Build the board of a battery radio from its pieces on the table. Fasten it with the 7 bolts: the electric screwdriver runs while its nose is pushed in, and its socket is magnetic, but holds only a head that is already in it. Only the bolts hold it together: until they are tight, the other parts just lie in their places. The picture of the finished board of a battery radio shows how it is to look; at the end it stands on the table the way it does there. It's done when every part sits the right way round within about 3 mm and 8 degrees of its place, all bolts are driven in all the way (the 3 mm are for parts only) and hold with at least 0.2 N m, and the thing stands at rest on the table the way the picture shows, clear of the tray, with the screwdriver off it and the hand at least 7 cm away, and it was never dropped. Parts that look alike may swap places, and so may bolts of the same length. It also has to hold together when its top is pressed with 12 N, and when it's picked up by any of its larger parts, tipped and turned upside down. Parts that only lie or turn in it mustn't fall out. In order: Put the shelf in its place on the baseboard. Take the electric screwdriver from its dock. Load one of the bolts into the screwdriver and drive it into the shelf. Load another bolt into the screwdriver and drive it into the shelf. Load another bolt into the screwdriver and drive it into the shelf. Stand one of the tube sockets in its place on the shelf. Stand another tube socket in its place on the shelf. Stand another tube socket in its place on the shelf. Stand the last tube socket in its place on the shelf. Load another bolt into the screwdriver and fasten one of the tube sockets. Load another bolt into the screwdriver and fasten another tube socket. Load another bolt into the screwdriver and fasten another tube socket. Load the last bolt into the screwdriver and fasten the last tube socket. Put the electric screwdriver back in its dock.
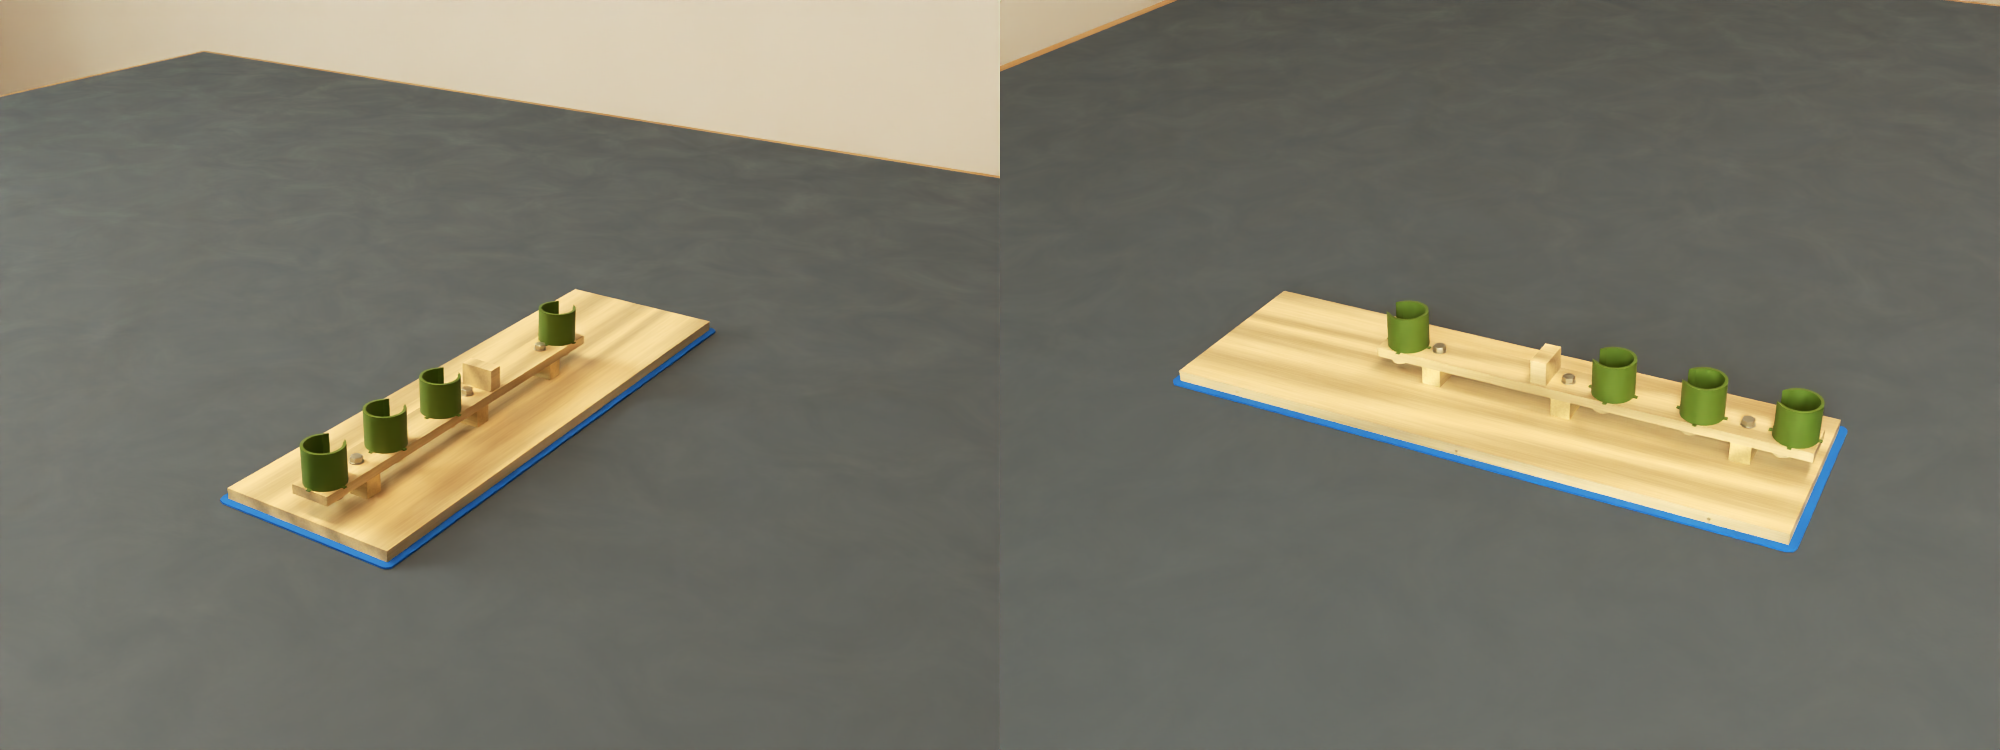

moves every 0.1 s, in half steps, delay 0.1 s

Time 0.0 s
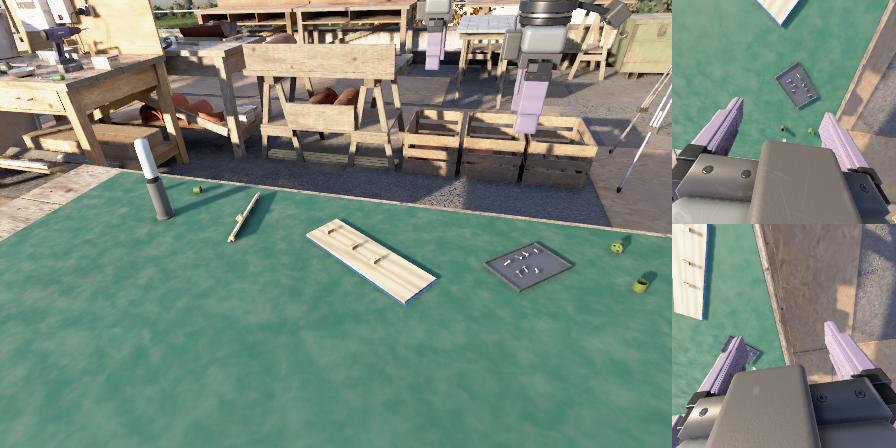C534 R555548482500600500532500595094e639514509 L571553396500600500533500594094e658506384

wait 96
B499503497
B499508491
B498515484
B497521477
B496527471
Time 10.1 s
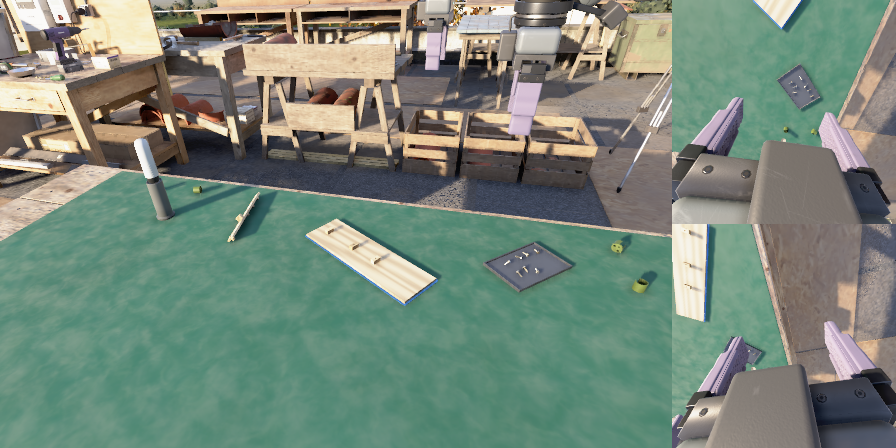C534 R555548481500600500535500594094e640514506 L568553395500600500536500593094e656506380

B495532465
B495537459
B495542454
B494547449
B494551444
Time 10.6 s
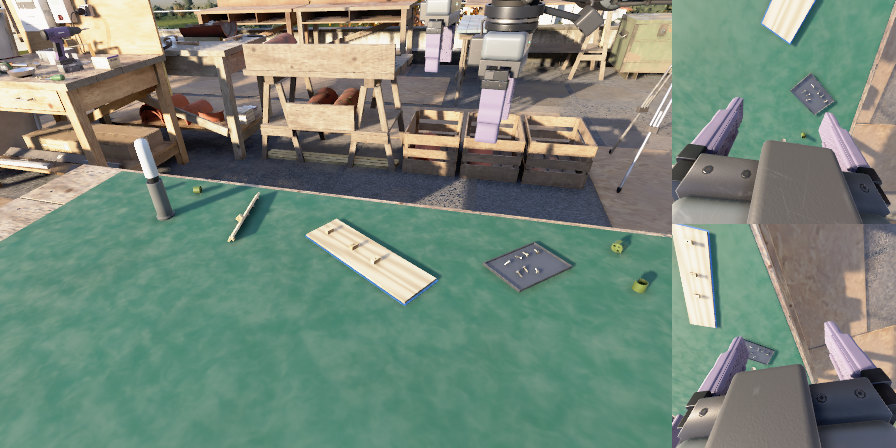C534 R556548475500600499549500587094e643514488 L555553388500600500550500587094e641506362

B494555439
B494559435
B493562432
B493565429
B493567426
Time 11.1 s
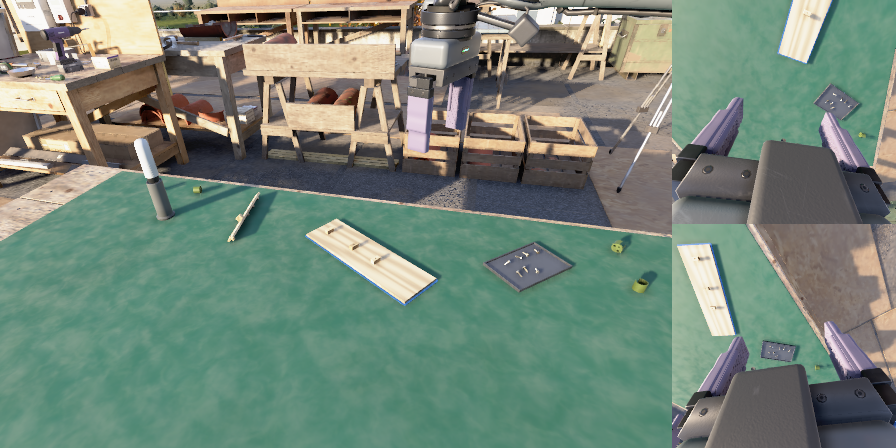C534 R555548466500600499569501573094e642514458 L533553382500600500570500572094e610506336

B493569424
B493570423
B493571422
B493572421
B493572422
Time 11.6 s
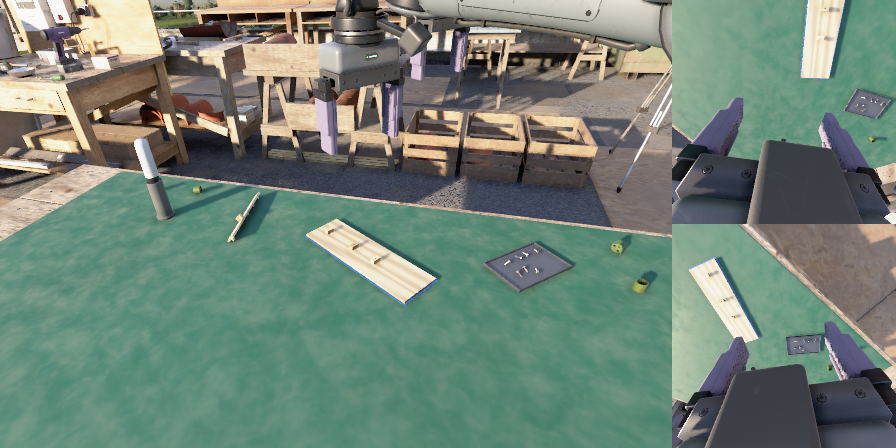C534 R551548456500600499587501549094e632514423 L505553382500600500588500548094e566506315

B493571423
B493569424
B493568425
B494565428
B494563431
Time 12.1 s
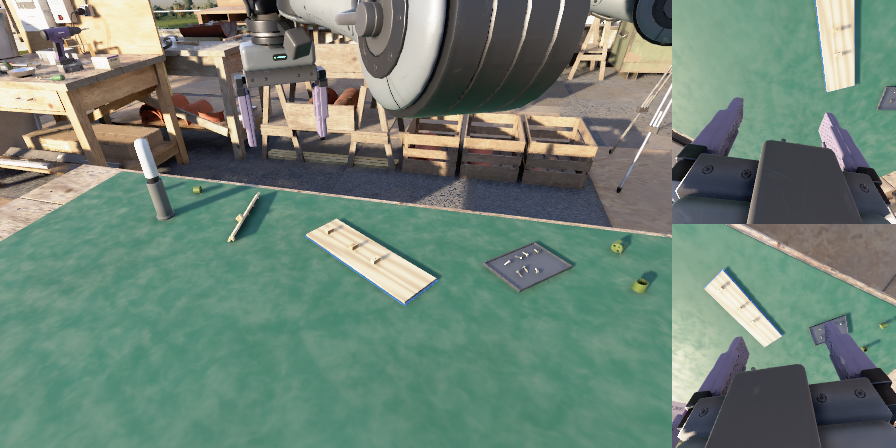C534 R543548448500600499598501522094e612514392 L478553390500600500598500520094e517506309

B493560435
B493556438
B494552443
B494548447
B495543452
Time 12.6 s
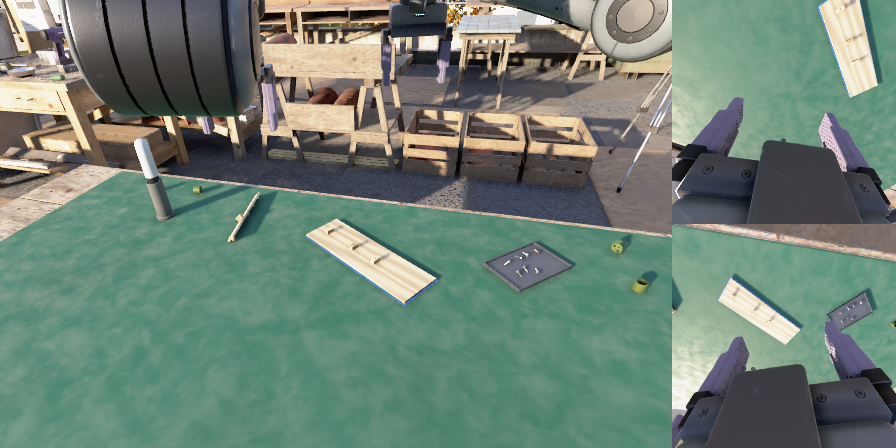C534 R536548443500600499600500498094e589514372 L459553403500600500600500496094e476506315

B495538458
B495533464
B496528470
B497522476
B498516482
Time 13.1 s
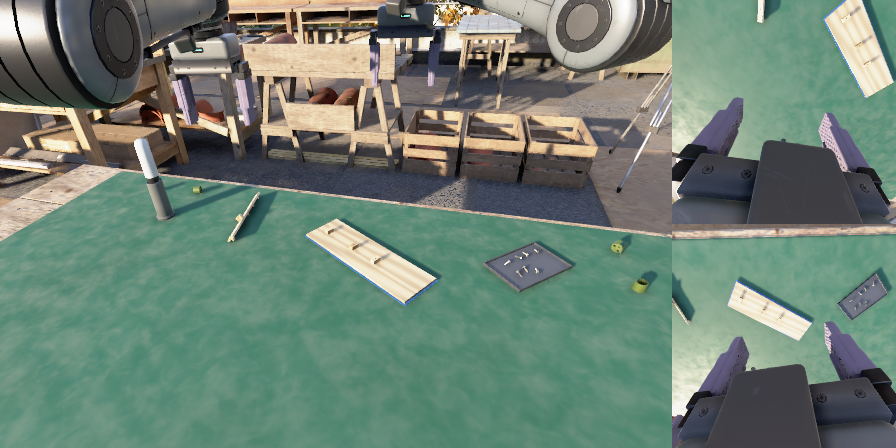C534 R531548441499600499599500483094e572514363 L449553412500600500598500482094e452506323

B498510489
hold
hold
hold
hold
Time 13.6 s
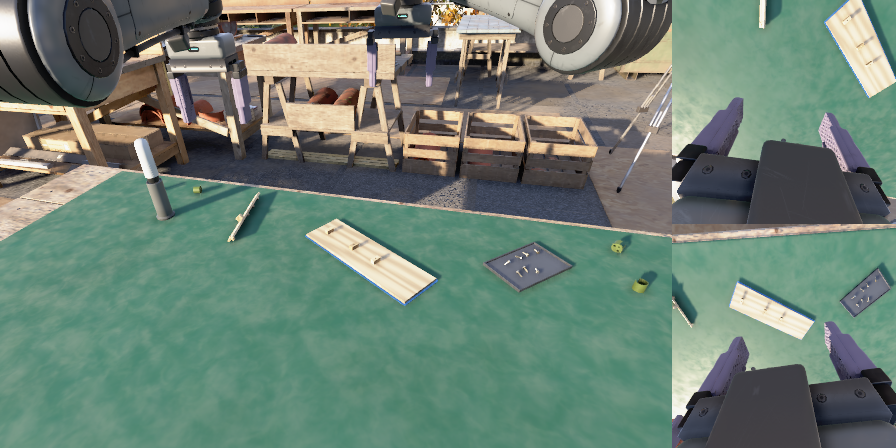C534 R531548441500600499598500481094e568514361 L448553414500600500598500479094e446506326

hold
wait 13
E496500
E477500
E446499
E412498
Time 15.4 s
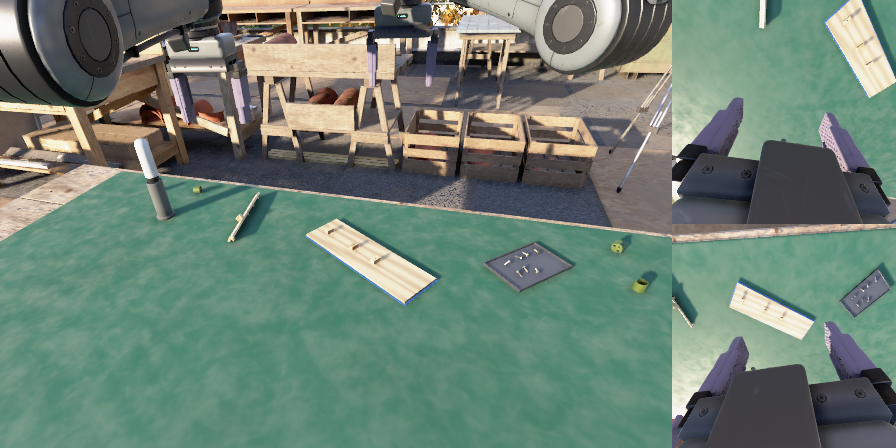C534 R530548441500600499598500481094e568514361 L448553414500600500598500479094e447506326

E386498
E375498
E379498
E400499
E434499
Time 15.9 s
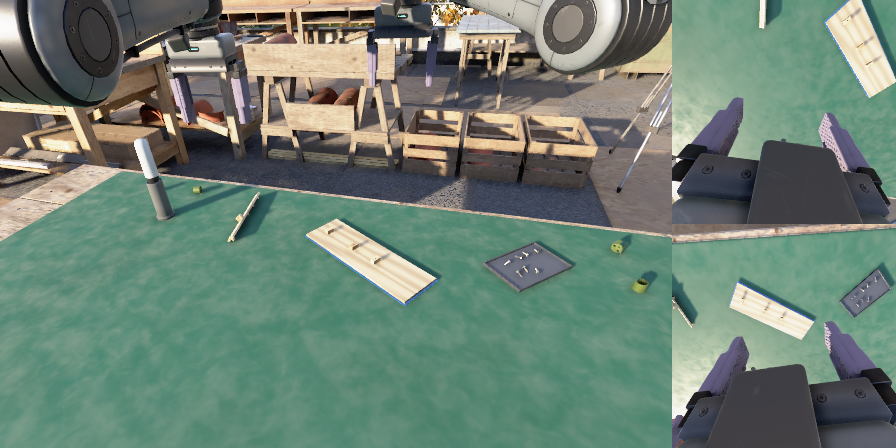C534 R530548441500600499598500481094e568514361 L448553414500600500598500479094e447506326

hold
hold
hold
hold
hold
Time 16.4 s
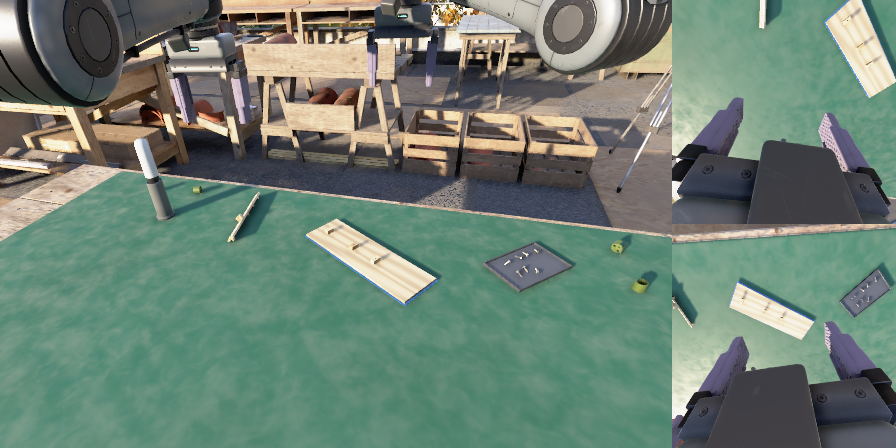C534 R530548441500600499598500481094e568514361 L448553414500600500598500479094e447506326

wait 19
R500504500 L500504500
R500516500e500516500 L500516500e500516500
R500530500e500532500 L500530500e498532500
R500542498e500546500 L500542500e498546500
R500550500e500552500 L500550500e498552500
R500558500e500562500 L500558500e500562500
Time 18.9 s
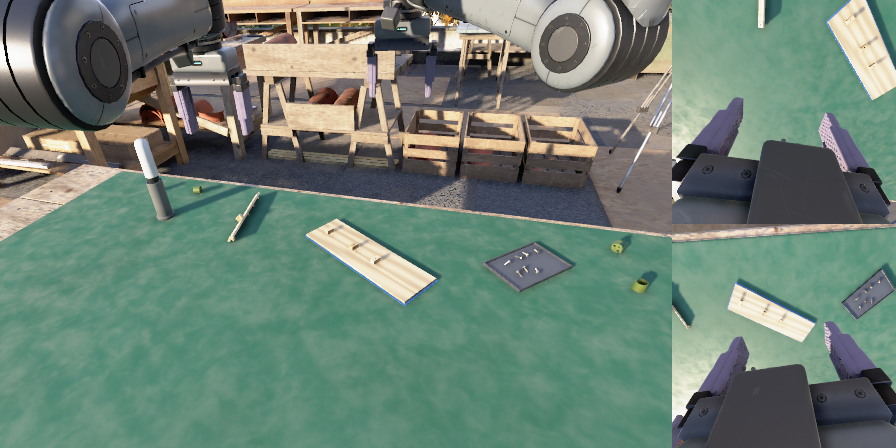C534 R530554441500600500598500481094e568520361 L448559414500600500598500479094e447512326

R500562500e498570502 L500562500e500570500
R500564500e498578502 L500564500e498578498
R500562500e499586504 L500562498e497584496
R500556500e497588507 L500556498e497588495
R500548500e495588507 L500548498e497586495
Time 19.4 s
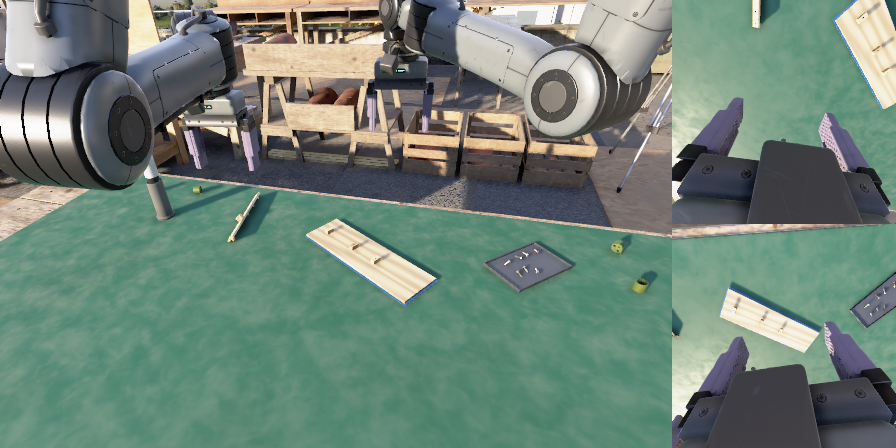C534 R530572441500600499598500481094e568533360 L448576414500600500598500479094e447525327

R500538500e495580507 L500536500e496580493
R500524500e496568509 L500524500e496566493
Re496550509 Le497548495
L500502498
hold
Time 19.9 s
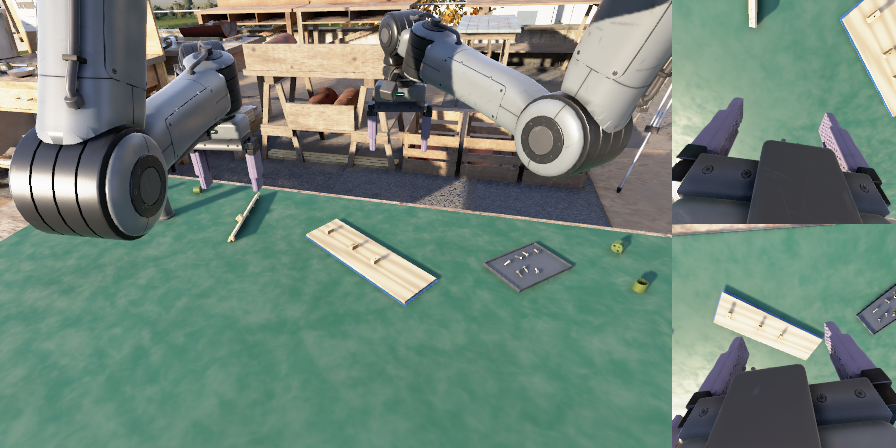C534 R531580441500600500598500481094e568545361 L448585414500600500598500479094e446537326

hold
R500504500
hold
hold
hold
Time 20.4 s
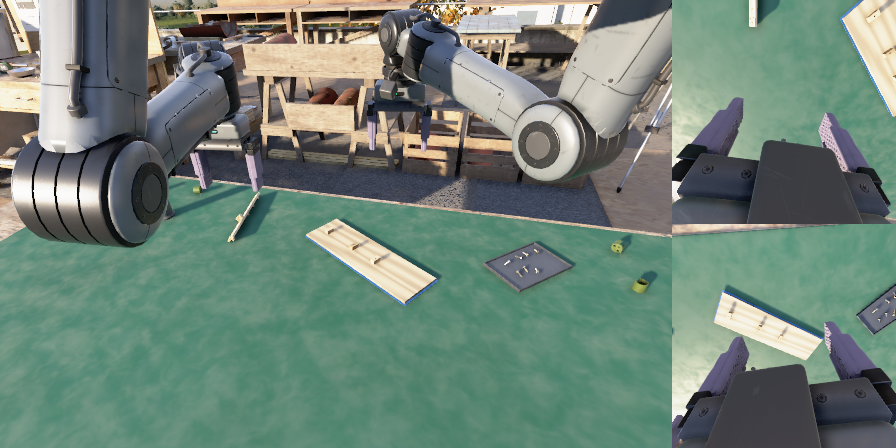C534 R530580441500600499598500481094e568546361 L448585414500600500598500479094e446538326

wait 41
L500506510498504500500e504514511
L498510521498506500500
L499508516
hold
hold
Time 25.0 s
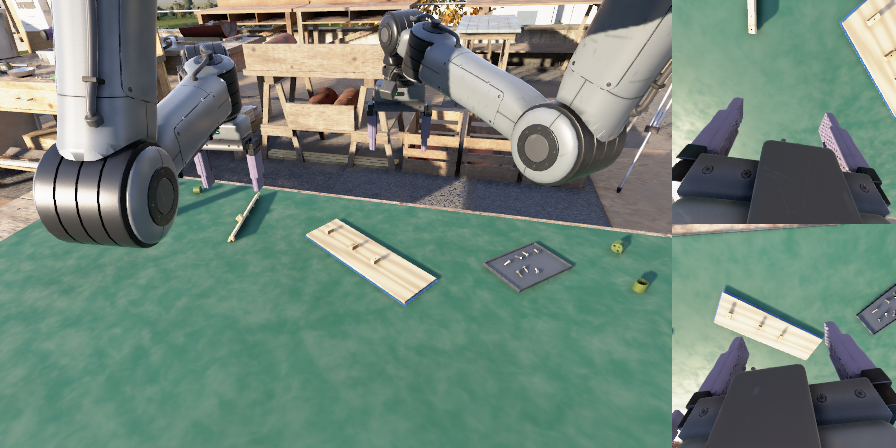C534 R530580441500600500598500481094e568546361 L447586417500600499597500477094e447540329

hold
hold
hold
hold
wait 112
L499502504498502500476
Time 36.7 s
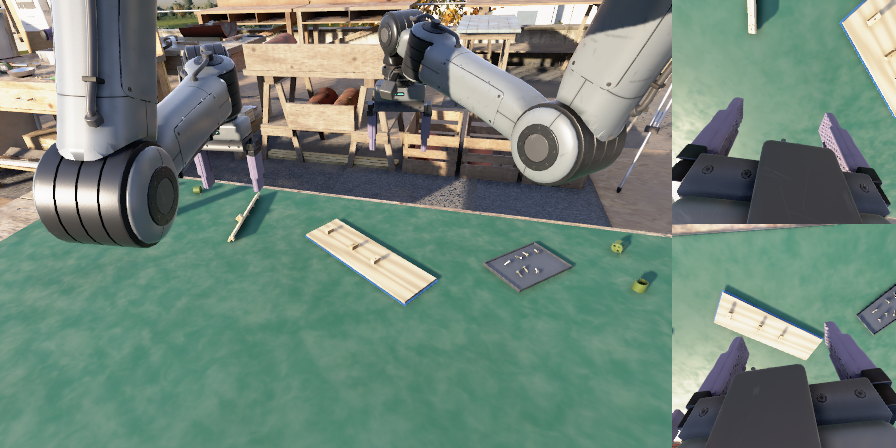C534 R530580441500600499598500481094e568546361 L447587417500600499597500477094e447540329

L499512516498506500500
L500522531496512503500
L501532547494516501500
L500538561492520502500
L504546569492524502500
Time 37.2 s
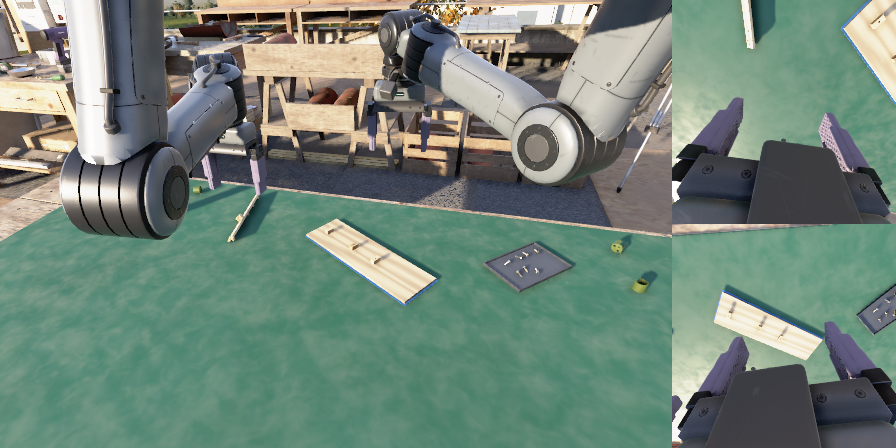C534 R530580440500600499598500481094e568546361 L447592425498600495594500467094e447544337

L502550569492526502500
L500550569492526502500
L496546570493524504500
L493544567492524502500
L494542562492526502500
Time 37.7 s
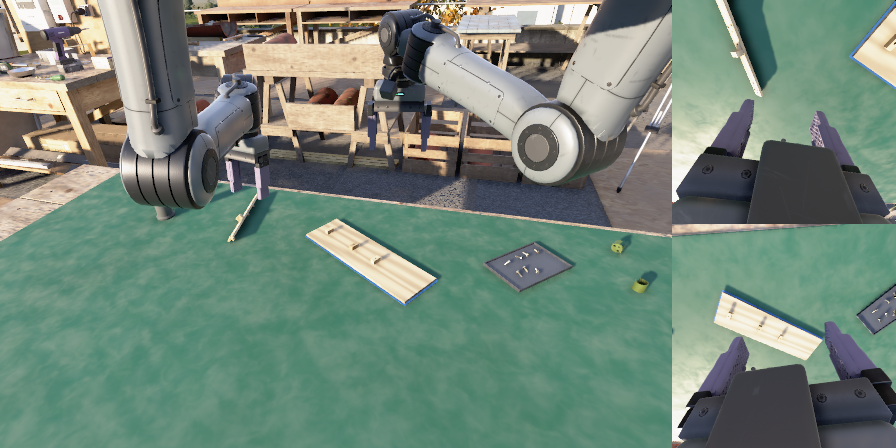C534 R530580441500600500598500481094e568546361 L447606444494599487584498445070e448549359

L496538560493526504500
L492534563493524506500
L482532573497522507500
L474526575500518508500
L474514554500514508500
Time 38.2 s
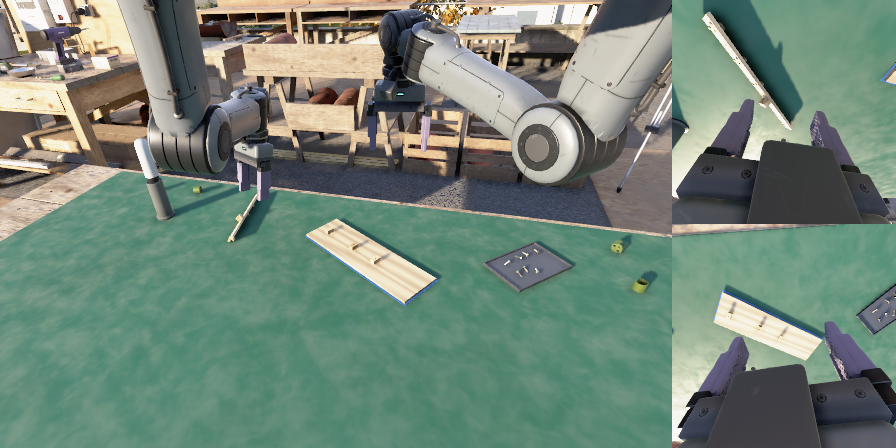C534 R530580441500600500598500481094e568546361 L444616463486598483569498428070e448547381

L480504531501510506500
L490502510
hold
hold
hold
hold
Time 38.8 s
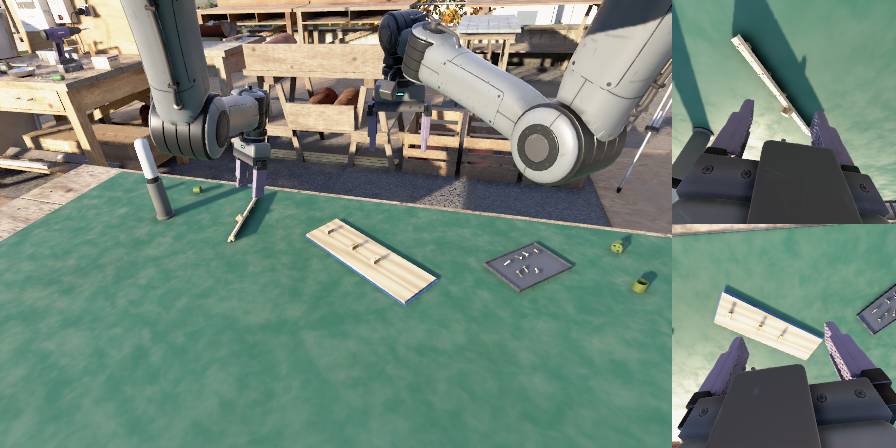C534 R530580441500600499598500481094e568546361 L440617469482597485565500424070e446545389

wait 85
L500500500500500500503
L498500498502504498500
L495502497503508493493
L493504493504514487500
L492504491504520481487
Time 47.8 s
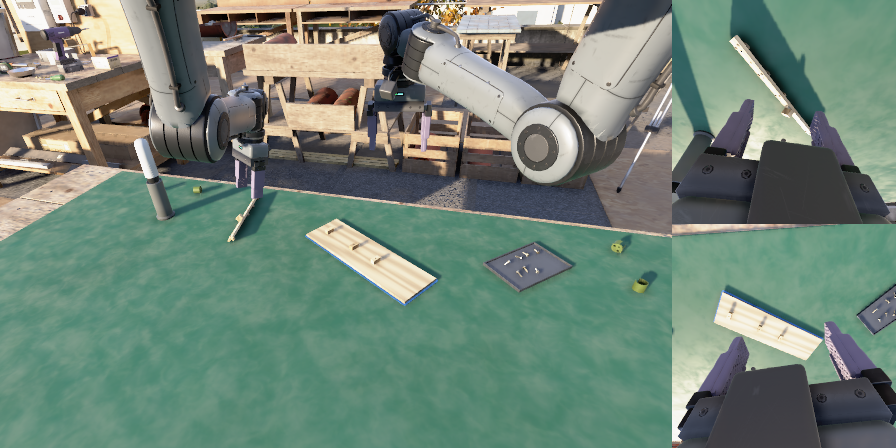C534 R530580441500600499598500481094e568546361 L439618468485598486561499421072e446546388

L491504487506524478500
L489504488508526478479
L490504490507528476500
L492506489507528476494
L492506489507526476500
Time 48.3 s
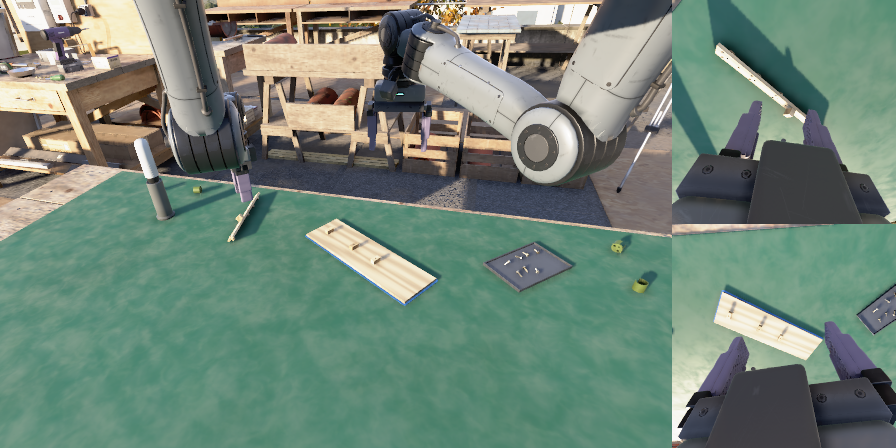C534 R530580441500600499598500481094e568546361 L437619465504600494539493408046e453548382

L492504489507526476494
L492504491507526476500
L492504491508526478495
L494504491508526478500
L496506491505528476494
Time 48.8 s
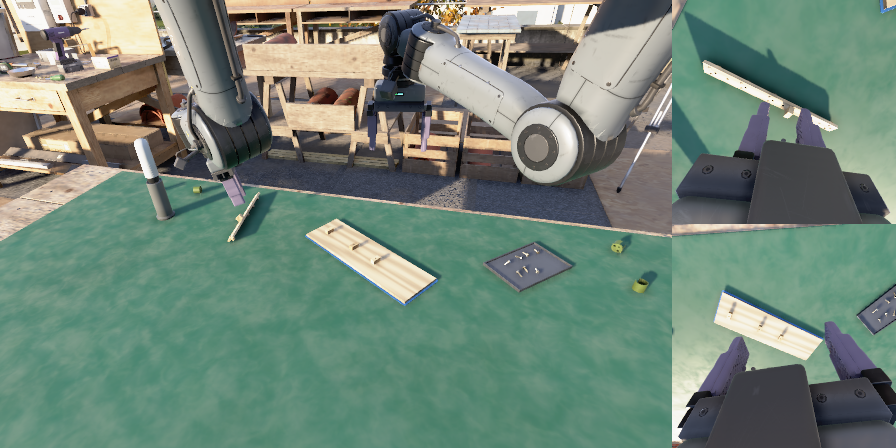C534 R530580441500600499598500481094e568546361 L434620463525597498513494401035e461547386

L494506491505528476500
L491504494507526476497
L492504491506522480500
L492506491505518485500
L492516489502510491500
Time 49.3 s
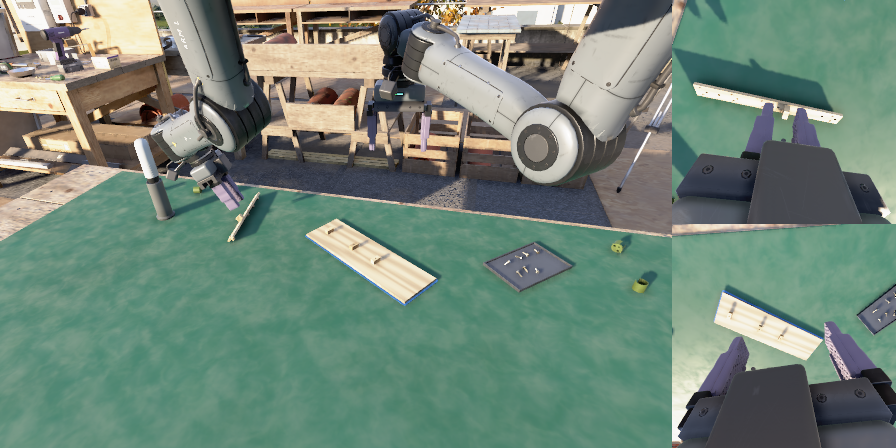C534 R530580441500600500598500481094e568546361 L433622460544590495488501401026e459544396

L492526491
L494520493
L498508498
L500502502500500500500
L500500500
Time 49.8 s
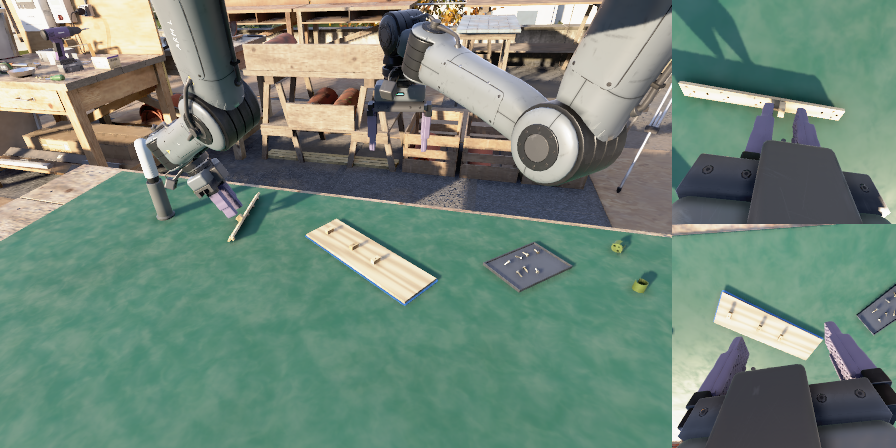C534 R530580441500600499598500481094e568546361 L431626459546588495486502401026e455543397

hold
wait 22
L499506504
L497514507498502500500
L498518511498504500500
L500518512
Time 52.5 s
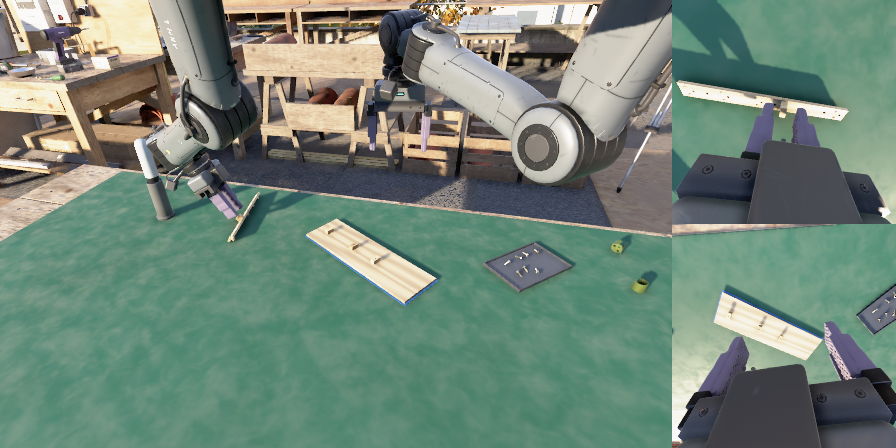C534 R530580441500600499598500481094e568546361 L431628459546588494485501401026e453543398

L502518510498502500500
L500518508498504500500
L498516509
L500514508500502500500
L503510505
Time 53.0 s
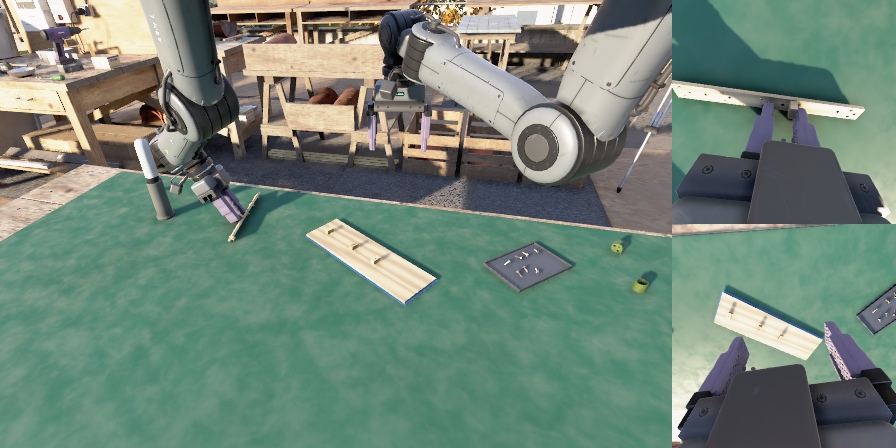C534 R530580441500600499598500481094e568546361 L431632462546588491482499402026e446541401

L502508502500500500476
hold
hold
hold
hold
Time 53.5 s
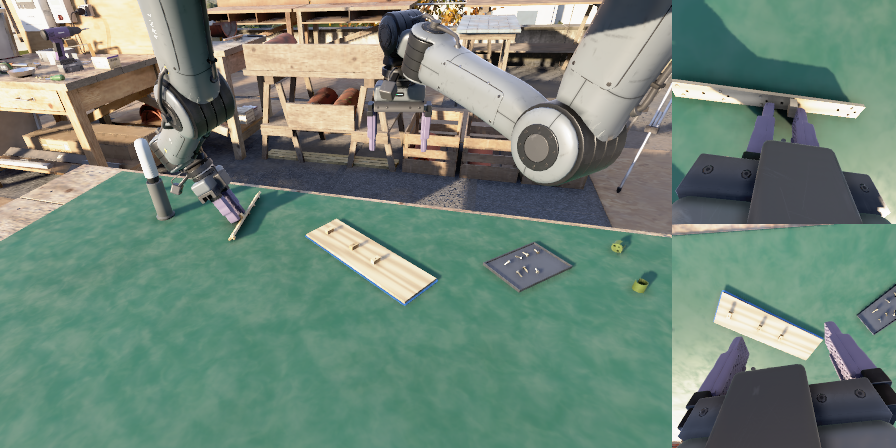C534 R530581441500600499598500481094e568546361 L431633463546588490481499402023e445540402

hold
hold
hold
hold
hold
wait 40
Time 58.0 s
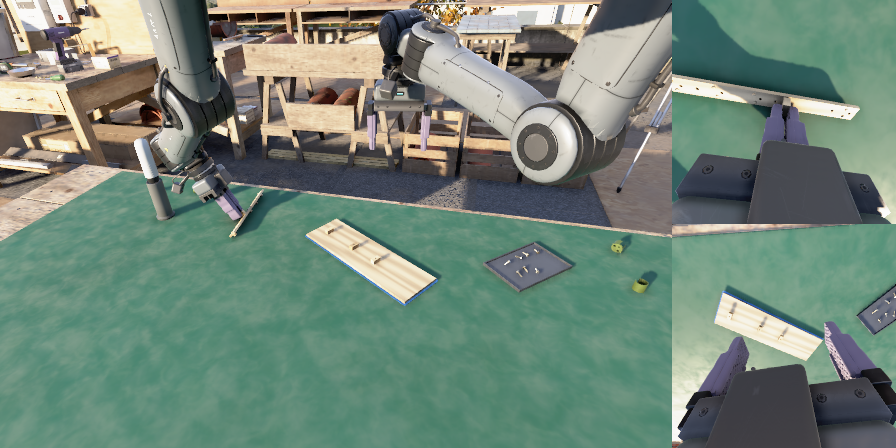C534 R530580441500600500598500481094e568546361 L431633464546588491481500402007e445540403

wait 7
R504502497 L502506489
R518504498504504501500 L508488488
R539508500510508500500 L516470487496500503500
R568514503516514501500 L532466485496496513500
R587518507523518502500 L547470480495492524500
R596522503525520501500 L564476473494492530500
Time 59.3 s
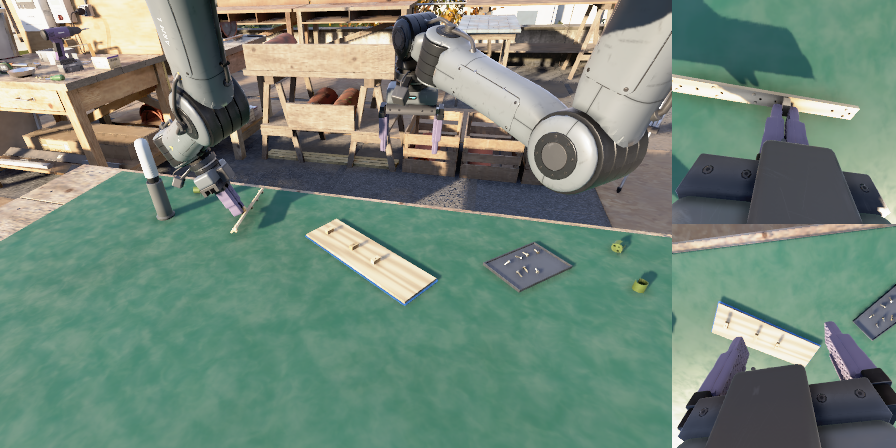C534 R539582441499600507597503475094e574548356 L434628462542590490483497402007e453543398

R598522503527522501500 L574478471493490534500
R599520506527522501500 L578476474493488534500
R604516510527522503500 L583476475493488534500
R604514510527522503500 L584480473495490534500
R603516506529522500500 L581484465494488532500
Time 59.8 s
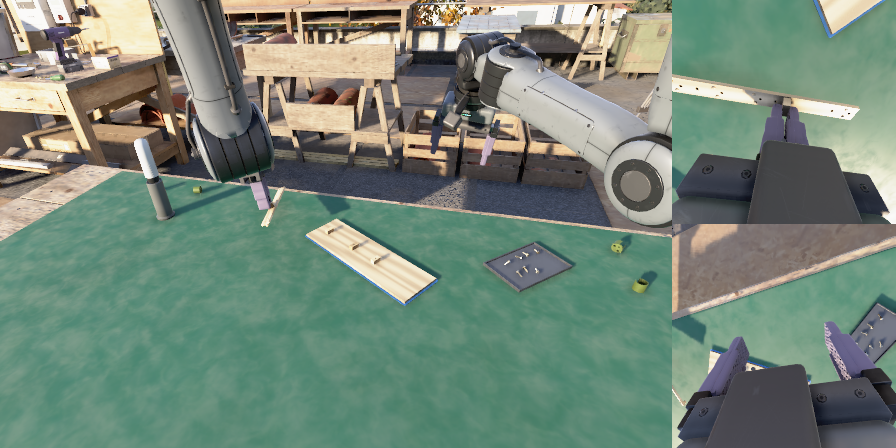C534 R566587443501595531590513457094e587549339 L454621454513598487495487401007e463548376

R603520504529522500500 L578490462495484527500
R603520504527522501500 L578494460498478523500
R599520505527522501500e486494460 L578496460500472520500
R601520504529522500500 L579500457502468518500
R605522505529522500500 L579504456503468516500
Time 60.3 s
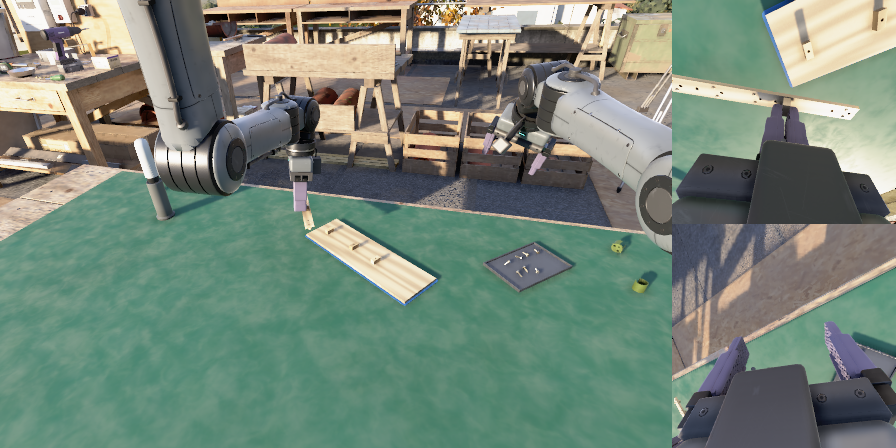C534 R595592444509584553579527445094e584547324 L476618444489598484517486403007e455549368

R606524507527522503500 L574508452505468515500
R606522507527522503500 L570512451505466515500
R605518505527522501500 L564512452503468514500
R596516503525522501500 L553512461502474512500
R584516503523518502500 L541514471504478509500
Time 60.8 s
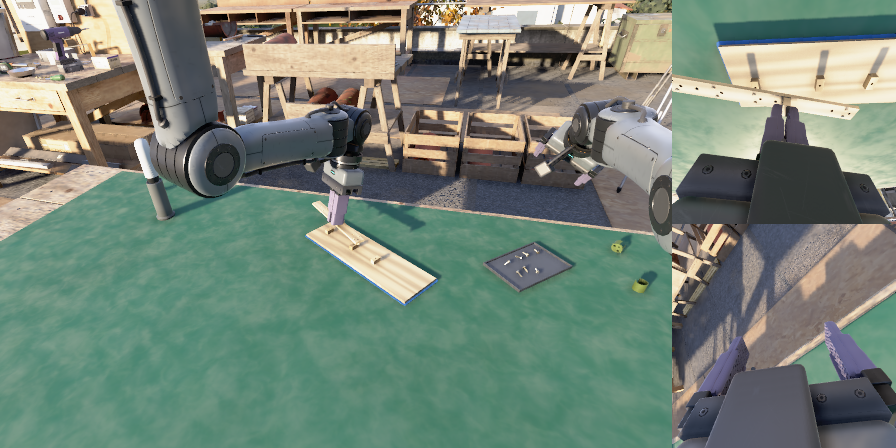C534 R624598446521568570566543439094e584547322 L496620430480596483548495413007e454549370

R562512504518514500500 L525520485
R542508504512510500500 L516526491
R519506502 L507518496498500500500
hold
L500500502
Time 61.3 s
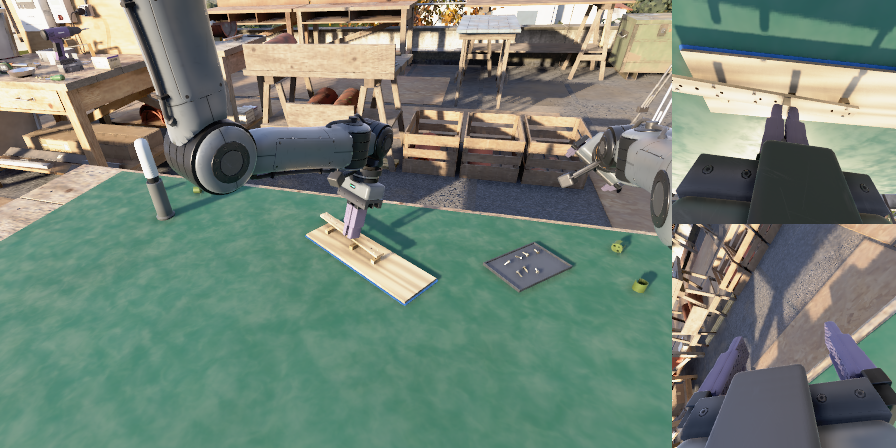C534 R639601446529558576559552438094e586547325 L503625426477596482557498418007e457549372

hold
hold
hold
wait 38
L502500498
L502496489504496497500
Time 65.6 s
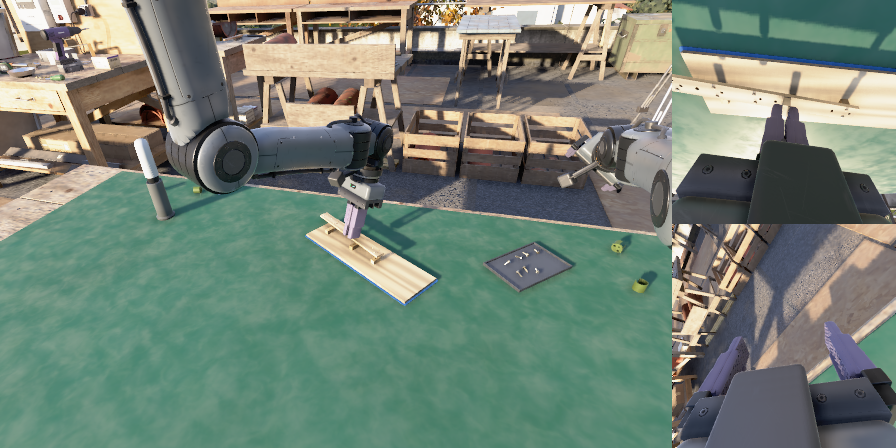C534 R639601446529558576559552438094e586547325 L503625426477596482557498418007e457549372

L502492479505492497500
L502496471505490497500
L504502471507488494500
L504502481
hold
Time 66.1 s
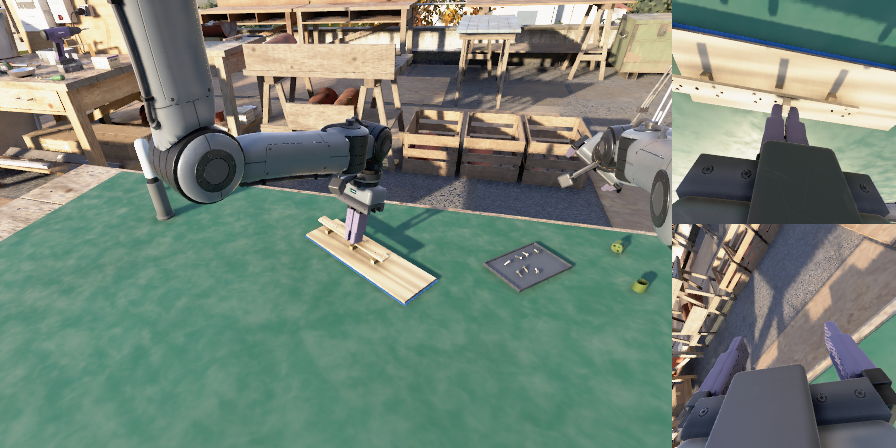C534 R639601446529558576559552438094e586547325 L504625420482597485563500423007e454549366

hold
hold
hold
hold
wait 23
L498504500500498498500
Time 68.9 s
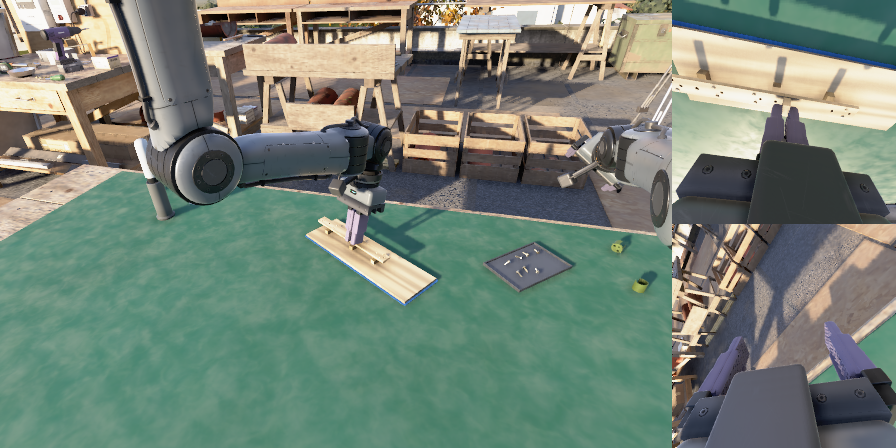C534 R639601446529558576559552438094e586547325 L504624420482597485563500423007e453549365

L498512500502498498500
L498514498
L498510500
L498506500
L500506500
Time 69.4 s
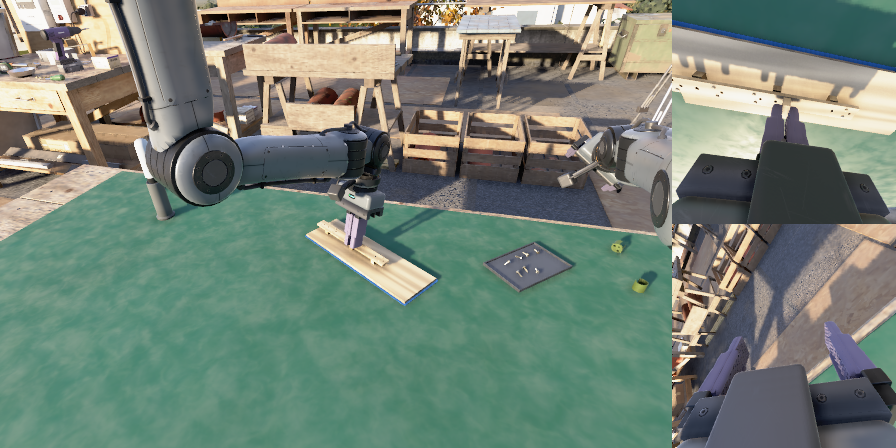C534 R639601446529558576559552438094e586547325 L504627419483597486564500423007e454549365

L500506500
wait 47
L500506500502500498515
L500506500502500498514
L500506500500500500500
hold
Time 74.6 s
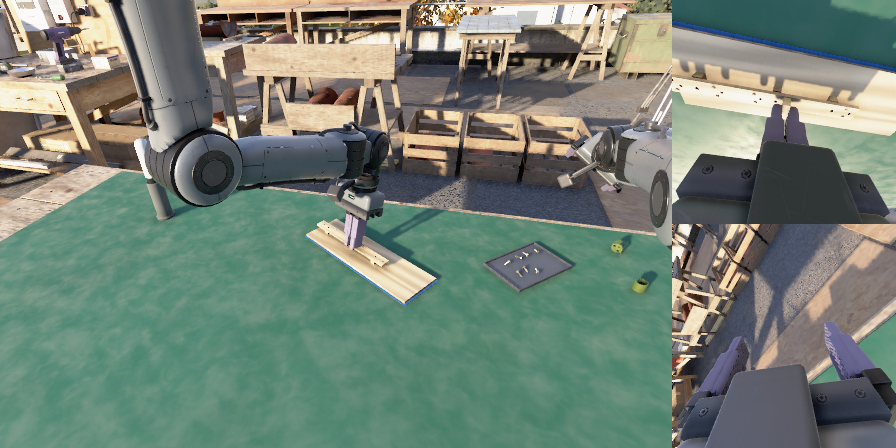C534 R639601446529558576559552438094e586547325 L504627419484598486564500423007e454549364

hold
hold
hold
L500488502
L498470502
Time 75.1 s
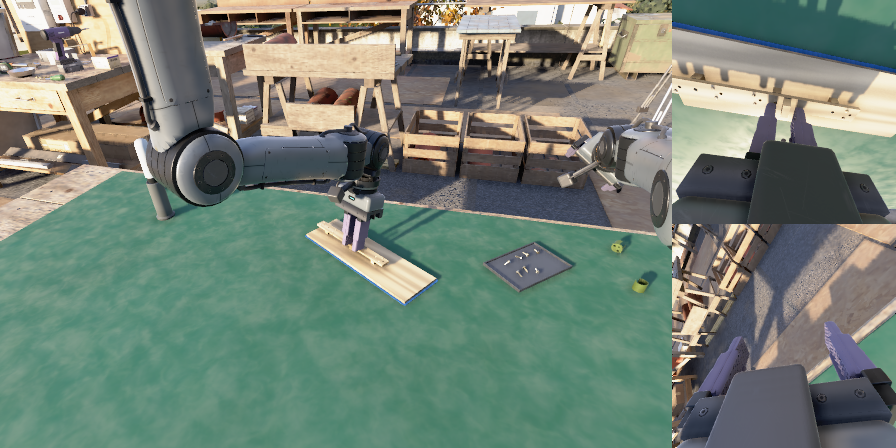C534 R639601446529558576559552438094e586547325 L504628419483598486564500423021e454549365

L489460506502496500505
L474460513504488499500
L449464522506480501500
L427466531510472500505
L415464534512468500500
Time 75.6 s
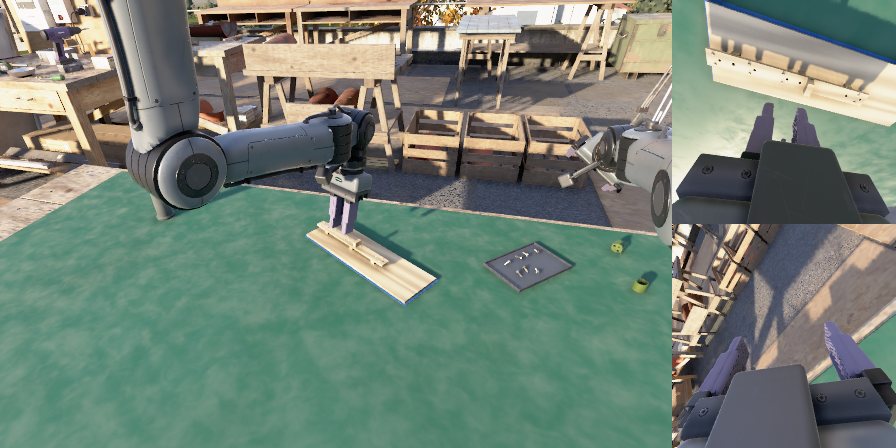C534 R639601446529558576559552438094e586547325 L496617424485598488572503431029e449549362

L411464534512466500503e461492479
L409466537512466500500
L409466543514466499504
L409464543515466501500
L410460541513466502503
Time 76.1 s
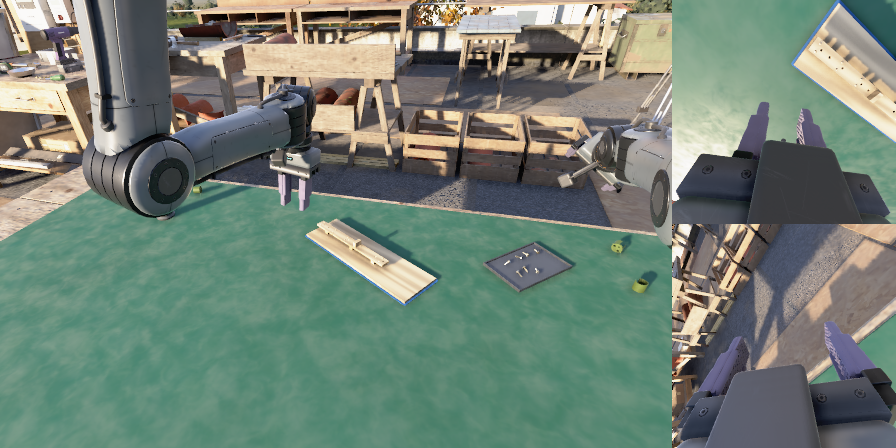C534 R639601446529558576559552438094e586547325 L471607434489599497591508459036e441547355

L412460540512466500500
L414464538512466500503
L412468540515466501500
L409468547515466501504
L409466547512466500500
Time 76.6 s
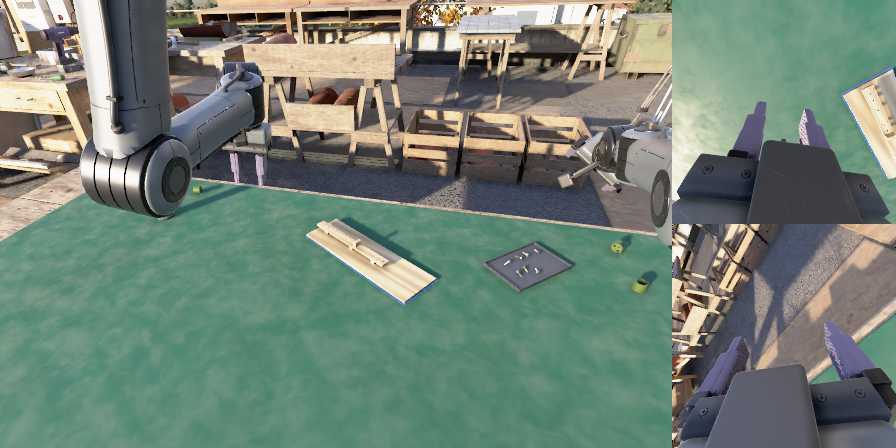C534 R639601446529558576559552438094e586547325 L446597445489599505599511492046e441547354

L408464541512466500503
L409464535513466502500
L411466534513466502504
L413464536515466501500
L414462538515466501503
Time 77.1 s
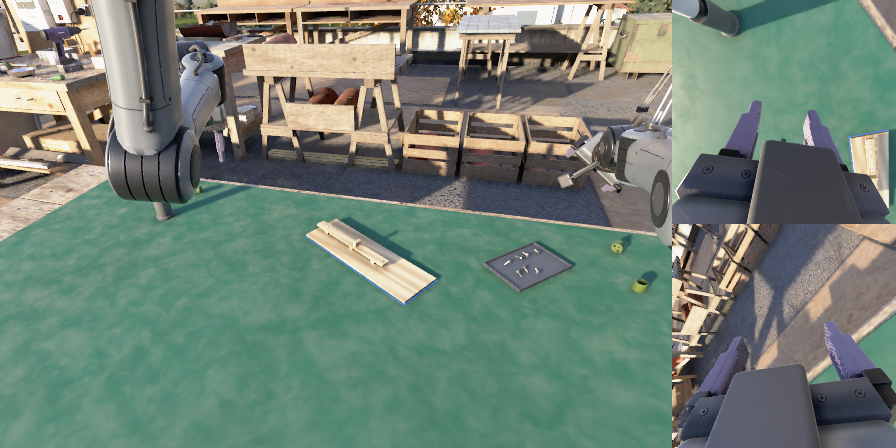C534 R639601446529558576559552438094e586547325 L421587456487598513596509526053e442548362

L412464538512466500500
L410466539512466500503
L413468536513468502500
L419470533513470502500
L434476528510474500500
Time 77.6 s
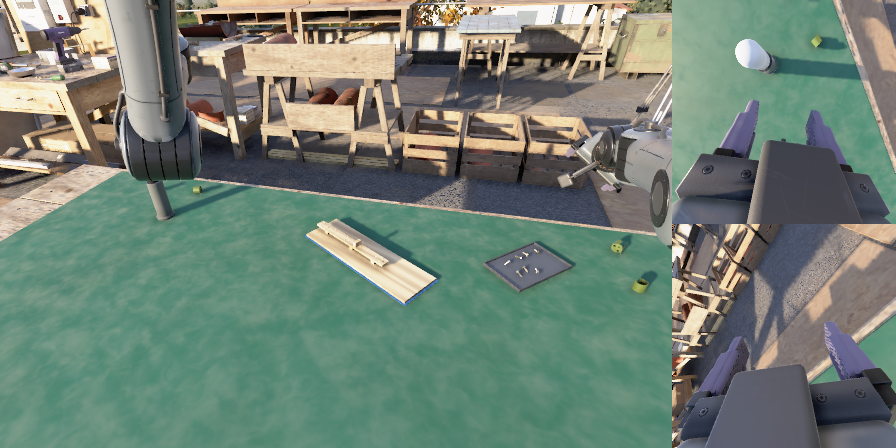C534 R639601446529558576559552438094e586547325 L399579466482596520584504553059e440547375

L455484521506482499500
L476490511504490501500
hold
hold
hold
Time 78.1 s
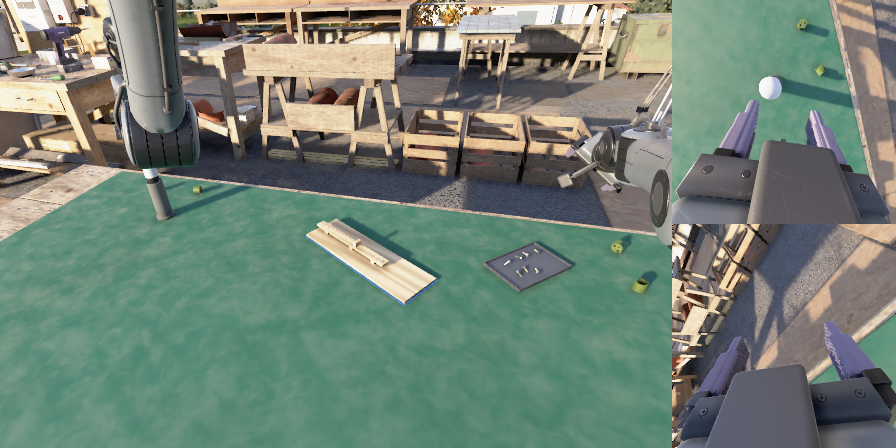C534 R639601446529558576559552438094e586547325 L389574470479595523576501565059e437545382

hold
hold
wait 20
L496502499
L482510493
L473522489
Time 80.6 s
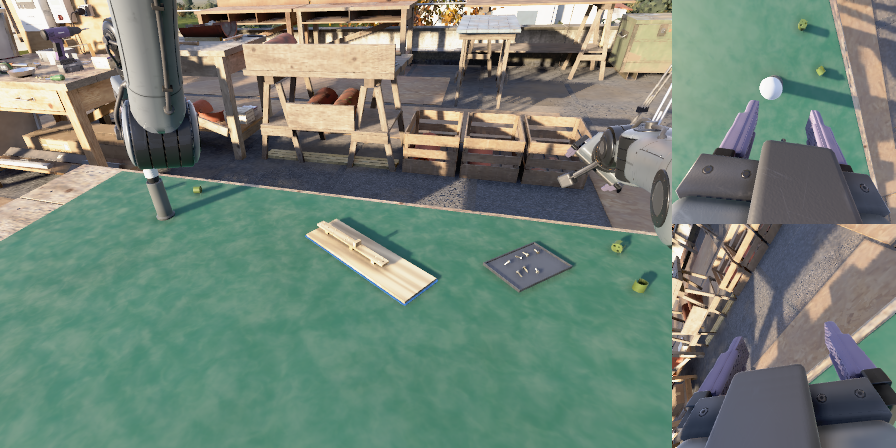C534 R639601446529558576559552438094e586547325 L388575470479595523576501565059e438545382

L470532494500500498500
L474542503
L481548508
L486552509
L487554509
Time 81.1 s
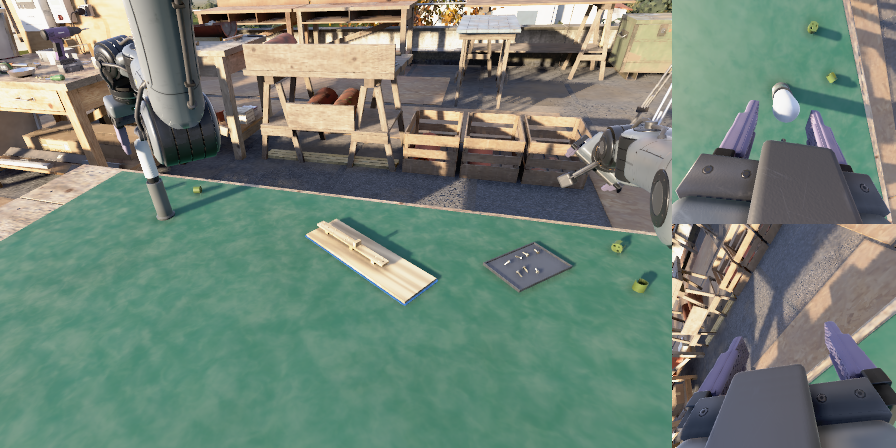C534 R639601446529558576559552438094e586547325 L381586470480595523576500565059e443545387

L488550513
L490544512
L494534511
L497516507
hold
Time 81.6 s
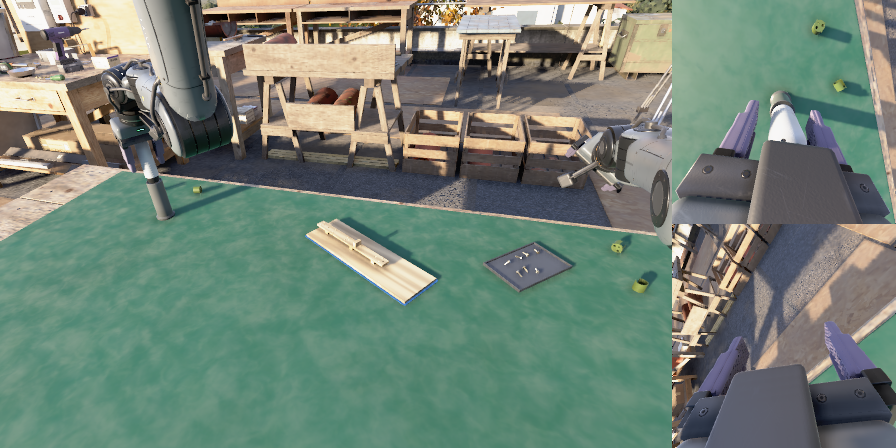C534 R639601446529558576559552438094e586547325 L378598473480595523576500565059e446544392

hold
L500500498500500500460
L500502500500500500460
L500502500500500500460
hold
L500498500500500500460
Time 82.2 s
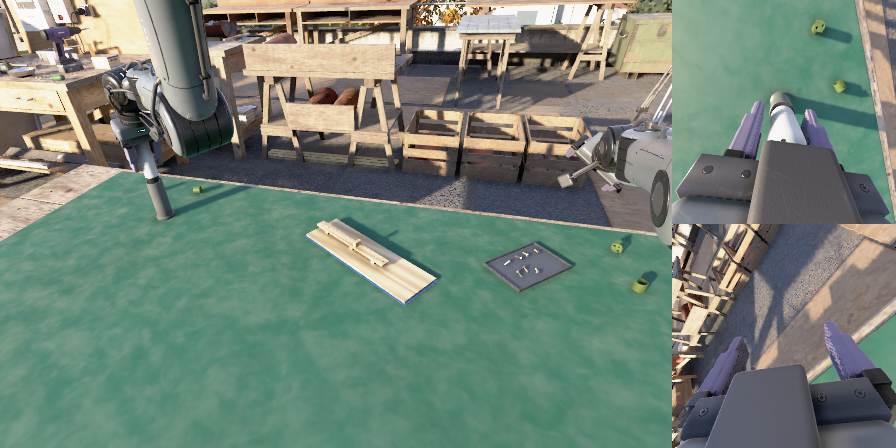C534 R639601446529558576559552438094e586547325 L378598473480595523576500565040e446544393

L500500500500500500490
L500500500500500500490
L500500500500500500490
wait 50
L500498500
R494502493496500503500e505498493 L498486498
R487506484491502506496 L496466499
R474510475483502507500 L496442501
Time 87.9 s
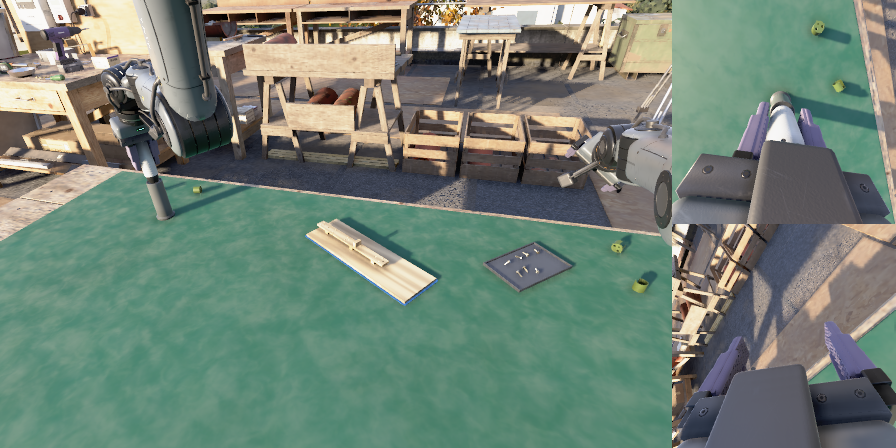C534 R639601445529559575558552437094e586547324 L378596473480595523576500565036e446544392

R461514469478504511493 L499426504
R456518462472504514500 L500420502
R451520459470504514489 L502420500
R449518457470504514500 L502420500
R447516458468504515497 L500422502
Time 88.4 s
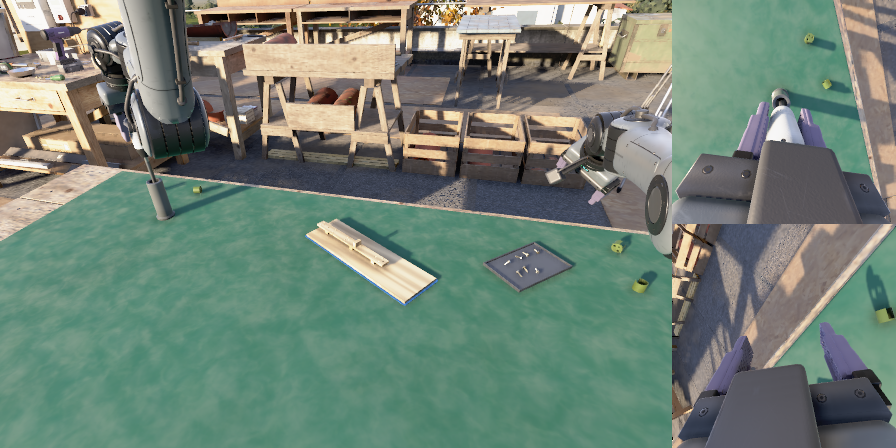C534 R629605436524576560551543425083e582547321 L378578473480595523576500565036e438544390

R449516459468504515500 L498438502
R451518459468504515497 L498454502
R453520459468504515500 L498474500
R455520458470504514497 L498490500
R453520459470504514500
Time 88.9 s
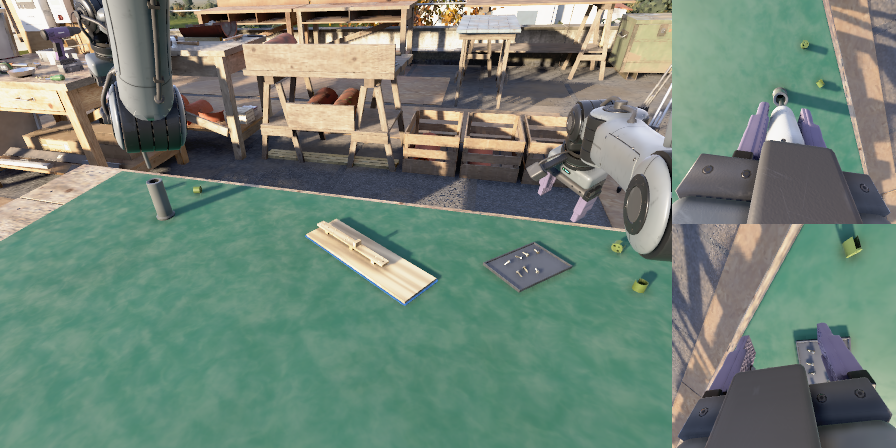C534 R614610423513594531542523412074e578547321 L378564473480595523576500565036e431542389

R450520457468504515497
R455516460470504514500
R462512465474504513500
R470510471480502510500
R480508480487502505500
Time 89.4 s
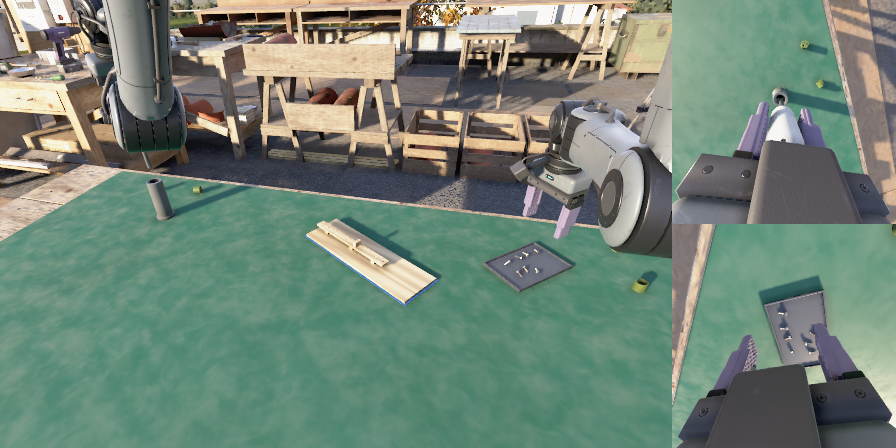C534 R602615412501600505537504407071e573547324 L378564473480595523576500565036e431542389

R490506490493502504500
R497502496496500503503
R500500502
hold
R500500500
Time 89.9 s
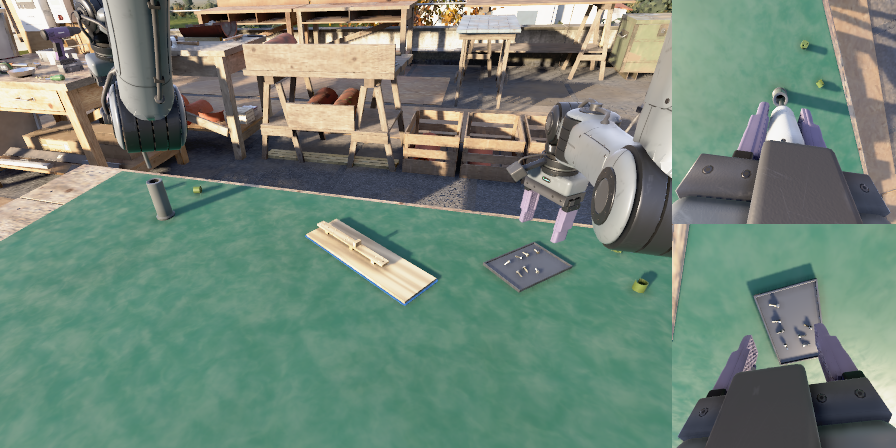C534 R600616410499600500537500407071e572548325 L378564473480595523576500565036e431542389

R500500500502500500497
hold
hold
hold
hold
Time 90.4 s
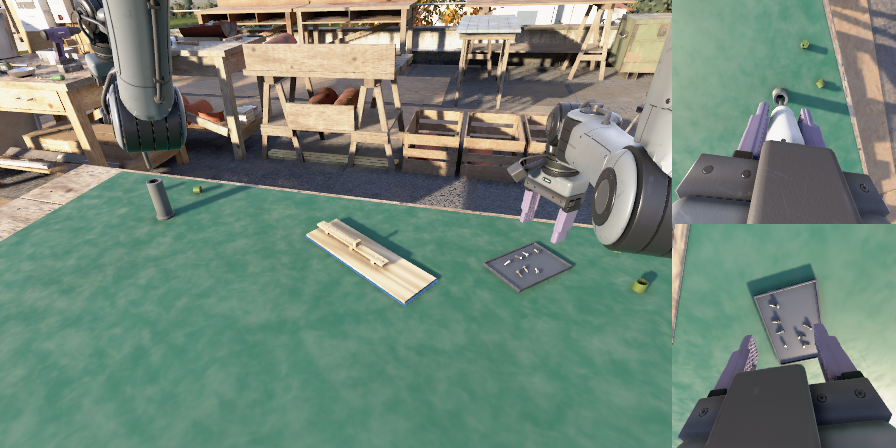C534 R600616410499600501537501407070e572547325 L378564473480595523576500565036e431542389

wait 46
R498500500500500500497
R498500498500494498507
R499502496502488498490
R501504494505482497500
R500508492507476494500
R498510490509470492486
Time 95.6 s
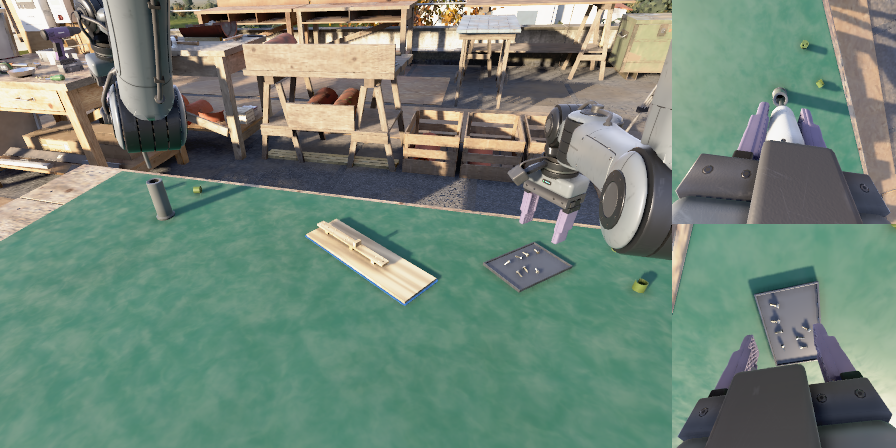C534 R600616409501600502545502410067e573547323 L378564473480595523576500565036e431542389

R498508492509468492485
R496510493509468494500
R494510493509466494492
R494510491509466492500e540488467
R496510493509468492493
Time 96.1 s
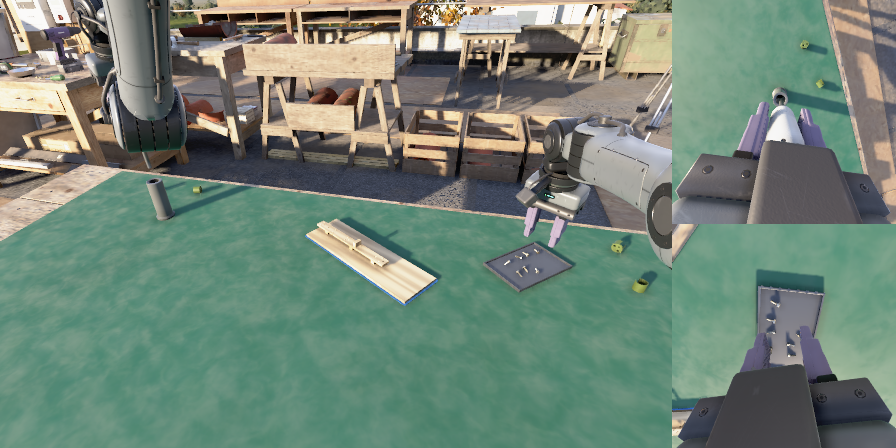C534 R599618407505599510567504426038e579545314 L378564473480595523576500565036e431542389

R498510492509468494500
R496508493509468494492
R496508493511466494500
R499508494511466492492
R499508494509468492500
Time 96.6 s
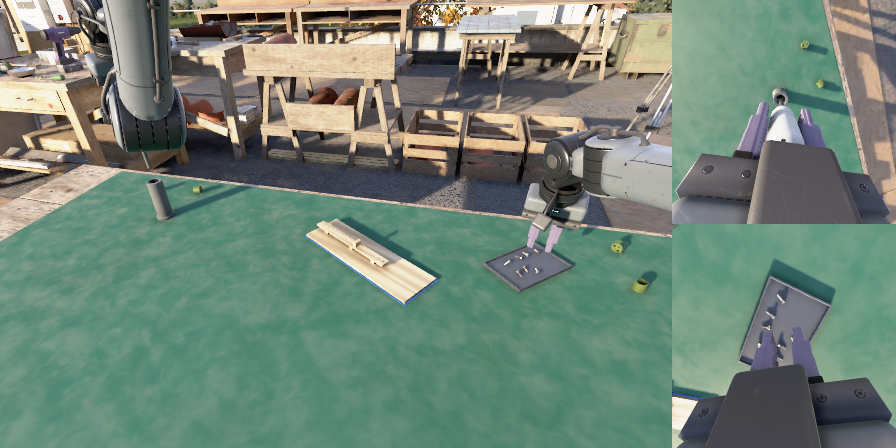C534 R598621405507597522589504454022e591541307 L378564473480595523576500565036e431542389

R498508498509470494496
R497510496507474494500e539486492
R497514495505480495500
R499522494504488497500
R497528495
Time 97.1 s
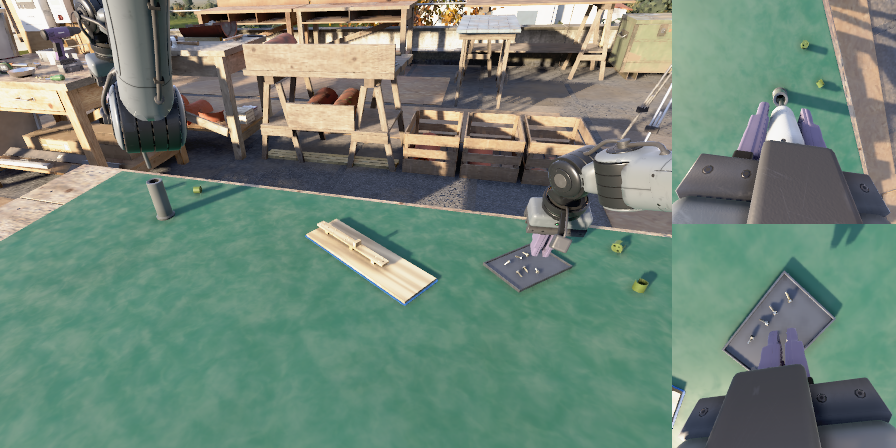C534 R598624404506595531598500479009e602537304 L378564473480595523576500565036e431542389

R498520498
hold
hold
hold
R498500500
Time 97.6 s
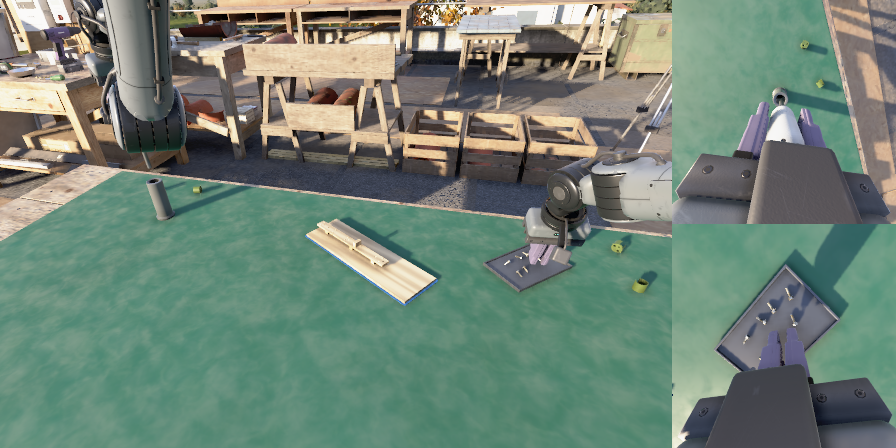C534 R598628403506595531598500481009e603537305 L378564473480595523576500565036e431542389

hold
hold
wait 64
R500498500
R501486504
R504474507
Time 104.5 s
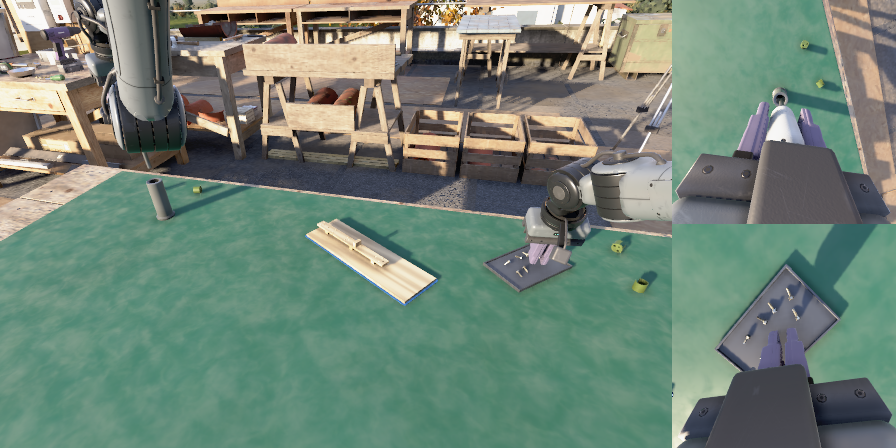C534 R598627403506595531598500481009e603537305 L378564473480595523576500565036e431542389

R508476521504492501500
R511484536508482500500
R518494547510474500500
R521500553512472500500
R517506545512476500500
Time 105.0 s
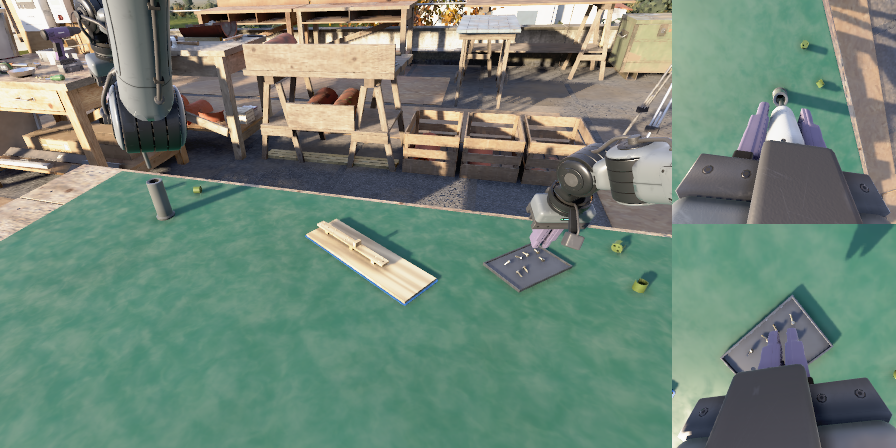C534 R600623410502593537600501493009e606537307 L378564473480595523576500565036e431542389

R511510536510482500500
R504518522504490499500
R502524512
R501518504
R500508500
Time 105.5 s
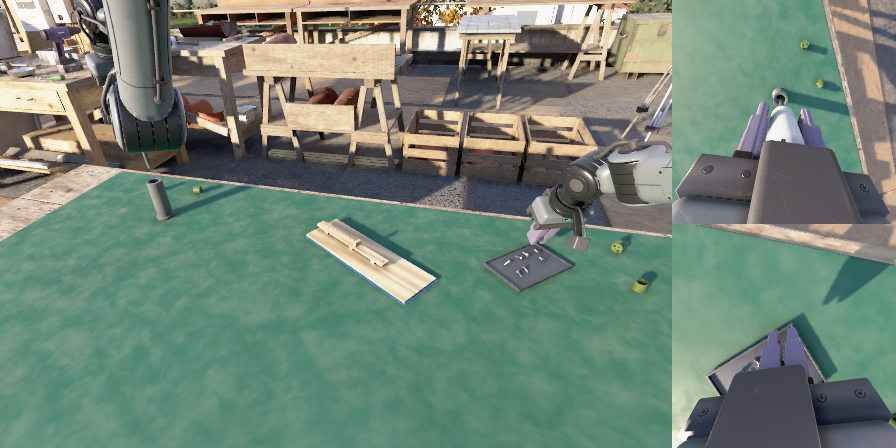C534 R603628419497591542600500507009e609539315 L378564473480595523576500565036e431542389

hold
hold
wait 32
R500504500502498500500
R500512500502492500500
R500518500500490502500
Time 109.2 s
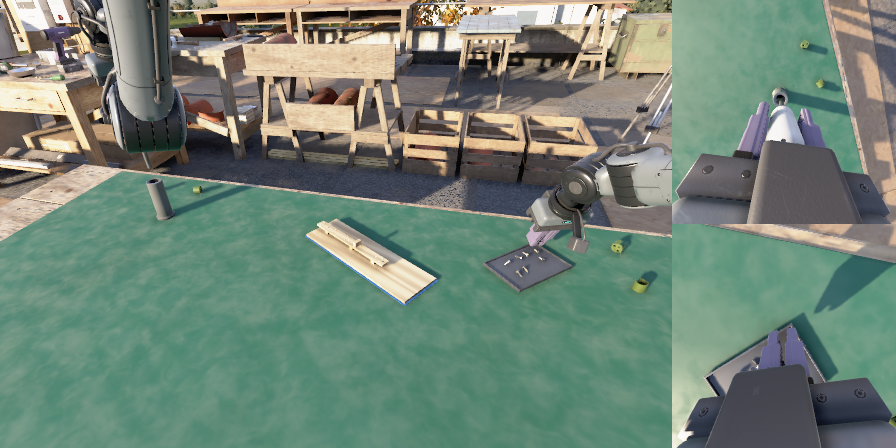C534 R603628419497590543600500508009e609539315 L378564473480595523576500565036e431542389

R498518502500490502500
R498514500500490500500
hold
R500504500
hold
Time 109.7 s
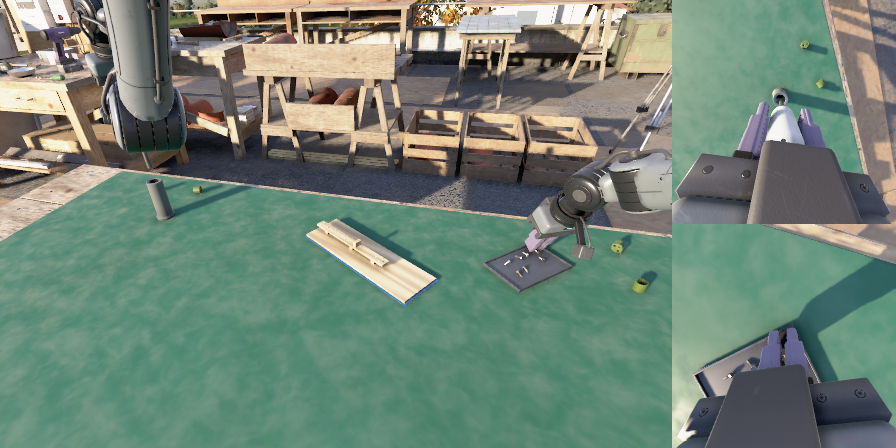C534 R603632419493590543599500516009e611539317 L378564473480595523576500565036e431542389

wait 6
R498504498
R497502496
hold
R497502496
R497502496498500500491
hold
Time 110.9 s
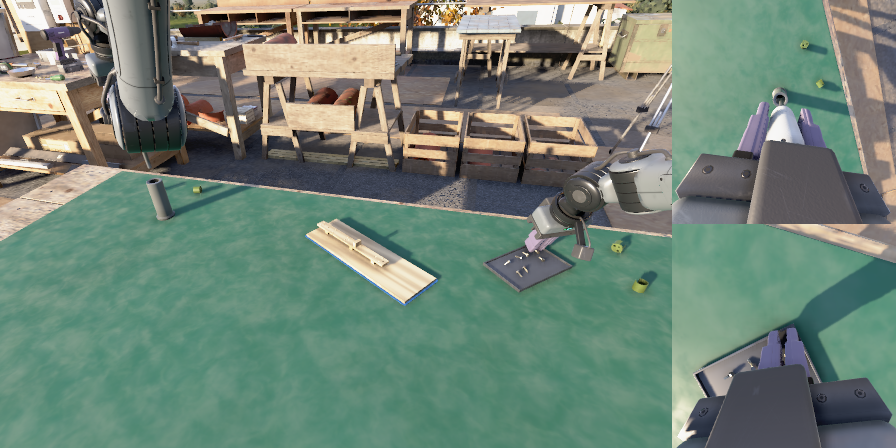C534 R603632419493590543599500516009e611539317 L378564473480595523576500565036e431542389

hold
hold
hold
hold
hold
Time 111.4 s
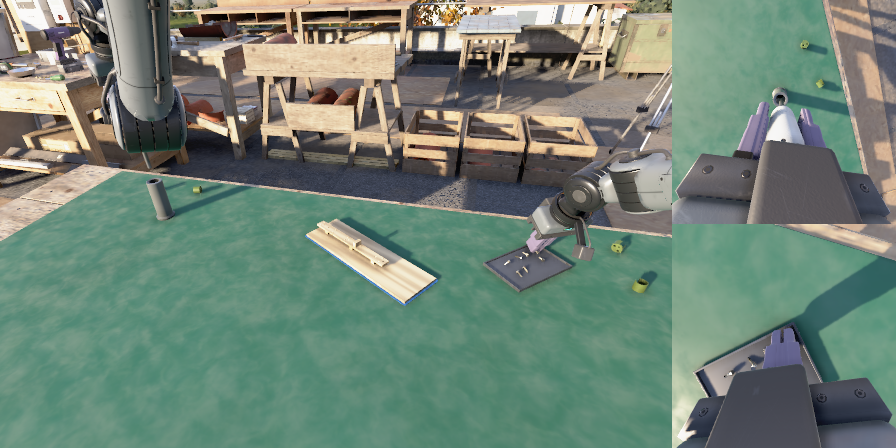C534 R603632418493590542599501516002e611539317 L378564473480595523576500565036e431542389

hold
hold
hold
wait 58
Le510502498
Le516504499
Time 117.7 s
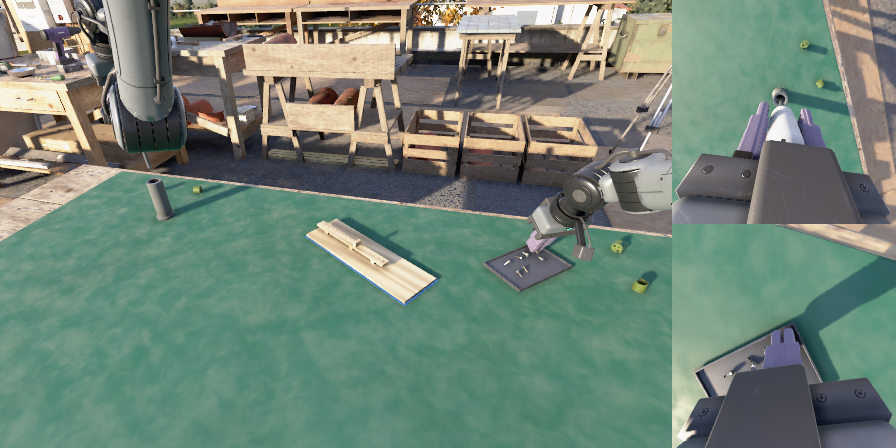C534 R603632418493590542599501516002e611539317 L378564473480595523576501565036e431542389

Le516504501
Le515504503
Le513504504
R498498502 L502498500e513504504
R496482501 L518496498502500498500
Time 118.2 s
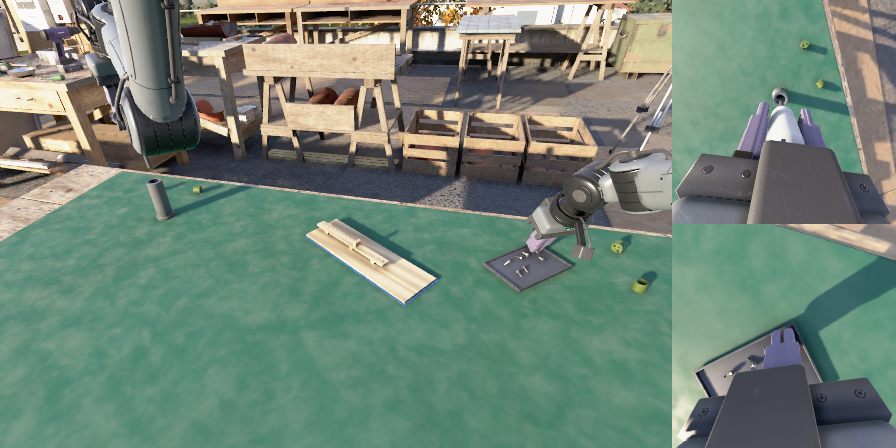C534 R603632418493590542599501516002e611539317 L378564473480595523576500565036e435543390

R494464501500502500500 L538494496503498495500
R486462501495510505500 L564492493503498495500
R476468503490518510500 L582492492505500493500
R474476503486524511500 L588490490506498491500
R478482504484528513500 L590490490506498491500e546512474
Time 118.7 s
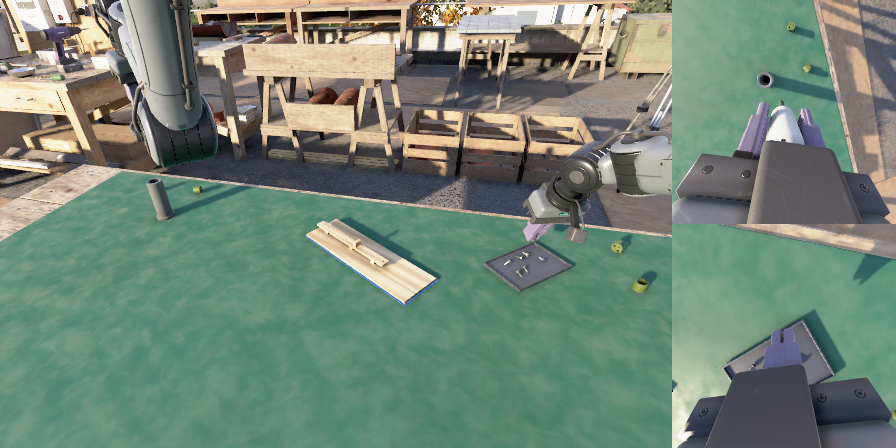C534 R599624418492592538600506506002e609539315 L394562471484595526575494566036e442546386

R478484504483530516500 L594488491506498491500
R478484502480530514500 L596488491506498491500
R476484505482530514500 L596490489506498491500
R474486503482530514500 L595494487506500491500
R474486503482528514500 L598496488506500491500
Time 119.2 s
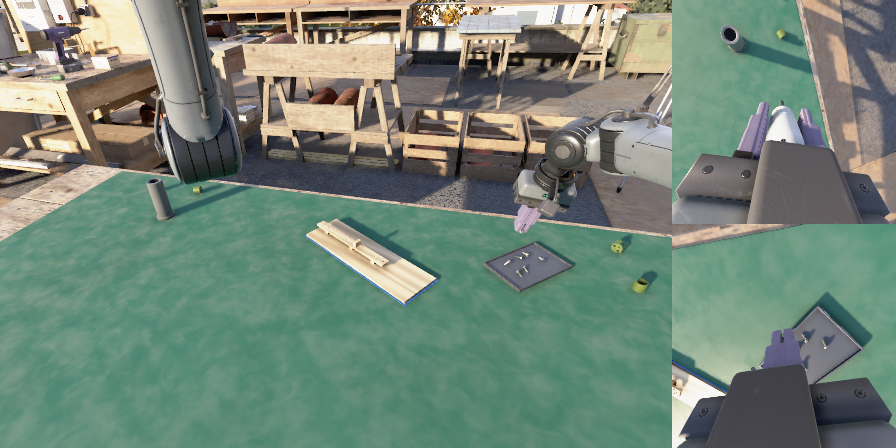C534 R593619419489596526595518476002e597545321 L420559468492594532573484567036e453548377

R472488504483528516500 L600496490506498489500
R469492506483530516500 L598494490506498489500
R468496504482530514500 L596490493506500491500
R474496503489530515500 L596490491506500491500
R478496504496532513500 L596492489506498491500
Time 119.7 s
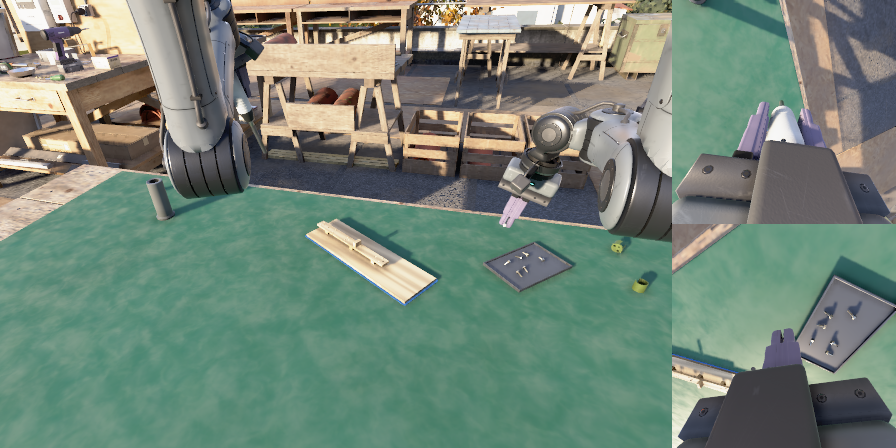C534 R586617420481597515583524449002e578549333 L445558466499593537570474567036e457549367

R484498501500534512500 L596494489506498491500
R484500503504536511500 L596494489506500491500
R485500505506536511500 L598494488506500489500
R483498506506534511500 L599496484506498489500
R483498506504536511500 L596496483506498491500
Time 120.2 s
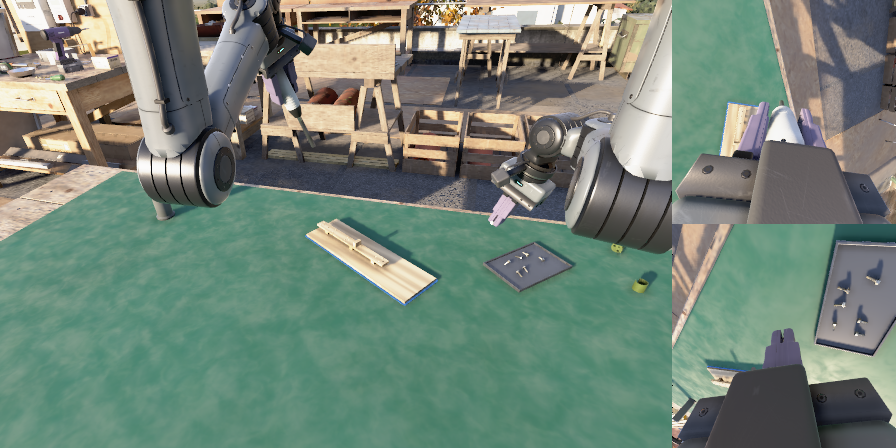C534 R580616421476594524556534424002e568548330 L475556462508590542566463566036e453549361

R483498506504536511500 L592496479506500491500
R483500506506534511500 L586500472506500491500
R484500503506534511500e478490474 L583508465504498489500
R482500504504536511500e484490473 L574516465497498486500
R481500506504536511500e494492469 L568522464491500484500
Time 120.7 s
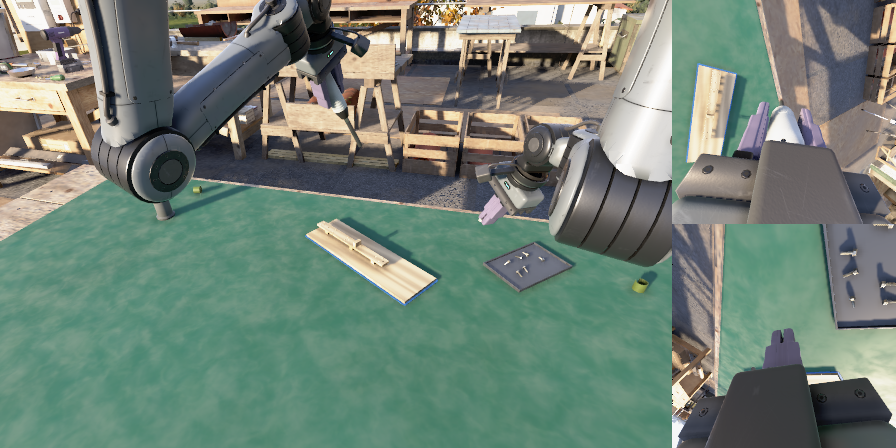C534 R575616422476590537523542412002e561546324 L499557454515587547561455565036e438547365

R483500506506536511500e500492467 L567528456486500482500
R482502504506534511500e502490469 L561534447484498483500
R478502504504534511500 L553538440487498484500
R481502506504536511500e487490478 L549540437487498484500
R479502506504536511500e493492477 L548540433484500483500
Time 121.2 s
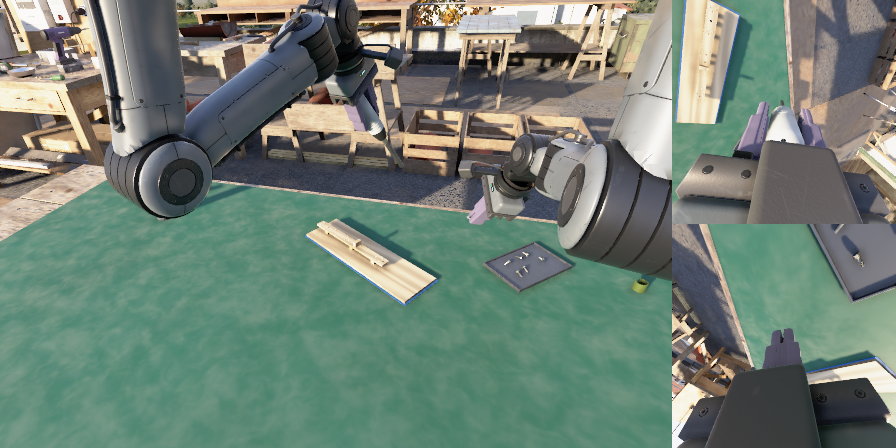C534 R570616423480585548488547412002e558543316 L516567440528589536552455572036e446548356

R484502503506534511500e496492478 L550540435484500483500
R484502501506532511500e498492480 L544542444487498484500
R482502504504528509500e501494484 L536540458489498486500
R487500505502522508500e502496491 L537538472494500491500
R495498505503514504500 L537536482497500496500
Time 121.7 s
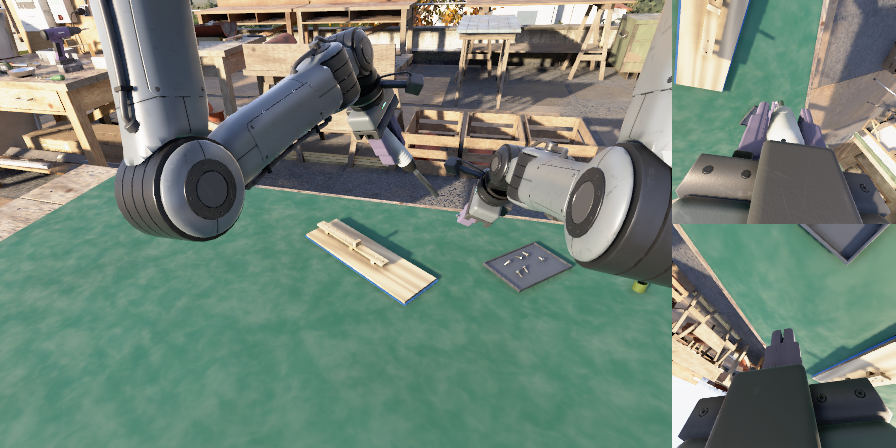C534 R565617424487582556458547422002e558541311 L528578425541588524545457578036e461543334

R497498505502506502500e502500498 L529532494
L524526499
L515514501
hold
hold
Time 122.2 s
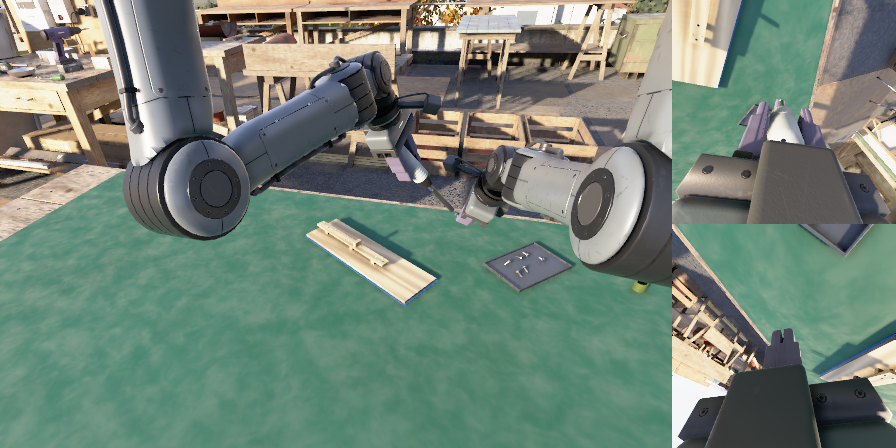C534 R564617425489581558454547425002e558541310 L534585424542588524545457579036e462544335

hold
hold
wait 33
L502500502
L507508503500500498500
L509514502499502496500
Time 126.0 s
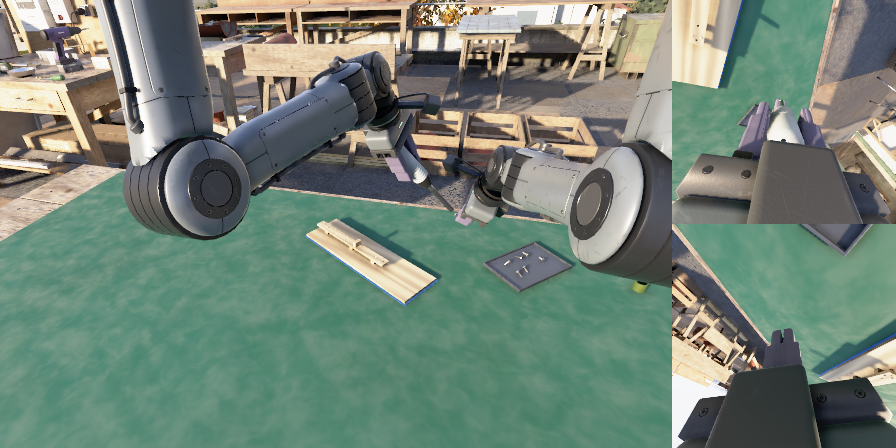C534 R564617425489581558454547425002e558541310 L534585424542588524545457579036e462544335

L506512501
L504508501500500500500
L503502504
L502500502
R500498500 L504502499
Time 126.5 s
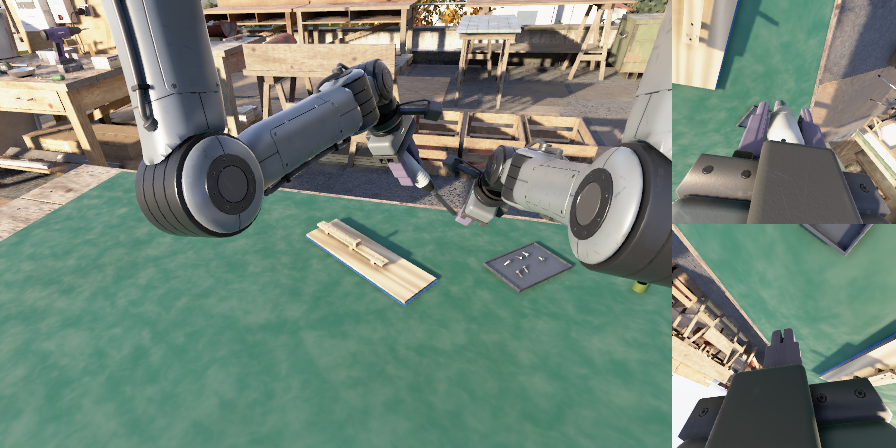C534 R564617425489581558454547425002e558541310 L536588425543587523545457578036e466543334

hold
hold
hold
L502502500
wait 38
L500502500
hold
L502500500
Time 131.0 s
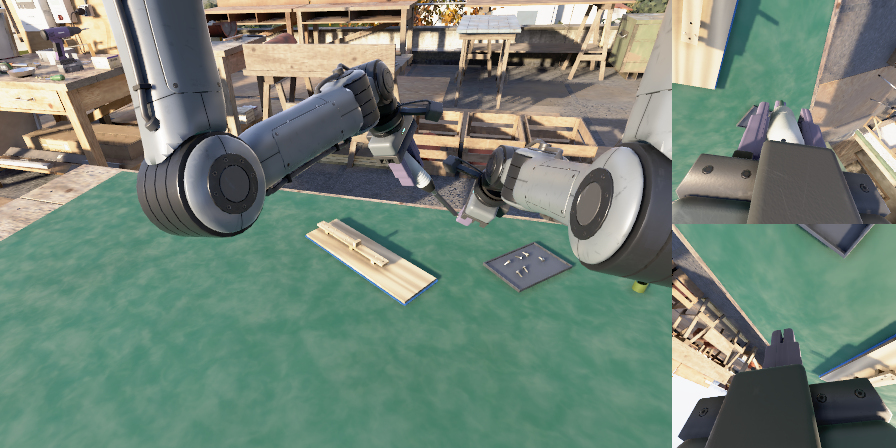C534 R565617425489581558454547425002e558541310 L536589425543587523545457578036e466543334

L504500499e488504511
hold
L502502498
hold
L502504498
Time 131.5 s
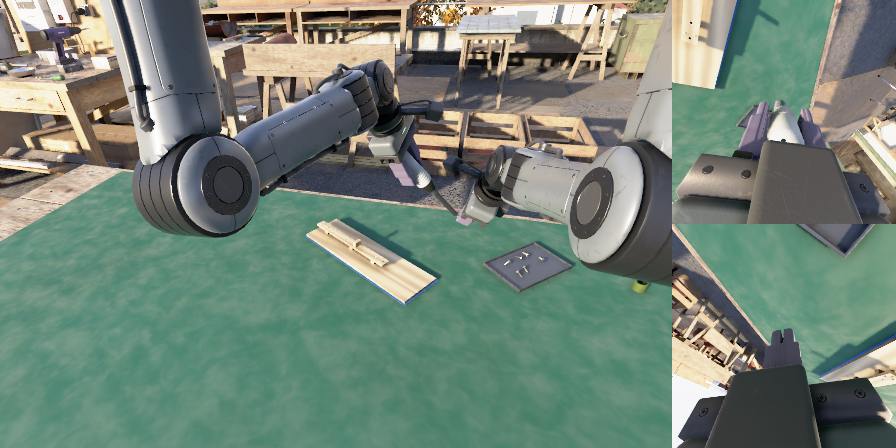C534 R565617425489581558454547425002e558541310 L536588425543587524545457578036e465543335

L500502500
L500502502
L502502500
L504500499500502500500
L504500499508512500500
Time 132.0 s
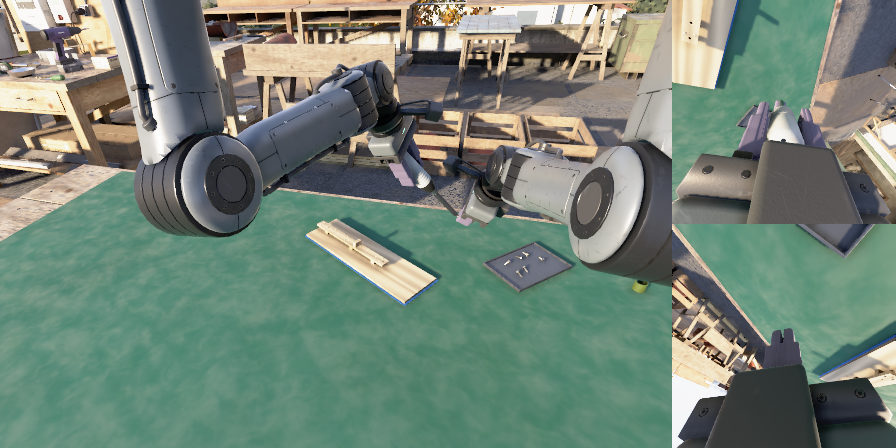C534 R565617425489581557454547425002e558541310 L536589425543587523545457578036e465543335

L504500499517520503500
L502500500521524502500
L500498502523526502500
L504498501521526502500
L502498502519524502500
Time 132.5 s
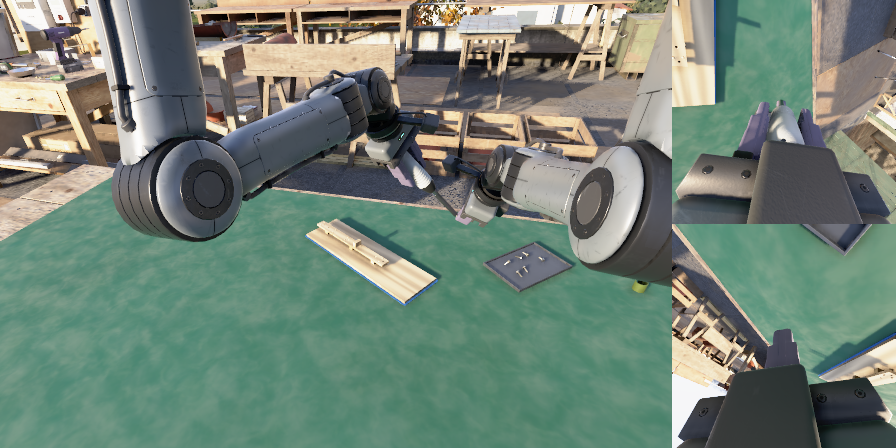C534 R564617425489581557454547425000e558541310 L537588425547583530559446559036e460543334

L500498502513514502500
hold
hold
hold
hold
hold
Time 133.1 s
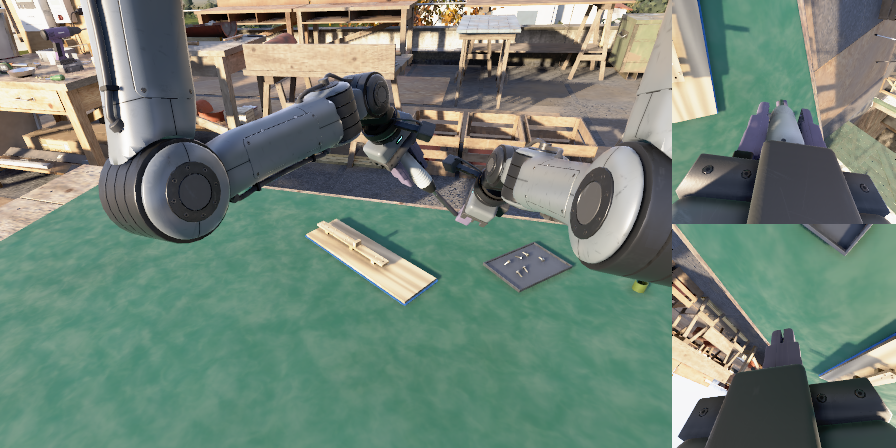C534 R564617425489581558454547425002e558541310 L537588425549581531565442550036e457543334

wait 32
R500502500500500500514
R500502500500500500509
R500500500
hold
hold
hold
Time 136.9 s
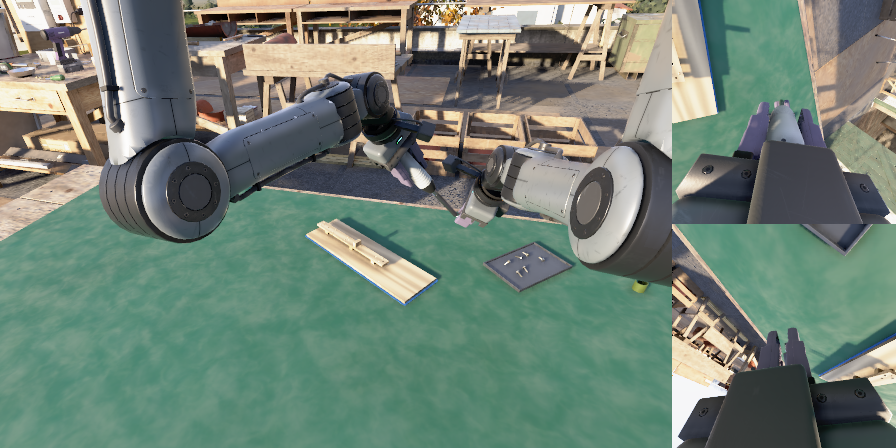C534 R564617425489581558454547425016e558541310 L537588425548582531565442550036e457543335

hold
hold
hold
hold
hold
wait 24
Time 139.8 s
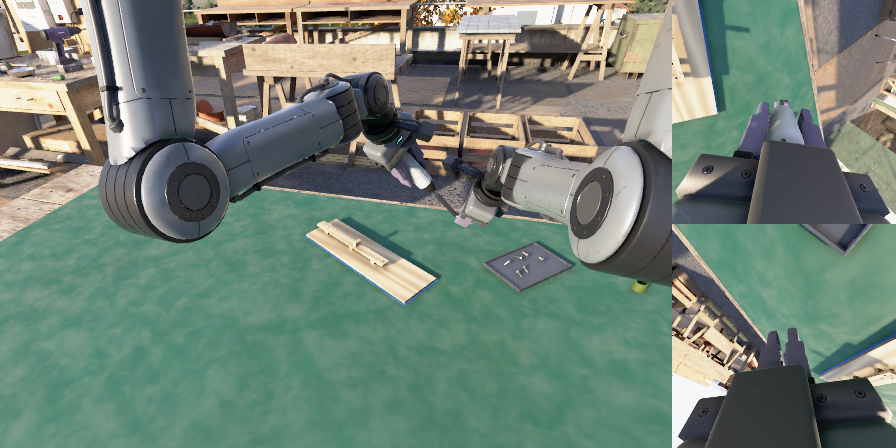C534 R564617425489581558454547425011e558541310 L537588425548582531565442550036e457543335

hold
hold
hold
hold
hold
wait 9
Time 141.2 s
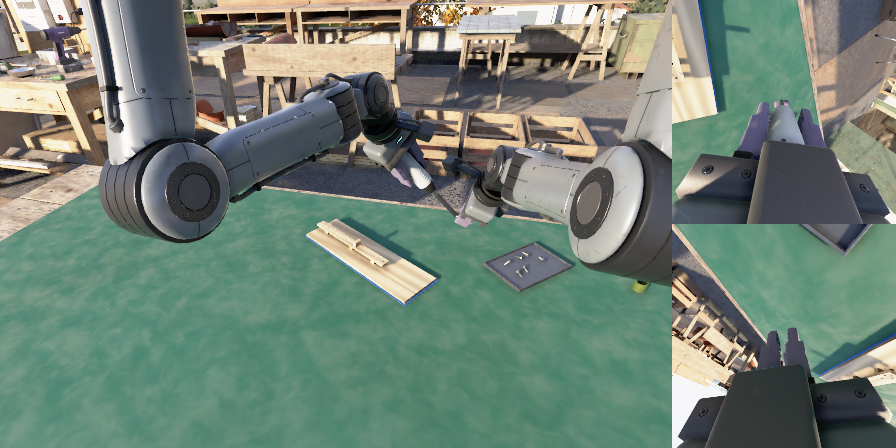C534 R564617425489581558454547425011e558541310 L537588425548582531565442550036e457543335

hold
hold
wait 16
R502496498 L496494501
R504484489 L485484499
R506476480498502500500 L475474499500502502500
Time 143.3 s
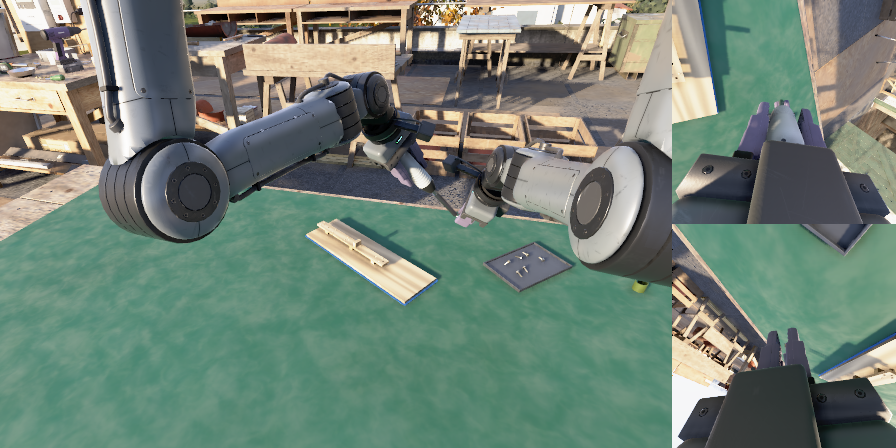C534 R564617425489581558454547425011e558541310 L537588425548582531565442550036e457543334

R510482478494506501500 L471474500501506506500
R514492481490512502500e498494488 L468478504502510512500
R520502480486520503500e509500492 L465484509504516518500
R526510476480526504500e514504497 L461490510505520524500
R529514472478528502500 L461494510505522525500
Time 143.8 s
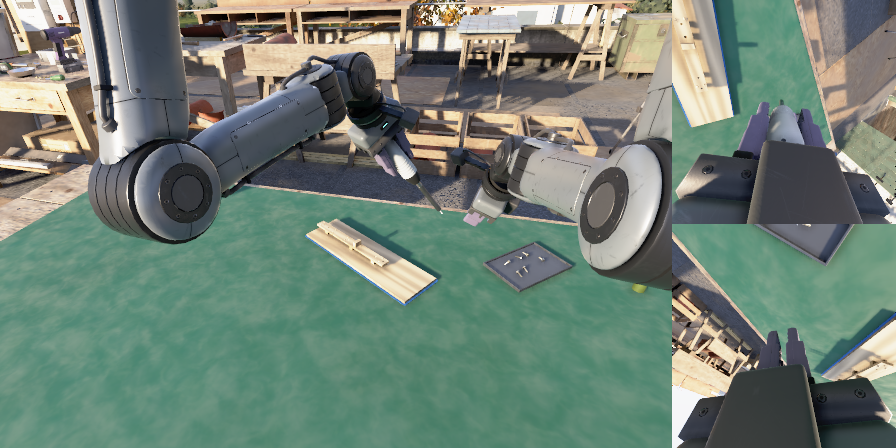C534 R568613419493585553446541426011e558539306 L528582426543585529574448543036e455543335

R529514472478528502500 L461494510505522525500
R531514471476528505500 L462494506506522527500
R533514473476528505500 L464496503506522527500
R534514475478530502500 L464500505505522525500
R534514475478530502500 L468502502505524525500
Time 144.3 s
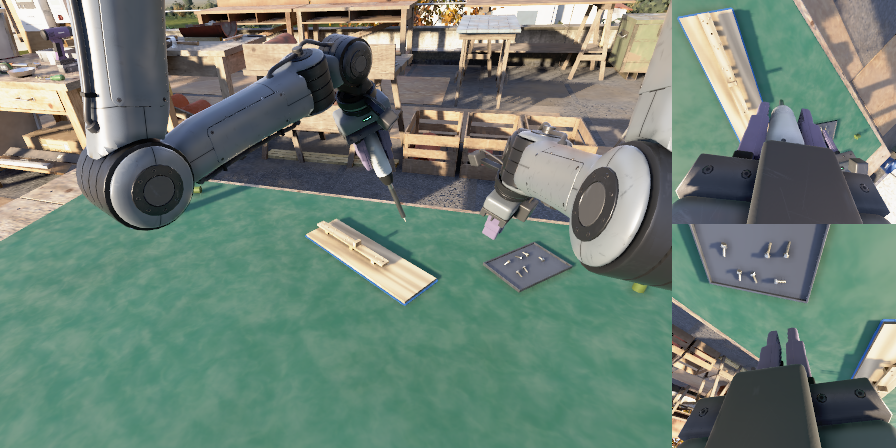C534 R576617411501594534426524437011e557540308 L518581427526593527592468523036e442546349

R531514473476528503500 L471504498506524527500
R529514474476528503500 L471504498506522527500
R529516474476528503500 L473506497505522525500
R529516474476528503500 L478510494505520524500
R526516476478528504500 L481514496504514518500
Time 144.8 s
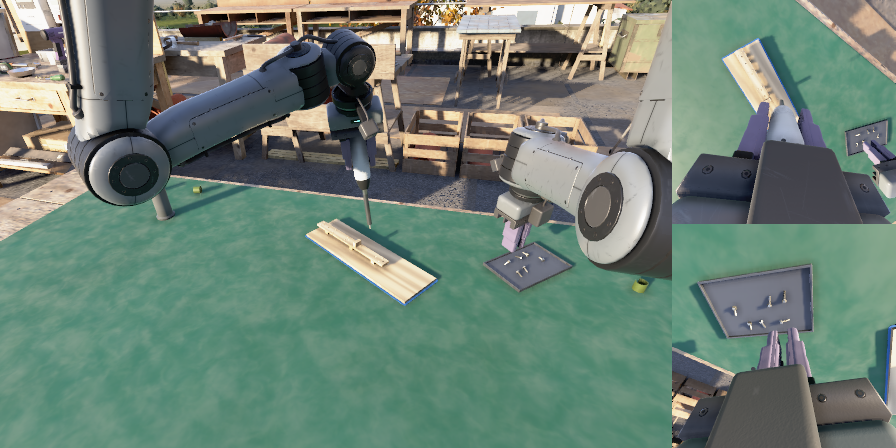C534 R584621404505599512411509456011e563544314 L509583427507596528600492501036e431545363

R523516481478528504500 L482518500502510512500
R519516482480524502500 L487526496
R519518484486516501500 L495526497
R516528487 L498516498
R509532492
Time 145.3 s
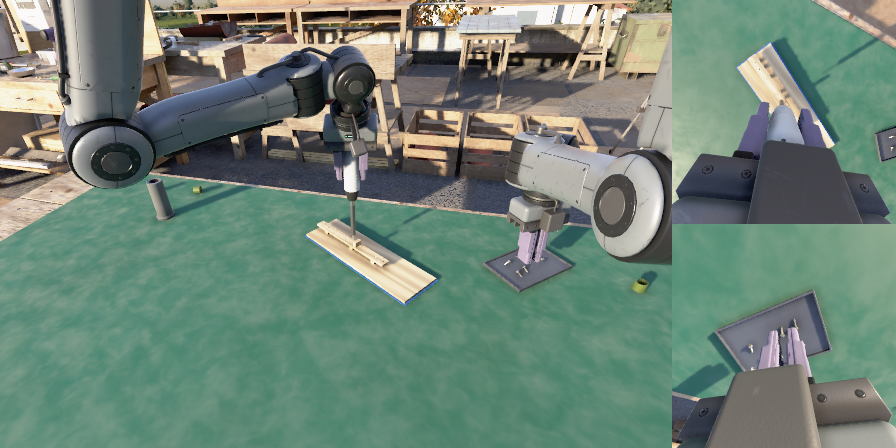C534 R590625399503600494403501476011e571547322 L505588426500595530600502492036e425543369

R504520497500500500500
hold
hold
hold
hold
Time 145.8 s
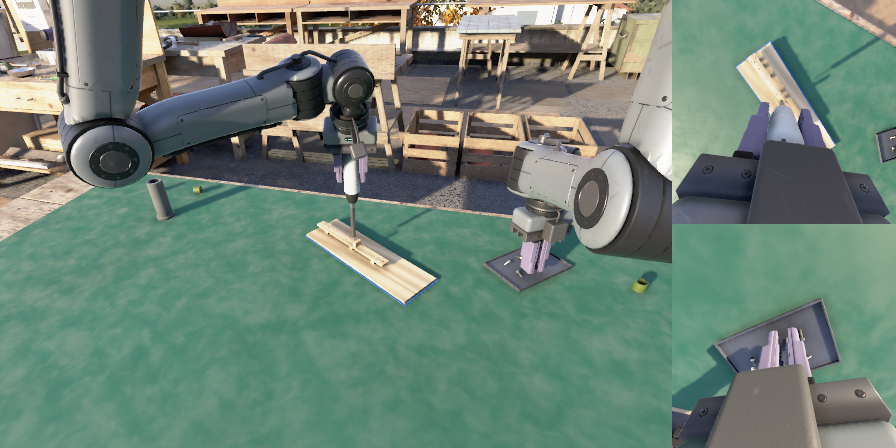C534 R592630397502600492402500478011e567547323 L505590426500595530600502492036e425543369

hold
hold
hold
hold
hold
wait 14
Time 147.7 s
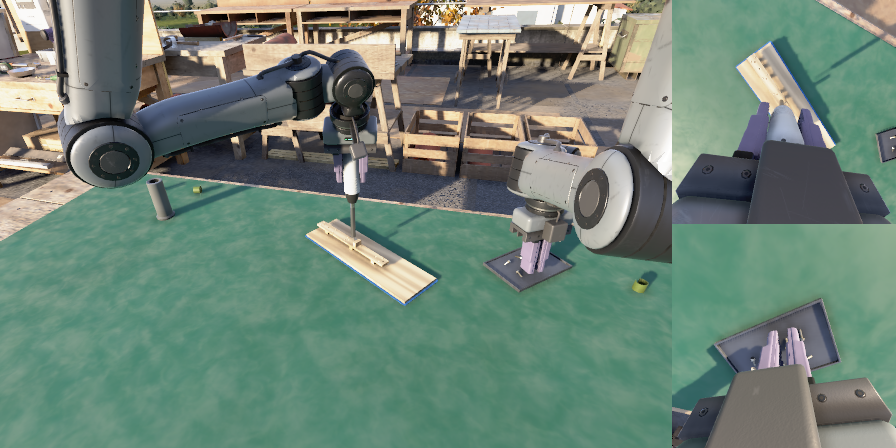C534 R592630397502600492402500478011e567547323 L505590426500595530600502492036e425543369

hold
hold
hold
hold
hold
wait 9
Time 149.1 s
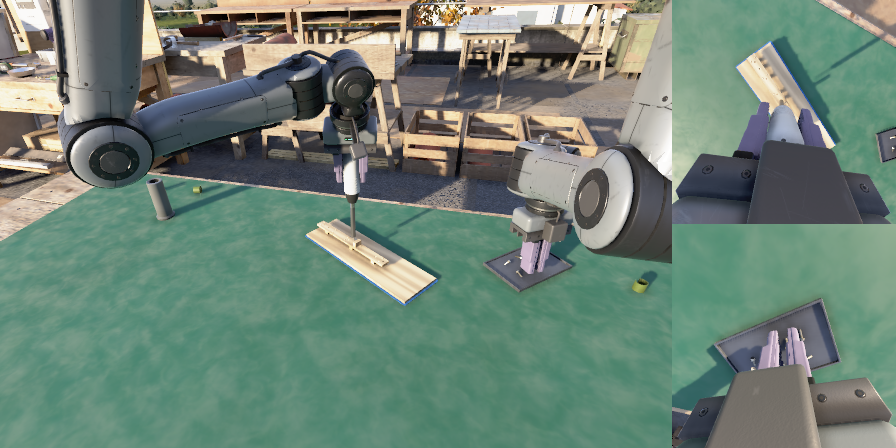C534 R592630397502600492402500478011e567547323 L505590426500595530600502492036e425543369

R500502500
R498508500500504500500e498498498 L500502500
R498512500500506500500 L500504498
R498516500500506500500 L500504500
R496514503 L500504500
L500502500
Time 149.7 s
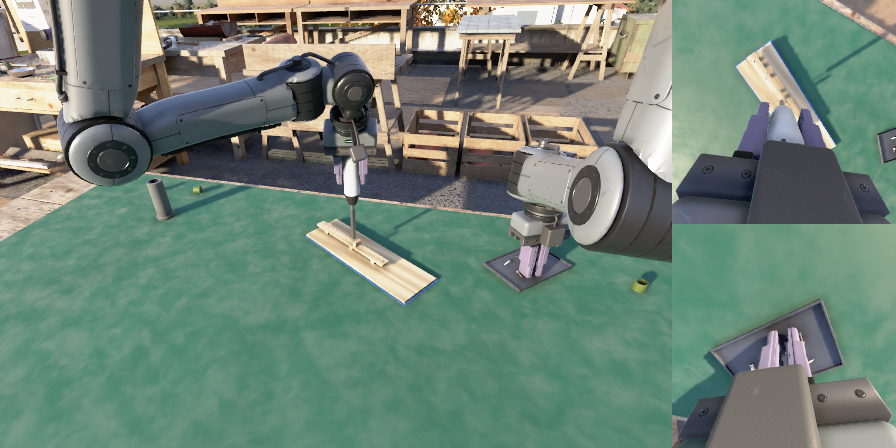C534 R592633397502600492402500482011e566547324 L505591426500595530600502493036e424542370

L500502500
L500502500
L500502498
hold
hold
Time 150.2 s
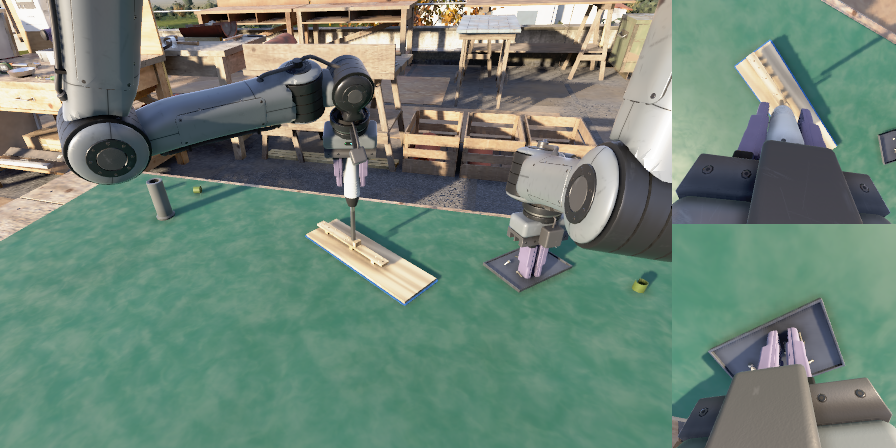C534 R592633397502600492402501482011e566547325 L505592426500595530600502492036e424542371

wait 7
L500500500
L500504502
L501506504
hold
L500502500
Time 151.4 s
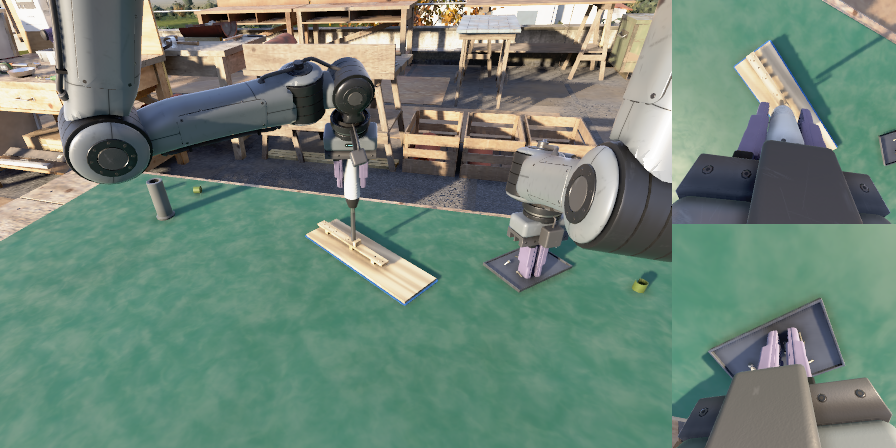C534 R591633397502600492402501482011e565547325 L505593427500596530600502492036e424542371

L500504498
hold
hold
hold
hold
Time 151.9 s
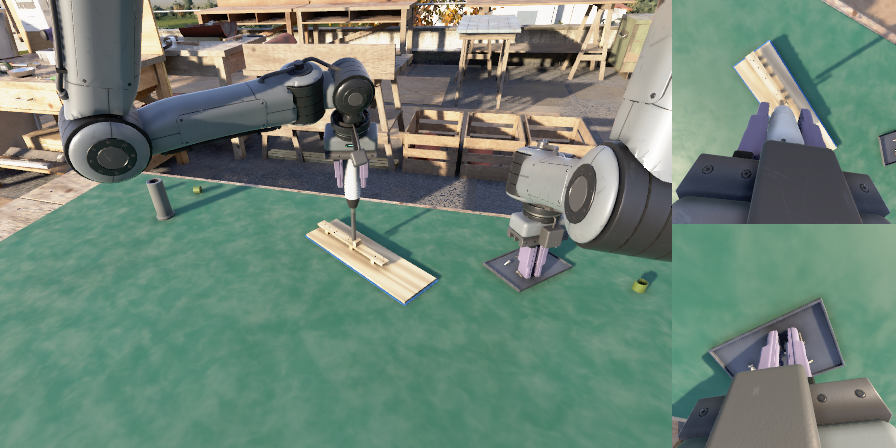C534 R591633397502600492402501482011e565547324 L505593426500595530600502493036e424542372

hold
hold
hold
hold
hold
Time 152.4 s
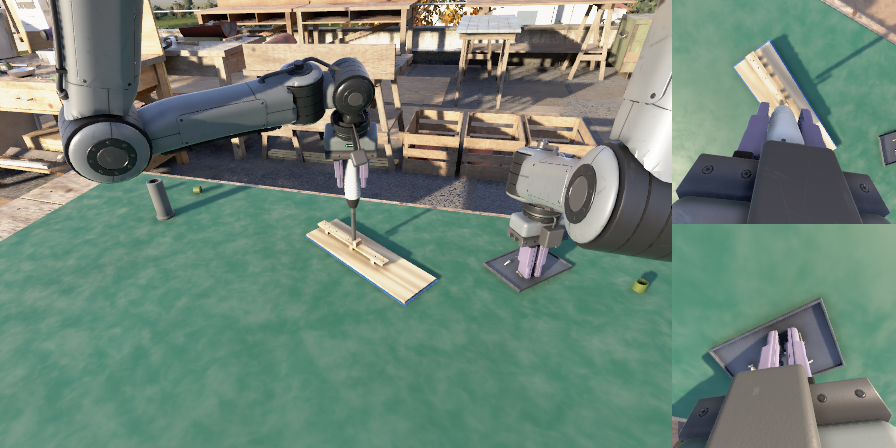C534 R591633397502600492402501482011e566547324 L505593426500595530600502493036e424542372

hold
hold
hold
hold
hold
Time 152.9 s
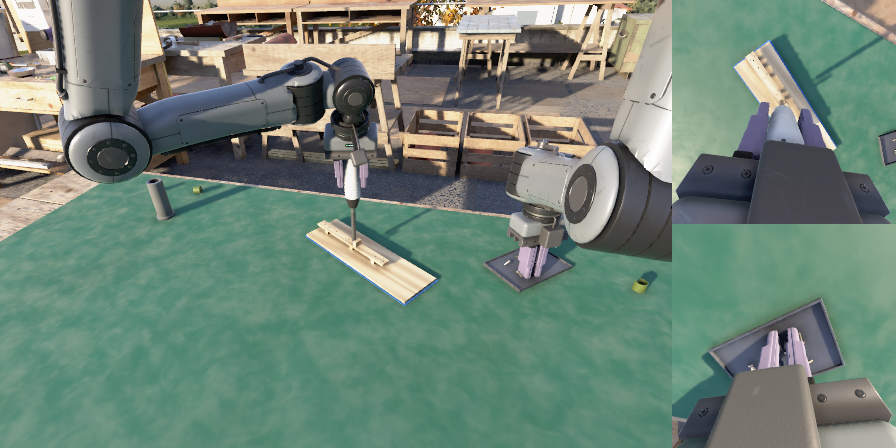C534 R591633397502600492402501482011e566547324 L505593426500595530600502493036e424542371

hold
hold
hold
hold
hold
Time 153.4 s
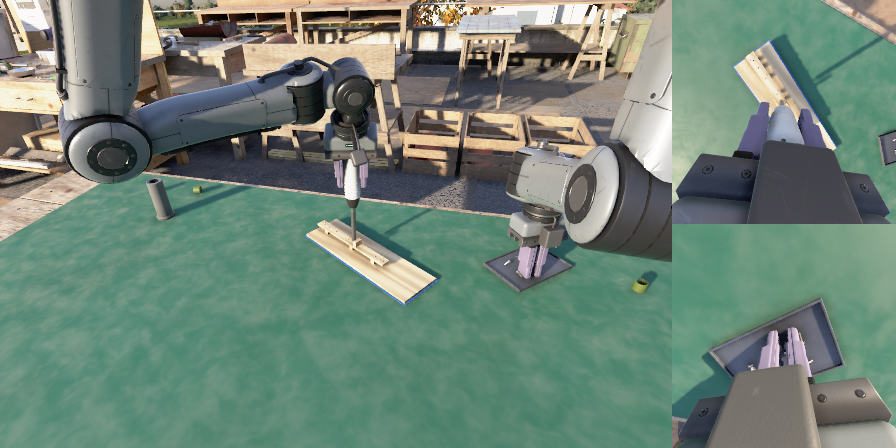C534 R591633397502600492402501482011e566547324 L505593426500595530600502493036e424542371

hold
hold
hold
hold
hold
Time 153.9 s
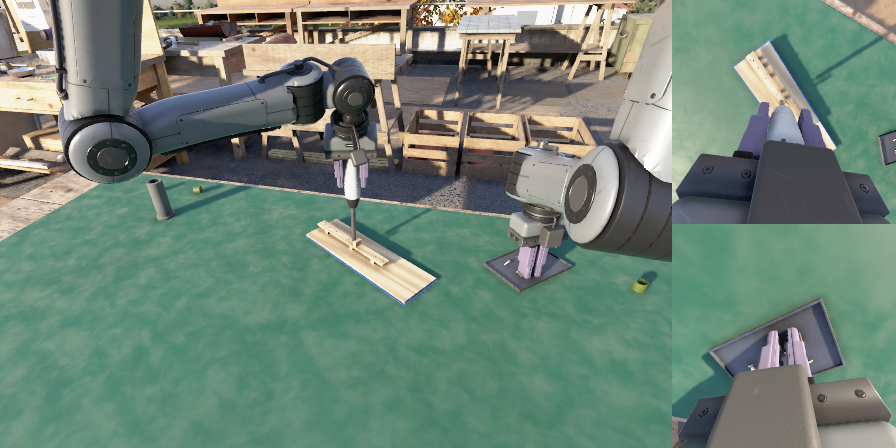C534 R591633397502600492402501482011e566547324 L505593426500595530600502493036e424542371

hold
hold
hold
hold
hold
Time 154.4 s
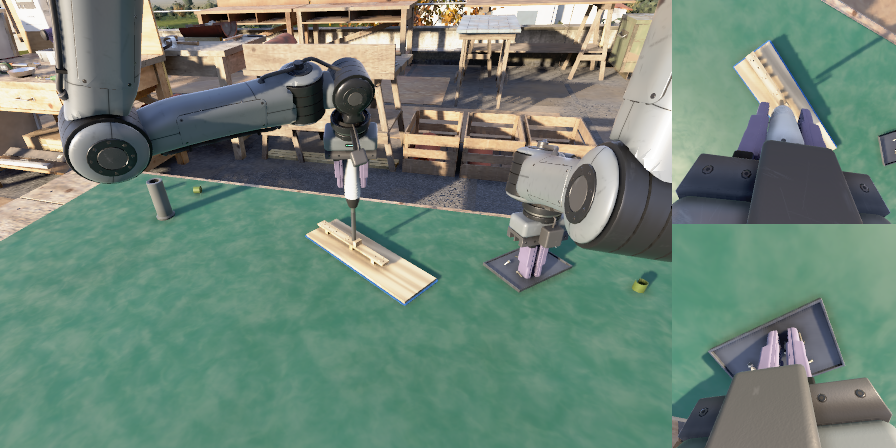C534 R591633397502600492402501482011e566547325 L505593426500595530600502493036e424542371

hold
hold
hold
hold
hold
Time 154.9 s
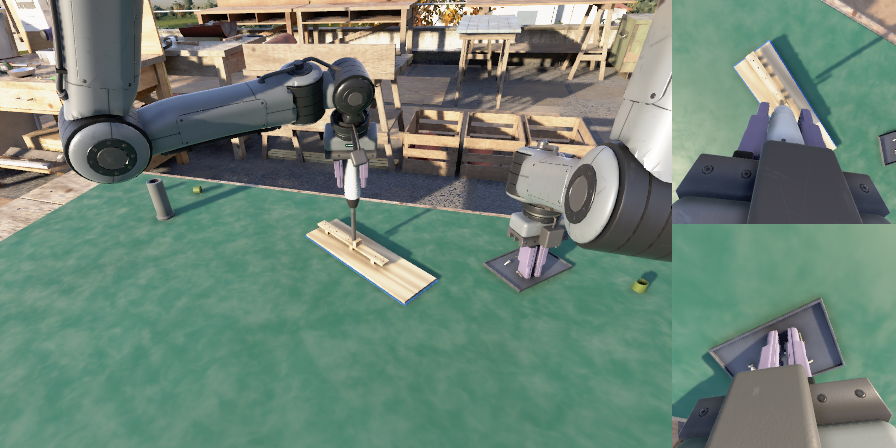C534 R591633397502600492402501482011e566547325 L505593426500595530600502493036e424542371

hold
hold
hold
L498500498
hold
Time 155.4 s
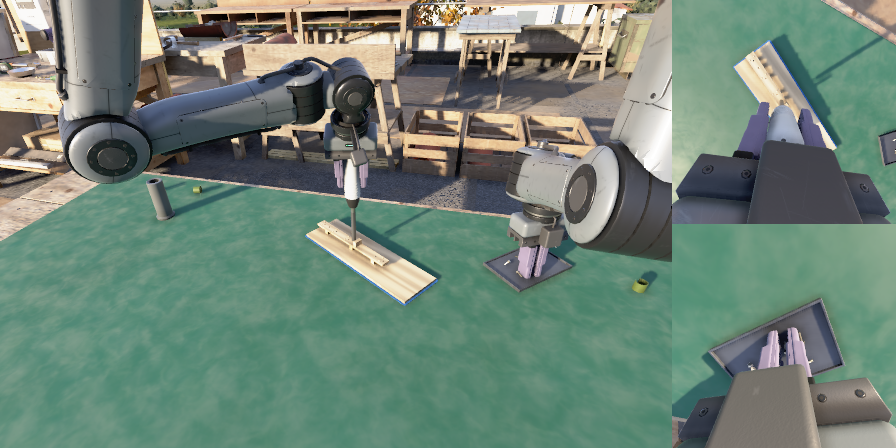C534 R591633397502600492402501482011e566547325 L505593426500595530600502493036e424542371

L500498498
hold
L500500500
hold
L500502500
L500504500
L500506498
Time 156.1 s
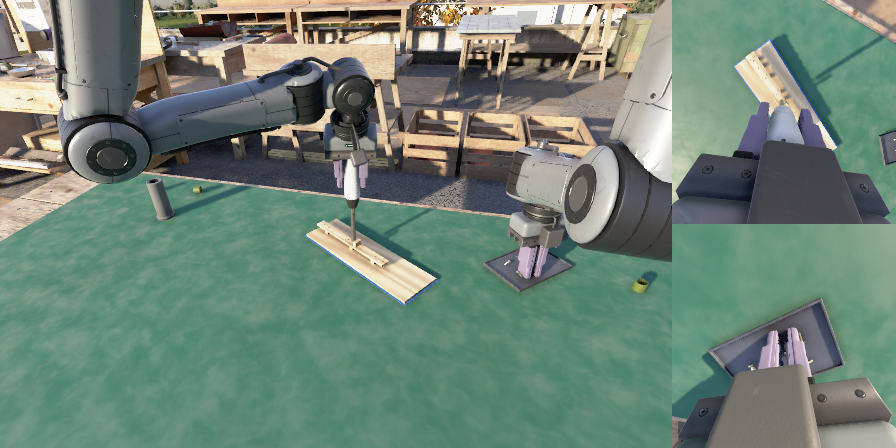C534 R591633397502600492402501482011e565547324 L505593426500595530600502492036e424542371

hold
hold
hold
hold
hold
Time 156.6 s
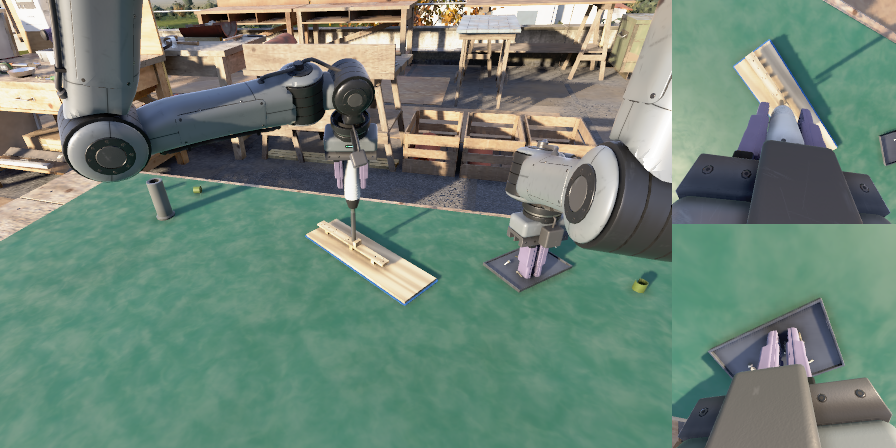C534 R591633397502600492402501482011e566547324 L505593426500595530600502493036e424542371

hold
hold
hold
hold
hold
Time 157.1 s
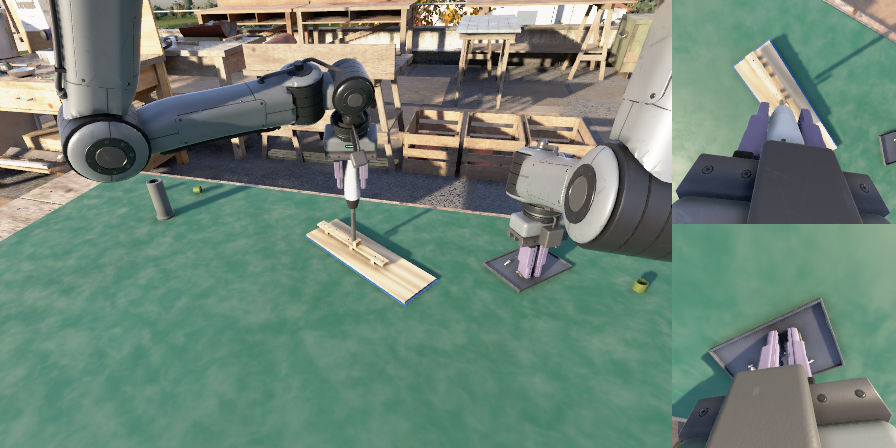C534 R591633397502600492402501482011e566547324 L505593426500595530600502492036e424542371

hold
hold
hold
hold
hold
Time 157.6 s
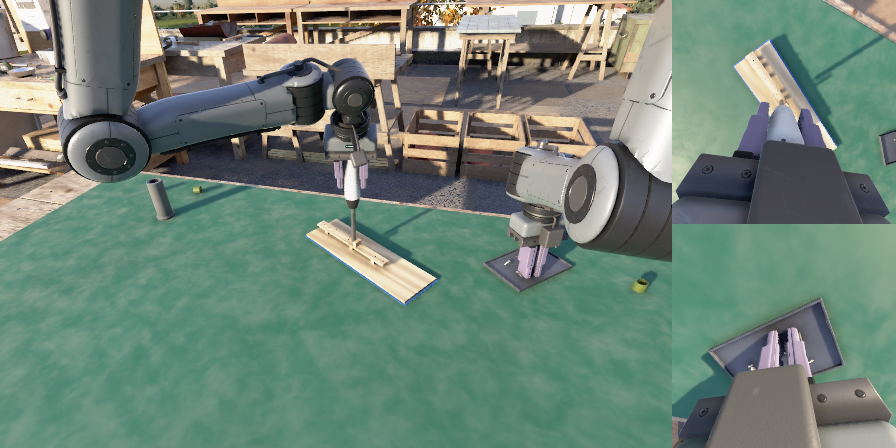C534 R591633397502600492402501482011e566547325 L505593426500596530600502493036e424542371

hold
hold
hold
hold
hold
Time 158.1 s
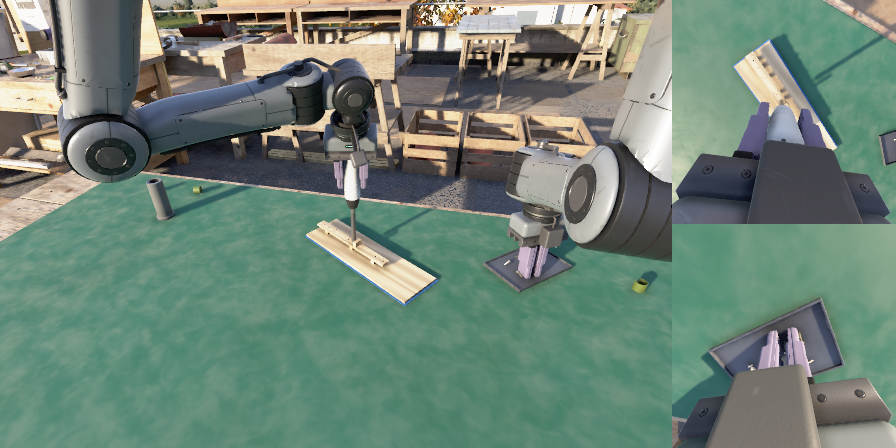C534 R591633397502600492402501482011e566547325 L505593426500595530600502493036e424542371

hold
hold
hold
hold
hold
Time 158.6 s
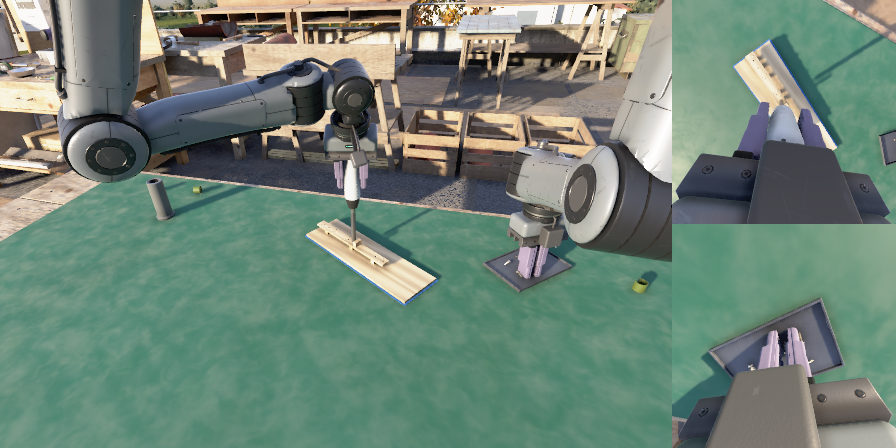C534 R591633397502600492402501482011e566547324 L505593426500595530600502493036e424542371

hold
hold
hold
hold
hold
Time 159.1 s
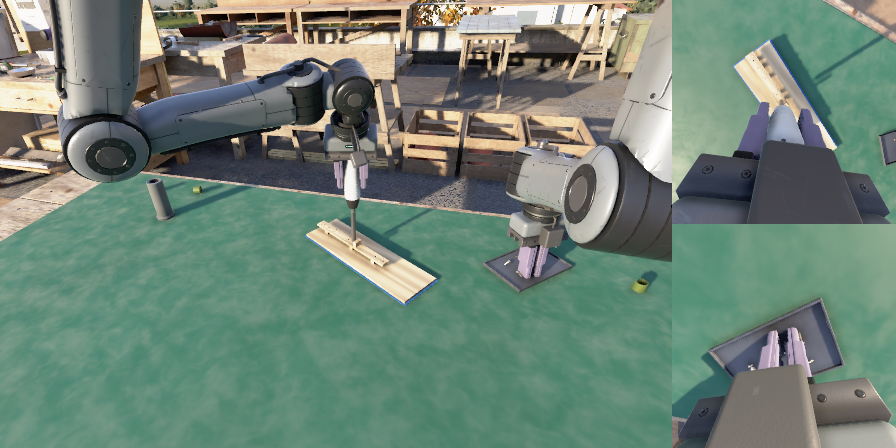C534 R591633397502600492402501482011e566547324 L505593426500596530600502493036e424542371

R500502500 L500508500
R500504500 L498512498
L498514498
L498512498498500500500
R500504500500502500489
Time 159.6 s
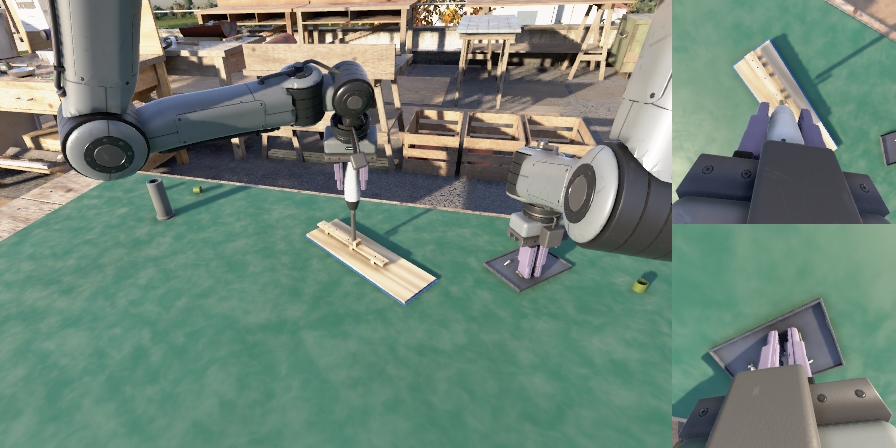C534 R591633397502600492402500482011e565547325 L505594426501595530600502492036e423542372

hold
R500504500500500500500
hold
hold
hold
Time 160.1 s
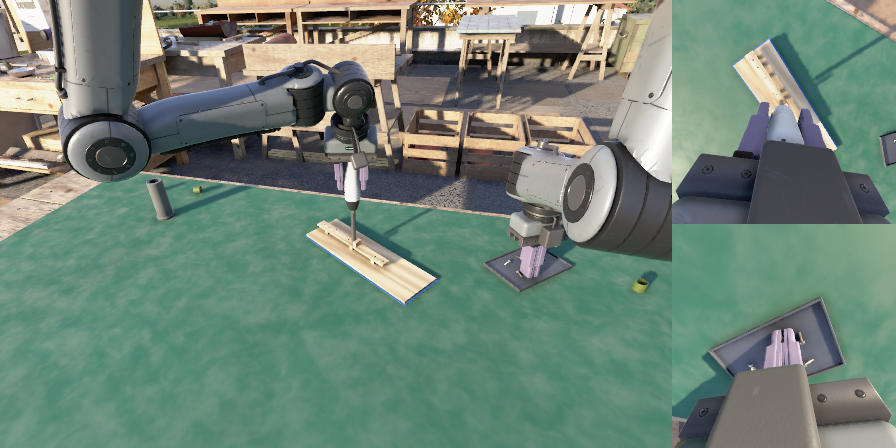C534 R592633398502600492402500482002e565547325 L505594426500595530600502493036e423542372

hold
hold
hold
hold
hold
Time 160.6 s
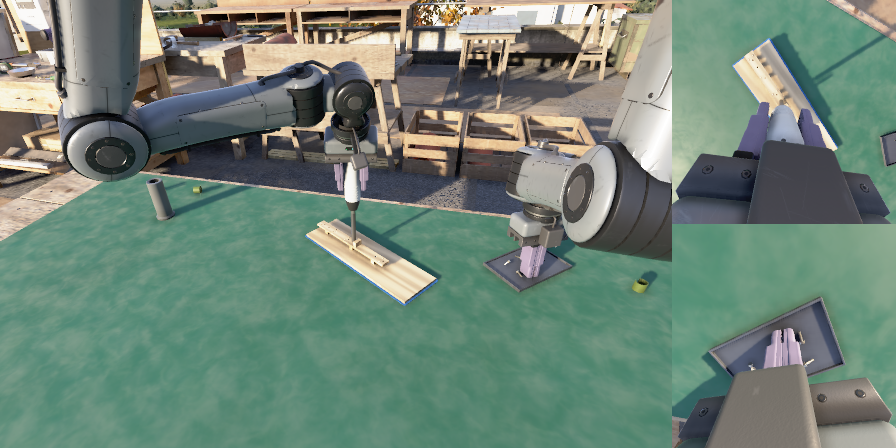C534 R592633398502600492402500482002e565547325 L505594426500595530600502493036e423542372

L497510496
hold
hold
hold
hold
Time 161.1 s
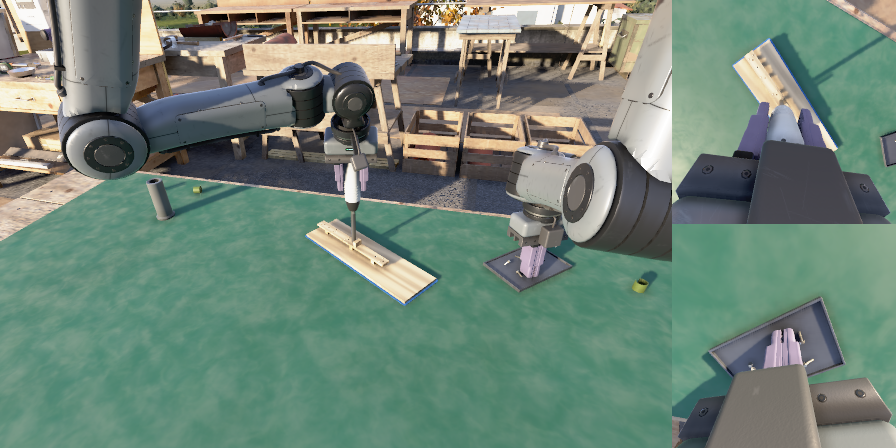C534 R592633398502600492402500482002e565547325 L505594426500595530600502493036e423542373

hold
L499510496
L498510498
hold
L496510499
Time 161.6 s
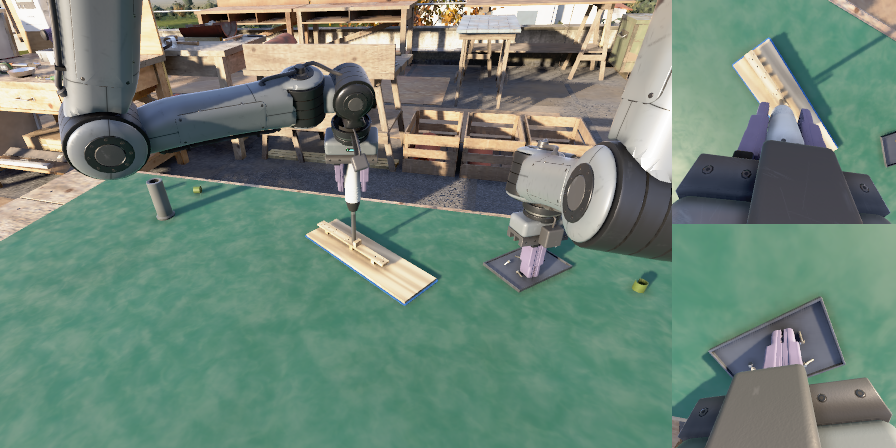C534 R592633398502600492402500482002e565547325 L505594426500595530600502492036e423542373

hold
hold
hold
hold
hold
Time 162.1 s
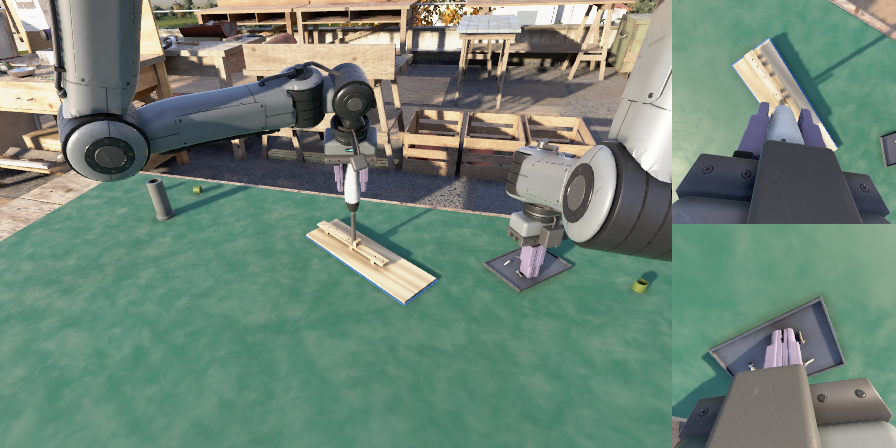C534 R592633398502600492402500482002e565547325 L505595426500595530600502493036e423542373

hold
L498508498
hold
hold
L498508498
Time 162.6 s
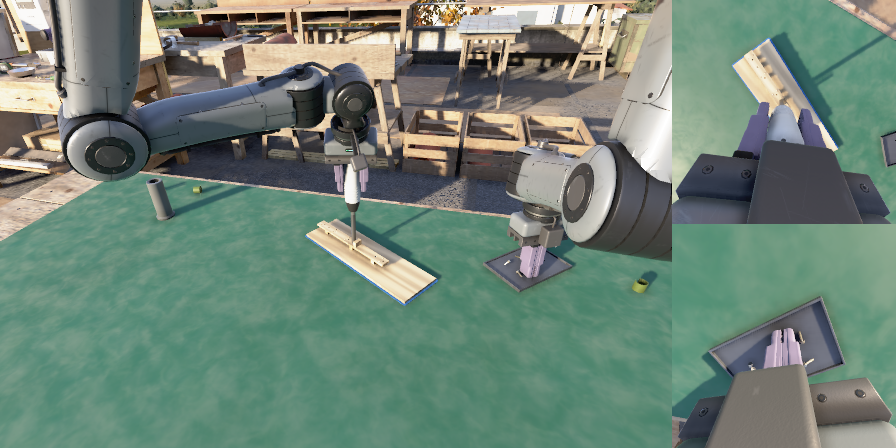C534 R592633398502600492402500482002e565547325 L505595426500596530600502493036e423542372

L500510498
hold
L499510496
L497510496
hold
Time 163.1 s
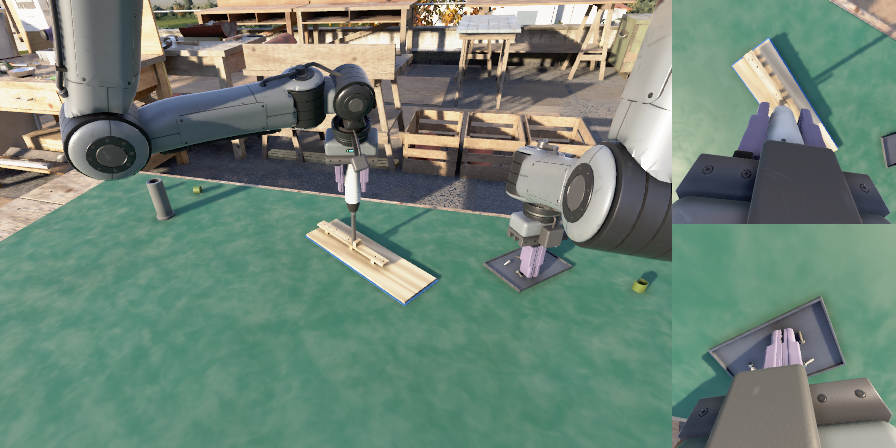C534 R592633398502600492402500482002e565547325 L505595426500596530600502493036e423542373

hold
hold
hold
hold
hold
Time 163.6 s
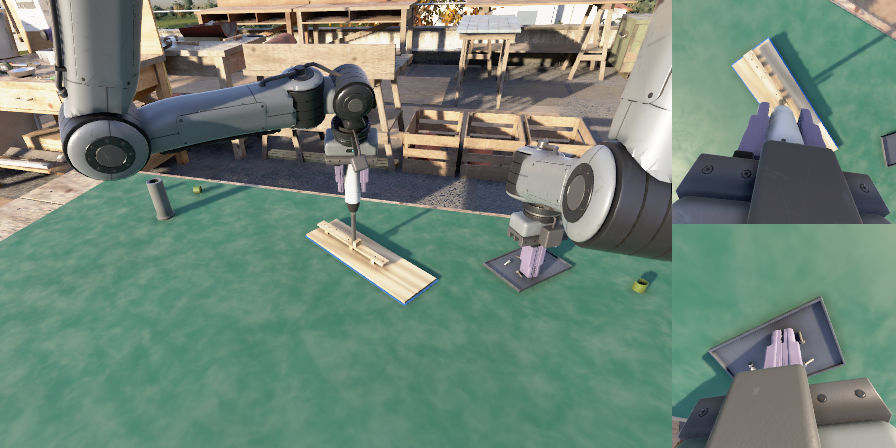C534 R592633398502600492402500482002e565547325 L505595426500596530600502493036e423542373

hold
hold
hold
hold
hold
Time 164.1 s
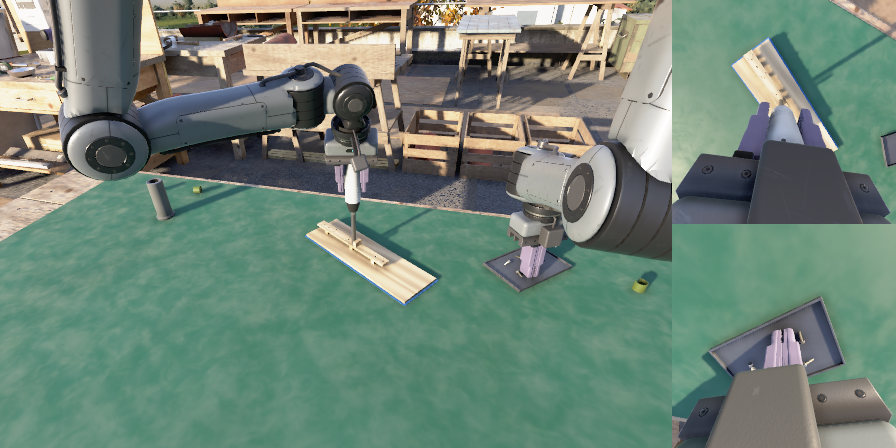C534 R592633398502600492402500482002e565547325 L505595426500596530600502493036e423542373

hold
hold
hold
hold
hold
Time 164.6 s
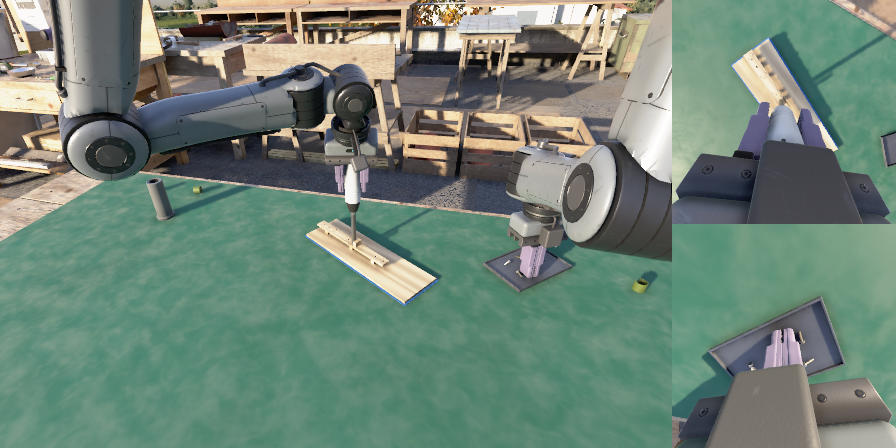C534 R592633398502600492402500482002e565547325 L505595426500596530600502493036e423542373

hold
hold
hold
hold
hold
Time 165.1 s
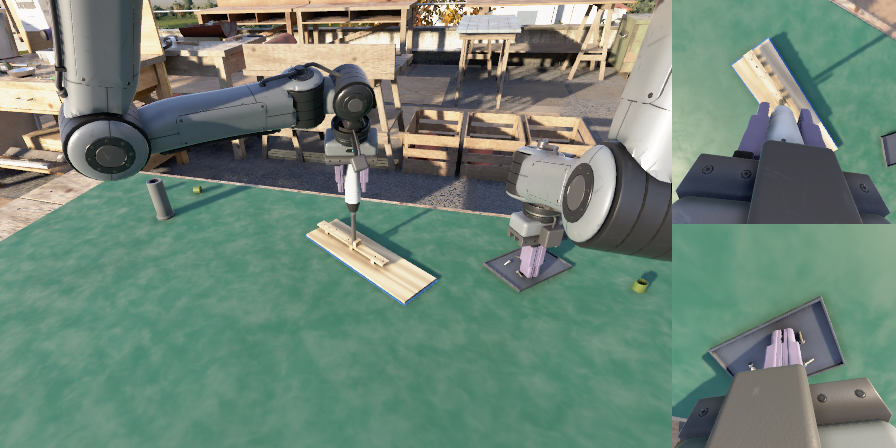C534 R592633398502600492402500482002e565547325 L505595426500596530600502493036e423542373

hold
hold
hold
hold
hold
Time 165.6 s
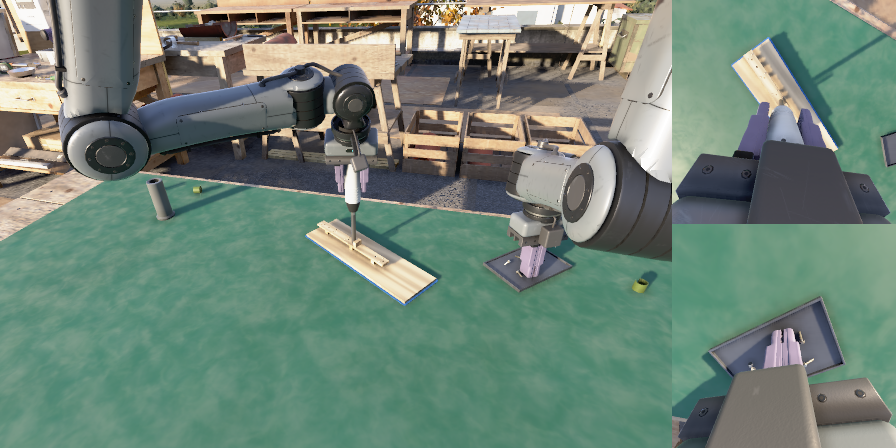C534 R592633398502600492402500482002e565547325 L505595426500596530600502493036e423542373

hold
hold
hold
hold
hold
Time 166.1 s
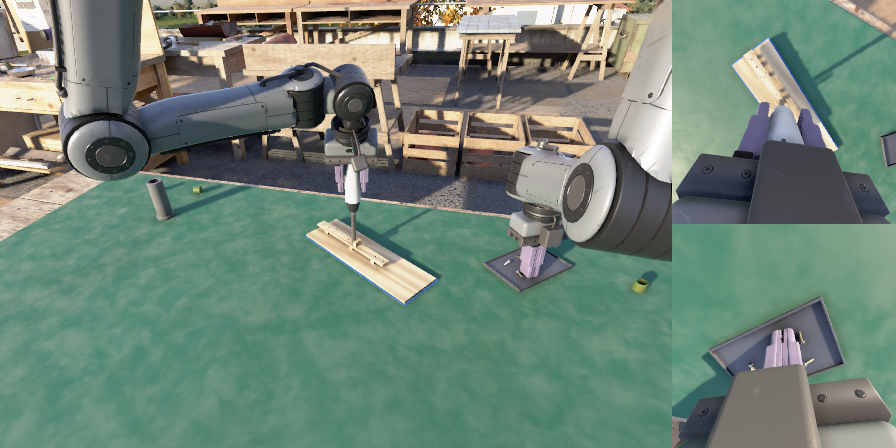C534 R592633398502600492402500482002e565547325 L505595426501596529600502493036e423542373

hold
hold
hold
hold
hold
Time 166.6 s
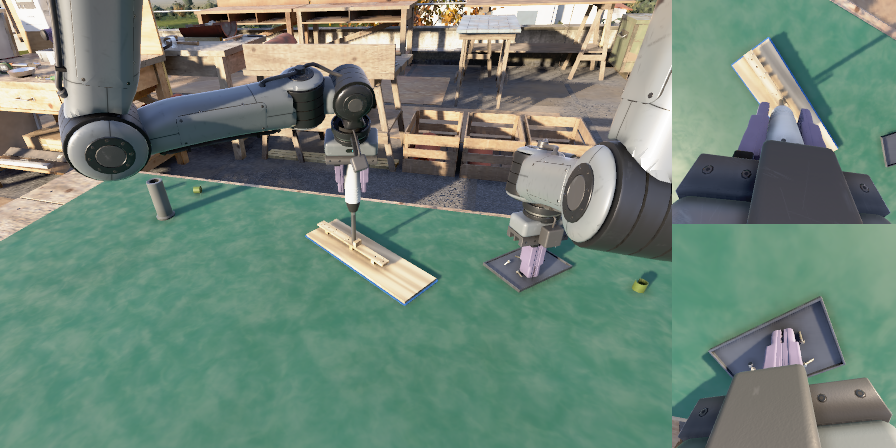C534 R592633398502600492402500482002e565547325 L505595426500596530600502493036e423542373

hold
hold
hold
hold
hold
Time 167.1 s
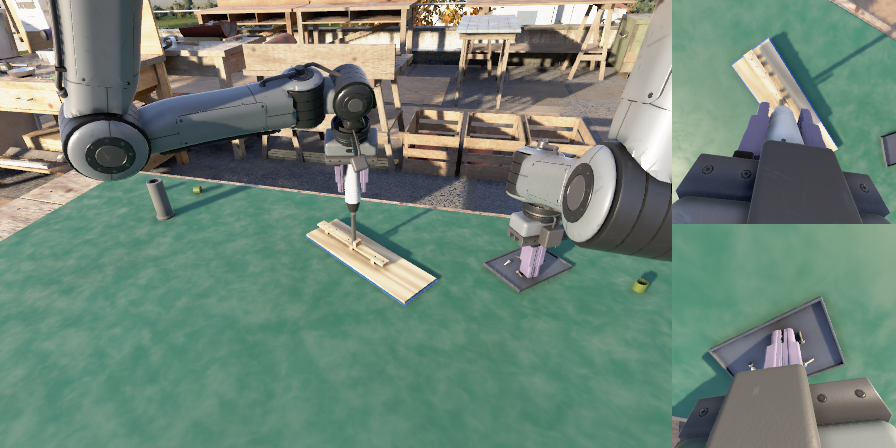C534 R592633398502600492402500482002e565547325 L505595426500595530600502493036e423542373

hold
hold
hold
hold
hold
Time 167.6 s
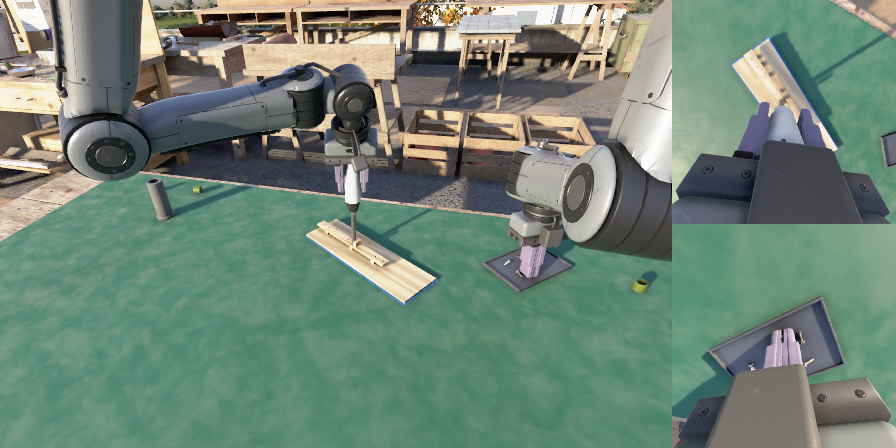C534 R592633398502600492402500482002e565547325 L505595426500595530600502493036e423542373

hold
hold
hold
hold
hold
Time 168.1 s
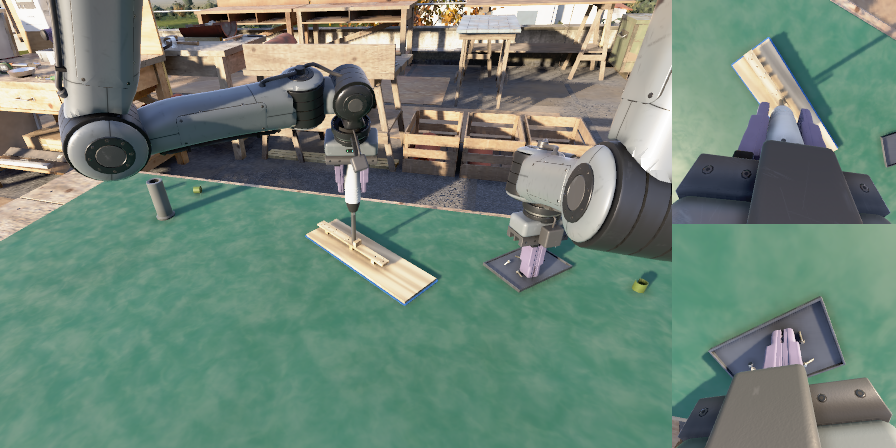C534 R592633398502600492402500482002e565547325 L505595426500595530600502493036e423542373

hold
hold
hold
hold
hold
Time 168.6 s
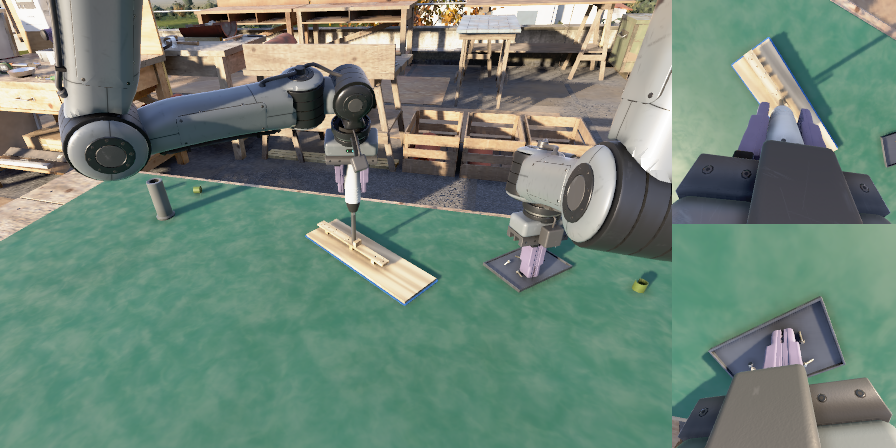C534 R592633398502600492402500482002e565547325 L505595426500595530600502493036e423542373

hold
hold
hold
hold
hold
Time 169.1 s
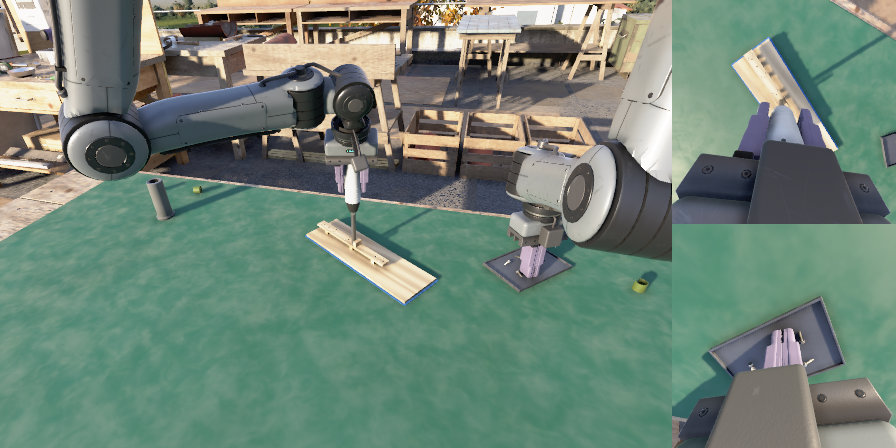C534 R592633398502600492402500482002e565547325 L505595426500595530600502493036e423542373

hold
hold
hold
hold
hold
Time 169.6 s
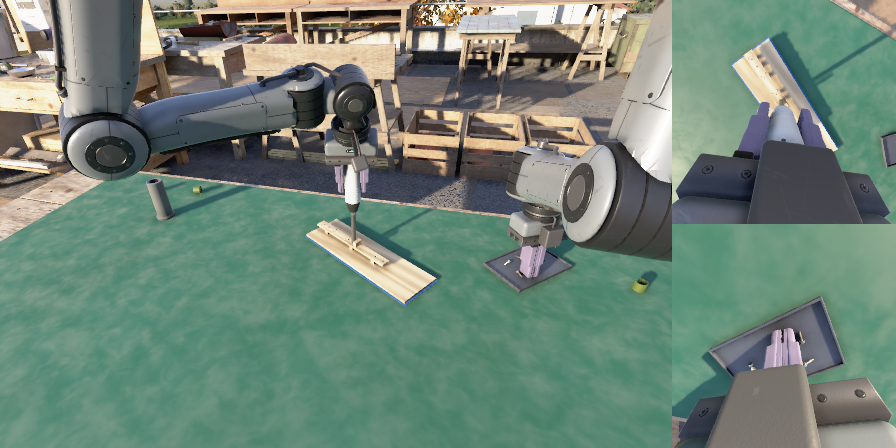C534 R592633398502600492402500482002e565547325 L505595426500595530600502493036e423542373

hold
hold
hold
hold
hold
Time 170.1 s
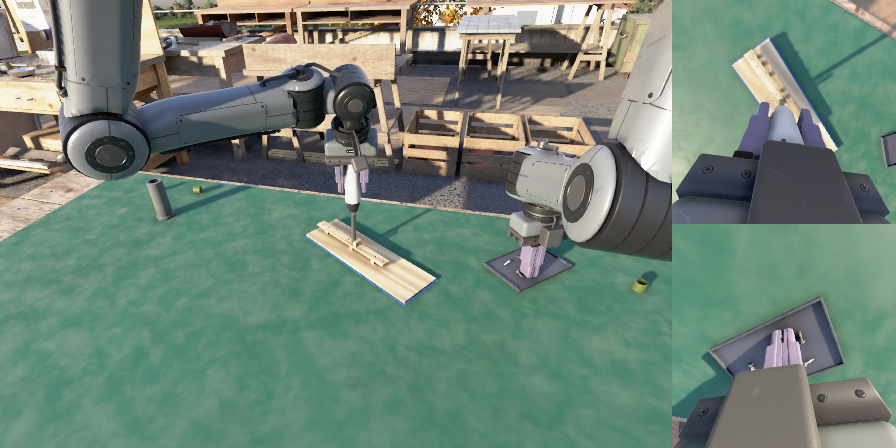C534 R592633398502600492402500482002e565547325 L505595426500595530600502493036e423542373

hold
R500498498 L498506498
R500480498 L496502499
R498462500502498500500 L494500499500500498500
R494462511509492496500 L485500499499500494500
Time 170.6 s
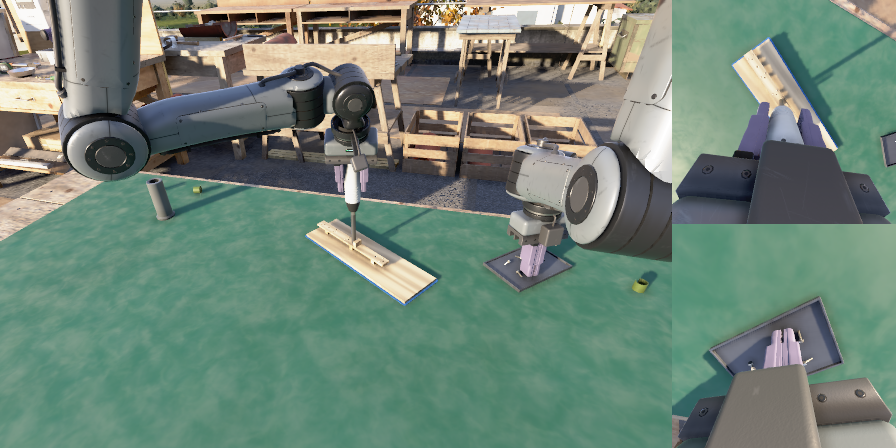C534 R591631397502600492402500482002e566547324 L505595426501595530600502493036e423542373

R490470520517486493500 L478502494502500489500
R486478521524484489500 L470504494502500481500
R487484517528480486500 L465506491505500476500
R483488516530478486500e470480455 L464506491505500476500e445466458
R484488520530480486500 L466508493503500477500
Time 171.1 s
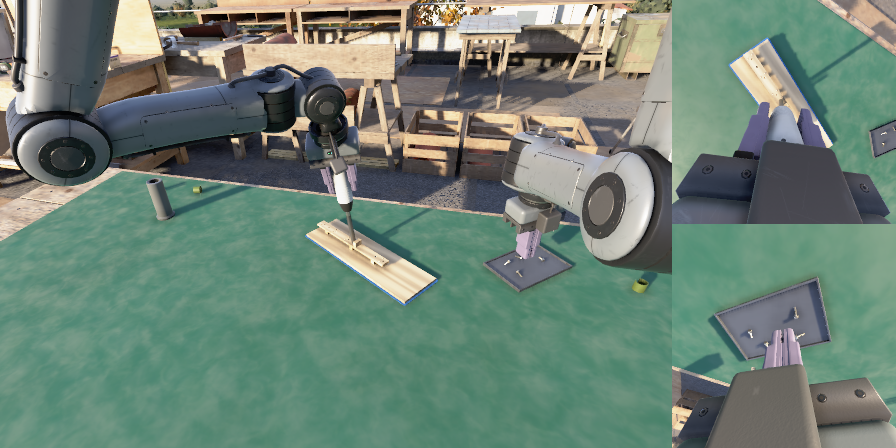C534 R589623402510599510405512471002e564544315 L500594425516593532599486492035e414537362

R484488524530480486500 L469510496503500477500
R484488524528478486500 L471510498502500481500
R484488524528478488500 L477510497502500487500
R484488524530480488500 L485506497502500491500
R484488522530480486500e516486468 L492500500
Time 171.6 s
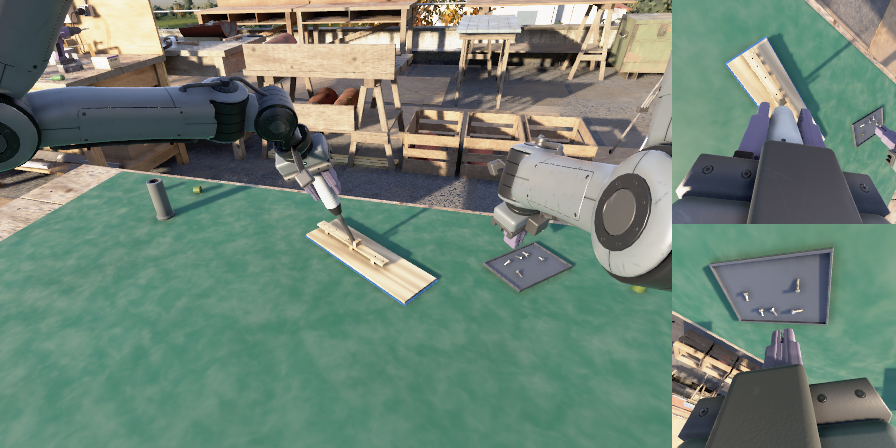C534 R584620408517590539416534458002e560539305 L492596424536587535593465492035e402528354

R484490520528480486500 L496488501
R486490523528478486500 L500472502e490494512
R485490526528478488500 L504462501502502498500
R485488526530478488500 L512464500505508493500
R484488524528480486500 L522472498508516490500
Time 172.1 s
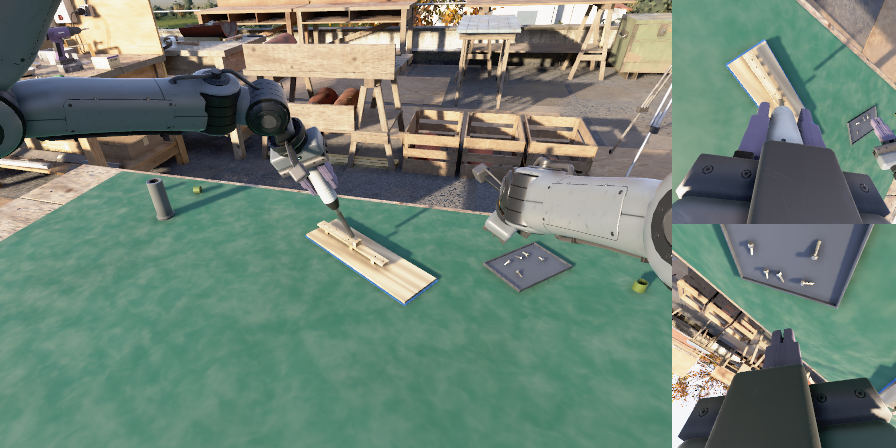C534 R580617414517574565430556455002e566537298 L492591424537586536593464491035e399525355

R486490521526482487500 L532484498511522485500
R487492519522484489500 L538490498515526483500
R491494514517486493500 L540492498514528481500
R493494507511492496500 L541492500514526481500
R497498505506496499500 L543492501515526483500
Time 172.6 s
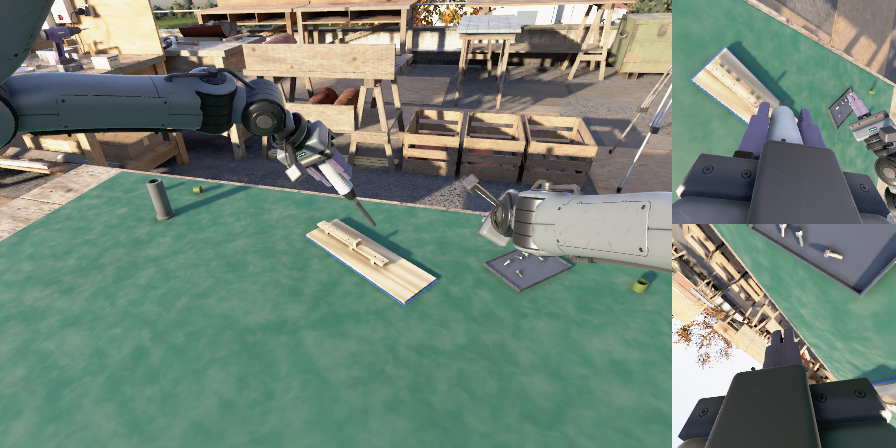C534 R577615419512557581443571459002e571537298 L499587423553577535584455470035e397524356

L545492501515528483500
L546492503514528481500
L544492507514528481500
L544494507514528481500
L545496509515526483500
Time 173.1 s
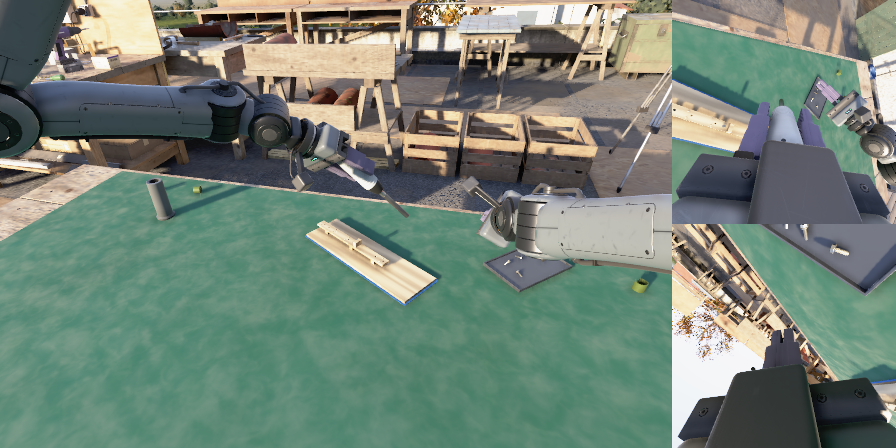C534 R576614420511553584445574460002e572537298 L511585424574561528564448444035e400528361

L545496511515526483500
L546496513514528481500
L546498513514528481500
L546500513515526483500
L539504512513524485500
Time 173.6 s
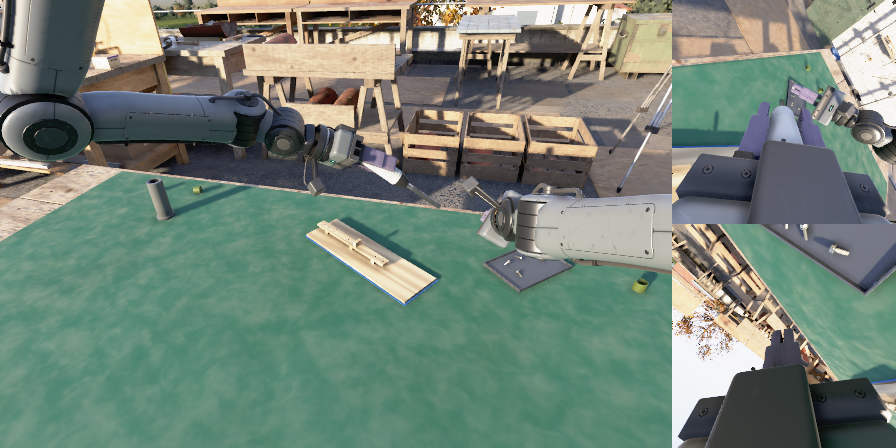C534 R576614420511553584445574460002e572537298 L525585427590541512534449421035e408534372

L536506509512520487500
L546510503507510493500
L553514498
L546518495
L528516496
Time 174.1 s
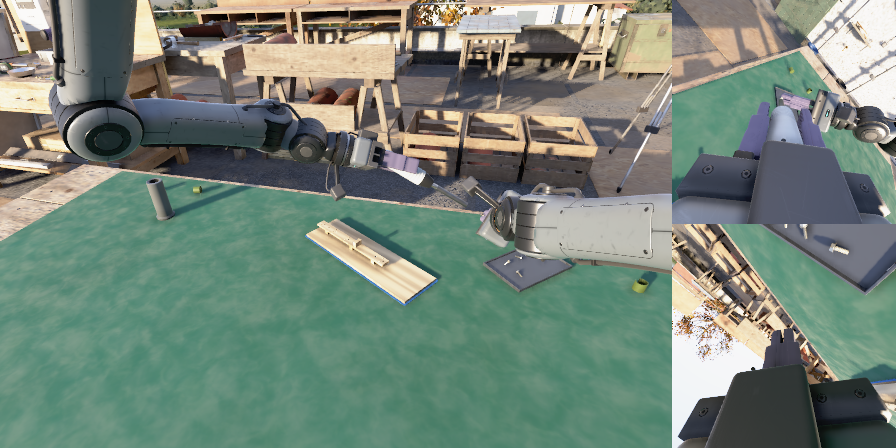C534 R576614420511553584445574460002e572537298 L538587429595532502518454413035e419539381

L512508500
hold
hold
hold
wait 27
L505502495
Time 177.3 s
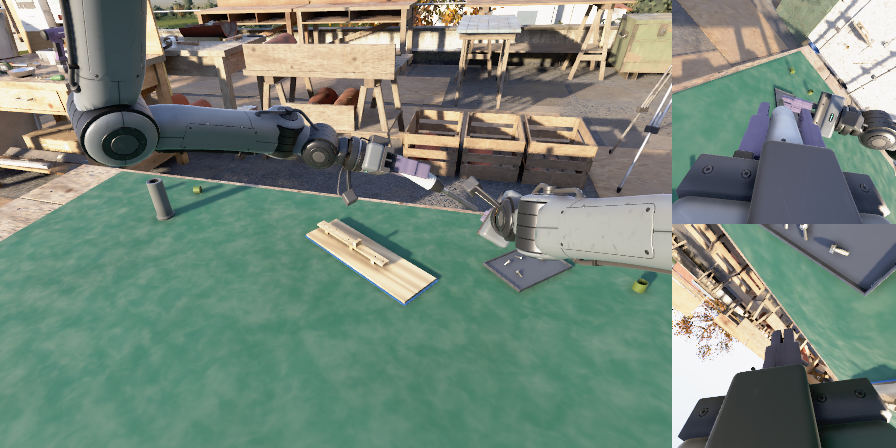C534 R576614420511553584445574460002e572537298 L542590428595532502518454413035e423540381

L510504490503498504500
L513504491
R500498498 L507504496
R500498500 L504504499
L502502500
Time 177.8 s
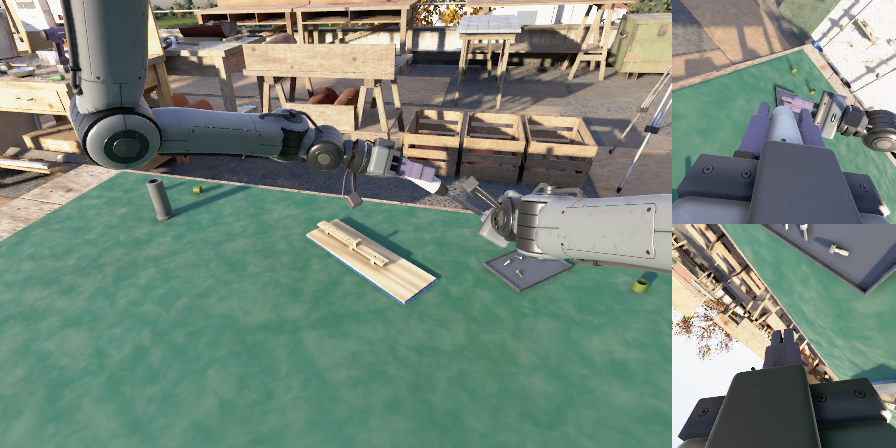C534 R576614420511553584445574460002e572537297 L544591426594534504520455413035e424541380

L502500500
L502500500
L502500500
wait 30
L502498500
L504496501
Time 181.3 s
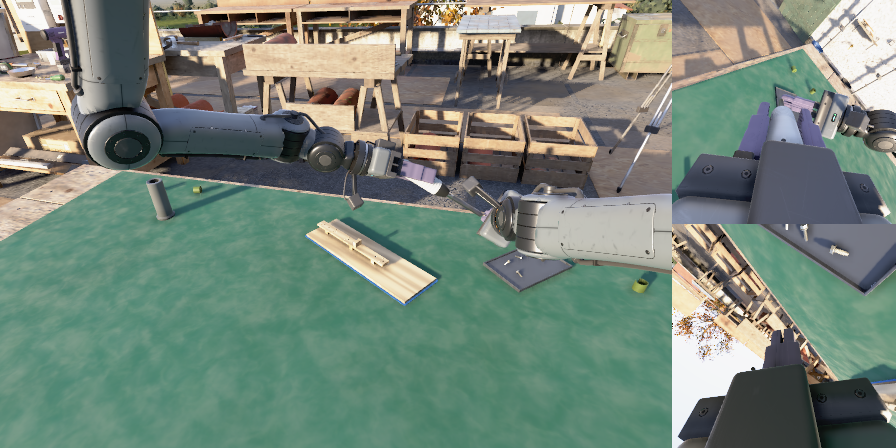C534 R576614420511553584445574460002e572537297 L544591426594534504520455413035e424541380

L504496501
L504496499
hold
L502498498
L500500498
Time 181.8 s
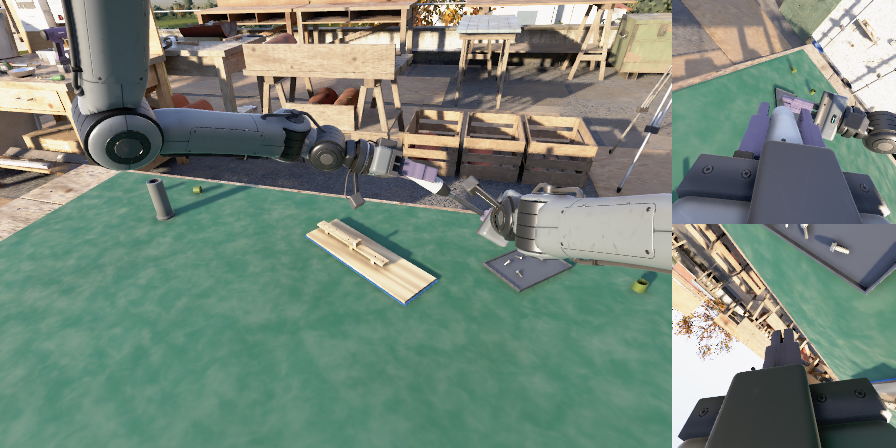C534 R576614420510553584445574460002e572537297 L545591426594534504520455413035e424542380

L500500500
L498500502
L500498502
L500498502494496499500
L500498502484488501500
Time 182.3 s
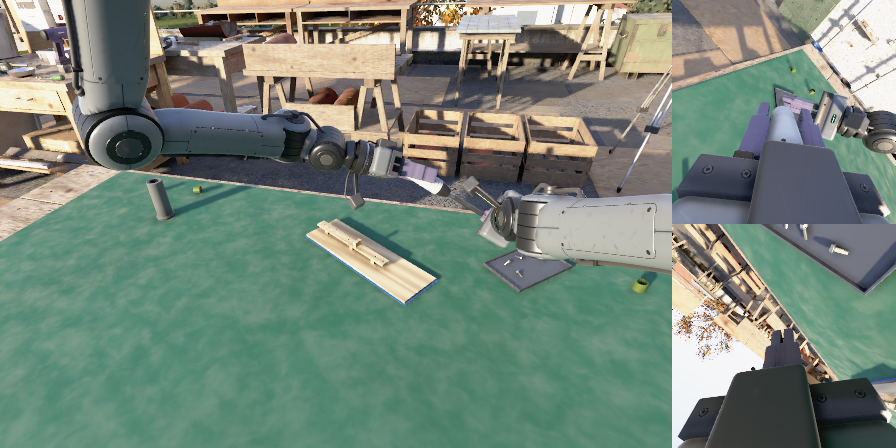C534 R576614420510553584445574460002e572537297 L545591426594534504520455413035e425542380

L500498502476484503500
L500500502472482502500
L498500502472482502500
L498500500474482501500
L498500500478486500500
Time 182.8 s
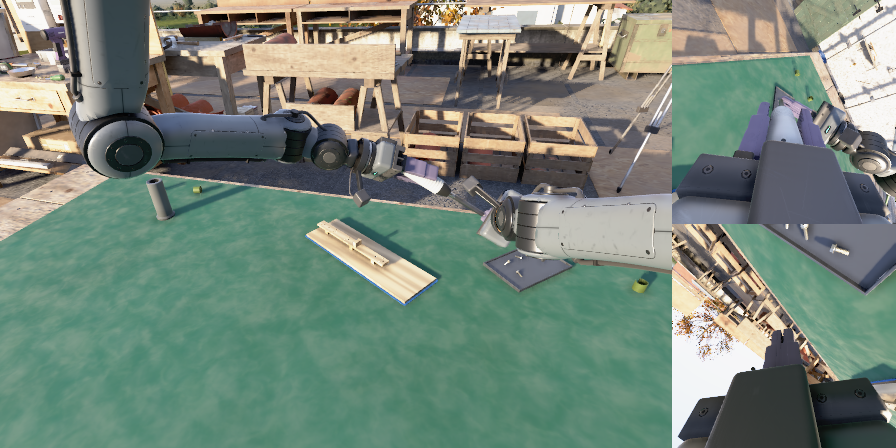C534 R576614420510553584445574460001e572537297 L545591427592538509533439428035e426543375

L500500500488492500500
hold
hold
hold
hold
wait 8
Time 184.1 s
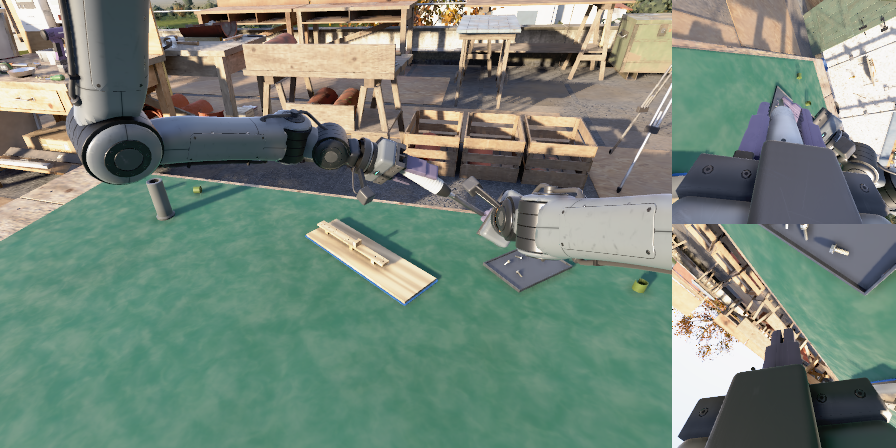C534 R576614420511553584445574460002e572537297 L545591427591540512538432437035e426543373

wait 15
R500502502500500500514
R500502502500500500509
hold
R500500500
hold
hold
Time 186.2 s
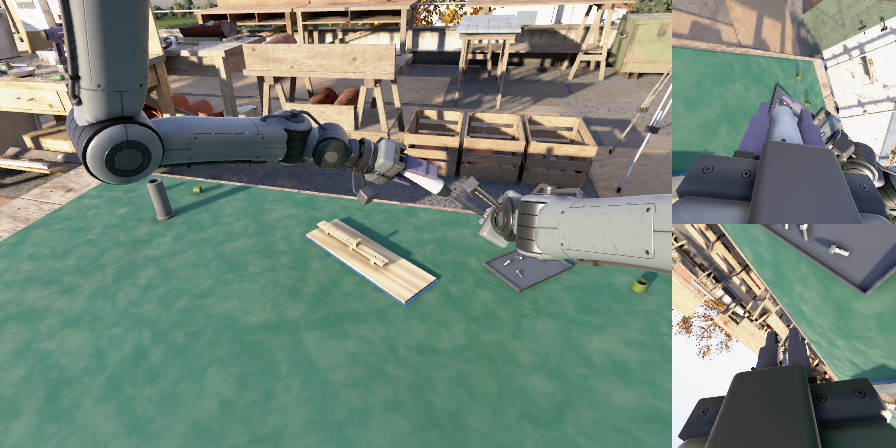C534 R576614420511553584445574460011e572537298 L545591426591540512538432437035e426543372

hold
hold
hold
hold
hold
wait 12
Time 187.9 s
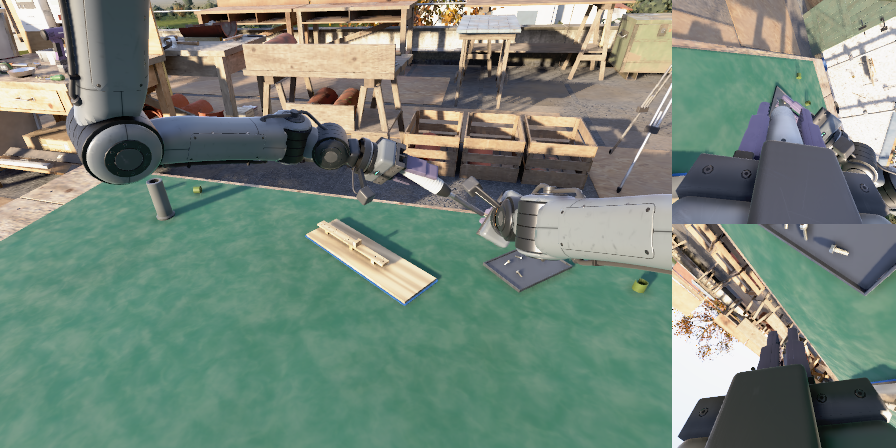C534 R576614420511553584445574460011e572537298 L545591426591540512538432437035e426543373

hold
hold
hold
hold
hold
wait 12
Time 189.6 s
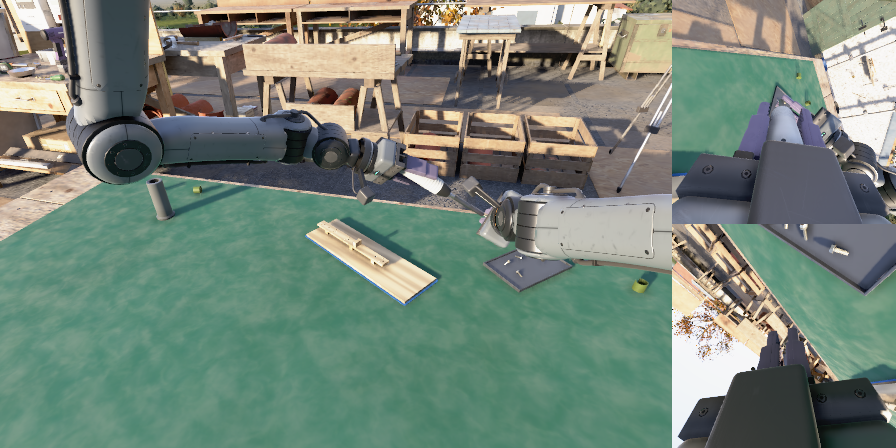C534 R576614420511553584445574460011e572537298 L545591426591540512538432437035e426543373

hold
hold
hold
hold
hold
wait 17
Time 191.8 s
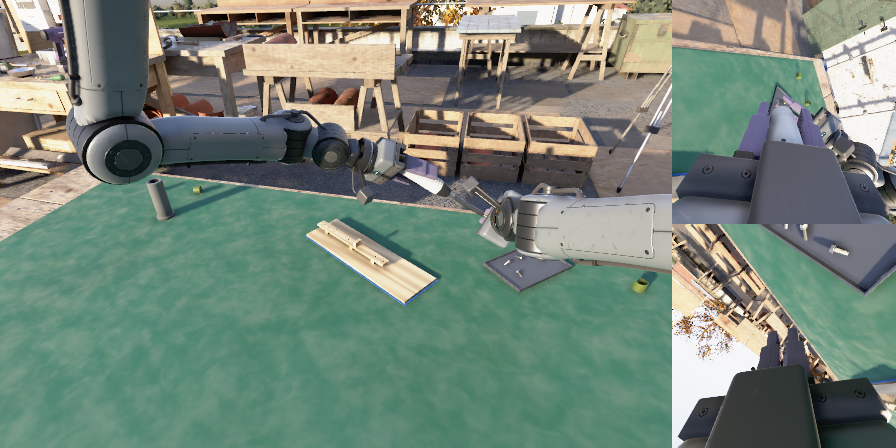C534 R576614420511553584445574460011e572537298 L545591426591540512538432437035e426543373

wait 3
R500498498 L498498500
R499492486 L486490503
R499486474 L474482503500500500500
R498488472494504501500 L465480501499498506500
R502494477488508502500 L465480497500496512500
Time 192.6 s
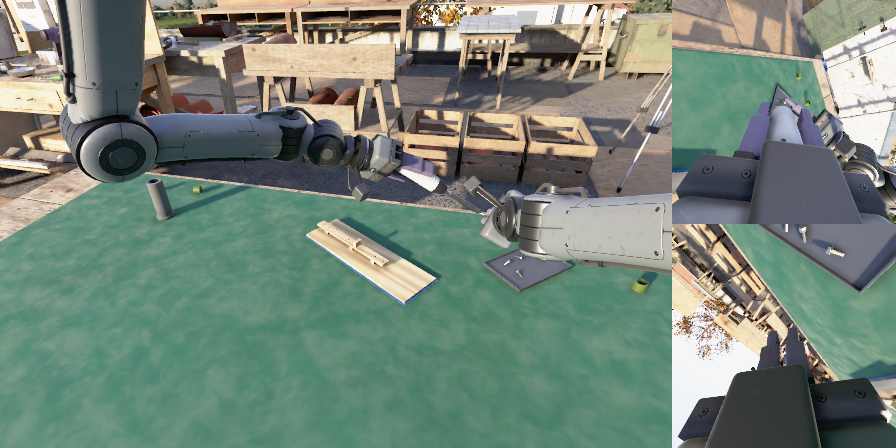C534 R576613417510553584445574460011e572535295 L542589427591540512538432437035e424542372

R505502483481512506500e487494495 L467482490500494518500
R509508482473516508500 L468482484497490527500
R512512479471518508500 L467484478496488531500
R512514479469518510500 L467484478498488531500
R512514479467518511500 L471486477498488531500
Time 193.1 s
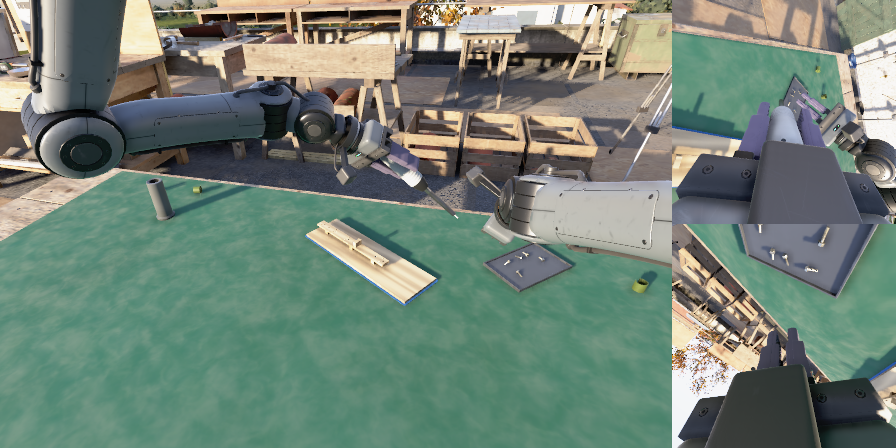C534 R577613412516567572438563454011e567534293 L534585424581557517554440441035e416538369

R514512479469518508500 L476486482498488533500
R514514479469518508500 L476490484497488533500
R514514479467520509500 L478494482496486531500
R514514479467520509500 L478496484498486531500
R514514477469518508500e500522543 L478498484498488533500
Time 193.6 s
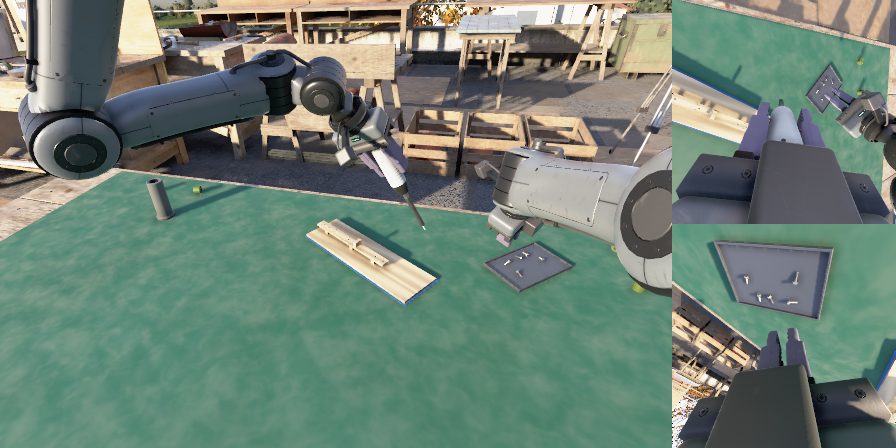C534 R581617406519587546424543451011e559536300 L525582419556579523577460450035e417539368

R514514479469518508500 L481500486497488533500
R514514479467518511500 L483504487497488533500
R513514481467520511500 L488508490498488533500
R511514482467520509500e566534564 L490512492498488531500
R509512486467518509500 L491514494497490525500
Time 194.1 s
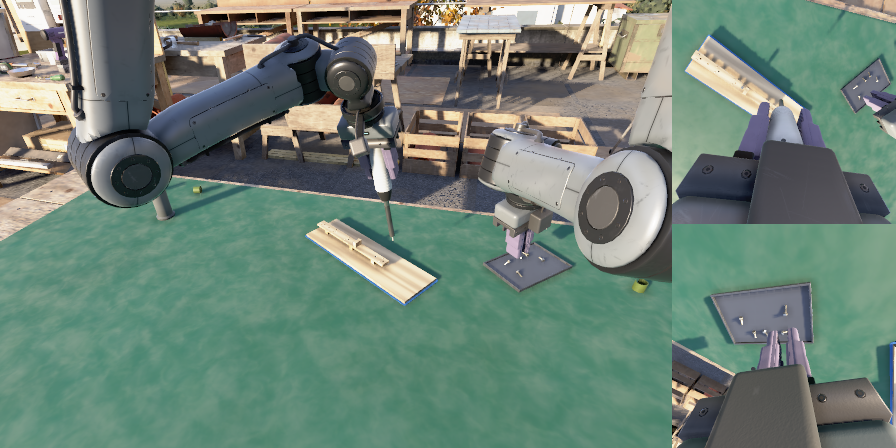C534 R584620400516598515413521456011e562543314 L520582415526593527591486461035e434546360

R512512487467516509500e597524568 L490518492497494517500
R512514487473516508500 L489526496500498508500
R514516487476514505500 L492530500
R509526486486508503500 L494520499
R511534485e461502498
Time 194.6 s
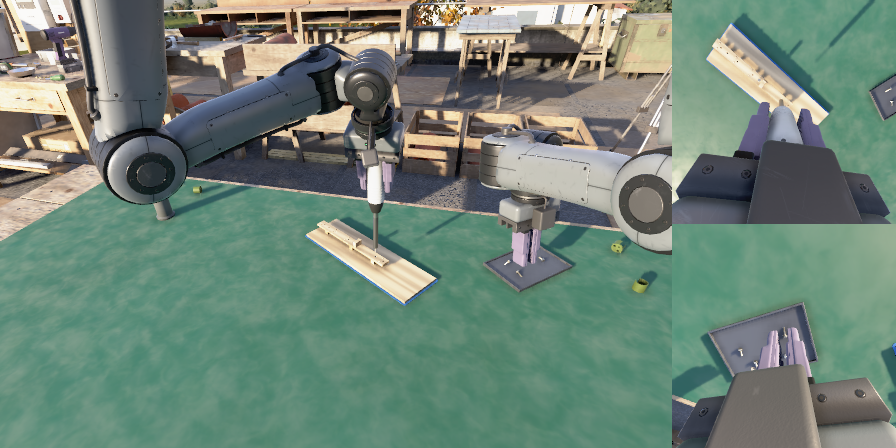C534 R587624395507598483405502469011e582548329 L516589413508596527594502467035e436546365

R503526485
L502498498
R505500503500500500500
hold
hold
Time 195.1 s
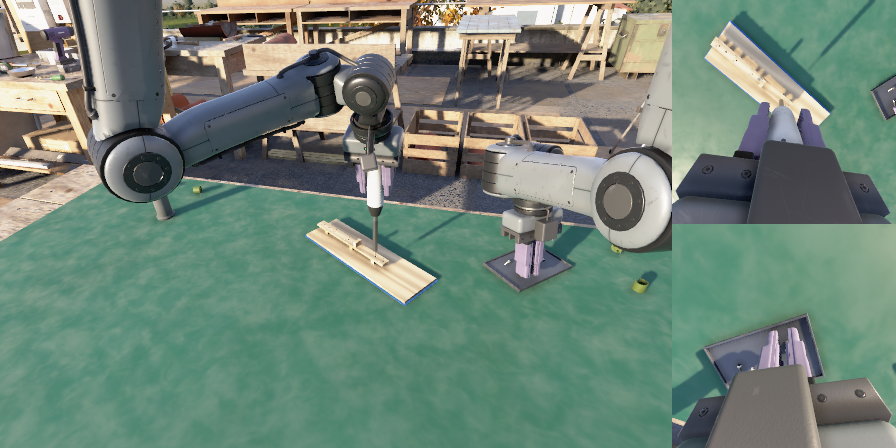C534 R588629393507598481405500470011e576549329 L516590413508596527594501467035e435547365

hold
hold
hold
hold
hold
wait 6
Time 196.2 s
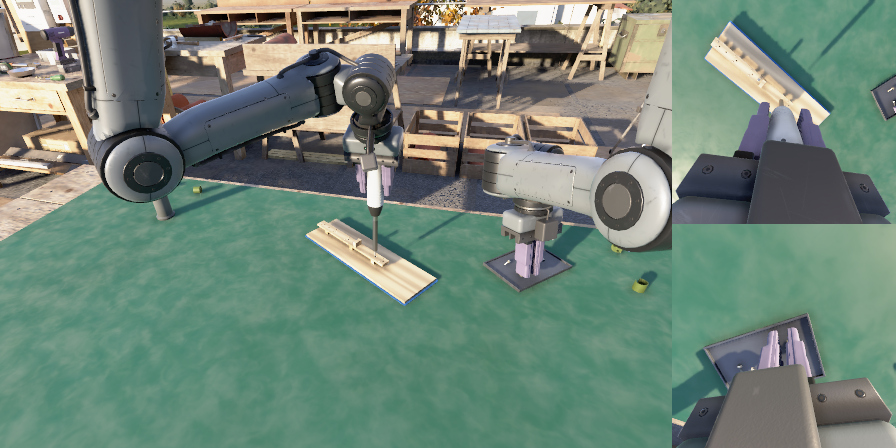C534 R588629393506598481405500470011e576549329 L516590413508596527594501467035e435547365

hold
hold
hold
hold
hold
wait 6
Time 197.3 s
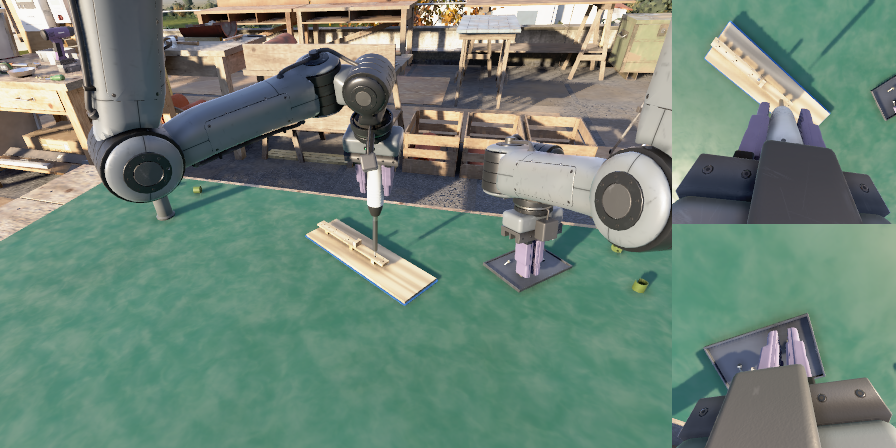C534 R588629393506598481405500470011e576549329 L516590413508596527594501467035e435547365

hold
hold
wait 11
R498504500
R498512502500504500500 L502500500
R496516503500506500500 L502502502
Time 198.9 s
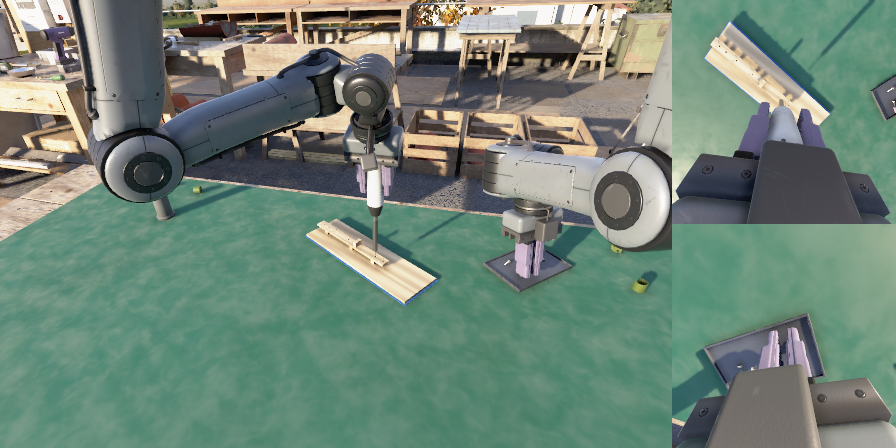C534 R588629393506598481405500470011e575549329 L516590413508596527594501467035e435547365

R496516503500504500500 L500502502
R498512502500504500500 L500502500
L500502498
R500504502
L502500500
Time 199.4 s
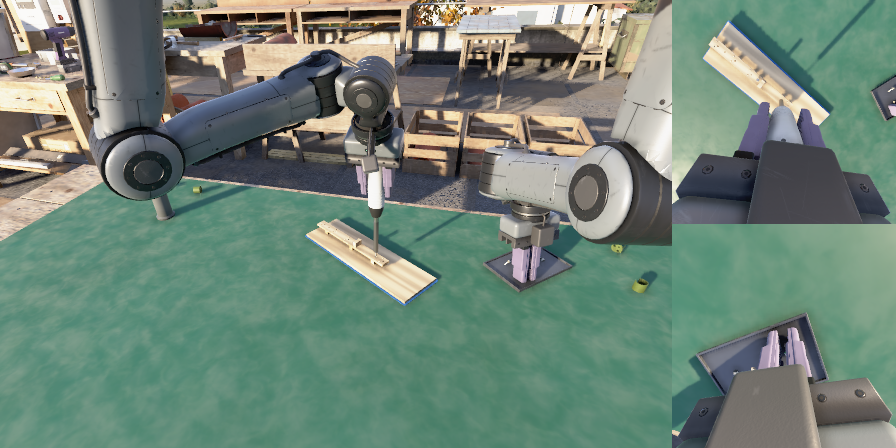C534 R588633394505598480403500474011e570549331 L517591413508596527594501467035e435546367

hold
L498500502
hold
L496498501
L498498500500500502500
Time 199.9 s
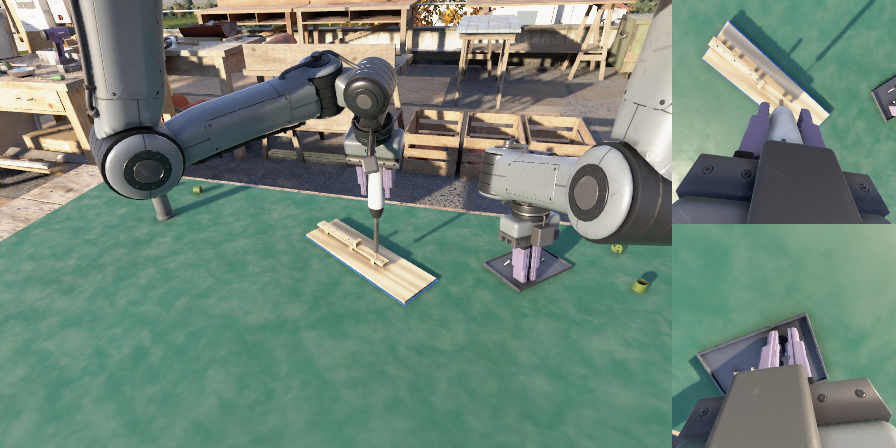C534 R588633394505598480403500474011e570549331 L517591413508596527594501467035e435546367

L498498498
L500500498
hold
hold
hold
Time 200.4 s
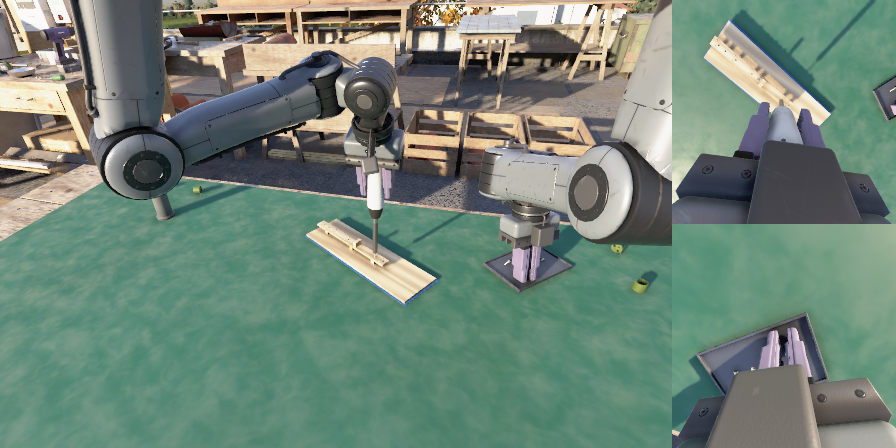C534 R588633394505598480403500474010e570549331 L517591413507596527594502467035e435546367

hold
hold
hold
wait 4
L500502502
hold
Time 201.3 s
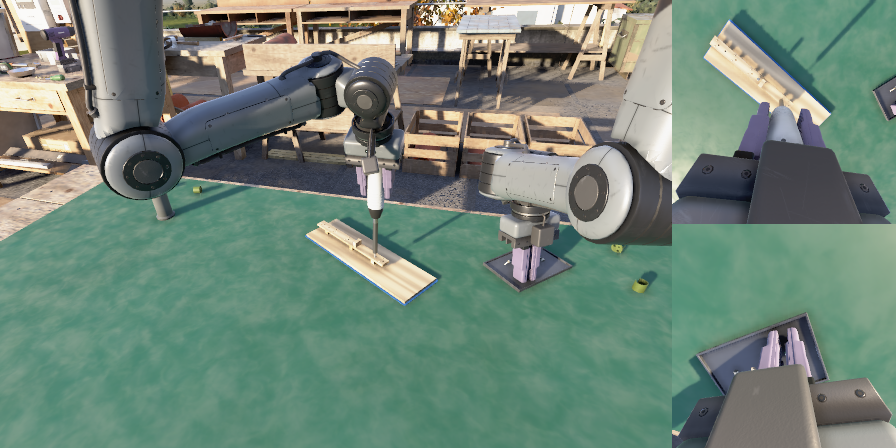C534 R588633394505598480403500474011e570549331 L517591413507596527594502467035e435547367

hold
hold
L500504500
hold
hold
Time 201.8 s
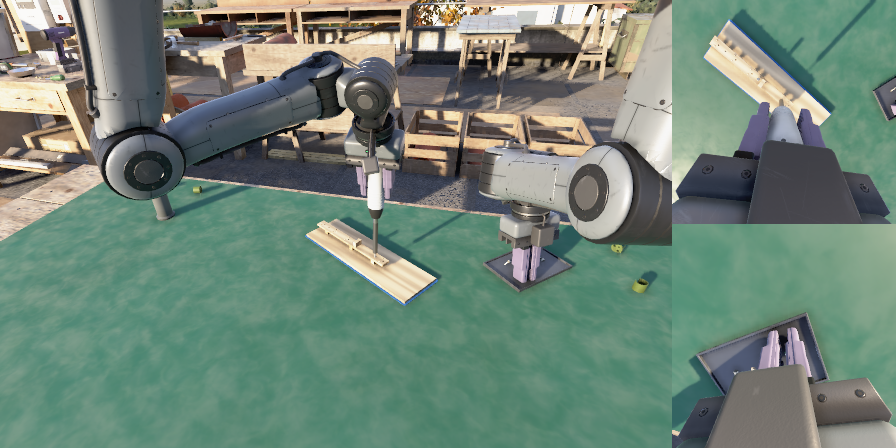C534 R588633394505598480403500474011e570549331 L517591413507596527594502467035e435546367

L500502500
hold
hold
hold
hold
hold
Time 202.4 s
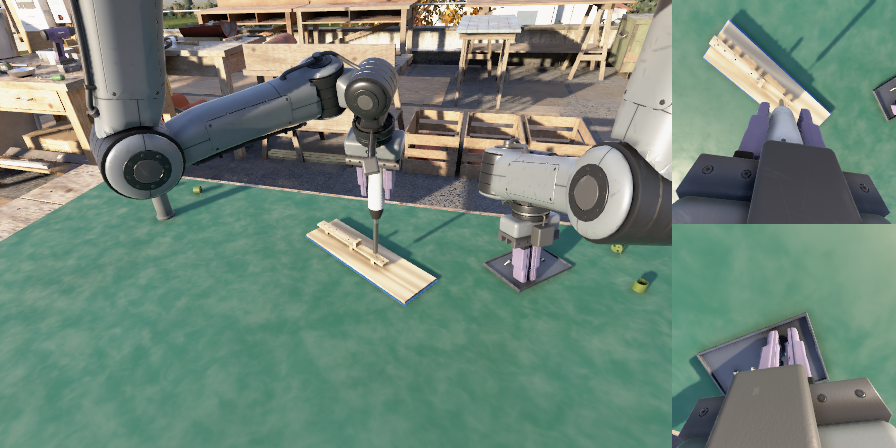C534 R588633394505598480403500474011e570549331 L517591413507596527594502467035e435546367

hold
hold
hold
hold
hold
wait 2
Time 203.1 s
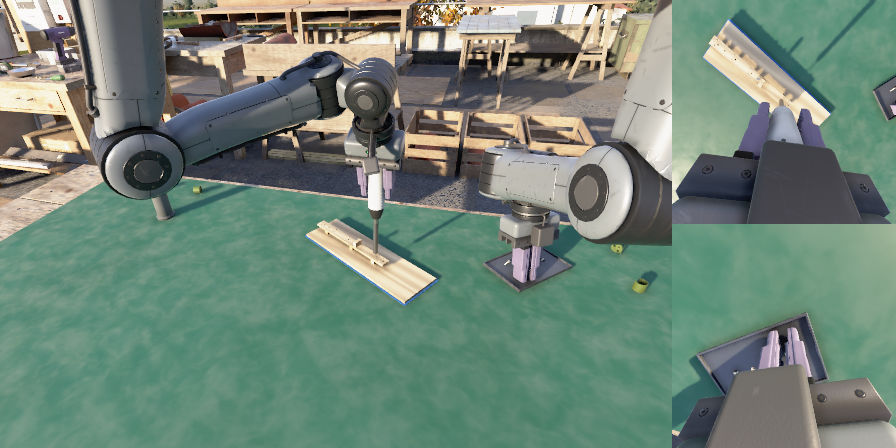C534 R588633394505598480403500474011e570549331 L517591413507596527594502467035e435546367

hold
hold
hold
hold
hold
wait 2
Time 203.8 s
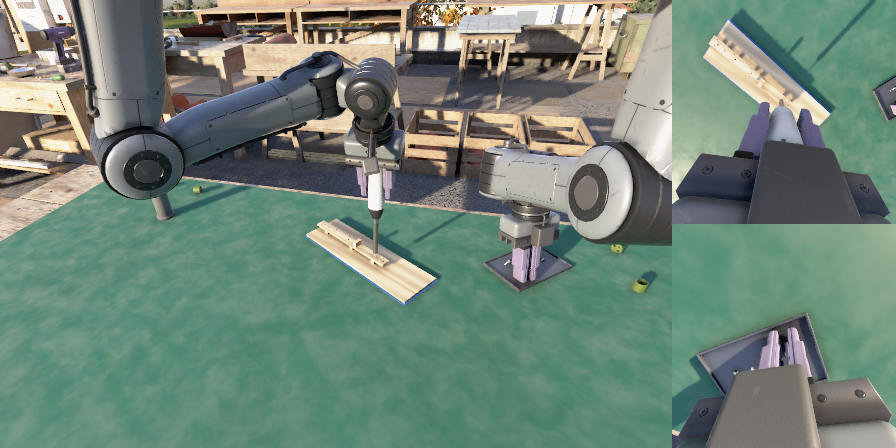C534 R588633394505598480403500474011e570549331 L517591413507596527594502467035e435546367

hold
hold
hold
hold
hold
hold
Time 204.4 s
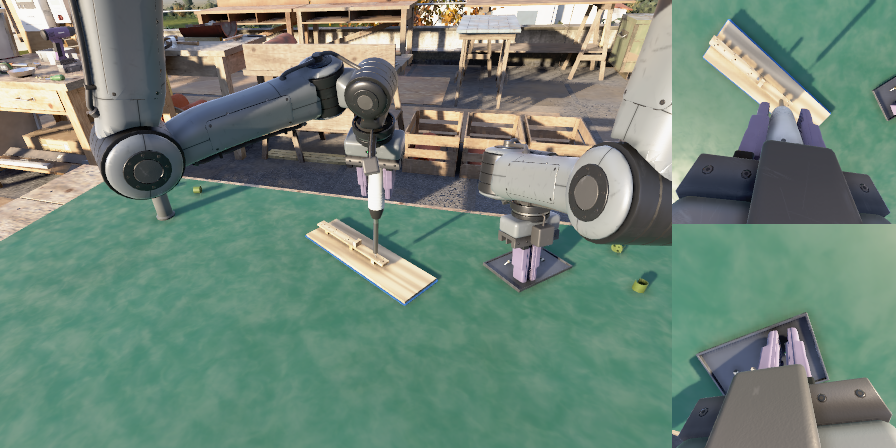C534 R588633394505598480403500474011e570549331 L517591413507596527594502467035e435546367

hold
hold
hold
hold
hold
hold
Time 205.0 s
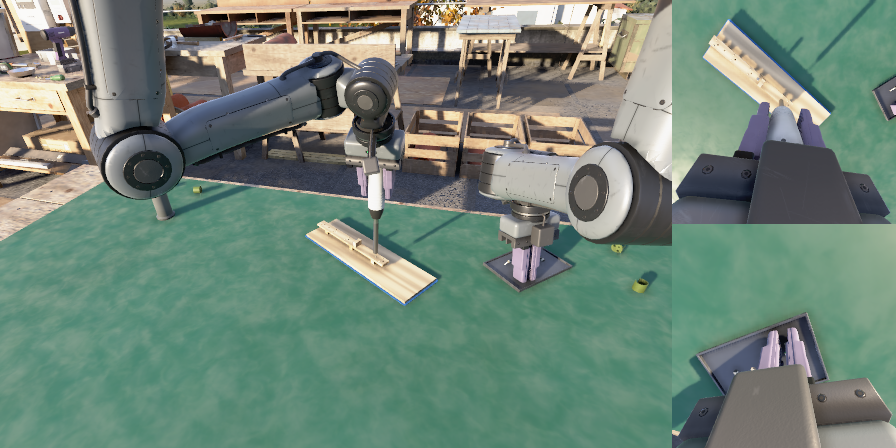C534 R588633394505598480403500474011e570549331 L517591413507596527594502467035e435546367

hold
hold
L498500502
L499496504
hold
hold
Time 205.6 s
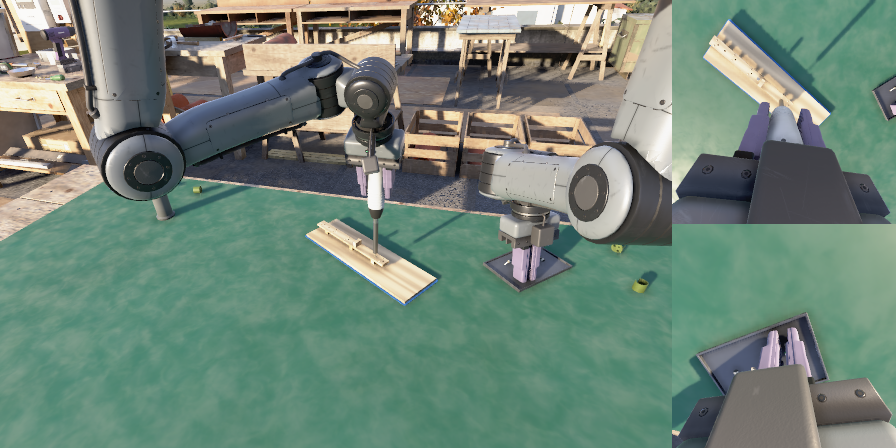C534 R588633394505598480403500474011e570549331 L517591413507596526594502467035e435547367

hold
L500500500
L502500500
L502498502
hold
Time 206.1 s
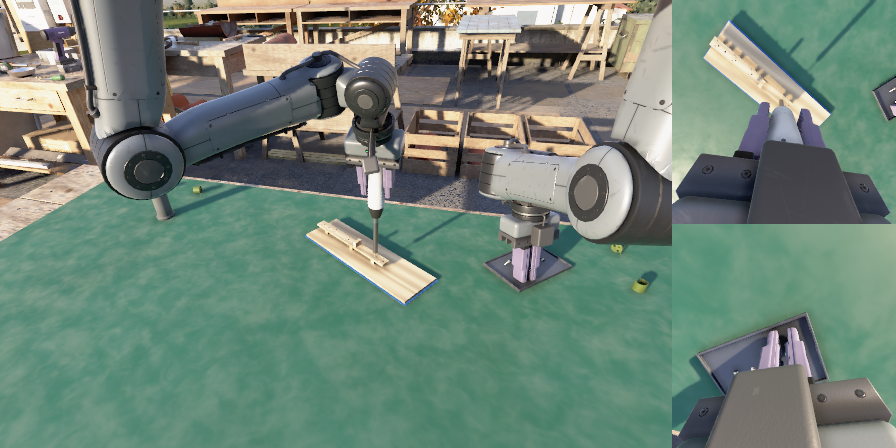C534 R588633394505598480403500474011e570549331 L517591413507596527594502467035e435547367

L501498504
L498500502
hold
L496498499
L498498498
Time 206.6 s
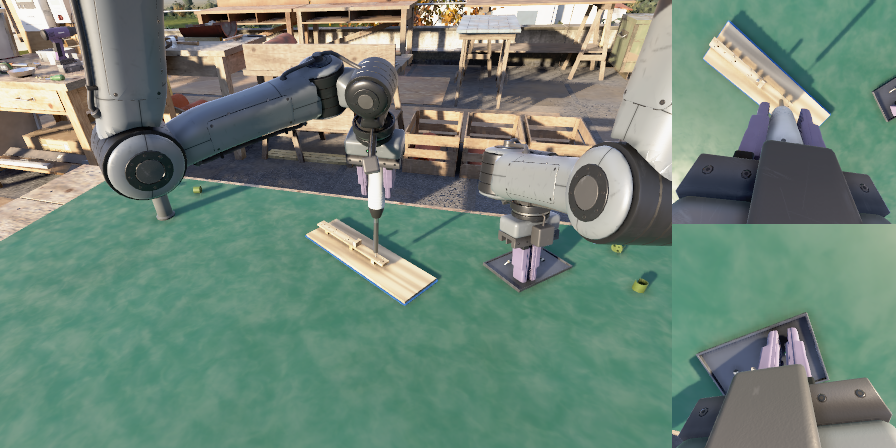C534 R588633394505598480403500474011e570549331 L517591414507596527594502467035e435547367

L500500498
L502500500
hold
L500500502
L501498504
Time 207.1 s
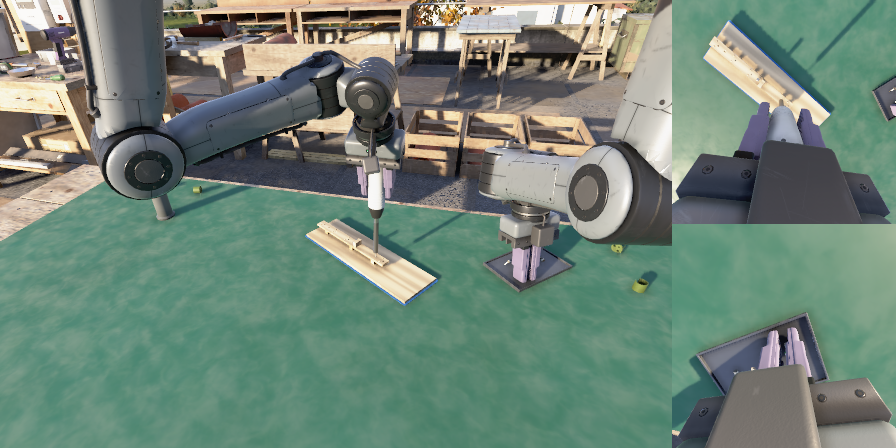C534 R588633394505598480403500474011e570549331 L517591413507596527594502467035e435547367

hold
L498498500
L498500498
hold
L500500500
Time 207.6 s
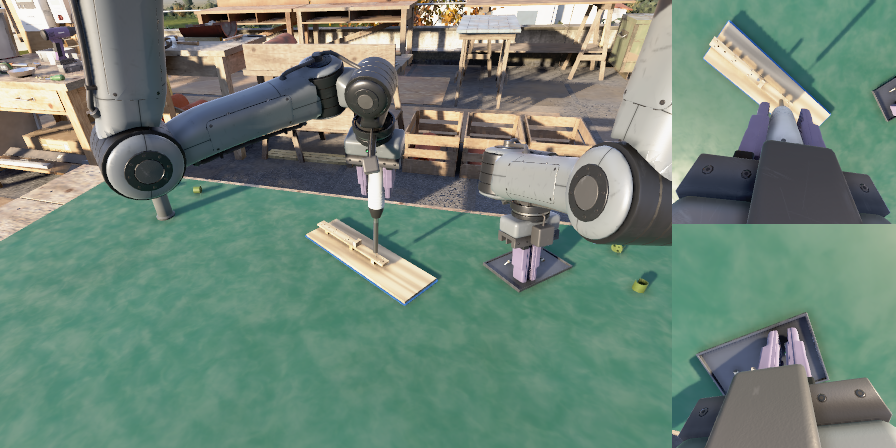C534 R588633394505598480403500474011e570549331 L517591413507596527594502467035e435547367

hold
hold
hold
hold
hold
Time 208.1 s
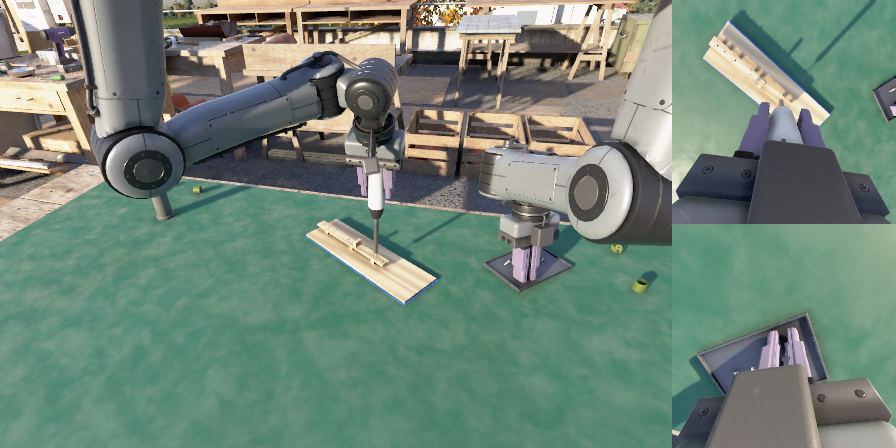C534 R588633394505598480403500474011e570549331 L517591413507596527594502467035e435546368

hold
hold
hold
hold
hold
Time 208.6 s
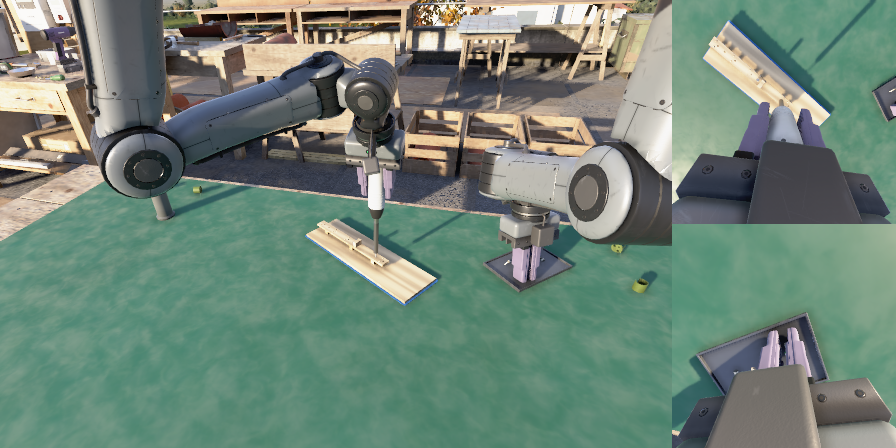C534 R588633394505598480403500474011e570549331 L517591413507596527594502467035e435546368

hold
hold
L500500500498500500500
R500504500500498500489
L498502500
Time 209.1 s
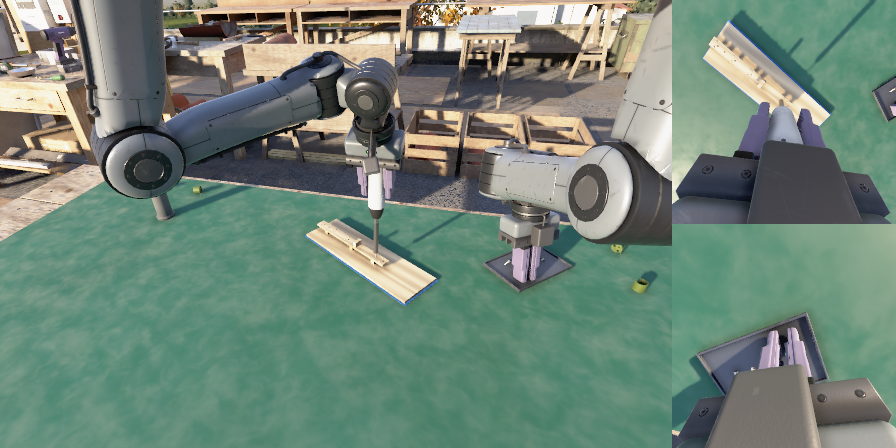C534 R588633394505598480403500474011e570549331 L517591413507596527594502467035e435547367

L496504503
L498504500
R498504500500500500500 L498504500
L498508498500500500500
L497510496
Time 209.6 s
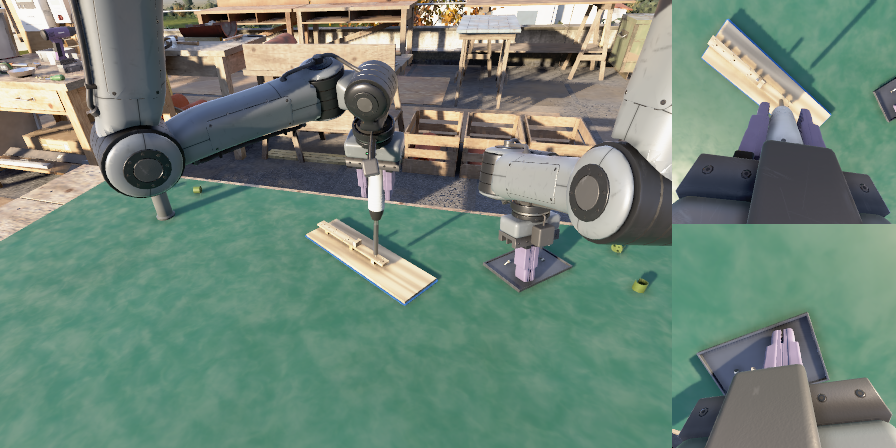C534 R588633394506598481404500473002e570549331 L517593414507596527594502467035e434546369

L497510495
L497512496
L495510497
hold
L497508496
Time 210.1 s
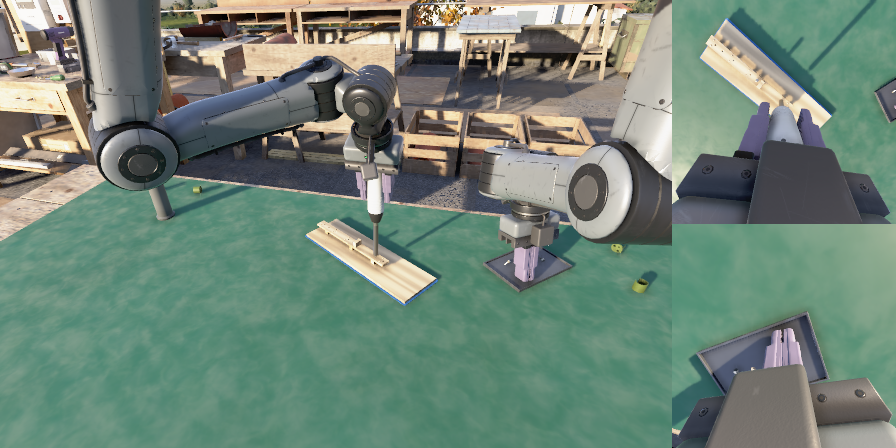C534 R588633394506598481404500473002e570548331 L517594413508596527594501467035e432545371

hold
hold
L497508496
hold
hold
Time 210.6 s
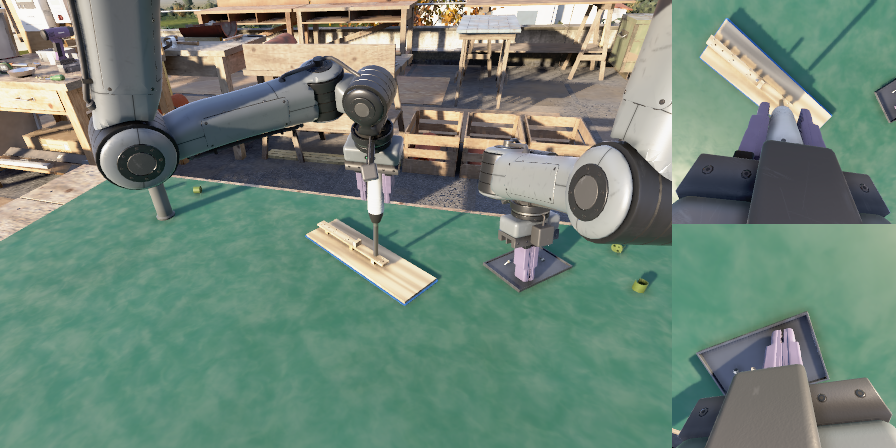C534 R588633394506598481404500473002e570549331 L517594413508596527594501467035e432545372

hold
hold
L497508496
hold
hold
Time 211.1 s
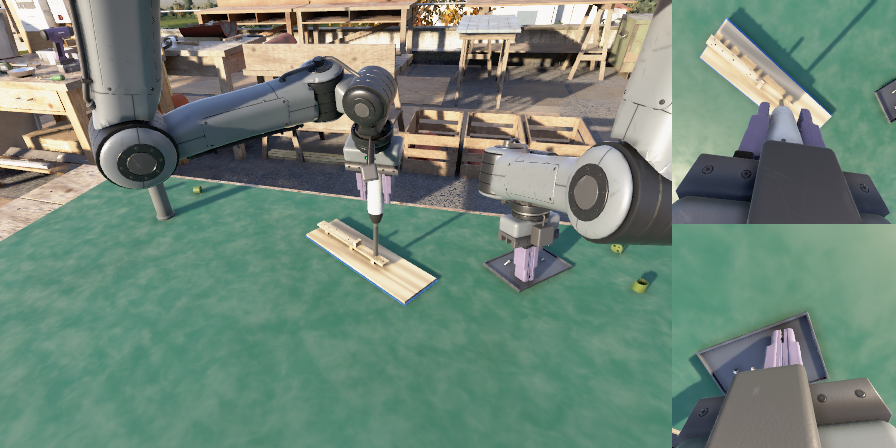C534 R588633394506598481404500473002e570549331 L517594413508596527594501467035e432545372

L497508496
hold
hold
hold
L499508496
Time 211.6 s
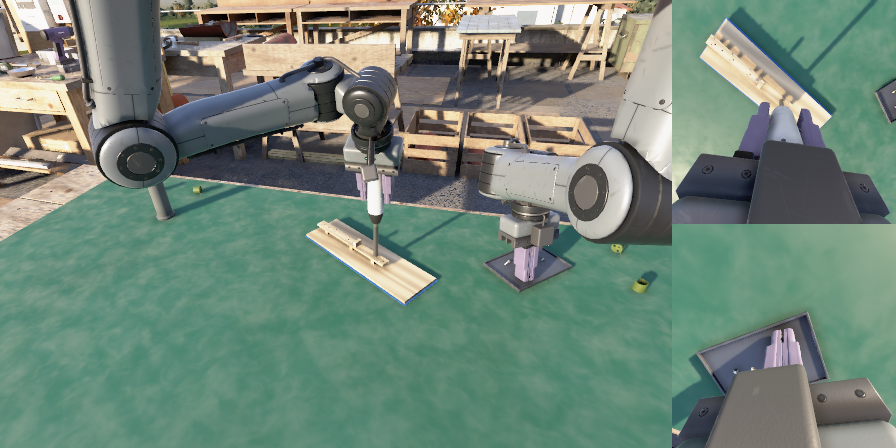C534 R588633394506598481404500473002e570549331 L517594413508596527594501467035e431545373

hold
L499510496
hold
hold
L497508496
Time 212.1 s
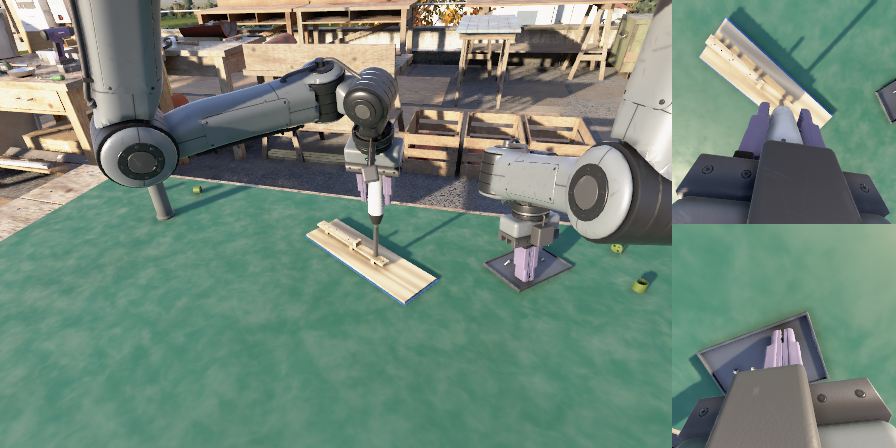C534 R588633394506598481404500473002e570549331 L517595413508596527594502467035e432545373

hold
hold
hold
hold
hold
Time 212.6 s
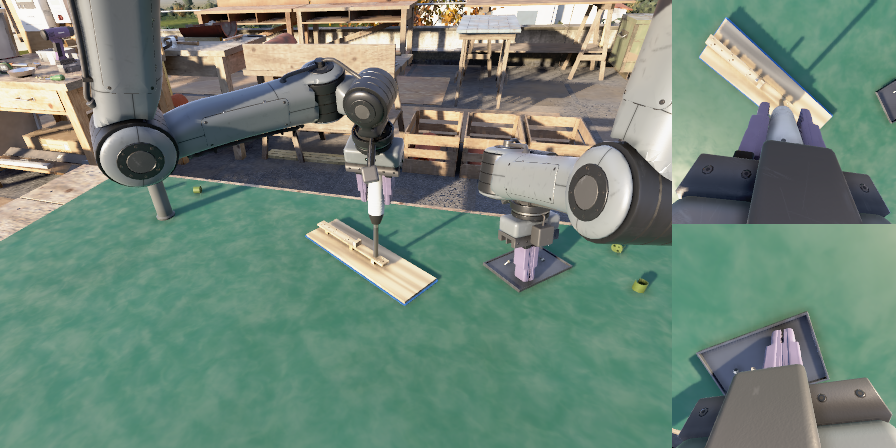C534 R588633394506598481404500473002e570549331 L517595413508596527594502467035e431545374

L500508498
hold
hold
L497506496
L497506496500502502490
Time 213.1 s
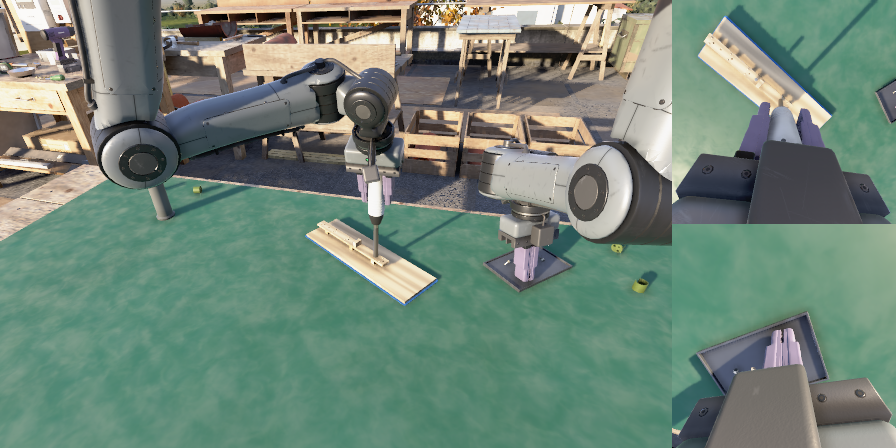C534 R588633394506598481404500473002e570549331 L517595413508596526595501468034e432545373

hold
hold
hold
hold
hold
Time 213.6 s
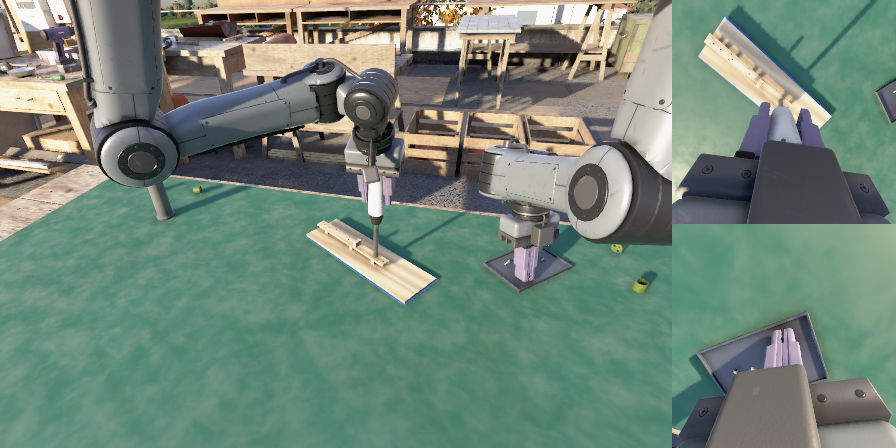C534 R588633394506598481404500473002e570549331 L517595413508596527595501467034e432545373

hold
hold
hold
hold
hold
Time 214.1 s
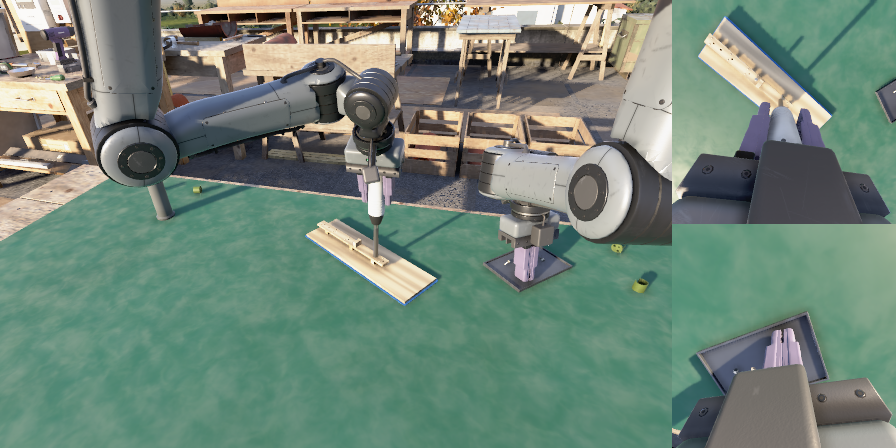C534 R588633394506598481404500473002e570549331 L517595413508596527595501467034e432545373

hold
hold
hold
hold
hold
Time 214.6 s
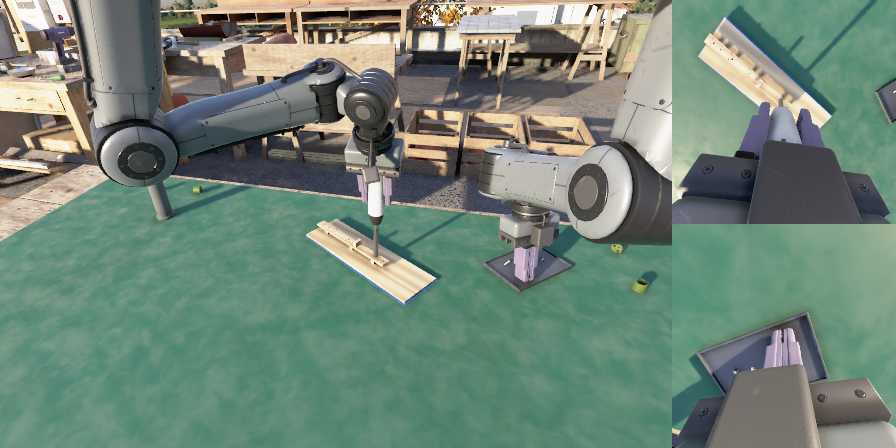C534 R588633394506598481404500473002e570549331 L517595413508596527595501467034e432545373

hold
hold
hold
hold
hold
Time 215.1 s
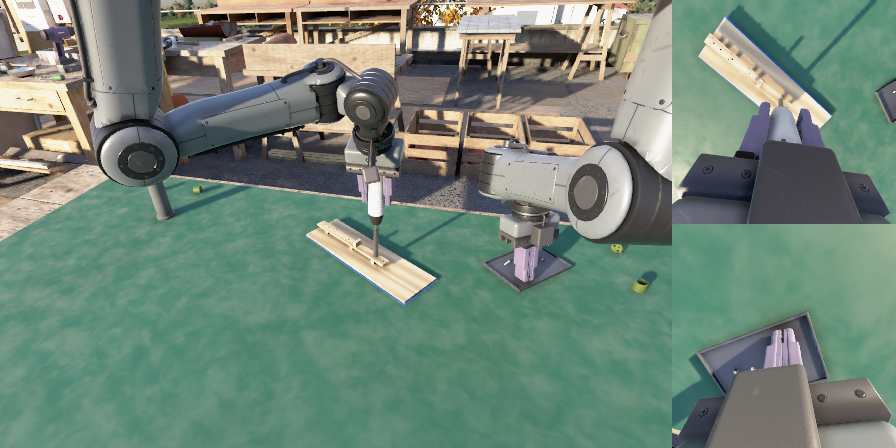C534 R588633394506598481404500473002e570549331 L517595413508596527594501467034e432545373

hold
hold
hold
hold
hold
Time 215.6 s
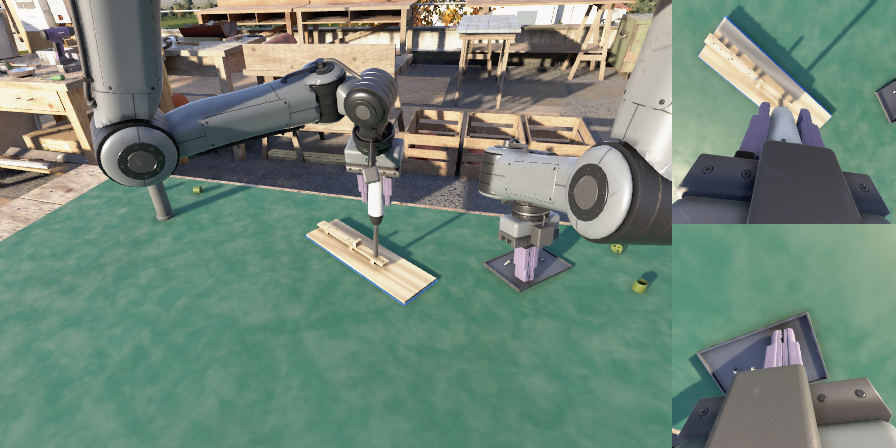C534 R588633394506598481404500473002e570549331 L517595413508596527594501467034e432545373

hold
hold
hold
hold
hold
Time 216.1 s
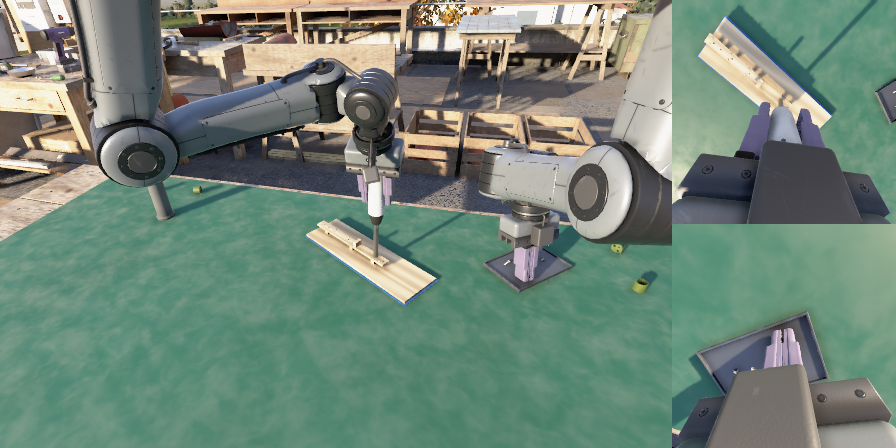C534 R588633394506598481404500473002e570549331 L517595413508596527595501468034e432545374

hold
hold
hold
hold
hold
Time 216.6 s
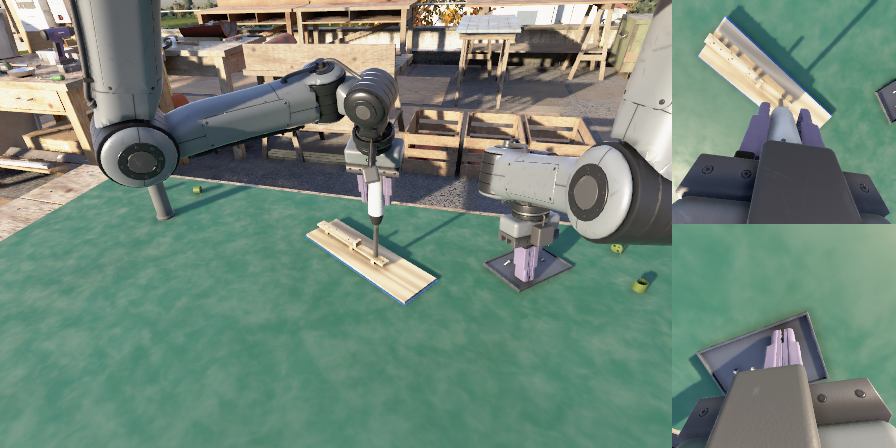C534 R588633394506598481404500473002e570549331 L517595413508596527594502467034e431545374

hold
hold
hold
hold
hold
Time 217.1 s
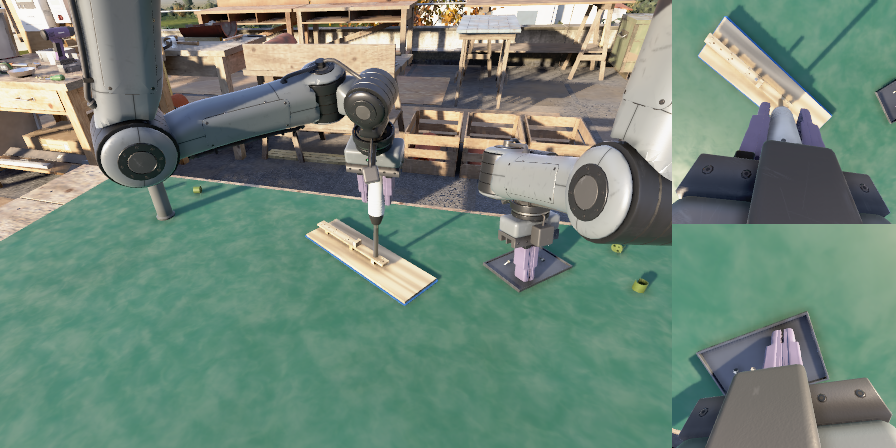C534 R588633394506598481404500473002e570549331 L517595413508596527595502467034e431545374

hold
hold
hold
hold
hold
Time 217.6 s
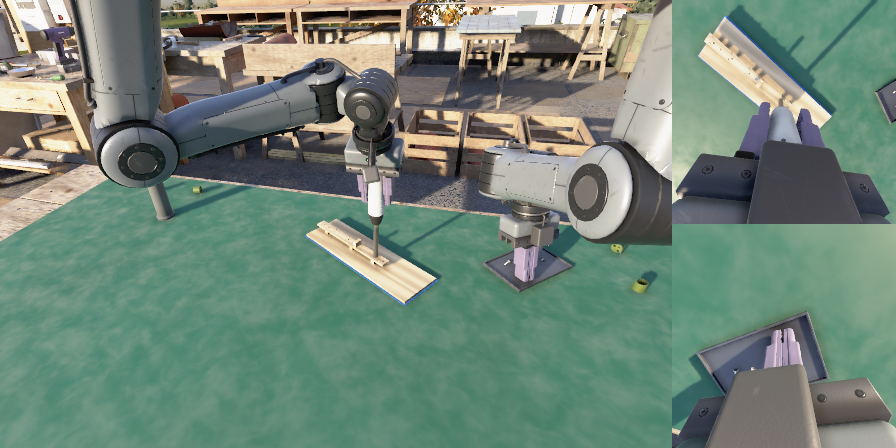C534 R588633394506598481404500473002e570549331 L517595413508596527595502467034e431545374

hold
R500494500 L496504499
R498476502 L496500501
R497462507500496500500 L492500502498500500500
R499462515501488504500 L487500505497500495500
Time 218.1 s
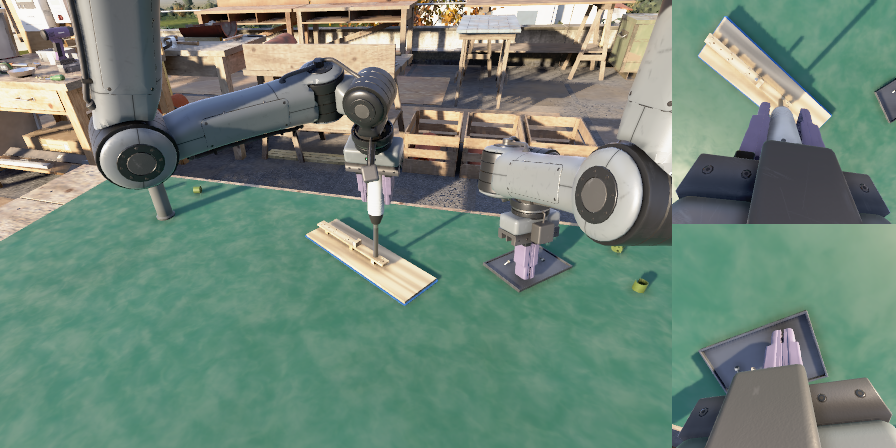C534 R587630394506598481404501473002e573549331 L517594413508596526595501467034e432545372

R496470519501478506500 L477502507496502489500e465486499
R495480517504470507500 L467504509492500481500
R497488515504466507500 L463508509492500479500
R496490511504466507500 L463510509491500477500
R499490515504466507500 L467510511494500479500e427464515
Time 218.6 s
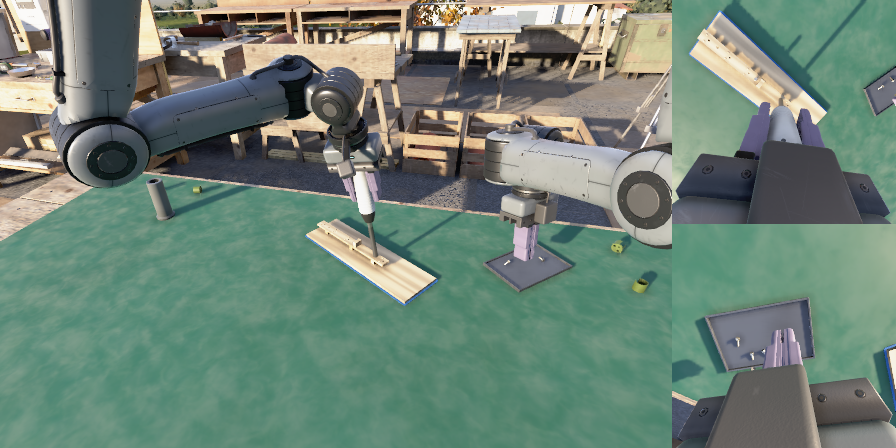C534 R587623398505599484412497453002e582548330 L511595415524595520593483468034e422541368

R498490519504466507500 L470512512492500481500
R500488520504466507500 L476510511495500485500
R500486518504466507500 L481508508498498490500
R497486517502466508500 L487502507499498496500
R498486521504466507500 L495496505
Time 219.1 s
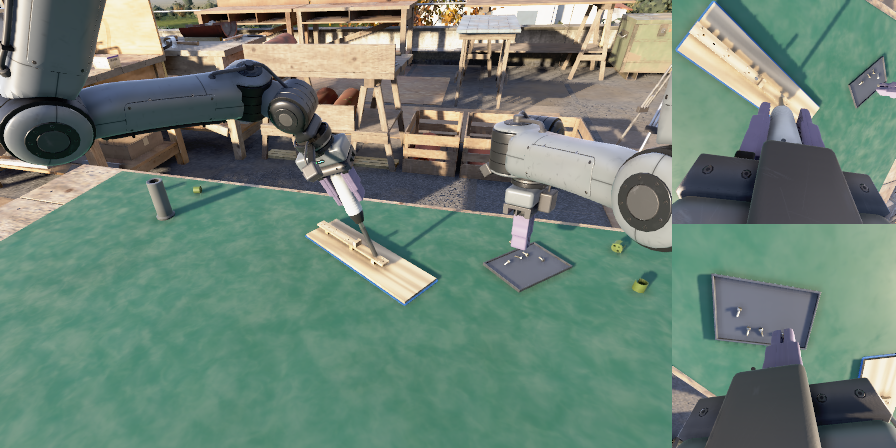C534 R587619403502599488433493426002e581548329 L504596417543589513588463470034e408533369

R498488523504466507500 L499482506
R496490521504466507500 L497466507
R498488523504464507500 L506460501503502495500
R500488522504464507500 L524462495507502486500
R500488522504466507500 L537470491512502477500
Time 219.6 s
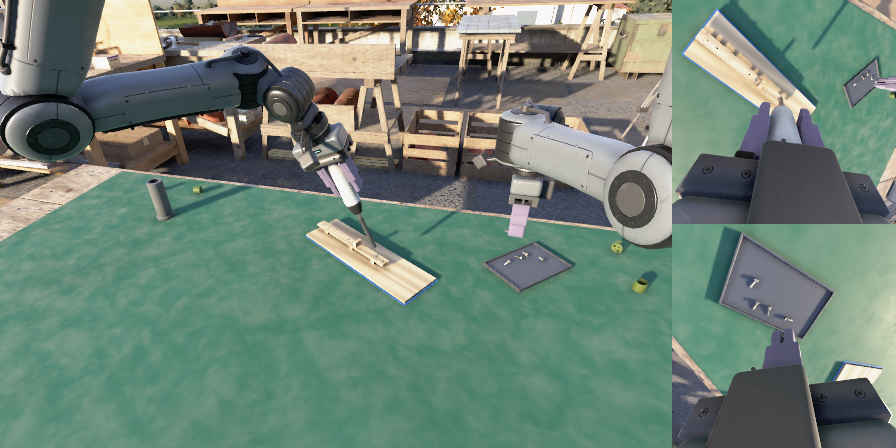C534 R586616409499600491462491408002e580549330 L504591418544589514587462469034e407533371

R498486523504466507500 L547480490517504472500
R498486523504466507500 L554486493520504467500
R500486522504466507500 L556488495520502467500
R502486520502468508500 L556490495520502467500
R500488518502470508500 L558494494520504467500
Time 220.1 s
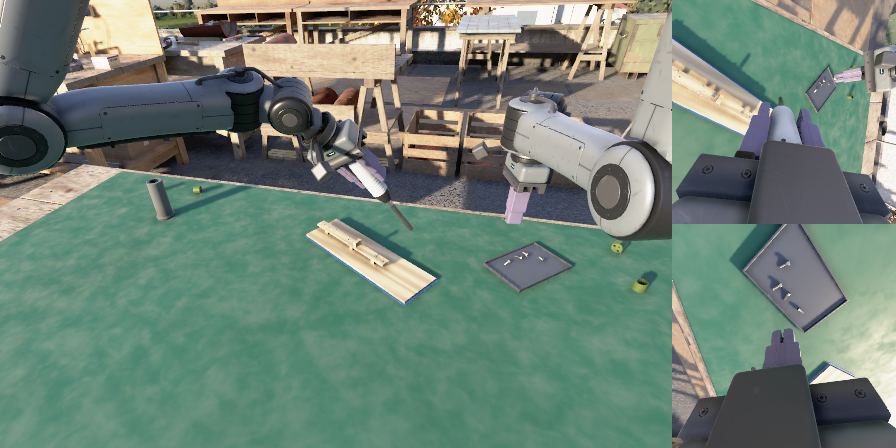C534 R587612415494600493495493400002e577549334 L517585416565572525574447460034e406532357

R499492515503474505500 L558498494520504467500
R500494510503482504500 L558498496520504467500
R499496506500490502500 L558502494520504467500
R499498504500494502500 L553508498518502470500
R500500500 L549512498514502477500
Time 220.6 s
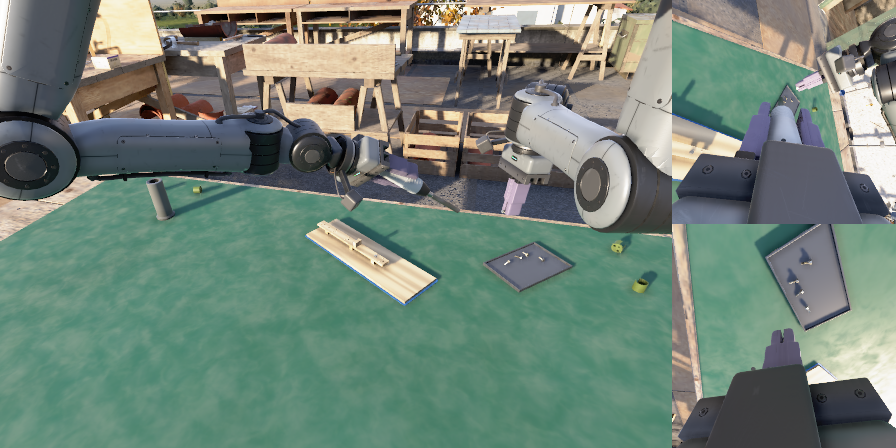C534 R586610419491599493516495401002e575549336 L533585415584543533554435446034e415536350

L553510501507502486500
L556508505
L548510507
L531512504
hold
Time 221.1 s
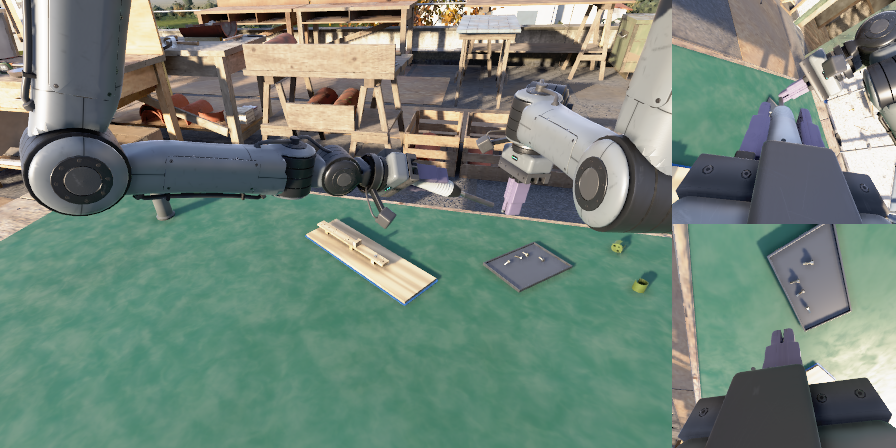C534 R587610419490599493517495402002e575549336 L546588415589531534546433441034e427542351

hold
hold
L500500500
hold
L500498500502500498500
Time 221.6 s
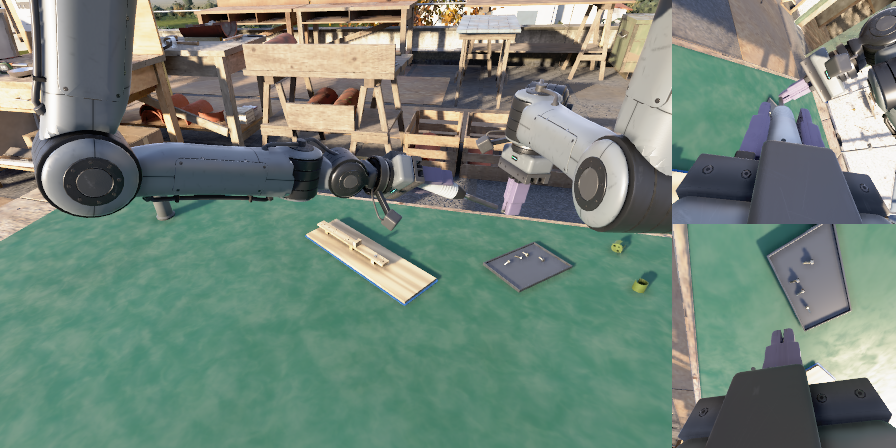C534 R586610419490599493517495402002e575549336 L549589416588531534546433441034e428543351

hold
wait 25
L502500502
L509504502498504502500
L513506502496506503500
R500498502 L509504502
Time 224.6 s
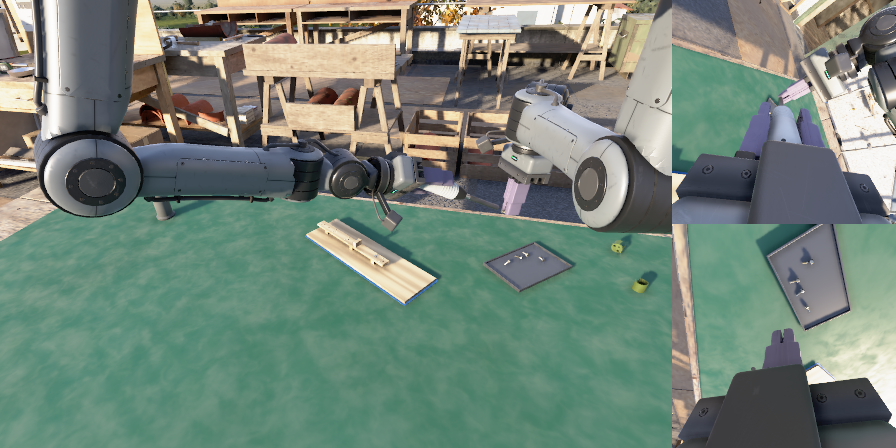C534 R586610419490599493517495402002e575549336 L550590416589531533546434441034e429543352

L506504501
L504504499
L502502500
hold
hold
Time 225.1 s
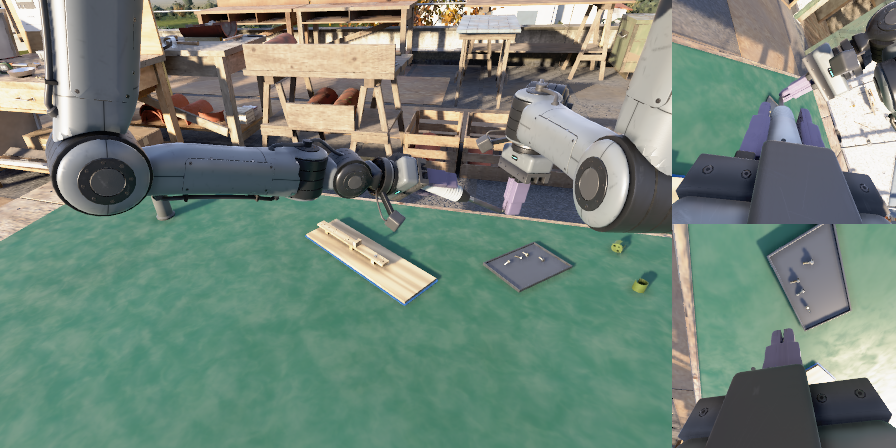C534 R586610419490599493517495402002e575549336 L551591416589532532545433441034e430544354

hold
hold
hold
hold
hold
hold
hold
hold
hold
hold
hold
hold
hold
hold
hold
hold
hold
hold
hold
hold
hold
hold
hold
hold
hold
hold
hold
hold
hold
L502498500
hold
hold
L502498500
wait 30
L502496500
hold
L502498500
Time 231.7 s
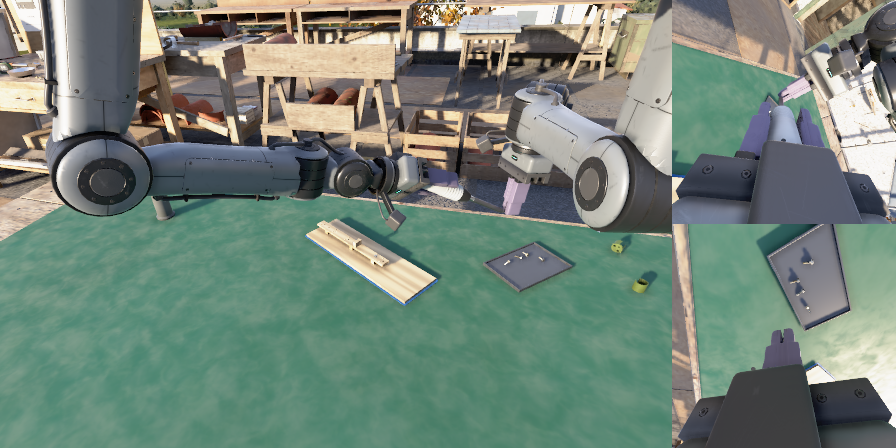C534 R586610419490599493517495402002e575549336 L552590416589532532545433441034e430544353

L502500498
L500500498
L500502500500502498500
hold
L502500502
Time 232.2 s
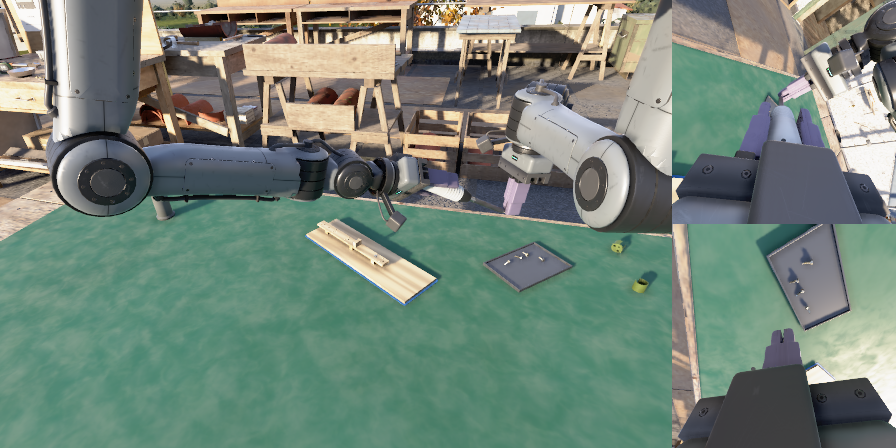C534 R587610419490599493517495402002e575549336 L552591416589532532545433441034e430544353

L504498499498500500500
L502500500490496500500
L500500500479490496500
L500502500473486495500
L502502500471484496500
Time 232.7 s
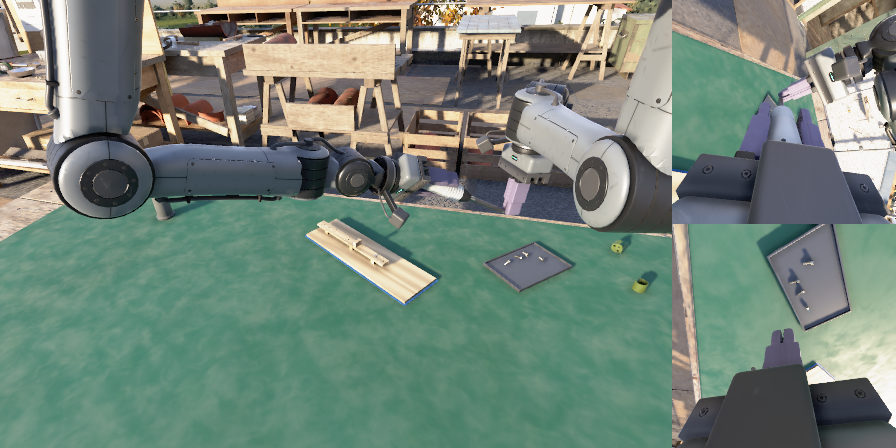C534 R587610419490599493517495402002e575549336 L552591416588534533547427451034e431544352

L502502500471484496500
L500502500471486496500
L500502500479490496500
hold
hold
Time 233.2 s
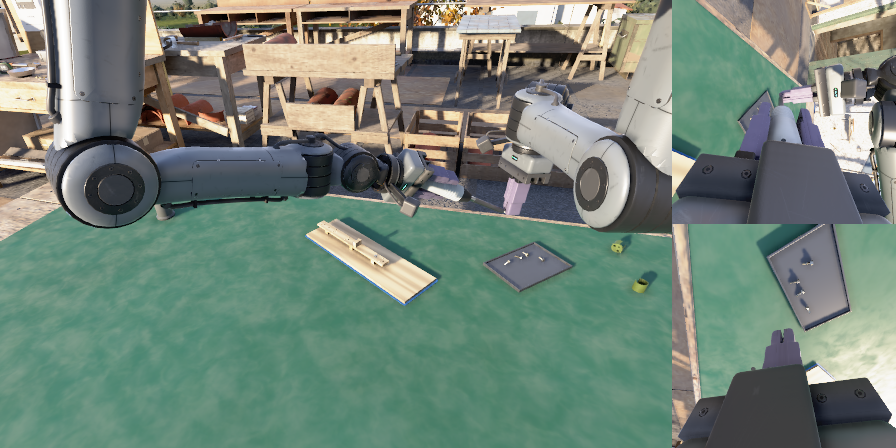C534 R587610419490599493517495402002e575549336 L552591416585540535549417475034e435544346

hold
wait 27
L504500499489496498500
L502502498477490497500
L502504498473486495500
L504504497471486496500
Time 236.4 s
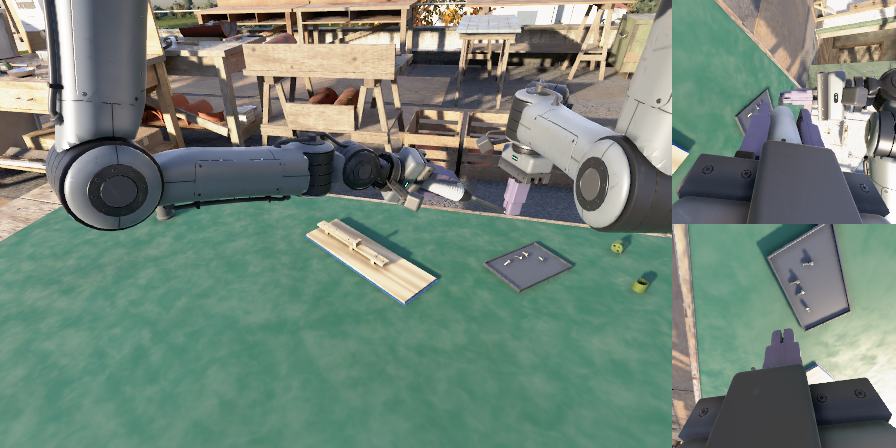C534 R587610419491599493517495402002e575549336 L551591416583542536549414487034e436544345

L504504497471486496500
L502504500471486496500
L502502498479490496500
hold
hold
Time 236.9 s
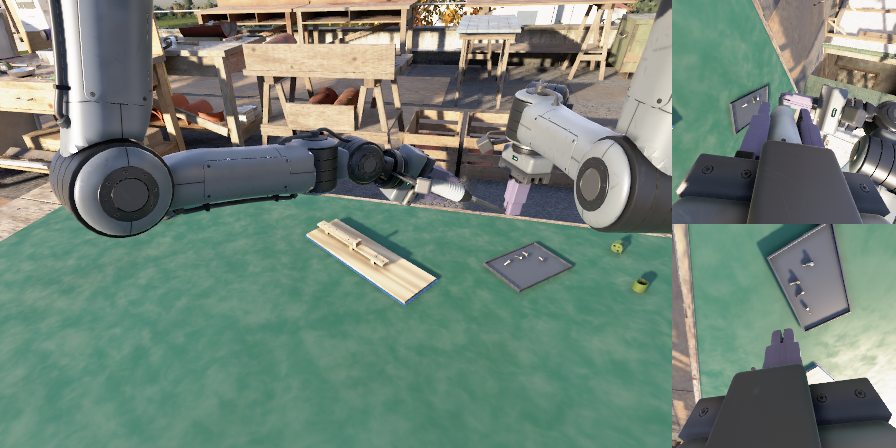C534 R587610419491599493517495402002e575549336 L551592416580548536547412513034e440544341

L504502499498502500500
hold
hold
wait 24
L502502500492498500500e501502504
L502502498481492498500
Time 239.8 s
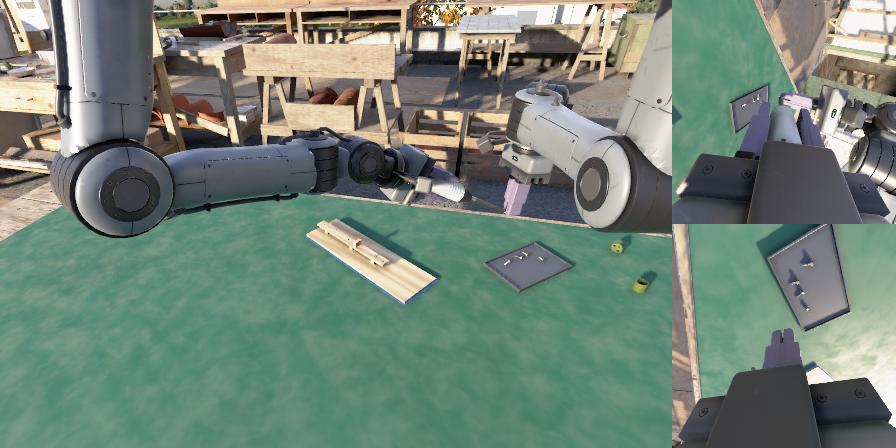C534 R587610419491599493517495402002e575549336 L551592416580548536547412513034e441544341

L502502498473486495500
L502502498469486496500
L502502498471486496500
L502502498471486496500
L502502498477490497500
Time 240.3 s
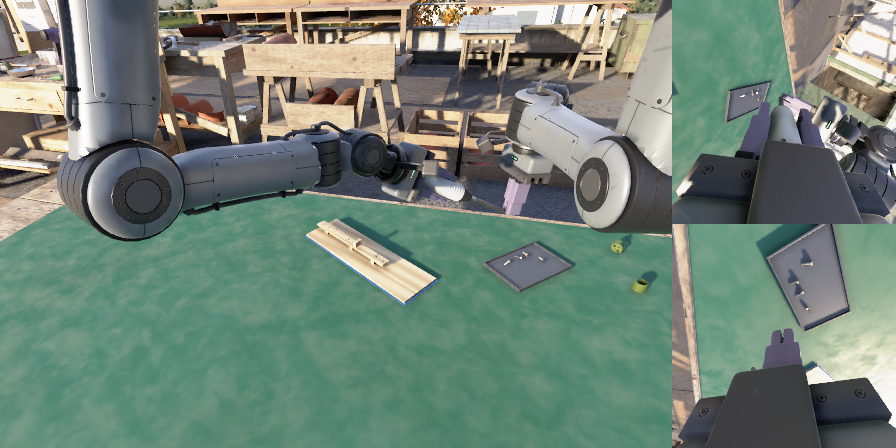C534 R587610419491599493517495402002e575549336 L551592416578553534542417536034e444544338

hold
hold
hold
hold
hold
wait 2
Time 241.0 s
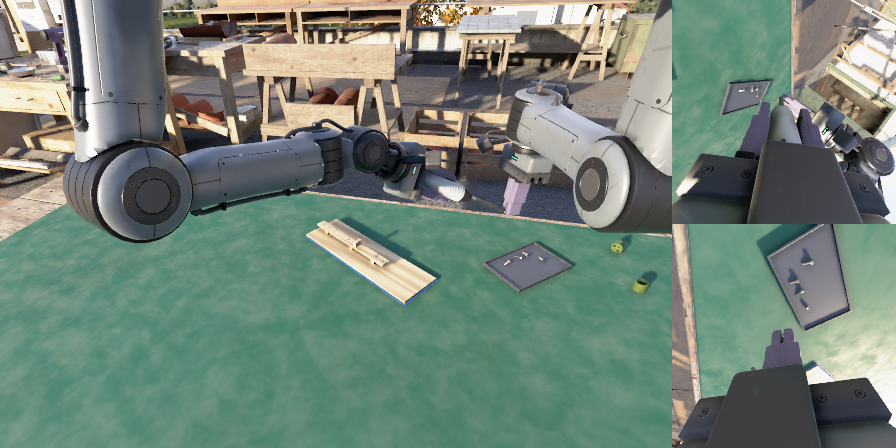C534 R587610419490599493517495402002e575549336 L551593416576556532537421549034e446544337

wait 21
R500500500500500500514
R500500500500500500509
hold
hold
hold
L500498500500498500500
L500498500
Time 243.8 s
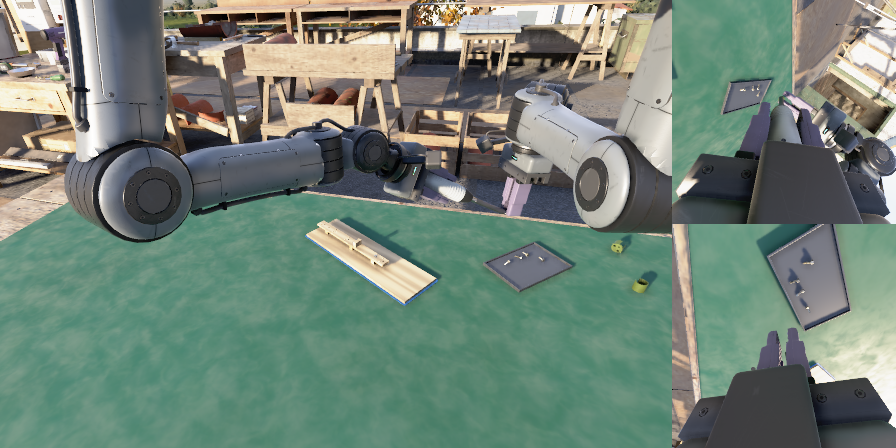C534 R586610419490599493517495402011e575549336 L551593416577556531538421549034e446544338

hold
hold
hold
hold
hold
hold
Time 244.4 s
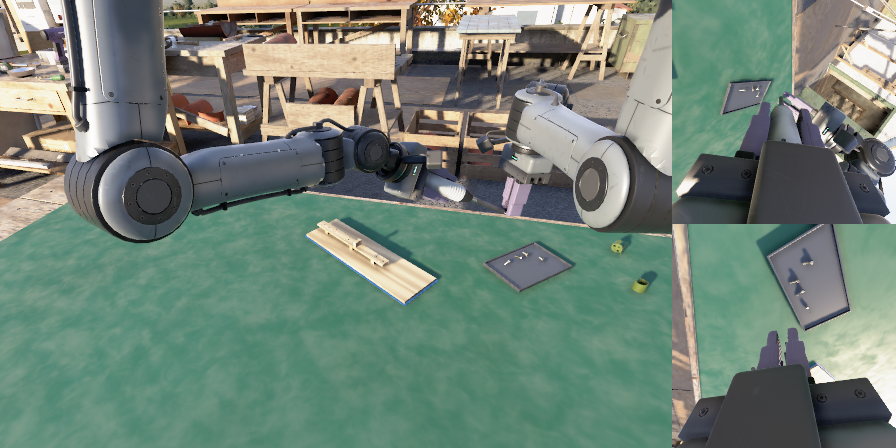C534 R587610419490599493517495402011e575549336 L551593416576556532538421549034e447544337

hold
hold
hold
hold
hold
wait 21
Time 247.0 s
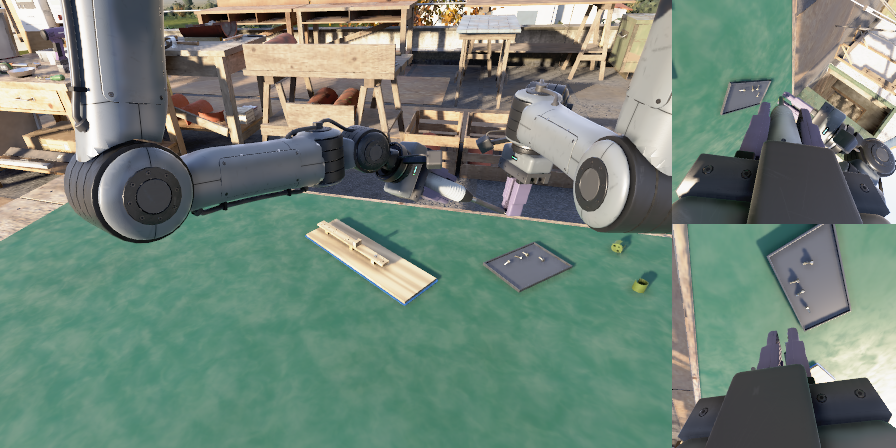C534 R587610419490599493517495402011e575549336 L551593416576556532538421549034e447544337

hold
hold
hold
hold
hold
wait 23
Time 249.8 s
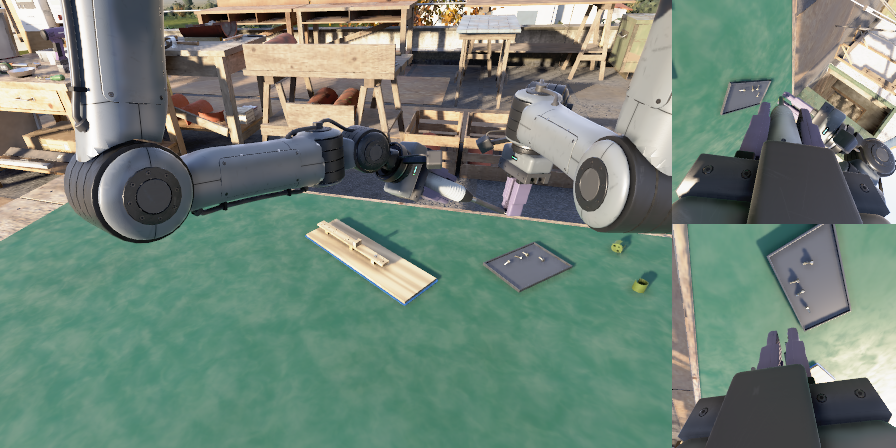C534 R587610419490599493517495402011e575549336 L551593416576556532538421549034e447544337

hold
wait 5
R500492502 L492494500
R501476504 L477486498
R508468511502500498500 L465482501500500502500
R523472524503500495500 L463480508502500508500
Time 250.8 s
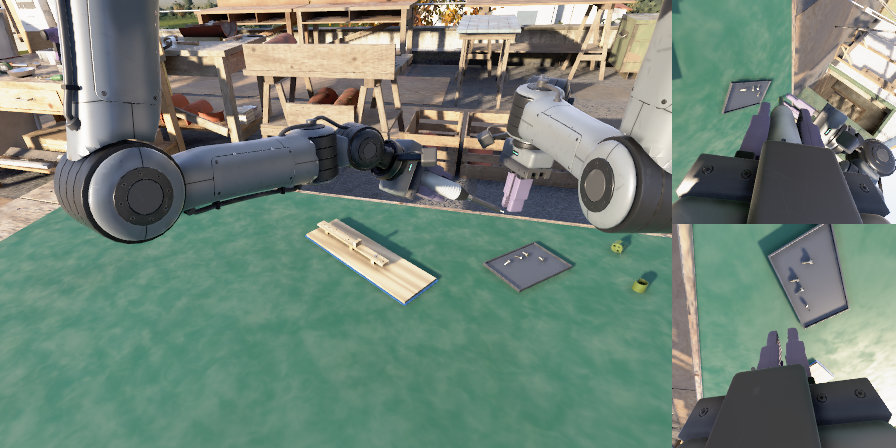C534 R587606419491599493517495402011e576549336 L548591416576557532538421549034e445543336

R539478539505500493500 L466478521501498516500
R551480553508500490500 L467478539501496524500
R551484553508500490500 L467480549500496531500
R539488543507500493500 L468480551501496535500
R524494526 L466482554503496534500
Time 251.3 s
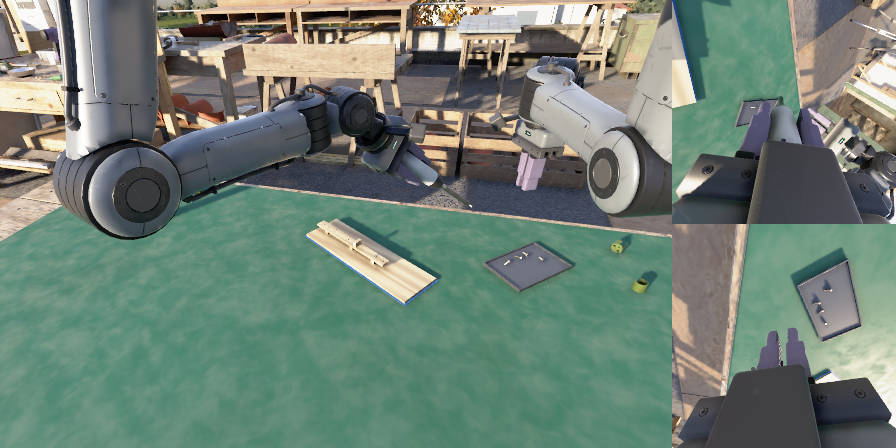C534 R598601431498600499517499401011e583549344 L538586425561572534553431550033e443544340

L466486552503496534500
R500500502 L467488548501496535500e484514585
L470488543501496535500
R500498502 L467488537501496535500
L461490528500498533500
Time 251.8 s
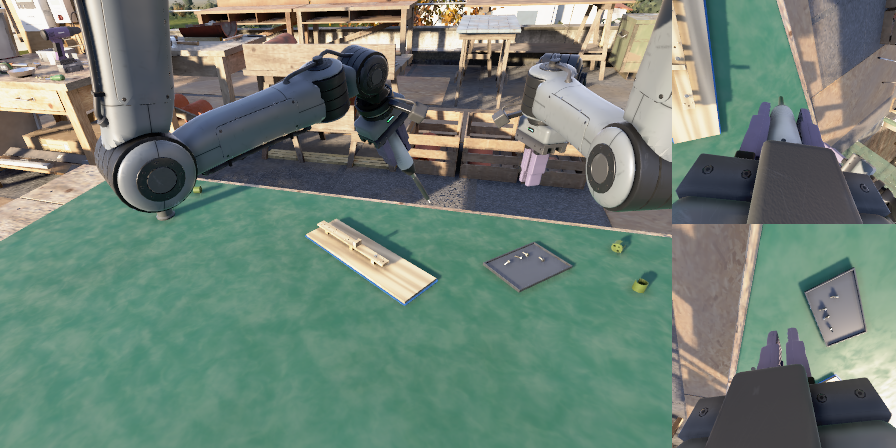C534 R600600433499600500517500401011e584549347 L529582438533587537571452551033e440548360

L452494524498500529500
L442498524493504526500
L437500521490508522500
L435502511490508520500
L432502506492508520500
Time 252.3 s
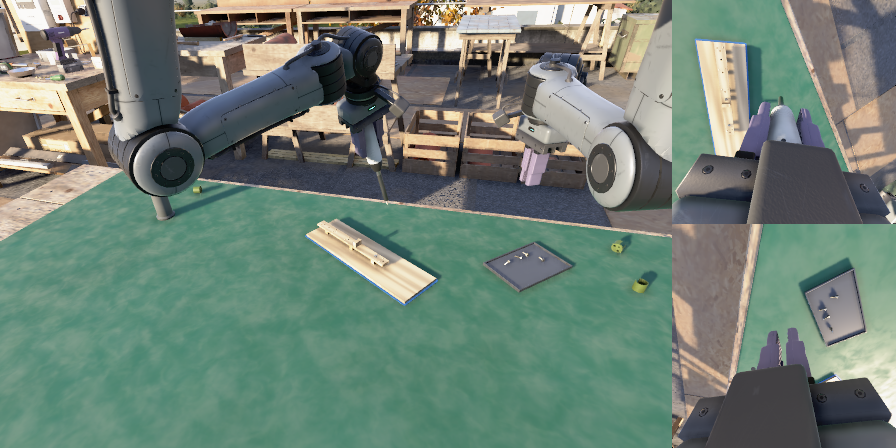C534 R600600433499600500517500401011e584549347 L514582444510594531583474550033e440547370

L429504502492508520500
L431506500490508520500
L436506499490508520500
L447508499491506518500
L458516496495504513500
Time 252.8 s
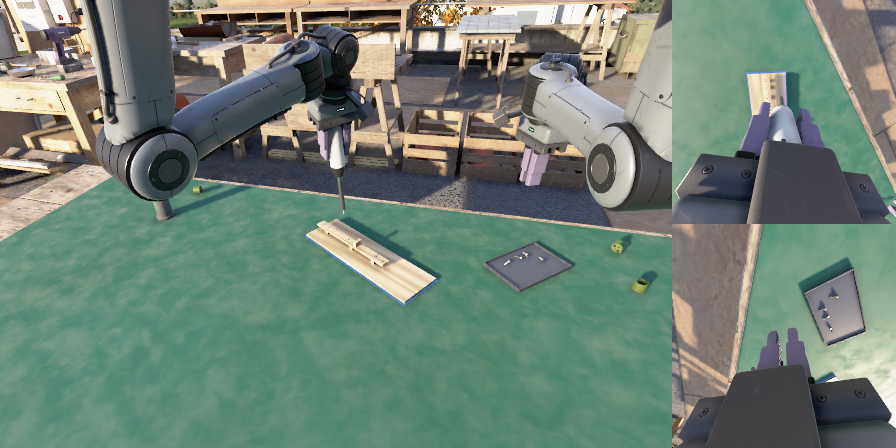C534 R600600433499600500517500401011e584549347 L497583444495597523589494545033e438547367

L471524496497504507500
L485528497498502502500
L496522499
L502510502
hold
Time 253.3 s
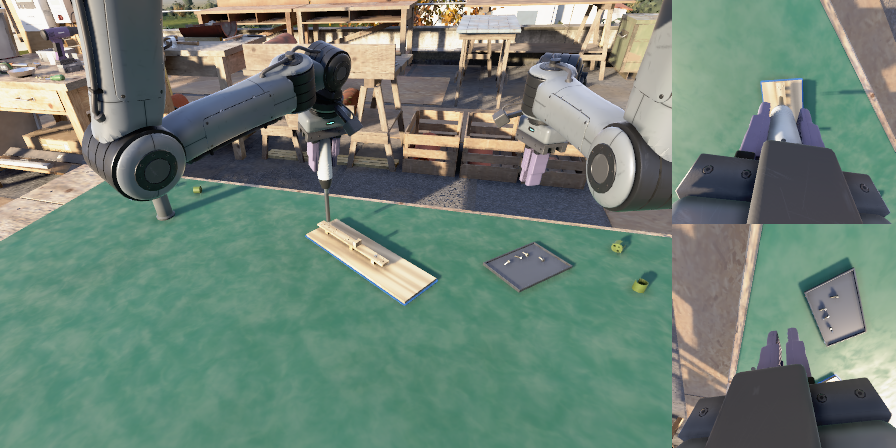C534 R600600433499600500517500401011e584549347 L490590443489597521590501543033e435546366

L500498500
hold
hold
hold
hold
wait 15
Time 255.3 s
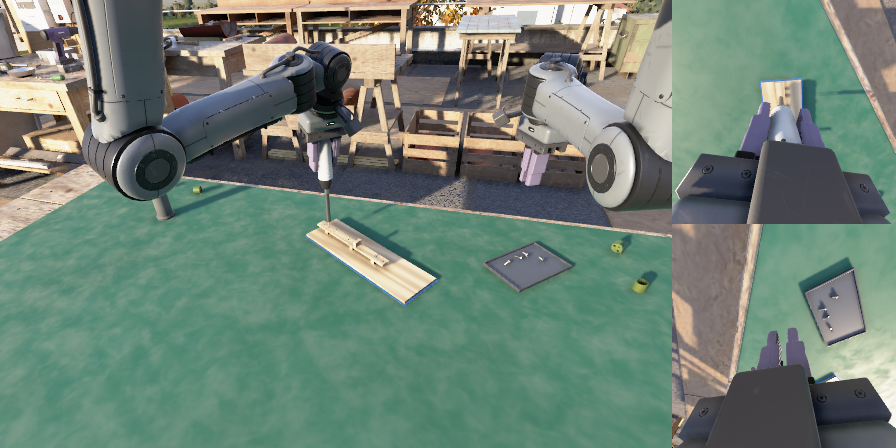C534 R600600433499600500517500401011e584549347 L490590443489597521590501543033e435546366

hold
hold
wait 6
L500502500
L500504498
hold
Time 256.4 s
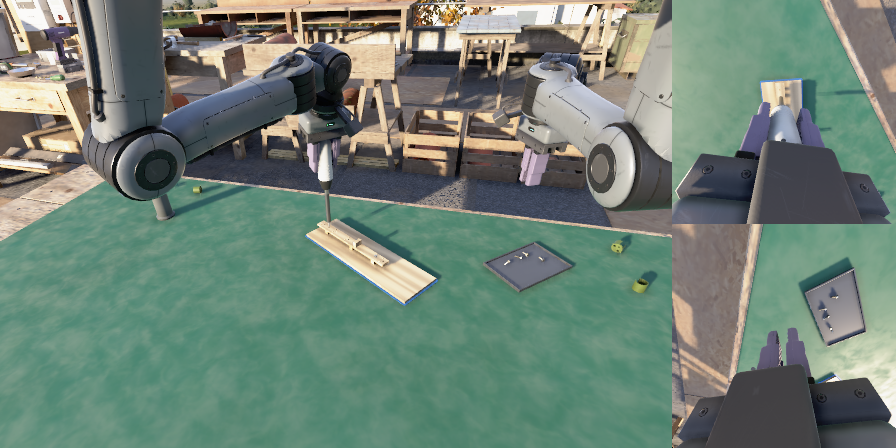C534 R600600433499600500517500401011e584549347 L490591443489597521590501543033e435546366

L500500500
hold
L500500500
L500500498
hold
L502500500
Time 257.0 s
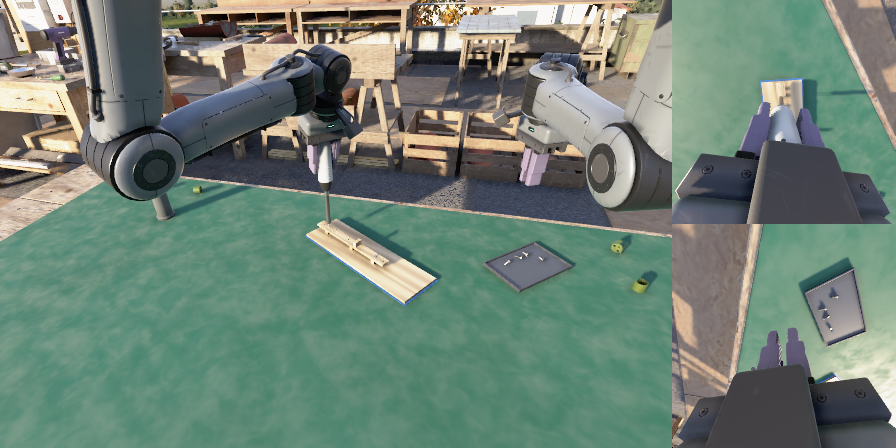C534 R600600433499600500517500401011e584549347 L490591443489597521590501543033e434546366

L502500502
hold
L500500502
hold
L498500500
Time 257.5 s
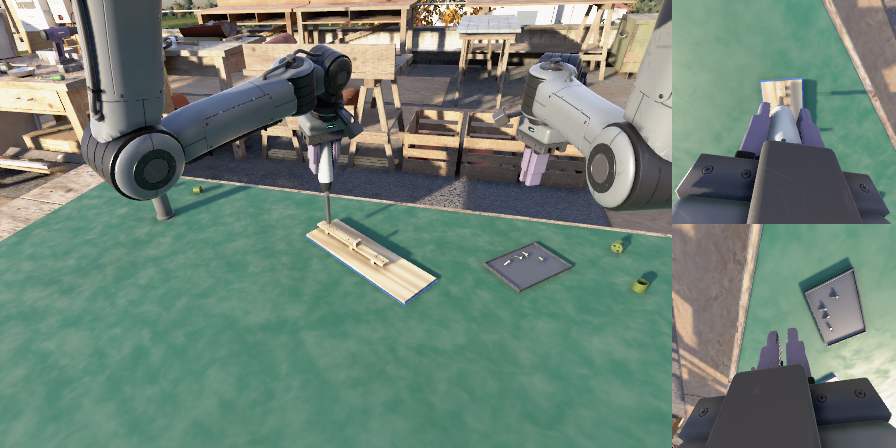C534 R600600433499600500517500401011e584549347 L490591443489597520590501543033e434546366

L500500498
hold
L502500500
hold
hold
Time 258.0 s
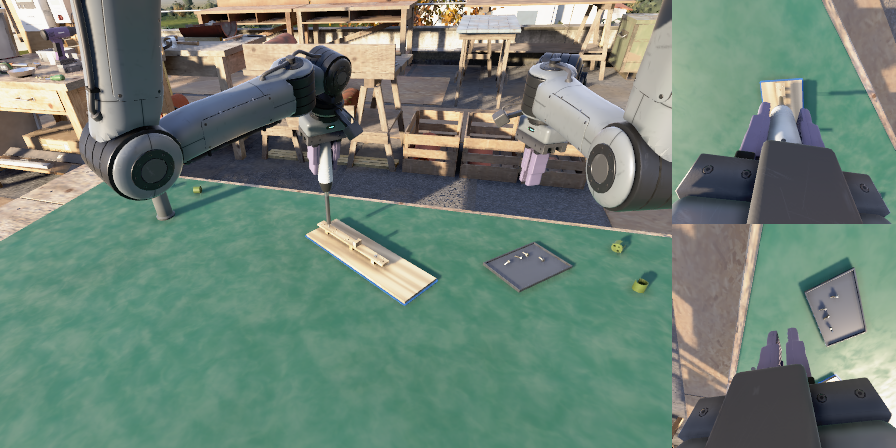C534 R600600433499600500517500401011e584549347 L490592443489597521590501543033e434546366

hold
hold
hold
hold
hold
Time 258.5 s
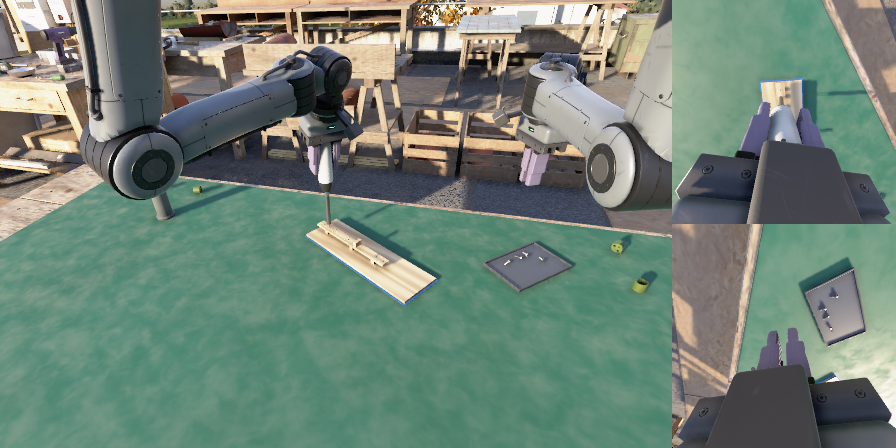C534 R600600433499600500517500401011e584549347 L490592443489597521590501543033e434546366

hold
hold
hold
L502500500
L502504500
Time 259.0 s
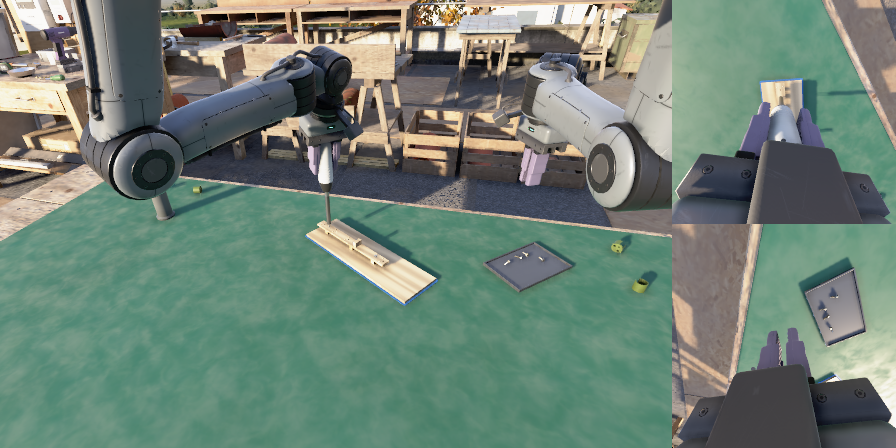C534 R600600433499600500517500401011e584549347 L490592443489597521590501543033e434546366

L500504500
L500504500
L502506500
L502510498
L501512496
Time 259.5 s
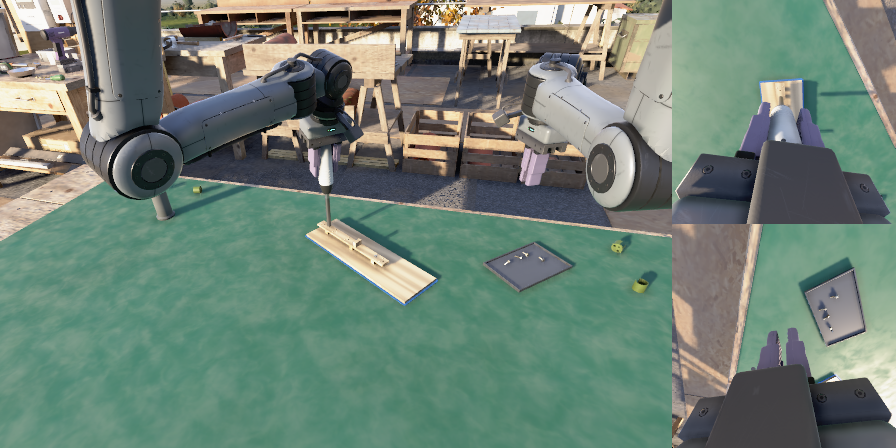C534 R600600433499600500517500401011e584549347 L490593443489597521590501543033e434546367

L501512494
L501510496
hold
L500508498
hold
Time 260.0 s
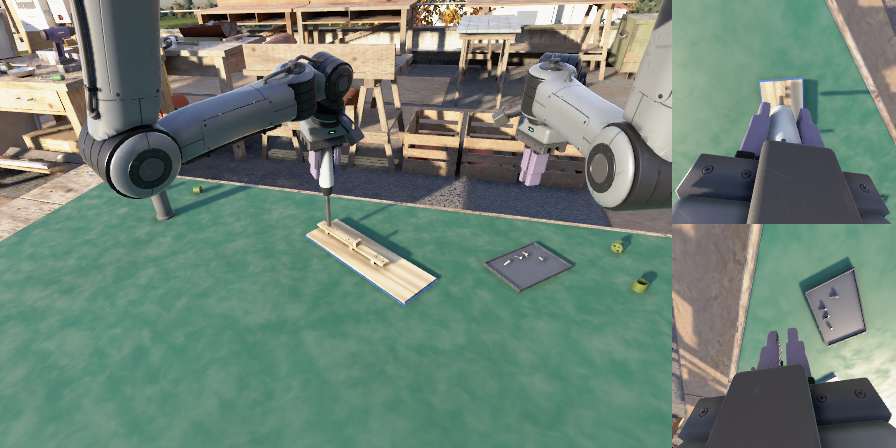C534 R600600433499600500517500401011e584549347 L491594443489597521590501543033e433546367

hold
hold
L498508500
hold
hold
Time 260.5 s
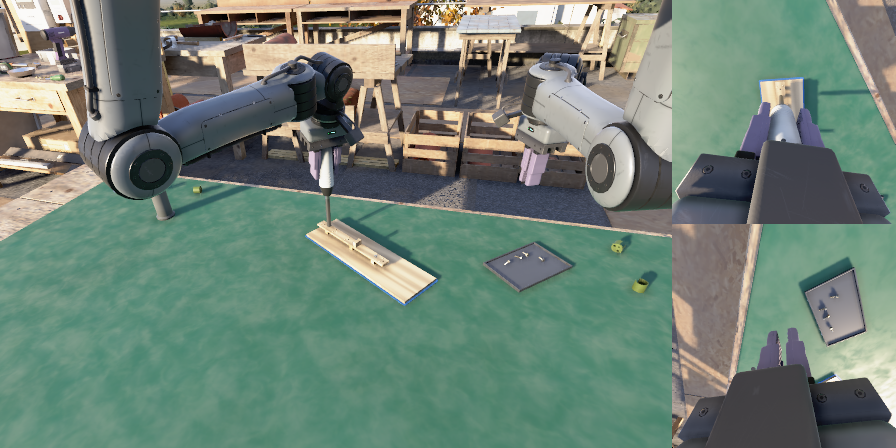C534 R600600433499600500517500401011e584549347 L491594443489597520590501543033e434546366

hold
hold
hold
L500508500
hold
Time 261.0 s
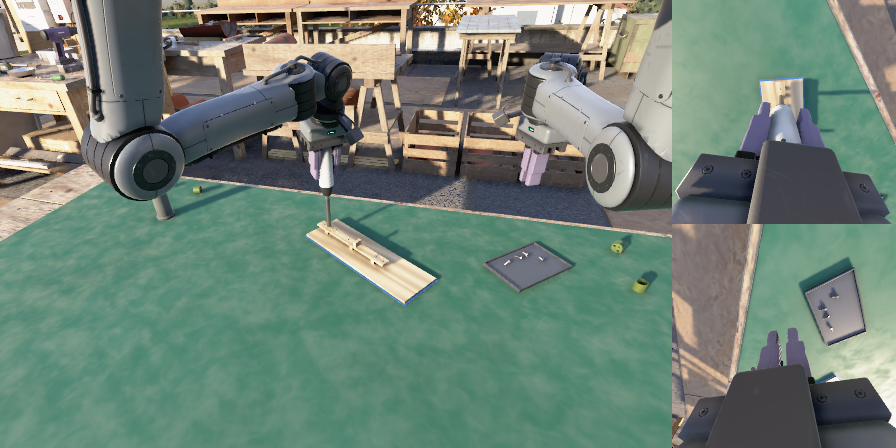C534 R600600433499600500517500401011e584549347 L491594443489597520590501543033e434546366

hold
hold
hold
L500508500
hold
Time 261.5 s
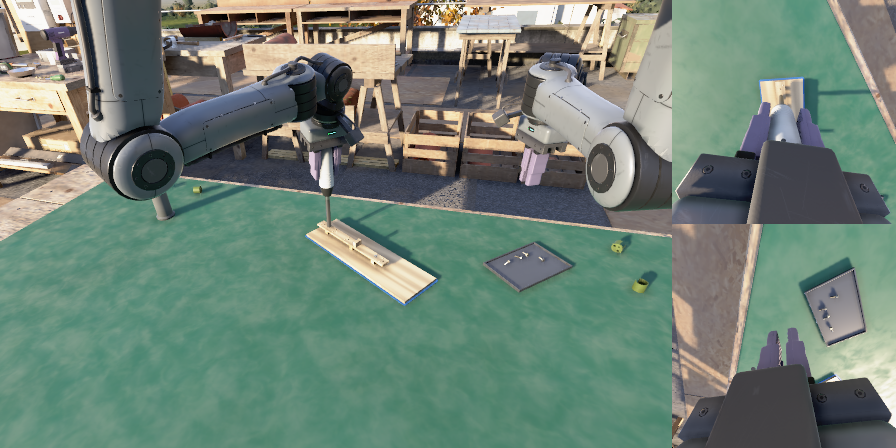C534 R600600433499600500517500401011e584549347 L491595443489597520590501543033e434546366

hold
L498506500
hold
hold
hold
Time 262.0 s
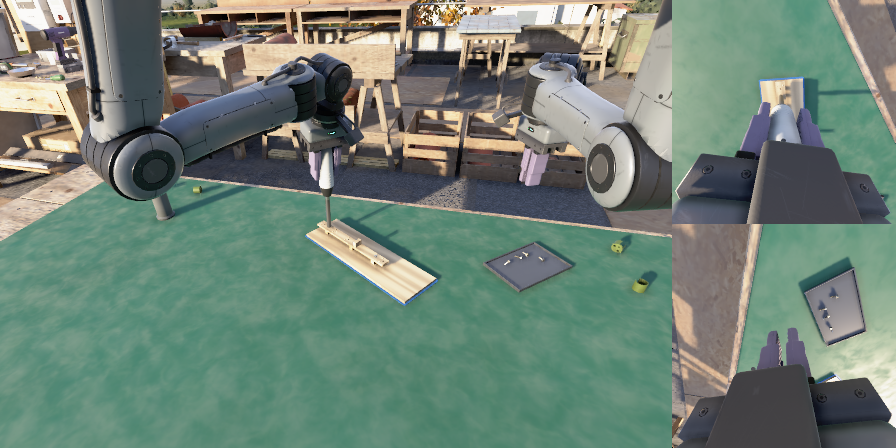C534 R600600433499600500517500401011e584549347 L491595443489597520590501543033e434546366

hold
hold
L498506500
hold
hold
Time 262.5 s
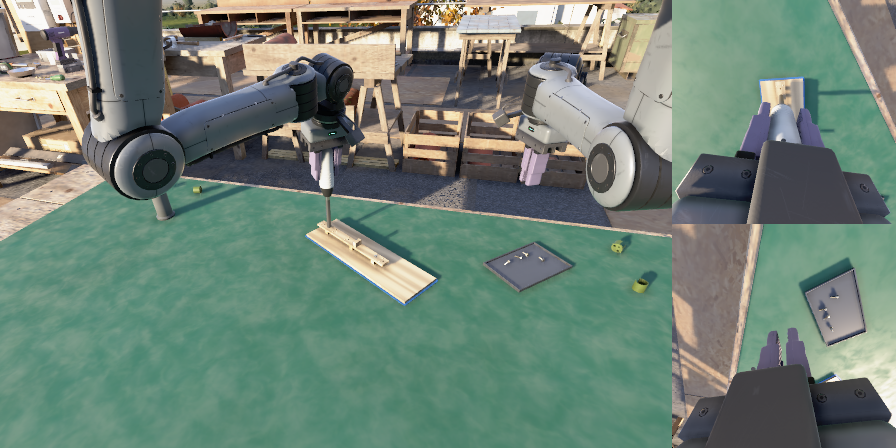C534 R600600433499600500517500401011e584549347 L491595443489597520590501543033e434546366

L498506500
hold
L498506500
hold
hold
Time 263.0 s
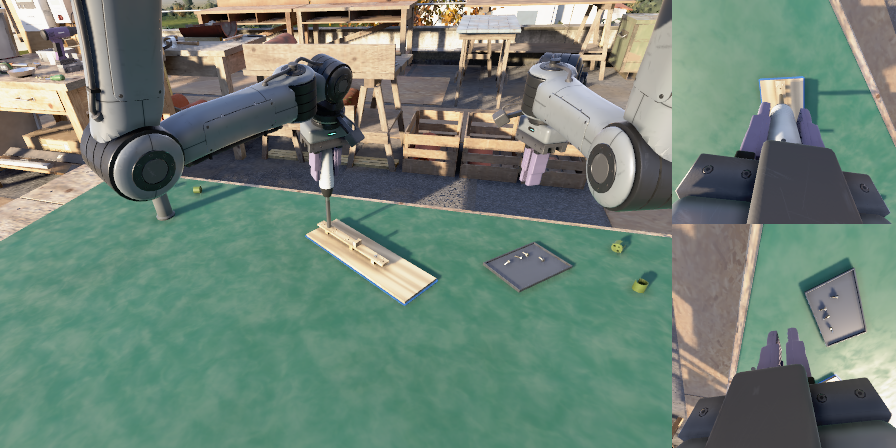C534 R600600433499600500517500401011e584549347 L491595442490598520590500544033e434546366

hold
hold
hold
hold
hold
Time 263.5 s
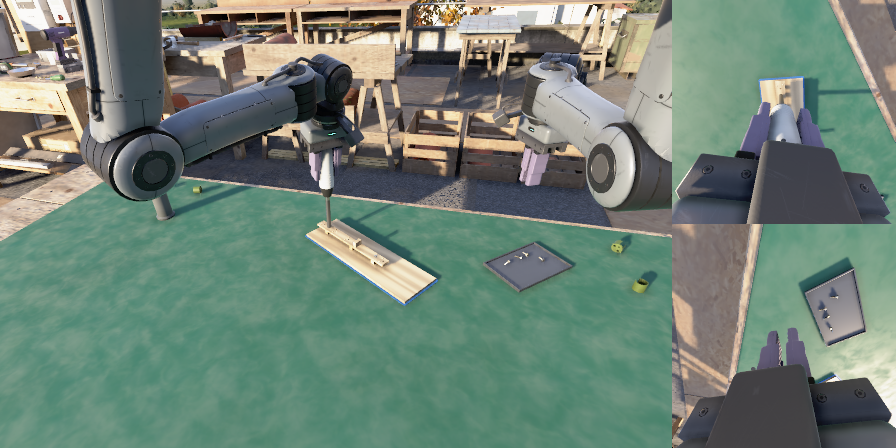C534 R600600433499600500517500401011e584549347 L491595442490598520590501543033e435546365

hold
hold
hold
hold
hold
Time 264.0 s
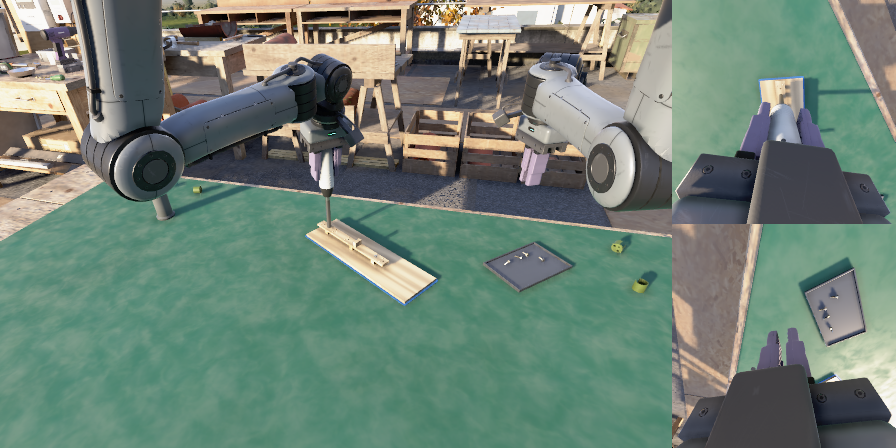C534 R600600433499600500517500401011e584549347 L491595442490598520590501543033e435546365

hold
hold
hold
hold
hold
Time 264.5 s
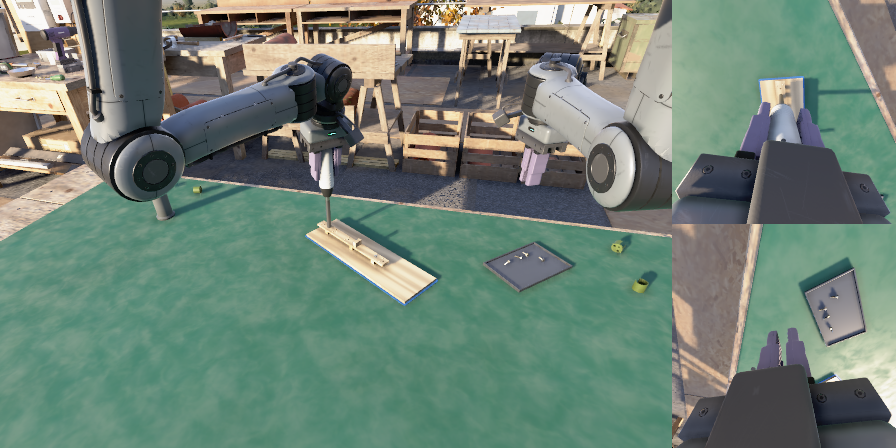C534 R600600433499600500517500401011e584549347 L491595442490597520590501543033e434546366

hold
hold
hold
hold
hold
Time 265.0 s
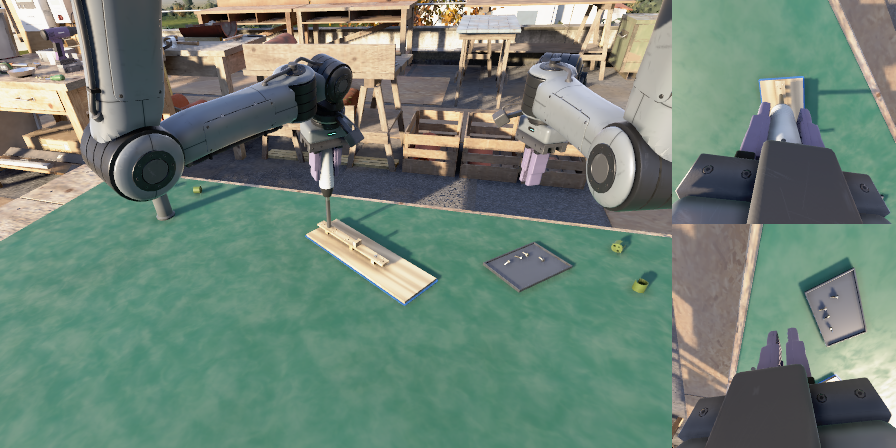C534 R600600433499600500517500401011e584549347 L491595442490597520590501543033e434546366

hold
hold
hold
hold
hold
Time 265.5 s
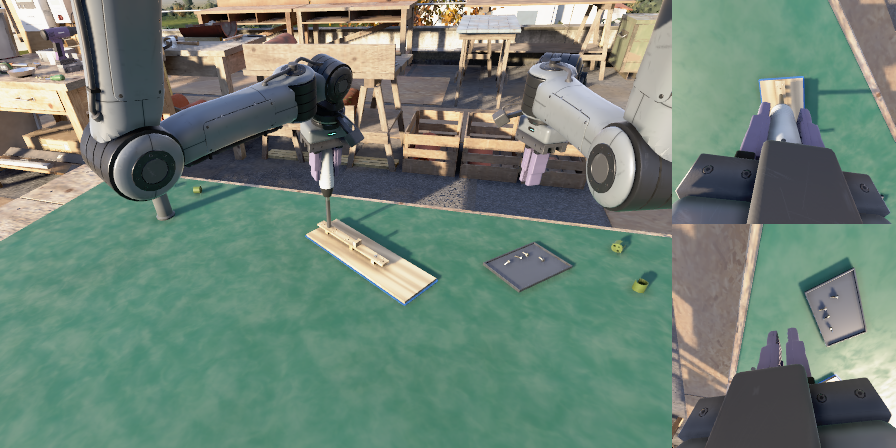C534 R600600433499600500517500401011e584549347 L491595442490598520590501543033e434546365

hold
hold
hold
hold
hold
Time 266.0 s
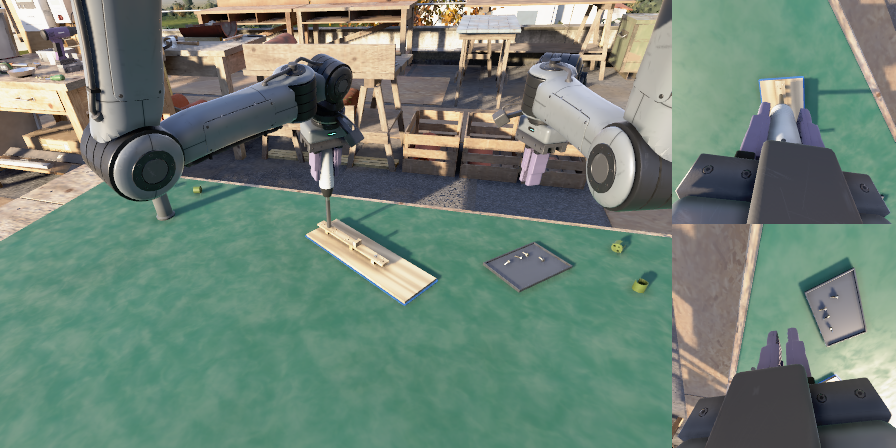C534 R600600433499600500517500401011e584549347 L491595442490598520590501543033e435546365

hold
hold
hold
hold
hold
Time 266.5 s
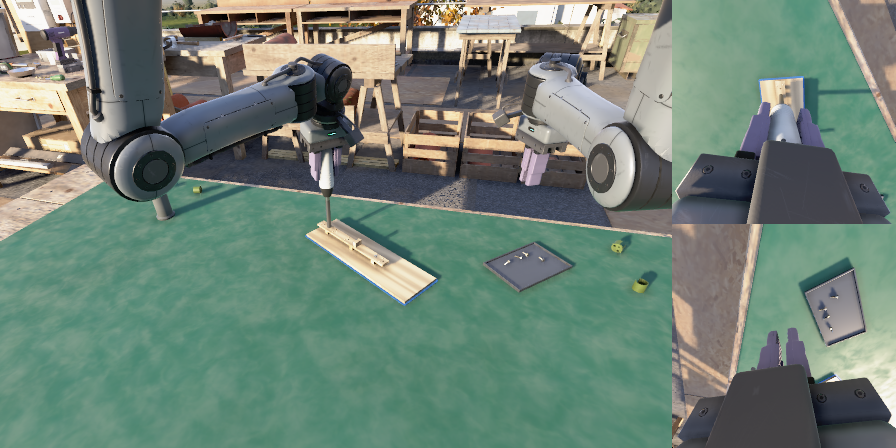C534 R600600433499600500517500401011e584549347 L491595442490598520590501543033e434546366

hold
hold
hold
hold
hold
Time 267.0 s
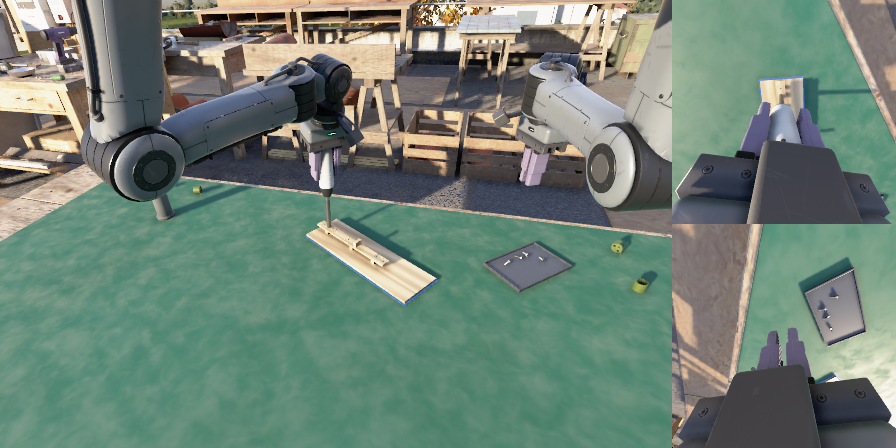C534 R600600433499600500517500401011e584549347 L491595442490597520590501543033e434546366

hold
hold
hold
hold
hold
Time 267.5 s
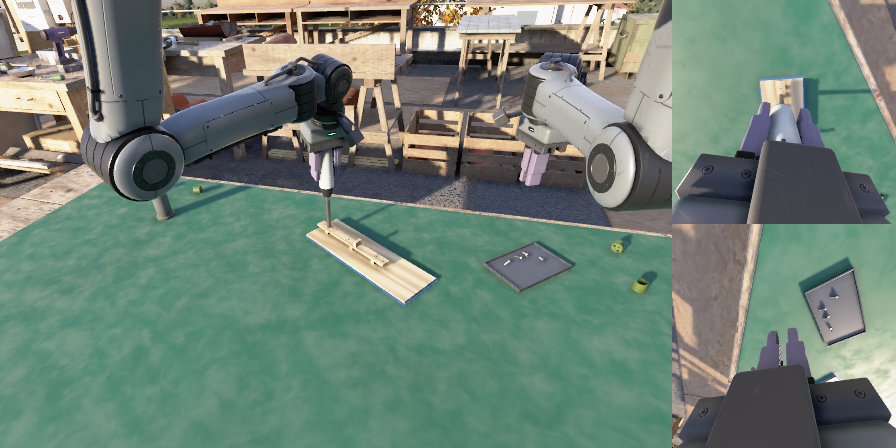C534 R600600433499600500517500401011e584549347 L491595442490597520590501543033e434546366

hold
hold
hold
hold
Le496498503
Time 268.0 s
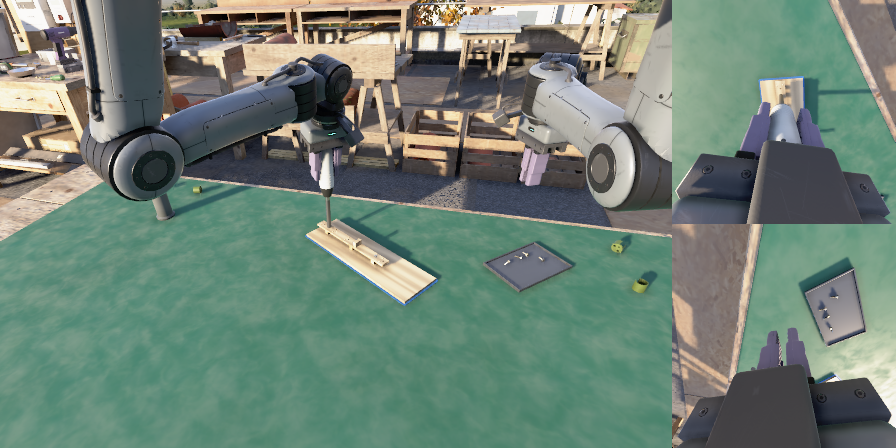C534 R600600433499600500517500401011e584549347 L491595442490598520590501543033e434546365

Le506500499
Le510502498
Le512504500
Le513504502
R500500500 Le513502504
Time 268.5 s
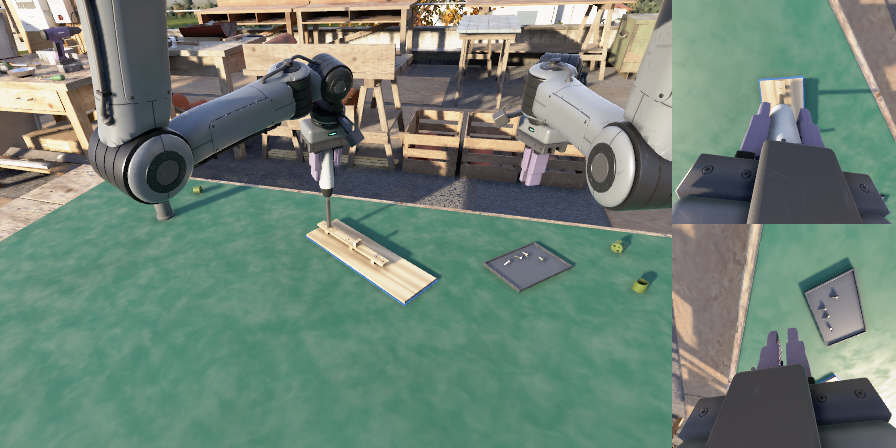C534 R600600433499600500517500401011e584549347 L491595442490597520590501543033e438547364

Le517504505
Le516504509
Le518504509
Le518504511
Le521504512
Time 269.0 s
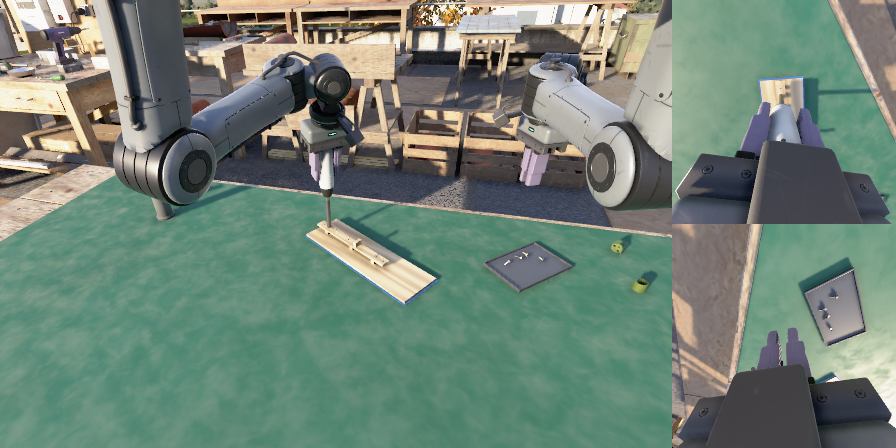C534 R600600433499600500517500401011e584549347 L491595442490597520590501543033e446548364

Le523504512
L498502500e516502509
L498498498
L493498497502500498500
L487500496502500491500
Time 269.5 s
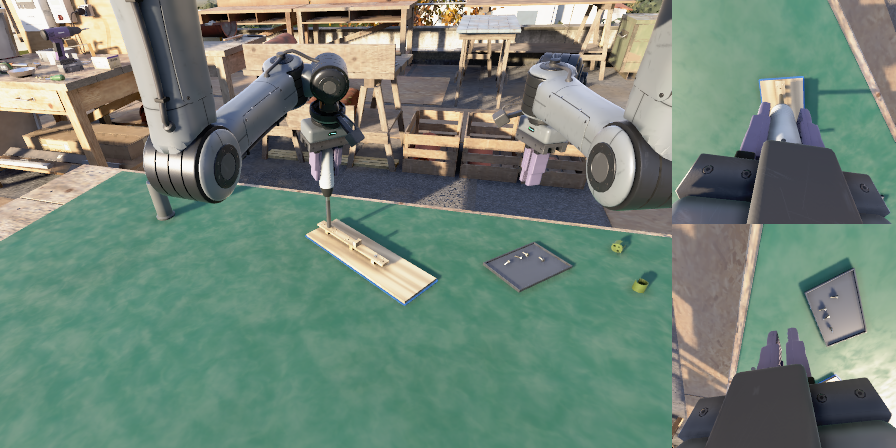C534 R600600433499600500517500401011e584549347 L491595442490597520590501543033e454549364

L476502495503500485500
L468502492504500481500
L464504491503500477500
L462506493503498477500
L462508495504498479500
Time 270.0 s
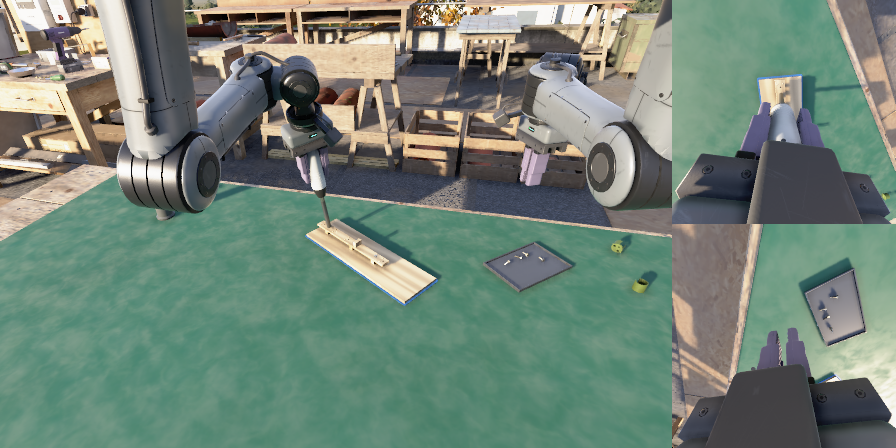C534 R600600433499600500517500401011e584549347 L485595441508597523589483542033e448548356

L467510497505498483500e417484482
L473508499504500487500
L482506500502500491500
L488502500504498497500
L493494504502498502500
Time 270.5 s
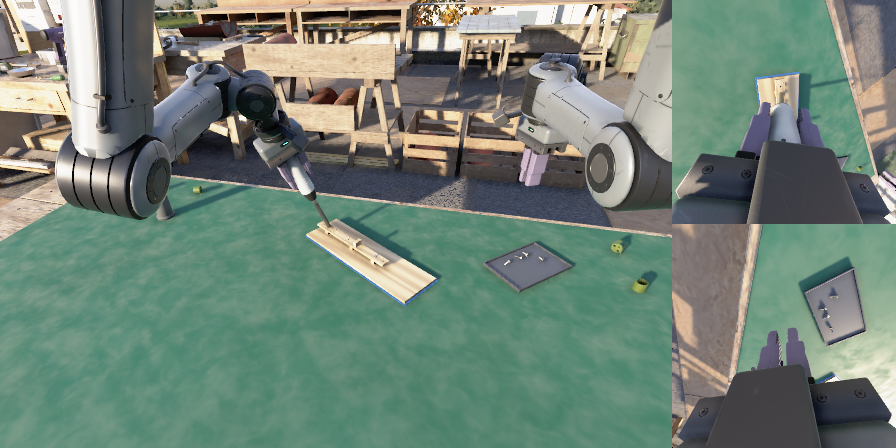C534 R600600433499600500517500401011e584549347 L478597440528593526583464542033e436545351

L493482507e489500515
L494466509e473496530
L492458512504498501500e461492528
L489456518511496502500e455488517
L486458531517494505500e463486497
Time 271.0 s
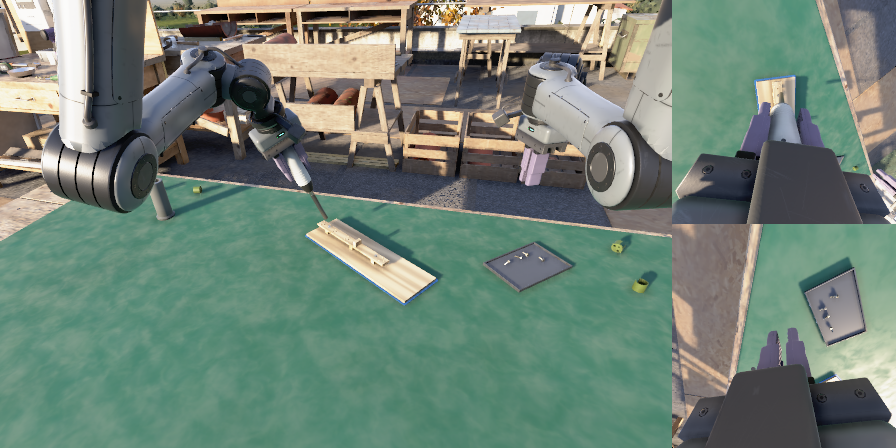C534 R600600433499600500517500401011e584549347 L477591441526592528583463542033e430544354

L483462546526492505500
L482468555529490504500e474484464
L480468555530490506500
L479468555530490506500e459478480
L479470555532488506500
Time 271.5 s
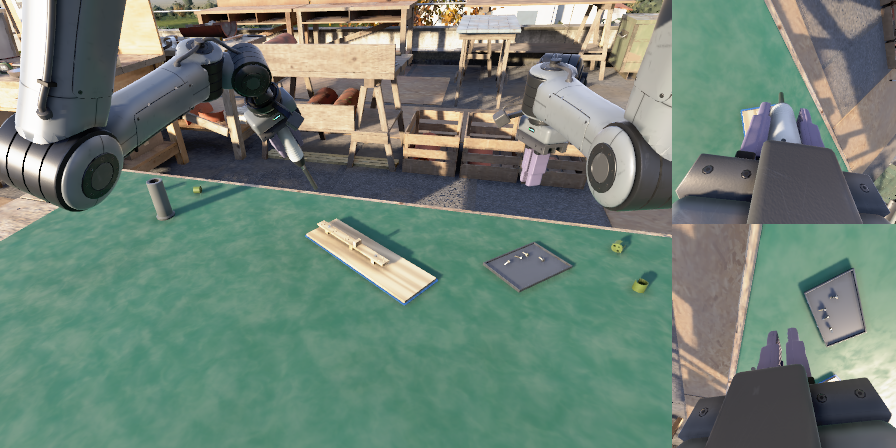C534 R600600433499600500517500401011e584549347 L472581453519585550582458540033e422540350

L479472555532488508500
L477474556530490508500
L477478558528490507500
L479482557527490505500
L485488546524492505500
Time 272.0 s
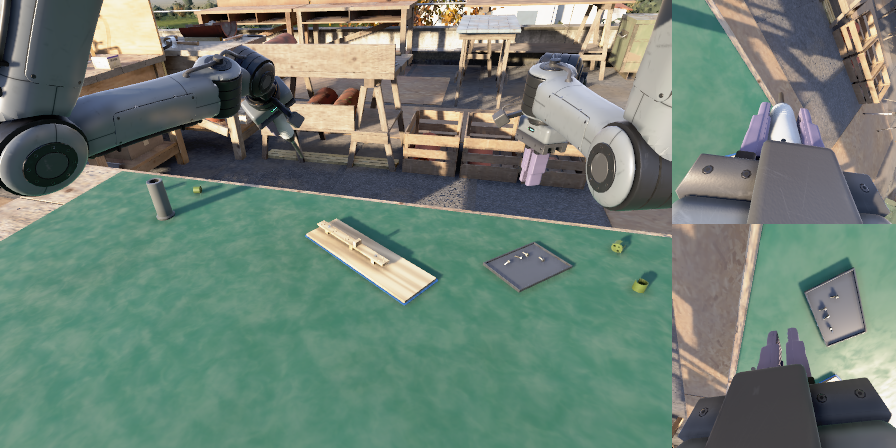C534 R600600433499600500517500401011e584549347 L467575467509570571581453536033e413536353

L490492533515494505500
L494494520509496502500
L498498509504498501500
hold
L500498500502500500500
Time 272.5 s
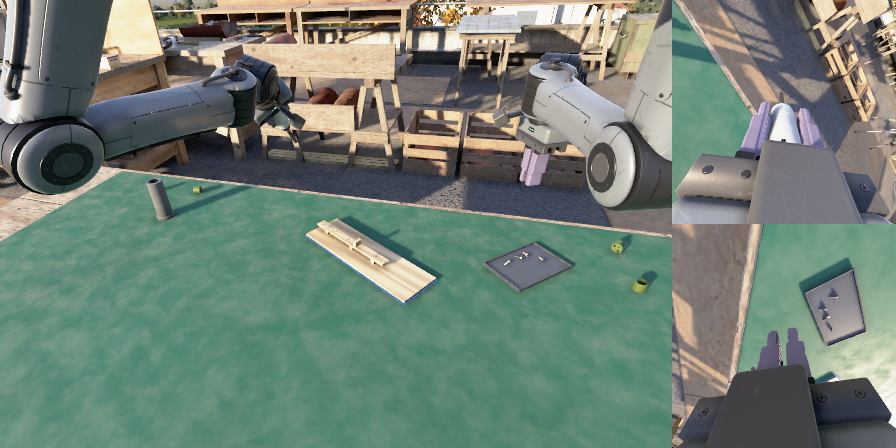C534 R600600433499600500517500401011e584549347 L464573477502559581581451533033e415538356

hold
hold
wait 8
B500499501
B500498504
B501496509
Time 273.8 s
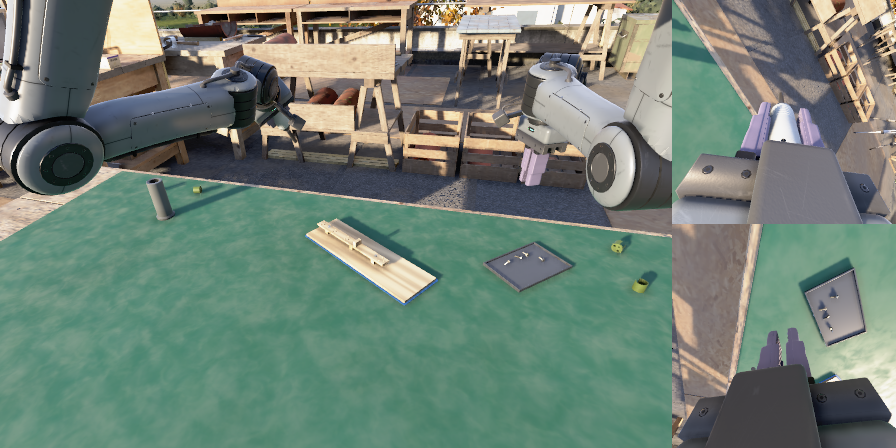C534 R600600433499600500517500401011e584549347 L464572477502558581581451533033e415538356

B501494514
B502492518
B502491522
B502489526
B503486531
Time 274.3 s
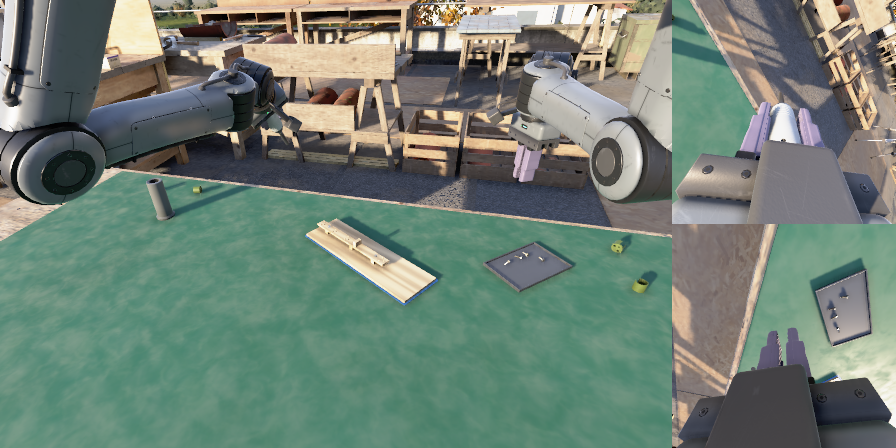C534 R599600438499600500523500403011e587549351 L460572474498558581579451538033e418538350

B504484535
B504483538
B504482542
B504480546
B505478550
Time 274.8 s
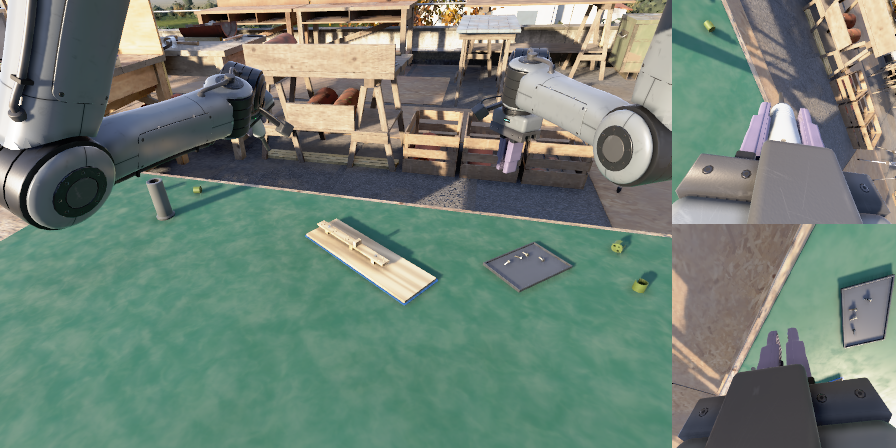C534 R593600450499600500538500407011e594549361 L451572464485558580572451549033e427538337

B506477554
B506475557
B506474560
B507473563
B507471566
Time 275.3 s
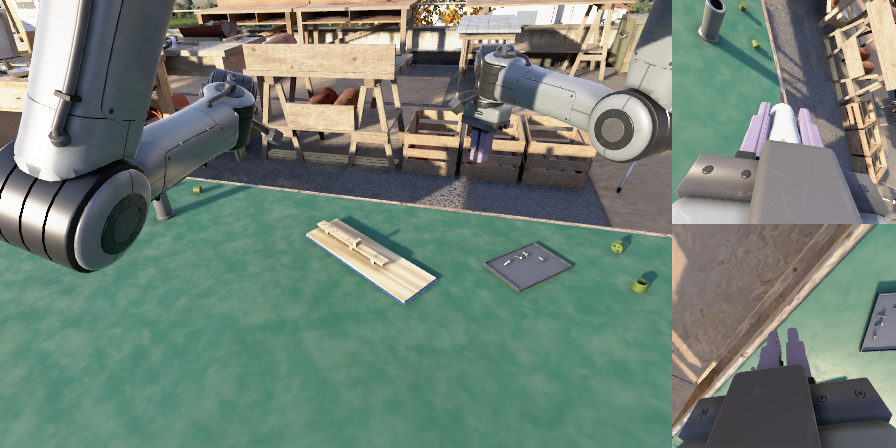C534 R582600466499600500557500418011e603549379 L440573448468558575559451564033e444538320

B508470569
B508469571
B508468574
B508467576
B509466578
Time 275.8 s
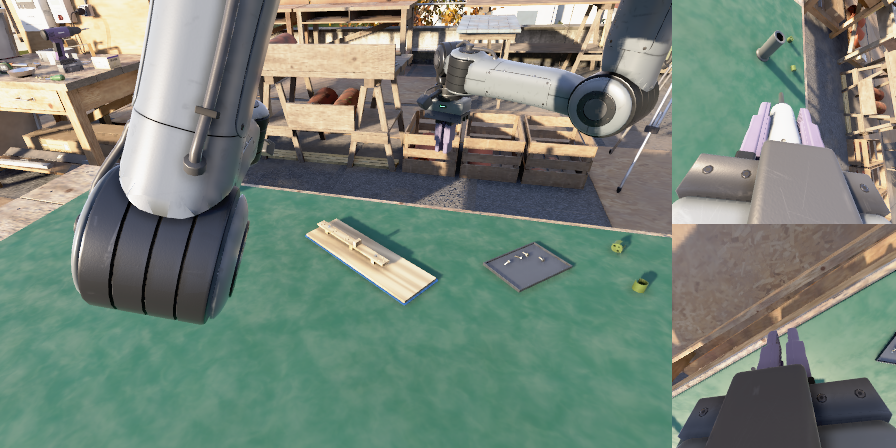C534 R563600482499600499577500436011e607549403 L432572426449558563540451578033e470538304

B509466579
B509465581
B510464582
B510464584
B510464584
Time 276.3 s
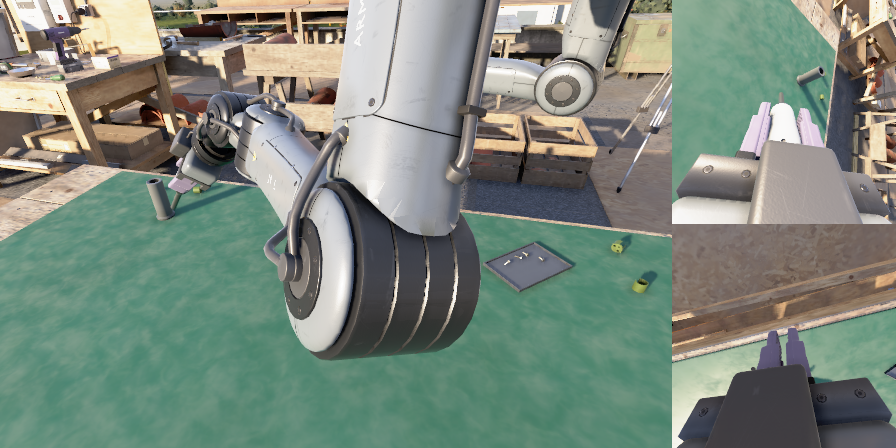C534 R538601492500600499593500463011e604549431 L431573399432558544514451586033e504537295

B510463585
B510463585
B510463585
B510463585
B510464585
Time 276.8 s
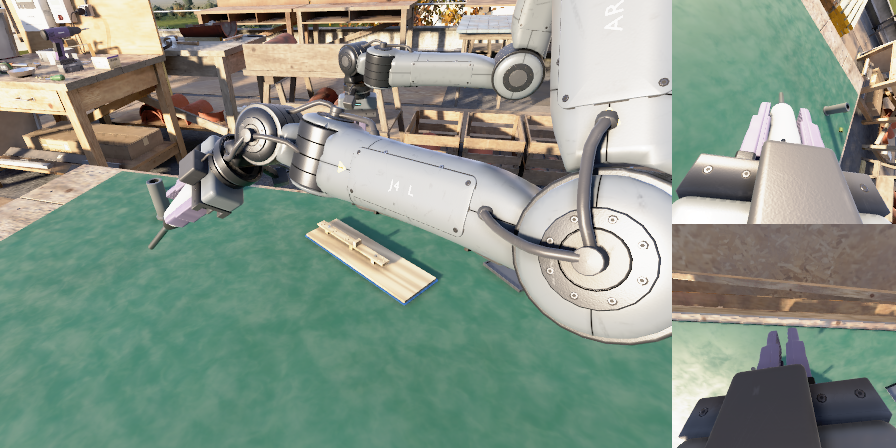C534 R510600495500600499600500495011e592549458 L438572372421558520485451586033e542537297

B510464585
B509464584
B509464583
B509464582
B509465580
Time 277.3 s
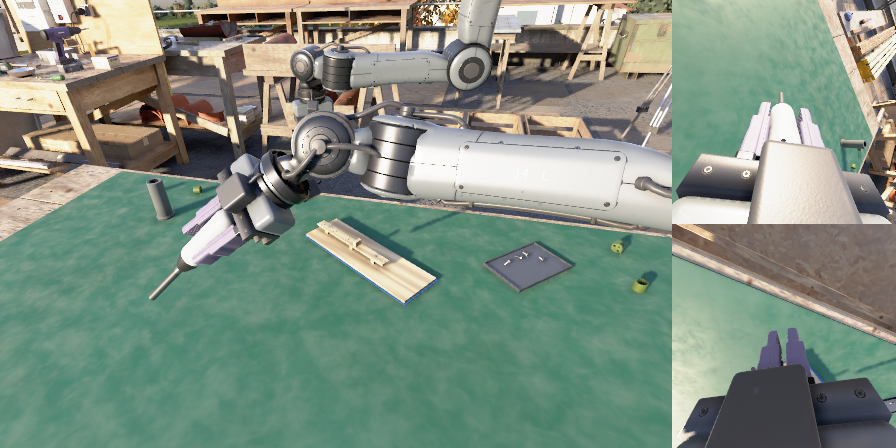C534 R482601488500600499596500528011e572549480 L454573348419558493458451576033e576537311

B509466578
B509467577
B509468575
B508469572
B507470570
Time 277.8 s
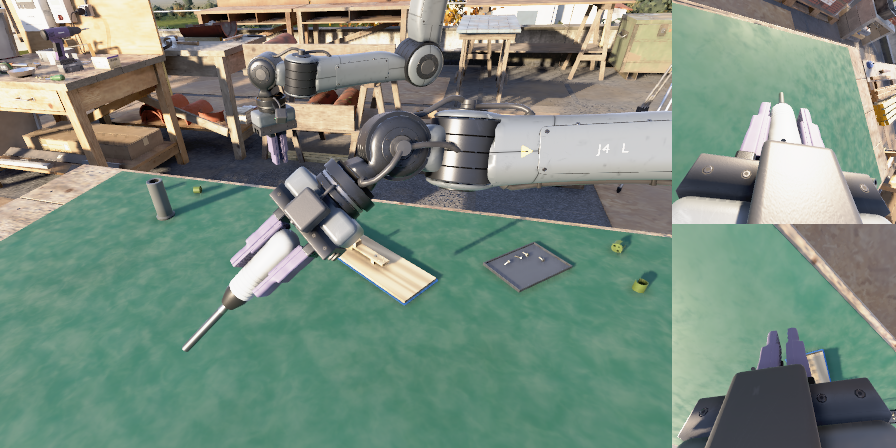C534 R460600474500600499584500555011e548549493 L474572332424558470438451561033e602537333

B507471567
B507472565
B507473561
B506474558
B506476555
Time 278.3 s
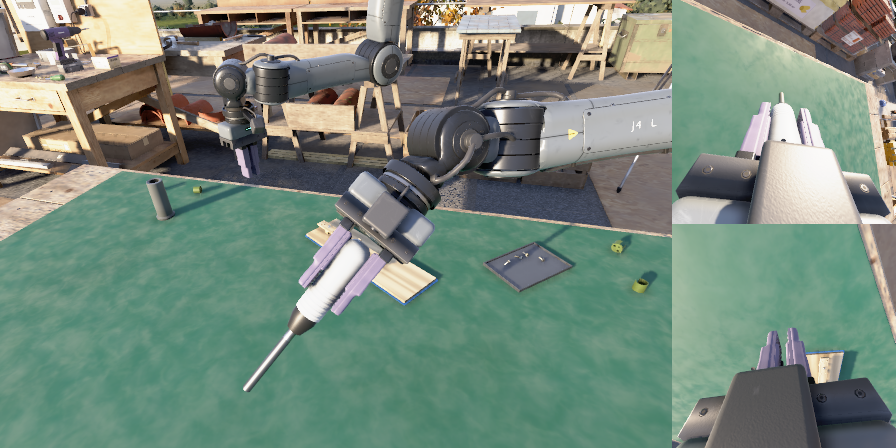C534 R445600458501600499567500574011e525549498 L494572324434558452424451543033e618538357

B505478552
B505479548
B504480544
B504482540
B504484537
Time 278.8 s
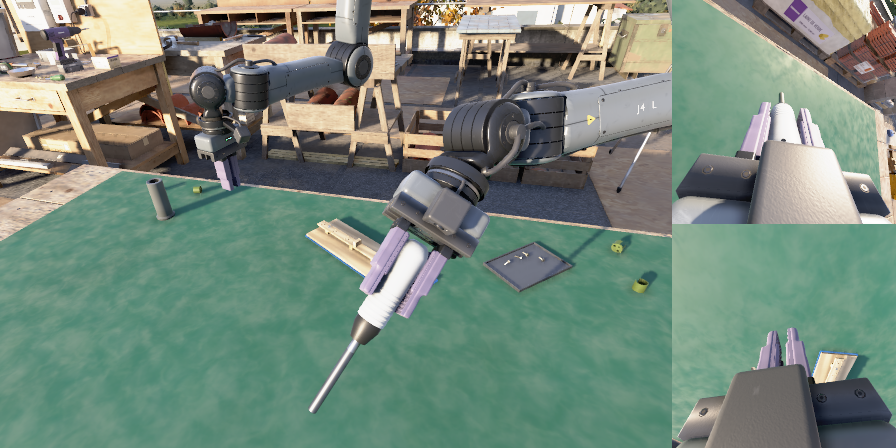C534 R437600445501600499553500585011e507549498 L509572322444558441418451530033e626538378

B503486533
B502488528
B502490524
B502491520
B502493515
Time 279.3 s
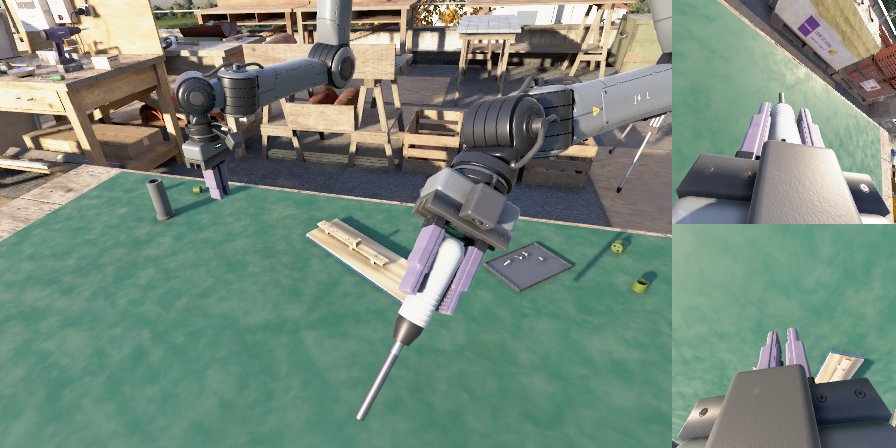C534 R433600435501600500542500591011e497549496 L520573322452558434415451519033e629538392

B501495511
B500497507
hold
hold
hold
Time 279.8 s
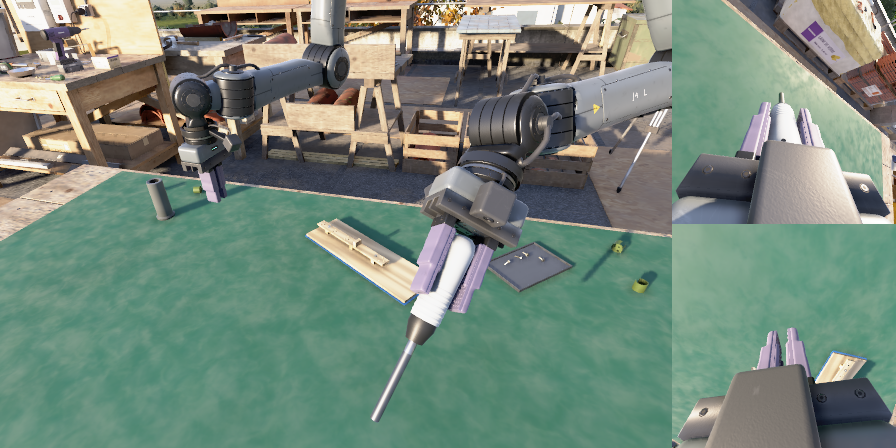C534 R432600432501600499539500592011e493549496 L523573322454558433414451516033e629538396

hold
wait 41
R496496504500498500504
R487488515500496500500
R476484529500492500507
R461490546500482500500
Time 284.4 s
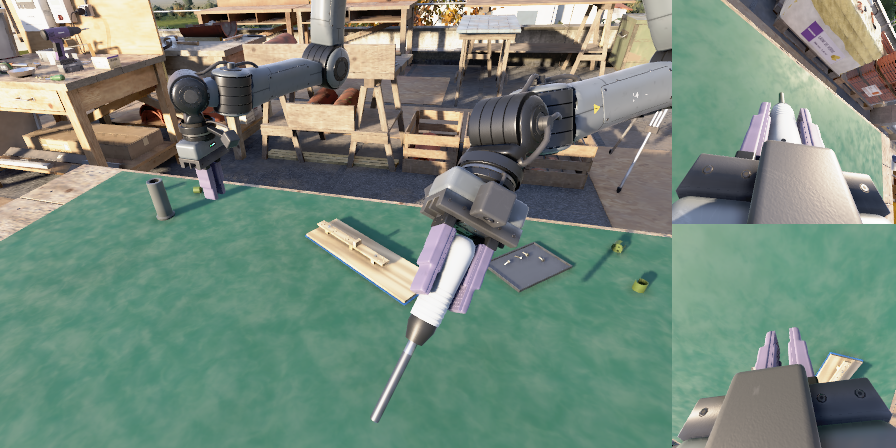C534 R431599435501600499537500593018e493549496 L523572322454558433414451516033e629538396

R447498560500472500507
R438502571500468500500
R433502577500468500507
R428504578500468500500
R426504576501466501506
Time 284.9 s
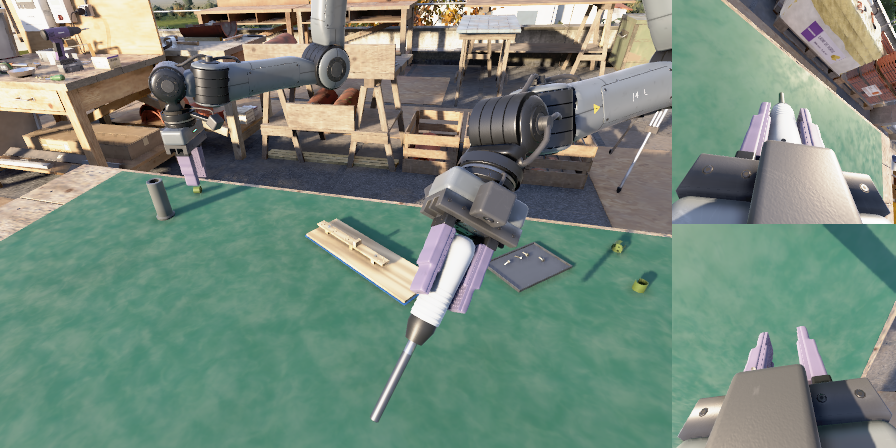C534 R416598451501600499514501599032e493549496 L523572322454558433415451516033e629538396

R430502574501466501500
R431502576500468500507
R431500578500468500500
R428498578500466503507
R428498578500466503500
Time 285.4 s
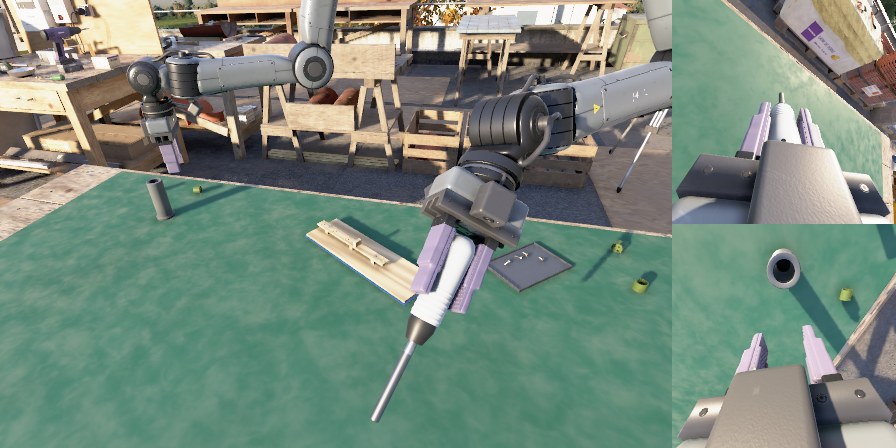C534 R395599474502600499479501598051e484547494 L523572322454558433415451516033e629538396

R428498578500468500507
R427496580500468500500
R428496578501468501506
R433496577501468501500
R440500570500468500505
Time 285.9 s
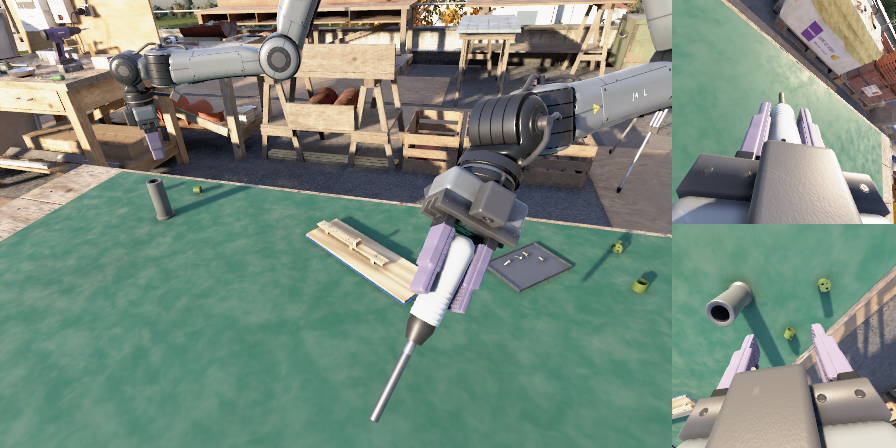C534 R375598496501600500449501586065e467542496 L523572322454558433415451516033e629538396

R451508553500472500500
R464520535500480503500
R479528521500490503500
R487534513
R491538508
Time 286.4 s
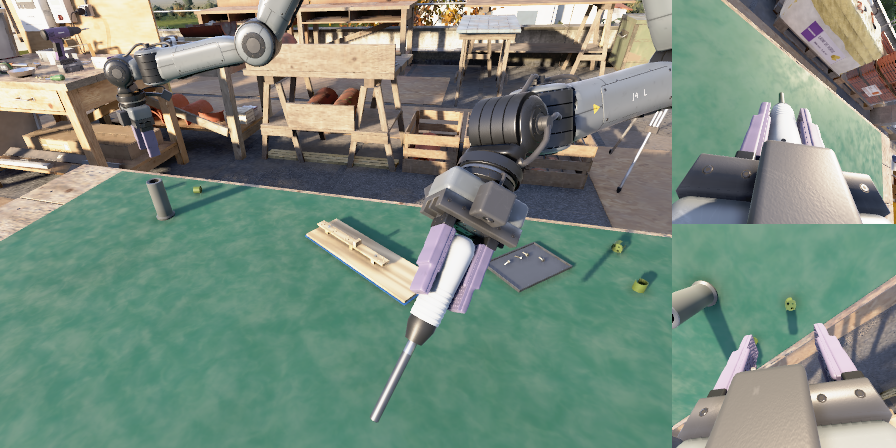C534 R364603508501600500434501575070e454535502 L523572322454558433414451516033e629538396

R494538506
R499544501
R499544501
R499538501
R497528500
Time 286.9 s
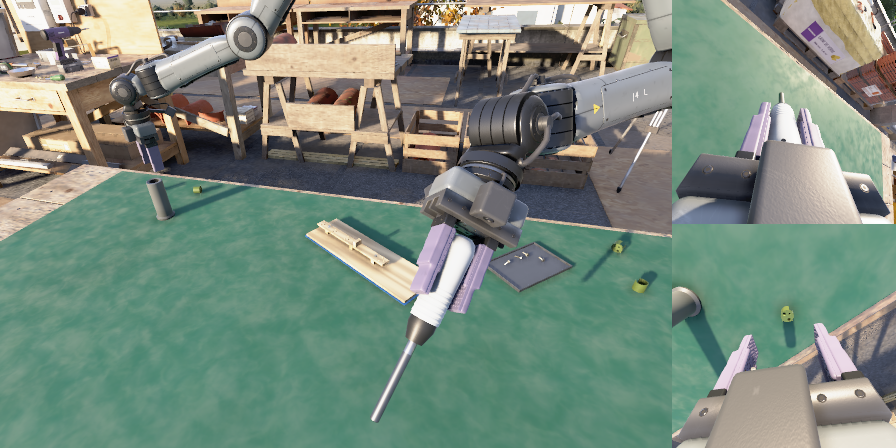C534 R363615509501600500434501575070e449531504 L523572322454558433414451516033e629538396

hold
hold
hold
hold
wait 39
R503490500
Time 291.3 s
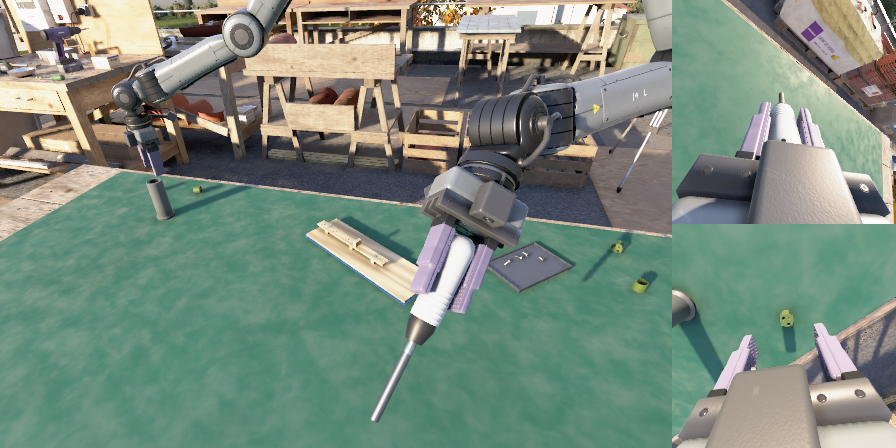C534 R363617509501600500434501575070e448530504 L523572322454558433414451516033e629538396

R503478500
R503476500
R500476500
R500484500
hold
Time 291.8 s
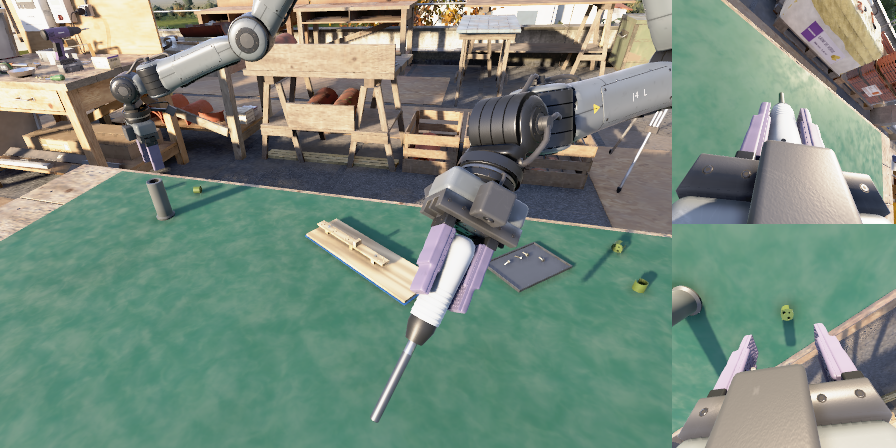C534 R363612509501600500434500575070e451532504 L523572322454558433414451516033e629538396

hold
hold
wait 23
R497500506501496501500
R493504518506486506500
R488506537511474511500
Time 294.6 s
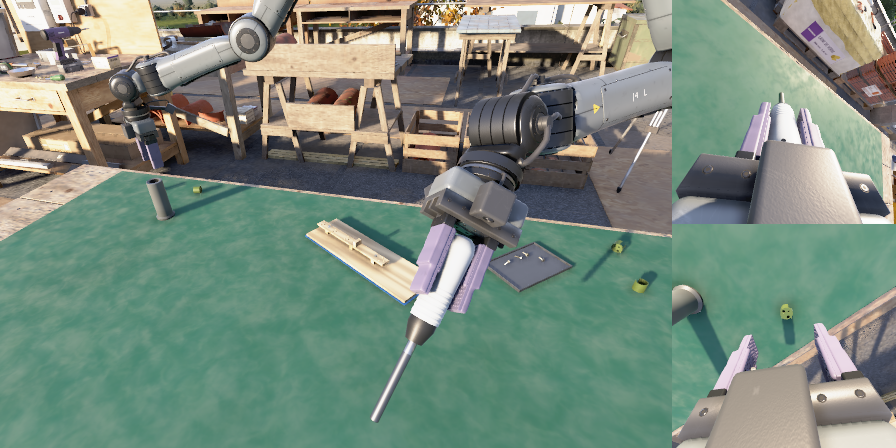C534 R363612509500600500433500574070e451532504 L523572322454558433414451516033e629538396

R484508552518462516500e517508531
R480506565522448520500
R477506568527436522500e528508548
R475504569534424520500
R478502561538412519500e535502564
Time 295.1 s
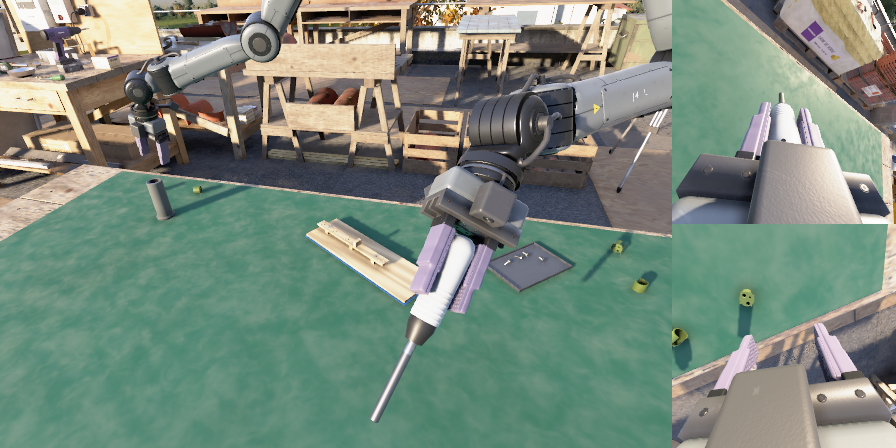C534 R358613524482597515410478538070e456534514 L523572322454558433414451516033e629538396

R485504551539400515500e540500567
R490504530539394515500e539494568
R487500504538392516500e532488564
R490496479535394516500e525484557
R492492457532396519500e518482550
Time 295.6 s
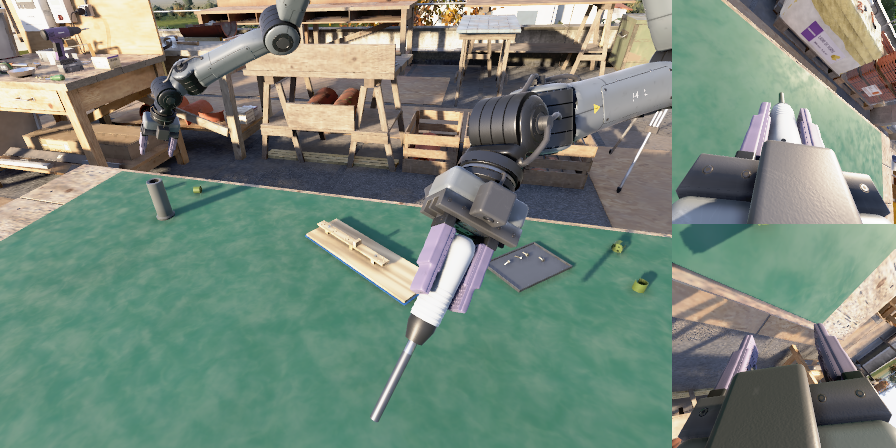C534 R354614534450585516426468441070e464532532 L523573322454558433414451516033e629538396

R496488445529400522500e512480541
R503486441525408520500e508480534
R513488439522416520500
R522492445520424520500e505482528
R527494451515434519500
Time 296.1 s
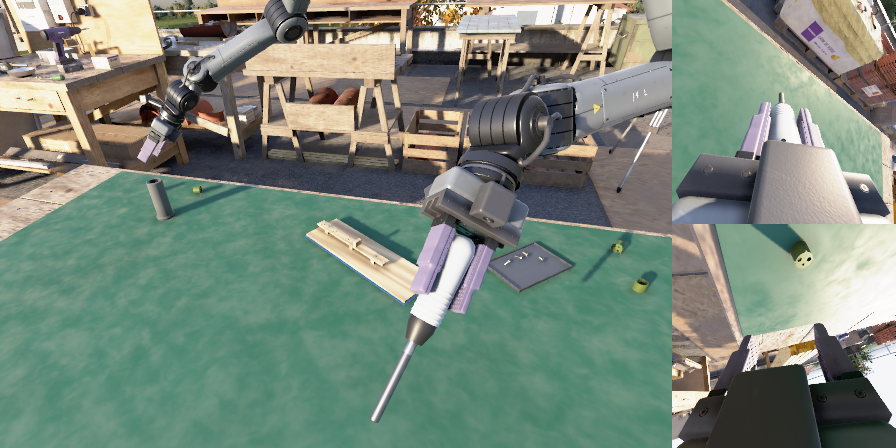C534 R355612520435574483509485401070e467527544 L523572322454558433415451516033e629537396

R529496458510446516500e504488518
R524496468507460513500
R517498478506472509500
R510498487503484506500
hold
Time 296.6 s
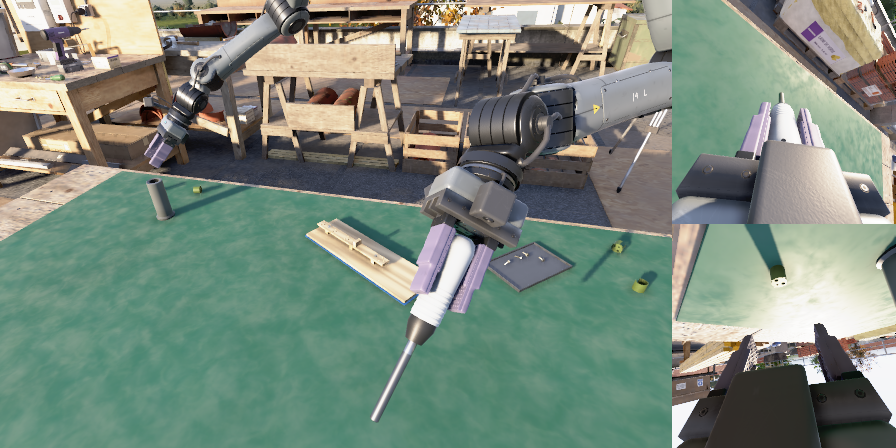C534 R363611510438568461554500416070e468523549 L523572322454558433414451516033e629538396

hold
R500500500
hold
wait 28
R500504500500500500484
R500518500
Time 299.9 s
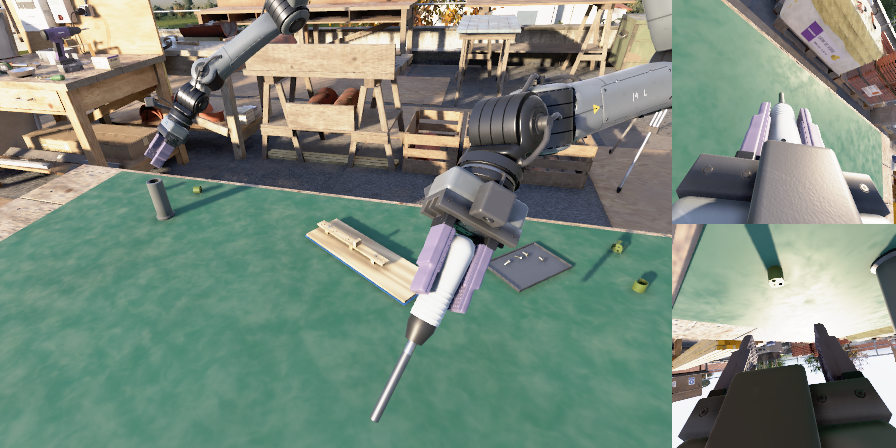C534 R363611509439568459556501417070e468523549 L523572322454558433414451516033e629538396

R499534499500500500462
R499548499
R501554499
R501550499
R500540500
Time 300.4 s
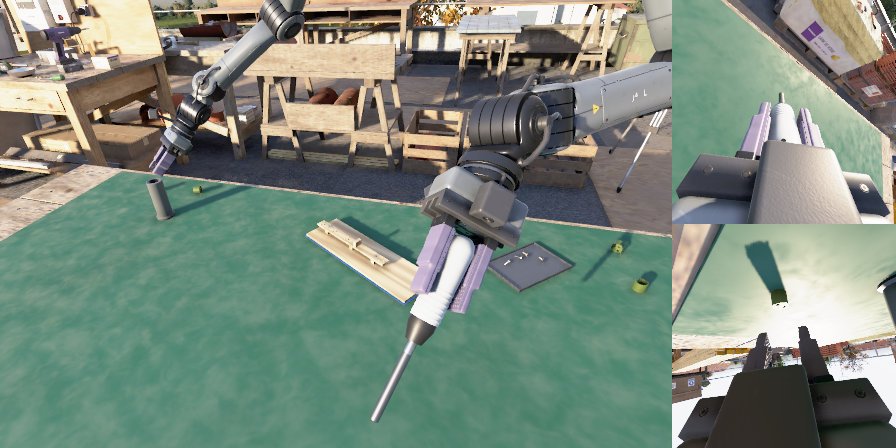C534 R363621509439568459556500417032e465526542 L523572322454558433414451516033e629538396

R500522500
hold
hold
hold
R499500499
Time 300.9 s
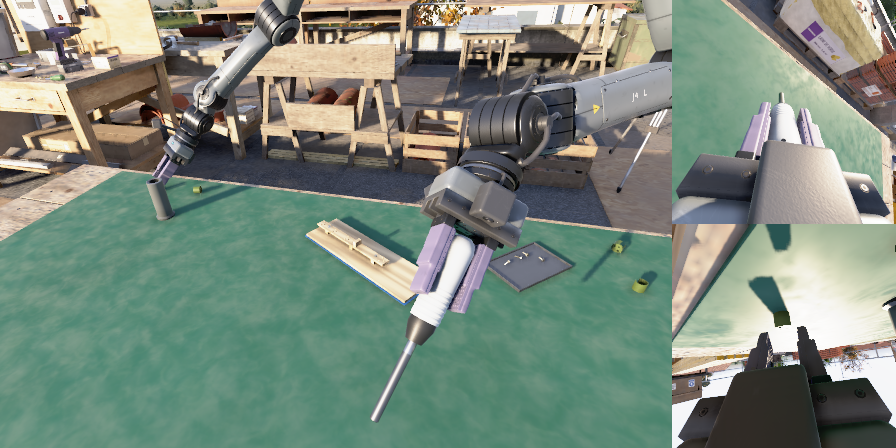C534 R363626509439568459556501417032e462528537 L523572322454558433414451516033e629538396

hold
hold
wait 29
R500510500
R500520500
R500524497
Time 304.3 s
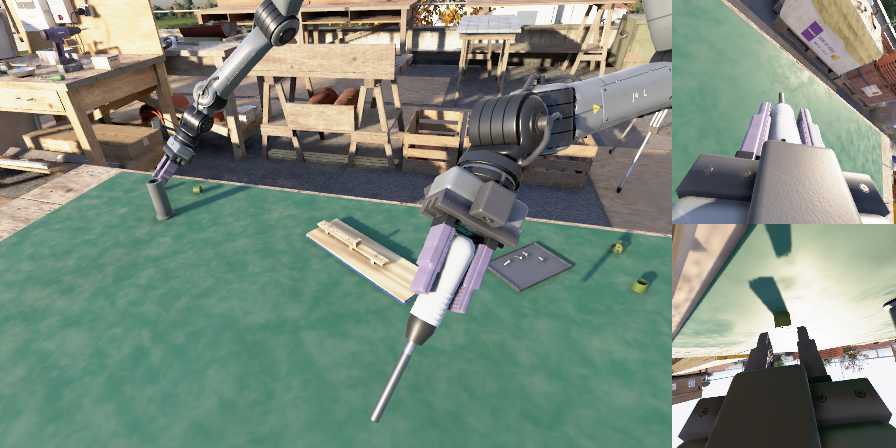C534 R363626509439568459556501417032e461528536 L523572322454558433414451516033e629538396

R500524497
R500516500
hold
hold
R500500500500500500468
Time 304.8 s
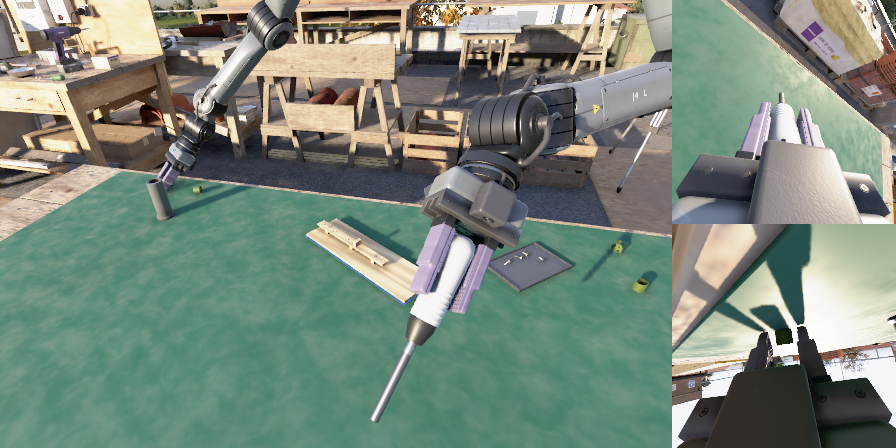C534 R363632509439568459556501417032e458529531 L523572322454558433414451516033e629538396

hold
hold
hold
hold
hold
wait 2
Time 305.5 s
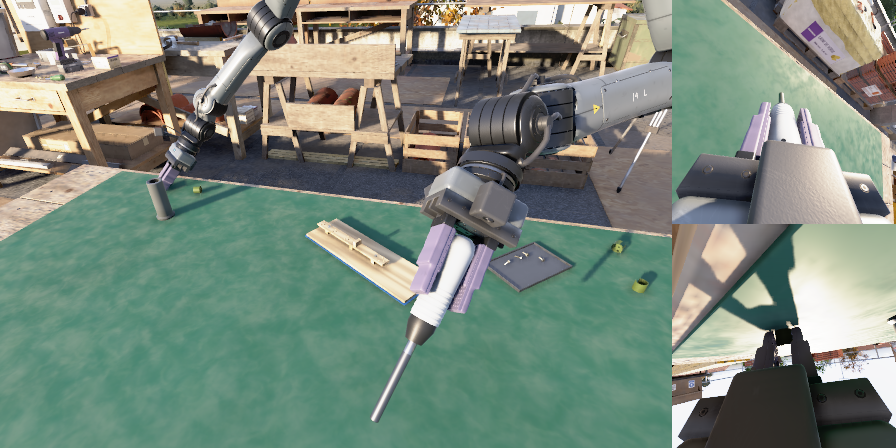C534 R363632509439568459556501417020e458529531 L523572322454558433414451516033e629538396

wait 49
R506488494
R511472489500502497500e538502539
R521472482499506490500
R530482473497512480500
R539492465496516473500
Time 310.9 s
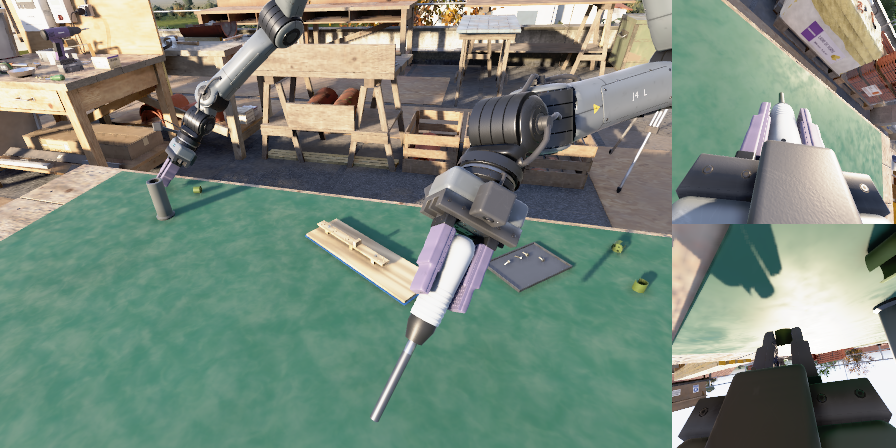C534 R366627507440570461554499416020e464529537 L523573322454558433414451516033e629538396

R546498461496520470500
R550502460498520469500
R554502455496520467500e520512495
R553502457496520467500
R554502458498518469500
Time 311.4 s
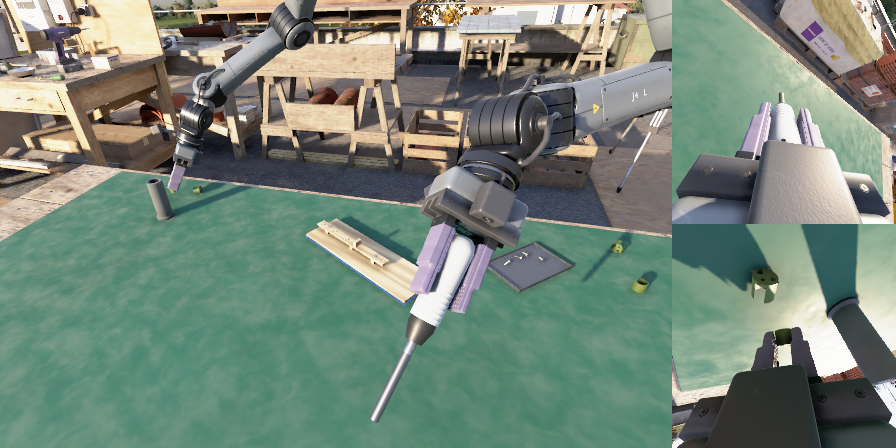C534 R380626495457585468532482407020e471531540 L523572322454558433414451516033e629538396

R553500460498518469500
R553500460496520467500e507518476
R554502455496520467500
R554502453496520467500
R553502454498520469500
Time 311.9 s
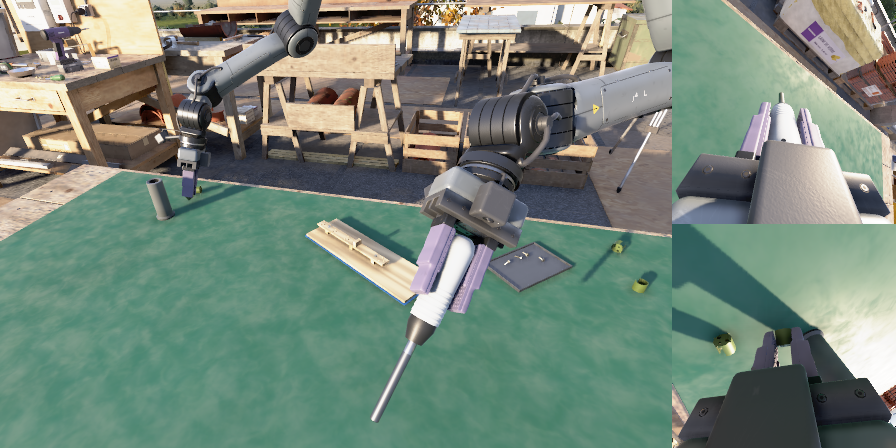C534 R395627483479594472507473404020e474535535 L523572322454558433414451516033e629538396

R553500454498520469500
R554500455496520467500e496516456
R554500455496518467500
R553500454496518467500
R553500454496520467500
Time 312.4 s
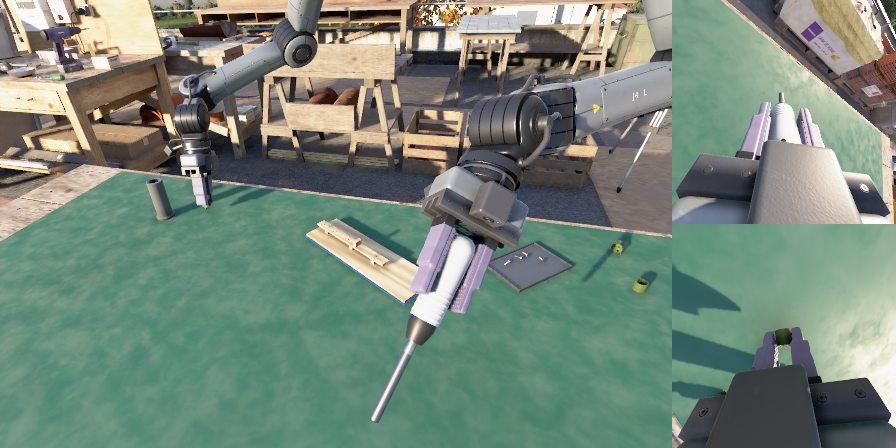C534 R410626471502596471480472406020e473540524 L523572322454558433414451516033e629537396

R556500454496520467500
R554500455498520469500e495510455
R551500455496520467500
R551500455496518467500
R550500457498518469500e483498477
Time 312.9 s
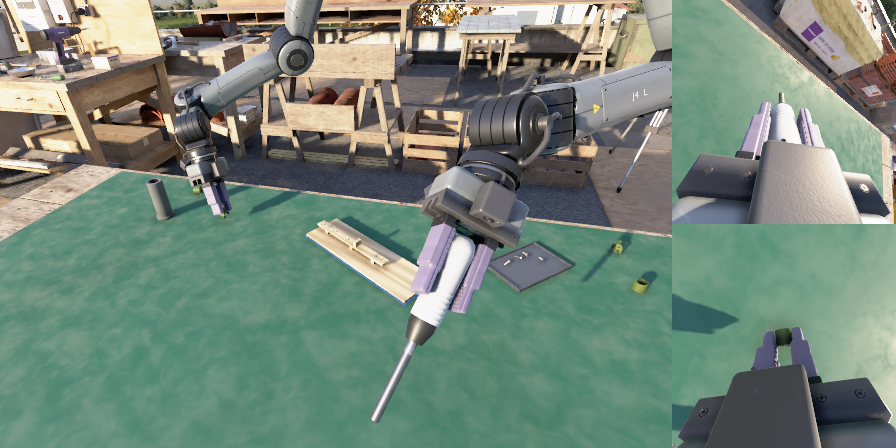C534 R424626459524590465455479413020e472542513 L523572322454558433414451516033e629538396

R554500455498520469500e480494488
R553500460496520467500e480494491
R549500461496520467500e482494490
R539500468497518472500e482494490
R530502476497514477500e483492491
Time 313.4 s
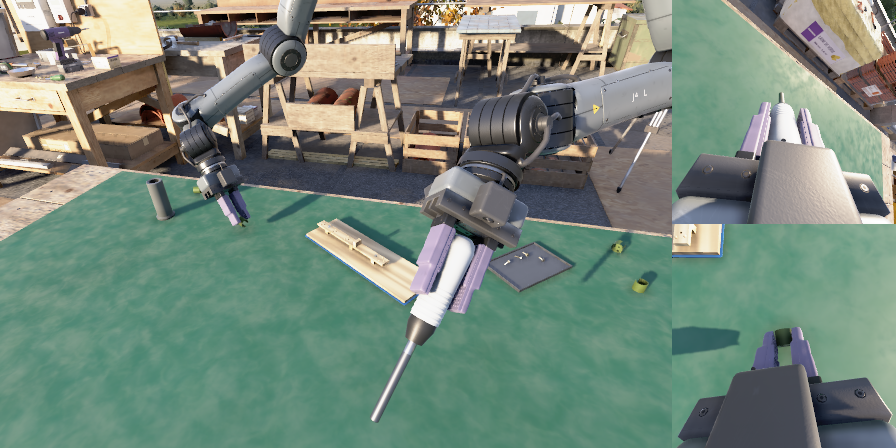C534 R438627447543579457435494424020e467541508 L523572322454558433414451516033e629538396

R524506479497510483500
R521510479499506490500e494498497
R516514485
R507520496
R500516500e492494497
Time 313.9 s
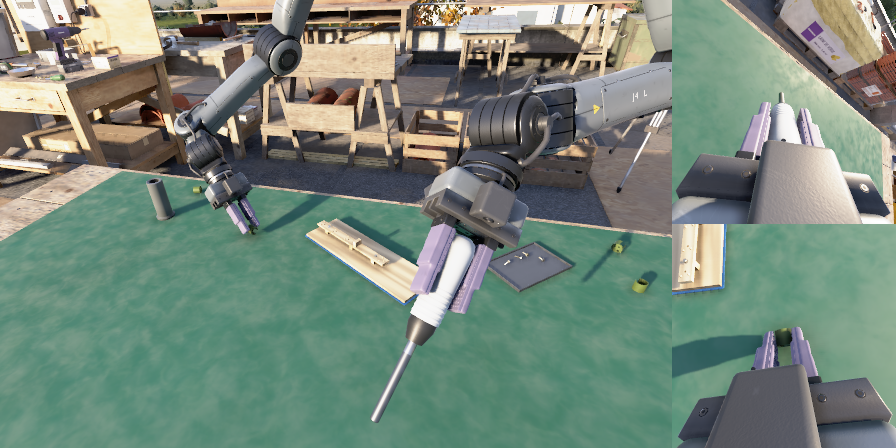C534 R444629443548574453430500429020e464540506 L523572322454558433414451516033e629538396

hold
hold
hold
hold
hold
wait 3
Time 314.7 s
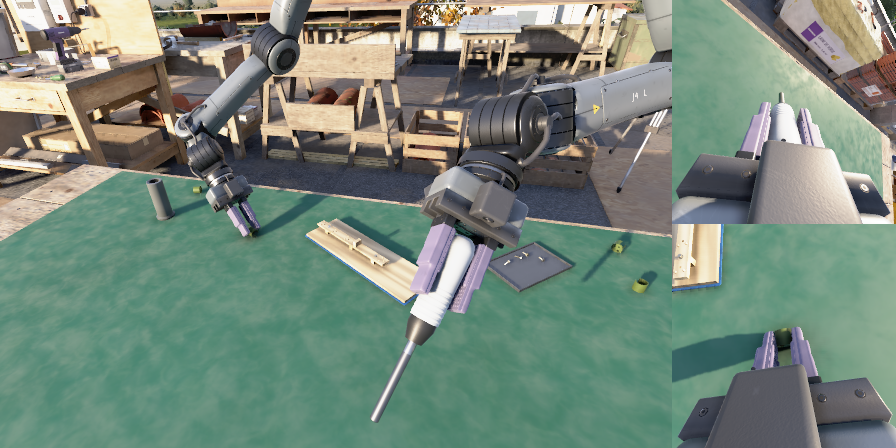C534 R444631443548574453430500429020e463540506 L523572322454558433414451516033e629538396

hold
hold
hold
R500500500500500500515
R500500500500500500512
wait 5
R501500499504500504500
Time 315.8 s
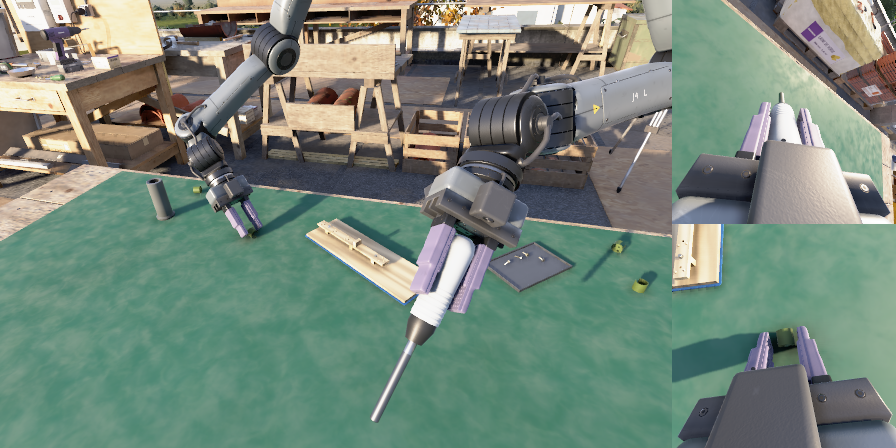C534 R444631443548574453430500429032e463540506 L523572322454558433414451516033e629538396

R501498499508500509500
R501498499514500514500
R500498500521500521500
R501496499524500524500
R500496497525502526500
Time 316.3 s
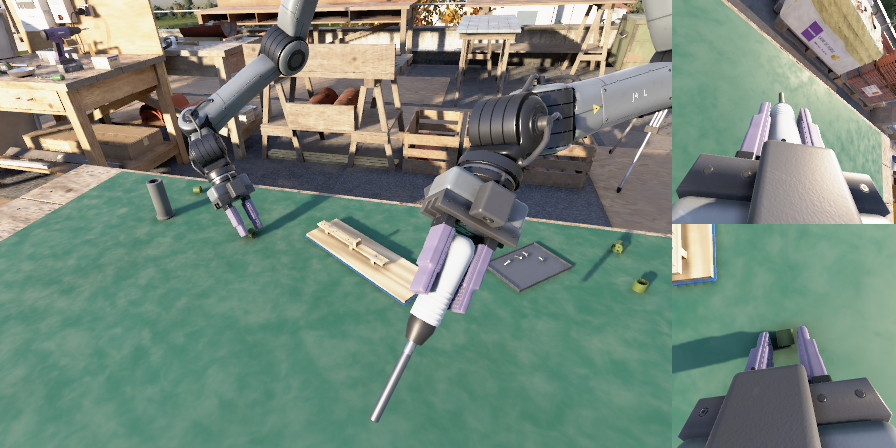C534 R444631443539584461430500429032e469542511 L523572322454558433415451516033e629538396

R499498499527502527500
R501496499527500527500
R501496499527500524500
R500498497527500524500
R499498499525500526500
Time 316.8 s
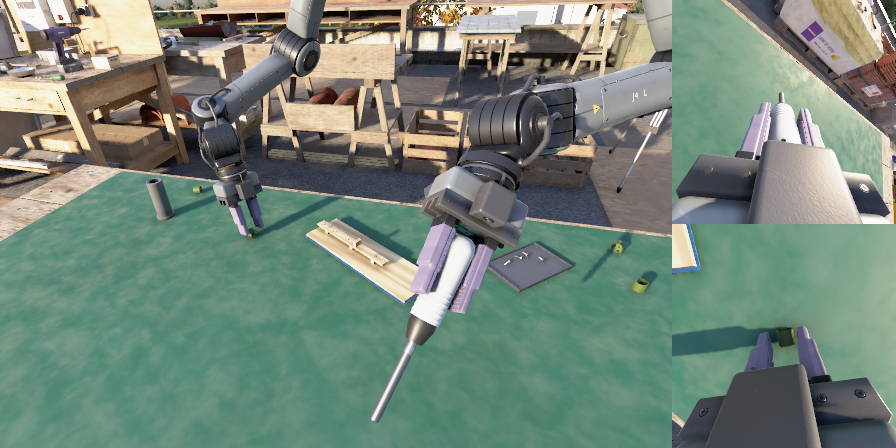C534 R444630443516597484429500429032e475543514 L523573322454558433414451516033e629538396

R500498500527500527500
R501500501527500527500
R500500497525500526500
R500500497525500526500
R499500499527500527500
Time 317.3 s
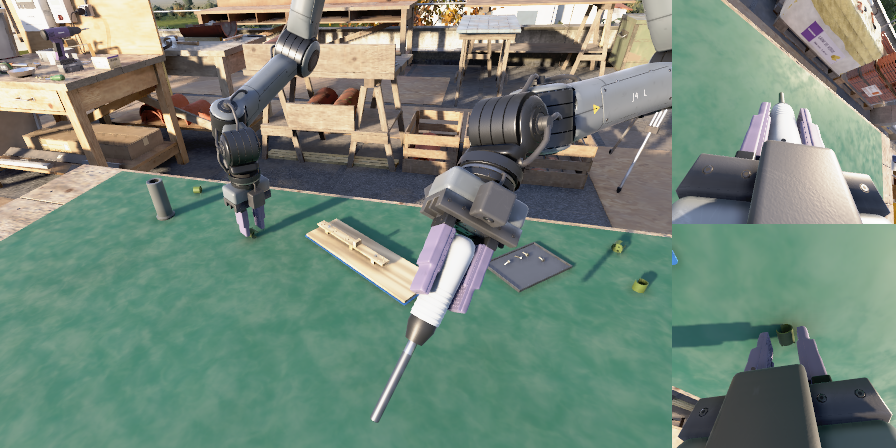C534 R444629442491599509429500429032e475544512 L523572322454558433414451516033e629538396

R500502500528500526500
R501504499528500526500
R501502499525500526500
R499500499525500526500
R499502499524500524500
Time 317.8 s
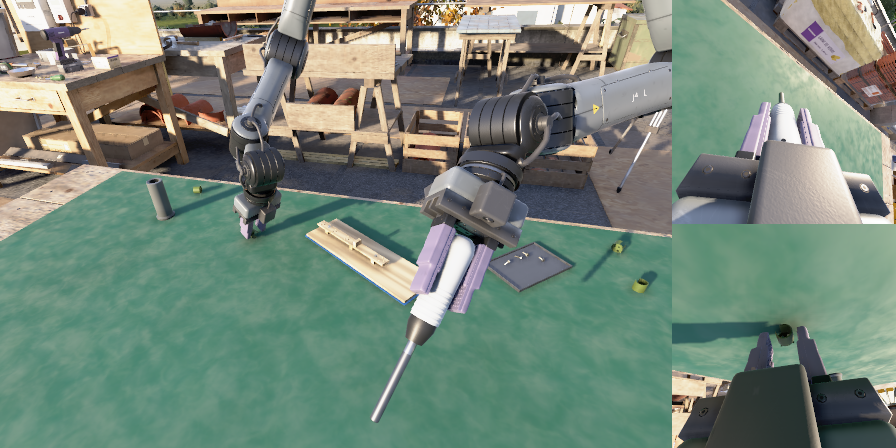C534 R444630442467588534429501430032e469543503 L523572322454558433414451516033e629538396

R501502496522500523500
R501502499518500516500
R501500499511500511500
R500498500506500506500
hold
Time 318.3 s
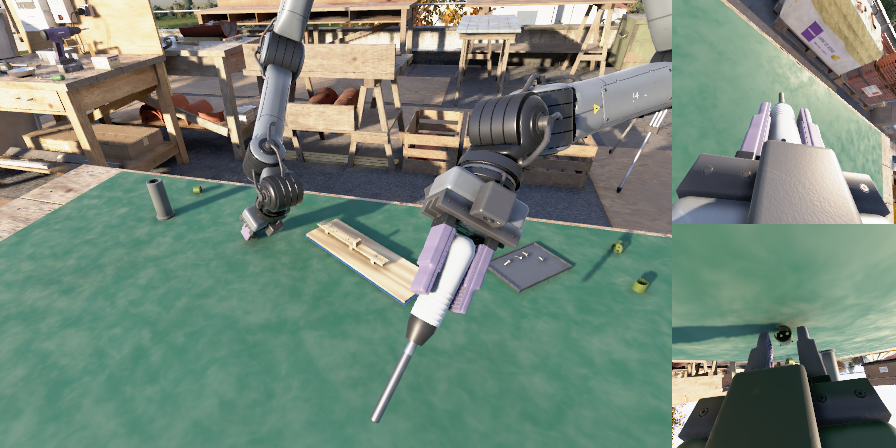C534 R444631442452573549429500430032e468542490 L523572322454558433414451516033e629538396

hold
hold
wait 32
R500504500
R500508500500502500500
R501506499500504500468
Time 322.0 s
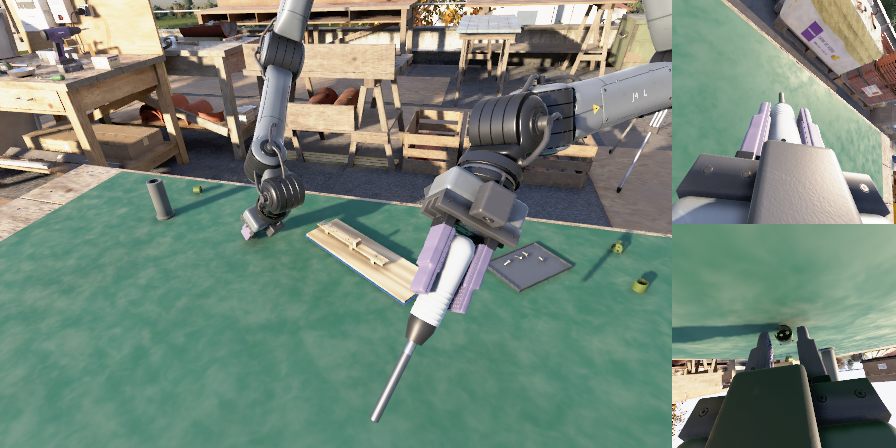C534 R444631442452573549429501430032e468542489 L523572322454558433414451516033e629538396

R501502499
hold
hold
hold
hold
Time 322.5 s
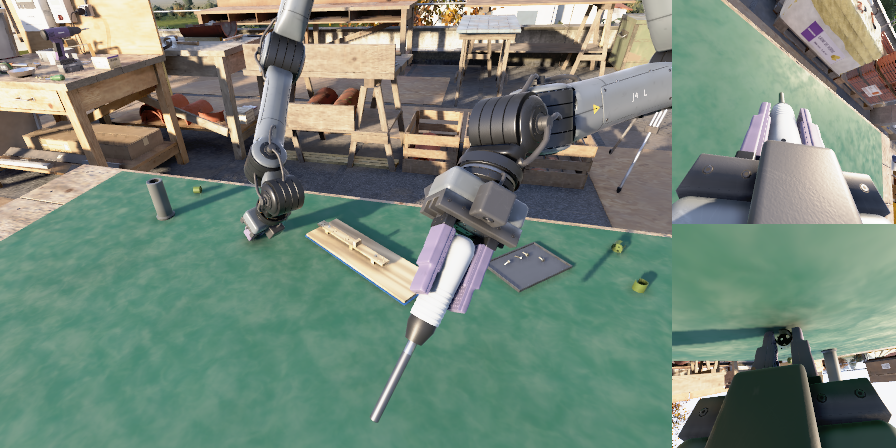C534 R445632442453573550428501431020e469542489 L523572322454558433414451516033e629538396

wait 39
R496498496499500501500
R487488490496500504500
R476478481493500507500
R466468474490500510500
R459462470489500511500
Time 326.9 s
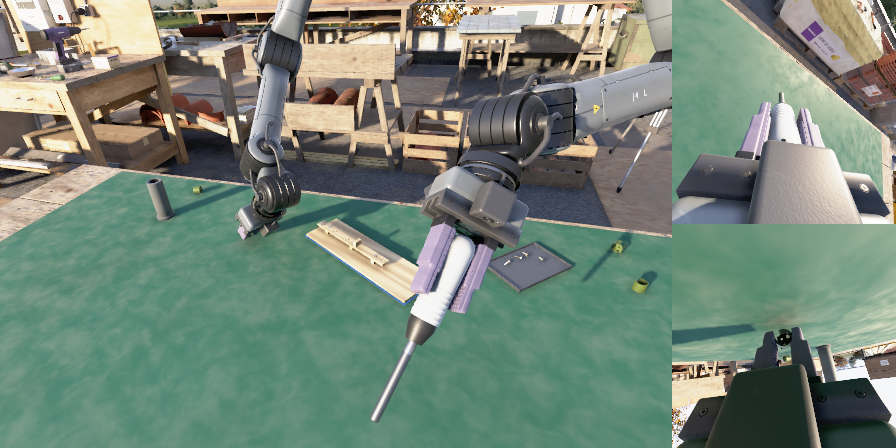C534 R441628439450573547428495431020e467542489 L523572322454558433414451516033e629538396

R459460467489500511500
R464462468490500513500
R473472476493500510500
R483484483494500506500
R493494493
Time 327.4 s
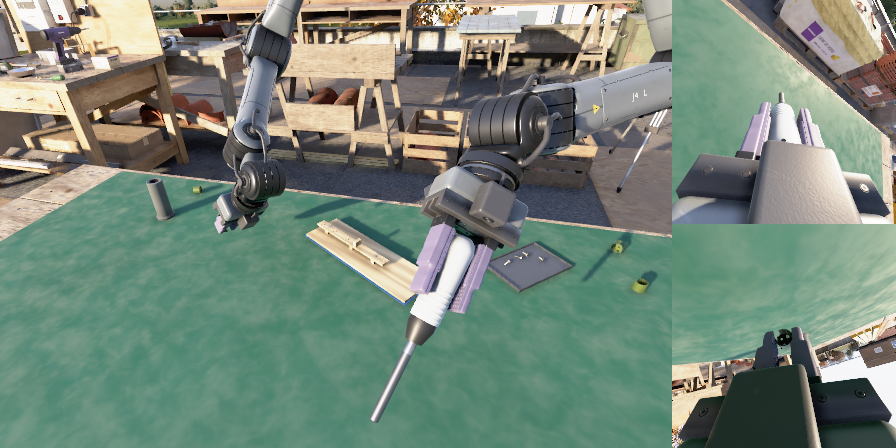C534 R432619432443572541429482432020e461539488 L523572322454558433414451516033e629538396

hold
hold
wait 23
R503500492496500499500
R519498462482500493500
R543488410458504485500
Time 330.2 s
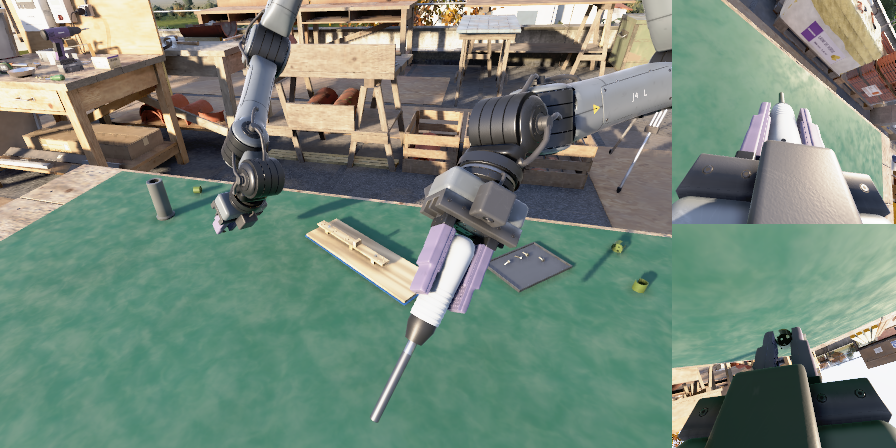C534 R432618429444573538429480433020e460538488 L523572322454558433414451516033e629538396

R567468359434506481500
R578440328420506475500e516506502
R574414330417506475500
R558408362428506481500e513506504
R533428411452502488500
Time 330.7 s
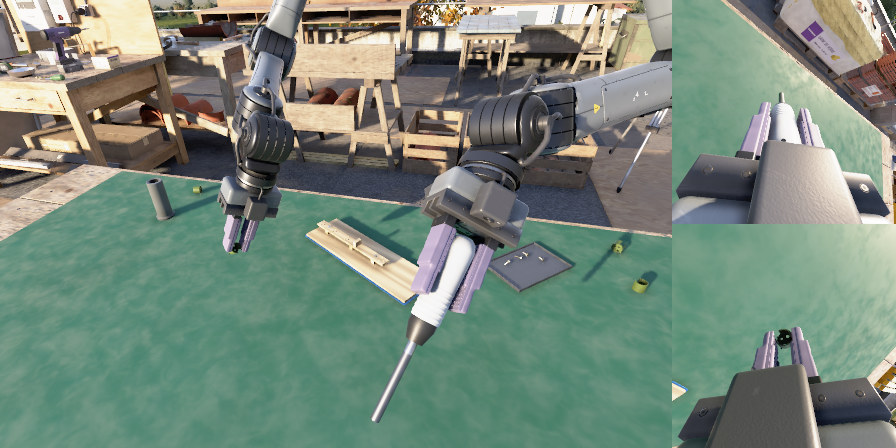C534 R450603390461591485419459458020e463539487 L523572322454558433414451516033e629537396

R515466461477500494500
hold
hold
R500500500
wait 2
R500500500
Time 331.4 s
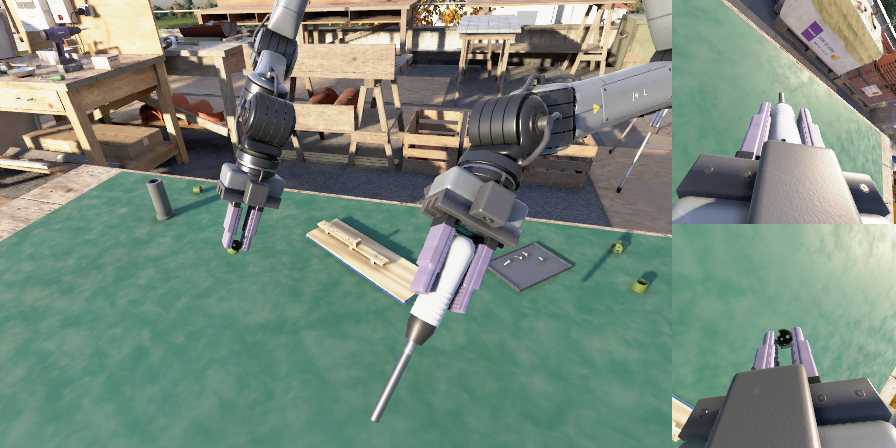C534 R453596382465589471417456466020e464540488 L523572322454558433414451516033e629537396

R506504503
R520516509496502496500
R538532519492504491500
R555542527489506486500e524514538
R565548535486508483500e536518551
R572546542483510483500e539516560
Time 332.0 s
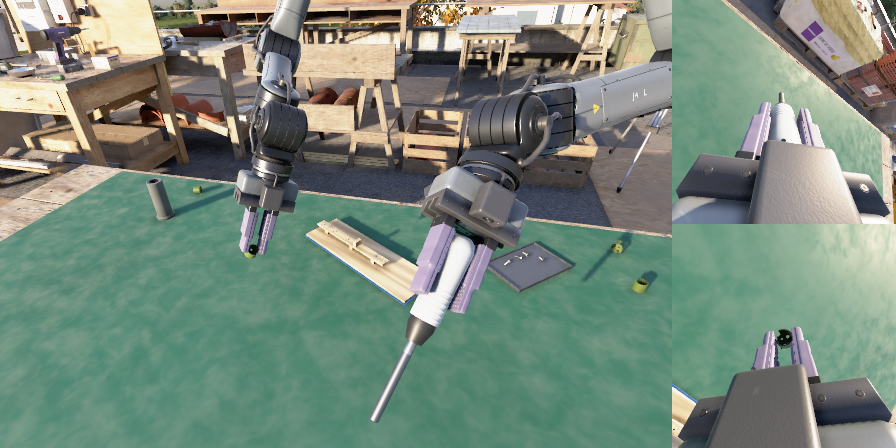C534 R461602386470590467413460470020e467542493 L522572322454558433415451516033e629537396

R573540546482512481500e543514567
R570534549480514480500e552512570
R566528550478514480500e556506574
R563520553476516481500e559500577
R557514556478518483500e561494577
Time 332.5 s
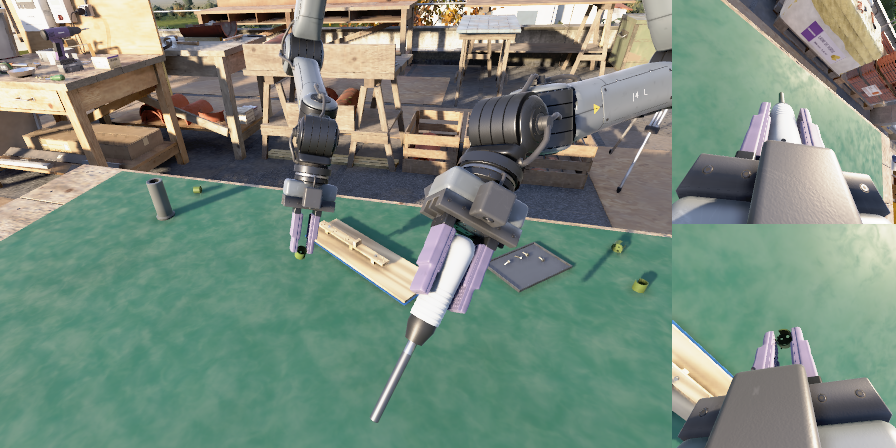C534 R480613398482587454404473487020e480545512 L523572322454558433414451516033e629538396

R553506557478518483500e559488577
R549500559476518484500e554480576
R542496560478518486500
R538490558479518487500e542472568
R531486554480518488500
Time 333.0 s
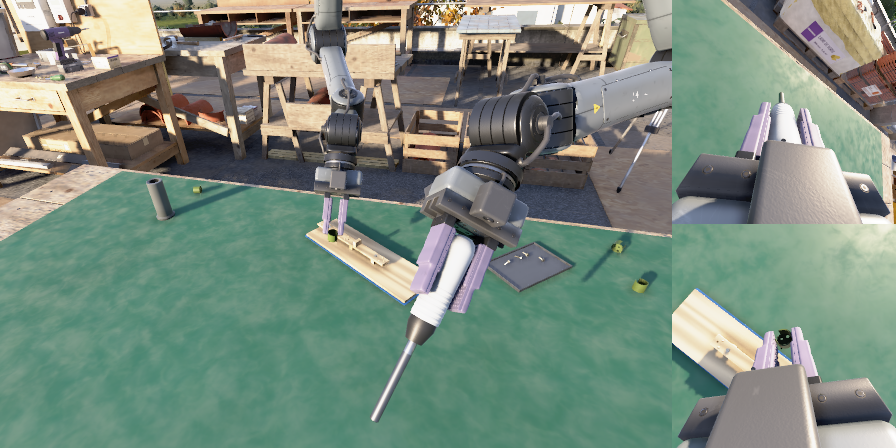C534 R495614415486578439401489508020e495541533 L523572322454558433414451516033e629537396

R525486548483516491500
R517488540486512494500e524474541
R512490530487510496500
R508492520492506497500
hold
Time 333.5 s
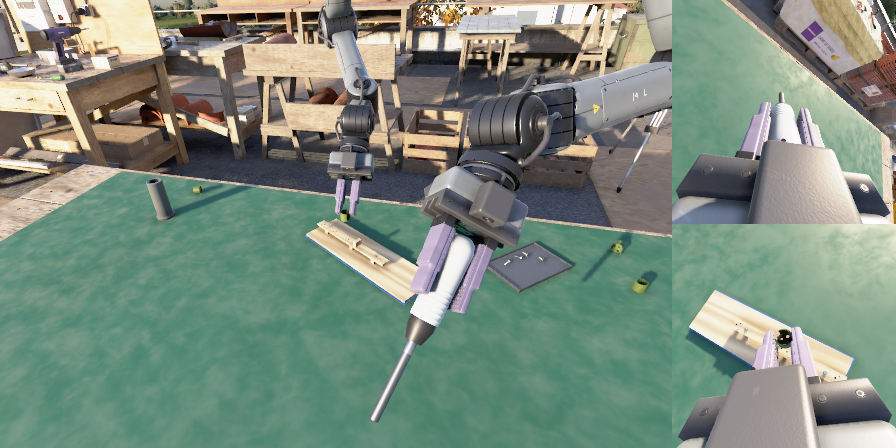C534 R501611427483569430403499523020e503534546 L523572322454558433415451516033e629538396

R501498501
R501500499
hold
hold
hold
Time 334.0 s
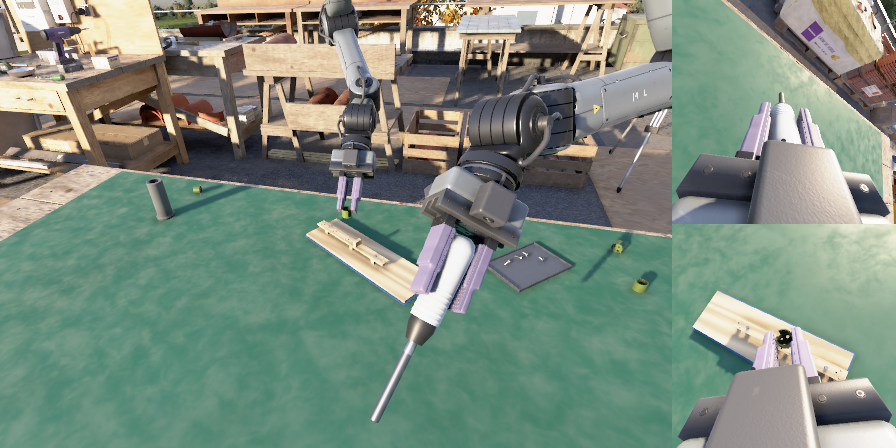C534 R501610429483568429403500524020e503533547 L523572322454558433414451516033e629538396

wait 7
R500506500
R500522500
R501536499
R501546499
R500548500
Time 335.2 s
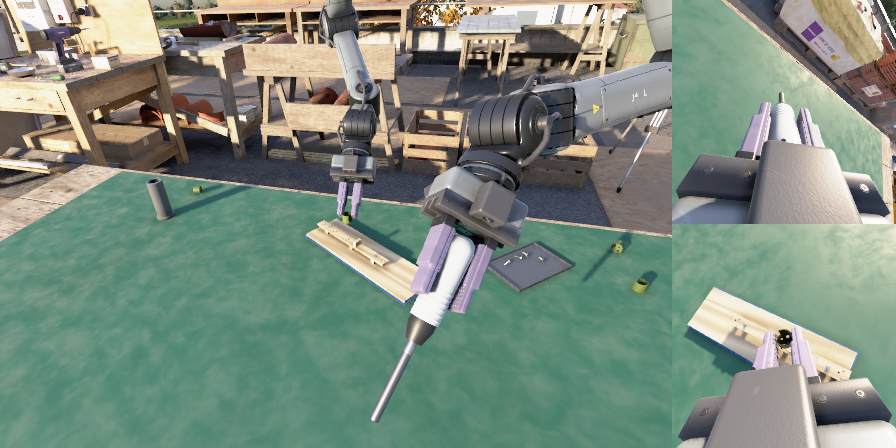C534 R501613429483568429403500524020e504534545 L523572322454558433414451516033e629538396

R500542500
R500532500
R500516500
hold
hold
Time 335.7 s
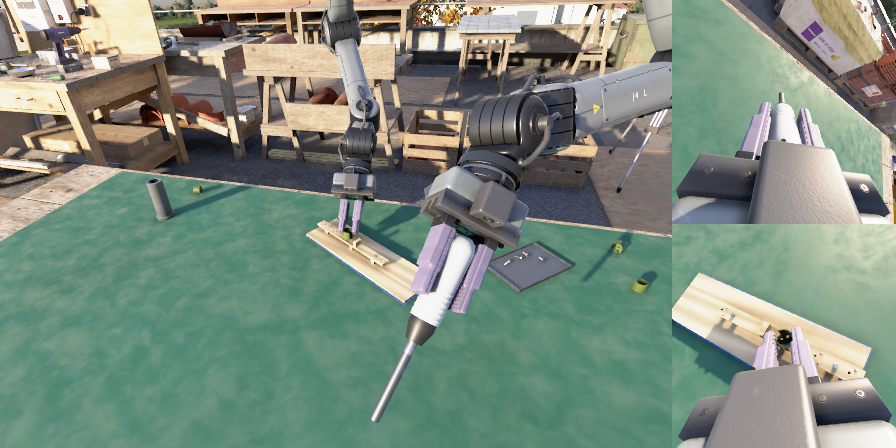C534 R501624428483568429403500524020e505537541 L523572322454558433414451516033e629538396

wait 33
R499502501500502500500
R496504501
R497504500
R496504499
R499502499
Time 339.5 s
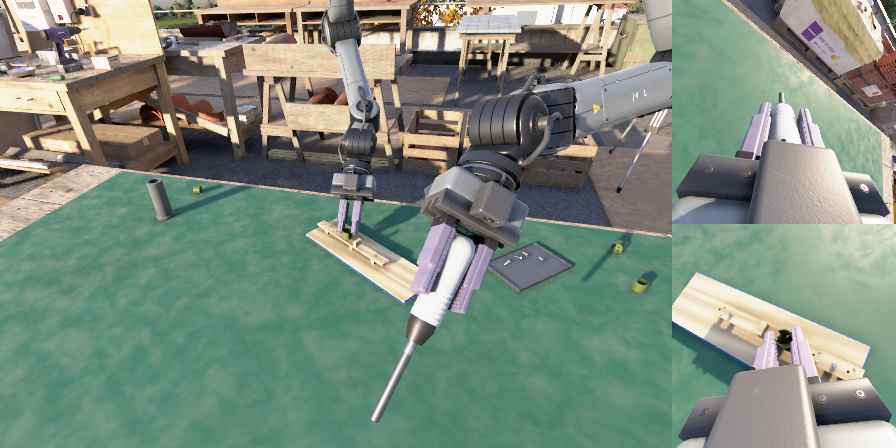C534 R501625429482568429403500524020e505537541 L523572322454558433414451516033e629538396

R501500499
R503500500
hold
R499502501
hold
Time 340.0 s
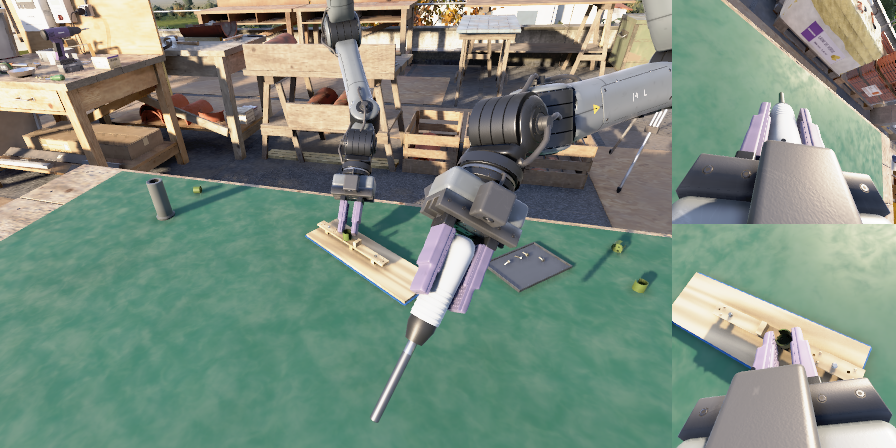C534 R501625429482568429403500524020e505537541 L523572322454558433414451516033e629538396

hold
R499500499
hold
R500502500
hold
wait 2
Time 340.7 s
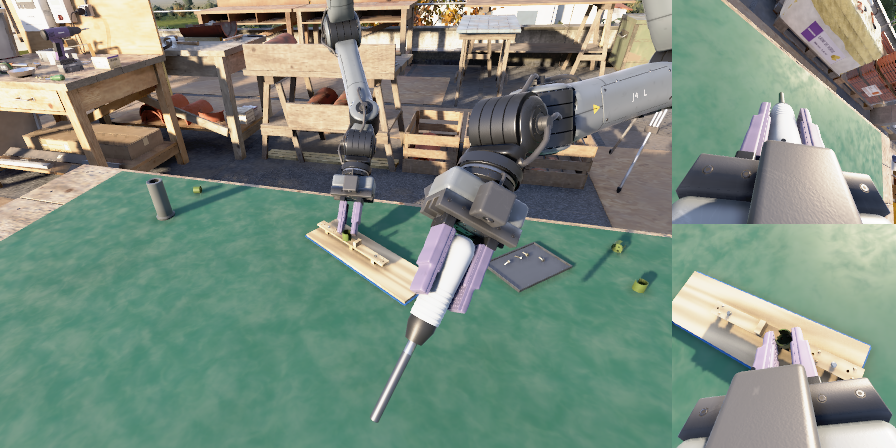C534 R501626429482568429403500525020e505537541 L523572322454558433414451516033e629538396

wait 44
R500500497500500500514
R500500497500500500507
hold
hold
hold
R500500500
hold
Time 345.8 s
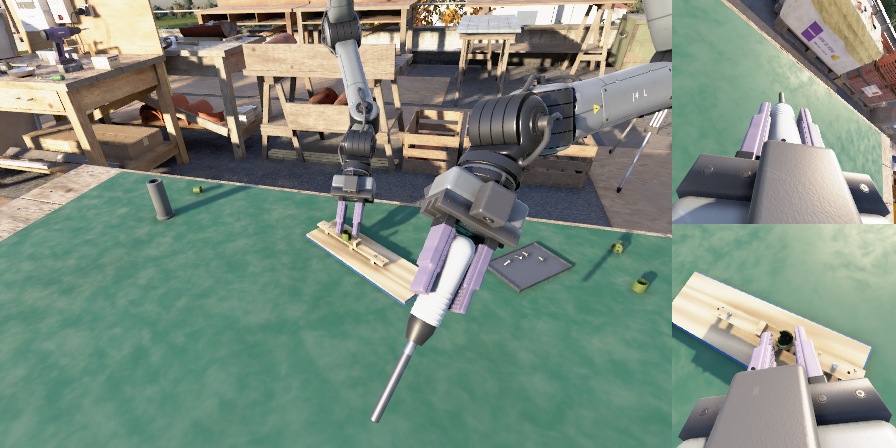C534 R501626429482568429403500525027e505537541 L523572322454558433414451516033e629538396

R499484501
R497466500
R491462506500504497500
R483466514501510496504
R467478527503518492500
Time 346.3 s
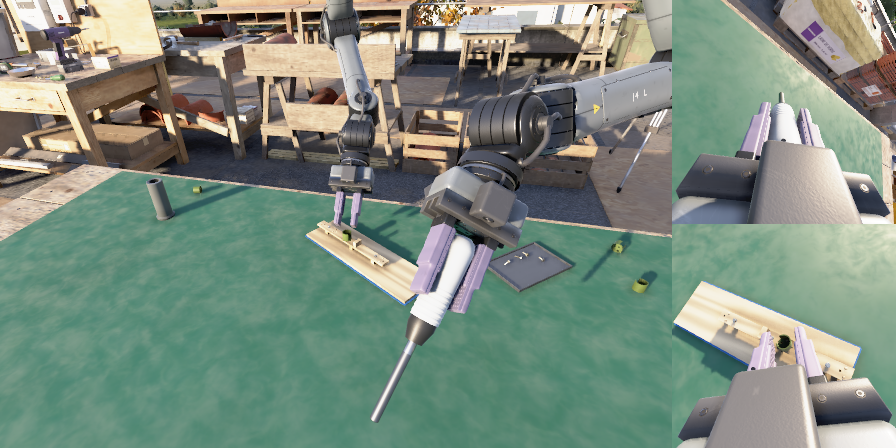C534 R499619430481569430404501527027e504535544 L523572322454558433415451516033e629538396

R450492538504526487507
R437500545504532484500
R430502546504534484503
R432502547506534483500
R436504549506532483503
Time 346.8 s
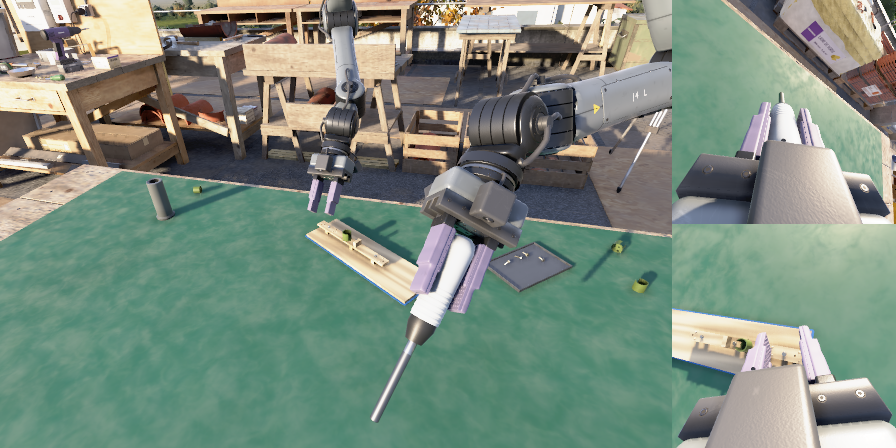C534 R484617441473575439415512552037e504531550 L523572322454558433414451516033e629538396

R436502549506532483500
R433502546506534483503
R432500545504534484500
R433502543506532486503e480488511
R433500549507532485500
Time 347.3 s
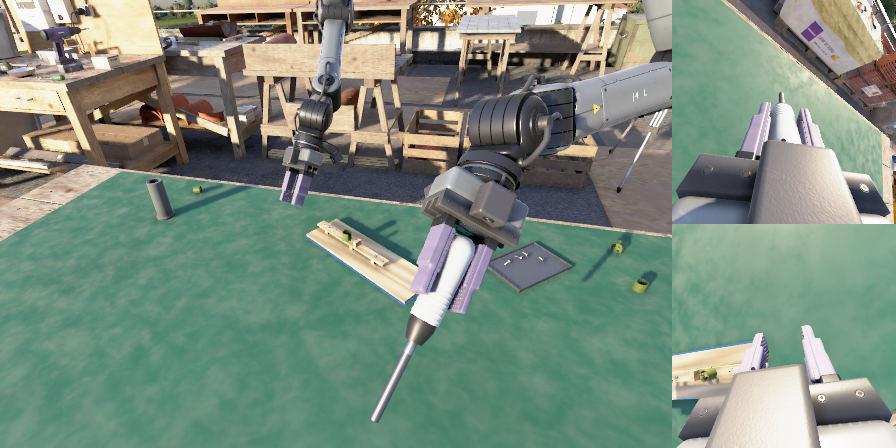C534 R466618454468582453439520576046e501527555 L523572322454558433414451516033e629538396

R430498552506534483503
R433498552506534483500
R436500549506532483503
R436502546506532483500
R434502545506534483503
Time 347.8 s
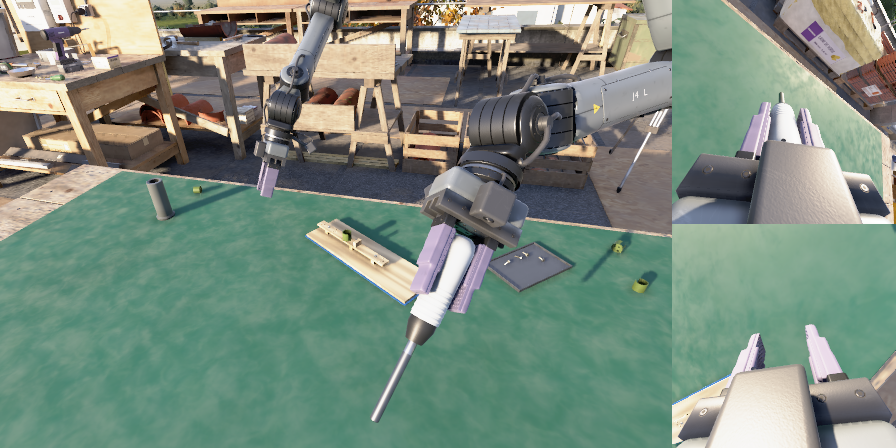C534 R447618469469590468469523592052e496524558 L523572322454558433414451516033e629537396

R433502546506534483500
R433500546506532483503e482512484
R432500547506532483500
R432500550506534483503
R436502552506534483500
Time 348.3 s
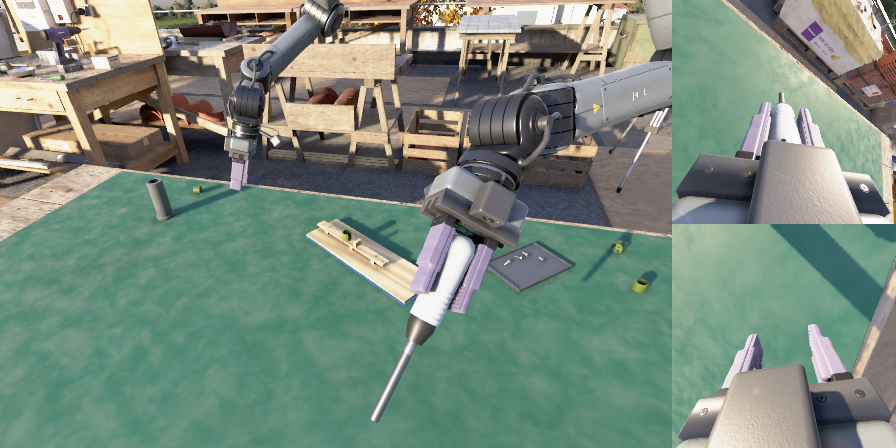C534 R429618482476595482504520598061e492527554 L523572322454558433415451516033e629537396

R439502552506532483503
R437500553506532483500e456516470
R436500554506532483503
R433500554506532483500
R432502550506534483500
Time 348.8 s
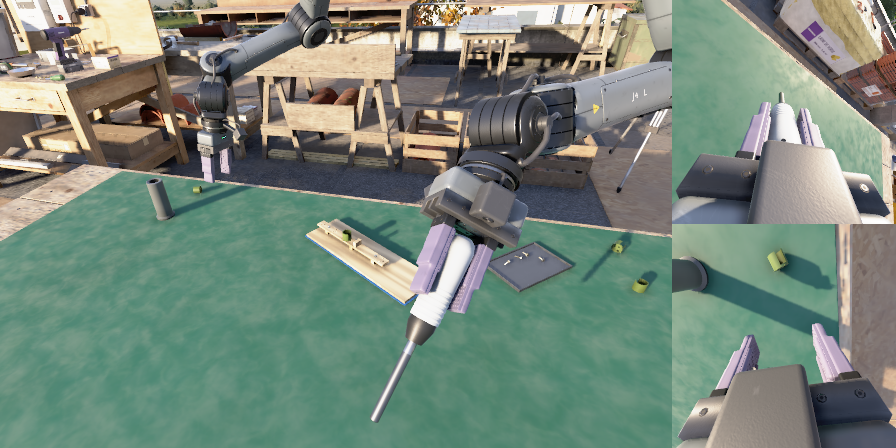C534 R411618497487599493537512592066e483532545 L523572322454558433414451516033e629538396

R434500545507532485500
R442498538506528486504
R456498529503522489500
R470500521503516492500
R486502511
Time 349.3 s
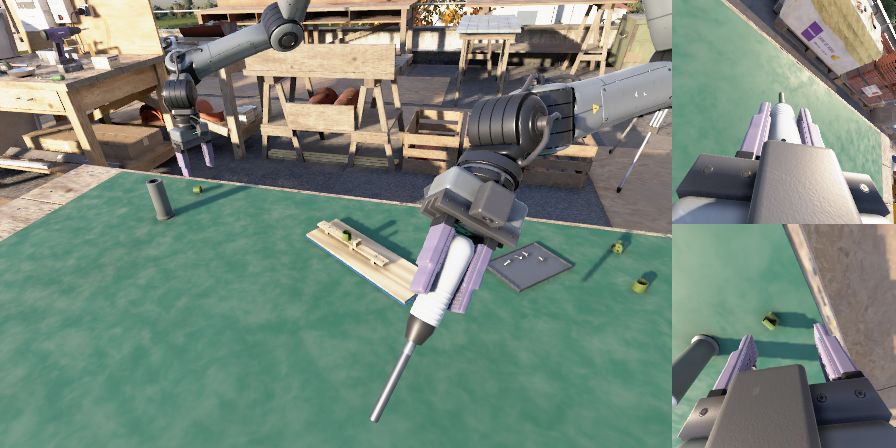C534 R396618508499600498560502580070e465531535 L522572322454558433415451516033e629538396

hold
hold
hold
hold
hold
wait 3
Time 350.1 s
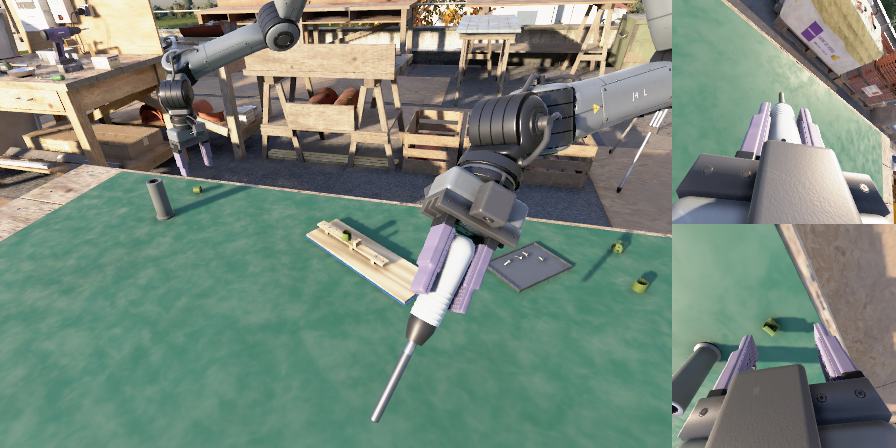C534 R395618509500600499562501579070e463531533 L523572322454558433414451516033e629537396

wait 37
R500500500500500500496
R499500499500496500500
R497500497500490500490
R497502494500482500500
R496506493500476500482
R497508491500470500500
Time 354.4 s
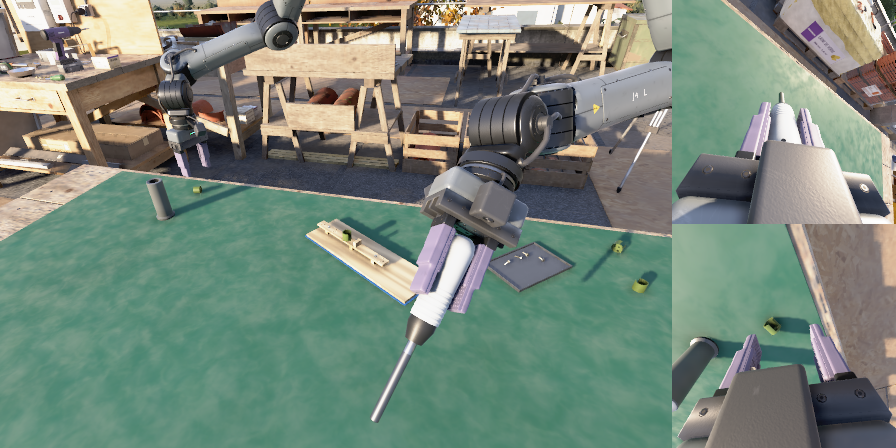C534 R394619508500600499553500585054e462530534 L523572322454558433414451516033e629537396

R497506489500466500492
R497506489500466500500
R496508490500466500492
R496510493500466500500
R499510493500466500496
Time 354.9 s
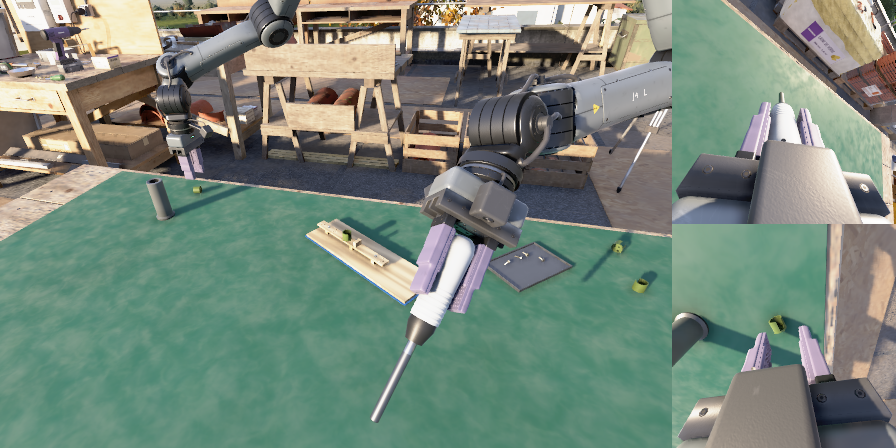C534 R393621505501600500524500597036e459528533 L523572322454558433414451516033e629538396

R499510493500472500500
R497510491500478500500
R499518493500486500500
R500528497
R501524499
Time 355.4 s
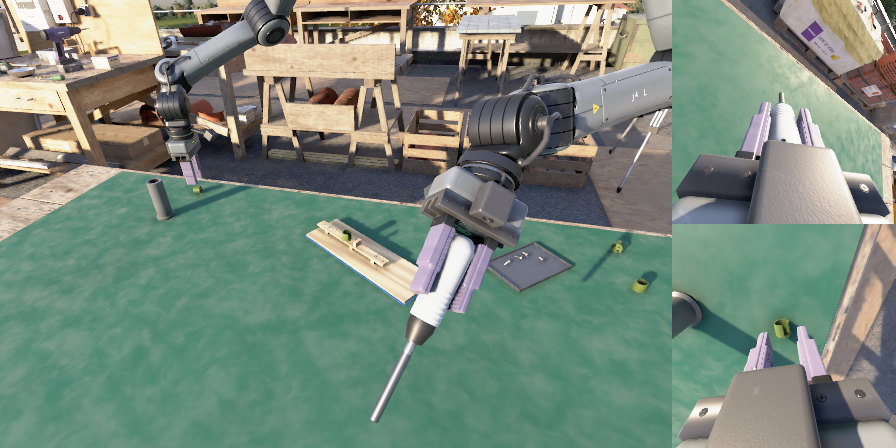C534 R393625504501600500503500600032e456527532 L522572322454558433414451516033e629538396

hold
hold
hold
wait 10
R499500499
hold
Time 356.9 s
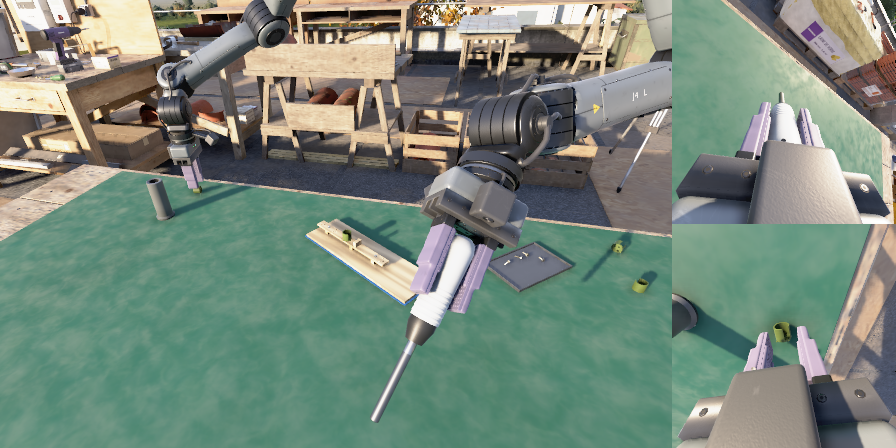C534 R393627504501600500503500600032e456528531 L523572322454558433414451516033e629537396

hold
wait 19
R500504500
R501514499
R500522497499500501500
R500524497
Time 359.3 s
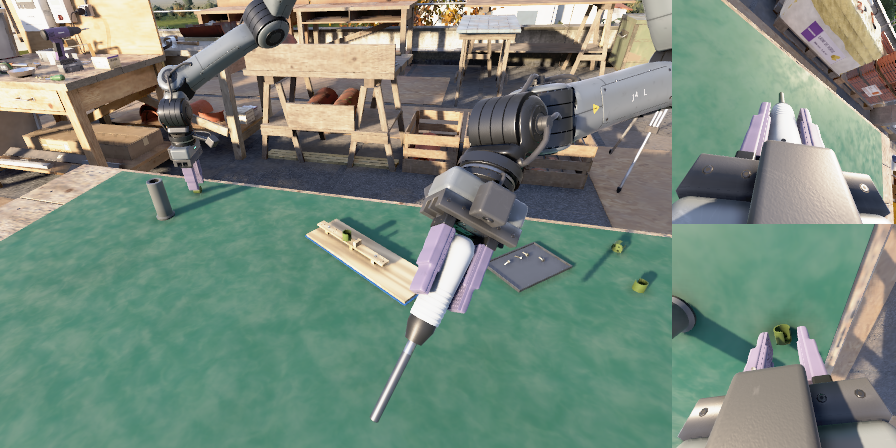C534 R393629503501600500503500600032e456528530 L523572322454558433414451516033e629538396

R500518497
R500508497
hold
R500500500500500500468
hold
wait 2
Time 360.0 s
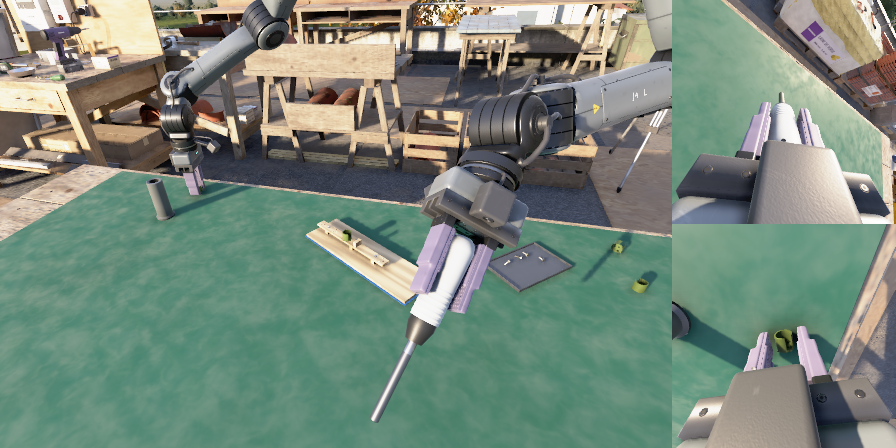C534 R393633503500600499503501600032e456529528 L523572322454558433414451516033e629538396

hold
hold
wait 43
R501498499
R504486496
R510472490
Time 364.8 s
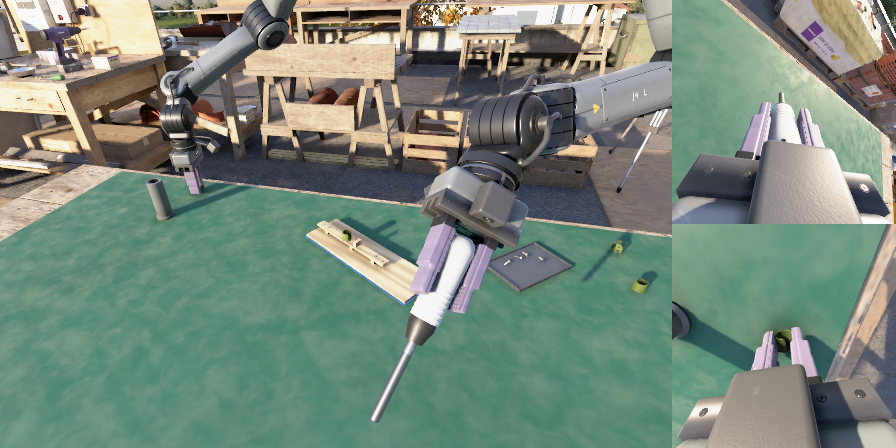C534 R393632503500600499503501600020e456529528 L523572322454558433414451516033e629538396

R521474479500510500500
R537486469500524500500
R553494457500532500500
R561496451500536500500
R564502448499538499500
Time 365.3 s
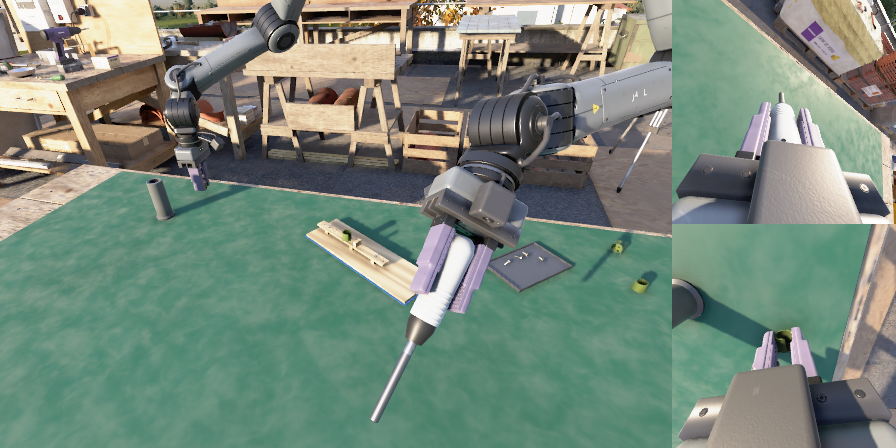C534 R401627496500600500519501598020e463532531 L523573322454558433414451516033e629538396

R566506447499536499500
R567504448501536499500
R567502451501536499500
R566502450500536500500e555524482
R564502446500538500500
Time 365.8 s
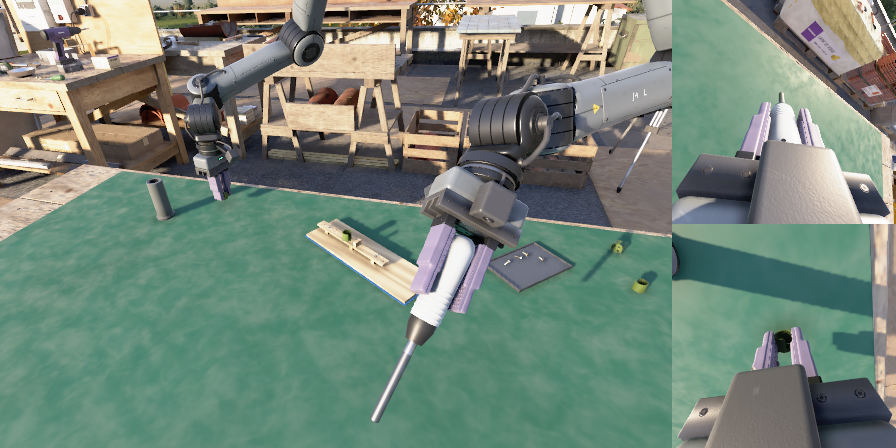C534 R419628482500600500552500586020e479541527 L523572322454558433414451516033e629538396

R564500446500536500500
R563498447500536500500
R566500450499536499500
R563502453499536499500e547506488
R549504461500532500500
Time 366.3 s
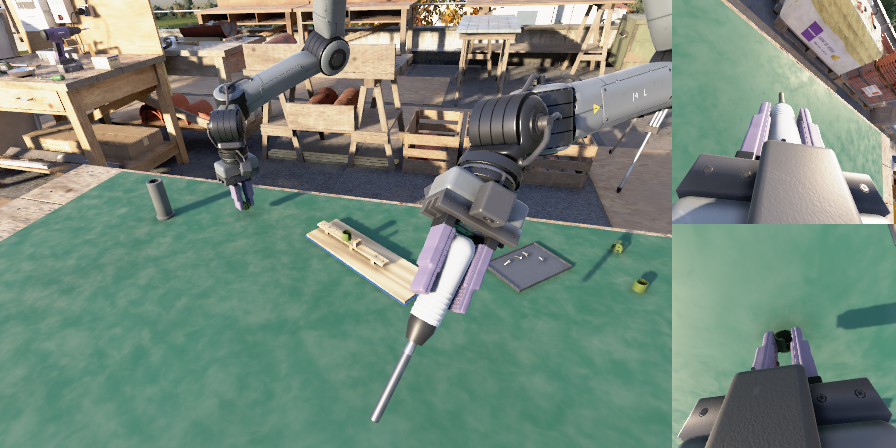C534 R436628469500600500576500565020e496546521 L523572322454558433414451516033e629538396

R533504471500526500500
R526508478500518500500
R523512483500508500500e517500500
R514516492
R509518494
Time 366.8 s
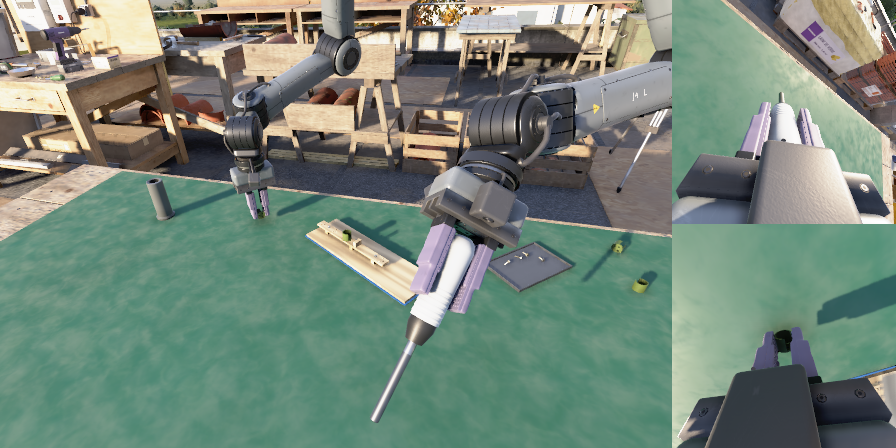C534 R448630460500600500590500544020e502546519 L523572322454558433414451516033e629537396

R500512500
R499504499
hold
hold
R500500500500502500500
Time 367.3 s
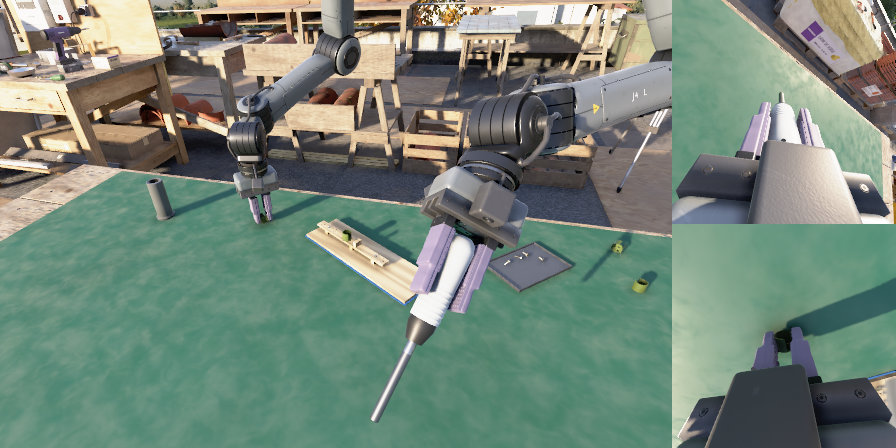C534 R449632459500600499590500544020e501546520 L523572322454558433414451516033e629537396

hold
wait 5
R500500500500500500515
R500500500500500500512
hold
hold
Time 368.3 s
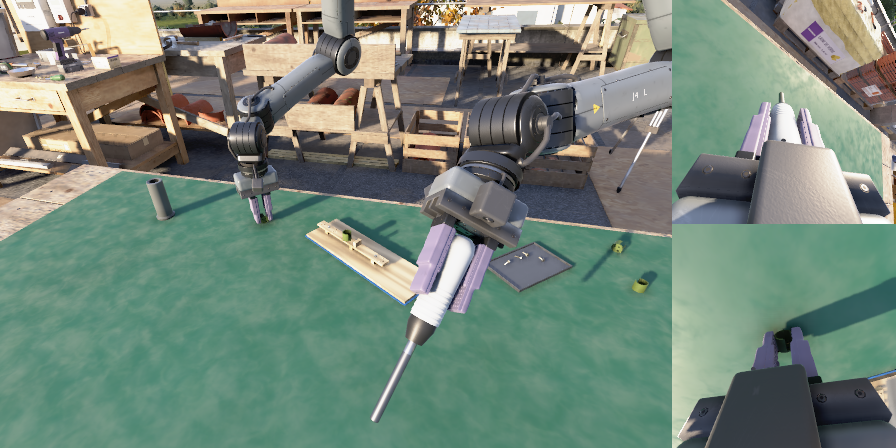C534 R449632459500600499590500543020e501546520 L523572322454558433414451516033e629537396

hold
hold
hold
R499498499494500497500
R499498499487500496500
R500496500480500491500
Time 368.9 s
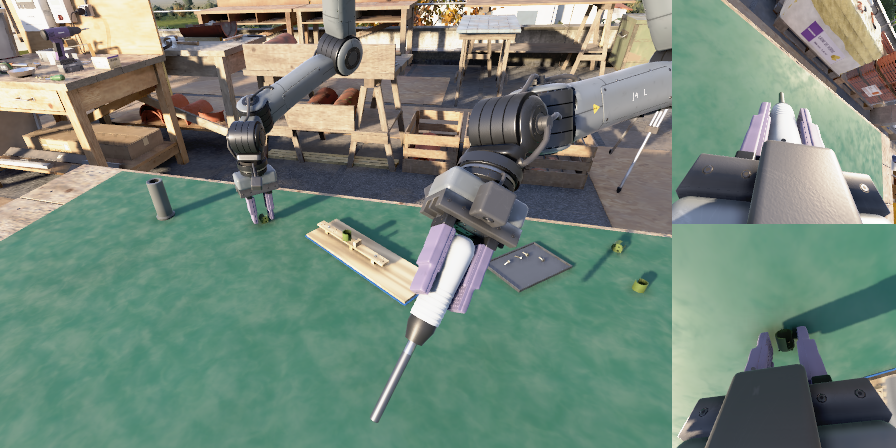C534 R448632459501600498590500543032e502546519 L523572322454558433414451516033e629537396

R500494500476500487500
R499494499472500486500
R499494499469498486500
R501496501469498486500
R500496500469500486500
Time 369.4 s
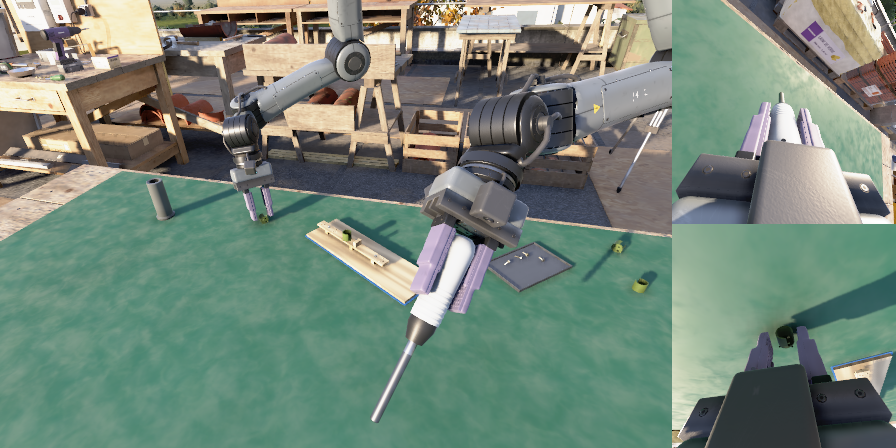C534 R448631459514595471590501544032e507548511 L523572322454558433414451516033e629537396

R500496500468500484500
R500496500468500484500e453498515
R499498499468500484500e446494528
R500500500468500484500e443492528
R500500500472500486500e445490523
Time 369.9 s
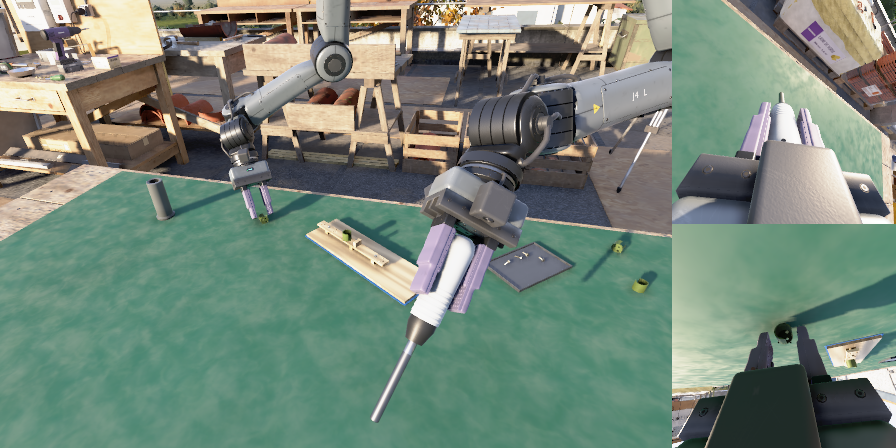C534 R449630459525581447590501544032e497548512 L523573322454558433414451516033e629537396

R500502500475500488500e447488521
R499502501480500491500
R499500501487500493500e469492508
hold
hold
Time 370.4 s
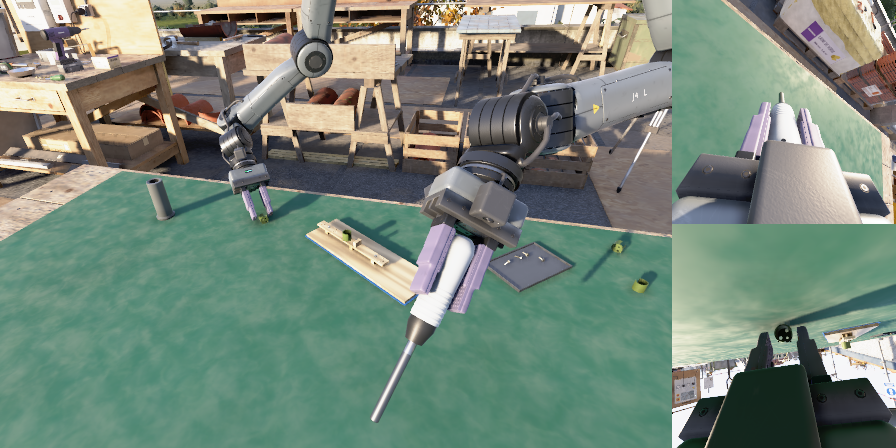C534 R449630459533564431590500544032e484545517 L523573322454558433414451516033e629538396

hold
hold
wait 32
R500504500500504500500
R499508501499506501468e504498507
R499508501499506501500
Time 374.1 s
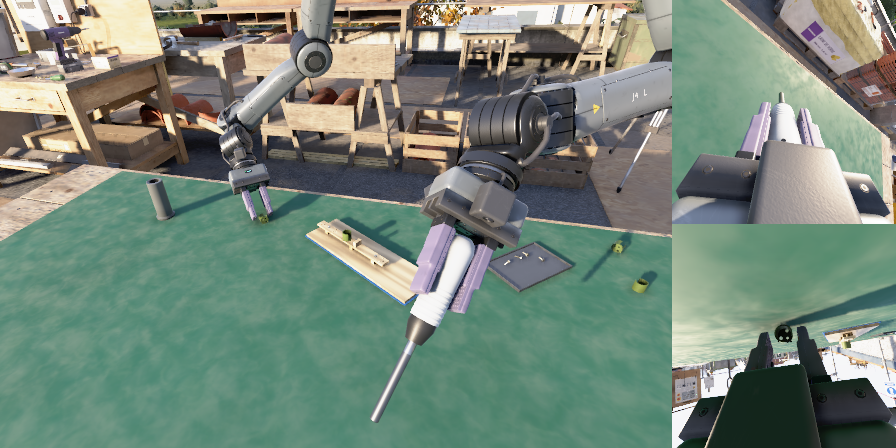C534 R449631459532564431590501543032e484545517 L522572322454558433415451516033e629538396

R499502501500502500500
hold
hold
hold
hold
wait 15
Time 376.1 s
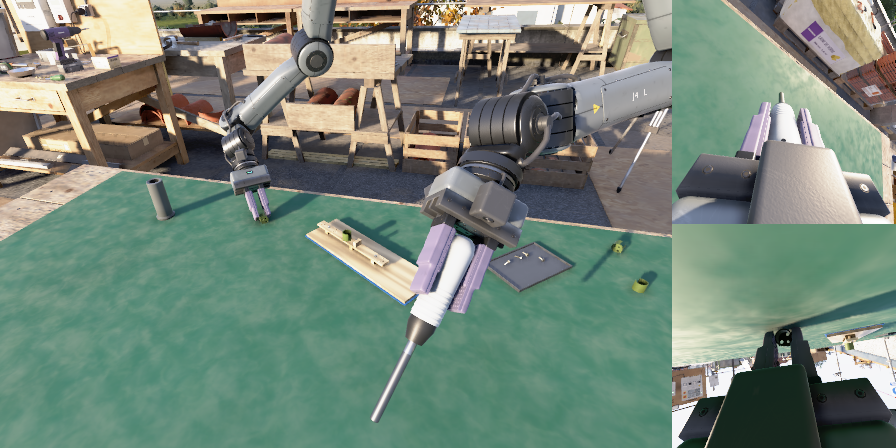C534 R448631460531564430591501541019e484545518 L523572322454558433414451516033e629537396

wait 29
R499498499
R500486497e506498514
R501470499
R499454501e515492538
R499444501e511486548
R499450501499500499500e505486542
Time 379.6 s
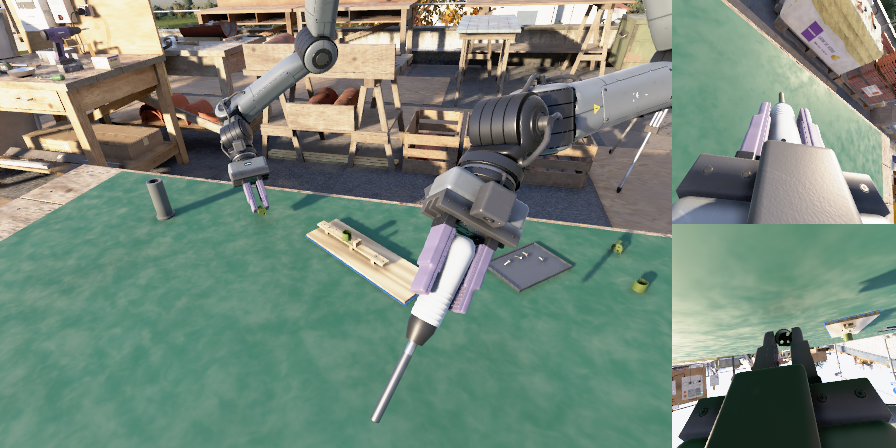C534 R448625459530564430591501541019e487544523 L523572322454558433414451516033e629538396

R501466499e500488531
R501482499
hold
R499500499
hold
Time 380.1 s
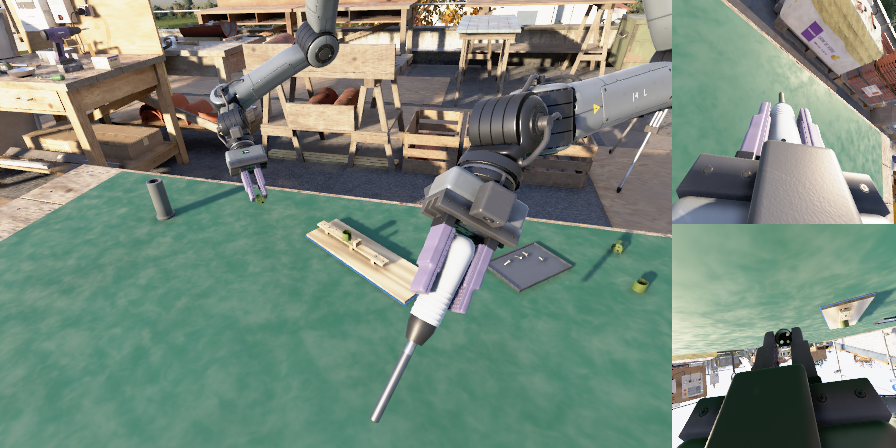C534 R448617460531564430591501541019e488542530 L523572322454558433414451516033e629538396

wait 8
B500502497
B501505492
B501508486
B501510481
B502513476
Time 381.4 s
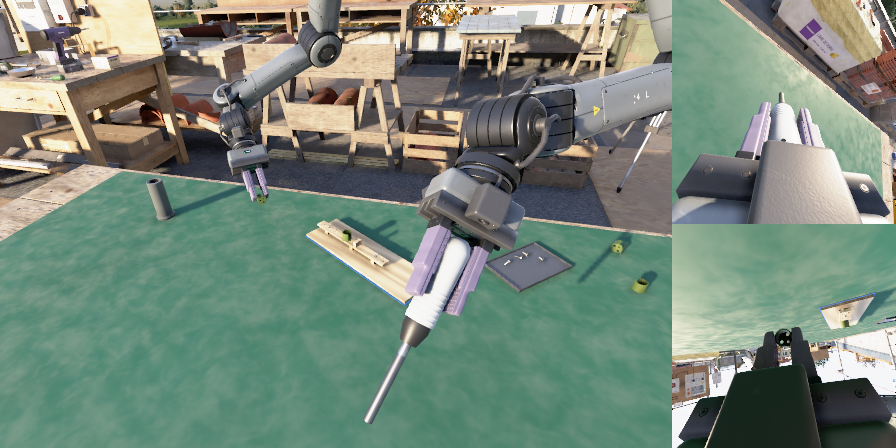C534 R449617460529564429592501538019e490542530 L520572321452558434415451518033e629538393

B502517470
B503520465
B503522461
B504524456
B504527451
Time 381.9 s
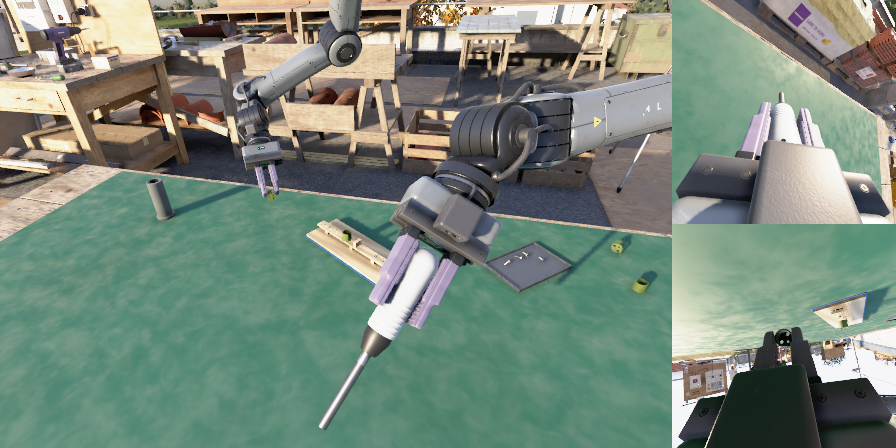C534 R456617465520564426596501527019e505542529 L510573318445558440418451528033e626538376

B505530447
B505532443
B506534439
B506536436
B506538432
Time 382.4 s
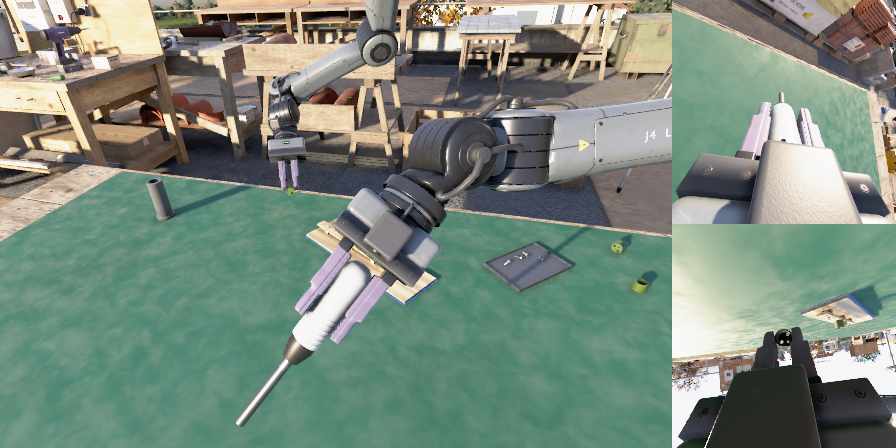C534 R468617471504564423600501506019e529542523 L490573316433558453425451545033e616538348

B507539429
B508540426
B508542424
B508544422
B508545420
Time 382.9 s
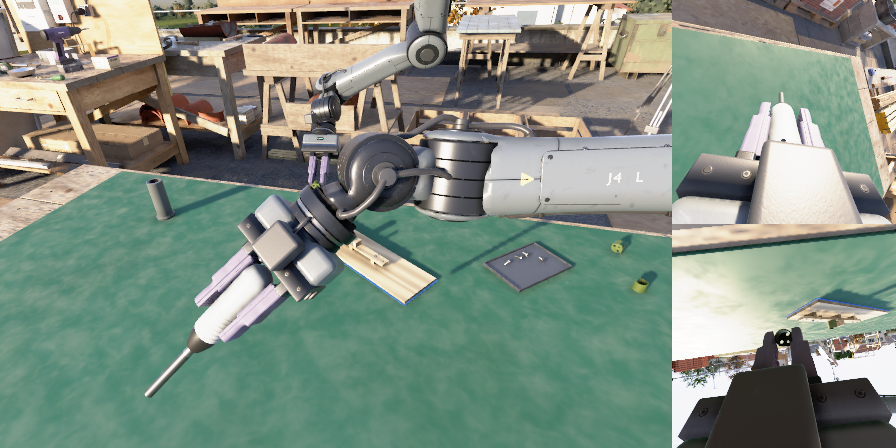C534 R486617475483564425598501479019e559542508 L464573320423558473441451564033e594538316

B508545418
B509545417
B509546416
B509547416
B509547416
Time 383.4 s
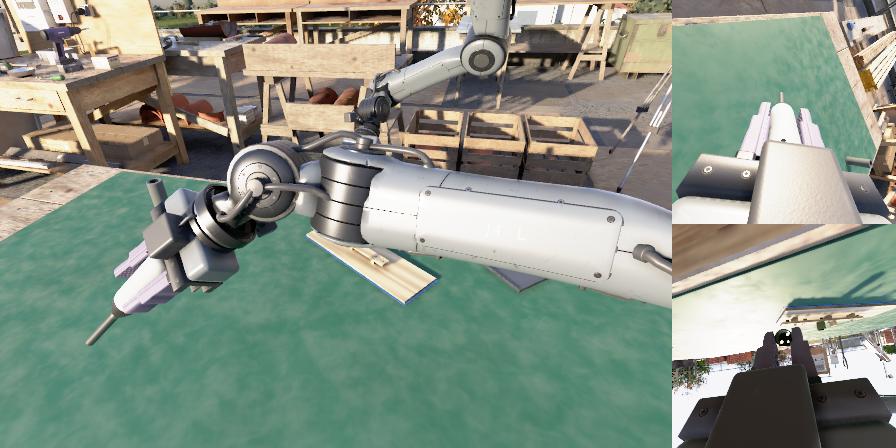C534 R506617473460564434586501449019e586542481 L437573332419558499464451579033e559538288

B509547416
B508546417
B508545418
B508545419
B508544420
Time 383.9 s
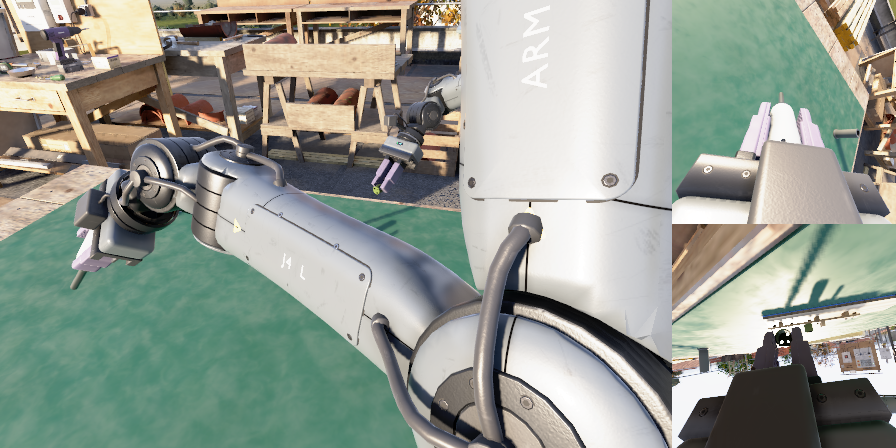C534 R525617464441564450565501424019e604542447 L415573353422558525491451587033e517538272

B508543422
B508542425
B508540427
B507539430
B506537434
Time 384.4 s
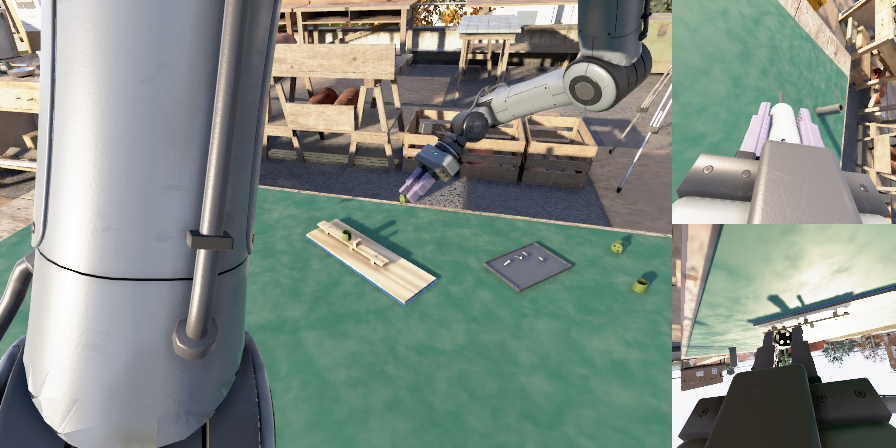C534 R538617452430564468542501409019e609542412 L402573375432558545514451586033e475538271

B506535437
B505533440
B505531444
B505529449
B504526453
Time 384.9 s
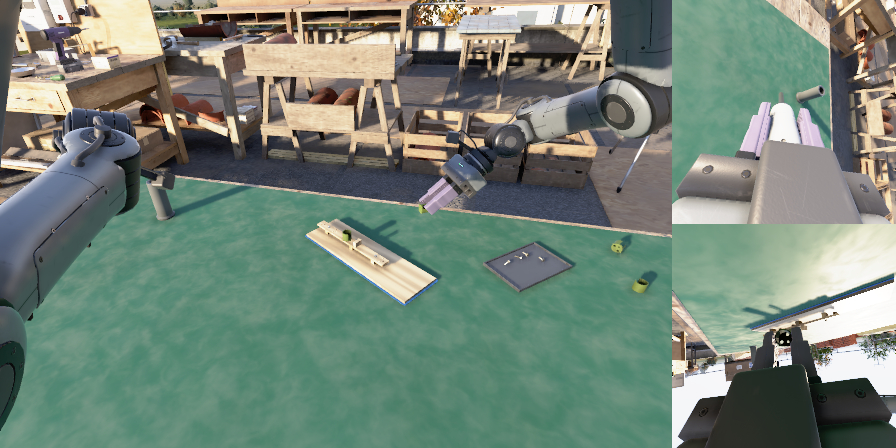C534 R548617438424564487517501401019e606542383 L396573400446558561537451579033e442538278

B503523458
B503521462
B503518467
B502515472
B501513478
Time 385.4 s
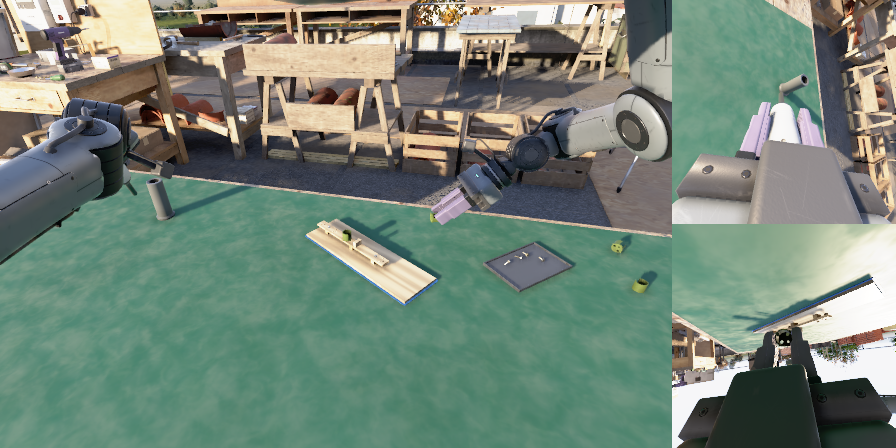C534 R551617429423564499502501400019e601542365 L396573414456558568548451573033e422538287

B501510483
B501507488
B501503494
hold
hold
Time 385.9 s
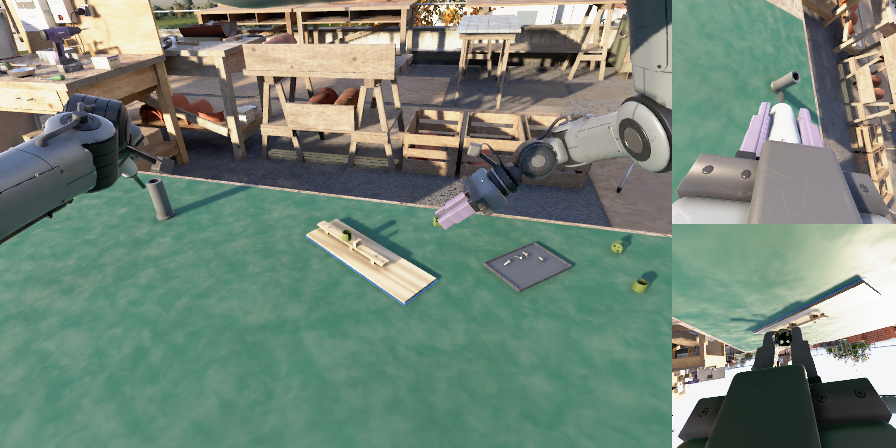C534 R552617425423564504495501400019e598542358 L396572420461558571553451569033e414538291

hold
hold
hold
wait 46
R498500499503498499500
R494500498506494496500e506498494
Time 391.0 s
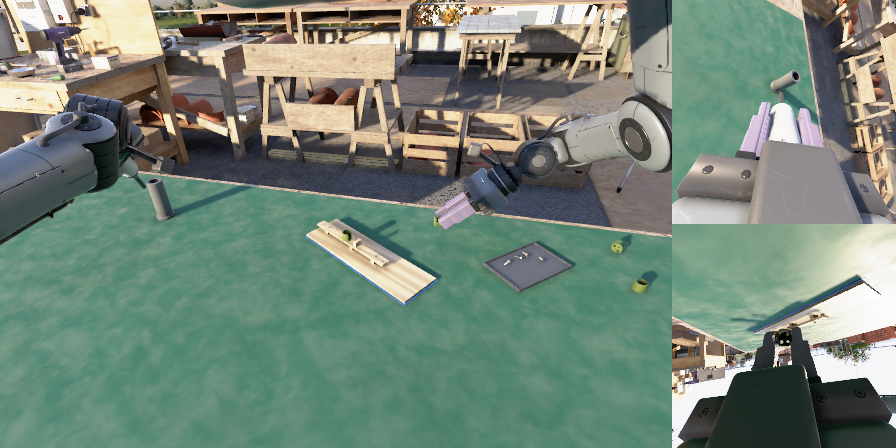C534 R552617425423564504495501400019e598542359 L396572420461558571553451569033e415538291

R489502494510490491500
R486500493514486484500
R482500490517482481500
R480500491520480479500
R480502491522478480500
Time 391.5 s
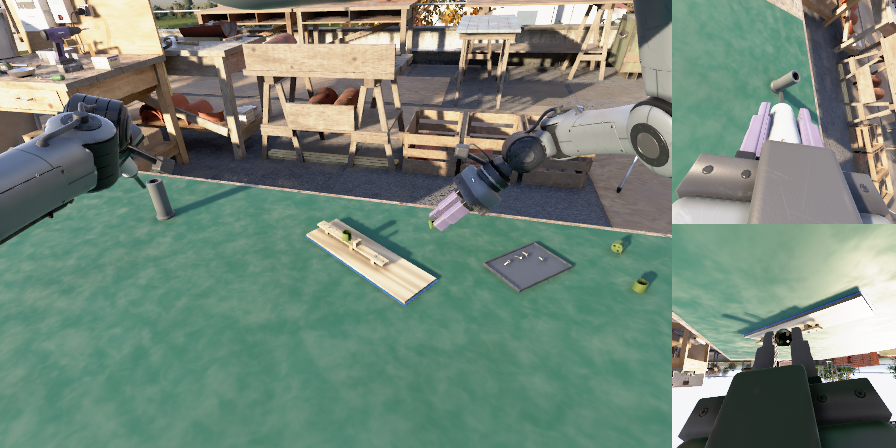C534 R549618423432573503510513401019e598541354 L396572420461558571553451569033e415538291

R481502489522478480500
R479502487520478479500
R479500488520478477500
R481500489522478478500
R481502489522478480500
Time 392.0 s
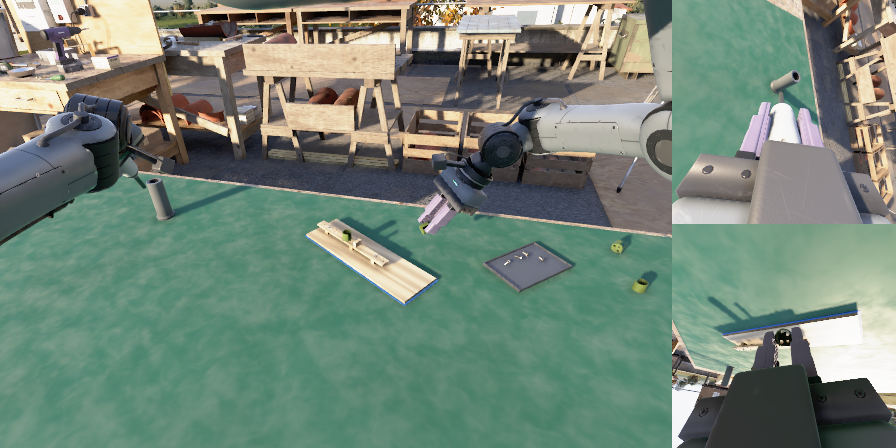C534 R544618420446584505532527409019e598541348 L396572420461558571553451569033e415538291

R481504489522478480500
R478502490522478478500
R478502490520480477500
R478502490520480479500
R480502491522478480500e518486485
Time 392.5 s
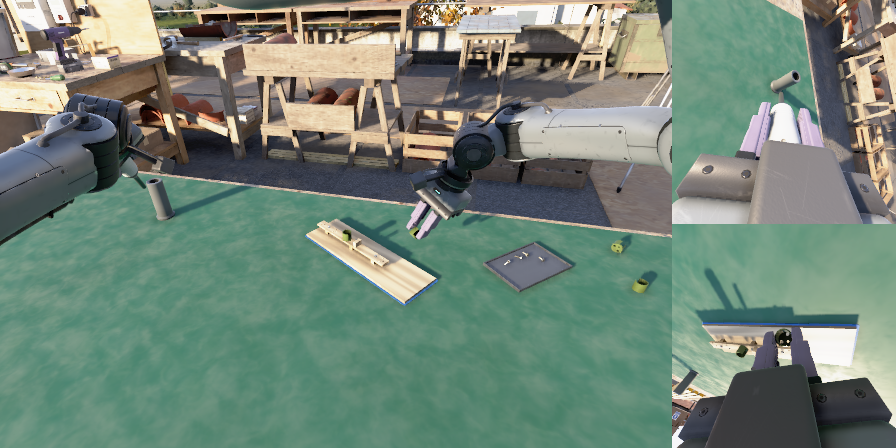C534 R538619417463592515558535427019e598539341 L396572420461558571553451569033e415538291

R480500491522478478500
R480500491522478478500
R480500491522478480500
R482500490522478480500
R482502492522480478500
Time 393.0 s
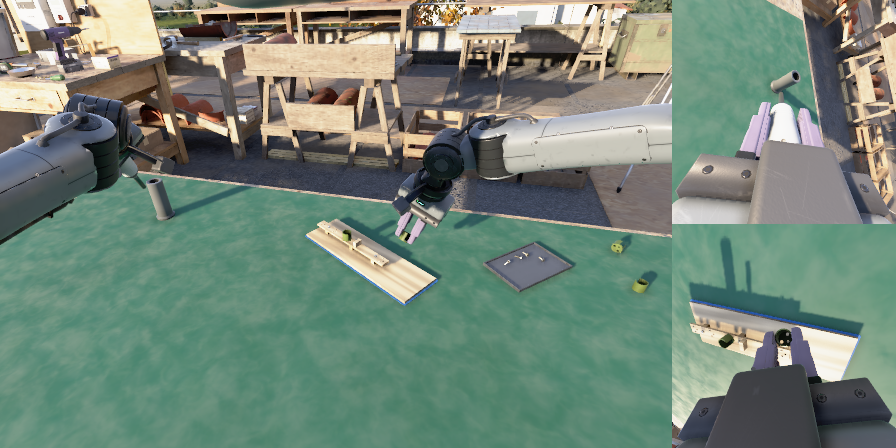C534 R532619415477594527579534449019e603536340 L396572420461558571553451569033e415538291

R480502491522480478500
R481502489522478480500
R482502490522478478500
R482502492522480478500
R482502492522480478500
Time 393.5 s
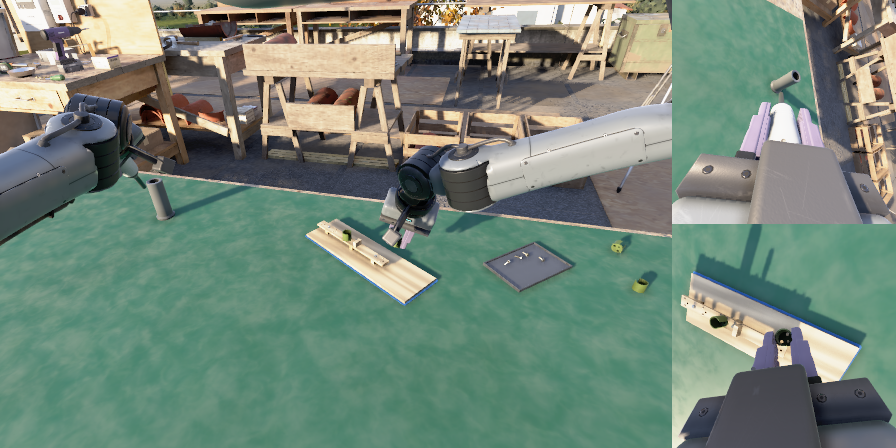C534 R527619412489590543593524474019e606536352 L396573420461558571553451569033e415538291

R484502492522478478500
R487502495522478478500
R487502495520480477500
R485502495519482481500
R484504492516484484500
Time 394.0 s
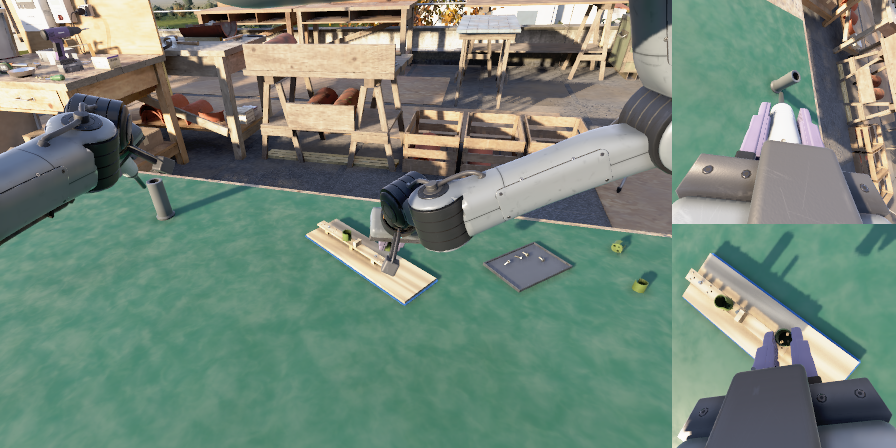C534 R523620410496581558600508497019e597542357 L396572420461558571553451569033e415538292

R486510493511488487500
R486522493
R489524494
R495512496
hold
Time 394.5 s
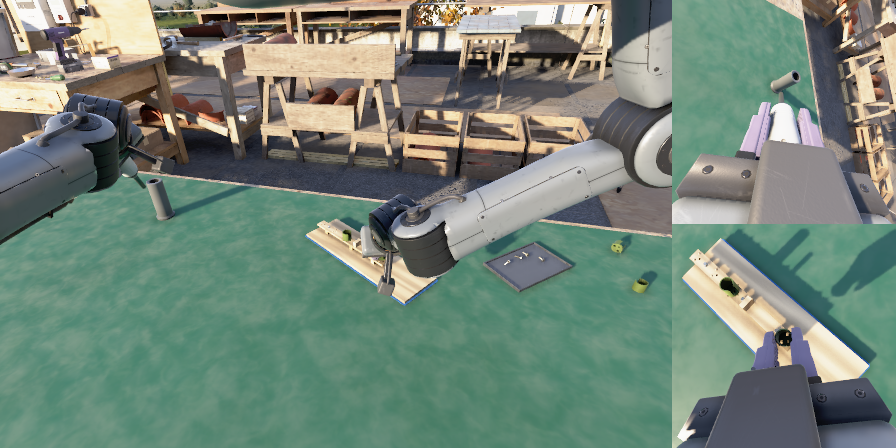C534 R519624408497577564600500504019e590545355 L396572420461558571553451569033e415538291

hold
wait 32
R499502502502500501500
R499506502e497500508
R499508502502500501500
R499506502
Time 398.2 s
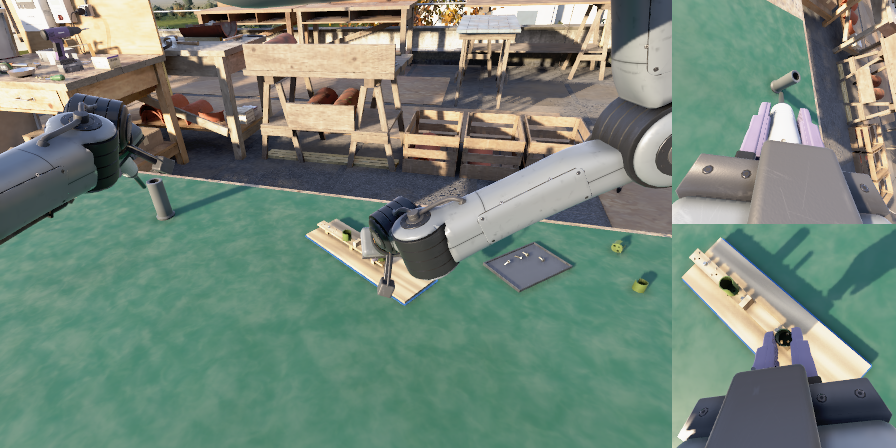C534 R519625408497577564600501504019e589545356 L396572420461558571553451569033e415538291

R498504499
R498502499
hold
R500502500
hold
R501502503
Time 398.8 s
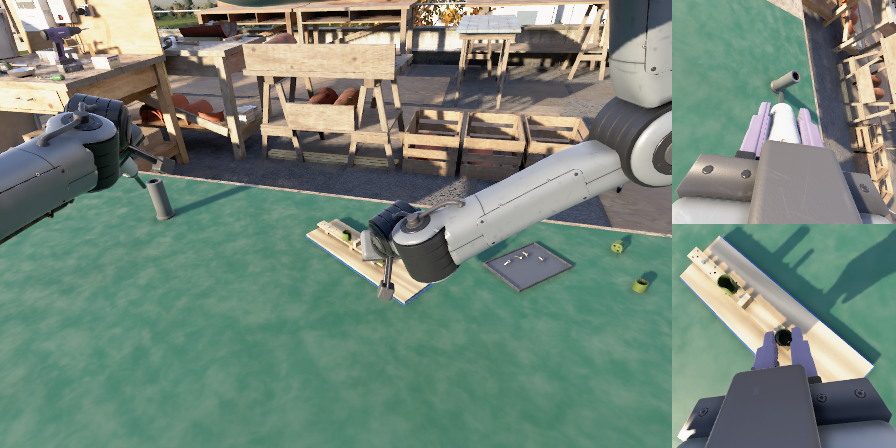C534 R519626408497576565600501504019e589545356 L396572420461558571553451569033e415537291

hold
hold
R500502500
hold
R502502501
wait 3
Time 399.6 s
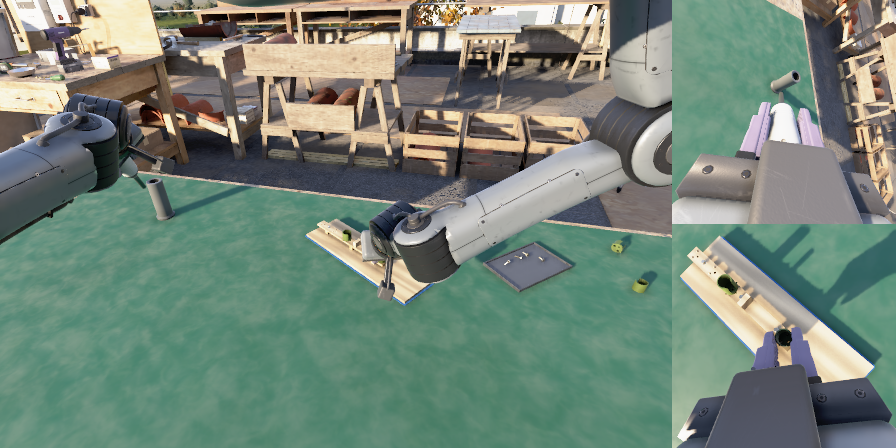C534 R519626408496576565600501504019e589545356 L396572420461558571553451569033e415537291

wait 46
R500502500500500500515
R500502500500500500508
hold
hold
R500500500
R500484500
R500466500
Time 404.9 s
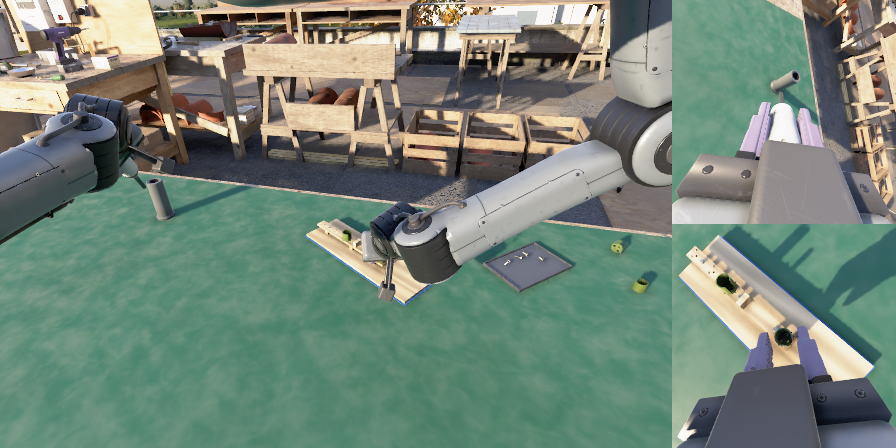C534 R519626408496576565600501504027e589545356 L396572420461558571553451569033e415538291

R500460500
R499462502
R499476502
R500492500
hold
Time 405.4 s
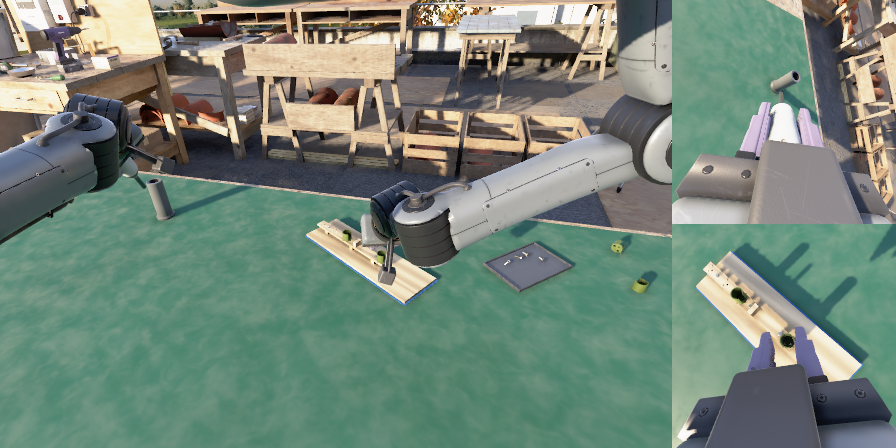C534 R519617408496576564600501505027e592544356 L396572420461558571553451569033e415537291

R500500500
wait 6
B500499501
B498495503
B494489506
B491482509
B488475513
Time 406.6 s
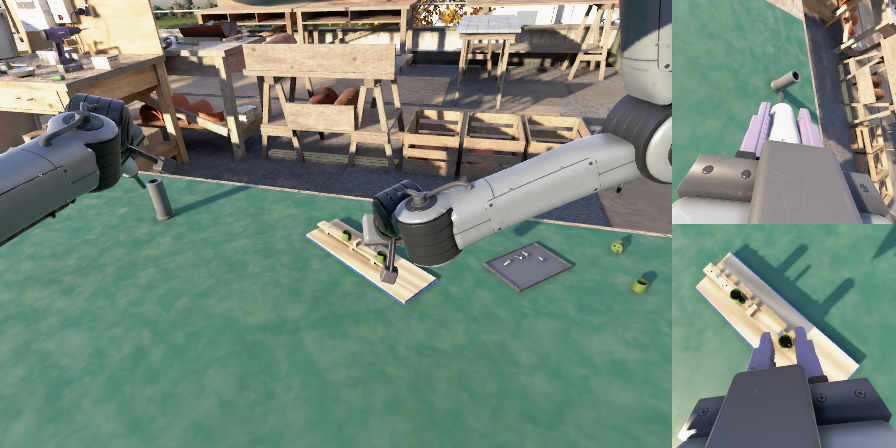C534 R520617408496576565600501505027e594544356 L397572419460558571552451570033e417537290

B485469516
B482463519
B480458522
B478453525
B476449527
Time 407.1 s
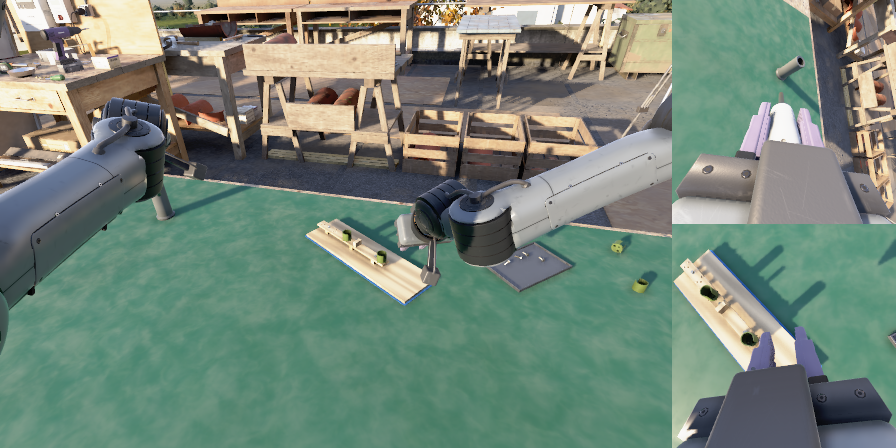C534 R536617406492576564599501512027e612544360 L412572409455558568548451573033e440537282

B474445529
B473442531
B472440532
B471438533
B471437533
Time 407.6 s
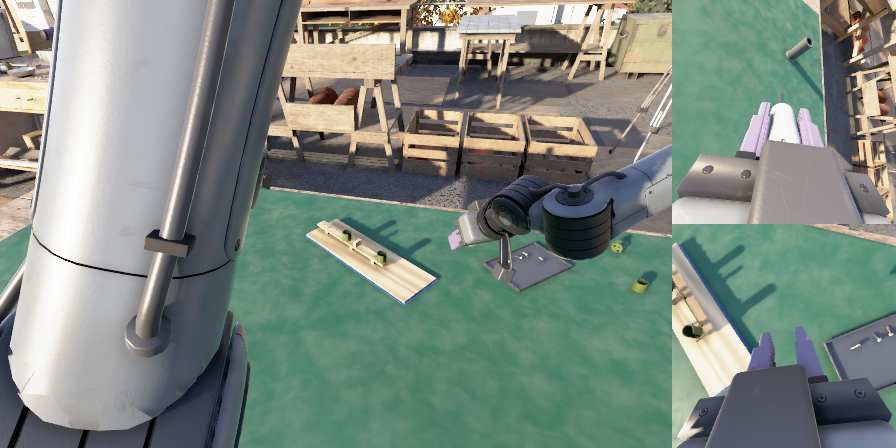C534 R561617407484576563597501523027e642544369 L438572395448558563539451578033e480537272

B471436533
B471436533
B471438533
B471440532
B473442531
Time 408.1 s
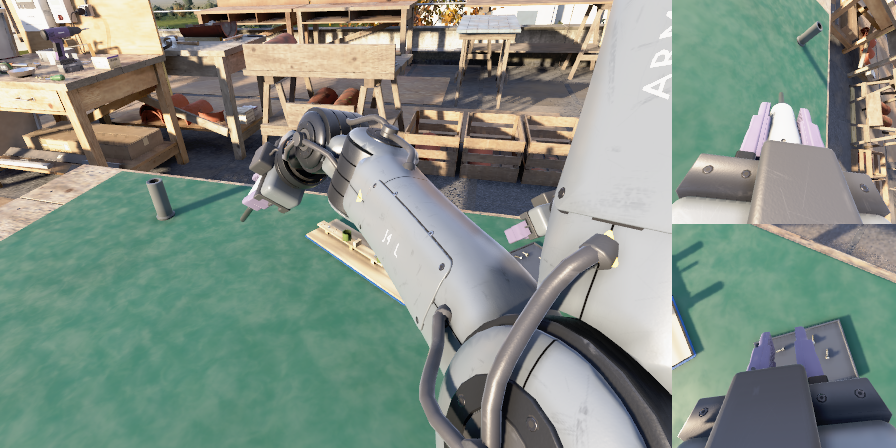C534 R590617410476576560593501536027e675544383 L469572383440558555529451582033e527537267

B474445529
B476449527
B478453525
B480458522
B483463519
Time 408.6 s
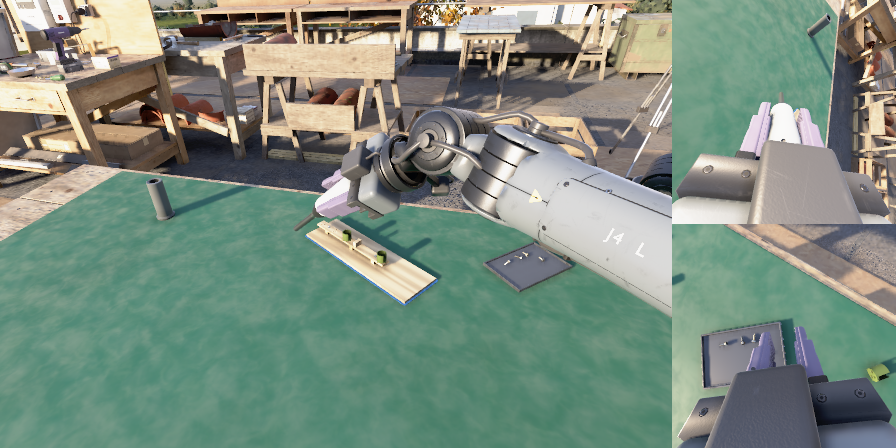C534 R614617416470576557589501546027e701544399 L496573376435558549519451585033e567537267

B485469516
B488476513
B491482510
B494488507
hold
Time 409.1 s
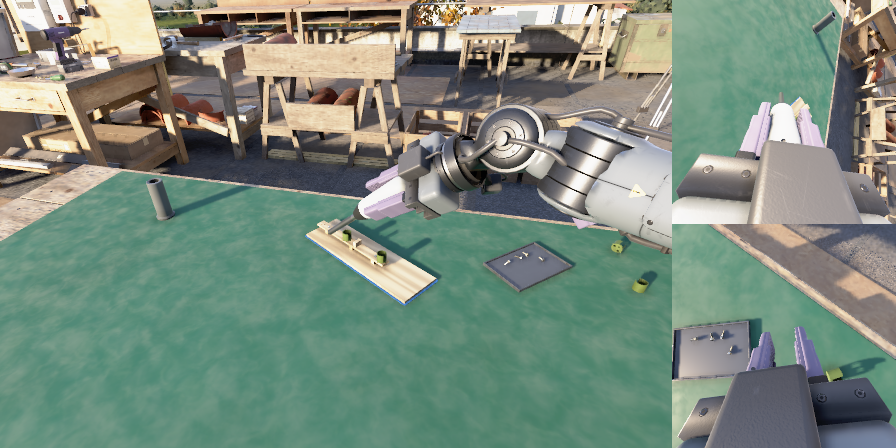C534 R626617421467576555586501551027e715544408 L511573374432558545514451586033e588537269

hold
hold
hold
hold
hold
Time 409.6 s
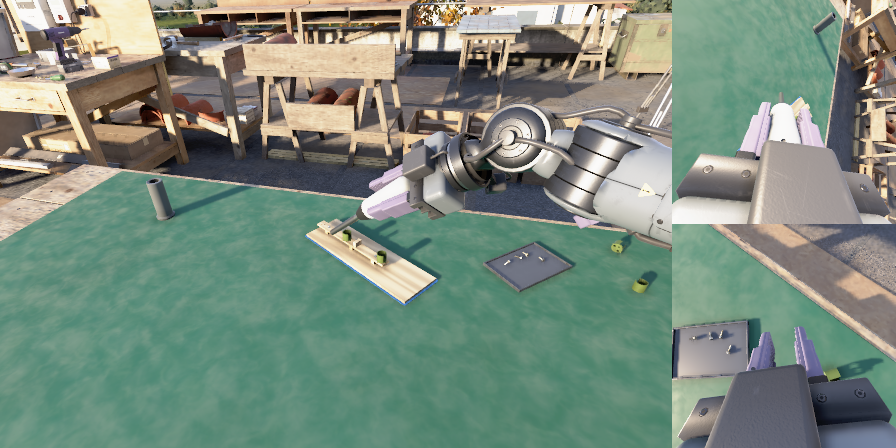C534 R627617421466576555586501551027e715544409 L512572373432558544514451586033e589537269

hold
hold
hold
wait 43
R501500499493504501500
R504500499486508502500
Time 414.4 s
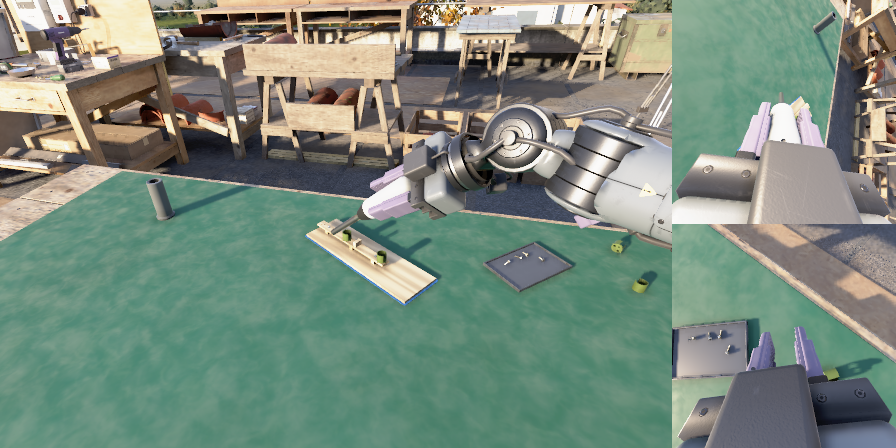C534 R627617421466577555586501551027e716544409 L512572373432558544514451586033e590537269

R507502499479510503500
R509502498473514506500
R511502498470516506500
R511502498467516506500
R511502498466516507500
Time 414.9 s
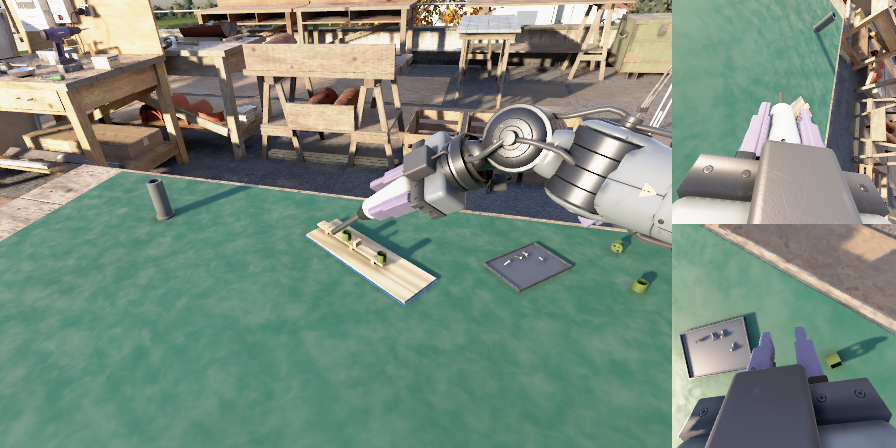C534 R629618420469586539591516537027e722541412 L512572373432558544514451586033e590537269

R511502498466516507500
R512502495466516507500
R510502496466516507504
R510502496466516507500
R510500496466516507500
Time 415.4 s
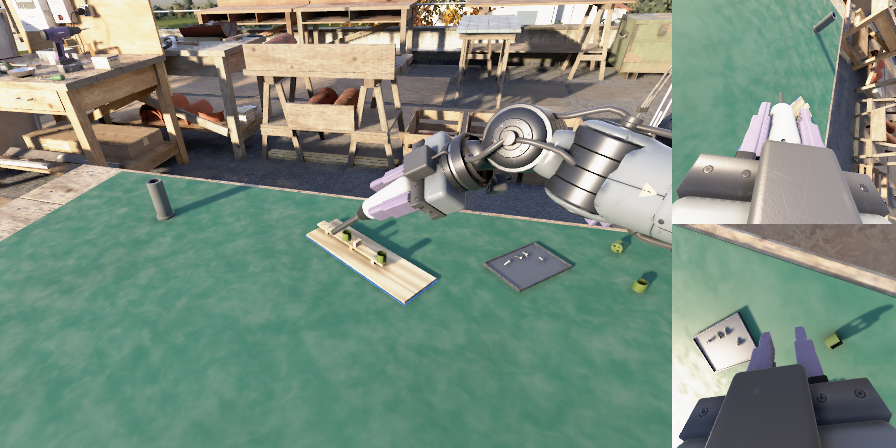C534 R633618419468593516594530515027e733535410 L512572373432558544514451586033e590537269

R513502496464516506500
R514504495464516506500
R514504495467518506500e488508475
R512504495467518506500
R512504495466516507500
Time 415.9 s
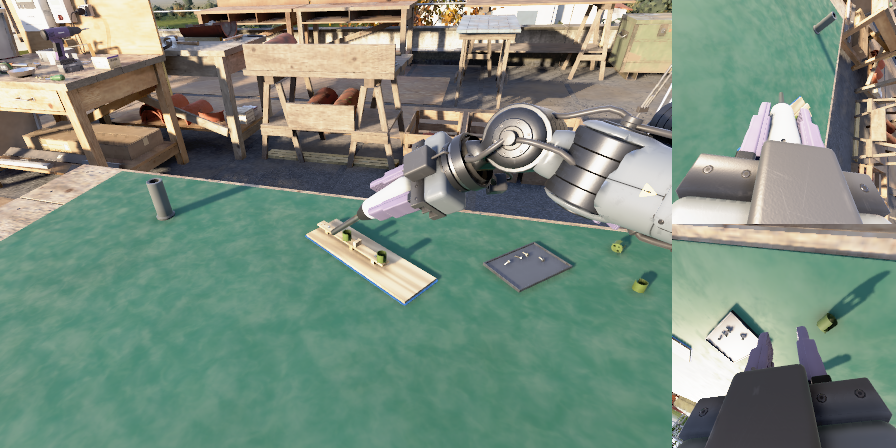C534 R636619418463593494593536491031e734535398 L512573373432558544514451586033e590538269

R512502495464516506503
R510502496464516506500
R509502498466516507500
R510502496467516506500
R509502498467516506500
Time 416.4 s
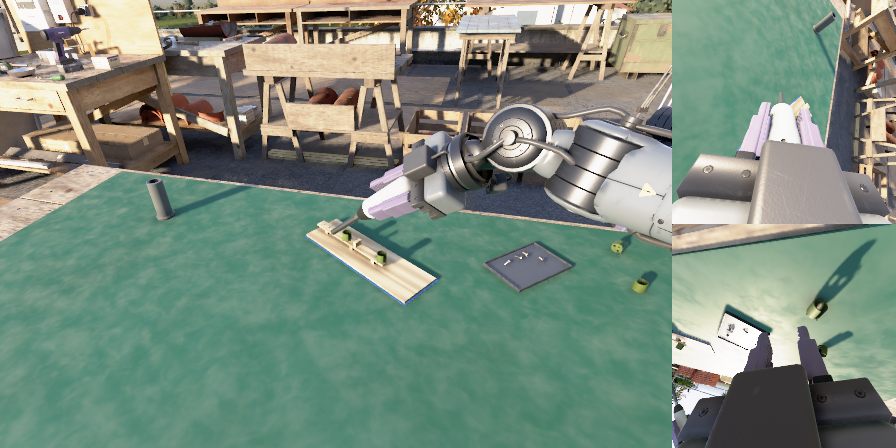C534 R640620417454583470586534462034e730537399 L512572373432558544514451586033e590538269

R509502498467516506496
R509502498467516506500
R507502496467516506500
R506502497466516507500e493502525
R506502497466516507500
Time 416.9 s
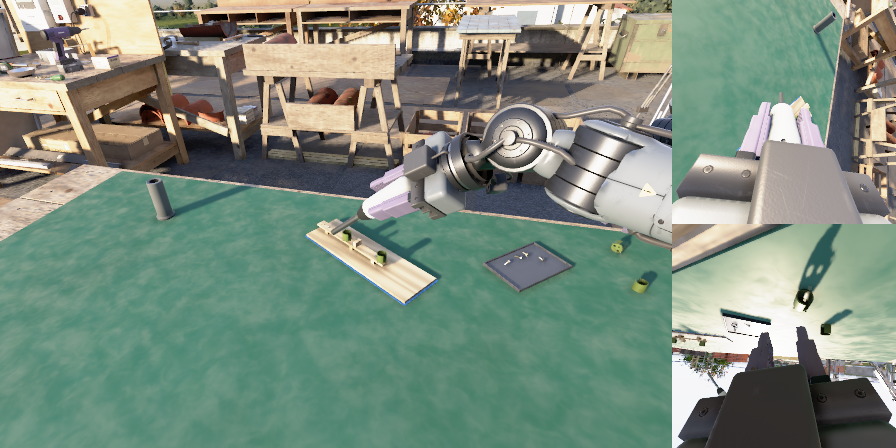C534 R642620416443568453576522440030e727539403 L512572373432558544514451586033e590538269

R509504498467516506500e496498528
R506504497467518506500e501494537
R507504499469516504505e503492541
R510502499473514506500e502494534
R513506496480510505500e500494524
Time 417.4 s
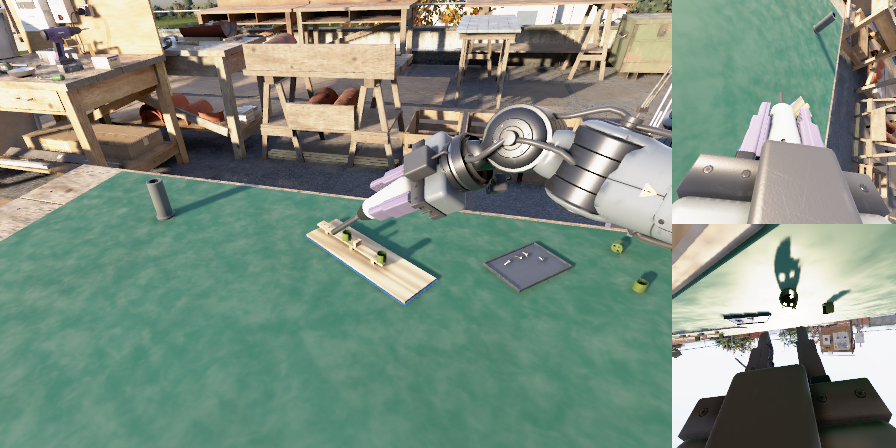C534 R644621415432548445565505424030e727538412 L512572373432558544514451586033e590537269

R516520494490506501500
R516528494497502500496
R509520495
hold
R500500500500500500507
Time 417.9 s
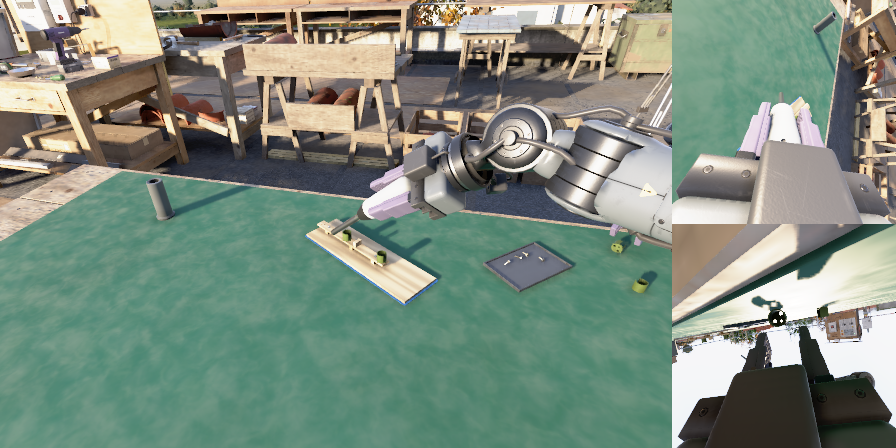C534 R647626414429544445562500421035e725538416 L512572373432558544514451586033e590537269

hold
hold
hold
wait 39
R499502501
R497512500500498500500
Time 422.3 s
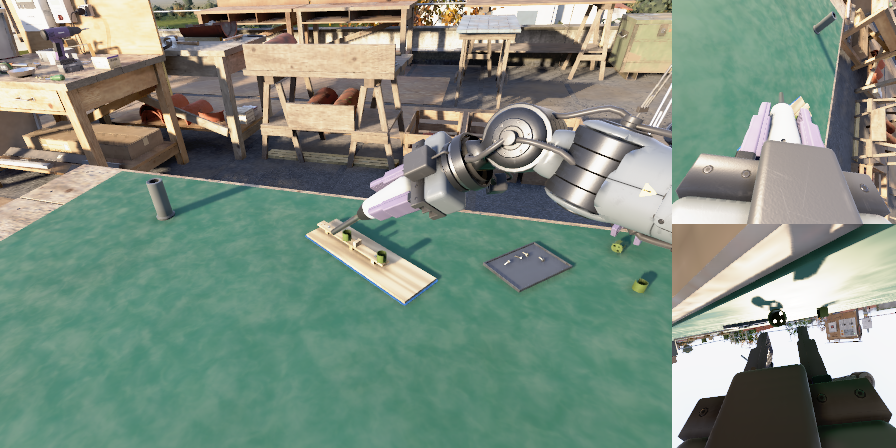C534 R647625414429544445562500421032e725538416 L512572373432558544514451586033e590537269

R494524500500496500500
R493526501500496500500
R494522503500496500500
R499514501
hold
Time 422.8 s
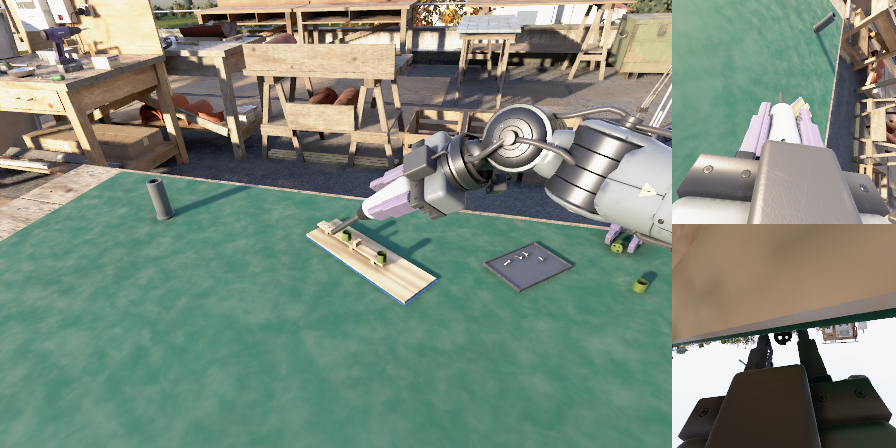C534 R646631414431543442564500423032e719540420 L512572373432558544514451586033e590537269

hold
R500500500500500500468
hold
hold
hold
hold
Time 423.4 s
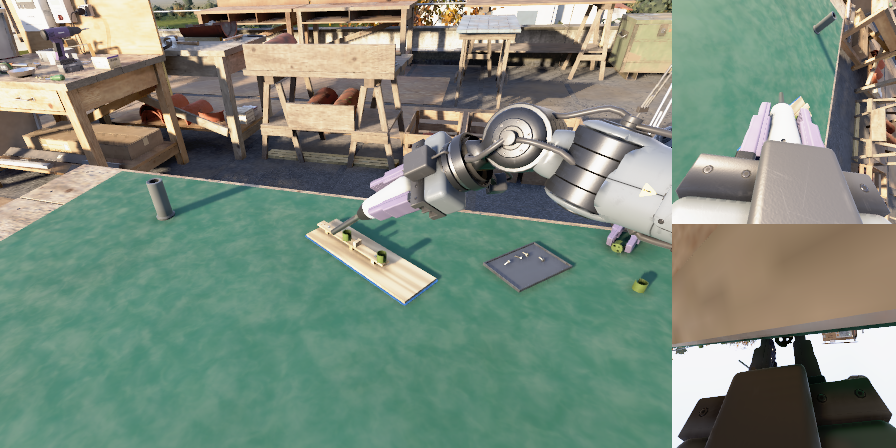C534 R646631414431543442564500423020e718540421 L512572373432558544514451586033e590537269

hold
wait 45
R499492501
R499476501
R501460501
R503446500
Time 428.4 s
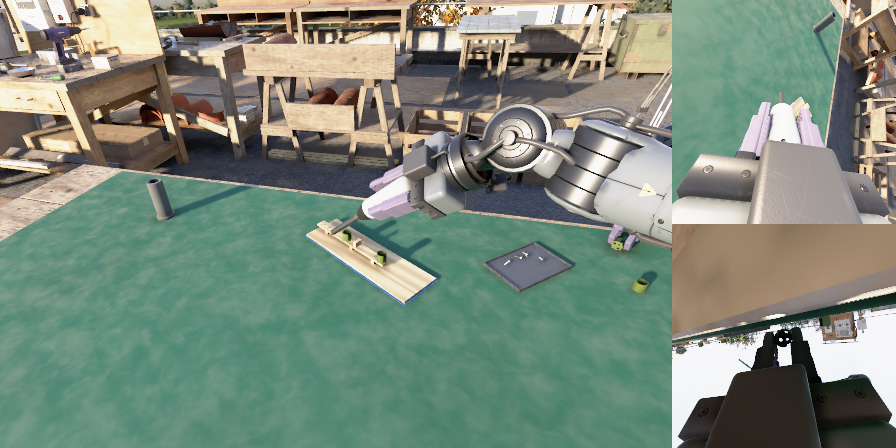C534 R646629414431543442564500423019e720540420 L512572373432558544514451586033e590537269

R501446499
R500458500e533484491
R499474499
R499488499
hold
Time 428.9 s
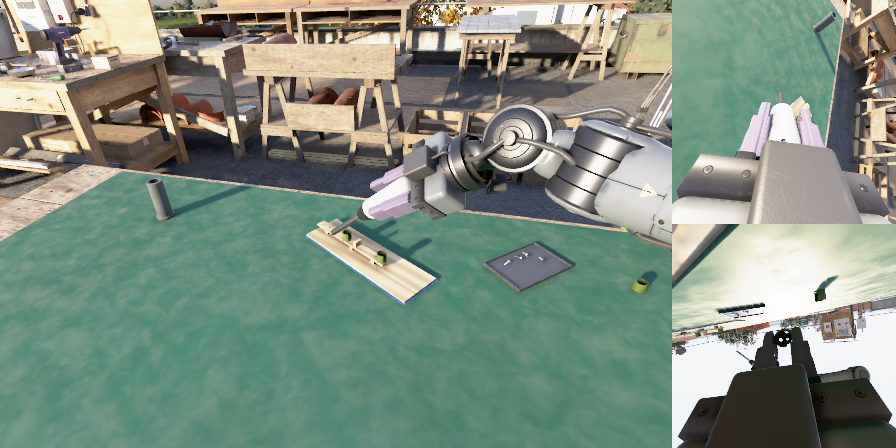C534 R647617414431544442564500423019e730536416 L512573373432558544514451586033e590538269

hold
R499500501
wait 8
B501501499
B503505497
B506512494
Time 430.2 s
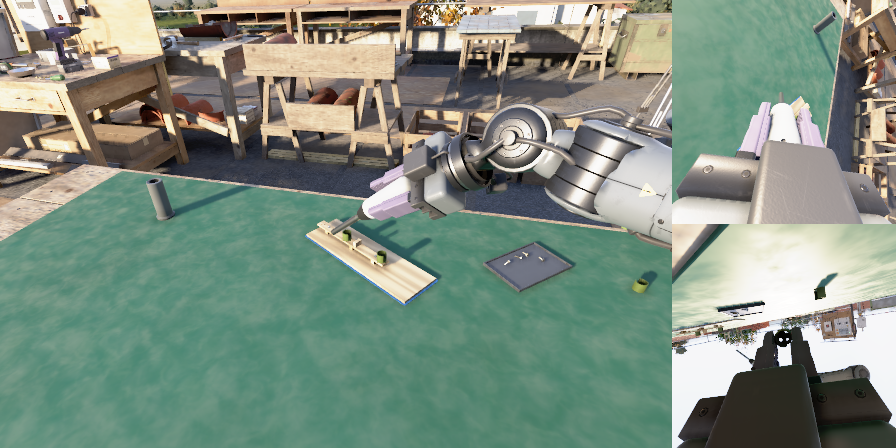C534 R646617414431543442564500423019e730536416 L512572373432558544514451586033e589538269

B510519490
B513526487
B517532484
B520537481
B523542478
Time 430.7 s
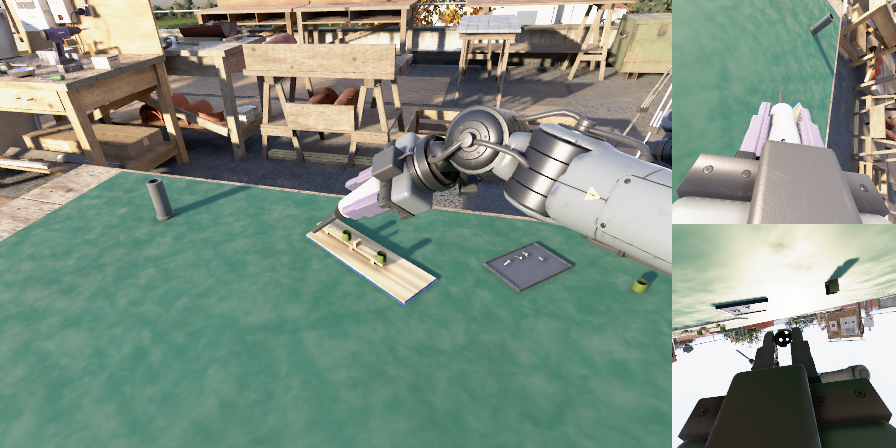C534 R637617410428543445561500421019e720536408 L501573375434558547517451585033e574538267

B525546475
B527550473
B530554471
B531556470
B532559469
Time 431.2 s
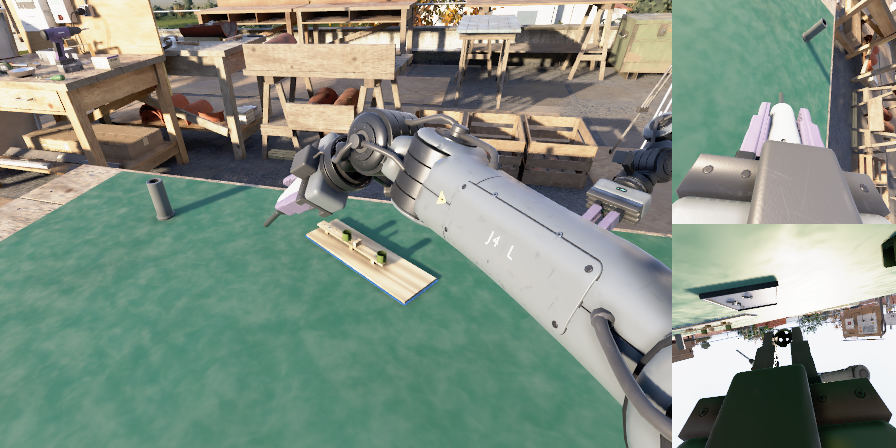C534 R615617403423543453553500415019e697536392 L476573381438558553526451583033e538538266

B534561468
B534561467
B534561467
B534561467
B533559468
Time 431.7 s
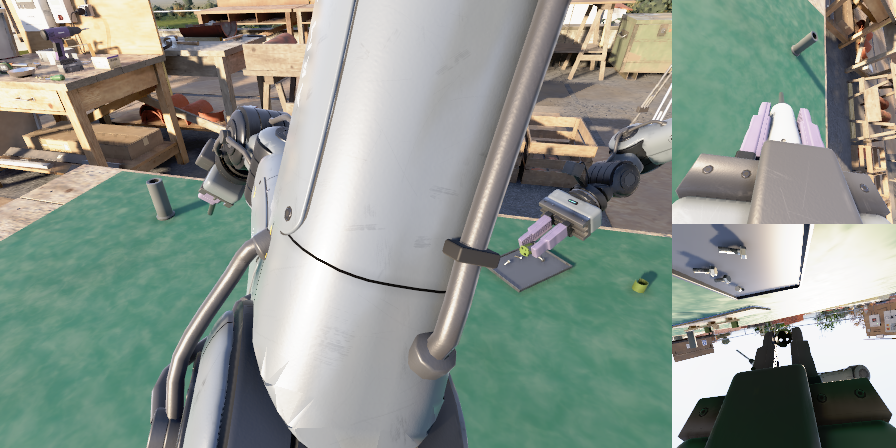C534 R585617396418543463542500409019e665536376 L444572392446558561536451579033e491538271

B532557469
B530555471
B528552473
B526548475
B524543477
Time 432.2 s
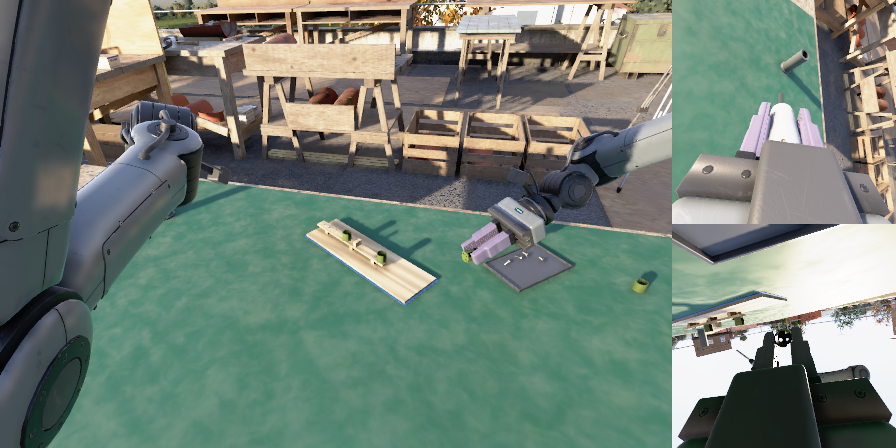C534 R559617394415543471532500405019e634536364 L419572405452558566544451575033e449538280

B521538479
B518533482
B514527486
B511521489
B508514492
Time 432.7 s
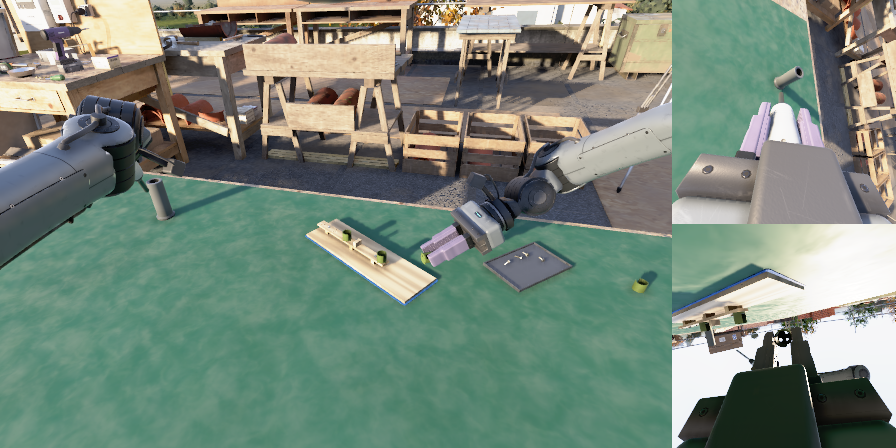C534 R538617394412543479524500403019e614536358 L399572417458558570550451571033e423538288

B504508496
hold
hold
hold
hold
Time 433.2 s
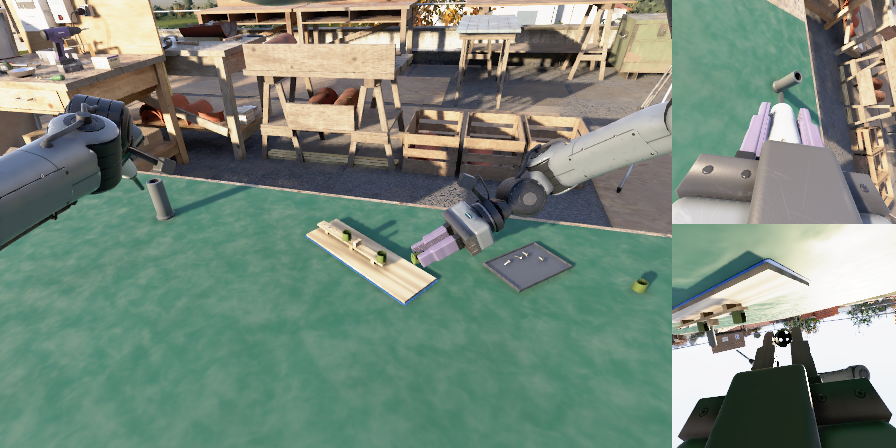C534 R534617394412543480522500403019e609536357 L396573419459558571551451570033e418538290

hold
hold
hold
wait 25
R497500503503498497500
R491500507508494495500
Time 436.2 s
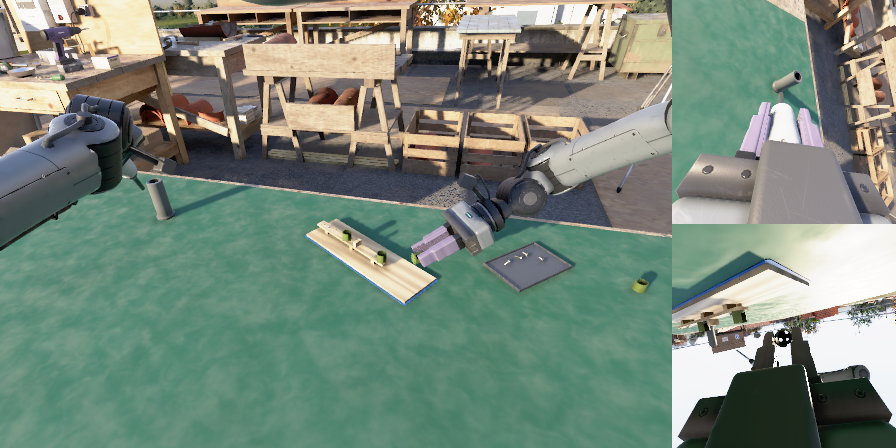C534 R534617394412543480522500402019e609536357 L396572419459558571551451570033e418538290

R486500514514490490500
R482498521518486485500
R478498526521482482500
R474498529524480481500
R473498528524480481500
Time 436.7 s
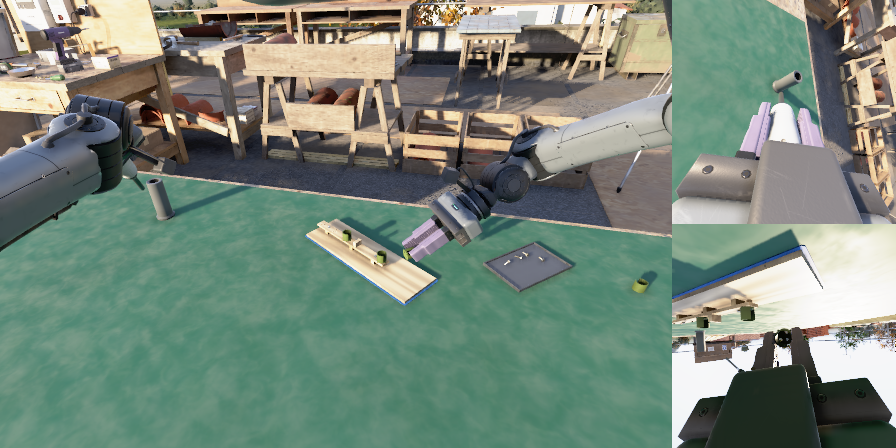C534 R531617398418554478532509406019e609536359 L396572419459558571551451570033e418538290

R474500529524480481500
R473500526526480482500
R471500526526480482500
R473500526524480481500
R474498529524480481500
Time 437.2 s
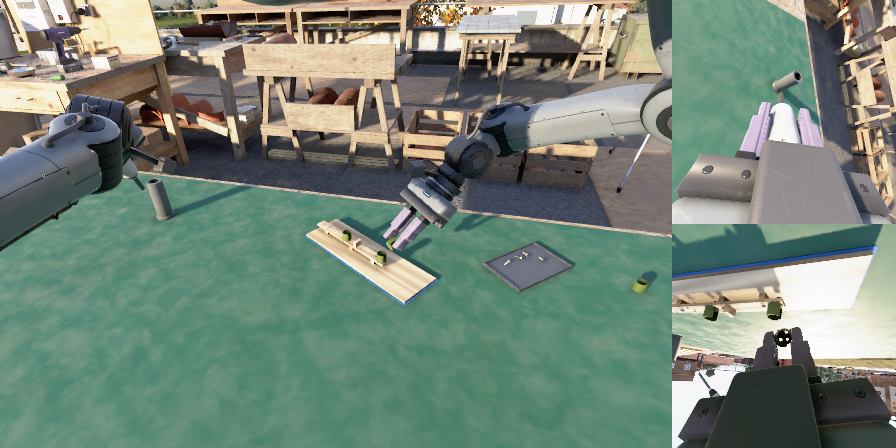C534 R523617406436574479554524419019e607537366 L396572419459558571551451570033e418538290

R474498529526482482500
R472500524526482482500
R472500524524480481500
R473500528524480481500
R474500529525480479500
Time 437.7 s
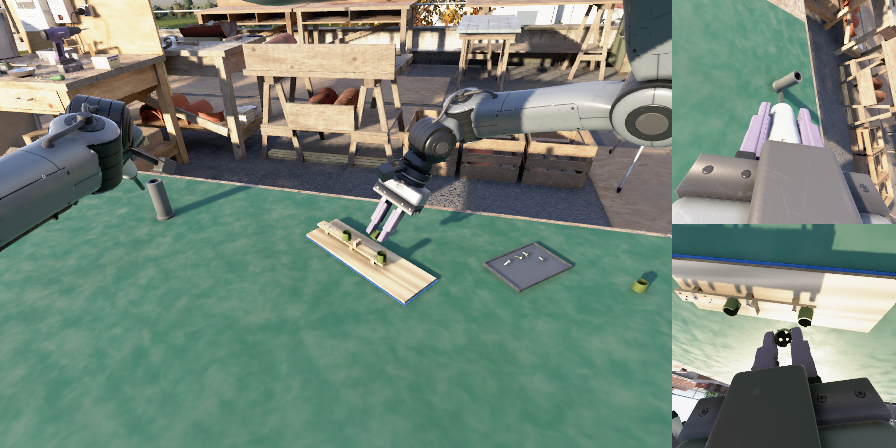C534 R516616413454588488573530438019e602540373 L396573419459558571551451570033e418538290

R475498527527480480500
R475498527526480482500
R475500527524480481500
R475500527524482481500
R473500526526482482500
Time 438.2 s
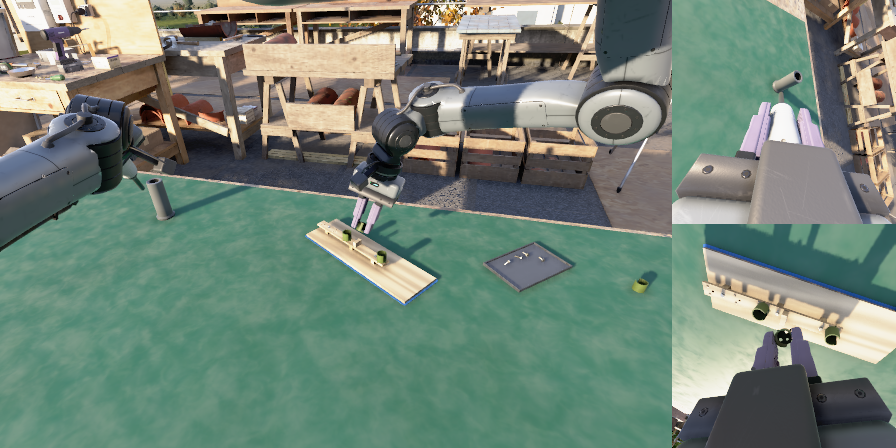C534 R510616421470595502587528458019e594541381 L396572419459558571551451570033e418538290

R473500526526480482500
R475498527524480481500
R475496527524480481500
R473498526526480482500
R478502524526480482500
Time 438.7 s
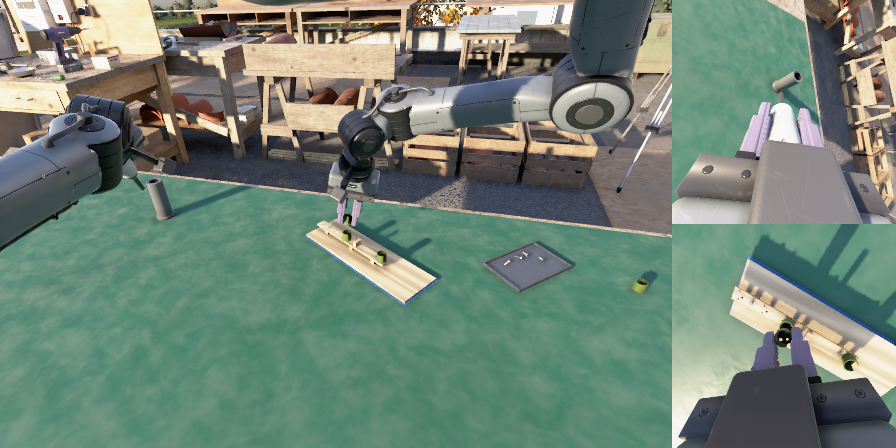C534 R503616428486597520597518481019e588540391 L396572419459558571551451570033e418538290

R482502521526480482500
R484504515521482484500
R486508514517486487500
R486518514512492491500
R487530517
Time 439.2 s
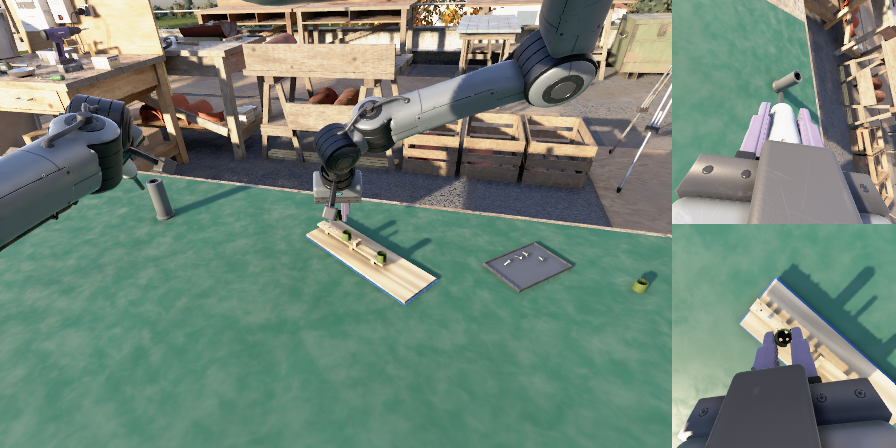C534 R497617434496592540600503502019e581535406 L396572419459558571551451570033e418538290

R492536510
R497534503e481498510
R500524500
hold
hold
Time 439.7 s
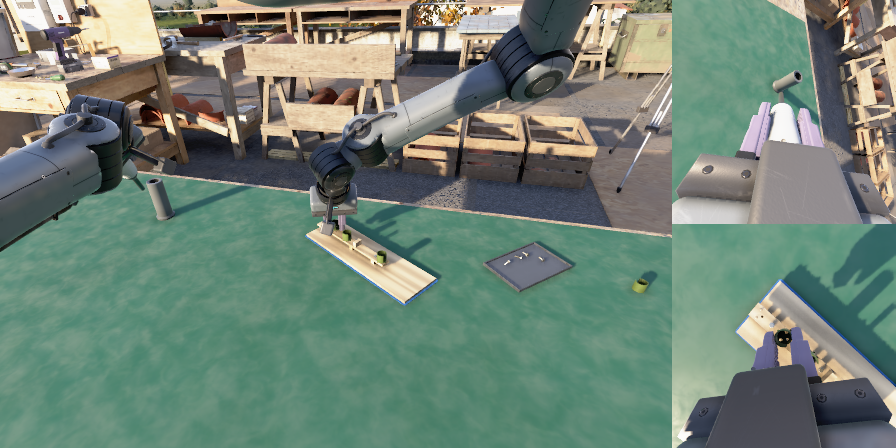C534 R495625437498590544600500504019e575534409 L396573419459558571551451570033e418538290

hold
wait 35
R498502499
R497506501
R497506501500502500500
R497504501
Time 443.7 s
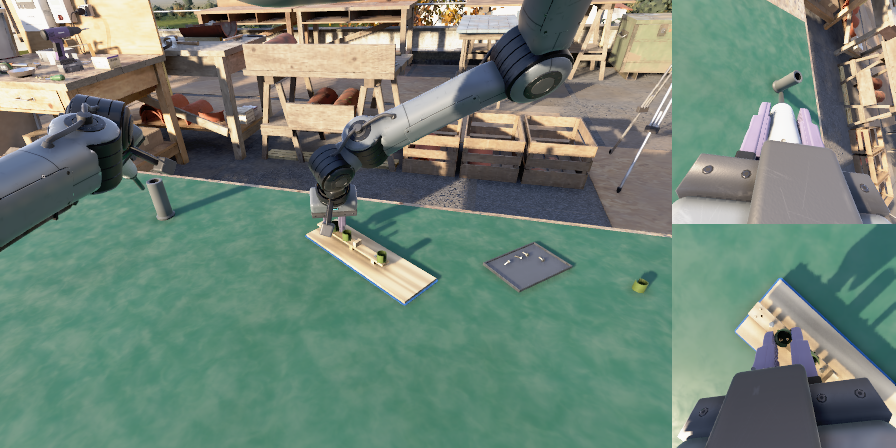C534 R495626437498590543600500504019e575534409 L396572419459558571551451570033e418538290

hold
hold
R500502500
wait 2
R501500503
R499500502
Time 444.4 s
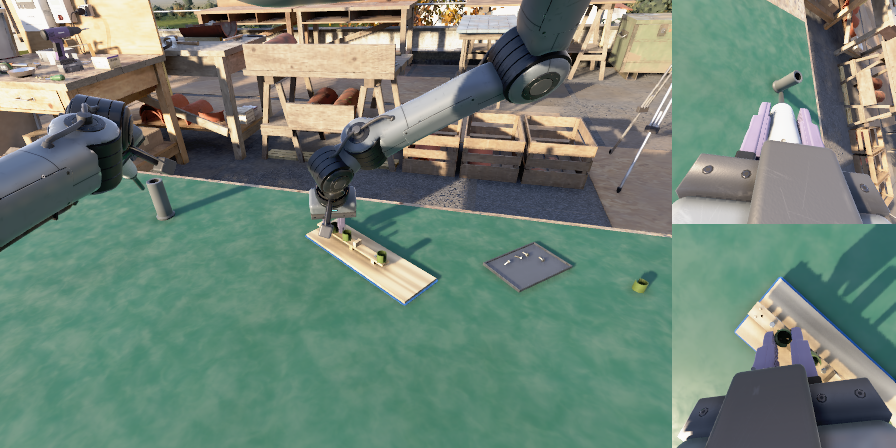C534 R495627437498590543600500503019e574535409 L396573419459558571551451570033e418538290

hold
R497500501
R498502499
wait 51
R500502500500500500514
R500502500500500500508
hold
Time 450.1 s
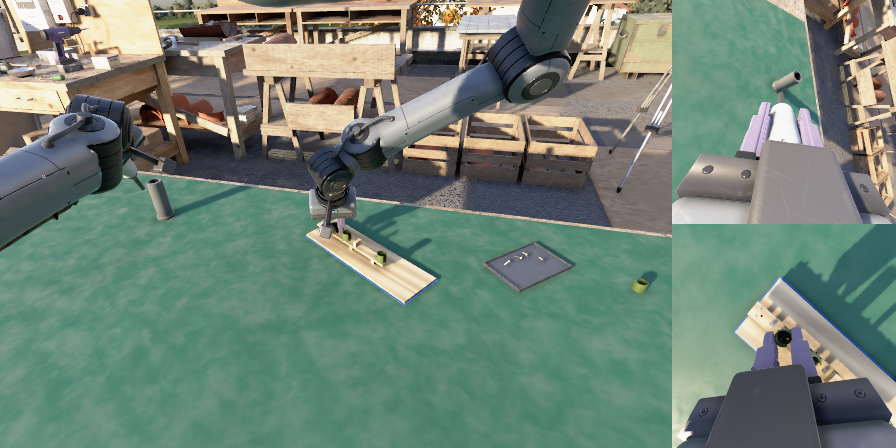C534 R495627437498590543600500503019e574535409 L396572419459558571551451570033e418538290

hold
R499500502
R499486502
R499470502
R501462503
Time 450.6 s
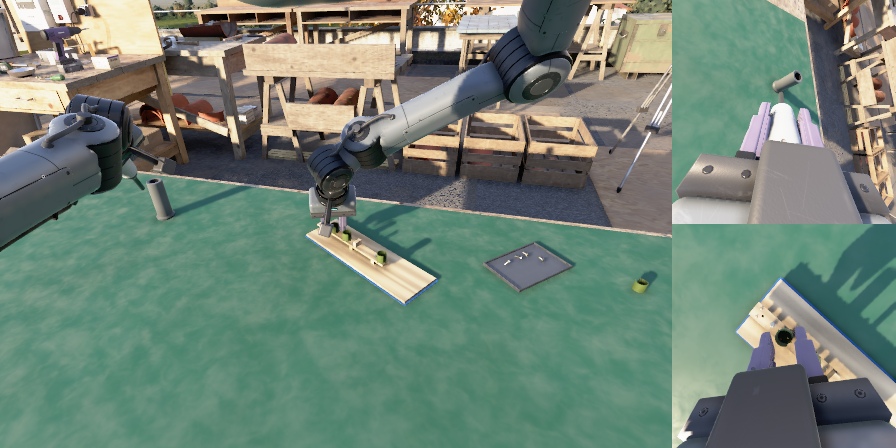C534 R495625437498590543600500503027e574535409 L396572419459558571552451570033e418538290

R500462500
R497472501
hold
hold
hold
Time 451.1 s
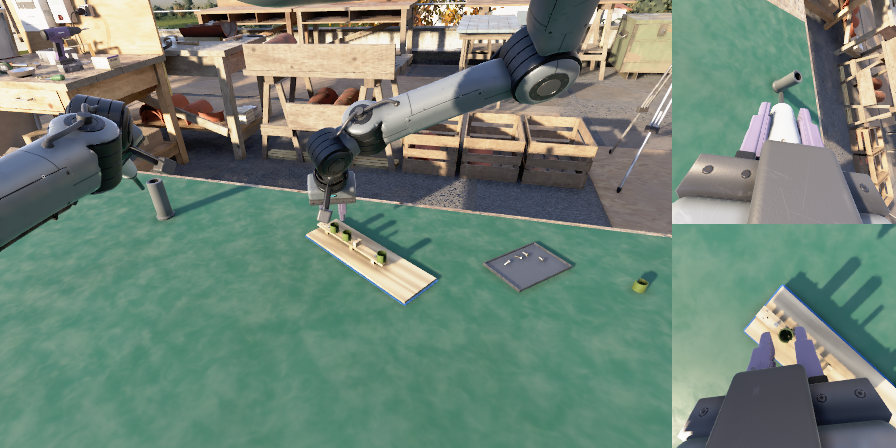C534 R495618437498590543600500503027e578535408 L396572419459558571551451570033e417538290

hold
hold
R500500500
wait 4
B499499493
B498497480
B497494466
B495491453
B493490442
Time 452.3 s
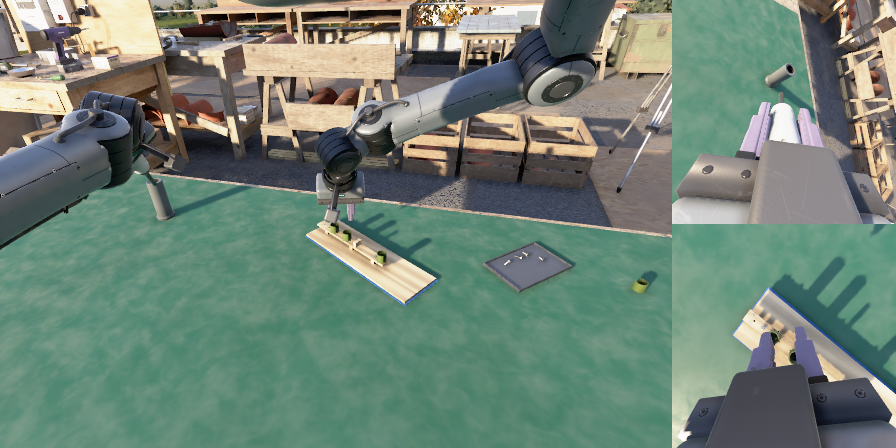C534 R502618437501590543600500497027e583535404 L403572425463558573555451567033e417538295

B493489435
B492488431
B492488429
B492488431
B493489437
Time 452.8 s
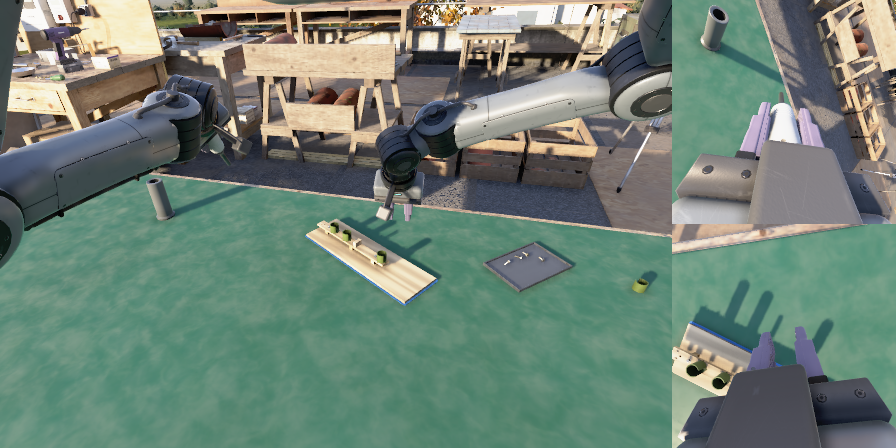C534 R536618434511590542596500473027e606535381 L437572446482558580570451551033e418538317

B494491445
B495493456
B497495469
B499497483
hold
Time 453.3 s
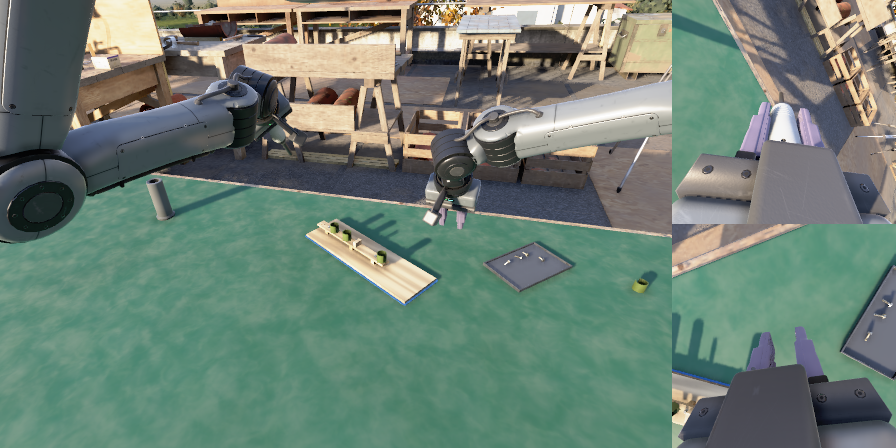C534 R559618426519590539590500456027e619535360 L464573456497558581579451538033e422538334

hold
hold
hold
hold
hold
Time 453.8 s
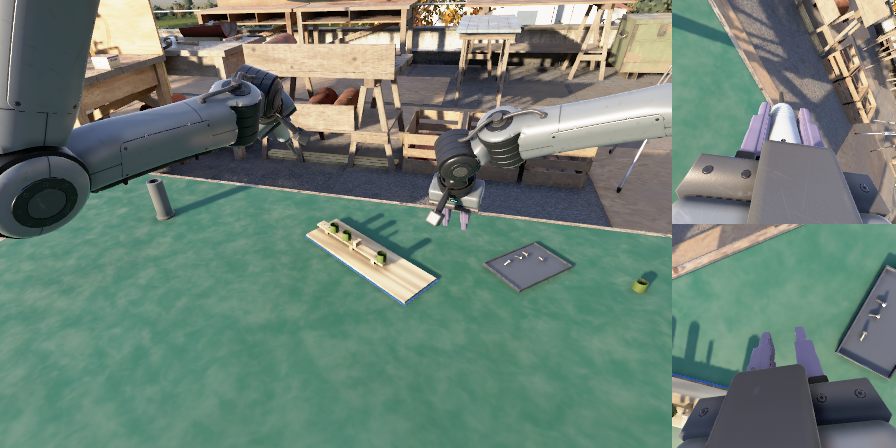C534 R561618425520590539589500454027e619535359 L467572457499558581579451536033e422538335

hold
hold
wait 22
R510500496500506502500
R521498491499512504500
R536500482497520507500
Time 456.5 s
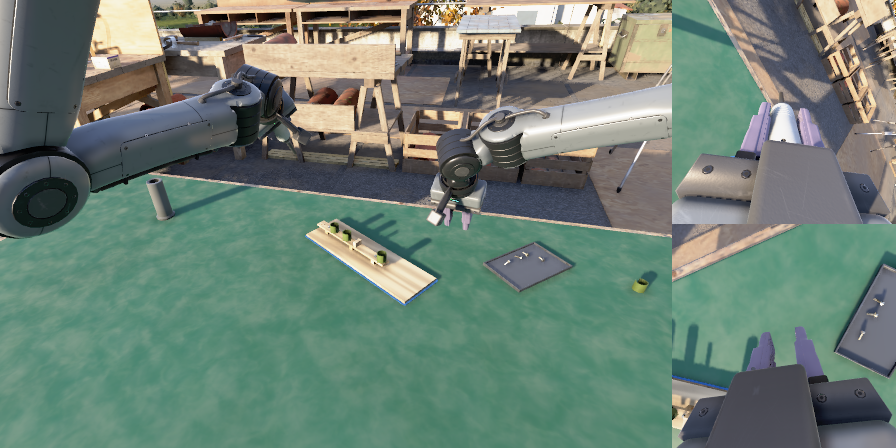C534 R562618425520590538588501452027e620535358 L467572457499558581579451536033e422538335

R547502476497526509500
R554504473497532509500
R556506473497534509500
R558506470498536511500
R560502470498536511504
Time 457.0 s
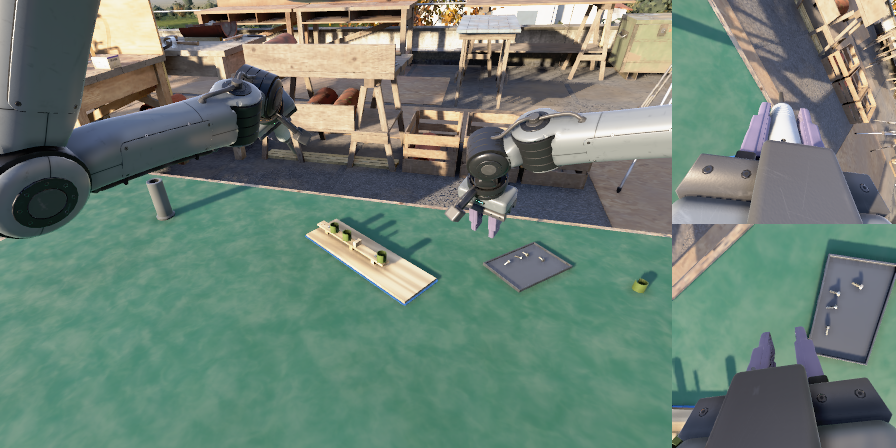C534 R576619417522593529570506429027e625537345 L467572457499558581579451536033e422538335

R560500468498534511500e509504442
R556502471498534511500
R558502472498536511500
R558504470498536511500
R558504470496536511500
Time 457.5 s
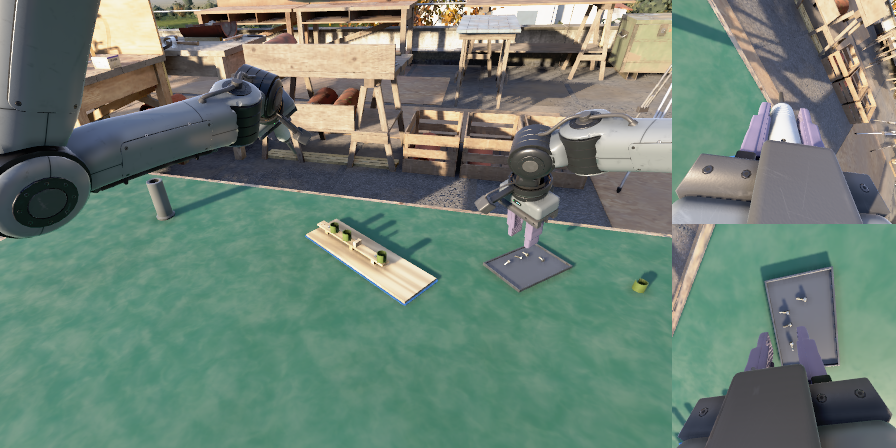C534 R591619409520596521544510411031e626539328 L467572457499558581579451536033e422538335

R557502475496536511500
R558504470497534509500e475508455
R559506466497534509503
R560504468498536511500
R556504469498536511500e457510472
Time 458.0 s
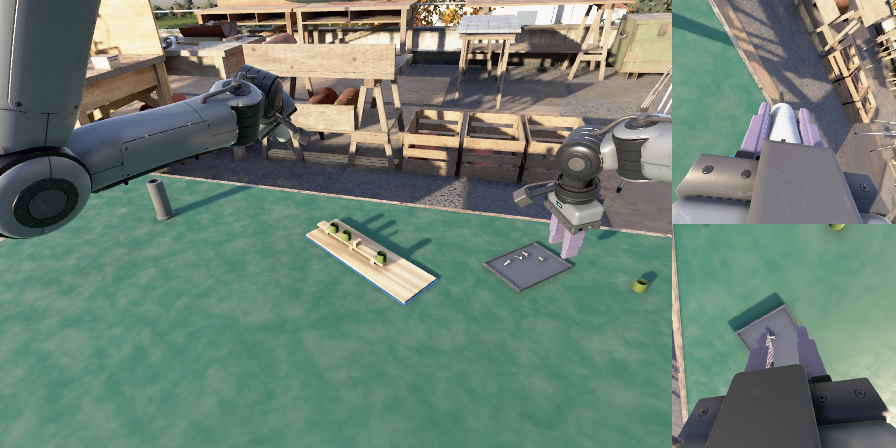C534 R609621400515598511507510401031e618542313 L467573457499558581579451536033e422538335

R556504471496536511500
R559504474496536511497
R556504473497534509500
R558504468497534509500e465510508
R558502468496536511507
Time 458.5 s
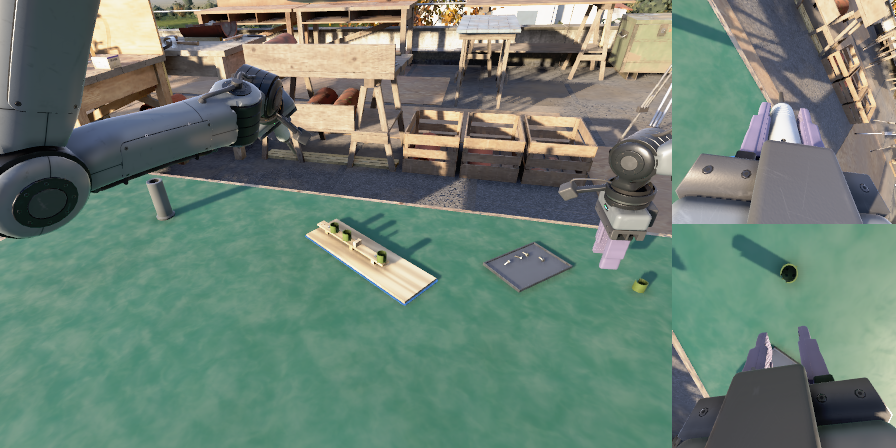C534 R625622391507600504473506404034e604545309 L467572457499558581579451536033e422538335

R554504471496536511500
R541508477497530509500
R532510483497524507500
R524516488499514504500
R519526493
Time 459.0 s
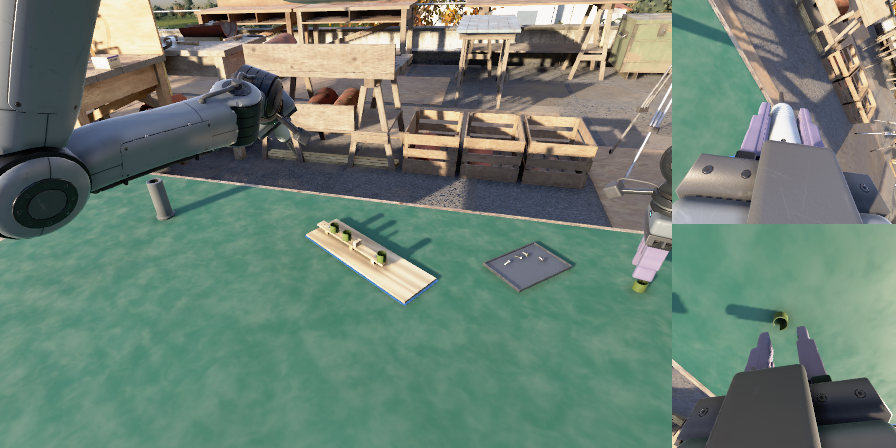C534 R637624385499600501446500416031e596548315 L467572457499558581579451536033e422538335

R513520494
R506506497500500498500
hold
hold
R500500500
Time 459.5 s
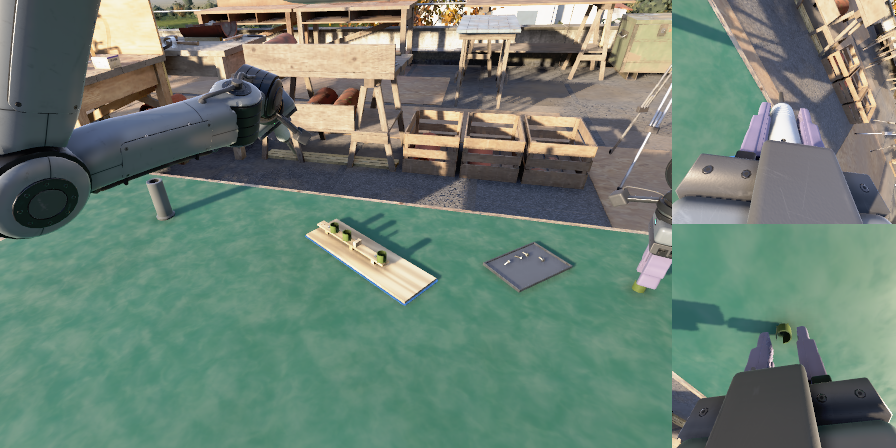C534 R639627384499600501446500416031e599547314 L467572457499558581579451536033e422538335

hold
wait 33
R500504502e510496500
R499516504
R499524504
R497526505
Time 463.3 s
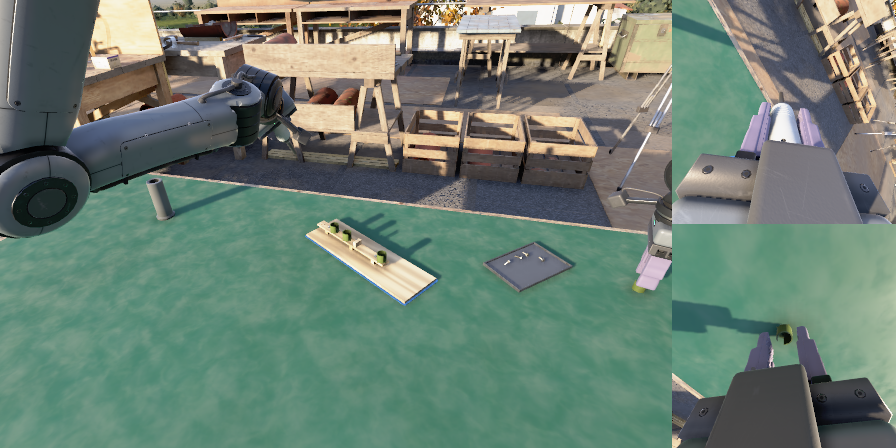C534 R639629384499600501446500416031e601547314 L467572457499558581579451536033e422538335

R496520503
R498510502
hold
hold
R500498500500498500469
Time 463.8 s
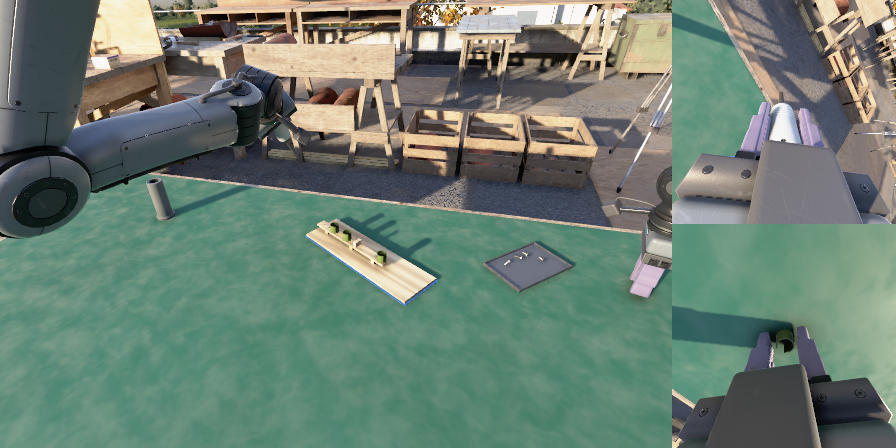C534 R638633385499600501446500416031e604546314 L467572457499558581579451536033e422538335

hold
hold
hold
hold
hold
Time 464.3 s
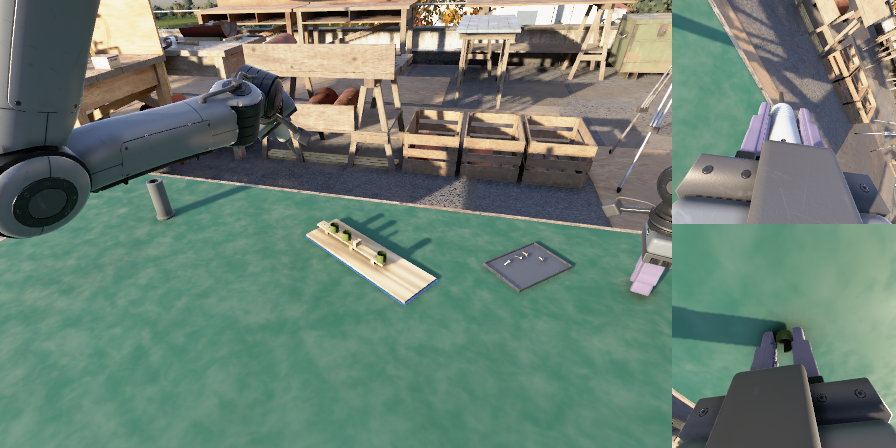C534 R638633384499600501447500416022e604546314 L467572457499558581579451536033e422538335

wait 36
R500494502
R500478502
R499460504
R496444503
R498442500
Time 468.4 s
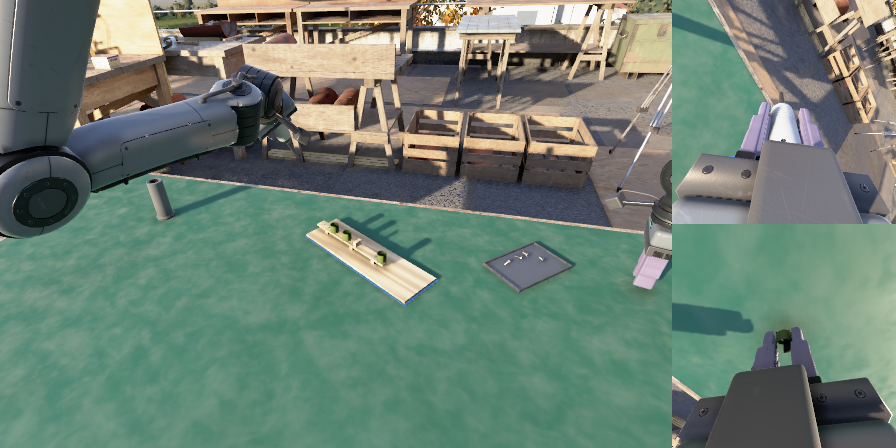C534 R638628385499600501447500415019e601547314 L467573457499558581579451536033e422538335

R500456498
R500472500e478506526
hold
hold
hold
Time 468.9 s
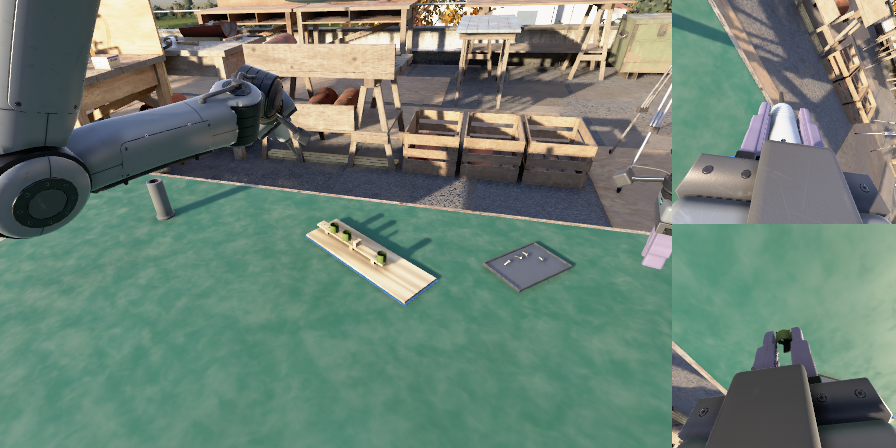C534 R638618385500600501447500415019e592549320 L467572457499558581579451536033e422538335

hold
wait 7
B500500502
B501502510
B502505523
B503508538
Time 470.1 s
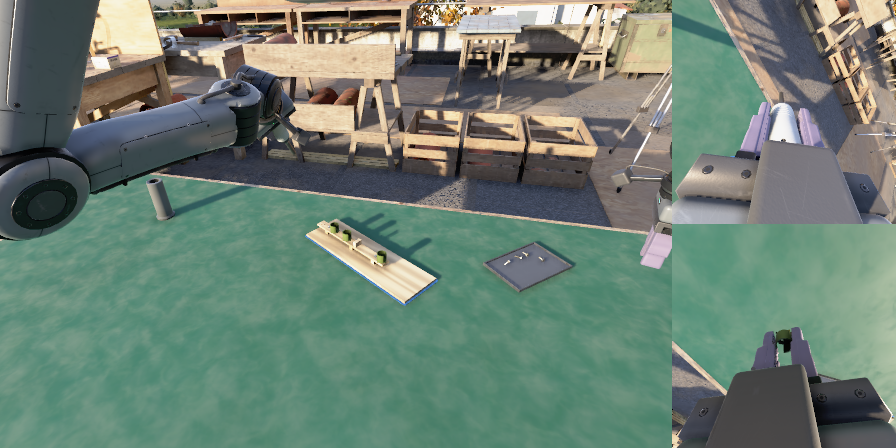C534 R638618386499600500448500415019e592549321 L465573456498558581579451537033e422538334

B504510550
B504512560
B505513567
B505514570
B505514571
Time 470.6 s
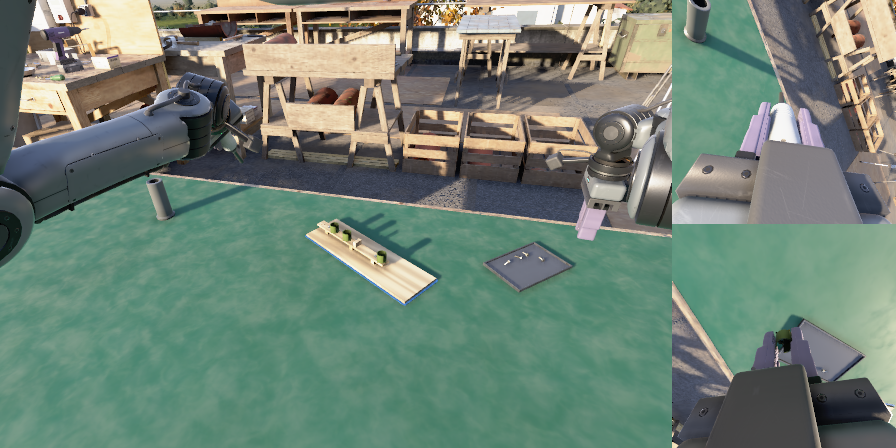C534 R618618411499600500466500406019e586549338 L435572445482558579570451552033e417538316

B505514569
B504513563
B504511554
B503508543
B502506530
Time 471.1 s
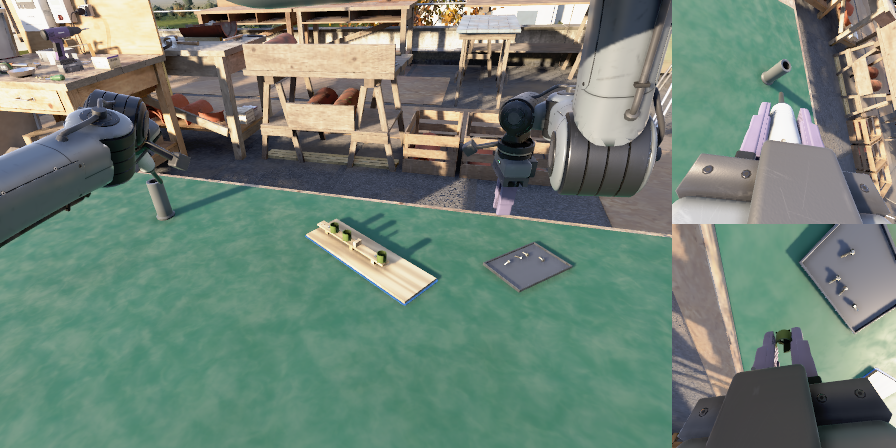C534 R589618433499600500488500401019e574549356 L403572425464558573556451567033e416538293

B501503516
hold
hold
hold
hold
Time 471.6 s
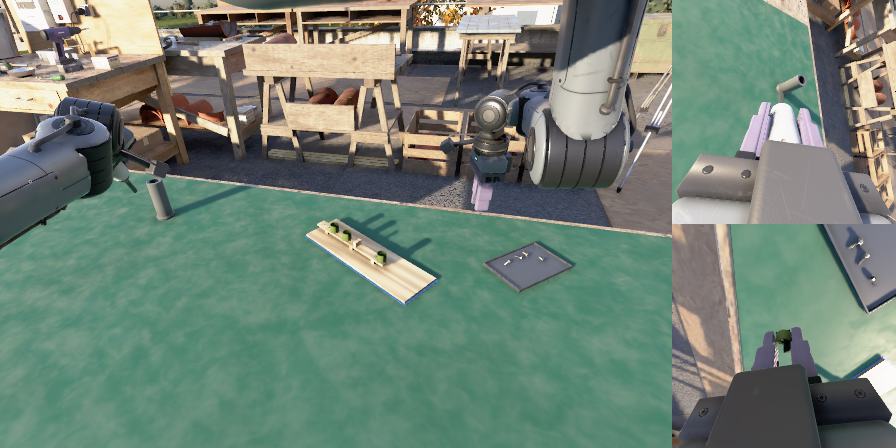C534 R579618439499600500496500400019e571549360 L394573416458558570551451571033e417538288

hold
hold
hold
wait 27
R496498500
R484490503500496500500
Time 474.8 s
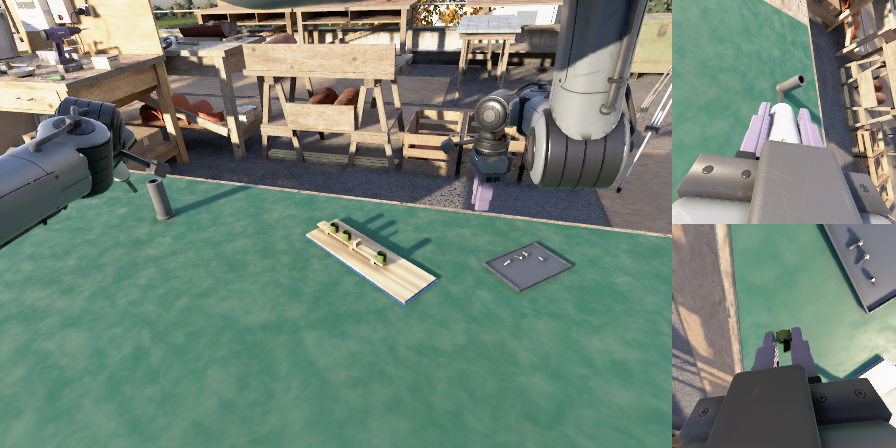C534 R578618439499600500496500400019e571549360 L394572416458558570551451571033e417538288

R473486503500490500500
R473490503500480500500
R476496502500470500500
R476498502500464500500e497500501
R471500502500464500500
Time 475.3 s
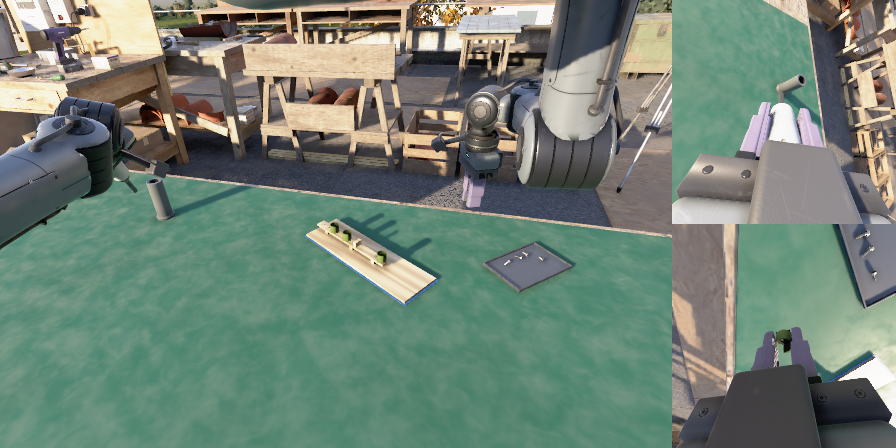C534 R573615440499600500511500401019e568549361 L394572416458558570551451571033e416538288

R465500502500464500500
R465498502500462500500e495500502
R463500503499462502500
R461502502499464502500
R463502503500464500500e504500501
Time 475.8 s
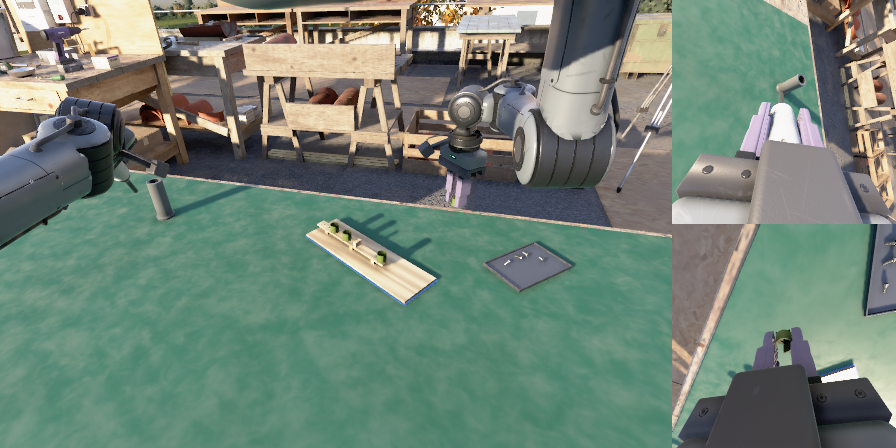C534 R565615440499600500542500409019e567549362 L394573416458558570551451571033e417538288

R464500504500464500500
R464500504502464501500
R464500505502462501500e503500508
R464500504500462500500
R461500502500464500500
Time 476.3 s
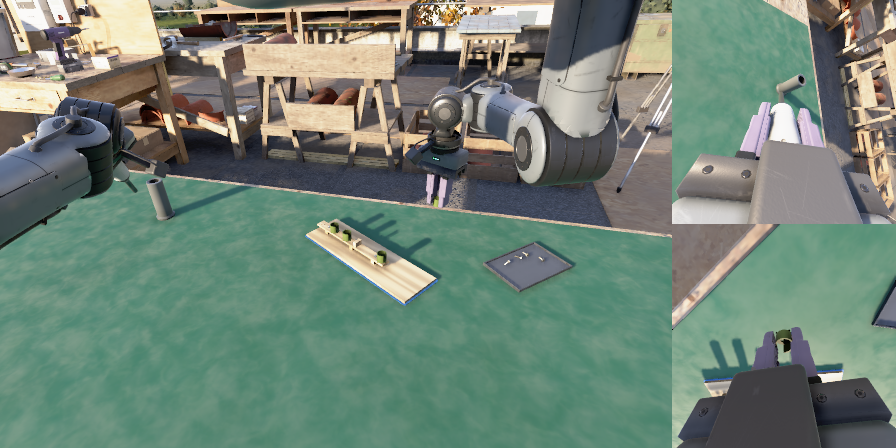C534 R554616441499600500574500432019e568549363 L394573416458558570551451571033e417538288

R463500503500464500500
R463500503500462500500e498500512
R462500505500462500500
R462500505499464502500
R464498505499464502500e493498512
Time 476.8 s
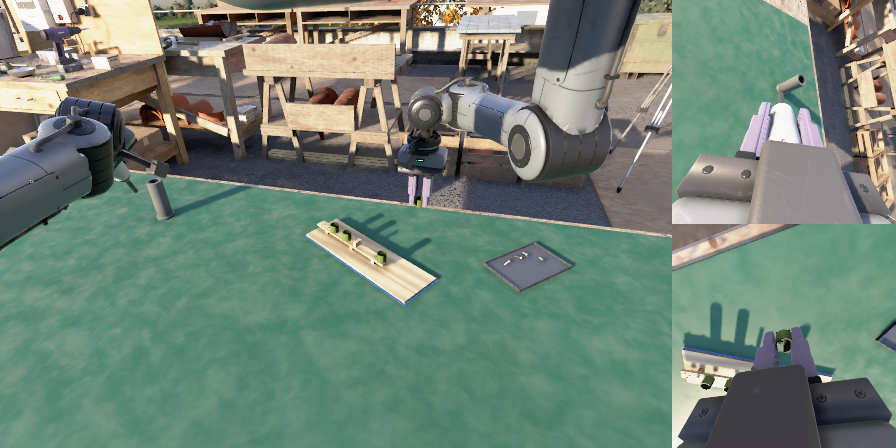C534 R543616442500600499593500463019e568549368 L394573416458558570551451571033e417538288

R463498503500464500500
R461500500500464500500e496500511
R463500501502462501500
R461500502500462500500
R463500503500464500500
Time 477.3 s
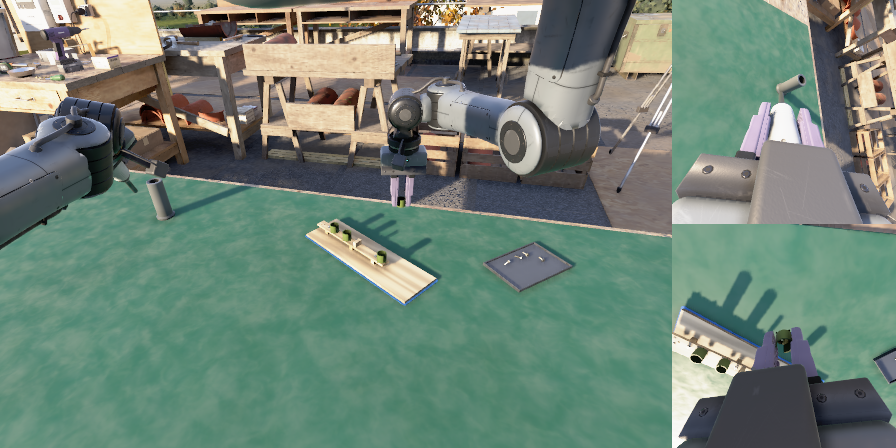C534 R533616443499600500600501498019e567549372 L394573416458558570551451571033e417538288

R461500502500464500500e492500516
R461500500500464500500
R461498500500464500500
R463496503500464500500e488496519
R463498503499462502500
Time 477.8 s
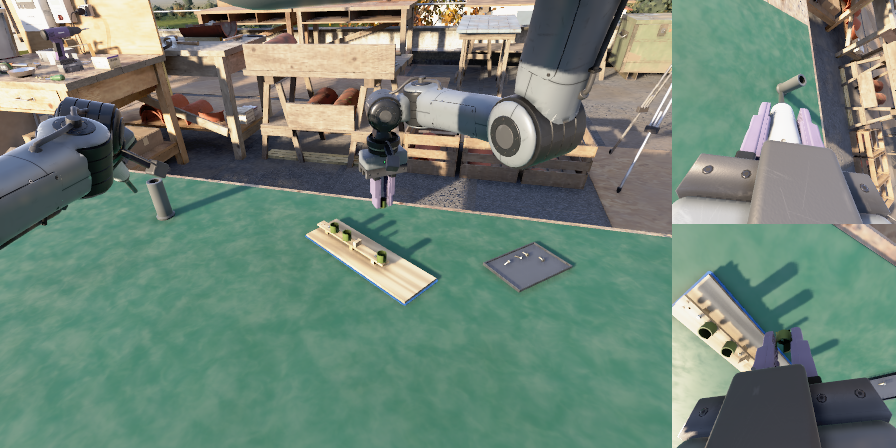C534 R523616443500600499596500529019e565548378 L394573416458558570551451571033e417538288

R461500500499462502500
R461502500500464500500
R460502504502464501500
R463502503500464500500
R463500503500464500500
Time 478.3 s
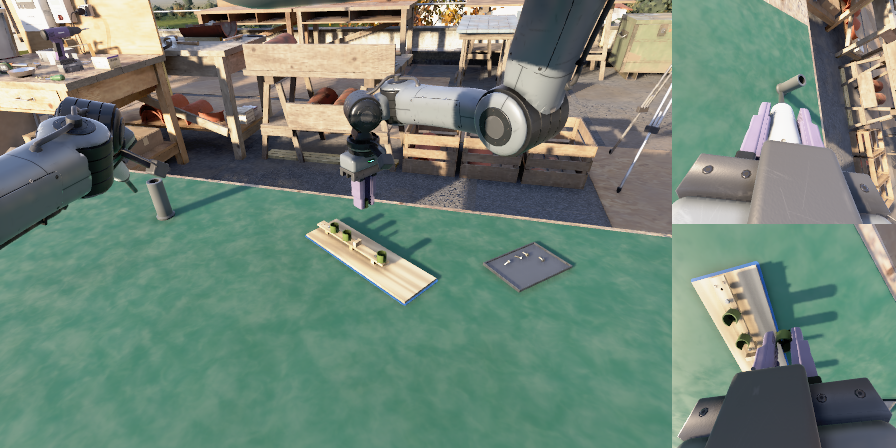C534 R511616444500600500577500564019e563546385 L394572416458558570551451571033e417538288

R460498504500464500500
R462500505500462500500
R463500503500462500500
R463500501500464500500
R463500503499464502500
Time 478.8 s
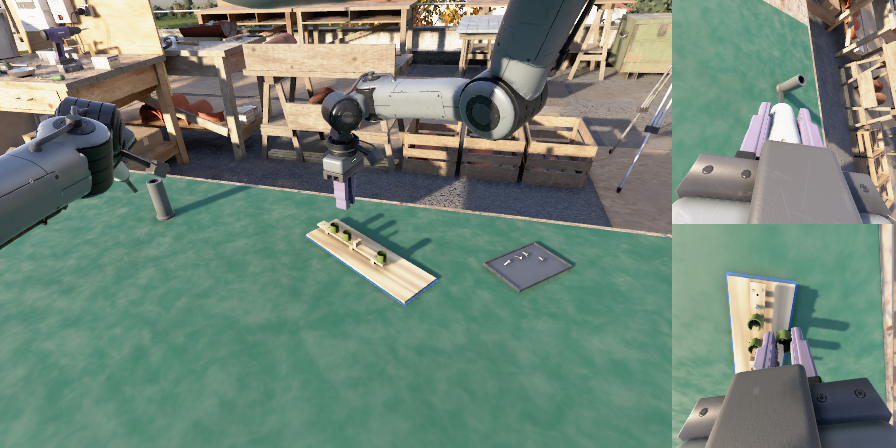C534 R501616445501600500550500587019e560543394 L394572416458558570551451571033e417538288

R466502506499464502500
R473504505500464500500
R478504502502466501500
R478506502502472501500
R480514503500480500500
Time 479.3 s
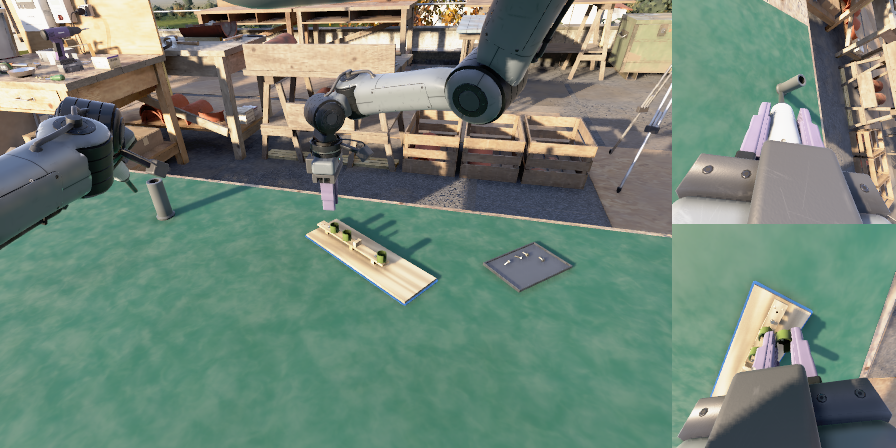C534 R492617446501600500517500599019e556539402 L394572416458558570551451571033e417538288

R478524500
R483532500
R492536499
R497532501
R501518503
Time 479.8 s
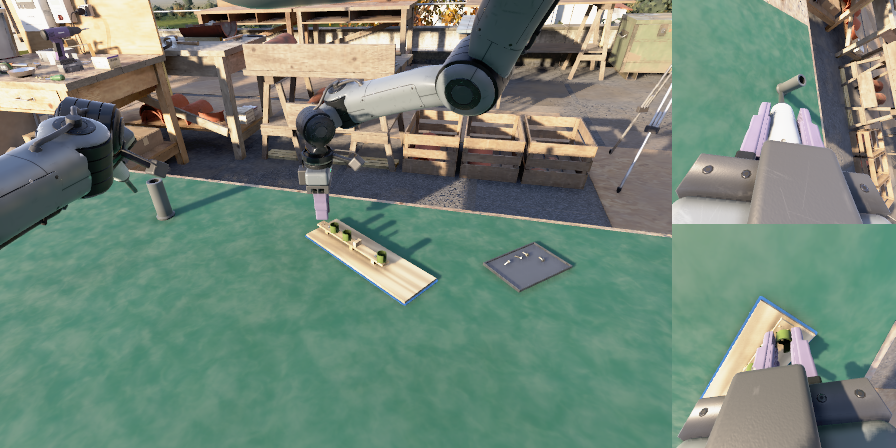C534 R487624446501600500508500600019e552537405 L394572416458558570551451571033e417538288

R500504500
hold
hold
hold
hold
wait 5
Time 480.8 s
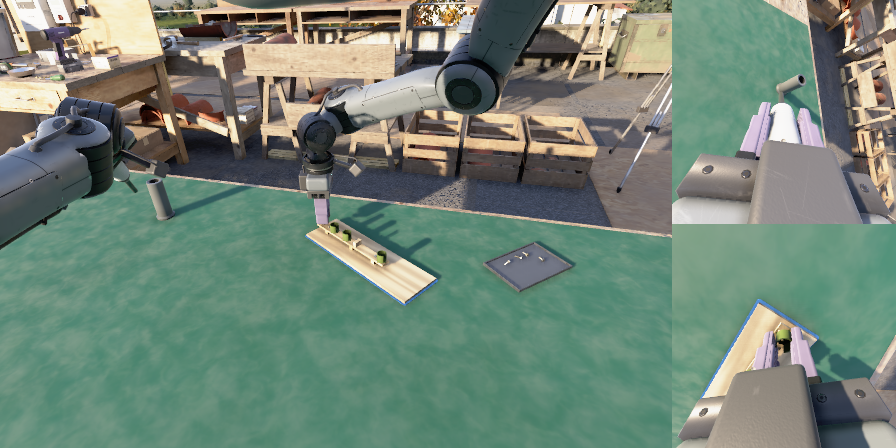C534 R487626446501600500509500600019e552537405 L394572416458558570551451571033e417538288

hold
hold
hold
R499500502500498500500
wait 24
R499504497500502500500
R500508496
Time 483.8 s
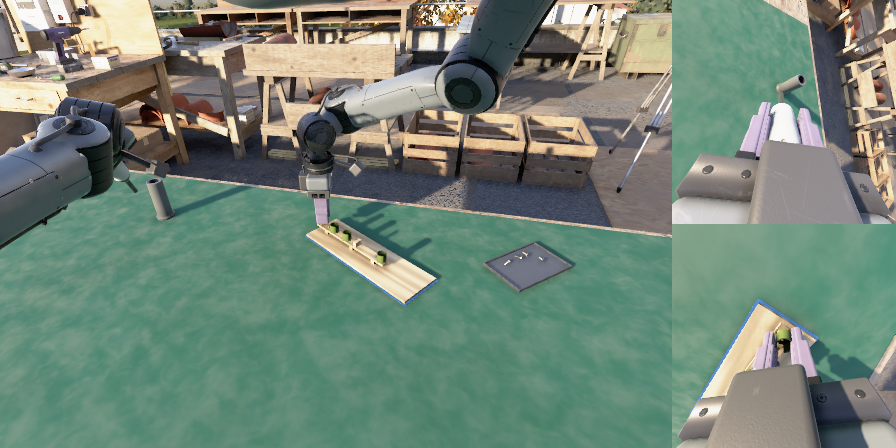C534 R487626446501600500508500600019e552537405 L394572416458558570551451571033e417538288

R500508496
R498504499
R499502502
hold
hold
R499500502
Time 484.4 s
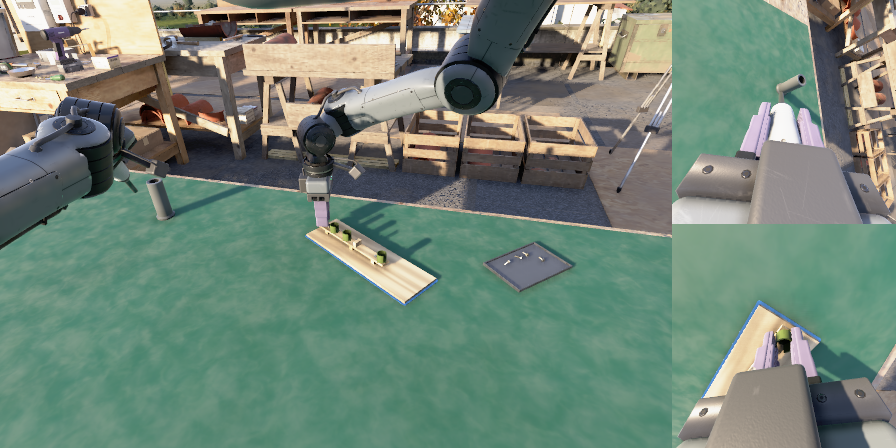C534 R487628446501600500509500600019e552537405 L394572416458558570551451571033e417538288

hold
R497500501
R498500499
hold
R500502500499500502500
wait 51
R500502500500500500514
R500502500500500500508
hold
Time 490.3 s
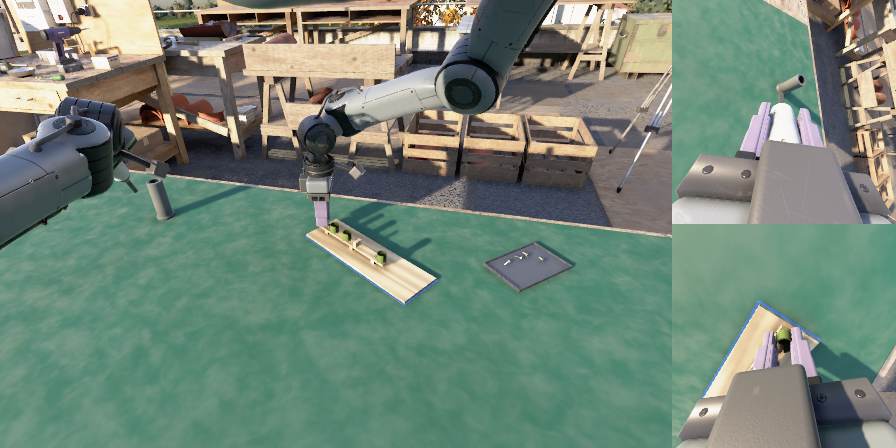C534 R487628446500600500509500600019e552537405 L394572416458558570551451571033e417538288

hold
hold
hold
R499496502
R500482500
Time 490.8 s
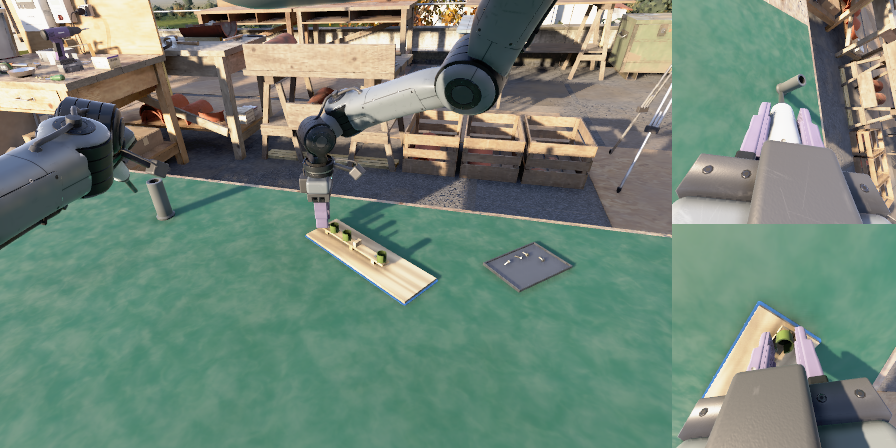C534 R487628446500600499509501600027e552537405 L394572416458558570551451571033e417538288

R500468500
R500464500
R500468500
R500480500
hold
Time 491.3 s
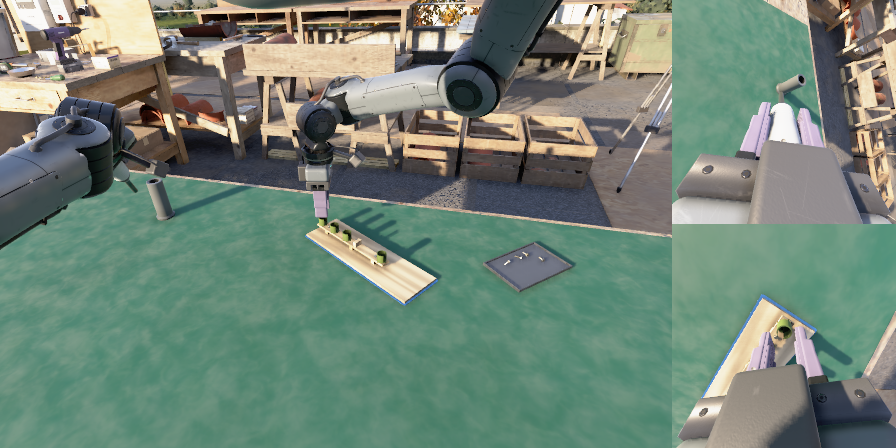C534 R487620446500600500509500600027e553537404 L394572416458558570551451571033e417538288

hold
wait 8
B500500499
B500499492
B499498480
B498496466
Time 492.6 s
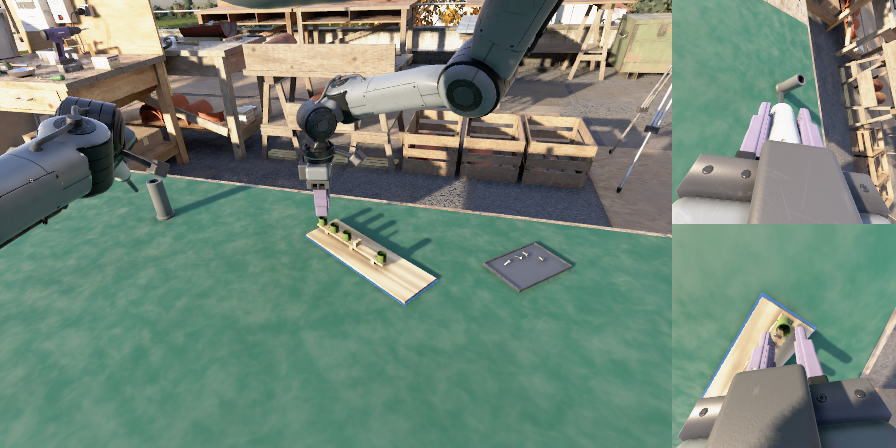C534 R488620446500600500509500600027e554537404 L395572417459558570551451570033e416538289

B497494453
B497493442
B496492434
B496492430
B496492429
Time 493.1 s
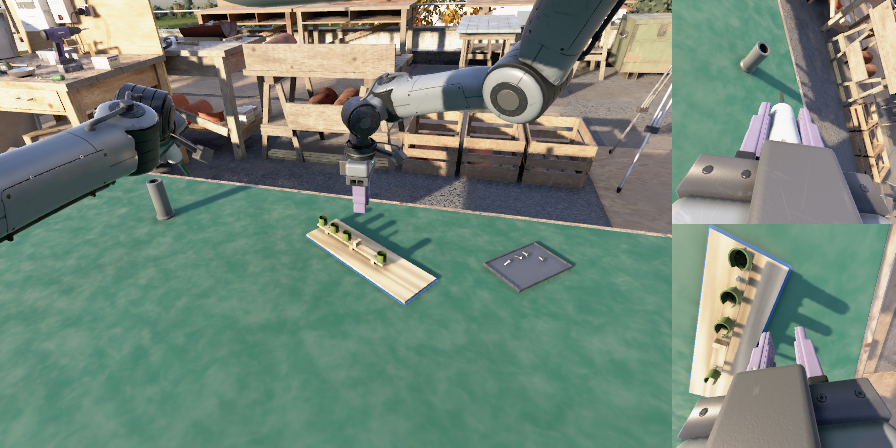C534 R514620447500600500528500596027e570537393 L417572437473558577564451559033e414538306

B496492431
B496493435
B496494443
B497495453
B498496466
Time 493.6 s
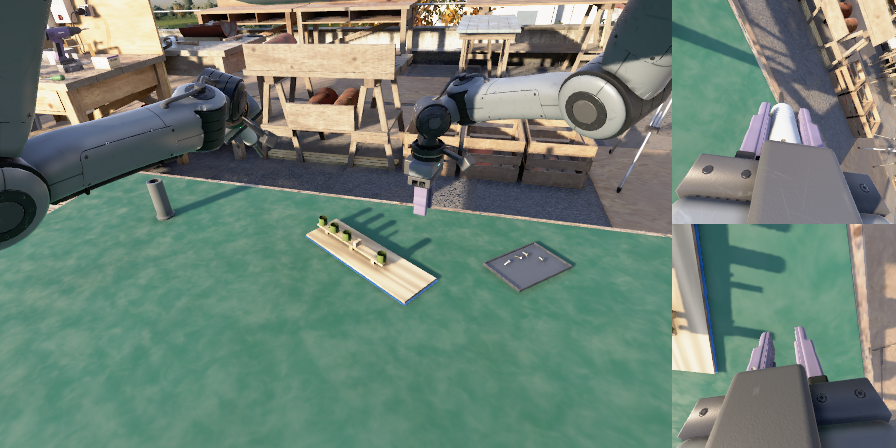C534 R548620441500600500552500586027e589537374 L451573455493558581577451541033e415538330

R498500502 B499497480
hold
hold
hold
hold
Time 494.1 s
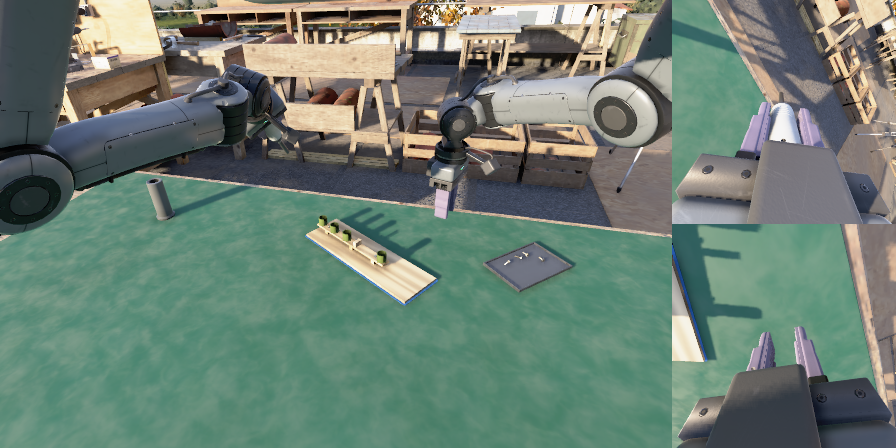C534 R557620438500600500557500582027e593537369 L461572459499558581579451536033e417538336

hold
hold
hold
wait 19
R504500499500502500503
R513500494505506503500
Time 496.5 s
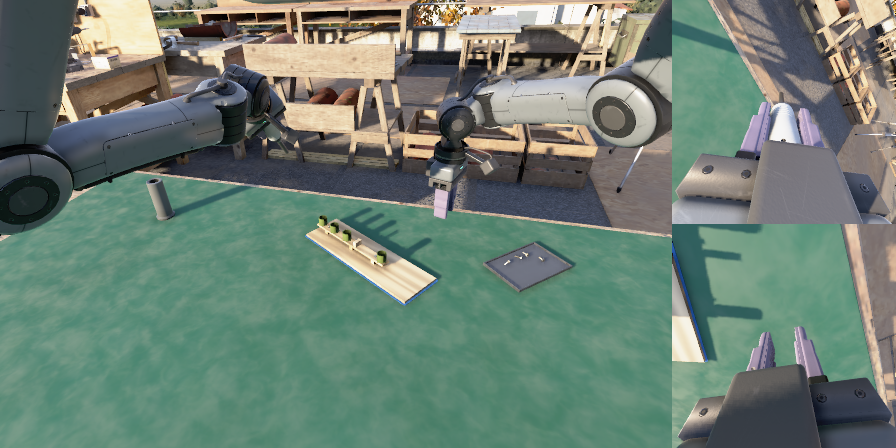C534 R557620438500600500557500582027e593537369 L461572459499558581579451536033e417538336

R524502488507512505496
R541506477509520507500
R548506474514524510490
R556508469516528512500
R560508468516530512487
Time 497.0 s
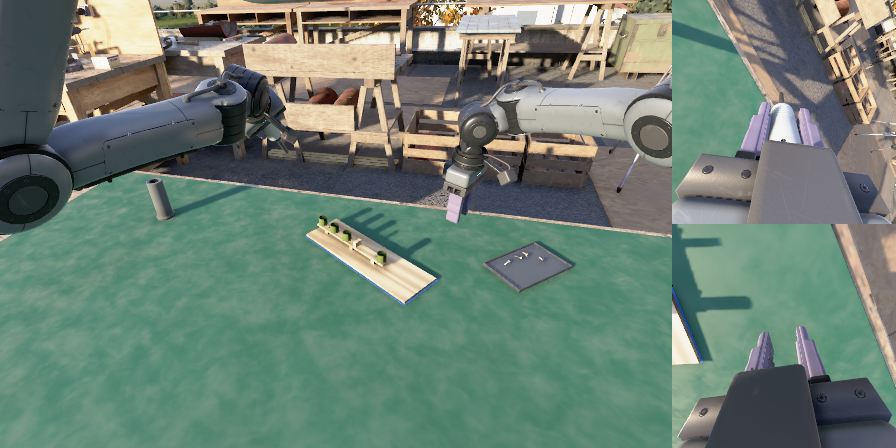C534 R565620433495600508568498573030e602541357 L461572459499558581579451536033e417538336

R559508466518528511500
R560508468518528513497
R560506468516530514500
R556504471516530512497
R552506473518528511500
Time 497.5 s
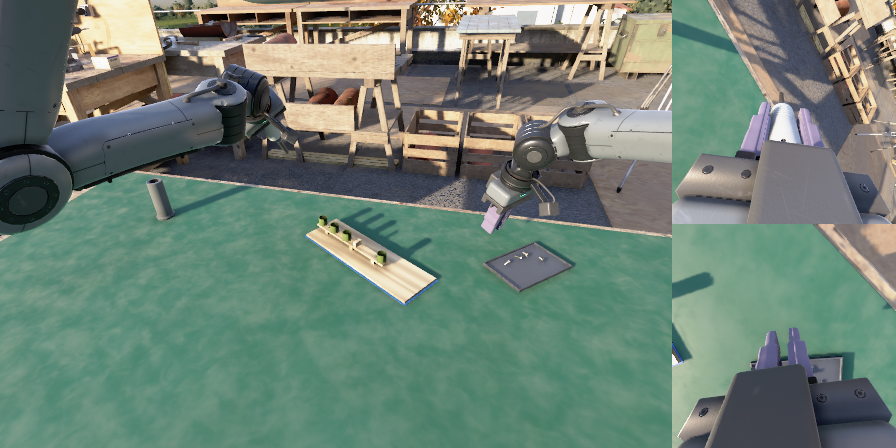C534 R582622424488596526586497550014e617540334 L461573459499558581579451536033e417538336

R549508476516526512500
R541508479513522508500
R532512487509516505500
R520522489505508503500
R513526492502502502503
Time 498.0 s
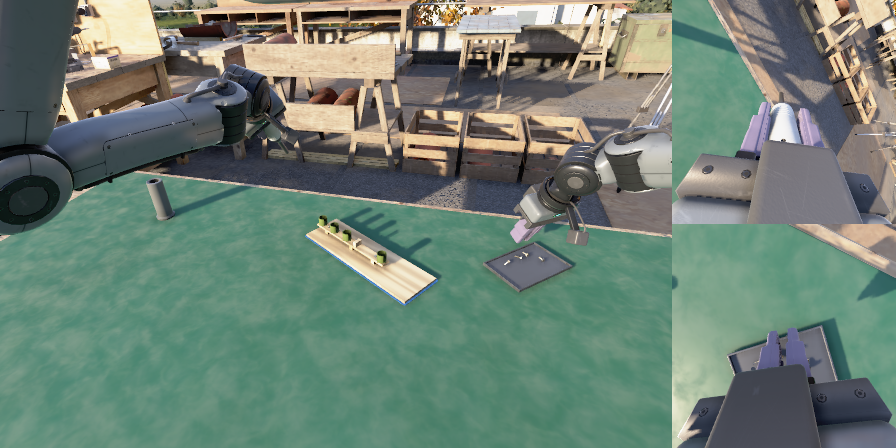C534 R594624418487591540595500531011e623537318 L461573459499558581579451536033e417538336

R506516497500500500500
hold
hold
R500500500500500500503
R500500500500500500496
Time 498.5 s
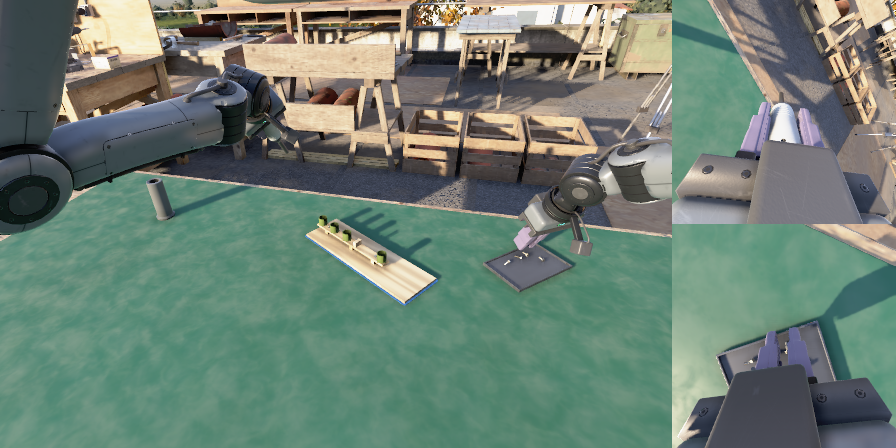C534 R596628417487590541596500529014e623537318 L461572459499558581579451536033e417538336

hold
hold
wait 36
R498502500500498500500
R500510500500494500500
R500516500500490500500
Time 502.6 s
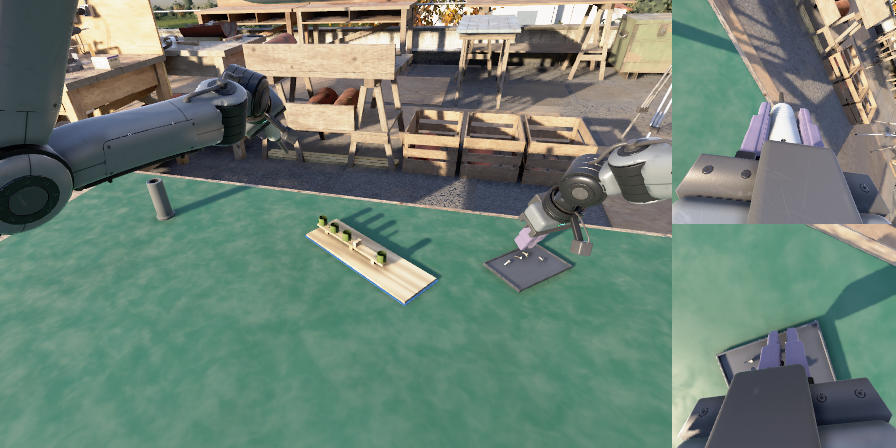C534 R596628417487590541596500529010e623537318 L461572459499558581579451536033e417538336

R498518500500490500500
R498516498500490500500
R498510500
hold
hold
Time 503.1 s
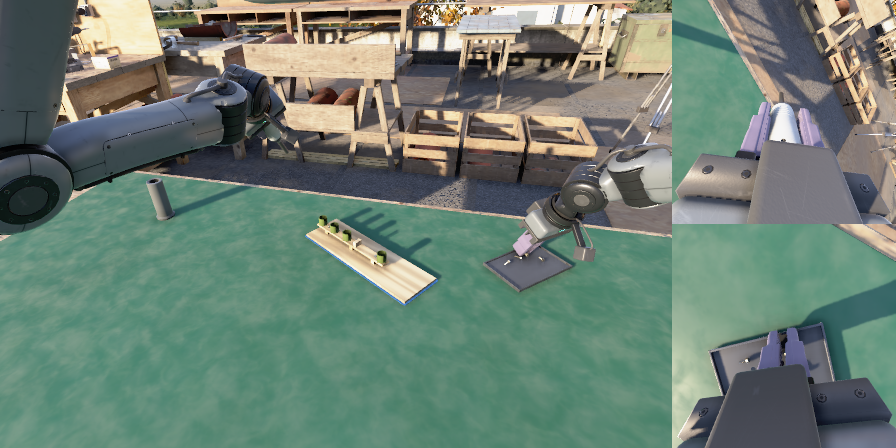C534 R596632417484590540593500537010e623537320 L461572459499558581579451536033e417538336

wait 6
R500504502500500500490
hold
hold
hold
hold
hold
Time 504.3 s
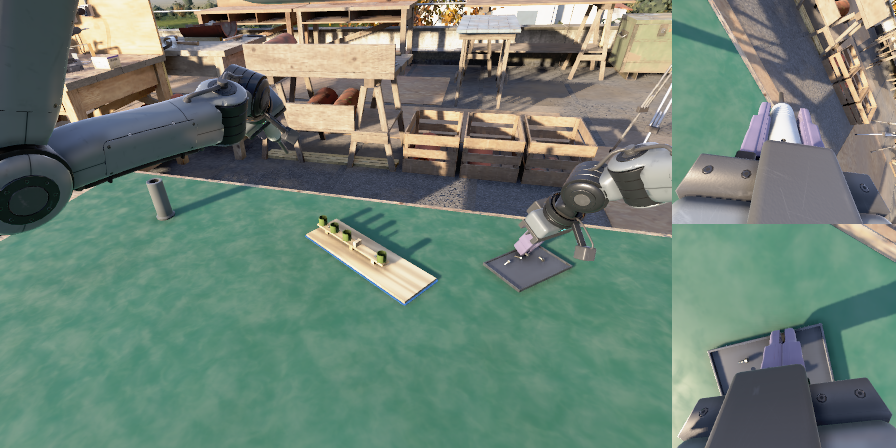C534 R596632417484590540593500537005e623537320 L461573459499558581579451536033e417538336

R498504500
hold
hold
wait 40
R496494501 L505498493502500498500
R494476501 L516500483503502495500
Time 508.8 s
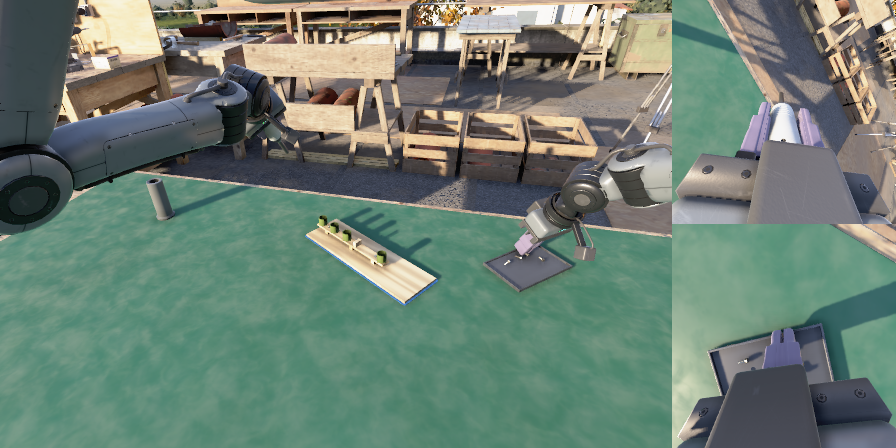C534 R596632417484590540593500537002e623537320 L461572459499558581579451536033e417538336

R486462502500506500500 L529502469507506493500
R471462507496514499500 L546502456511508490500
R455468509491522497500 L556504444514508488500
R451474510489530498500 L561502441514510488500
R451480510488532498500 L561504439514512486500
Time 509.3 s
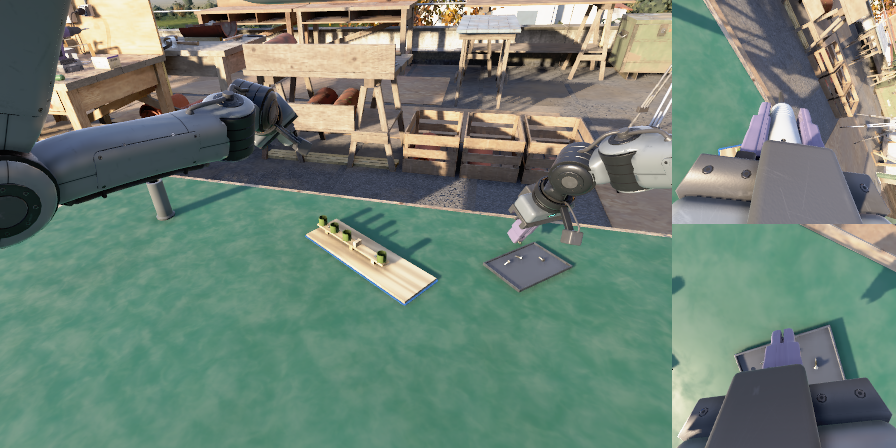C534 R590623418488592538596501528002e621538319 L471573449508551586577442528033e418537327

R447482513488534498500 L559506440516512485500e503488459
R444480517487534496500 L557510440516510485500
R444478517487534496500 L557512440514510486500
R446478517487534496500 L557514440512510486500
R445480513489532496500 L553514441506510487500
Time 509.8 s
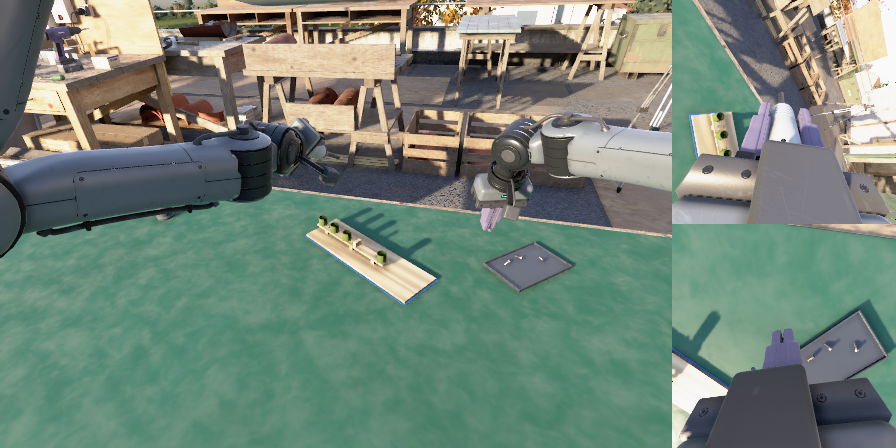C534 R575618421502596529600499495002e606545325 L488575432523537590570429511033e421534316

R445480513489532498500 L553514439500510488500
R446478515488534498500 L555510438494508489500
R446478517488534498500 L554508434489508492500
R448480517487532496500 L550510431489508492500e502486477
R449482512487532496500 L547512430489508492500
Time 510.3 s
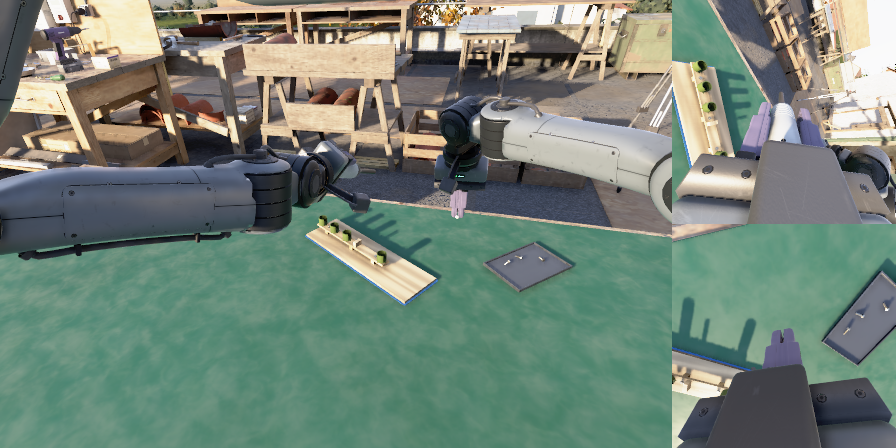C534 R560612425512598515593495464002e594548337 L503579415534536587563422507033e424531307

R451484512489530498500 L544514434489508492500
R459488511491524497500 L542514445489508492500
R473492508494516499500 L534516460491508491500
R485496505496510501500 L533518480493506495500
L536520498498502498500
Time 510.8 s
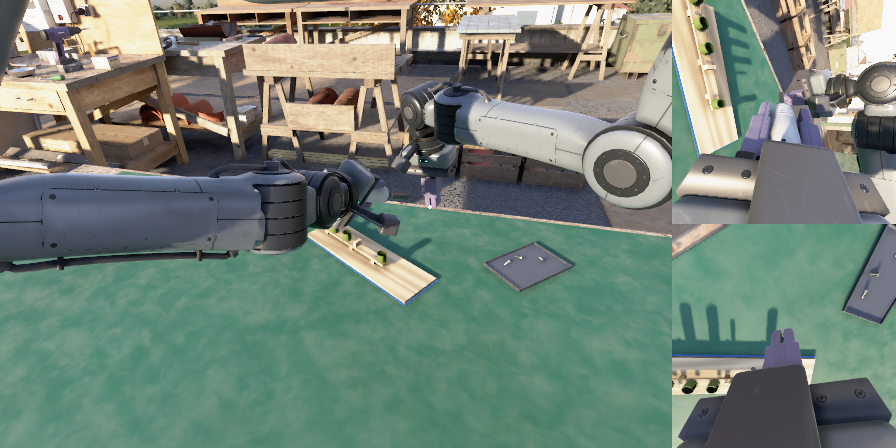C534 R549608428516599502581488443002e583547348 L514583398543542580557419511033e425529303

L536520508
L529518516
L517512517
L508504509
hold
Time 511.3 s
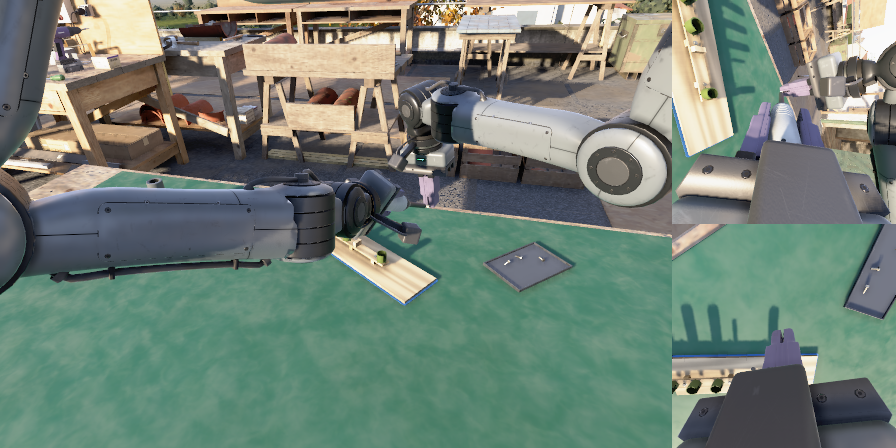C534 R548608428516599501580488442002e582547349 L522588401544542579557419512033e433533305

hold
hold
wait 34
L500500502
L503498508496502501500
L507498515494502503500
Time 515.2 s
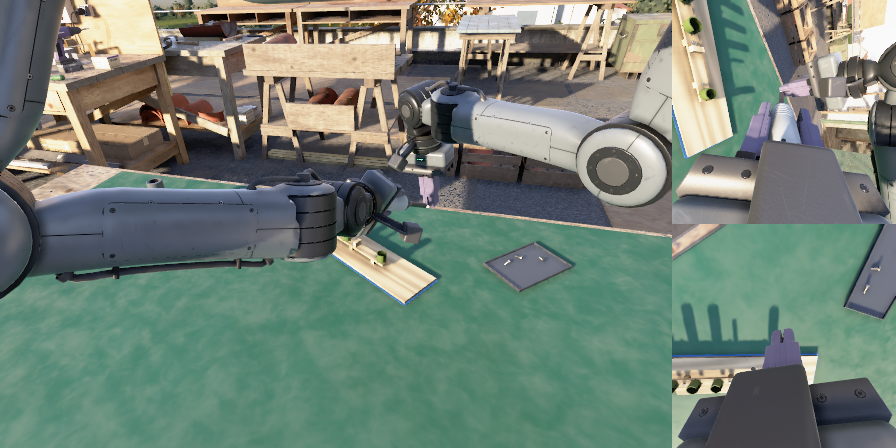C534 R548608428516599502580488442002e582547349 L523588401544542579557419512033e433534305

R500498502 L506498513496502503500
L505500507
L503502504
hold
L502500502
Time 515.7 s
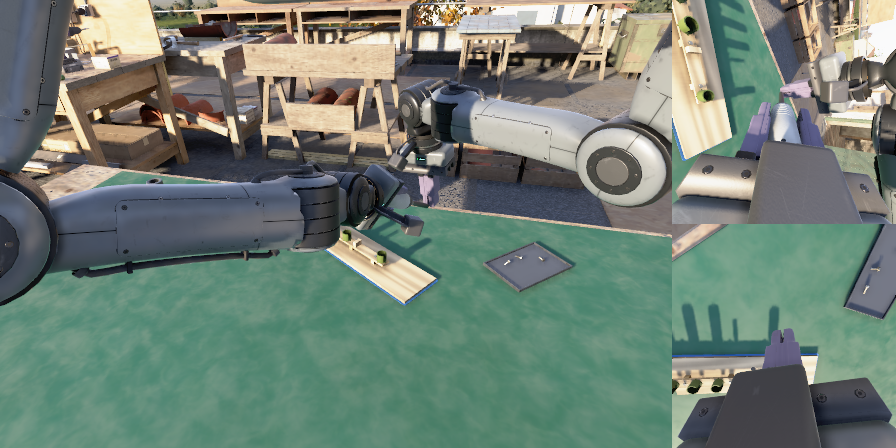C534 R548608428516599502580488442002e582547349 L524588403545545577558420514033e434535307

L503500504
hold
R498500498500500500500
hold
R498498498
hold
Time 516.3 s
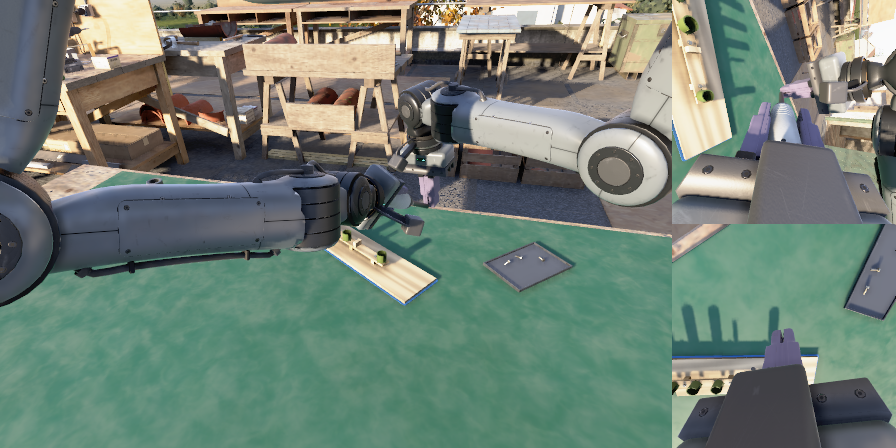C534 R548608429517599502580488442002e583547349 L524588404545546577558420514033e434535307

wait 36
L500498502
hold
L502500502
hold
L502502502
hold
L499502504
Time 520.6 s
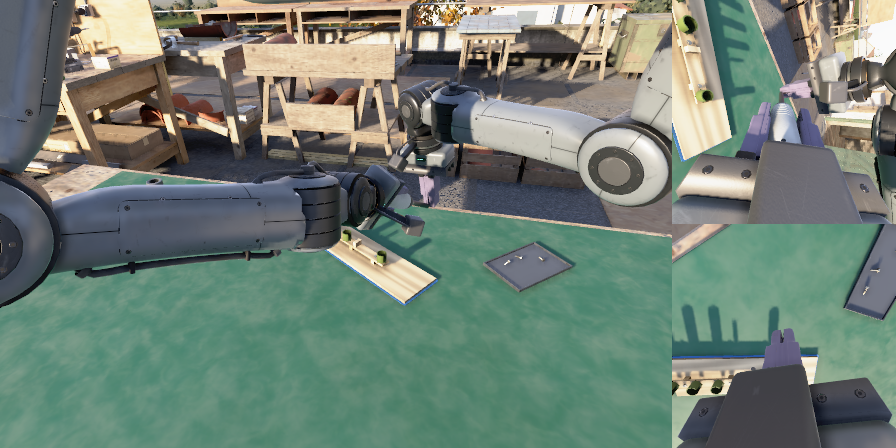C534 R548608429517599502580488442002e583547349 L524589404545545577558420513033e434535307

L501502504
L503500504
L504498501508506509500
L504498501515512516500
L503498504519516519500
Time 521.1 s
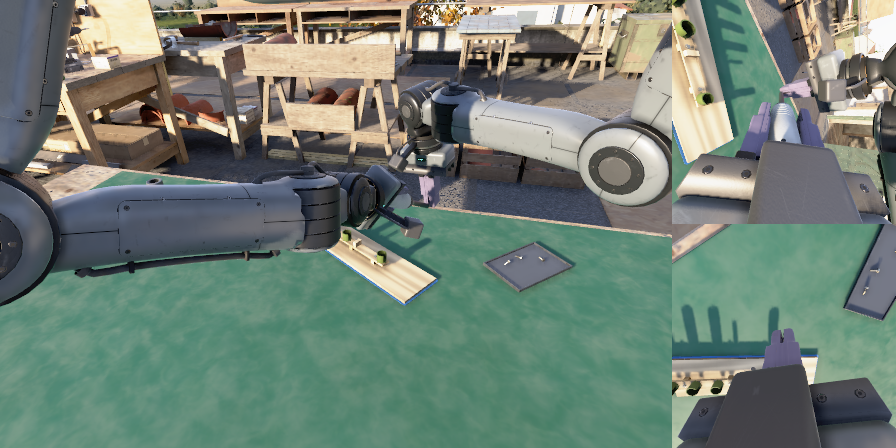C534 R548608429517599502580488442002e583546349 L524588404545545577562422509033e434535308

L503498504520518521500
L503498504520518521500
L504498501518518521500
L502498502512512514500
hold
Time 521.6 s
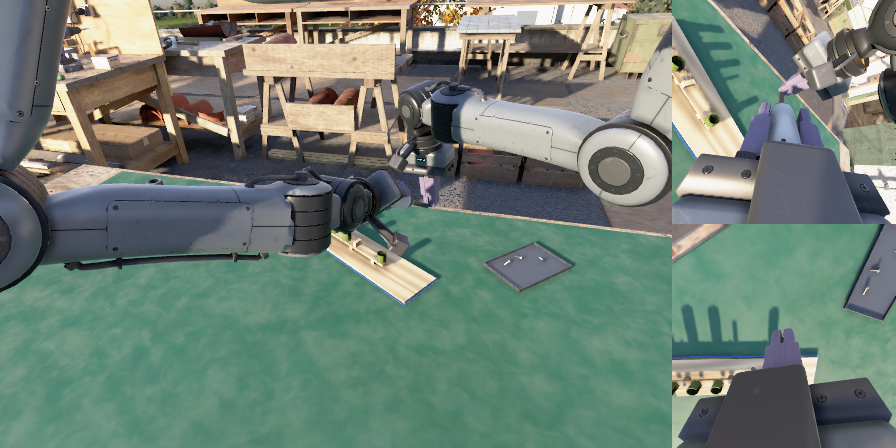C534 R548608429517599502580488442002e583547349 L525588404549541577576436486033e430536312

hold
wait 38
L502498502
L504496501
L504498501
L504500499
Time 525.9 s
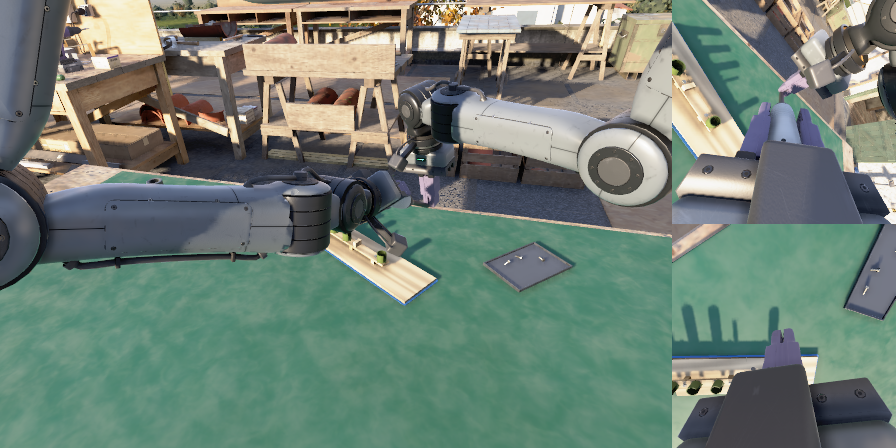C534 R548608429517599502580488442002e583547349 L525588404549541577576437485033e429536312

L502502500
L500502502
hold
L501500504
hold
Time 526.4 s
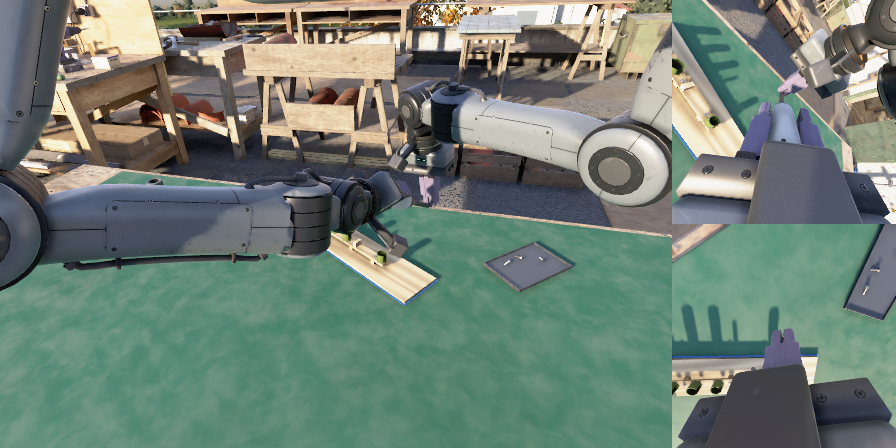C534 R548608429517599502580488442002e583547349 L525588403549540577576437484033e429536312

L503500504502502502500
L504500501510508511500
L504500501515514518500
L504498501518516521500
L504498501520518521500
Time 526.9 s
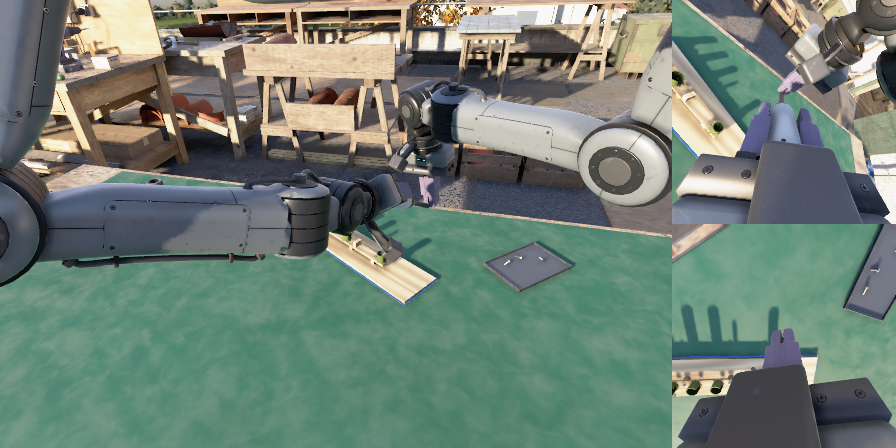C534 R548608429517599502580488442002e583546349 L525588403551539577580446475033e428536314

L502498502520518521500
L502498502517518519500
L502500502510510511500
L502500502
hold
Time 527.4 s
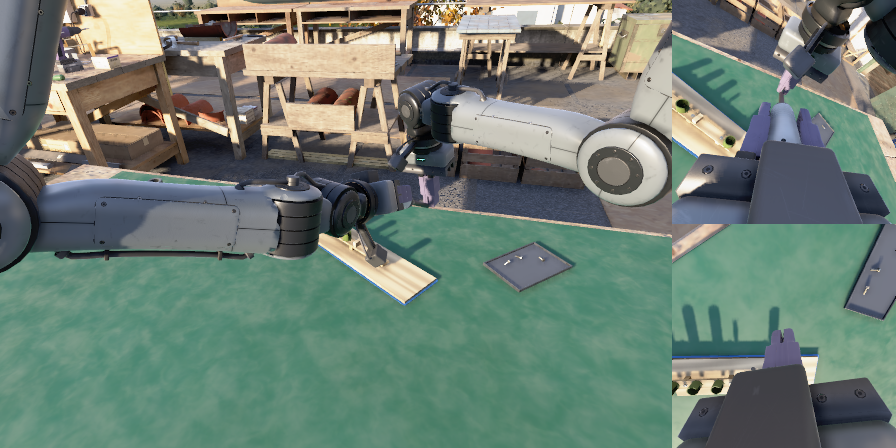C534 R548608429517599502580488442002e583547349 L525588403555537575583463458033e424536318

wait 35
L503500504
hold
L503500504505504503500
L503500504512512512500
L502500502517516519500
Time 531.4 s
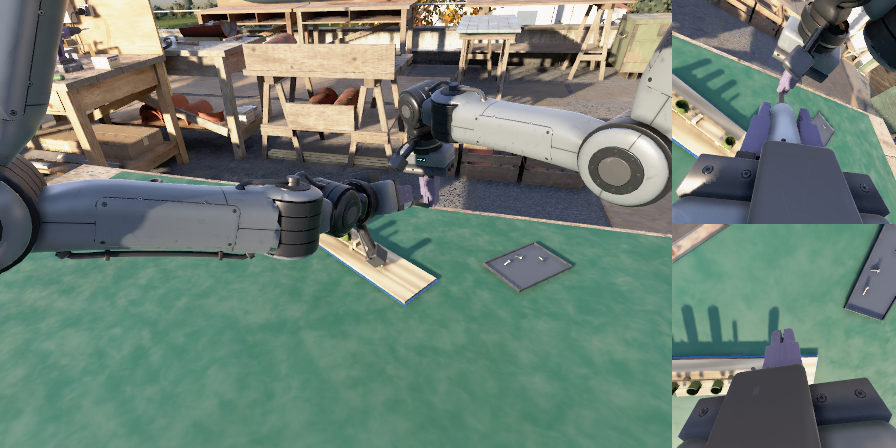C534 R548608429517599502580488442002e583547349 L526588403555537575583464457033e424537318

L502500502520518521500
L504500501520518521500
L504500501519518519500
L504498501517514516500
L504498499
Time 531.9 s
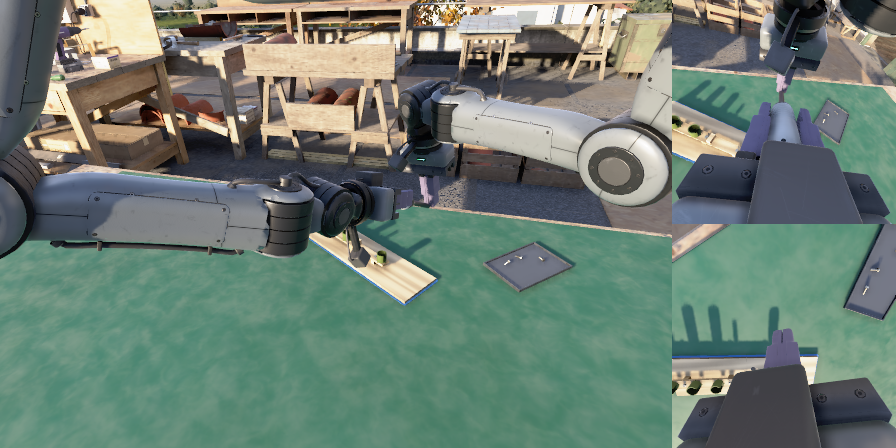C534 R548608429517599502580488442001e583547349 L526588403560536572579489440033e420536324

hold
hold
hold
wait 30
L503500504
L503500506499498494500
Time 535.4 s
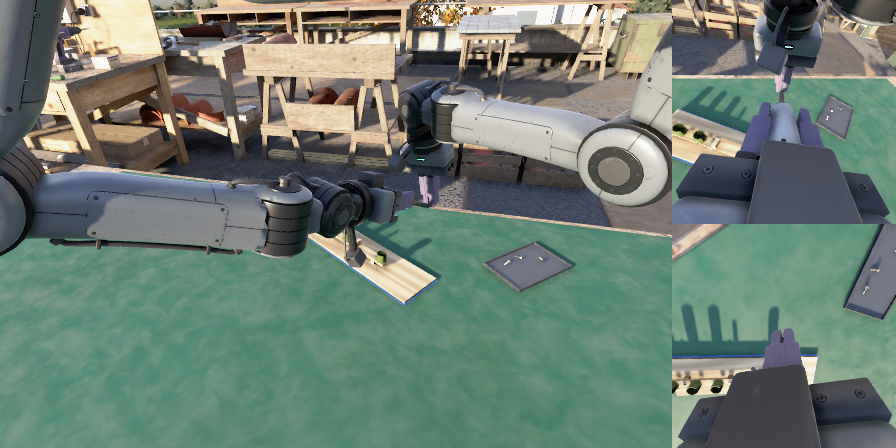C534 R548608428517599502580488442002e583547349 L526588403560536571578494437033e420537324

L501498506492490485500
L501498506485484480500e511504492
L501498504482482477500
L501500504482482477500
L501498504482482477500
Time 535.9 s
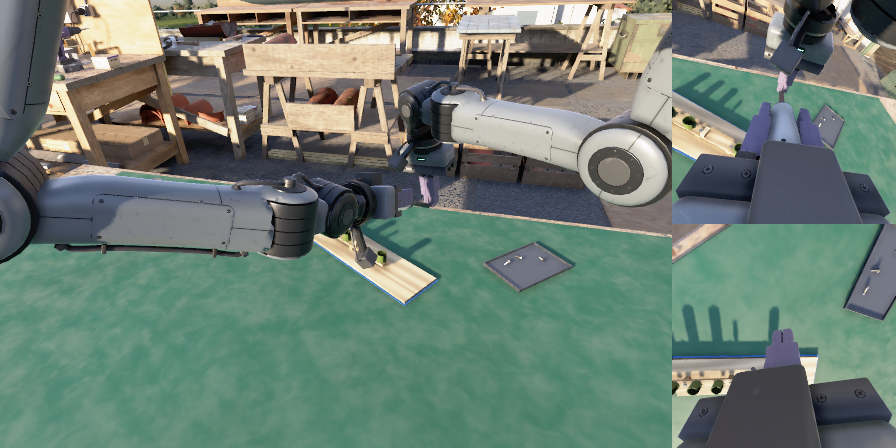C534 R548608429517599502580488442000e583547349 L526588403557537574582475449033e422537322

L500498502487486480500
hold
hold
L500498502502500498500
hold
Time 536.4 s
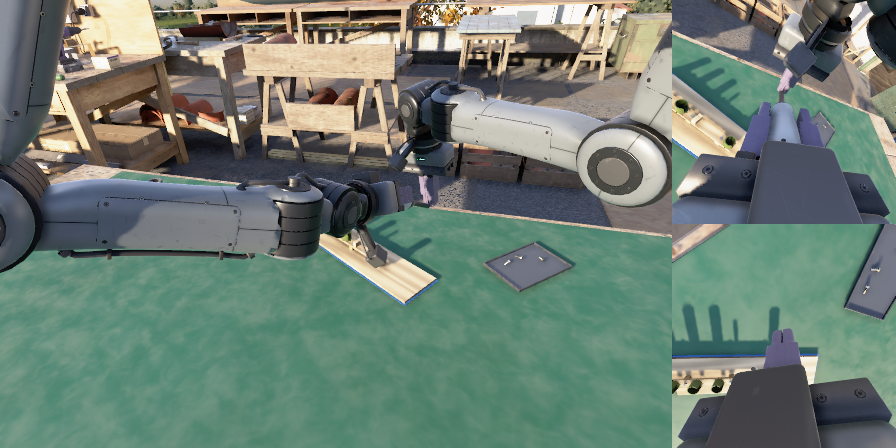C534 R548607429516599502580488442000e582547349 L526589403555538575583463458033e424537319

hold
hold
hold
hold
hold
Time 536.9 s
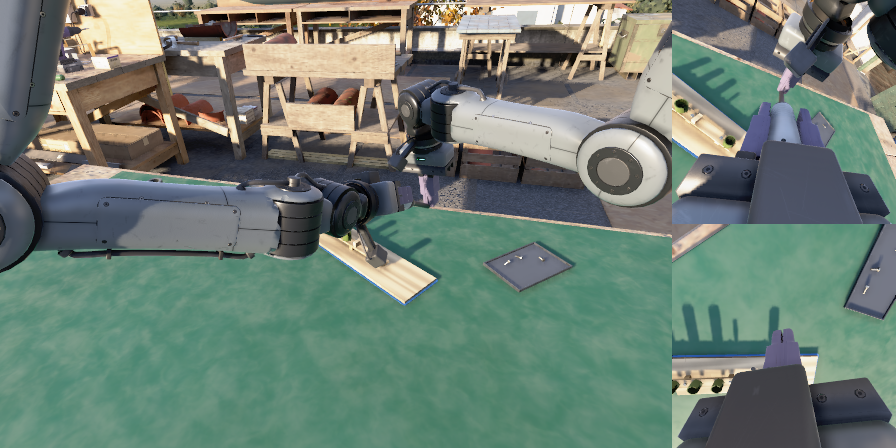C534 R548607428516599502580488442001e582547349 L526589403555538575583463458033e424537319

hold
hold
hold
hold
hold
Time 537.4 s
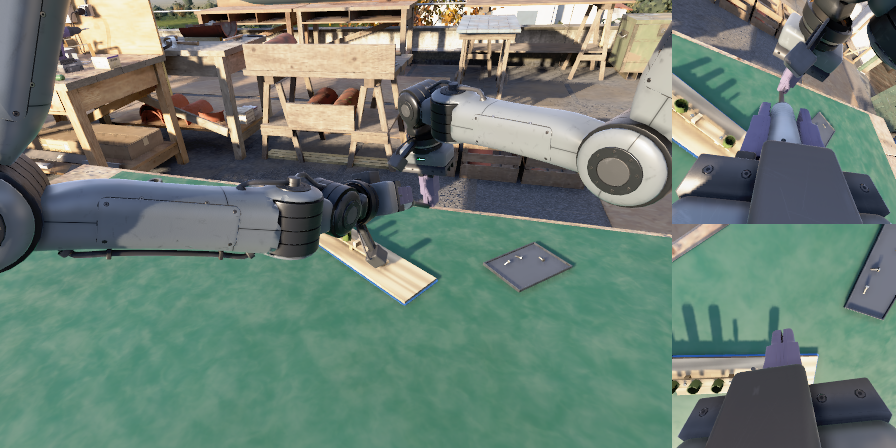C534 R548607428516599502580488442001e582547349 L526589403555538575583463458033e424537319

hold
hold
hold
hold
hold
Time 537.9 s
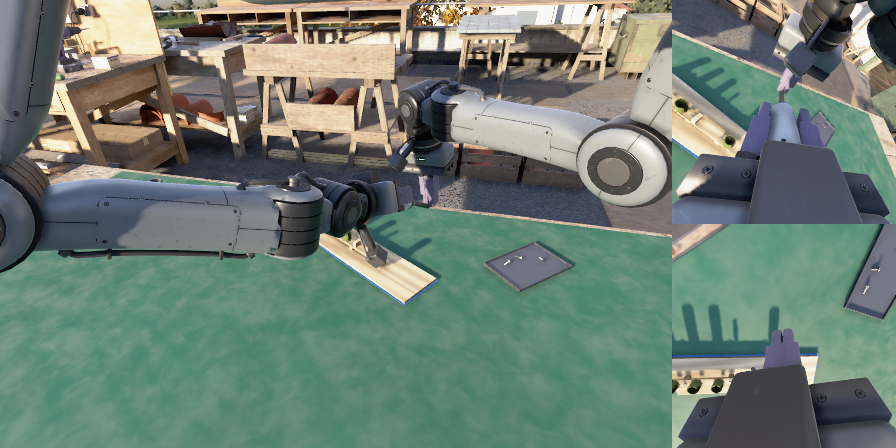C534 R548607428516599502580488442001e582547349 L526589403555538575583463458033e424537319

hold
hold
hold
hold
hold
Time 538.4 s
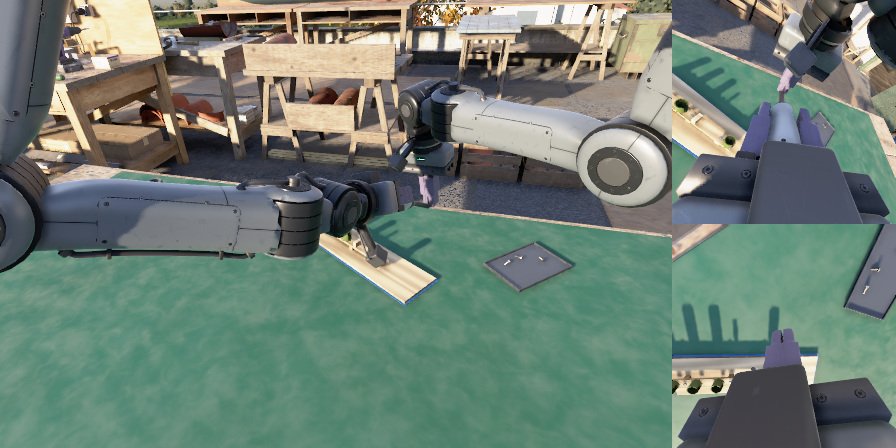C534 R548608428516599502580488442001e582547349 L526589403555538575583463458033e424537319

hold
hold
hold
hold
hold
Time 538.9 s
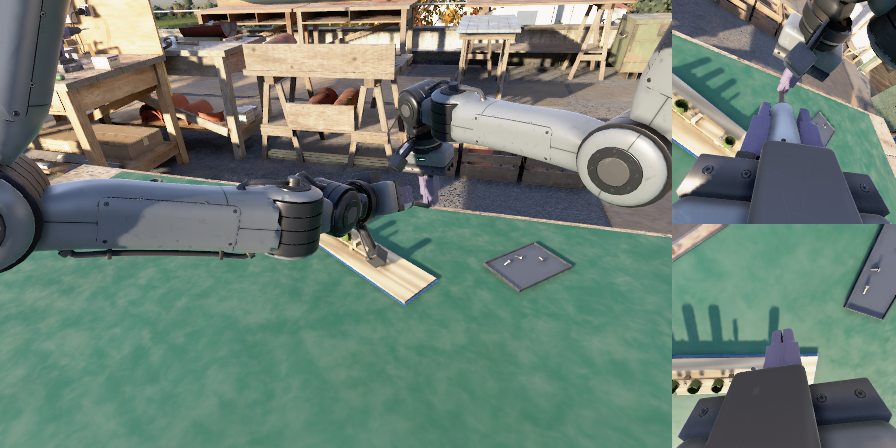C534 R548607428516599502580488442001e582547349 L526589403555538575583463458033e424537319

hold
hold
hold
hold
hold
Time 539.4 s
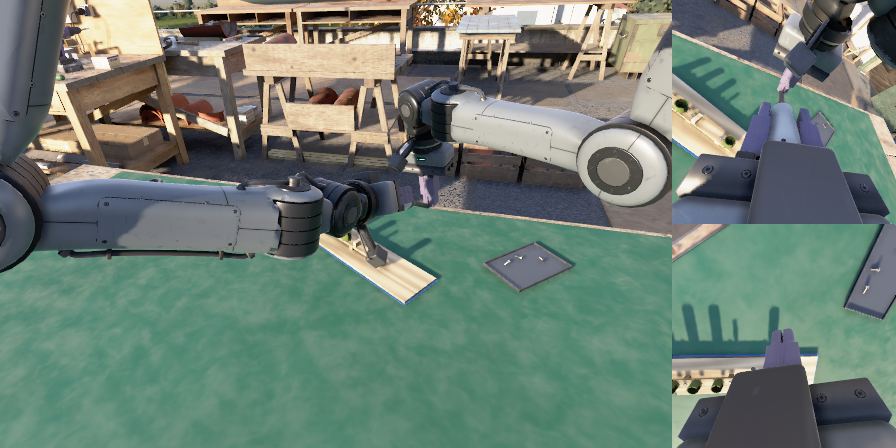C534 R548607428516599502580488442001e582547349 L526589403555538575583463458033e424537319

hold
L500496500
L495492497
L491488493
L490488489
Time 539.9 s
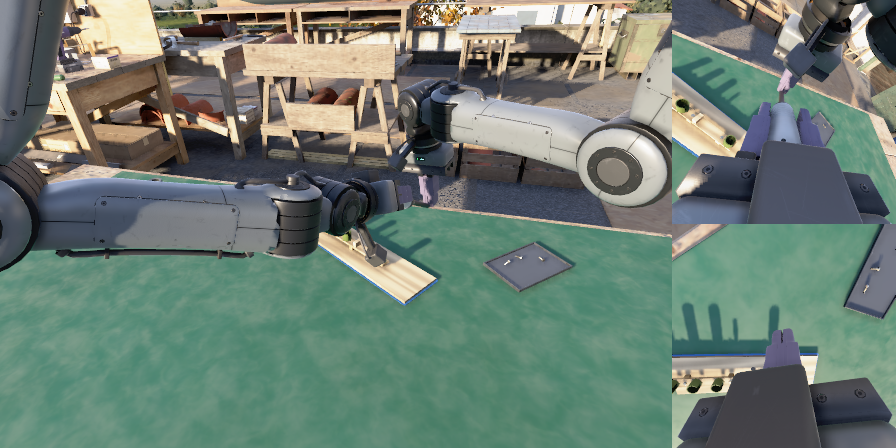C534 R548607428516599502580488442000e582547349 L525588403555538575583463458033e424537319

L491492491
L495496495
hold
R500502500
R500502500
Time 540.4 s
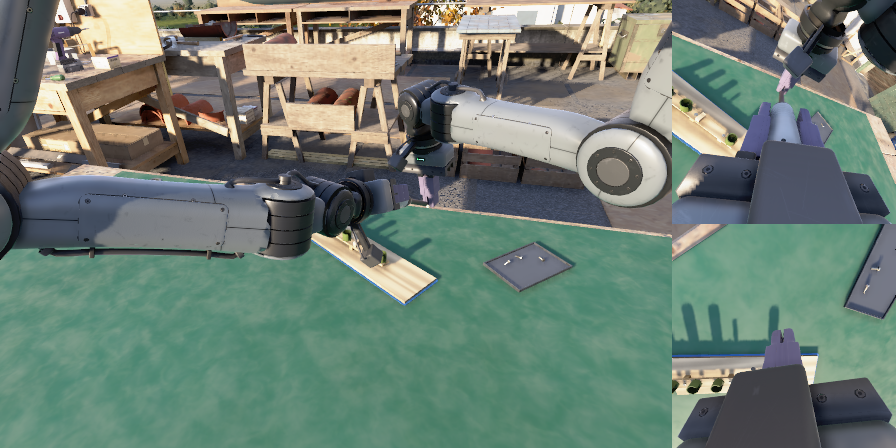C534 R548608428516599502580488442002e582547349 L524586402555537575583463457033e422535318

hold
hold
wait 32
L503500504498500500500
L505504507
R500498502 L506504509498500500500
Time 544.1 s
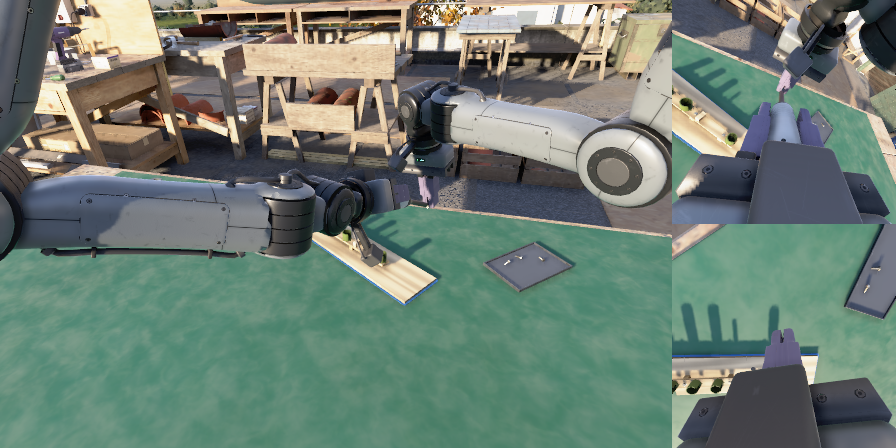C534 R548608428516599502580488442002e582547349 L524587402555538575583463458033e422535318

L505504507
L503502506
L503502504
hold
L500502500
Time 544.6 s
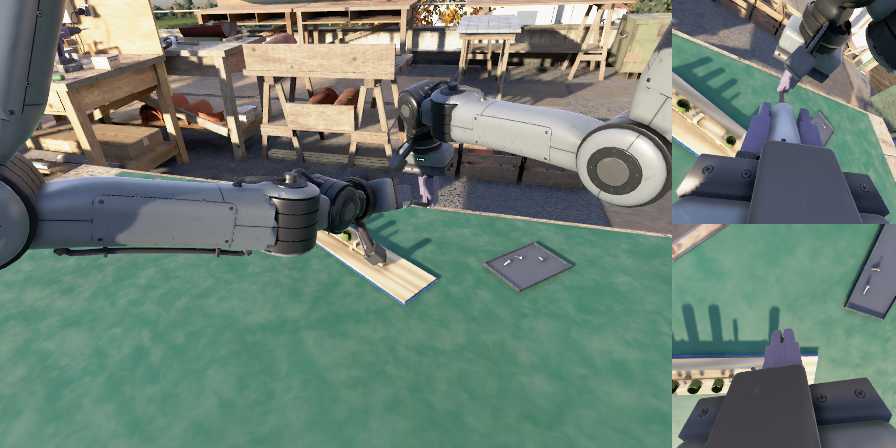C534 R548608429516599502580488442002e582547349 L525588404555538574583463458033e423537319

hold
hold
L500498502
hold
hold
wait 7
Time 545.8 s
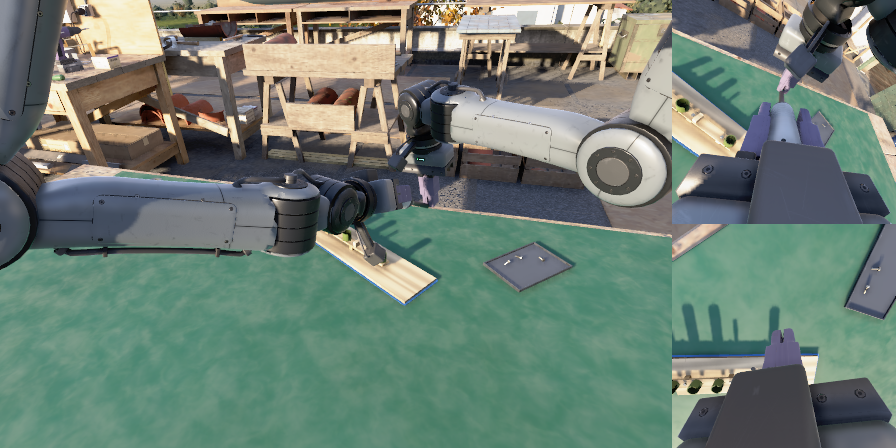C534 R548608428516599502580488442002e582547349 L525588404555538574583462458033e423537319

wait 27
L500500502493494493500
L500500502485486484500
L500500500482482479500
L498500500482482479500
L498500502482482479500
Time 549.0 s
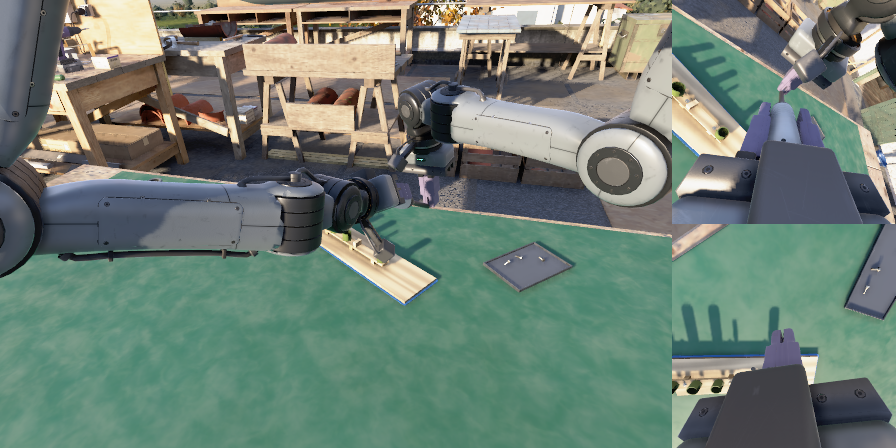C534 R548608428516599502580488442002e582547349 L525588404552540575581448471033e425537317

L498500502483482481500
L498500502490490487500
L498500502497496494500
hold
hold
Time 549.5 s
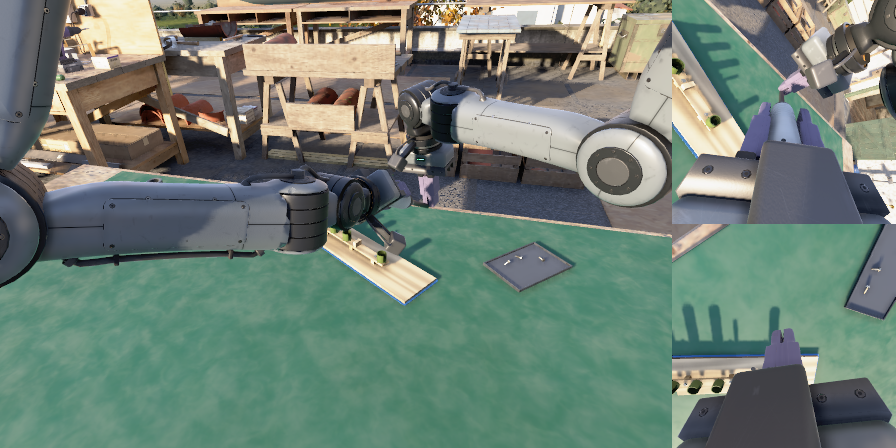C534 R548608429516599502580488442002e582547349 L525588404550542576576437485033e428536313

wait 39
L500498502
hold
L502498502
hold
L502500500
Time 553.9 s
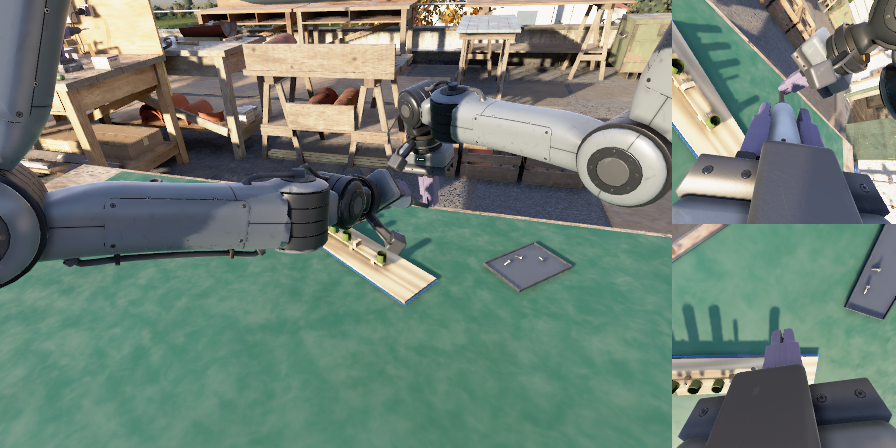C534 R548608429516599502580488442002e582547349 L525588404550542576576437485033e428536313

hold
hold
L502500502500498498500
L500500502492492491500
L498500502485486482500
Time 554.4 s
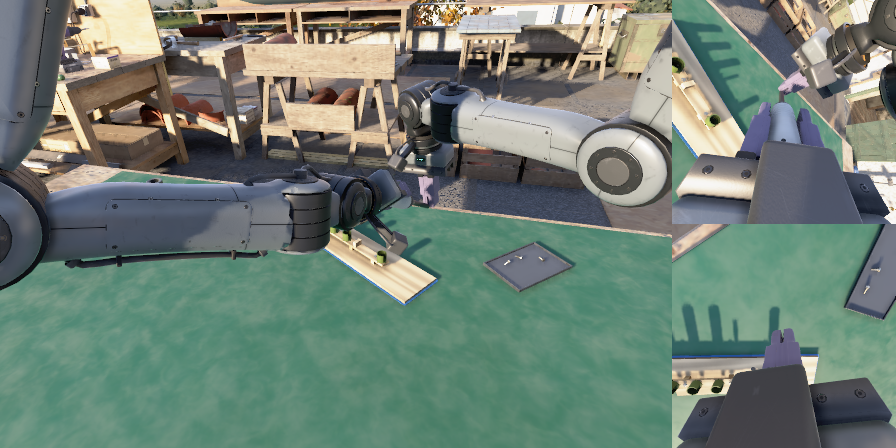C534 R548608429517599502580488442002e582547349 L525588404549542576575436487033e429536313

L498500502482484479500
L498500502482482479500
L498500502482482479500
L500502500485484480500
L500500502490490487500
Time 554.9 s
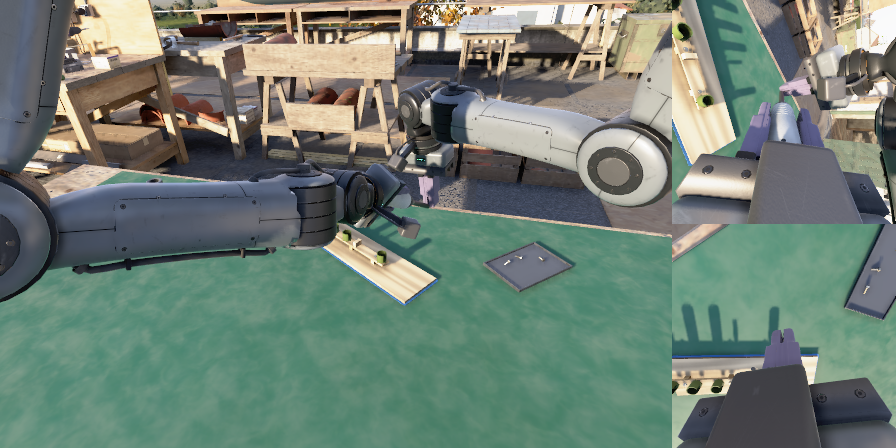C534 R548608428516599502580488442002e582547349 L525588404547546576561422510033e433536309

L500500502
hold
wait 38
L502500502500498500500
L502500502495492493500
R500498498 L500502502487486484500
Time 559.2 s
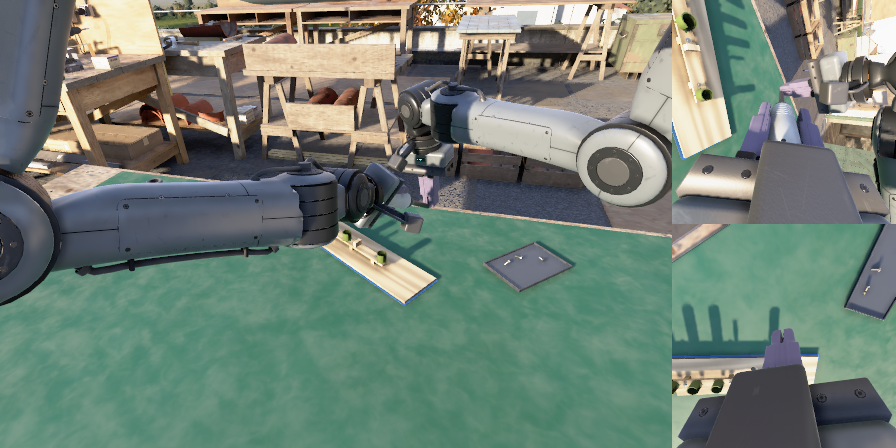C534 R548608429516599502580488442002e582547349 L524589404546547576558420515033e434536308

L500502502482482479500
L498502502482482479500
L498500502482482479500
L498500502483484481500
L498500502490488487500
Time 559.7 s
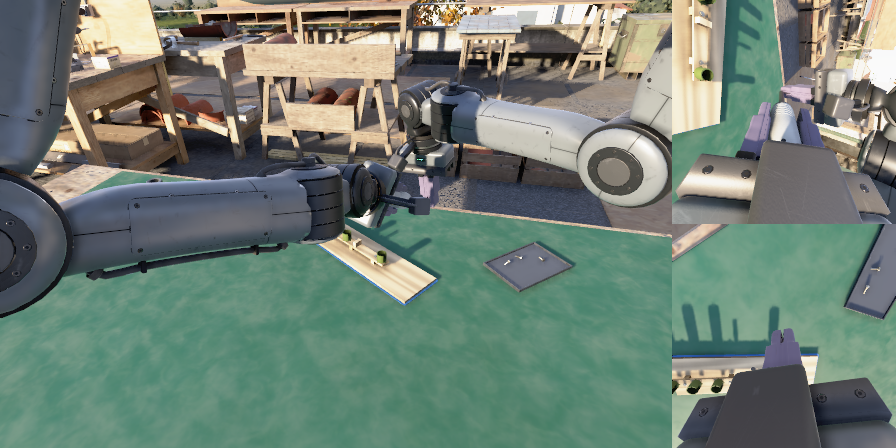C534 R548608428516599502580488442002e582547349 L524589404544550575541415533033e438535304

hold
hold
L500498502
hold
hold
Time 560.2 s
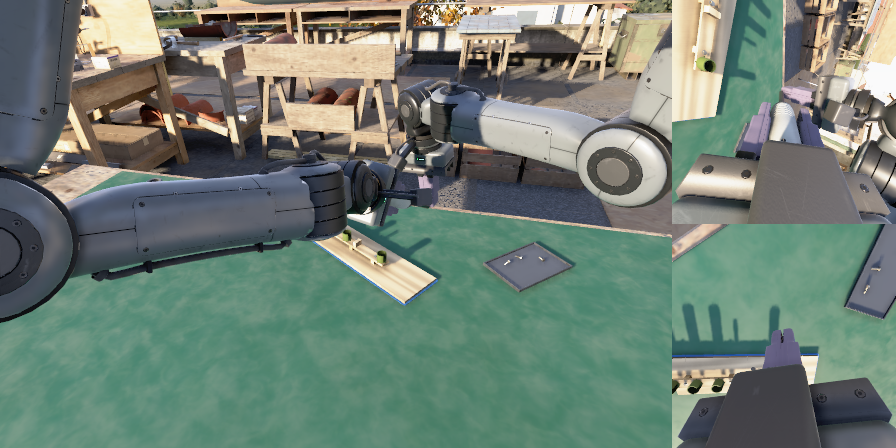C534 R548608428516599502580488442001e582547349 L524589404543552574532415542033e440535303

hold
hold
hold
hold
hold
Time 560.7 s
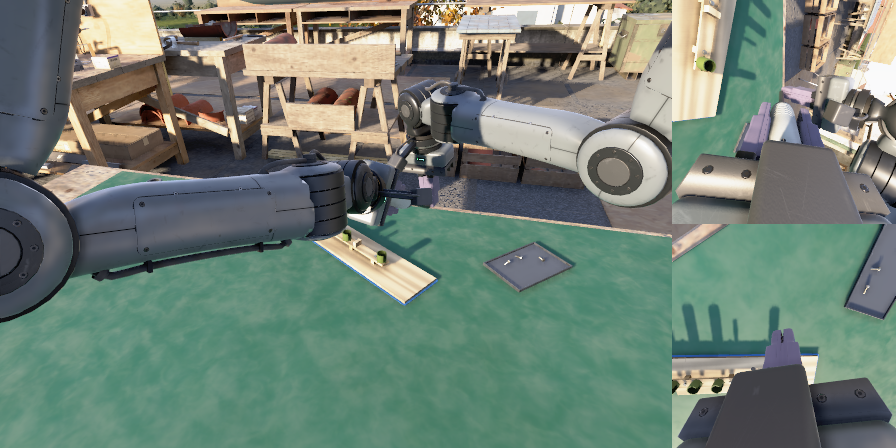C534 R548608428516599502580488442001e582547349 L524589404543552574532415542033e439535303

hold
hold
hold
hold
hold
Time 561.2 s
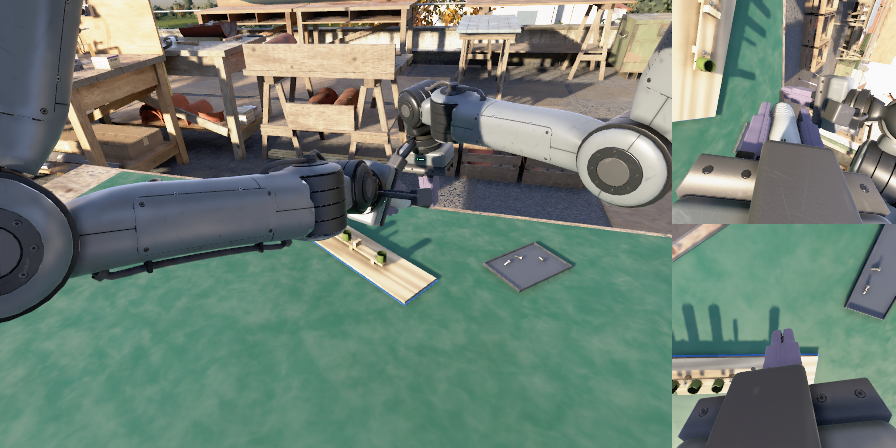C534 R548608428516599502580488442001e582547349 L524589404543552574532415542033e439535303

hold
hold
hold
hold
hold
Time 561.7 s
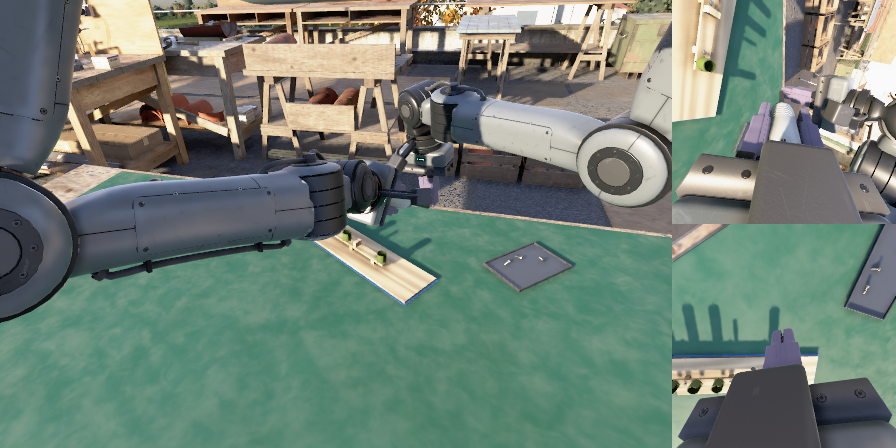C534 R548608428516599502580488442001e582547349 L524589404543552573532415542033e439535303

hold
hold
hold
hold
hold
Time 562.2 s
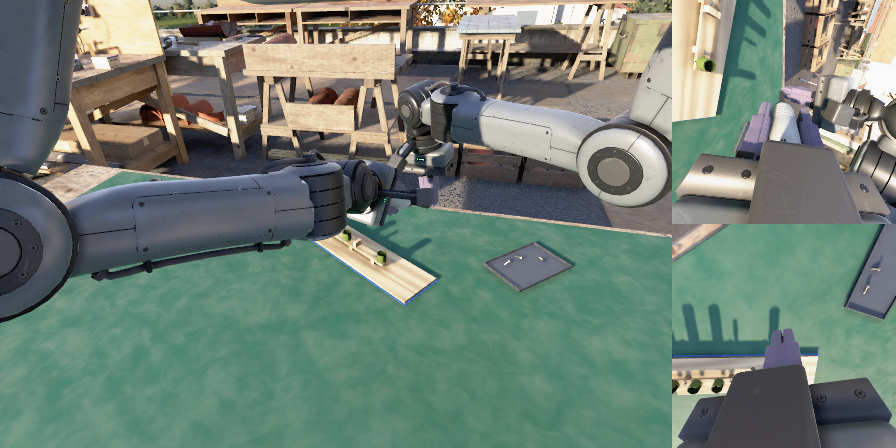C534 R548608428516599502580488442001e582547349 L524589404543552573532415542033e439535303

hold
hold
hold
hold
hold
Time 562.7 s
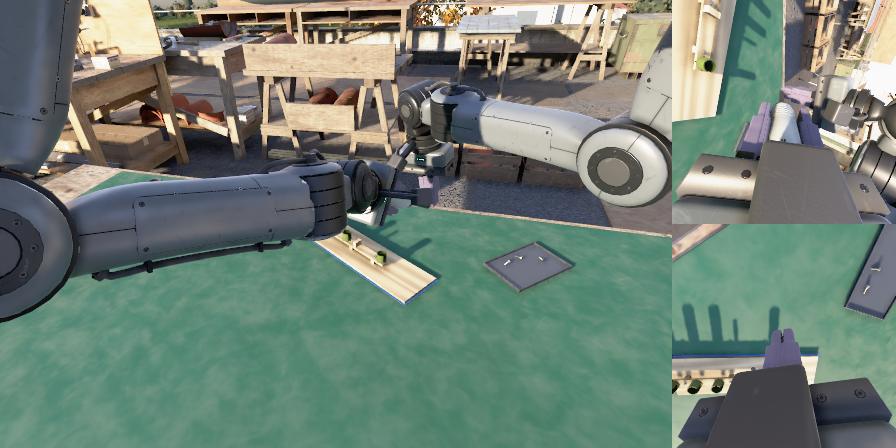C534 R548608428516599502580488442001e582547349 L524589404543552574532415542033e440535303

hold
hold
hold
hold
hold
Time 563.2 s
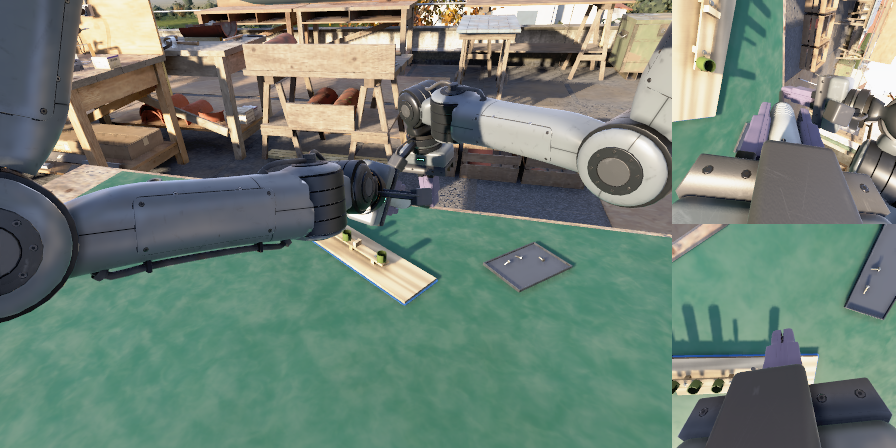C534 R548608428516599502580488442001e582547349 L524589404543552574532415542033e439535303

hold
hold
R500502500500500500515
R500502500500500500510
hold
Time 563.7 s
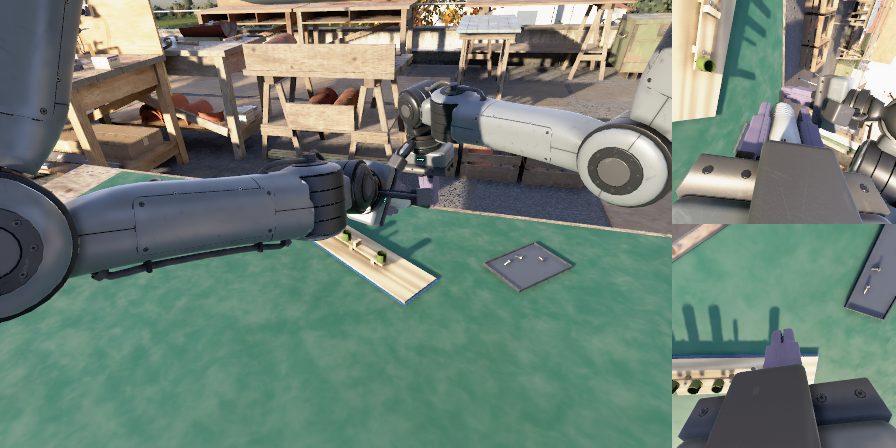C534 R548608429516599502580488442001e582547349 L524589404543552574532415542033e439535303

hold
hold
hold
hold
hold
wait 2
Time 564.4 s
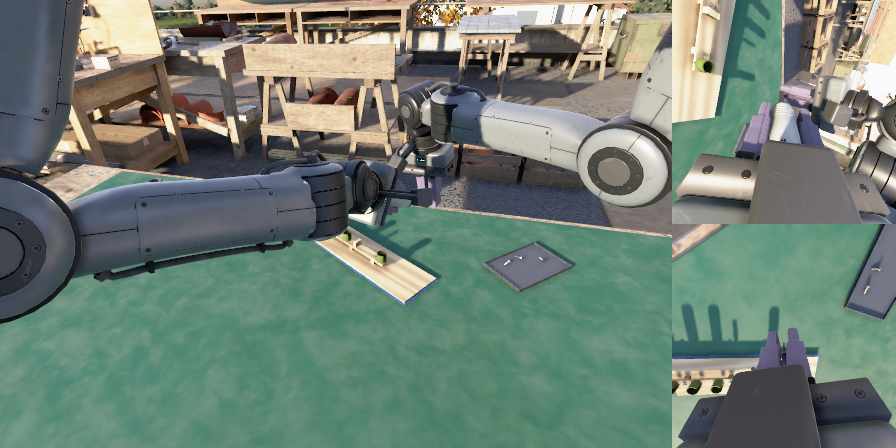C534 R548608428516599502580488442011e582547349 L524589404542552574532415541033e440535303

hold
hold
hold
hold
hold
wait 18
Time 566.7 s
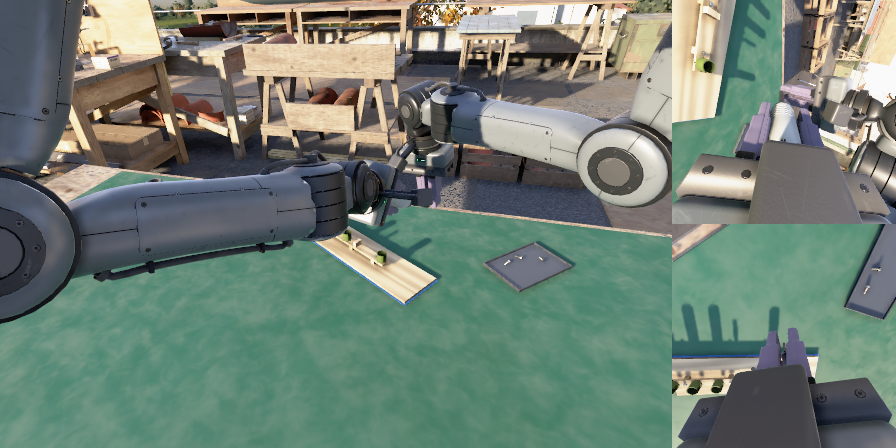C534 R548608428516599502580488442011e582547349 L524589404542552574532415541033e440535303

hold
hold
hold
hold
hold
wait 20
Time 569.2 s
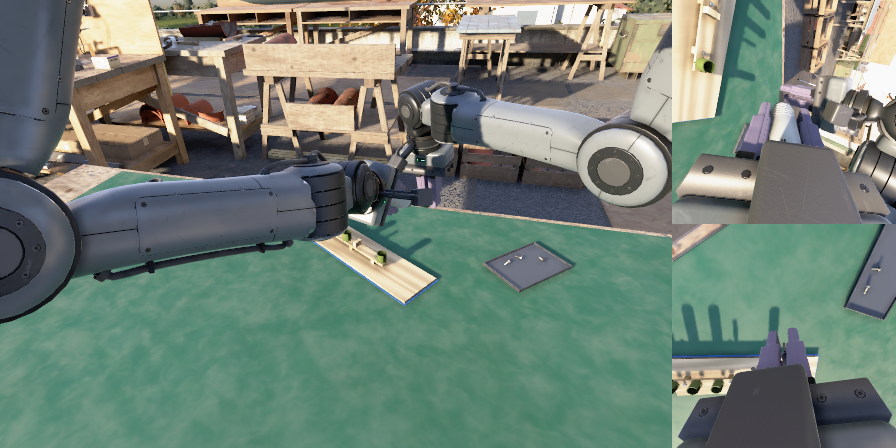C534 R548608428516599502580488442011e582547349 L524589404542552574532415541033e440535303

hold
hold
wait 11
R500496500 L498496498
R496484499 L490490487
R495474497 L480482479500502500500
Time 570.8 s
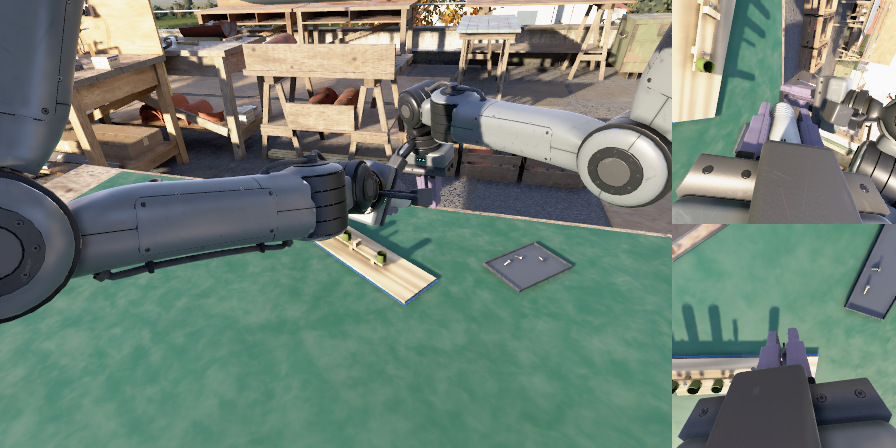C534 R548608428516599502580488442011e582547349 L524589404542552574532415541033e440535303

R507480493500494500500 L477484481502506502500
R529494491504486501500 L478490489503512506500
R555512487507476503500 L484494501506520511500
R574526482509468503503 L485494508507526515500
R581532477511464502500 L484496513507530515500e437500549
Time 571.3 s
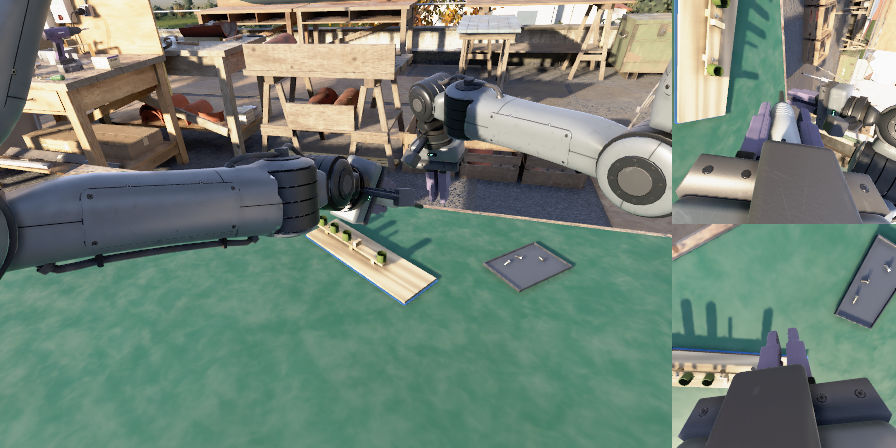C534 R554605426515599506586490450011e587548343 L519586401547553571540416536033e430531303

R583534472511464504500 L482494513508532515500
R585534474511464504496 L482496515509532517500
R585532476511464502500e534492438 L486496514509530517500
R586532480511464502500 L488494514508530515500
R586534478511464504506 L488494514507530515500
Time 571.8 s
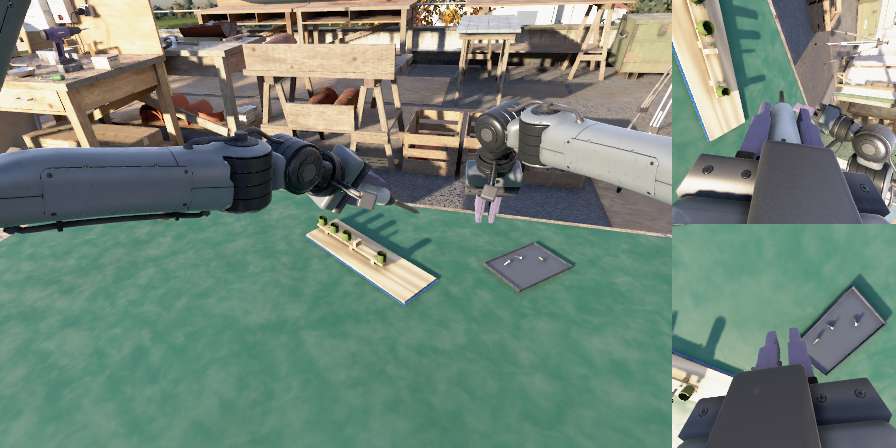C534 R576614420507598520598497482014e598547323 L514585404557556559561422515033e414531317

R581534473511466504500e542484459 L488494514507530517500
R578530471511466502500 L490494514509532517500
R566524479509470503500 L494494513508532515500
R547524488507478503500 L492496513507530515500
R529530493504488501500 L494494513507530517500
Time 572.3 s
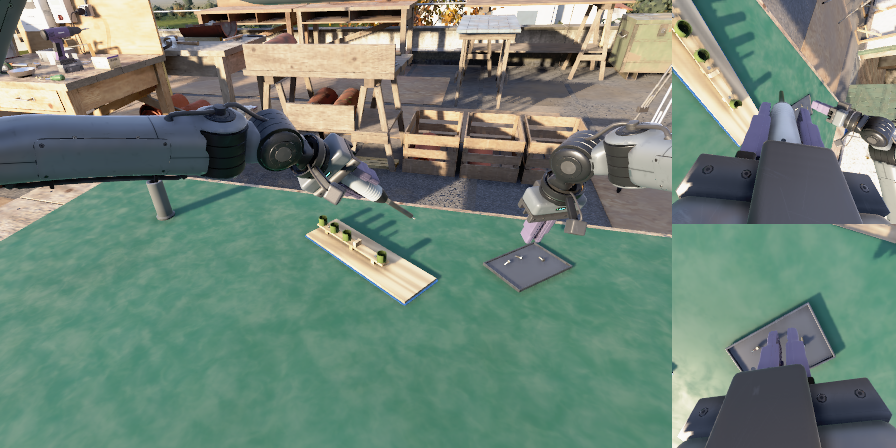C534 R598622413496595530599500515010e610543313 L512584407564562545573433489033e404528333

R519532493 L496492513507532517500
R508520497 L500494512507532515500
R502506500 L500496512508530515500
L502496510509530517500
R500500500 L505494507507530517500
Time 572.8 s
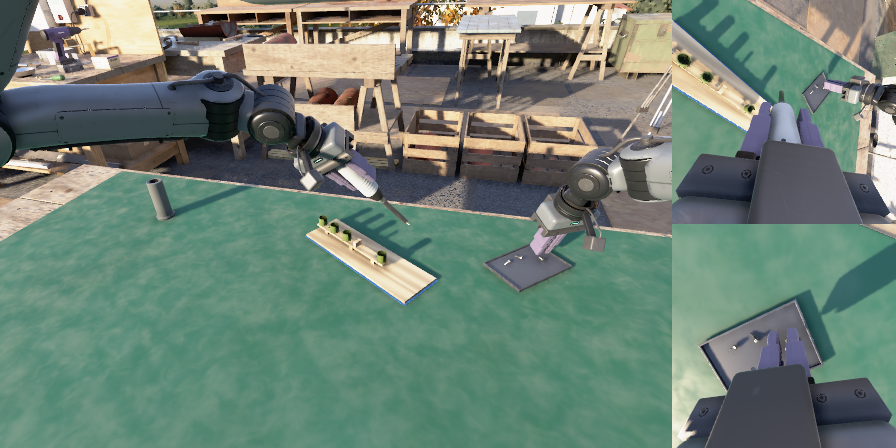C534 R603628412493595531598500520010e613541313 L510583411564570530576447462033e401527349

L508494509507530515500
L507496507507532515500
L507496505507532517500
L507494505507530517500
L509492503508530515500
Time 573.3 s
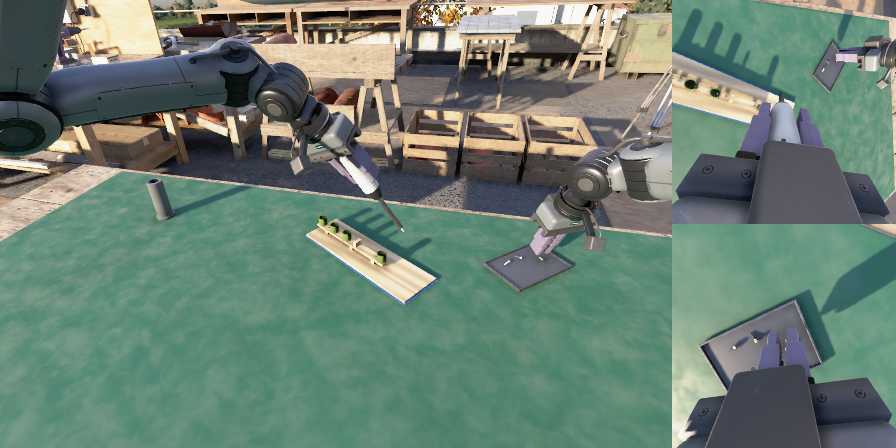C534 R603628412494595531598500520010e613541313 L512582412559579517568462437033e404528365

R500500500 L508494501507532515500
L510496500507532517500
L512498502507530517500
L514500500507530515500
L512498498507532515500e534490559
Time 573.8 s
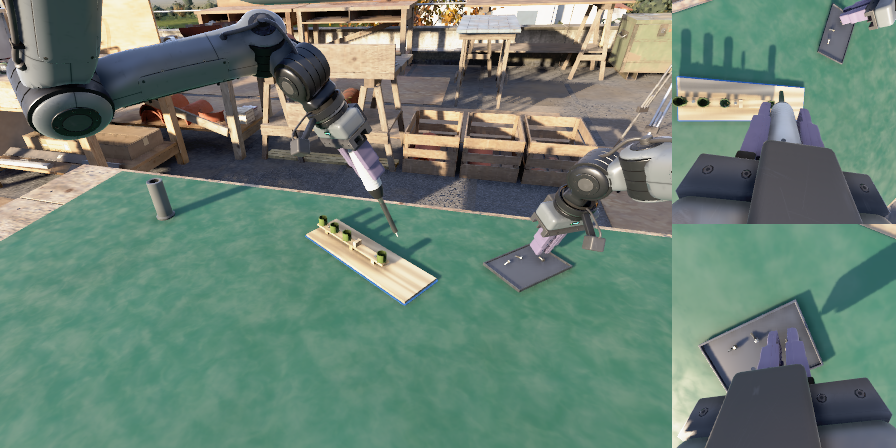C534 R603628412494595531598500520010e613541313 L514581413549587506551477417033e413529379

L512498496509532517500e533480568
L513498496509530517500e535476567
L517500493507530515500e541476564
L517500493507530515500e544474560
L515500492507532517500e548474557
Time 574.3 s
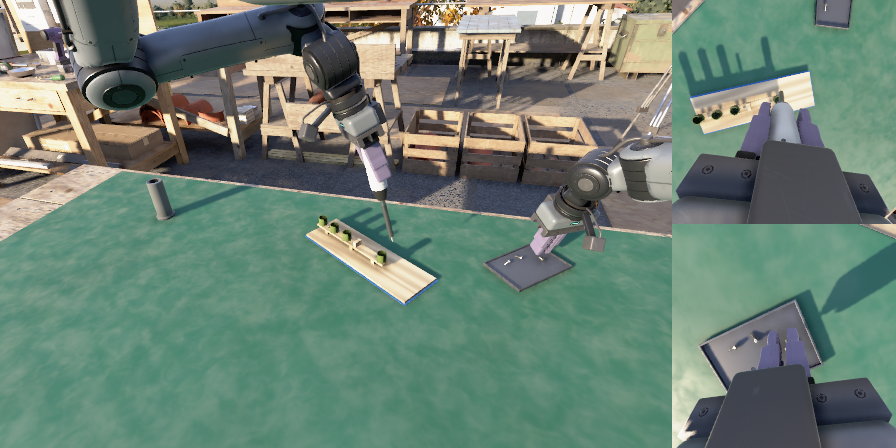C534 R603628412494595531598500520010e613542313 L518581412537593501529489405033e423525396

L515502492507532517500e549472555
L515504490507530515500e551472551
L513504490507528515500e548470547
L506508489506522511500e536474533
L498516488503516508500e519484517
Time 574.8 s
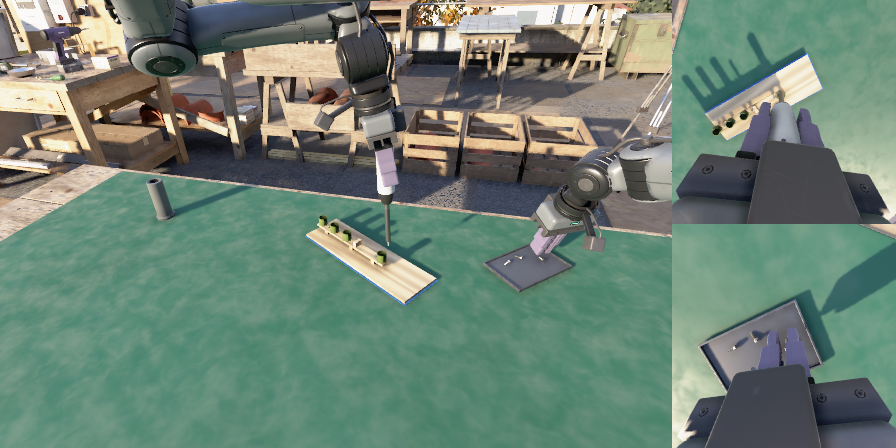C534 R603628412494595531598500520010e613542313 L522583409520598498498498400033e436517411

L492526489501508504500e504488510
L493528495e497490507
L496516501
L500504500
hold
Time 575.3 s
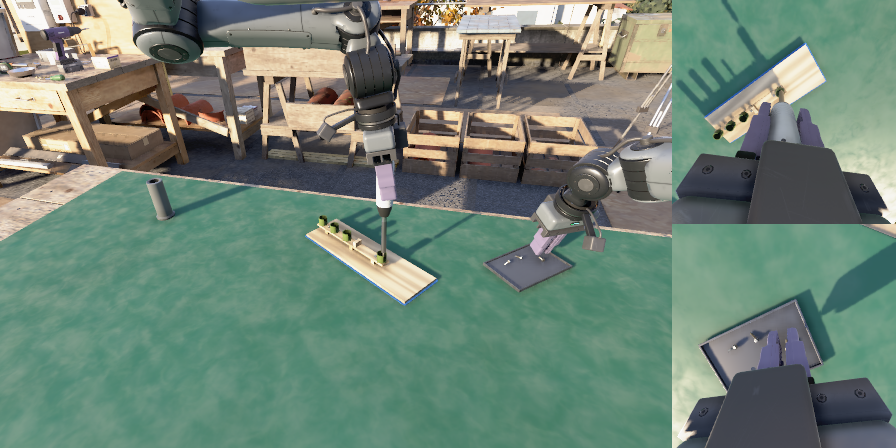C534 R603628412494595531598500520010e613542313 L521589407517599498491500400033e438514413

L500498500
hold
hold
hold
hold
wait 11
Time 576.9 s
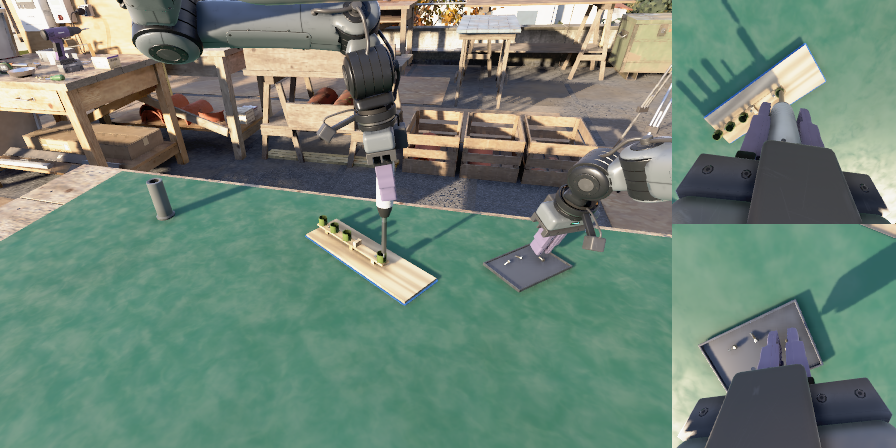C534 R603628412494595531598500520010e613542313 L521589407517599498491500400033e438514413

hold
hold
hold
hold
hold
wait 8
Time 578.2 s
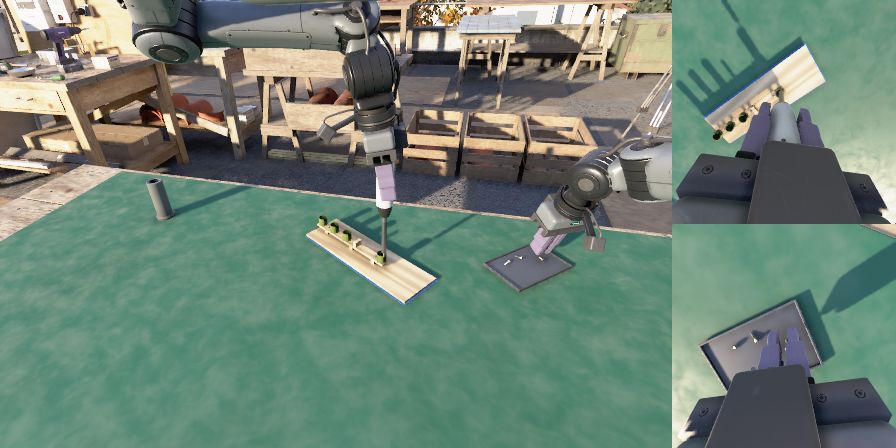C534 R603628412494595531598500520010e613542313 L521589407517599498491500400033e438514413

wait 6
R500502500 L500500500
R498508500500496500500 L500504500e503492506
R498516502500494500500 L498508502
R499520504500496500500 L498508502e501488508
R499518504500496500500
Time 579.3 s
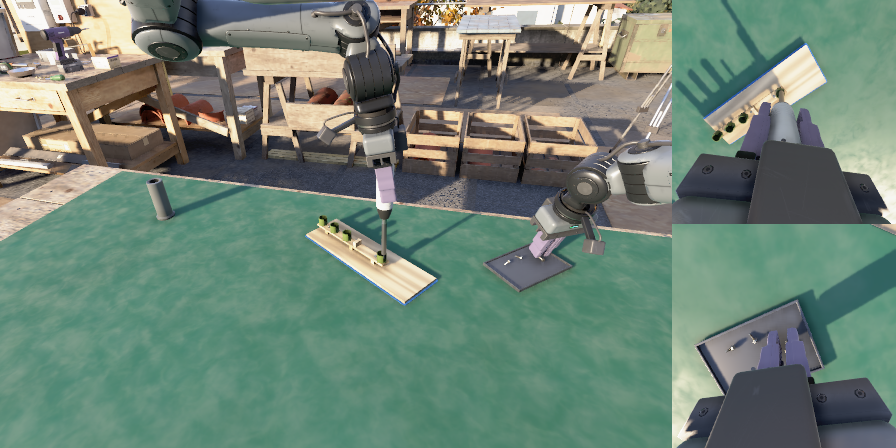C534 R603631412493595531597500523010e613542314 L521590407517599498491500400033e438513414

L500502500e504486512
L502502500
R500504500 L500500502e506486511
hold
L498498498e501490506
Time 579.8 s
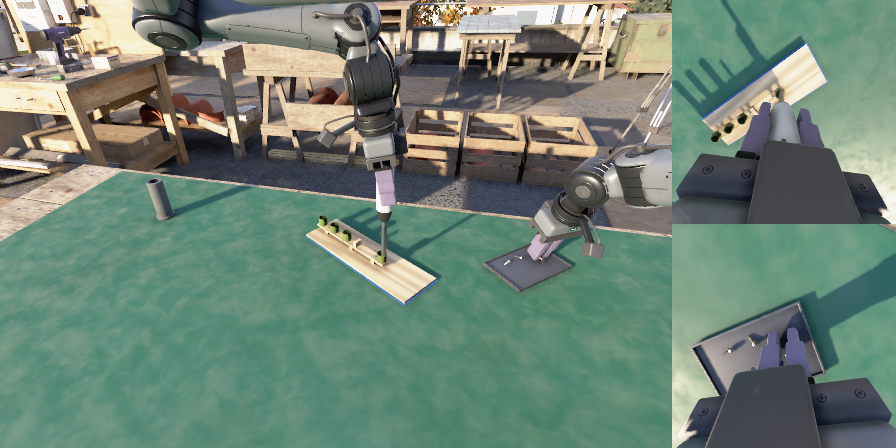C534 R602632412492595531597500524011e613542316 L521591407516599498491500400033e438510416

hold
L500500498
L502500500
hold
L500498502
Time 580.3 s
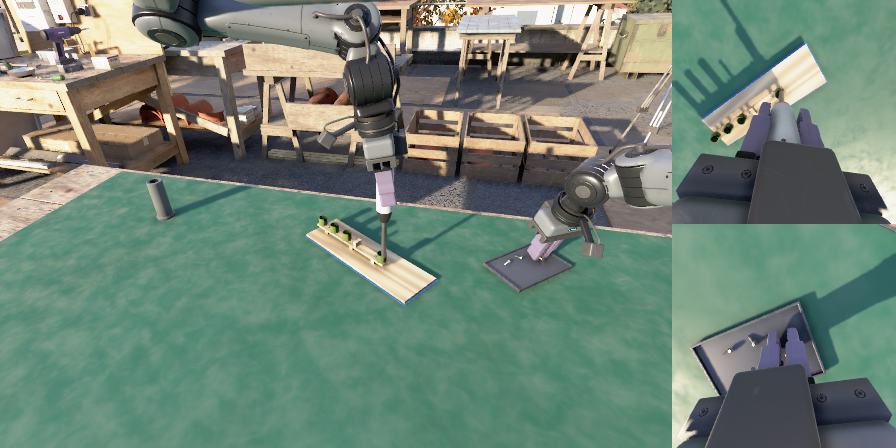C534 R602632412492595531597500524011e613542316 L521592407517599498491500400033e438509417

L498498502
L496498503
L498500500
hold
hold
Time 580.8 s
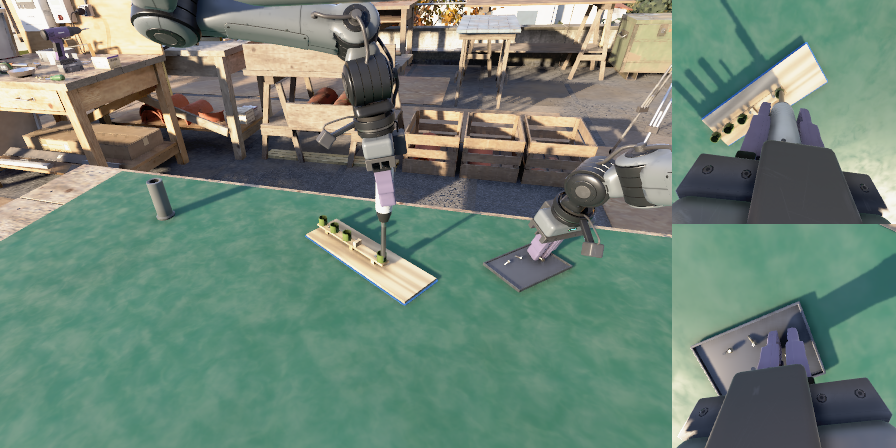C534 R602632412492595531597500524011e613542316 L521592407517599498491499400033e438509417

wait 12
R500504500500500500489
L500500500
L500504502
L500508502
L500510500
L498510500
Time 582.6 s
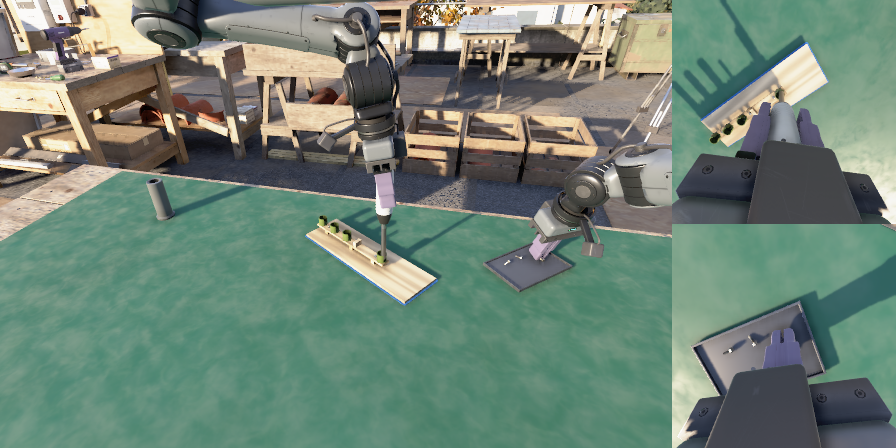C534 R602632412492595531597500524002e613542316 L521593407517599498491499400033e438509417

L498512500
hold
hold
hold
hold
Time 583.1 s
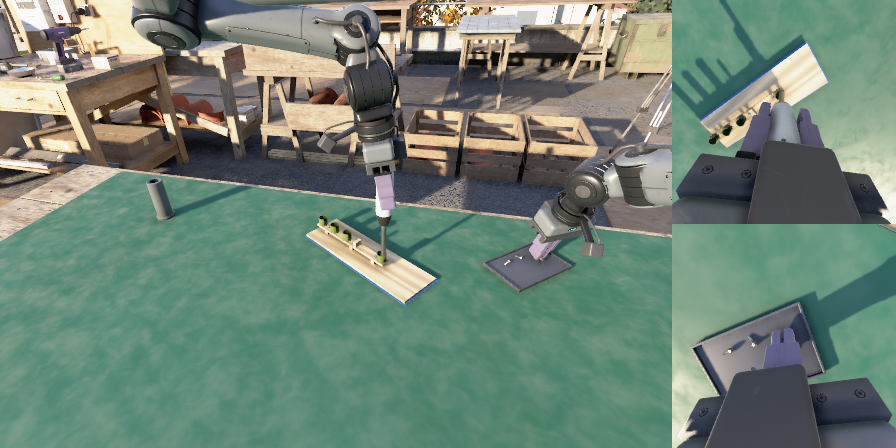C534 R602632412492595531597500524002e613542316 L521594407517599498491499400033e438510417

hold
hold
hold
L498508500
hold
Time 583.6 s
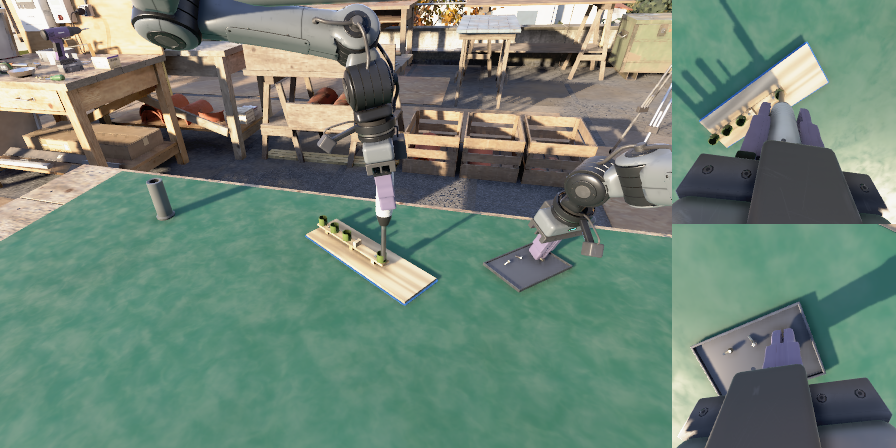C534 R602632412492595531597500524002e613542316 L521594407517599497491499400033e438510417

hold
L496506501
L496508501
hold
hold
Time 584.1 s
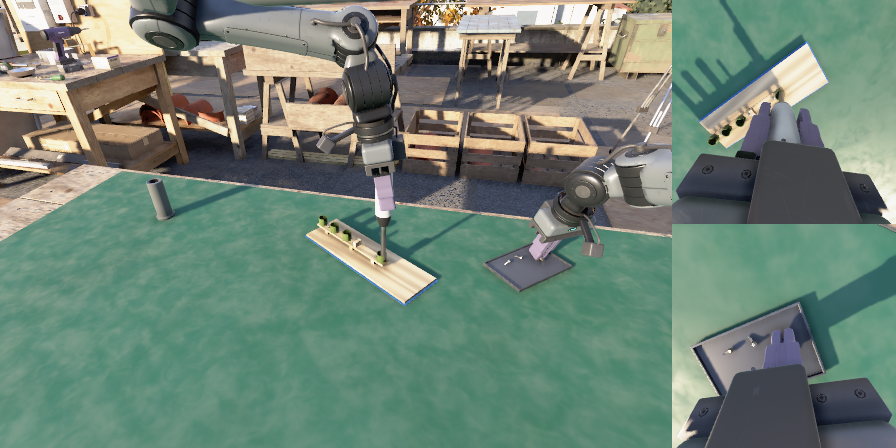C534 R602632412492595531597500524002e613542316 L521594407517598497491499400033e438510416

hold
L500508500
hold
hold
hold
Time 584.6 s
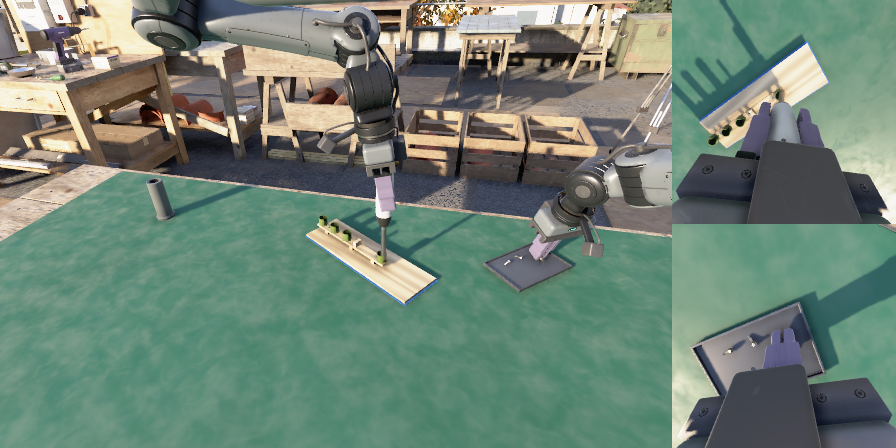C534 R602632412492595531597500524002e613542316 L521594407517599498491499400033e438510416

hold
hold
L496508501
hold
L498506500
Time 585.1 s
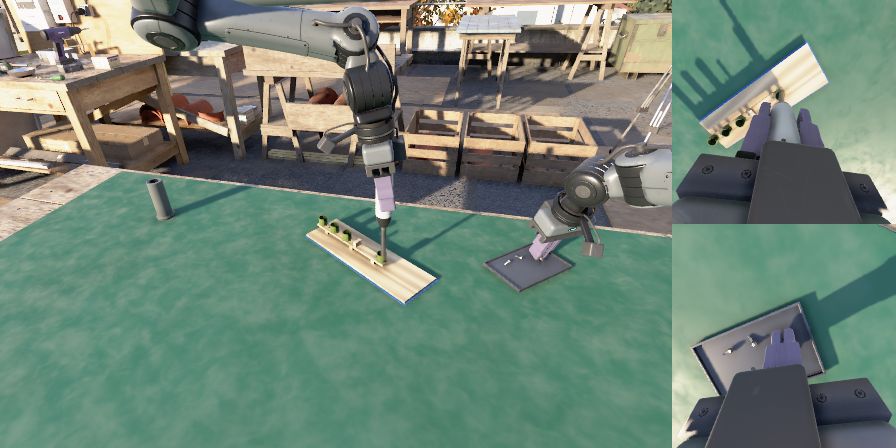C534 R602632412492595531597500524002e613542316 L521594407517599498491499400033e438510416

hold
hold
hold
hold
L498506498
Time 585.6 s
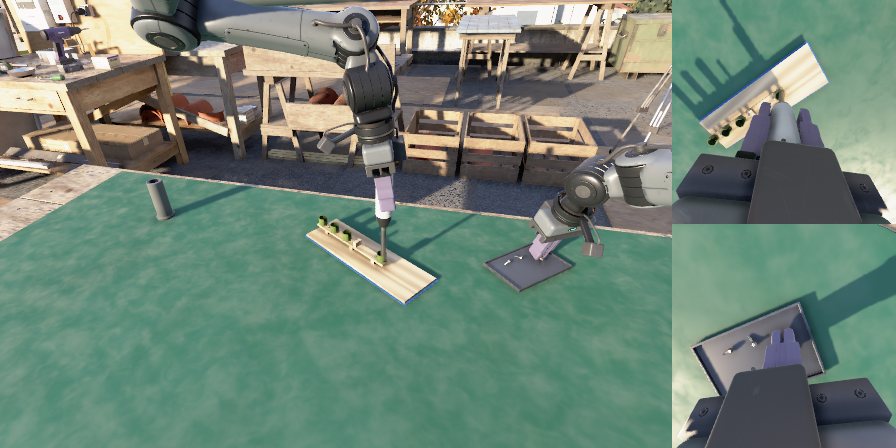C534 R602632412492595531597500524002e613542316 L521594407517599498491499400033e438510416

hold
hold
L498508500
hold
hold
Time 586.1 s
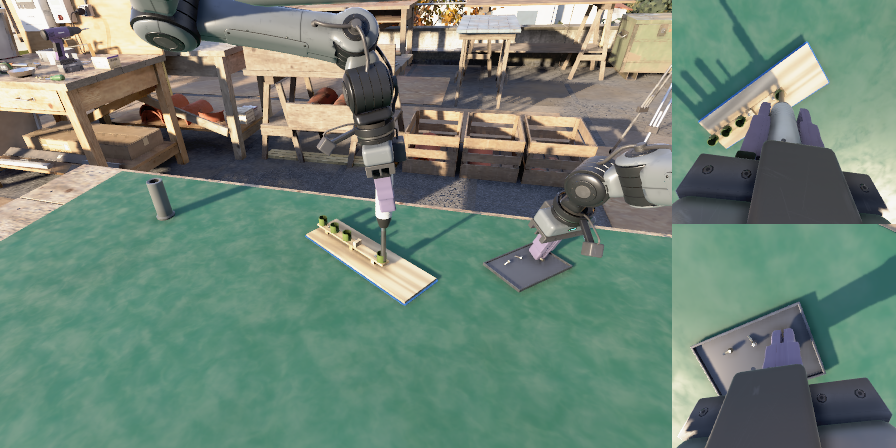C534 R602632412492595531597500524002e613542316 L520595407517599498492499400032e438510416

L504506497
hold
L502504498
hold
hold
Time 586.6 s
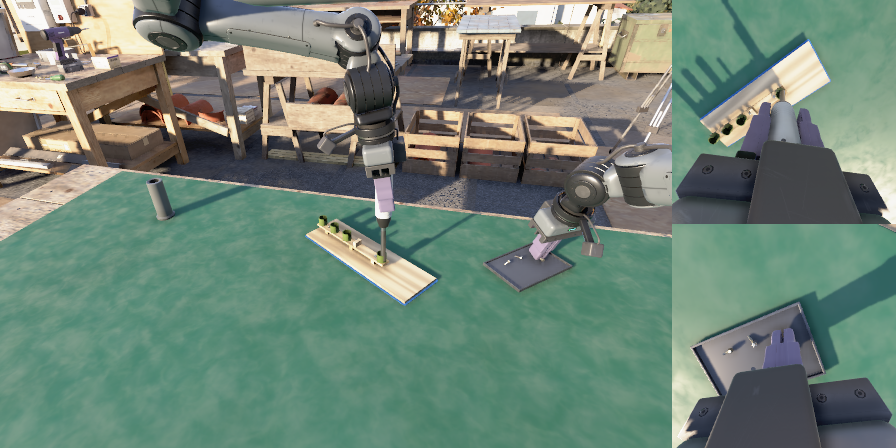C534 R602632412492595531597500524002e613542316 L520595407515599499491500400032e439510416

hold
L502506500
hold
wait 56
R500494500
R500478498 L500502500
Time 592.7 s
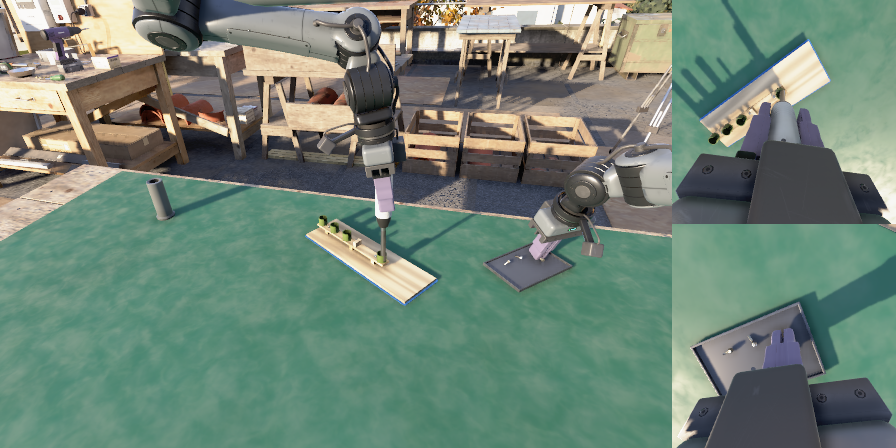C534 R602632412492595531597500524002e613542316 L520595407516599498491500400032e439510416

R494464501498504500500 L497500505497500496500
R483464507496512499500 L494500513493500497500
R476470514491520497500 L494502523485500494500
R478480514488528498500 L491504532481498493500
R482486513488530498500 L492506536479498493500
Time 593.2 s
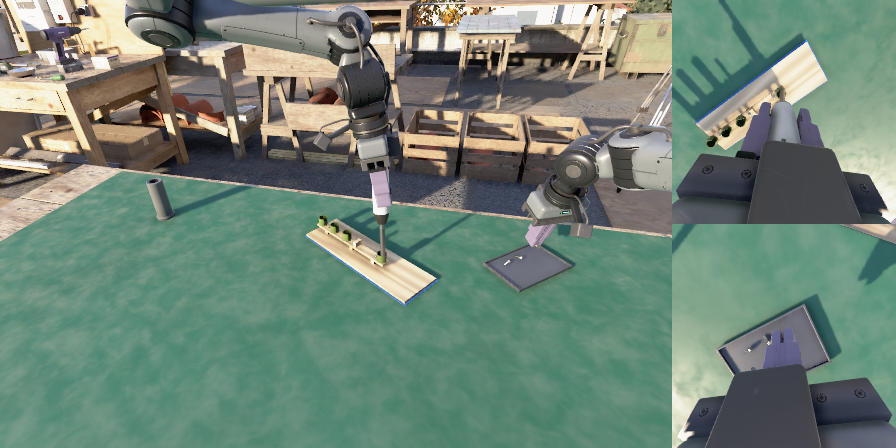C534 R598624414496596527599500513002e610543315 L519594411519597488491490401032e436509416

R479488509485532496500 L492508536477500494500
R477486510485532496500 L493510534479500493500
R473488510487532496500 L493510530481500493500
R475490510487532496500 L494508523485498494500
R476490512485532496500 L497506517491498497500
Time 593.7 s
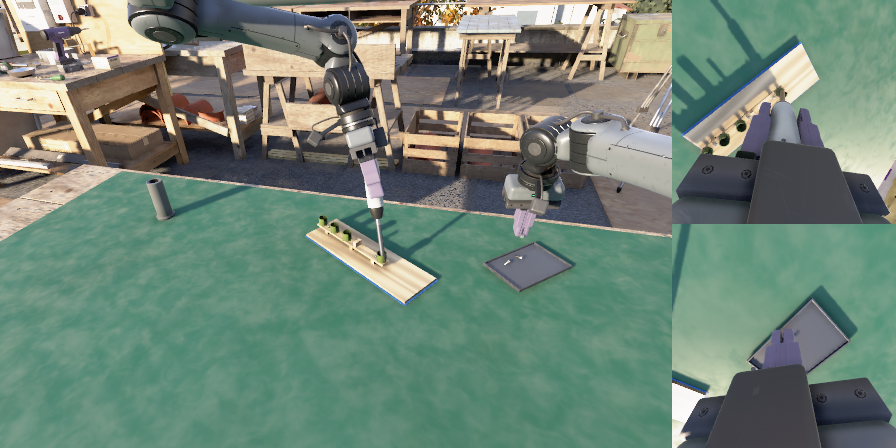C534 R592620417506599514598497482002e599547322 L517596419525590465489466406032e436508417

R474488514485532496500 L500502510496500499500
R474486514487532496500 L501496506
R474486512487532496500 L503482504
R474484512485532496500 L500466502e489478508
R472486513485532496500 L502454500502498498500
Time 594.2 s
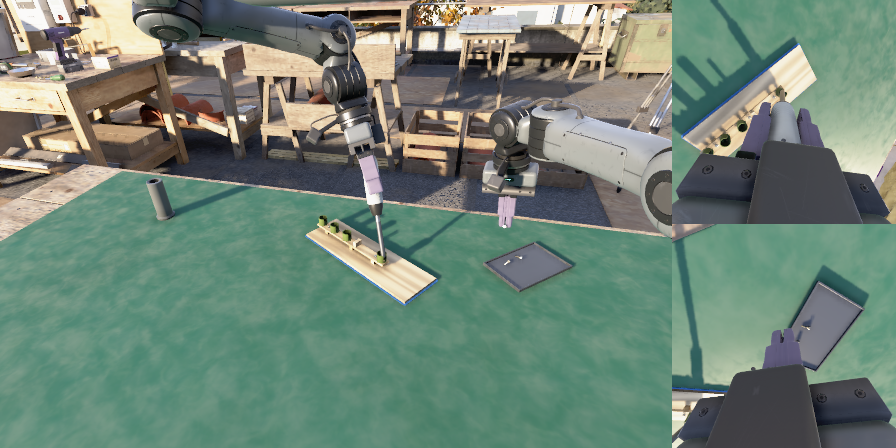C534 R585617420511599498588489454002e591549332 L517594421526589462490463407032e438507418

R472486515487532496500 L506450497503494493500
R473488510487530496500 L507460491504490489500
R473490510488526498500 L506472487510482484500e440498477
R479492509489522498500 L506482485515478479500
R487494506493516497500 L508486485515476477500
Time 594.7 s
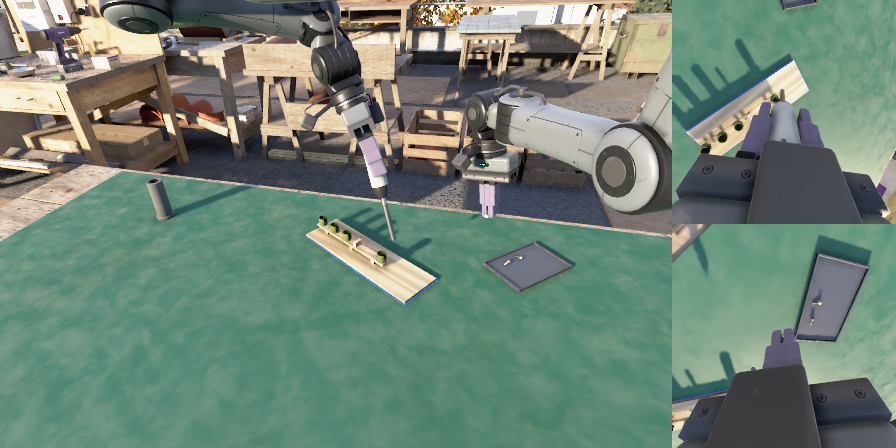C534 R578613424511598483571480433002e584548344 L518584419538588472496471404032e427504416

R492498503498510498500 L511488482515476477500
R498500502 L513490478517476477500
L515492477517476477500
L517496477515476477500
L519498477515476477500
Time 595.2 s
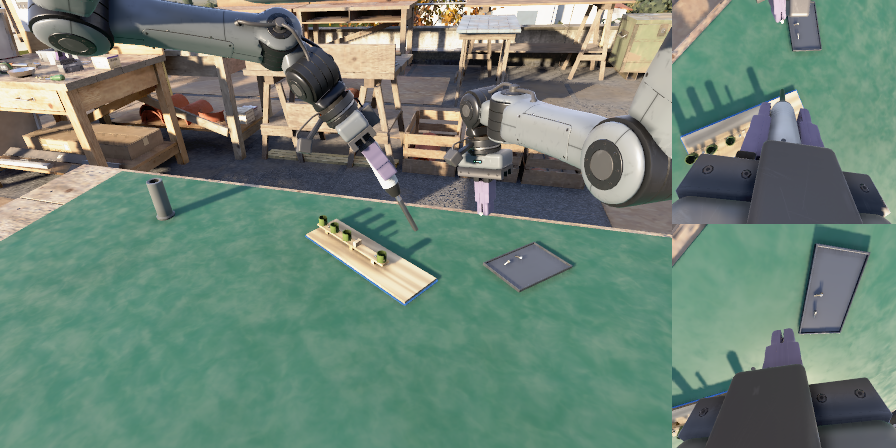C534 R576612424511597480567478429002e582547347 L522581413560580496514485402032e410508402

L518498475517476477500
L520498474517476477500
L522502474515476477500
L524504476515476477500
L528506475517476477500
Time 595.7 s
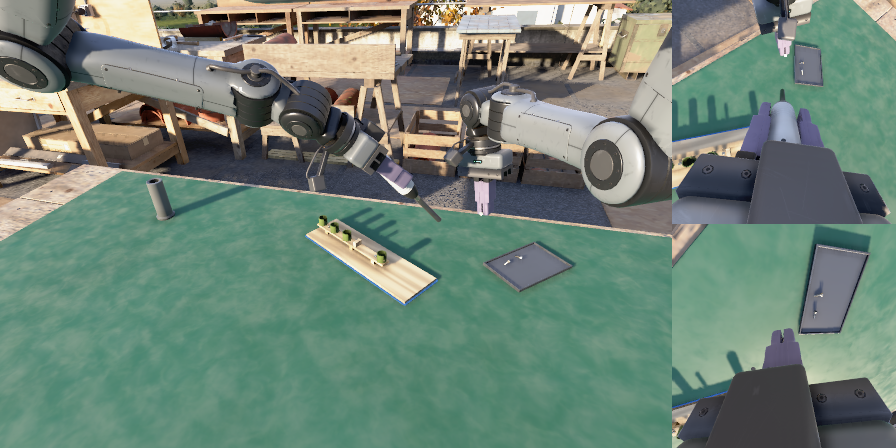C534 R576612424511597480567478429002e582547347 L528581407573564522534493406032e403515386

L532510474517476477500
L534514474517474477500e535560444
L530518475517476479500
L527520477515478481500
L531518489512484486500
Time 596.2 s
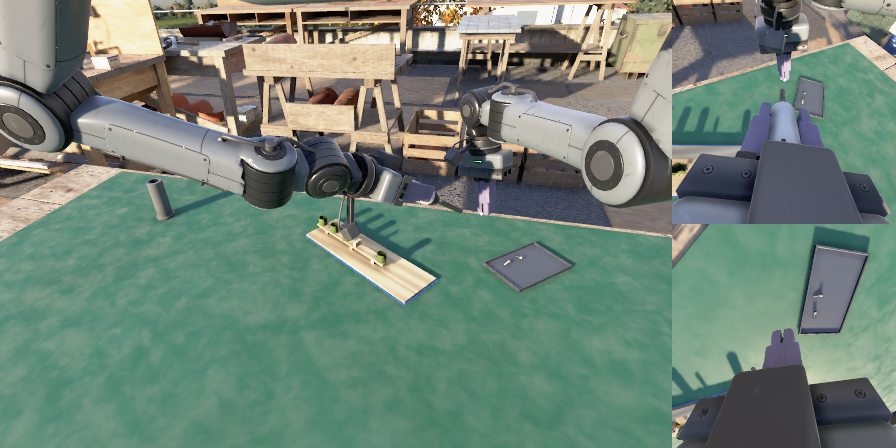C534 R576612424511597480567478429002e582547347 L536585400576543548554497416032e409530371

L545518505
L550516518
L540516522
L523512515
hold
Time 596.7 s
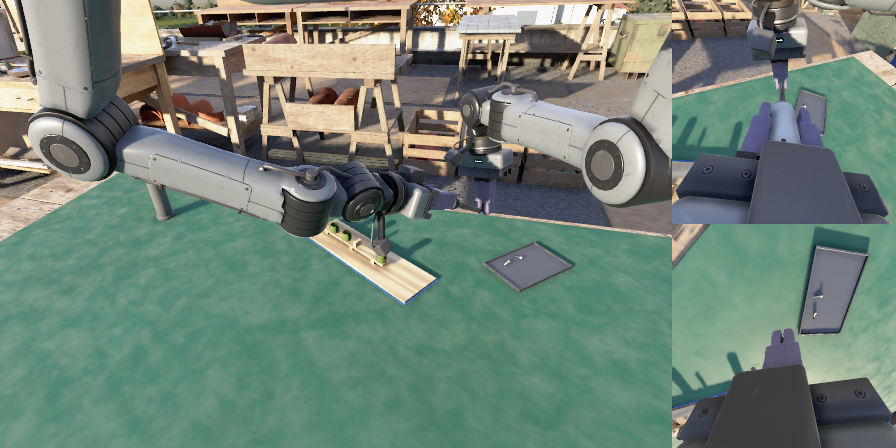C534 R577612424511597480567478429002e582547347 L546590403575538553558498419032e422539367

hold
hold
L500500500
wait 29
L500502502
L505506503502498500500
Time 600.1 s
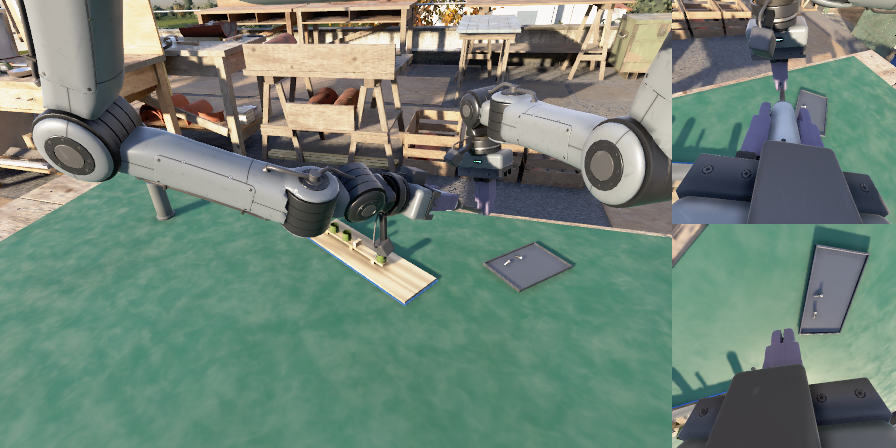C534 R576612424511597480567478429002e582547347 L547590403576538553558498419032e423539367

R500498500 L507508505
L505508503
L503504504
L500502502
L500502502
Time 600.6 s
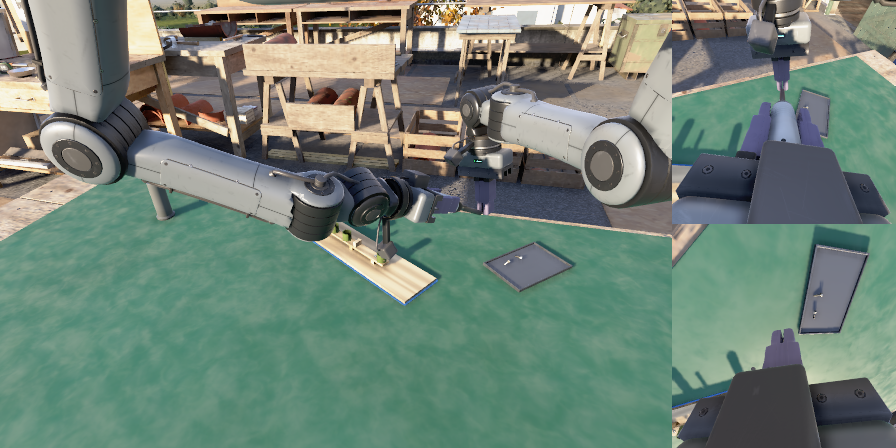C534 R576612424511597480567478429002e582547347 L548592404575538554559499419032e425540367

hold
L502500502
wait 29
L502498500
hold
L504496499
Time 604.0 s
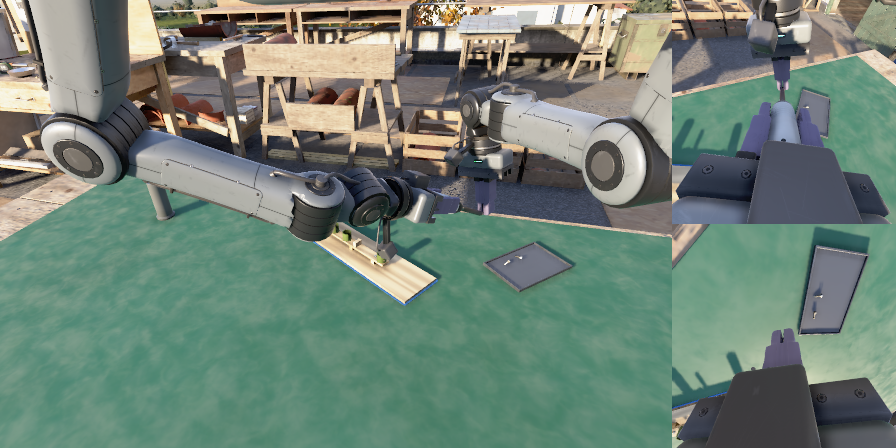C534 R576612424511597480567478429002e583547347 L548593404575538554559499419032e425540367

L504498499
hold
hold
hold
L500502502
hold
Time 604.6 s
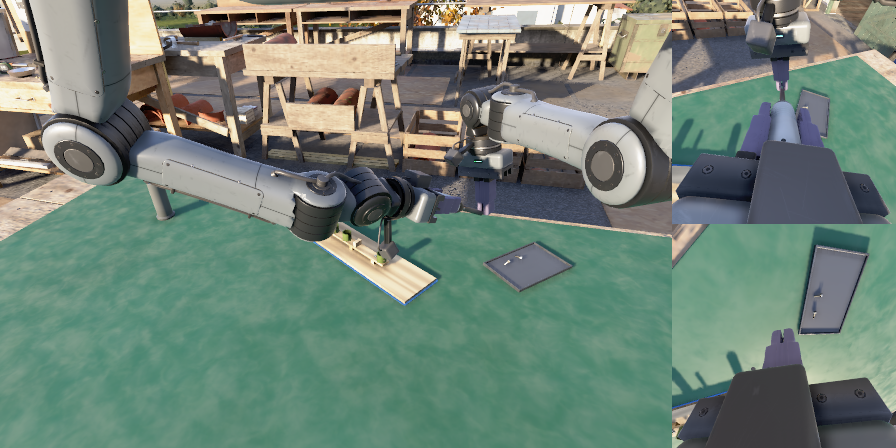C534 R576612424511597480567478429002e583547347 L548592404575538554559499419032e425540366

L502500502
L502500502495496497500
L502500502486490490500
L503500504479486483500
L501500504477484481500
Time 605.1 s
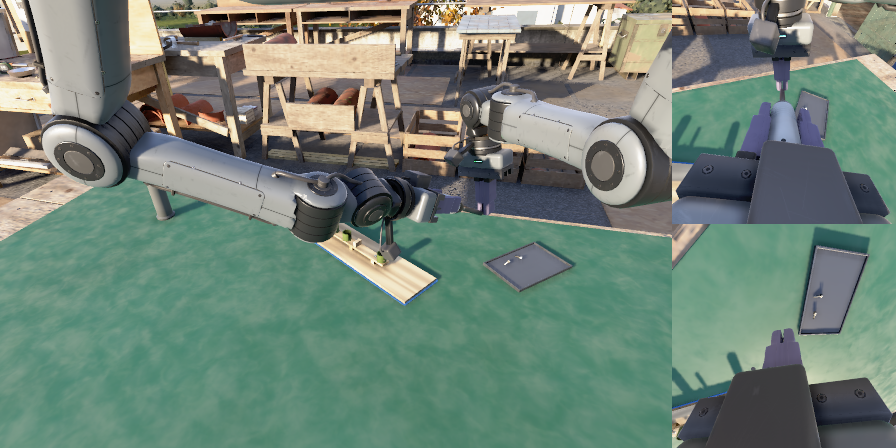C534 R577612424511597480567478429002e583547347 L548593404574538555562493422032e425541365

L501500504477482483500
L500500502477482483500
L500500502481486485500e505502493
L500500502491494491500
hold
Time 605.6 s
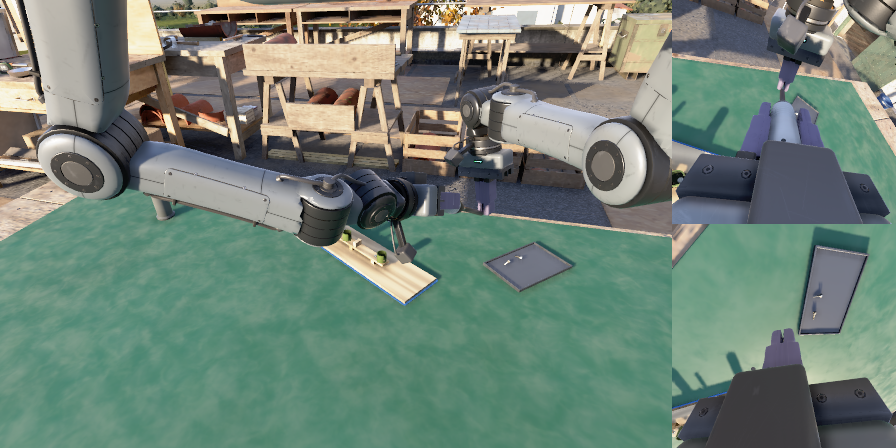C534 R577612424511597480567478429002e583547347 L548593404572539558569469435032e427542361

hold
L502500502500500500500
hold
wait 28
L500498502
L500498502498498498500
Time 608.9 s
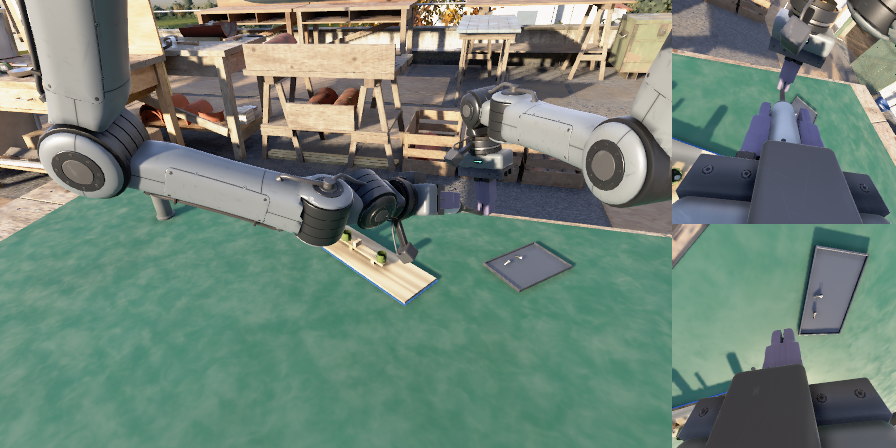C534 R577612424511597480567478429002e583547347 L548593405571539558570466437032e427542361

L500500502489492492500
L500500502481486485500
L500500502477484483500
L498500502477484483500
L498500502477484483500
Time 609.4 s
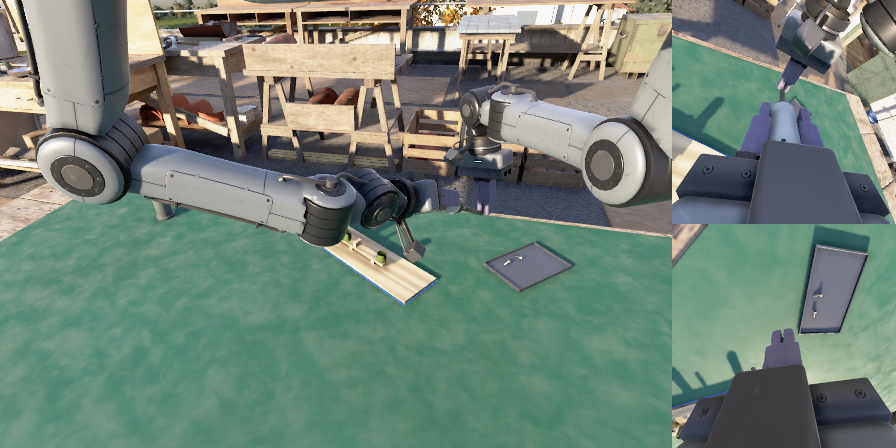C534 R576612424511597480567478429002e582547347 L548593405570540559571453448032e427543358

L500498500479484485500
L500498500489490492500
L500498500497496496500
hold
hold
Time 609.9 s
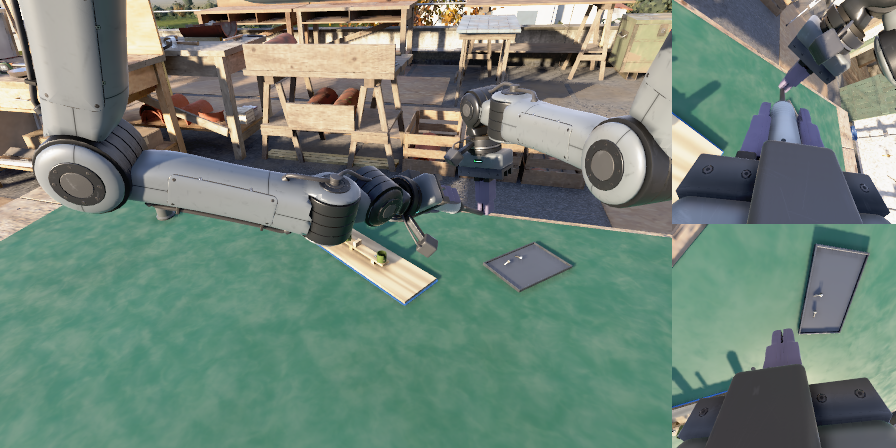C534 R576612424511597480567478429001e582547347 L548593405568542560571439464032e428544355

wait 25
R500502500500500500514
R500502500500500500509
hold
hold
hold
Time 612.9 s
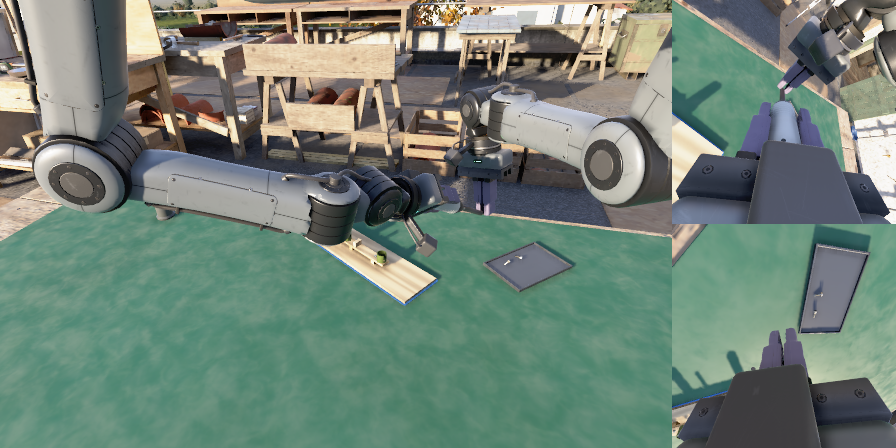C534 R576612424511597480567478429011e582547347 L548593405567542561571439464032e428544355

hold
hold
hold
hold
hold
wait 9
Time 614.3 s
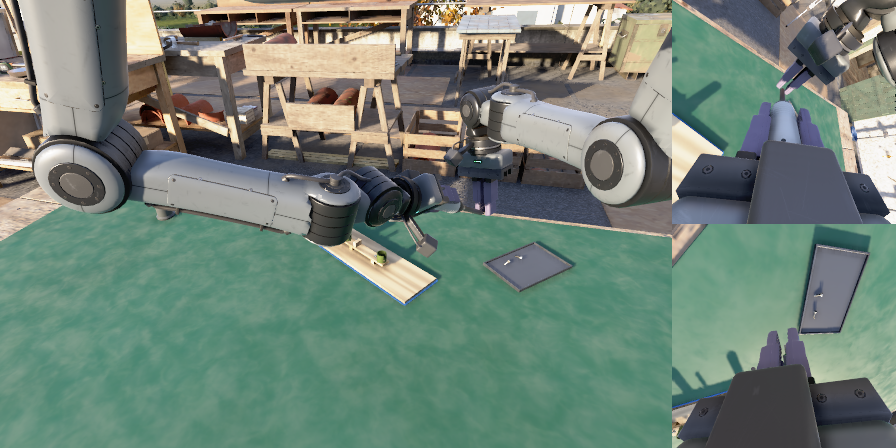C534 R576612424511597480567478429011e582547347 L548593405567542561571439464032e428544355

hold
hold
hold
hold
hold
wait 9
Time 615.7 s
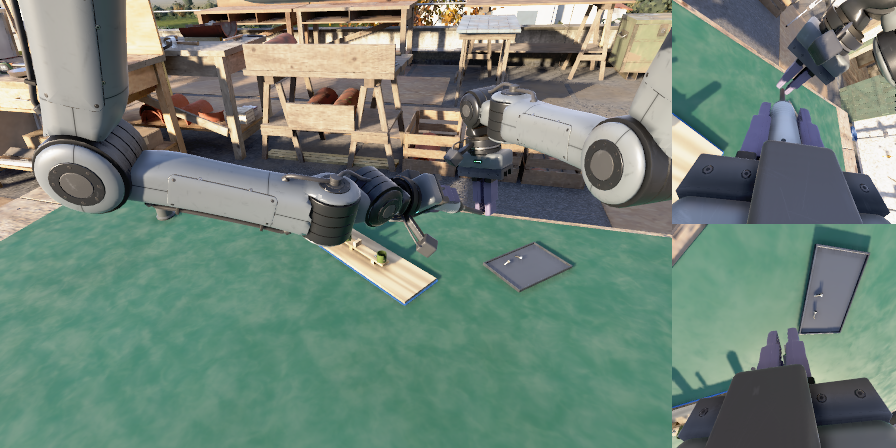C534 R576612424511597480567478429011e582547347 L548593405567542561571439464032e428544355

hold
hold
hold
hold
hold
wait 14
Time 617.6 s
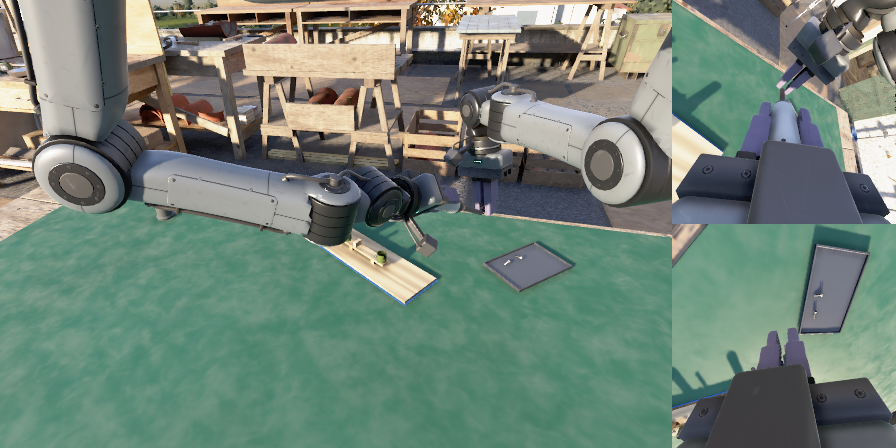C534 R576612424511597480567478429011e582547347 L548593405567542561571439464032e428544355

hold
hold
hold
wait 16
R500494502 L495494497
R499480504 L482486487
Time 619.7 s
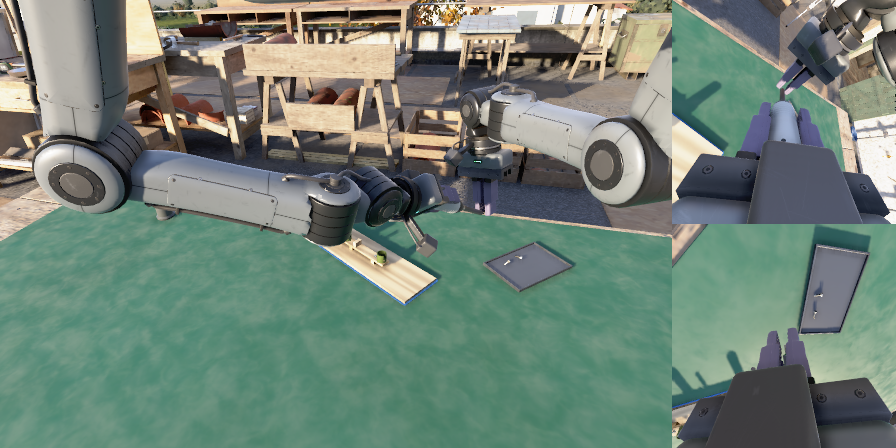C534 R576612424511597480567478429011e582547347 L548593405567542561571439464032e428544355

R497472505500498500500 L469480485500502502500
R500482502502492502500 L462478492499506506500
R506492499504484501500 L459480507498512512500
R508500497509476503500 L455482522497518521500
R507506495511470504500 L453484532498522525500
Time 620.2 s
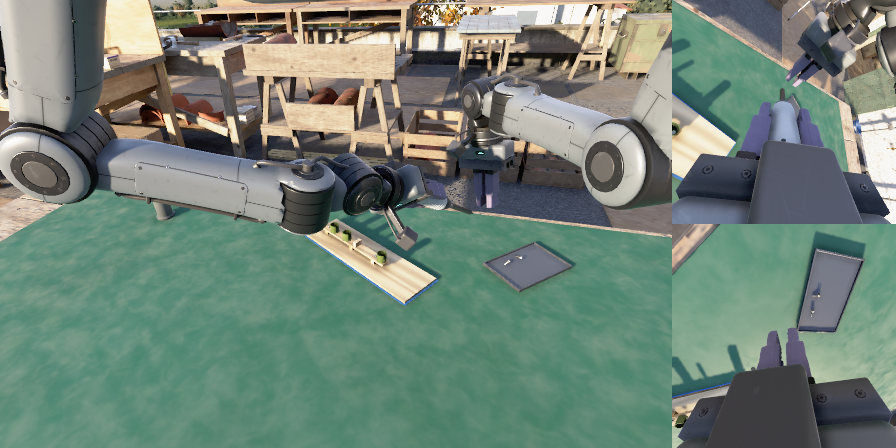C534 R576608425511598482570479432011e583547346 L541589403568545558572442462032e418539356

R509510492513468506500 L455488534498524527500e450452567
R511512492513468506500 L455490536496524527500
R513514492513466504500 L455490534496522527500
R513512492513466504500 L456490531497522529500
R513512490511468504500 L462488530497524529500
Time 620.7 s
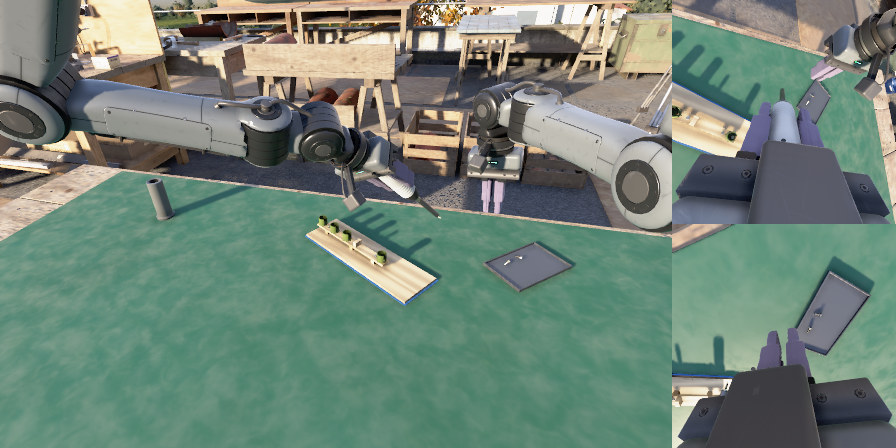C534 R579611423510599497589490456011e586549336 L527585412564565540574460446032e406526372

R513512490513468504500 L464488530496524527500
R511512492513466506500 L464490530496524527500
R510514488511466506500 L466494528497522529500
R511514490513468504500 L468496527497522529500
R511514490513468504500 L472496527497524529500
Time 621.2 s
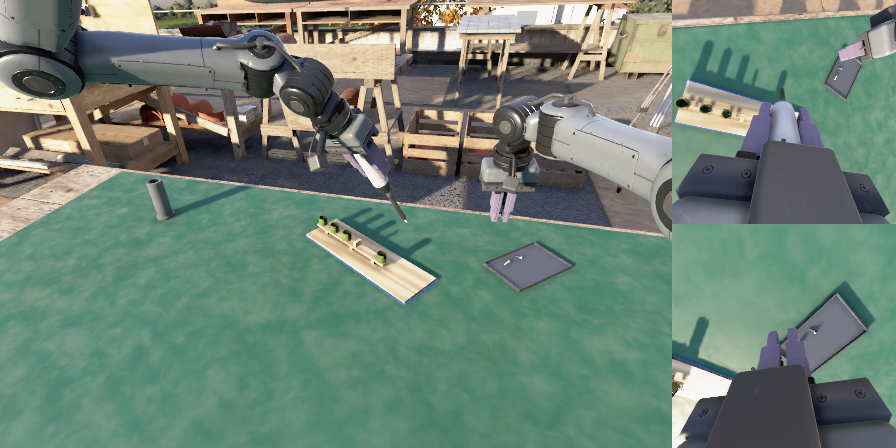C534 R582614420504599511599498486011e591549327 L516583419551582525569478431032e405517387

R511512490513466506500e529494477 L476496524495524529500
R511512492513466506500 L477496520495522529500
R513512492513468504500 L477498520497522529500
R511512492513468506500 L479504518496524527500e545480553
R507510493511466506500 L484508517496524527500e550472559
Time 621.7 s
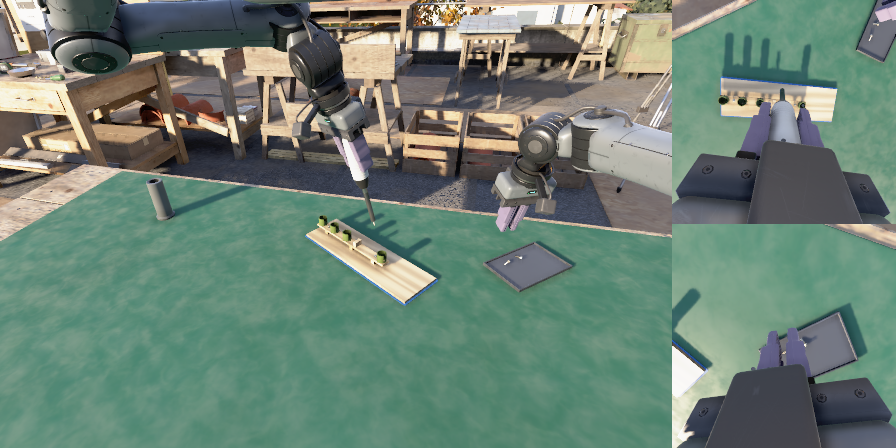C534 R585618418494597523598501518011e599547320 L508582425531594513556493417032e415513402

R509508494511466504500 L488510514496520525500e549472551
R511510494513468504500 L487512510497514519500e534478535
R509512492513468506500 L485518507498508512500e517482519
R507510491513466506500 L486524502e504486512
R509508494511470504500 L494522503500502500500
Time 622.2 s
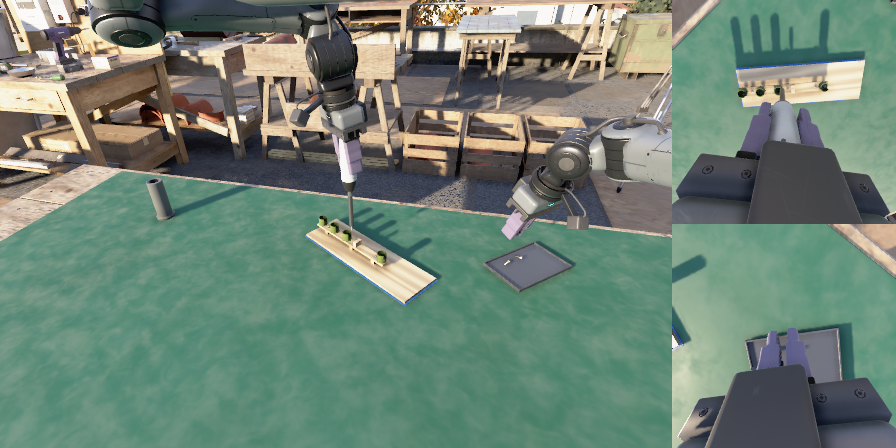C534 R587621416481593530587502548011e608544317 L504586428513599506542500409032e424507413

R509512492509476503500 Le498494502
R507516493507484503500 L498500500
R509530492502492502500
R507530495
R504516497
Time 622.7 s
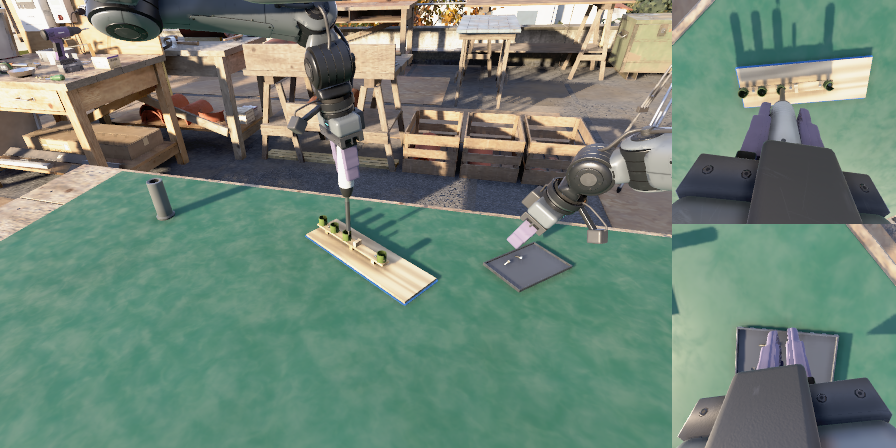C534 R590625414472590532576501565011e613542317 L503589429513599506542500409032e424506413

hold
hold
hold
hold
hold
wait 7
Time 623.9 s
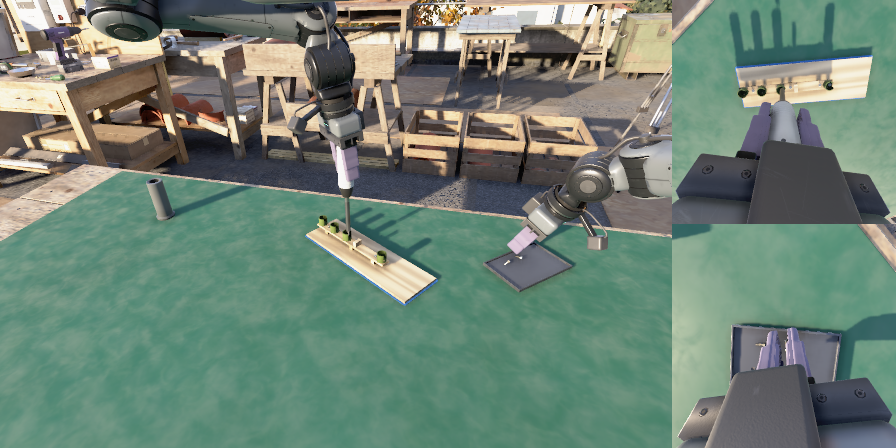C534 R590627413472590532576501565011e613542317 L503589429513599506542500409032e424506413

hold
hold
hold
hold
hold
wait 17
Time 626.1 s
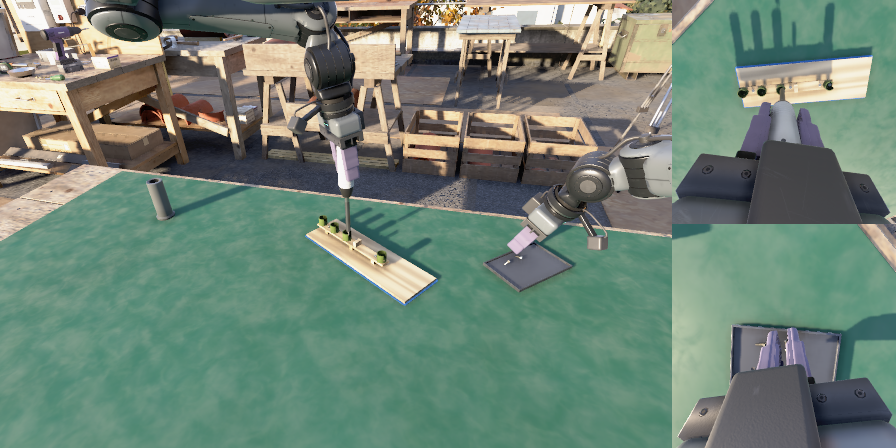C534 R590627413472590532576500565011e613542317 L503589429513599506542500409032e424506413

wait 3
R498504500500498500500 L500500500
R498512500500492500500 L500506500
R498520500500486500500 L500510500
R498522500500486500500 L502508498
R496516501502490502500
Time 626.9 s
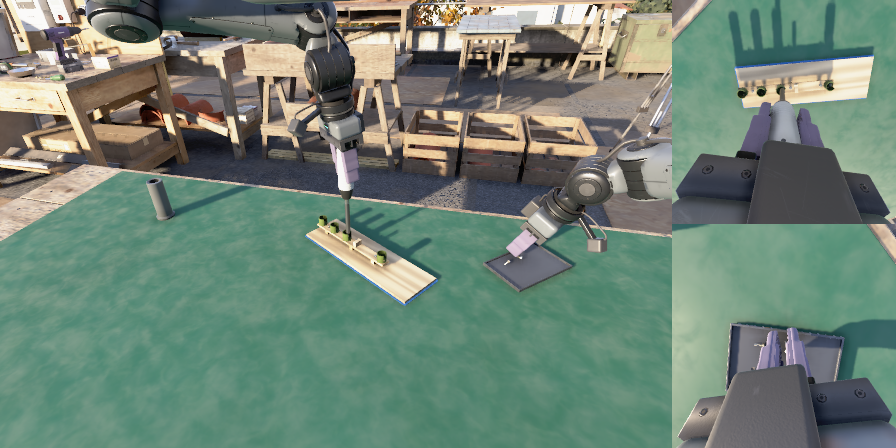C534 R590630413470590531572500569011e614542320 L503590429513599506541500409032e424506413

L500500498
R500502500500498500500 L500500498
L500500500
hold
L500500502
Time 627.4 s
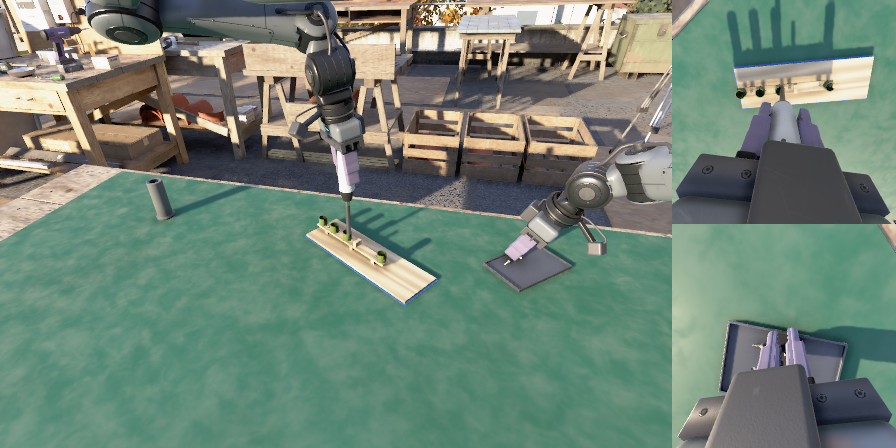C534 R590632414468590530569500573011e614542321 L503591428513599506542500409032e424507413

L498500502
hold
L498502500
L498502498
hold
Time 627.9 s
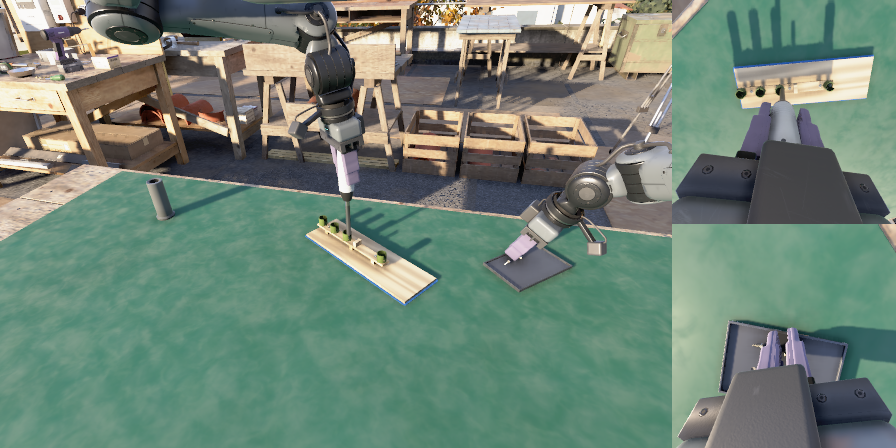C534 R590632414468590530569500573011e614542321 L503591428513599505541500409032e424507413

L500502498500500502500
hold
hold
L498504500
hold
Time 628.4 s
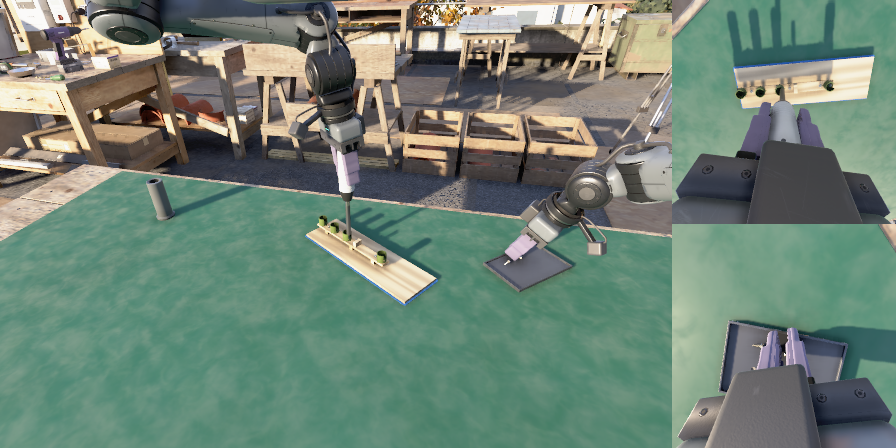C534 R590632414468590530569500573011e614542321 L503591428512599506542500409032e424507413

L498502500
hold
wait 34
L498500500
L498498500
hold
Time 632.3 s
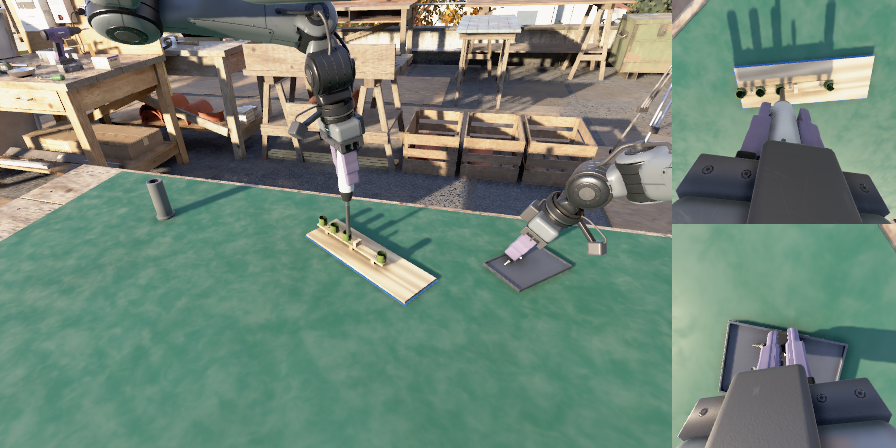C534 R590632414468590530569500573011e614542321 L503591428512599506542500409032e424507413

hold
L500498500
L500498498
hold
L502498498
hold
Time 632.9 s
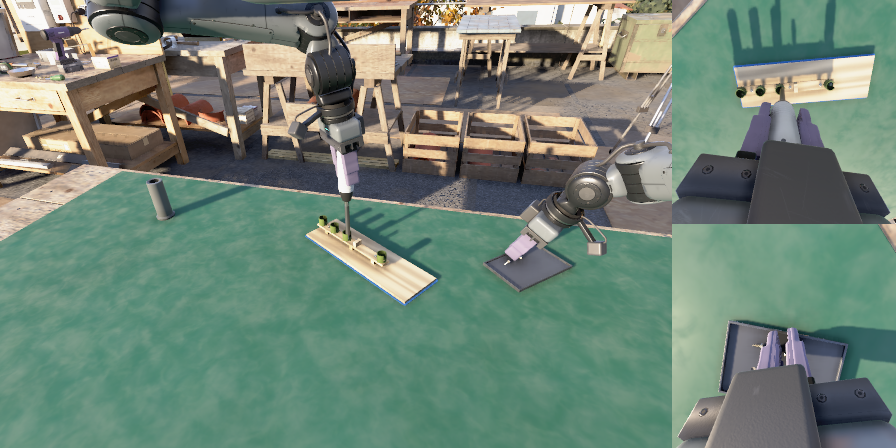C534 R590632414468590530569500573011e614542321 L503591428512599506542500409032e424507413

L502498500
L500498502
L501498504
L498498502
L496500501
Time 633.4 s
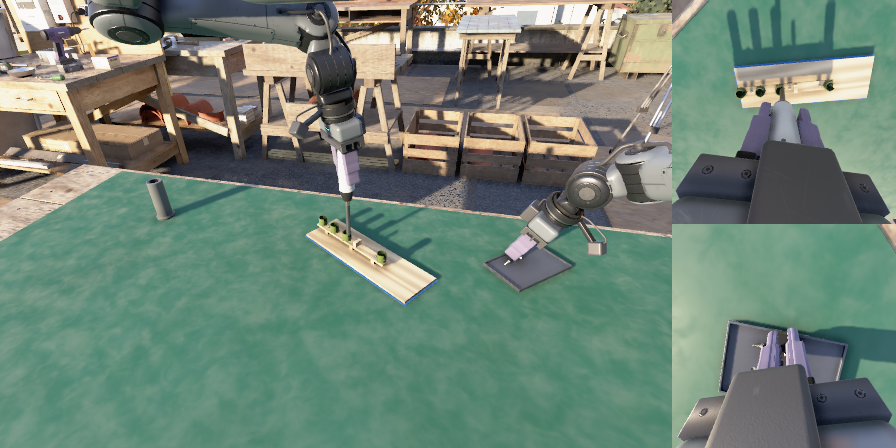C534 R590632414468590530569500573011e614542321 L503591428512599506542500409032e425507413

L496500499
L499500496
hold
L502500498
hold
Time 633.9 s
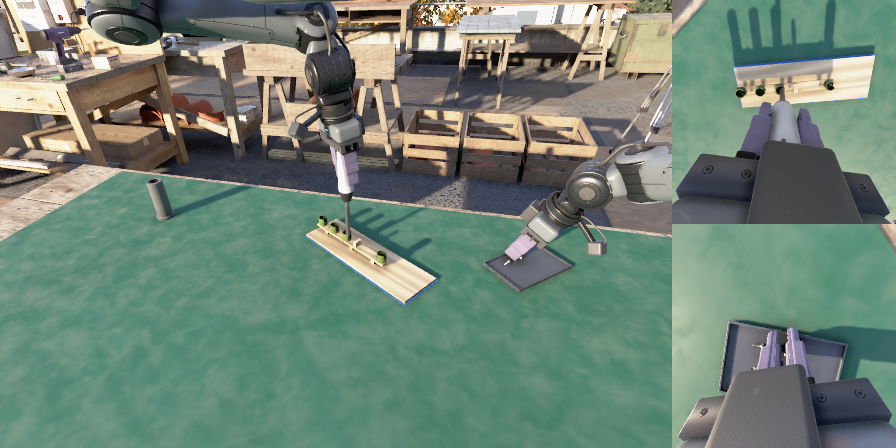C534 R590632414468590530569500573011e614542321 L503591428512599506542501409032e424507413

hold
L500500500
L500500502
L498500502
hold
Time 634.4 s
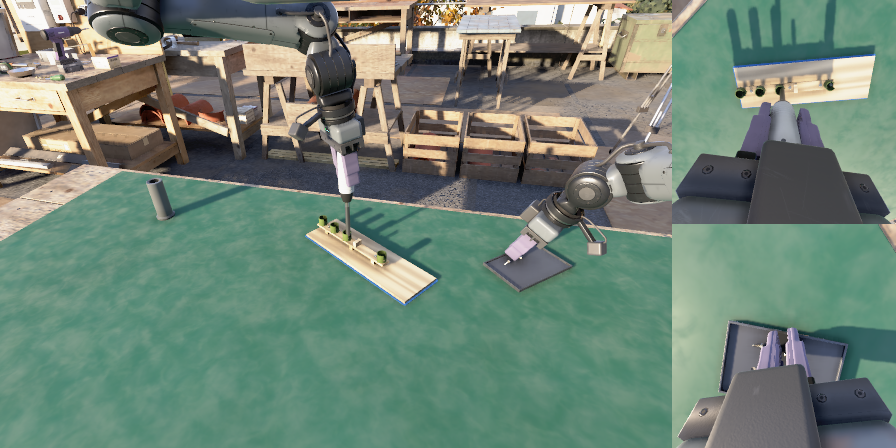C534 R590632414468590530569500573011e614542321 L503591428512599506541501409032e424507413

L498500500
hold
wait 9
R500502500500500500489
L500500502
L502504502
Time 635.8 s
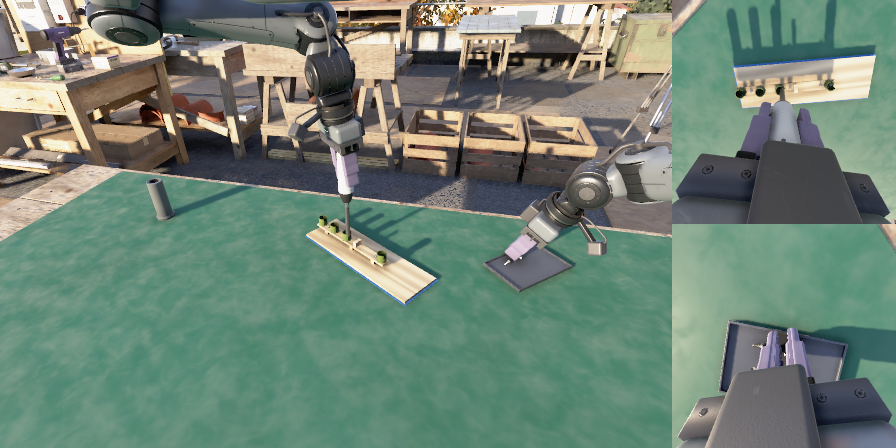C534 R590632414468590530569500573011e614542321 L503592428512599506542500409032e424507412

L502506502
L500508500
L498508500
L498510500
L498510498
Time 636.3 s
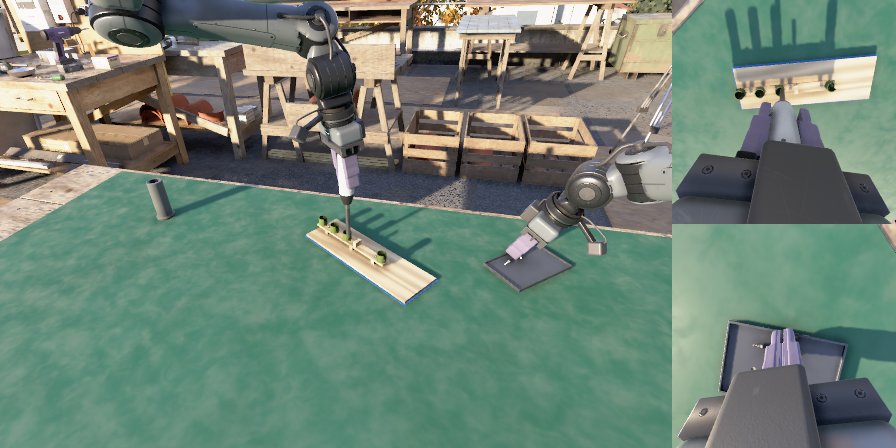C534 R590632414468590530569500573002e614542321 L503593428512599505541500409032e425508412

hold
L498506498
hold
L498508498
hold
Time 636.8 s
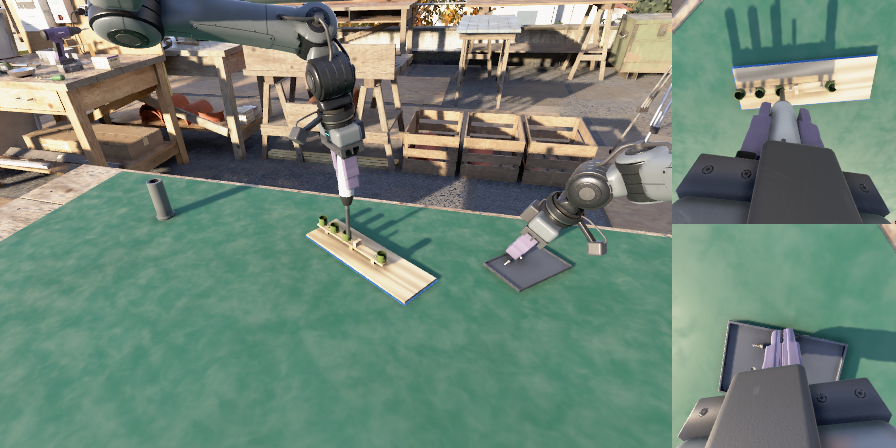C534 R590632414468590530569500573002e614542321 L503594428512599505541500409032e425508412

L498508498
hold
hold
L500508500
hold
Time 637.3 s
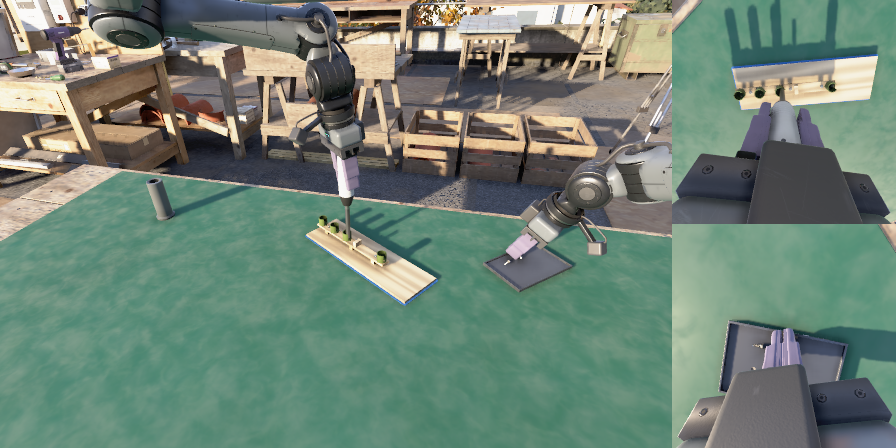C534 R590632414468590530569500573002e614542321 L503594428512599506541500409032e424508412

hold
hold
hold
hold
hold
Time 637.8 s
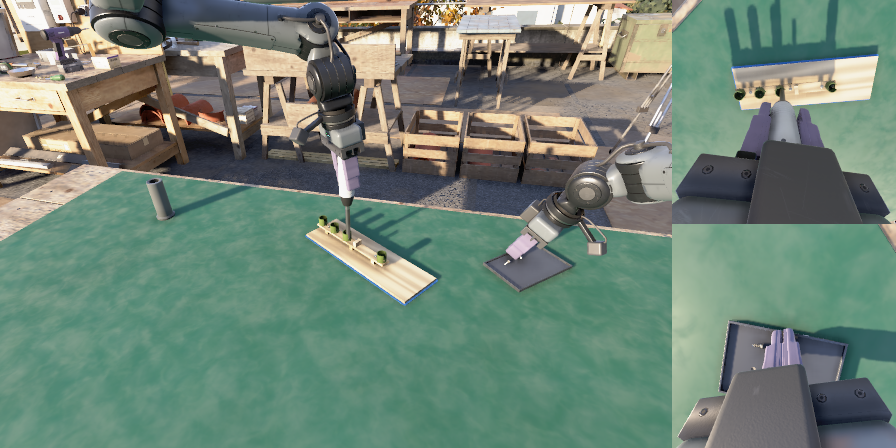C534 R590632414468590530569500573002e614542321 L503594428512599505541500409032e425508412

hold
hold
L498508500
hold
hold
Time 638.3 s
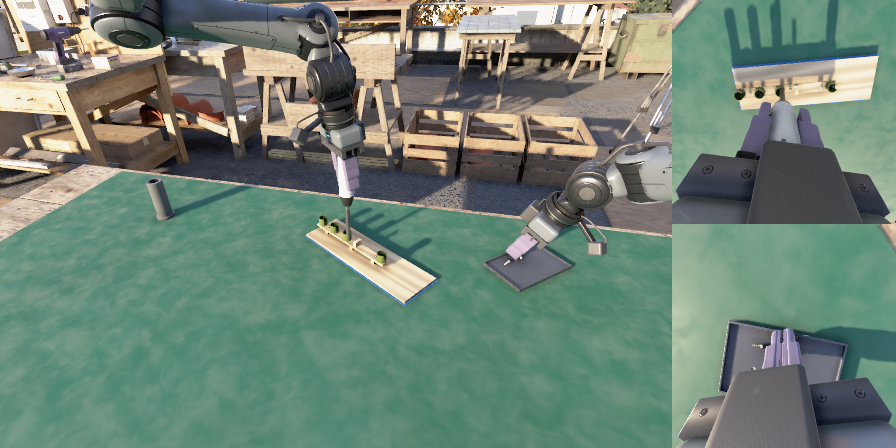C534 R590632414468590530569500573002e614542321 L503594428512599505541500409032e425508412

hold
hold
hold
hold
hold
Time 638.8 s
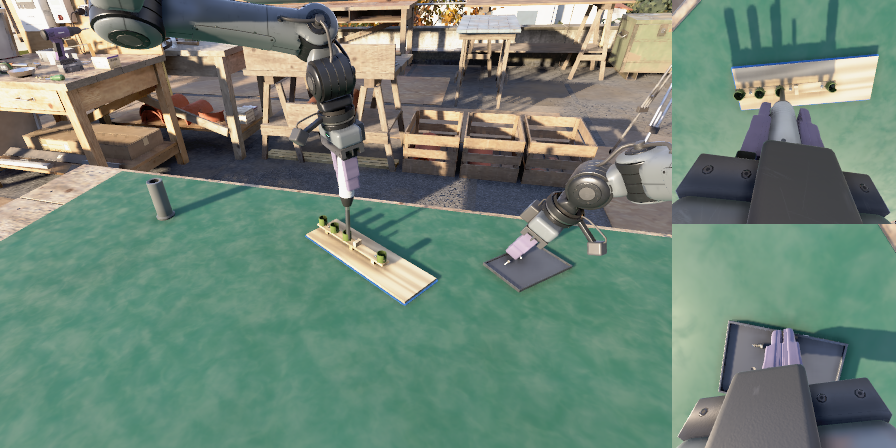C534 R590632414468590530569500573002e614542321 L503594428512599505541500409032e425508412

hold
L498508500
hold
L498506498
L498506498
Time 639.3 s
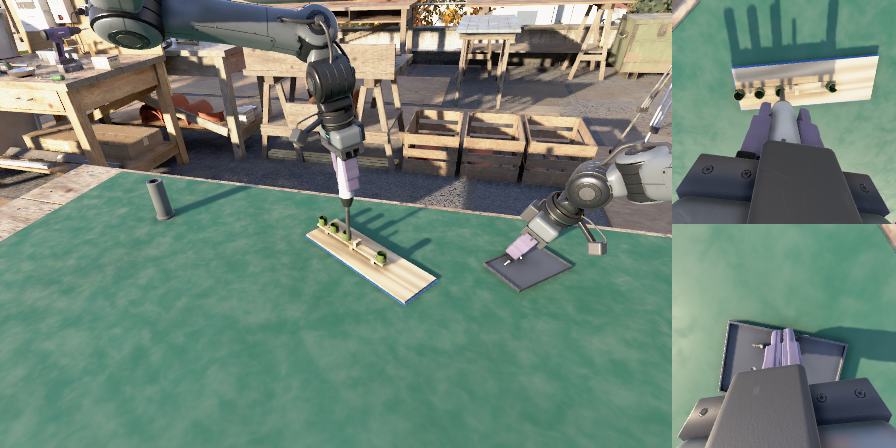C534 R590632414468590530569500573002e614542321 L503595428512599505541500409032e425508412

hold
hold
hold
hold
hold
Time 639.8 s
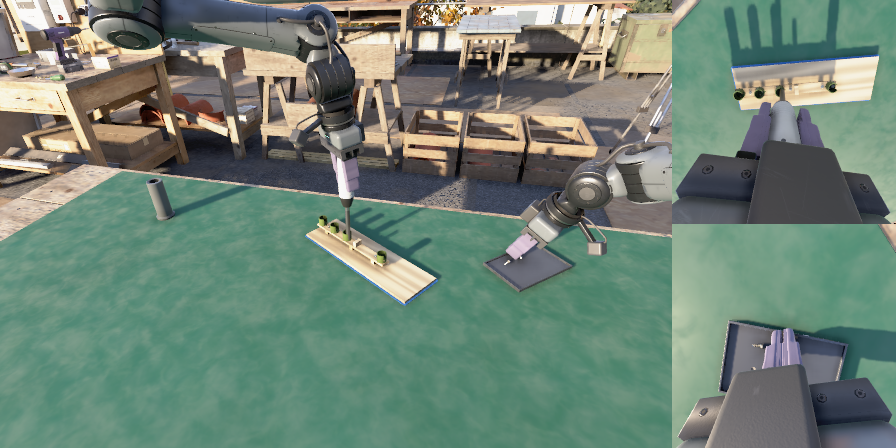C534 R590632414468590530569500573002e614542321 L503595428512599505542500409032e425508412

L498508500500500500500
L498508498
hold
L500508498
hold
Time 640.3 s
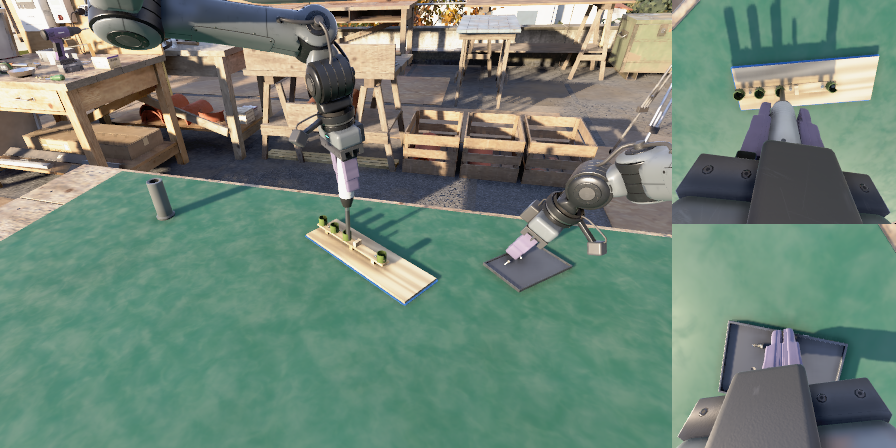C534 R590632414468590530569500573002e614542321 L503595428512599505542500409032e425508412

hold
L498506500
L500506500
hold
hold
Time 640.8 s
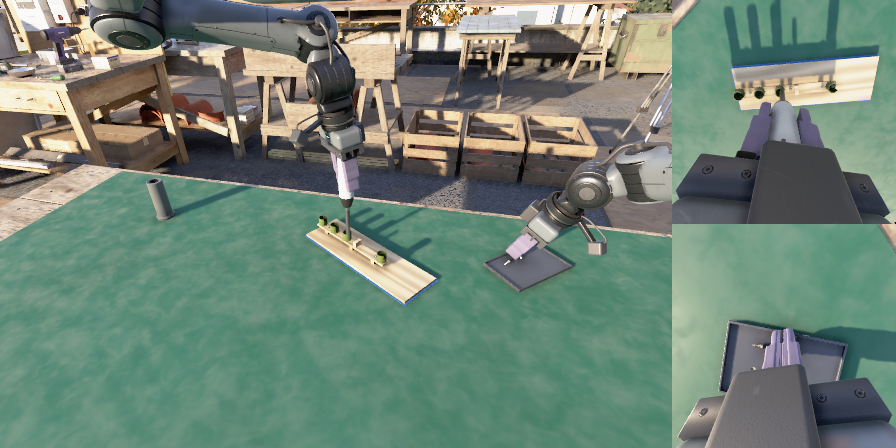C534 R590632414468590530569500573002e614542321 L503595428512599505542500409032e425508412

hold
hold
hold
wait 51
R498490500 L500504498
R498470498 L500500498
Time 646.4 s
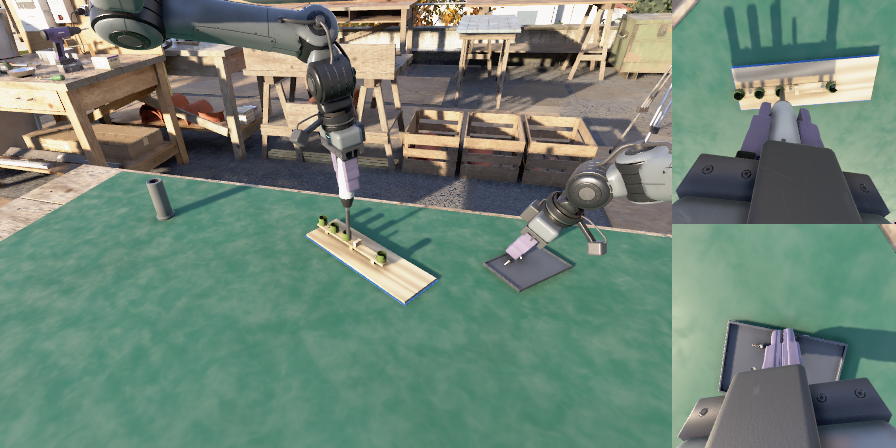C534 R589632414468590530569500573002e614542321 L503595428512599505542500409032e425508412

R492458501498506502500 L496498503498500498500
R483462507495514507500 L491500509493500495500
R475472508494522513500 L486502514488500490500
R479482506495528517500 L481506521483500484500
R480486501495532517500 L478508524481500483500
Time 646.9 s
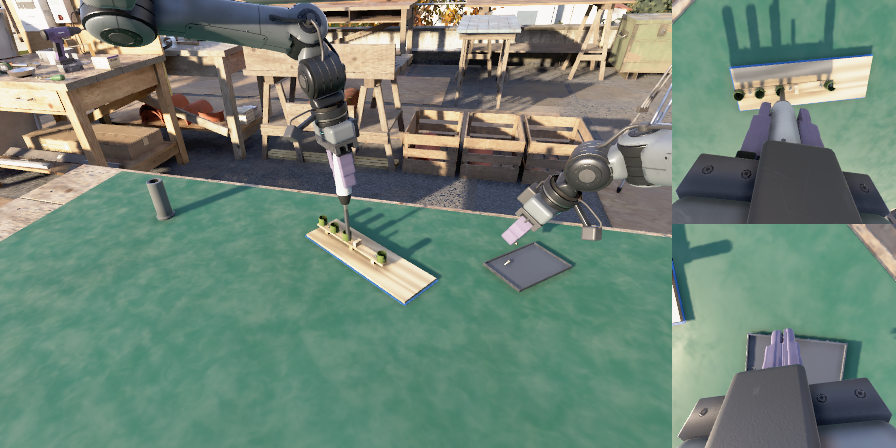C534 R585622415466589531577508563002e613542319 L501594431518598497541490410032e422507411

R483486505493532517500 L475508522481500483500
R479488505493532517500 L477510522483500484500
R479486506495532517500 L481512519484498486500
R478486502495532517500e459510484 L484510515486498490500
R478488502493532519500 L489510510491500493500
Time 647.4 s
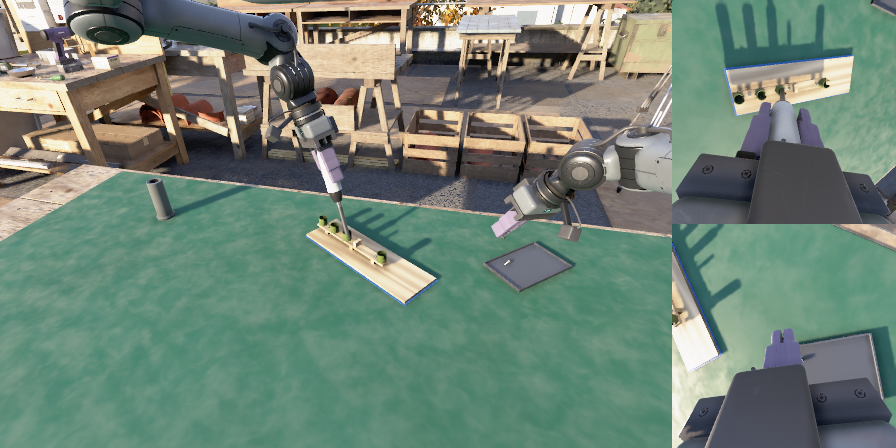C534 R580619416462585537590525536002e605544315 L495596437534592480538467414032e418506410

R478488504493532519500 L493504505495500497500
R479486506493532517500 L498496502
R479486505493532517500 L502480500
R477488506495532517500 L502462502
R477490506492532515500 L504450501499502496500
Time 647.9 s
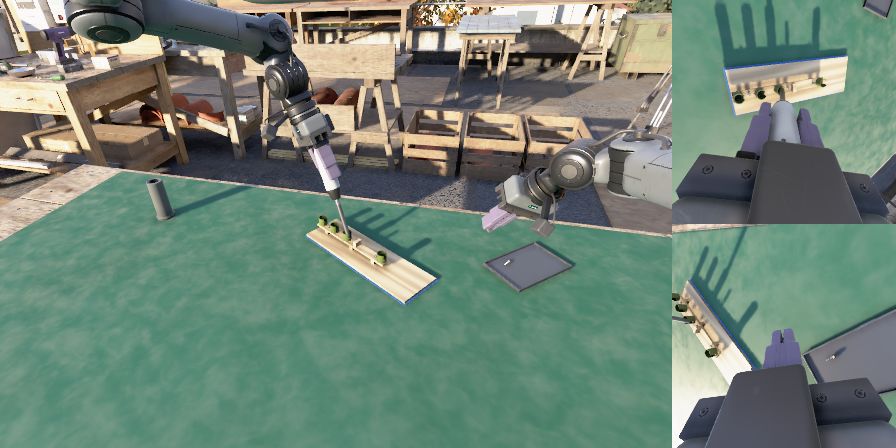C534 R574615417460580544590542505002e594547312 L494593438536590477538463415032e418506410

R479490506490532512500 L507444495503502491500
R479490506487532510500 L511450482508502485500e458482480
R478490504485532508500 L517460469512502476500
R478490504485532508500 L522466462518502471500
R478490504485534508500 L526468463519502469500
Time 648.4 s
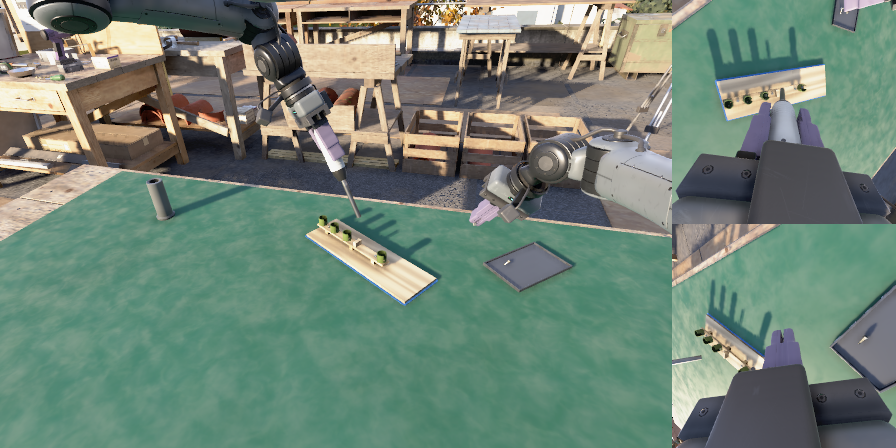C534 R568612418465582546582550473002e582547309 L498581434549586483531465411032e409501406

R481490505485534507500 L527472465517504467500
R481488505485532507500 L525474468517504467500
R483490505485532508500 L525476468519504469500
R483490505485532508500 L526478463519502469500
R480492503487532506500 L528480463517502467500
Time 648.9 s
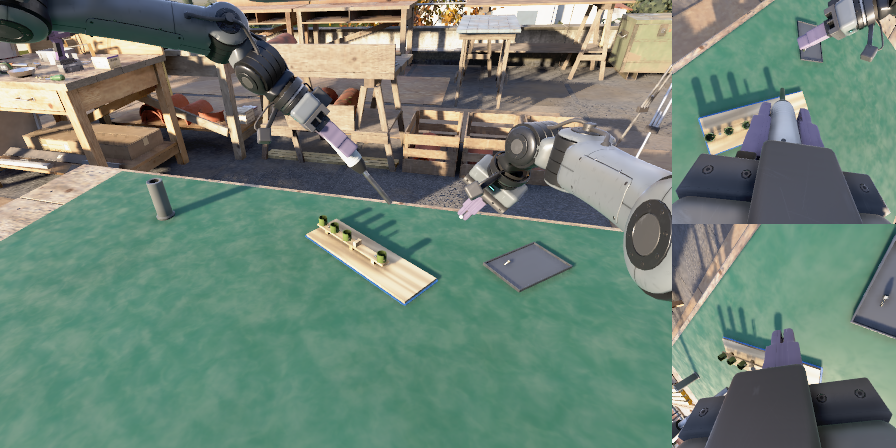C534 R563609419473586544564550441002e570546309 L505574424572569495519474405032e396501392

R480492501487530506500 L529482465517504467500
R484494501491524506500 L527488469519504469500
R490496502492516503500 L528494471519502469500
R496498499496508503500 L524502472517502469500
R498498500498504500500 L520508472517502469500
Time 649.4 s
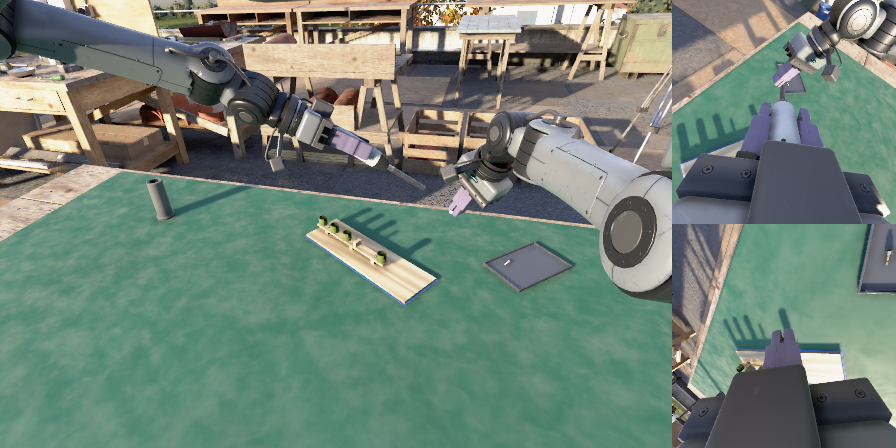C534 R558607419478589541546546424002e565546308 L513571415589545503510487401032e391504381

L516510473518500473500
L518508471517494481500
L523502466513484492500
L527494457509474503500
L528494451508468509500e502522461
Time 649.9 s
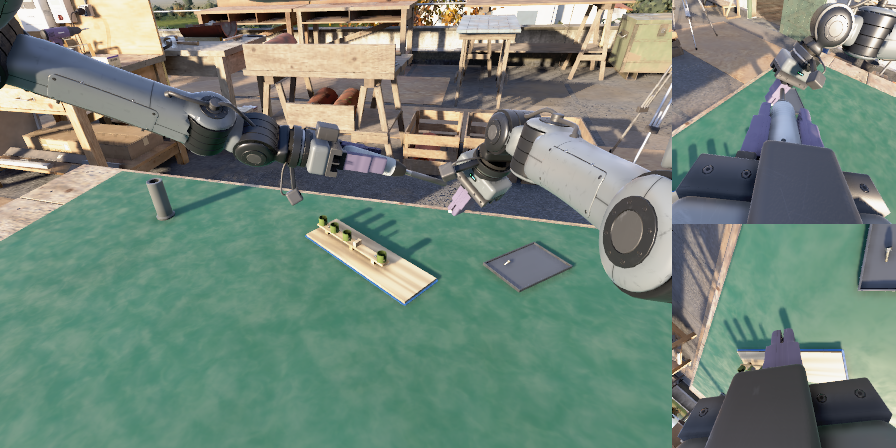C534 R558607419479589540546546424002e565546309 L519573407595528516517500401032e392511374

L524502449508466511500
L519510456508466513500
L516518459506466513500
L518520461506468511500
L522520462508468511500
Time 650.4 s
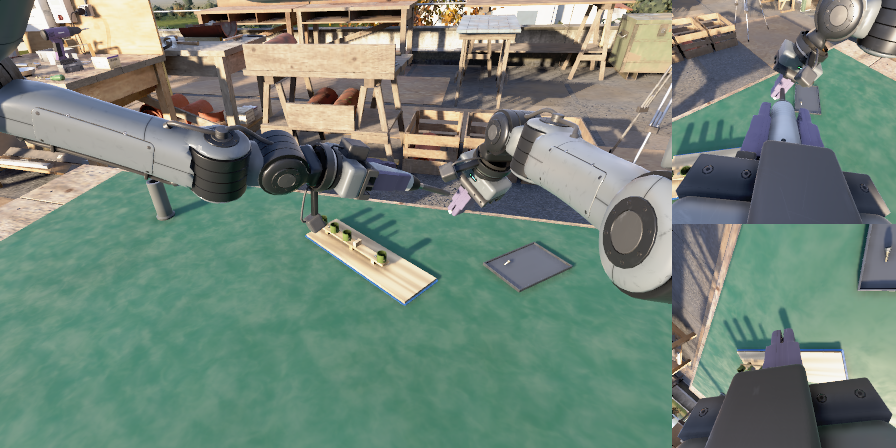C534 R558607419479589540546546424002e565546309 L524575394581536547546510412032e396521360

L525518468508468511500
L526514475506470509500
L523520492503480508500
L518532511503492504500
L514534524
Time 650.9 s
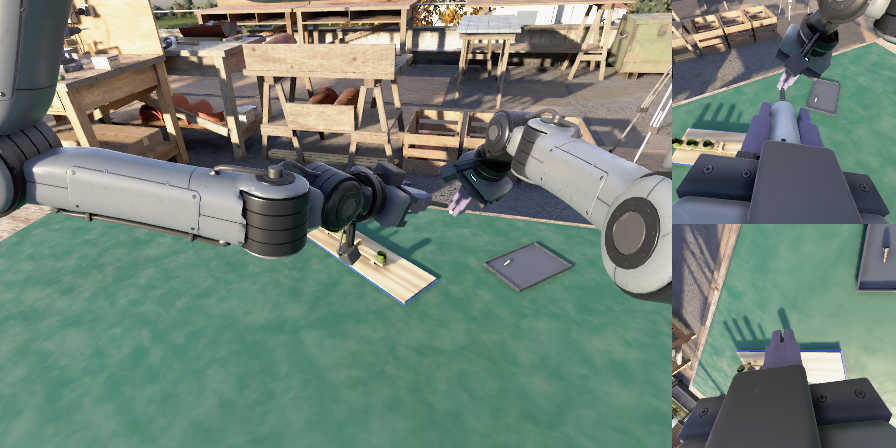C534 R558607419479589540546545423002e565546309 L531581389563540566565519427032e413536341

L516526526500500500500
L515514518
hold
hold
hold
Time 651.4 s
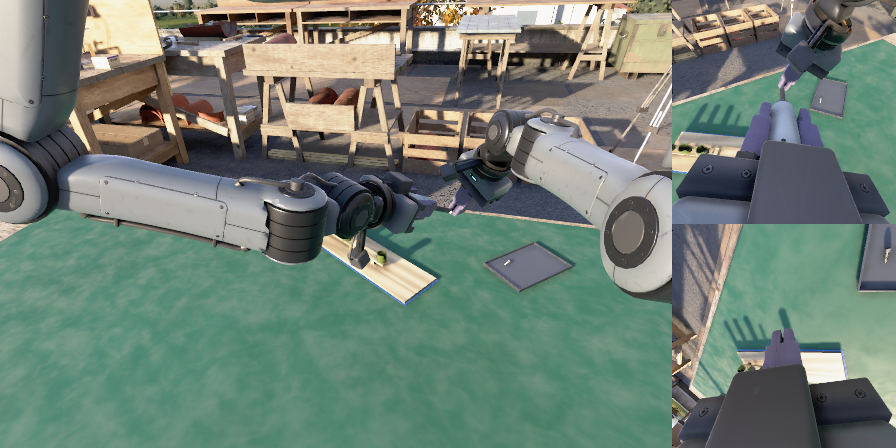C534 R558607419479589540546546424002e566546308 L534586393563540567565520427032e418539343

hold
hold
L500500500
hold
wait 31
L505502505500498500500
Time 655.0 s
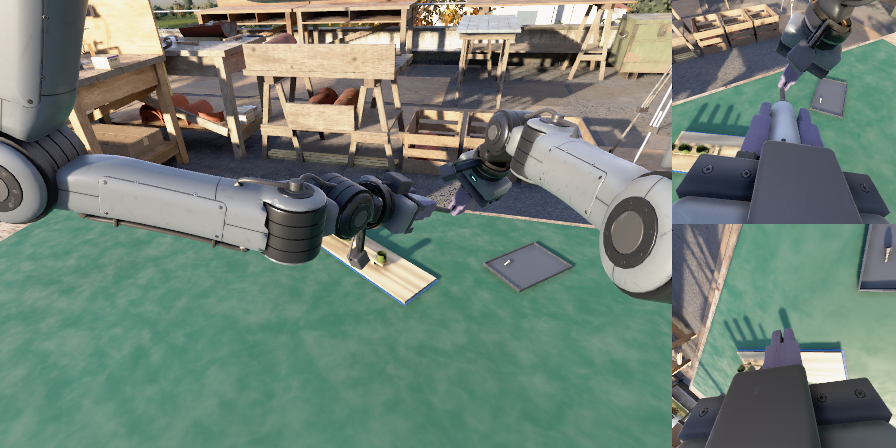C534 R558607419479589540546546424002e565546309 L534586393563540567565520427032e418539343

L508504509500496502500
L507502507
L505502503
L502502502
L502500502
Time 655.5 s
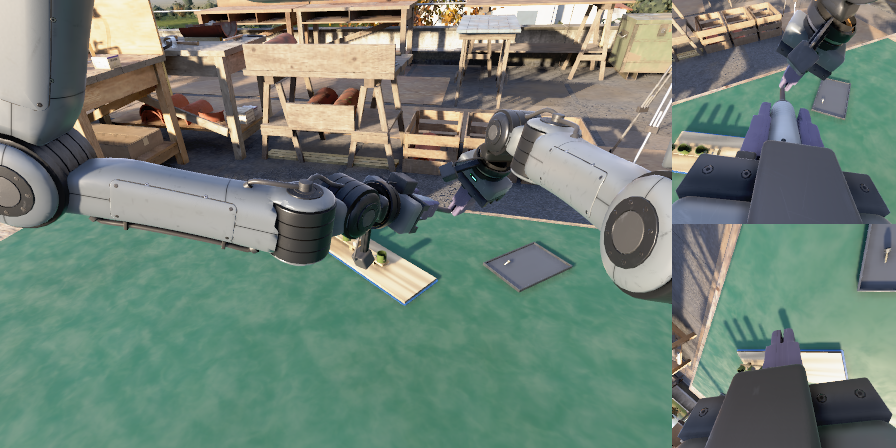C534 R558607419479589540546546424002e565546309 L535587394561541568566520428032e420540342

L502500502
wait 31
L502498502
hold
hold
L503500504
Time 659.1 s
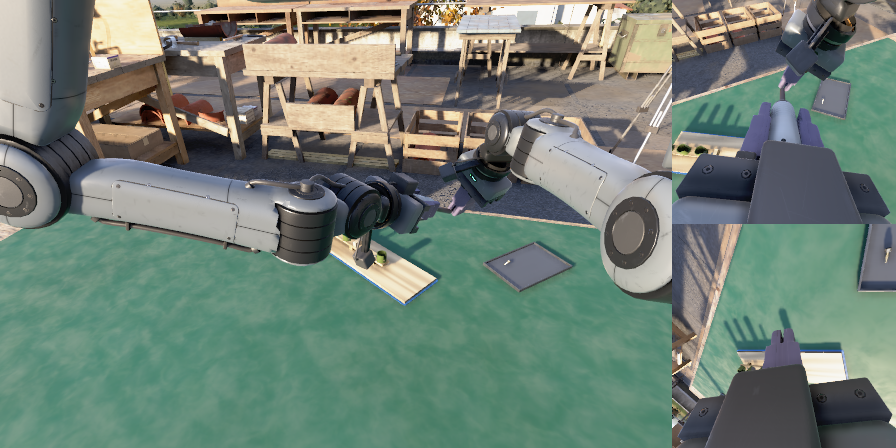C534 R558607420479589540546546424002e566546309 L535587395561541568566520428032e420540342

L504500501
R498498498500498502500
L502502500
hold
hold
hold
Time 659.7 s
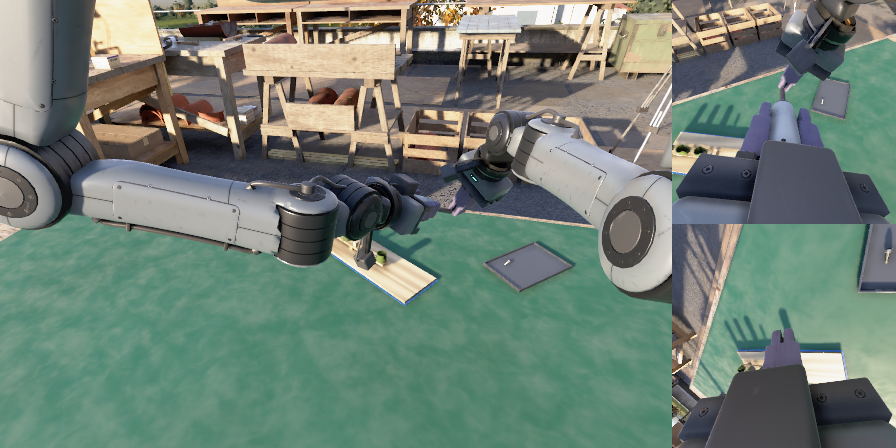C534 R559607419478589541546546424002e565546309 L536587394561540568566520428032e421540342

L503500504
hold
L503500504495494493500
L503500504487488484500
L503500504482484479500
L501498504482482477500e509504491
L501500504482482477500
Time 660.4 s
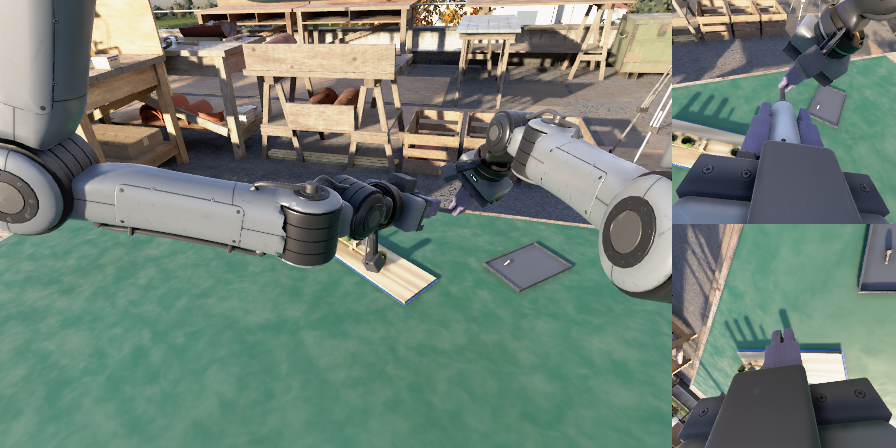C534 R559607420478589541546546424002e565546309 L536587395560541569574505433032e422541340

L501500504482484479500
L501500504488488486500
hold
hold
hold
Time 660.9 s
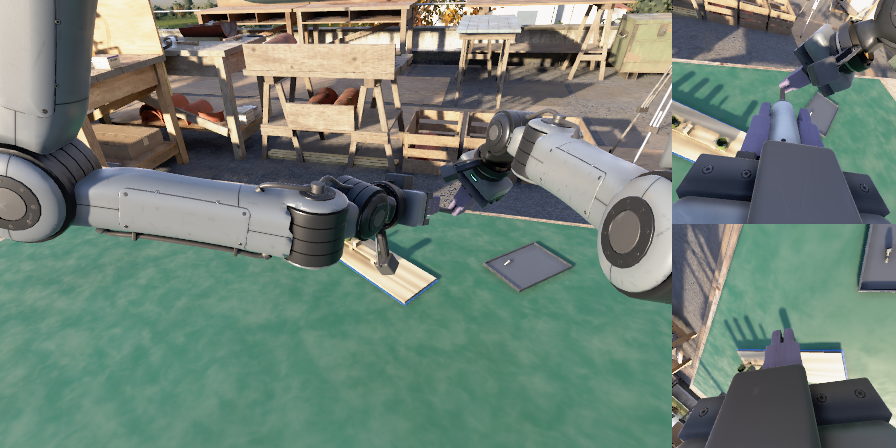C534 R558607419478589541546546424002e565546309 L536587395558541571580488442032e423541338

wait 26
R498500500500500500514
R498500500500500500509
hold
R500500498
hold
L500500500500500498500
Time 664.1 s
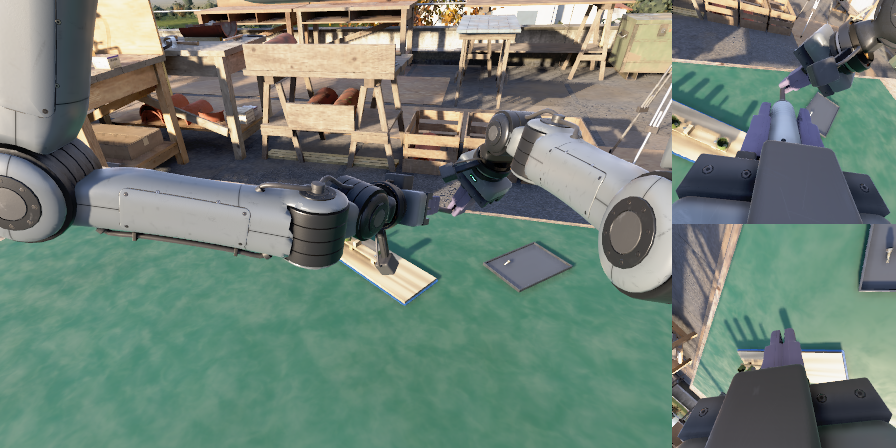C534 R558607419478589541546546424011e565546308 L536587395557541571580488442032e423541338

hold
hold
hold
hold
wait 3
L500498500
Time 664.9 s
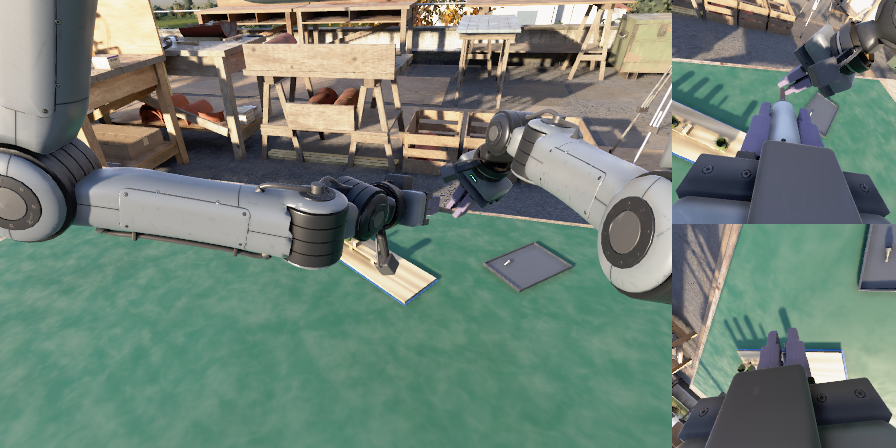C534 R558607419478589541546546424011e565546308 L536588395558541571580488442032e423541338

hold
hold
hold
hold
hold
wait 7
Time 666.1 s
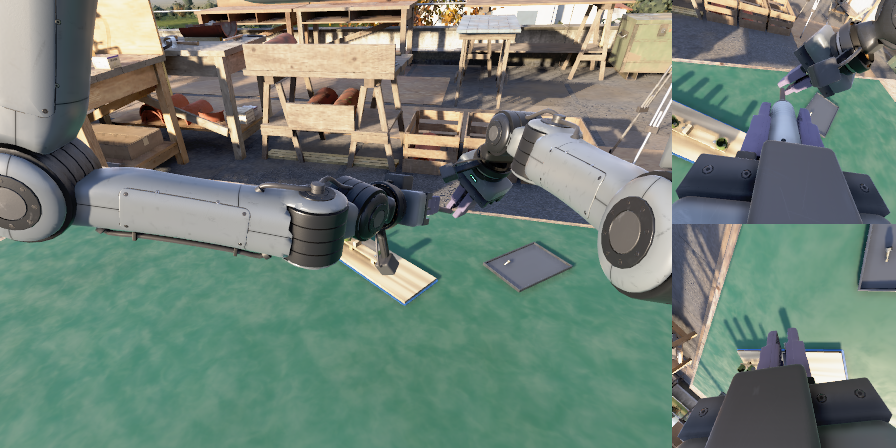C534 R558607419478589541546546424011e565546308 L536587395558541571580488442032e423541338

hold
hold
hold
hold
hold
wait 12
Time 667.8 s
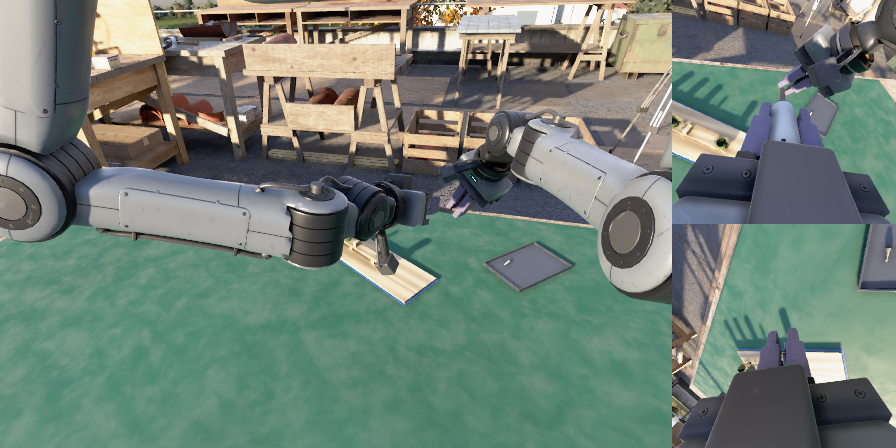C534 R558607419478589541546546424011e565546308 L536587395558541571580488442032e423541338

hold
hold
hold
hold
hold
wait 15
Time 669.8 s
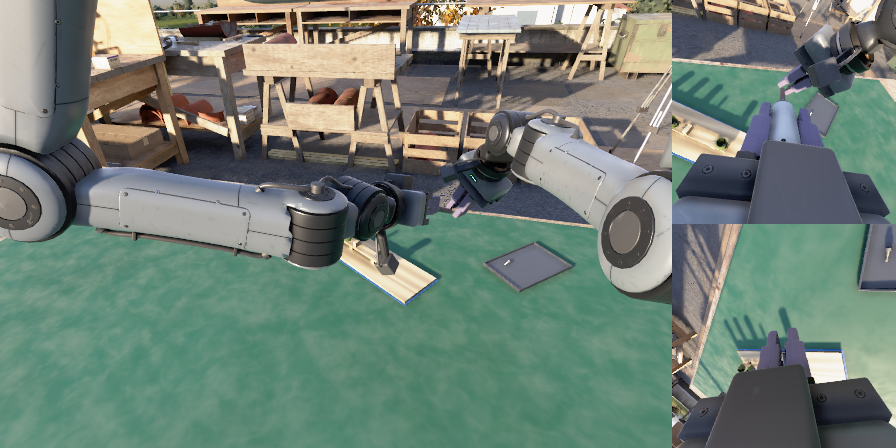C534 R558607419478589541546546424011e565546308 L536587395558541571580488442032e423541338

hold
hold
hold
hold
hold
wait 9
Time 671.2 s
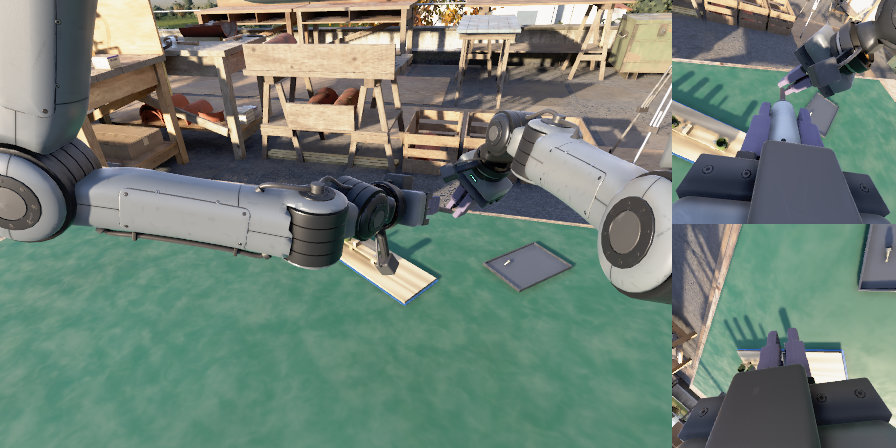C534 R558607419478589541546546424011e565546308 L536587395558541571580488442032e423541338

hold
hold
hold
hold
hold
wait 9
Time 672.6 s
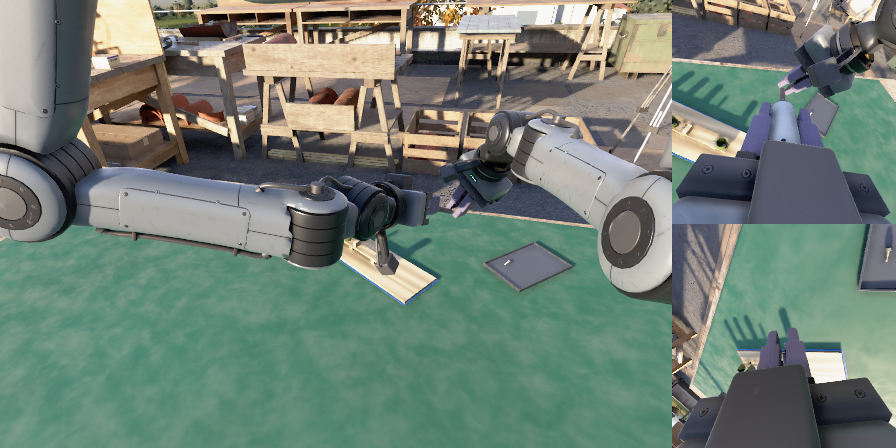C534 R558607419478589541546546424011e565546308 L536587395558541571580488442032e423541338

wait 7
R502494498 L497494494
R507482491 L487486482
R508476487500498500500 L474478478500502502500
R508484487500492498500 L466478489497506507500
R507494493501484496500 L463482512494512513500
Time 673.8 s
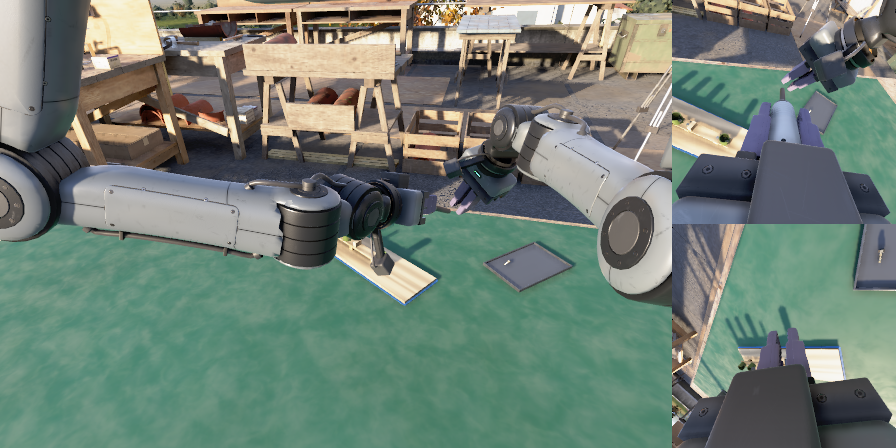C534 R559604417478589540546546424011e563545307 L533585392558541570580488441032e420539336

R508500497505474495500 L459486535491516520500
R508504497505468495500 L453488546490520524500
R507506495505464493500 L451490548488522526500
R508508497505464493500 L455490550488522528500
R510510496505464493500 L462492551488522526500
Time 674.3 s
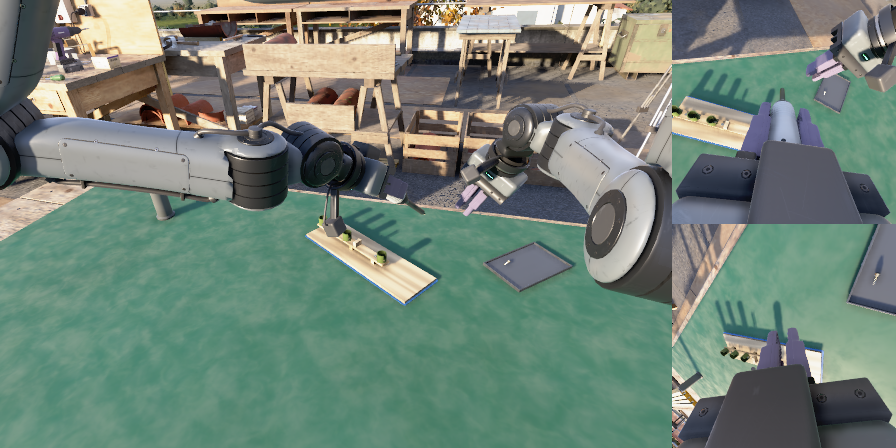C534 R561604416473588538566546440011e562545309 L521581400558559556571497430032e405530350

R510510498505464493500 L464494552488522526500
R510508498505466493500 L464496552488522526500e482452598
R510510496503466495500 L466498552488522526500e497454604
R509510494503466495500 L464500552486522527500
R509508494505464493500 L466502550486522529500
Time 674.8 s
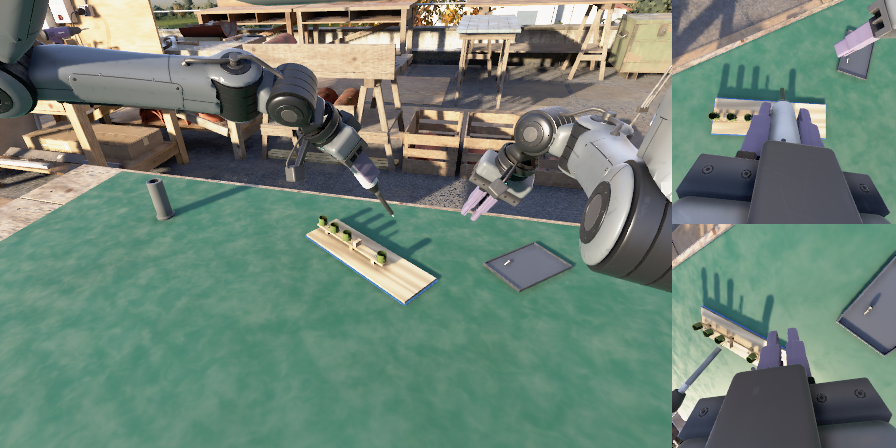C534 R564607415466589532584543468011e565547316 L511580414550579536554505416032e398518375

R511510494505464493500 L469504548486522529500
R512510496505464493500 L475504547486522529500
R510508498505464493500 L477504546486522529500
R508508497505464493500 L479506544486522527500e556486572
R507508495505464493500 L484510539486520527500e557470578
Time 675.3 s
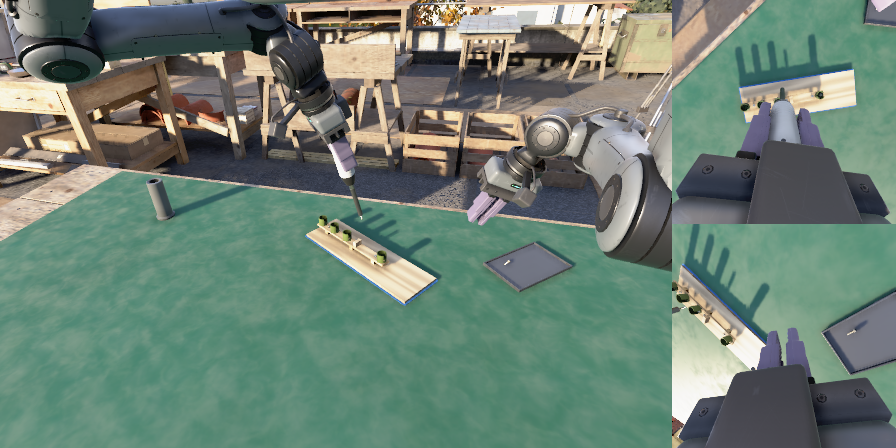C534 R567609414463590524593538501011e573549323 L502581427532593517533505406032e409515395

R509510494505464493500 L487512534488520526500e557460576
R512508496505464495500e554498518 L488514528489516520500e544464558
R510508496505464495500e571496515 L489518518492510513500e528472536
R509510494505464493500e577494514 L489526510e511480520
R507510493505466493500e577490514 L492528503500502502500
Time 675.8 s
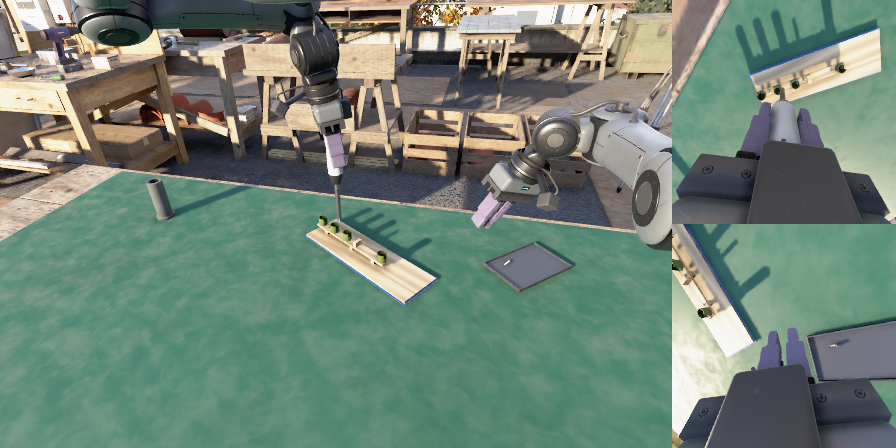C534 R569612413462591516588531535011e586549327 L497585435513599503517500401032e420506411

R507510495505466493500e574486518 L494516501e498494502
R509508494505464493500e571482523
R510508496505464495500e567480524
R509508494505464495500e563478526
R509508492505464493500e559474527
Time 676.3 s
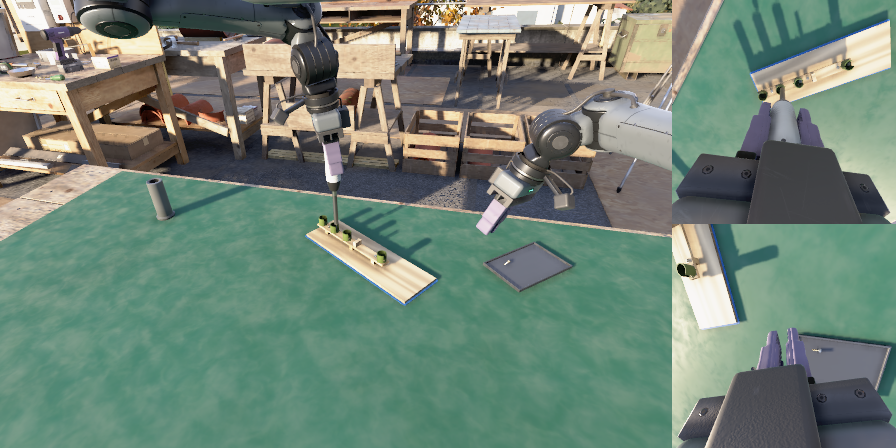C534 R571614411464593507573523564011e606545333 L496589436513599503516501401032e420504412

R511510494505464493500e553472528
R512510496505464493500e541478526
R509508494505464493500
R507508495505464493500
R507508495505464493500
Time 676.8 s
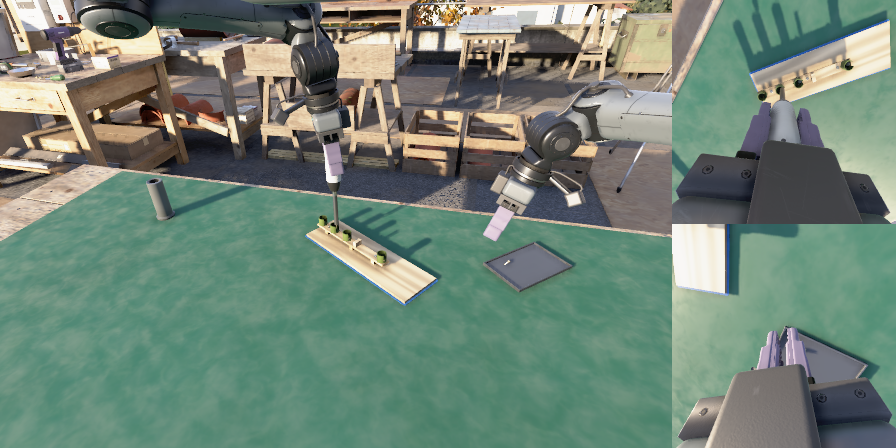C534 R574617410469595500548515587011e618539340 L496589436513599503516501401032e420505412

R507508495505466493500
R508508497505464493500
R508508497505464493500
R508506497505464495500
R507508495505464495500
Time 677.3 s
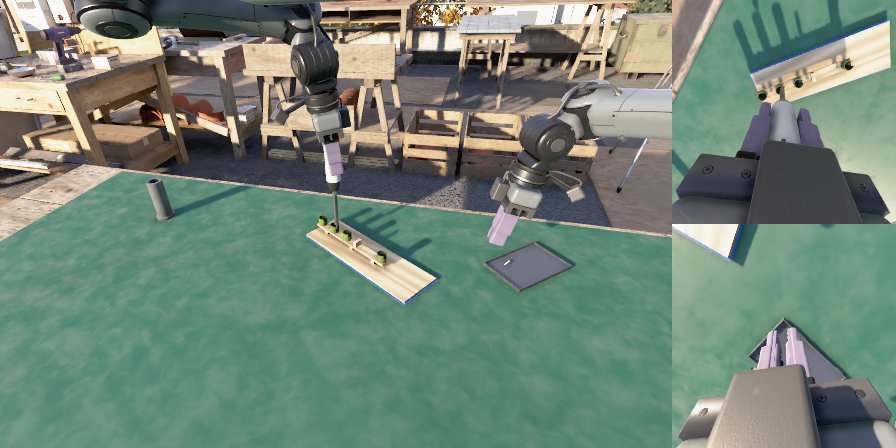C534 R576619408476597495519509598011e620537344 L496589436513599503516501401032e420505412

R507508495507466493500
R506506497507466493500
R506506497505464493503
R506506497505464493500
R506506497505464493500
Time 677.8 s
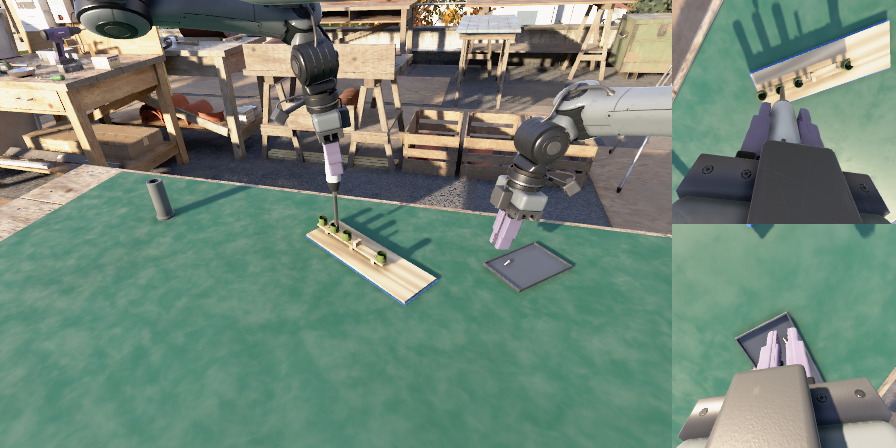C534 R578621407484599494482503598011e622535347 L496589436513599503516501401032e420505412

R506506497505464493500
R508508497505468493496
R510510498505472493500
R510516498503480495500
R510528496502490498506
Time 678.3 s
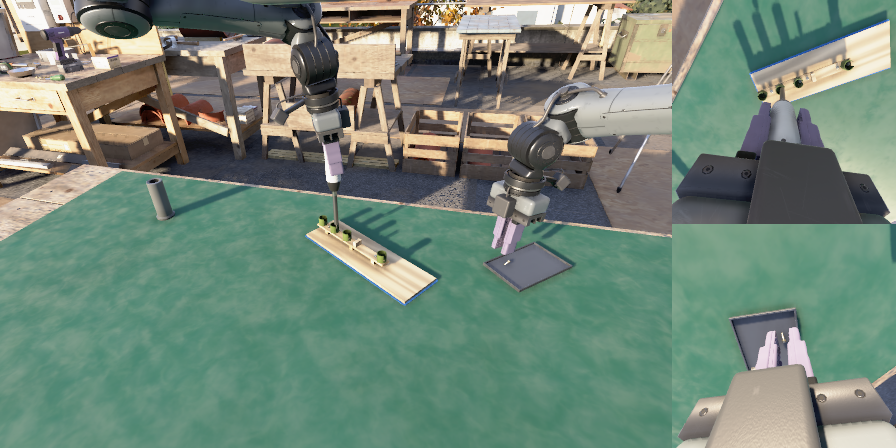C534 R580623406493600495451501587014e624534349 L496589436513599503516501401032e420505412

R509534494
R505522495
hold
hold
hold
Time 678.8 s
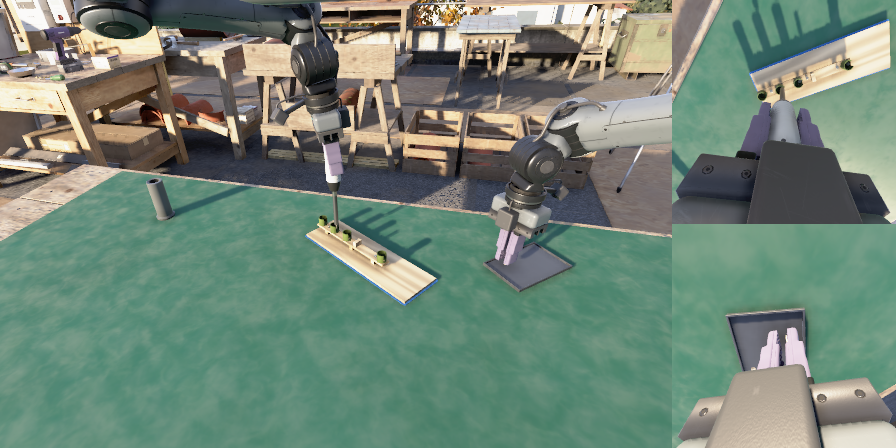C534 R581629405494600495448501585010e624534348 L496589436513599503516501401032e420505412

hold
hold
hold
hold
hold
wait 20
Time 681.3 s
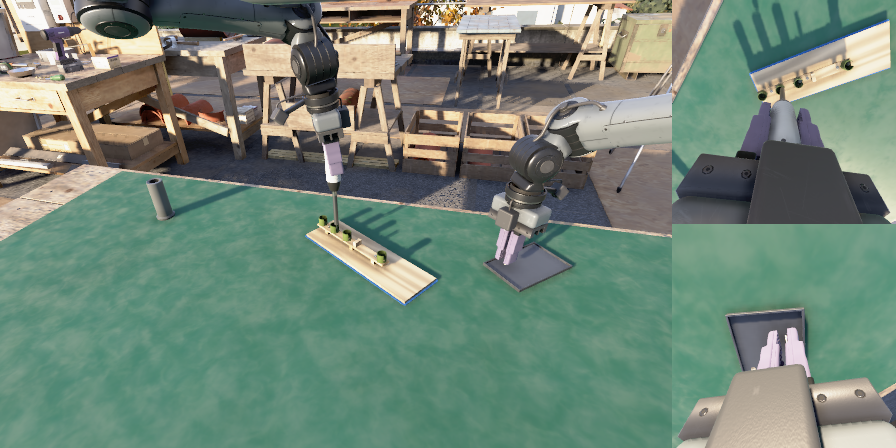C534 R581629405494600495448501585010e624534348 L496589436513599503516501401032e420505412

hold
hold
hold
hold
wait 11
R498506500 L498504500
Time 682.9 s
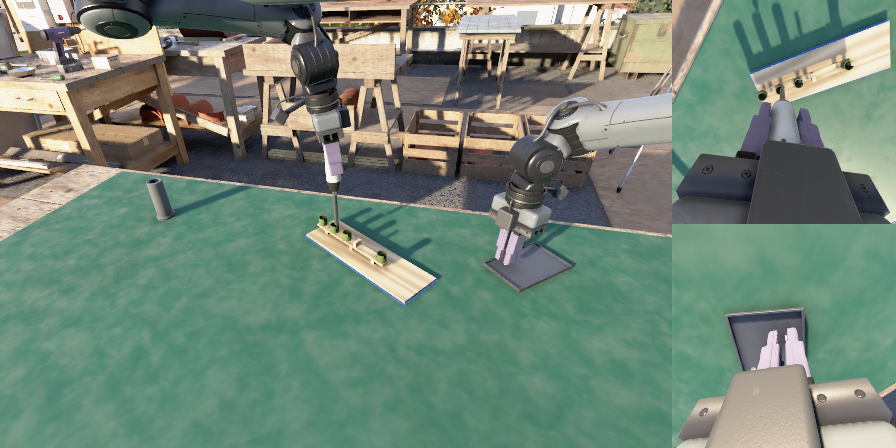C534 R581629405494600495448501585010e624534348 L496589436513599503516501401032e420505412

R496514501500500502500 L496508501
R496520501 L496508501
R496518499
R498510500 L502500502
R500504500 L502500502
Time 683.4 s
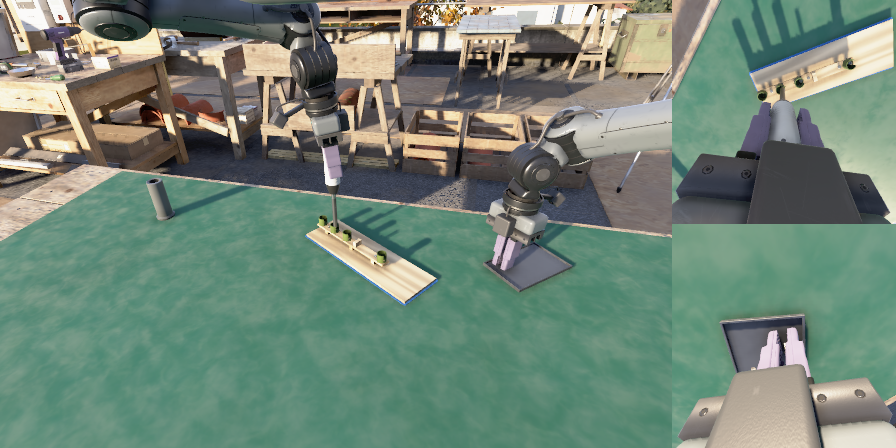C534 R581633405493600495448501585010e623535348 L496591436513599503516501401032e420505412

L500500502
L496500503
L496500501
L498500498
L499500496
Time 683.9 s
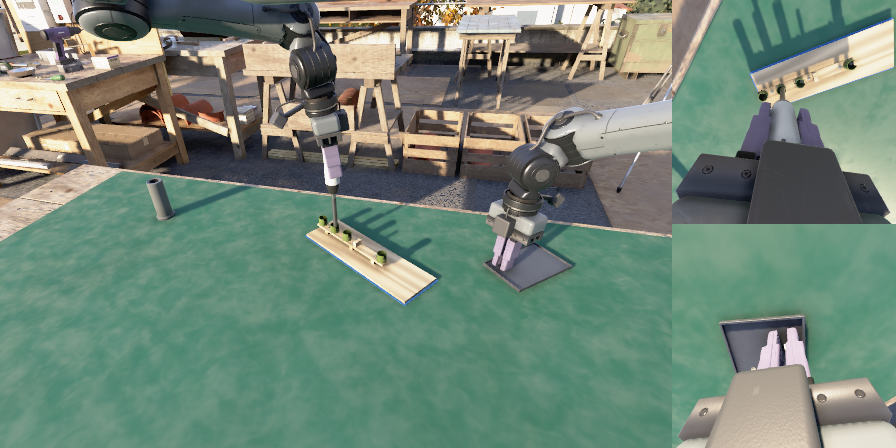C534 R580633405493600495448501585010e622535348 L496591436513599503516501401032e420505412

L501500496
L502500498498500500500
L504502501
hold
L498498502
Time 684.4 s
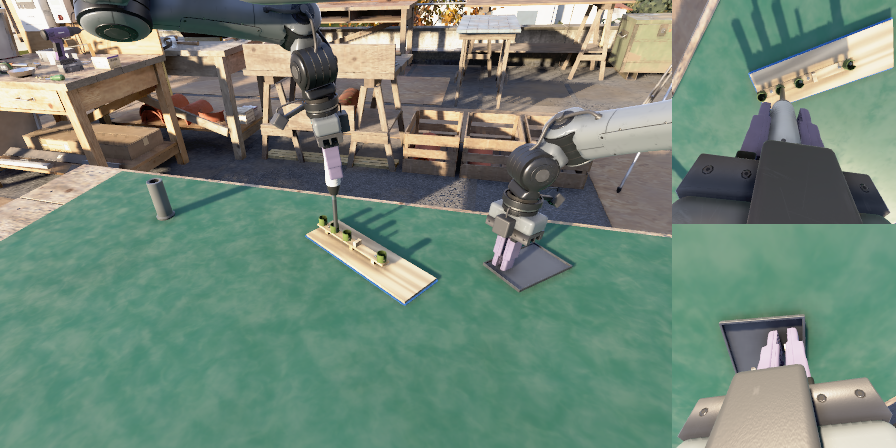C534 R580633405493600495448501585010e623535348 L496591436513599502516500401032e421505412

L496498503
L498500500
hold
hold
hold
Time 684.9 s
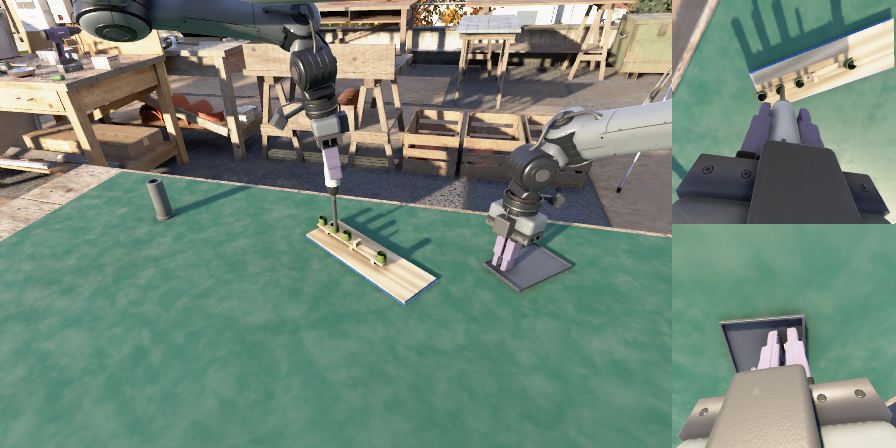C534 R581633405493600495448500585010e623535348 L496592436513599502516500401032e420505412

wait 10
R500502500500500500490
L500502500
L500506500
L500508500
L500508500
R500502500 L500510500
L500510498
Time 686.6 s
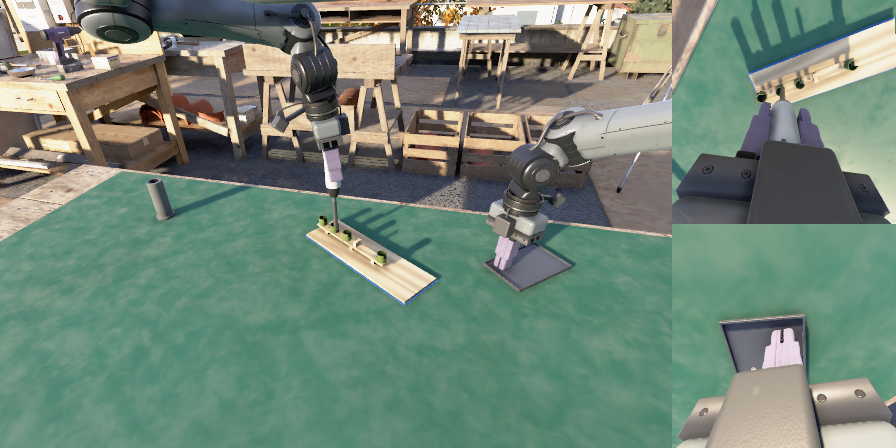C534 R581633405493600495448500585002e623535348 L496593436513599502516500401032e421506411

hold
hold
hold
hold
hold
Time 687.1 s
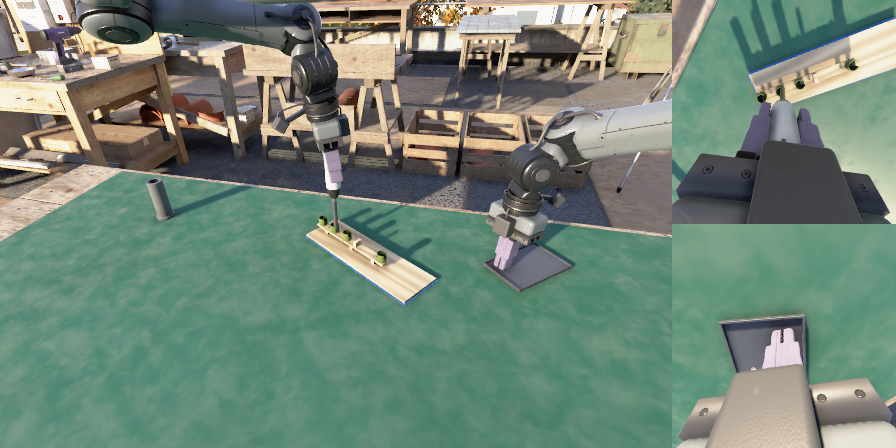C534 R581633405493600495448501585002e623535348 L496593436513599502516500401032e421506411

hold
L500506498
hold
hold
L500506498
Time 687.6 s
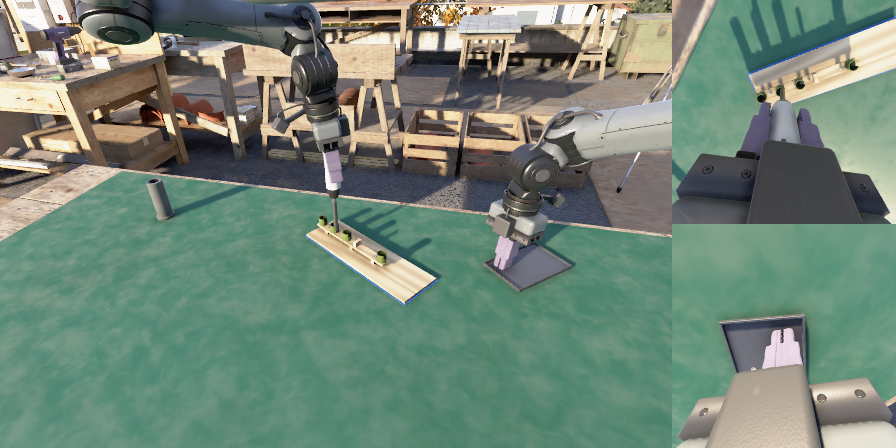C534 R581633405493600495448501585002e623535348 L496594436513599502516500401032e421506411

hold
L500508500
hold
L500506498
hold
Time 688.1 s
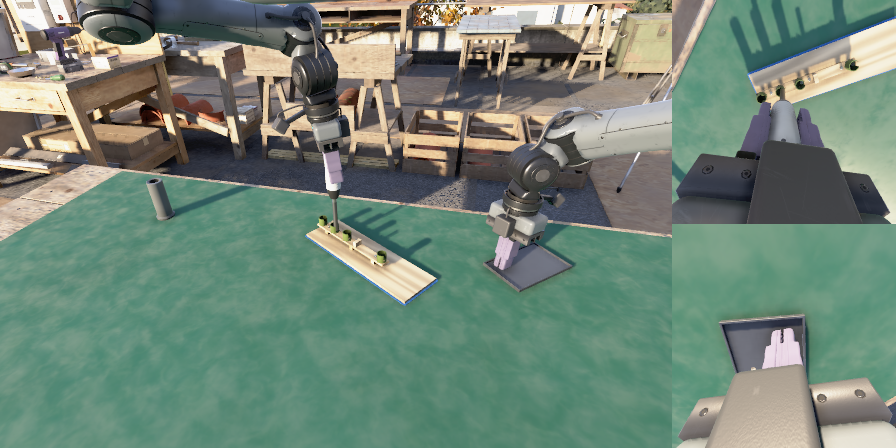C534 R581633405493600495448501585002e623535348 L496594436512599502516500401032e421506411

hold
hold
L498506498
hold
hold
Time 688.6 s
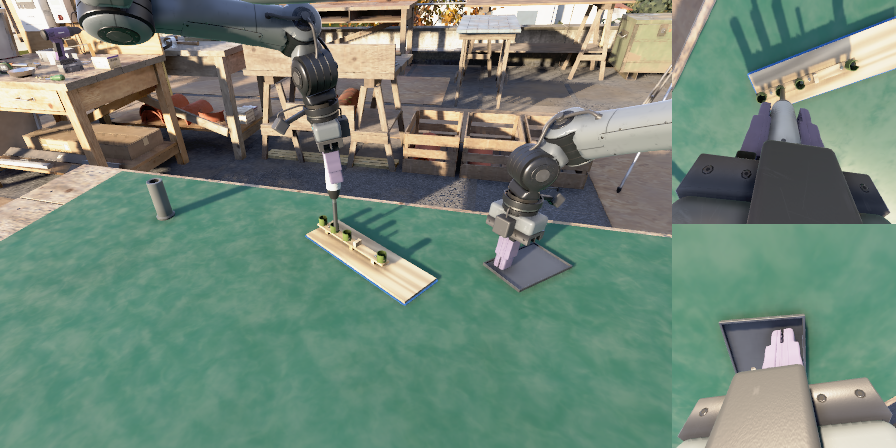C534 R581633405493600495448501585002e623535348 L496594436513599502516500401032e421506411

hold
L498508500
hold
hold
L500506500502500502500
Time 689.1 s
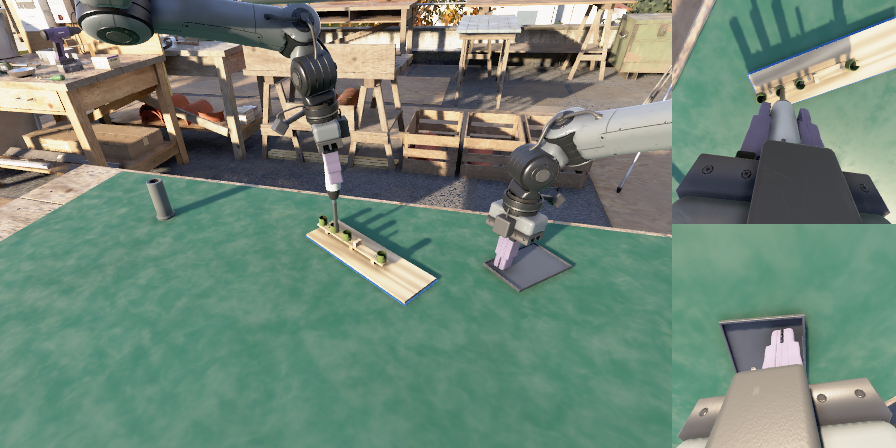C534 R581633405493600495448501585002e623535348 L496594436513599502516500401032e421507411

hold
hold
L498506500
hold
hold
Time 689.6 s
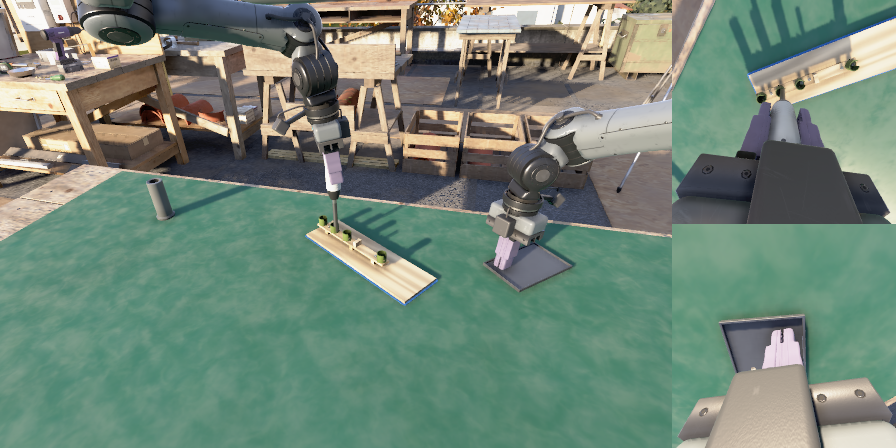C534 R581633405493600495448501585002e623535348 L496594436512599502516500401032e421507411

hold
hold
hold
L498506500
hold
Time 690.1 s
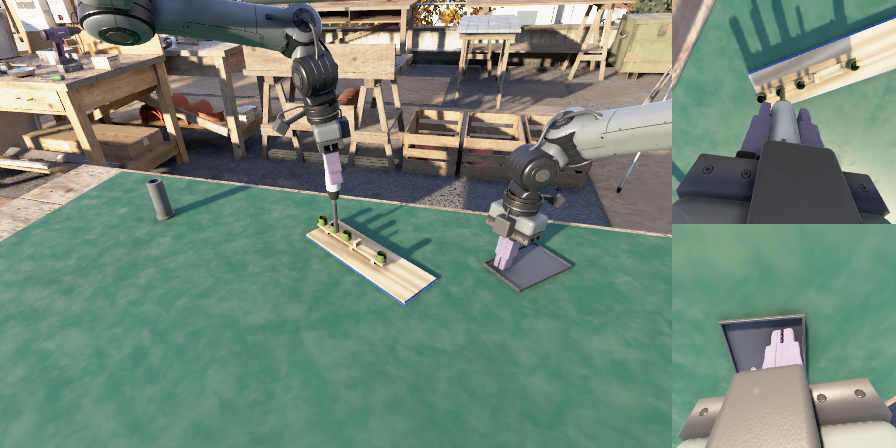C534 R581633405493600495448501585002e623535348 L496594436512599502516500401032e421507411

hold
L498508500
hold
hold
hold
hold
L500508500
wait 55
R500498500
R498480502 L500502500
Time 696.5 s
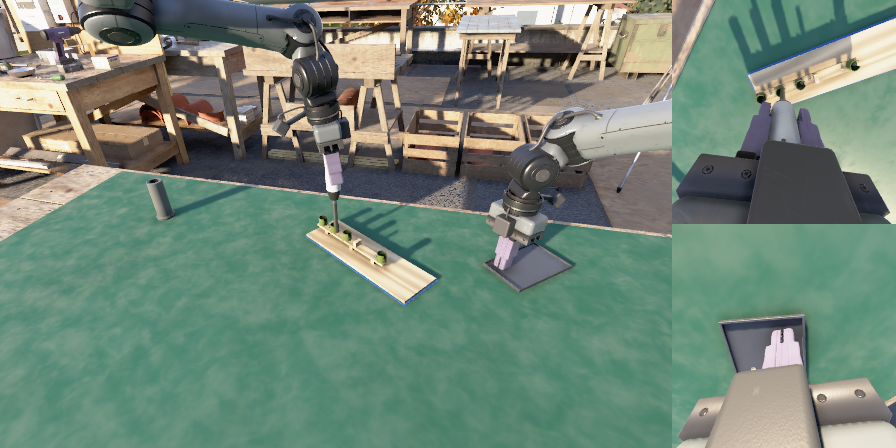C534 R581633405493600495448501585002e623535348 L496595436512599502516500401032e422507411

R495464505500502500500 L498498502
R490466512500512498500 L493500507495500497500
R484476517501522496500 L488504514491500491500
R484486515501530494500 L481504519488500486500
R489492508501534492500 L477506522485498484500
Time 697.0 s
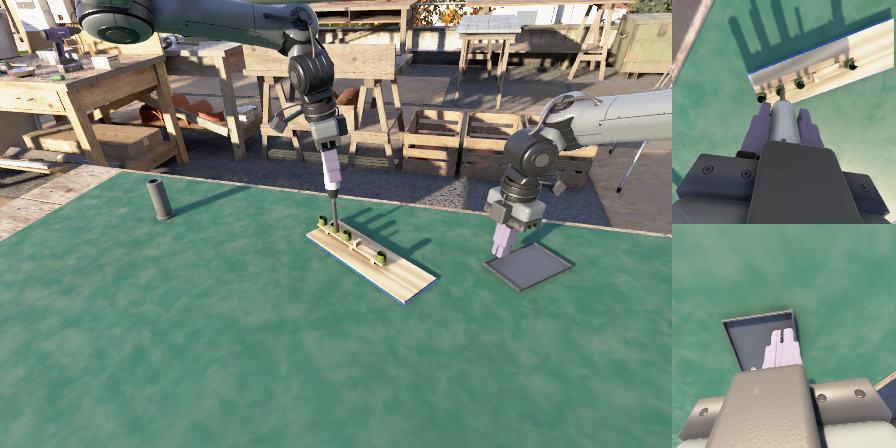C534 R578626408494600497456500590002e622535349 L495594438515599497516495401032e421506411

R491494508503536491500 L478508524483500484500
R493494509503536491500 L480510524481500485500
R489494510503536491500e471516495 L481510521483500484500
R487496510503536491500 L484510517486500486500
R487496508501538492500 L488510512489500492500
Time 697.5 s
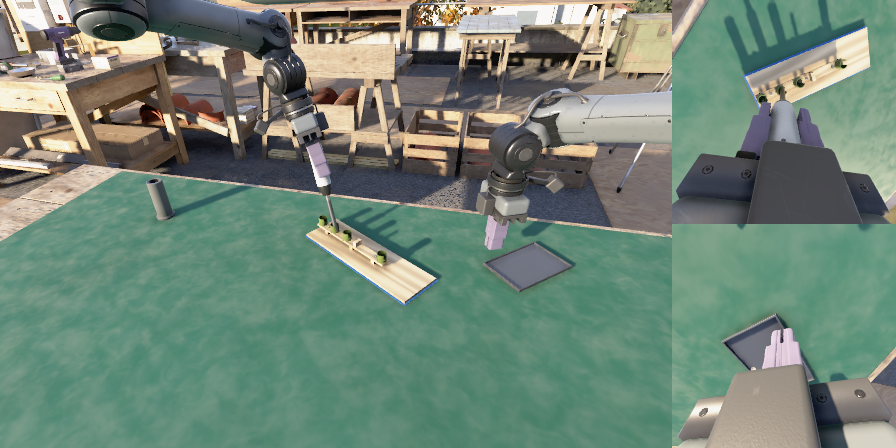C534 R576624411502600499489501599002e616538348 L489595444532593479514474404032e419505411

R489496510501538492500 L493508509493500495500
R489498510503536491500 L497500505
R485498510503536491500 L500488500500500500500
R485496510503536493500 L502470500
R486496514503536493500 L500454502500498498500e481472505
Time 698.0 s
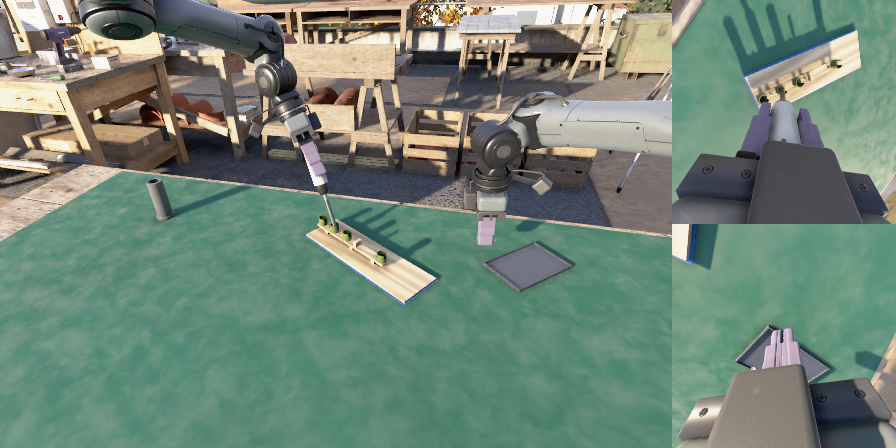C534 R572623413509600499524498597002e607542349 L488595446536589474512468406032e421505412

R486496512503536491500 L502452500501496496500
R484496511503536491500 L507460491504492489500e457482483
R485496510501536492500 L513476478509486482500
R487494510501536492500 L515490469512480476500
R486492512503536491500 L519496469514478473500
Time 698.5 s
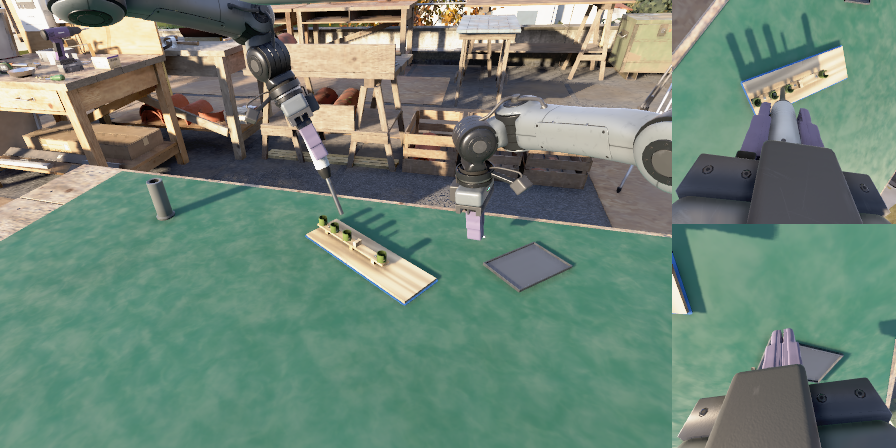C534 R569622417516599497556494583002e597545349 L489585444545587480516470406032e411500408

R486494512503536491500 L521498468516478473500
R486494514503536491500 L523500468516476473500
R486494514503536491500 L523504466514476473500
R488496514503536491500 L524508464514478473500
R488496514503538491500 L526510463516478473500
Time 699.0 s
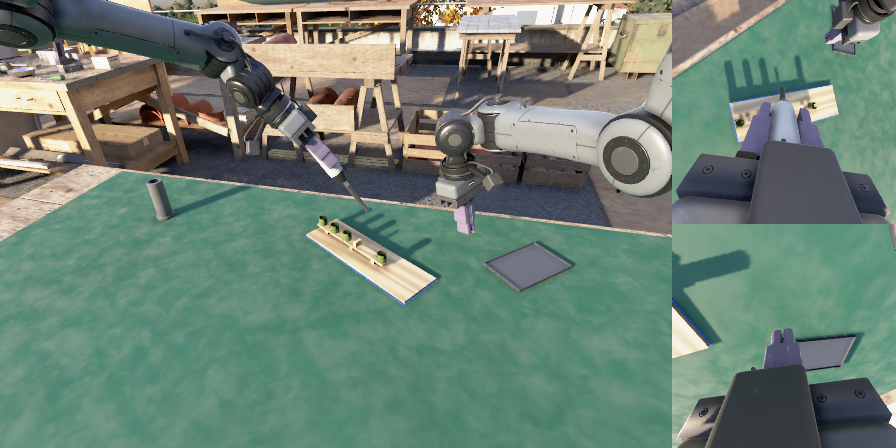C534 R565620420521597493578487561002e588545352 L495585436565576501529477407032e396503390

R488494514503536493500 L528514461516476473500
R486494514503536493500 L524518460516476473500
R486494514503536491500 L525520457516478471500
R486494514503536491500 L527520455516476473500
R486494514503536491500 L535518452511470480500
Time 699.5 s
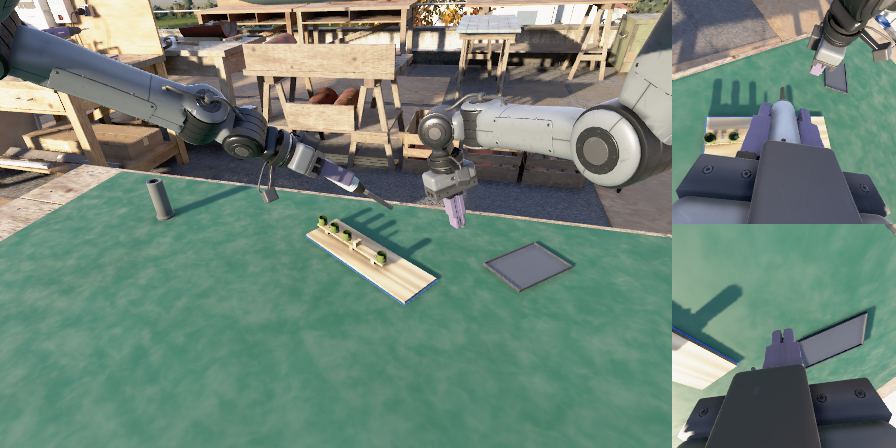C534 R561619424525596486594479526002e583544356 L503589424580553529544481412032e392510375

R486494514503536491500 L544514446506466485500
R486494514503536491500 L546510444504464487500
R486494514503536493500 L541508443504464487500
R486494514503536493500 L539510441506466485500
R488496512503536491500 L537510441506464487500
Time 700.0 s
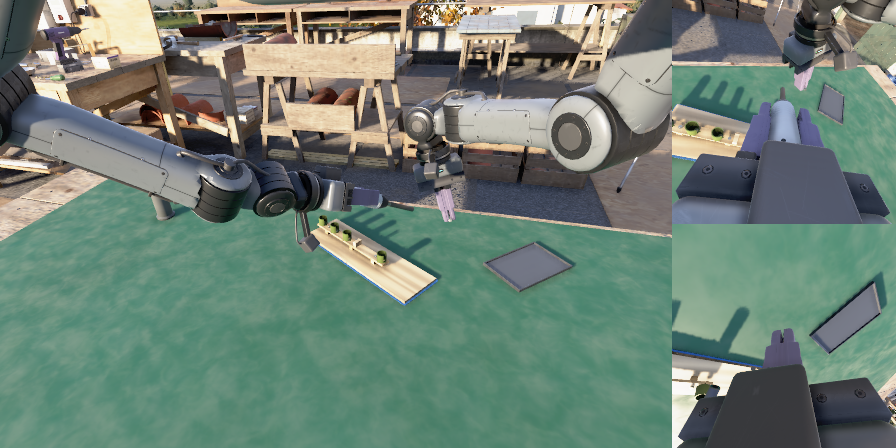C534 R558617428526594479596472492002e577542362 L514593410573539556567478429032e400526357

R488494512503534491500 L537510443504464487500
R487494510503530493500 L540512447504466487500
R491496508501522496500 L539512455504468487500
R495498505502514498500 L537512468502472489500
L534512486501482494500
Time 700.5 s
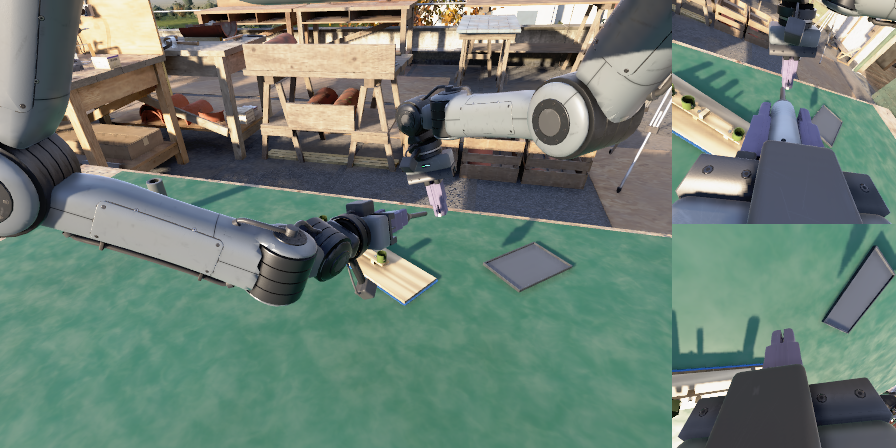C534 R555616430525593473587466464002e573540366 L524596396555527579583471452032e421540335

L533512505
R498500502500500500500 L526514520
L518512525
L510506515
L505502503
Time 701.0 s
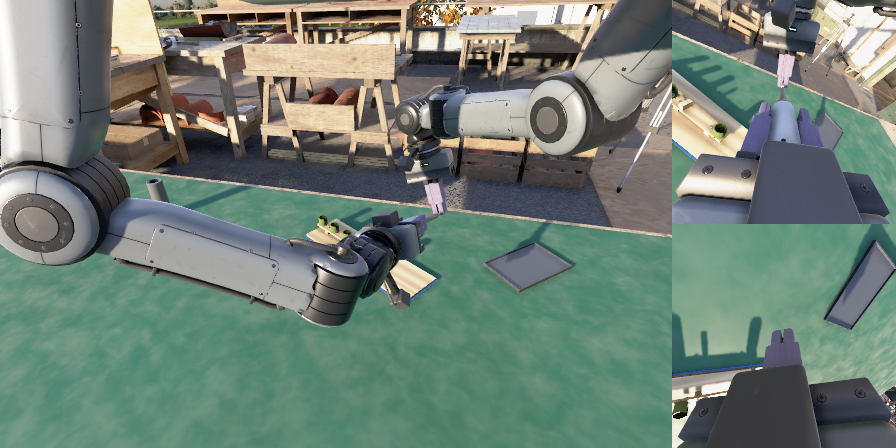C534 R554615431525593473585466461002e573540367 L532599398549526583586469459032e433544331

hold
hold
L500498500502500500500
hold
hold
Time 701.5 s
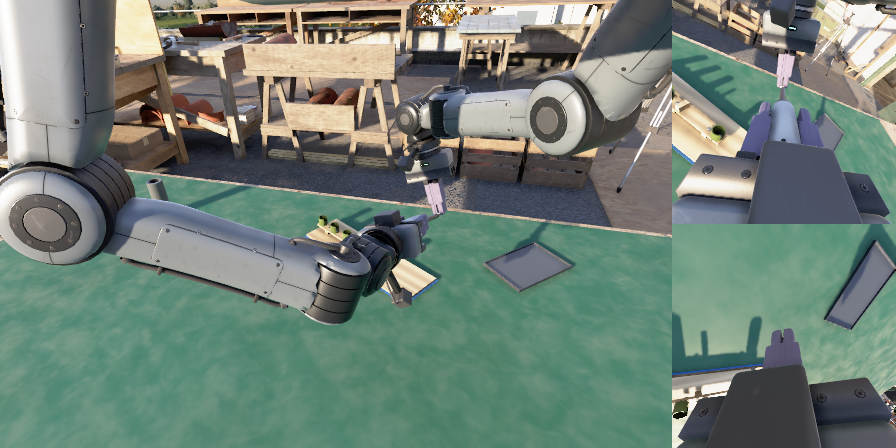C534 R554615431525593473585466461002e573540367 L532600398549526583586469459032e434544332

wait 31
L500498502
L501496508496502501500
L501494516492502503500
L501496516494502503500
L503498508
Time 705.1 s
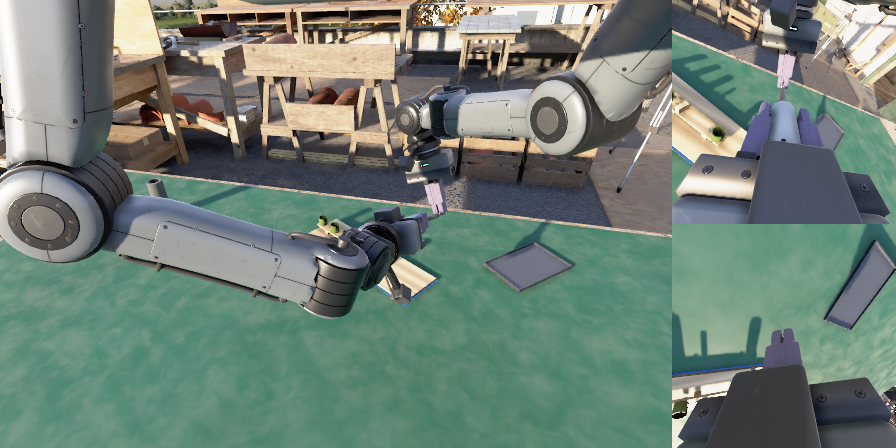C534 R554615431525593473585466461002e573540367 L533599400550529582586469459032e433544333

L503500504
L502500502
hold
L500498502
R500498500
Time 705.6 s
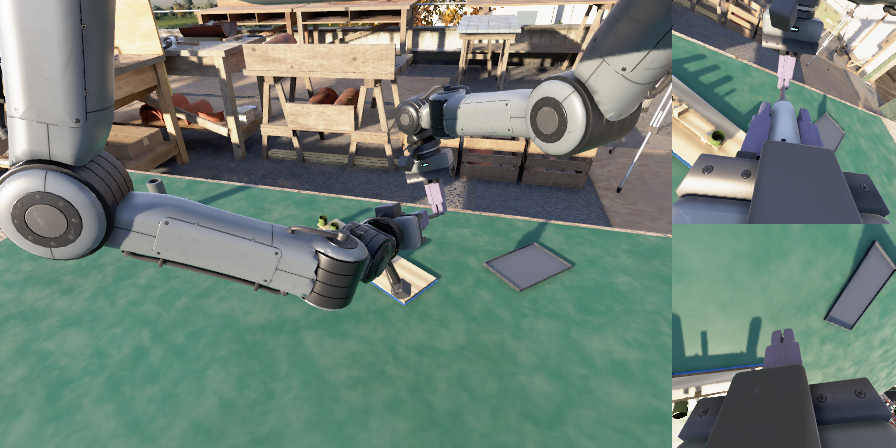C534 R554615431525593473585466461002e573540367 L533599401550530581586469459032e433544334

L500500502
hold
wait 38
L502500502
L504500499
hold
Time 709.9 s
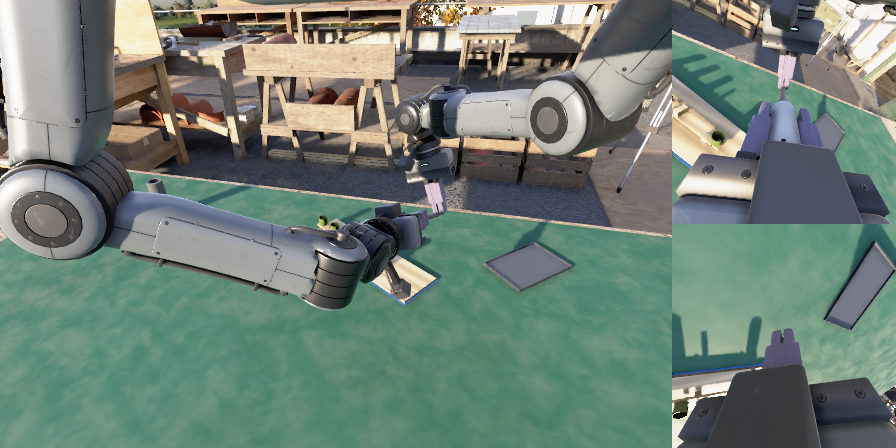C534 R554615431525593473585466461002e573540367 L533599401550530581586469459032e433544334

L504500499
R498500500 L504500499
hold
L500502498
L498502500
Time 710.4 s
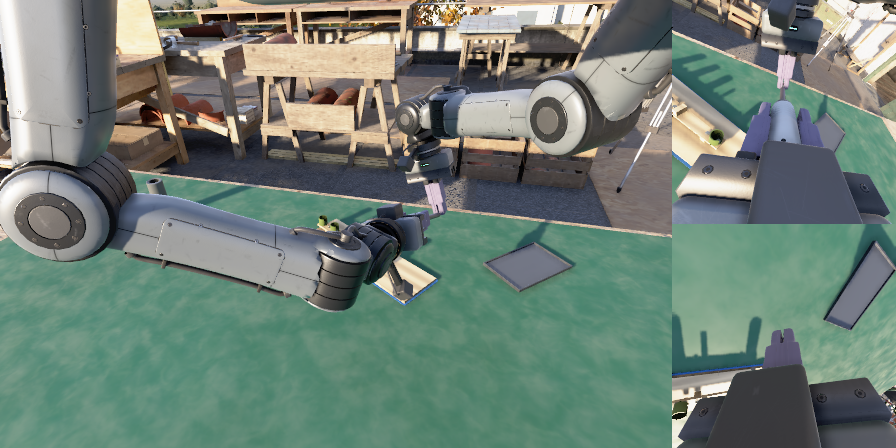C534 R554615431525593473585466461002e573540367 L534599401549530582586469459032e434545333

L498500500
L500498502
hold
L502498500500502502500
L502498500506506511500
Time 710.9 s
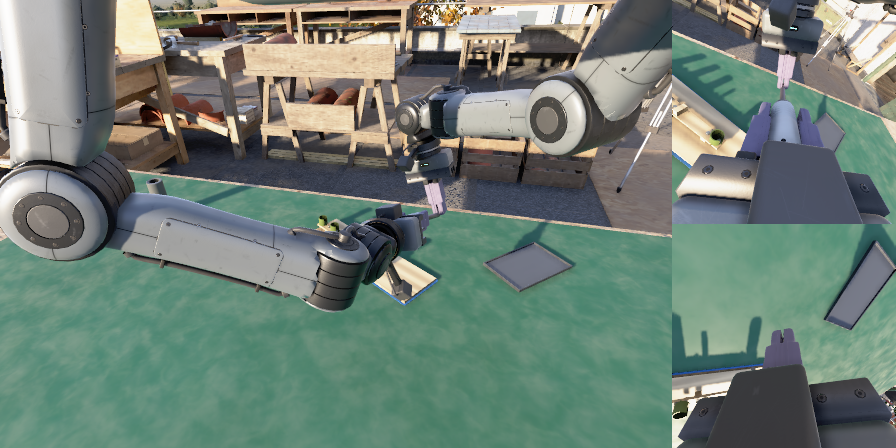C534 R554615431525593473585466461002e573540367 L533600401550529582586469459032e433544334

L502500500513512520500
L502500500516514524500
L502500500516514526500
L502500502516514526500
L502500502516514524500
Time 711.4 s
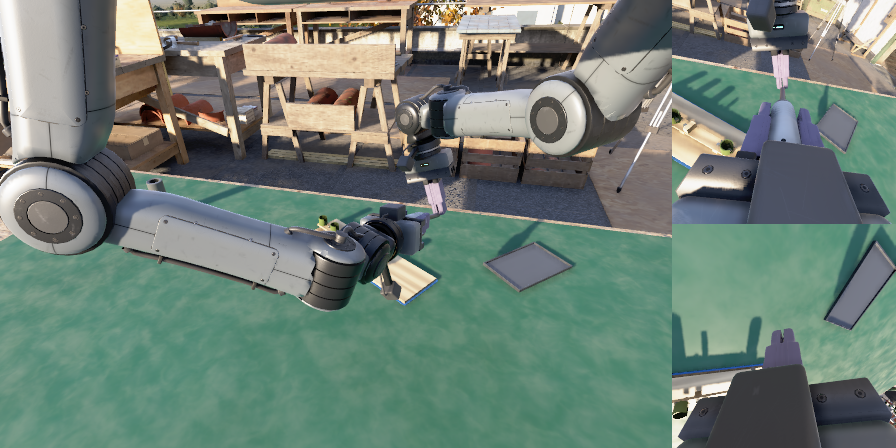C534 R554615431525593473585466461002e573540367 L534599401552529580585490448032e432544336

hold
L500500500503504504500
hold
hold
hold
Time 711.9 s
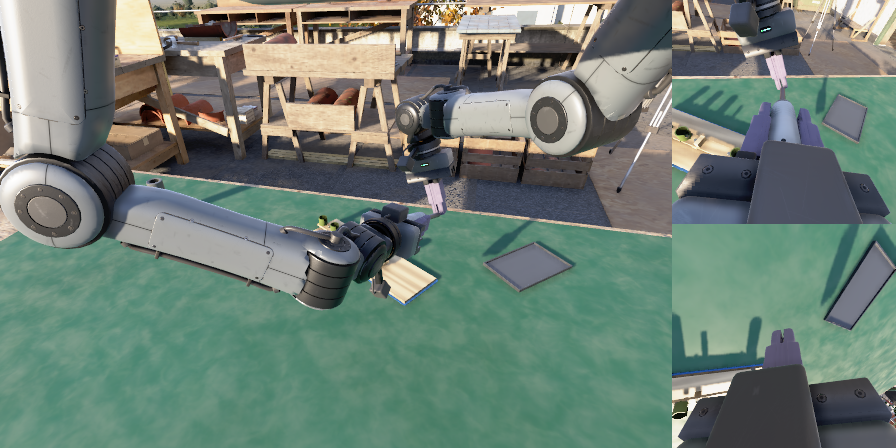C534 R554615431525593473585466461002e573540367 L534600401554529579582504443032e430544339

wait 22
L502500502
hold
L502500502503504508500
L502500502511510518500
L502500502516514524500e494498525
L502500500516514526500
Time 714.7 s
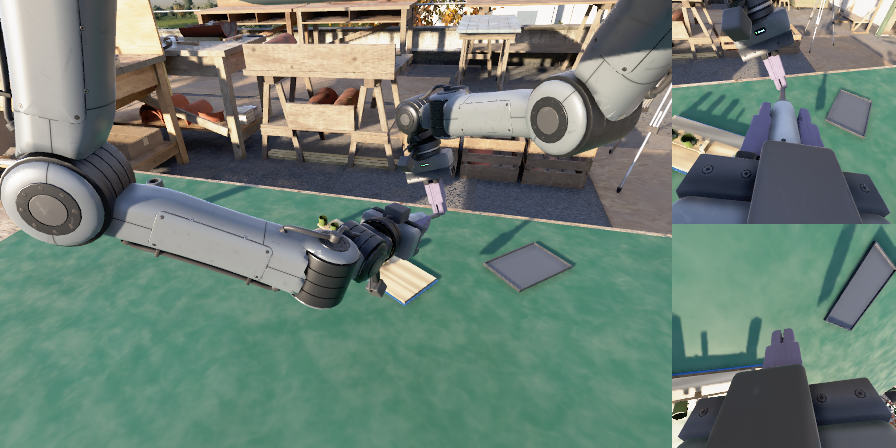C534 R554616431525593473585466461002e573540367 L534600401555529578578514440032e430544340

L502500500516514526500
L502500498516514526500
L502500498511510518500
hold
L500500500500502500500
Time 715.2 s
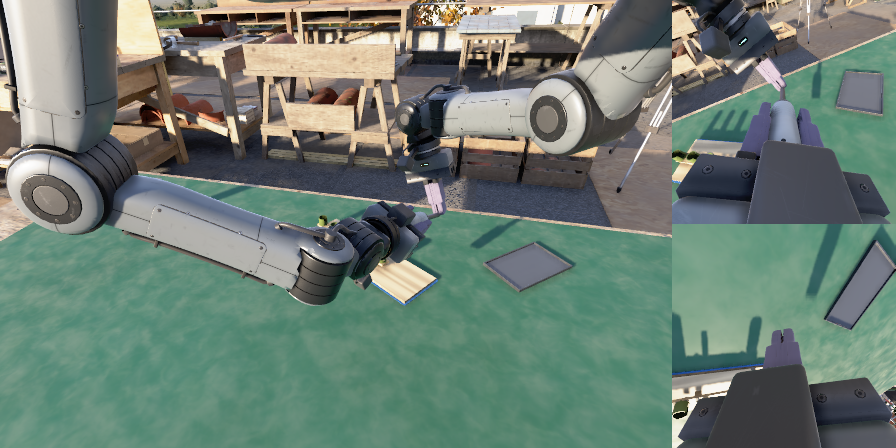C534 R554615431525593473585466461001e573539367 L534600401557530577567538436032e429544344

hold
hold
hold
hold
hold
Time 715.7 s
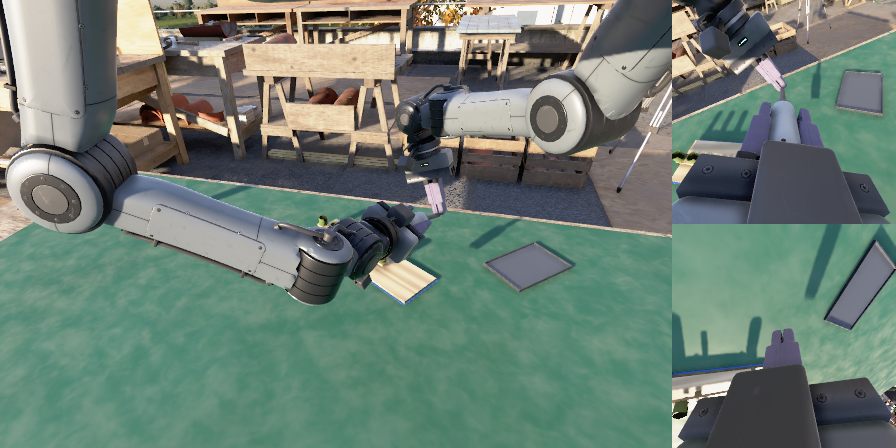C534 R554615431525593473585466461002e573539367 L534600401557530576566538435032e429544345

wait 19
R500500500500500500514
R500500500500500500509
hold
hold
hold
hold
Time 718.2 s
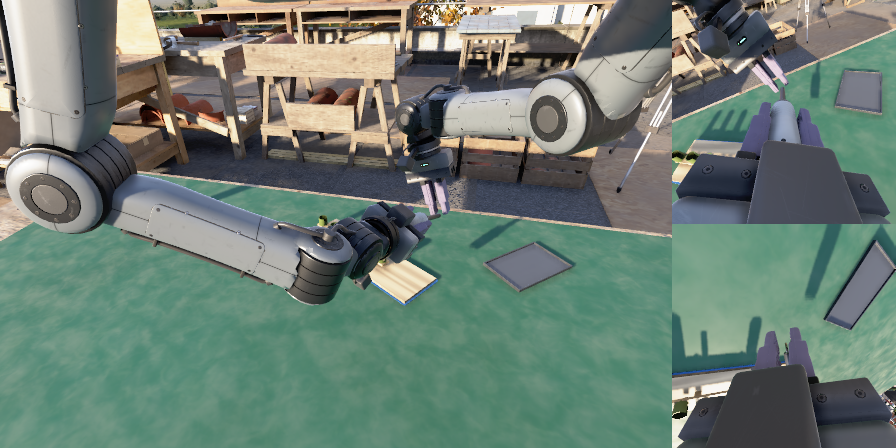C534 R554615431525593473585466461011e573539367 L534600401558530576566537435032e428544345

L500498500
hold
hold
hold
hold
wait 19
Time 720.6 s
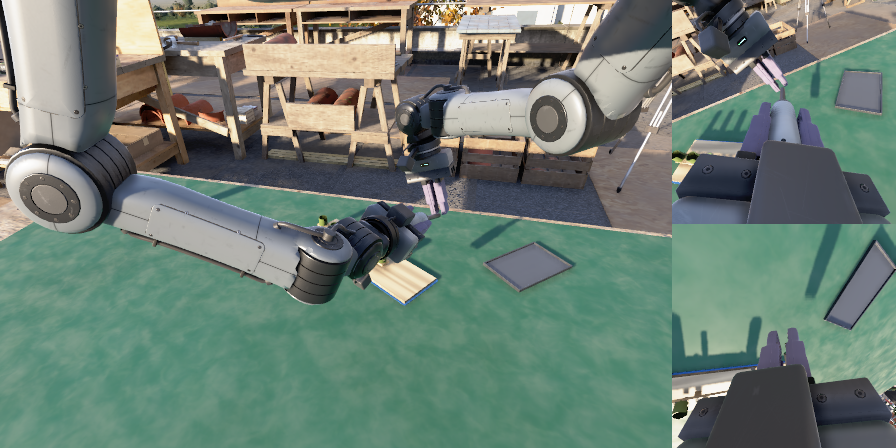C534 R554615431525593473585466461011e573539367 L534600401558530576566537435032e428544345

hold
hold
hold
hold
hold
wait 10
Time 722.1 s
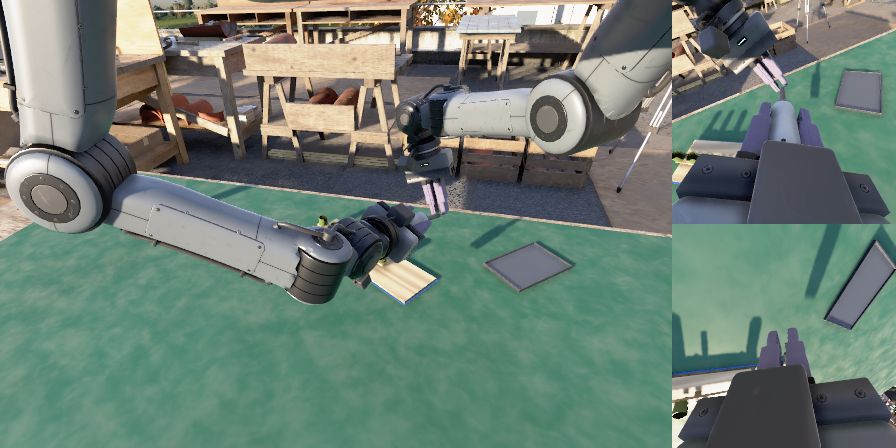C534 R554615431525593473585466461011e573539367 L534600401558530576566537435032e428544345

hold
hold
hold
hold
hold
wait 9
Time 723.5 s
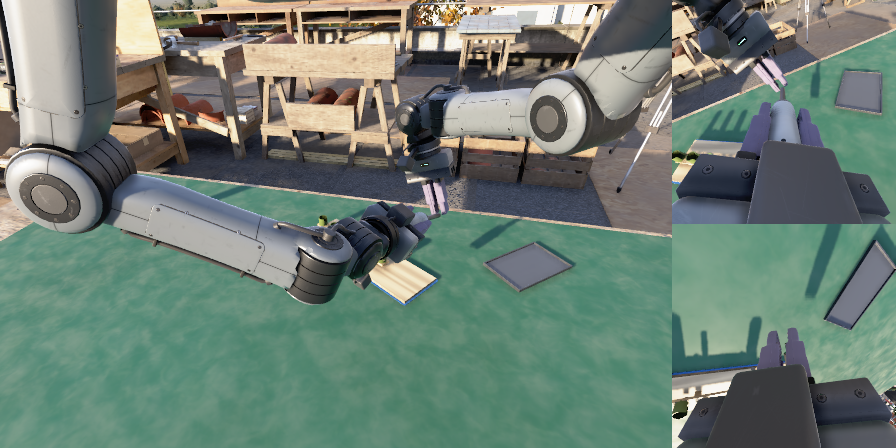C534 R554615431525593473585466461011e573539367 L534600401558530576566537435032e428544345

hold
hold
hold
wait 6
R498494502 L497496494
R497480509 L489488482
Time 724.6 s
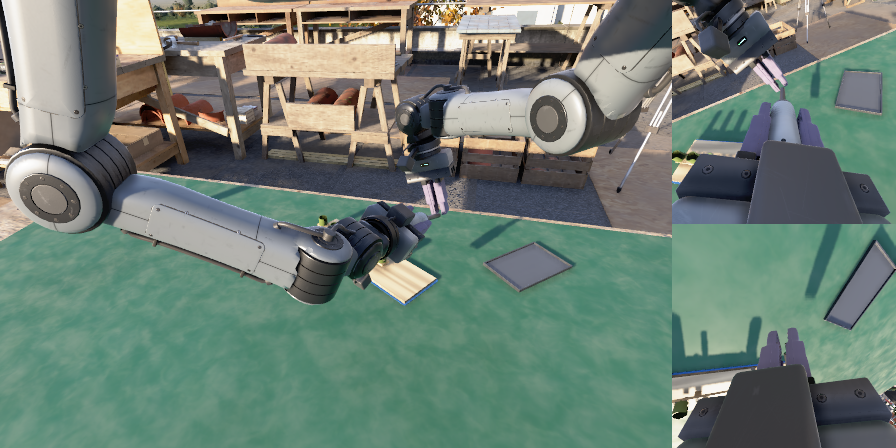C534 R554615431525593473585466461011e573539367 L534600401557530576566537435032e428544345

R502470510502500500500 L489482480498498500500
R516472510506498501500 L497478492494496503500
R542478509515496504500 L515472516487492506500
R569482515525496506500 L537470541479486509500
R588486516530494507500 L544468558474484512500
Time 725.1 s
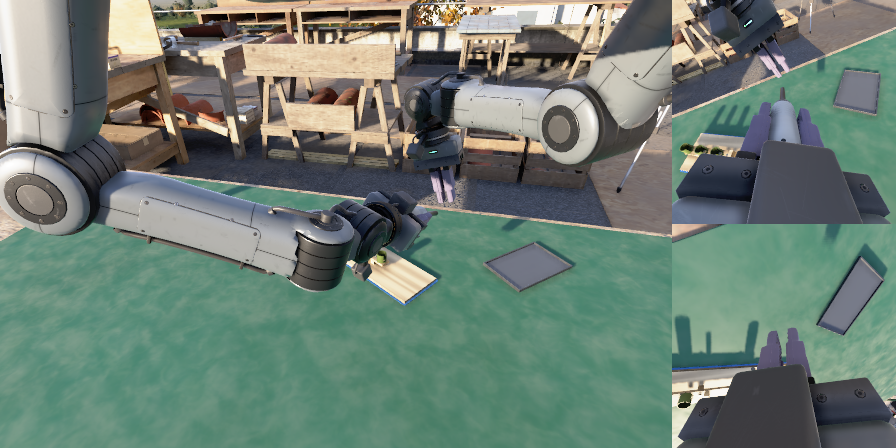C534 R560609434523596482587471460011e576541363 L534594400552539576568535435032e427543343

R596482517532492507500 L535468563472484513500e554520524
R594480519534494509500 L510470561472486513500
R597482521534494509500 L485472555472490513500
R598482518534494509500e567498449 L465474548472494513500
R594482515532494507500 L449476551472498515500
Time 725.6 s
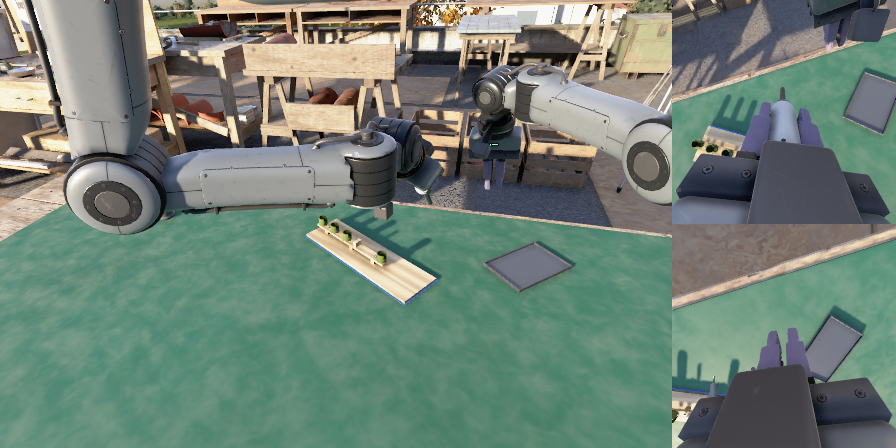C534 R586604439516598514591491459011e594546346 L538586416537565567572526435032e438547348

R577484510525494506500 L441480550472502515500
R552488506517496505500 L432482545472502515500
R531494503511498502500 L426486542472502515500
R514498502 L424492543474502514500
R506498499502500500500 L420500541474502514500
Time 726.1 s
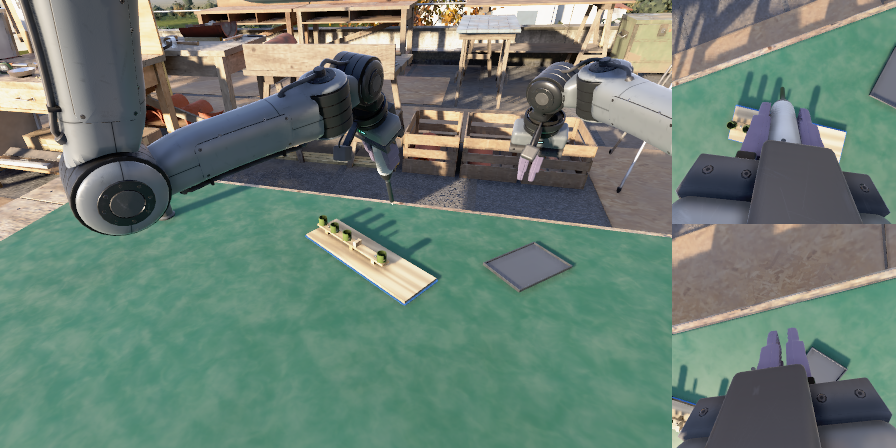C534 R602600441511594531593502462011e605545337 L520582429526585545568517429032e437547347

L416502546472502515500
L415506550470502517500
R500500502 L421504551470502517500
L427502548472502515500
L441506538480502511500
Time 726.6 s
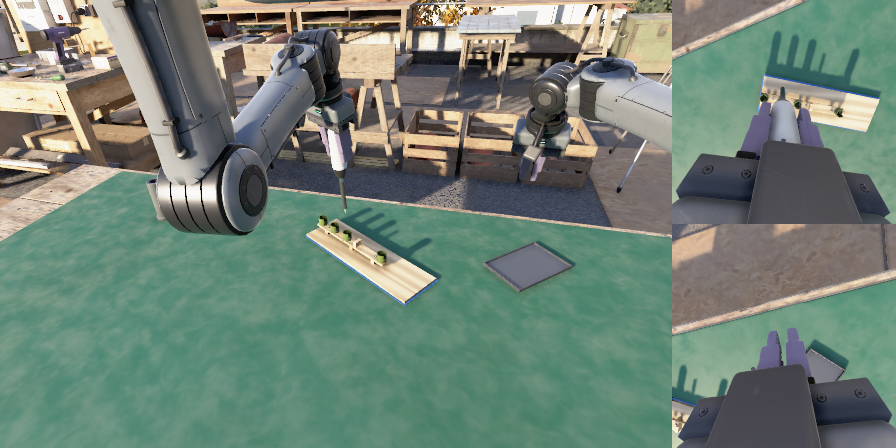C534 R602600441511594532593502462011e606545336 L499583439515597521565506424032e465549344

L457512525485502508500
L474520514
L489524506
L496516501
hold
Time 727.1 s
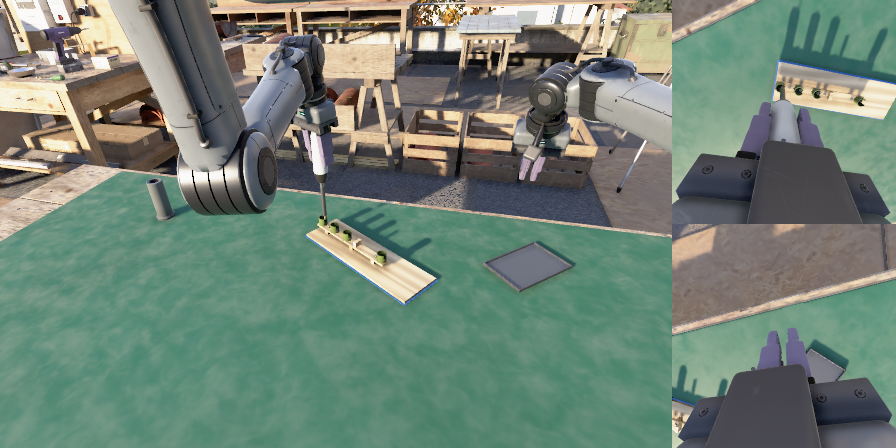C534 R602600441511594532593502462011e606545336 L489588445509599508564501423032e467549353

L501498504
hold
hold
hold
hold
hold
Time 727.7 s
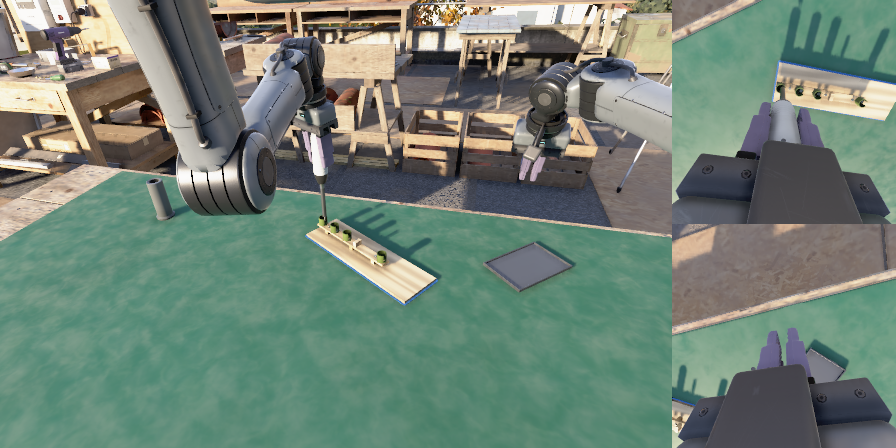C534 R602600441511594532593502462011e606545336 L489589445509599509564501423032e467549353

hold
hold
hold
hold
hold
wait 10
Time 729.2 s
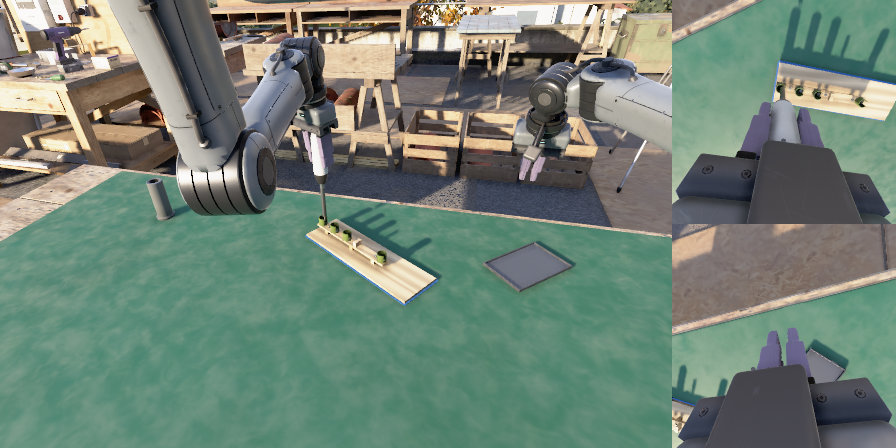C534 R602600441511594532593502462011e606545336 L489589445509599509564501423032e467549353

hold
hold
hold
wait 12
L500500500
L500504500498500500500
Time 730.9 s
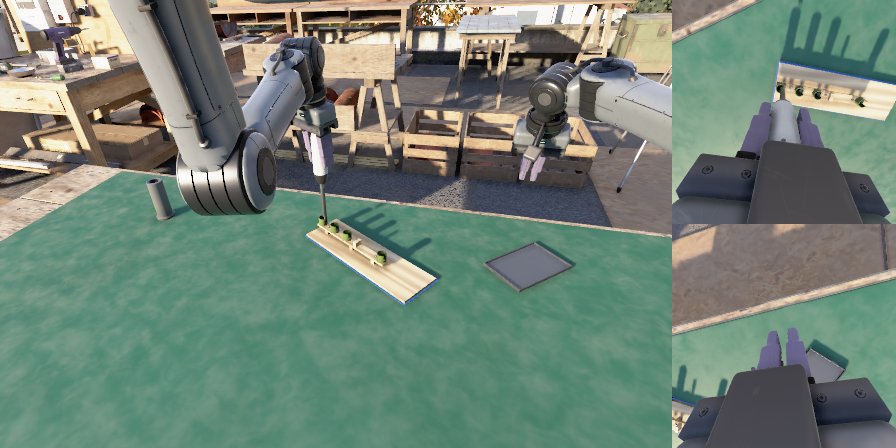C534 R602600441511594532593502462011e606545336 L489589445509599509564501423032e467549353

L500508500
L500506500
L500504498
L500502498
L500502502
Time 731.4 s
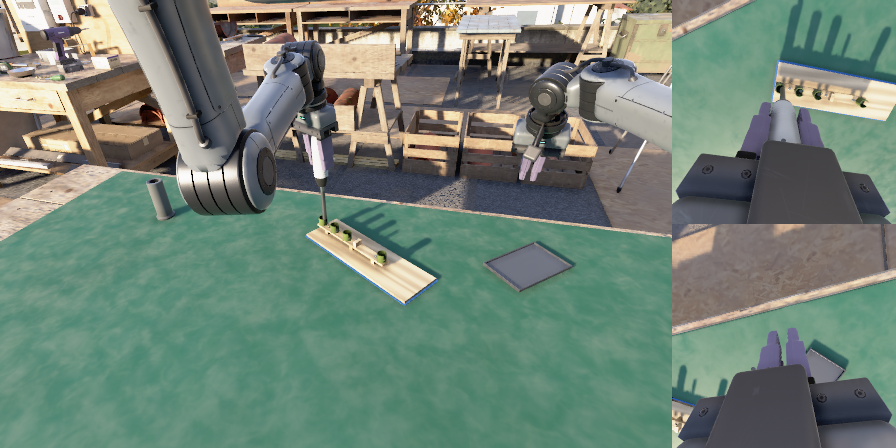C534 R602600441511594532593502462011e606545336 L489590445509599508564500423032e467549353

L498500502
hold
L498498498
L497498496
L500500498
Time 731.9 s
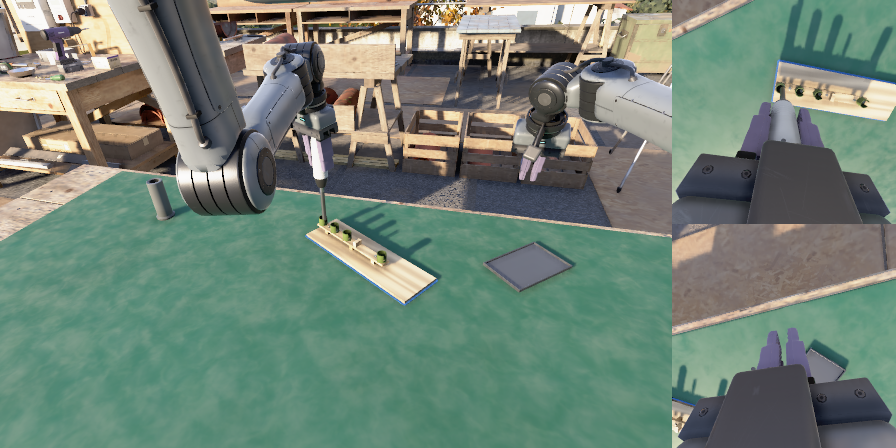C534 R602600441511594532593502462011e606545336 L489591445509599508564500423032e467549353

L502500500
hold
hold
L500500502500500500500
L498500502
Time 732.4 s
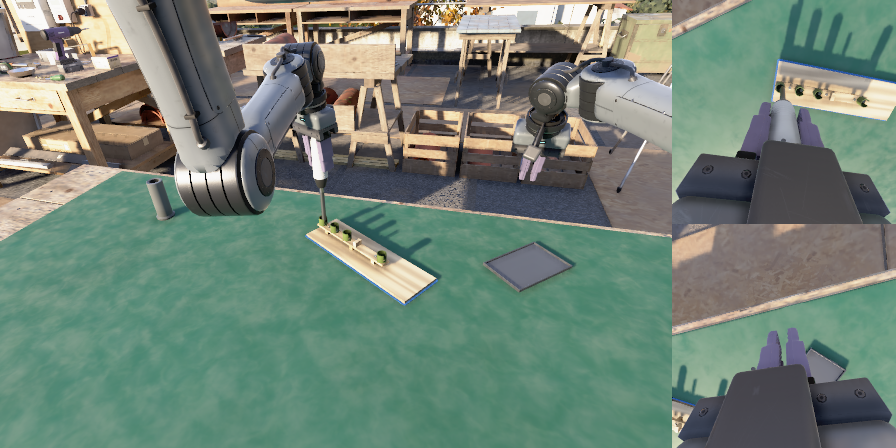C534 R602600441511594532593502462011e606545336 L489591445509599508564500423032e467549353

L498502500
L500502498
hold
hold
hold
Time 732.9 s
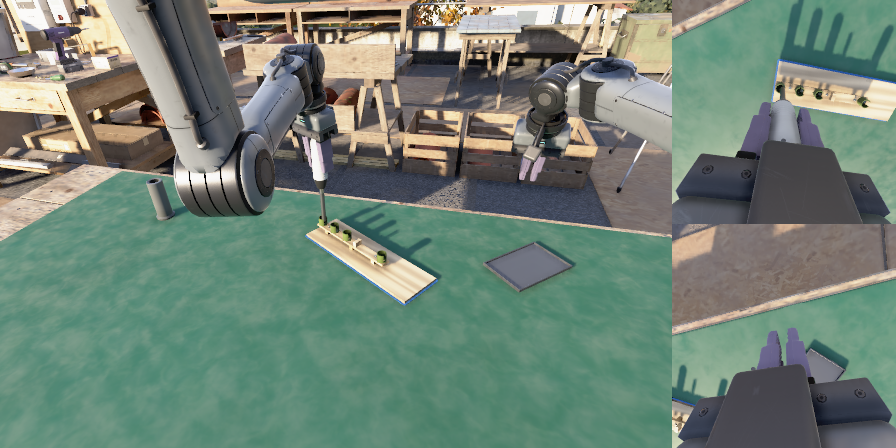C534 R602600441511594532593502462011e606545336 L489591445509599508564501423032e467549353

hold
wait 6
L500500502
L502502502
L502506502
L500510500
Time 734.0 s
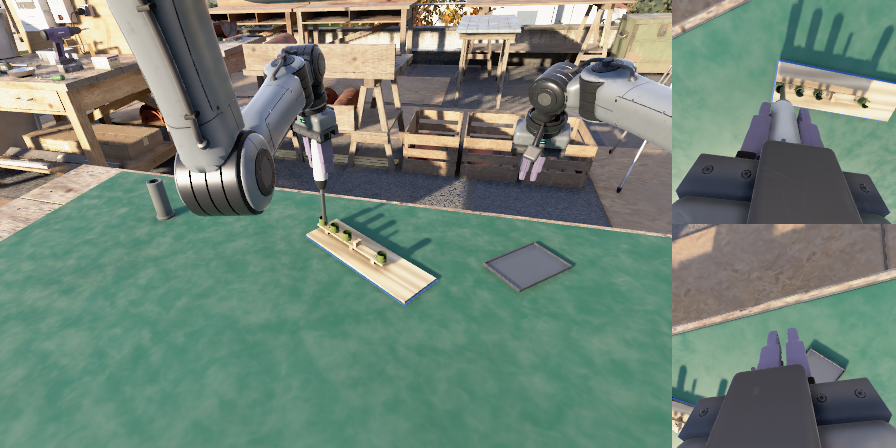C534 R602600441511594532593502462011e606545336 L489592445509599508564500423032e467549353

L498510500
L500508500
L500508498
hold
hold
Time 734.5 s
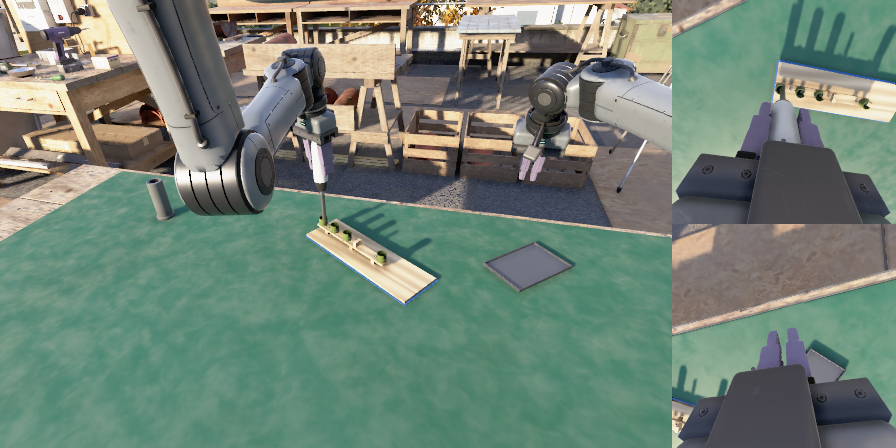C534 R602600441511594532593502462011e606545336 L489593445509599508564500423032e467549353

hold
hold
hold
L500506500
hold
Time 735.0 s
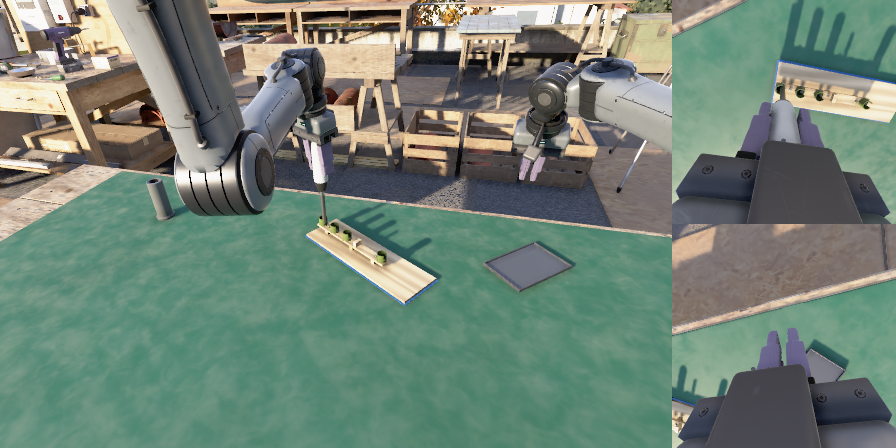C534 R602600441511594532593502462011e606545336 L489593445509599508564500423032e467549353

hold
L500506498
hold
hold
hold
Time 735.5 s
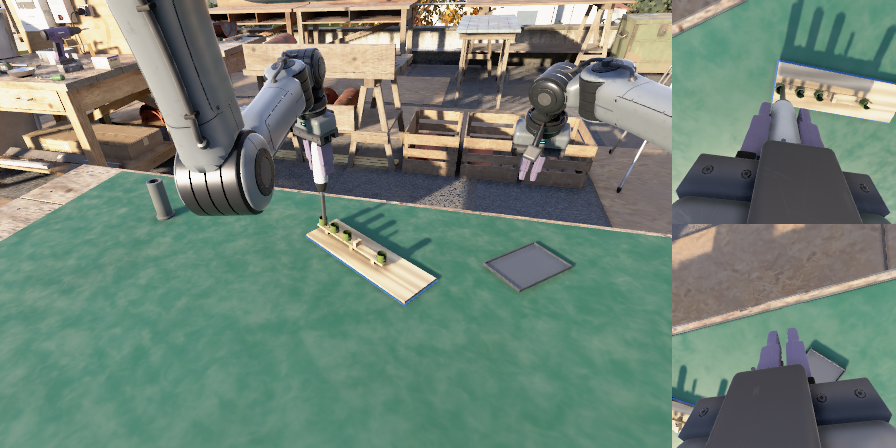C534 R602600441511594532593502462011e606545336 L489593445509599508564500423032e467549353

L498508500
hold
L500506498
hold
hold
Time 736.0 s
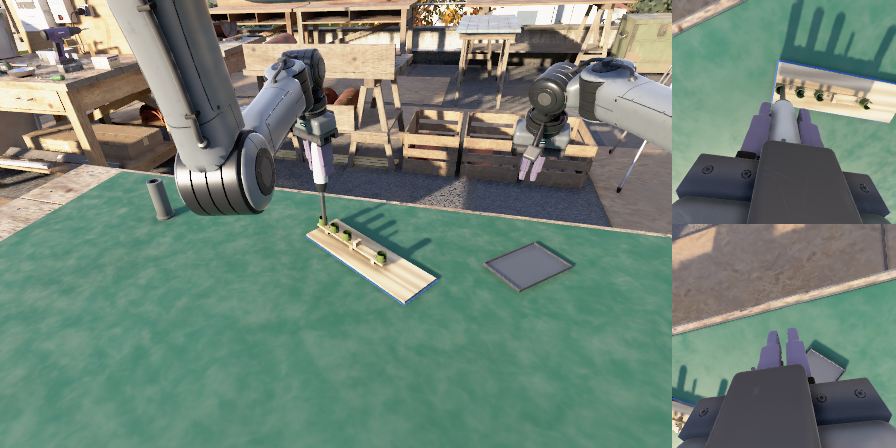C534 R602600441511594532593502462011e606545336 L489594445509599507564500423032e467549353

hold
hold
hold
hold
L500506500
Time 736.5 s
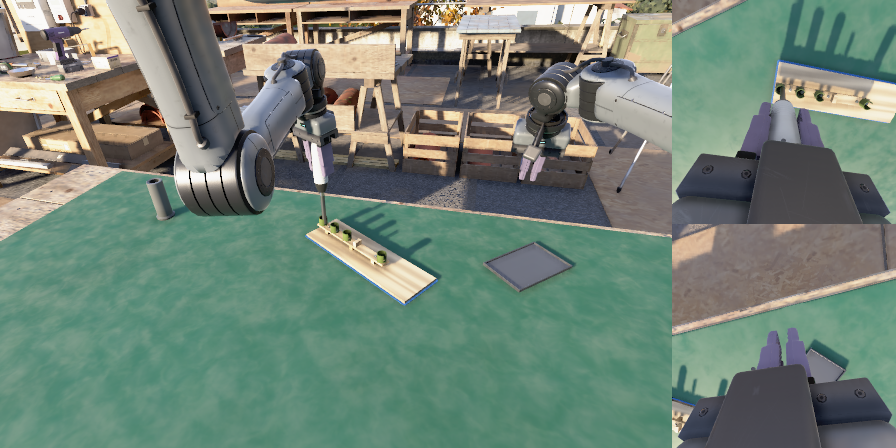C534 R602600441511594532593502462011e606545336 L489594445509599508564500423032e467549353

hold
L500506500
hold
hold
L500508500
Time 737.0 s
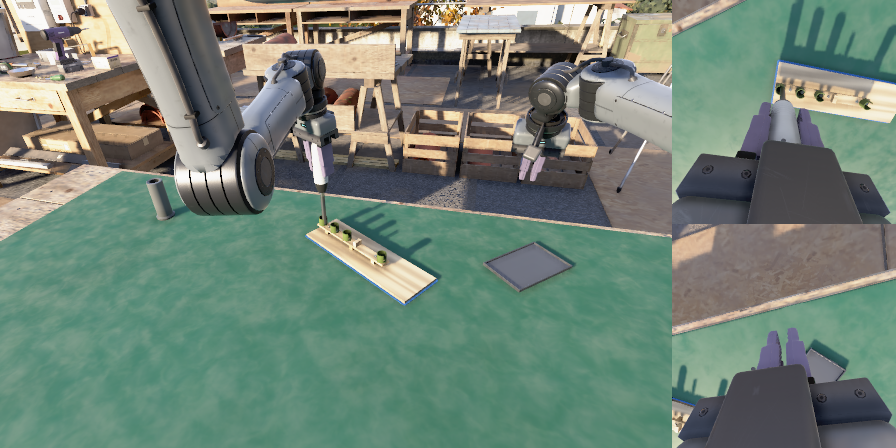C534 R602600441511594532593502462011e606545336 L489594445509599507564500423032e467549353

hold
hold
hold
hold
hold
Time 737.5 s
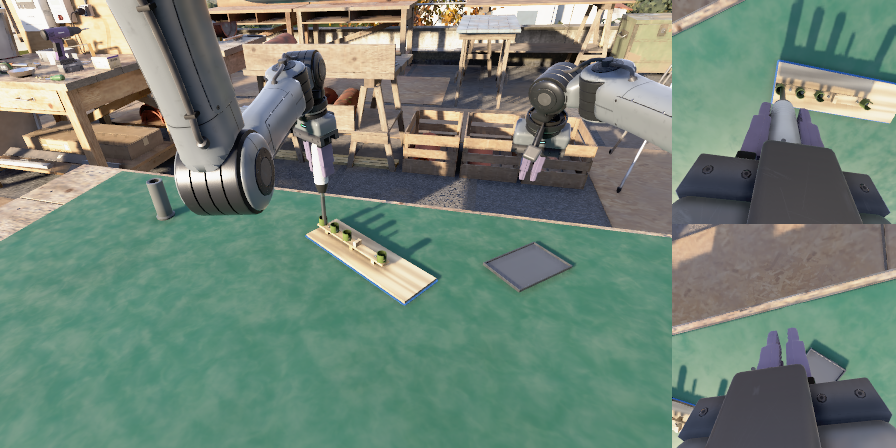C534 R602600441511594532593502462011e606545336 L489594445509599507564500423032e467549353

hold
hold
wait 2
L500508500
hold
hold
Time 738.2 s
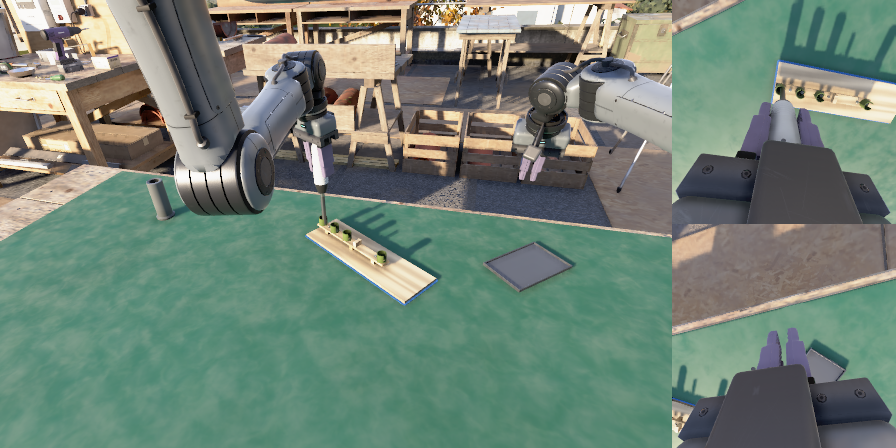C534 R602600441511594532593502462011e606545336 L489595445509599507564500423032e467549353

hold
hold
L500508498
hold
hold
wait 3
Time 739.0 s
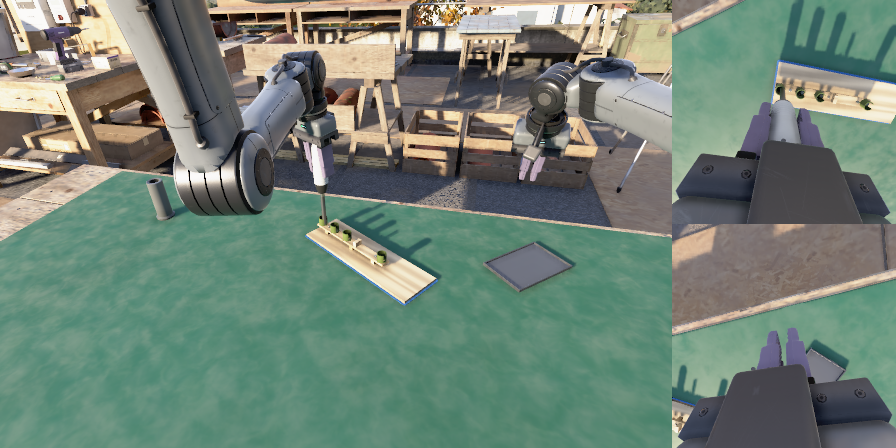C534 R602600441511594532593502462011e606545336 L489595445509599507564500423032e467549353

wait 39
Le486502500
L500504498
L500500498
L497500505498500498500
L492500511493500495500
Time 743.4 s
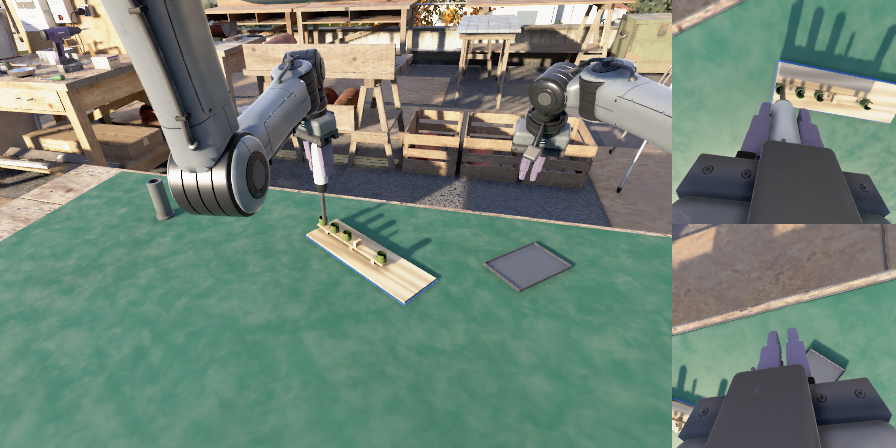C534 R602600441511594532593502462011e606545336 L489594445509599507564500423032e465549353

L487500518488500490500
L480500524484498486500
L478500526481500485500
L476502528481500485500
L478504526483500484500
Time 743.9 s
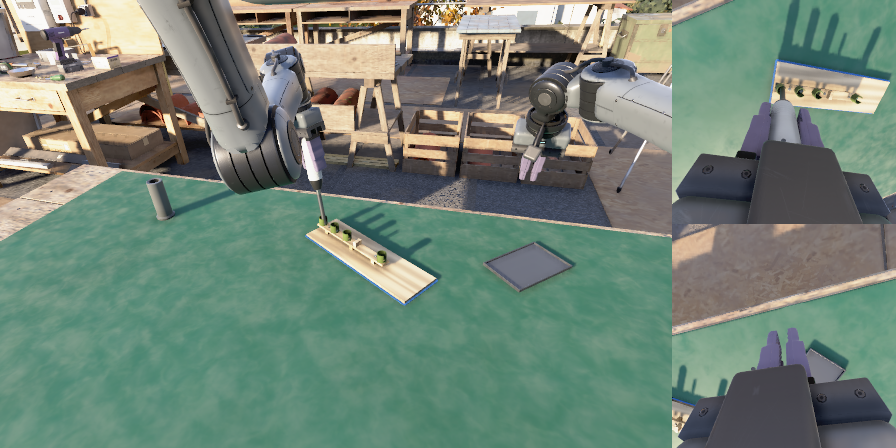C534 R602600441511594532593502462011e606545336 L485594450520598493563482424032e474546364

L481506523484500486500
L485504519488500490500
L490504512493500493500
L495500505495498497500
L500494502
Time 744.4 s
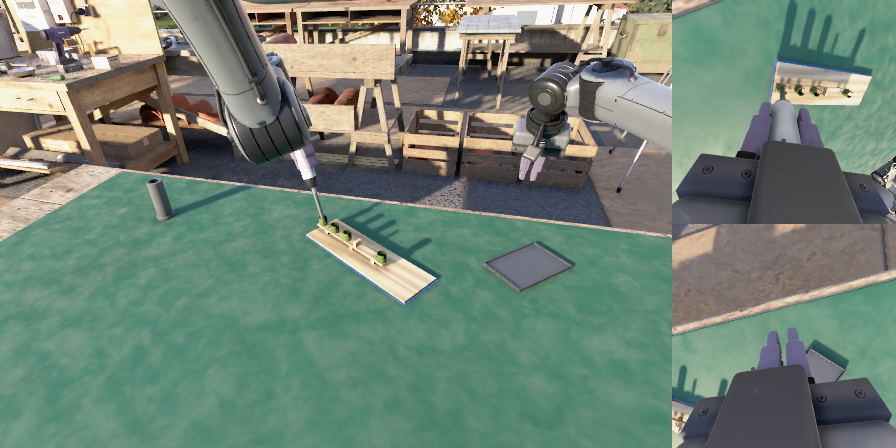C534 R602600441511594532593502462011e606545336 L480596455532592479559463429032e477542377

L500480502500500500500
L500466502
L499458506
L498454514502500498500
L493464534510500496500
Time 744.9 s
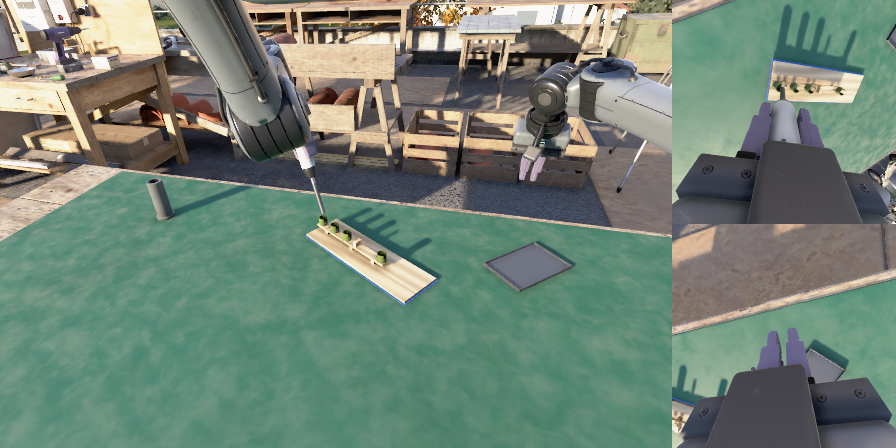C534 R602600441511594532593502462011e606545336 L480588456533592479559463429032e477541379

L491482556518500497500
L489494571520500497500
L490498575520500497500
L490500575522500496500
L488500573522500496500
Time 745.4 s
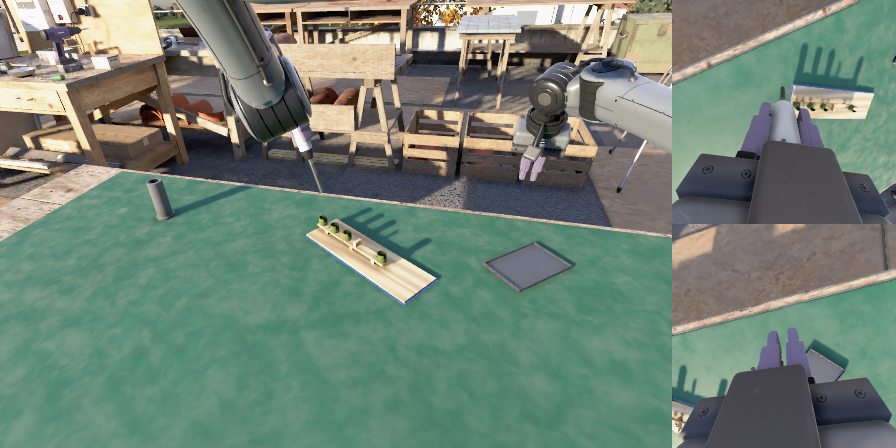C534 R602600441511594532593502462011e606545336 L478585473536593494558473423032e477537387

L486500575522500496500
L482500578524500498500
L484502576522500498500
L485502571522500496500
L487502571522498496500
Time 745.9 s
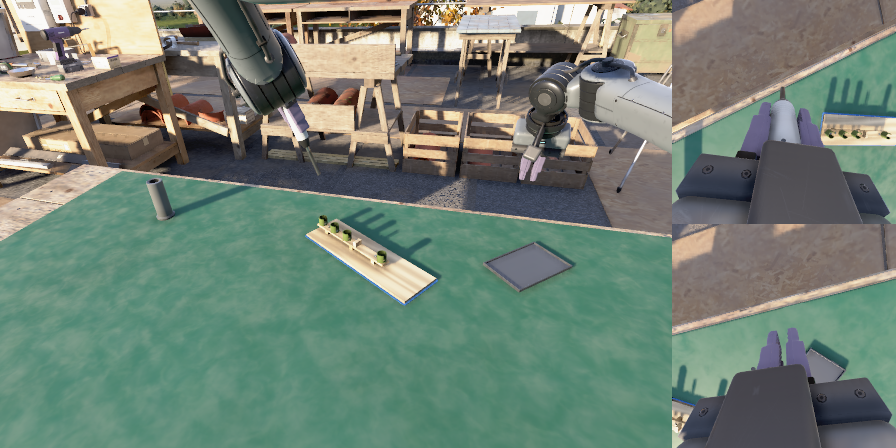C534 R602600441511594532593502462011e606545336 L474586493539591513557487419032e475531398

L488504573522498496500
L489506569522500496500
L490506564520500497500
L492506550516500497500
L494504535510500500500
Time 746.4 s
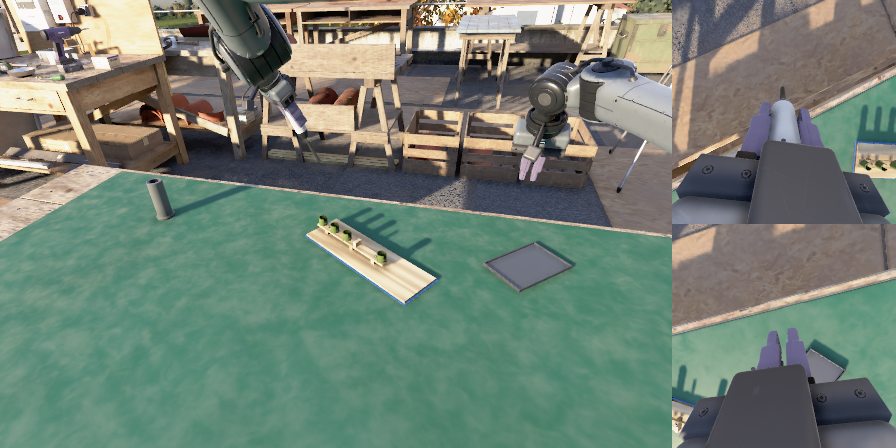C534 R602600441511594532593502462011e606545336 L472588510542586528557499418032e469522409

L497504521506500499500
hold
hold
hold
hold
hold
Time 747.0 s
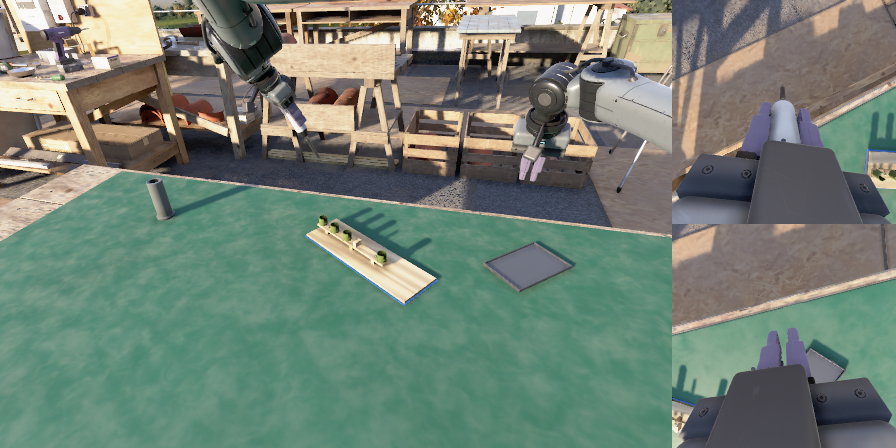C534 R602600441511594532593502462011e606545336 L471589515542584533557503418032e465519412

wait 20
L498496502
L502478510500496498500
L509432529498486488500
L519374552496476476500
L524336559493472469500
L522334549491474467500
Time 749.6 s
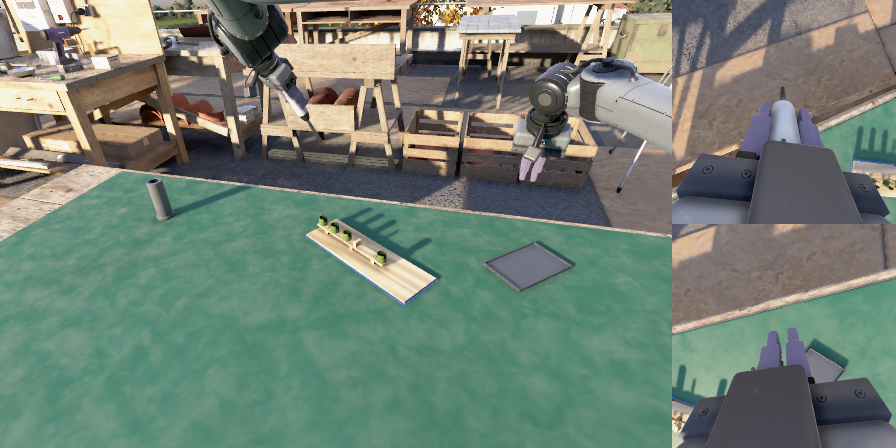C534 R602600440511594532593502462011e606545336 L473574521547581536565496424032e468515415

L519370531493482471500
L510430515497490482500
L505476503
hold
hold
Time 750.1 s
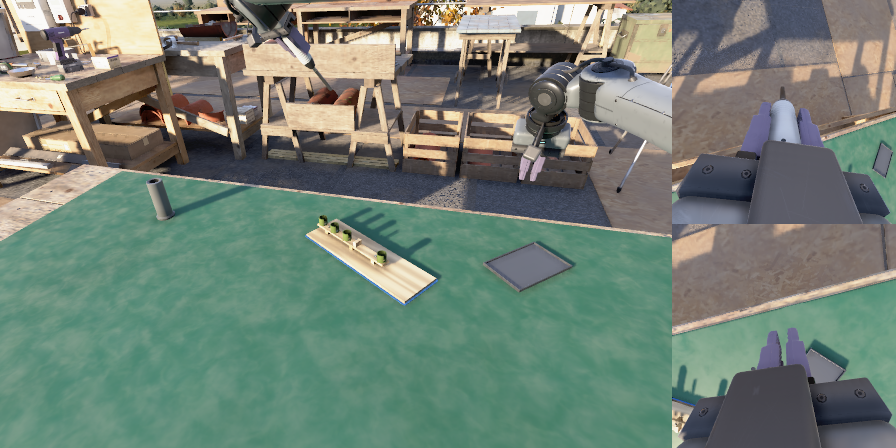C534 R602600441511594532593502462011e606545336 L478546529557572540573478435032e473505421

hold
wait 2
L494502499
L473512494498496502500
L439526484495488507500
L402542469492480511500
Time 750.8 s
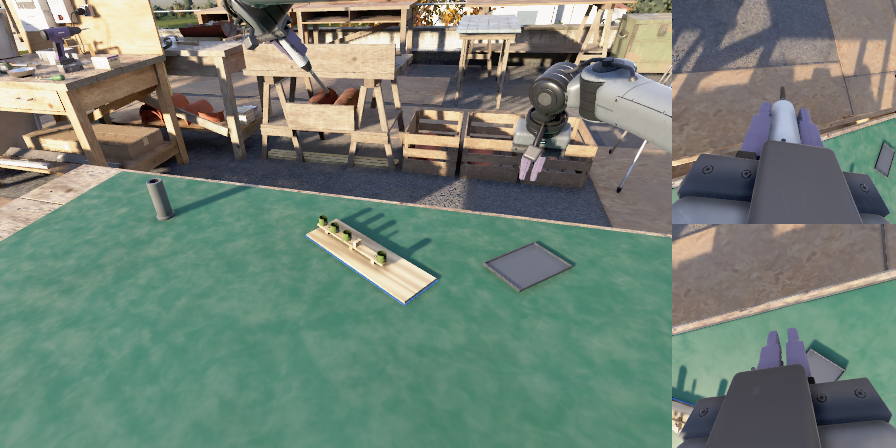C534 R602600441511594532593502462011e606545336 L473549528554574540575479437032e472505420

L367556455488474516500
L334562438483466519500
L310560417479460522500
L297552395473454523500
L294538377467448522500
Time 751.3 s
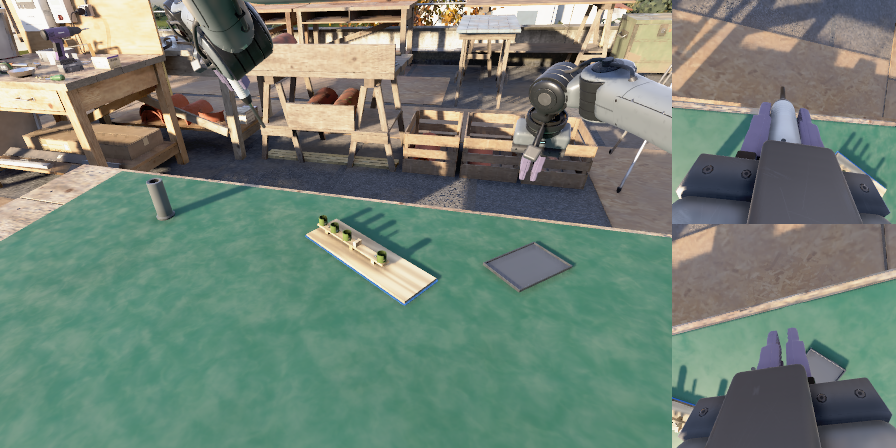C534 R602600441511594532593502462011e605545336 L430564510527587540593486467032e462520411

L310518375467450520500
L339500384468456517500
L376488400471464511500
L408482420477472506500
L436482442483480505500
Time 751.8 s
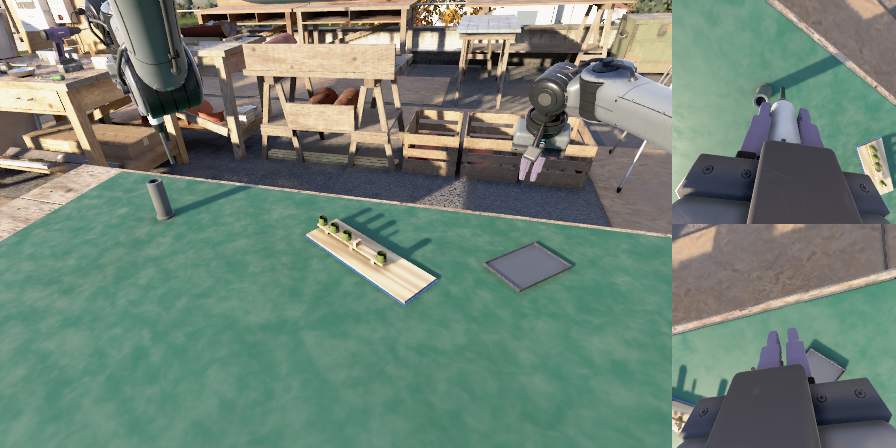C534 R602600441511594532593502462011e606545336 L387566479501598519600498509032e437530397

L464488465488488504500
L486494486
hold
hold
hold
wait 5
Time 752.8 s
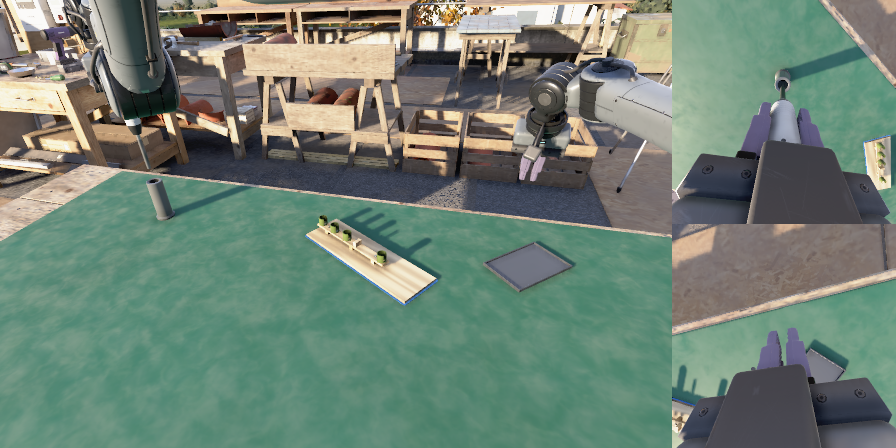C534 R602600441511594532593502462011e606545336 L380565473497599512599501517032e430530394

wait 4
L500502500
L500506502
L500510502
L500512502
L500508502
hold
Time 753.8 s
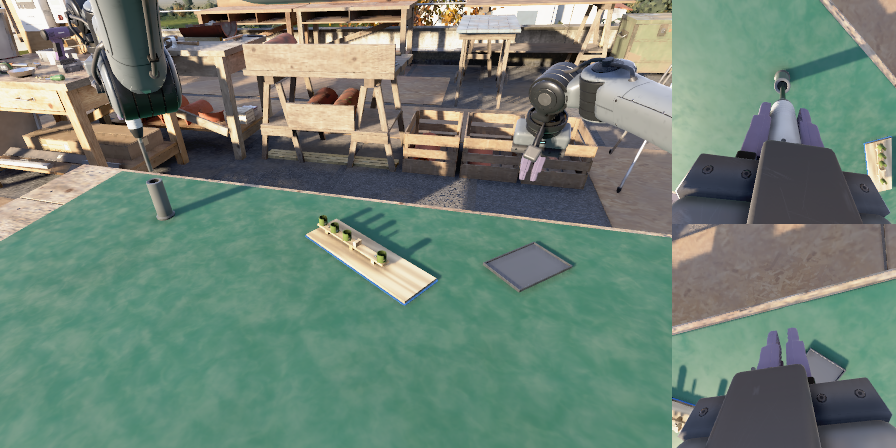C534 R602600441511594532593502462011e606545336 L380567473497599512599501517032e430530394

L500498500
hold
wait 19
L500502500498500500500
L498514498
L498526498
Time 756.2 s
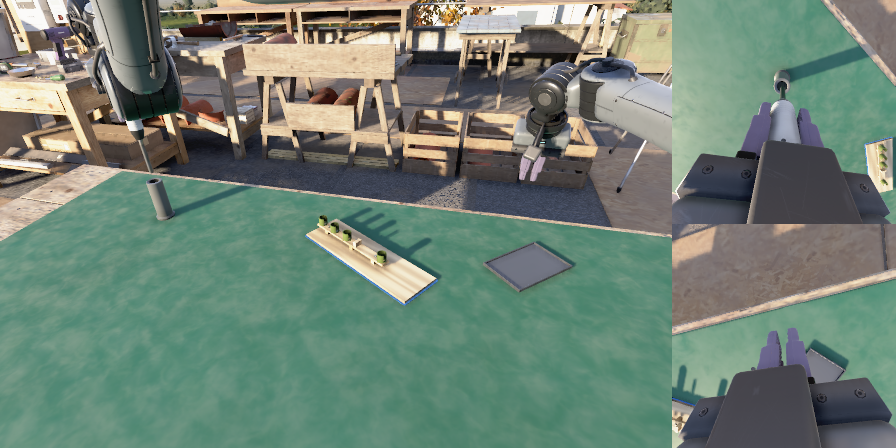C534 R602600441511594532593502462011e606545336 L380568473497599511599501517032e430530394

L497536496
L498544498
L498552500
L500554500500500500500
L502556500
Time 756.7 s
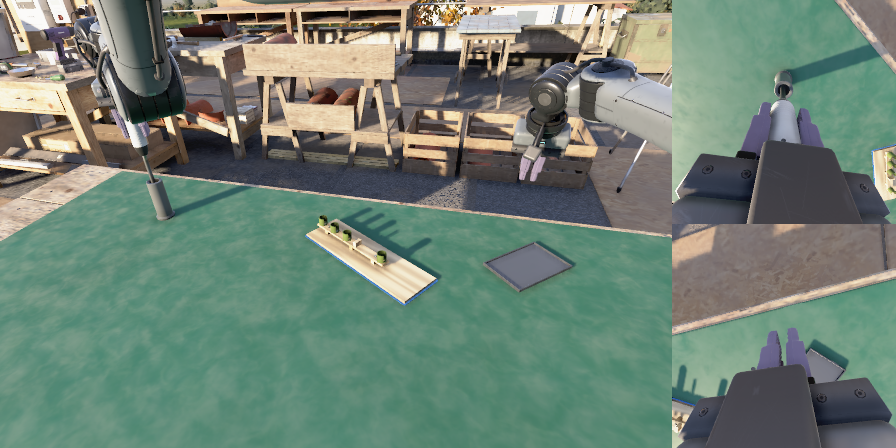C534 R602600441511594532593502462011e606545336 L379579472497599511599501517032e432531393

L500554500
L498548502
L498536502
L498524500
L498514500
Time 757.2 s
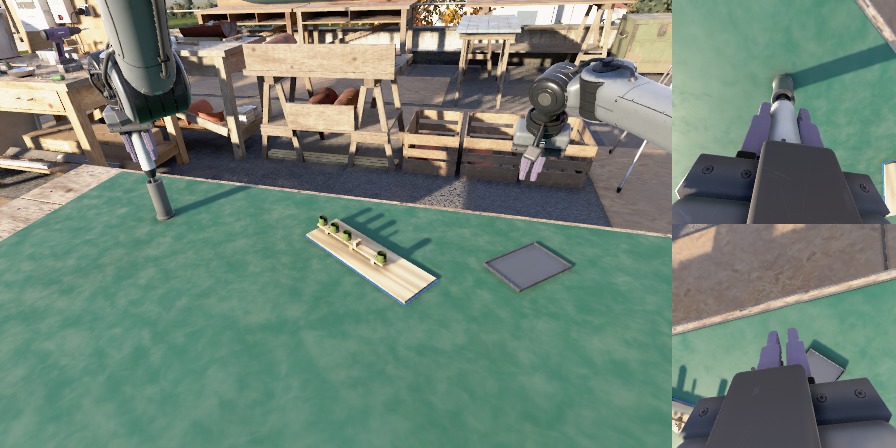C534 R602600441511594532593502462011e606545336 L380594473497599511599501517032e433531394

L498510500
L498510502
L500512502
L500510500
hold
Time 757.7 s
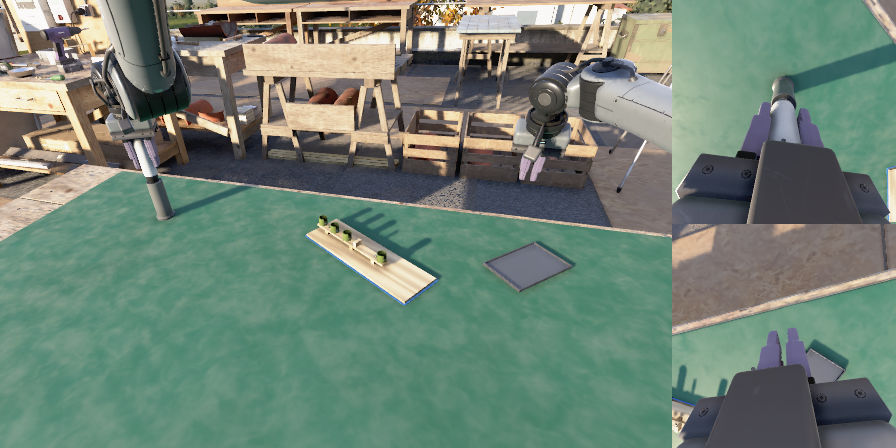C534 R602600441511594532593502462011e606545336 L380598473498599511599501517032e433530395

hold
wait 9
L498502500500500500528
hold
hold
hold
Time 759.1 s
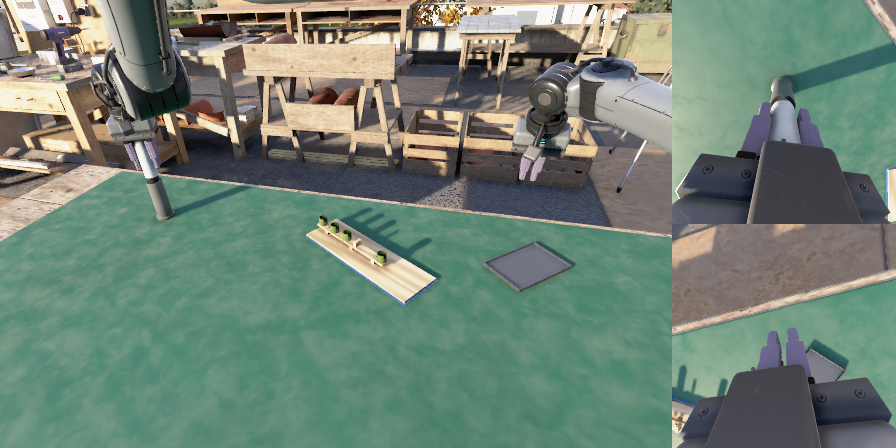C534 R602600441511594532593502462011e606545336 L380598473498599511599500517034e433530395

hold
hold
L500496498
L500482498
L501464496
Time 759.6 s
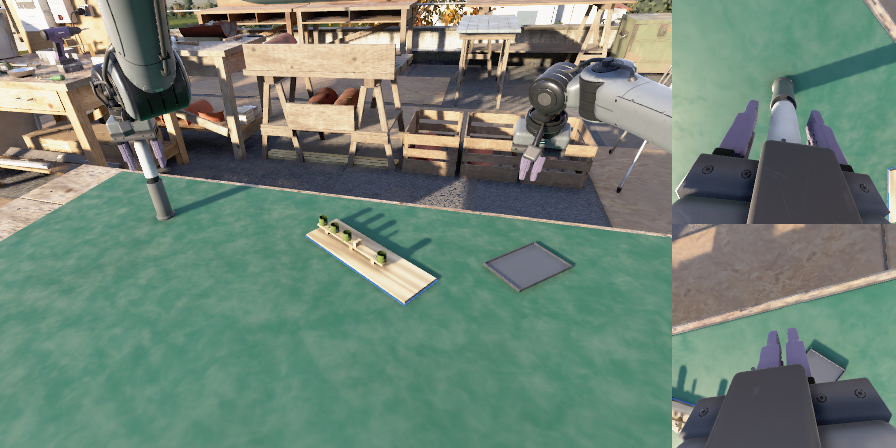C534 R602600441511594532593502462011e606545336 L379598473498599511599500517060e433530395

L503444495
L504432497
L503428495
L501430494
L501446494
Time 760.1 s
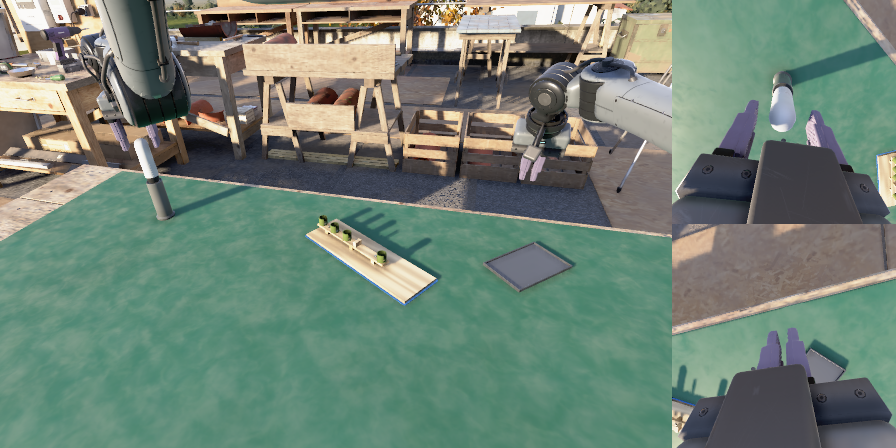C534 R602600441511594532593502462011e606545336 L380583472498599511599500517060e433532392

L499466496
L498484498
hold
hold
hold
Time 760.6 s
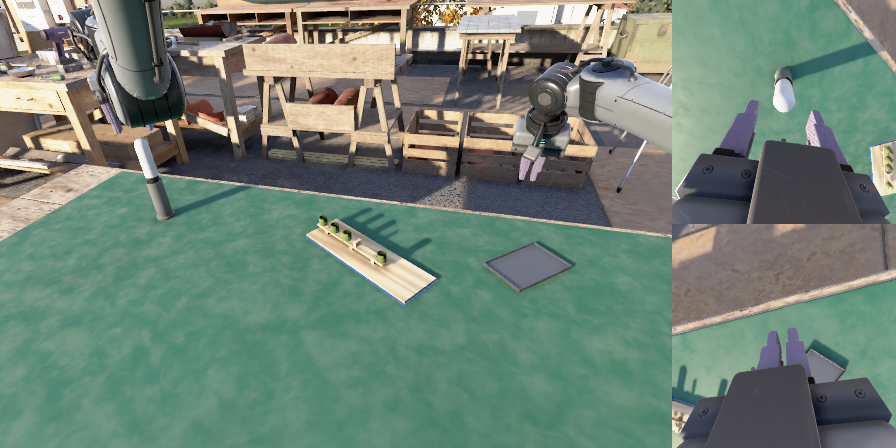C534 R602600441511594532593502462011e606545336 L380574471498599511599500517060e432532392

hold
hold
hold
hold
hold
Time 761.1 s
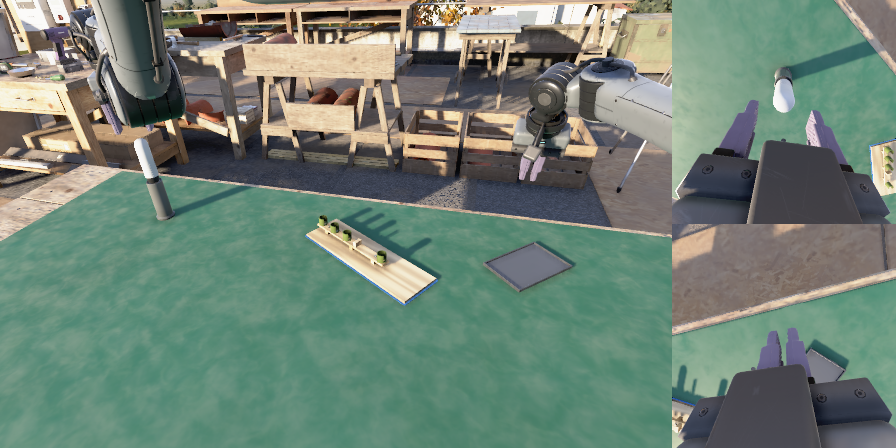C534 R602600441511594532593502462011e606545336 L380574471498599511599500517060e432532392

hold
hold
hold
hold
hold
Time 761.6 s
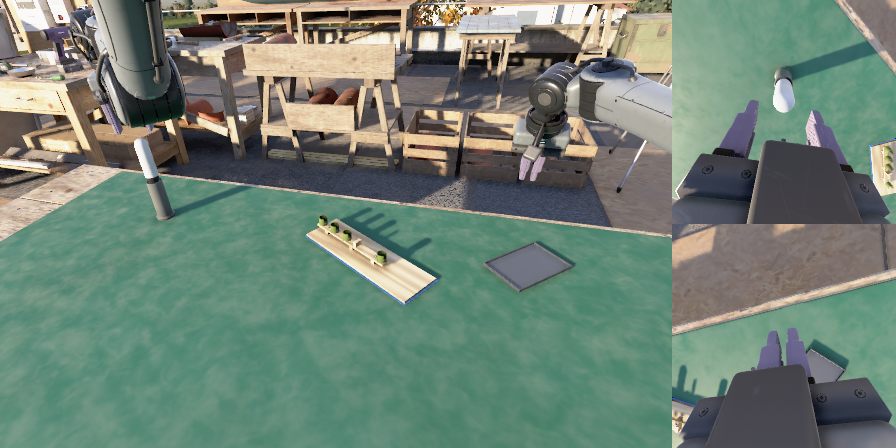C534 R602600441511594532593502462011e606545336 L380574471498599511599500517060e432532392

done
